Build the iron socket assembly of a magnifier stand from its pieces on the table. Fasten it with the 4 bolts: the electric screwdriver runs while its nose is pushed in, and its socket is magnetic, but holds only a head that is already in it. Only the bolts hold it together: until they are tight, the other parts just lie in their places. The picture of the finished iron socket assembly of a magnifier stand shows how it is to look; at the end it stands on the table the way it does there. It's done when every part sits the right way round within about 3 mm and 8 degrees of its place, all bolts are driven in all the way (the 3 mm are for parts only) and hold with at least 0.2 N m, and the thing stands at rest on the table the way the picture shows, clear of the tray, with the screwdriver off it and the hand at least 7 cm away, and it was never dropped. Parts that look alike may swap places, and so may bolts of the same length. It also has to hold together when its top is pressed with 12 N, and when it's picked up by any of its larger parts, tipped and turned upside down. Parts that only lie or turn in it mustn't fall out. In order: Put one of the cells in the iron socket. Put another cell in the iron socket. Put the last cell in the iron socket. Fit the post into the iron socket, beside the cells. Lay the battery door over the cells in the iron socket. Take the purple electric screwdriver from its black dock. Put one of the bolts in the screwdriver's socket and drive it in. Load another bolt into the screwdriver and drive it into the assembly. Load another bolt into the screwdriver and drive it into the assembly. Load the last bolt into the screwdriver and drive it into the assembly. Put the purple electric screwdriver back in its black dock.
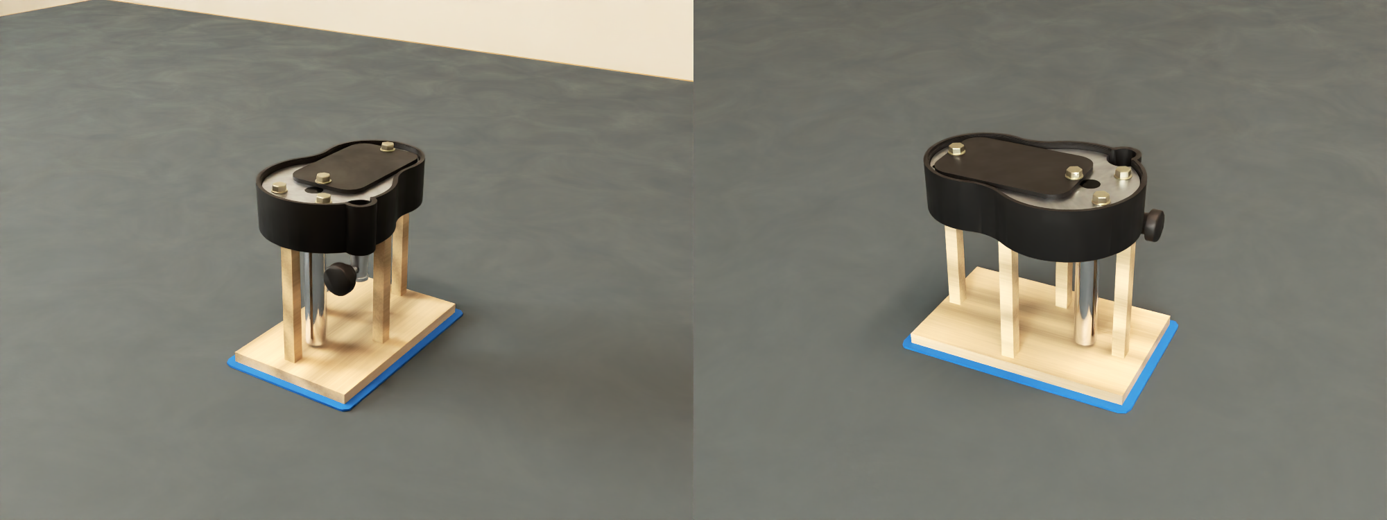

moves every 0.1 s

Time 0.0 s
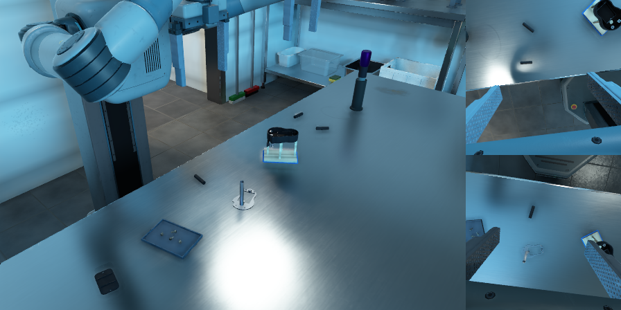C532 R481581475500600500567500574128e439551412 L551576550500600500433500426128e557547625

R498499500 L498499500
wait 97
L499499499
L500500497499500499500
L502501495498500499500
L504502492496500498500
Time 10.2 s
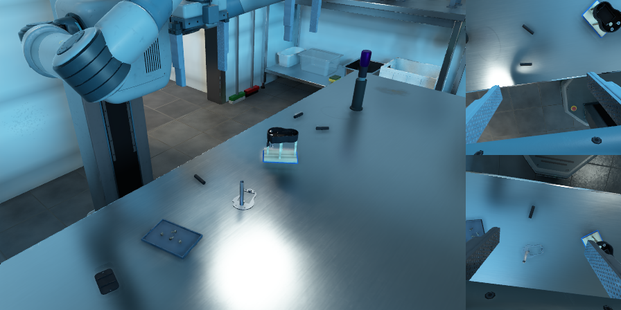C532 R481581475500600500567500574128e439551412 L551576549501600499433499426128e557547625

L506503489495500497500
L508505486493501496500e499501504
L510506482492501495500
L513506479490502494500
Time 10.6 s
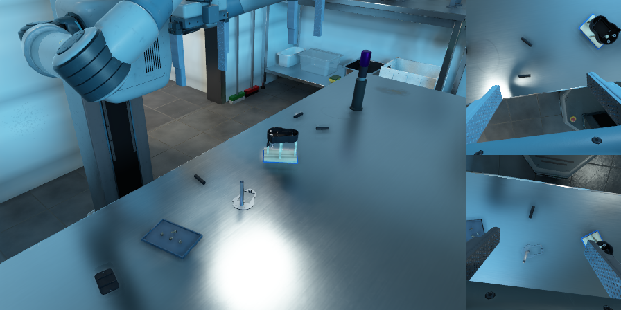C532 R481581475500600500567500574128e439551412 L554578545504600492433497426128e557547626

L516506477489502493500e498503507
L519506474487503492500
L522505472486503491500e496503509
R499499500 L524503470485504489500
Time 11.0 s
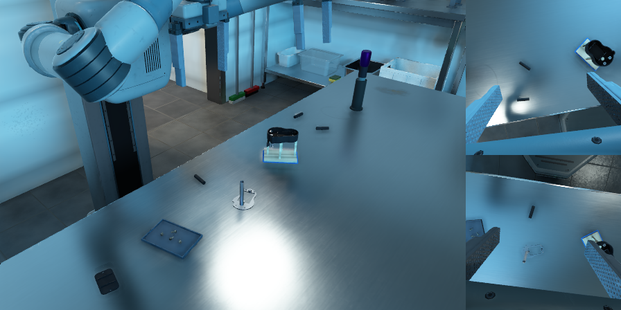C532 R481581475500600500567500574128e439551412 L561580537512597478430493429128e556549628

L527501468484505487500e496504510
L529499467484506485500
L530497467483507484500e496505512
L530494466482509482500
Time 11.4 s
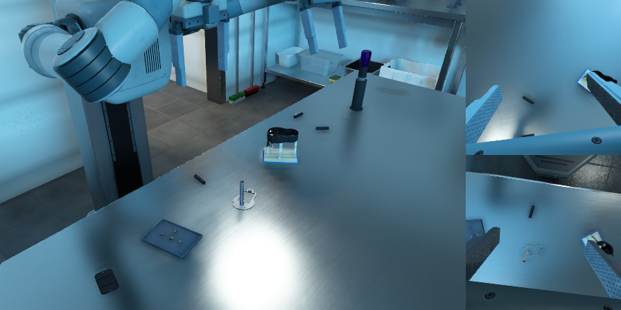C532 R481581475500600500567500574128e439551412 L570580526524589461424492435128e555550631

L531491466482510480500e495507514
L530487466482512478500
L528483467483513475500e494507514
L524479468483515473500
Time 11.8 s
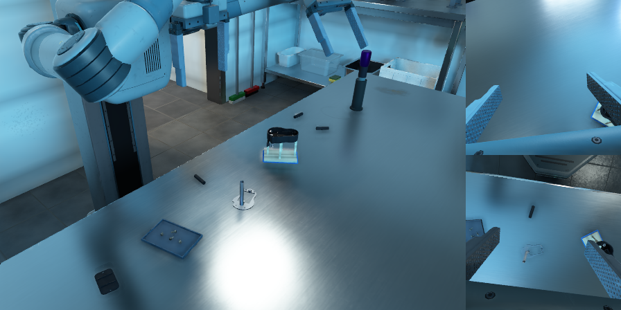C532 R481581475500600500567500574128e439551412 L580577516537573442416500446128e553552635

L519476470483516472500e493508516
L514473472483518470500
L507472474484519469500e493508517
L499471476485520467500
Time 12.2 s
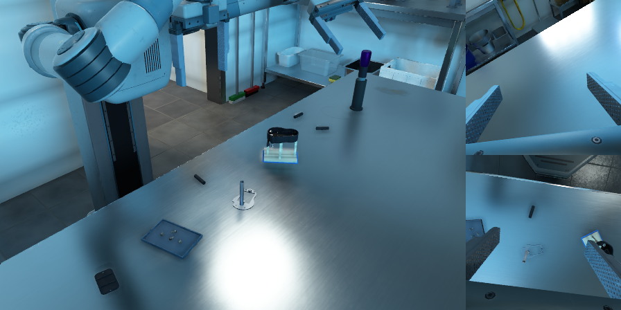C532 R481581475500600500567500574128e439551412 L585569507544548424410520461128e551555640

L489471478486522465500
L479471480487524463500e491510516
L471472483489525460500
L470470488491524455500e492507513
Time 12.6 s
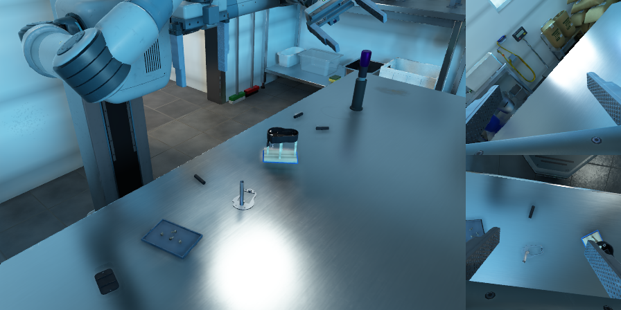C532 R481581475500600500567500574128e439551412 L580560500536521409417552479128e549558645

L471462493491522452500
L468448501488520451500
L459439508485521454500
L448443509486524458500
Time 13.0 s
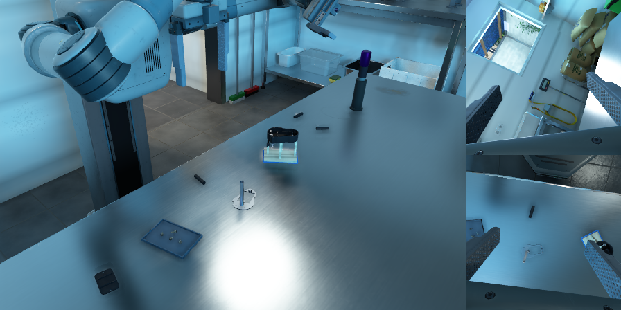C532 R481581475500600500567500574128e439551412 L570545500518494402450586486128e546560649

L441463504490527463500e497498503
L438490496496530467500
L438518491503531471500
L440536492508532473500
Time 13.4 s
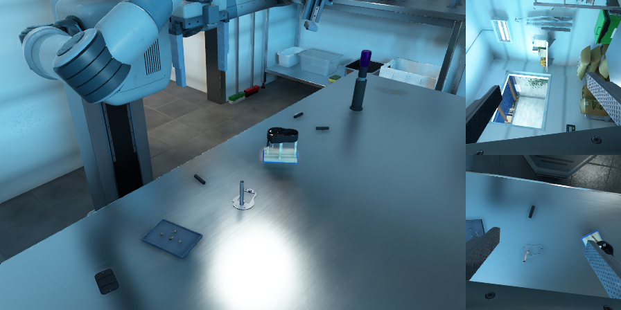C532 R481581475500600500567500574128e439552412 L551542499484490402480598493128e546558649

L442549498511532475500
L446558505513532476500
L453565513515532477500
L460569522518532478500
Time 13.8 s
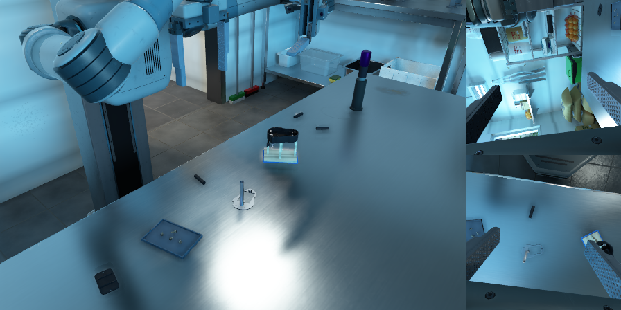C532 R481581475500600500567500574128e439552412 L535560500452511413507599509128e549555643

L468572530520531479500e511484477
L476572538521530480500
L484571544523529481500
L492568550524527482500e508484478
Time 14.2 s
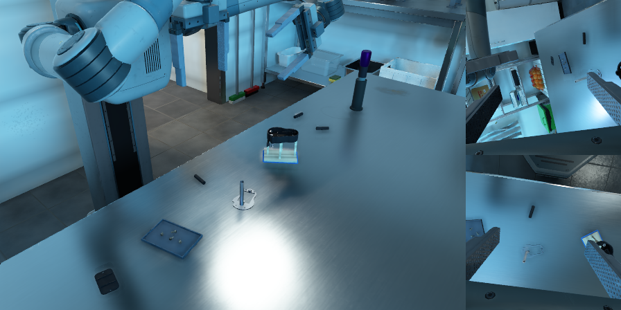C532 R481581475500600500567500574128e439551412 L528583512433541438533591524128e552551637

L500563555525526483500
L506556559526524484500
L512549562526523486500e506483480
L517541563526521487500
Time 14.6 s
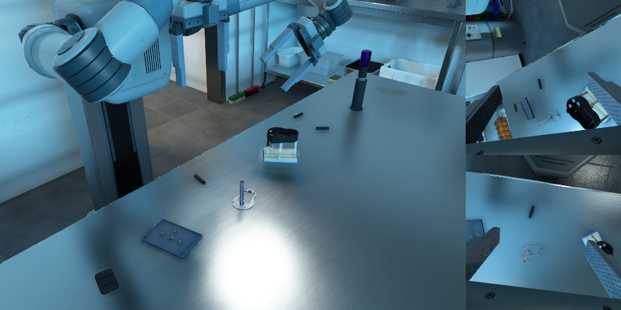C532 R481581475500600500567500574128e439551412 L530601530430564470555576535128e554547632

L521534562526520488500
L523526561526518489500e504485481
L525519559525516489500
L526512556524514490500
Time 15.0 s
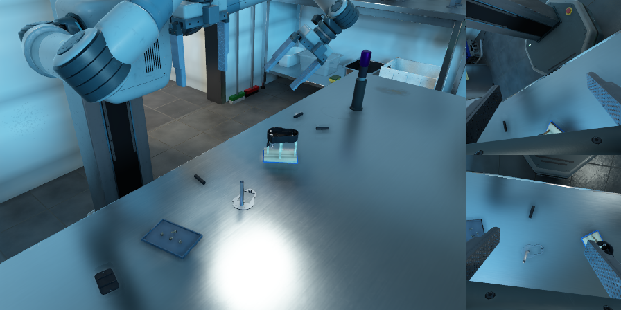C532 R481581475500600500567500574128e439551412 L536610547434575499568560541128e555543628

L525507552523513491500
L524503548522511492500e502487484
L523499543520510493500
L521495538518508494500
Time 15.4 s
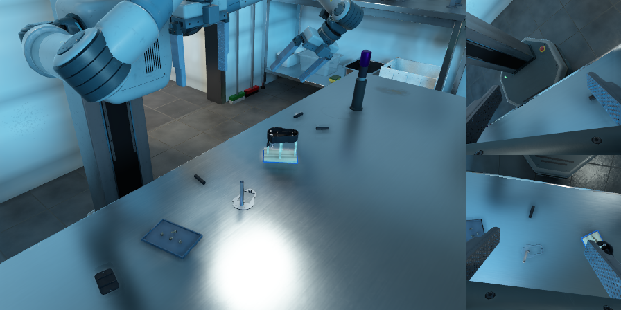C532 R481581475500600500567500574128e439551412 L544612563442578525578544544128e555539624

L518493533516507495500
L516492528514506496500
L513493523512505496500
L510493519510504497500
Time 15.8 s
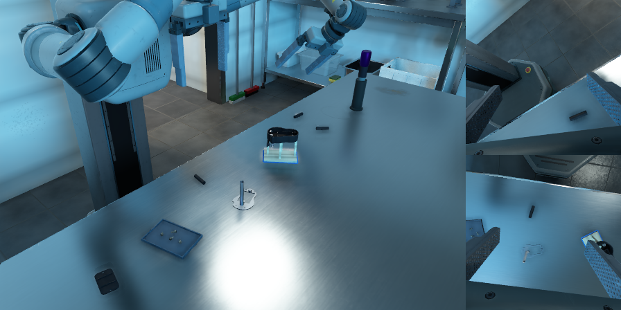C532 R481581475500600500567500574128e439551412 L551610573449575542583532545128e555537622

L507494514508503498500
L505495510
L502497505503501499500
L500498502
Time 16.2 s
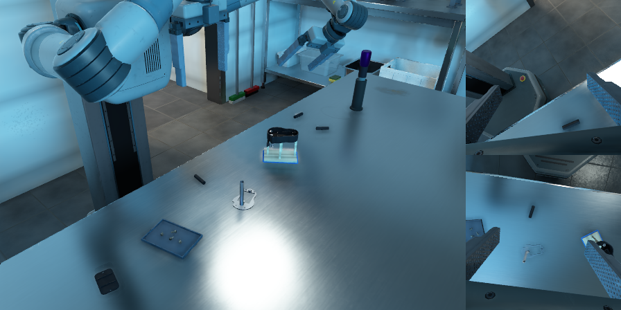C532 R481581475500600500567500574128e439551412 L553609577451573547585528545128e555537621

hold
hold
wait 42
R497502499499502500500 L498499500
R496505497498504502500e497495498 L497499500501499499495
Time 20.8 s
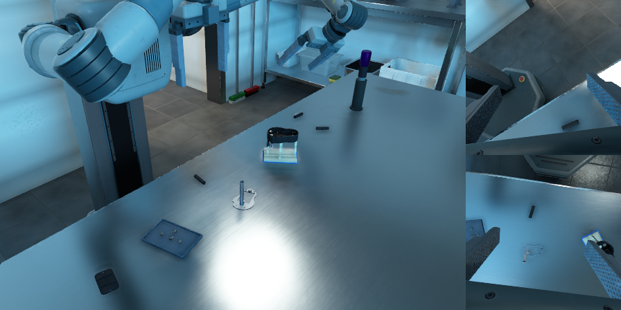C532 R481581474500600500568500574128e439551412 L553609577451573548585528545128e555537621

R494513494496509504500e492487497 L494504499503496497500
R492522490494515507493e488478497 L490511497506492494472e504507495
R489532487491521510500e488472499 L486524495510488490500
R488538485488526511482e491468503 L483535494513484487460e509521491
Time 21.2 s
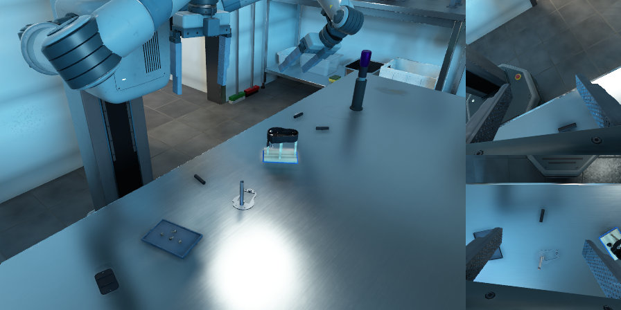C532 R479588472491599493578511561107e436546411 L550613576452573549582518554082e556538620

R487542484486528512500e496466508 L482544493515481484460e510523488
R487544483484529511476e502467513 L481549493516479483463e511530488
R487544484483529510500e508468518 L483552493516479482500
R487545484482529509476e515473521 L484554493515479482496e511532484
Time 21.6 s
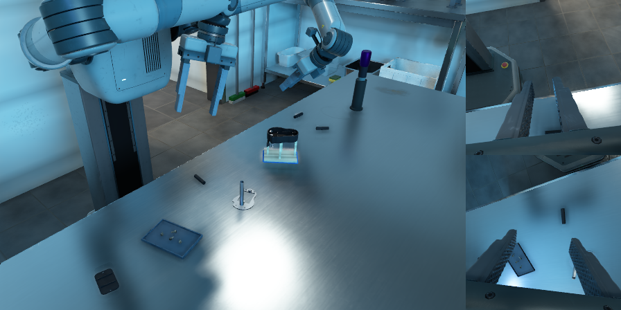C532 R475603467474595482590530531065e436535415 L545629573454572552569493572025e559545616

R488545484480528508500 L487552494513481483500
R488545485479527508480 L489547495511483486500e508531487
R489544486478526507500e531510522 L492536496508488489500
R489543488477526506492e533505528 L494524497505492493500
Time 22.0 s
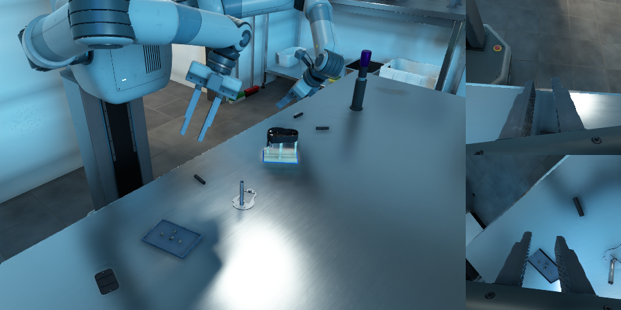C532 R472617462459586471591542495027e443533421 L542643572455572553554474580026e562554612

R489542488475525505500e536503532 L497513498
R489542488474524504500 L498505500501498498500e501507498
R489542488474523504500
R489542488474521503500e534528526
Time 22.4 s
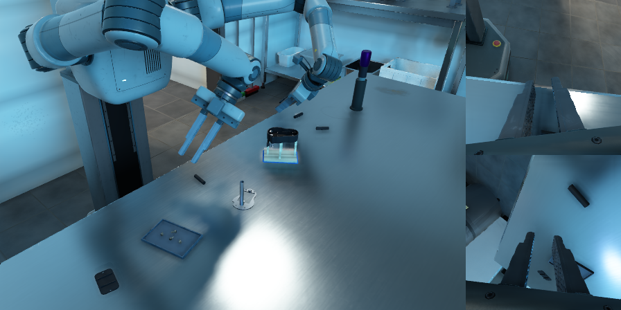C532 R469631459445574462582540460027e454536431 L542646572456573553551472581026e563556611

R491540490477518502500
R493537492481513502503
R495530495487508501500 L498499500
R497522498493504500496
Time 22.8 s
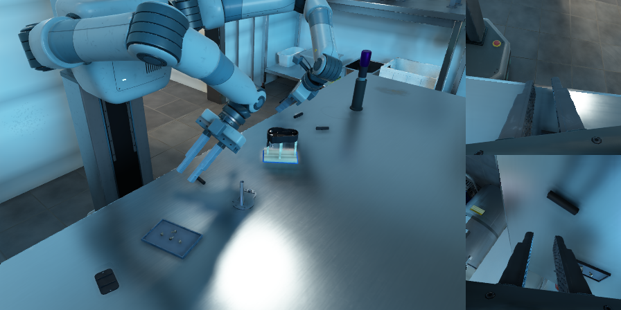C532 R467642456437564457574532441030e463545437 L542646572456573553551472581026e563556611

R498513499
hold
hold
hold
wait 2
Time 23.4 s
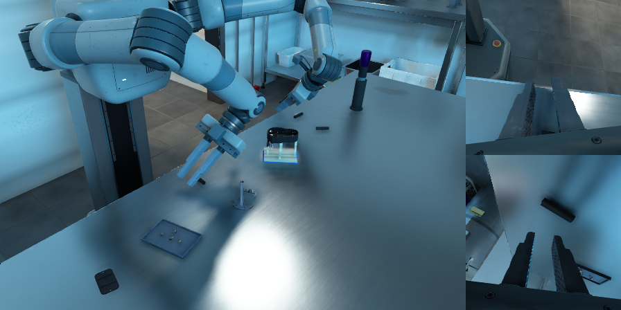C532 R467645456437564456574531440026e464548438 L542646572456573553551472581026e563556611

L499499500
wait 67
R499498501501500500500 L501497499500501500500
R500497501502499500500 L505494499500503500500
R500495503507496499500 L514490494499509499500
R501494504512492497500 L525487489498515499500
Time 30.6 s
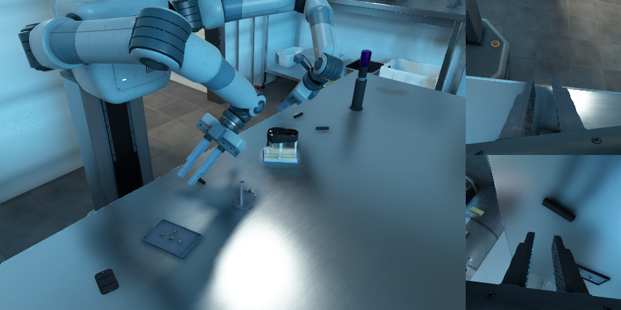C532 R467644456438565457574533442026e464547437 L543645571457573554553472580026e563555610

R501496507518487496500 L539487483498523499500
R502498509523483495500 L551489479498529499500
R503500510526479494500e475494473 L558494476499534499500
R503500511527477493500 L561499474501536499500
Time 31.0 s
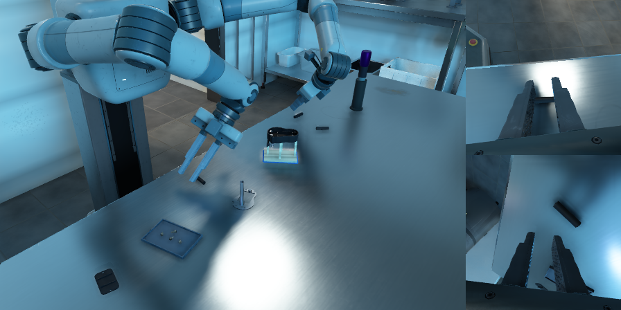C532 R468644459448577463584539463026e457545430 L558641565474574561573474563026e564553600

R504501512526476492500 L556504475502533499500
R504501513525475491500 L549508478502529499500e501503457
R504502513524474490500 L536510484502521499500
R504502513523473489500 L524509490501514499500
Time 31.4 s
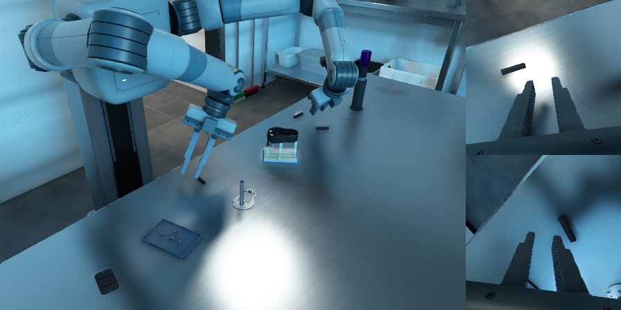C532 R470644463464590474593537498026e448544421 L574644558495573568589473536026e565553586

R504501513521473489500 L512506495
R504502513520472488500e468508473
R504502514518472487500 L501501499
R503503513517472486500 L500499500500501500500
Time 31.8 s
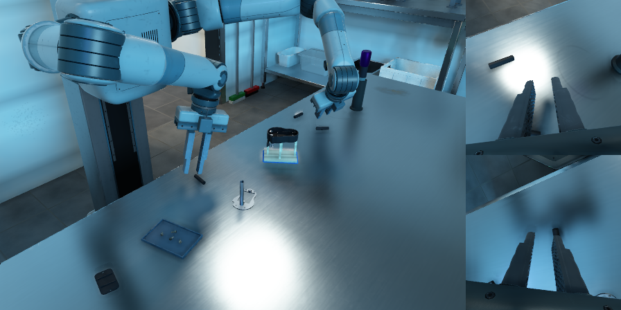C532 R472645466482597487592522533026e438546412 L577645557500573568591472530026e565554584

R503504512515474487500 L499499500
R503505510512478488500
R502506507508484491500
R501505505505490494500
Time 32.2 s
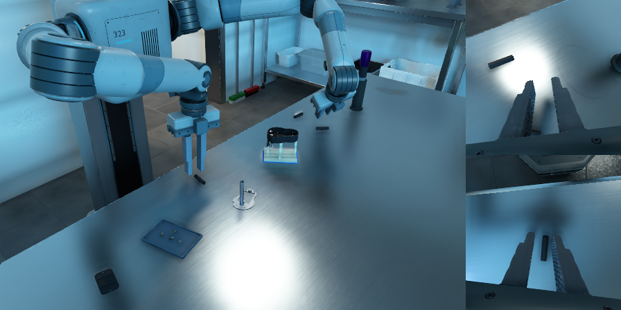C532 R473646470497600498582504557026e429551406 L577645557500573569591472530026e565553584

R500503502
R499502501
hold
hold
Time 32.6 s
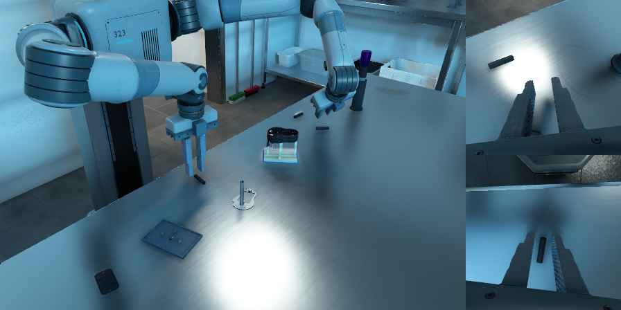C532 R473648470500600500579500561026e427552405 L577645557500573569591472530026e565553584

hold
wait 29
L498499500500501501500
L497500500500503503500
L495500501500507507500
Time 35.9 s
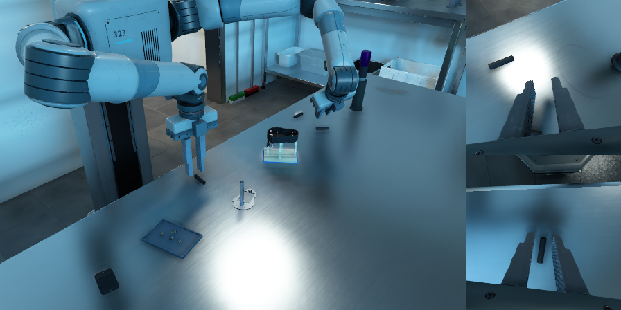C532 R473648470499600500579500561026e427552405 L577645557500573569592474528026e565554584

L492501501500512512500
L490502502499515516500
L488503503499517518500
L489502503499515516500
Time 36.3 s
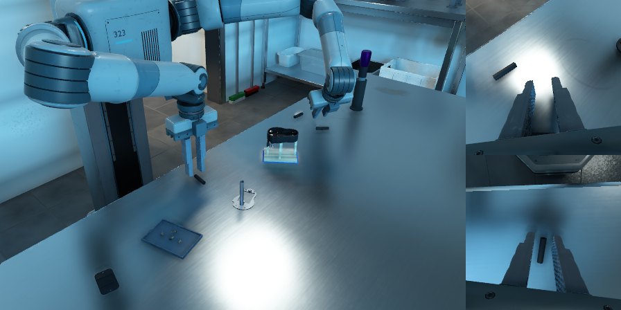C532 R473648470499600500579500561026e427552405 L574646558499573568599490513026e565554585

L491501502500512513500
L494500501500508508500
hold
L498499500500502502500
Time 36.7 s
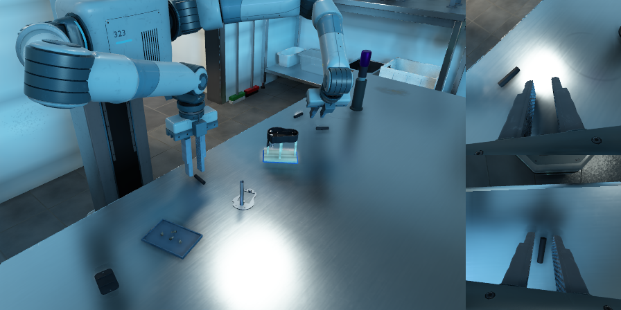C532 R473648470499600500579500561026e427552405 L573647558498573568600499504026e565555586

hold
hold
hold
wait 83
L500499501500500500505
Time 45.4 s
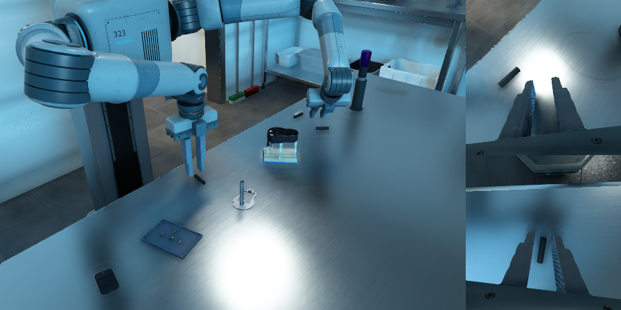C532 R473648470499600500579500561026e427552405 L573647558498573568600500504026e565555586

L503499501
L508499501500500500513
L514499501
L519499501499500499514
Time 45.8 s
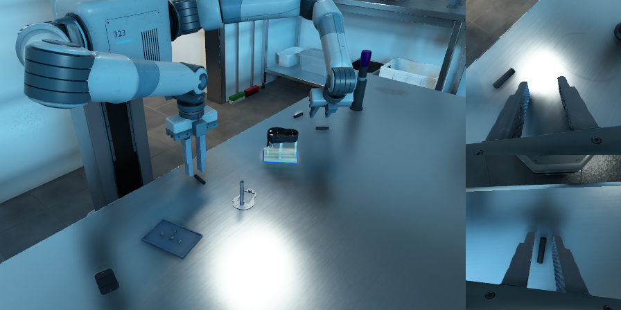C532 R473648470499600500579500561026e427552405 L576647558498573568600500504056e565556586

L522499501
L520498501500501499504
L516498501500501500500
L510498500
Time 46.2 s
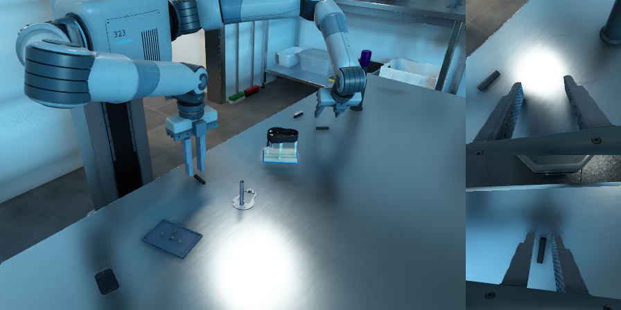C532 R473648470499600500579500561026e427552405 L582647559498573568600499503062e565556585

L505498500
hold
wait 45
L499498500
L499495500499501501500
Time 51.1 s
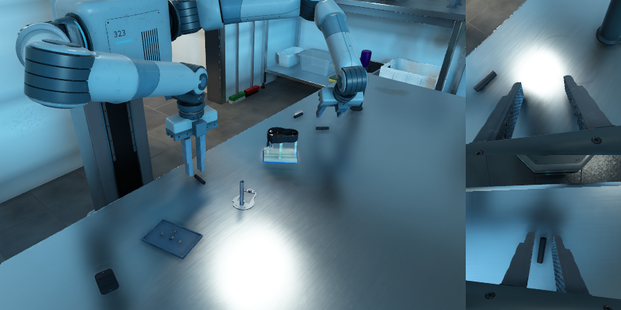C532 R473648470499600500579500561026e427552405 L583647558498573568600500503062e565556585

L499492498497505504500
L498488496494510508500
L498486494490515512500
L497485493487520515500
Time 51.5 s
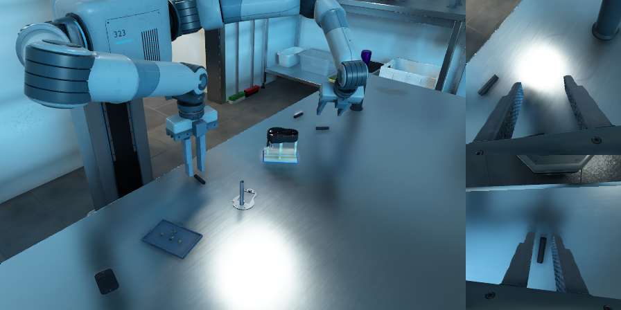C532 R473648470499600500579500561026e427552405 L583644557499577564600506494062e565554589

L497485491485524517494
L497486490484527517500
L497487488484528517492
L497488486484529516500e496494524
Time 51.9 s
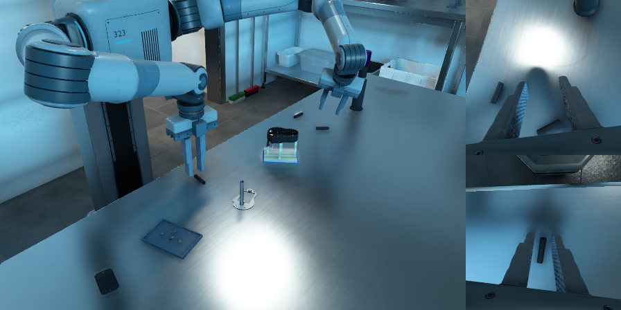C532 R473648470499600500579500561026e427552405 L582640555500586551592521466048e564552598

L497490484484530515492
R499499500 L496493483484531513500
L496497482484531512492
L496501483484531510500
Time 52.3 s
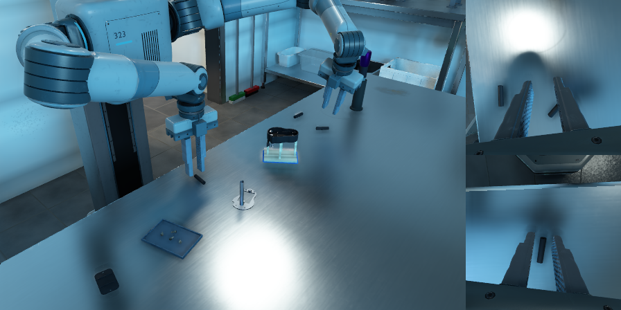C532 R473648470500600500579500561026e427552405 L582638549500594535571525434032e563551606

L496506483484532509496
L497509484483532508500
L497511485484533506500e497510522
L497512487484533505500
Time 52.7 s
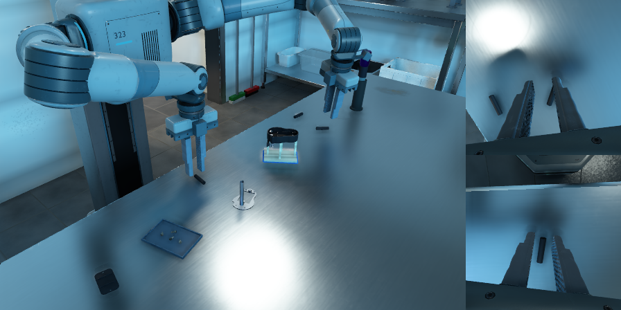C532 R473648470499600500579500561026e427552405 L581640544500598518541516410028e562554613

L497513489485531503500
L497515491486527502500
L498513493489521501503
L498511496493514501500
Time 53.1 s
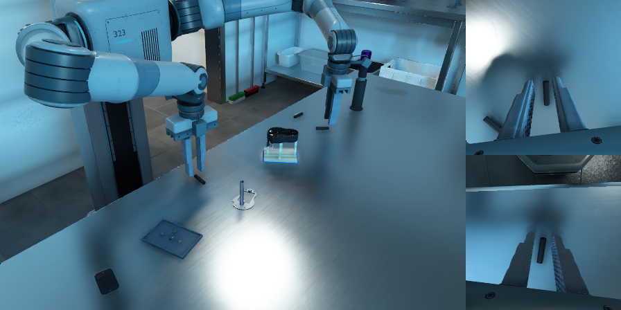C532 R473648470499600500579500561026e427552405 L581645541500600503511503401029e560558620

L498507497496508500497
hold
hold
hold
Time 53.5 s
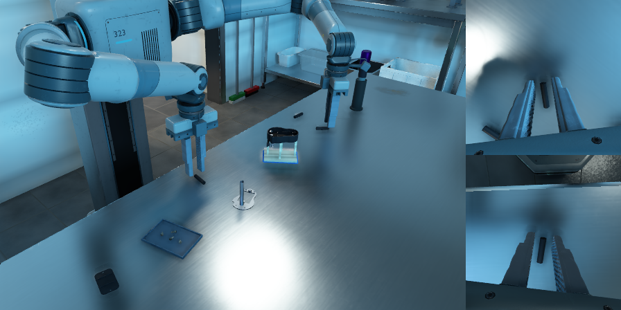C532 R473648470499600500579500561026e427552405 L580647540500600499504499400026e560559621

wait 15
L499500501
L498502502
L498505503
L498508503
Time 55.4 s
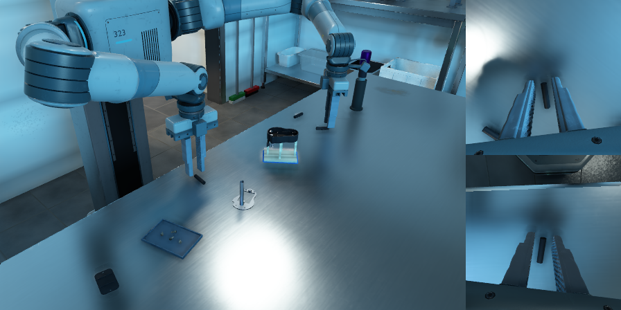C532 R473648470499600500579500561026e427552405 L580648541500600499504499400026e560560621

L499508502
L500506501
L500503500500501500500
L499501500
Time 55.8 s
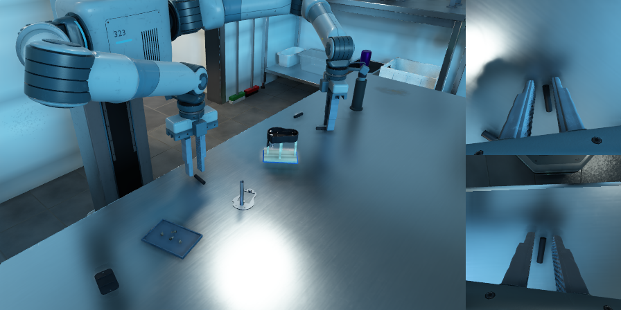C532 R473648470499600500579500561026e427552405 L580651541500600499504499400026e560561622

hold
hold
L499499500500500500474
hold
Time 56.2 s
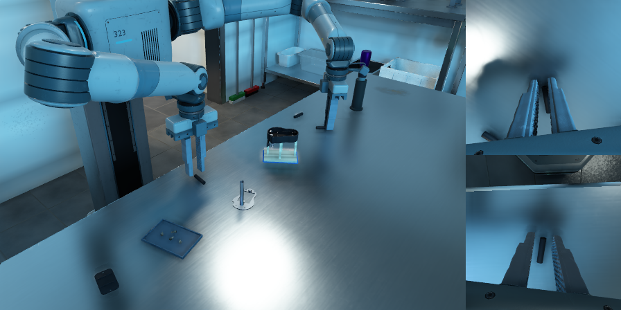C532 R473648470499600500579500561026e427552405 L580651541500600499503499400008e560561621

hold
hold
hold
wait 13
L498496500500499500500
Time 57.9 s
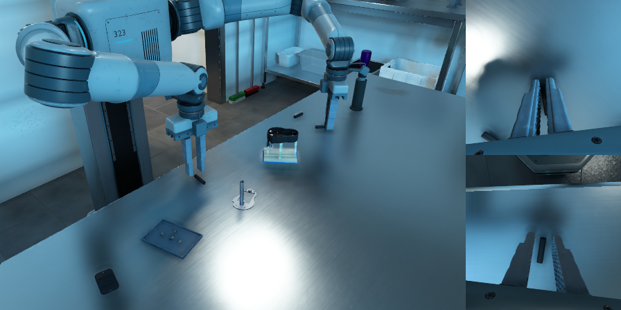C532 R473648470499600500579500561026e427552405 L580651541500600500503500400009e560561621

L498493499
L496488497500495500500
L493483494500489500500
L489480491501481501500e502489492
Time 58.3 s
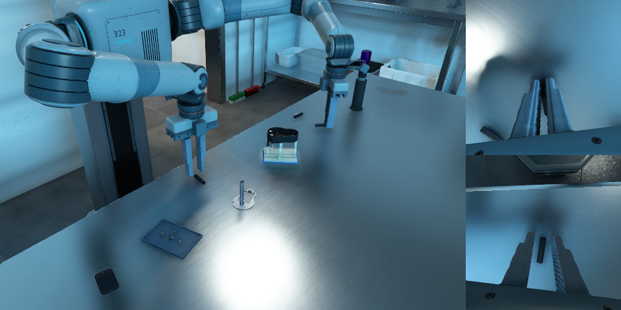C532 R473648470499600500579500561026e427552405 L580649541500600499506499400009e560560621

L486479488501474501500
L483479486501468501500
L481481484501465501500
L480481483500463501500
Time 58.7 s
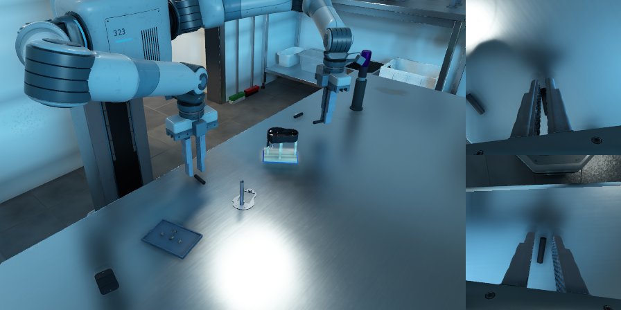C532 R473648470499600500579500561026e428552405 L576643537499600500534500406009e561557618

L480482482500463501500e503489484
L479483482500463501500
L479485482501463501500
L478485482501462501500
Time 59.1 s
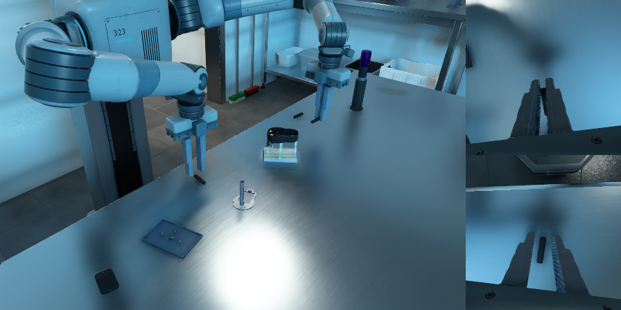C532 R473648470499600500579500561026e428552405 L569637531498600500572501430009e562553614

L478486481501462501500
L478486480501462501500e502488479
L478486480501462501500
L477486480501462501500
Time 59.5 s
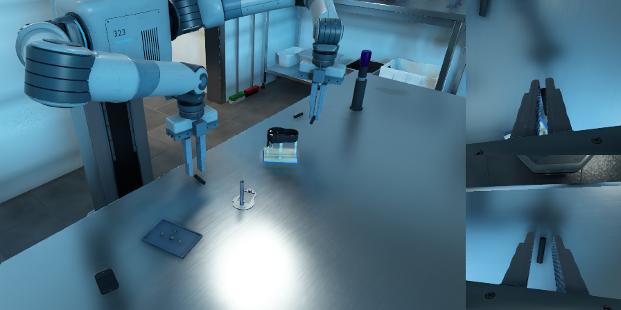C532 R473648470499600500579500561026e428552405 L563633525497600500594503465009e562550609

L477487481501463501500
L477488480502463501500
L477489480502463501500
L477489480502462501500e500487475
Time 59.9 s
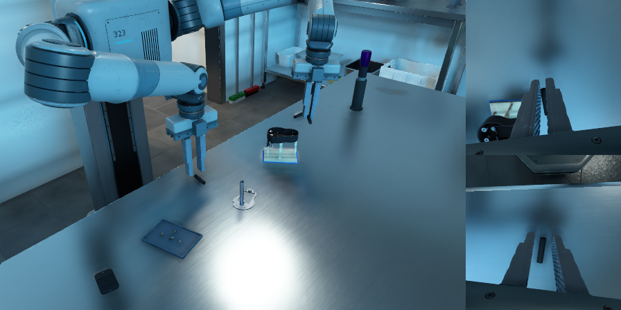C532 R473647470499600500579500561026e427552405 L556630518496600500600504505009e563547602

L476490480502462501500
L476490480502462501500
L476491480502463501500
L476492480502463501500
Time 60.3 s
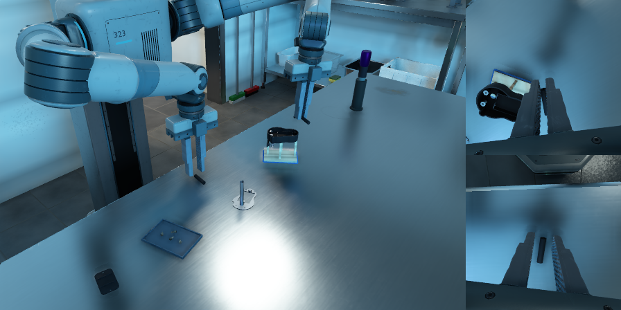C532 R473648470499600500579500561026e427552405 L549627512495600500589505545009e562543595

L477493479502463501500e498487473
L476494479502462501500
L476494479502462501500
L476495479502462500500
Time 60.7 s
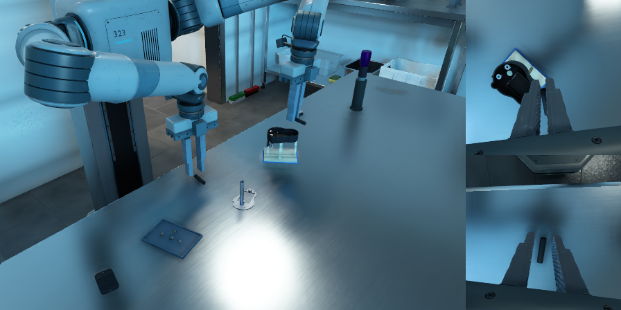C532 R473648470499600500579500561026e428552405 L542625505493600500564504577009e562538587

L476496479503462500500
L476499480503464501500
L477501481503466501500e494490471
L481504484502471501500
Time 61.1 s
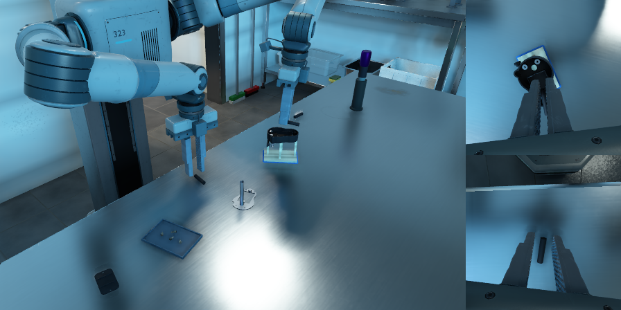C532 R473648470499600500579500561026e428552405 L535625499493600501529501596009e560535578

L486507488501478500500
L490509492501486500500
L495509496500492500500
L497507499
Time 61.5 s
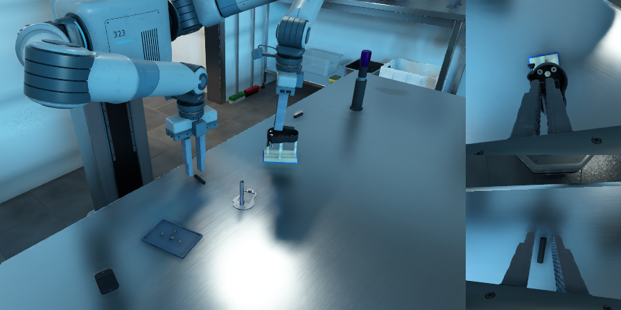C532 R473648470500600500579500561026e427552405 L531627496492600501510500600009e559534573

hold
hold
hold
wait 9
L499500501
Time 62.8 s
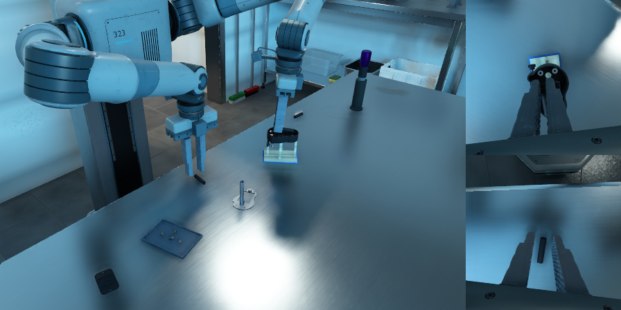C532 R473648470500600500579500561026e427552405 L531628496492600500508500600009e559535573

L499504501
L498508502501500501500
L498508502
L499507502
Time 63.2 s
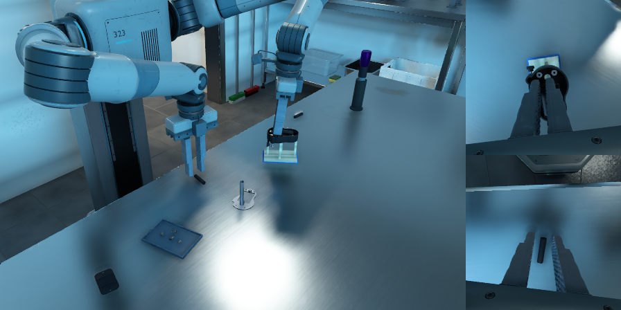C532 R473648470499600500579500561026e427552405 L531631496491600501509500600009e560536573

L500504501
L501503500
L501502500
L501502500
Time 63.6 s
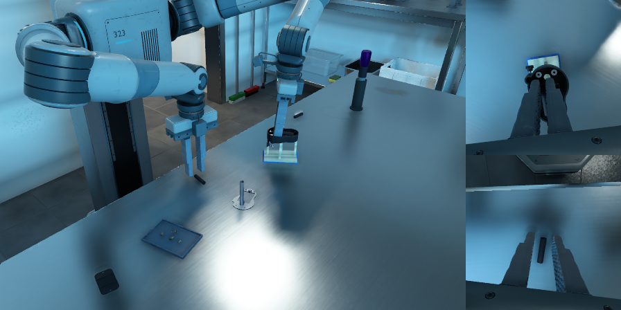C532 R473648470500600500579500561026e427552405 L531632496491600501509500600009e560537573

hold
hold
L500500500
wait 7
L500500500500500499514
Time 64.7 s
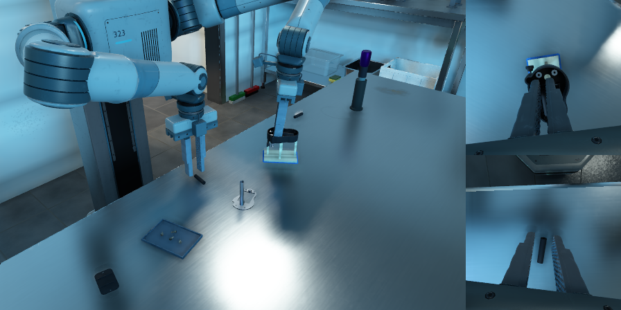C532 R473648470500600500579500561026e427552405 L531632496491600501509500600009e560537573

L500500500500500499503
hold
L500500498499500500500
hold
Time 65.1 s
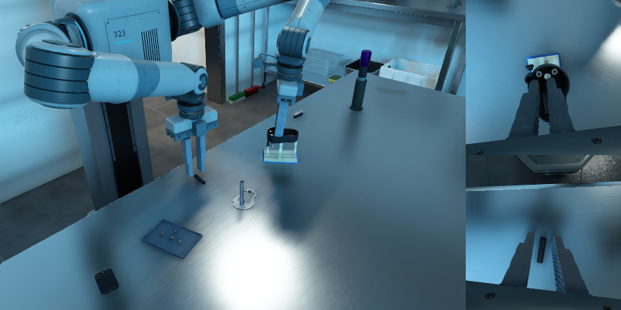C532 R473648470499600500579500561026e427552405 L532633496491600501508500600012e560537572

hold
hold
hold
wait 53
R499501501
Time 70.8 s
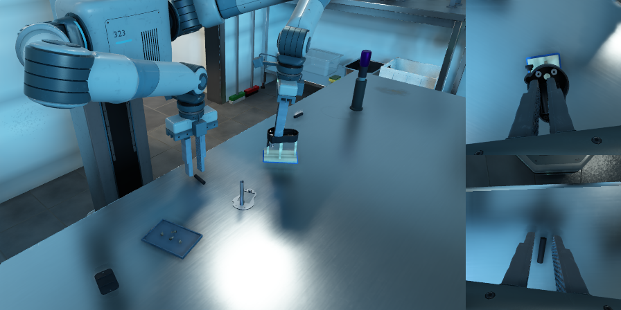C532 R473648470500600500579500561026e427552405 L532633496491600501508500600012e560537573

R499504501
R499507501
R499510501501500499500 L499499500
R499510501
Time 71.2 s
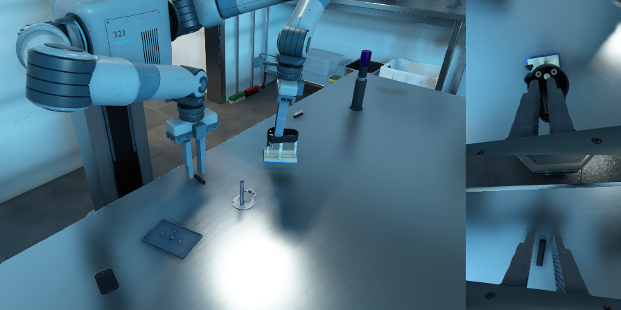C532 R473650470500600500579500561026e428554405 L532633496491600501508500600012e560537573

R499508501
R499505501
hold
hold
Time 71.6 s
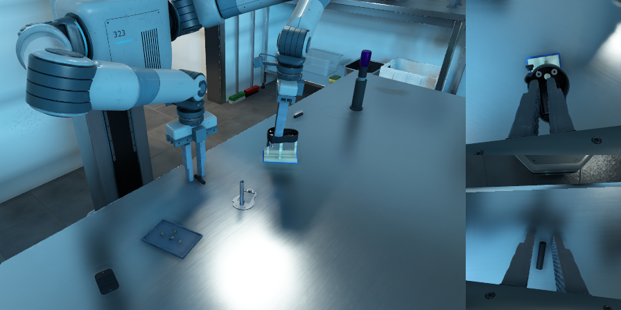C532 R473652471500600501579499561026e428556404 L532633496491600501508500600012e560537573

R499500500500500500474
hold
R499499500
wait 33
R500498501 L499498501
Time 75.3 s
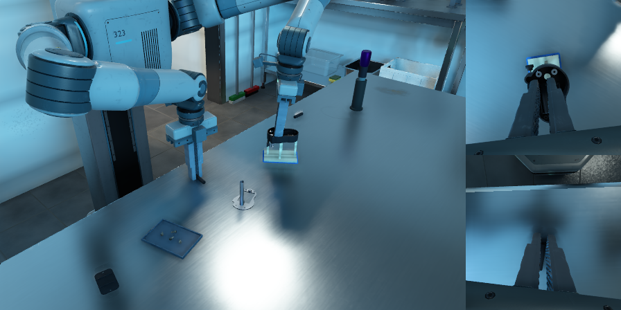C532 R473652470500600501579499561009e428556404 L532633496491600501508500600012e560537573

R501495501500499500500 L499494501
R504489503500498500500 L500490504499499500500
R511481506500494500500 L501484510498496502500
R520473511500490501500 L503482520496493505505
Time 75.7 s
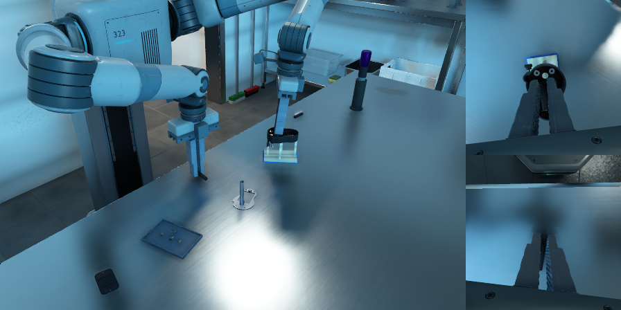C532 R475648471500600501577499563009e428554405 L532630497490600499506501600012e560537575

R530467517500486502500e526477519 L506484534493488509500
R539465522500482502500 L509489547491484513508
R546466526500479502500 L510496556490480516500
R550468527500478502500 L511502559490479518512
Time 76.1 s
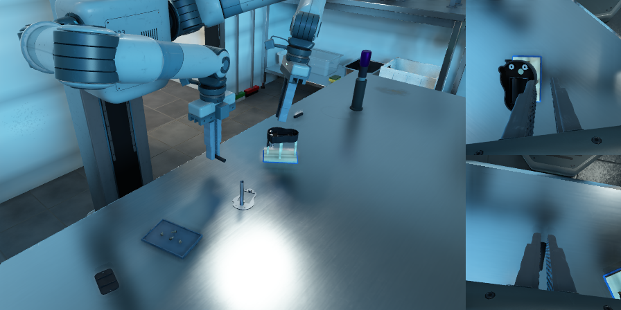C532 R487638478497600501564501577009e438547412 L535627512478597487488510599033e562541598

R553470528501478502500 L511507559490478520500
R555473528502478502500 L511511559491479521513
R555476528502478502500e542497540 L510513558492479522500
R555479529502477502500 L510515559493480522508
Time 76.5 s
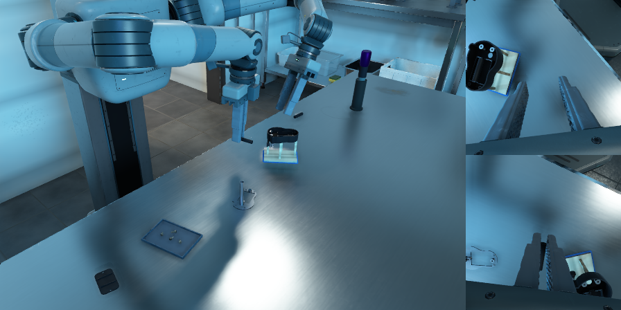C532 R505630487494600501543501590009e451545423 L539630530462588471463515592055e556555630

R555482530502477502500 L510518559494480523500
R555486530502478502500 L511521558494481523500
R553492528501479501500 L511523556495482523500
R549498525501481501500 L510525551496484522500
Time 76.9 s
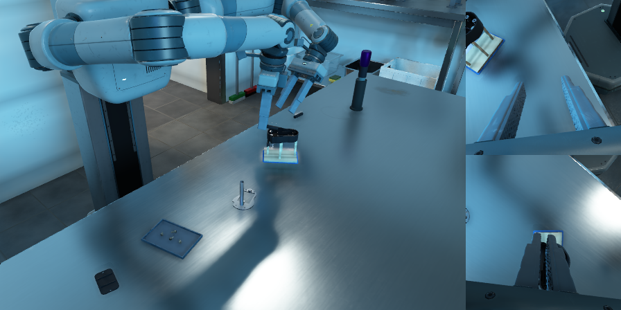C532 R522626496490600502520500598009e464547437 L543637548449574456442508581055e545566652

R539504519501485500500 L508526541497487518500
R528508513501489500500 L506525530498491514504
R515510506 L503520518
R506509502 L501514509500497504497
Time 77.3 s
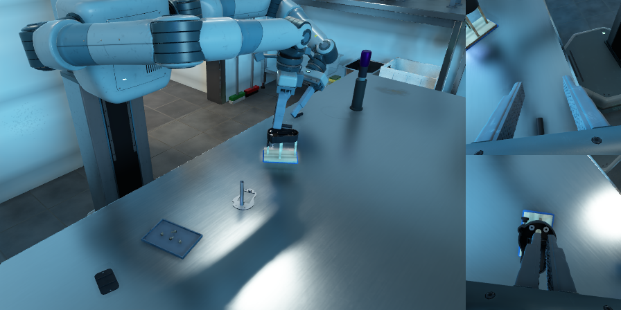C532 R531628500489599501508500600009e471551447 L545645558443564449434501575058e539570659

L500508503
hold
R499500501 L499501500500500500500
hold
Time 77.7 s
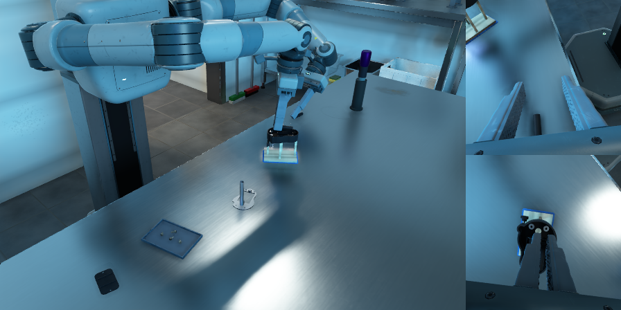C532 R532629500490599501508500600009e471552447 L545647558443564448433500574056e539571659

hold
hold
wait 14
R498502499
R497505498499500500500
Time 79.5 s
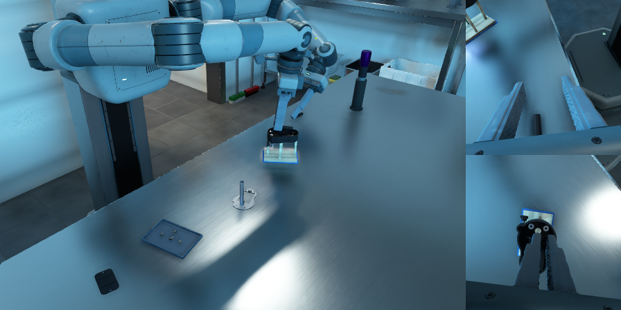C532 R532630500490599501508500600009e471552448 L545647558443564449433500574056e539571658

R497506498
R498505498
R499504499
R500503499
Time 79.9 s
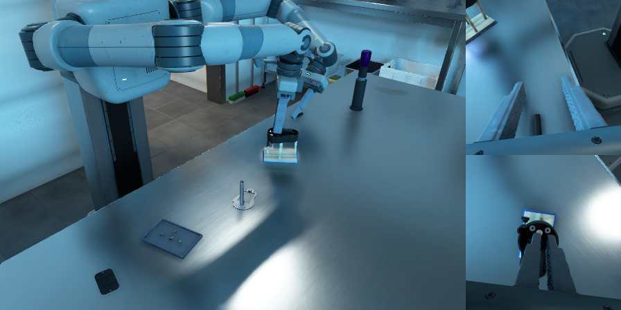C532 R531632500490599500508500600009e471553447 L545647558443564449433500574056e539571658

R501502500
R501501500
R500501500
hold
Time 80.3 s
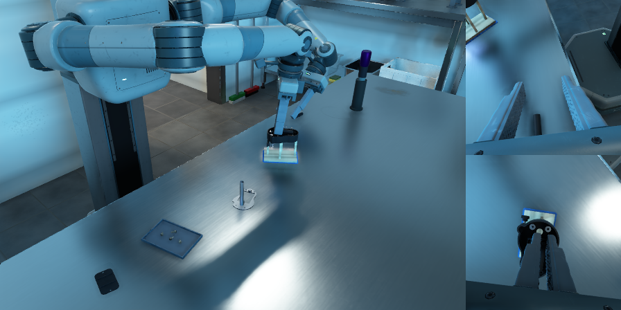C532 R532632500490599500508500600009e472554448 L545647558443564449433500574056e539571658

hold
hold
hold
hold
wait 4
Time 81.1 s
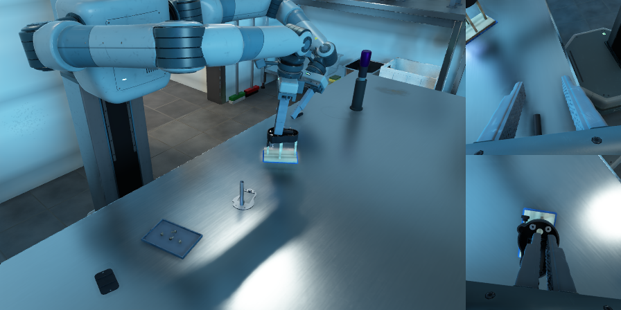C532 R532632500490599500508500600009e472554448 L545647558443564449433500574056e539571658

R499499500500500500514
R499499500500500500503
hold
hold
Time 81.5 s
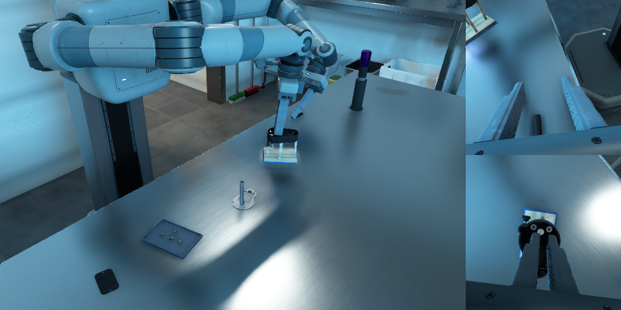C532 R532632499490599500508500600012e472554448 L545647558443564449433500574056e539571658

L499498501
hold
hold
hold
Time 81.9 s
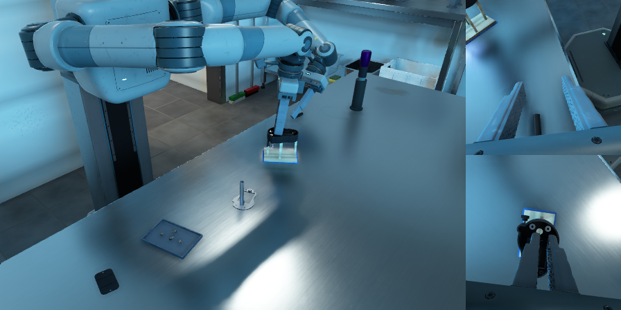C532 R532632500490599500508501600012e472554448 L545646558443564449433500574056e539571659

hold
hold
hold
hold
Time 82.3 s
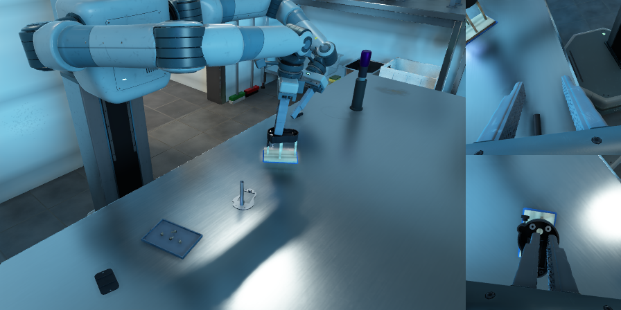C532 R532632500490599500508501600012e472554448 L545646558443564449433500574056e539571659

hold
hold
hold
hold
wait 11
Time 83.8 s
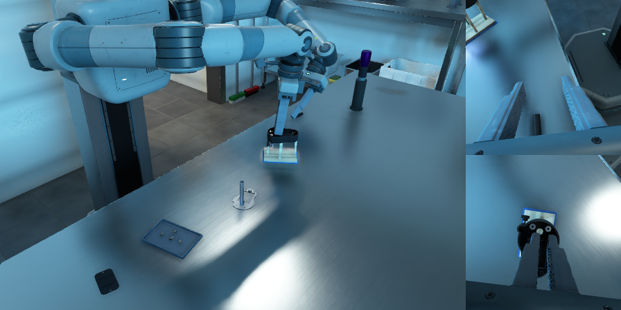C532 R532632500490599500508501600012e472554448 L545646558443564449433500574056e539571659

hold
hold
hold
hold
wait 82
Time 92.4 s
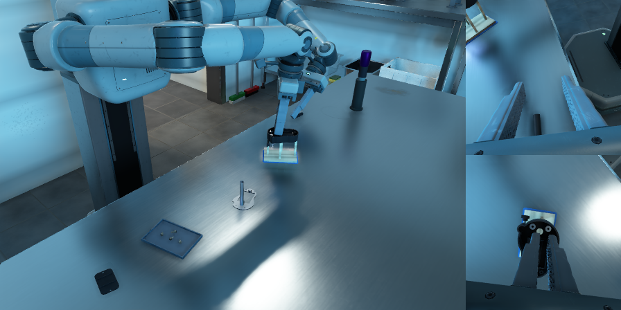C532 R532632500490599500508501600012e472554448 L545646558443564449433500574056e539571659

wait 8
L499499500500500500491
R499497500 L501499501502500497500
R498493499 L503499502506500493476
R496486495500502499500 L507498504512500487500
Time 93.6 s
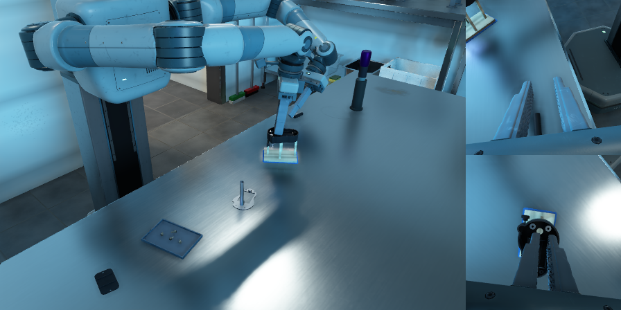C532 R532632500490599500508500600012e472554448 L545647559444566450433500574027e539571659

R493480488500504499500 L511497506518500481483
R488476476499508499500e485482481 L515497508522500476500
R483476465499511498504 L518497509524500473500
R477479454499514498500 L519499510525500472500
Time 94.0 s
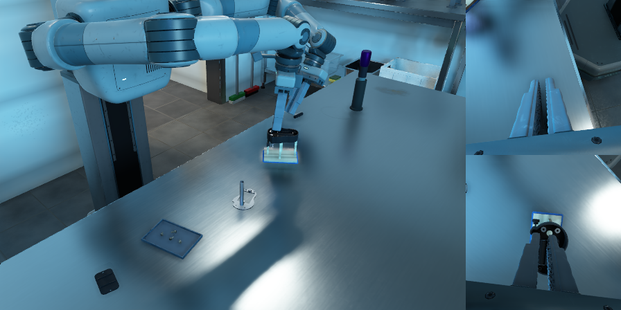C532 R530626494491600500515501599012e468548443 L549646561461586466433499574009e539569658

R473485447499517498509 L520501510525500471491
R471489443499518498500 L519504510524500473500e519487475
R471492442499518498505 L518504509521500475500
R471496441499518497500 L514504507516500480500
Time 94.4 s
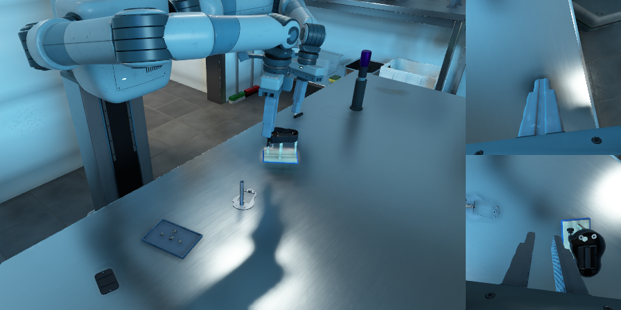C532 R521622477494600501533501594026e456544428 L556647564488599490433499574000e544566652

R471499440499518497503e457495461 L508504505511500487500
R471502440498519497500 L504503503506500493500
R472503441499519498500
R473508443499518498500
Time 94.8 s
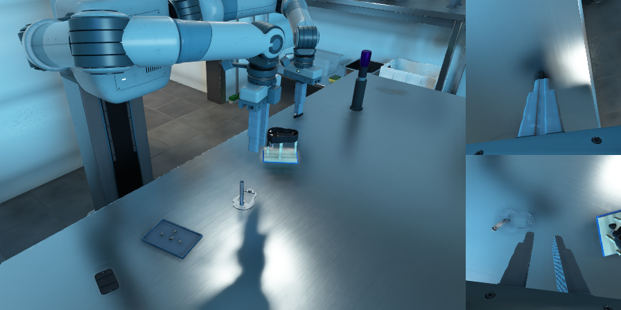C532 R513622458497600500551501586029e441543416 L558649565500600500433500574000e547565648

R475512446499517498500
R478517455499514498500
R483518466500511498504
R489517479500507499500
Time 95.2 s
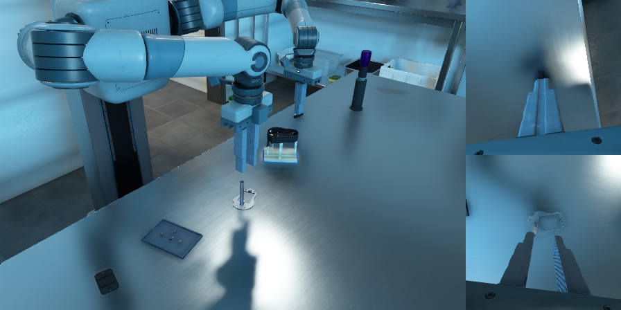C532 R506627443500600500565500576033e430546407 L558649565500600500433500574000e547565648

R494513489500503500497
R497508496
hold
hold
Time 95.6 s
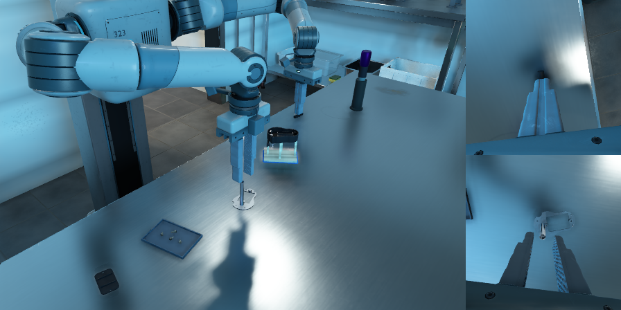C532 R505630440499600500567500574030e428548406 L558649565500600500433500574000e547565648

hold
hold
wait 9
L498501500
L498503500500499499500
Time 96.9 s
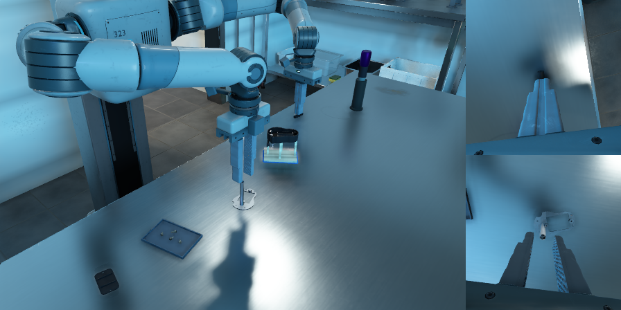C532 R505630440499600500567500574030e428548406 L558649565500600500433500574000e547565648

L498504500
L499504500
L499504500500500500500
hold
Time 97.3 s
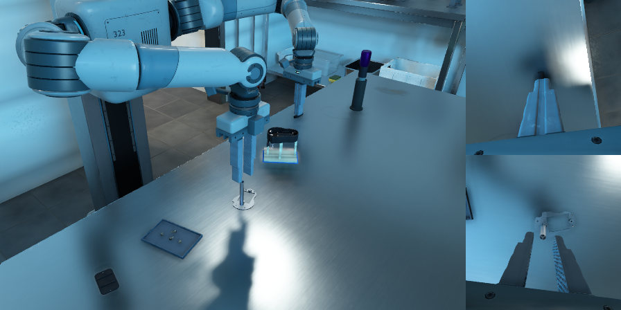C532 R505630440500600500567500574030e429548406 L558650565501600500432501574000e547565648

L500503499
L500502498
L501501497
L501501497
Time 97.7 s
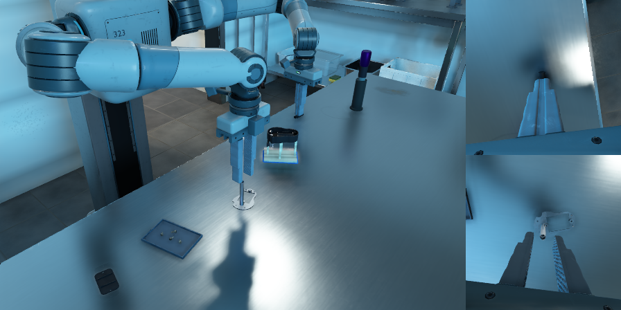C532 R505630440499600500567500574030e429549406 L559650565501600500432500574000e548565647

hold
hold
hold
hold
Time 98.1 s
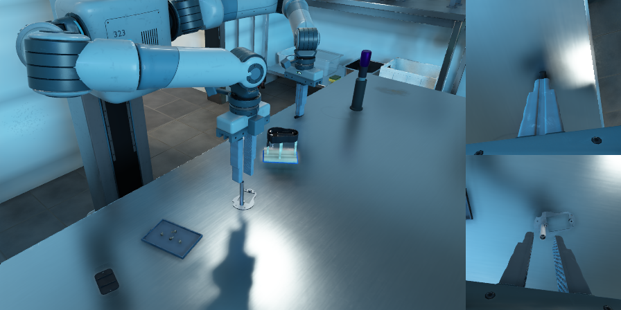C532 R505630440499600500567500574030e429548406 L559650564500600500432500574000e548565647

hold
hold
Le500516501
Re501498501
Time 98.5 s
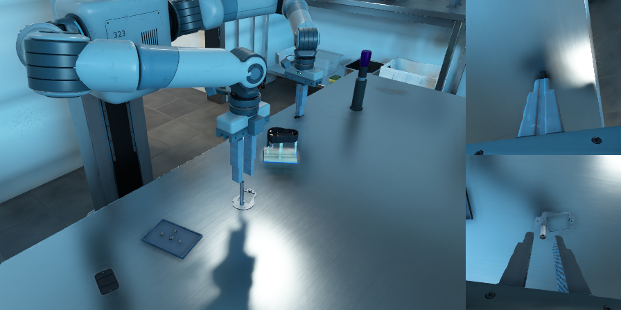C532 R505630440500600500567500574030e428549406 L559650564500600500432500574000e548565647

Le500514501
hold
hold
hold
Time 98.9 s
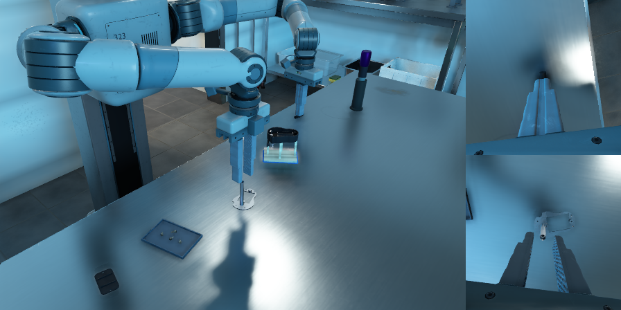C532 R505630440499600500567500574030e428549406 L559650564500600500432500574000e548568647

hold
hold
hold
L499500501
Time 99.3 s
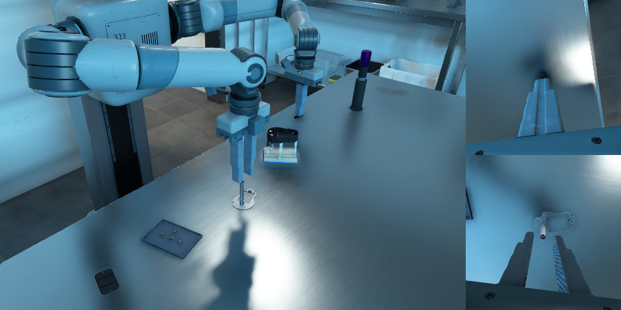C532 R505630440499600500567500574030e428549406 L559650564500600500432500574000e548569647

L499498501
L499496501
L500495500
L499494500
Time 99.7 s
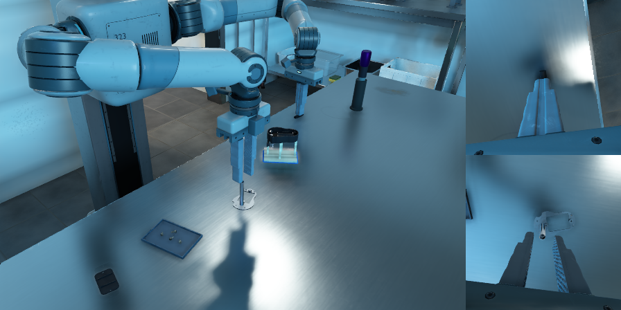C532 R505630440499600500567500574030e428549406 L559649564500600500432500574000e547569648

L497495499498500502500
L495496498495500505514
L492496496490500510507
L488496494486500515509
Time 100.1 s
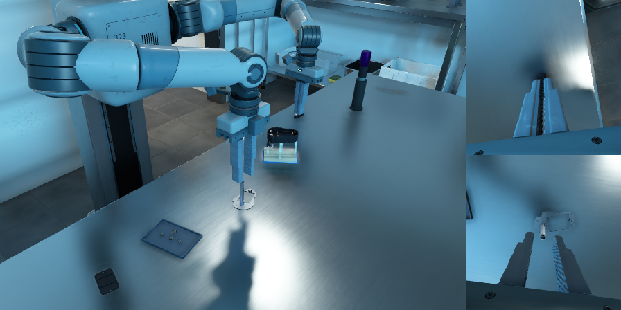C532 R505630440499600500567500574030e428549406 L558648564496600496432500574004e546569650

L484495492482500520500
L482494491480500523527
L481493490478500524500
L481493490477500525512
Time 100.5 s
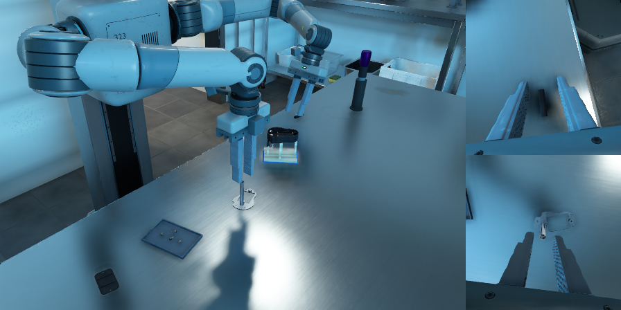C532 R505630440499600500567500574030e428549406 L553647561473593477433499574043e541571656

L482493490477499525500
L483494491478499524500
L485496492480499521500
L488499494483499517500
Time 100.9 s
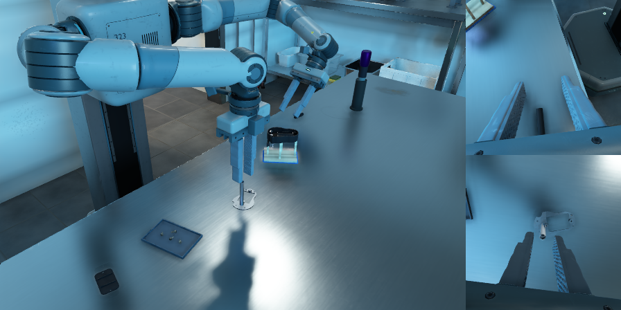C532 R505630440499600500567500574030e428549406 L547646558449573454433499574055e539572659

L491501496488499511500
L494502497493500506504
L496502499497500503500
L498501500499500501497
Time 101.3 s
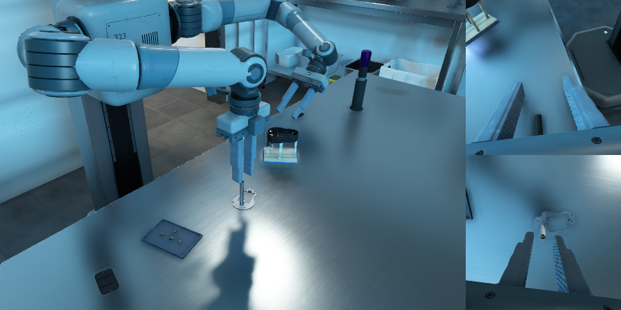C532 R505630440499600500567500574030e428549406 L545646557444565449433500574059e539573659

hold
L499499500
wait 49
L499498500
L500496501501500499500
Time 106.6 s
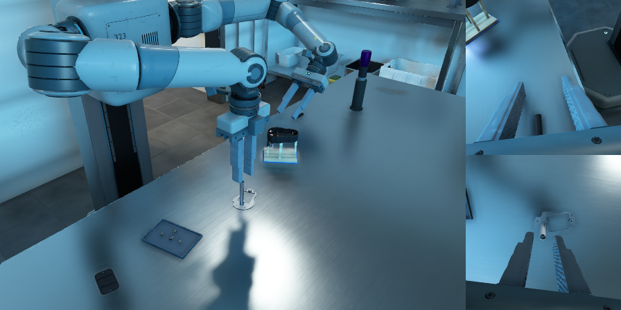C532 R505630440499600500567500574030e428549406 L545646557444565448432500574056e539573659

L502495502503500496503
L505493504508500492500
L510493506512501487490
L515495509517501481500
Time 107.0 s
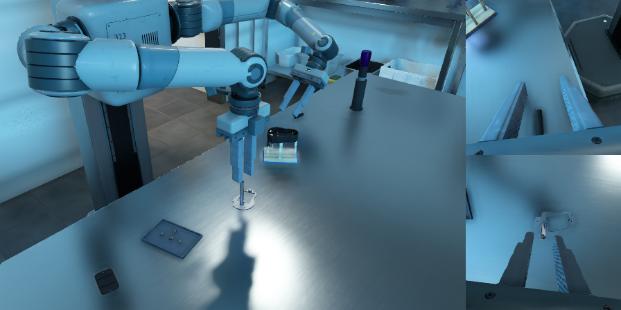C532 R505630440499600500567500574030e428549406 L548645559450573454433500574047e538573660

L520497512520501477484
L522499514523500475500
L524499515523500474493
L524500515524500473500
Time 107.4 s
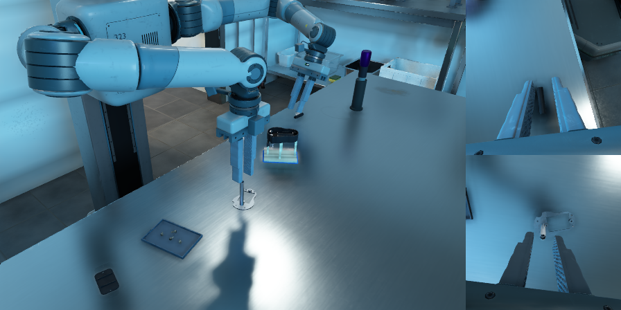C532 R505630440499600500567500574030e428549406 L554645563471592475433500574027e540571658

L524502514523500474500e516492480
L521503512520501477500
L517505510517501481500
L511505508512501487500
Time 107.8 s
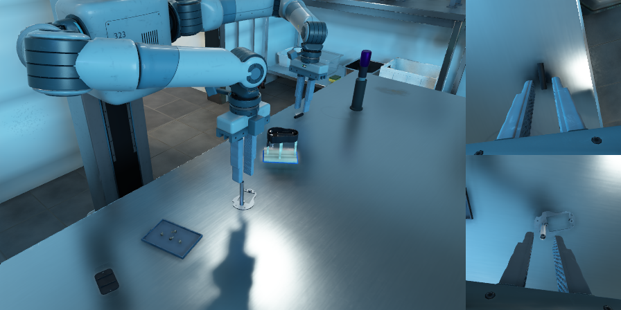C532 R505630440499600500567500574030e428548406 L561646567495600496433500575027e544569653

L505505505507500492503
L502502503
L500501501501500498496
hold
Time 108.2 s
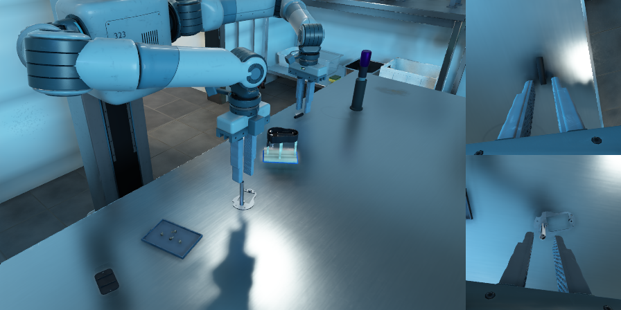C532 R505630440499600500567500574030e428548406 L562647568500600500433500575026e545569651

hold
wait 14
L498501500
L498504500
L498508500
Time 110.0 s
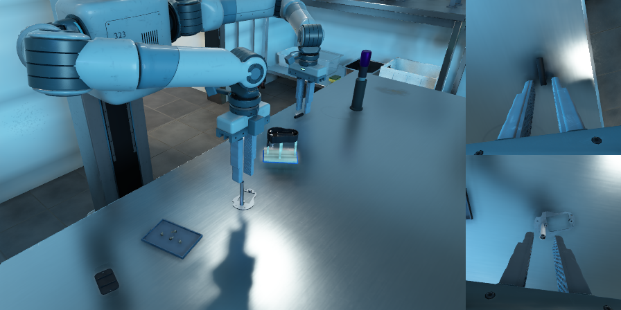C532 R505630440499600500567500574030e428548406 L562648568500600500433500575026e545569651

L498510499501500499500
L499509499
L499506500
hold
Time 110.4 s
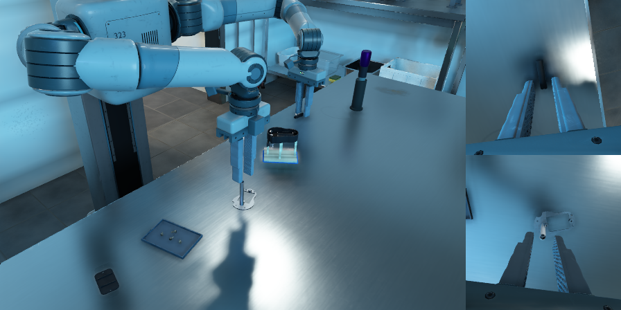C532 R505630440499600500567500574030e428548406 L562651568500600501434500575026e546570650

hold
hold
L499499500500500500474
hold
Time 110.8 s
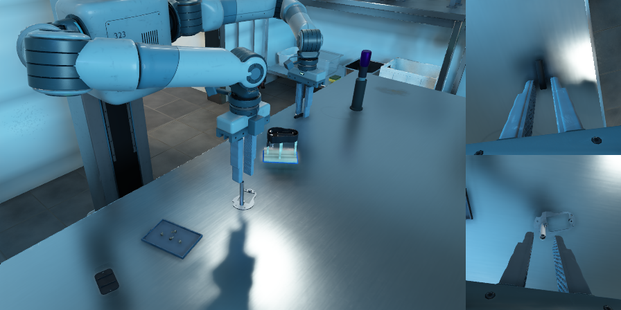C532 R505630440499600500567500574030e428548406 L562652568500600501433500575009e546570650

hold
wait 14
L498496499
L498492499500501500500
L497487496500507500500
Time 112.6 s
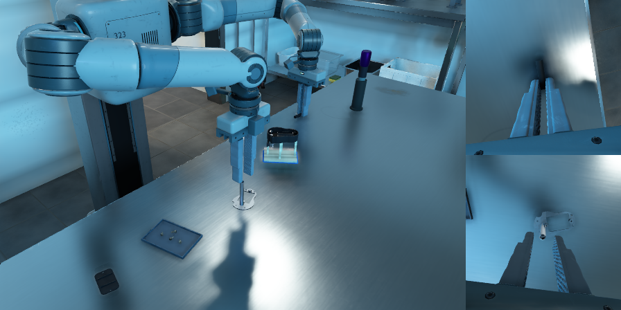C532 R505630440499600500567500574030e428548406 L562651568500600501434500575009e546570650

L495483493500513500500
L493481488500522501500
L492481484500529501500
L491482481499534502500
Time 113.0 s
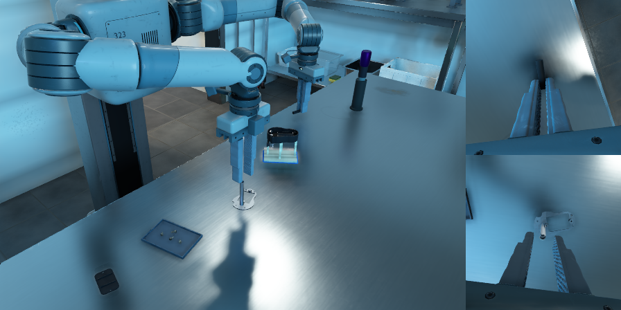C532 R505630440499600500567500574030e428548406 L561646565500600501449499586009e547569648

L490483479499536502500
L490484478499537502500
L489485478499538502500e513493478
L489485478499538502500
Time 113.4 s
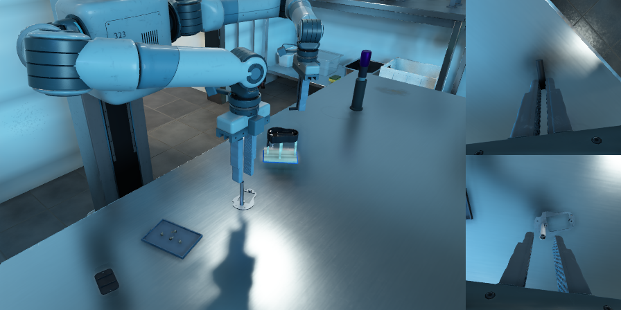C532 R505630440499600500567500574030e428548406 L558641558498600500487499599009e551568642

L488486478499538502500
L488487477498538502500
L489487477498539502500
L490487476498539502500e511493476
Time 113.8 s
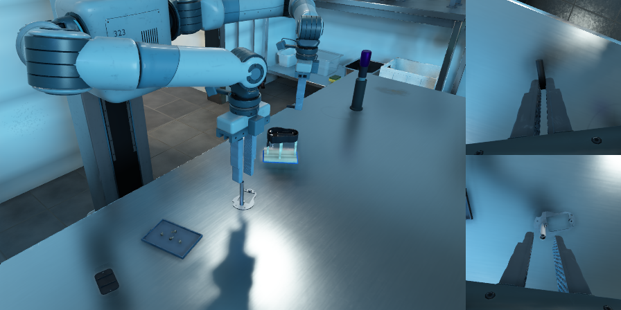C532 R505630440499600500567500574030e429547406 L555637551496600500529501596009e554566636

L489488477498538502500
L489488477498538501500
L488488477497538502500
L488489477497538502500
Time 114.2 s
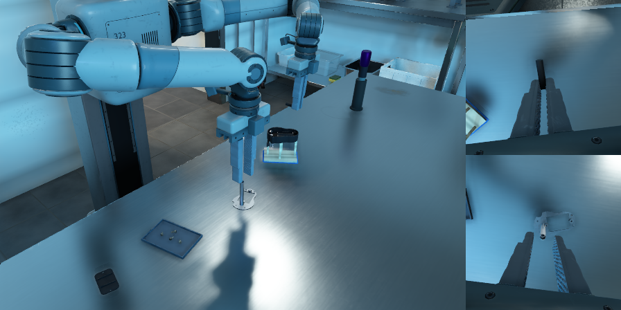C532 R505630440499600500567500574030e428548406 L552634543494600500565504576009e558564628

L487490477497538502500
L488491476497538502500
L487491476497538502500e509495473
L488492476497538502500
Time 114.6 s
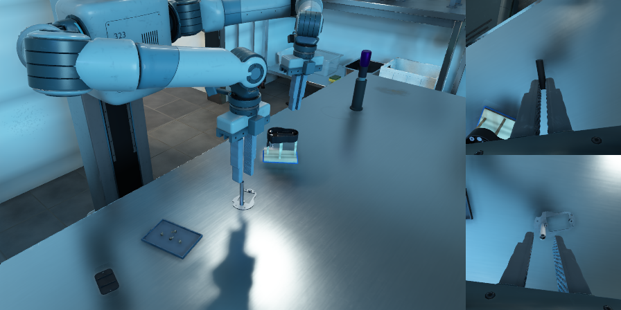C532 R505630440499600500567500574030e428548406 L549631537492600500588507547009e560563621

L489491475496538502500
L489492474496538502500
L489491475496538502500
L488492475496538502500e506497471
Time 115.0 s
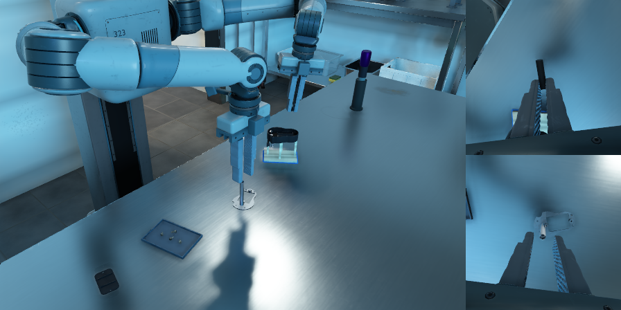C532 R505630440499600500567500574030e429547406 L545629528490599500599510502009e563562612

L487492475495538502500
L487492475495538502500
L487493475495538502500
L487494476495538502500
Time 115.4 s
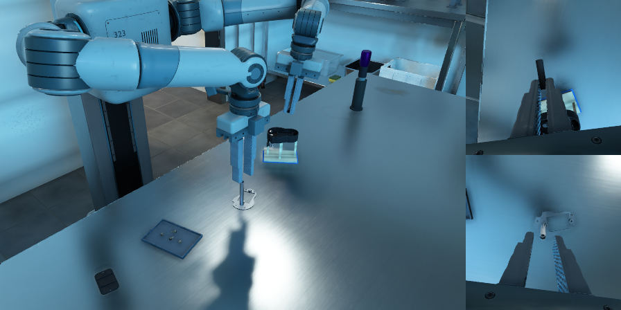C532 R505630440499600500567500574030e429548406 L541626520488599500591511461009e564561604

L487494476495538502500
L487494475495538502500e503500471
L488495475494538502500
L488496475494538502500
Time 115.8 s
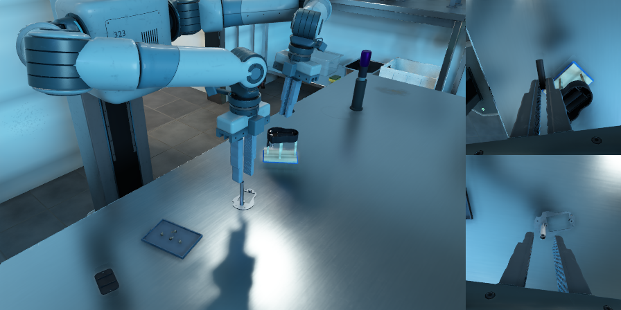C532 R505630440499600500567500574030e429548406 L538625513485599500568510427009e565561595

L488496475494538502500
L488496476494538501500
L488497476494538501500
L489500477494536502500e499504472
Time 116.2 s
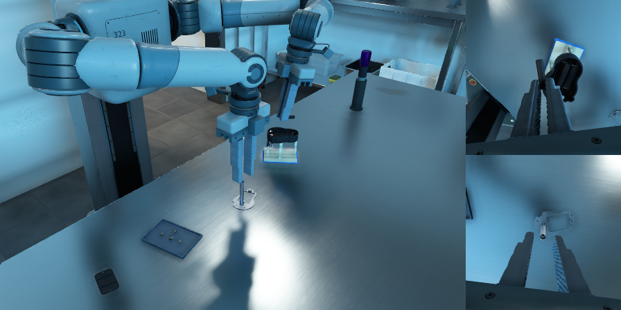C532 R505630440499600500567500574030e429548406 L535624505484599501532506405009e566563587

L489502478494534502500
L491505481495528502500
L493508486496522501500
L495509492497514500500
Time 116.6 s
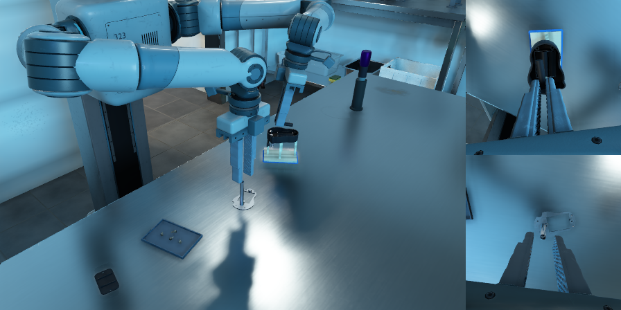C532 R505630440499600500567500574030e428548406 L532626499482598501499501400009e565564580

L497509496
L498506499499503500500
L499503500
hold
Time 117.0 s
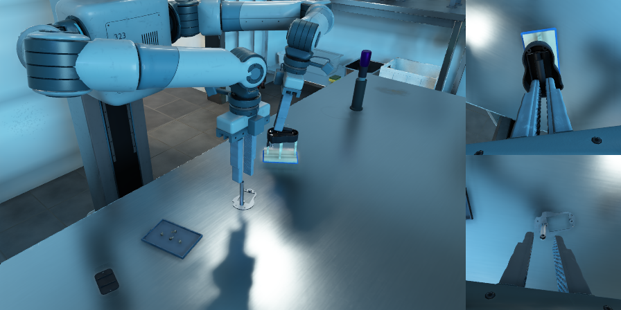C532 R505630440499600500567500574030e428548406 L531628498482598501493499400009e565566579

hold
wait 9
L499500501
L499503501
L499505502501501500500
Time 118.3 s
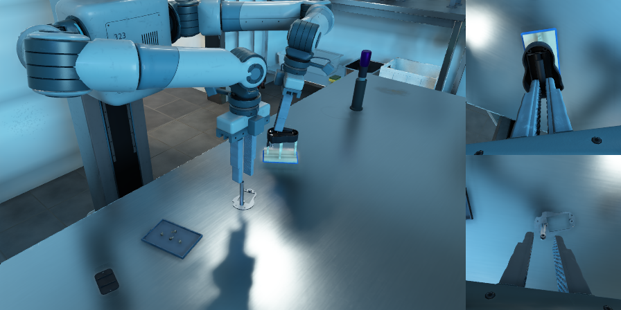C532 R505630440499600500567500574030e428548406 L532629498482598501493499400009e565566579

L499506501
L499505501
L499504500500500499500
L500503500
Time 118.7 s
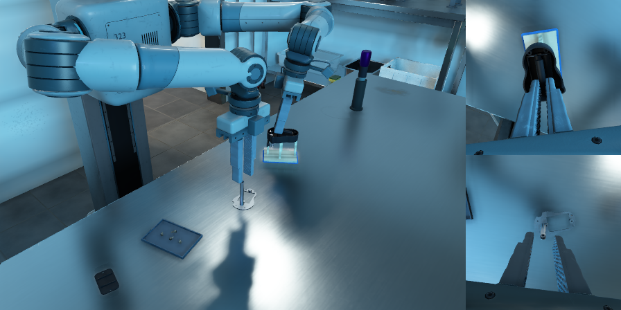C532 R505630440499600500567500574030e428548406 L532630498482598502492500400009e565567579

L500502499
L500503499
L501503499
L501503500
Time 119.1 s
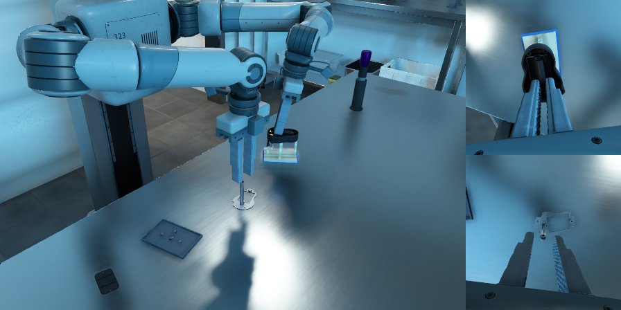C532 R505630440500600500567500574030e428548406 L532631498483598501492500400009e565568579

L501503501
hold
hold
L500502501
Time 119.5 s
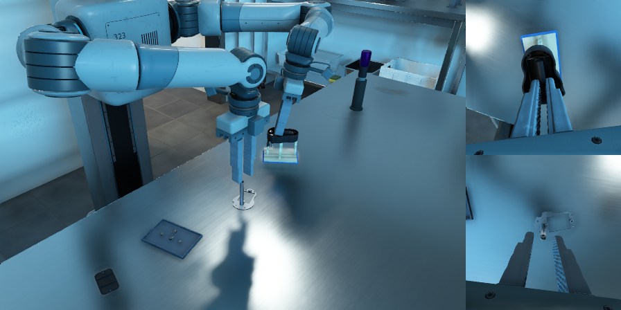C532 R505630440499600500567500574030e428548406 L532632498483598501492500400009e565568579

hold
hold
L500501501
hold
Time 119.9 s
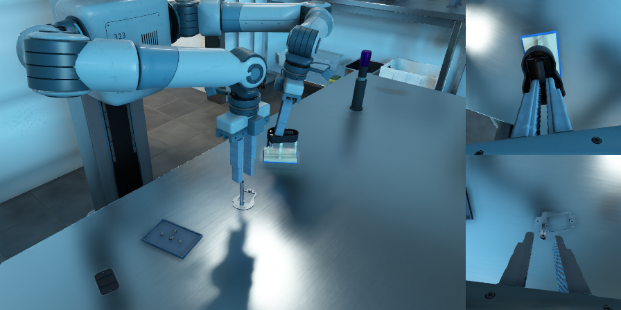C532 R505630440500600500567500574030e428548406 L532632498483598501492500400009e565568579

hold
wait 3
L499499501
L499498501
L498495501
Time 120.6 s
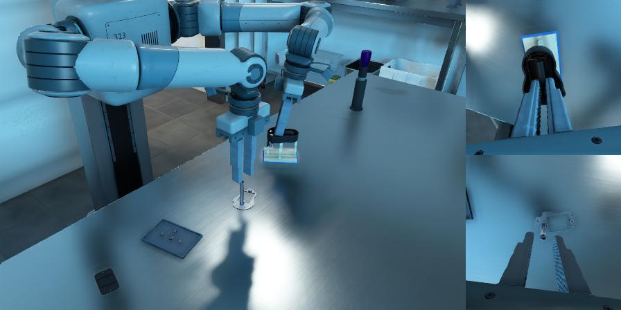C532 R505630440499600500567500574030e428548406 L532632498482598501492500400009e565568579

L497493501
L497491501
L497491501
L498493500
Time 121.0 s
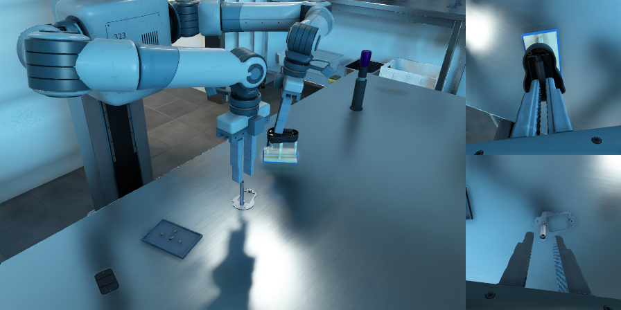C532 R505630440499600500567500574030e428548406 L532630498482598501492500400009e565567579

hold
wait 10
L499499501
L499500501
L499502501
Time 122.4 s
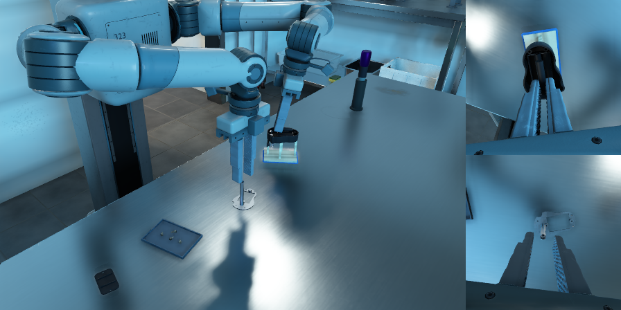C532 R505630440499600500567500574030e428548406 L531629498482598501492500400009e565567579

L499503501
L500504501
L500503500
L500503500
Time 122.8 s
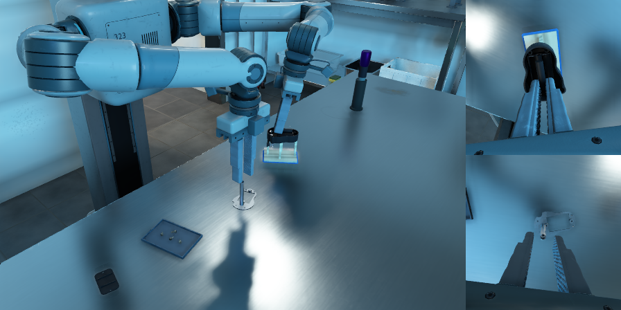C532 R505630440499600500567500574030e428548406 L532631498482598501492500400009e565568579

L500502499
L500501499
L500501499
hold
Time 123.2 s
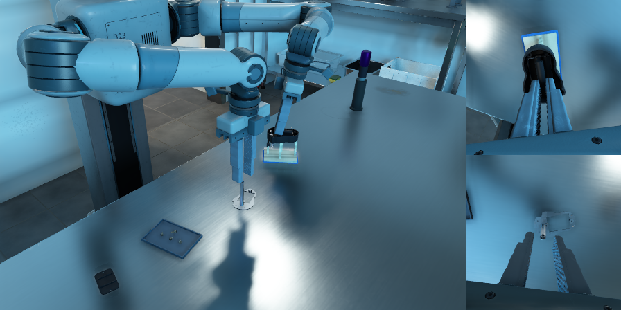C532 R505630440499600500567500574030e428548406 L532631498482598501492500400009e565568579

L500501501
hold
L500500502
L500500501
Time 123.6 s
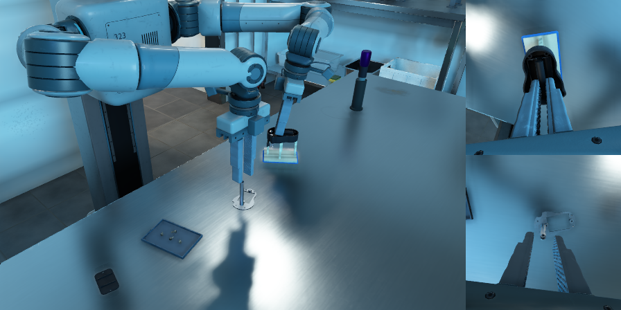C532 R505630440499600500567500574030e428548406 L532632498482598501492500400009e565568579

hold
hold
hold
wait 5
L498499500499500500515
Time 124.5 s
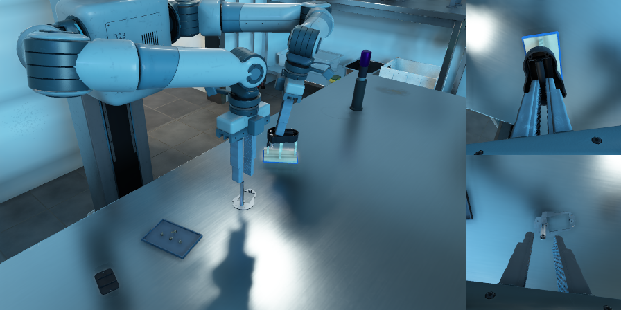C532 R505630440499600500567500574030e428548406 L533632498482598501492500400014e565568579

L498499500499500500503
hold
hold
hold
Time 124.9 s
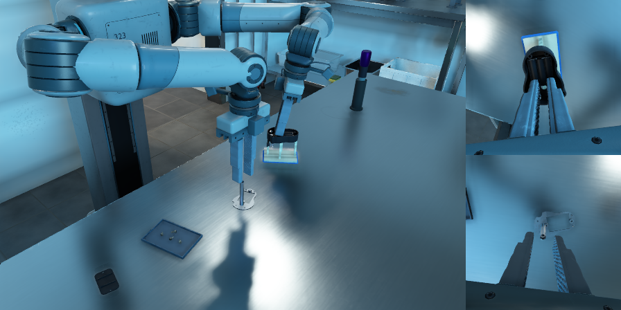C532 R505630440499600500567500574030e428548406 L532632498482598501492499400012e565568580

hold
hold
hold
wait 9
L500498501502500496500
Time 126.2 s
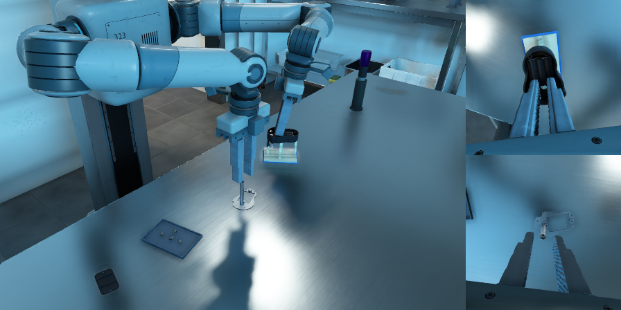C532 R505630440499600500567500574030e428548406 L532632498482598501492499400012e565568580

L501496502503500491500
L502494503505501490500
L504494504507501492488
L504495504508500496500
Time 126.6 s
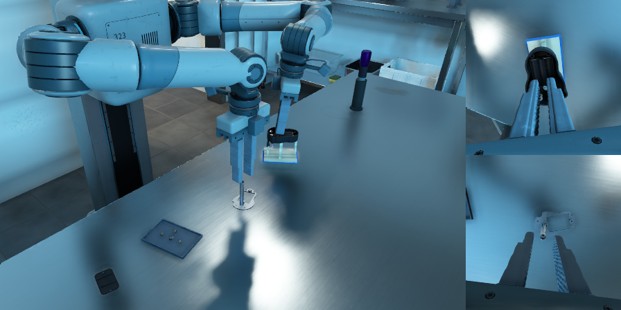C532 R505630440499600500567500574030e428548406 L533631499491599505492504400007e565566576

L505497504508500498500
L503499502
L502501502
L500501501
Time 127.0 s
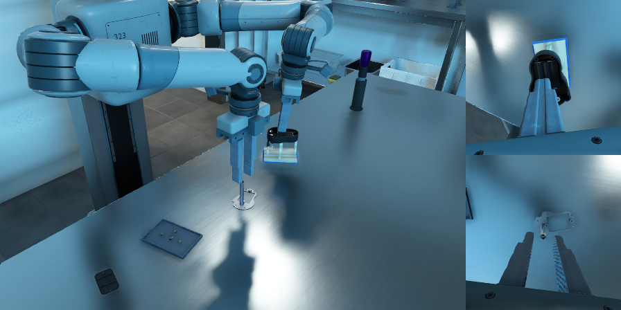C532 R505630440499600500567500574030e428548406 L534631499492599512492511401000e565565573

hold
hold
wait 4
L499501500
L499504500501500500500
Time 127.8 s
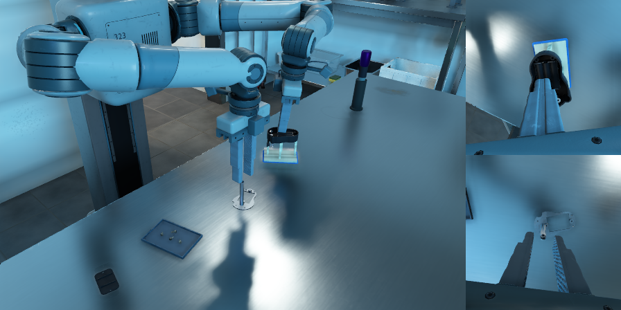C532 R505630440499600500567500574030e428548406 L535631500492599512492511401000e565565573

L499505501
L499505501
L499504501
hold
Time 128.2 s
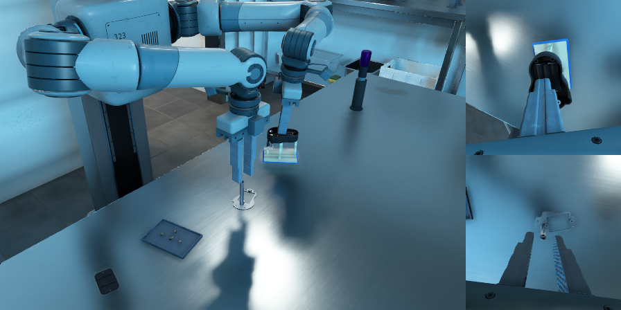C532 R505630440500600500567500574030e428548406 L535632500492599513492512401000e565566572

L498504501
L497503501
L496502501
L495501501
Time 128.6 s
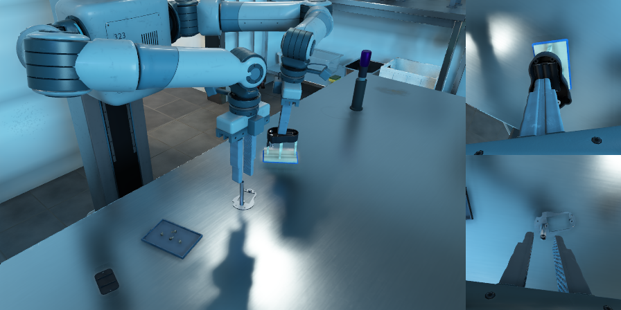C532 R505630440499600500567500574030e428548406 L535632499493599512492512401000e565566572

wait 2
L496501501500500501500
hold
L496501501
hold
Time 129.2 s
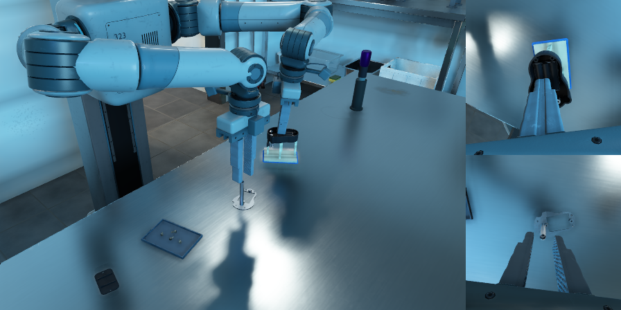C532 R505630440499600500567500574030e428548406 L534632499493599512492512401000e565566572

Le500521498
hold
hold
hold
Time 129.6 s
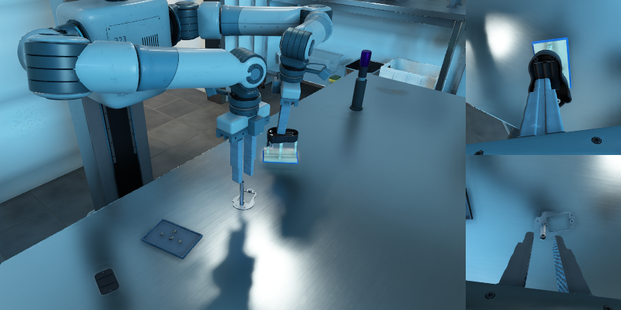C532 R505630440500600500567500574030e428549406 L534632500493599512492512401000e565570572

hold
hold
hold
hold
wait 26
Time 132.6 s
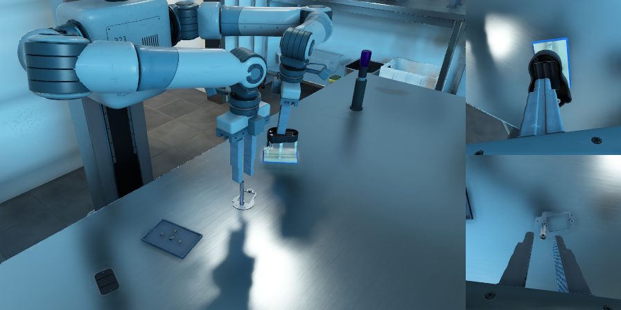C532 R505630440499600500567500574030e428549406 L534632500493599512492512401000e565570572

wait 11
R499501500
R498505500500501499500
R498513501
R497522501499502499500
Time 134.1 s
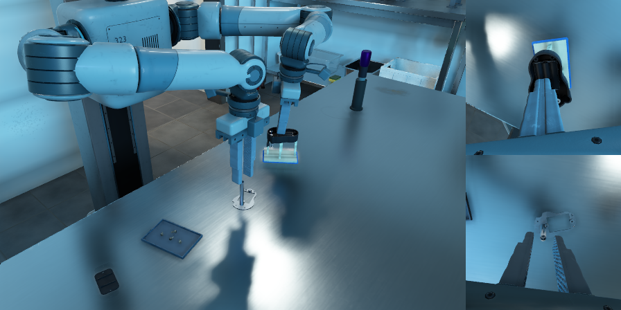C532 R505632440500600500567500574030e428550406 L534632500493599512492512401000e565570572

R498528501
R498530501
R498526501
R498517501
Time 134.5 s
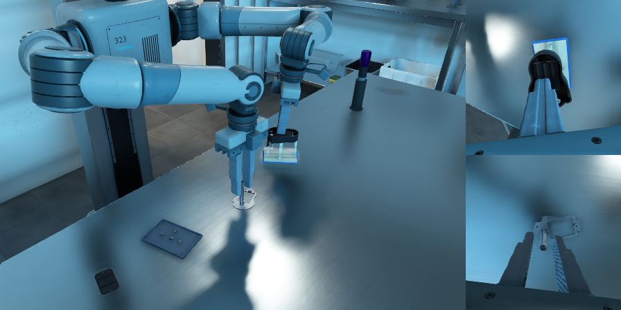C532 R505641440500600499568500573030e429555406 L534632500493599512492512401000e565570572

R498510501
hold
hold
hold
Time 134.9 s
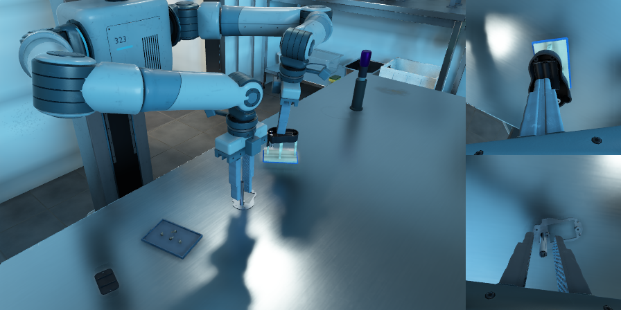C532 R504643440500600499568500573030e429557405 L534632500493599512492512401000e565570572

R499499500500501500470
hold
hold
R499499500500500500500
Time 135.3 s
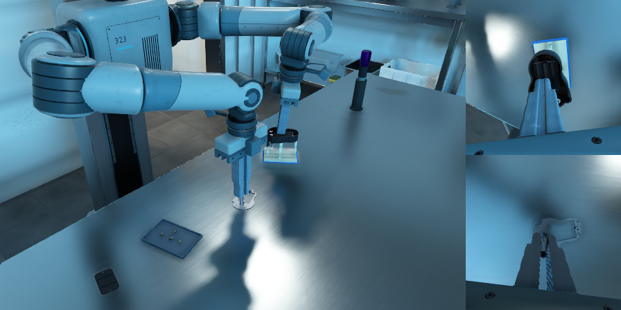C532 R504644440500600500569500573009e429557405 L534632500493599512492512401000e565570572

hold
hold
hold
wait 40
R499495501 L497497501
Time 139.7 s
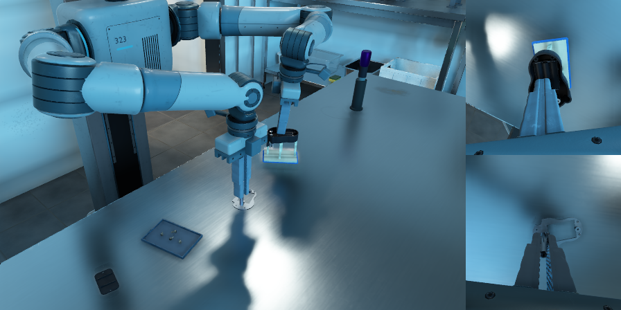C532 R504644440500600500569500573009e429557405 L534632500493599512492512401000e565570572

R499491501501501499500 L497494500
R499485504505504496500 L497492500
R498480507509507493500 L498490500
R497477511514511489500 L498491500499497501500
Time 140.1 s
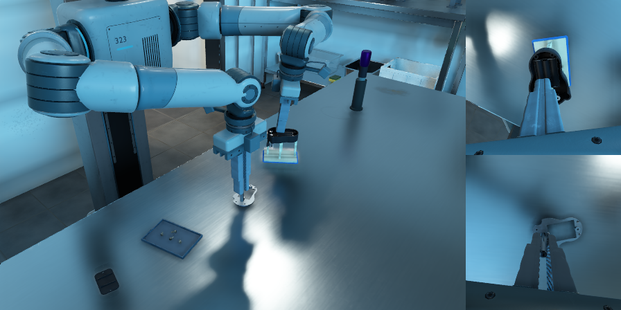C532 R504640441503600503571495570010e426556404 L533631500492599512492512401000e565569572

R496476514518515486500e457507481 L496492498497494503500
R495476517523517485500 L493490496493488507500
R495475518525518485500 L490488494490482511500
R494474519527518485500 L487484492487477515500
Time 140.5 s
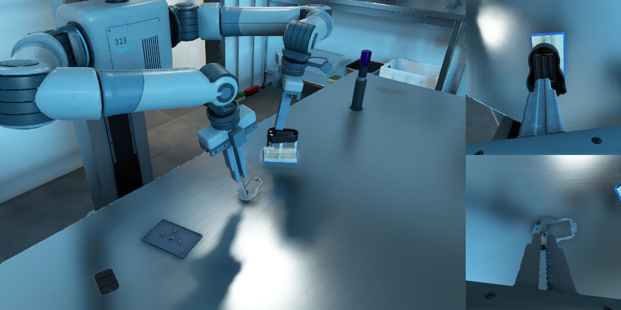C532 R503633446520595522579471554009e412559398 L532628498485599506502506400000e565570576

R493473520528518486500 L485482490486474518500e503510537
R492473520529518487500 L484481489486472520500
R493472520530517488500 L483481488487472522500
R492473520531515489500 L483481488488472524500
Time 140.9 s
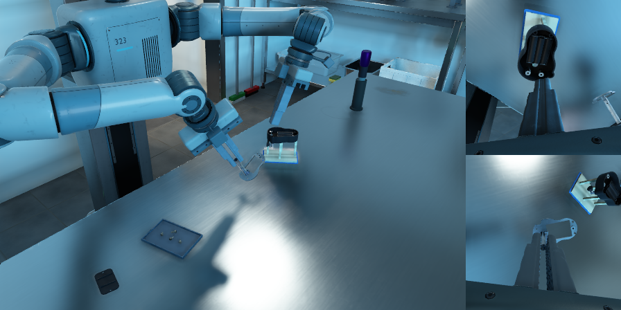C532 R501625452540581543581447525009e395567393 L527622495467593484531495405000e566573588

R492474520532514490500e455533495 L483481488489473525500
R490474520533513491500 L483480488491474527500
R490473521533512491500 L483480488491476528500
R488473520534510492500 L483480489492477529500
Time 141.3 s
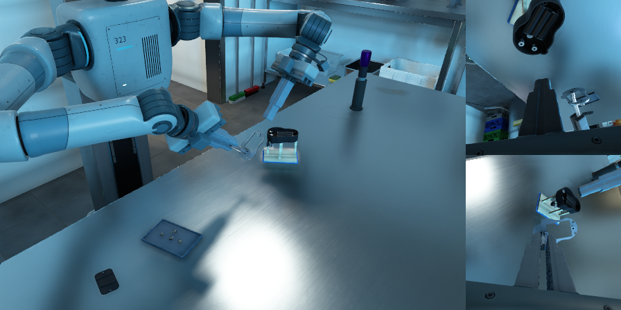C532 R498617458555558561576435493009e380577391 L522617491451579463557498418000e565579599

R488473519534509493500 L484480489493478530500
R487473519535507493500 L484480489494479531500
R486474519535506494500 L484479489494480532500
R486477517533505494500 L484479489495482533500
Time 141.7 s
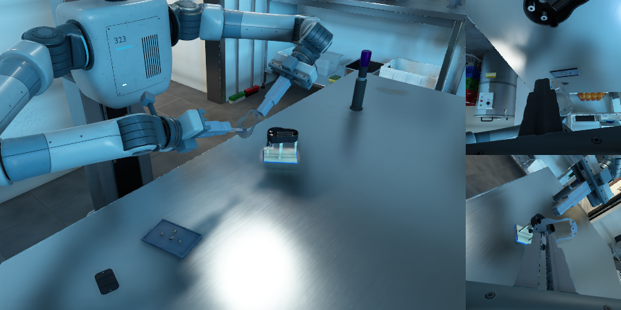C532 R495609464564529572570439463009e370591393 L517611487439557445573514433000e563586608

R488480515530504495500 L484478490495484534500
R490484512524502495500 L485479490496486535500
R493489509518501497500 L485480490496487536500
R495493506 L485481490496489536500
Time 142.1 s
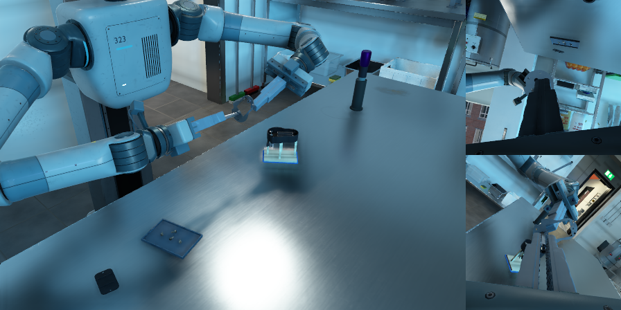C532 R491603468567505574565449444009e364604397 L512604484433530433573539444000e560594614

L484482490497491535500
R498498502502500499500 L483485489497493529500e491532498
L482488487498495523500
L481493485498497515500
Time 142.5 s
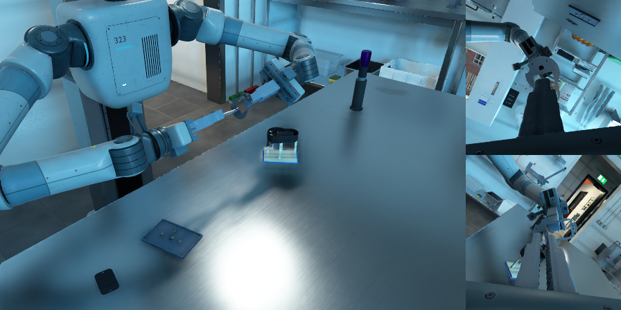C532 R491603468567501574565451442009e363607398 L507600480433506426561560449000e557604615

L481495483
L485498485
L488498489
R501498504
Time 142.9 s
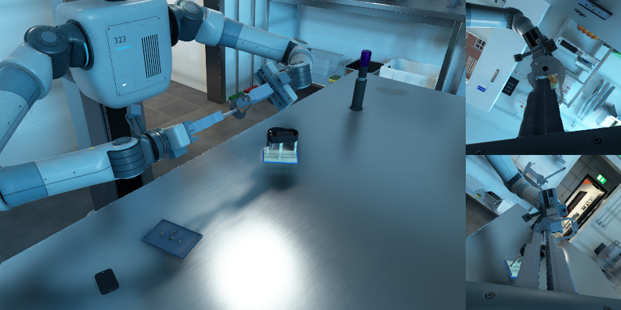C532 R490603467567501574565451442009e362607398 L503598476434500425557564449000e557608611

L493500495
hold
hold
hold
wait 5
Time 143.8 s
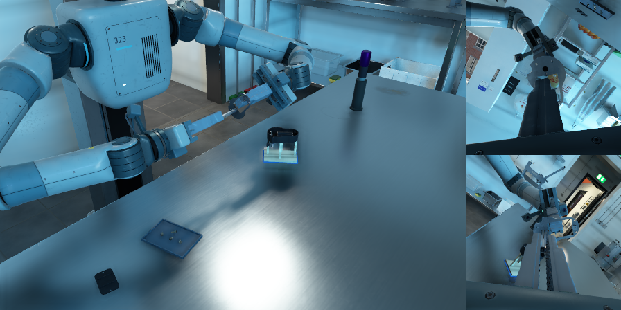C532 R490603467568501574565451441009e362607398 L502598475433499425557564449000e557608610

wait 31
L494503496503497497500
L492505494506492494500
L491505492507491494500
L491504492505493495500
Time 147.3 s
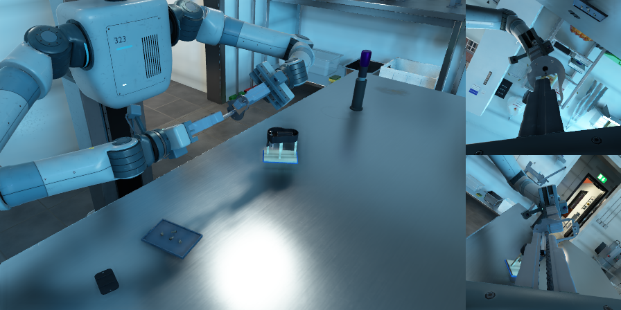C532 R490603467567502574565451442009e362607398 L502599474438504422562564455000e559602610

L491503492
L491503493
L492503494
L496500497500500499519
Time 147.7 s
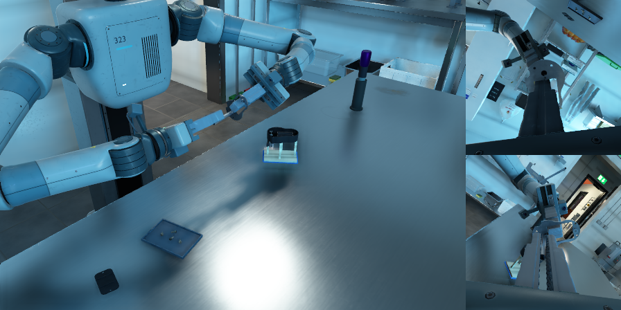C532 R491603468567501574565451442009e363607398 L499600472440507420564564458000e561599608

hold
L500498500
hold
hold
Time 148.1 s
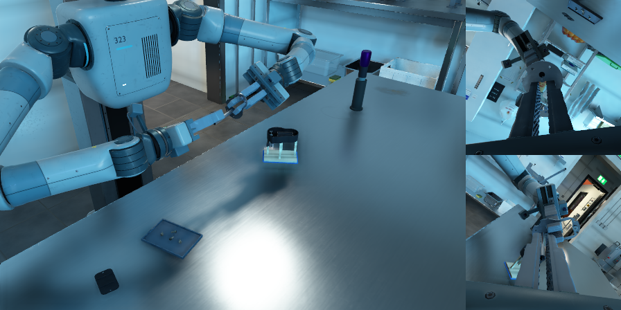C532 R491603469567501574565451442009e363607398 L499600472440508420564564458011e561598607

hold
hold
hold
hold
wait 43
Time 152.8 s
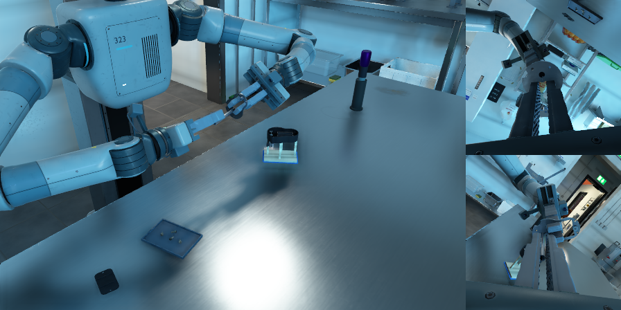C532 R491603469567501574565451442009e363607398 L499600471440508421564564458011e561599607

R499499501500500500521
hold
hold
hold
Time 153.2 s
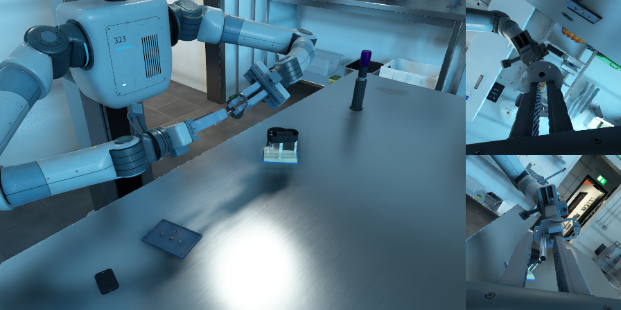C532 R491603469567501574565451442030e363607398 L499600471440508420564564458011e561598607

R498499499 L500499503
R495499497 L502498506
R491500491499500501500e490494499 L507498511502500500500
R485500483499500503500 L512497516504499500500
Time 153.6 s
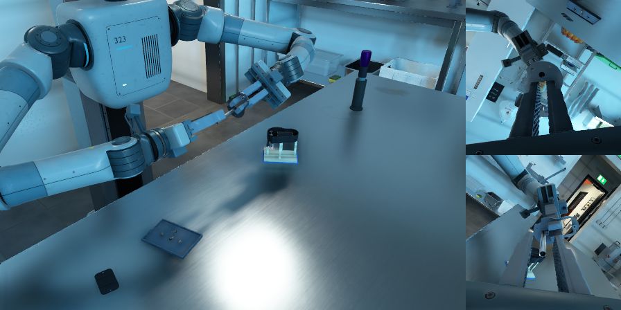C532 R489603467567501574565451442030e362607398 L501600473440509420564564459011e560598609

R479502473497500507500 L516498519510499501500
R473504464495501513500 L517499518517498502500
R469508456492502519504 L518501516524496503500
R467512449490503525500 L517504513530494503500e506440503
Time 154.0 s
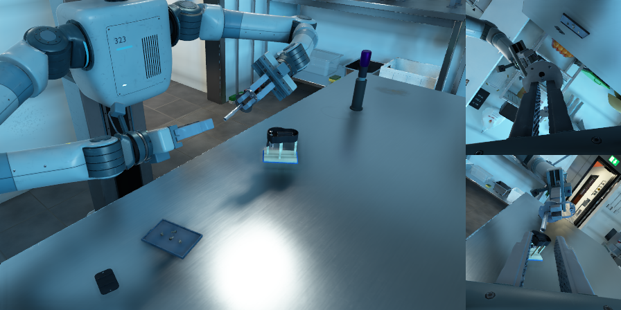C532 R481605456567515573571458444034e353598397 L506600478442522421564572473011e561588615

R465516445489503529500 L517506512534492503500
R465520442487505532500 L519507512536490503500
R465524441486506532511 L520508512536488502500
R465525441486508532500 L520508511536486502500
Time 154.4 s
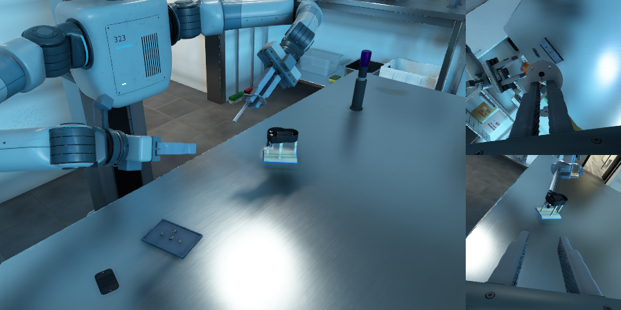C532 R471611438560545566579475444045e346583397 L512602482448548429562578508011e563569614

R465527442485509532509 L520508512536484501500
R465528442485510531500e501477498 L519508512535482500500
R465529442484511531509 L520508513534481499500
R464530443483512530500 L520508514533480498500
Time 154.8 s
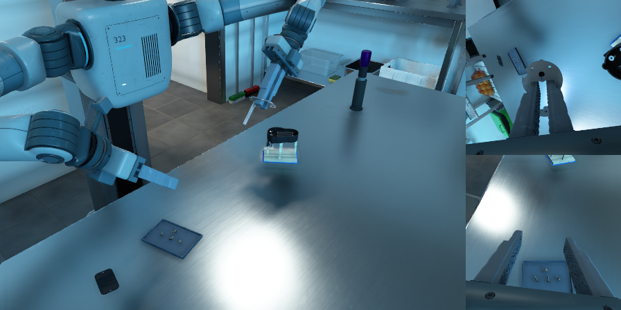C532 R460620419547572551578493438063e344576397 L518605485460572443556568547011e562553608

R464530443482512529506 L521508514532479497500
R464531443482513528500 L521509514531477495500
R464532443481514527503 L520510514529476494500e489454464
R464534444480514527500 L520510514528475493500
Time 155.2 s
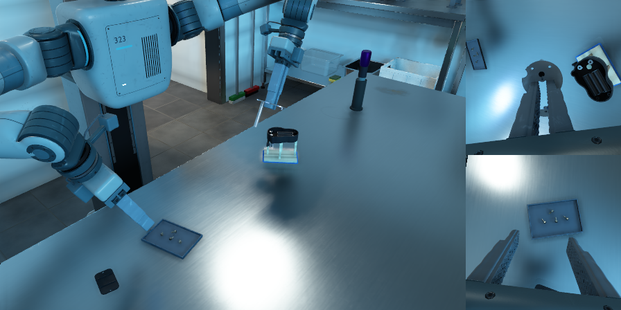C532 R449630401528591530569502428072e346573396 L525609489475589462543545578011e560539599

R466535446480514525500e516494495 L519509515527475491500
R467534448480514524500 L519508516527474490500
R472532455481512520500 L519509515525475489500
R478531465484510516500 L517511514523475488500
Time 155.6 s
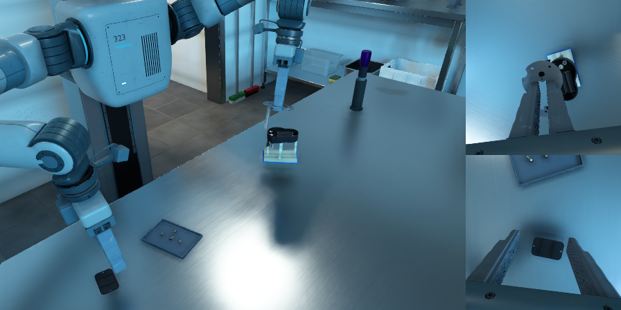C532 R439641385507599508557503418072e350571395 L530612494491598485521517596011e556525586

R486527477489507511500 L515512511518479489500
R493520487 L511513509514484491500
R497513494 L507513507509490494500
R499506499498500501500 L504512505
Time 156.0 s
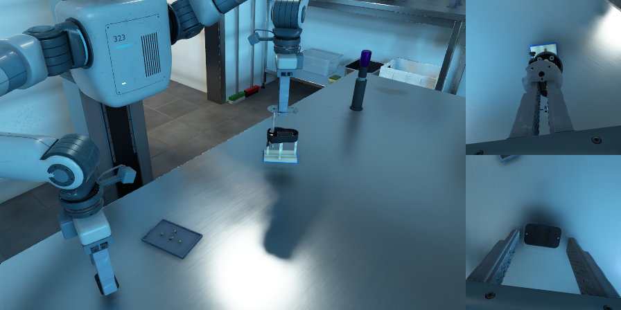C532 R436648380500600501553501415072e352573395 L534616496502600499505500600011e552520575

L501509503
hold
hold
R500499501
hold
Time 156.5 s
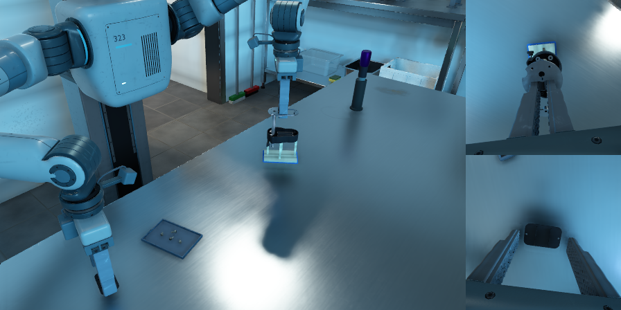C532 R436648380500600500553500415072e353573395 L534618496503600500504499600011e552520574

hold
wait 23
L501502503
L502504504
L503505506499500500500
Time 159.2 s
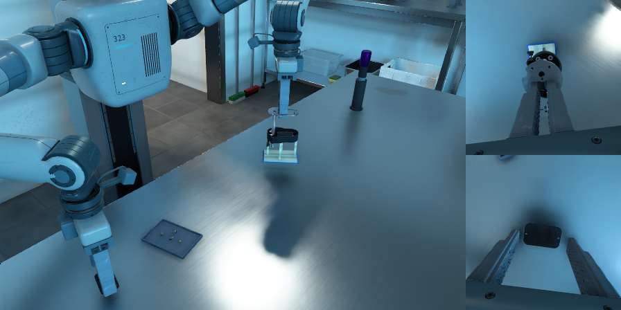C532 R436648380500600500553500415072e353573395 L534618496502600500504500600011e552520574

L503507506
L500499501
hold
hold
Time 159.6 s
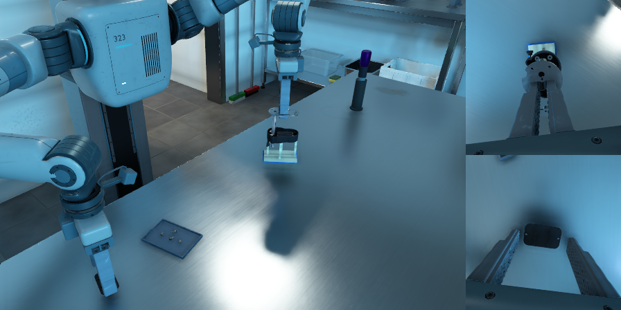C532 R436648380500600500553500415072e353573394 L535618497502600499503501600011e552521575

hold
hold
L499498501500500500500
L499499501
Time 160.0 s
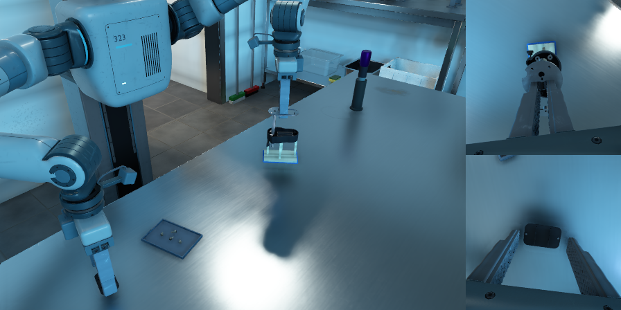C532 R436648380500600500553500415072e353573395 L534618497503600500504500600011e552520574

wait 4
L500501501
L500503501500501500500
L500505501
L500499501500500500500
hold
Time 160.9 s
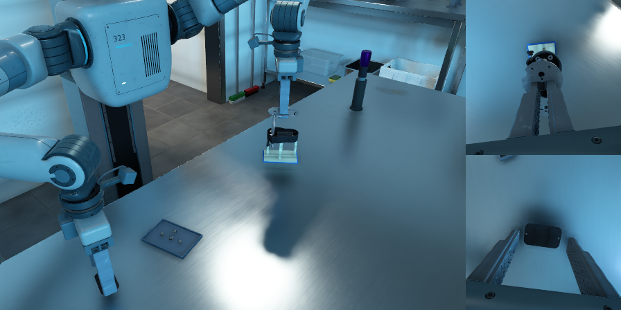C532 R436648380500600500553500415072e353573395 L534618496502600500504500600011e552520574

hold
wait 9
L500500502
L500502502500501500500
L499504501
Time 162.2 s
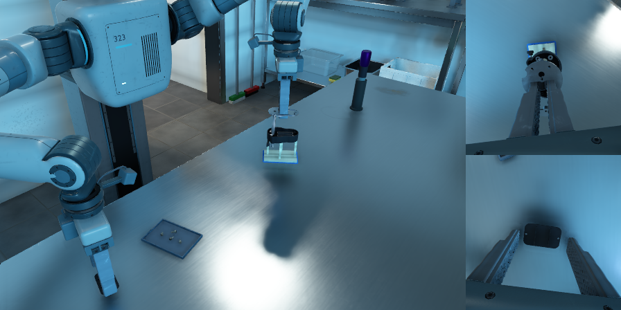C532 R436648380500600500553500415072e353573395 L534618496502600500504500600011e552520574

L499506502
L500499501500500500500
hold
hold
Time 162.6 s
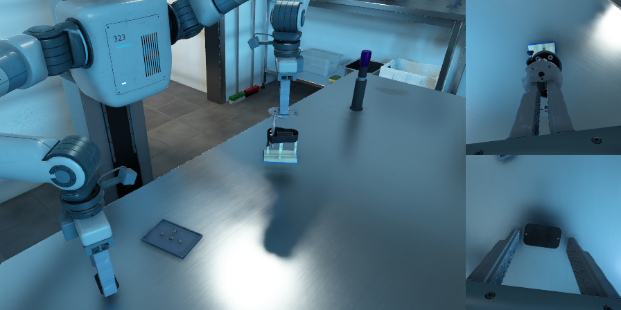C532 R436648380500600500553500415072e353573395 L534618496502600500504500600011e552520574

hold
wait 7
L499500502
L499502502500500499500
L500505502
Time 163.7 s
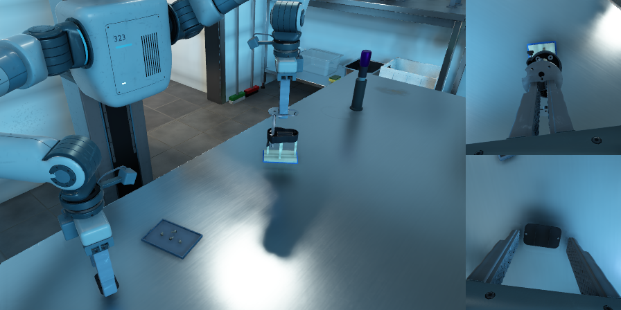C532 R436648380500600500553500415072e353573395 L534618496503600500504500600011e552520574

L500507502
L500499501500500500500
hold
hold
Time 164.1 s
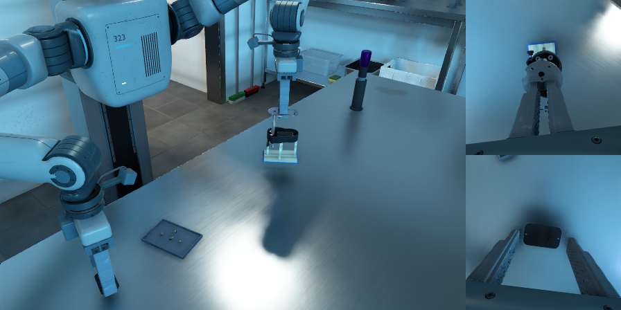C532 R436648380500600500553500415072e353573394 L534618496503600500504500600011e552520574

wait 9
L500500502
L500502502
L500505502500501499500
L500507502
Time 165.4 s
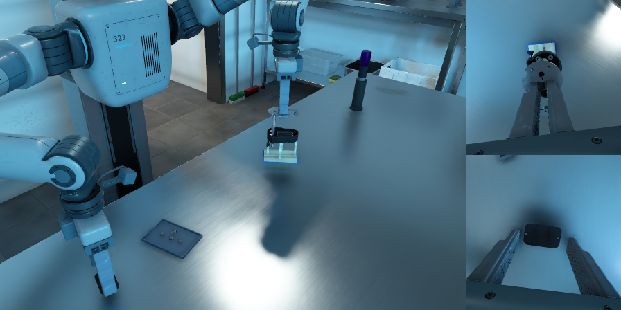C532 R436648380500600500553500415072e353573395 L534618496503600500504500600011e552520574

L500499501500500500500
hold
hold
L500499502
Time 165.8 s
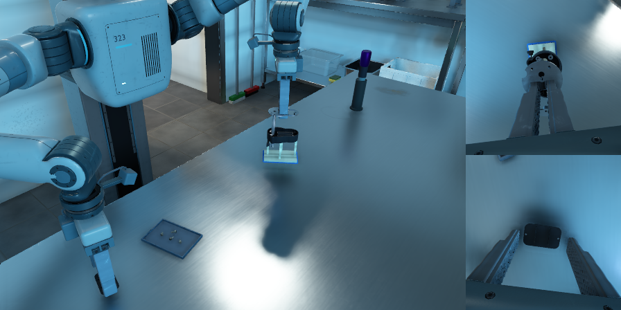C532 R436648380500600500553500415072e353573394 L534618496503600500504500600011e552520574

hold
hold
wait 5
L500501501
L500503501500501499500
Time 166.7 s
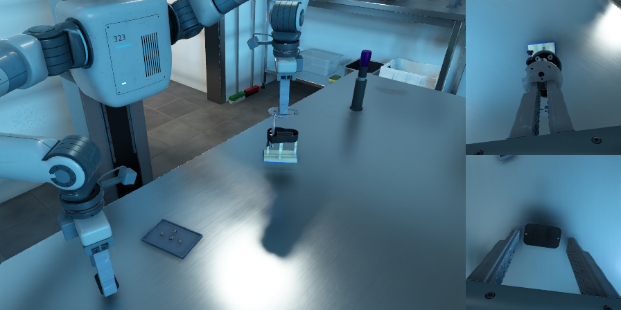C532 R436648380500600500553500415072e353573395 L534618496503600500504500600011e552520574

L500506501
L500499501500500500500
hold
hold
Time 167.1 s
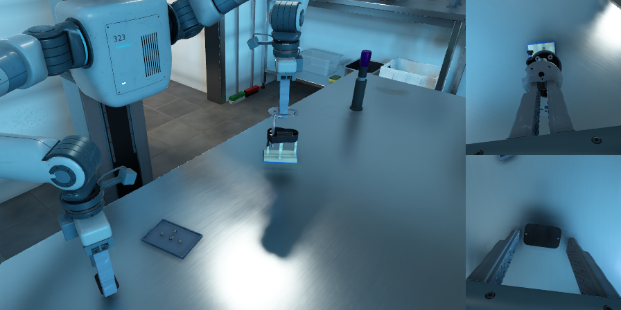C532 R436648380500600500553500415072e353573395 L534618496503600500505500600011e552521574

hold
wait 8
L500500501
L500502502
L500505502
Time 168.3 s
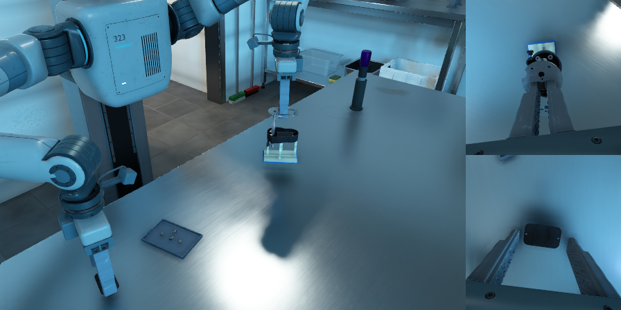C532 R436648380500600500553500415072e353573395 L534618496503600500505500600011e552520574

L500507502
L500499501
hold
hold
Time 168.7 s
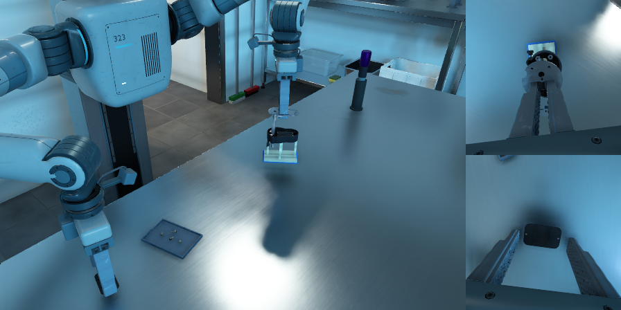C532 R436648380500600500553500415072e353573394 L535618496503600500505500600011e552521574

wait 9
L500500502
L500503502
L500505502499501499500
L500507502
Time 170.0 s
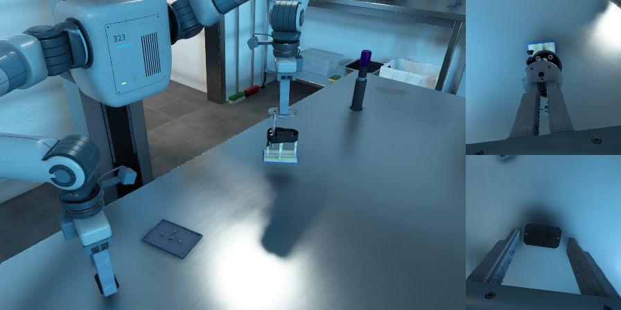C532 R436648380500600500553500415072e353573395 L534618496504600500505500600011e552521574

L500499502500500500500
hold
hold
hold
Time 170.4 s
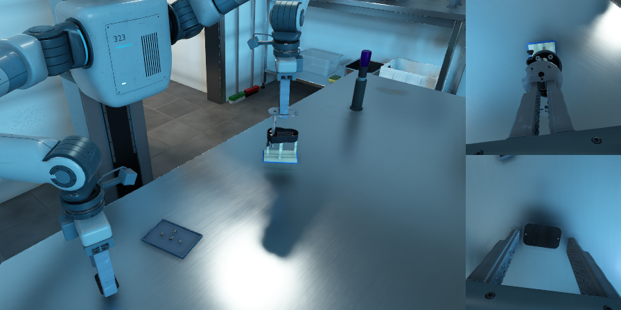C532 R436648380500600500553500415072e353573394 L535618496503600500505500600011e552521574

hold
L500499501
hold
hold
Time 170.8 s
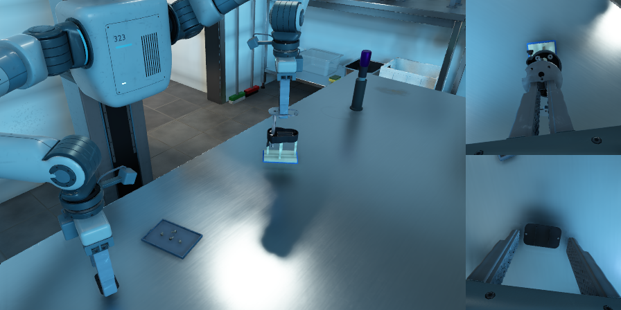C532 R436648380500600500553500415072e353573395 L535618496504600500505500600011e552521574

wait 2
L500500502
L500502502
L500505502
L500506502
L500499501
L500499502
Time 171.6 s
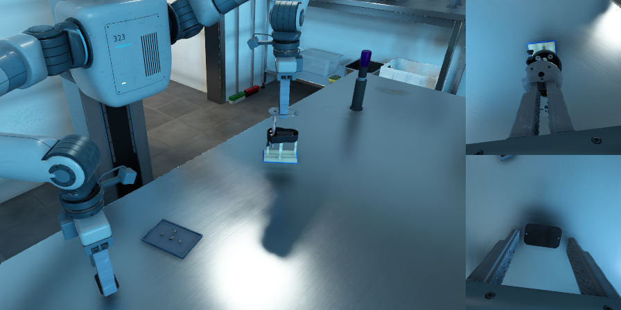C532 R436648380500600500553500415072e353573394 L535618496503600499505500600011e553521574

hold
hold
hold
hold
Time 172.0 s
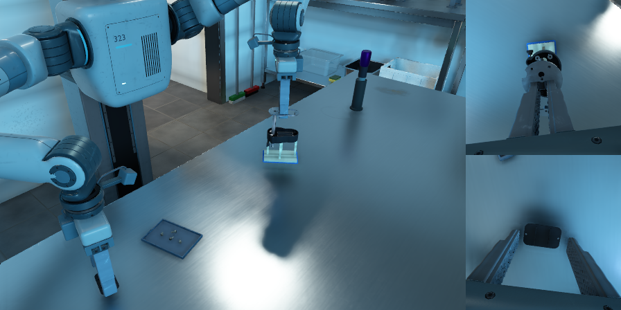C532 R436648380500600500553500415072e353573395 L535618497503600500505500600011e552521574

hold
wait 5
L500501501500501499500
L500503502
L500505502
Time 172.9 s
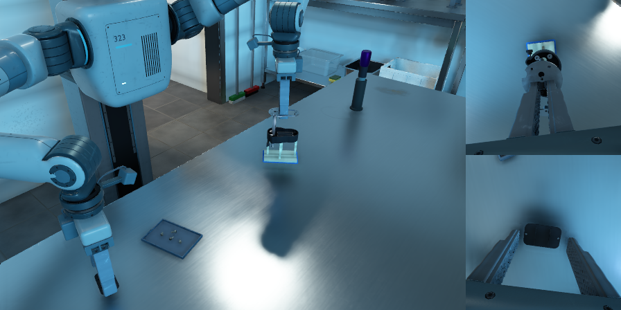C532 R436648380500600500553500415072e353573395 L535618497504600500505500600011e552521574

L500506502
L500505502
L500505502
L499504501
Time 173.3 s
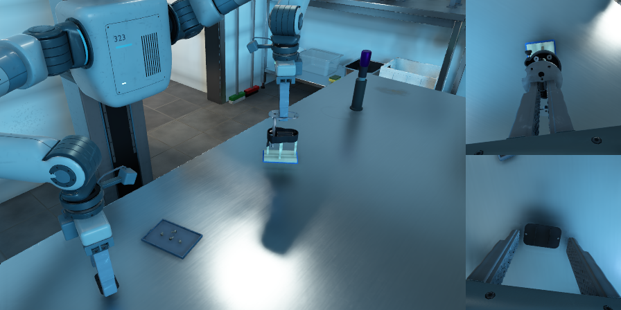C532 R436648380500600500553500415072e353573395 L535620497504600500506500600011e553522574

L499503501
L499503501
L499503501
L499503501
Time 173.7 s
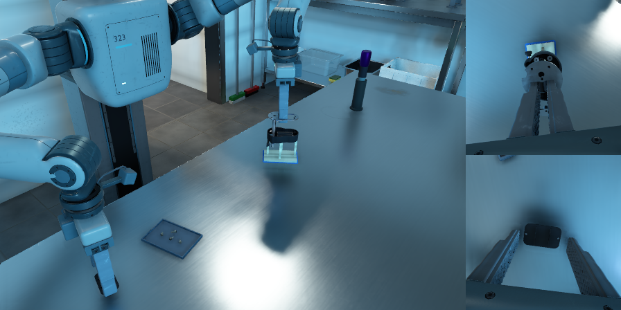C532 R436648380500600500553500415072e353573395 L535621497504600500506500600011e553522573

L500504501
L500499501
hold
hold
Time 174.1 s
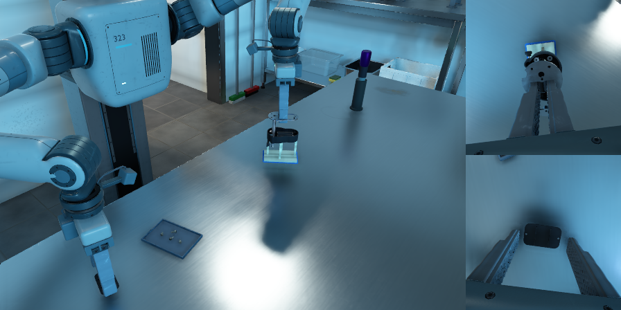C532 R436648380500600500553500415072e353573395 L535621497504600500506500600011e553523573

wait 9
L500500502
L501501503
L502503504
L503504504
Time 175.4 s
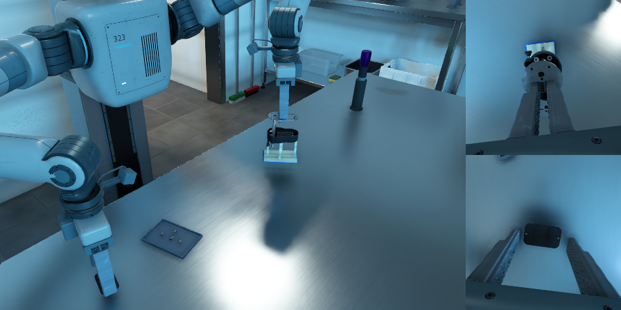C532 R436648380500600500553500415072e353573395 L535621497504600500506500600011e553523574

L502503504
hold
L501502503
L500502502
hold
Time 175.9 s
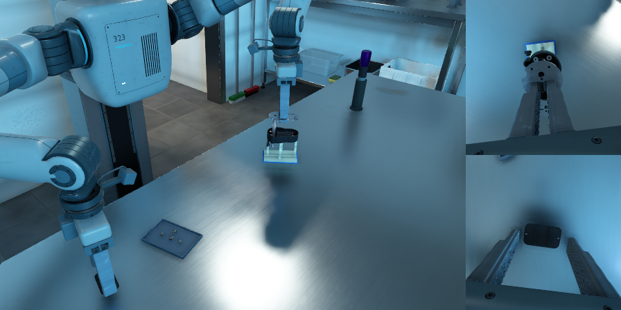C532 R436648380500600500553500415072e353573394 L535621497504600499506501600011e554523575

L501502501
L501501502
L502501502
hold
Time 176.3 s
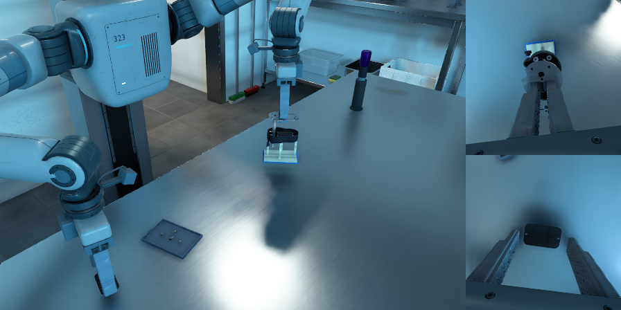C532 R436648380500600500553500415072e353573394 L535621497504600500506500600011e554523574

L501502503
hold
hold
hold
hold
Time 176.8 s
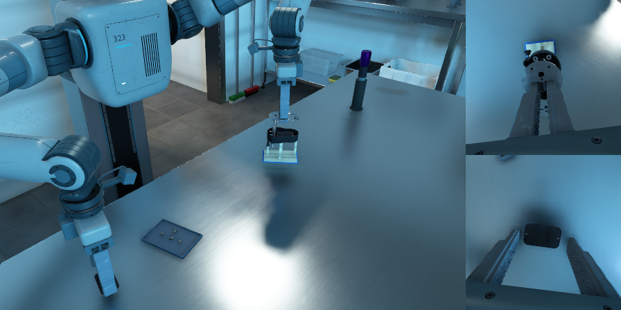C532 R436648380500600500553500415072e353573394 L535621497504600499506500600011e554523574

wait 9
L501502503
L501501504
L502502505
L501502504
L500501503
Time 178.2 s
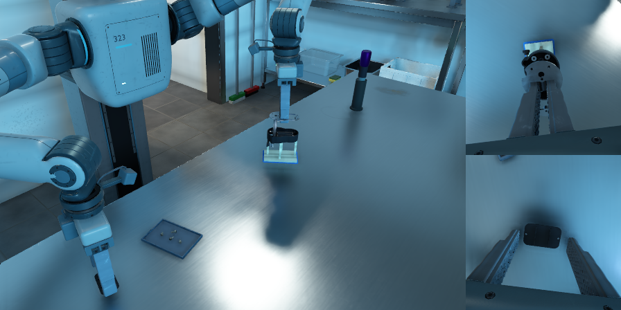C532 R436648380500600500553500415072e353573395 L536622498504600499505501600011e554523575

L499500502
L499500501
L500501501500500500500
L501502501
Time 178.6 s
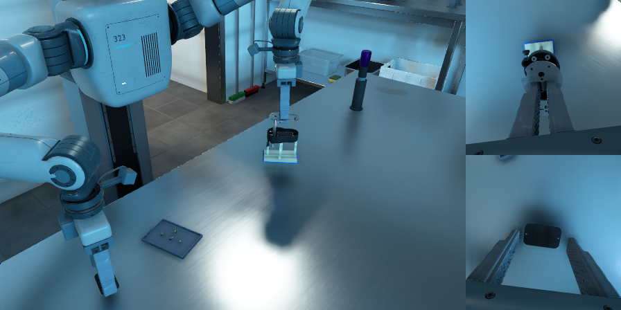C532 R436648380500600500553500415072e353573395 L535622498504600499505500600011e554523575

L501502501
L502502501
L501502502
L500503502
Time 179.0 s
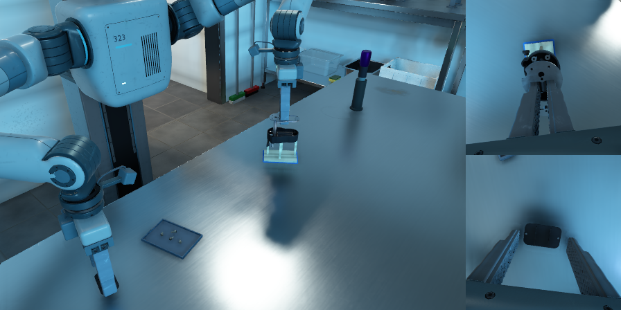C532 R436648380500600500553500415072e353573395 L536623498504600499505500600011e554524575

hold
hold
hold
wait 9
L499501500
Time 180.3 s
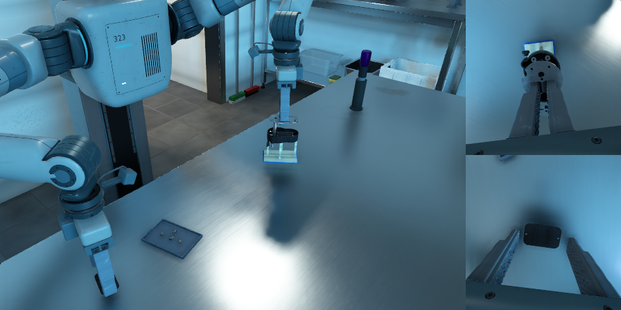C532 R436648380500600500553500415072e353573395 L536624498504600499505501600011e554524575

L497502499500501499500
L496503497
L496504497499501499500
L500499501500500500500
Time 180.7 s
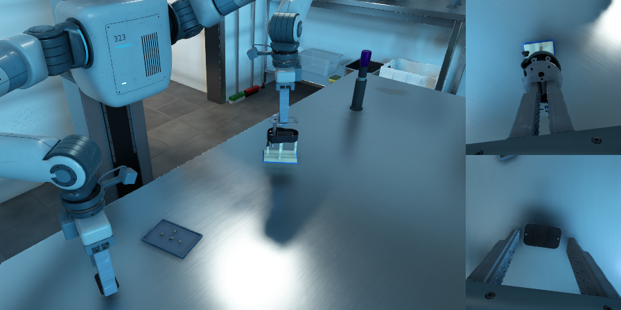C532 R436648380500600500553500415072e353573394 L535625497505600500506500600011e554524573

hold
hold
hold
hold
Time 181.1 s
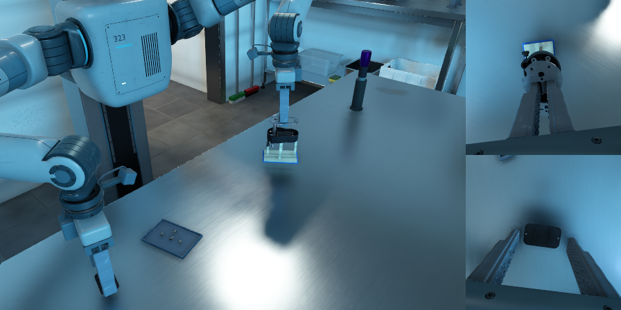C532 R436648380500600500553500415072e353573395 L535625497505600500506499600011e554524573

hold
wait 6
L499500501
L499501501
L499503501
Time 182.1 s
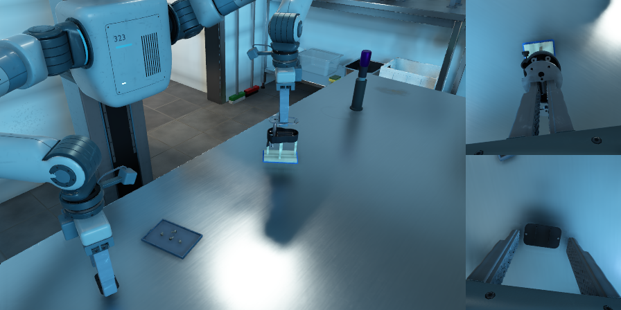C532 R436648380500600500553500415072e353573395 L535625497505600500506500600011e554524573

L499504501
L499506501
L499506501
L499507500
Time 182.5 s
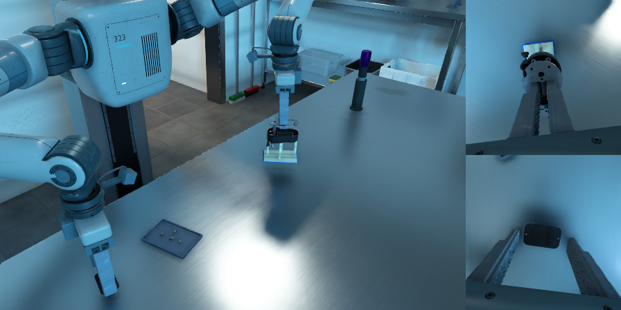C532 R436648380500600500553500415072e353573395 L535627498505600500506500600011e554525573

L499507500
L499507500
L499506500
L499506501
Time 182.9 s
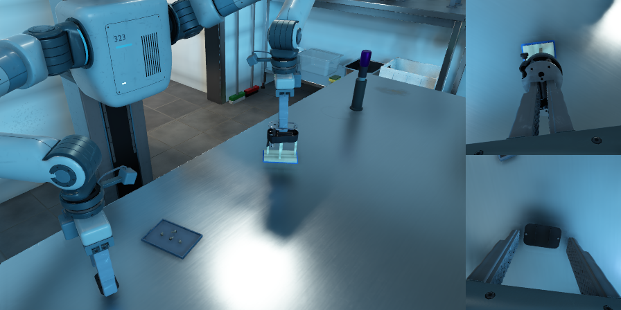C532 R436648380500600500553500415072e353573395 L535629497505600500506499600011e555527572

L499507501
L499507501
L499507501
L500507501
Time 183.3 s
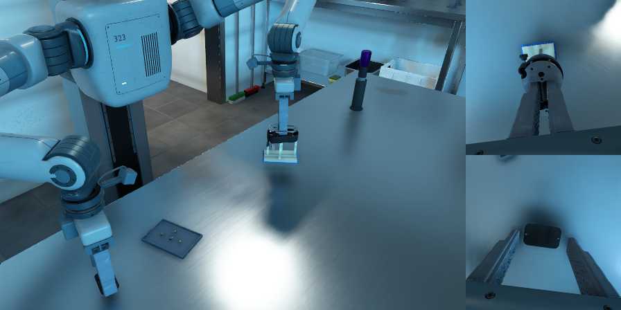C532 R436648380500600500553500415072e353573395 L535632498505600500506500600011e555528571

L500507501
L500507501
L500506501
L500499501
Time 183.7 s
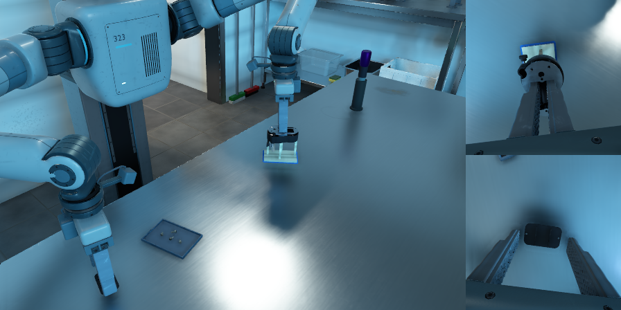C532 R436648380500600500553500415072e353573395 L535633498505600500506500600011e556529571

hold
hold
hold
hold
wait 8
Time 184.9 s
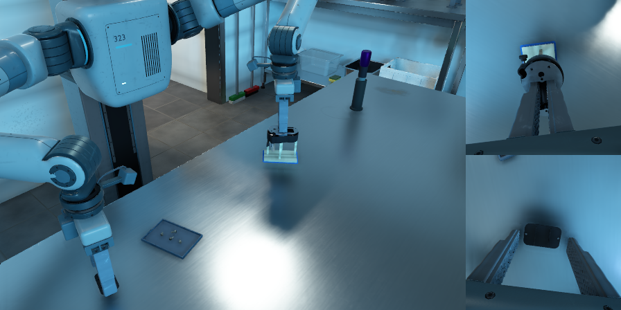C532 R436648380500600500553500415072e353573395 L535633498505600500506500600011e556529571

hold
hold
hold
hold
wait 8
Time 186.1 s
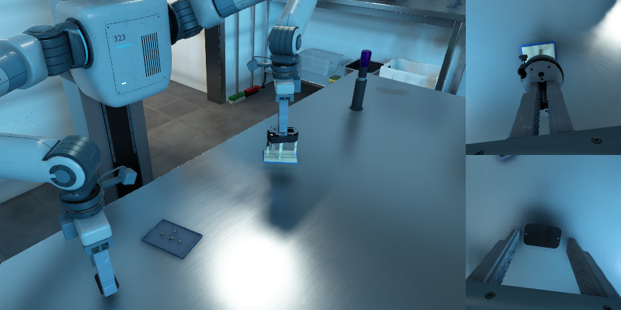C532 R436648380500600500553500415072e353573395 L535633498505600500506500600011e556529571

hold
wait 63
L500499501499500500497
hold
L500499500499500500497
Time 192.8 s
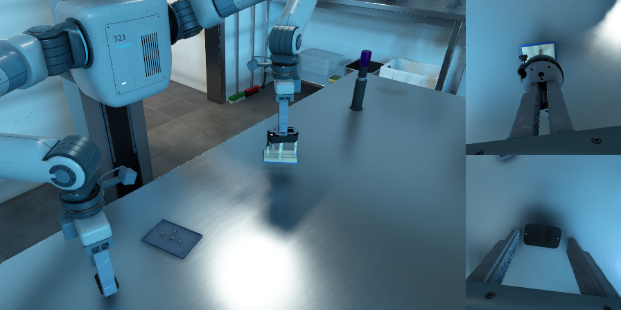C532 R436648380500600500553500415072e353573395 L535633498505600500506500600011e556529571

L500498500500500500504
L500498501500500500514
L500499501500500500503
hold
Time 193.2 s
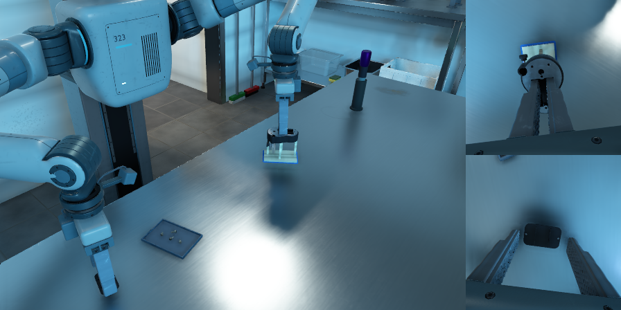C532 R436648380500600500553500415072e353573394 L535632497505600500506500600007e556529571

hold
hold
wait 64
L500499502
L500498502500501501500
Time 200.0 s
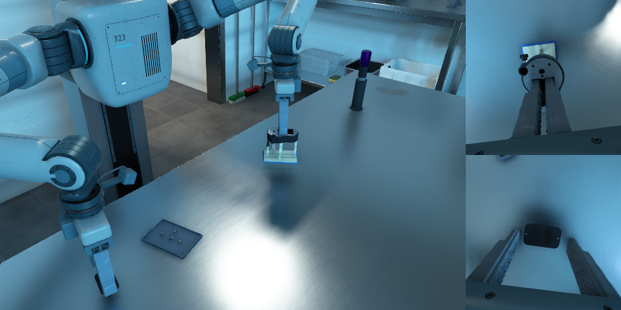C532 R436648380500600500553500415072e353573395 L535632497505600499506500600007e556529571

L500498502500502502500
hold
hold
L499499501500501501512
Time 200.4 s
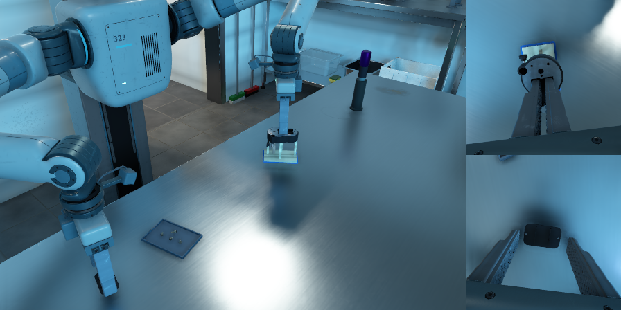C532 R436648380500600500553500415072e353573395 L535632497503600500508500600008e556529572

L500498501
hold
L500498501500500500500
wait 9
L500498502500500501500
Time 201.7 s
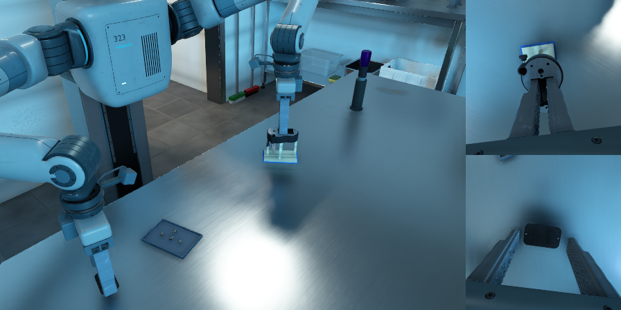C532 R436648380500600500553500415072e353573395 L535632497503600500508500600011e556529572

L500498502500500502500
L500497502
L500498502500500502500
hold
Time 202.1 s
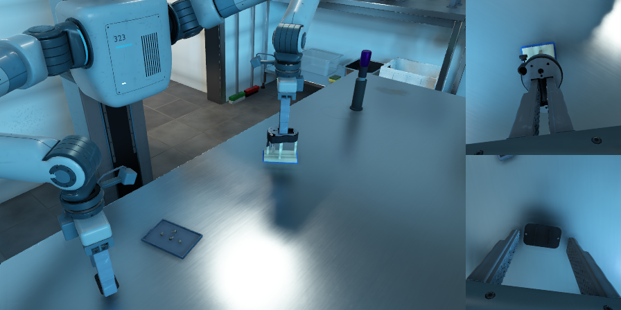C532 R436648380500600500553500415072e353573395 L536631498501600500508500600011e557530573

hold
hold
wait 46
L499501502
L499502502499500500500
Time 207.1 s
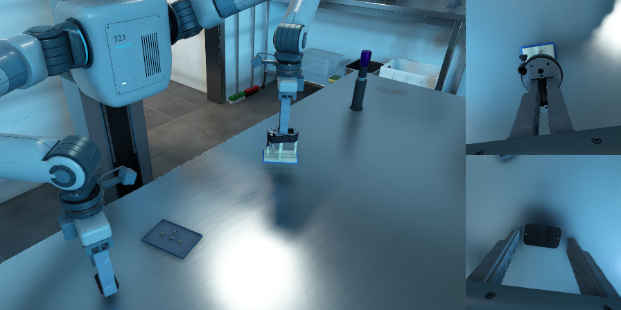C532 R436648380500600500553500415072e353573395 L535631498500600500508500600011e557530573

L499503502
hold
L500501502
L500501501
hold
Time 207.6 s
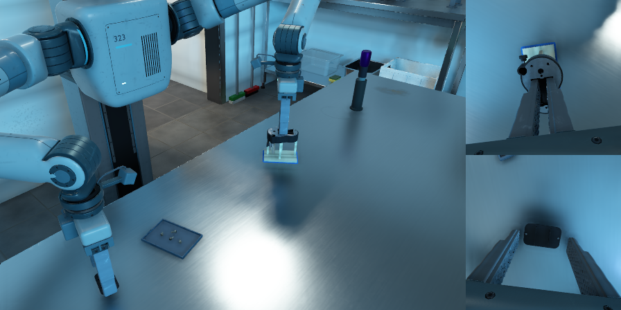C532 R436648380500600500553500415072e353573395 L535632498500600499508501600011e557531574

L500502501
hold
L500499501
hold
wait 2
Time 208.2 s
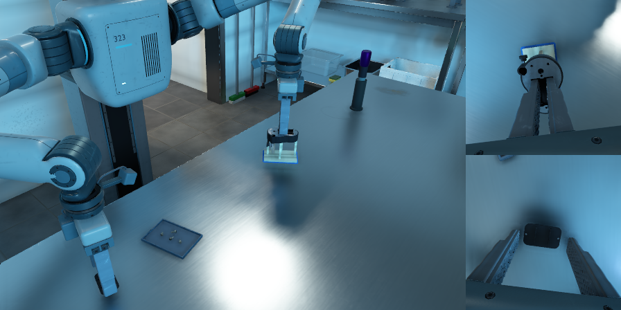C532 R436648380500600500553500415072e353573395 L535632498500600499508501600011e557531574

hold
hold
hold
hold
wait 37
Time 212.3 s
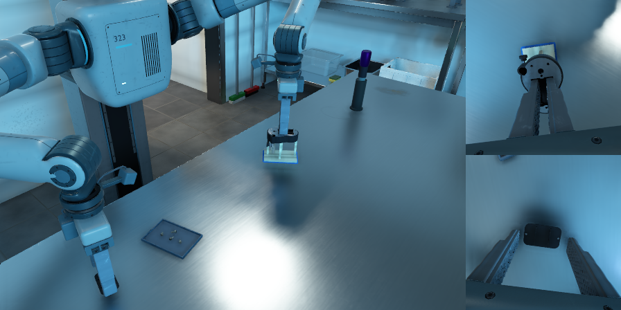C532 R436648380500600500553500415072e353573395 L536632498500600499508501600011e557531574

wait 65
L500500502
hold
L500501502500501500500
hold
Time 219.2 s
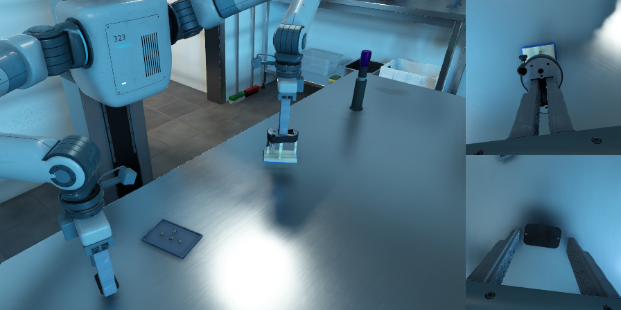C532 R436648380500600500553500415072e353573395 L536632498500600499508501600011e557531574

hold
hold
hold
hold
hold
hold
L499500502
hold
hold
L500500502
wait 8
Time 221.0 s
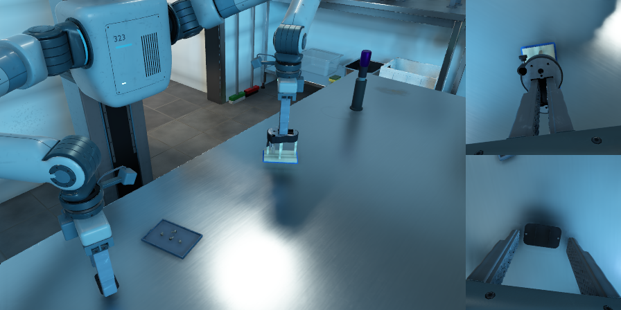C532 R436648380500600500553500415072e353573395 L536632498500600499509501600011e557531574

Le518550509
hold
hold
hold
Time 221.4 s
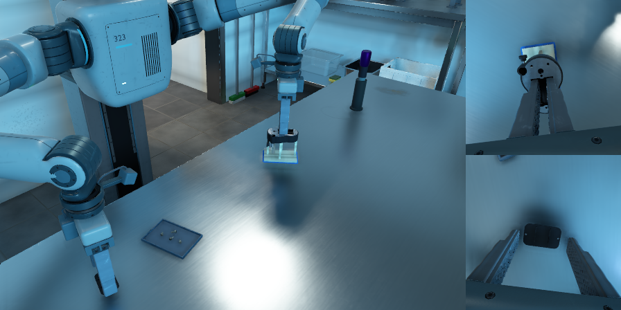C532 R436648380500600500553500415072e353573395 L536632498500600499508501600011e561541576

hold
hold
hold
hold
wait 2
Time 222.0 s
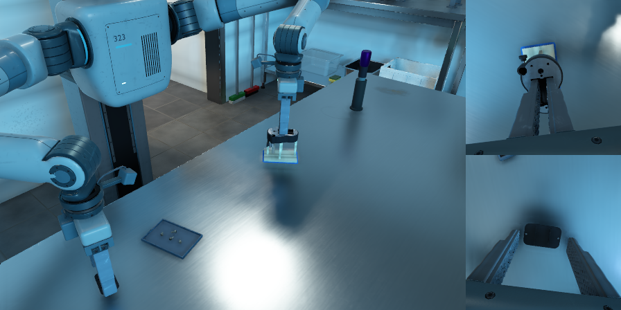C532 R436648380500600500553500415072e353573395 L536632498500600499509501600011e562543577

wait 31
L500501501
hold
hold
L500502501
hold
hold
hold
hold
hold
hold
hold
hold
hold
hold
hold
hold
hold
hold
hold
hold
hold
hold
hold
hold
hold
hold
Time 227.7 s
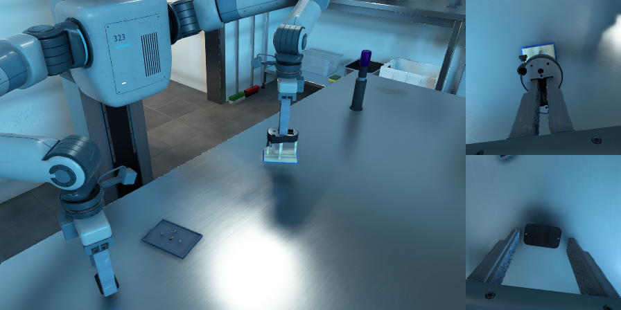C532 R436648380500600500553500415072e353573394 L536632498500600499509501600011e562543577

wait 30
L500500501
L500498501
L500494501
L500490501
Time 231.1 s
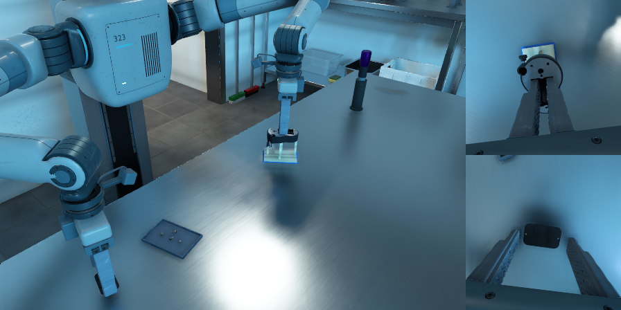C532 R436648380500600500553500415072e353573395 L536632498500600499509501600011e562543577

L499488501
L499489502
hold
L500496501
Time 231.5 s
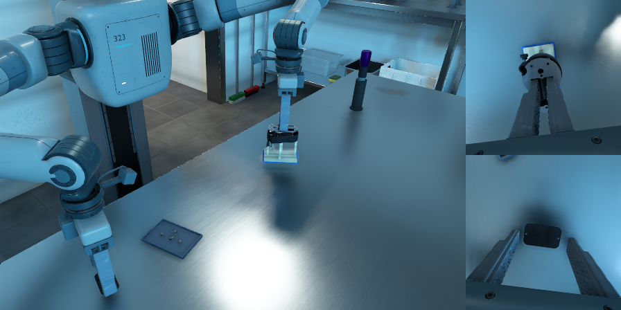C532 R436648380500600500553500415072e353573395 L536629498500600499509501600011e561542577

hold
hold
hold
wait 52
R500497502 L500497502
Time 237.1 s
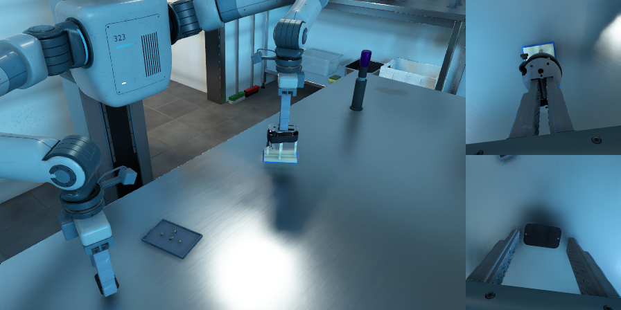C532 R436648380500600500553500415072e353573395 L536629498500600499509501600011e561541577

R501493503500499500500 L500493502
R506488508500496499500 L500485502
R514482516499491497500 L500475502
R523479527499484495500 L500466502
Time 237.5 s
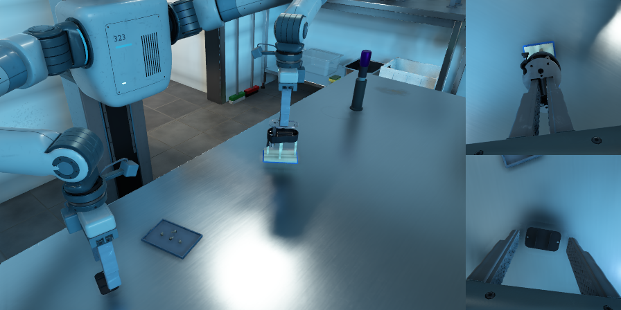C532 R439645383502600500557499418072e353572394 L536624498500600499509501600011e561540578

R532478537498478493500 L500459502
R539479545497473492500 L501456503e493478506
R544481550497470491500 L504457505
R547482552496469491503 L510463512
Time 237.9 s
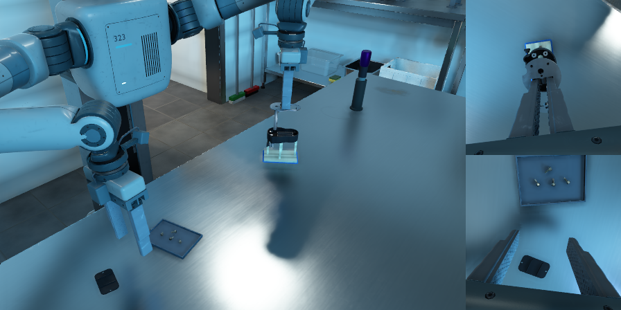C532 R449639394509600498575492435072e358571393 L536613498500600499509501600011e559534580

R548483552496469491500e534495495 L519473522
R549483552495469491493 L528485533
R549484552494469491500 L535495541
R548485553493469491494 L539505546
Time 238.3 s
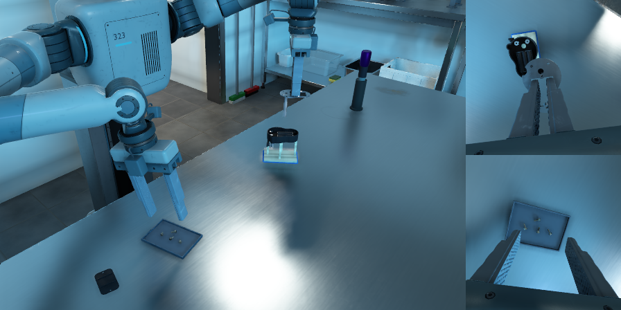C532 R466634412520598498593480468064e369570392 L545606508500600499509501600011e559532591

R548485553492470491500e546495498 L541513547
R547485553492470491496 L541518547
R548486552491470491500 L541522546
R548488553490470491496 L539524544
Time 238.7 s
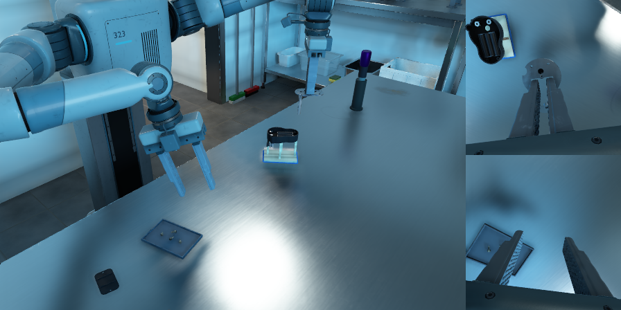C532 R481629428530595497595470502056e383568391 L558612522500600499509501600011e560539607

R549489553489470492500e557496507 L535525541
R549489554488471492497 L529522535e495521530
R548490554488471491500 L521517527
R546489554487471491496 L513510517
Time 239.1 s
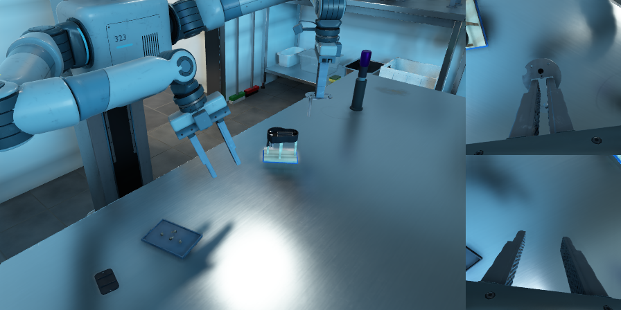C532 R497626445540592496586464536049e402567394 L567619533500600499509501600011e558547618

R545491553486471491500
R545491553486472491497e559493521
R546492554485472492500
R547492554484473492500
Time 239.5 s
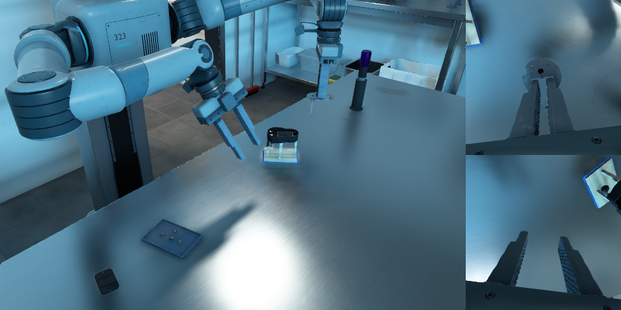C532 R512624462549587495567466565046e420564400 L569620534500600499509501600011e558547620

R547494554483473492500
R547494554483474491500
R548494553482474491500
R547495553482474492503
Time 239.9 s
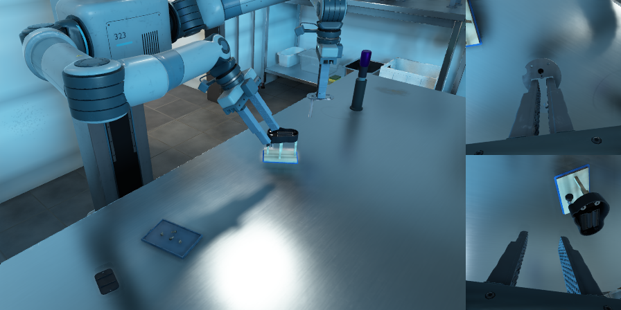C532 R527623479558582494543476587047e439562411 L569620535500600499509501600011e558547620

R546496553481475492500
R544498551481476492495
R540501547482478492500
R533505538485482493500
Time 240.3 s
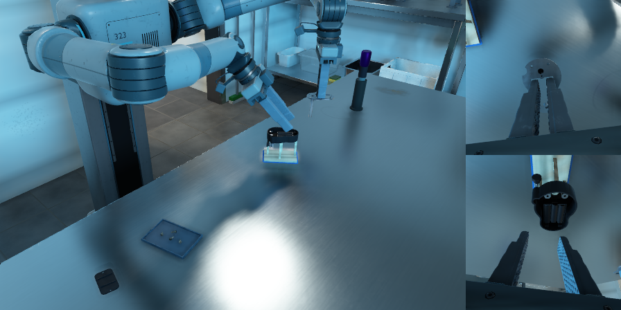C532 R541623495565576494518492598044e454559424 L569620535500600499509501600011e558546619

R523509527489487495500
R514511517493492497500
R506511508
R502508503
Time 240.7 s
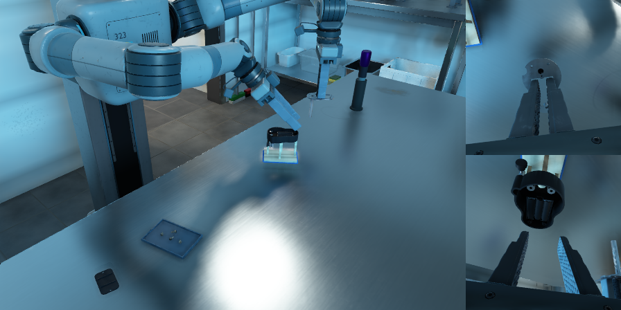C532 R546626500568573494508500600044e461560430 L569620534500600499509501600011e558546619

hold
hold
hold
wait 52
R498499500500500501494
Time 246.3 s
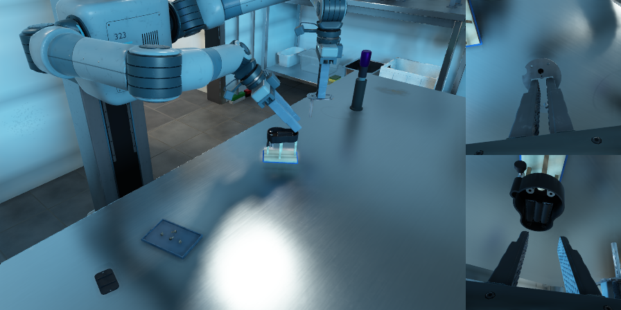C532 R546627500568573494508500600044e461561431 L569620534500600499509501600011e558546619

R496499501501500505500
R494498500502500510484
R490498500504499519500
R487498499506498526488
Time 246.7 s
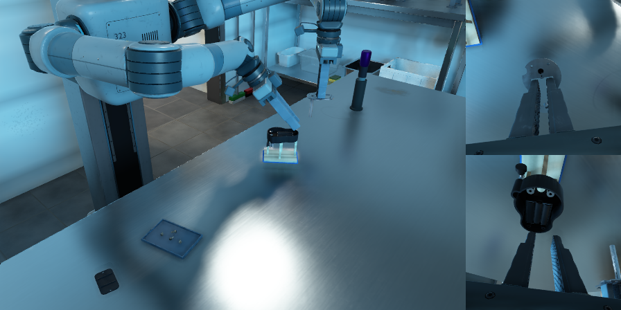C532 R545627500561579496508499600024e461559431 L568620534500600499509501600011e558546619

R484498499507498531500
R482498500508498533496
R481500501508498534500
R481501501509498534493
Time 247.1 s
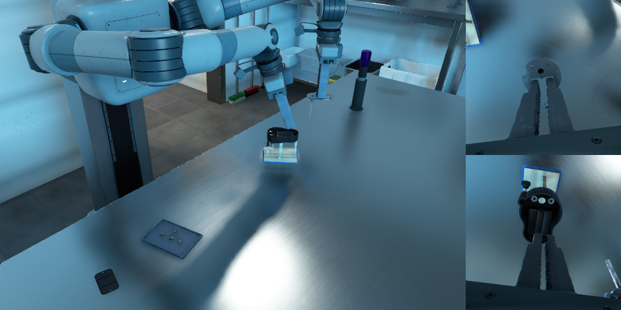C532 R541627499531595503507495600006e463554434 L569620534500600499509501600011e558546619

R481503502508498533500
R483504502508498529500
R486506501506498522500
R490508500504499514500
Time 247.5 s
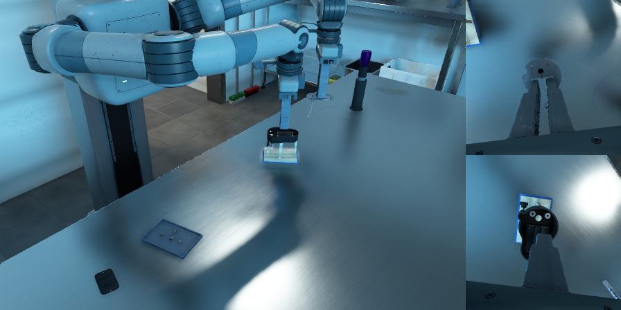C532 R536629500499599512508488599000e468558441 L569620534500600499509501600011e558546619

R494507499
R496506500500500503500
hold
hold
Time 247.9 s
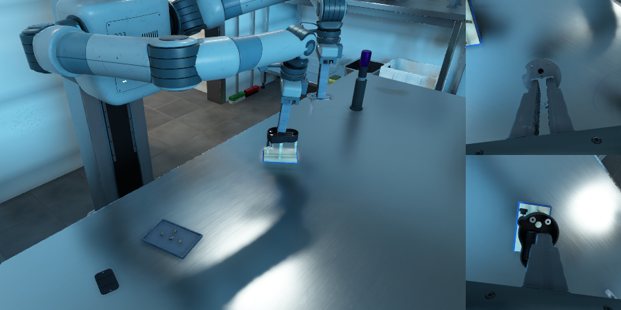C532 R534631500492599513508488599000e469560443 L568620534500600499509501600011e558546619

R499500500
hold
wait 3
R499501500
R499503500
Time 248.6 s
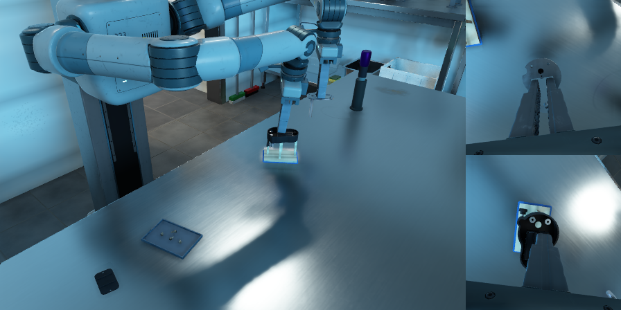C532 R534631500492599513508488599000e470561443 L569620534500600499509501600011e558546619

R499504500
R499504500
R498503500
hold
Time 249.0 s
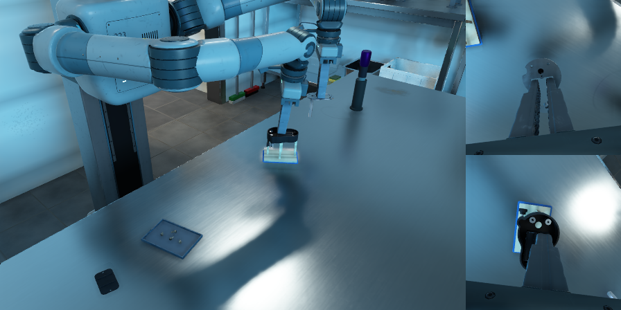C532 R535632500492599513508488599000e470561443 L568620535500600499509501600011e558546619

R499502499
R499501499
hold
R500500498
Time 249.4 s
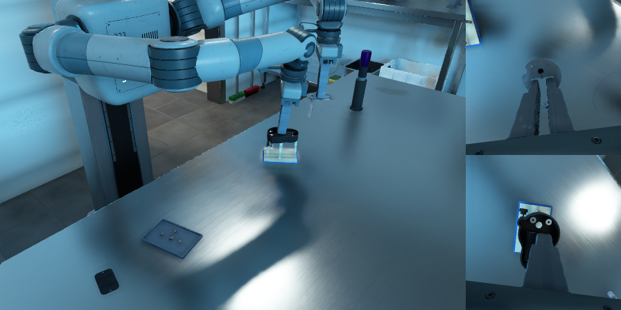C532 R535632500492599513508488599000e470561443 L568620535500600499509501600011e558546619

hold
R500501498
R499500499
R498500499
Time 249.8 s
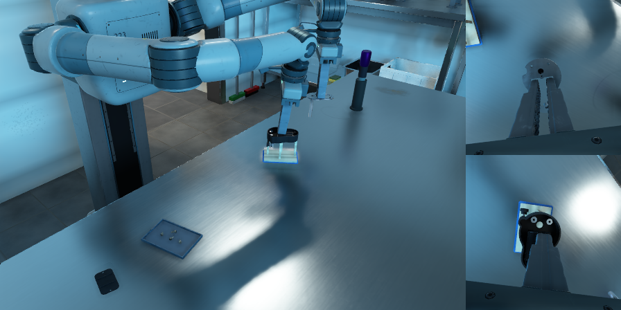C532 R535632499492599513508488599000e470561443 L568620535500600499509501600011e558546619

R497500499
R496500499
R495500499
hold
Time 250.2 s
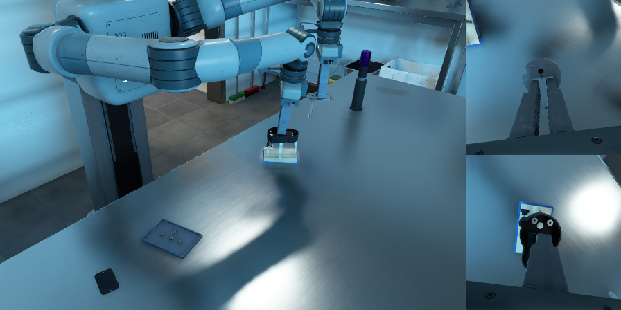C532 R534632499492599513508488599000e469561442 L569620534500600499509501600011e558546619

R496500500
hold
hold
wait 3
Re502521500
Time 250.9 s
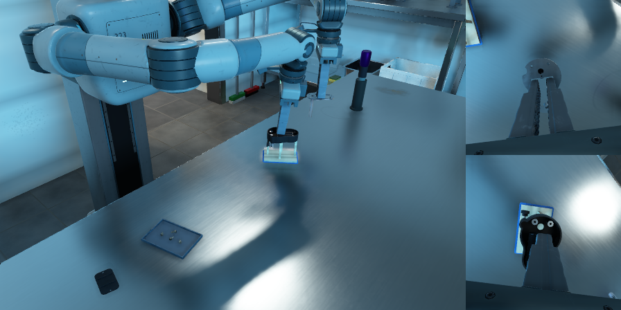C532 R534632499492599513508488599000e469561442 L569620534500600499509501600011e558546619

R498498500 Le501501499
R498495500
R499491500
R499487501500500499514
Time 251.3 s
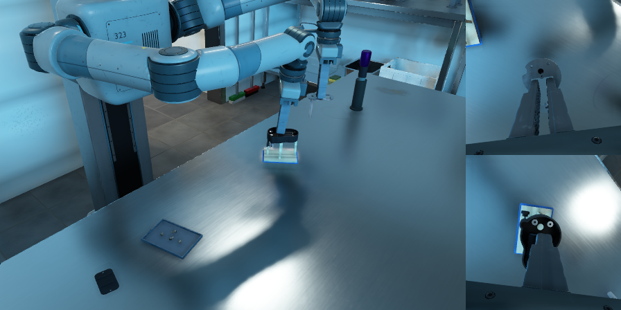C532 R534631499492599513508488599003e469566441 L569620534500600499509501600011e558546619

R500486501500500498508
R501489500499500494503
R506492499497501486500e492489489
R511494499494502477515
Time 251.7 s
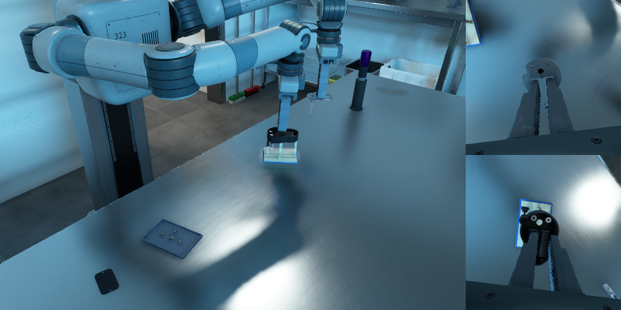C532 R535628499501599511508489599026e468564440 L569620534500600499509501600011e558547619

R515496499493502470500
R517497500492502465509
R518497500492502463500
R517497501492502463508
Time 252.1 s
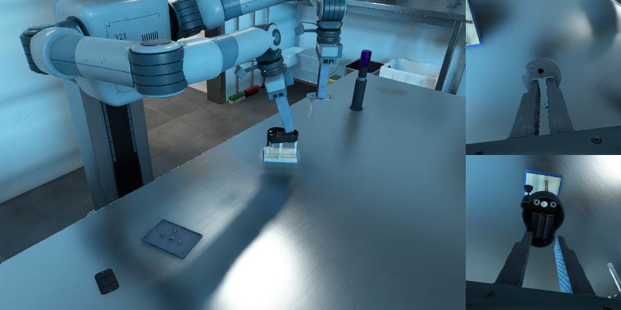C532 R541628499537593501508496600043e463560433 L568620534500600499509501600011e558547620

R516497502493501464500e491513487
R514497503494501468500
R510498503496500476500
R505499502498500484500
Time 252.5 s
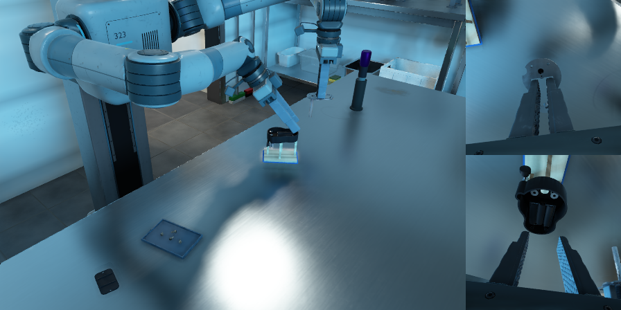C532 R545627499564577495508500600043e460564430 L569620534500600499509501600011e558547619

R502499501
R500499500499500496504
hold
hold
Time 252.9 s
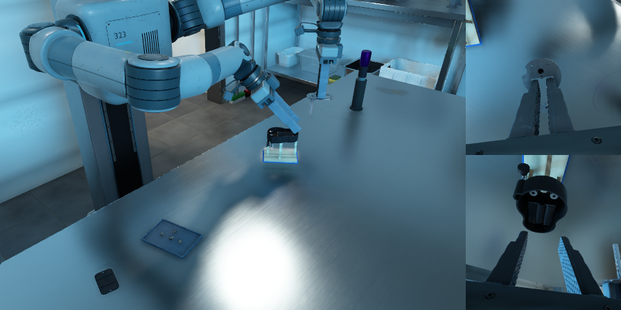C532 R546627499568573494508500600047e460566429 L569620534500600499509501600011e558547619

R499499500500500500497
hold
hold
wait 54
R497496499501501500500 L496496497
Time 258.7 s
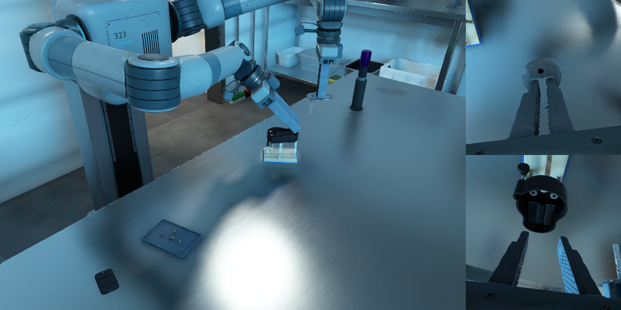C532 R546627499568573494508500600044e460566429 L569620534500600499509501600011e558547619

R495493497 L492493493
R489489490504505501500 L485488484
R481487481507508502500 L477483475
R472488470512514504500 L469481466
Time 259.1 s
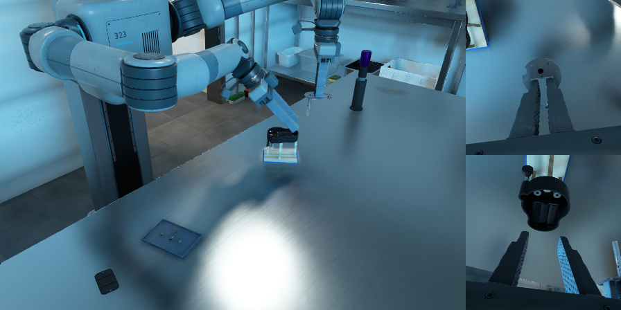C532 R543625497567574494512497599044e458565427 L565618531500600499509501600011e559545616

R464491461515518506500 L463480460e503480459
R457495455518521507500 L459482456
R454498452519523507504 L458485455
R452500450519524507500 L457488455
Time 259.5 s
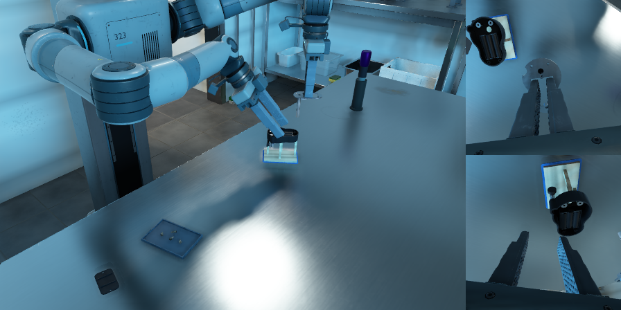C532 R532623484561579495533481592045e446566415 L554612518500600499509501600011e560538603

R451502450518525508500 L457491454e499483447
R451502450518525508500 L459497456499499501500
R452502450517526508503 L462503459
R451504450516526508500 L470509468
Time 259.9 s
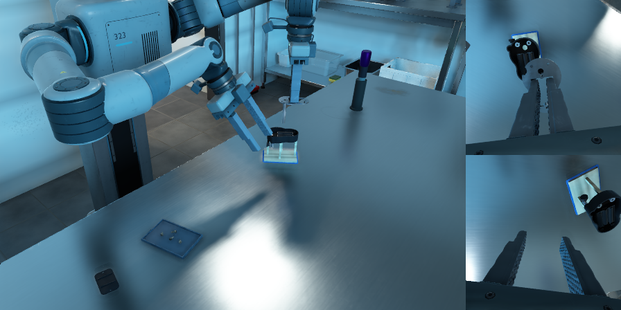C532 R517624468553585496558468575051e429569404 L541611504500600499508501600011e560533587

R452505450516527508504 L478513477
R451506449515527508500 L487513487
R451505449514528508504e441504480 L492510494
R451506449513528509500 L496506499
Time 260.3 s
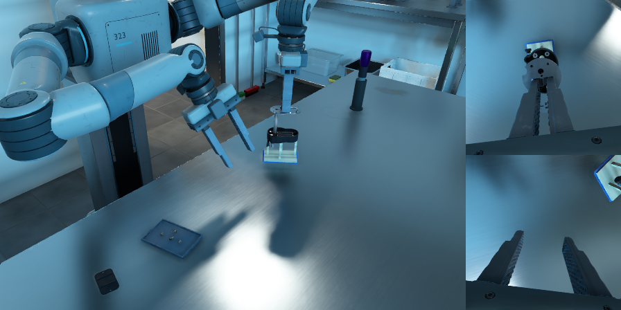C532 R502626452544590496579463548059e411572396 L536615497500600499508501600011e559534579

R452506450513528509503
R453508450512528508500
R453510450512528508504
R453511450511529508500 L499499500
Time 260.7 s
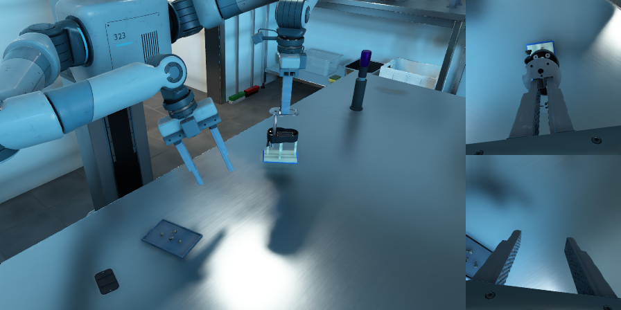C532 R487628436535594497593466517066e392573392 L536616497500600499508502600011e560535579

R452511449510529509503e449501496
R452511450509529509500 Le499498497
R453511450508529509500
R454511451508530509500
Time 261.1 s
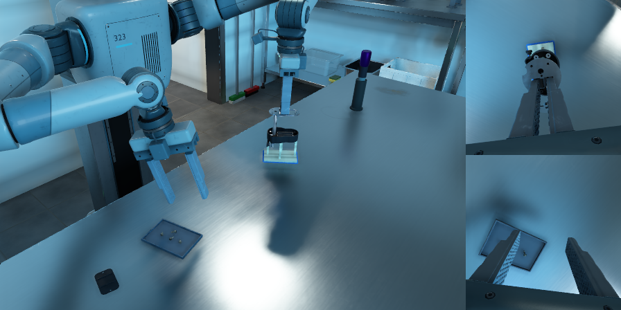C532 R473632419525597498595475483069e376573391 L535616497500600498508502600011e559535579

R453513450507530509503
R453514449506530509500
R454514449505530509500
R453514450504530509500
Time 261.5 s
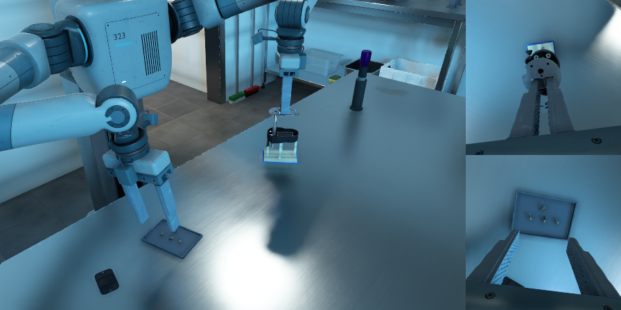C532 R460636405517599499588485455072e364574392 L535616497500600499508502600011e559534579

R453514452504531509500
R455515453503530509500
R457517454502529509500
R465519461501524507500
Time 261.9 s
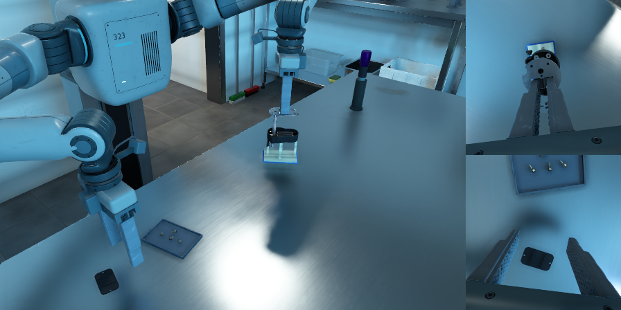C532 R444641388506600501567496426072e356575394 L535616497500600499508502600011e559534579

R472520470500519506500
R482518482
R489513491499506502500
R495508497
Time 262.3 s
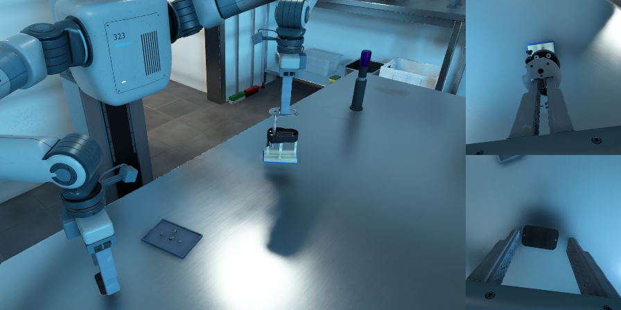C532 R437648380501600501554500416072e353577395 L535616497500600499508501600011e559534579

hold
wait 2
R500499501500500500500
hold
hold
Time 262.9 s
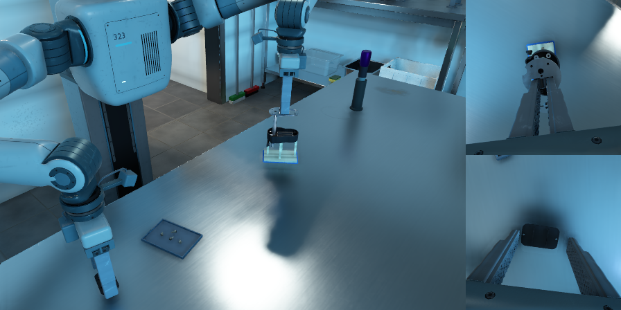C532 R437649379501600500553500415072e353577395 L535616497500600499508501600011e559534579

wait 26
L500501502
L500503503500500499500
L500504503
L500505503
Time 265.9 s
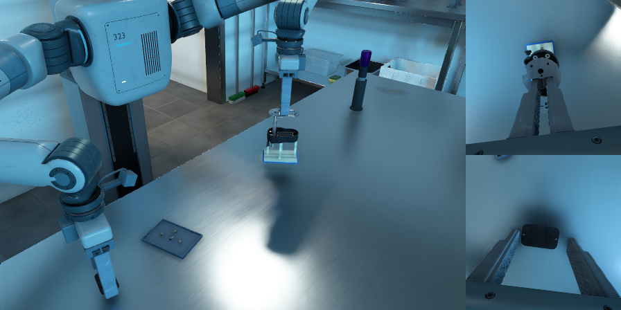C532 R437649380501600500553500415072e353577395 L535617498500600499508501600011e559535579

L500504502
L500504501
L500503501
L500503501
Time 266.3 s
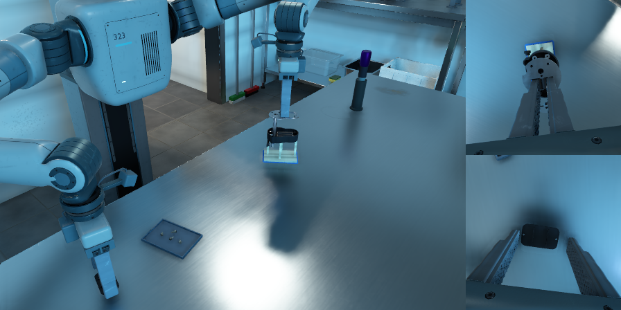C532 R437649379501600500553500415072e353577395 L535619498501600499508501600011e560535579

hold
L499502502
L499503502
L499504502
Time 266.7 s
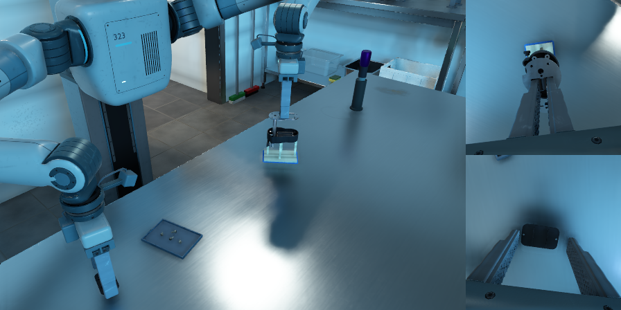C532 R437649380501600500553500415072e353577395 L535620498501600499508501600011e560536579

L499505501
L499505501
L500506501
L500506502
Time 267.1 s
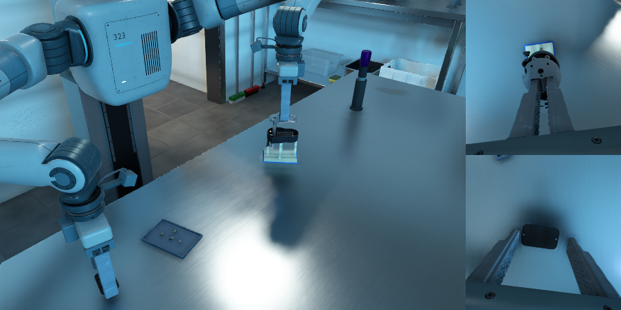C532 R437649380501600500553500415072e353577395 L535622498501600499508501600011e560537578

L500506502
L500506502
L500506501
L500507501
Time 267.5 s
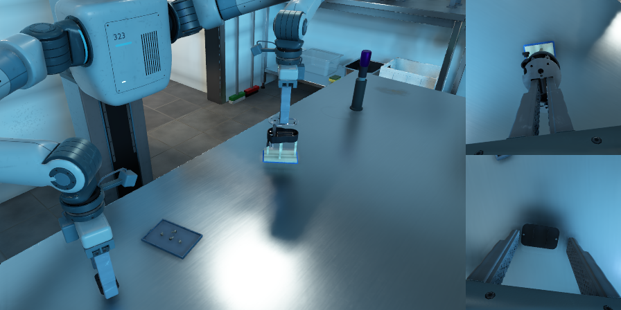C532 R437649379501600500553500415072e353577395 L535624498501600498508502600011e561538578

L500507501
L500507501
L500507501
L500507501
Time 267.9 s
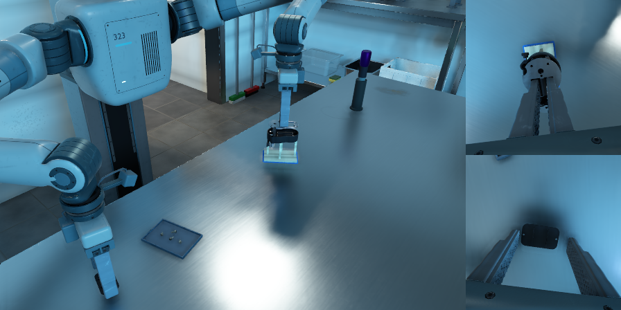C532 R437649379501600500553500415072e353577395 L536626498500600499508501600011e561539578

L500507501
L500506501
L500506501
L499505501
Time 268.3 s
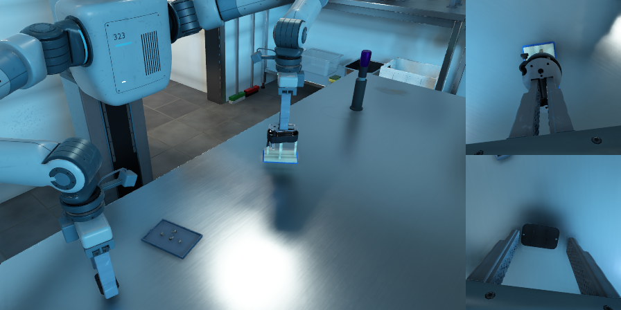C532 R437649379501600500553500415072e353577395 L536629498500600499508501600011e561541577

L499506502
L499506502
L500506502
L499506501
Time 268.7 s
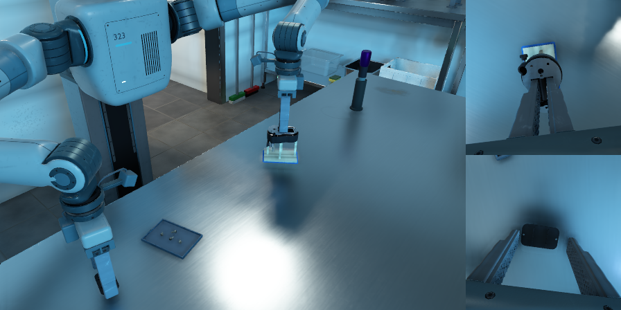C532 R437649379501600500553500415072e353577395 L535631498501600498508501600011e562542577

L499505501
L499504502
hold
L499501502500501500500
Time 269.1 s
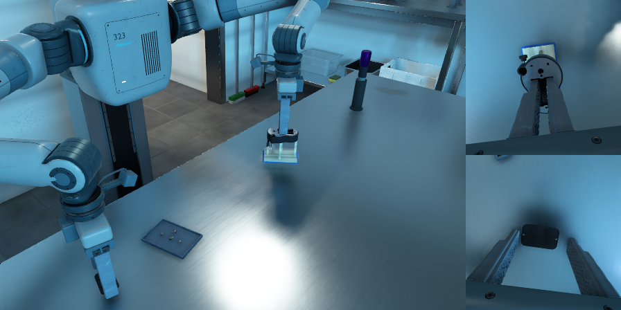C532 R437649379501600500553500415072e353577395 L535632498501600498508501600011e562543577

L499501501
L499501501
L499502501
hold
L499502501
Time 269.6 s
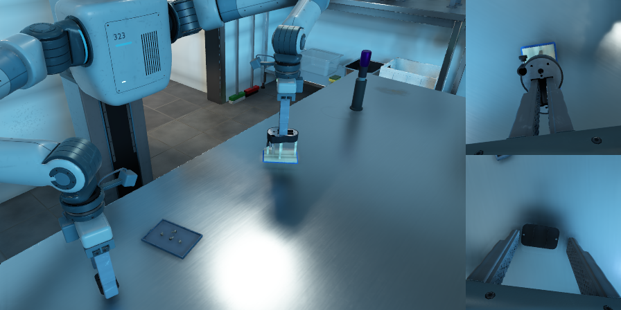C532 R437649380501600500553500415072e353577395 L535633498501600498509501600011e562543577

L500499501500500500500
hold
hold
L499499501
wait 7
L499499501500500501497
hold
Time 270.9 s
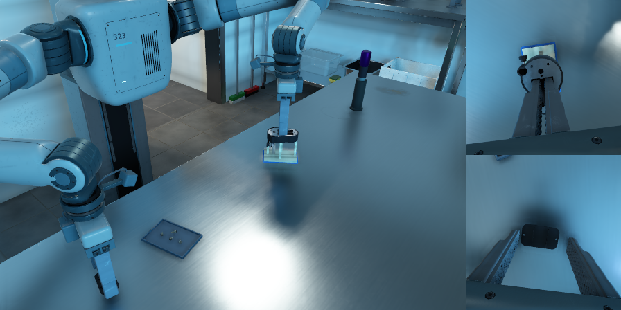C532 R437649380501600500553500415072e353577395 L535633498501600499509501600006e562543576

L500498502
hold
hold
L500499501
hold
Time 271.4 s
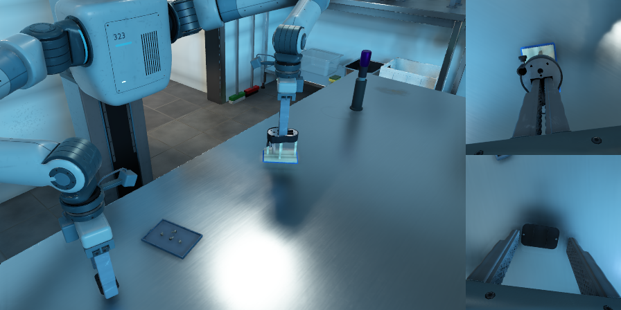C532 R437649379501600500553500415072e353577395 L535632498500600499509501600006e562543577

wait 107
L499499501500499498500
L499498501501499497500
hold
L500499501501500499513
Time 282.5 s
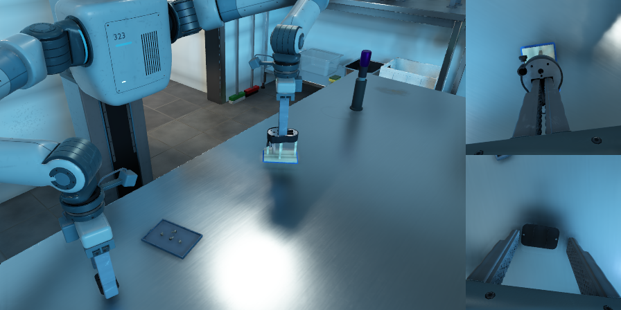C532 R437649380501600500553500415072e353577395 L535632498503600499508500600006e561542576

hold
L501500501
hold
hold
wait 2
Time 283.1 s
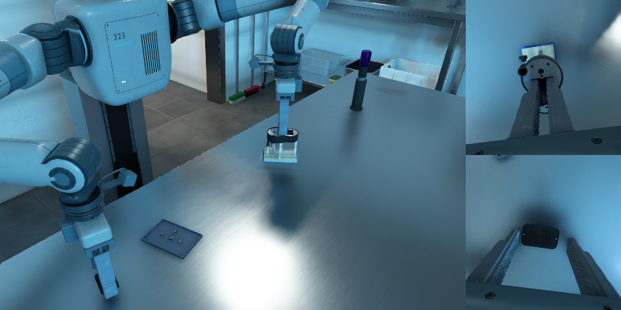C532 R437649379501600500553500415072e353577395 L535632498502600500508500600011e561542575

hold
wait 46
L501499501500500500500
L501499501500500501500
L501499501500500502500
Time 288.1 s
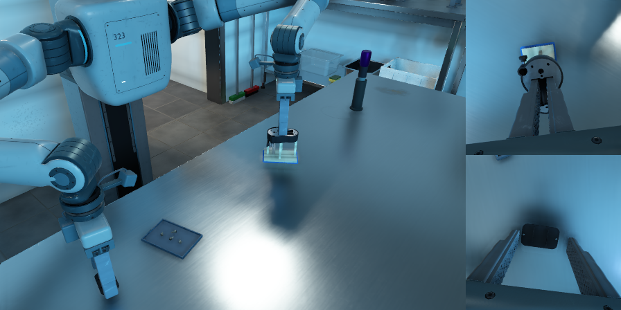C532 R437649379501600500553500415072e353577395 L535632498502600500508500600011e561542575

L501499501500500502500
L501500501500500502500
hold
L501501501
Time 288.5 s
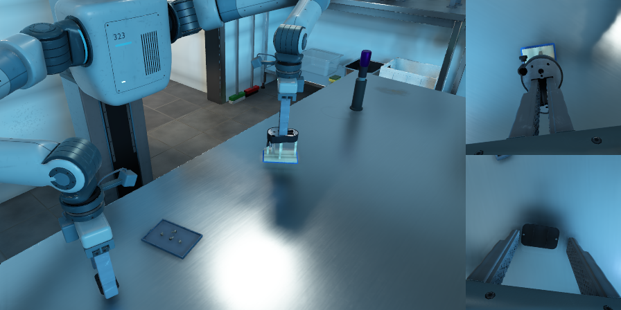C532 R437649379501600500553500415072e353577395 L535632498499600500508500600011e562543576

hold
hold
L501502501
hold
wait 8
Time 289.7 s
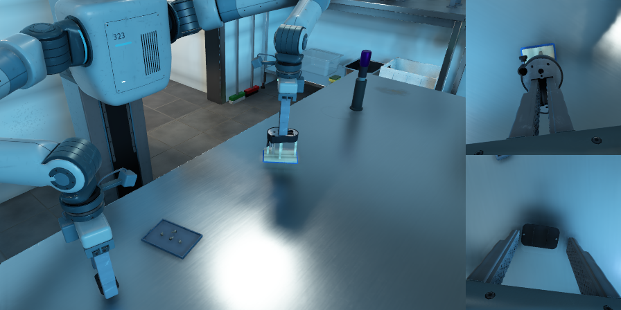C532 R437649380501600500553500415072e353577395 L535632498499600501508500600011e562543576

hold
hold
hold
hold
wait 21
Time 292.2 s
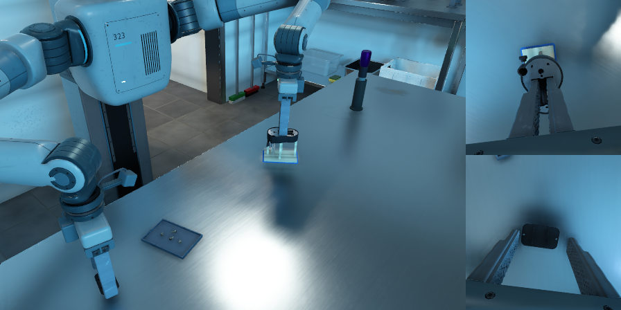C532 R437649379501600500553500415072e353577395 L535632498499600501508500600011e562543576

hold
hold
hold
hold
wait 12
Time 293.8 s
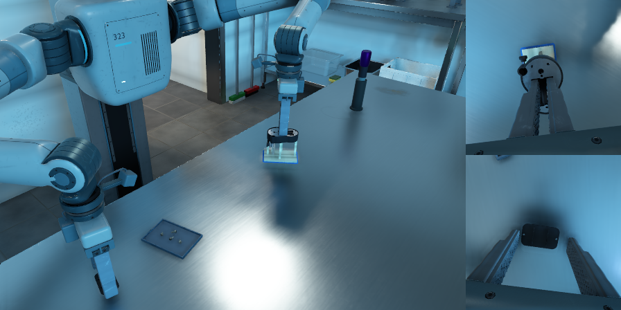C532 R437649379501600500553500415072e353577395 L535632498499600501508500600011e562543576

hold
hold
hold
hold
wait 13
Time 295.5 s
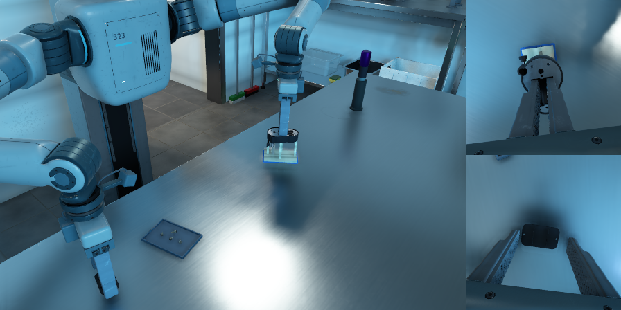C532 R437649379501600500553500415072e353577395 L535632498499600501508499600011e562543576

hold
hold
hold
hold
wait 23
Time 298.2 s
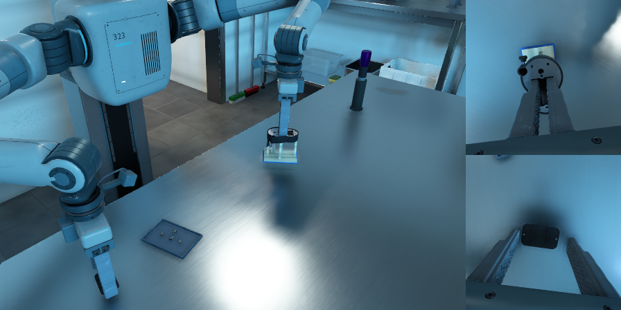C532 R437649379501600500553500415072e353577395 L535632498499600501508499600011e562543576

hold
hold
hold
hold
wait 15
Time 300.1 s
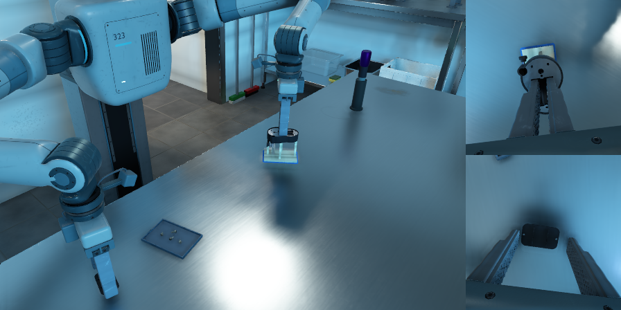C532 R437649379501600500553500415072e353577395 L535632498499600501508499600011e562543576

hold
hold
hold
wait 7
L501500501499500499497
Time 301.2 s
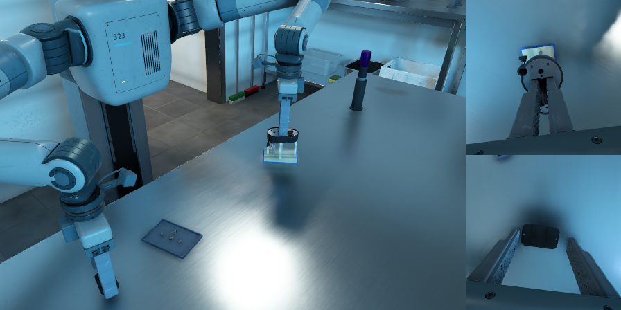C532 R437649379501600500553500415072e353577395 L535632498499600501508499600011e562543576

hold
L501498502
L500497502500500500500
hold
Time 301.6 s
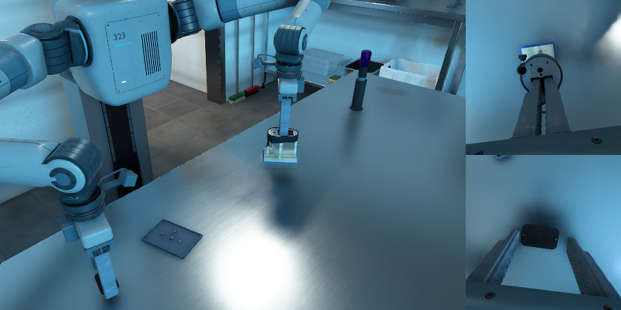C532 R437649379501600500553500415072e353577395 L536632498500600500508500600006e562543576

hold
hold
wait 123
R500496501 L499496501
R499493502 L499492501499501501500
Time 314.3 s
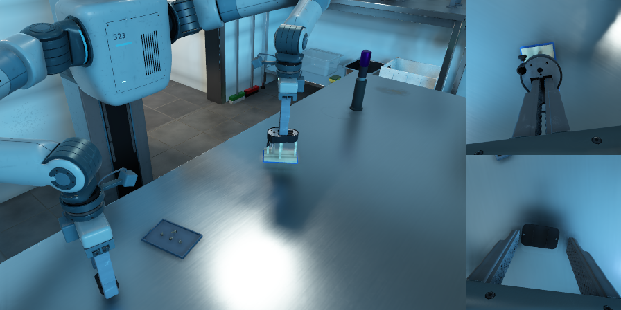C532 R437649379501600500553500415072e353577395 L536632498500600500508500600006e562543576

R499491503 L497485499497504502500
R499490504 L495481497493508505500
R499494505 L491479495488513508500
R499499505 L487481493484518511500
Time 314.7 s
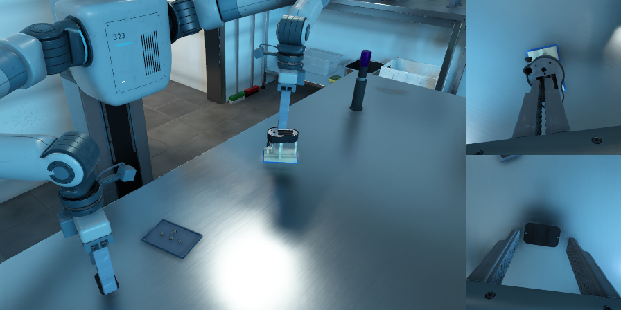C532 R436646380501600500553500415072e352576395 L534626496494600493517508598006e562543580

R500504504 L483483492480522513500
R500506503 L481484491477525513503
R500505502 L480484490475525512500
L480484490473525511506
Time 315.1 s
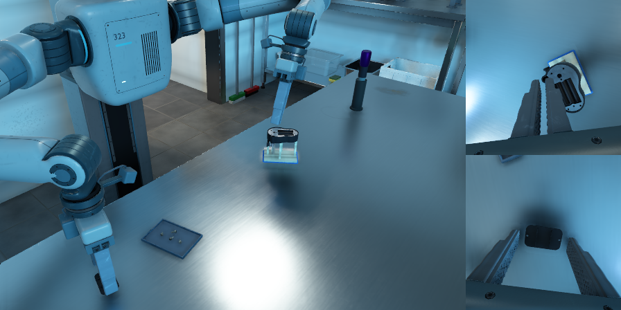C532 R436648381501600500553500415072e352577395 L528621493476593473539534586012e564550592

L479484490472524510500e502531536
L479484490470523509503
R500499501 L479484490469522508500
L479484491468521507500
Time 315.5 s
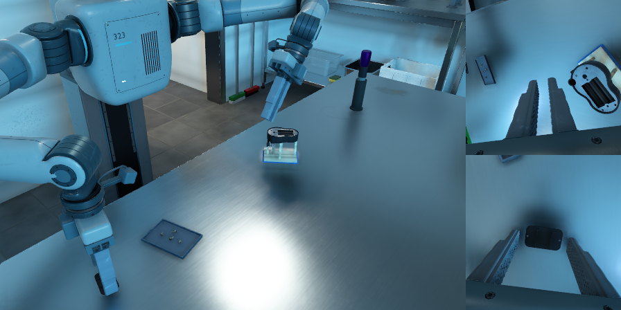C532 R436648381501600500553500415072e352577395 L521617490459579454553561558015e564560603

L478484491468519506500
L478484492467518504505
L478484492466516503500
L479484492464515502500
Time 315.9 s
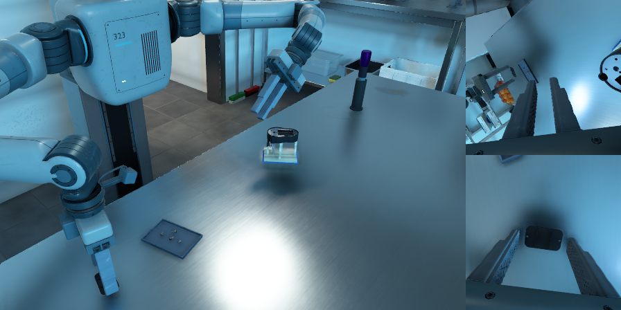C532 R436648381501600500553500415072e352577395 L515612487445558440558578522020e563572611

L480484492464513502500
L480485492463512501500
L480486492463510500500
L480487493462508500505
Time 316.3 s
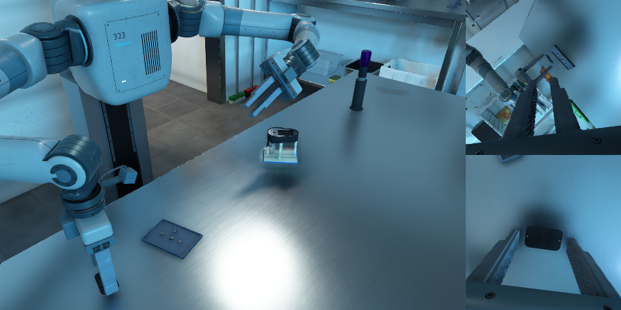C532 R436648381501600500553500415072e352577395 L509608484437535431558580487020e561586616

L481487493463505500500
L482488494466504500500
L486490496472502500497
L490492497479501500500
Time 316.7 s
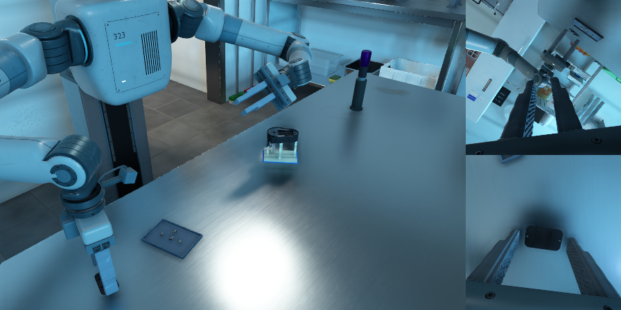C532 R436648381501600500553500415072e352577395 L503604482433507426557568454022e556604617

L494495499
hold
hold
hold
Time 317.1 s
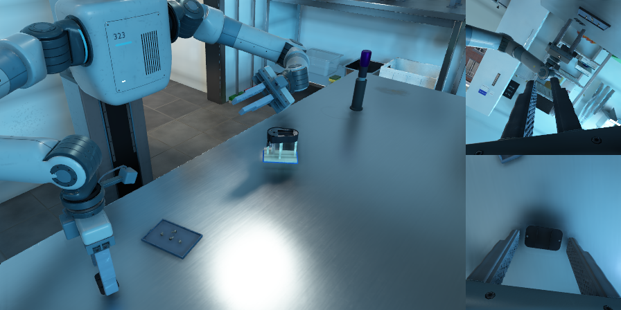C532 R436648381501600500553500415072e352577395 L502603482433501426557564449022e554610616

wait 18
R500500501
R500502501
R500504501
R500506501
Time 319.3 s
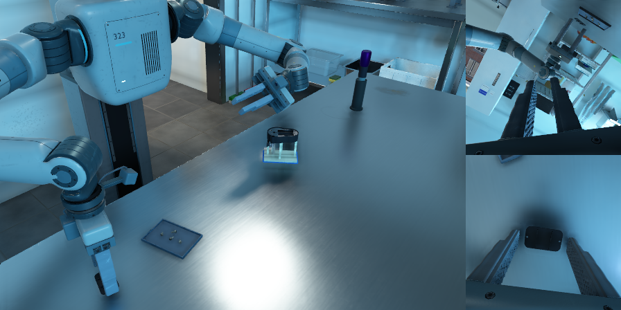C532 R436649381501600500553500415072e352577395 L502603482433501426557564449022e554610616

R500507501
R500506501499500501500
R500505501
R500503501
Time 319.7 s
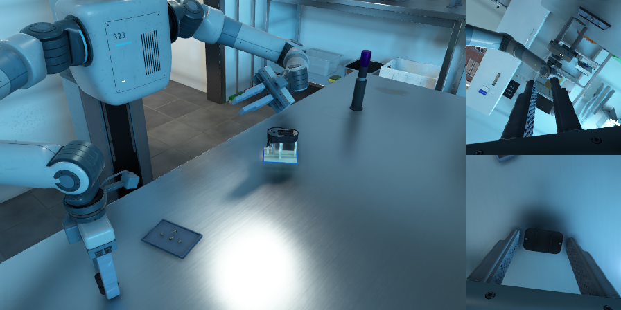C532 R437651381500600500553500415072e353578395 L502603482433501426557564449022e554610616

R499503501500500500500
R499503501
R499503501
R500499501
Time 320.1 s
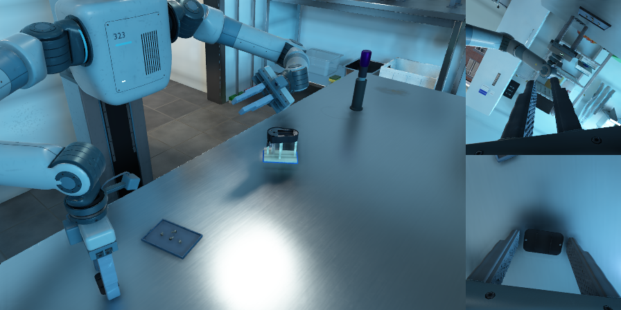C532 R437652381500600500553500415072e353578395 L502603482433501426557564449022e554610616

hold
hold
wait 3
R499499500500500500473
hold
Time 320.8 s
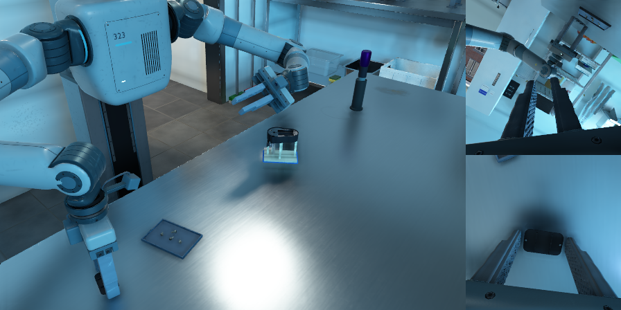C532 R437652381500600500553500415057e353578395 L502603482433501426557564449022e554610616

R499499500
hold
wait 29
R500496502500500499500 L498499499
R501492503501499499500 L496499497
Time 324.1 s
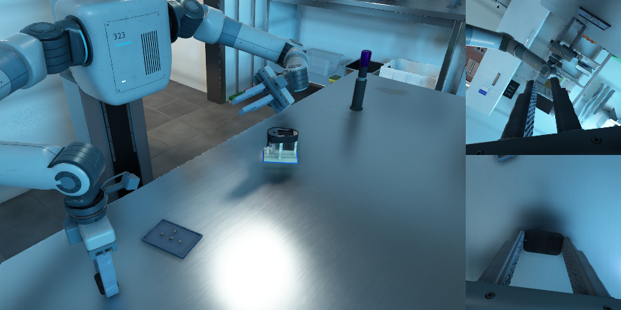C532 R437652381500600500553500415057e353578395 L502603482433501426557564449022e554610616

R505484509503497496500 L492499492
R511477518506493493500 L488500487499500501500
R519470530510489488500 L486500484
R526465542514484484500 L484500483
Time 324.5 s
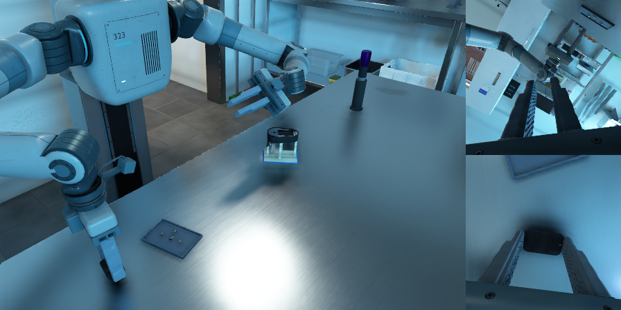C532 R440645387508599507560501420057e351577395 L499604477433500426557564448022e554612612

R531462551517481480500 L486499486
R534461555518480477500 L489499490
R535462557518480475500 L493499494
R535462557517480473500
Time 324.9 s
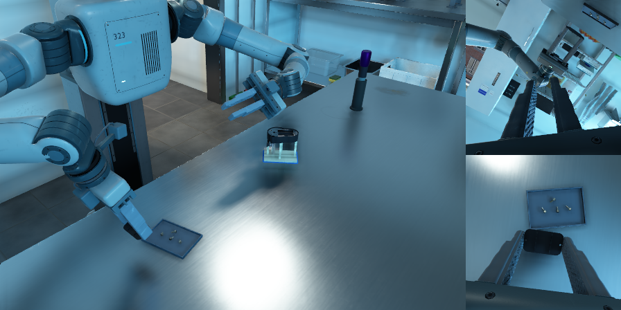C532 R451633404527592529576498435057e349577396 L495604474433500426556564448022e555613607

R535464558515481472500e494505502
R535465559514482471500
R536466560514483469500
R536467560513484468500
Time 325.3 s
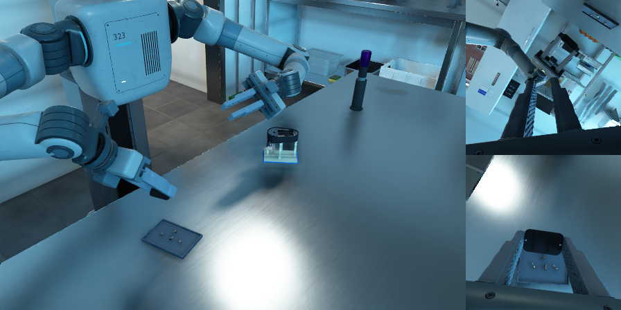C532 R462623422545575548584482449057e347579396 L495604474433500426556565449022e555613607

R536468561512485467500
R536469561511487467500
R537470562511488466500
R537471561510489466500e516533502
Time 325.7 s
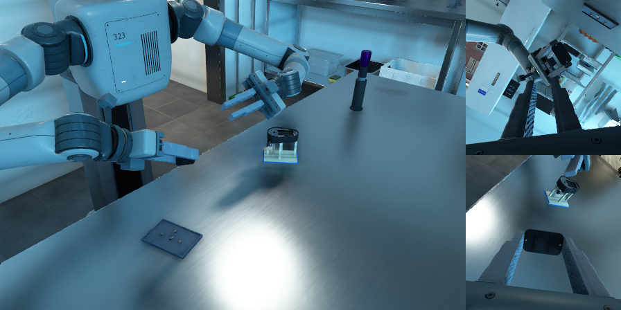C532 R473613441559550564581458459057e349586397 L495603474433500426556565449022e555613607

R537473560509491465500
R537474559509493464500
R534477557508495465500
R531480553508497467500e530559512
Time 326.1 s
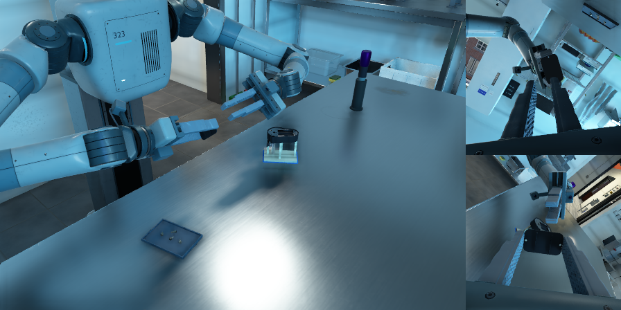C532 R485606459566520572563434460057e355599398 L495604474433500426556565449022e555612607

R525485544506498473500
R518490533505499480500
R510494521503499488500
hold
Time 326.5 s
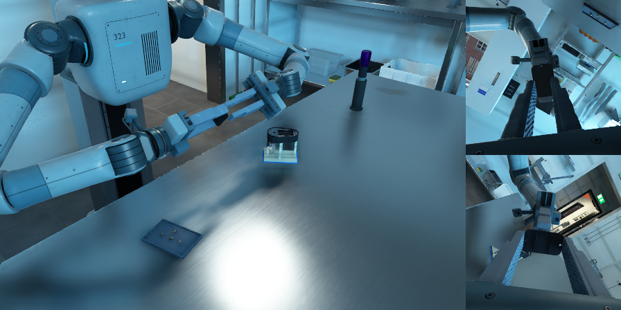C532 R491603469568502574549424457057e363614402 L495604474433500426556565449022e555613607

R501498505501500497500
R500499502
hold
hold
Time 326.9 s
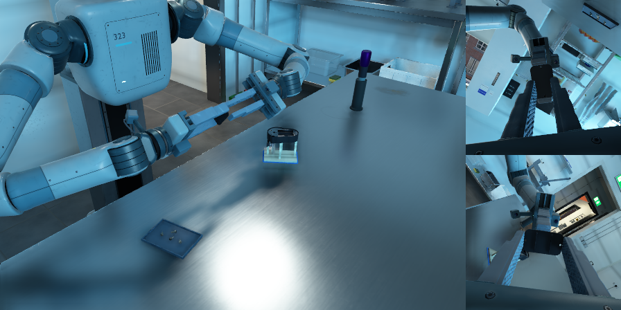C532 R491603469568500574547423457057e363616403 L495604474433500426556565449022e555613607

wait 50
L498499500
L497499498
L495498496
L495498495500500499500
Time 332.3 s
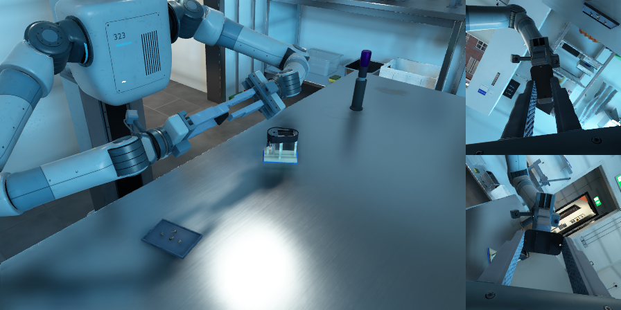C532 R491603469568500574547423457057e363616403 L495603473433500426556565449022e555613606

L494498495
L494498495
L494498495
L495498495
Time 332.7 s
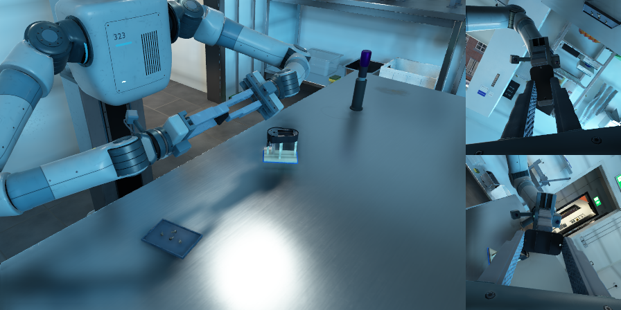C532 R491603469568500574547423457057e363616403 L493603471433500426557564449022e556612604

L495499496
L496499497
L496500497
L496499497
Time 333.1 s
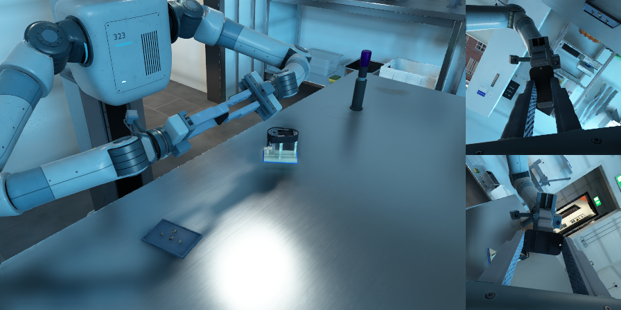C532 R491603469568500574547423457057e363616403 L492603470433500426557564449022e556612602

L496499497
L496499498
hold
L499499501
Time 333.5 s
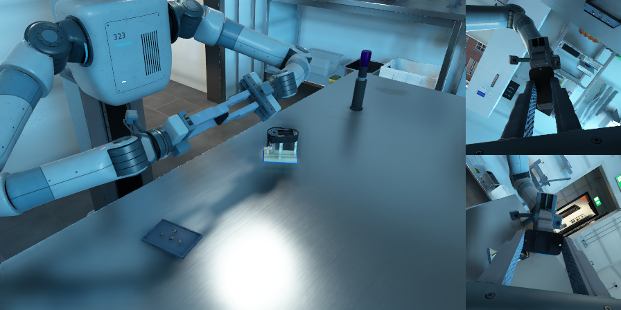C532 R491603469568500574547423457057e363616403 L491603469433500426557564449022e556612601

hold
hold
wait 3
L499499501500500500523
hold
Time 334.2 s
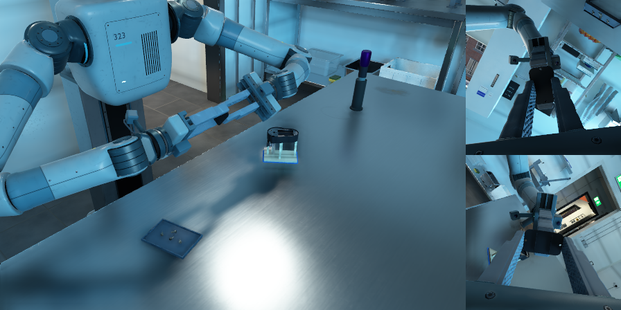C532 R491603469568500574547423457057e363616403 L491603469433500426557564449025e556612601

hold
L500499501
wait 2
L498499500
hold
L497499499
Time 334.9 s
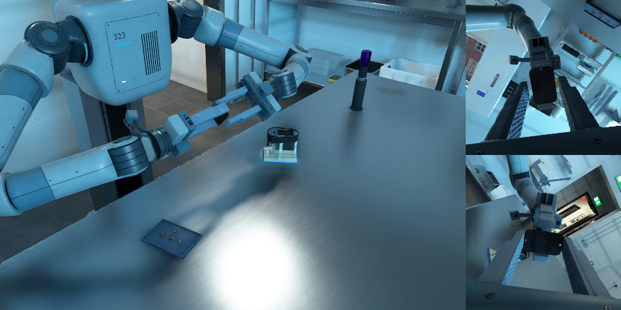C532 R491603469568500574547423457057e363616403 L491603469433500426557564449045e556612601

hold
hold
hold
L499500501500500500480
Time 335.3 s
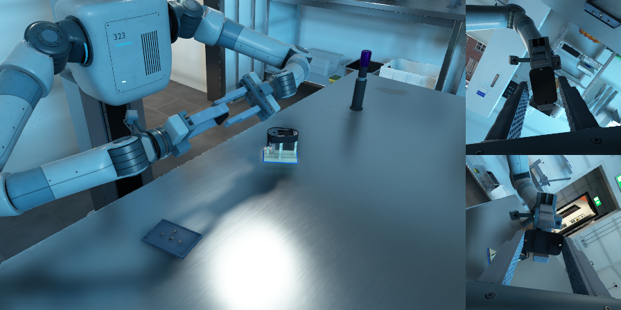C532 R491603469568500574547423457057e363616403 L491603469433500426557564449044e556612601

hold
hold
hold
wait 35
R499499501500500500515
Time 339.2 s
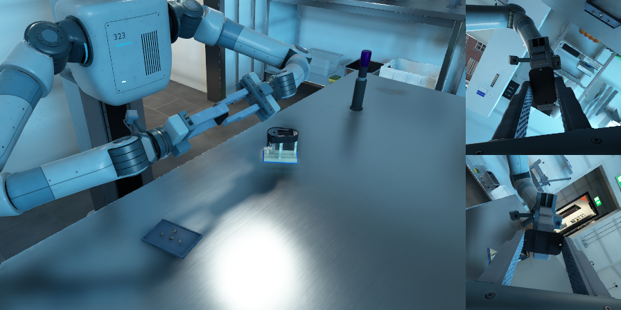C532 R491603469568500574548423457057e363616403 L491603469433500426557564449035e556612601

hold
hold
hold
R499499500 L500499501
R497499498 L502499503500500499500
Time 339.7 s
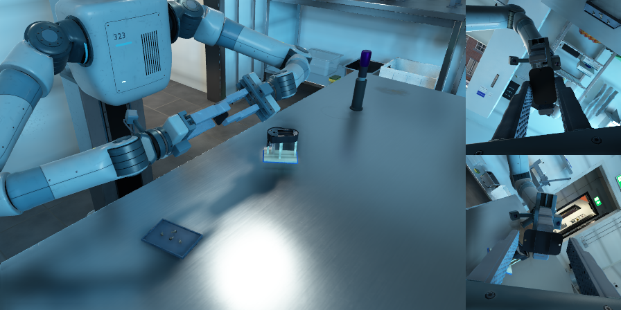C532 R491603469568500574548423457072e363615403 L491603469433500426557564449035e556612601

R495500494499500501500 L504499505500500497500
R490502485498500505500 L510500509500500492500
R485504475495501511503 L514501512500501485500
R481509465492501518500 L519503514501502477500
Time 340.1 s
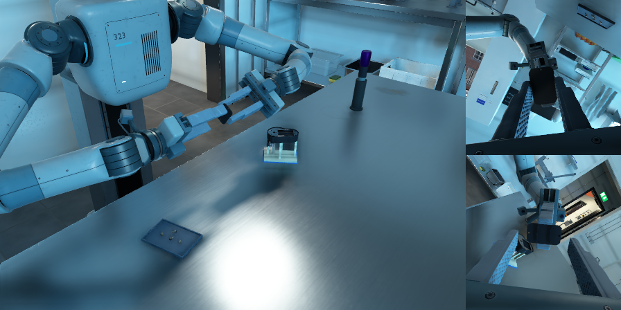C532 R488604464568507573552425459075e360612402 L494604471433507426563558449035e557608603

R479513457488502525488 L522504515501504470500
R478517450486503531500 L524505515502505466500
R477521447484505534485 L525507515502507463500
R477524445483507535500 L527509515503509463500
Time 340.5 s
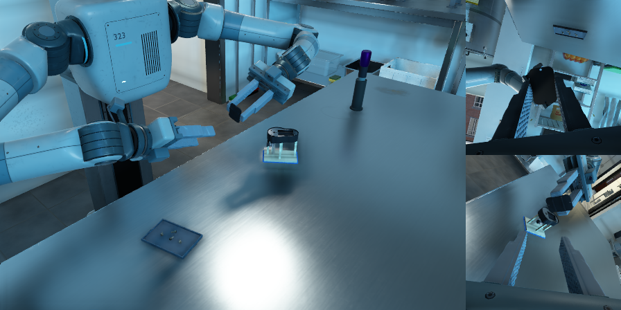C532 R481610449562538568573440467049e355595397 L501606476436532430576534445035e562593606

R477527446483508534485 L527510515503511463500
R477528445482510534500e510462492 L528511516504512464500
R477530446481511533486 L528512516504514464500
R476531447480512533500 L527512516505516465500
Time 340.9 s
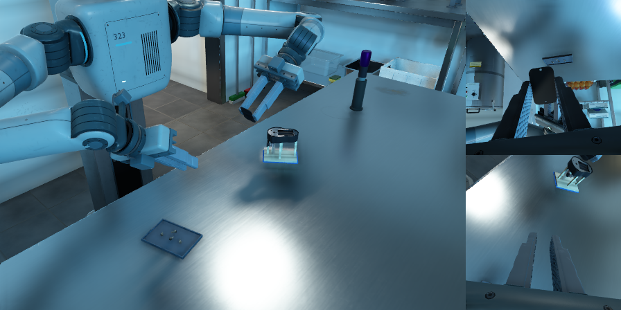C532 R474619432549570552587464467020e356582394 L510609480445558440576505435035e564582604

R475533449480512532491 L527512517506517466500
R476534449479513531500 L527512517507519467500
R476535449478514530500 L528511517508520468500e504472478
R477535449477514529500e531486495 L527512518509521469500
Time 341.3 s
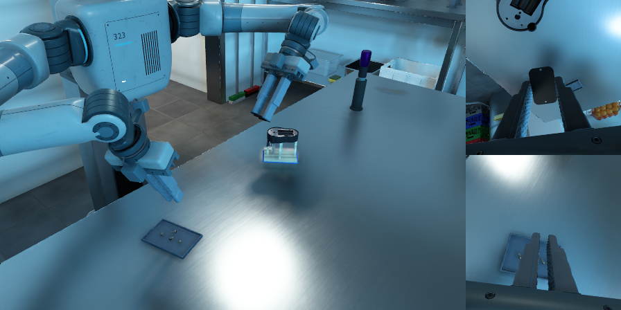C532 R467630416527592529590486460011e363576393 L518613486458579455559486421035e565574599

R477534451476514527500 L526512517510522471500
R480533457478513524500 L526513518511524472500
R483531466481511519503 L526513518512525473500
R489526478486508514500 L527514518514526474500
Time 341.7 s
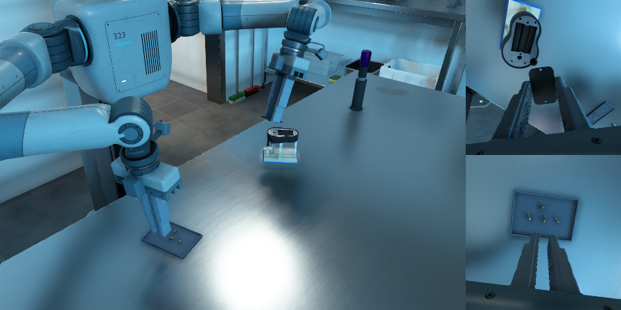C532 R461640402506600506586498449014e371574392 L527618491475593473532482407035e566566591

R493519487491504508496 L526513517515526476500
R497511495 L525514517515525478500
L523514515514523481500
L519516513512518485500
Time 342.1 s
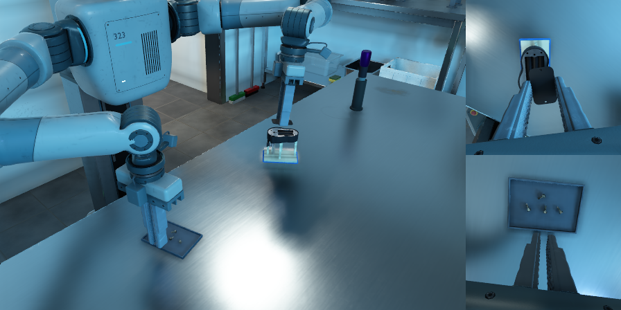C532 R460644400501600500585499447010e375575392 L535623496493600493503493400035e565562582

R500500501500500500500 L513517509509513489500
R500499501 L507515506506508493500
L503512504
L500507502
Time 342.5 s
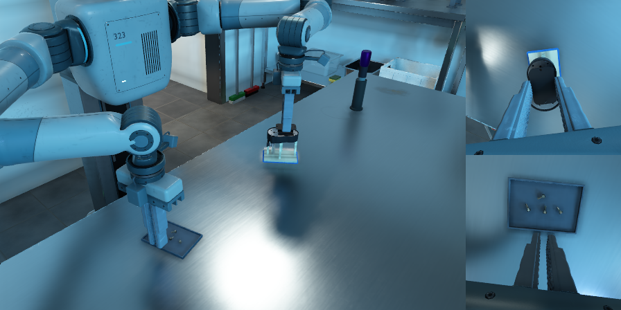C532 R460644400501600500585500447010e375575392 L537627497501600500493500400035e565562577

L500504502
hold
hold
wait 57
L499500501500500501500
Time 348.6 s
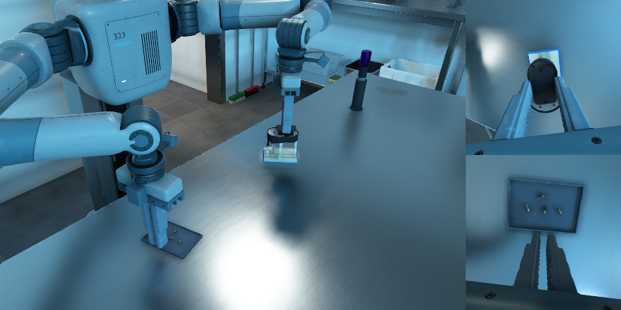C532 R460644400501600500585500447010e375575392 L537628498501600500493500400035e565563577

L499501501499501502500
L499502501
L500502501
L500502501
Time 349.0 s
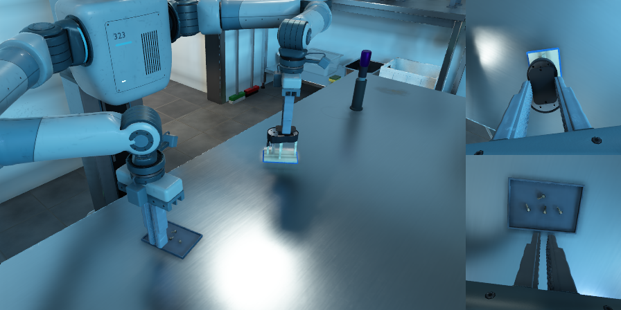C532 R460644400501600500585500447010e375575392 L537629498499600500492500400035e565564578

L499502501
L499502501
L499503501
hold
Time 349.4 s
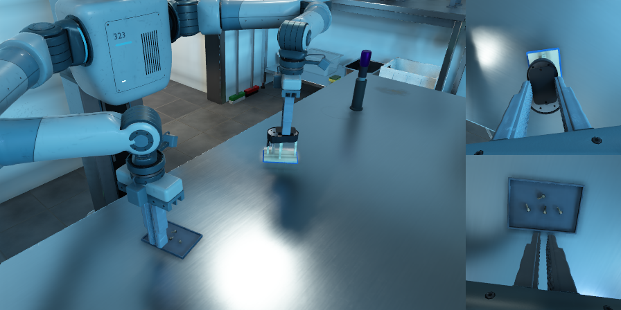C532 R460644400501600500585500447010e375575392 L537630498499600500492500400035e565564578

L500502500
L500501500
L500502501
hold
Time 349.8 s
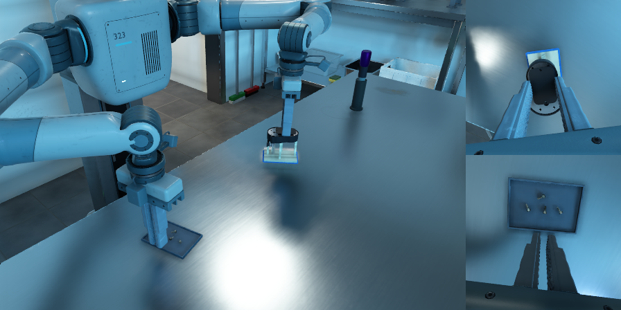C532 R460644400501600500585500447010e375575392 L537631498499600500492500400035e565565578

L500502501
hold
L499502501
hold
L500499501
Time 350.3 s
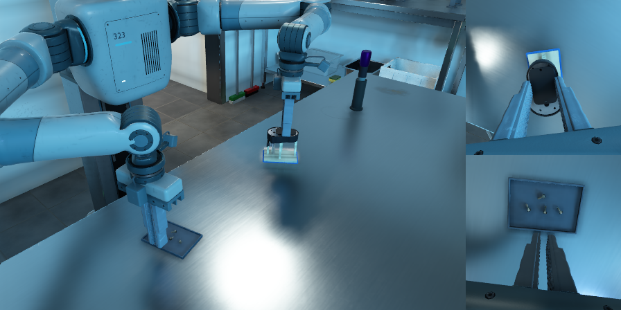C532 R460644400501600500585499447010e375575392 L537631498499600500492500400035e565565578

hold
hold
hold
hold
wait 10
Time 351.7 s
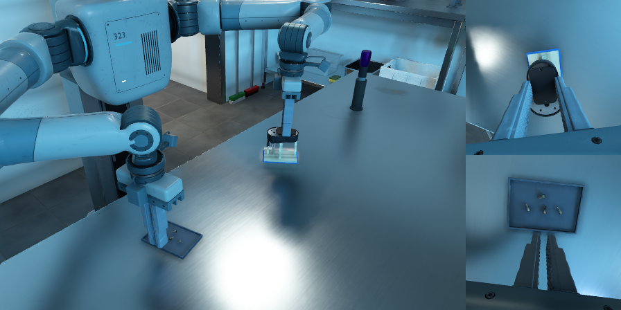C532 R460644400501600500585500447010e375575392 L537631498499600500492500400035e565565578

hold
hold
hold
hold
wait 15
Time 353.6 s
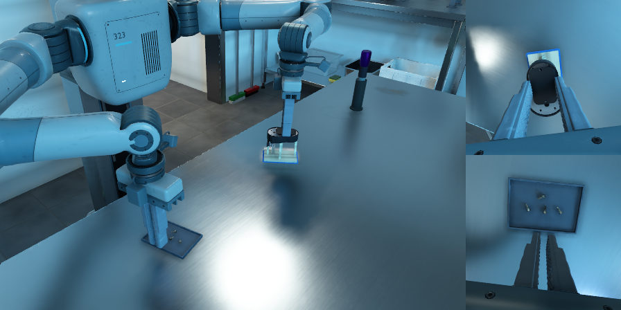C532 R460644400501600500585500447010e375575392 L537631498499600500492500400035e565565578

hold
hold
hold
hold
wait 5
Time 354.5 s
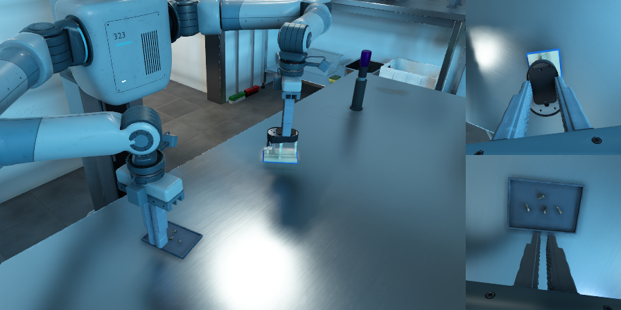C532 R460644400501600500585500447010e375575392 L537631498499600500492500400035e565565578

hold
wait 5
L499499501
L498499500
hold
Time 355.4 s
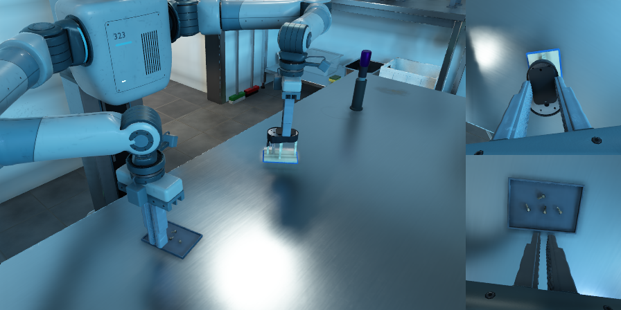C532 R460644400501600500585500447010e375575392 L537631498499600500492500400035e565565578

hold
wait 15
L500499501500499500500
hold
L500500501
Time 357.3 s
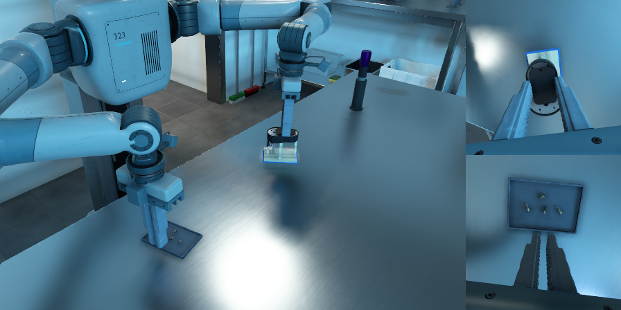C532 R460644400501600500585500447010e375575392 L537631497499600500493500400035e565565578

hold
L500500501
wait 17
L500499502500501500500
hold
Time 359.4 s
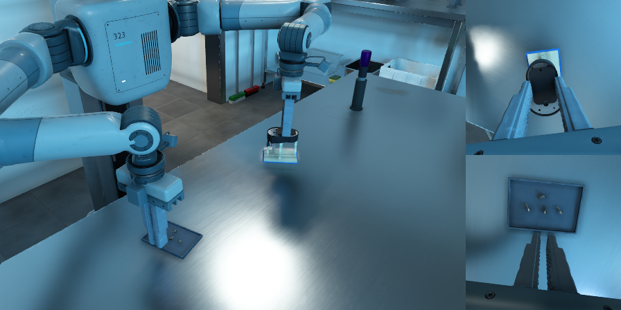C532 R460644400501600500585500447010e375575392 L537631497499600500493500400035e565565578

hold
L500500501
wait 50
L499501500
hold
hold
hold
L499500500
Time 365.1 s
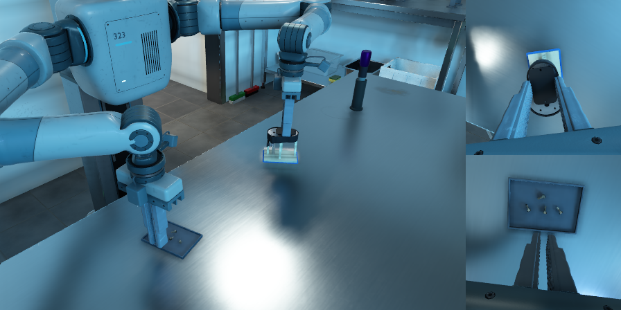C532 R460644400501600500585500447010e375575392 L537631498499600500492500400035e565565578

hold
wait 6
Le500519498
Re502501500
hold
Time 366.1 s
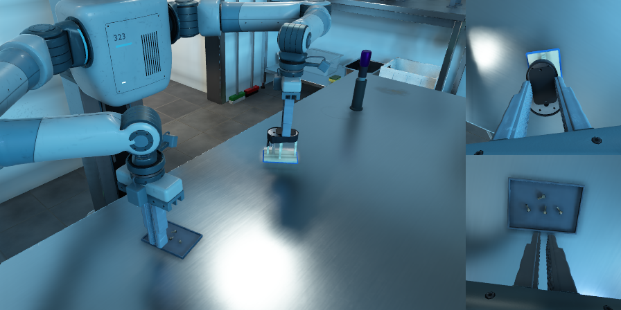C532 R460645400501600500585500447010e375576392 L537631498499600500492500400035e565568578

hold
hold
hold
hold
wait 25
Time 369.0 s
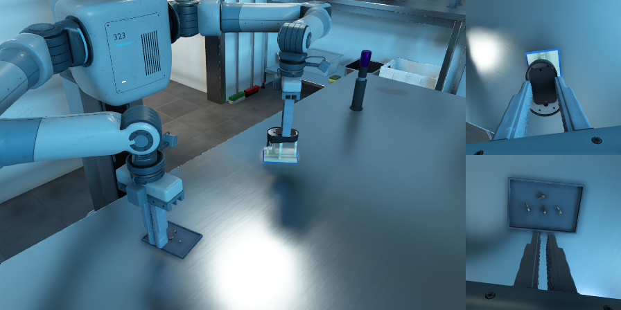C532 R460644400501600500585500447010e375575392 L537631497499600500492500400035e565568578

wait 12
L500500501500500500514
L500500501500500500505
hold
hold
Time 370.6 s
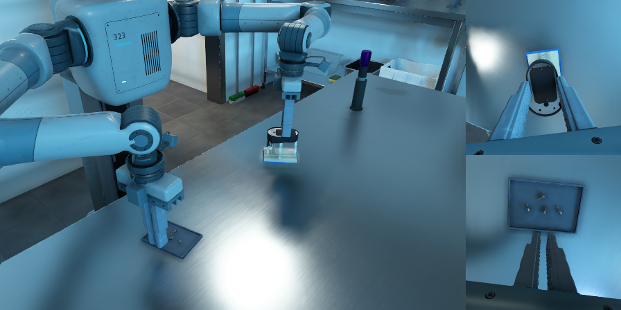C532 R460644400501600500585500447010e375575392 L537631497499600500492500400040e565568578

hold
hold
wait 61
L500499501
L500497501500500500485
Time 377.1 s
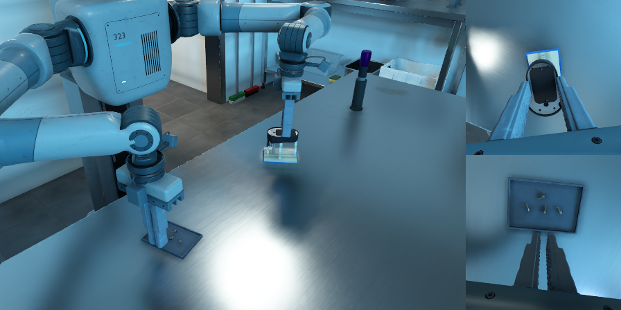C532 R460644400501600500585500447010e375575392 L537631497499600500492500400037e565568578

hold
L500497501500500500486
hold
hold
L499500501
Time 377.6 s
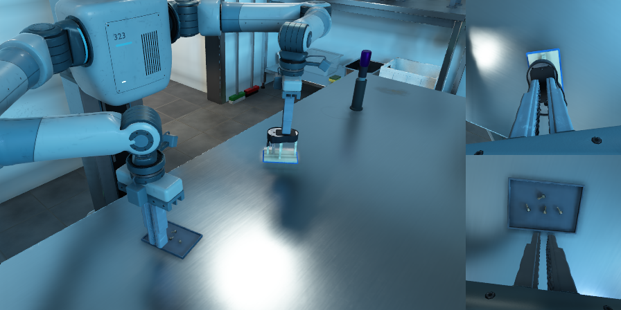C532 R460644400501600500585500447010e375575392 L537630498499600500492500400011e565568578

hold
hold
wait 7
L500501501
L500502501
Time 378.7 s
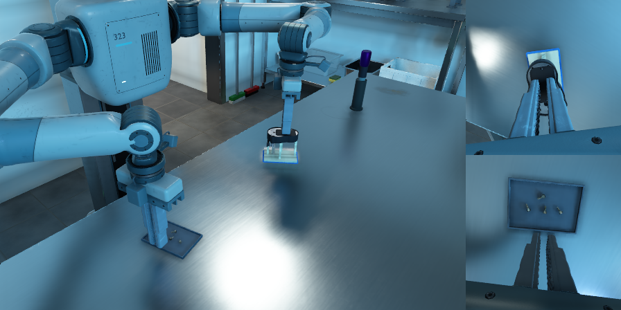C532 R460644400501600500585500447010e375575392 L537631498499600500492500400011e565568578

L500503501
L499503501
L499503501
hold
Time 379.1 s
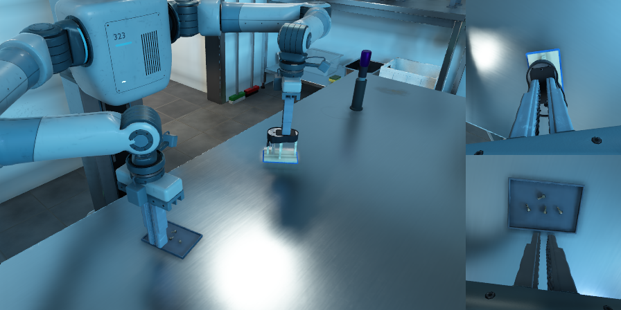C532 R460644400501600500585499447010e375575392 L537631498499600500492500400011e565569578

hold
L499502501
L499501502
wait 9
Le499527497
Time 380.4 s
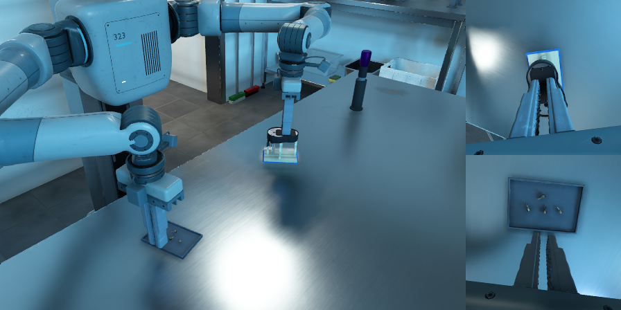C532 R460644400501600500585500447010e375575392 L537631498499600500492500400011e565569578

hold
hold
hold
L500501501
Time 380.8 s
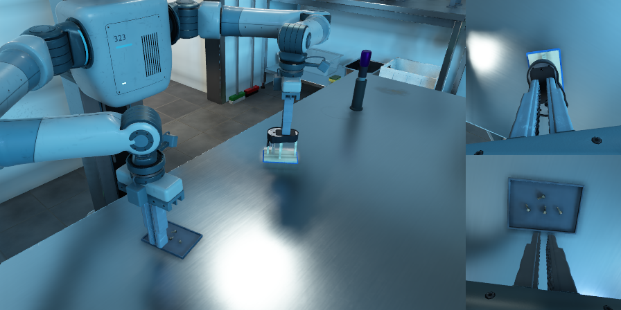C532 R460644400501600500585499447010e375576392 L537631498499600500492500400011e565575578

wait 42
L500500501
hold
L500501502
hold
hold
hold
hold
hold
hold
hold
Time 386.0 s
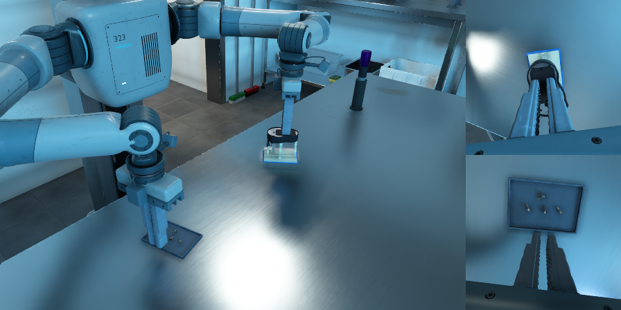C532 R460644400501600500585500447010e375576392 L537631498499600500492500400011e565575578

Le499511498
hold
hold
hold
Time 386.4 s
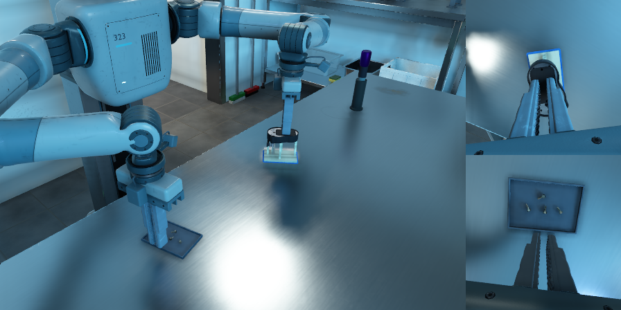C532 R460644400501600500585500447010e375575392 L537631498499600500492500400011e565577577

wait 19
L500500501
L500495501
L500491501500500500529
L500489501
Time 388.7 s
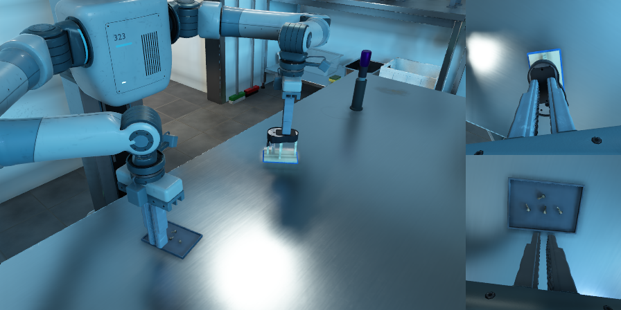C532 R460644400501600500585500447010e375575392 L538631498499600500492500400028e565577577

L500490501
L500493501
hold
hold
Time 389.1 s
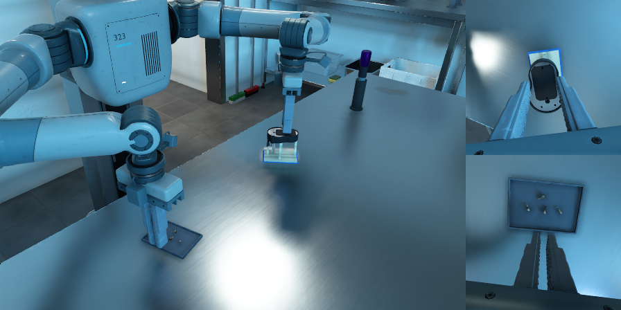C532 R460644400501600500585500447010e375575392 L538628498499600500492500400040e565576577

L499499501
hold
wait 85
R500499501500502500500 L501497502
R500498502500505500500 L502494504
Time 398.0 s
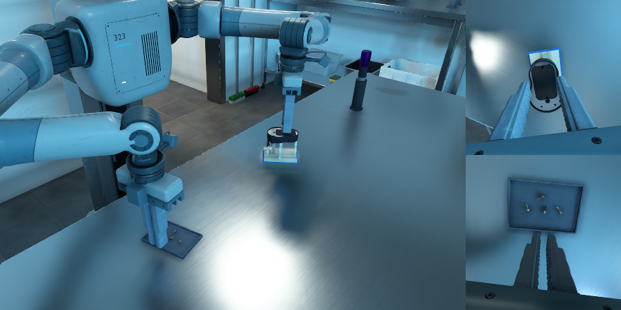C532 R460644400501600500584500446010e375575392 L538628498499600500492500400040e565575577

R500498504501512500500 L507487510
R499497505501520500500 L514480517500499500500
R499496507501527500500 L523473527e502478531
R500496508502533500500e502502500 L532470536500498500504e501472542
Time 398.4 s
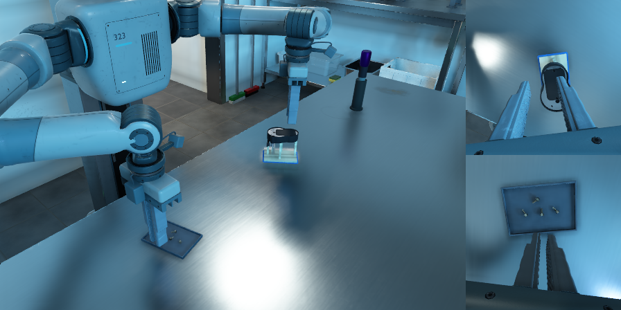C532 R460644401501600501571500429010e375575392 L543622503499600500493500400040e566573582

R500496508502536500500 L538469542500498500500
R499498509502537501500 L541470546500497500500
R499496508502538501500 L542470547
R499496508502538501500 L543470547500498499503
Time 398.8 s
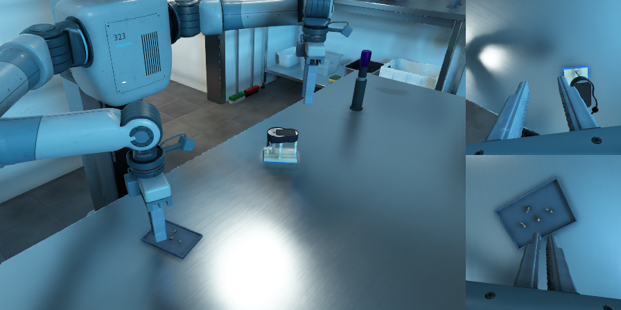C532 R460643404501600503537503407010e375576392 L555613517499600500496500400047e565565598

R499497508502538501500 L543472548500498499500e492484545
R499498508502538501500e501500500 L544472548500498499504e490481544
R499498508503538501500 L544474549500497500500
R499497509503538502500 L544476551500498500504
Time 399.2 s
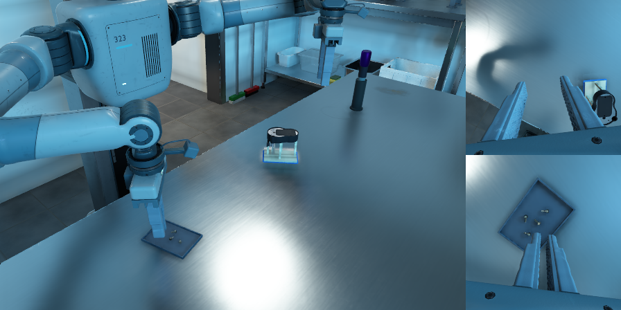C532 R460642406502600506496506400010e374576392 L569604532499600499498499400055e562561613

R499498509503538502500 L544478551500498499500
R499498508502538502500 L545479551501498499503
R499499508502538503500 L544479550501498499500e491494526
R499499508502538503500 L543479550501497499500e490488524
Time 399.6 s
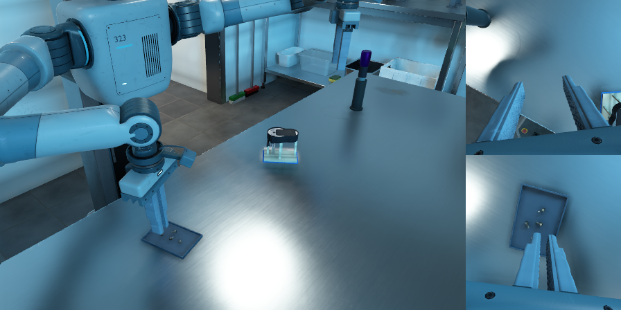C532 R460642409502600508456508410010e374576392 L584598548499600499500499400058e559560623

R499499508503538503500 L543480550
R499499509502538503500 L543481550500498499500
R499499509502538503500 L544483550500498499500
R499499509502538503500 L545485550501498499505
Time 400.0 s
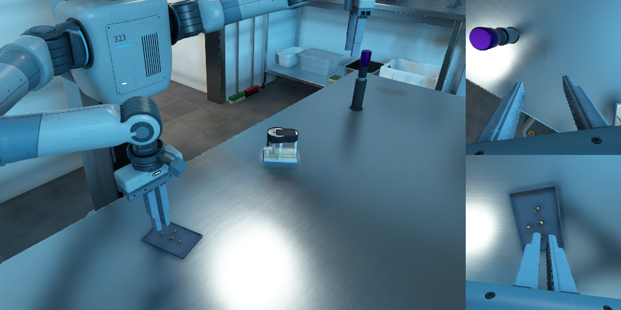C532 R460642411502600509424508436010e374576392 L598592564499600499502499400058e556557630

R499500508503538503500 L544489550501498499500
R499500508503538504500e501498500 L544492549501498499497e497496505
R498501508503538504500 L538498544501498499500
R498501509502537504500 L531503535501498499500
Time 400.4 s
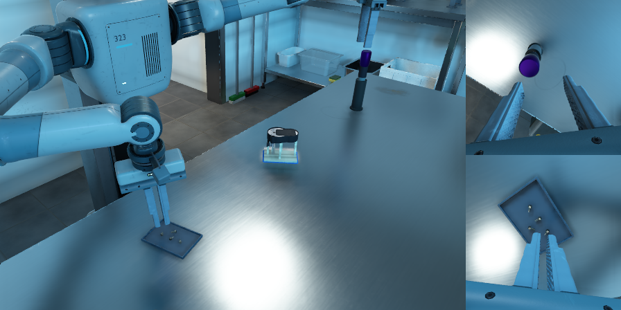C532 R460642414502599512404506472010e374576392 L611590579499600499504499400060e555557633

R498502508502535504500 L521508523
R498505507502531504500 L512510512
R498509505502525503500 L505508505
R498513504502517502500 L501504502500500499500
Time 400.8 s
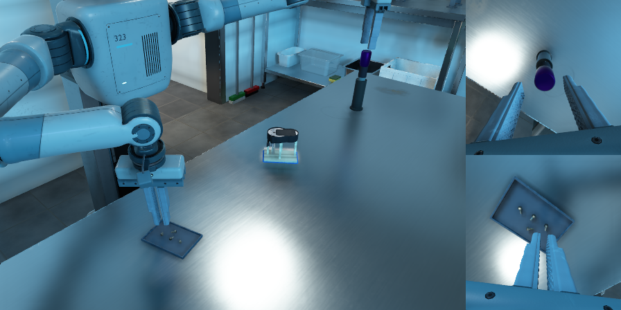C532 R459644416502599513400502505010e374577392 L615593583500600500505500400060e555557633

R499514502
R499512501 L499499500
R499508500
hold
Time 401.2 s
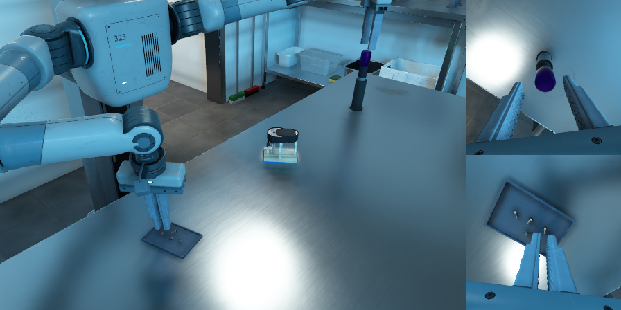C532 R459648416503599514401501510010e374579392 L615594583500600500505500400060e554558634

hold
hold
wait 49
R498501500500496501500
R497502499499490501500
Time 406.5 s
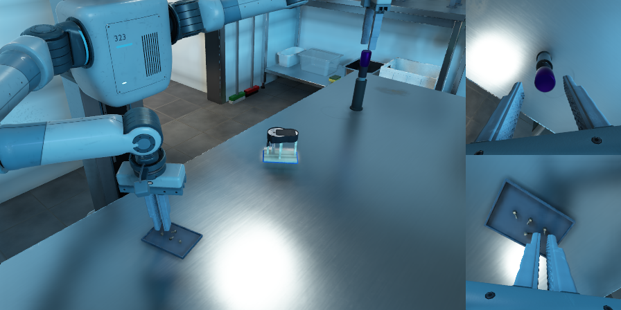C532 R459648416502599514400501510010e374579392 L615594583500600500505500400060e555558634

R497504500499489501500
R498505500
R499505500
R499504500
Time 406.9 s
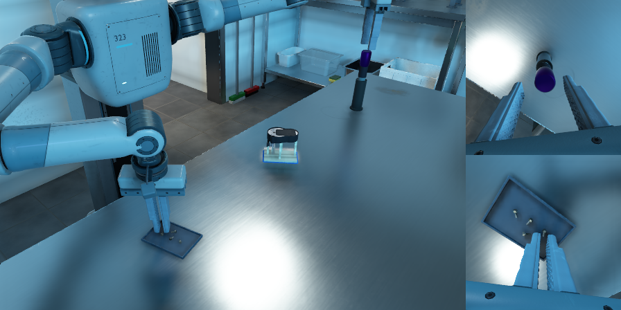C532 R459650416500599513400500500010e375580392 L616594583500600500505500400060e555558634

R499503500
R499502500
R499502500
R499502500
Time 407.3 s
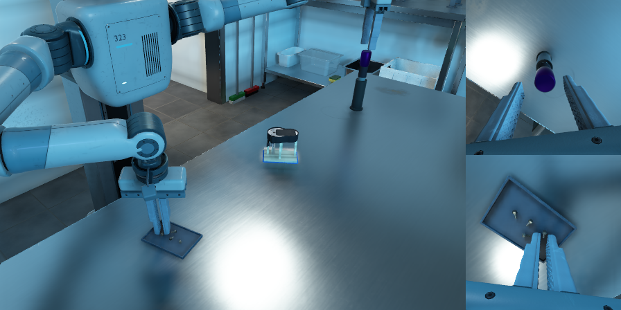C532 R459651416500599513400500500010e375580392 L615594583500600500505500400060e555558634

hold
R499499500
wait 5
R499500500500500500497
hold
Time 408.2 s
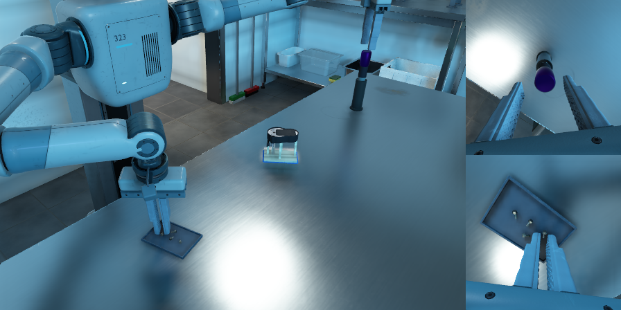C532 R459651416500599513400500500004e375580392 L616594583500600500505500400060e555558634

R499500500500500500497
hold
hold
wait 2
R499499500500500500509
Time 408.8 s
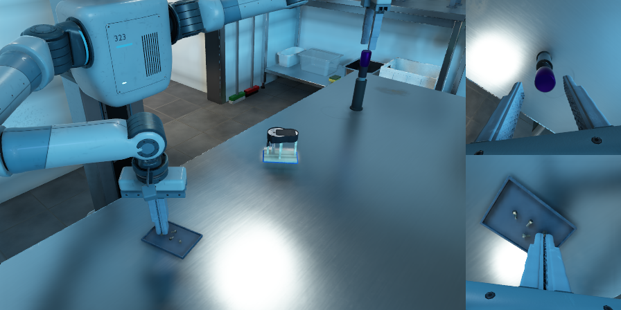C532 R459651416500599513400500500002e375580392 L616594583500600500505500400060e555558634

hold
hold
hold
R499499500500500500509
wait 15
L498500500
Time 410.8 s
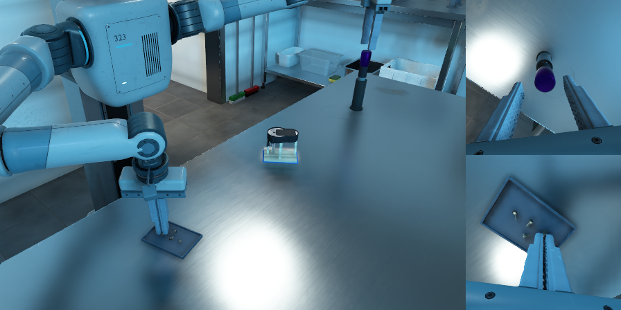C532 R459651416500599513400500500002e376580392 L616594583500600500505500400060e555558634

L498504499
L498511499
L498519499
L498527500
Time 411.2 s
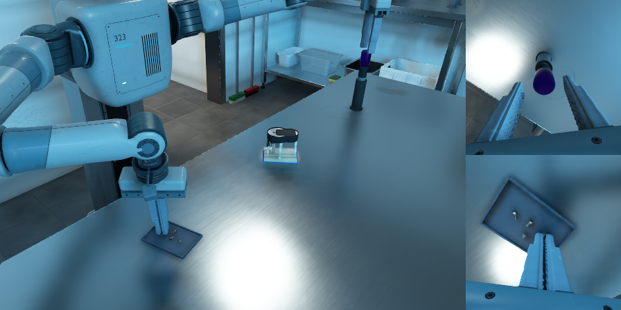C532 R459651416500599513400500500002e376580392 L615598583500600500505500400060e554559634

L498532501
L498535501
L499535500
L499534500
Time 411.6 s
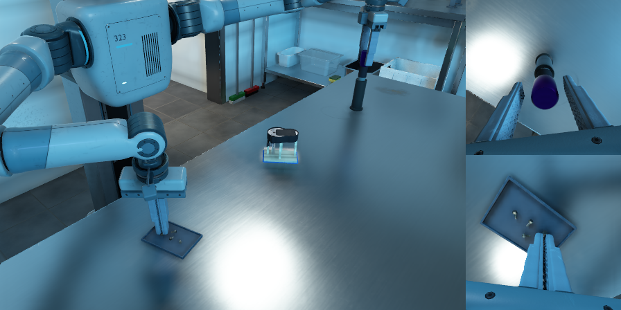C532 R459651416500599513400500500002e376580392 L615609583500600500505500400060e553563637

L498531499
L498525499
L498517499
L498509499
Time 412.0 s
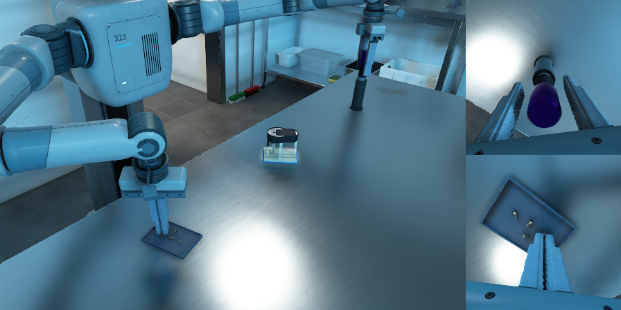C532 R459651416500599513400500500002e376580392 L615617583500600500505500400060e553565639

L498504500
hold
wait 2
L499498500500500500460
L499498500500500500460
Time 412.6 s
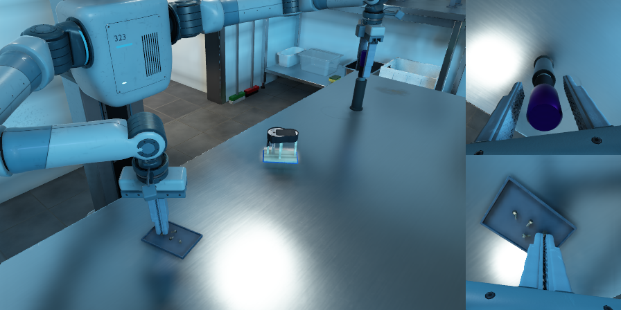C532 R459651416500599513400500500002e376580392 L615618583500600500505500400060e553566639

L499498500500500500460
hold
L499499500500500499460
L499499501500500500490
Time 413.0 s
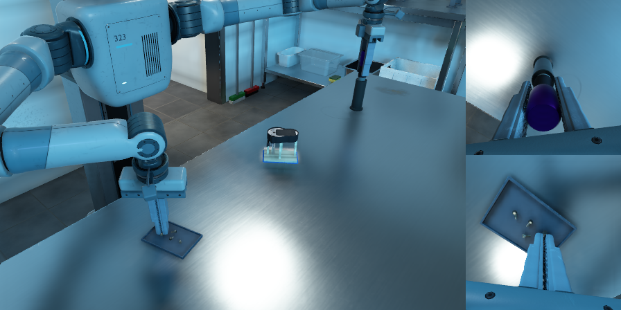C532 R459651416500599513400500500002e376580392 L615618583500600500505500400035e553566639

L499499501500500500490
L499499501500500500490
hold
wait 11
R499498501 L499497501
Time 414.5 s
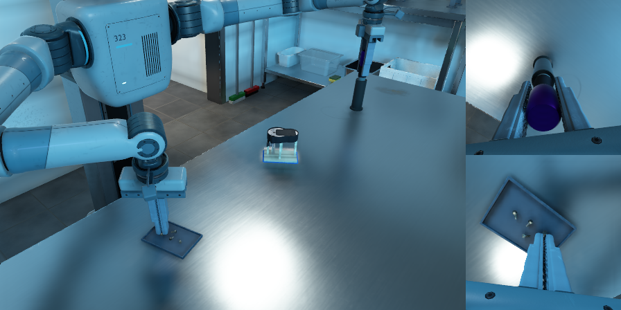C532 R459651416500599513400500500002e376580392 L615618583500600499505499400035e553566639

R499493501e502494500 L499492501e501491497
R499485501e502486500 L499484501e501483497
R499476500e502477500 L499474501e501474497
R498468500e502469500 L498465499e502467497
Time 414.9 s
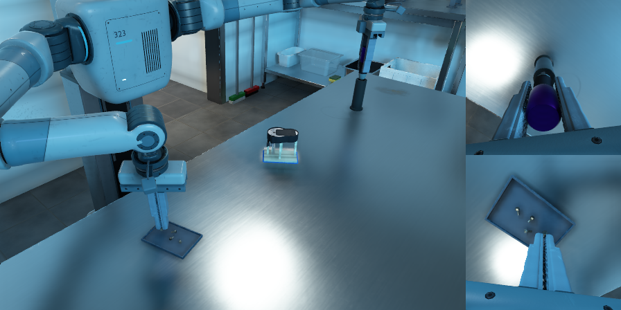C532 R459646416500599513400500500002e376577392 L615613583500600500505500400035e552562639

R498462500e502463500 L498459499e502462497
R499458500e502458500 L498455499e502457497
R499455500e502455501 L498453500e502454497
R499454500e502454501 L498452500e502453498
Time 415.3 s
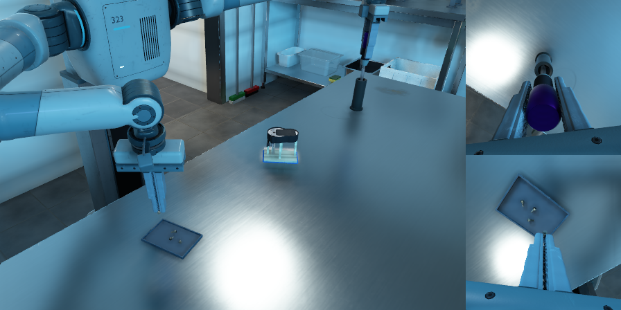C532 R459633416500599513400500500002e376564392 L615600583500600500505500400035e552550639

R498454500e502456501 L499452500e502454498
R498457500e502459501 L499455500e503457498
R498463500e502464501 L499460499e503462498
R499470500e502470501 L498468499e503469498
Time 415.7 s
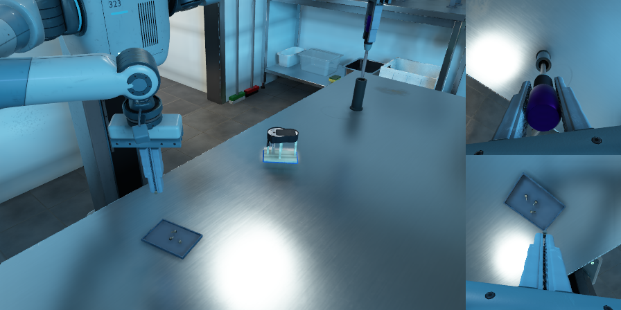C532 R459620416500599513400500500002e375551391 L615587583500600499505499400035e552536639

R499478500 L498476500
Le503486499
hold
hold
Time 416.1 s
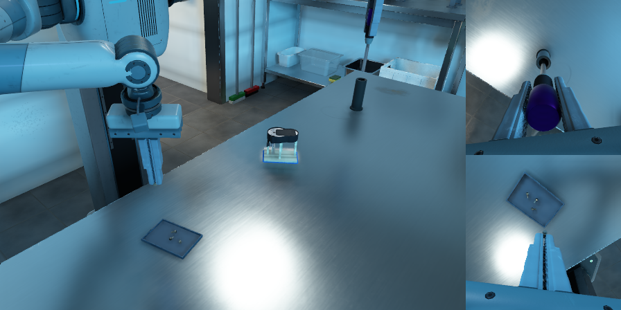C532 R459616416500599513400500500002e376544391 L615583583500600500505500400035e552531639

hold
hold
hold
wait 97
R500499502501498499500 L495497496500501500500
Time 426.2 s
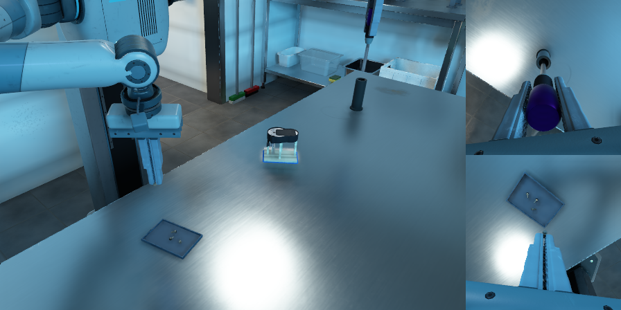C532 R459616416500599513400500500002e376544391 L615583583500600500505500400035e552530639

R503498504502495498500 L491495492499502500500
R508498509503489495500 L482493483498504501500
R513497514505483492500 L472491473497506501500
R517497519507477489500 L462490464496509502500
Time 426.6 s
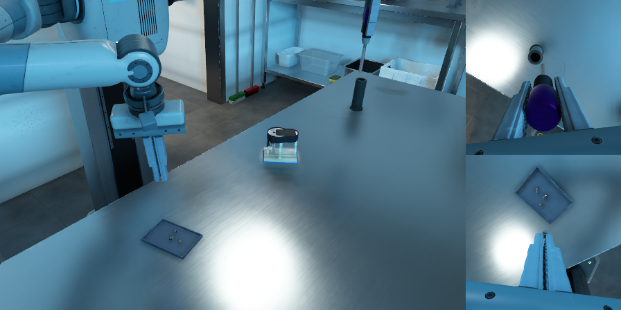C532 R462615419503599517401505488002e376545391 L610581577499600498501498400035e552530639

R520497524508473487500 L456490457496510503500
R523497526509470485500 L452491454495511503500
R525498528508469484500 L451493451494512503500
R525500529508469483500 L449495451494512503500e505495490
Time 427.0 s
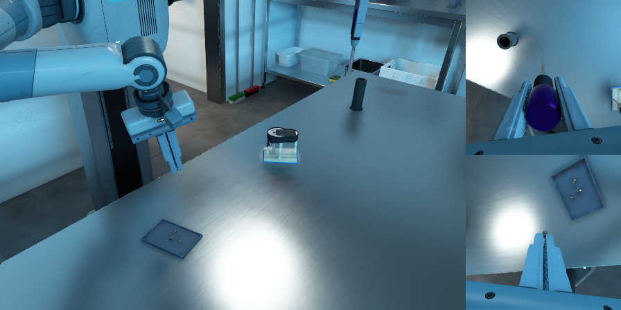C532 R469615427511596527412522458002e378548392 L596579563497600493489492401035e553530638

R525500529507470482500 L448495451494512503500
R525502528506470481500 L447495452494512503500
R524502527506471479500 L448495451494512503500
R524503527505471478500 L449496450493512502500
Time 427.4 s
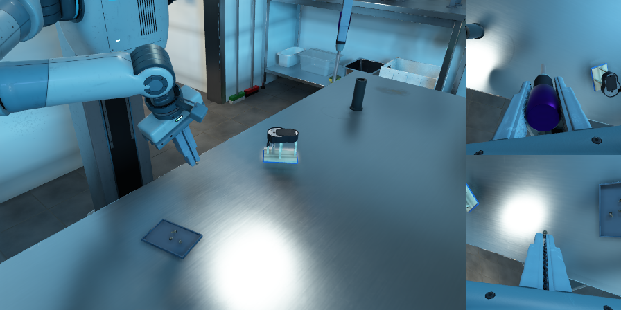C532 R478615436519590539436541435002e382553392 L580579547493599488476486404035e554529634

R524503526505472477500 L450498449493511502500e509495477
R524504525504472477500e509522503 L449499449493511502500
R524505525503473476500 L449500449493512502500
R524505526502474475500 L449500449493512502500
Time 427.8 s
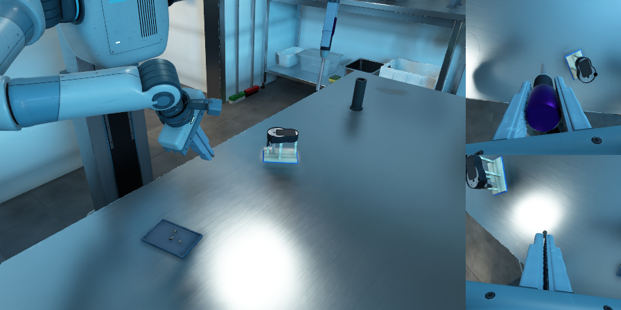C532 R485617444527583549471556422002e384560393 L565579531489598482465479409035e557527627

R524505527501474474500 L449502450493512501500
R524506527501475473500 L450502450493511501500e511496465
R524506527500476473500 L451503451493511501500
R525507527500477472500 L452505452493511501500
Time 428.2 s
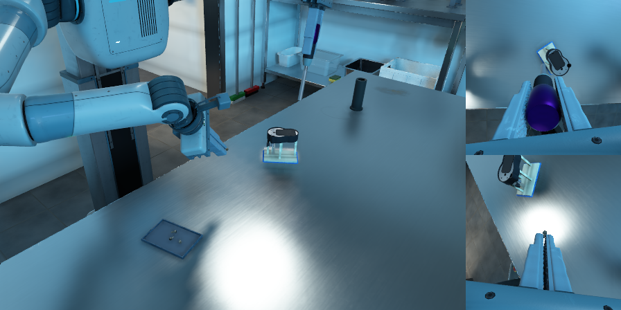C532 R493619452534574558509559420002e387568395 L550580516486596477454473415035e561526617

R524508527499478472500 L451507452492512501500
R524508526499478471500 L451509452492512500500e509502458
R523508526498479470500 L450510451492511500500
R522509525498480469500 L451511453492511500500
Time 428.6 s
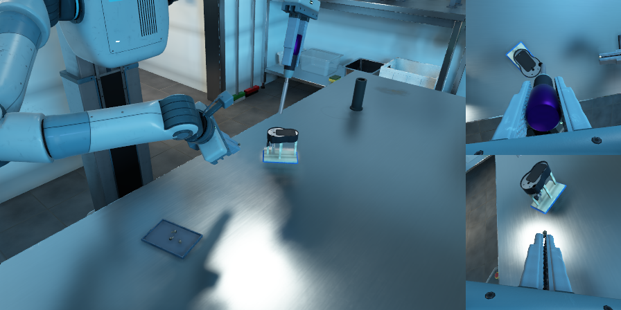C532 R501622460540563567545549426002e390578399 L535584500483594471444467424035e564527605

R521510525497481469500 L454511455493510500500e505505454
R521511524497483468500 L462512463494508500500
R522511524496484468500 L471513471495506500500
R521511523496485468500 L481512481
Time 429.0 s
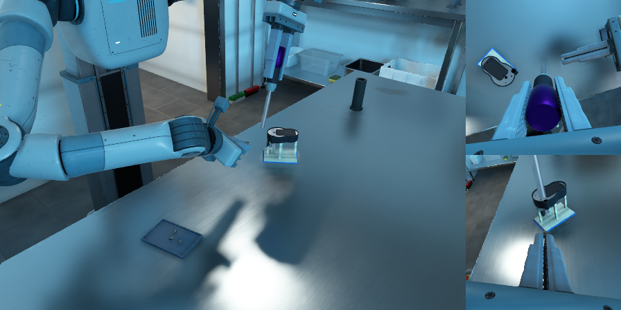C532 R508626467546550573572527436002e393590404 L524588489480592467438463431035e565528592

R519510522496486470500 L489510490
R516507519497489474500 L494506495
R513503516497492480500
R508500511498495487500
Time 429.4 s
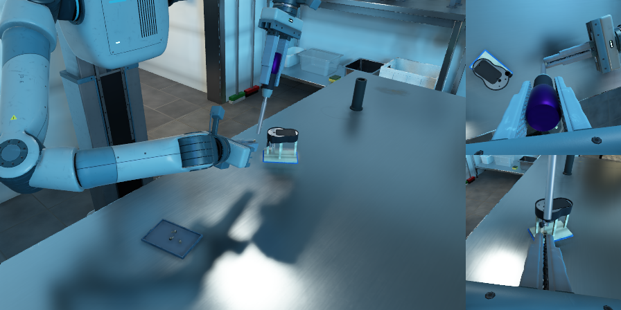C532 R513628473549540577583503445002e395600411 L522590487480592466437462432035e565530589

R505497507
hold
hold
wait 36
L499499501
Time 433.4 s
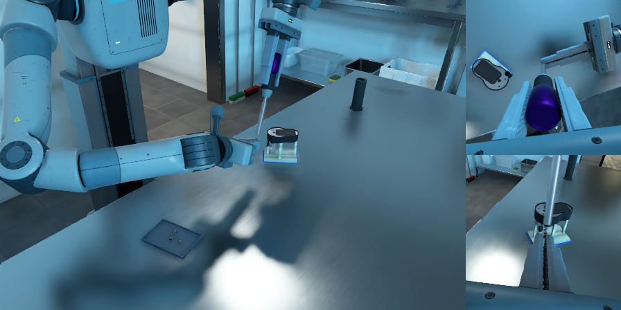C532 R514628474550539578584500446002e396602412 L522591487480592466437462432035e565530589

L500502501
L500505501500500501500
L499507500
L498507499
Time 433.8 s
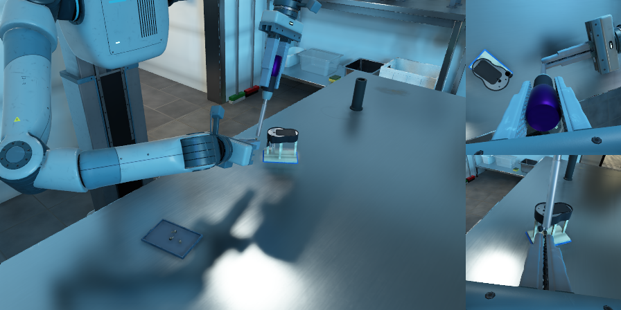C532 R514628474550539578584500446002e396602412 L522592487479592467438461432035e565531589

L498506498
L498504498500499500500
R499498500 L498503499502492503500
L498504499504485505500e500498496
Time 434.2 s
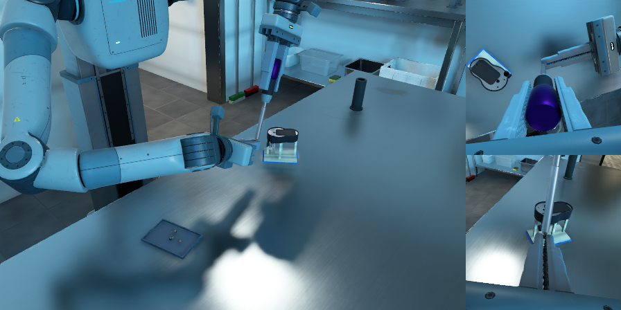C532 R514628474550539577584500446003e396602412 L522594486479592467441461430035e565532588

R499497501 L498504500505479507500
L499503500506476508500
L499502500506475508500
L499501501506475508500
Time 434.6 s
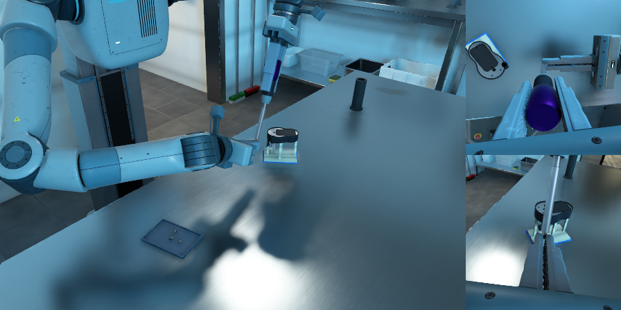C532 R514628474549540577584500446003e396602412 L522594486478592466464460416035e565531588

L499501500506475508500
L499501500506475508500
L498502500506475508500
L498502500506475508500e500497497
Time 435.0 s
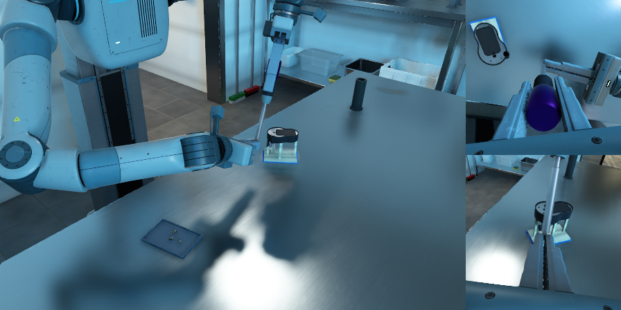C532 R514628474549539577584500446002e396602412 L522595486479592467491464407035e565531588

L498502500506475508500
L498502500506475509500
L498501501506475509500
L499501501506475509500
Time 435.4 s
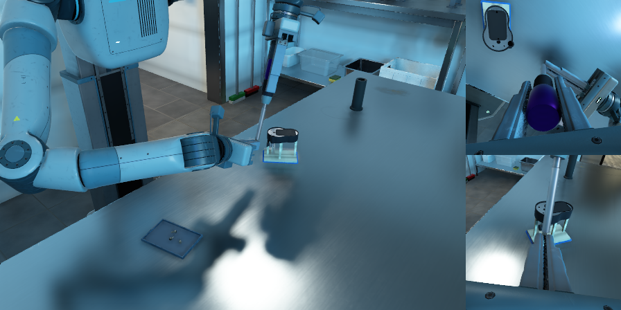C532 R514628474549539577584500446002e396602412 L522595486479592467520471406035e565530588

L498501501506475509500
L498501500506475509500
L498500500506475508500
L498500500506475508500e500496497
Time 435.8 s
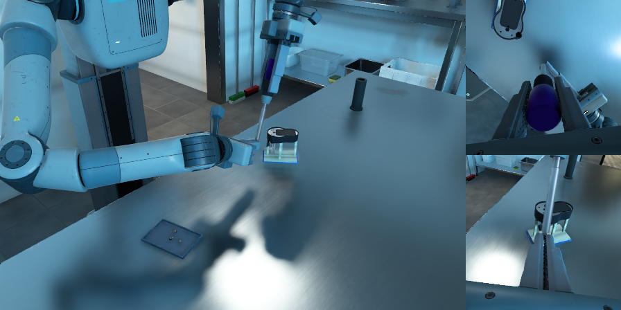C532 R514628474549539577584500446002e396602412 L522595486479592467547479414035e565530588

L498500500505475508500
L498501500505477508500
L498501500503487505500
L498501500501497501500
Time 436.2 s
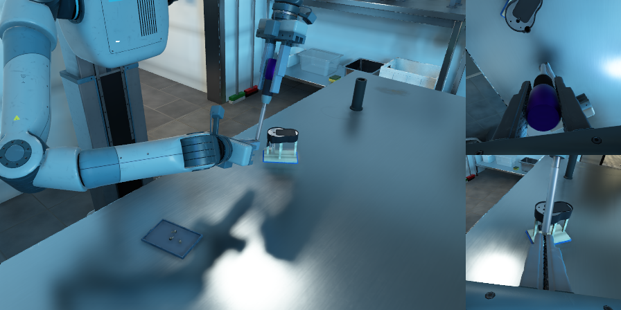C532 R514628474549539577584500446002e396601412 L522594486479592467565487425035e565528588

hold
hold
hold
hold
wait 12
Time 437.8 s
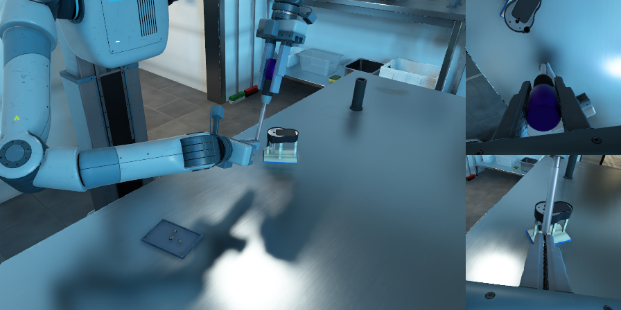C532 R514628474549539577584500446002e396601412 L522594486480592467563487424035e565528587

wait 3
L498501500499501500500
L498501501498506498500
L498501502496514495500
L498501503495520493500
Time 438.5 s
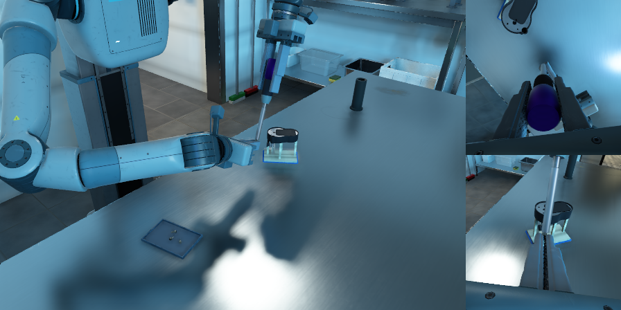C532 R514628474550539577584500446002e396601412 L521594486480592466557483419035e565529588

L498500502494523492500
L499500501494524491500e500502499
L499500500495525491500
L499501500495525491500
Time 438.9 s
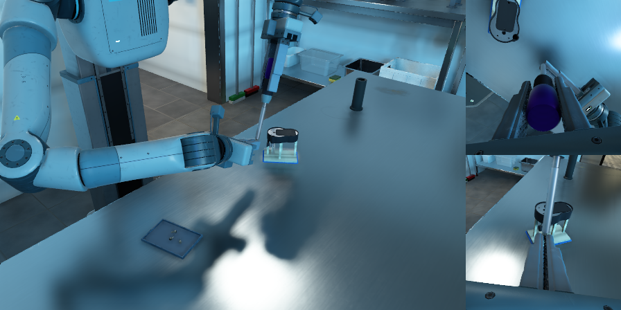C532 R514628474549539577584500446002e396601412 L522594486479592466532473409035e565530589

L499501500495525491500
L499501501494525491500
L499501501494525490500
L499501502494525490500
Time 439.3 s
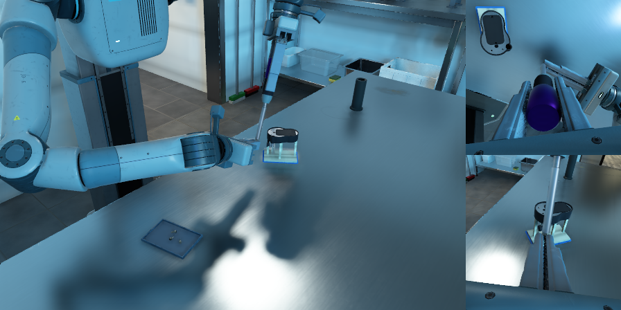C532 R514628474550539577584500446002e396601412 L522594486479591465505465406035e565531589

L498501502495525490500e500502497
L498501501495525491500
L498501500495525491500
L498501500495526491500
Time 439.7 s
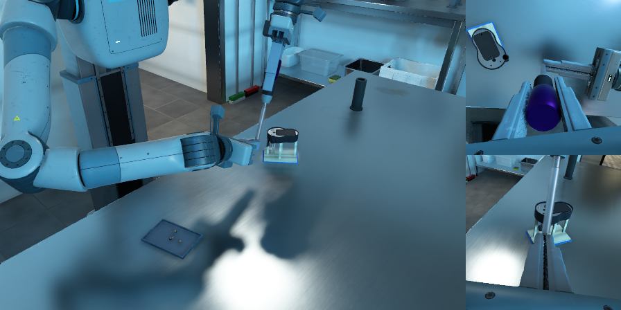C532 R514628474549539577584500446002e396601412 L522594486479591465476461411035e565531589

L498501500495526490500
L498500500494526490500e500501496
L498500500494525490500
L498501500494525491500
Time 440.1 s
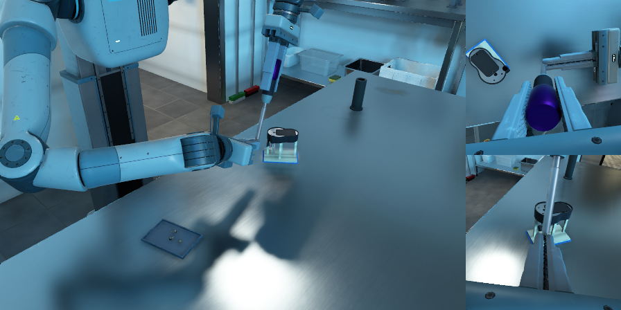C532 R514628474550539577584500446002e396601412 L522594486479592466449460424035e565532589

L498501500495524491500
hold
L498501499499506498500
L498501500500499500500
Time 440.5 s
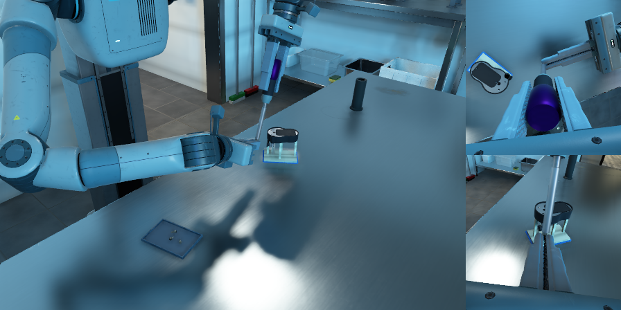C532 R514628474550539577584500446002e396601412 L522594486479592466436461434035e565532589

hold
hold
hold
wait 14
L498501500501497501500
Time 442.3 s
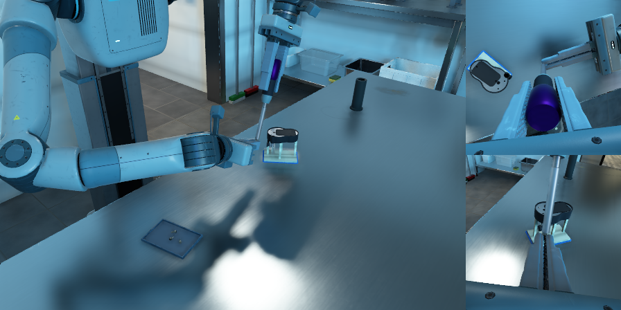C532 R514628474550539577584500446002e396601412 L522594486479592466437461433035e565532589

L498500500503490504500
L498500500504483506500
L498500500505478508500
L498501500505476509500e500498498
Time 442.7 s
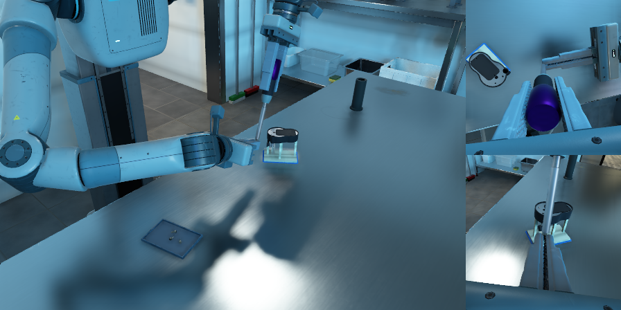C532 R514628474549539578584500446002e396601412 L522594486479592466449460423035e565532588

Re502502500 L499501501506475509500
L499501501506475509500e499497499
L499502501506475509500
L499500501506475509500
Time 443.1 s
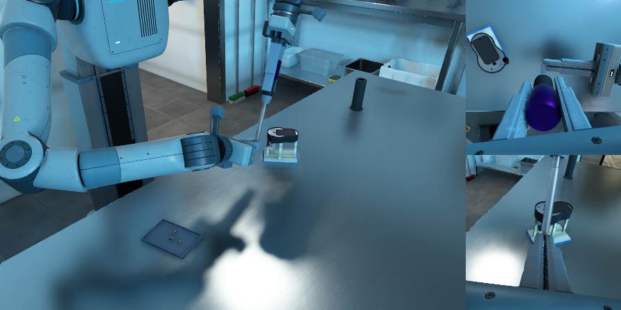C532 R514628474550539577584500446002e396602412 L522594486479592466476462411035e565531589

L498500500505475509500
L498500500505475508500
L498500500506475508500
L498500499506475509500
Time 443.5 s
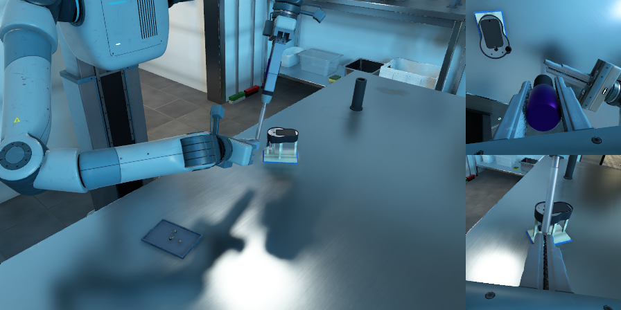C532 R514628474549539577584500446002e396602412 L522594486479592466504466406035e565530589

L499500499506475509500
L499501500505475509500e500497498
L499501500505474509500
L498501500506474509500
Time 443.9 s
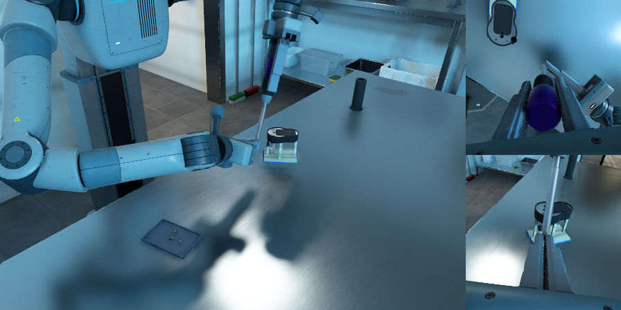C532 R514628474549539578584500446002e396601412 L522594486479592466532474409035e565529589

L498501500506475509500
L498501500506475509500
L498500500506475509500
L498500500504480507500
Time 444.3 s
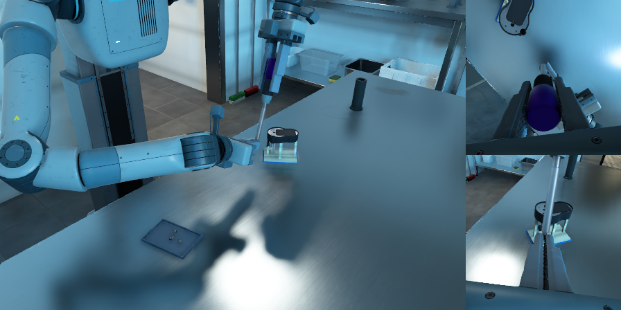C532 R514628474549539577584500446002e396601412 L522594486479592466555482418035e565529588

L498500500502490503500
L498501500500499500500
hold
hold
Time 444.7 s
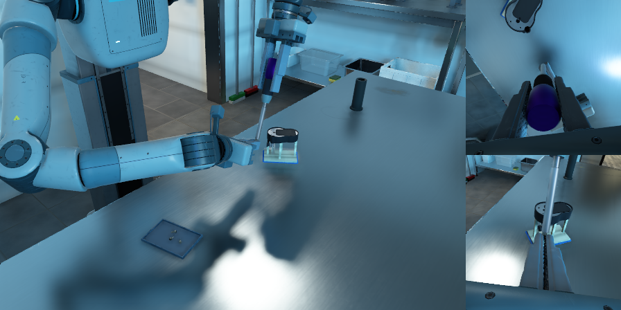C532 R514628474550539577584500446002e396601412 L522594486479592466564487425035e565529588

hold
hold
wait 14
L499500500499502499500
L499500501498509496500
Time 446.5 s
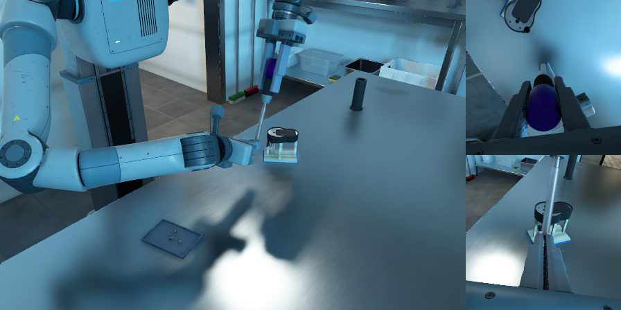C532 R514628474550539577584500446002e396601412 L522594486479592466563486424035e565529588

L500500501496516494500
L499500502495521492500e500501499
L498501502495523491500
L497501502495524490500
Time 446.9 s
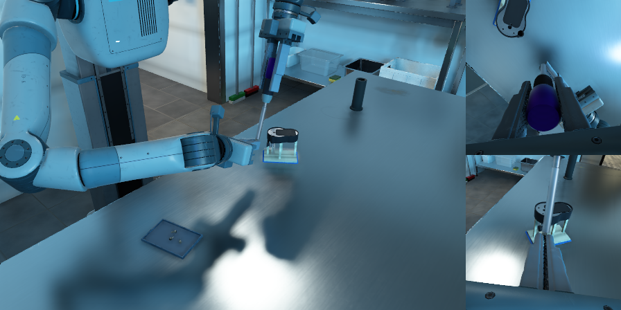C532 R514628474550539578584500446002e396601412 L522594486479592466547478414035e565529589

L497501501495525490500
L497501500495526491500
L498500499495526491500
L498500499495525491500
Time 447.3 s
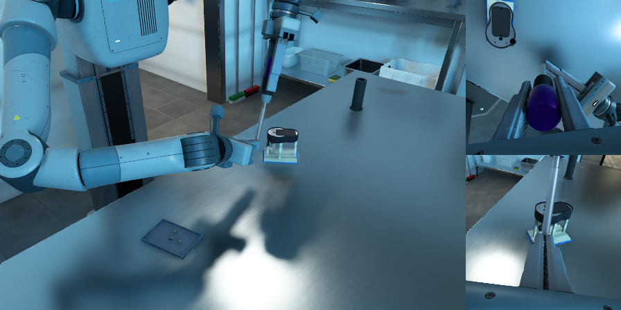C532 R514628474549539578584500446002e396601412 L522594486480592466520470407035e565530589

L499500499494525491500
L499500500494525491500e500502498
L500501500494525491500
L499501501494525491500
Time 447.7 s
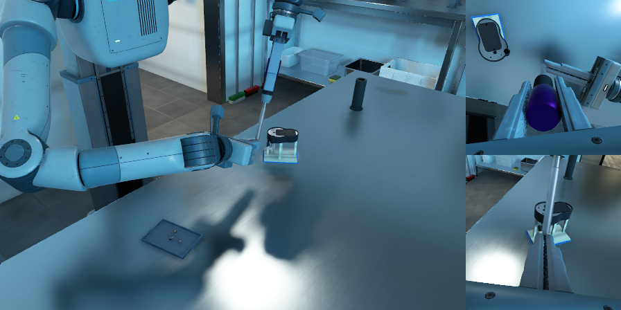C532 R514628474550539577584500446002e396601412 L522594486479592466491464407035e565530589

L498501501494525491500
L498500501494525490500
L498500501494525490500
L498500500495526490500
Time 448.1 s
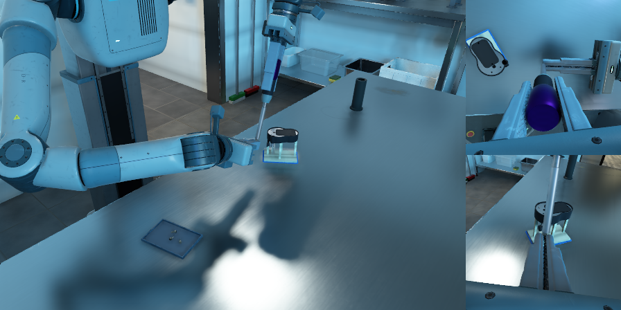C532 R514628474549539578584500446002e396601412 L522594486479592465464460416035e565531589

L499500500495526491500
L499500500495525491500
L499500500495522492500e500501498
L498500500497513495500
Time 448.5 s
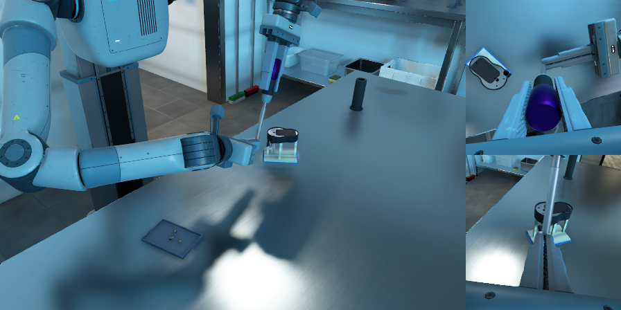C532 R514628474550539577584500446002e396601412 L522594486479592466439460431035e565532589

L498500500499503498500
hold
hold
hold
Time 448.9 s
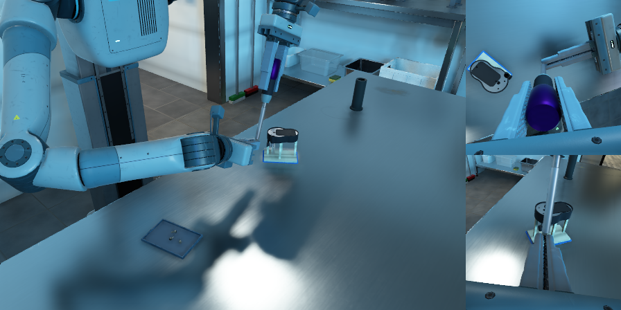C532 R514628474549539578584500446002e396601412 L522594486479592466437461433035e565532589

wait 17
R499498501500500499504
hold
hold
R499498501501500500500
hold
hold
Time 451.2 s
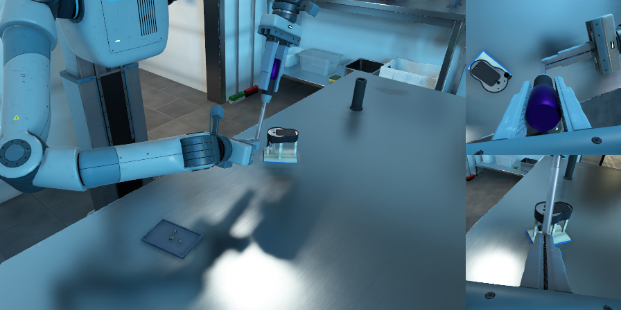C532 R514628474550539578584500446001e396601412 L522594486479592466437461433035e565532589

hold
hold
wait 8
L498500500501496502500
L498500501503489504500
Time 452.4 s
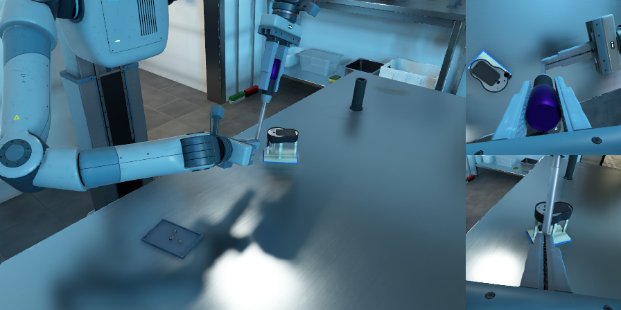C532 R514628474549539578584500446001e396601412 L522594486479592466438461432035e565532589

L498500501504482506500
L498500500505478508500
L498500500506476509500
L499500499506475509500
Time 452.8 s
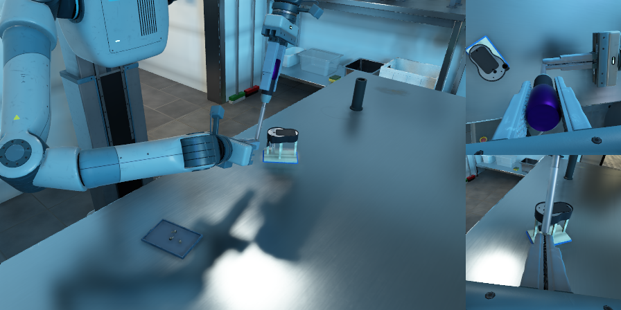C532 R514628474549539578584500446001e396601412 L521594486479592466459461418035e565531588

L499500499506475509500e499497497
L500500500505475509500
L500500500505475509500
L500499501505475508500
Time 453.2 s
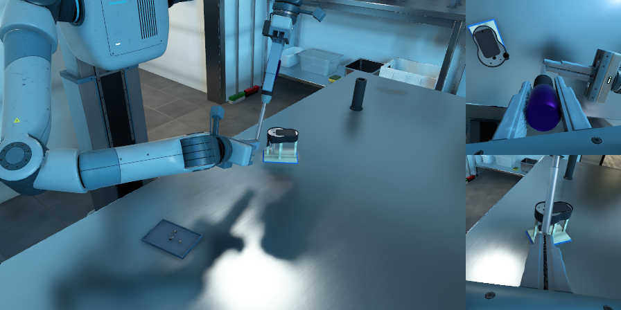C532 R514628474550539578584500446001e396602412 L522594486479592466486463408035e565531588

L500500501506475508500
L499500501506475508500
L499500500506474508500
L498500500505475508500
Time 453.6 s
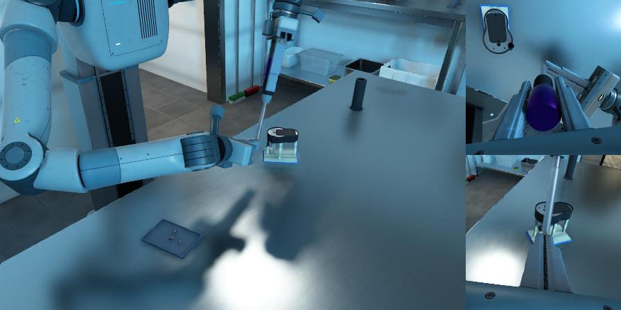C532 R514628474549539578584500446001e396602412 L522594486480592467515469406035e565530588

L499500499505475509500e500496497
L499500499505475509500
L499499499506475509500
L498500500506475509500
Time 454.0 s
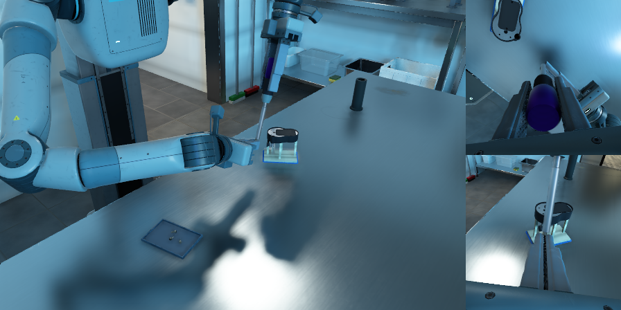C532 R514628474549539578584500446001e396601412 L522594486480592467542478412035e565529588

L498500499506475509500
L498500500506475509500
L498500500504480507500
L498500500502490503500
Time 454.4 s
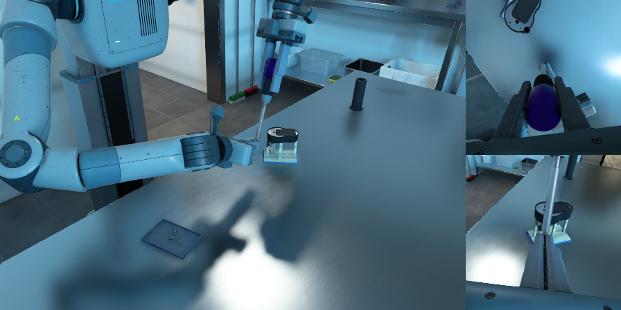C532 R514628474549539578584500446001e396601412 L522594486480592467564487424035e565528588

L498500500500499500500
hold
hold
hold
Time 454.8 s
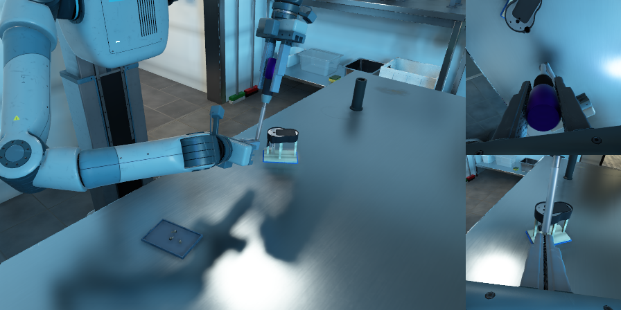C532 R514628474550539578584500446001e396601412 L522594486480592467563487424035e565528587

hold
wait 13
L499500501499501499500
L499500500498507497500
L500500500496514494500
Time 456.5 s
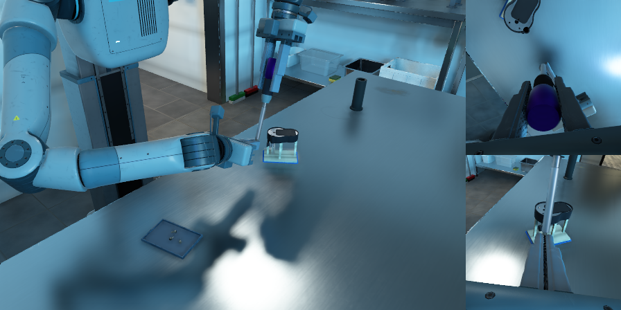C532 R514628474550539578584500446001e396601412 L522594486480592467561485422035e565528588

L500500500495521492500
L501501501494524491500e500503500
L500501502494525491500
L499501503494525491500
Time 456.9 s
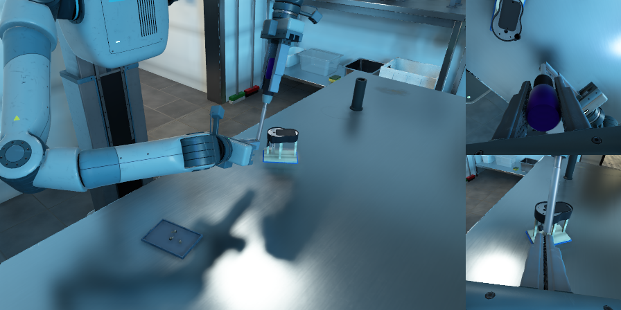C532 R514628474550539578584500446001e396601412 L522594486480592466541477412035e565529588

L497500503494525491500
L496500502495525490500
L496500501495525490500
L496499500495525491500
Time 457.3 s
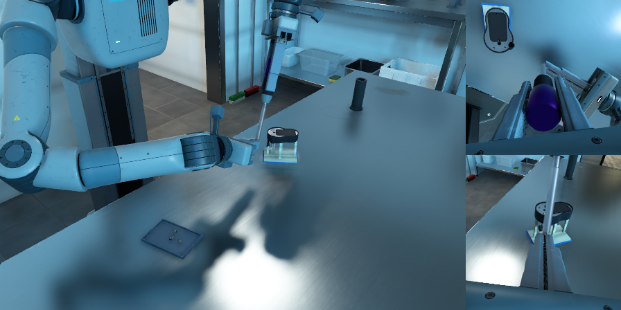C532 R514628474549539578584500446001e396601412 L522594487481592466511468406035e565530589

L497499499494525491500e500501496
R500498501 L498499498494526491500
L499499499494526491500
L499500500494525491500
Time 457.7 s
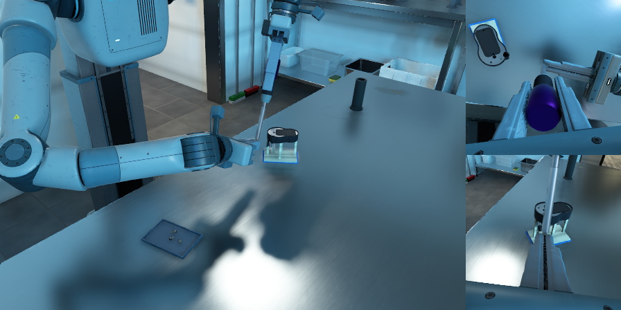C532 R514628474550539578584500446001e396601413 L521594486480592466482462409035e565530588

R499498501 L499501500494525491500
L499500501494525491500
L499500500494525491500
L498500500495525491500
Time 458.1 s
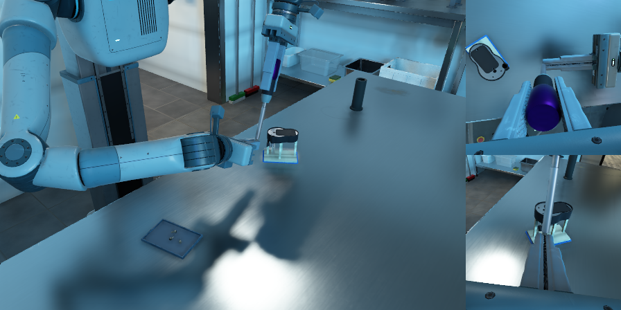C532 R514628474550539578584500446001e396601413 L522594486480592465455460420035e565531589

L498500500495525491500
L498500500495524491500
L499500500496515494500
L499499500499504498500e500499498
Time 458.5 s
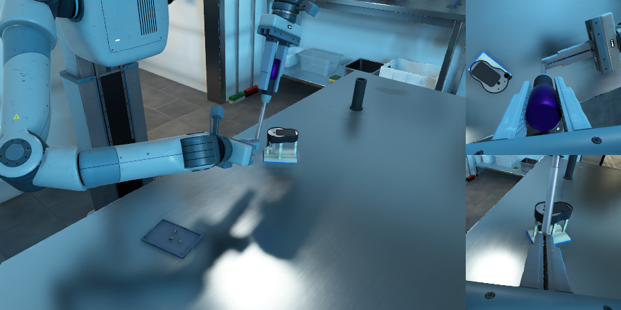C532 R514628474550539578584500446002e396601413 L521594486480592466435461435035e566532589

hold
L499499499501497501500
hold
L499500500
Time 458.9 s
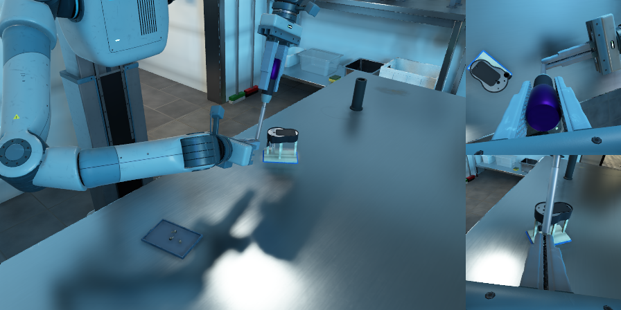C532 R514628474550539578584500446002e396601413 L522594486479592466437461433035e565532588

hold
hold
hold
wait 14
L499500500501496501500
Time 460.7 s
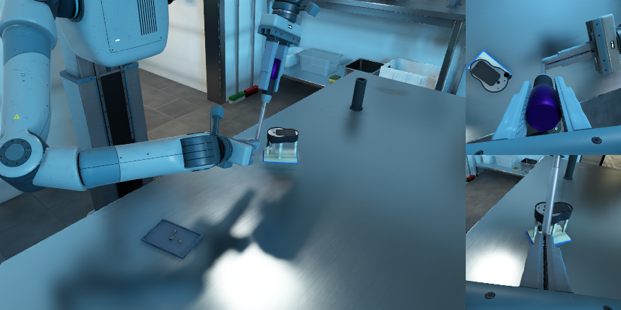C532 R514628474550539578584500446002e396601413 L522594486479592466437461433035e565532588

L499501501502489504500
L499501502504482506500
L498500502505478508500
L497500501505476508500
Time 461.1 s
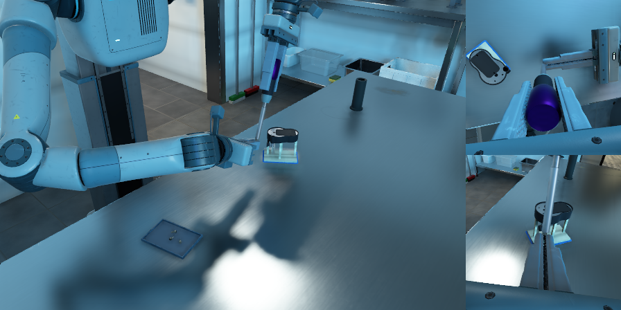C532 R514628474549539578584500446002e396601413 L522594487480592466453460421035e565532589

L497499500506475509500
L498500498506475509500
L499500498506475509500
L500500498505475509500e500497496
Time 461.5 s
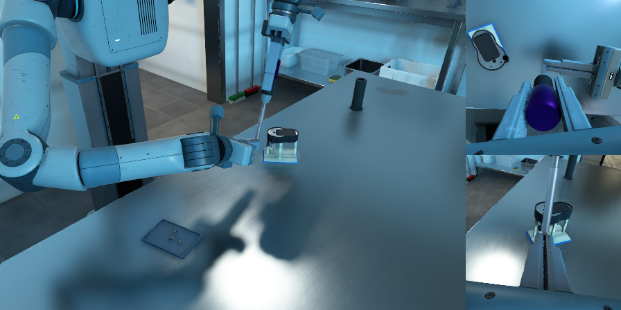C532 R514628474549539578584500446002e396601412 L521594486480592466480463409035e565531588

Re501501501 L501500499505475509500
L501500500505475509500e500497498
Re502504500 L500501501505475508500
L499499501506475508500e499496498
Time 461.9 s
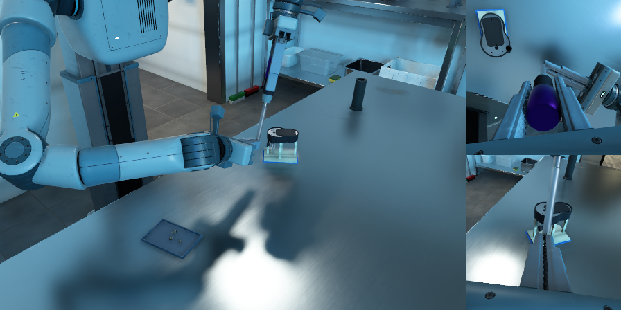C532 R514628474550539578584500446002e396600413 L522594486480592466509467406035e566531588

L498500501506475508500
L497499500506475509500
L497499500505475509500
L497499500505475509500
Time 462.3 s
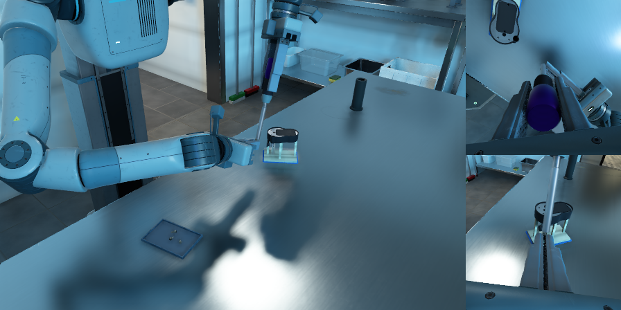C532 R514628474549539578584500446002e396601412 L522594486480592467537475410035e565530588

L498499500505475509500
L498499500506475509500
R500499501 L498500499506475509500
L498500499504481506500
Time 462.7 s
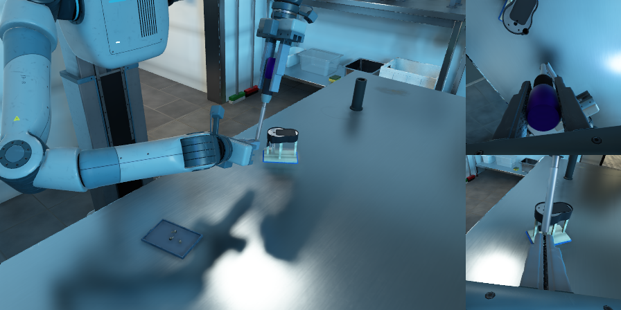C532 R514628474549539578584500446002e396601412 L521594486480592467561486422035e565529588

L499500499502492502500e500498497
L499499499500500500500
L499499500499503499500
hold
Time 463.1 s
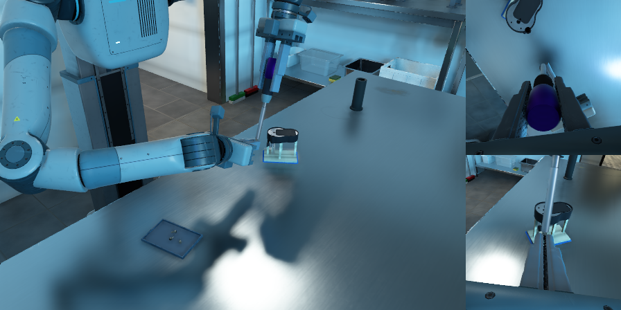C532 R514628474550539578584500446002e396602412 L522594486480592467564487424035e565529587

R499498501
hold
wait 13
L498500499498507497500
L497500499497514494500
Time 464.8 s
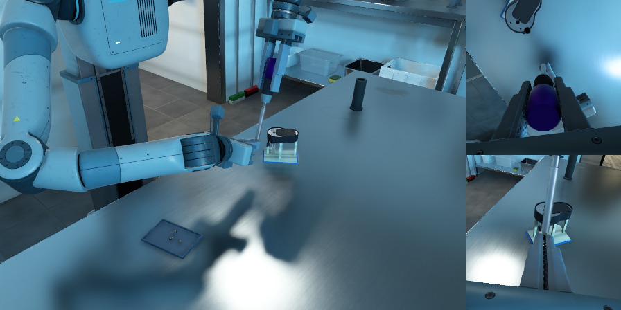C532 R514628474550539578584500446002e396602412 L522594486480592467562486423035e565529588

L498500499495521492500
L499500499495523492500
L500500500494524492500
L501501501494525491500
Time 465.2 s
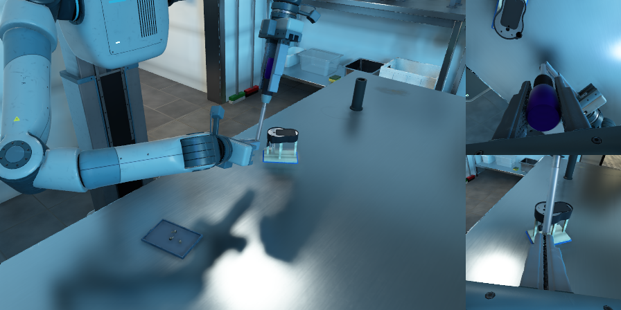C532 R514628474550539578584500446002e396602412 L522594486480592467541477412035e565530587

L500501502494525491500
L499501502494525490500e500502500
L498501502495525490500
L497500502495525491500
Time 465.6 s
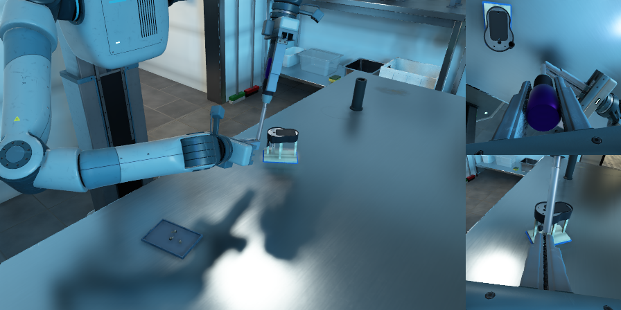C532 R514628474550539578584500446002e396602412 L522594486481592466514468406035e565531588

L497500501495525491500
L496500500494525491500
L497500499494526491500
L498500499494526491500
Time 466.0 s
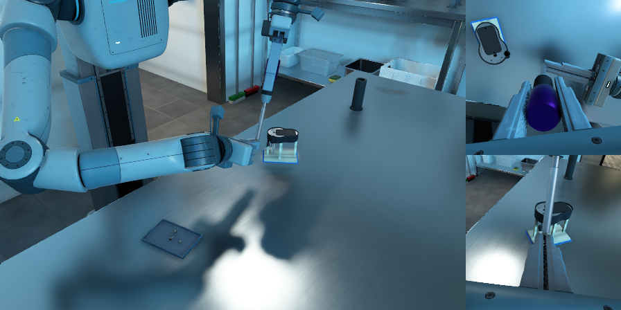C532 R514628474549539578584500446002e396602412 L521594486481592466485463408035e565531588

L499500499494525491500e500502497
L499500499494525491500
L499500499494525491500
L499500500494525491500
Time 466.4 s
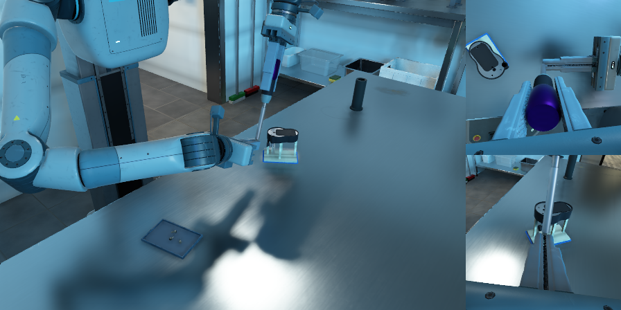C532 R514628474550539577584500446002e396601412 L521594486480592465458460418035e565532589

L499500500495525491500
L499500500495524491500
L498500500497515494500
L498500500499505498500
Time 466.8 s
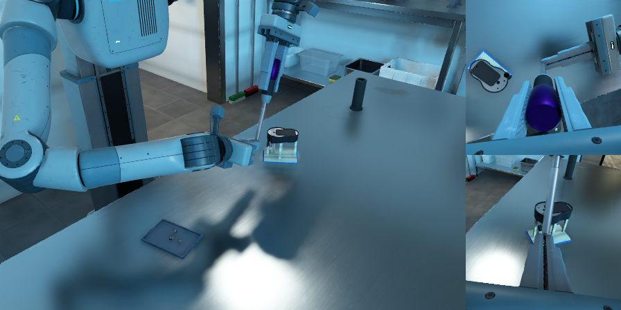C532 R514628474550539578584500446002e396601412 L522594486480592466436461434035e566533588

L498500500500498500500
hold
hold
hold
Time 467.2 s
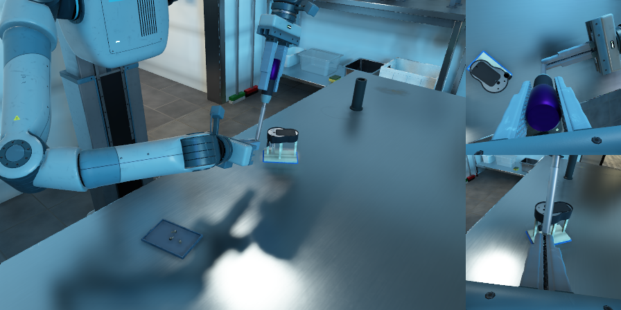C532 R514628474549539578584500446002e396601412 L521594486480592465437461433035e566533588

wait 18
L499499499500500500500
hold
hold
hold
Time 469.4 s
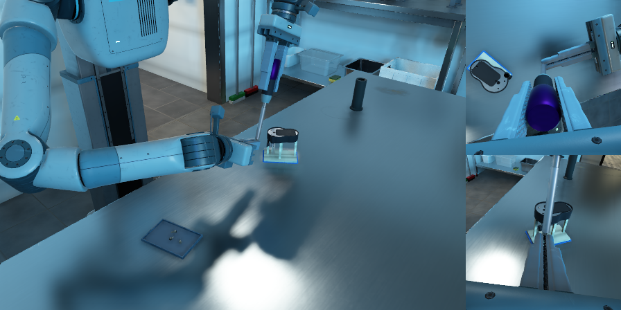C532 R514628474550539578584500446002e396601412 L521594486480592466437461433035e566533588

L498500500
hold
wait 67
L499499500
L499497501
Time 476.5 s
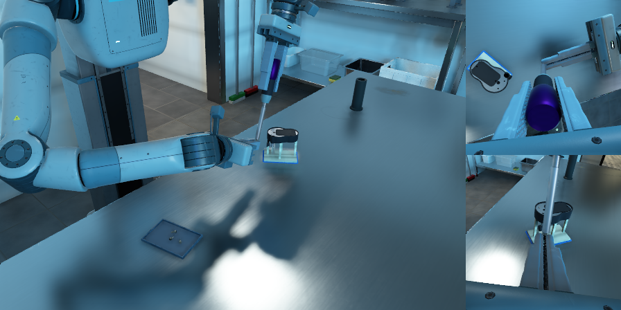C532 R514628474549539578584500446002e396601412 L521594486480592466437461433035e566533588

L499496502
L498494503
L497494504
L495494504
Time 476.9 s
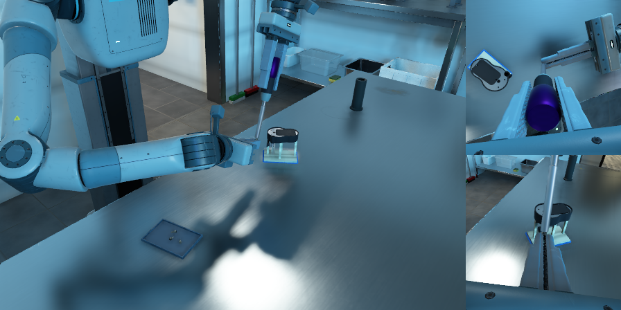C532 R514627474550538578584500446002e396601412 L521593487480592466437461433035e565532589

L494495504
hold
hold
hold
hold
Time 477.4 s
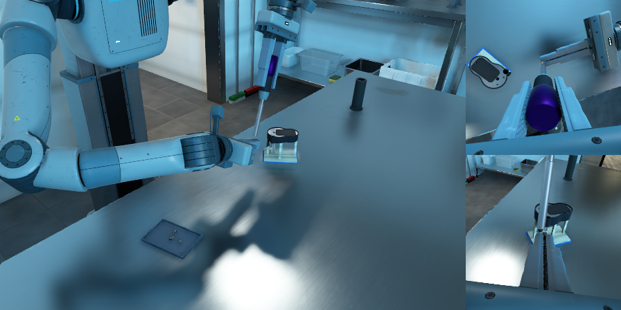C532 R514628474550539578584500446002e396601412 L520592488480592466437461433035e565532589

hold
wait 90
L501498500
L503499499501501501500
L504499498
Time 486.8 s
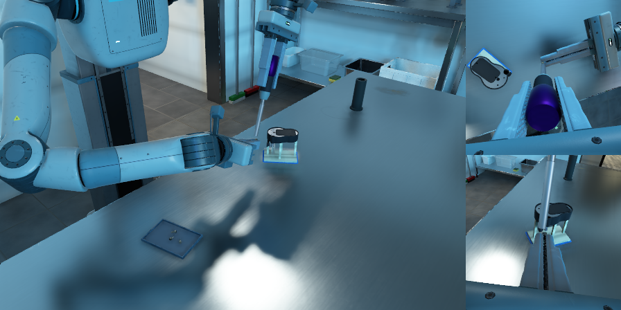C532 R514627474550539578584500446002e396601412 L521592487479592466437461433035e565532589

L504500497e500499496
L503501498
L501501498
hold
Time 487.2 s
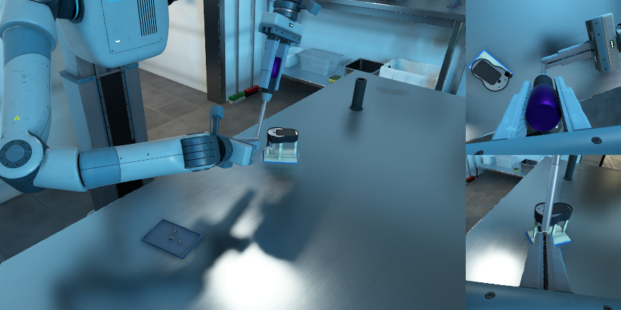C532 R514628474550539578584500446002e396601412 L522593486479592467437461433035e565532589

L499500500
hold
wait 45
L498499500
hold
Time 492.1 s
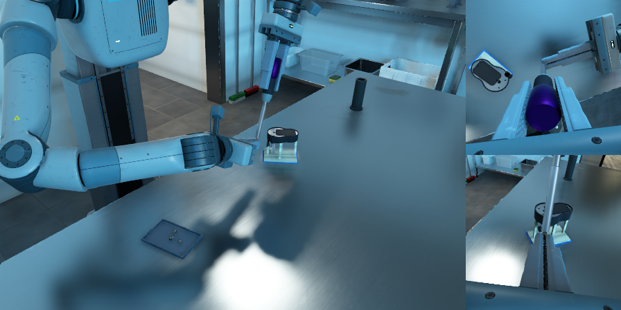C532 R514628474550539578584500446002e396601412 L522594486479592467437461433035e565532588

L498500500
L498500500
L498500500
L498500500
hold
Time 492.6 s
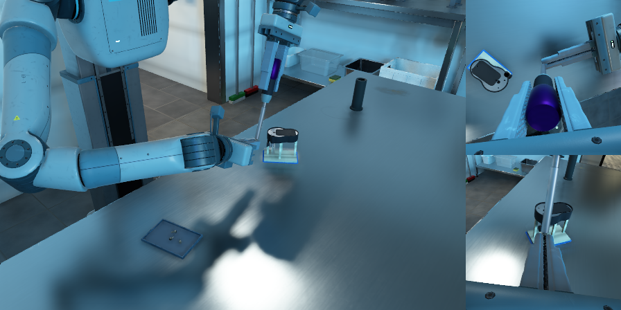C532 R514628474550539578584500446002e396601412 L522594486479592467437461433035e565532588

L499500500
L499500500
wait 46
L499499501
L499498501
hold
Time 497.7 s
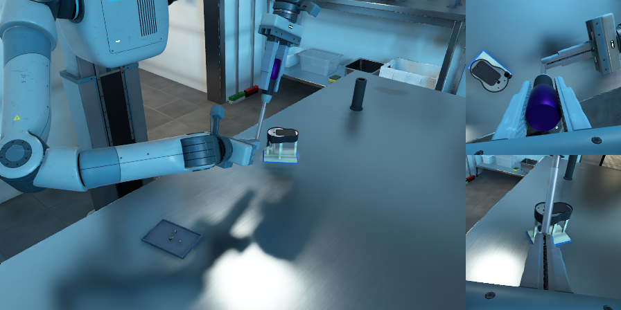C532 R514628474550539578584500446002e396601412 L522594486479592466437461433035e566532588

hold
L498499500
L498500499
L498501499
hold
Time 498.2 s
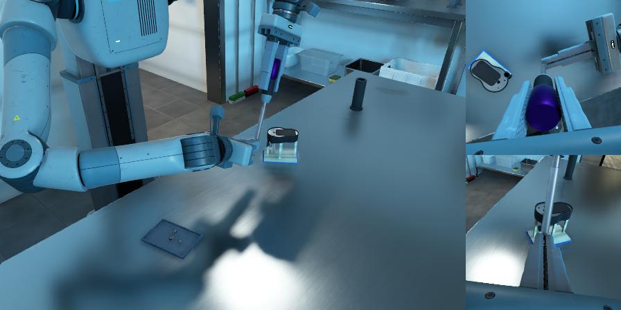C532 R514628474550539578584500446002e396601412 L522594486479592467437461433035e565532588

hold
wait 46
L499498500
L499497501
L500496501
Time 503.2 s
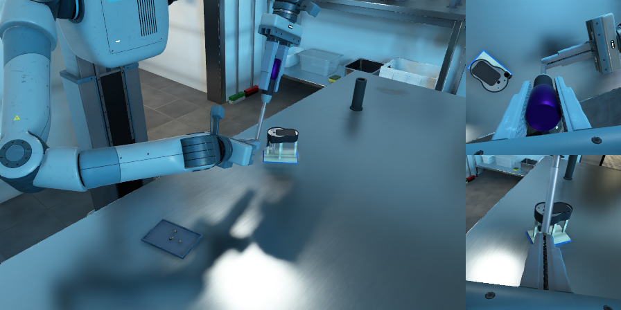C532 R514628474550539578584500446002e396601412 L522594486479592467437461433035e565532588

R499498501 L501496500
L503496499
L504497497
L505498497
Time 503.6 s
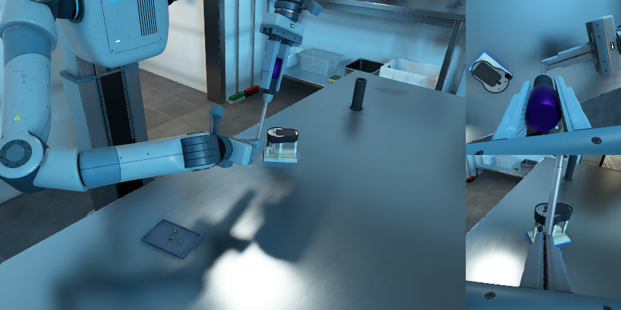C532 R514627474550539578584500446002e396601412 L523593486479592467437461433035e565532588

R499500500 L504498497
L503498498
hold
hold
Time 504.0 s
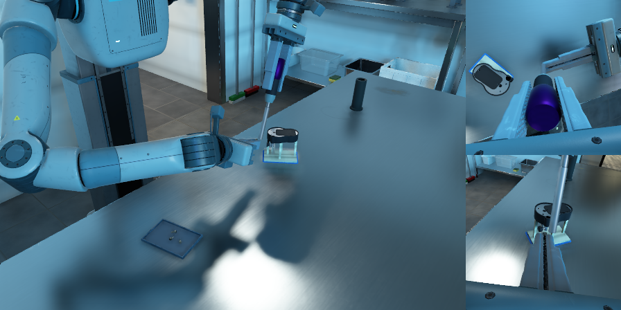C532 R514628474550539578584500446002e396601412 L524593485479592467437461433035e565532588

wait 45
L497498501
L496498502
L494498503
L493498504
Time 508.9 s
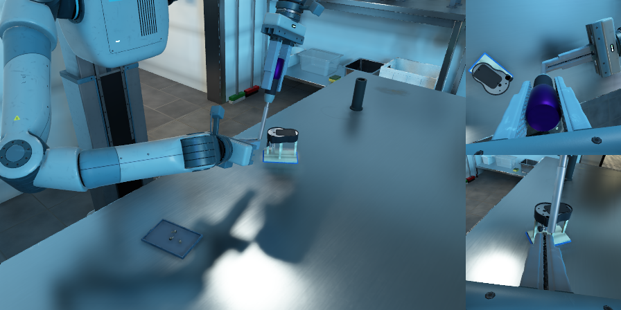C532 R514628474550539578584500446002e396601412 L523593485479592467437461433035e565532588

L493499504
L494499503
hold
hold
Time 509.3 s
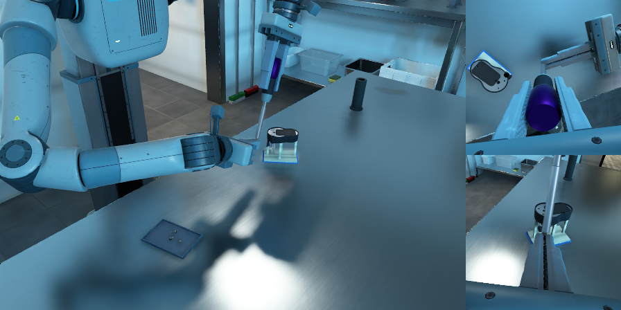C532 R514628474550539578584500446002e396601412 L522593486479592467437461433035e566532588

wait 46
L499498501
hold
L499499501
L499499500
L499500499
L499501499
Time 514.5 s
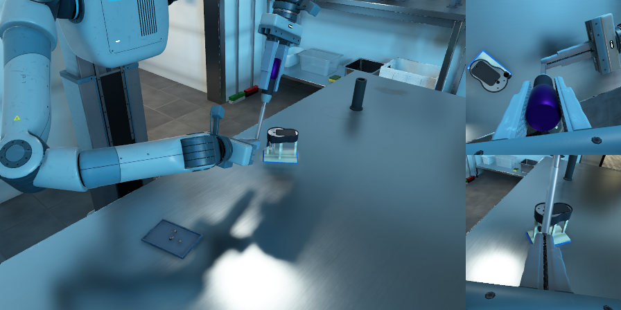C532 R514628474550539578584500446002e396601412 L522594486479592467437461433035e566533588

hold
L499501500
R499498501
hold
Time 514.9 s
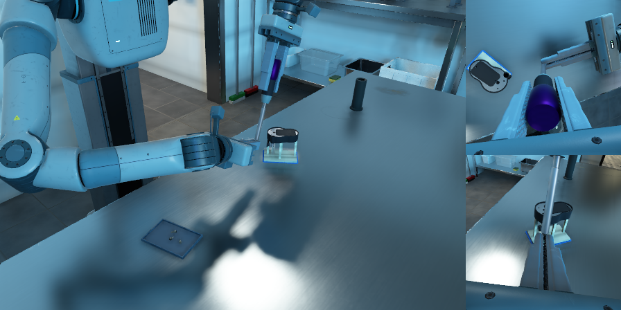C532 R514628474550539578584500446002e396601412 L522594486479592467437461433035e566533588

hold
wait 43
L498500500500498500500
L498500500501492502500
L498500500503485505500
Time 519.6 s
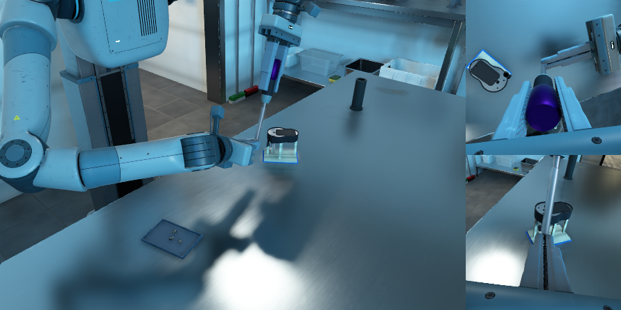C532 R514628474549539578584500446002e396601412 L521594486479592467439461431035e566533588

L499500500504479507500e500497498
Re501503500 L499500499505477508500
L499501499505476508500e499497498
L499501500505476508500
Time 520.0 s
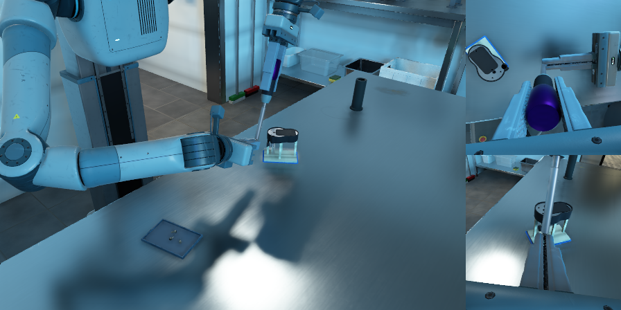C532 R514628474550539577584500446002e396601412 L521594486479592467459461418035e566532588

L499500499505475508500
L499499500505475508500
L498499500505475508500
L499500500505475508500
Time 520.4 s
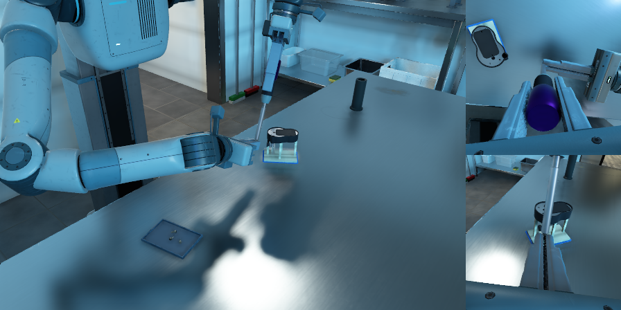C532 R514628474550539578584500446002e396602412 L521594486479592466486463408035e565531588

L499500500505475508500
L499500499505475509500
L499500499505475509500e500496497
L499500500505475508500
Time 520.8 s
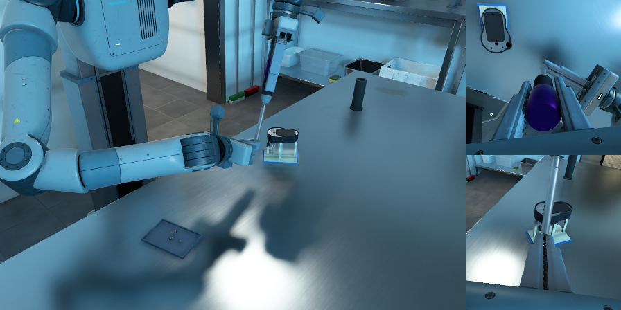C532 R514628474550539578584500446002e396602412 L521594486479592466514469406035e565531588

L499500500505475508500
L499501500505476508500
L499500500504482506500
hold
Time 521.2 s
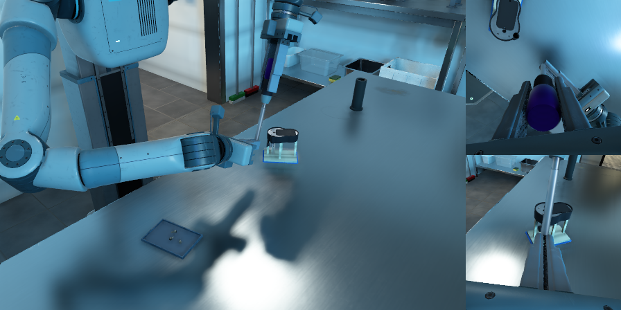C532 R514628474550539578584500446002e396601412 L521594486479592466540477411035e565530588

L499499500
hold
hold
hold
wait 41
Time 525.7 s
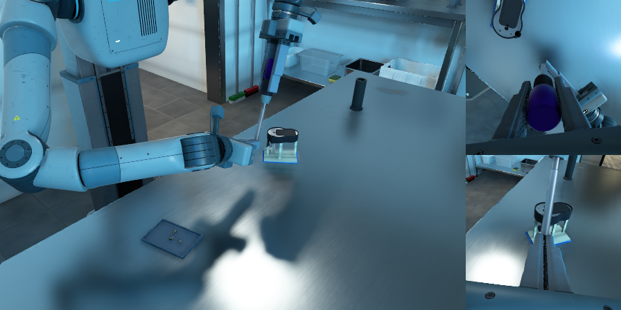C532 R514628474550539578584500446002e396601412 L521594485479592466544478413035e565530588

R499499501500500500514
R499499501500500500508
hold
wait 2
R498498499 L500496501
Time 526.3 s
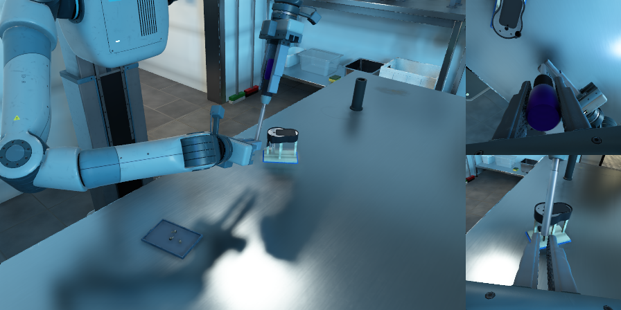C532 R514628474550539578584500446011e396601412 L521594485479592467544478413035e565530587

R496497496 L500494502500501499500
R493495491 L502490505500504497500
R490493485 L502487509501508495500
R488490481 L503488511502515492500
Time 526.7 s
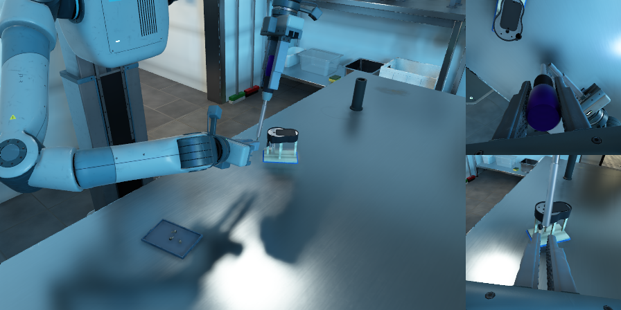C532 R513627472550539578584500446010e395601412 L522593487480592467540477411035e565529588

R487488480 L503490513503521489500
R488489483 L504494514503526487500
R490492487 L504496515504529486500e498490490
R494495492 L504498515505531487500
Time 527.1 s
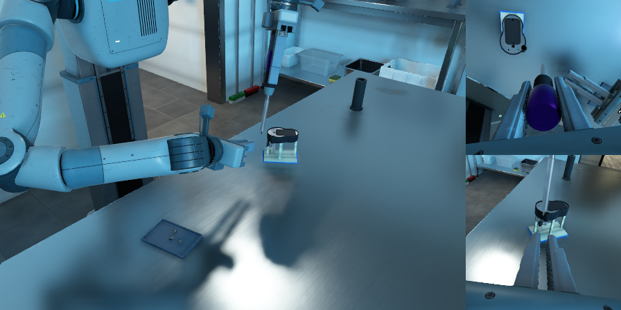C532 R509623466550539578584500446010e391598409 L524590491486596476509477403035e565526587

L504498515505532487500
R498498499 L504499515506532488500
L504499515506532488500e498492488
L504500515507532489500
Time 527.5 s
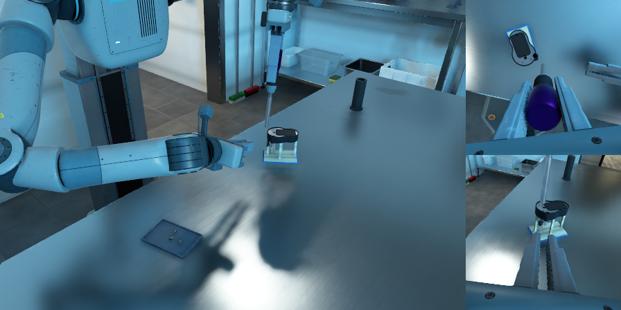C532 R509623465550539578584500446010e390598409 L525591496492599486473484405035e564523583

L503500514507532490500
L503502514507531492500
L503504513507528493500
L502507511506523494500e499499489
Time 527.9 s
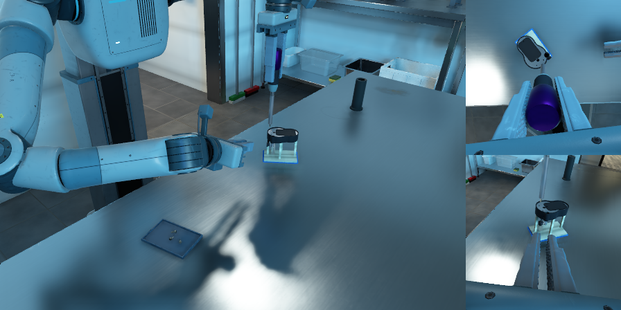C532 R509623465550539578584500446010e390598409 L526592500498600495442495419035e564522580

L501509507505516496500
L500508504503510498500
L500506502
L500504502
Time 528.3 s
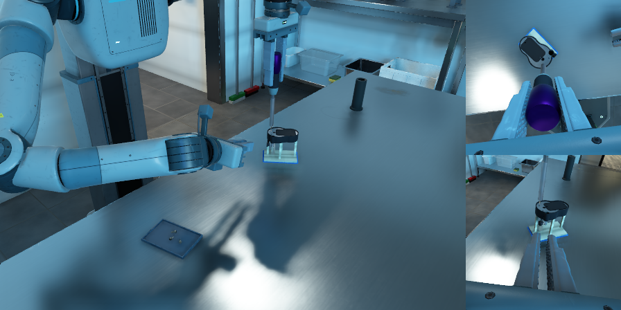C532 R509623465550539578584500446010e390598409 L527595501500600499433499426035e564522578

hold
L499500501
hold
hold
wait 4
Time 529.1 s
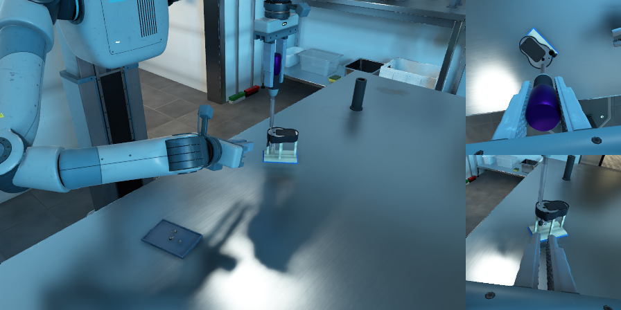C532 R509623465550539578584500446010e390598409 L527595501500600499433499426035e564523578

hold
hold
hold
hold
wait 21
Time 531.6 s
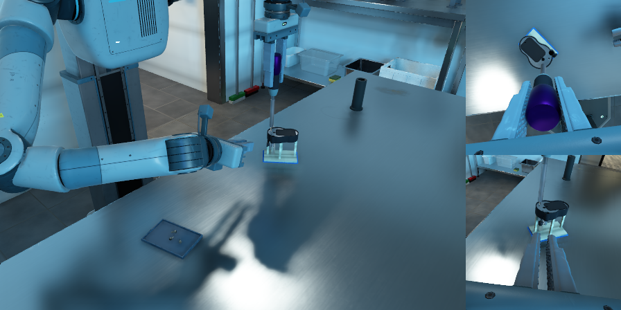C532 R509623465550539578584500446010e390598409 L527595501500600499433499426035e564523578

hold
hold
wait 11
L499499501
L500501502
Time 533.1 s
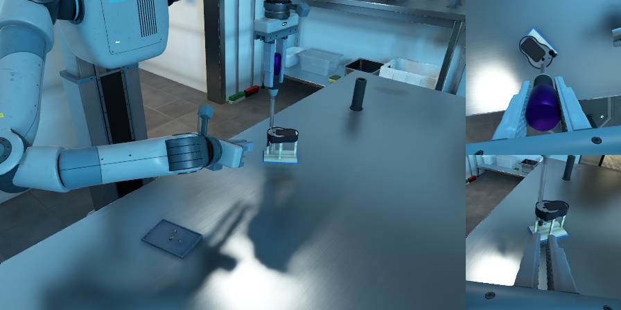C532 R509623465550539578584500446010e390598409 L527595501500600499433499426035e564523578

L500502502
hold
L499501501
hold
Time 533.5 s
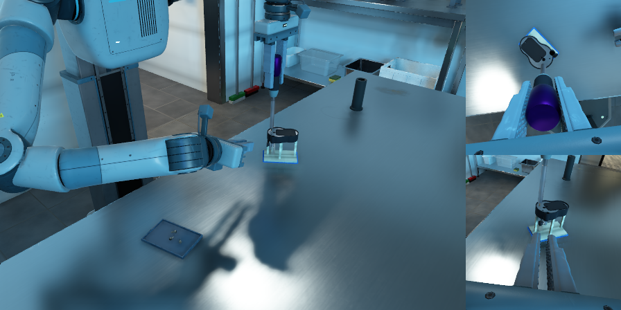C532 R509623465550539578584500446010e390598409 L527597501500600499433499426035e564523578

L498501501
hold
L499501501
L499498501
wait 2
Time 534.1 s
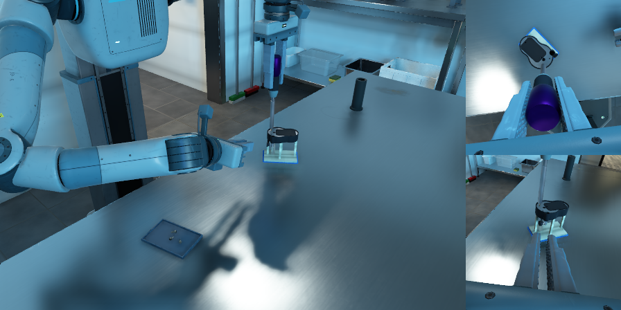C532 R509623465550539578584500446010e390598409 L527597501501600499433499426035e564523578

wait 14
L499499500
hold
L500500501
hold
hold
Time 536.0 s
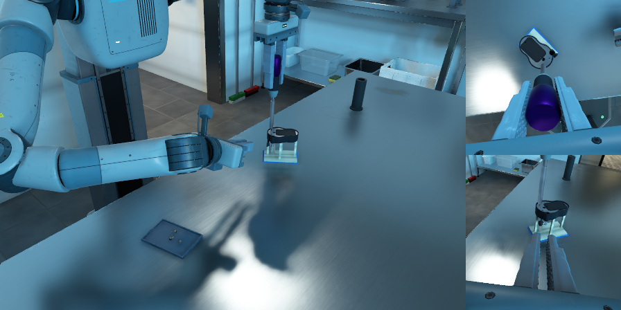C532 R509623465550539578584500446010e390598409 L527597501500600499433499426035e564524578

hold
L500499502
hold
hold
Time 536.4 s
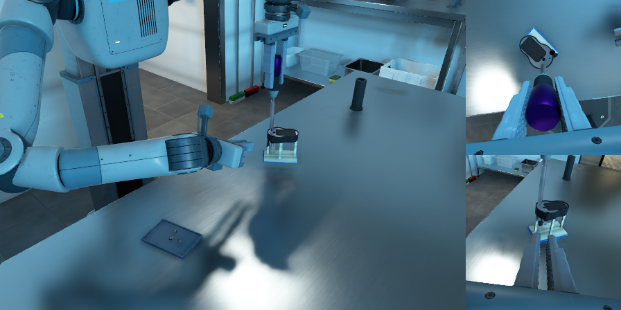C532 R509623465550539578584500446010e390598409 L527597502500600499433499426035e564524579

L499499500
hold
hold
hold
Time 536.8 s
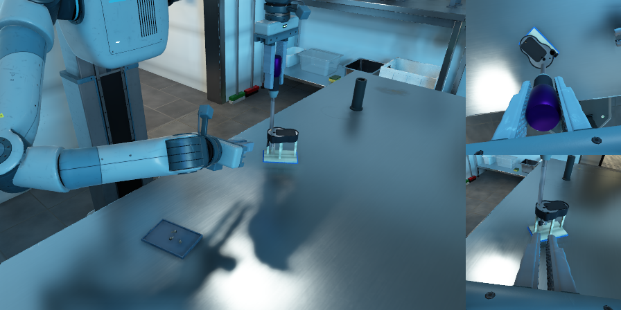C532 R509623465550539578584500446010e390598409 L527597501500600499433500426035e564524578

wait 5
L499499501
L499500501
hold
L500500500
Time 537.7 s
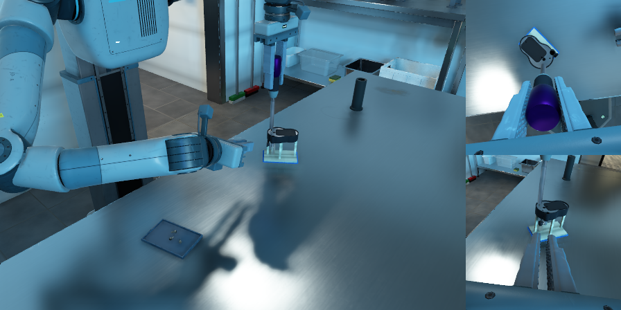C532 R509623465550539578584500446010e390598409 L527597502500600499433500426035e564524578

L500500500
L500500500
L499501501499500499500
hold
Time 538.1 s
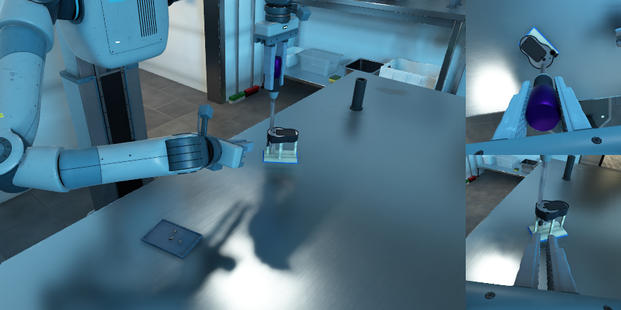C532 R509623465550539578584500446010e390598409 L527598501500600499433500426035e564524578

L499501501
hold
L500501500
L500501500
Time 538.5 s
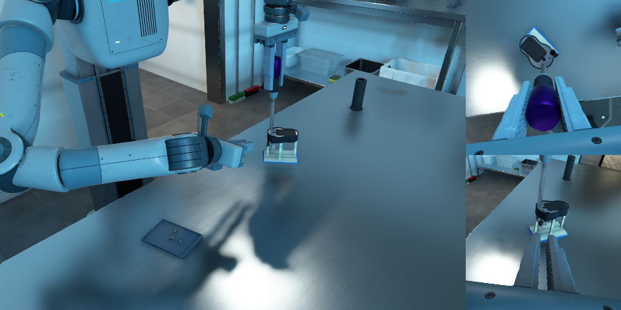C532 R509623465550539578584500446010e390598409 L527598502500600499433500426035e564524578

L499498500
hold
hold
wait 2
L500499501
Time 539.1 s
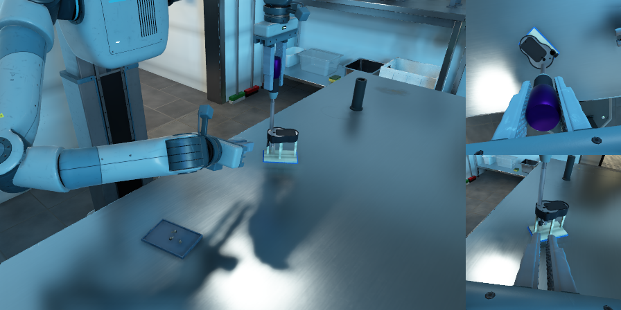C532 R509623465550539578584500446010e390598409 L527598502501600499433500426035e564524578

hold
hold
hold
hold
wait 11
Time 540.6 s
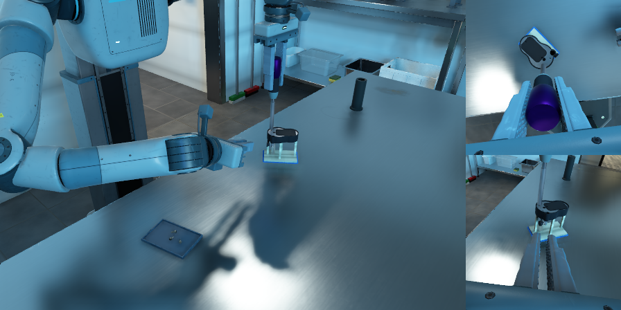C532 R509623465550539578584500446010e390598409 L527598502500600499433499426035e564524579

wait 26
R498499499500501502500 L499500500
R496498496501502505500 L499501500
R493498491503504512500 L499502500
R489497486504507520500 L500503500
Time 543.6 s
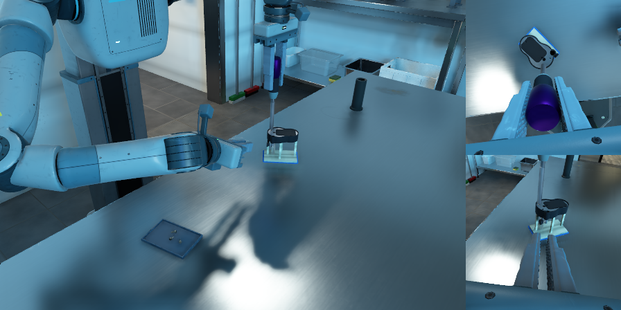C532 R508623464549540577583505445010e390597408 L527598502501600499433500426035e564524578

R486498481505510527500
R483500477506512531500 L500503500
R482501474506514533500
R481502473506515534500
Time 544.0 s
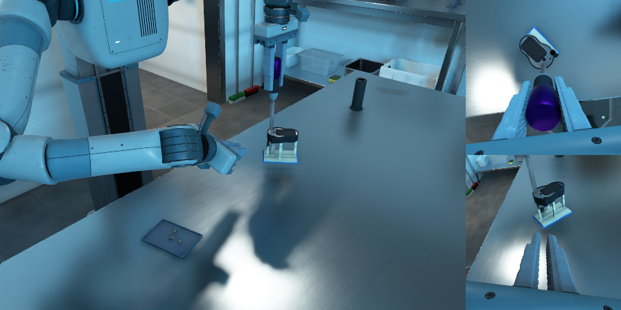C532 R503623457544550575570532437010e389589403 L527598502500600499433500426035e564525578

R480503473505517534500
R480504473504518534500 L500503501
R479505474504519534500
R479506474503519533500
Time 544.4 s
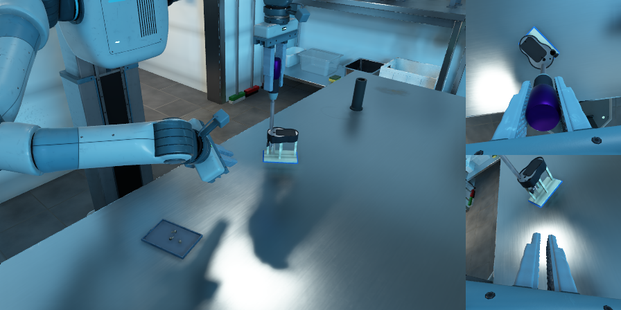C532 R497624449537561570541557429010e387580399 L527599502500600499433500426035e564525578

R479507474503520533500 L500503500
R479508473502521532500
R479508473501522532500
R479509473500523531500
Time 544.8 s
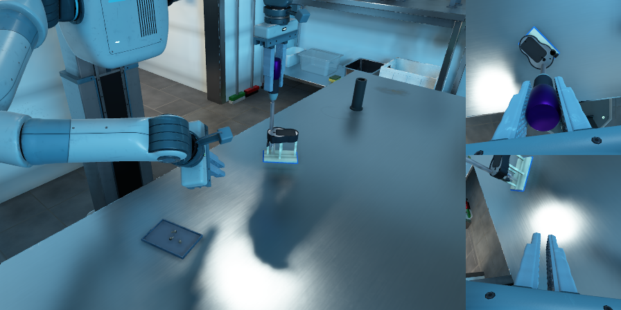C532 R491627440529571565502567426010e386573397 L527599502500600499433500426035e564525578

R480509473499524530500 L500503500
R480510473498525530500
R480511473497525529500 L500503500
R481511473496526529500 L500503500
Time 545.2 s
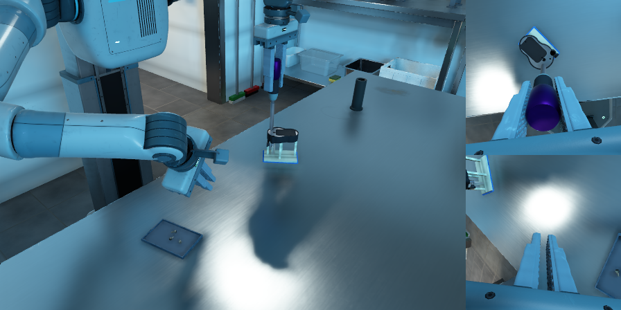C532 R485630432521579557461560430010e386567395 L527599502500600499433500426035e564525578

R481511472496527528500
R481512472495527527500e506483497 L500503500
R480512472494528526500
R480513473493528525500 L500504500
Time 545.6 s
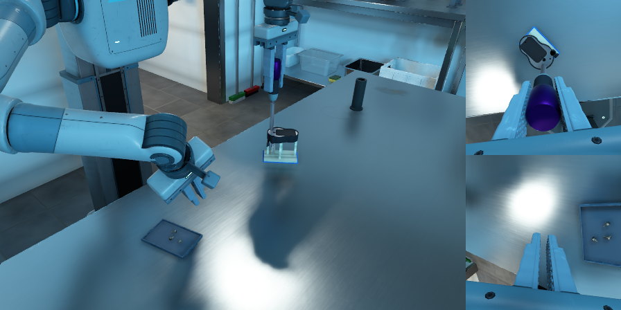C532 R479634423511586549427541445010e387562394 L527599502500600500433500426035e564525578

R481514474493529524500
R481514475492529523500
R483516477492528521500
R484518480492525519500
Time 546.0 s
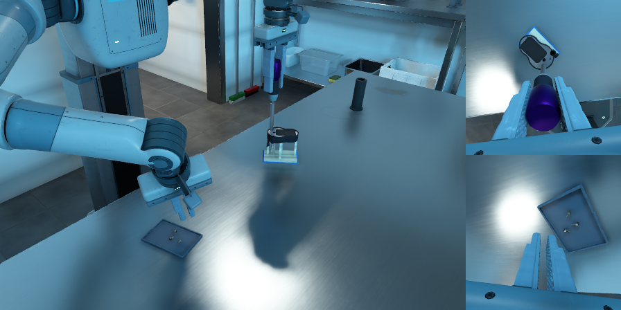C532 R473639415503592540406516470010e388559393 L527599502500600500433500426035e564525578

R488519485493520515500
R492520490495514510500
R495518495497508506500
R497515498
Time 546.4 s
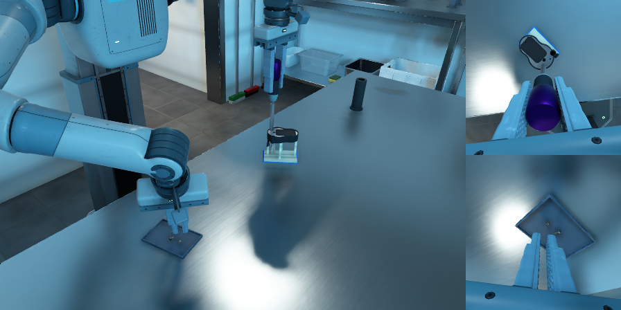C532 R470645411497594535401502487010e390560394 L527600502500600500433500426035e564525578

hold
R500504500
hold
hold
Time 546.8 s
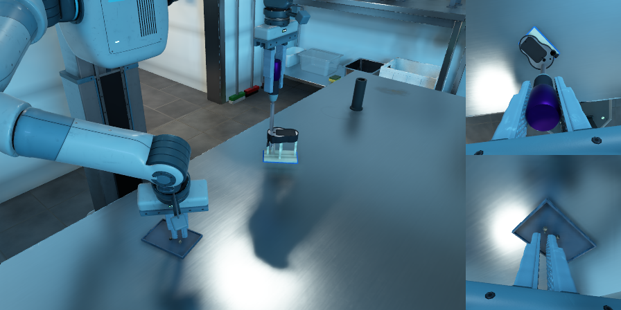C532 R470648410496594534401500488010e391561394 L527600502500600500433500425035e564525578

hold
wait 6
L500500500
L500498501499498500500
L500497501499497500500
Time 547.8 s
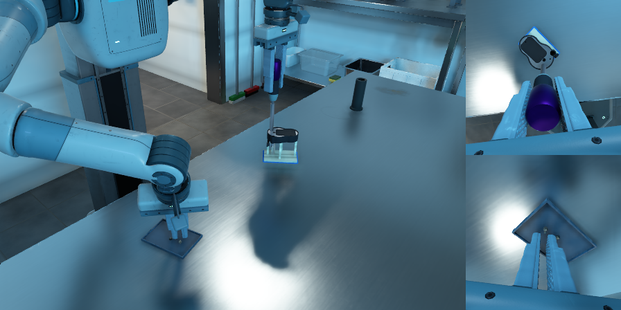C532 R470648410496594534401501488010e391561394 L527599502500600500433500425035e564525578

L500497501499495499500
L500497501499496499500
L500496500
L500494500
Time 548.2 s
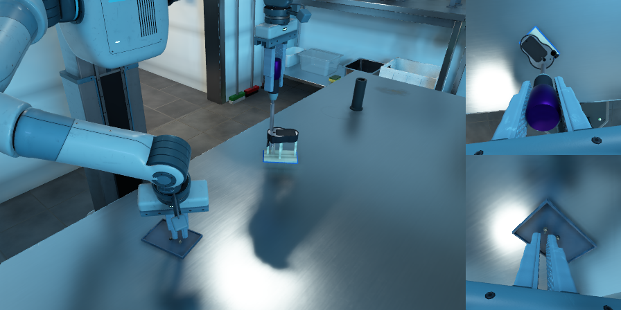C532 R470648410496594534401501488010e390561394 L527599502500600499437500423035e564525578

L500493500
L500493500
R499499501
hold
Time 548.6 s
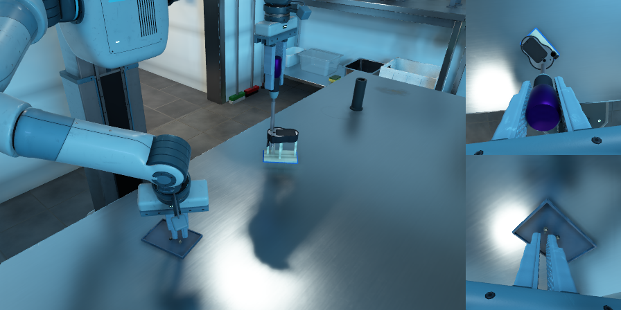C532 R470648410496594534401501488010e390561394 L527597501501600499437500423035e564524578

hold
hold
hold
hold
hold
hold
hold
L499498501
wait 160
R499500502499498499500
R498501502499497499503
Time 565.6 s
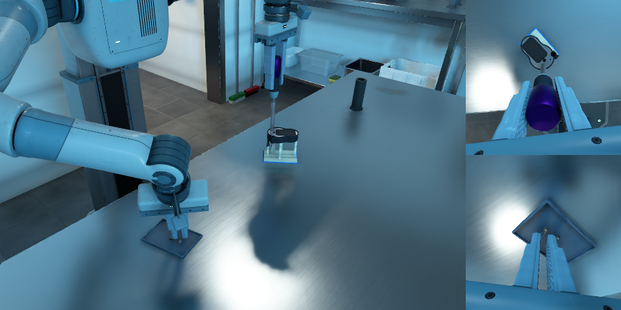C532 R470648410496594534401501487012e390561394 L527597501501600499437500423035e564524578

R498502502499497498503
R498502502500497498496
hold
hold
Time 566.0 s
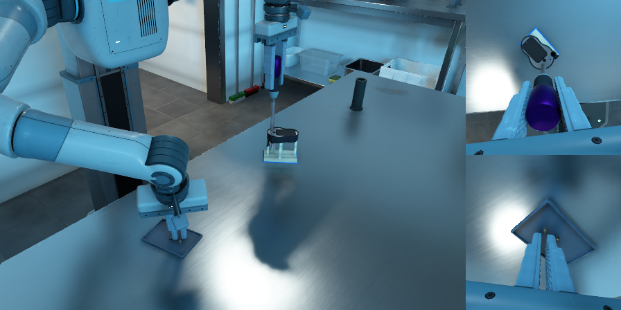C532 R469649411497594534401503484008e390561394 L527597501501600499437500423035e564524578

hold
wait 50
R499501500
R499503500
R500504500
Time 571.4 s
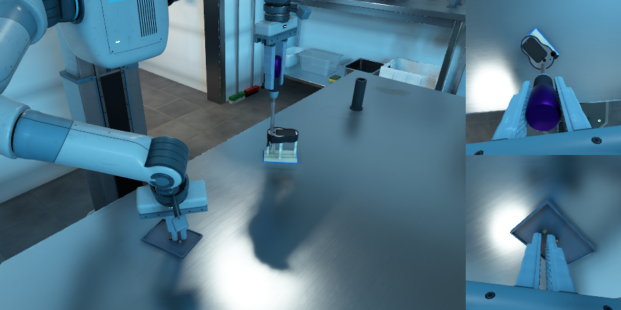C532 R469649411497594534401503484008e389561394 L527597501501600499437500423035e564524578

R500503501
R500502501
R499502502
R499502502
R499499501
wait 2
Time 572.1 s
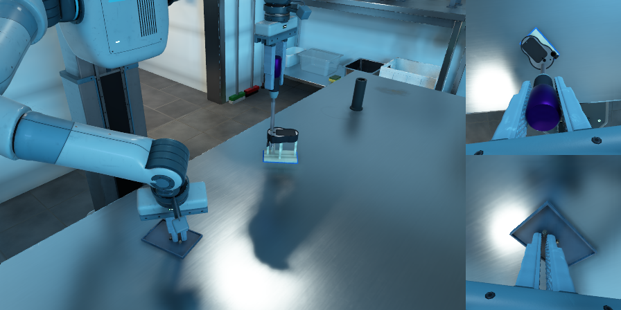C532 R469650411497594534401503484008e390562394 L527597501501600499437500423035e564524578

hold
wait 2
R500499501500500500497
hold
hold
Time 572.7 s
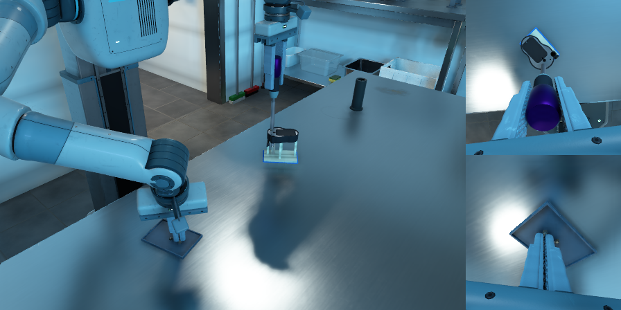C532 R469650411497594534401503484002e390562394 L527597501501600499437500423035e564524578

hold
hold
R499499502499500500496
hold
R499499501
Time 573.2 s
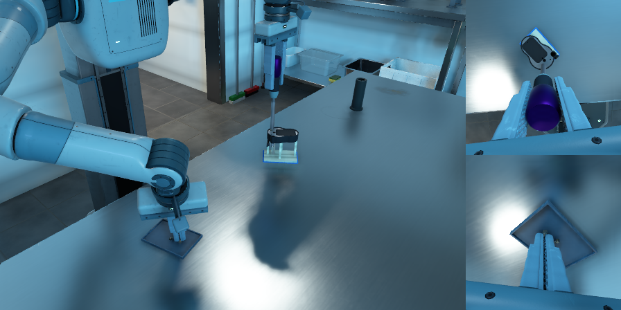C532 R469650411497594533401502484002e390562394 L527597501501600499437500423035e564524578

R499499500500500500509
hold
hold
R500499501
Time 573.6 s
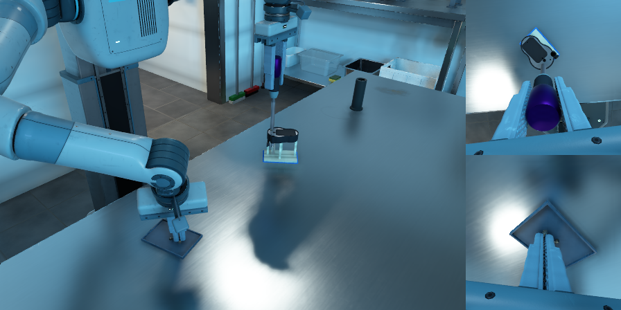C532 R469650411497594533401502484002e390562394 L527597501501600499437500423035e564524578

R500499501500500500509
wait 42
R499497501 L499497501
R499494501 L499495500499500501500
R500489503500498499500 L499491496497501502500
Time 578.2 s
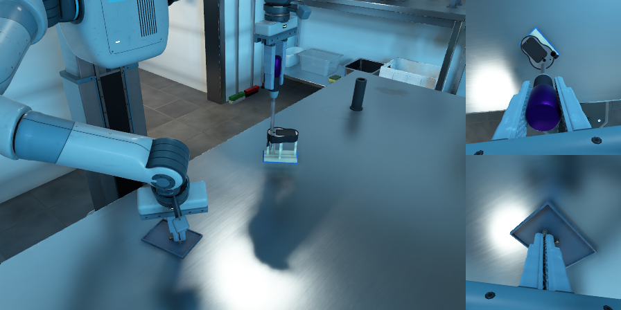C532 R469650411497594533401502484002e390562394 L527597501501600499437499423035e564524578

R503483506502494496500 L498486491493501504500
R507480512504489492500 L496483484488502507500
R511478518506483488500 L494482477482502510500
R515479524507478484500 L493484472479503512500
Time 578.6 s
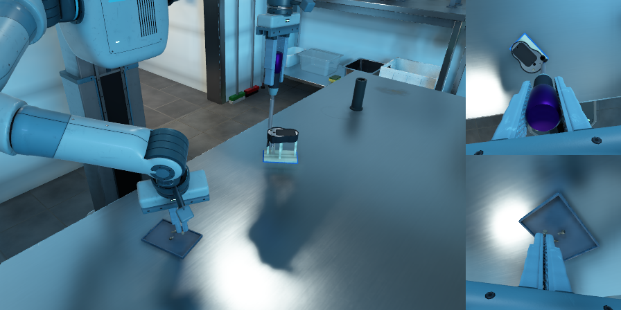C532 R471644413500593536404510475002e389560394 L526593497494599488436487424035e565525582

R518481527508475481500 L494488470479503512500
R520483529508473479500 L494494473482502510500
R521485530508473477500 L494500479487502508500
R521485530508473476500 L495503486492501505500
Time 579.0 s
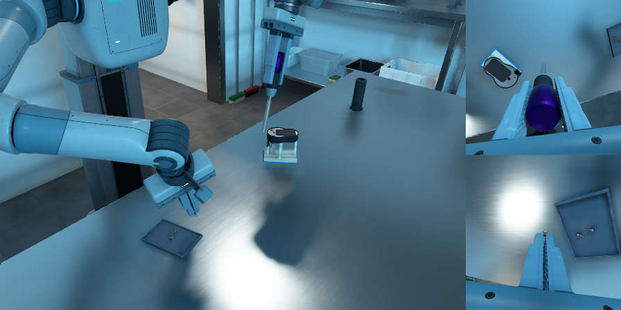C532 R477639422508589545419532451002e388562394 L525591488482594469437465431035e565532588

R520486531507474476500 L496503492
R520486531506474475500 L497503496498500501500
R520488532505474474500
R521489532504475473500 L499500500499500500500
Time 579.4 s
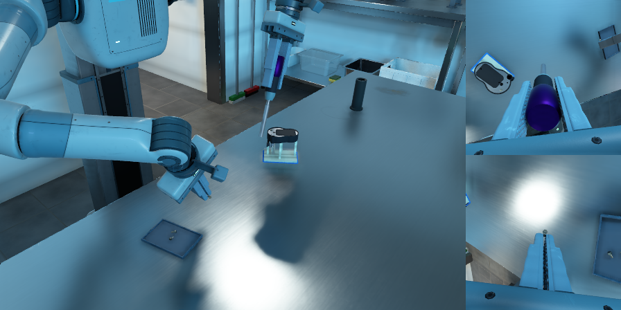C532 R484635431516583554447554434002e388567395 L524592486480592466437462432035e566534589

R521490531503476473500
R521490531503477472500
R520491532502477472500
R520492532501478471500
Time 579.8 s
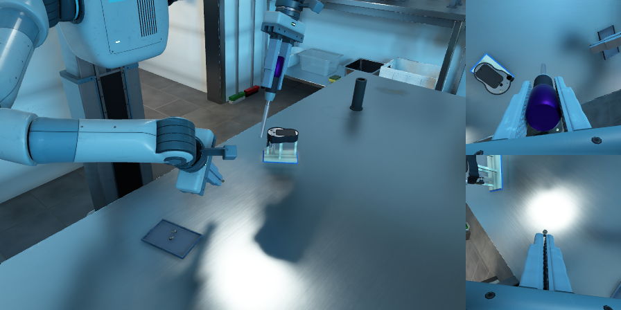C532 R490632441524575562484566427002e389573397 L524592486480592466437461433035e566534589

R521492532500478470500
R522492532500479470500
R522492531499480469500
R521494531499481469500e508523511
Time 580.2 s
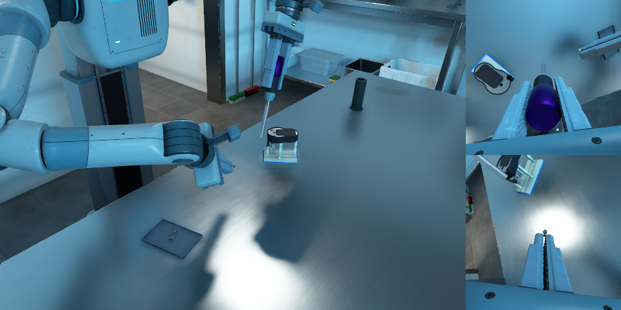C532 R497630451532566568523565427002e391580400 L524592486480592466437461433035e566534589

R520496531498482468500
R520497531497483468500
R520497531496483467500
R520497532496484467500
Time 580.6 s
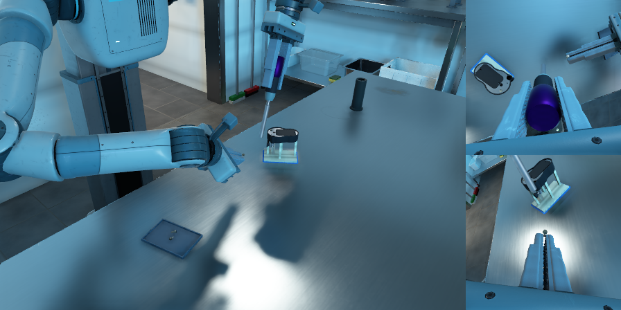C532 R504629460539556574557549434002e393588404 L524592486480592466437461433035e566534589

R520498531495485467500
R519500530495487467500
R518500527494488468500
R516500524495490472500
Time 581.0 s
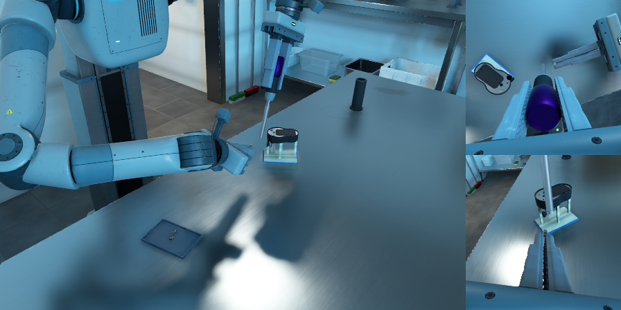C532 R510629469545545577579521442002e395597409 L524592486480592466437461433035e566534589

R513498519496493477500
R509497515497495484500
R505496509
hold
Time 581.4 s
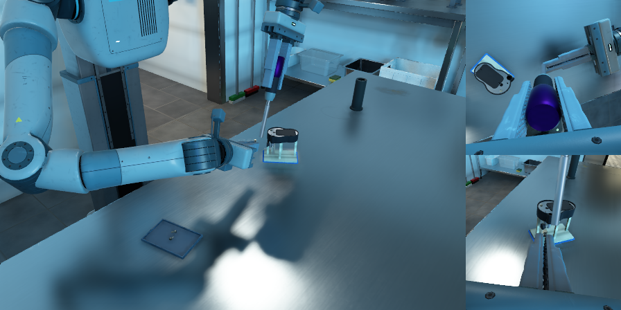C532 R514629475548538579585502448002e397603414 L524592486480592466437461433035e566534589

R501497503
hold
hold
hold
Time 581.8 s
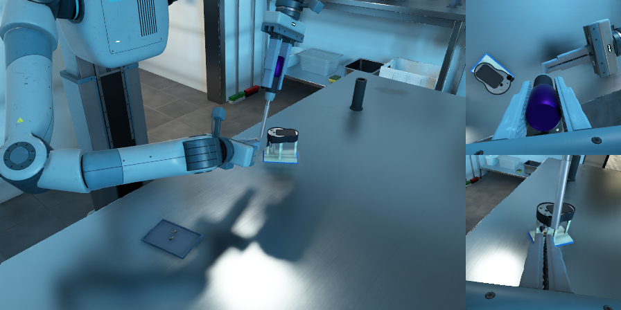C532 R514628475548538579585500448002e397603414 L524592486480592466437461433035e566534589

hold
hold
hold
hold
hold
hold
hold
hold
hold
hold
hold
hold
hold
hold
hold
hold
hold
hold
hold
hold
R499499500
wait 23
L497498501501500500500
L496498502
L494498503
L493499504
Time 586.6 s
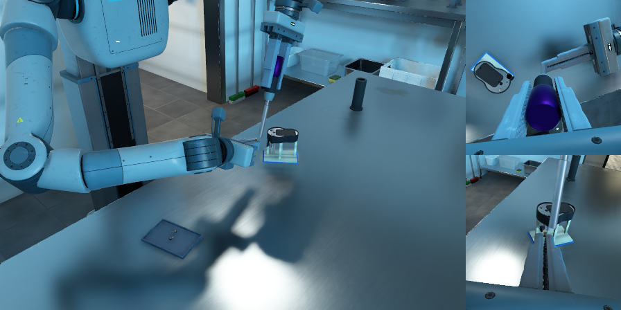C532 R514629475548538579585501448002e397603414 L523592486480592466437462432035e566534588

L493499504
L494499504
hold
L498499501
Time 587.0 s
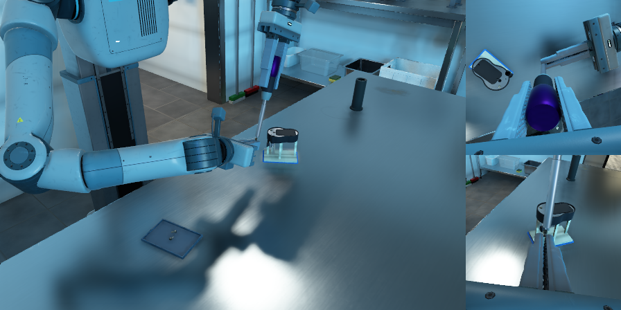C532 R514628475548538579585500448002e397603414 L522593487480592466437462432035e566534589

hold
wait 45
L498499500
hold
L498500500
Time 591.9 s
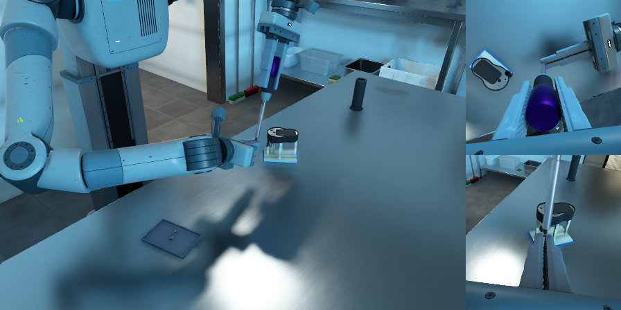C532 R514629475548538579585500448002e397603414 L521593487480592466437462432035e566534588

L498501500
L498501500
L498501500
hold
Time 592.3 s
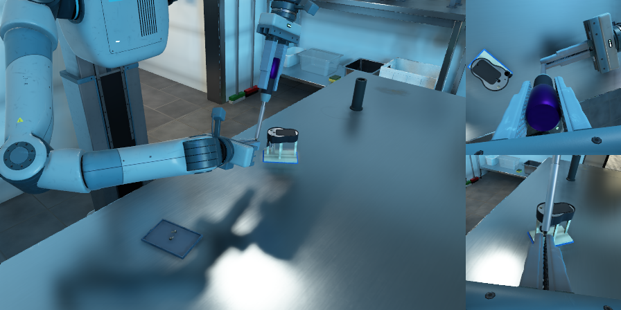C532 R514629475548538579585500448002e397603414 L521594487480592466437462432035e566534588

L499500500
L499499500
hold
hold
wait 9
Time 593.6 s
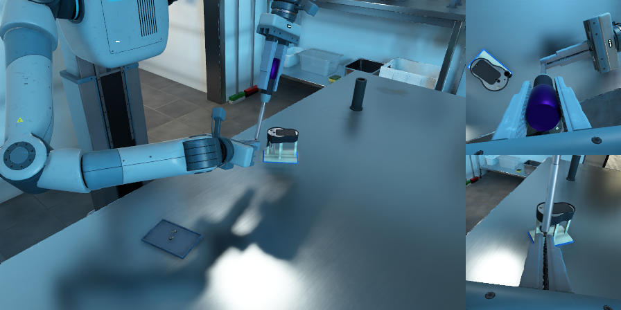C532 R514629475548538579585500448002e397603414 L521594487480592466437462432035e566534588

hold
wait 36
L499500500e500498497
Re502500500 L499501500
Le500499497
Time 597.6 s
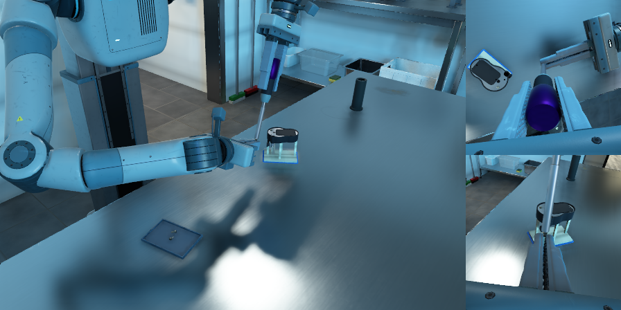C532 R514628475548538579585500448003e397602414 L521594486480592466437461432035e566534588

R498499501e502503498 L499502501
L499500501e500498497
Re502504499 L499502501
L499501500e500498496
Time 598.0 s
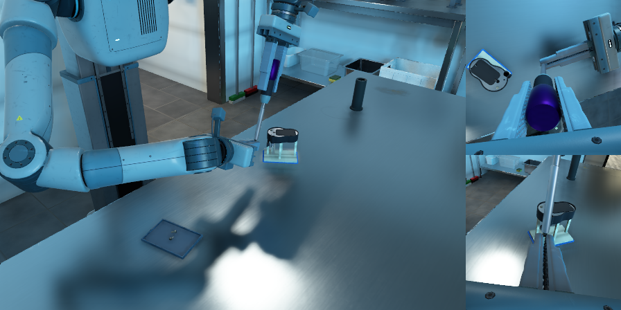C532 R514629475548539579585501448002e397602414 L521594486479592466437461433035e566535588

Re503505499 L499503500501500499500
Le500497495
Re503505499
hold
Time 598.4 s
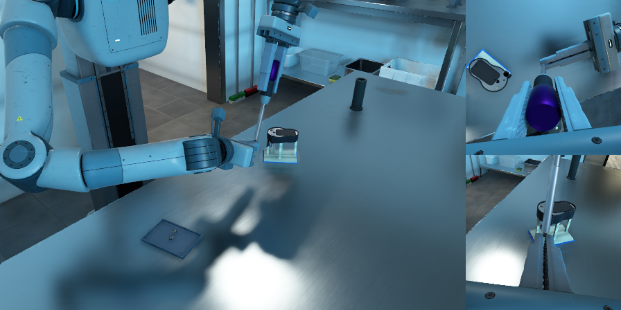C532 R514629475548539579585501448002e397602414 L521595486479592466437461433035e566535588

hold
hold
hold
L499501501
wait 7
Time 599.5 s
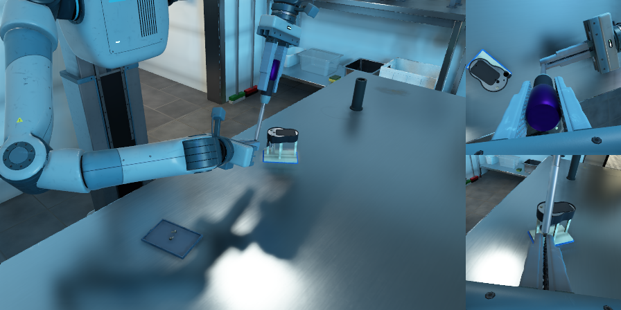C532 R514629475548539579585501448002e397603413 L521595486479592466437461433035e566535588

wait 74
R499497501501500499509
hold
hold
hold
hold
hold
hold
R499498500
hold
hold
hold
hold
hold
hold
hold
hold
hold
R499497501 L499499501
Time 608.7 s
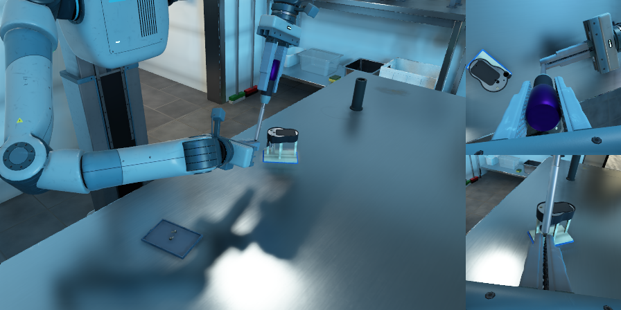C532 R514629475548538579585500448002e397603414 L521595486479592466437461433035e566535588

L499497500
L499496500
L499495500
L498495499
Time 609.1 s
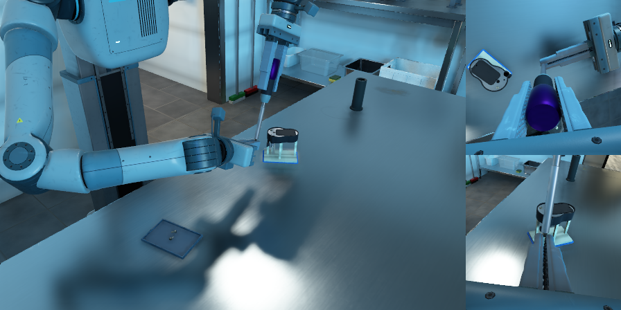C532 R514628475548538579585500448002e397603414 L521594486480592467437462432035e566534588

L498494499
L497495498
L497495498
hold
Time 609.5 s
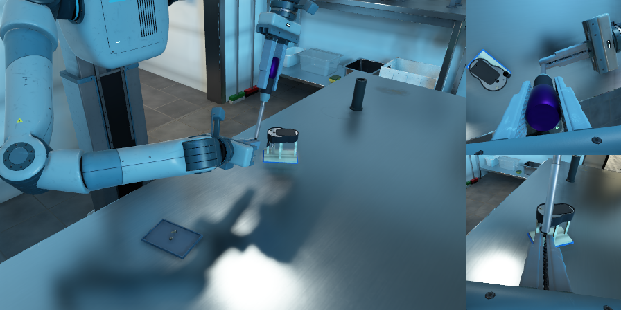C532 R514628475548538579585500448002e397603414 L521593486480592467437462432035e566534587

hold
hold
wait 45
L498499500
L498499500500500499500e500497496
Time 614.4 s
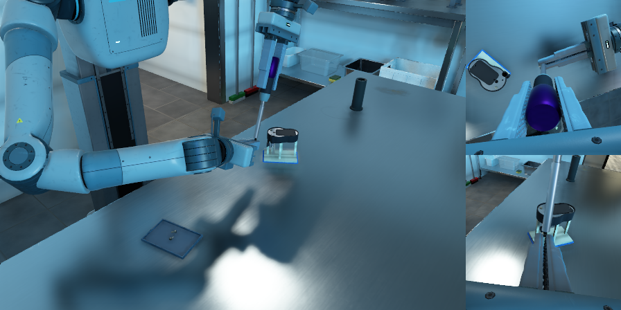C532 R514628475548538579585500448002e397603414 L520593485480592467437462432035e566534586

Re503499500 L498500500
L499500500e500498497
Re503502499 L499502501
hold
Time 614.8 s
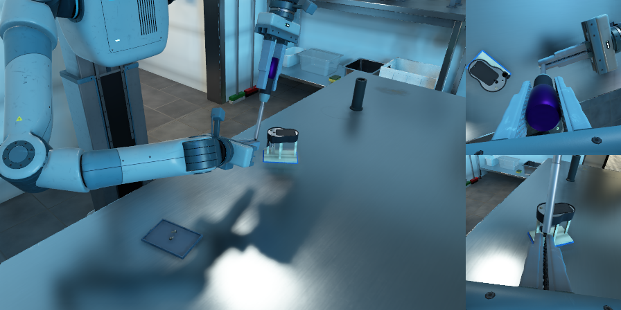C532 R514629475548538579585500448002e397602414 L520593485481592467437463432035e566533586

L499501501
L499500501
hold
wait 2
L499501501501500500500
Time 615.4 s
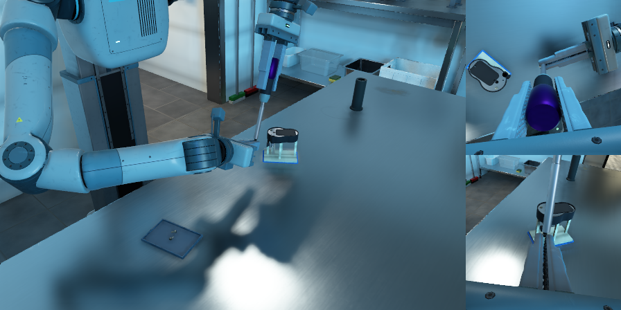C532 R514629475548538579585500448002e397603413 L520593485481592467437462432035e566534586

hold
hold
L498500500
hold
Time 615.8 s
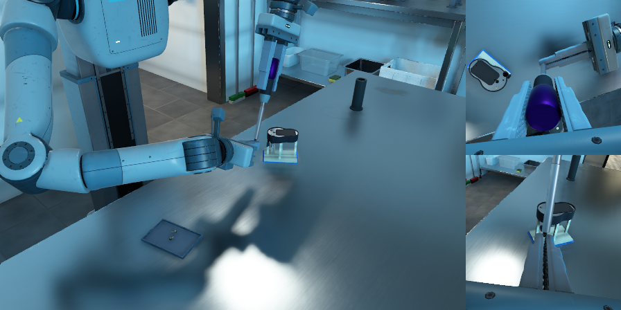C532 R514629475548538579585500448002e397603413 L520593486480592467437463432035e566534586

hold
hold
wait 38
L498501501
L498501501499500500500
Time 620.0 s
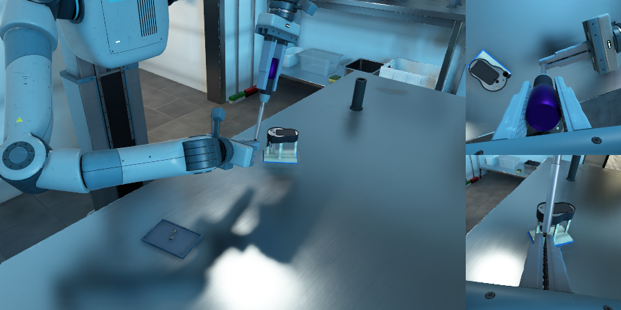C532 R514629475548538579585500448002e397603413 L520593485481593467437463432035e566534586

hold
hold
L498501500
hold
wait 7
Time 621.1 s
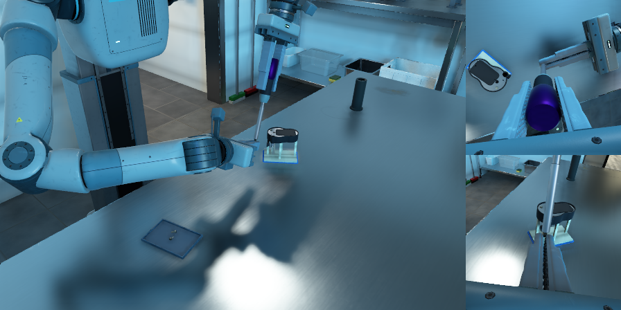C532 R514629475548538579585500448002e397603413 L520594486481592467437462432035e566534586

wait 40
L499501500500499501500
L499501500502494503500e500498498
L499501501503486505500
L499501501504480507500
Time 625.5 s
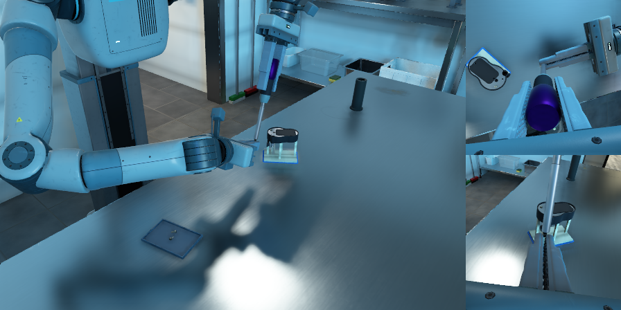C532 R514629475548538579585500448002e397603413 L520594486480592467441462429035e566533587

L498501501505477508500
L498501501506476509500
L498501500506475509500
L498501500506475509500
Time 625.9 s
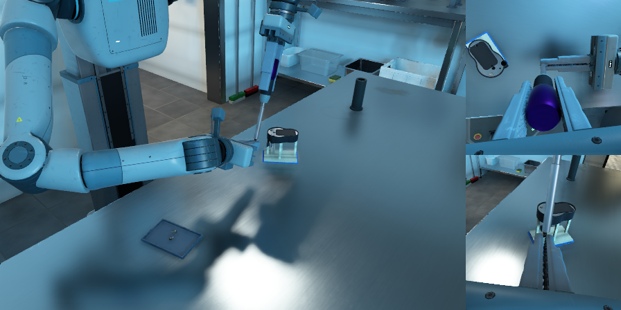C532 R514629475548538579585500448003e397603413 L520594486481592467465462415035e566533587

L498501501506475509500
L498500501505475509500e500498498
R500498501500500500509e503502501 L498500501505476509500
L498500501505476509500e500497498
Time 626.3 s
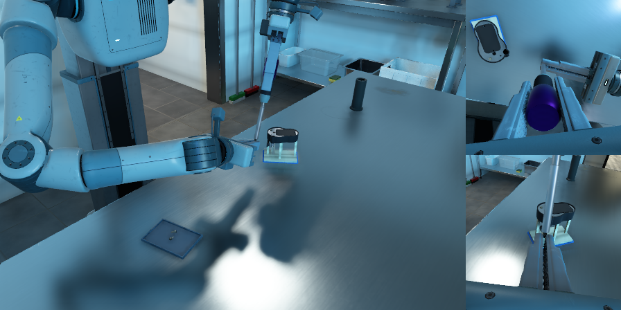C532 R514628475548538579585500448003e397602414 L520594486481592467492465407035e566532587

Re503505500 L498501500506476509500
L498499500505475509500e499496498
L498500500505475509500
L498499500505475509500
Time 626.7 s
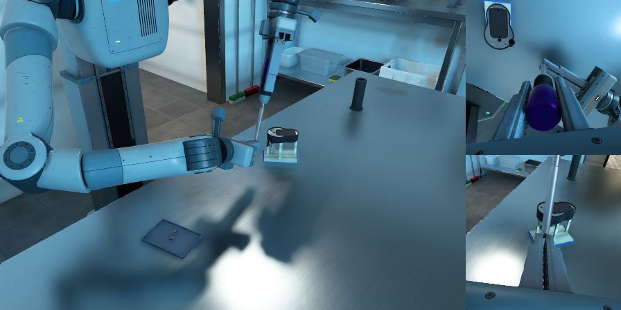C532 R514629475548538579585501448003e397603414 L520594486481593467521471406035e565532586

L498499500505476509500
R499498501 L498499501504482507500
hold
hold
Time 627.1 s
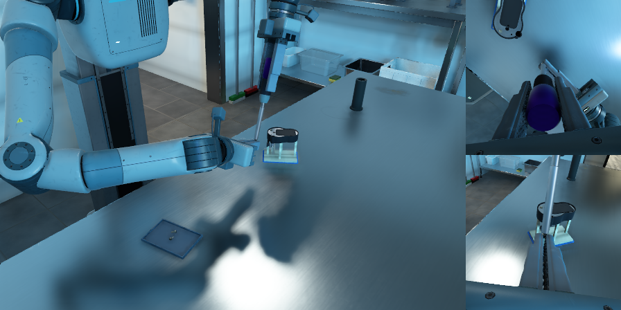C532 R514629475548539579585500448002e397603413 L520594486481593467542478412035e565531586

hold
hold
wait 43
L499500500499506498500
L499501500498514496500
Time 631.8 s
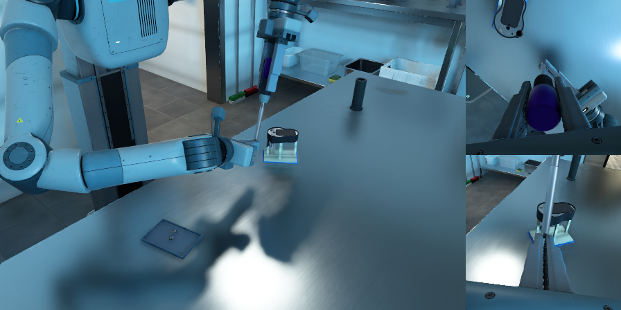C532 R514629475548538579585500448002e397603413 L520594486481593467543478413035e565531587

L499501500496520494500
L499502500495523492500
L499502500495524492500
L499502501495525491500e500502498
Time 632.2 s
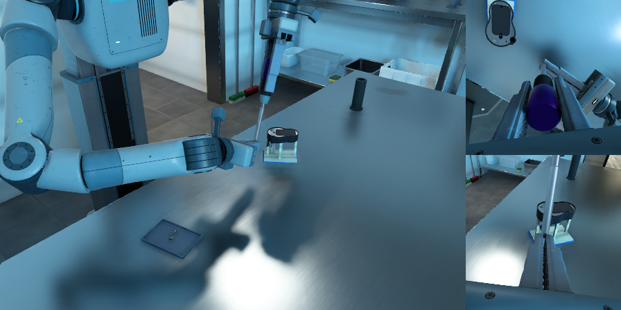C532 R514629475548539579585501448002e397603413 L520594486481592467520471406035e565532587

L499501501495525491500
L499501501495525491500
L499501501495524491500
L499501501495524491500
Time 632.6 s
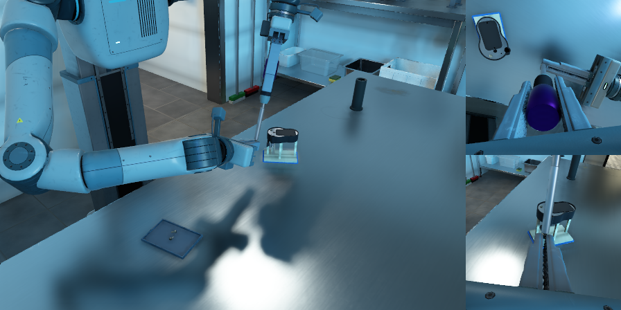C532 R514629475548539579585500448003e397603413 L520594486481592467491465407035e565533587

L499501501495524491500
L499501500495525491500
L499501500495525491500e500502499
Re502500502 L499500500494525492500
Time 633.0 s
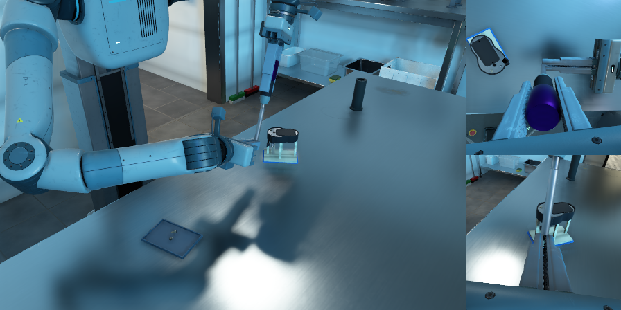C532 R514628475548539579585500448003e397603413 L521595486481593467464462415035e565534587

L499500500494525492500
L499499500494524492500
L498500501495518493500
L499500500497511496500
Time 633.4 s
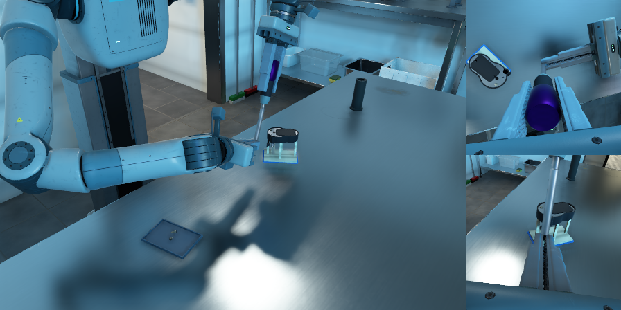C532 R514628475548539579585500448002e397603413 L521595486480592467440462429035e566533587

hold
hold
hold
hold
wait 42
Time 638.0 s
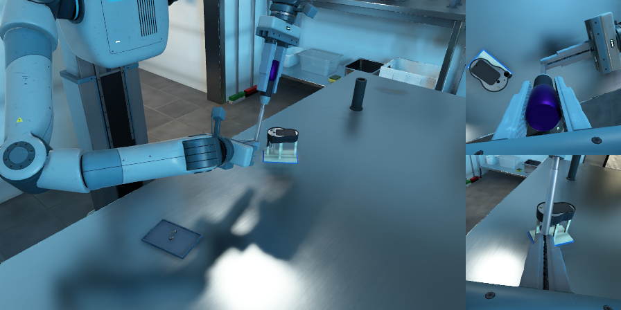C532 R514629475548539579585500448002e397603413 L521595486480592467437462432035e566533587

R499499501500500500514
R499499501500500500508
hold
R499500500500500500497
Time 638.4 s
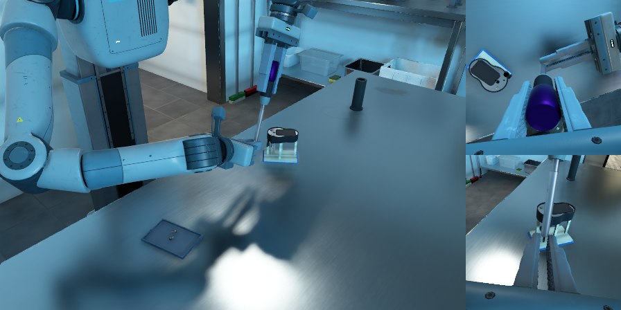C532 R514628475548539579585500448010e397603413 L521595486480592467437462432035e566533587

L499498501
R499499500500500499495
R498499500500500500514 L499497501
R497498498 L500495502
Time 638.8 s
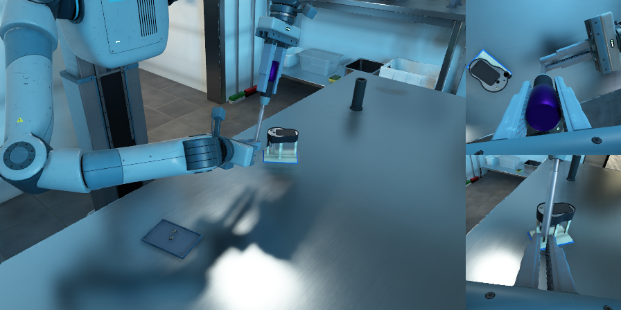C532 R514628475548538579585500448009e397603414 L521595486480592467437462432035e566533587

R495497494500500500500 L501492504501500499500
R492494489500500500486 L503489508505500496500
R489491485 L506488513509500494500
R487489482 L508490517515500490500
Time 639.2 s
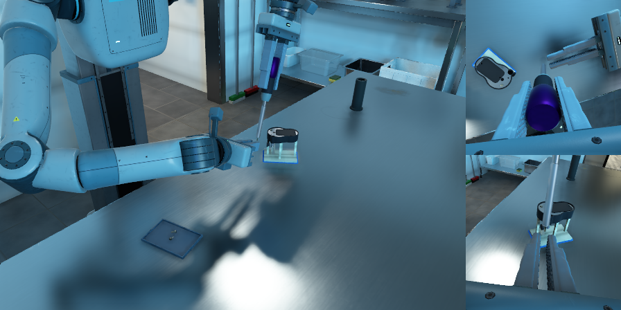C532 R513627472548539579585500448010e395602412 L522593488483594470436467431035e565531586

R487489482 L510493519519500488500
R489491485 L510498519520500487500
R492493489 L509501517519500487500
L508505513514500490500
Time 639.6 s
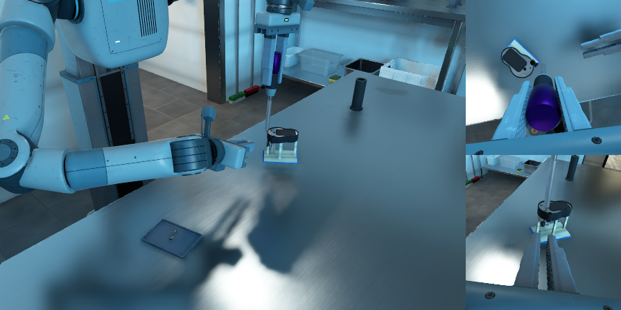C532 R509625467548539579585501448010e392600410 L525592494495599490433489427035e564524577

L505507510510500493500
L503507506
L501505503
hold
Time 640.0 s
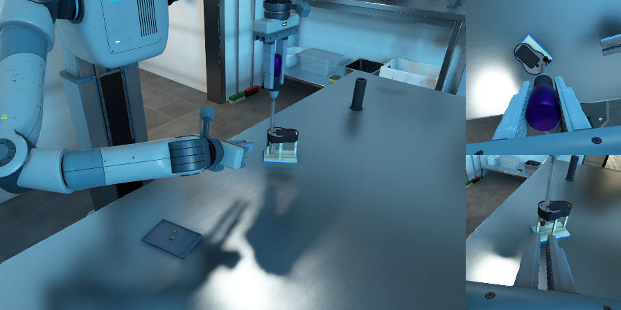C532 R509624466548538579585501448010e391600410 L527595496501600499433500426035e563523573

L499501501
hold
hold
L499498501
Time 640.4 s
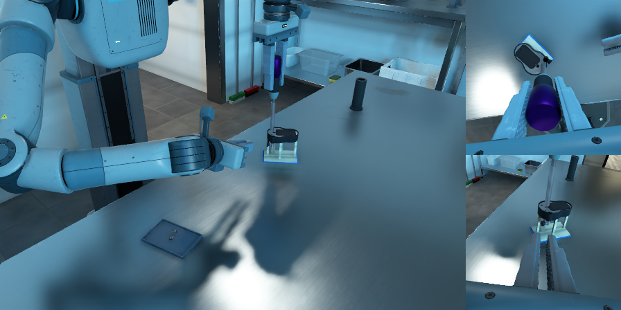C532 R509624466548538579585501448010e391600410 L527595496501600499433500426035e563523572

hold
hold
hold
hold
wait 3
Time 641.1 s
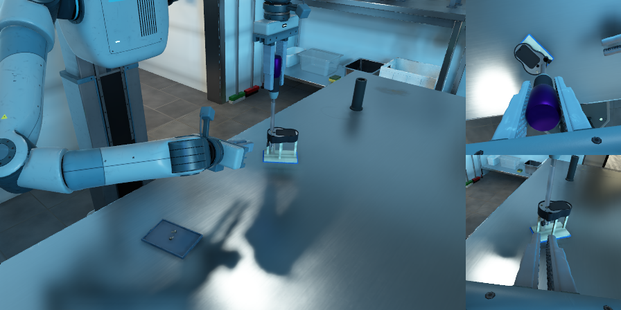C532 R509624466548538579585501448010e391600410 L527595496501600499433500426035e563523572

hold
hold
hold
hold
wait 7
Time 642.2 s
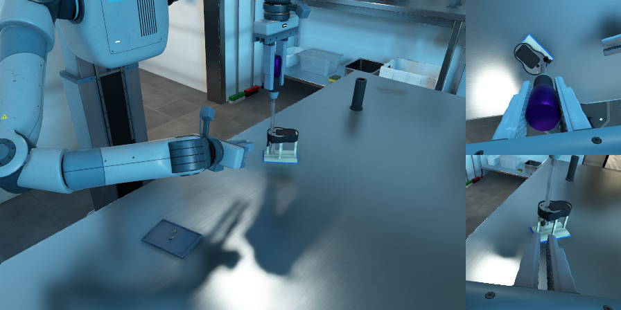C532 R509624466548538579585501448010e391600410 L527595496501600499433500426035e563523572

hold
hold
hold
hold
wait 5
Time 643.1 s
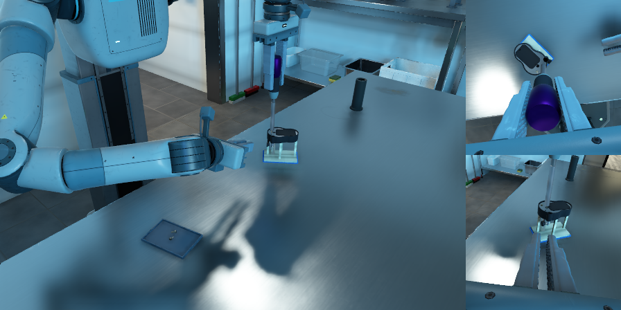C532 R509624466548538579585501448010e391600410 L527595496501600499433500426035e563523572

hold
hold
hold
hold
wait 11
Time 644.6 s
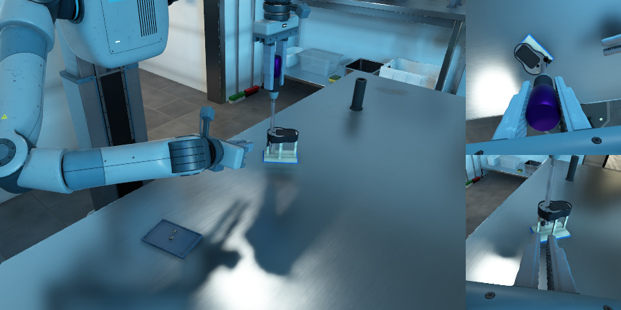C532 R509624466548538579585501448010e391600410 L527595496501600499433500426035e563523572

L499500501
L499501501500500501500
hold
L499501501
hold
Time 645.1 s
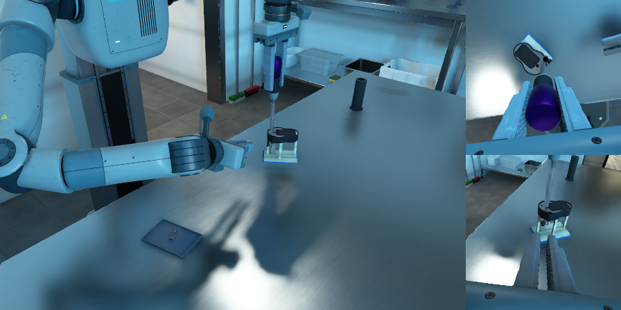C532 R509624466548538579585501448010e391600410 L527596496500600499433499426035e563524573

L499500500
L499500500
L499500500
hold
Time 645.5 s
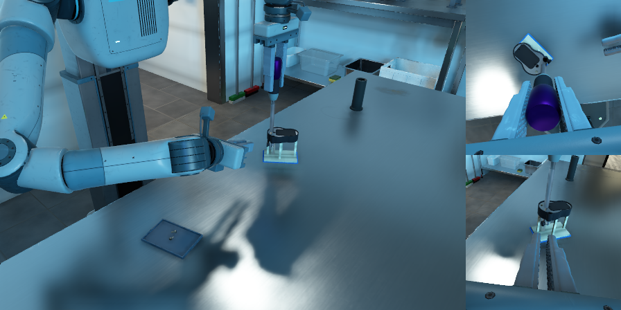C532 R509624466548538579585501448010e391600410 L526597496500600499433499426035e563524573

L499500501
L499500501
L499501501
L499498501
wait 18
L500499501
hold
L500500501
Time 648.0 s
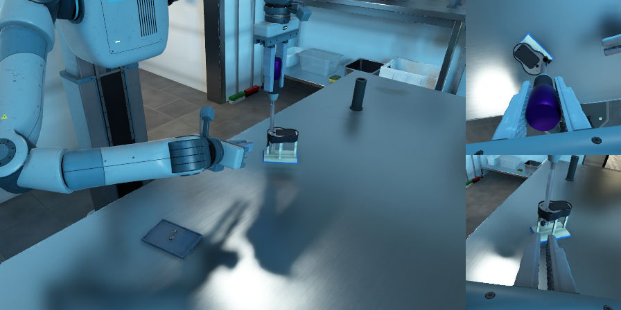C532 R509624466548538579585501448010e391600410 L527597496500600499433499426035e563524573

hold
hold
L500500502
hold
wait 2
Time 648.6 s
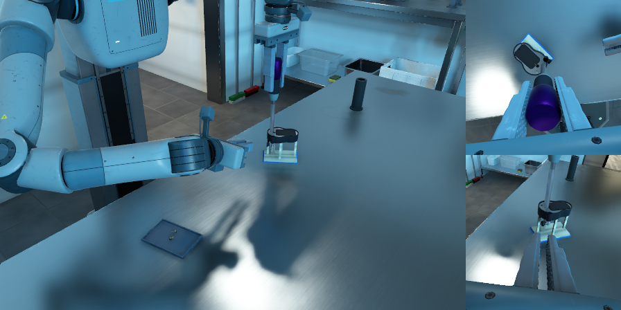C532 R509624466548538579585501448010e391600410 L527597496500600499433499426035e564524573

L499498500
hold
L498497500501500499500
hold
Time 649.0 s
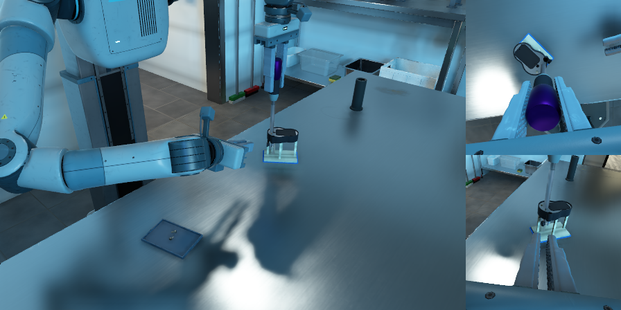C532 R509624466548538579585501448010e391600410 L527597496500600499433499426035e564524573

hold
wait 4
L499499501
L499499500
L499500500
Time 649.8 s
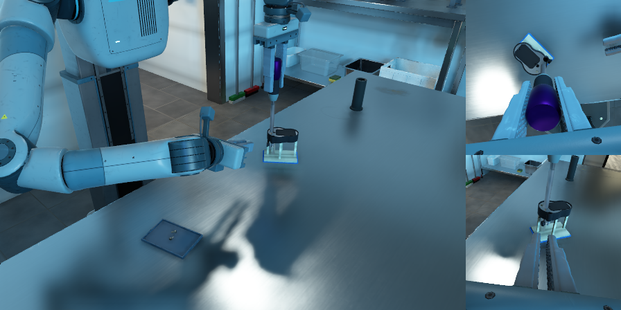C532 R509624466548538579585501448010e391600410 L526597496501600500433500426035e563524572

hold
L499500501
L499500501
L499500501
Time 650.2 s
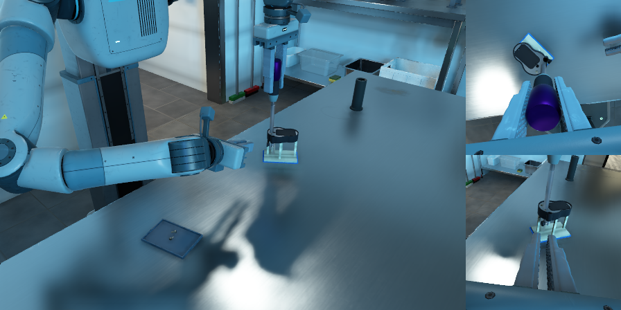C532 R509624466548538579585501448010e391600410 L526597496501600500433500426035e563524572

L499500501
L499500501
L499500501
L499500501
hold
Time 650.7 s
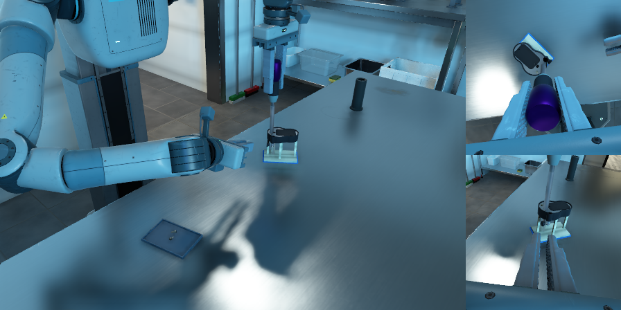C532 R509624466548538579585501448010e391600410 L526598496501600500433500426035e563525572

L499498501
hold
hold
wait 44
R498499499500500502500 L499500501
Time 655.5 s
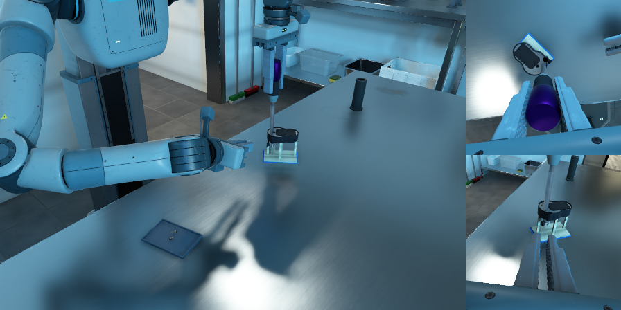C532 R509624466548538579585501448010e391600410 L526598496501600500433500426035e563525572

R495499496499501504500 L499502501
R489499490497503510500 L499503501
R482500483495505517500 L500504501
R476500475494508524500
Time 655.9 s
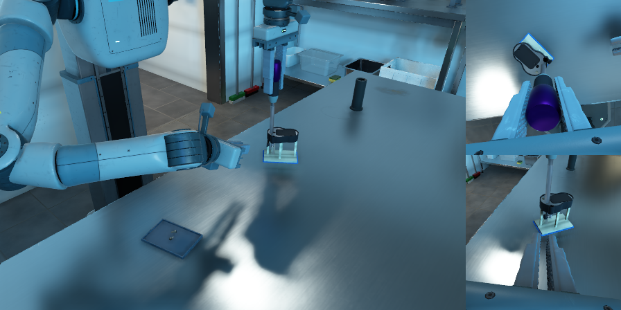C532 R505624463545546576583509445010e390596408 L526598496501600500433500426035e564525572

R471502469492510529500
R468504465491512531500 L499503501
R466506464490513532500
R465509464489515532500
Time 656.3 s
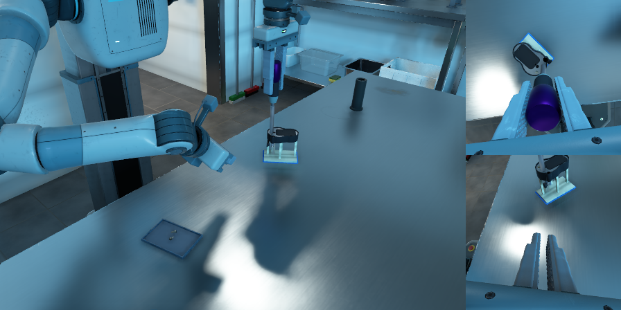C532 R497625454537564567571527435010e387583401 L526599496501600500433500426035e564525572

R464511464488516531500
R464512464487517530500 L499503501
R464513462486519529500
R465513462485520528500 L499503500
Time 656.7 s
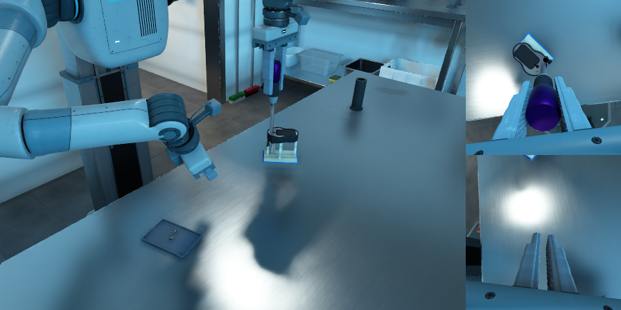C532 R485630441522584550544537418010e385573397 L526599496501600500433501426035e563525572

R465514462484521527500 L500503500
R466515463483521526500 L500504501
R467516465482522524500
R468516465480522523500e509484497
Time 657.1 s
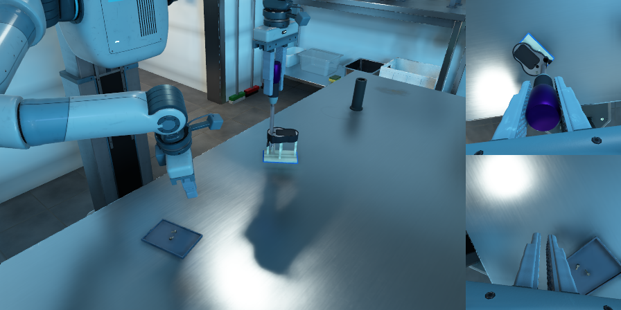C532 R474635429507595531513530405010e386567395 L526599496501600500433501426035e563526571

R468517465479523521500 L499504501
R470518467479522519500
R473520471481520516500
R479521478485515512500
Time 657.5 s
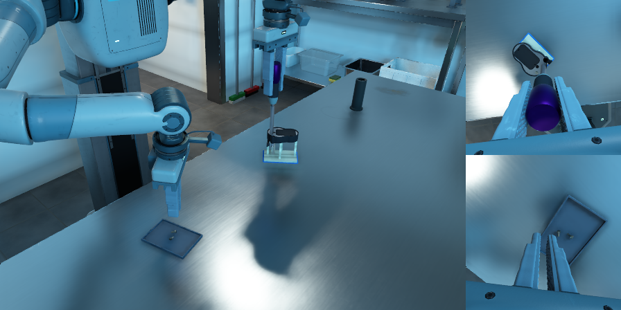C532 R465641419492599510486509401010e388564394 L526599496501600500433501426035e563525571

R486522485489511508500
R492519491 L500504501
R496515496
R498509499
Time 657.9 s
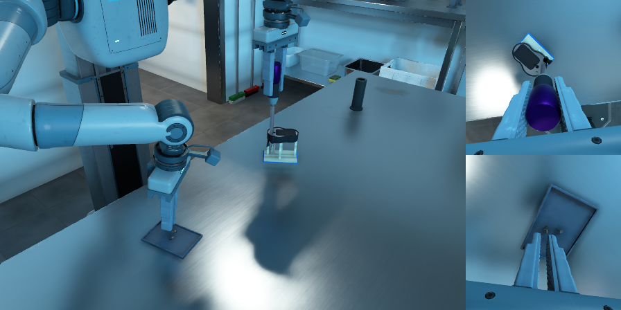C532 R462647416487599504479501402010e389566395 L526599496501600500433501426035e564526571

hold
hold
hold
hold
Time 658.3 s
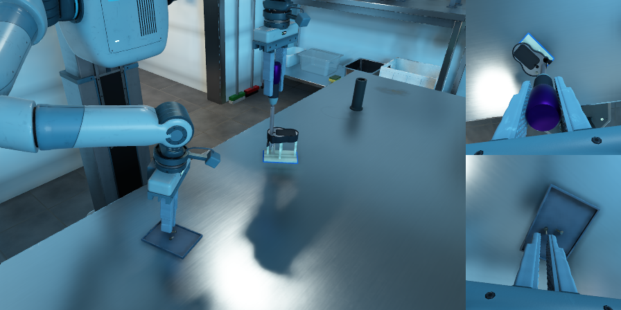C532 R462648416487599504479501402010e389566395 L526599496501600500433501426035e564526571

hold
hold
hold
hold
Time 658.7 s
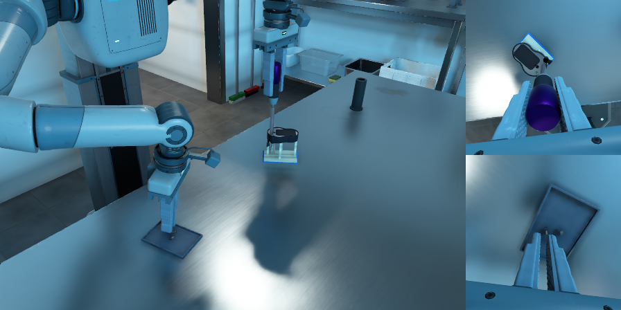C532 R462648416487599504479501402010e389566395 L526600496501600500433500426035e564526571

hold
L499503501
hold
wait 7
L499502501
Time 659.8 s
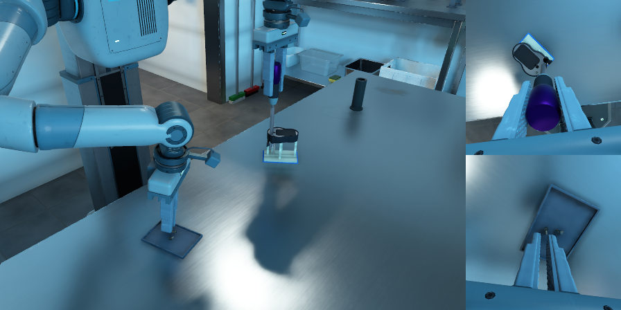C532 R462648416487599504479501402010e389566395 L526600496501600500433501426035e564526571

L499500501499499501500
L500499501499497501500
L500498501499495501500
L500498501500495500500
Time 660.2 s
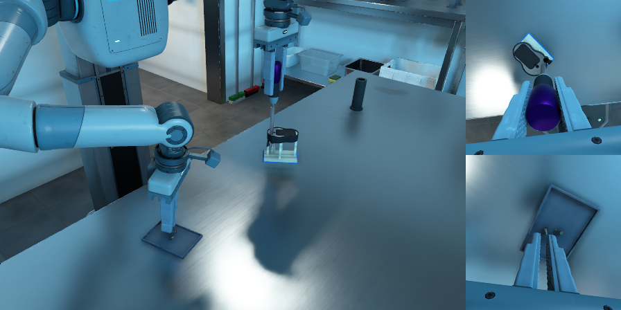C532 R462648416487599504479501402010e389566395 L527599496500600500435500424035e564526572

L499497500
L499496500
L499494500
L499493501499500500500
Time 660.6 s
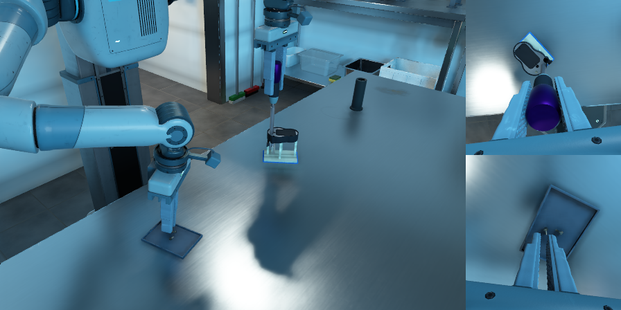C532 R462648416487599504479501402010e389566395 L527598496500600500437500423035e564525572

L499493501
hold
hold
hold
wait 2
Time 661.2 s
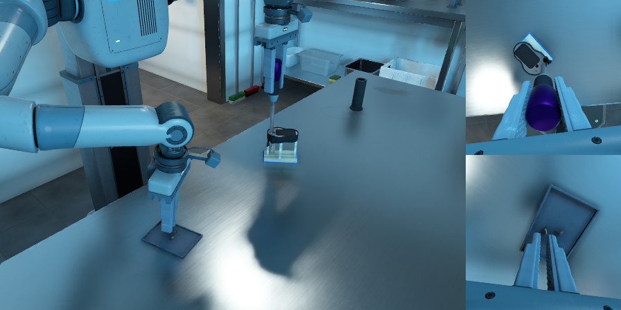C532 R462648416487599504479501402010e389566395 L526597496500600499437500423035e564525572

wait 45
R500502500499497501500
R500504499499495501500
R500505499
R499505500
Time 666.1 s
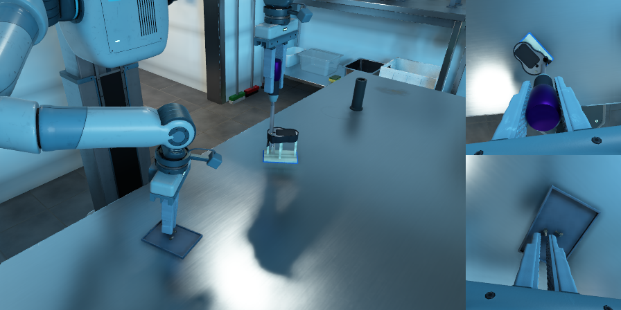C532 R462649415486599502482500402010e390567395 L526597496500600499437500423035e564525572

R499504500
R498504501
R499503501
R499503501
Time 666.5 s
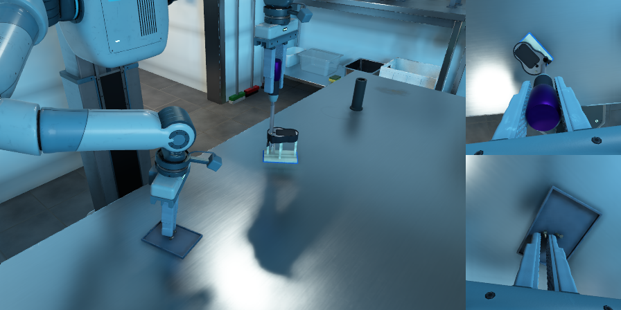C532 R462651415486599502483500401010e390567396 L526597496500600499437500423035e564525572

R499499501
hold
hold
hold
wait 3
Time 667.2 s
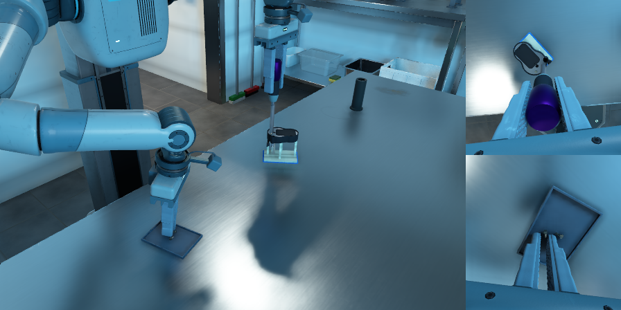C532 R462651415486599502483500401010e390567396 L526597496500600499437500423035e564525572

R499499501500500500497
hold
R499499500500500500497
hold
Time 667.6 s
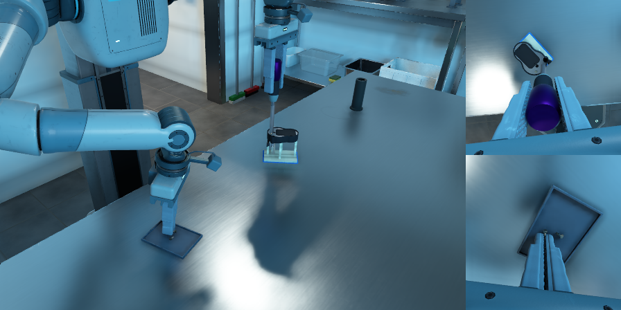C532 R462651415486599502483500401001e390567396 L526597496500600499437500423035e564525572

hold
R500499501
hold
R500499501500500500509
hold
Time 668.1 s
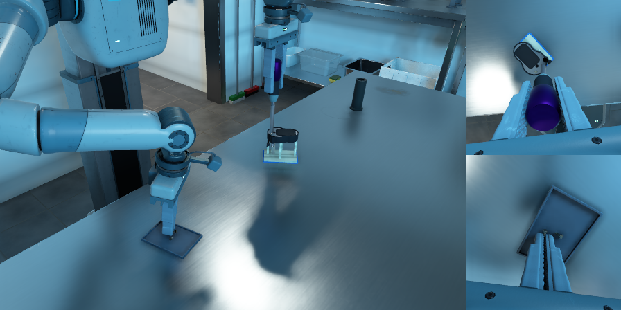C532 R462651415486599502483500401002e390567396 L526597496500600499437500423035e564525572

hold
R499499501499500500509
hold
hold
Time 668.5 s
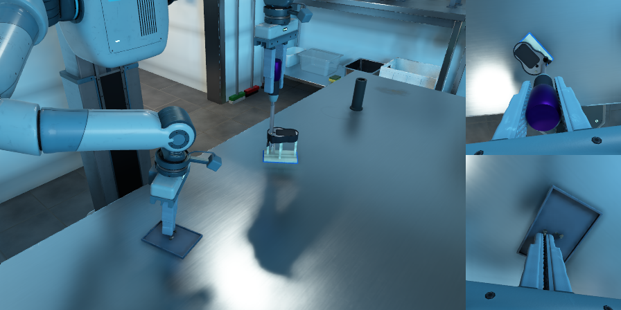C532 R462651415486599502483500401002e390567396 L526597496500600499437500423035e564525572

hold
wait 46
R500499501500500500514
R500499501500500500505
hold
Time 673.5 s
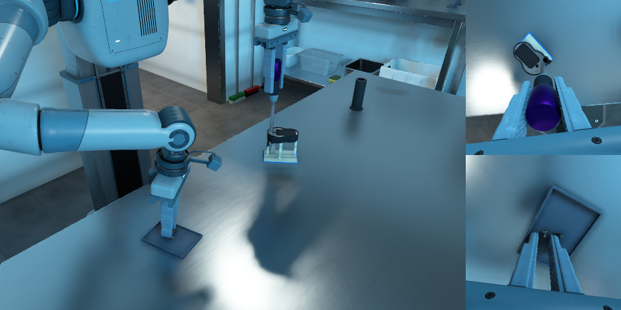C532 R462651415486599502483499401011e390567396 L526597496500600499437500423035e564525572

R499499500
hold
R499498500
R500498500
hold
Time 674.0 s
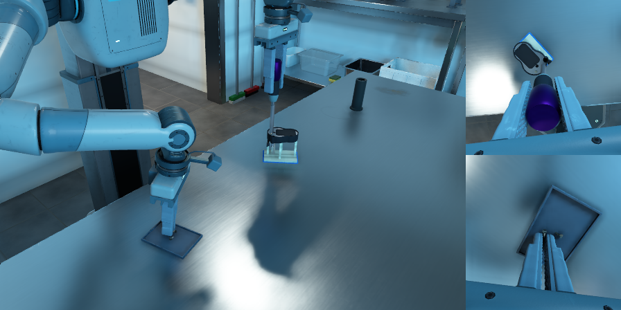C532 R462651415486599502483499401005e390567396 L526597496500600499437500423035e564525572

R501499500
hold
R500500501
hold
hold
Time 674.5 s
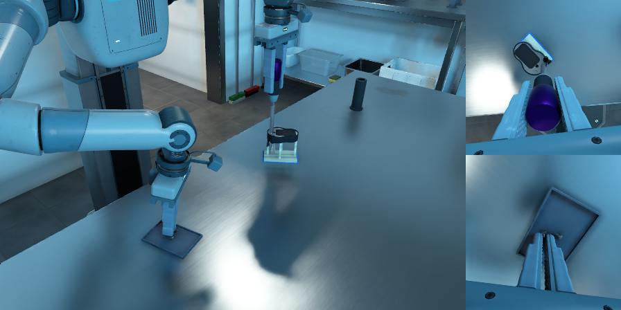C532 R462651415486599502483499401005e390567396 L526597496500600499437500423035e564525572

hold
hold
R499499501500500500497
hold
hold
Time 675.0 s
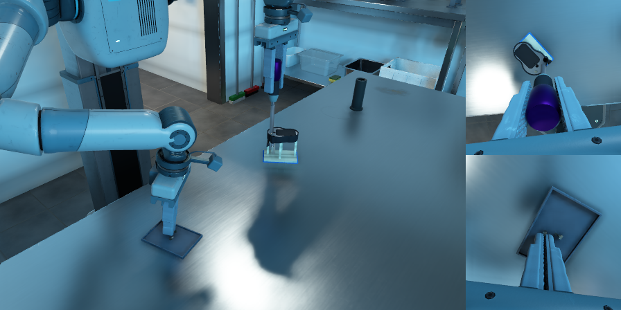C532 R462651415486599502483499401002e390567396 L526597496500600499437500423035e564525572

hold
hold
R500499500500500500509
hold
hold
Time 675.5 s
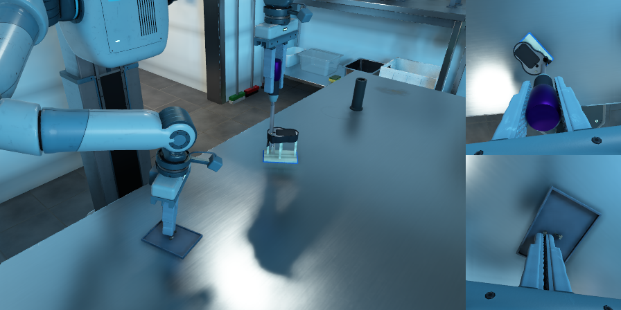C532 R462651415486599502483500401002e390567396 L526597496500600499437500423035e564525572

R499499501
R499499501500500500509
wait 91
R500497501 L499497501
R500494501500499500500 L499495500499500501500
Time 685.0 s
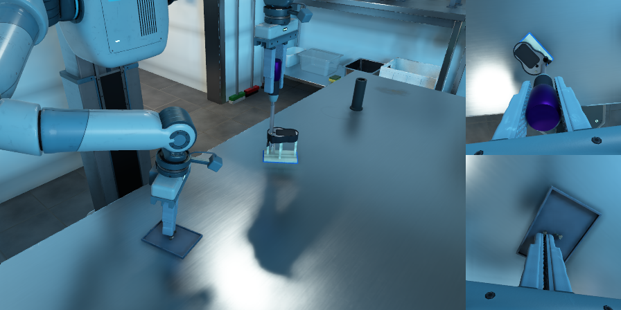C532 R462651415486599502483500401002e390567396 L526597496500600499437500423035e564525572

R502488504502498498500 L498491498497500502500
R506480508505495496500 L498487495493501504500
R513475516509491493500 L496484490488502507500
R521473526514486489500 L495483486482503510500
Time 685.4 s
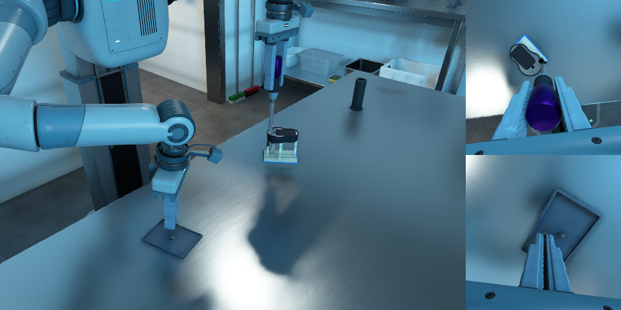C532 R464646417489599506487504401002e389566395 L526594494497600494436493423035e564525575

R528474536517482486500 L495484483479503512500
R534476541519479482500 L495488482479503512500
R536479544520478480500 L495493484482502511500
R537481544520478478500 L495498487487501508500
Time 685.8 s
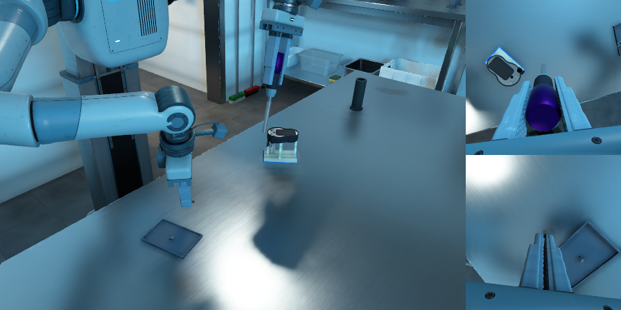C532 R474639428502597523511523403002e389566395 L525591488484595473436469430035e565531586

R538483545519478476500 L496501491492501505500
R538484544518479474500 L497503494
R538485545517480473500 L498502497498500501500
R538485544516481472500e503525509 L498501499
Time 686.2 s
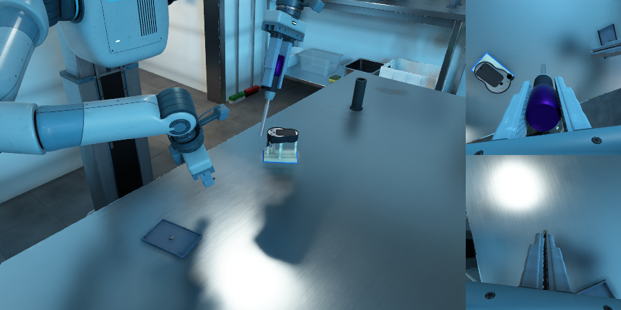C532 R486634442519588545540534415002e390572397 L524592486479592467437461433035e566534588

R538486545515482471500
R539489545514483469500
R539491545513485468500
R538493544512486467500
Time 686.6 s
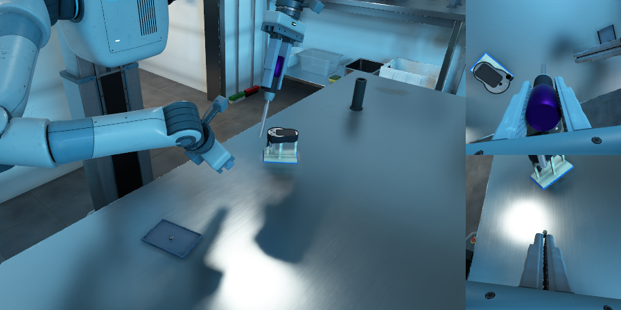C532 R498630456533571562566529431002e391582401 L524592486479592466437461433035e566535588

R537494543510488467500
R535496542509489467500
R531497537508492471500
R525496530506494476500
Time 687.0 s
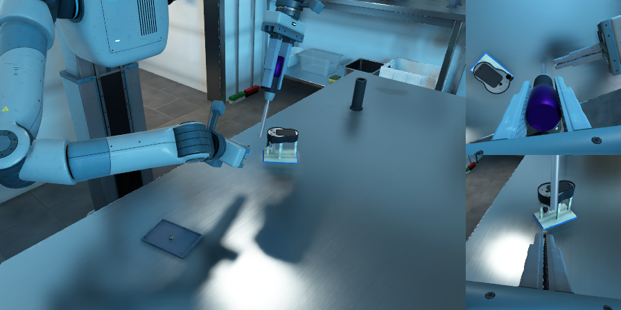C532 R509629469545550574582510443002e394596409 L524592486479592466437461432035e566534588

R517496521504496483500
R510495513
R504496507
R501496503501500498500
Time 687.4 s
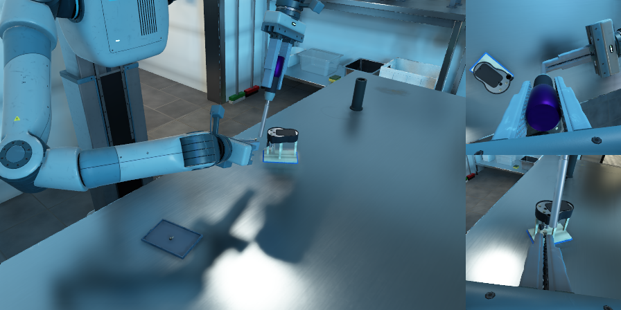C532 R514628474549540577584500446002e396602413 L524592486479592466437461432035e566534588

hold
hold
hold
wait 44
L497499502
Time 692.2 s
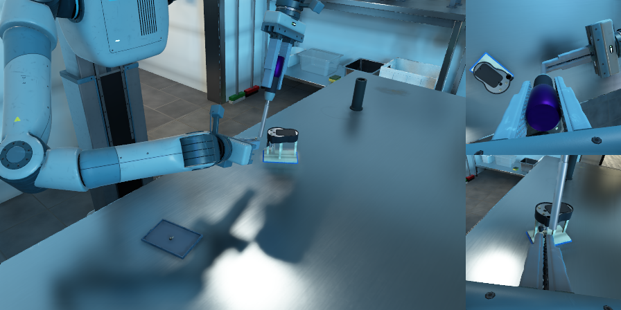C532 R514628475550539577584500446002e396602413 L524592486479592466437461432035e566534588

L496499503
L494498504
L494498504
L494498503
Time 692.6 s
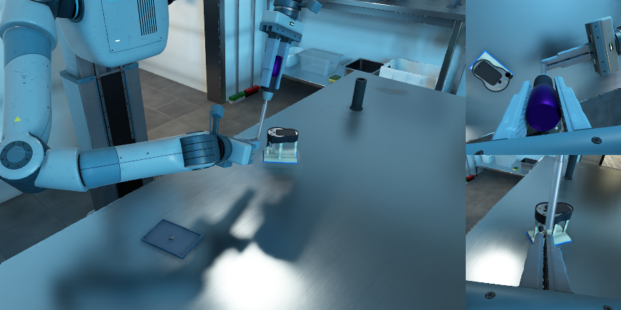C532 R514628475550539577584500446002e396602413 L522592487479592466437461432035e566535589

hold
L497499501
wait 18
L498499500
L498500500
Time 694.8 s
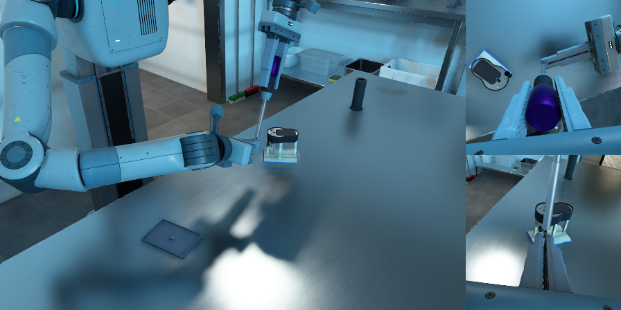C532 R514628475550539577584500446002e396602413 L522592487479592466437461432035e566535589

L498501500
hold
L498501500501495502500
L498501500503488505500e500499498
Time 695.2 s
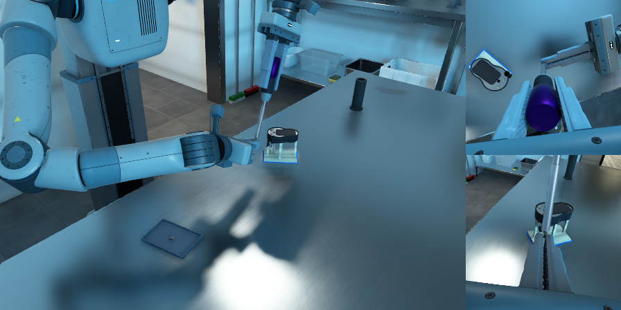C532 R514628475550539577584500446002e396602414 L521593487479592466438461432035e566535588

L498501500504481507500
L499501500505477508500
L499501500505476509500
L499501500506476509500
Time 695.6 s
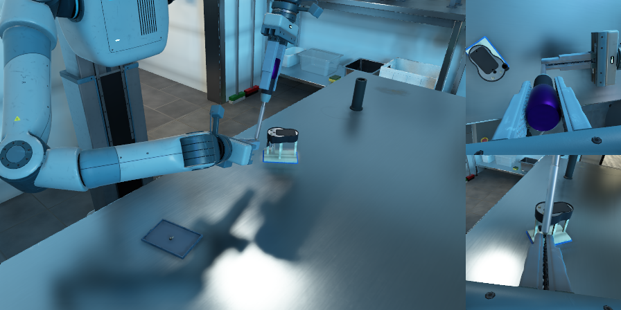C532 R514628475550539577584500446002e396602414 L521594486479592466458460419035e566535588

L499500500506475509500
L499500500506475508500e500497497
L499500500506475508500
L499500500506476508500
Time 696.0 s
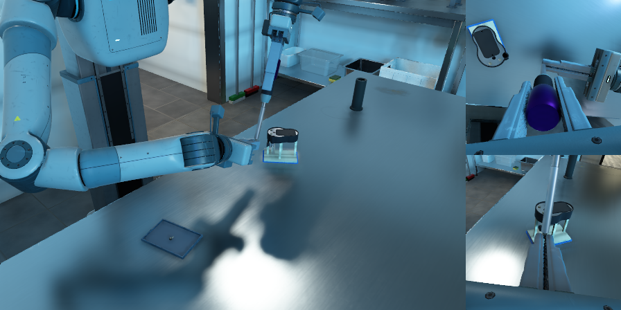C532 R514628475550540577584500446002e396602414 L521594486479592466485463408035e566534588

L499500500506476508500
L498500500506475508500
L498500500506475508500
L498500500506475509500e500498497
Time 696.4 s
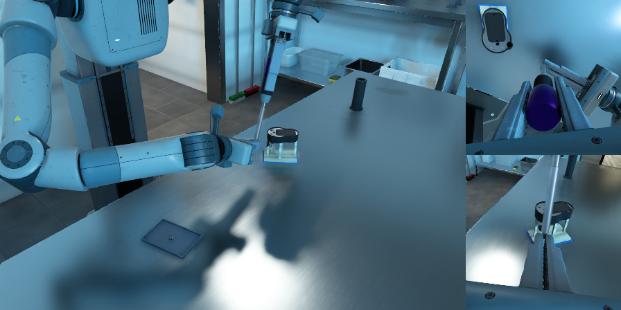C532 R514628475550540577584500446002e396602414 L521594486479592467514469406035e566534588

Re503500498 L499501500505475509500
L499501500505475509500e500498498
Re503502498 L499501500506476508500
L499500499506476508500e500496496
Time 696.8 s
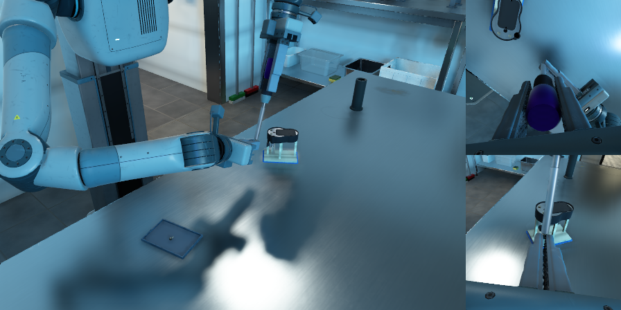C532 R514628475550540577584500446003e396601413 L521594486479592466541477412035e566533588

L498501499506476508500
L498499499505475509500
L498499499504480507500
R500498501500500500500
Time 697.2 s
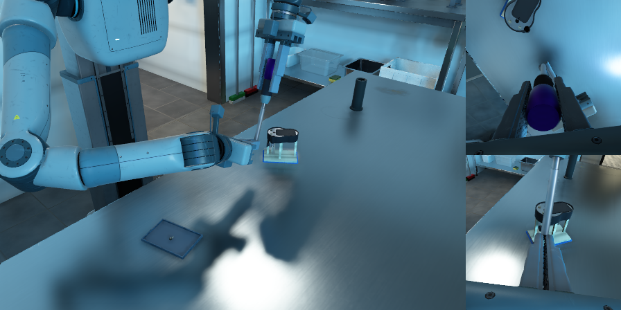C532 R514628474550540577584500446002e396601413 L521594486480592467564487425035e566532587

R500498501
hold
hold
hold
hold
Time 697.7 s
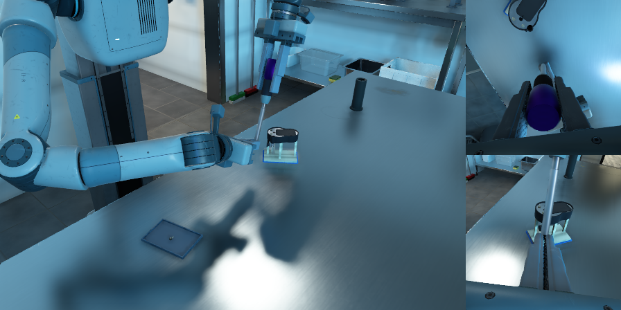C532 R514628474549540577584500446002e396601413 L521594486480592467568489428035e566532587

hold
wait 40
R499499501500500500514
R499499501500500500508
hold
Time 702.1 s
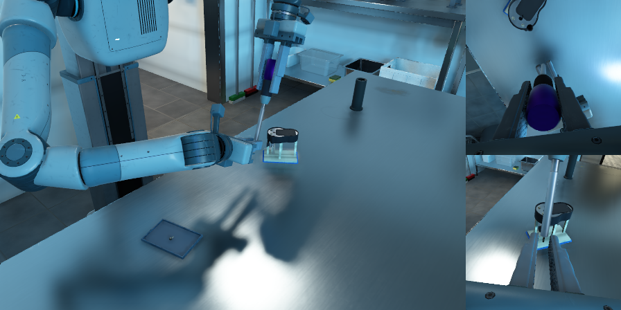C532 R514627475549540577584500446014e396601413 L521595485480592467568489428035e566532587

R499500501 L499498501
R498499499500500500497 L499497502
R497498497 L500494503500501500500
R493496492 L502490504500504498500
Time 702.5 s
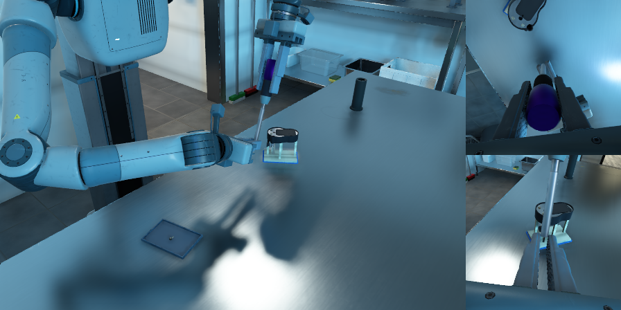C532 R514627475549540577584500446011e396601413 L521594486479592467568489427035e566532587

R490493486 L504487507501509495500
R487491481 L506486510501516492500
R486489480500500499504 L505488509501523489500
R487491483 L505492510501528487500
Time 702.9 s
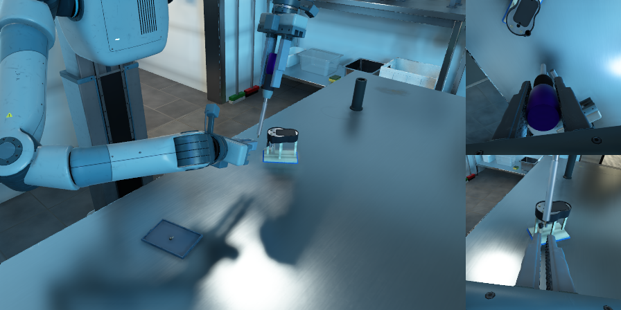C532 R511625470550540577584500446010e393599411 L523591488481593470556485419035e565530588

R490493487 L506495510502531486500
R494495492 L507497510503533486500
R497496496 L507498509503533487500e499492488
L506499509503534488500
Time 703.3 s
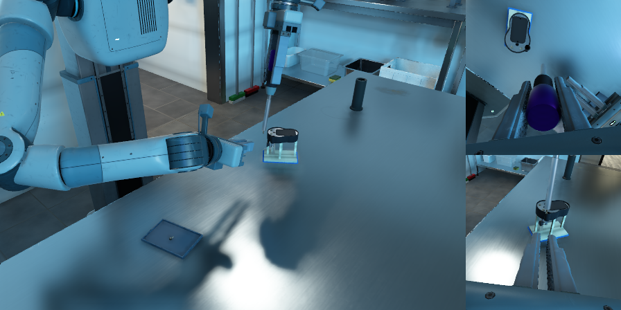C532 R509624466550540577584499446010e390598410 L525590491487597478522481404035e565528584

L506499510504534489500
L506499511504534489500
L506498511505535490500
L507499510505535490500e498494489
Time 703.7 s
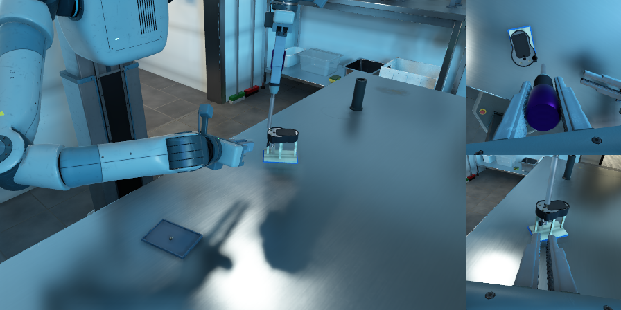C532 R509623466550540577584499446010e390598410 L527591494492599486484485402035e565526581

L507499510506535491500
L507500510506534492500
L506502510506532493500
L505504509505527495500
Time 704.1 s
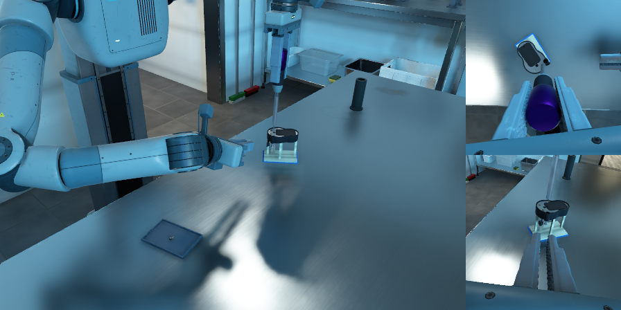C532 R509623466550540577584499446010e390598410 L529591497497600495448494415035e564525578

L504507507504520496500
L502508505503513498500
L501508503
L499506502
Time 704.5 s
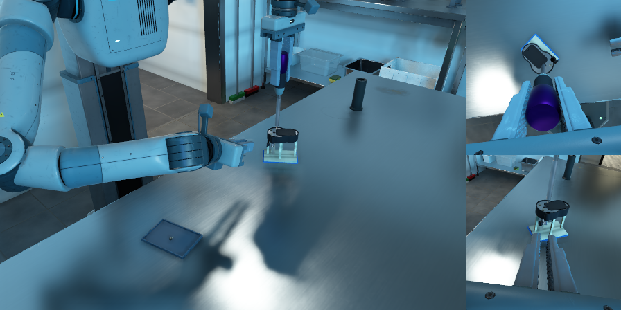C532 R509623466550540577584499446010e390598410 L531594498500600499433499426035e564526577

hold
hold
hold
hold
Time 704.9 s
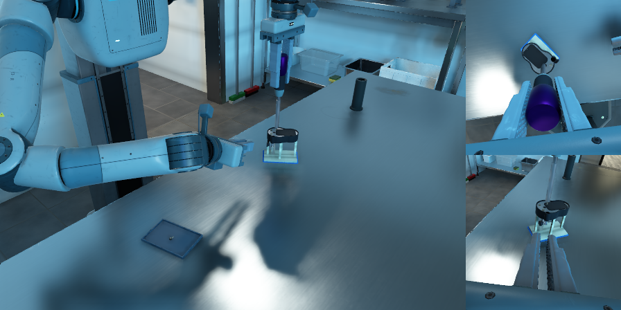C532 R509623466550540577584499446010e390598410 L531595499500600499433499426035e564526577

hold
hold
hold
hold
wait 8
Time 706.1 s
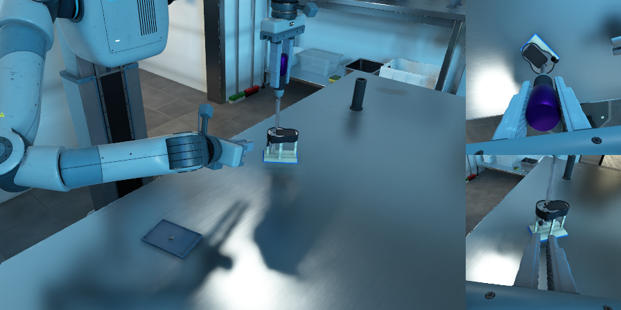C532 R509623466550540577584499446010e390598410 L531595499500600499433499426035e564526577

hold
hold
hold
hold
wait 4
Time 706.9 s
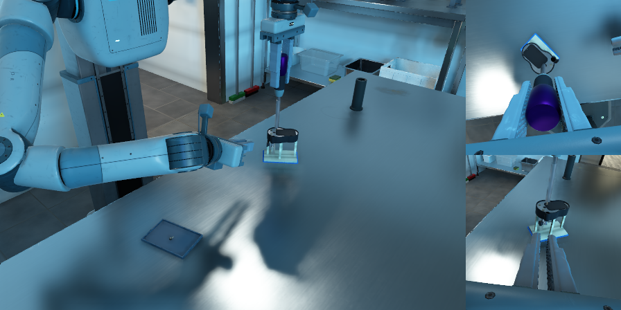C532 R509623466550540577584499446010e390598410 L531595499500600499433499426035e564526577

hold
hold
hold
hold
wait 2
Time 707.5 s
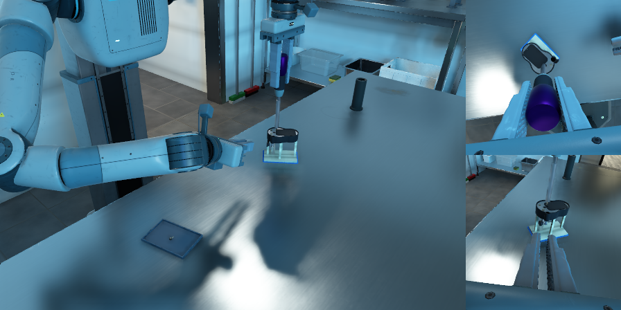C532 R509623466550540577584499446010e390598410 L531595499500600499433499426035e564526577

hold
hold
hold
hold
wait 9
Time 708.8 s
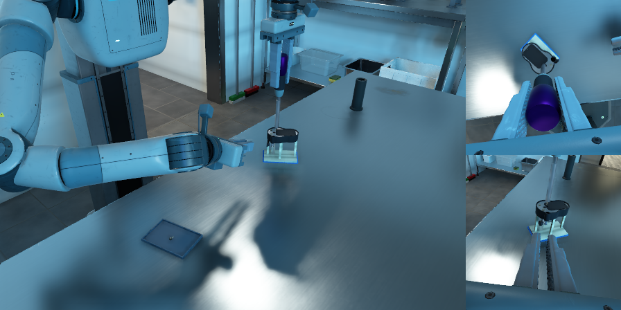C532 R509623466550540577584499446010e390598410 L531595499500600499433499426035e564526577

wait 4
L500499500
L500500499500500499500
L500501499
hold
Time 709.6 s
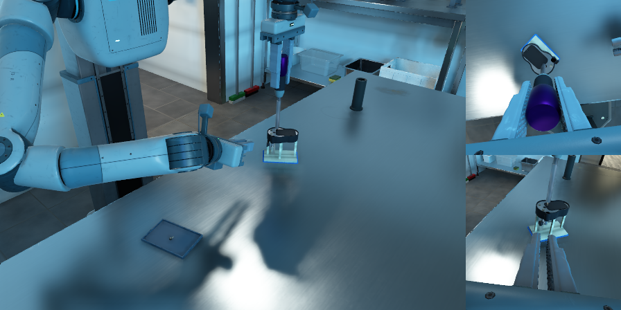C532 R509623466550540577584499446010e390598410 L531595498500600499433500426035e564527576

hold
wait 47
L498499501
hold
hold
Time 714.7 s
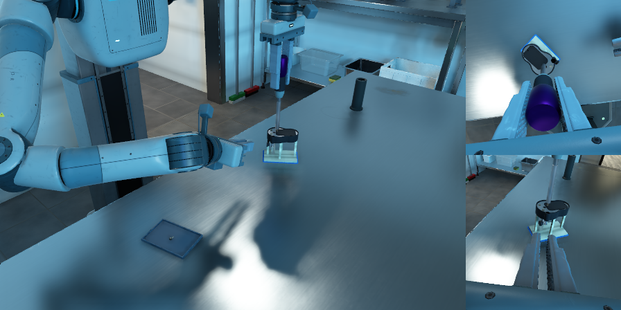C532 R509623466550540577584499446010e390598410 L531596498501600499433500426035e564527576

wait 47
L499499501
hold
L499500501
hold
L500500500
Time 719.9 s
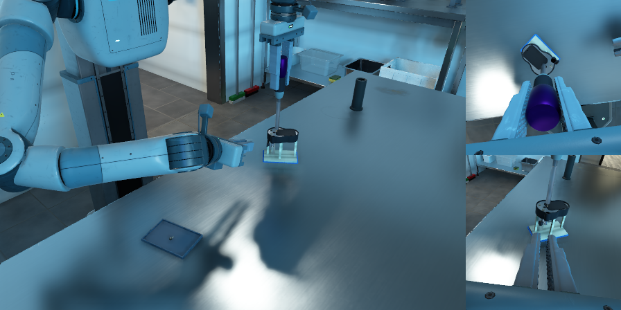C532 R509623466550540577584499446010e390598410 L531596498501600499433500426035e564527576

hold
L499500500
hold
L499500501
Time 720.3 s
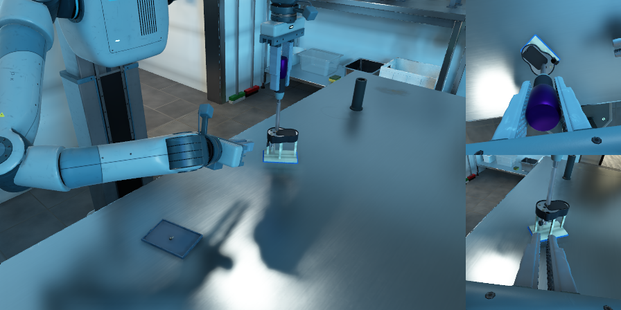C532 R509623466550540577584499446010e390598410 L531597498501600499433500426035e564527576

L499500501
L499500501
L499500501
L499500501
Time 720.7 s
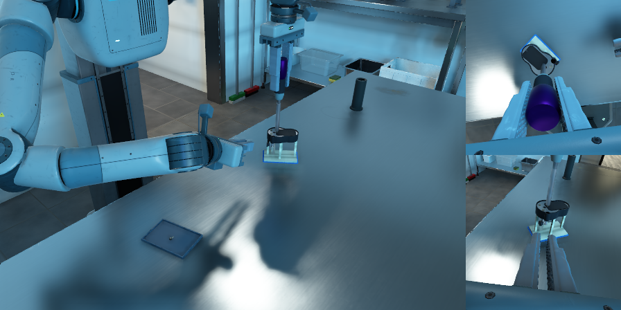C532 R509623466550540577584499446010e390598410 L531597498501600499433500426035e564528576

L499500501
hold
L499500500
hold
L499501501
L499498501
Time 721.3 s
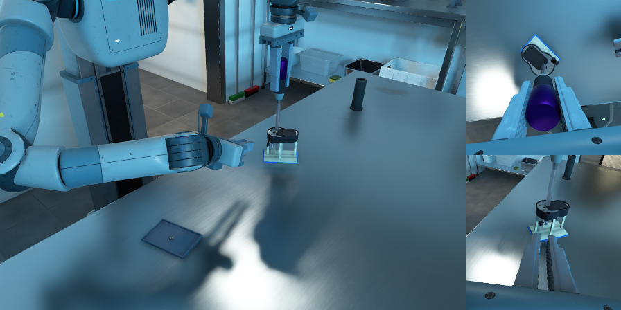C532 R509623466550540577584499446010e390598410 L531597498501600500433500426035e564528576

hold
hold
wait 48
L498498501
hold
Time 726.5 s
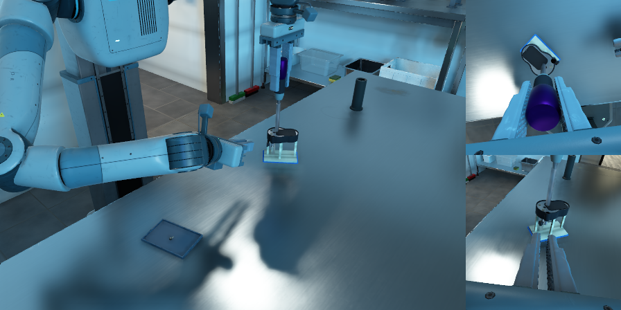C532 R509623466550540577584499446010e390598410 L531597498501600499433500426035e564528576

hold
L500498501
hold
hold
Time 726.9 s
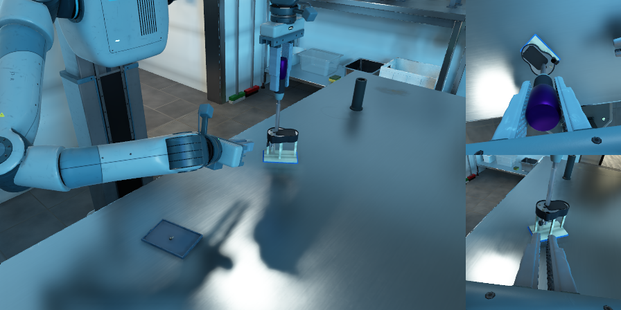C532 R509623466550540577584499446010e390598410 L531597498501600499433500426035e564528576

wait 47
L498499501
hold
hold
hold
hold
hold
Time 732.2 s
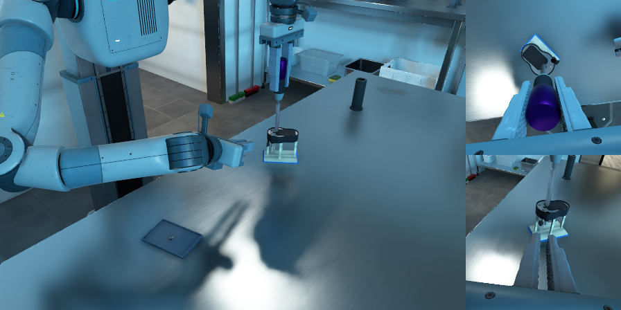C532 R509623466550540577584499446010e390598410 L530597498501600499433500426035e564528576

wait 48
L500500500
L500502500
L500503500
L499504500
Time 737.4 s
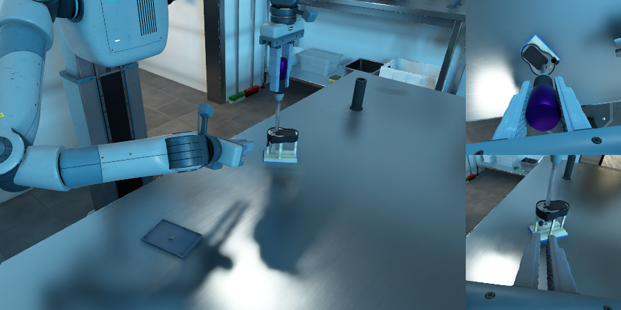C532 R509623466550540577584499446010e390598410 L531598498501600500433500426035e564528576

hold
hold
L500503501
hold
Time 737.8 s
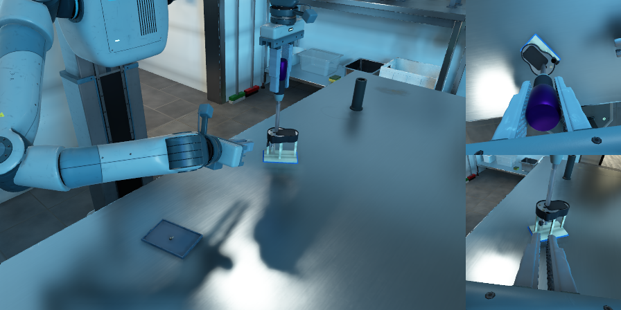C532 R509623466550540577584499446010e390598410 L531598498500600500433500426035e564528576

hold
L499503501
hold
hold
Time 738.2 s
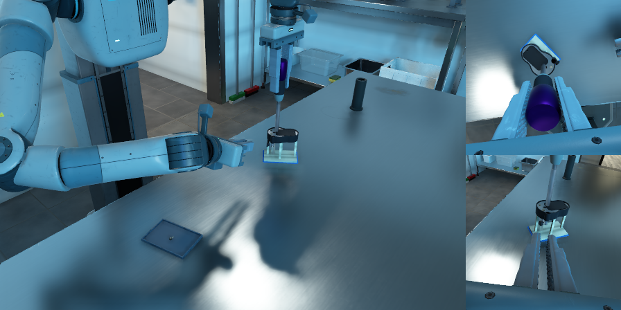C532 R509623466550540577584499446010e390598410 L531598498501600500433500426035e565528576

L499503501
hold
hold
hold
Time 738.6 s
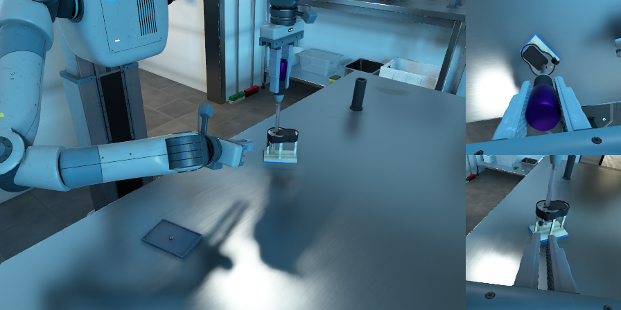C532 R509623466550540577584499446010e390598410 L531598498501600500433500426035e565529576

L499502501
L499500501
L499499501
L499498501
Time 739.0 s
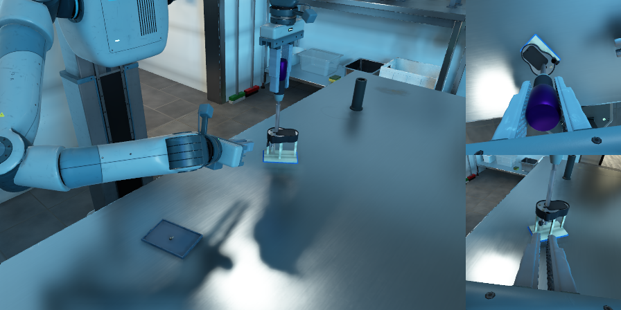C532 R509623466550540577584499446010e390598410 L531598498501600500433500426035e565528576

hold
hold
hold
hold
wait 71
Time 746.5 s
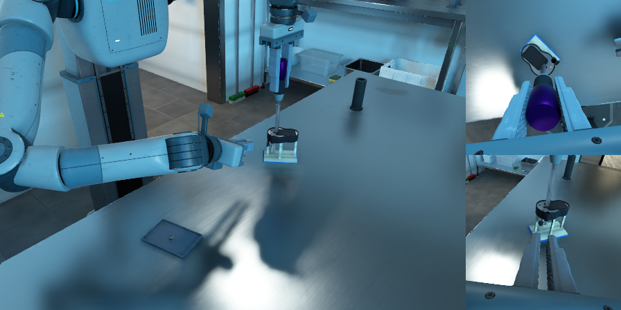C532 R509623466550540577584499446010e390598410 L530598498501600499433500426035e565528576

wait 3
R499499500500501501500
R497499498501502504500 L499501500
R495499495502504508500 L499503500
R491499491503507515500
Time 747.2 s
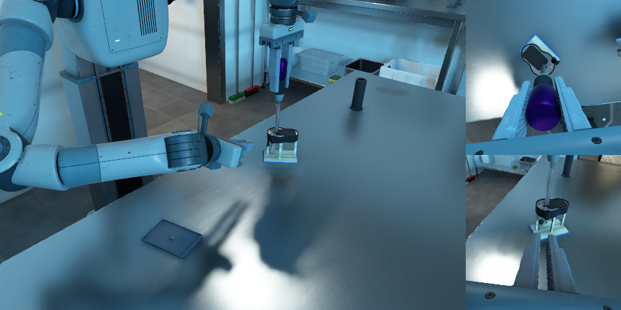C532 R508623465550541576583504444010e390598409 L530598498501600500433500426035e565528576

R488498486504510522500 L499503500
R486498483505514527500 L499503500
R484499480506516530500
R483500479506518531500 L499503501
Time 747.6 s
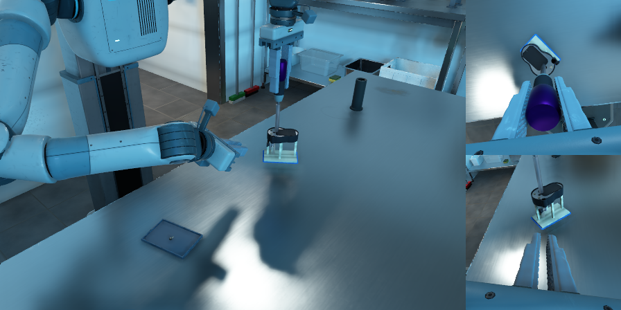C532 R504623460547551572569530434010e388590405 L530599498501600500433501426035e565529576

R483501479506519532500 L499503501
R482502479506520531500 L499504501
R482503479506521531500
R482504479505522530500
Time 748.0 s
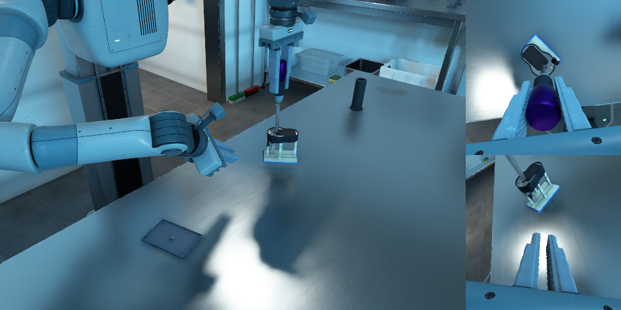C532 R499624454544560567543551426010e385582400 L530599498501600500433500426035e565529576

R482505479505523530500 L499503501
R483506478504524529500
R483506478504525528500 L499503501
R482506478503526527500
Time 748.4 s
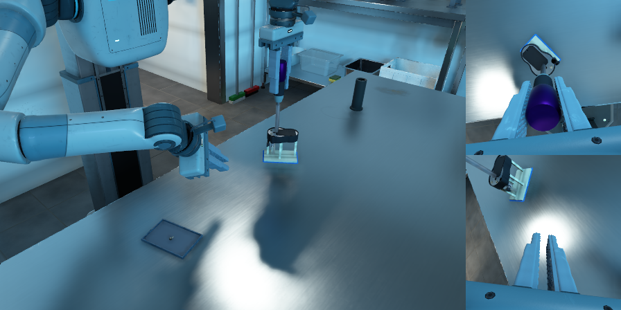C532 R493626446539571559500564423010e383575397 L530599498501600500433500426035e565529576

R481507478503526527500
R482506478502527526500
R482507478502528526500
R482507478501529525500
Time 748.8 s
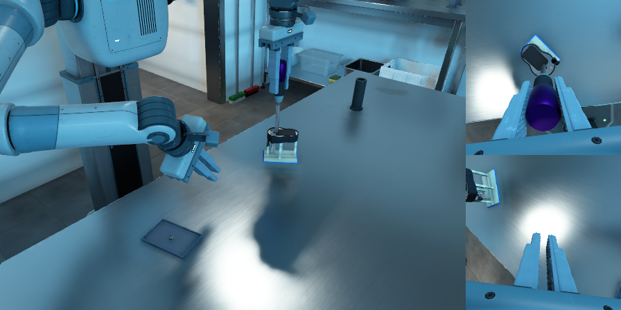C532 R488628439533580550460560431010e381569395 L530599498501600500433501426035e565529576

R482508479501529524500e499482495
R482508479500530523500
R482508479499531522500
R482509479499531521500
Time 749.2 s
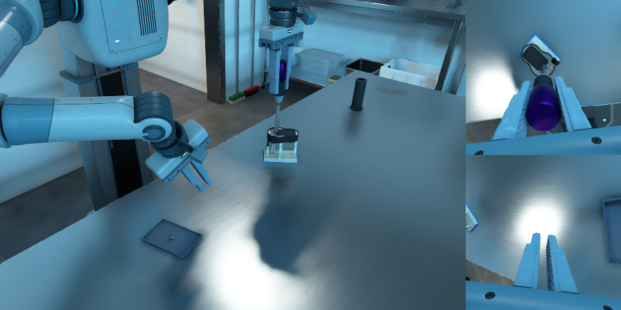C532 R482631432527587541427546450010e380564394 L530599498501600500433500426035e565529576

R481510480498532520500
R481510480498532519500
R481510479497533519500
R482510479497533518500
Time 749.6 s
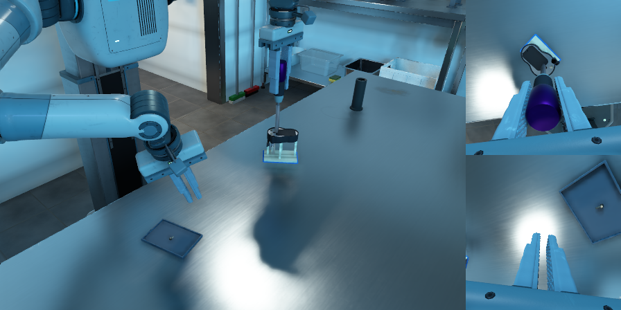C532 R476635425521593531406528479010e379561393 L530599498501600500433500426035e565529576

R483510478496534517500
R483511479495534516500
R483512479495534515500
R483512481494534514500
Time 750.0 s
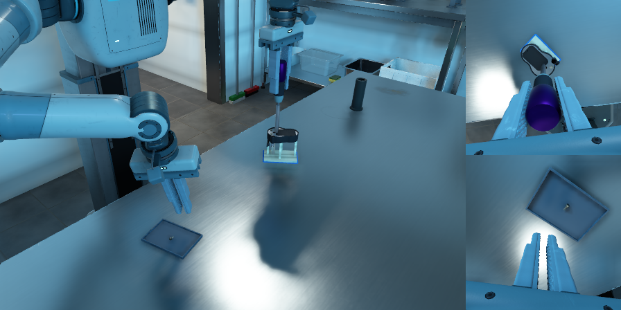C532 R471639418514597520402511514010e379559393 L530599498501600500433500426035e565529576

R484513482494534512500
R486515484494531511500e505500500
R488517486495525509500
R491519490496518506500
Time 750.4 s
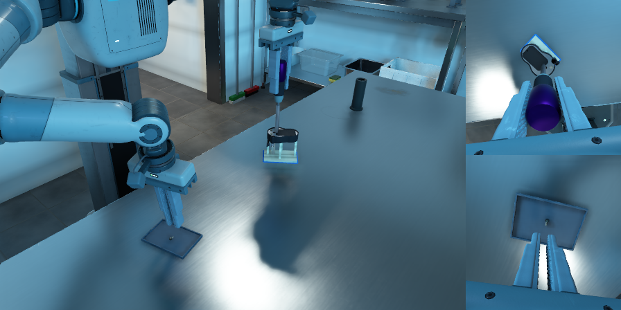C532 R467644413507599511411501545010e379560393 L530599498501600500433500426035e565529576

R495518494497511503500
R497515497
R499510499499502501500
hold
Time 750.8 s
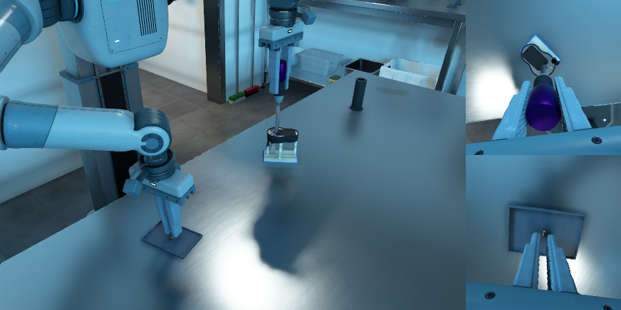C532 R466648412506599509414501551010e380561394 L530599498501600500433501426035e565529576

hold
hold
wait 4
L499500501499499501500
L499498500499498501500
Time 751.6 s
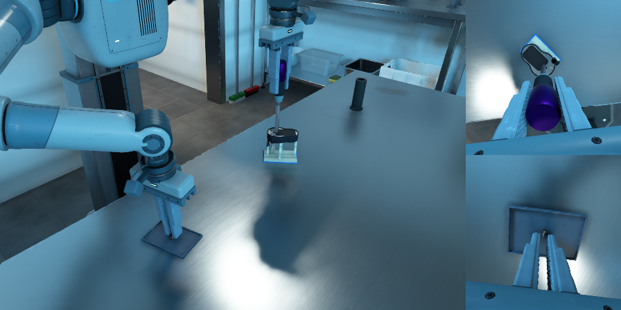C532 R466649412506599509414500551010e381562394 L530599498501600499433500426035e565529576

L499497500499496501500
L499497500500496501500
L499496500
L499495500499498500500
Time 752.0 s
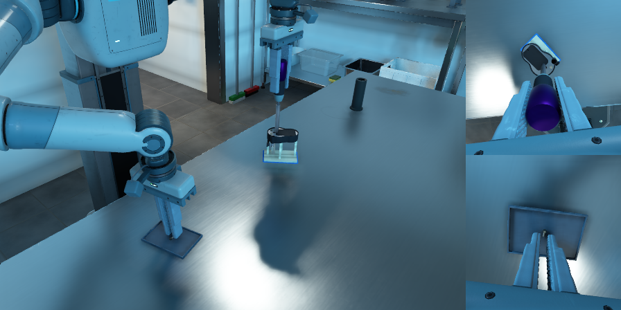C532 R466649412505599509414500551010e380562394 L531598498501600500436500423035e565529576

R499499501 L499493501499499500500
L499492501
hold
hold
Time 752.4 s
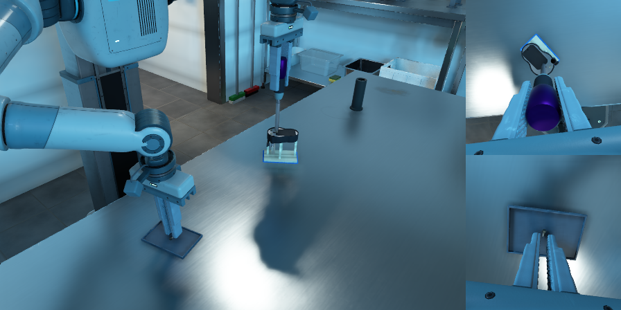C532 R466649412506599509414500551010e380562394 L530597498501600499436500423035e565528576

hold
hold
hold
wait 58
R500501501
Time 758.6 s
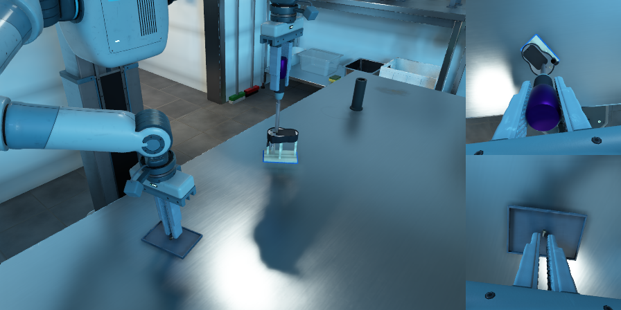C532 R466649412505599509414500551010e380562394 L530597498501600499436500423035e565528576

R500504501500501500500
R500505501
R500505501
R499503501
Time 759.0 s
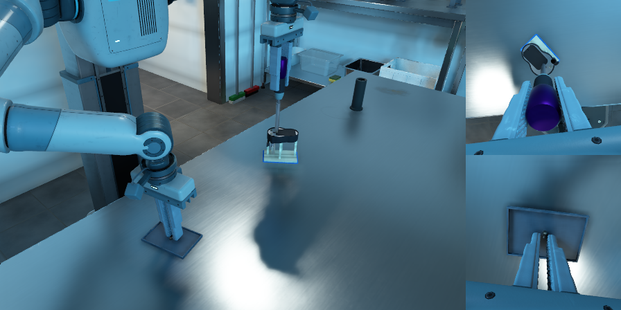C532 R466650412506599509414500551010e381563394 L530597498501600499436500423035e565528576

R499503501
R499502501
R499502501
R499499501
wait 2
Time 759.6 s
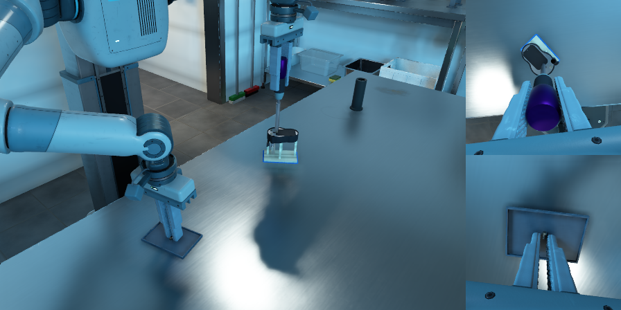C532 R466651412505599509414500551010e381563394 L531597498501600499436500423035e565528576

hold
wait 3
R500499501500500500497
hold
hold
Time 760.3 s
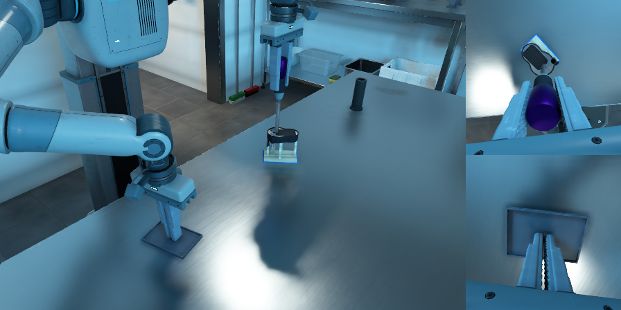C532 R466651412505599509414500551004e381563394 L530597498501600499436500423035e565528576

R500499501500500500497
hold
hold
hold
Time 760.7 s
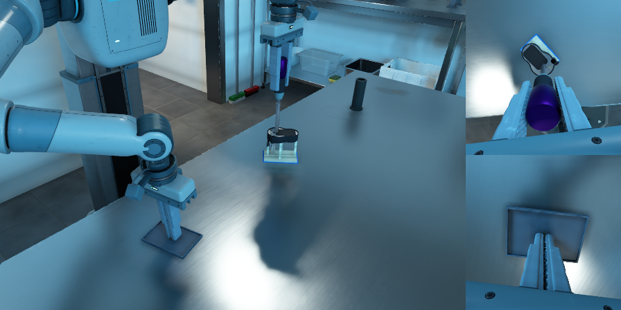C532 R466651412505599509414500551002e381563394 L530597498501600499436500423035e565528576

hold
R499499500500500500509
hold
hold
R499499501499500500509
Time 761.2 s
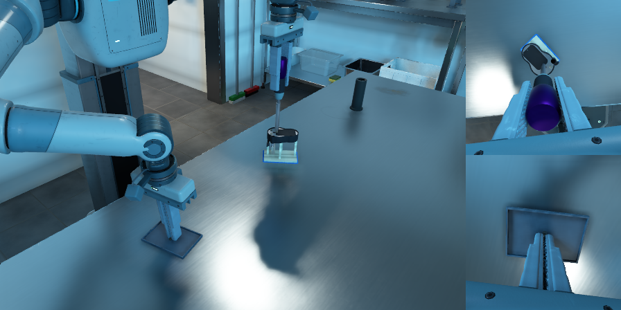C532 R466651412505599509414500551002e381563394 L530597498501600499436500423035e565528576

hold
hold
R500499501500500500500
hold
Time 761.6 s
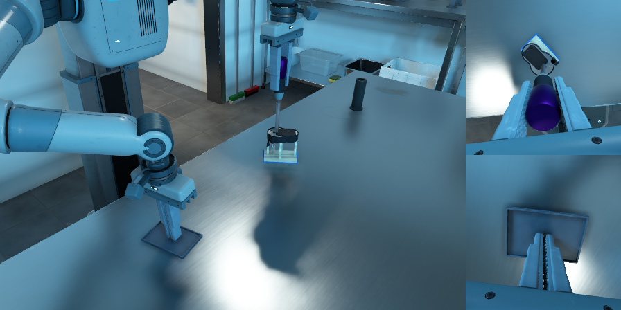C532 R466651412505600508414500551002e381563394 L530597498501600499436500423035e565528576

hold
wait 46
R500495501 L499496500499500500500
R500491502500499500500 L498493499498500501500
R502485504501495498500 L496488495494501503500
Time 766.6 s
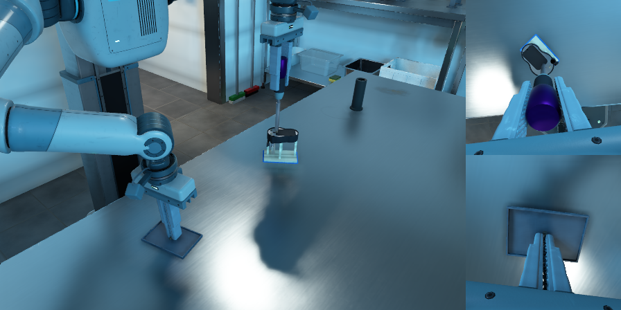C532 R466650412505600509414500551002e381563394 L530596498500600498436499423035e565528577

R505481508502489496500 L493485490490501506500
R509480514504481494500 L489483484485502509500
R513481518505474491500 L486484480480503512500
R516482522506469489500 L485487477479503513500
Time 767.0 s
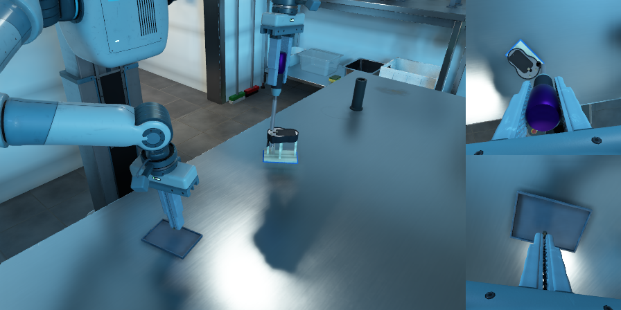C532 R469645415509599513407504536002e380561393 L528592493492599485436484425035e565530582

R518484524506466487500 L487491478480503512500
R518485525506465486500 L489496482485502509500
R519485526505465485500 L491501487490501506500
R519486526505466484500 L494503492
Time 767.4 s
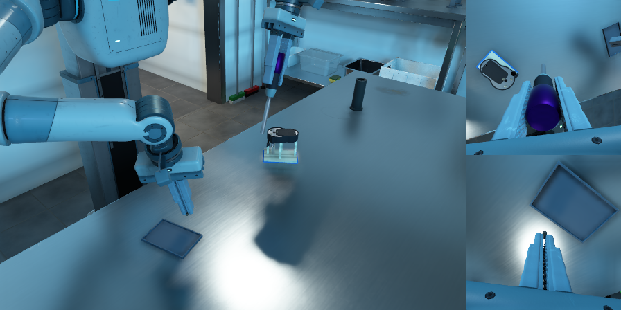C532 R474640423516596523401516501002e381562394 L524591487481593468437463432035e566536588

R519487526504466483500e505504501 L496504496
R519488526503466482500
R519488526503467481500 L498501500499500500500
R519489527502467480500
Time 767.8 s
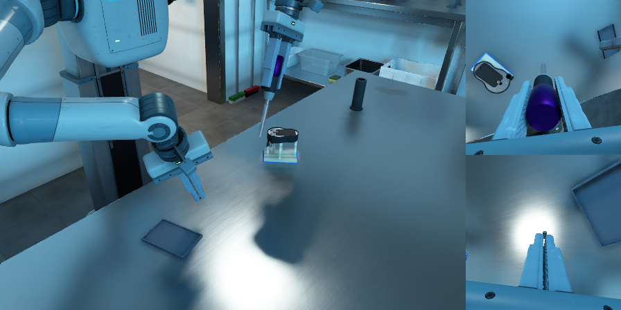C532 R480636431522591534412534466002e382563394 L523592486480592466437461433035e566537588

R519490527502468479500 L499499501
R519490527501468477500
R519491527501469477500
R520491526500470476500
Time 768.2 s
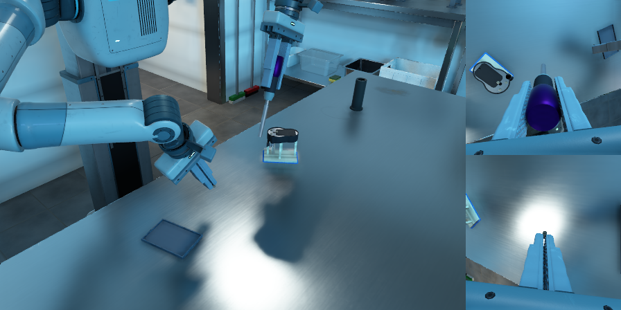C532 R487633439529585545439552440002e383567395 L523592486480592466437461433035e566537588

R520491526499471475500
R521492526499471474500
R520493526498472473500
R520493526498473473500
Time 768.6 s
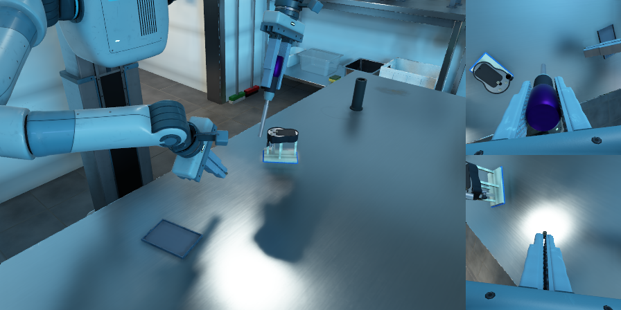C532 R493631447535576554477563426002e386573397 L523592486480592466437461433035e566537588

R519493526497474472500
R519494526497475471500
R519494526496475470500
R519495526496476470500
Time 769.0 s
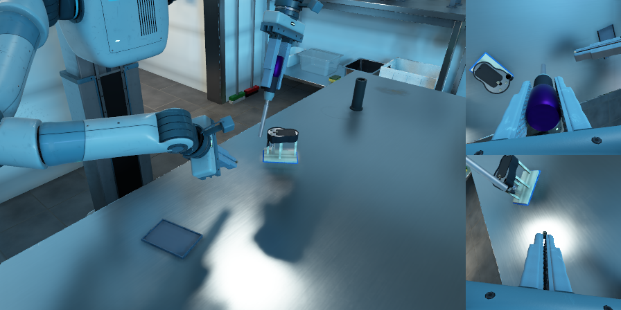C532 R499629455541567562518561423002e388580400 L523592486480592466437461433035e566537588

R520496527495477469500
R520497527495479468500
R519498527494479468500
R519498526494481467500
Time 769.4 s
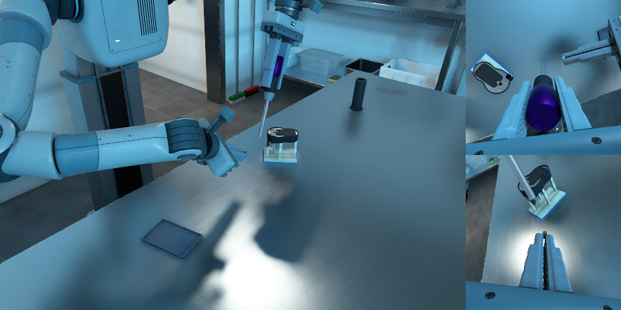C532 R506629463545556570554545429002e391589404 L523592486480592466437461433035e566537588

R519498526494482467500
R518499526494483467500
R516500525494485469500
R514498521495488474500
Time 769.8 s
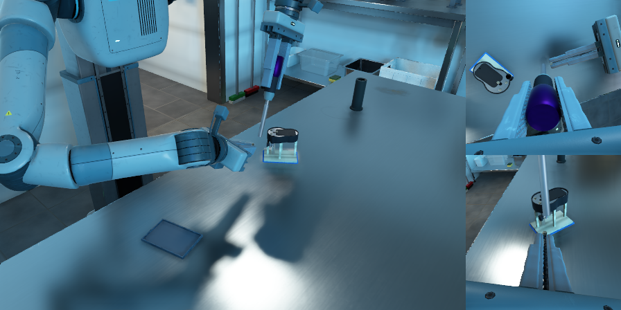C532 R512629471548544576578517440002e394599410 L523592486480592466437461433035e566537588

R510496516496491481500
R506495510497495488500
R503495506
R500496503
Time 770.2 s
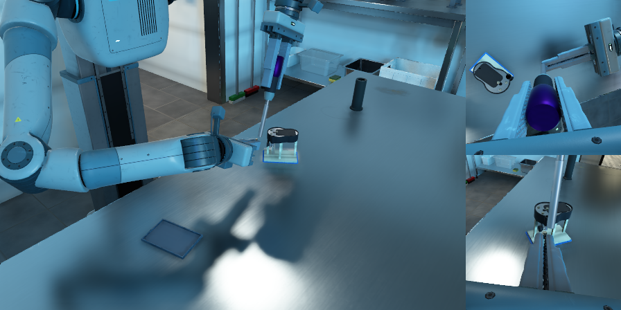C532 R515628474550539578584501446002e396603414 L523592486480592466437461433035e566537588

hold
hold
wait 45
L498498501501500500500
L497497501
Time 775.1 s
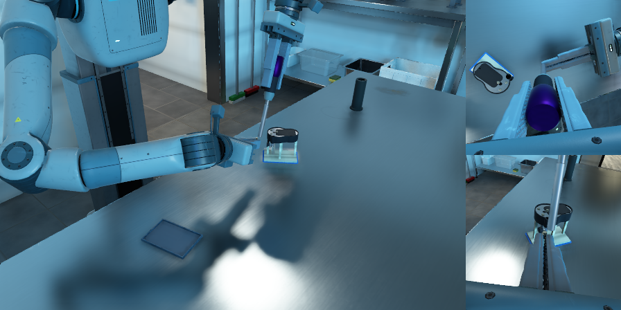C532 R515627475550538578584500446002e396603414 L523592486480592466437461433035e566537588

L496497501501501500500
L495498502
L495499502
L496499502500500500500
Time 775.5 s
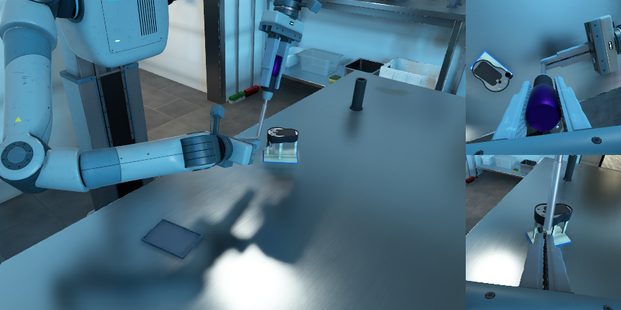C532 R515627475550538578584500446002e396603414 L522592486479592467437462433035e566537588

hold
hold
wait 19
L499499500
L499501500
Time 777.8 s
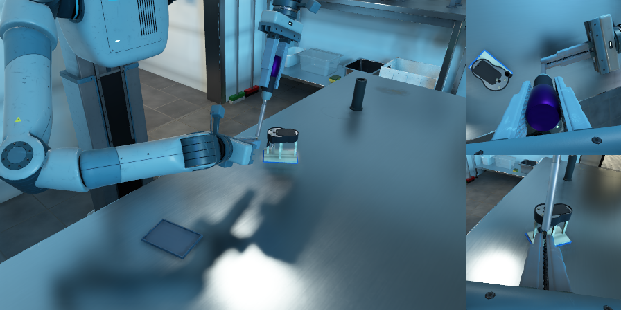C532 R515627475550538578584500446002e396603414 L522592486479592467437462433035e566537588

L498502499
L498502500
L498501500501495502500
L499501500503488504500e500498499
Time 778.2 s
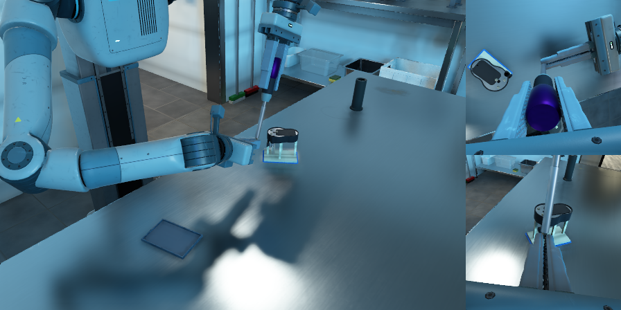C532 R515627475550538578584500446002e396603414 L522593486479592467439462431035e566538587

Re503498499 L499500500504481506500
L499500500505477508500
L499499500505476508500
R499498501 L499501501505475508500
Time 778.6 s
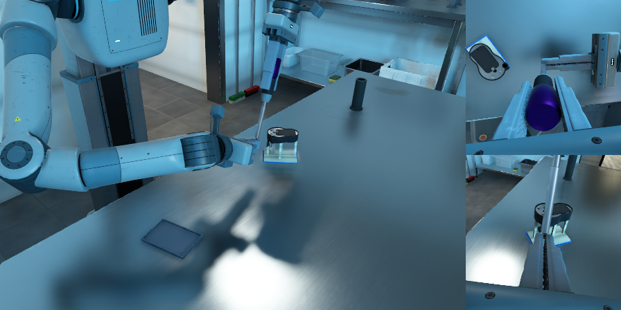C532 R515627475550539578584500446002e396602413 L522593486479592467457461419035e566536587

L500501501506475508500
L500500501506475508500
L499500500506475508500
L499500500506475508500
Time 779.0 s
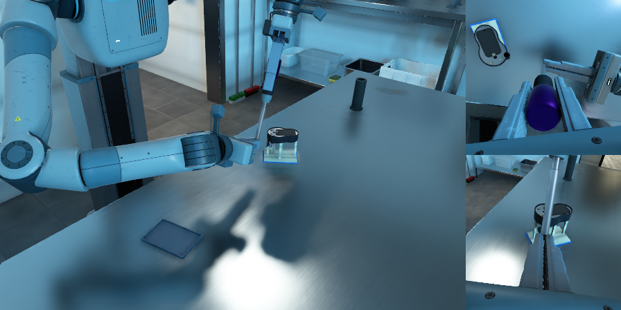C532 R515627475550539578584500446002e396602413 L522594486479592467484464408035e566536587

L499499500505476508500
L499499500505476508500
L499499500505475508500
L499499500506475508500
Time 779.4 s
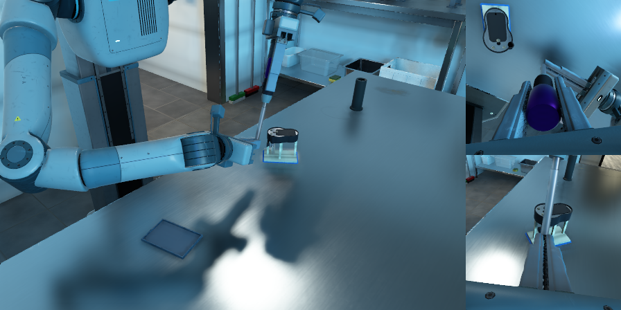C532 R515627475550539578584500446002e396602413 L522594486479592467516470406035e566536587

L499499500506475508500
L499499500505475508500
L499499500505475508500e500497498
Re503500501 L499499499505475508500
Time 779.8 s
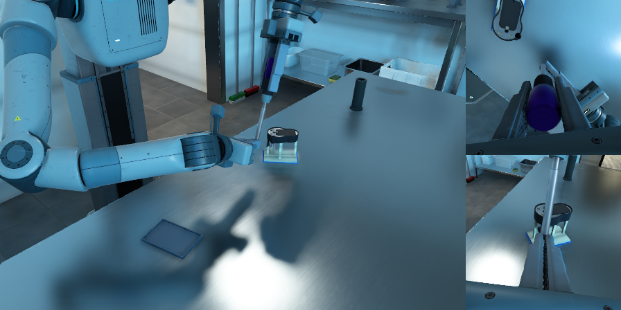C532 R515627475550539578584500446002e396602413 L522594486480592468543479412035e566536587

L499499499505475508500e500497497
Re503504499 L499500499506476508500
L499499499504480507500e500497498
Re503504499
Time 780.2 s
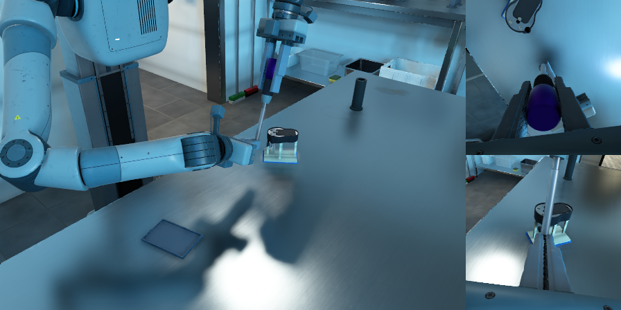C532 R515628475550539578584500446002e396601413 L522594485479593468565489425035e566535586

Le500497499
Re503505499
Le500498499
Re503505499
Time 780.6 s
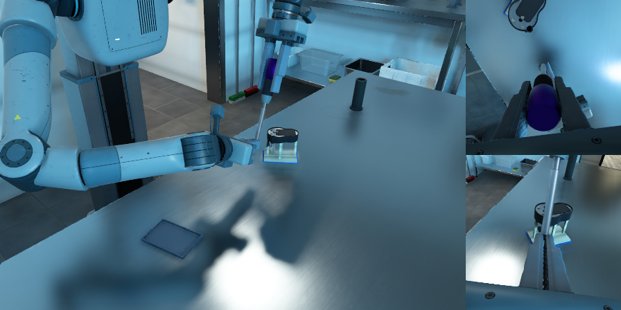C532 R515628475550539578584500446002e396601413 L522594486479592468567490427035e566535586

Le500499498
Re503505499
Le500499498
Re503505499
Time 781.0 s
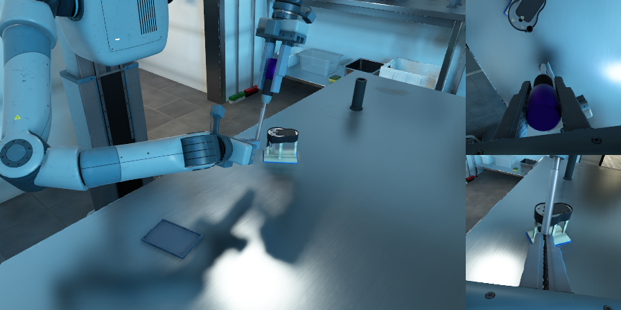C532 R515628475550539578584500446002e396601413 L522594486479592468567490427035e566535586

Le500498498
Re503505499
Le500498498
Re503505499
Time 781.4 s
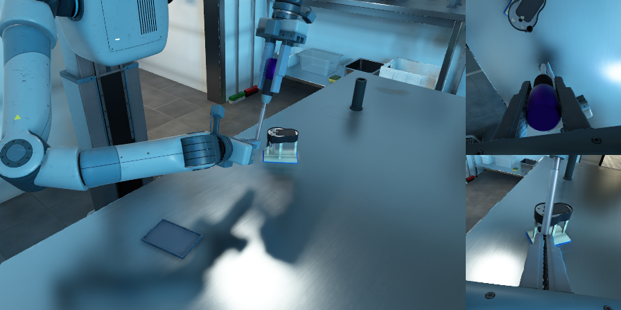C532 R515627475550539578584500446002e396601413 L522594486479592468567490427035e566535586

Le500499498
Re503505499
Le500499498
Re503505499
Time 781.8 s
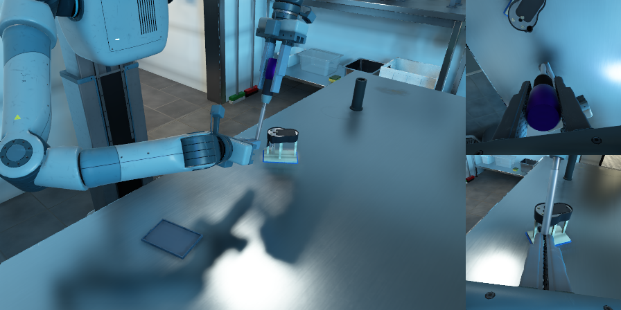C532 R515627475550539578584500446002e396601413 L522594486479592468567490427035e566535586

Le500498498
Re503505499
Le500498498
Re503505499
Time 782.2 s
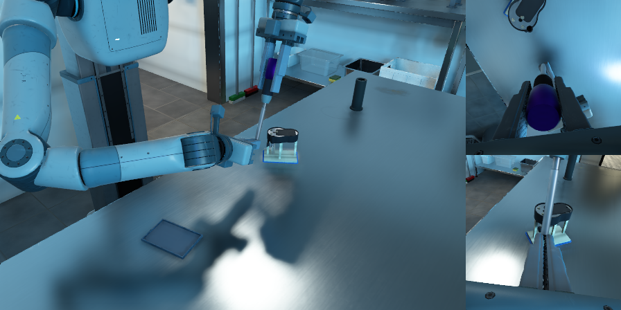C532 R515627475550539578584500446002e396601413 L522594486479592468567490427035e566535586

Le500499498
Re503505499
Le500499498
Re503505499
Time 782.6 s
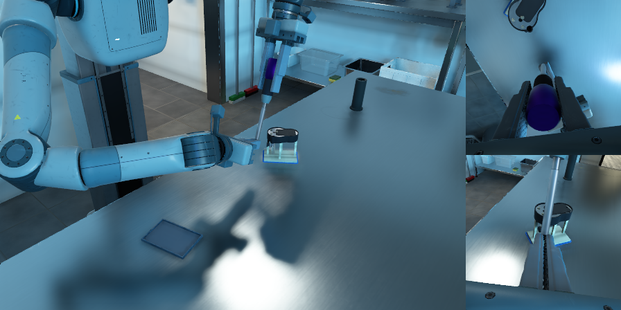C532 R515627475550539578584500446002e396601413 L522594486479592468567490427035e566535586

Le500498498
hold
hold
hold
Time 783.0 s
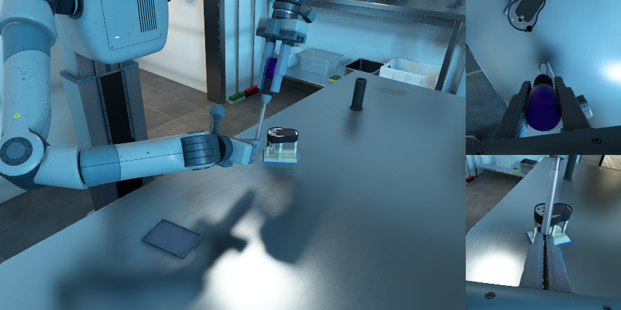C532 R515627475550539578584500446002e396600414 L522594486479592468567490427035e566534586

hold
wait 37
R499499501500499499514
R499499501500499499507
hold
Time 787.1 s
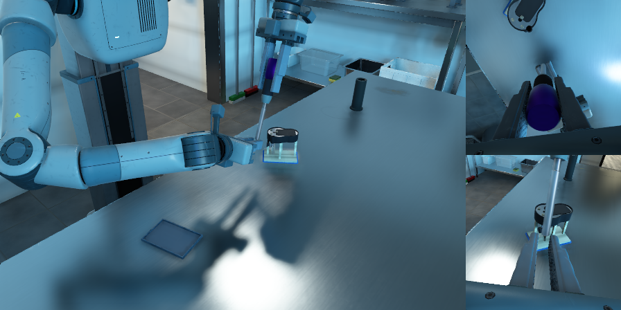C532 R515627475550539578584500446012e397601414 L522594485479592468567489427035e566534587

R499500501 L499498500
R499499500
R497499498 L500495501
R494497494 L502491503500502498500
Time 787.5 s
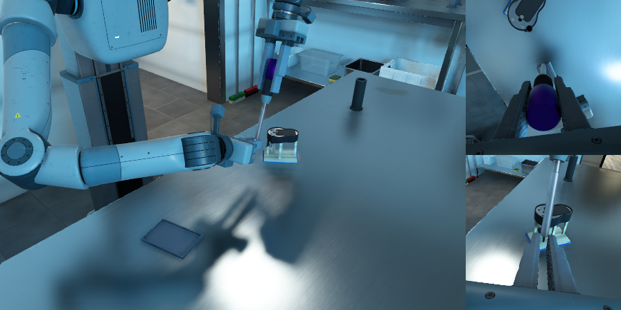C532 R515627474550538578585499447011e397601414 L522594485479592468567490427034e566534586

R490495488 L505488506500507496500
R487492484 L509486509501513493500
R487489482 L511487509501521490500
R487489482 L514489509501526488500
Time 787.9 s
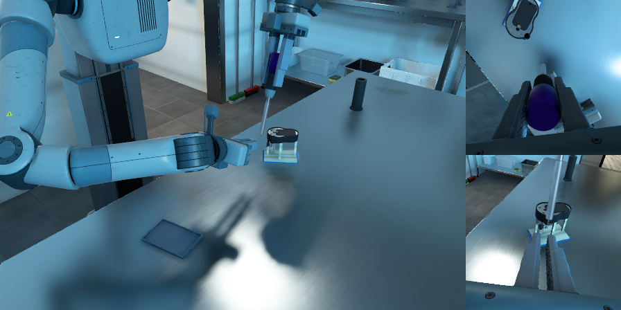C532 R511625470550539578584500446009e393599412 L525590488482594471555485417034e566532587

R490490486 L516492509501531487500
R493493490 L517495510502533487500
R495496495 L517497510503534487500
L517497510503534487500e499492492
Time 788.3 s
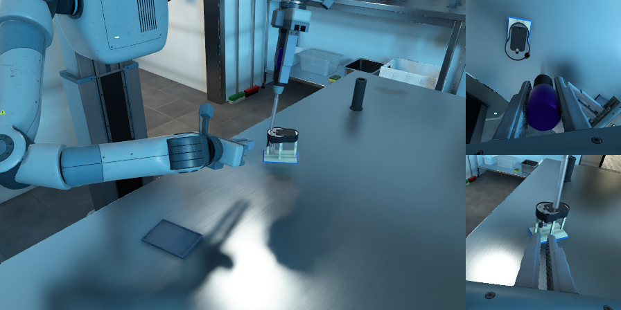C532 R509623466550539578585499447009e391598411 L530589491486597479520482404034e566530586

L516498510503534488500
L517498510503534489500
L517499510504534490500
L517500510505535490500
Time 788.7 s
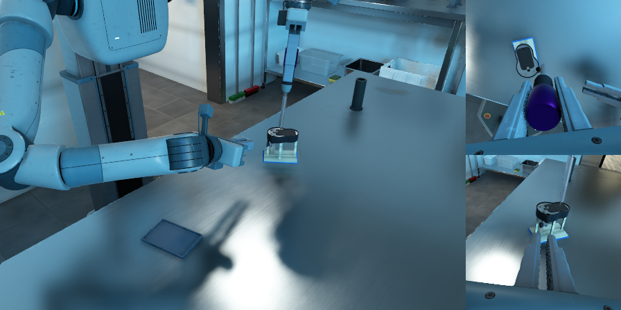C532 R509623466549538578585499447009e390598410 L536589494492599487481486403034e565528584

L517501510506535491500
L517502509506535492500e499496491
L516503509506533493500
L514505508505529494500
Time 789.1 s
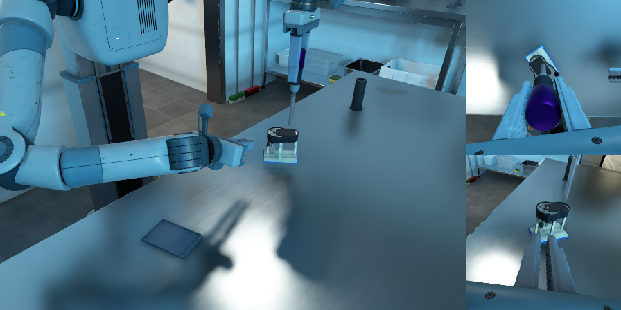C532 R509623466549538578585500447009e391598410 L541591496497600495446495416034e565527582

L510507506504522495500
L506509504503515497500
L503509502
L501506501
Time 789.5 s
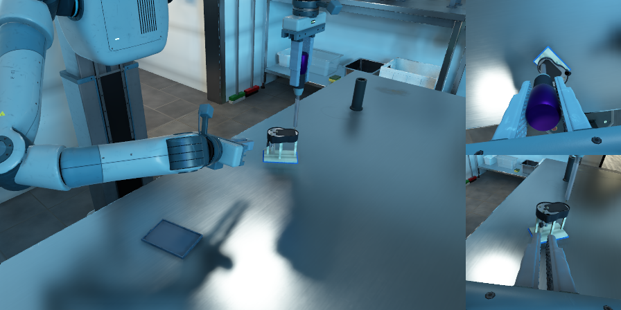C532 R509623466549538578585499447009e391598410 L544594497500600499433499426034e565528580

L500503501
hold
hold
hold
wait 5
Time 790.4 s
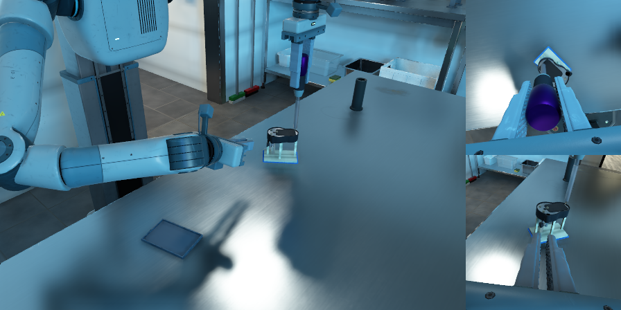C532 R509623466549538578585500447009e391598410 L544595498500600499433499426034e565529580

hold
hold
hold
hold
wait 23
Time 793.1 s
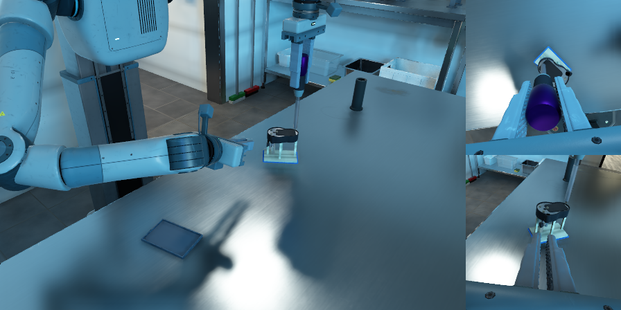C532 R509623466549538578585500447009e391598410 L544595498500600499433499426034e565529580

hold
hold
hold
hold
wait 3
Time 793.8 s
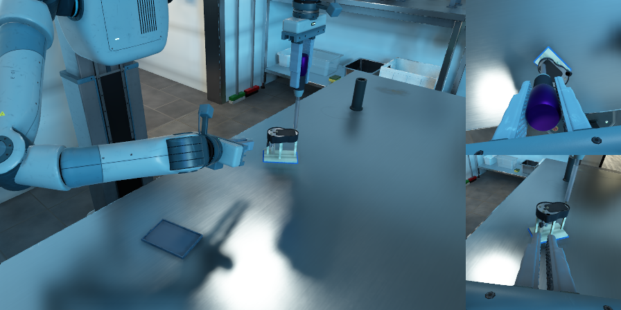C532 R509623466549538578585500447009e391598410 L544595498500600499433499426034e565529580

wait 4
L498499500
L498500500
L498501500
hold
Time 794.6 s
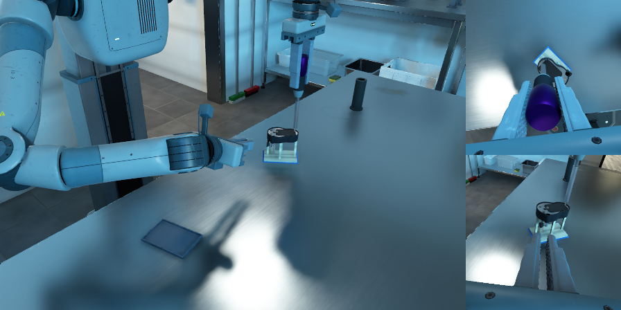C532 R509623466549538578585500447009e391598410 L544595497500600499433499426034e565529580

L499500501
hold
L499499501
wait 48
L499499500
L499500500
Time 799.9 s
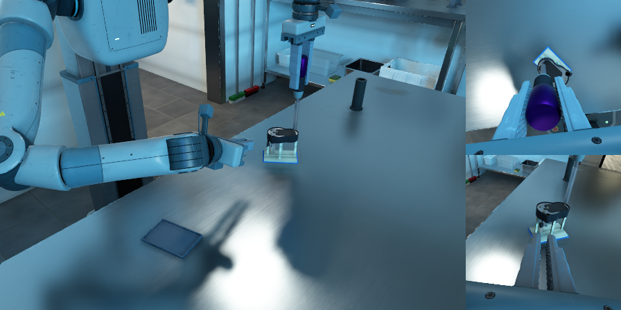C532 R509623466549538578585500447009e391598410 L544596497500600499433499426034e565530580

hold
L499500501
L499500501
L499500501
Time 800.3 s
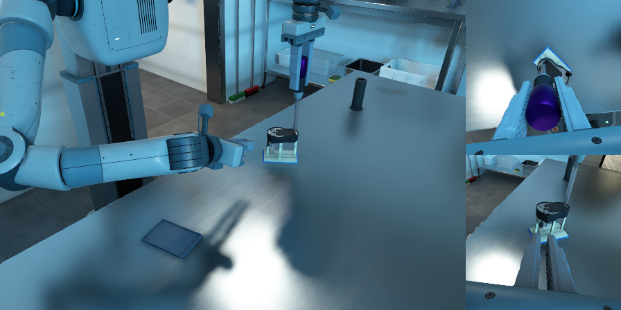C532 R509623466549538578585500447009e391598410 L544596497500600499433499426034e565530580

L499500501
hold
L499501501
L499498501
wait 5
L499498500
hold
hold
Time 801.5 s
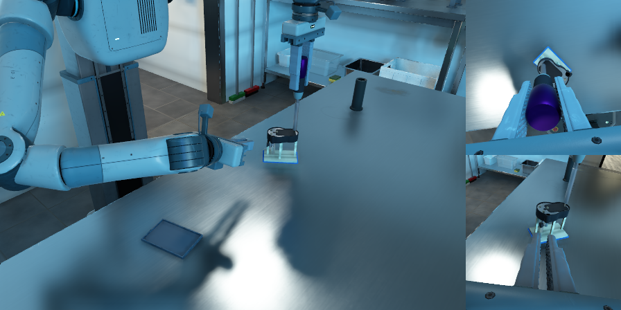C532 R509623466549538578585499447009e391598410 L544596497500600499433499426034e565530580

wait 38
L499499501
hold
L499500501
L500500501
hold
L501500501
hold
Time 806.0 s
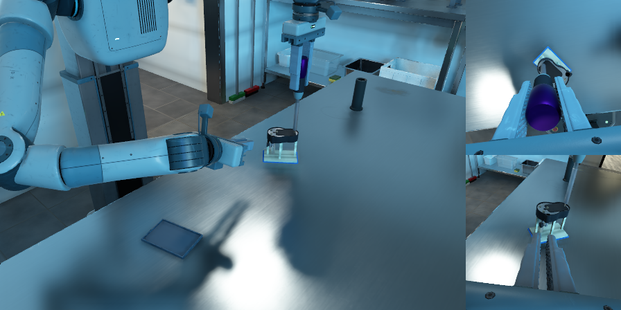C532 R509623466549538578585499447009e391598410 L544596497500600499433499426034e565530580

hold
hold
L498498500
hold
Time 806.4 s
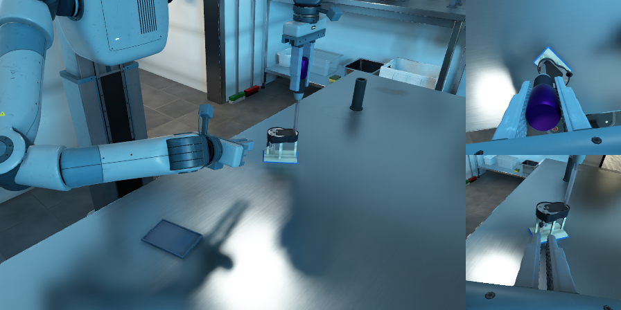C532 R509623466549538578585500447009e391598410 L544597497500600499433499426034e565530580

hold
hold
hold
hold
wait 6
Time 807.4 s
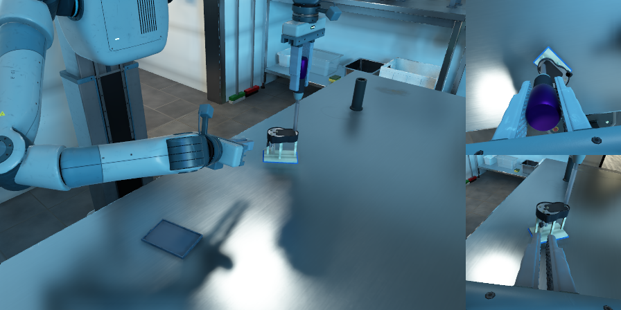C532 R509623466549538578585500447009e391598410 L544597497500600499433499426034e565530580

hold
hold
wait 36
L499499501
L499500501
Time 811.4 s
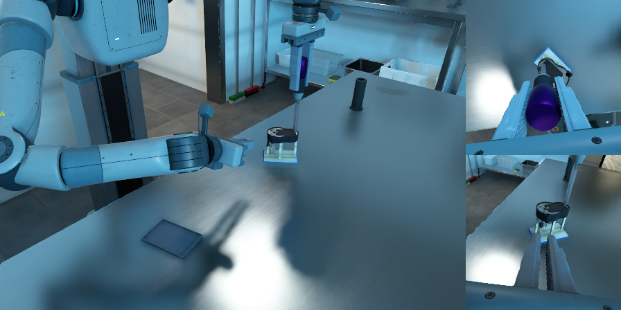C532 R509623466549538578585500447009e391598410 L544597497500600499433499426034e565530580

L498500500
L499500500
hold
L499499500
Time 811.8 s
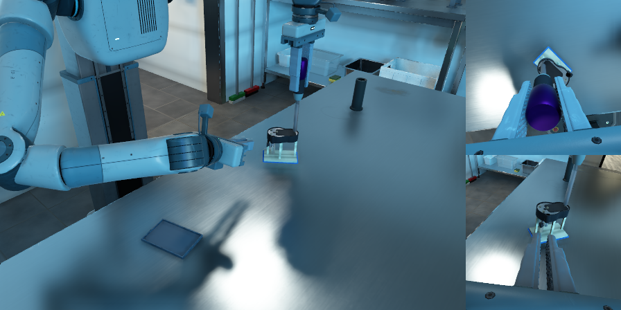C532 R509623466549538578585500447009e391598410 L544597497500600499433500426034e565530580

L499499500
L499500500
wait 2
L499500500
hold
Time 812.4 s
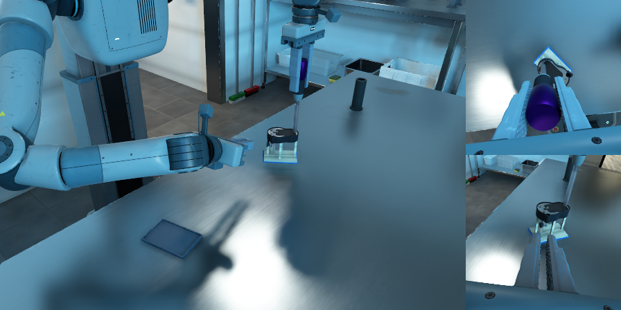C532 R509623466549538578585499447009e391598410 L544597497500600500433500426034e565531580

L499501500
L499498501
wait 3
L499498500
hold
hold
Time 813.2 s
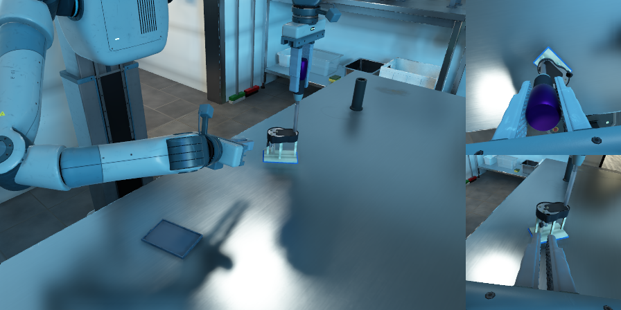C532 R509623466549538578585500447009e391598410 L544597497500600500433500426034e565531580

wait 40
L499499500
L499501501
L499502501
L499503501
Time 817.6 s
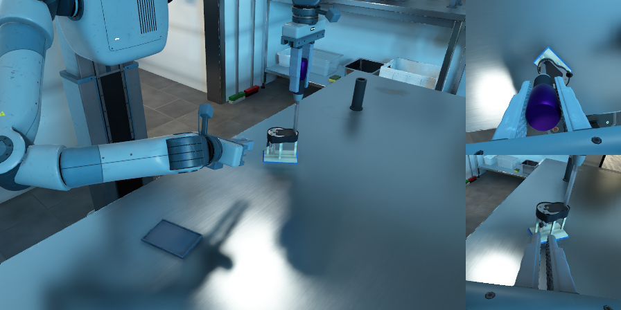C532 R509623466549538578585499447009e391598410 L544597497500600499433500426034e565531580

L499504500
hold
L499503500
hold
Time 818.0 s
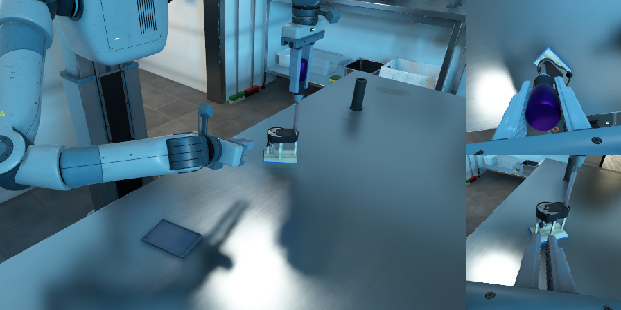C532 R509623466549538578585499447009e391598410 L544598497500600500433500426034e565531580

hold
L499503501
hold
hold
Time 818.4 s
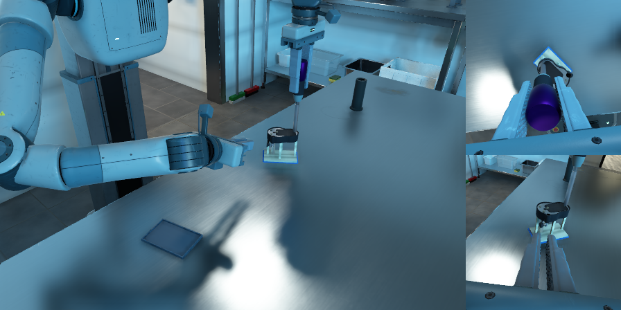C532 R509623466549538578585499447009e391598410 L544598497500600500433500426034e565531580

hold
hold
L499503500
hold
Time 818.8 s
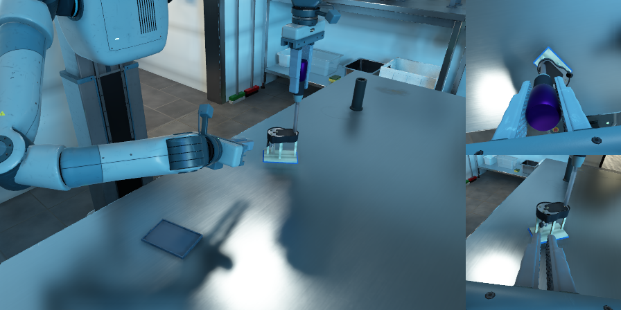C532 R509623466549538578585499447009e391598410 L544598497500600500433500426034e565531580

L499502500
L499500500
L499499500
L499498501
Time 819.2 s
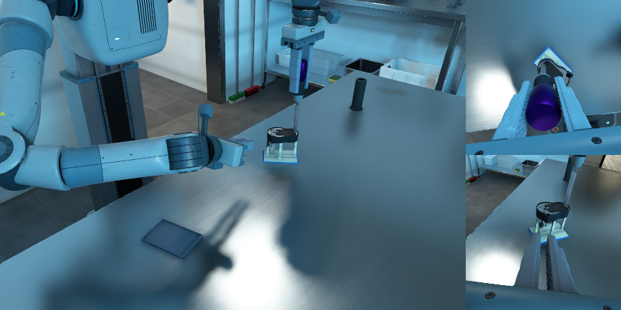C532 R509623466549538578585499447009e391598410 L544598497500600500433500426034e565531579

L499498501
hold
hold
hold
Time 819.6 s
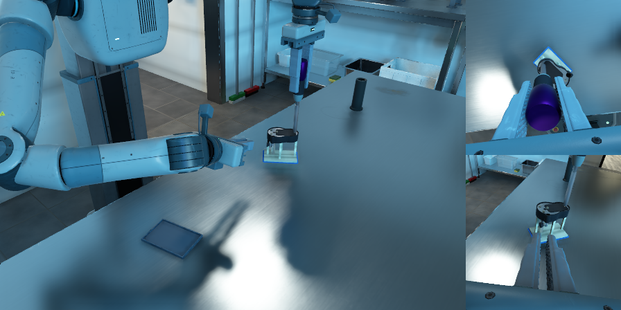C532 R509623466549538578585500447009e391598410 L544598497500600499433500426034e565531580

hold
hold
hold
hold
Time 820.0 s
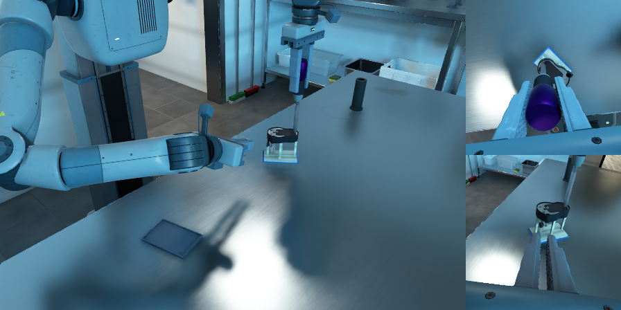C532 R509623466549538578585499447009e391598410 L544598497500600499433500426034e565531580

hold
hold
hold
hold
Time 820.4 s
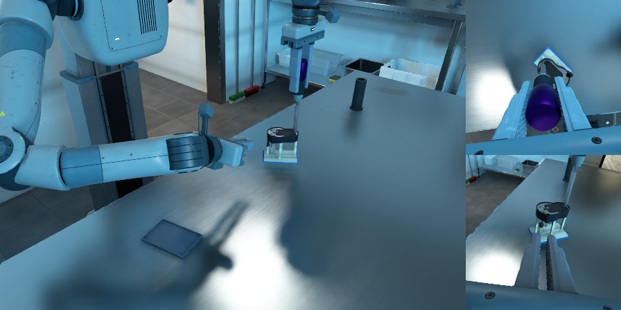C532 R509623466549538578585499447009e391598410 L544598497500600499433500426034e565531580

hold
hold
hold
hold
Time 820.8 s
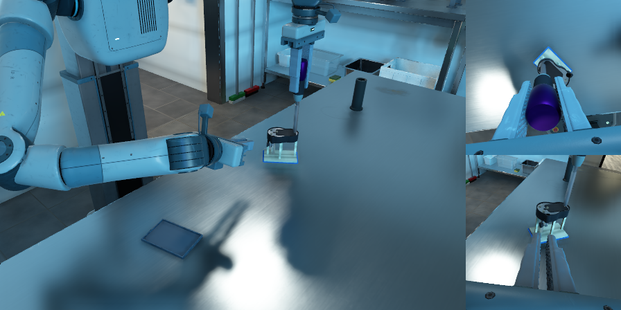C532 R509623466549538578585499447009e391598410 L544598497500600499433500426034e565531580

hold
hold
hold
hold
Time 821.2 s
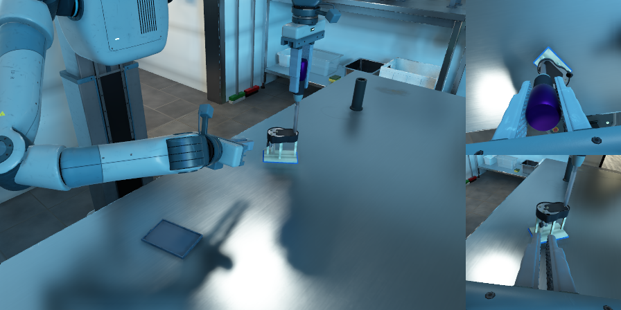C532 R509623466549538578585499447009e391598410 L544598497500600499433500426034e565531580

hold
hold
hold
hold
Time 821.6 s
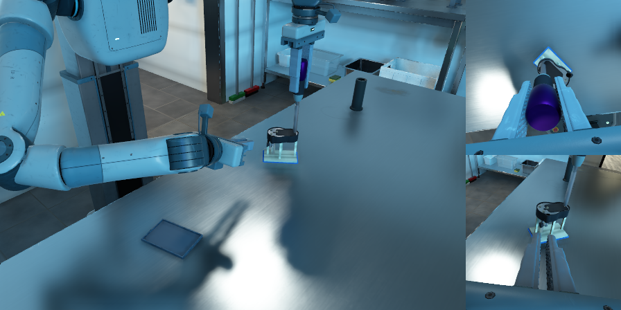C532 R509623466549538578585499447009e391598410 L544598497500600499433500426034e565531580

hold
hold
hold
hold
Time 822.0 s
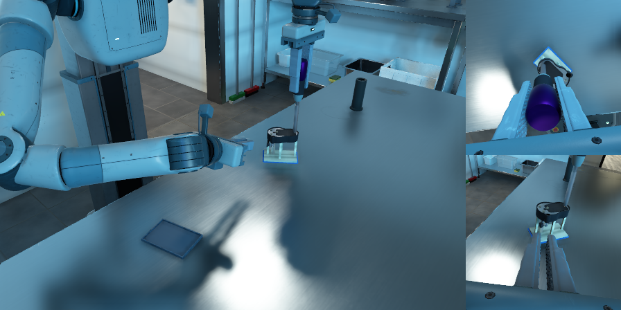C532 R509623466549538578585499447009e391598410 L544598497500600499433500426034e565531580

hold
hold
hold
hold
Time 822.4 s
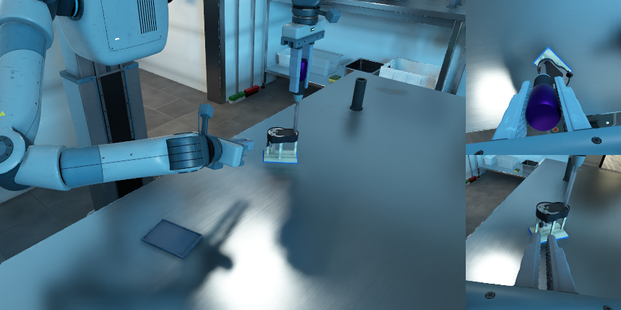C532 R509623466549538578585499447009e391598410 L544598497500600499433500426034e565531580

hold
hold
hold
hold
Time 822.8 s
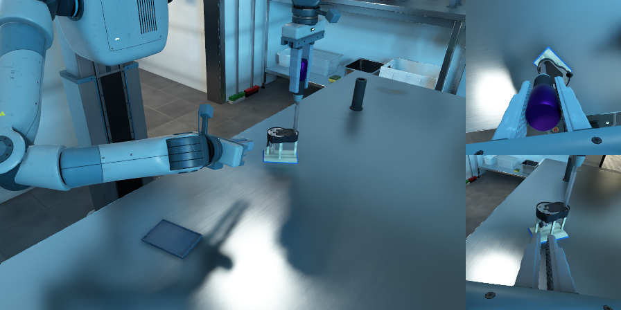C532 R509623466549538578585499447009e391598410 L544598497500600499433500426034e565531580

hold
hold
hold
hold
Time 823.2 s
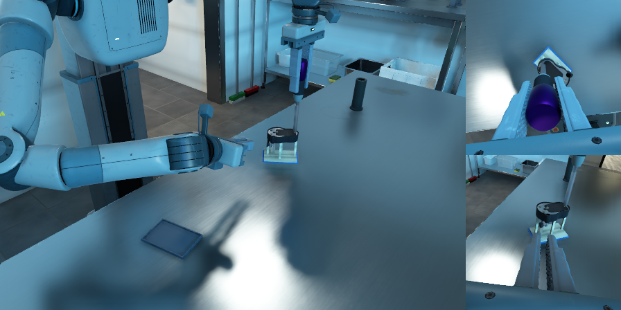C532 R509623466549538578585499447009e391598410 L544598497500600499433500426034e565531580

hold
hold
hold
hold
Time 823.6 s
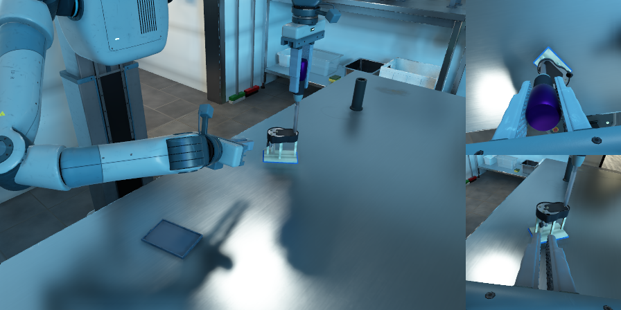C532 R509623466549538578585499447009e391598410 L544598497500600499433500426034e565531580

hold
hold
hold
R499499501500500500504
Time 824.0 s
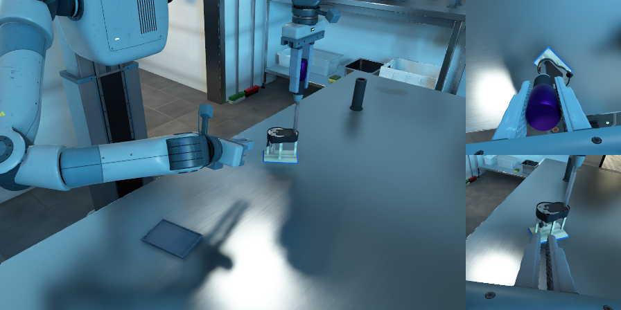C532 R509623466549538578585499447009e391598410 L544598497500600499433500426034e565531580

R498497499 L499500500
R496495496500500500522 L498502500
R492489489 L498503500
R488483482500500500522
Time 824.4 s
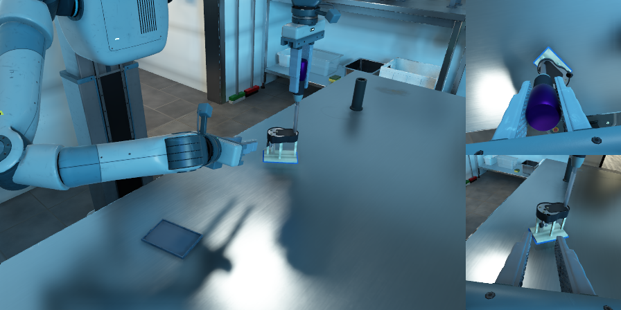C532 R508622465549538578585500447035e390597410 L544598497500600499433500426034e565531580

R484478476 L499503501
R482475474500500500503
R484477477 L499503501
R487482482
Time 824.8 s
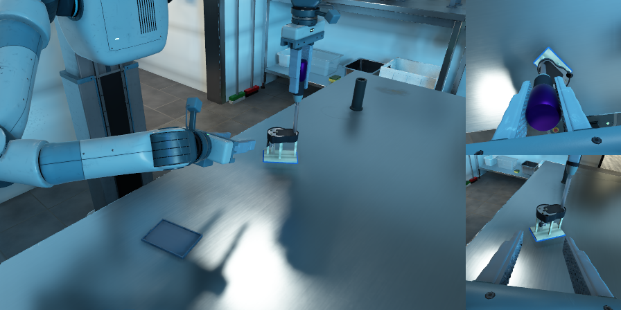C532 R503615457550539578584500446060e385593407 L543598497500600499433500426034e565531580

R492487489
L499503500
hold
L499504501
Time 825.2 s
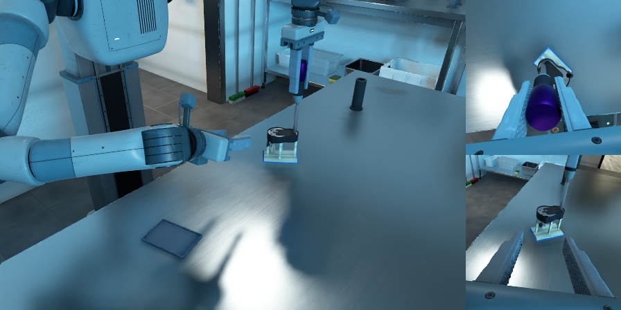C532 R501612455550538578584500446060e383591405 L543599497500600500433500426034e565532580

hold
L499504501
hold
hold
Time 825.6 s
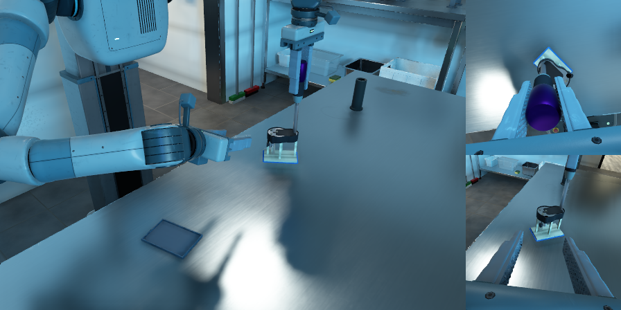C532 R501612454549538578585500447060e383591405 L543599497500600499433500426034e565532580

hold
L499504500
hold
hold
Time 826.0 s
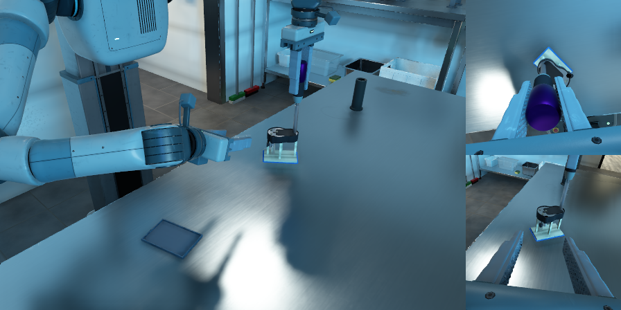C532 R501612454549538578585500447060e383591405 L543599497500600500433500426034e565532580

hold
hold
hold
hold
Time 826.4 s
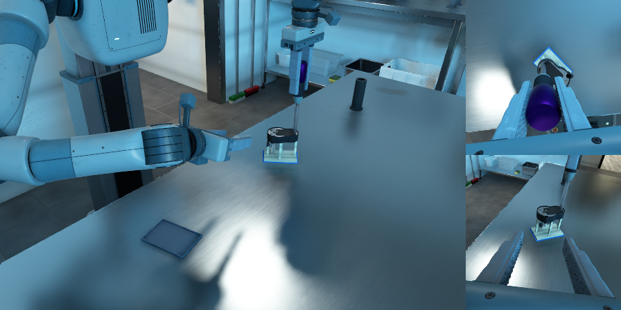C532 R501612455549538578585500447060e383591405 L544599497500600500433500426034e565532579

hold
hold
hold
hold
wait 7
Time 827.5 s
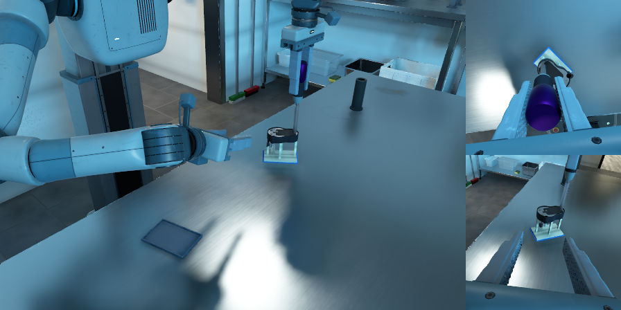C532 R501612455549538578585500447060e383591405 L544599497500600500433500426034e565532579

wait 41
L499502501
L499500501499499500500
L499498501499497500500
L499498501499495500500
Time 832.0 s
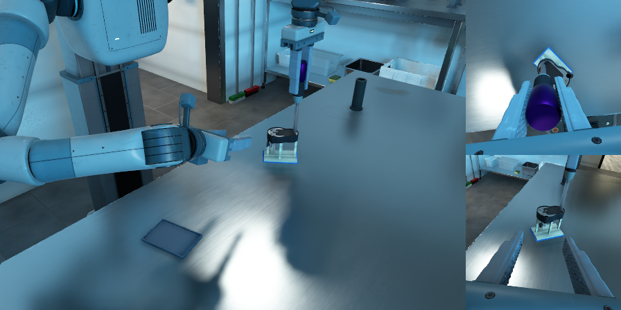C532 R501612454549538578585500447060e383591405 L543599497500600500433500425034e565532580

L500497501
L500497501
L500496500
L499494500500499500500
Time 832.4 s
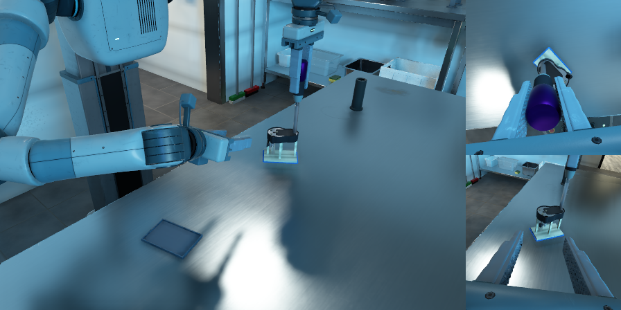C532 R501612454549538578585500447060e383591405 L544598497500600499436499423034e565532580

L499493500
hold
hold
hold
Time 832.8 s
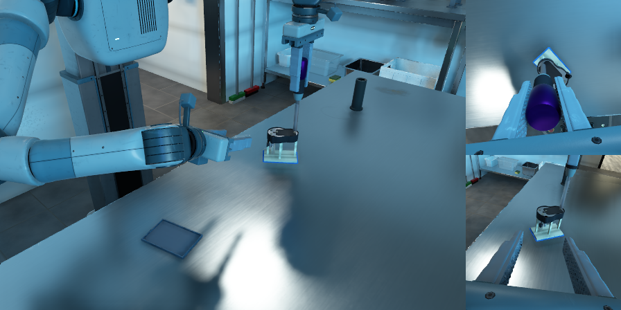C532 R501612454549538578585500447060e383591405 L544597497500600499437500423034e565531580

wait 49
L500497502
L501494504
L506489510
L514483519
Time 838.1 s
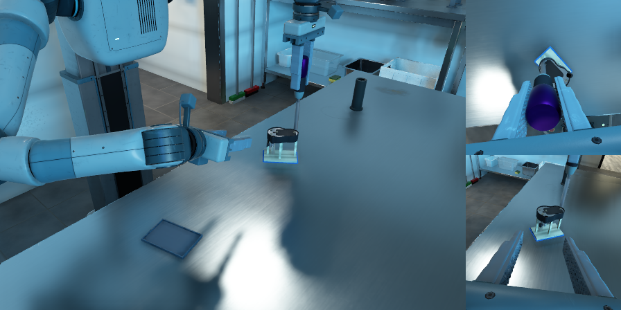C532 R501612454549538578585500447060e383591405 L545596499500600499437500423034e565530581

L524479530
L532477540
L538478547e498493548
L541480549
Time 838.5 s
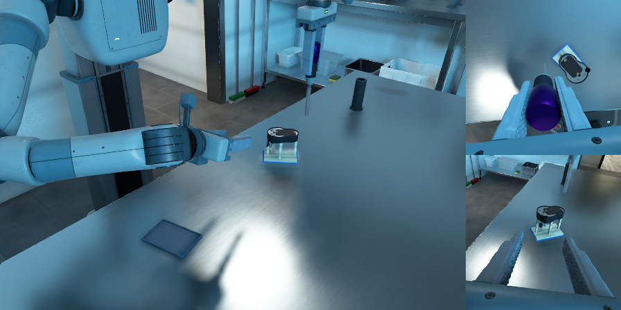C532 R501612454549538578585500447060e383591405 L553590509500600499437499423034e565529593

L541483550
L541486551
L541487551
L541488552
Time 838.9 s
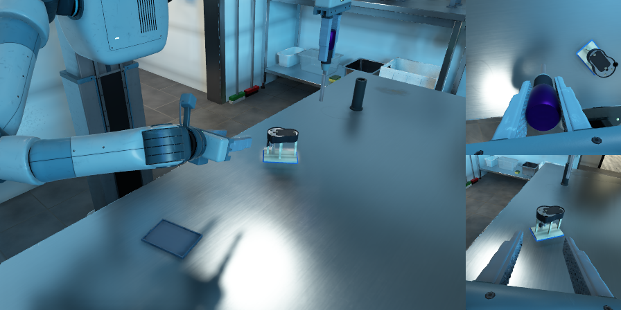C532 R501612455549538578585500447060e383591406 L568585526500600499437499423034e563528609

L541489552e489500541
L541491552
L541492552
L542492552
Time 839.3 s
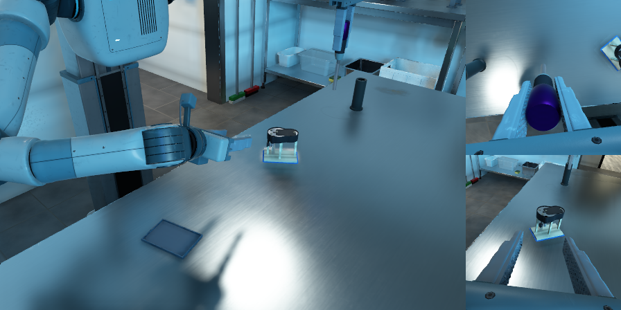C532 R501612455549539578585500447060e383592405 L581583543500600499437499423034e559529623

L543493552
L543494552
L543496552e491501522
L541497552
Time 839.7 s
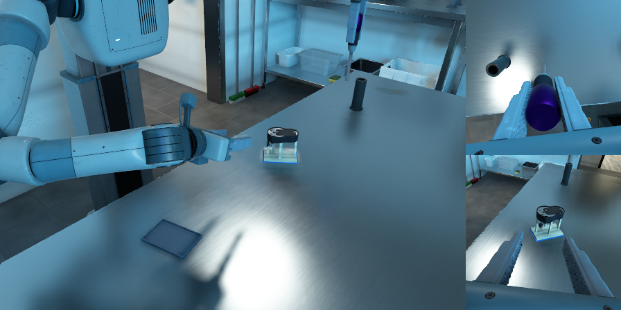C532 R502612455549539578584500447060e383592405 L595581559499600499437499423034e556530632

L540499552
L540502552
L539505548
L535508543
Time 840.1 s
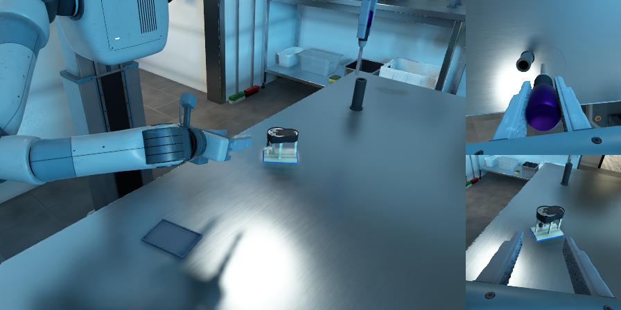C532 R502612455549539578584500447060e383591406 L608583575499600499437499423034e553531638

L528510534
L518510523
L509507514
hold
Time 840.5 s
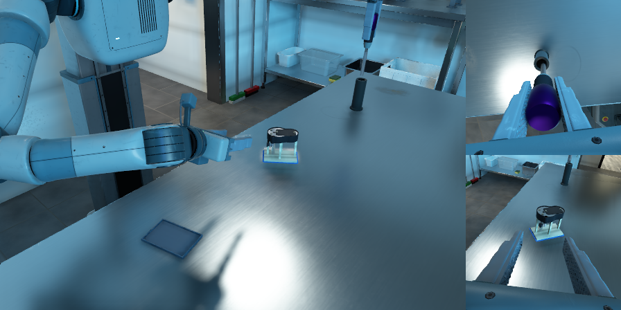C532 R502612455549539578585500447060e383591405 L615586582500600499437499423034e552533639

hold
hold
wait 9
L499500500
L499503499
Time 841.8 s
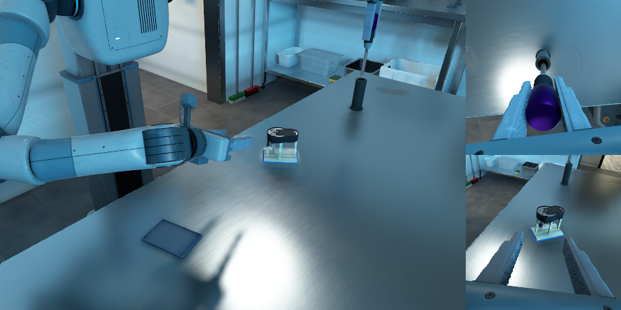C532 R502612455549539578585500447060e383591405 L615587583500600500437500423034e552533640

L499510500
L500517500
L499526500
L499533499
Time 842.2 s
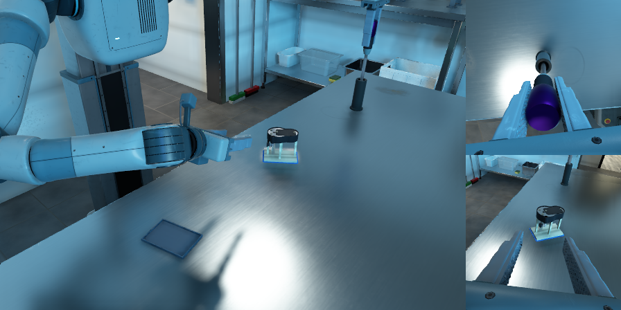C532 R502612455549539578585500447060e383591405 L615593583500600500437500423034e552534640

L498537499
L498539499
L498537499e501507498
L498534499
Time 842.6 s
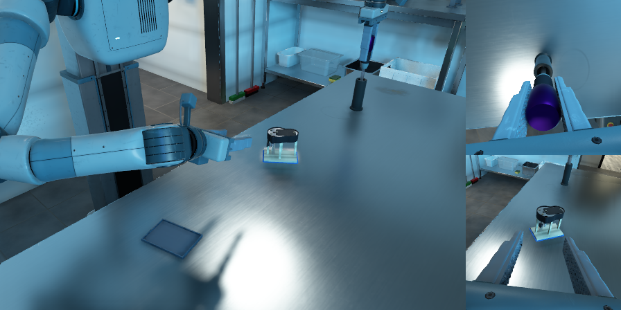C532 R502612455549539578585500447060e383591405 L615606582500600500437500423034e552538640

L498526499
L498518500
L498509500
hold
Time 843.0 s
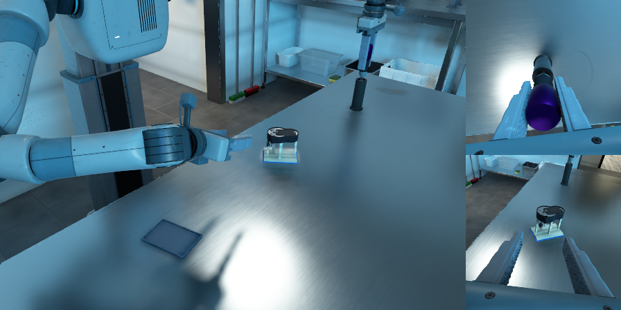C532 R502612455549539578585500447060e383591406 L615612582500600500437500423034e552539640

L498500500
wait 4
L499498500
L500500501
L500502502
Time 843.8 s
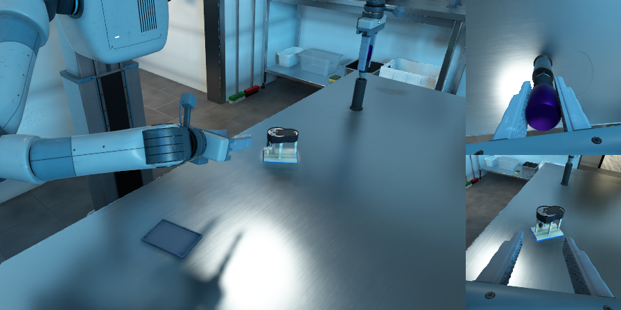C532 R502612455549539578585500447060e383591406 L615613582500600500437500423034e552539640

L499504501
L499505501
L498505500
L499504500
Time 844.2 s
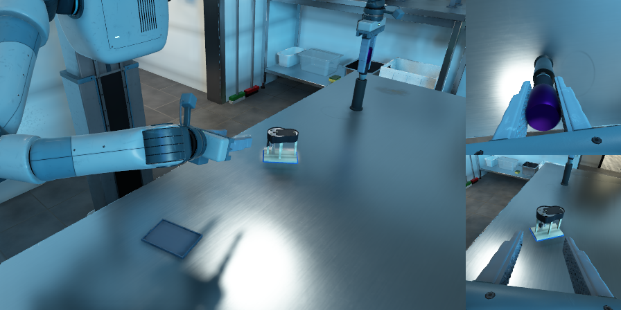C532 R502612455549539578585500447060e383591406 L615615583500600499437500423034e552540640

L499503500
L499502501
L498502501
L498501500
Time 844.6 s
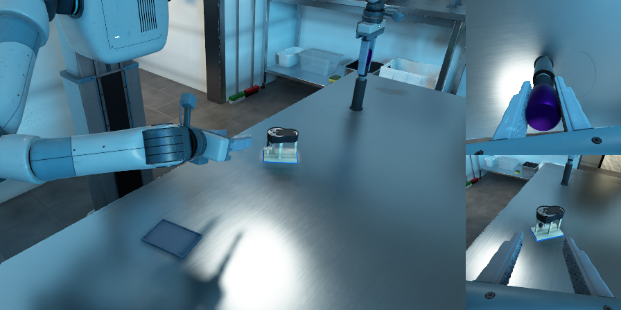C532 R502612455549539578585500447060e383591406 L615617583500600500437500423034e552540640

L498501500
L499501500
L499501500
L499501500
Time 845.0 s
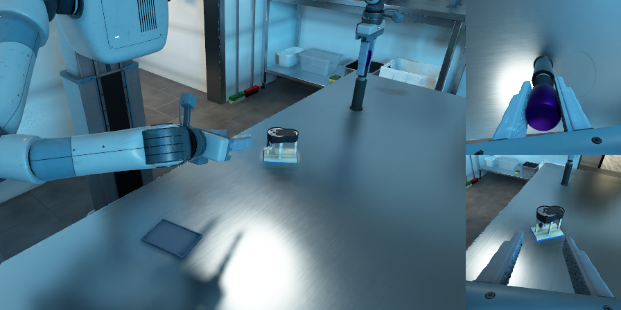C532 R501612455549539578585500447060e383591406 L615618583500600499437499423034e552540640

L499498500
hold
hold
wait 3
L499497500500500500526
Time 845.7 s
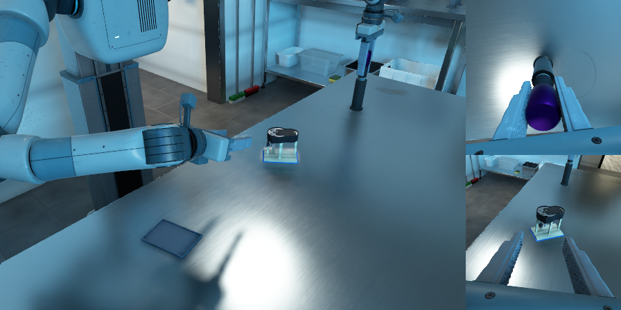C532 R502612455549539578585500447060e383591406 L615618583500600499437499423040e552540640

L499498501
hold
hold
hold
L499495500
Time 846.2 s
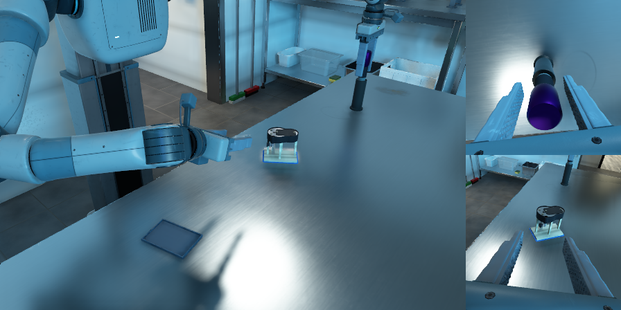C532 R502612455549539578585500447060e383591406 L615618583500600499437499423060e552540640

L499490500
L499480499
L499468499
L499457499
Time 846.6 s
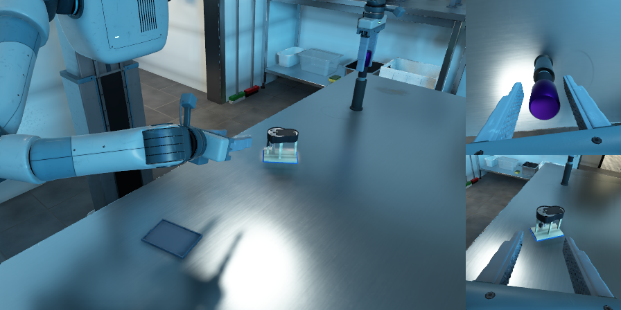C532 R502612455549539578585500447060e383591406 L616611583500600499437499423060e552539640

L499449500
L499447500
L500448500
L499456500501500500500
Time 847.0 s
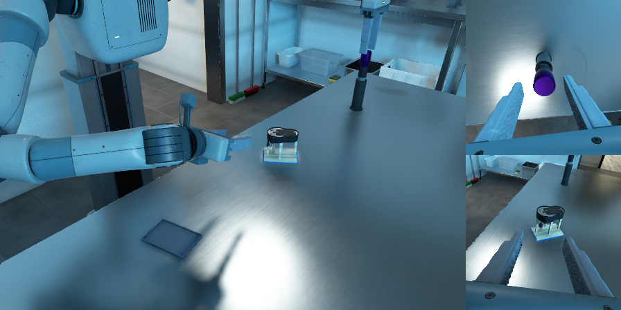C532 R501612455549538578585500447060e383591406 L616596583500600499437499423060e552536640

L499466500
L498478501
hold
hold
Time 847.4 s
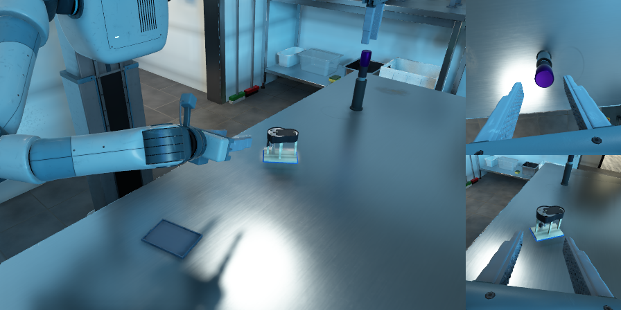C532 R501612455549538578585500447060e383591406 L616589583500600500437500423060e553534639

hold
hold
hold
hold
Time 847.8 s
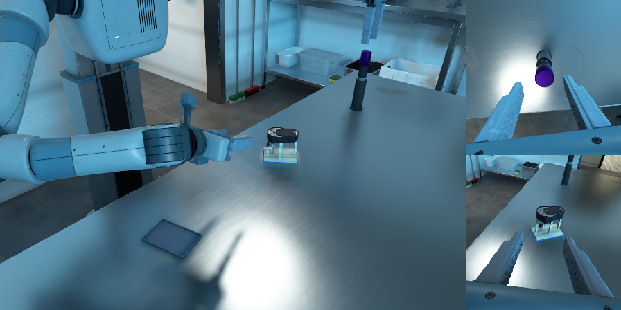C532 R502612455549539578585500447060e383591406 L616589583500600500437500423060e553534639

hold
hold
hold
hold
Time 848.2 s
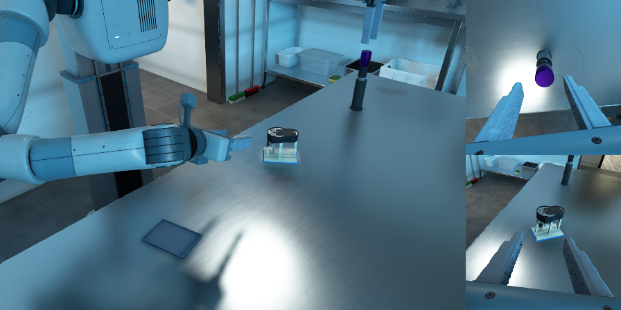C532 R501612455549539578585500447060e383591406 L616589583500600500437500423060e553534639

done
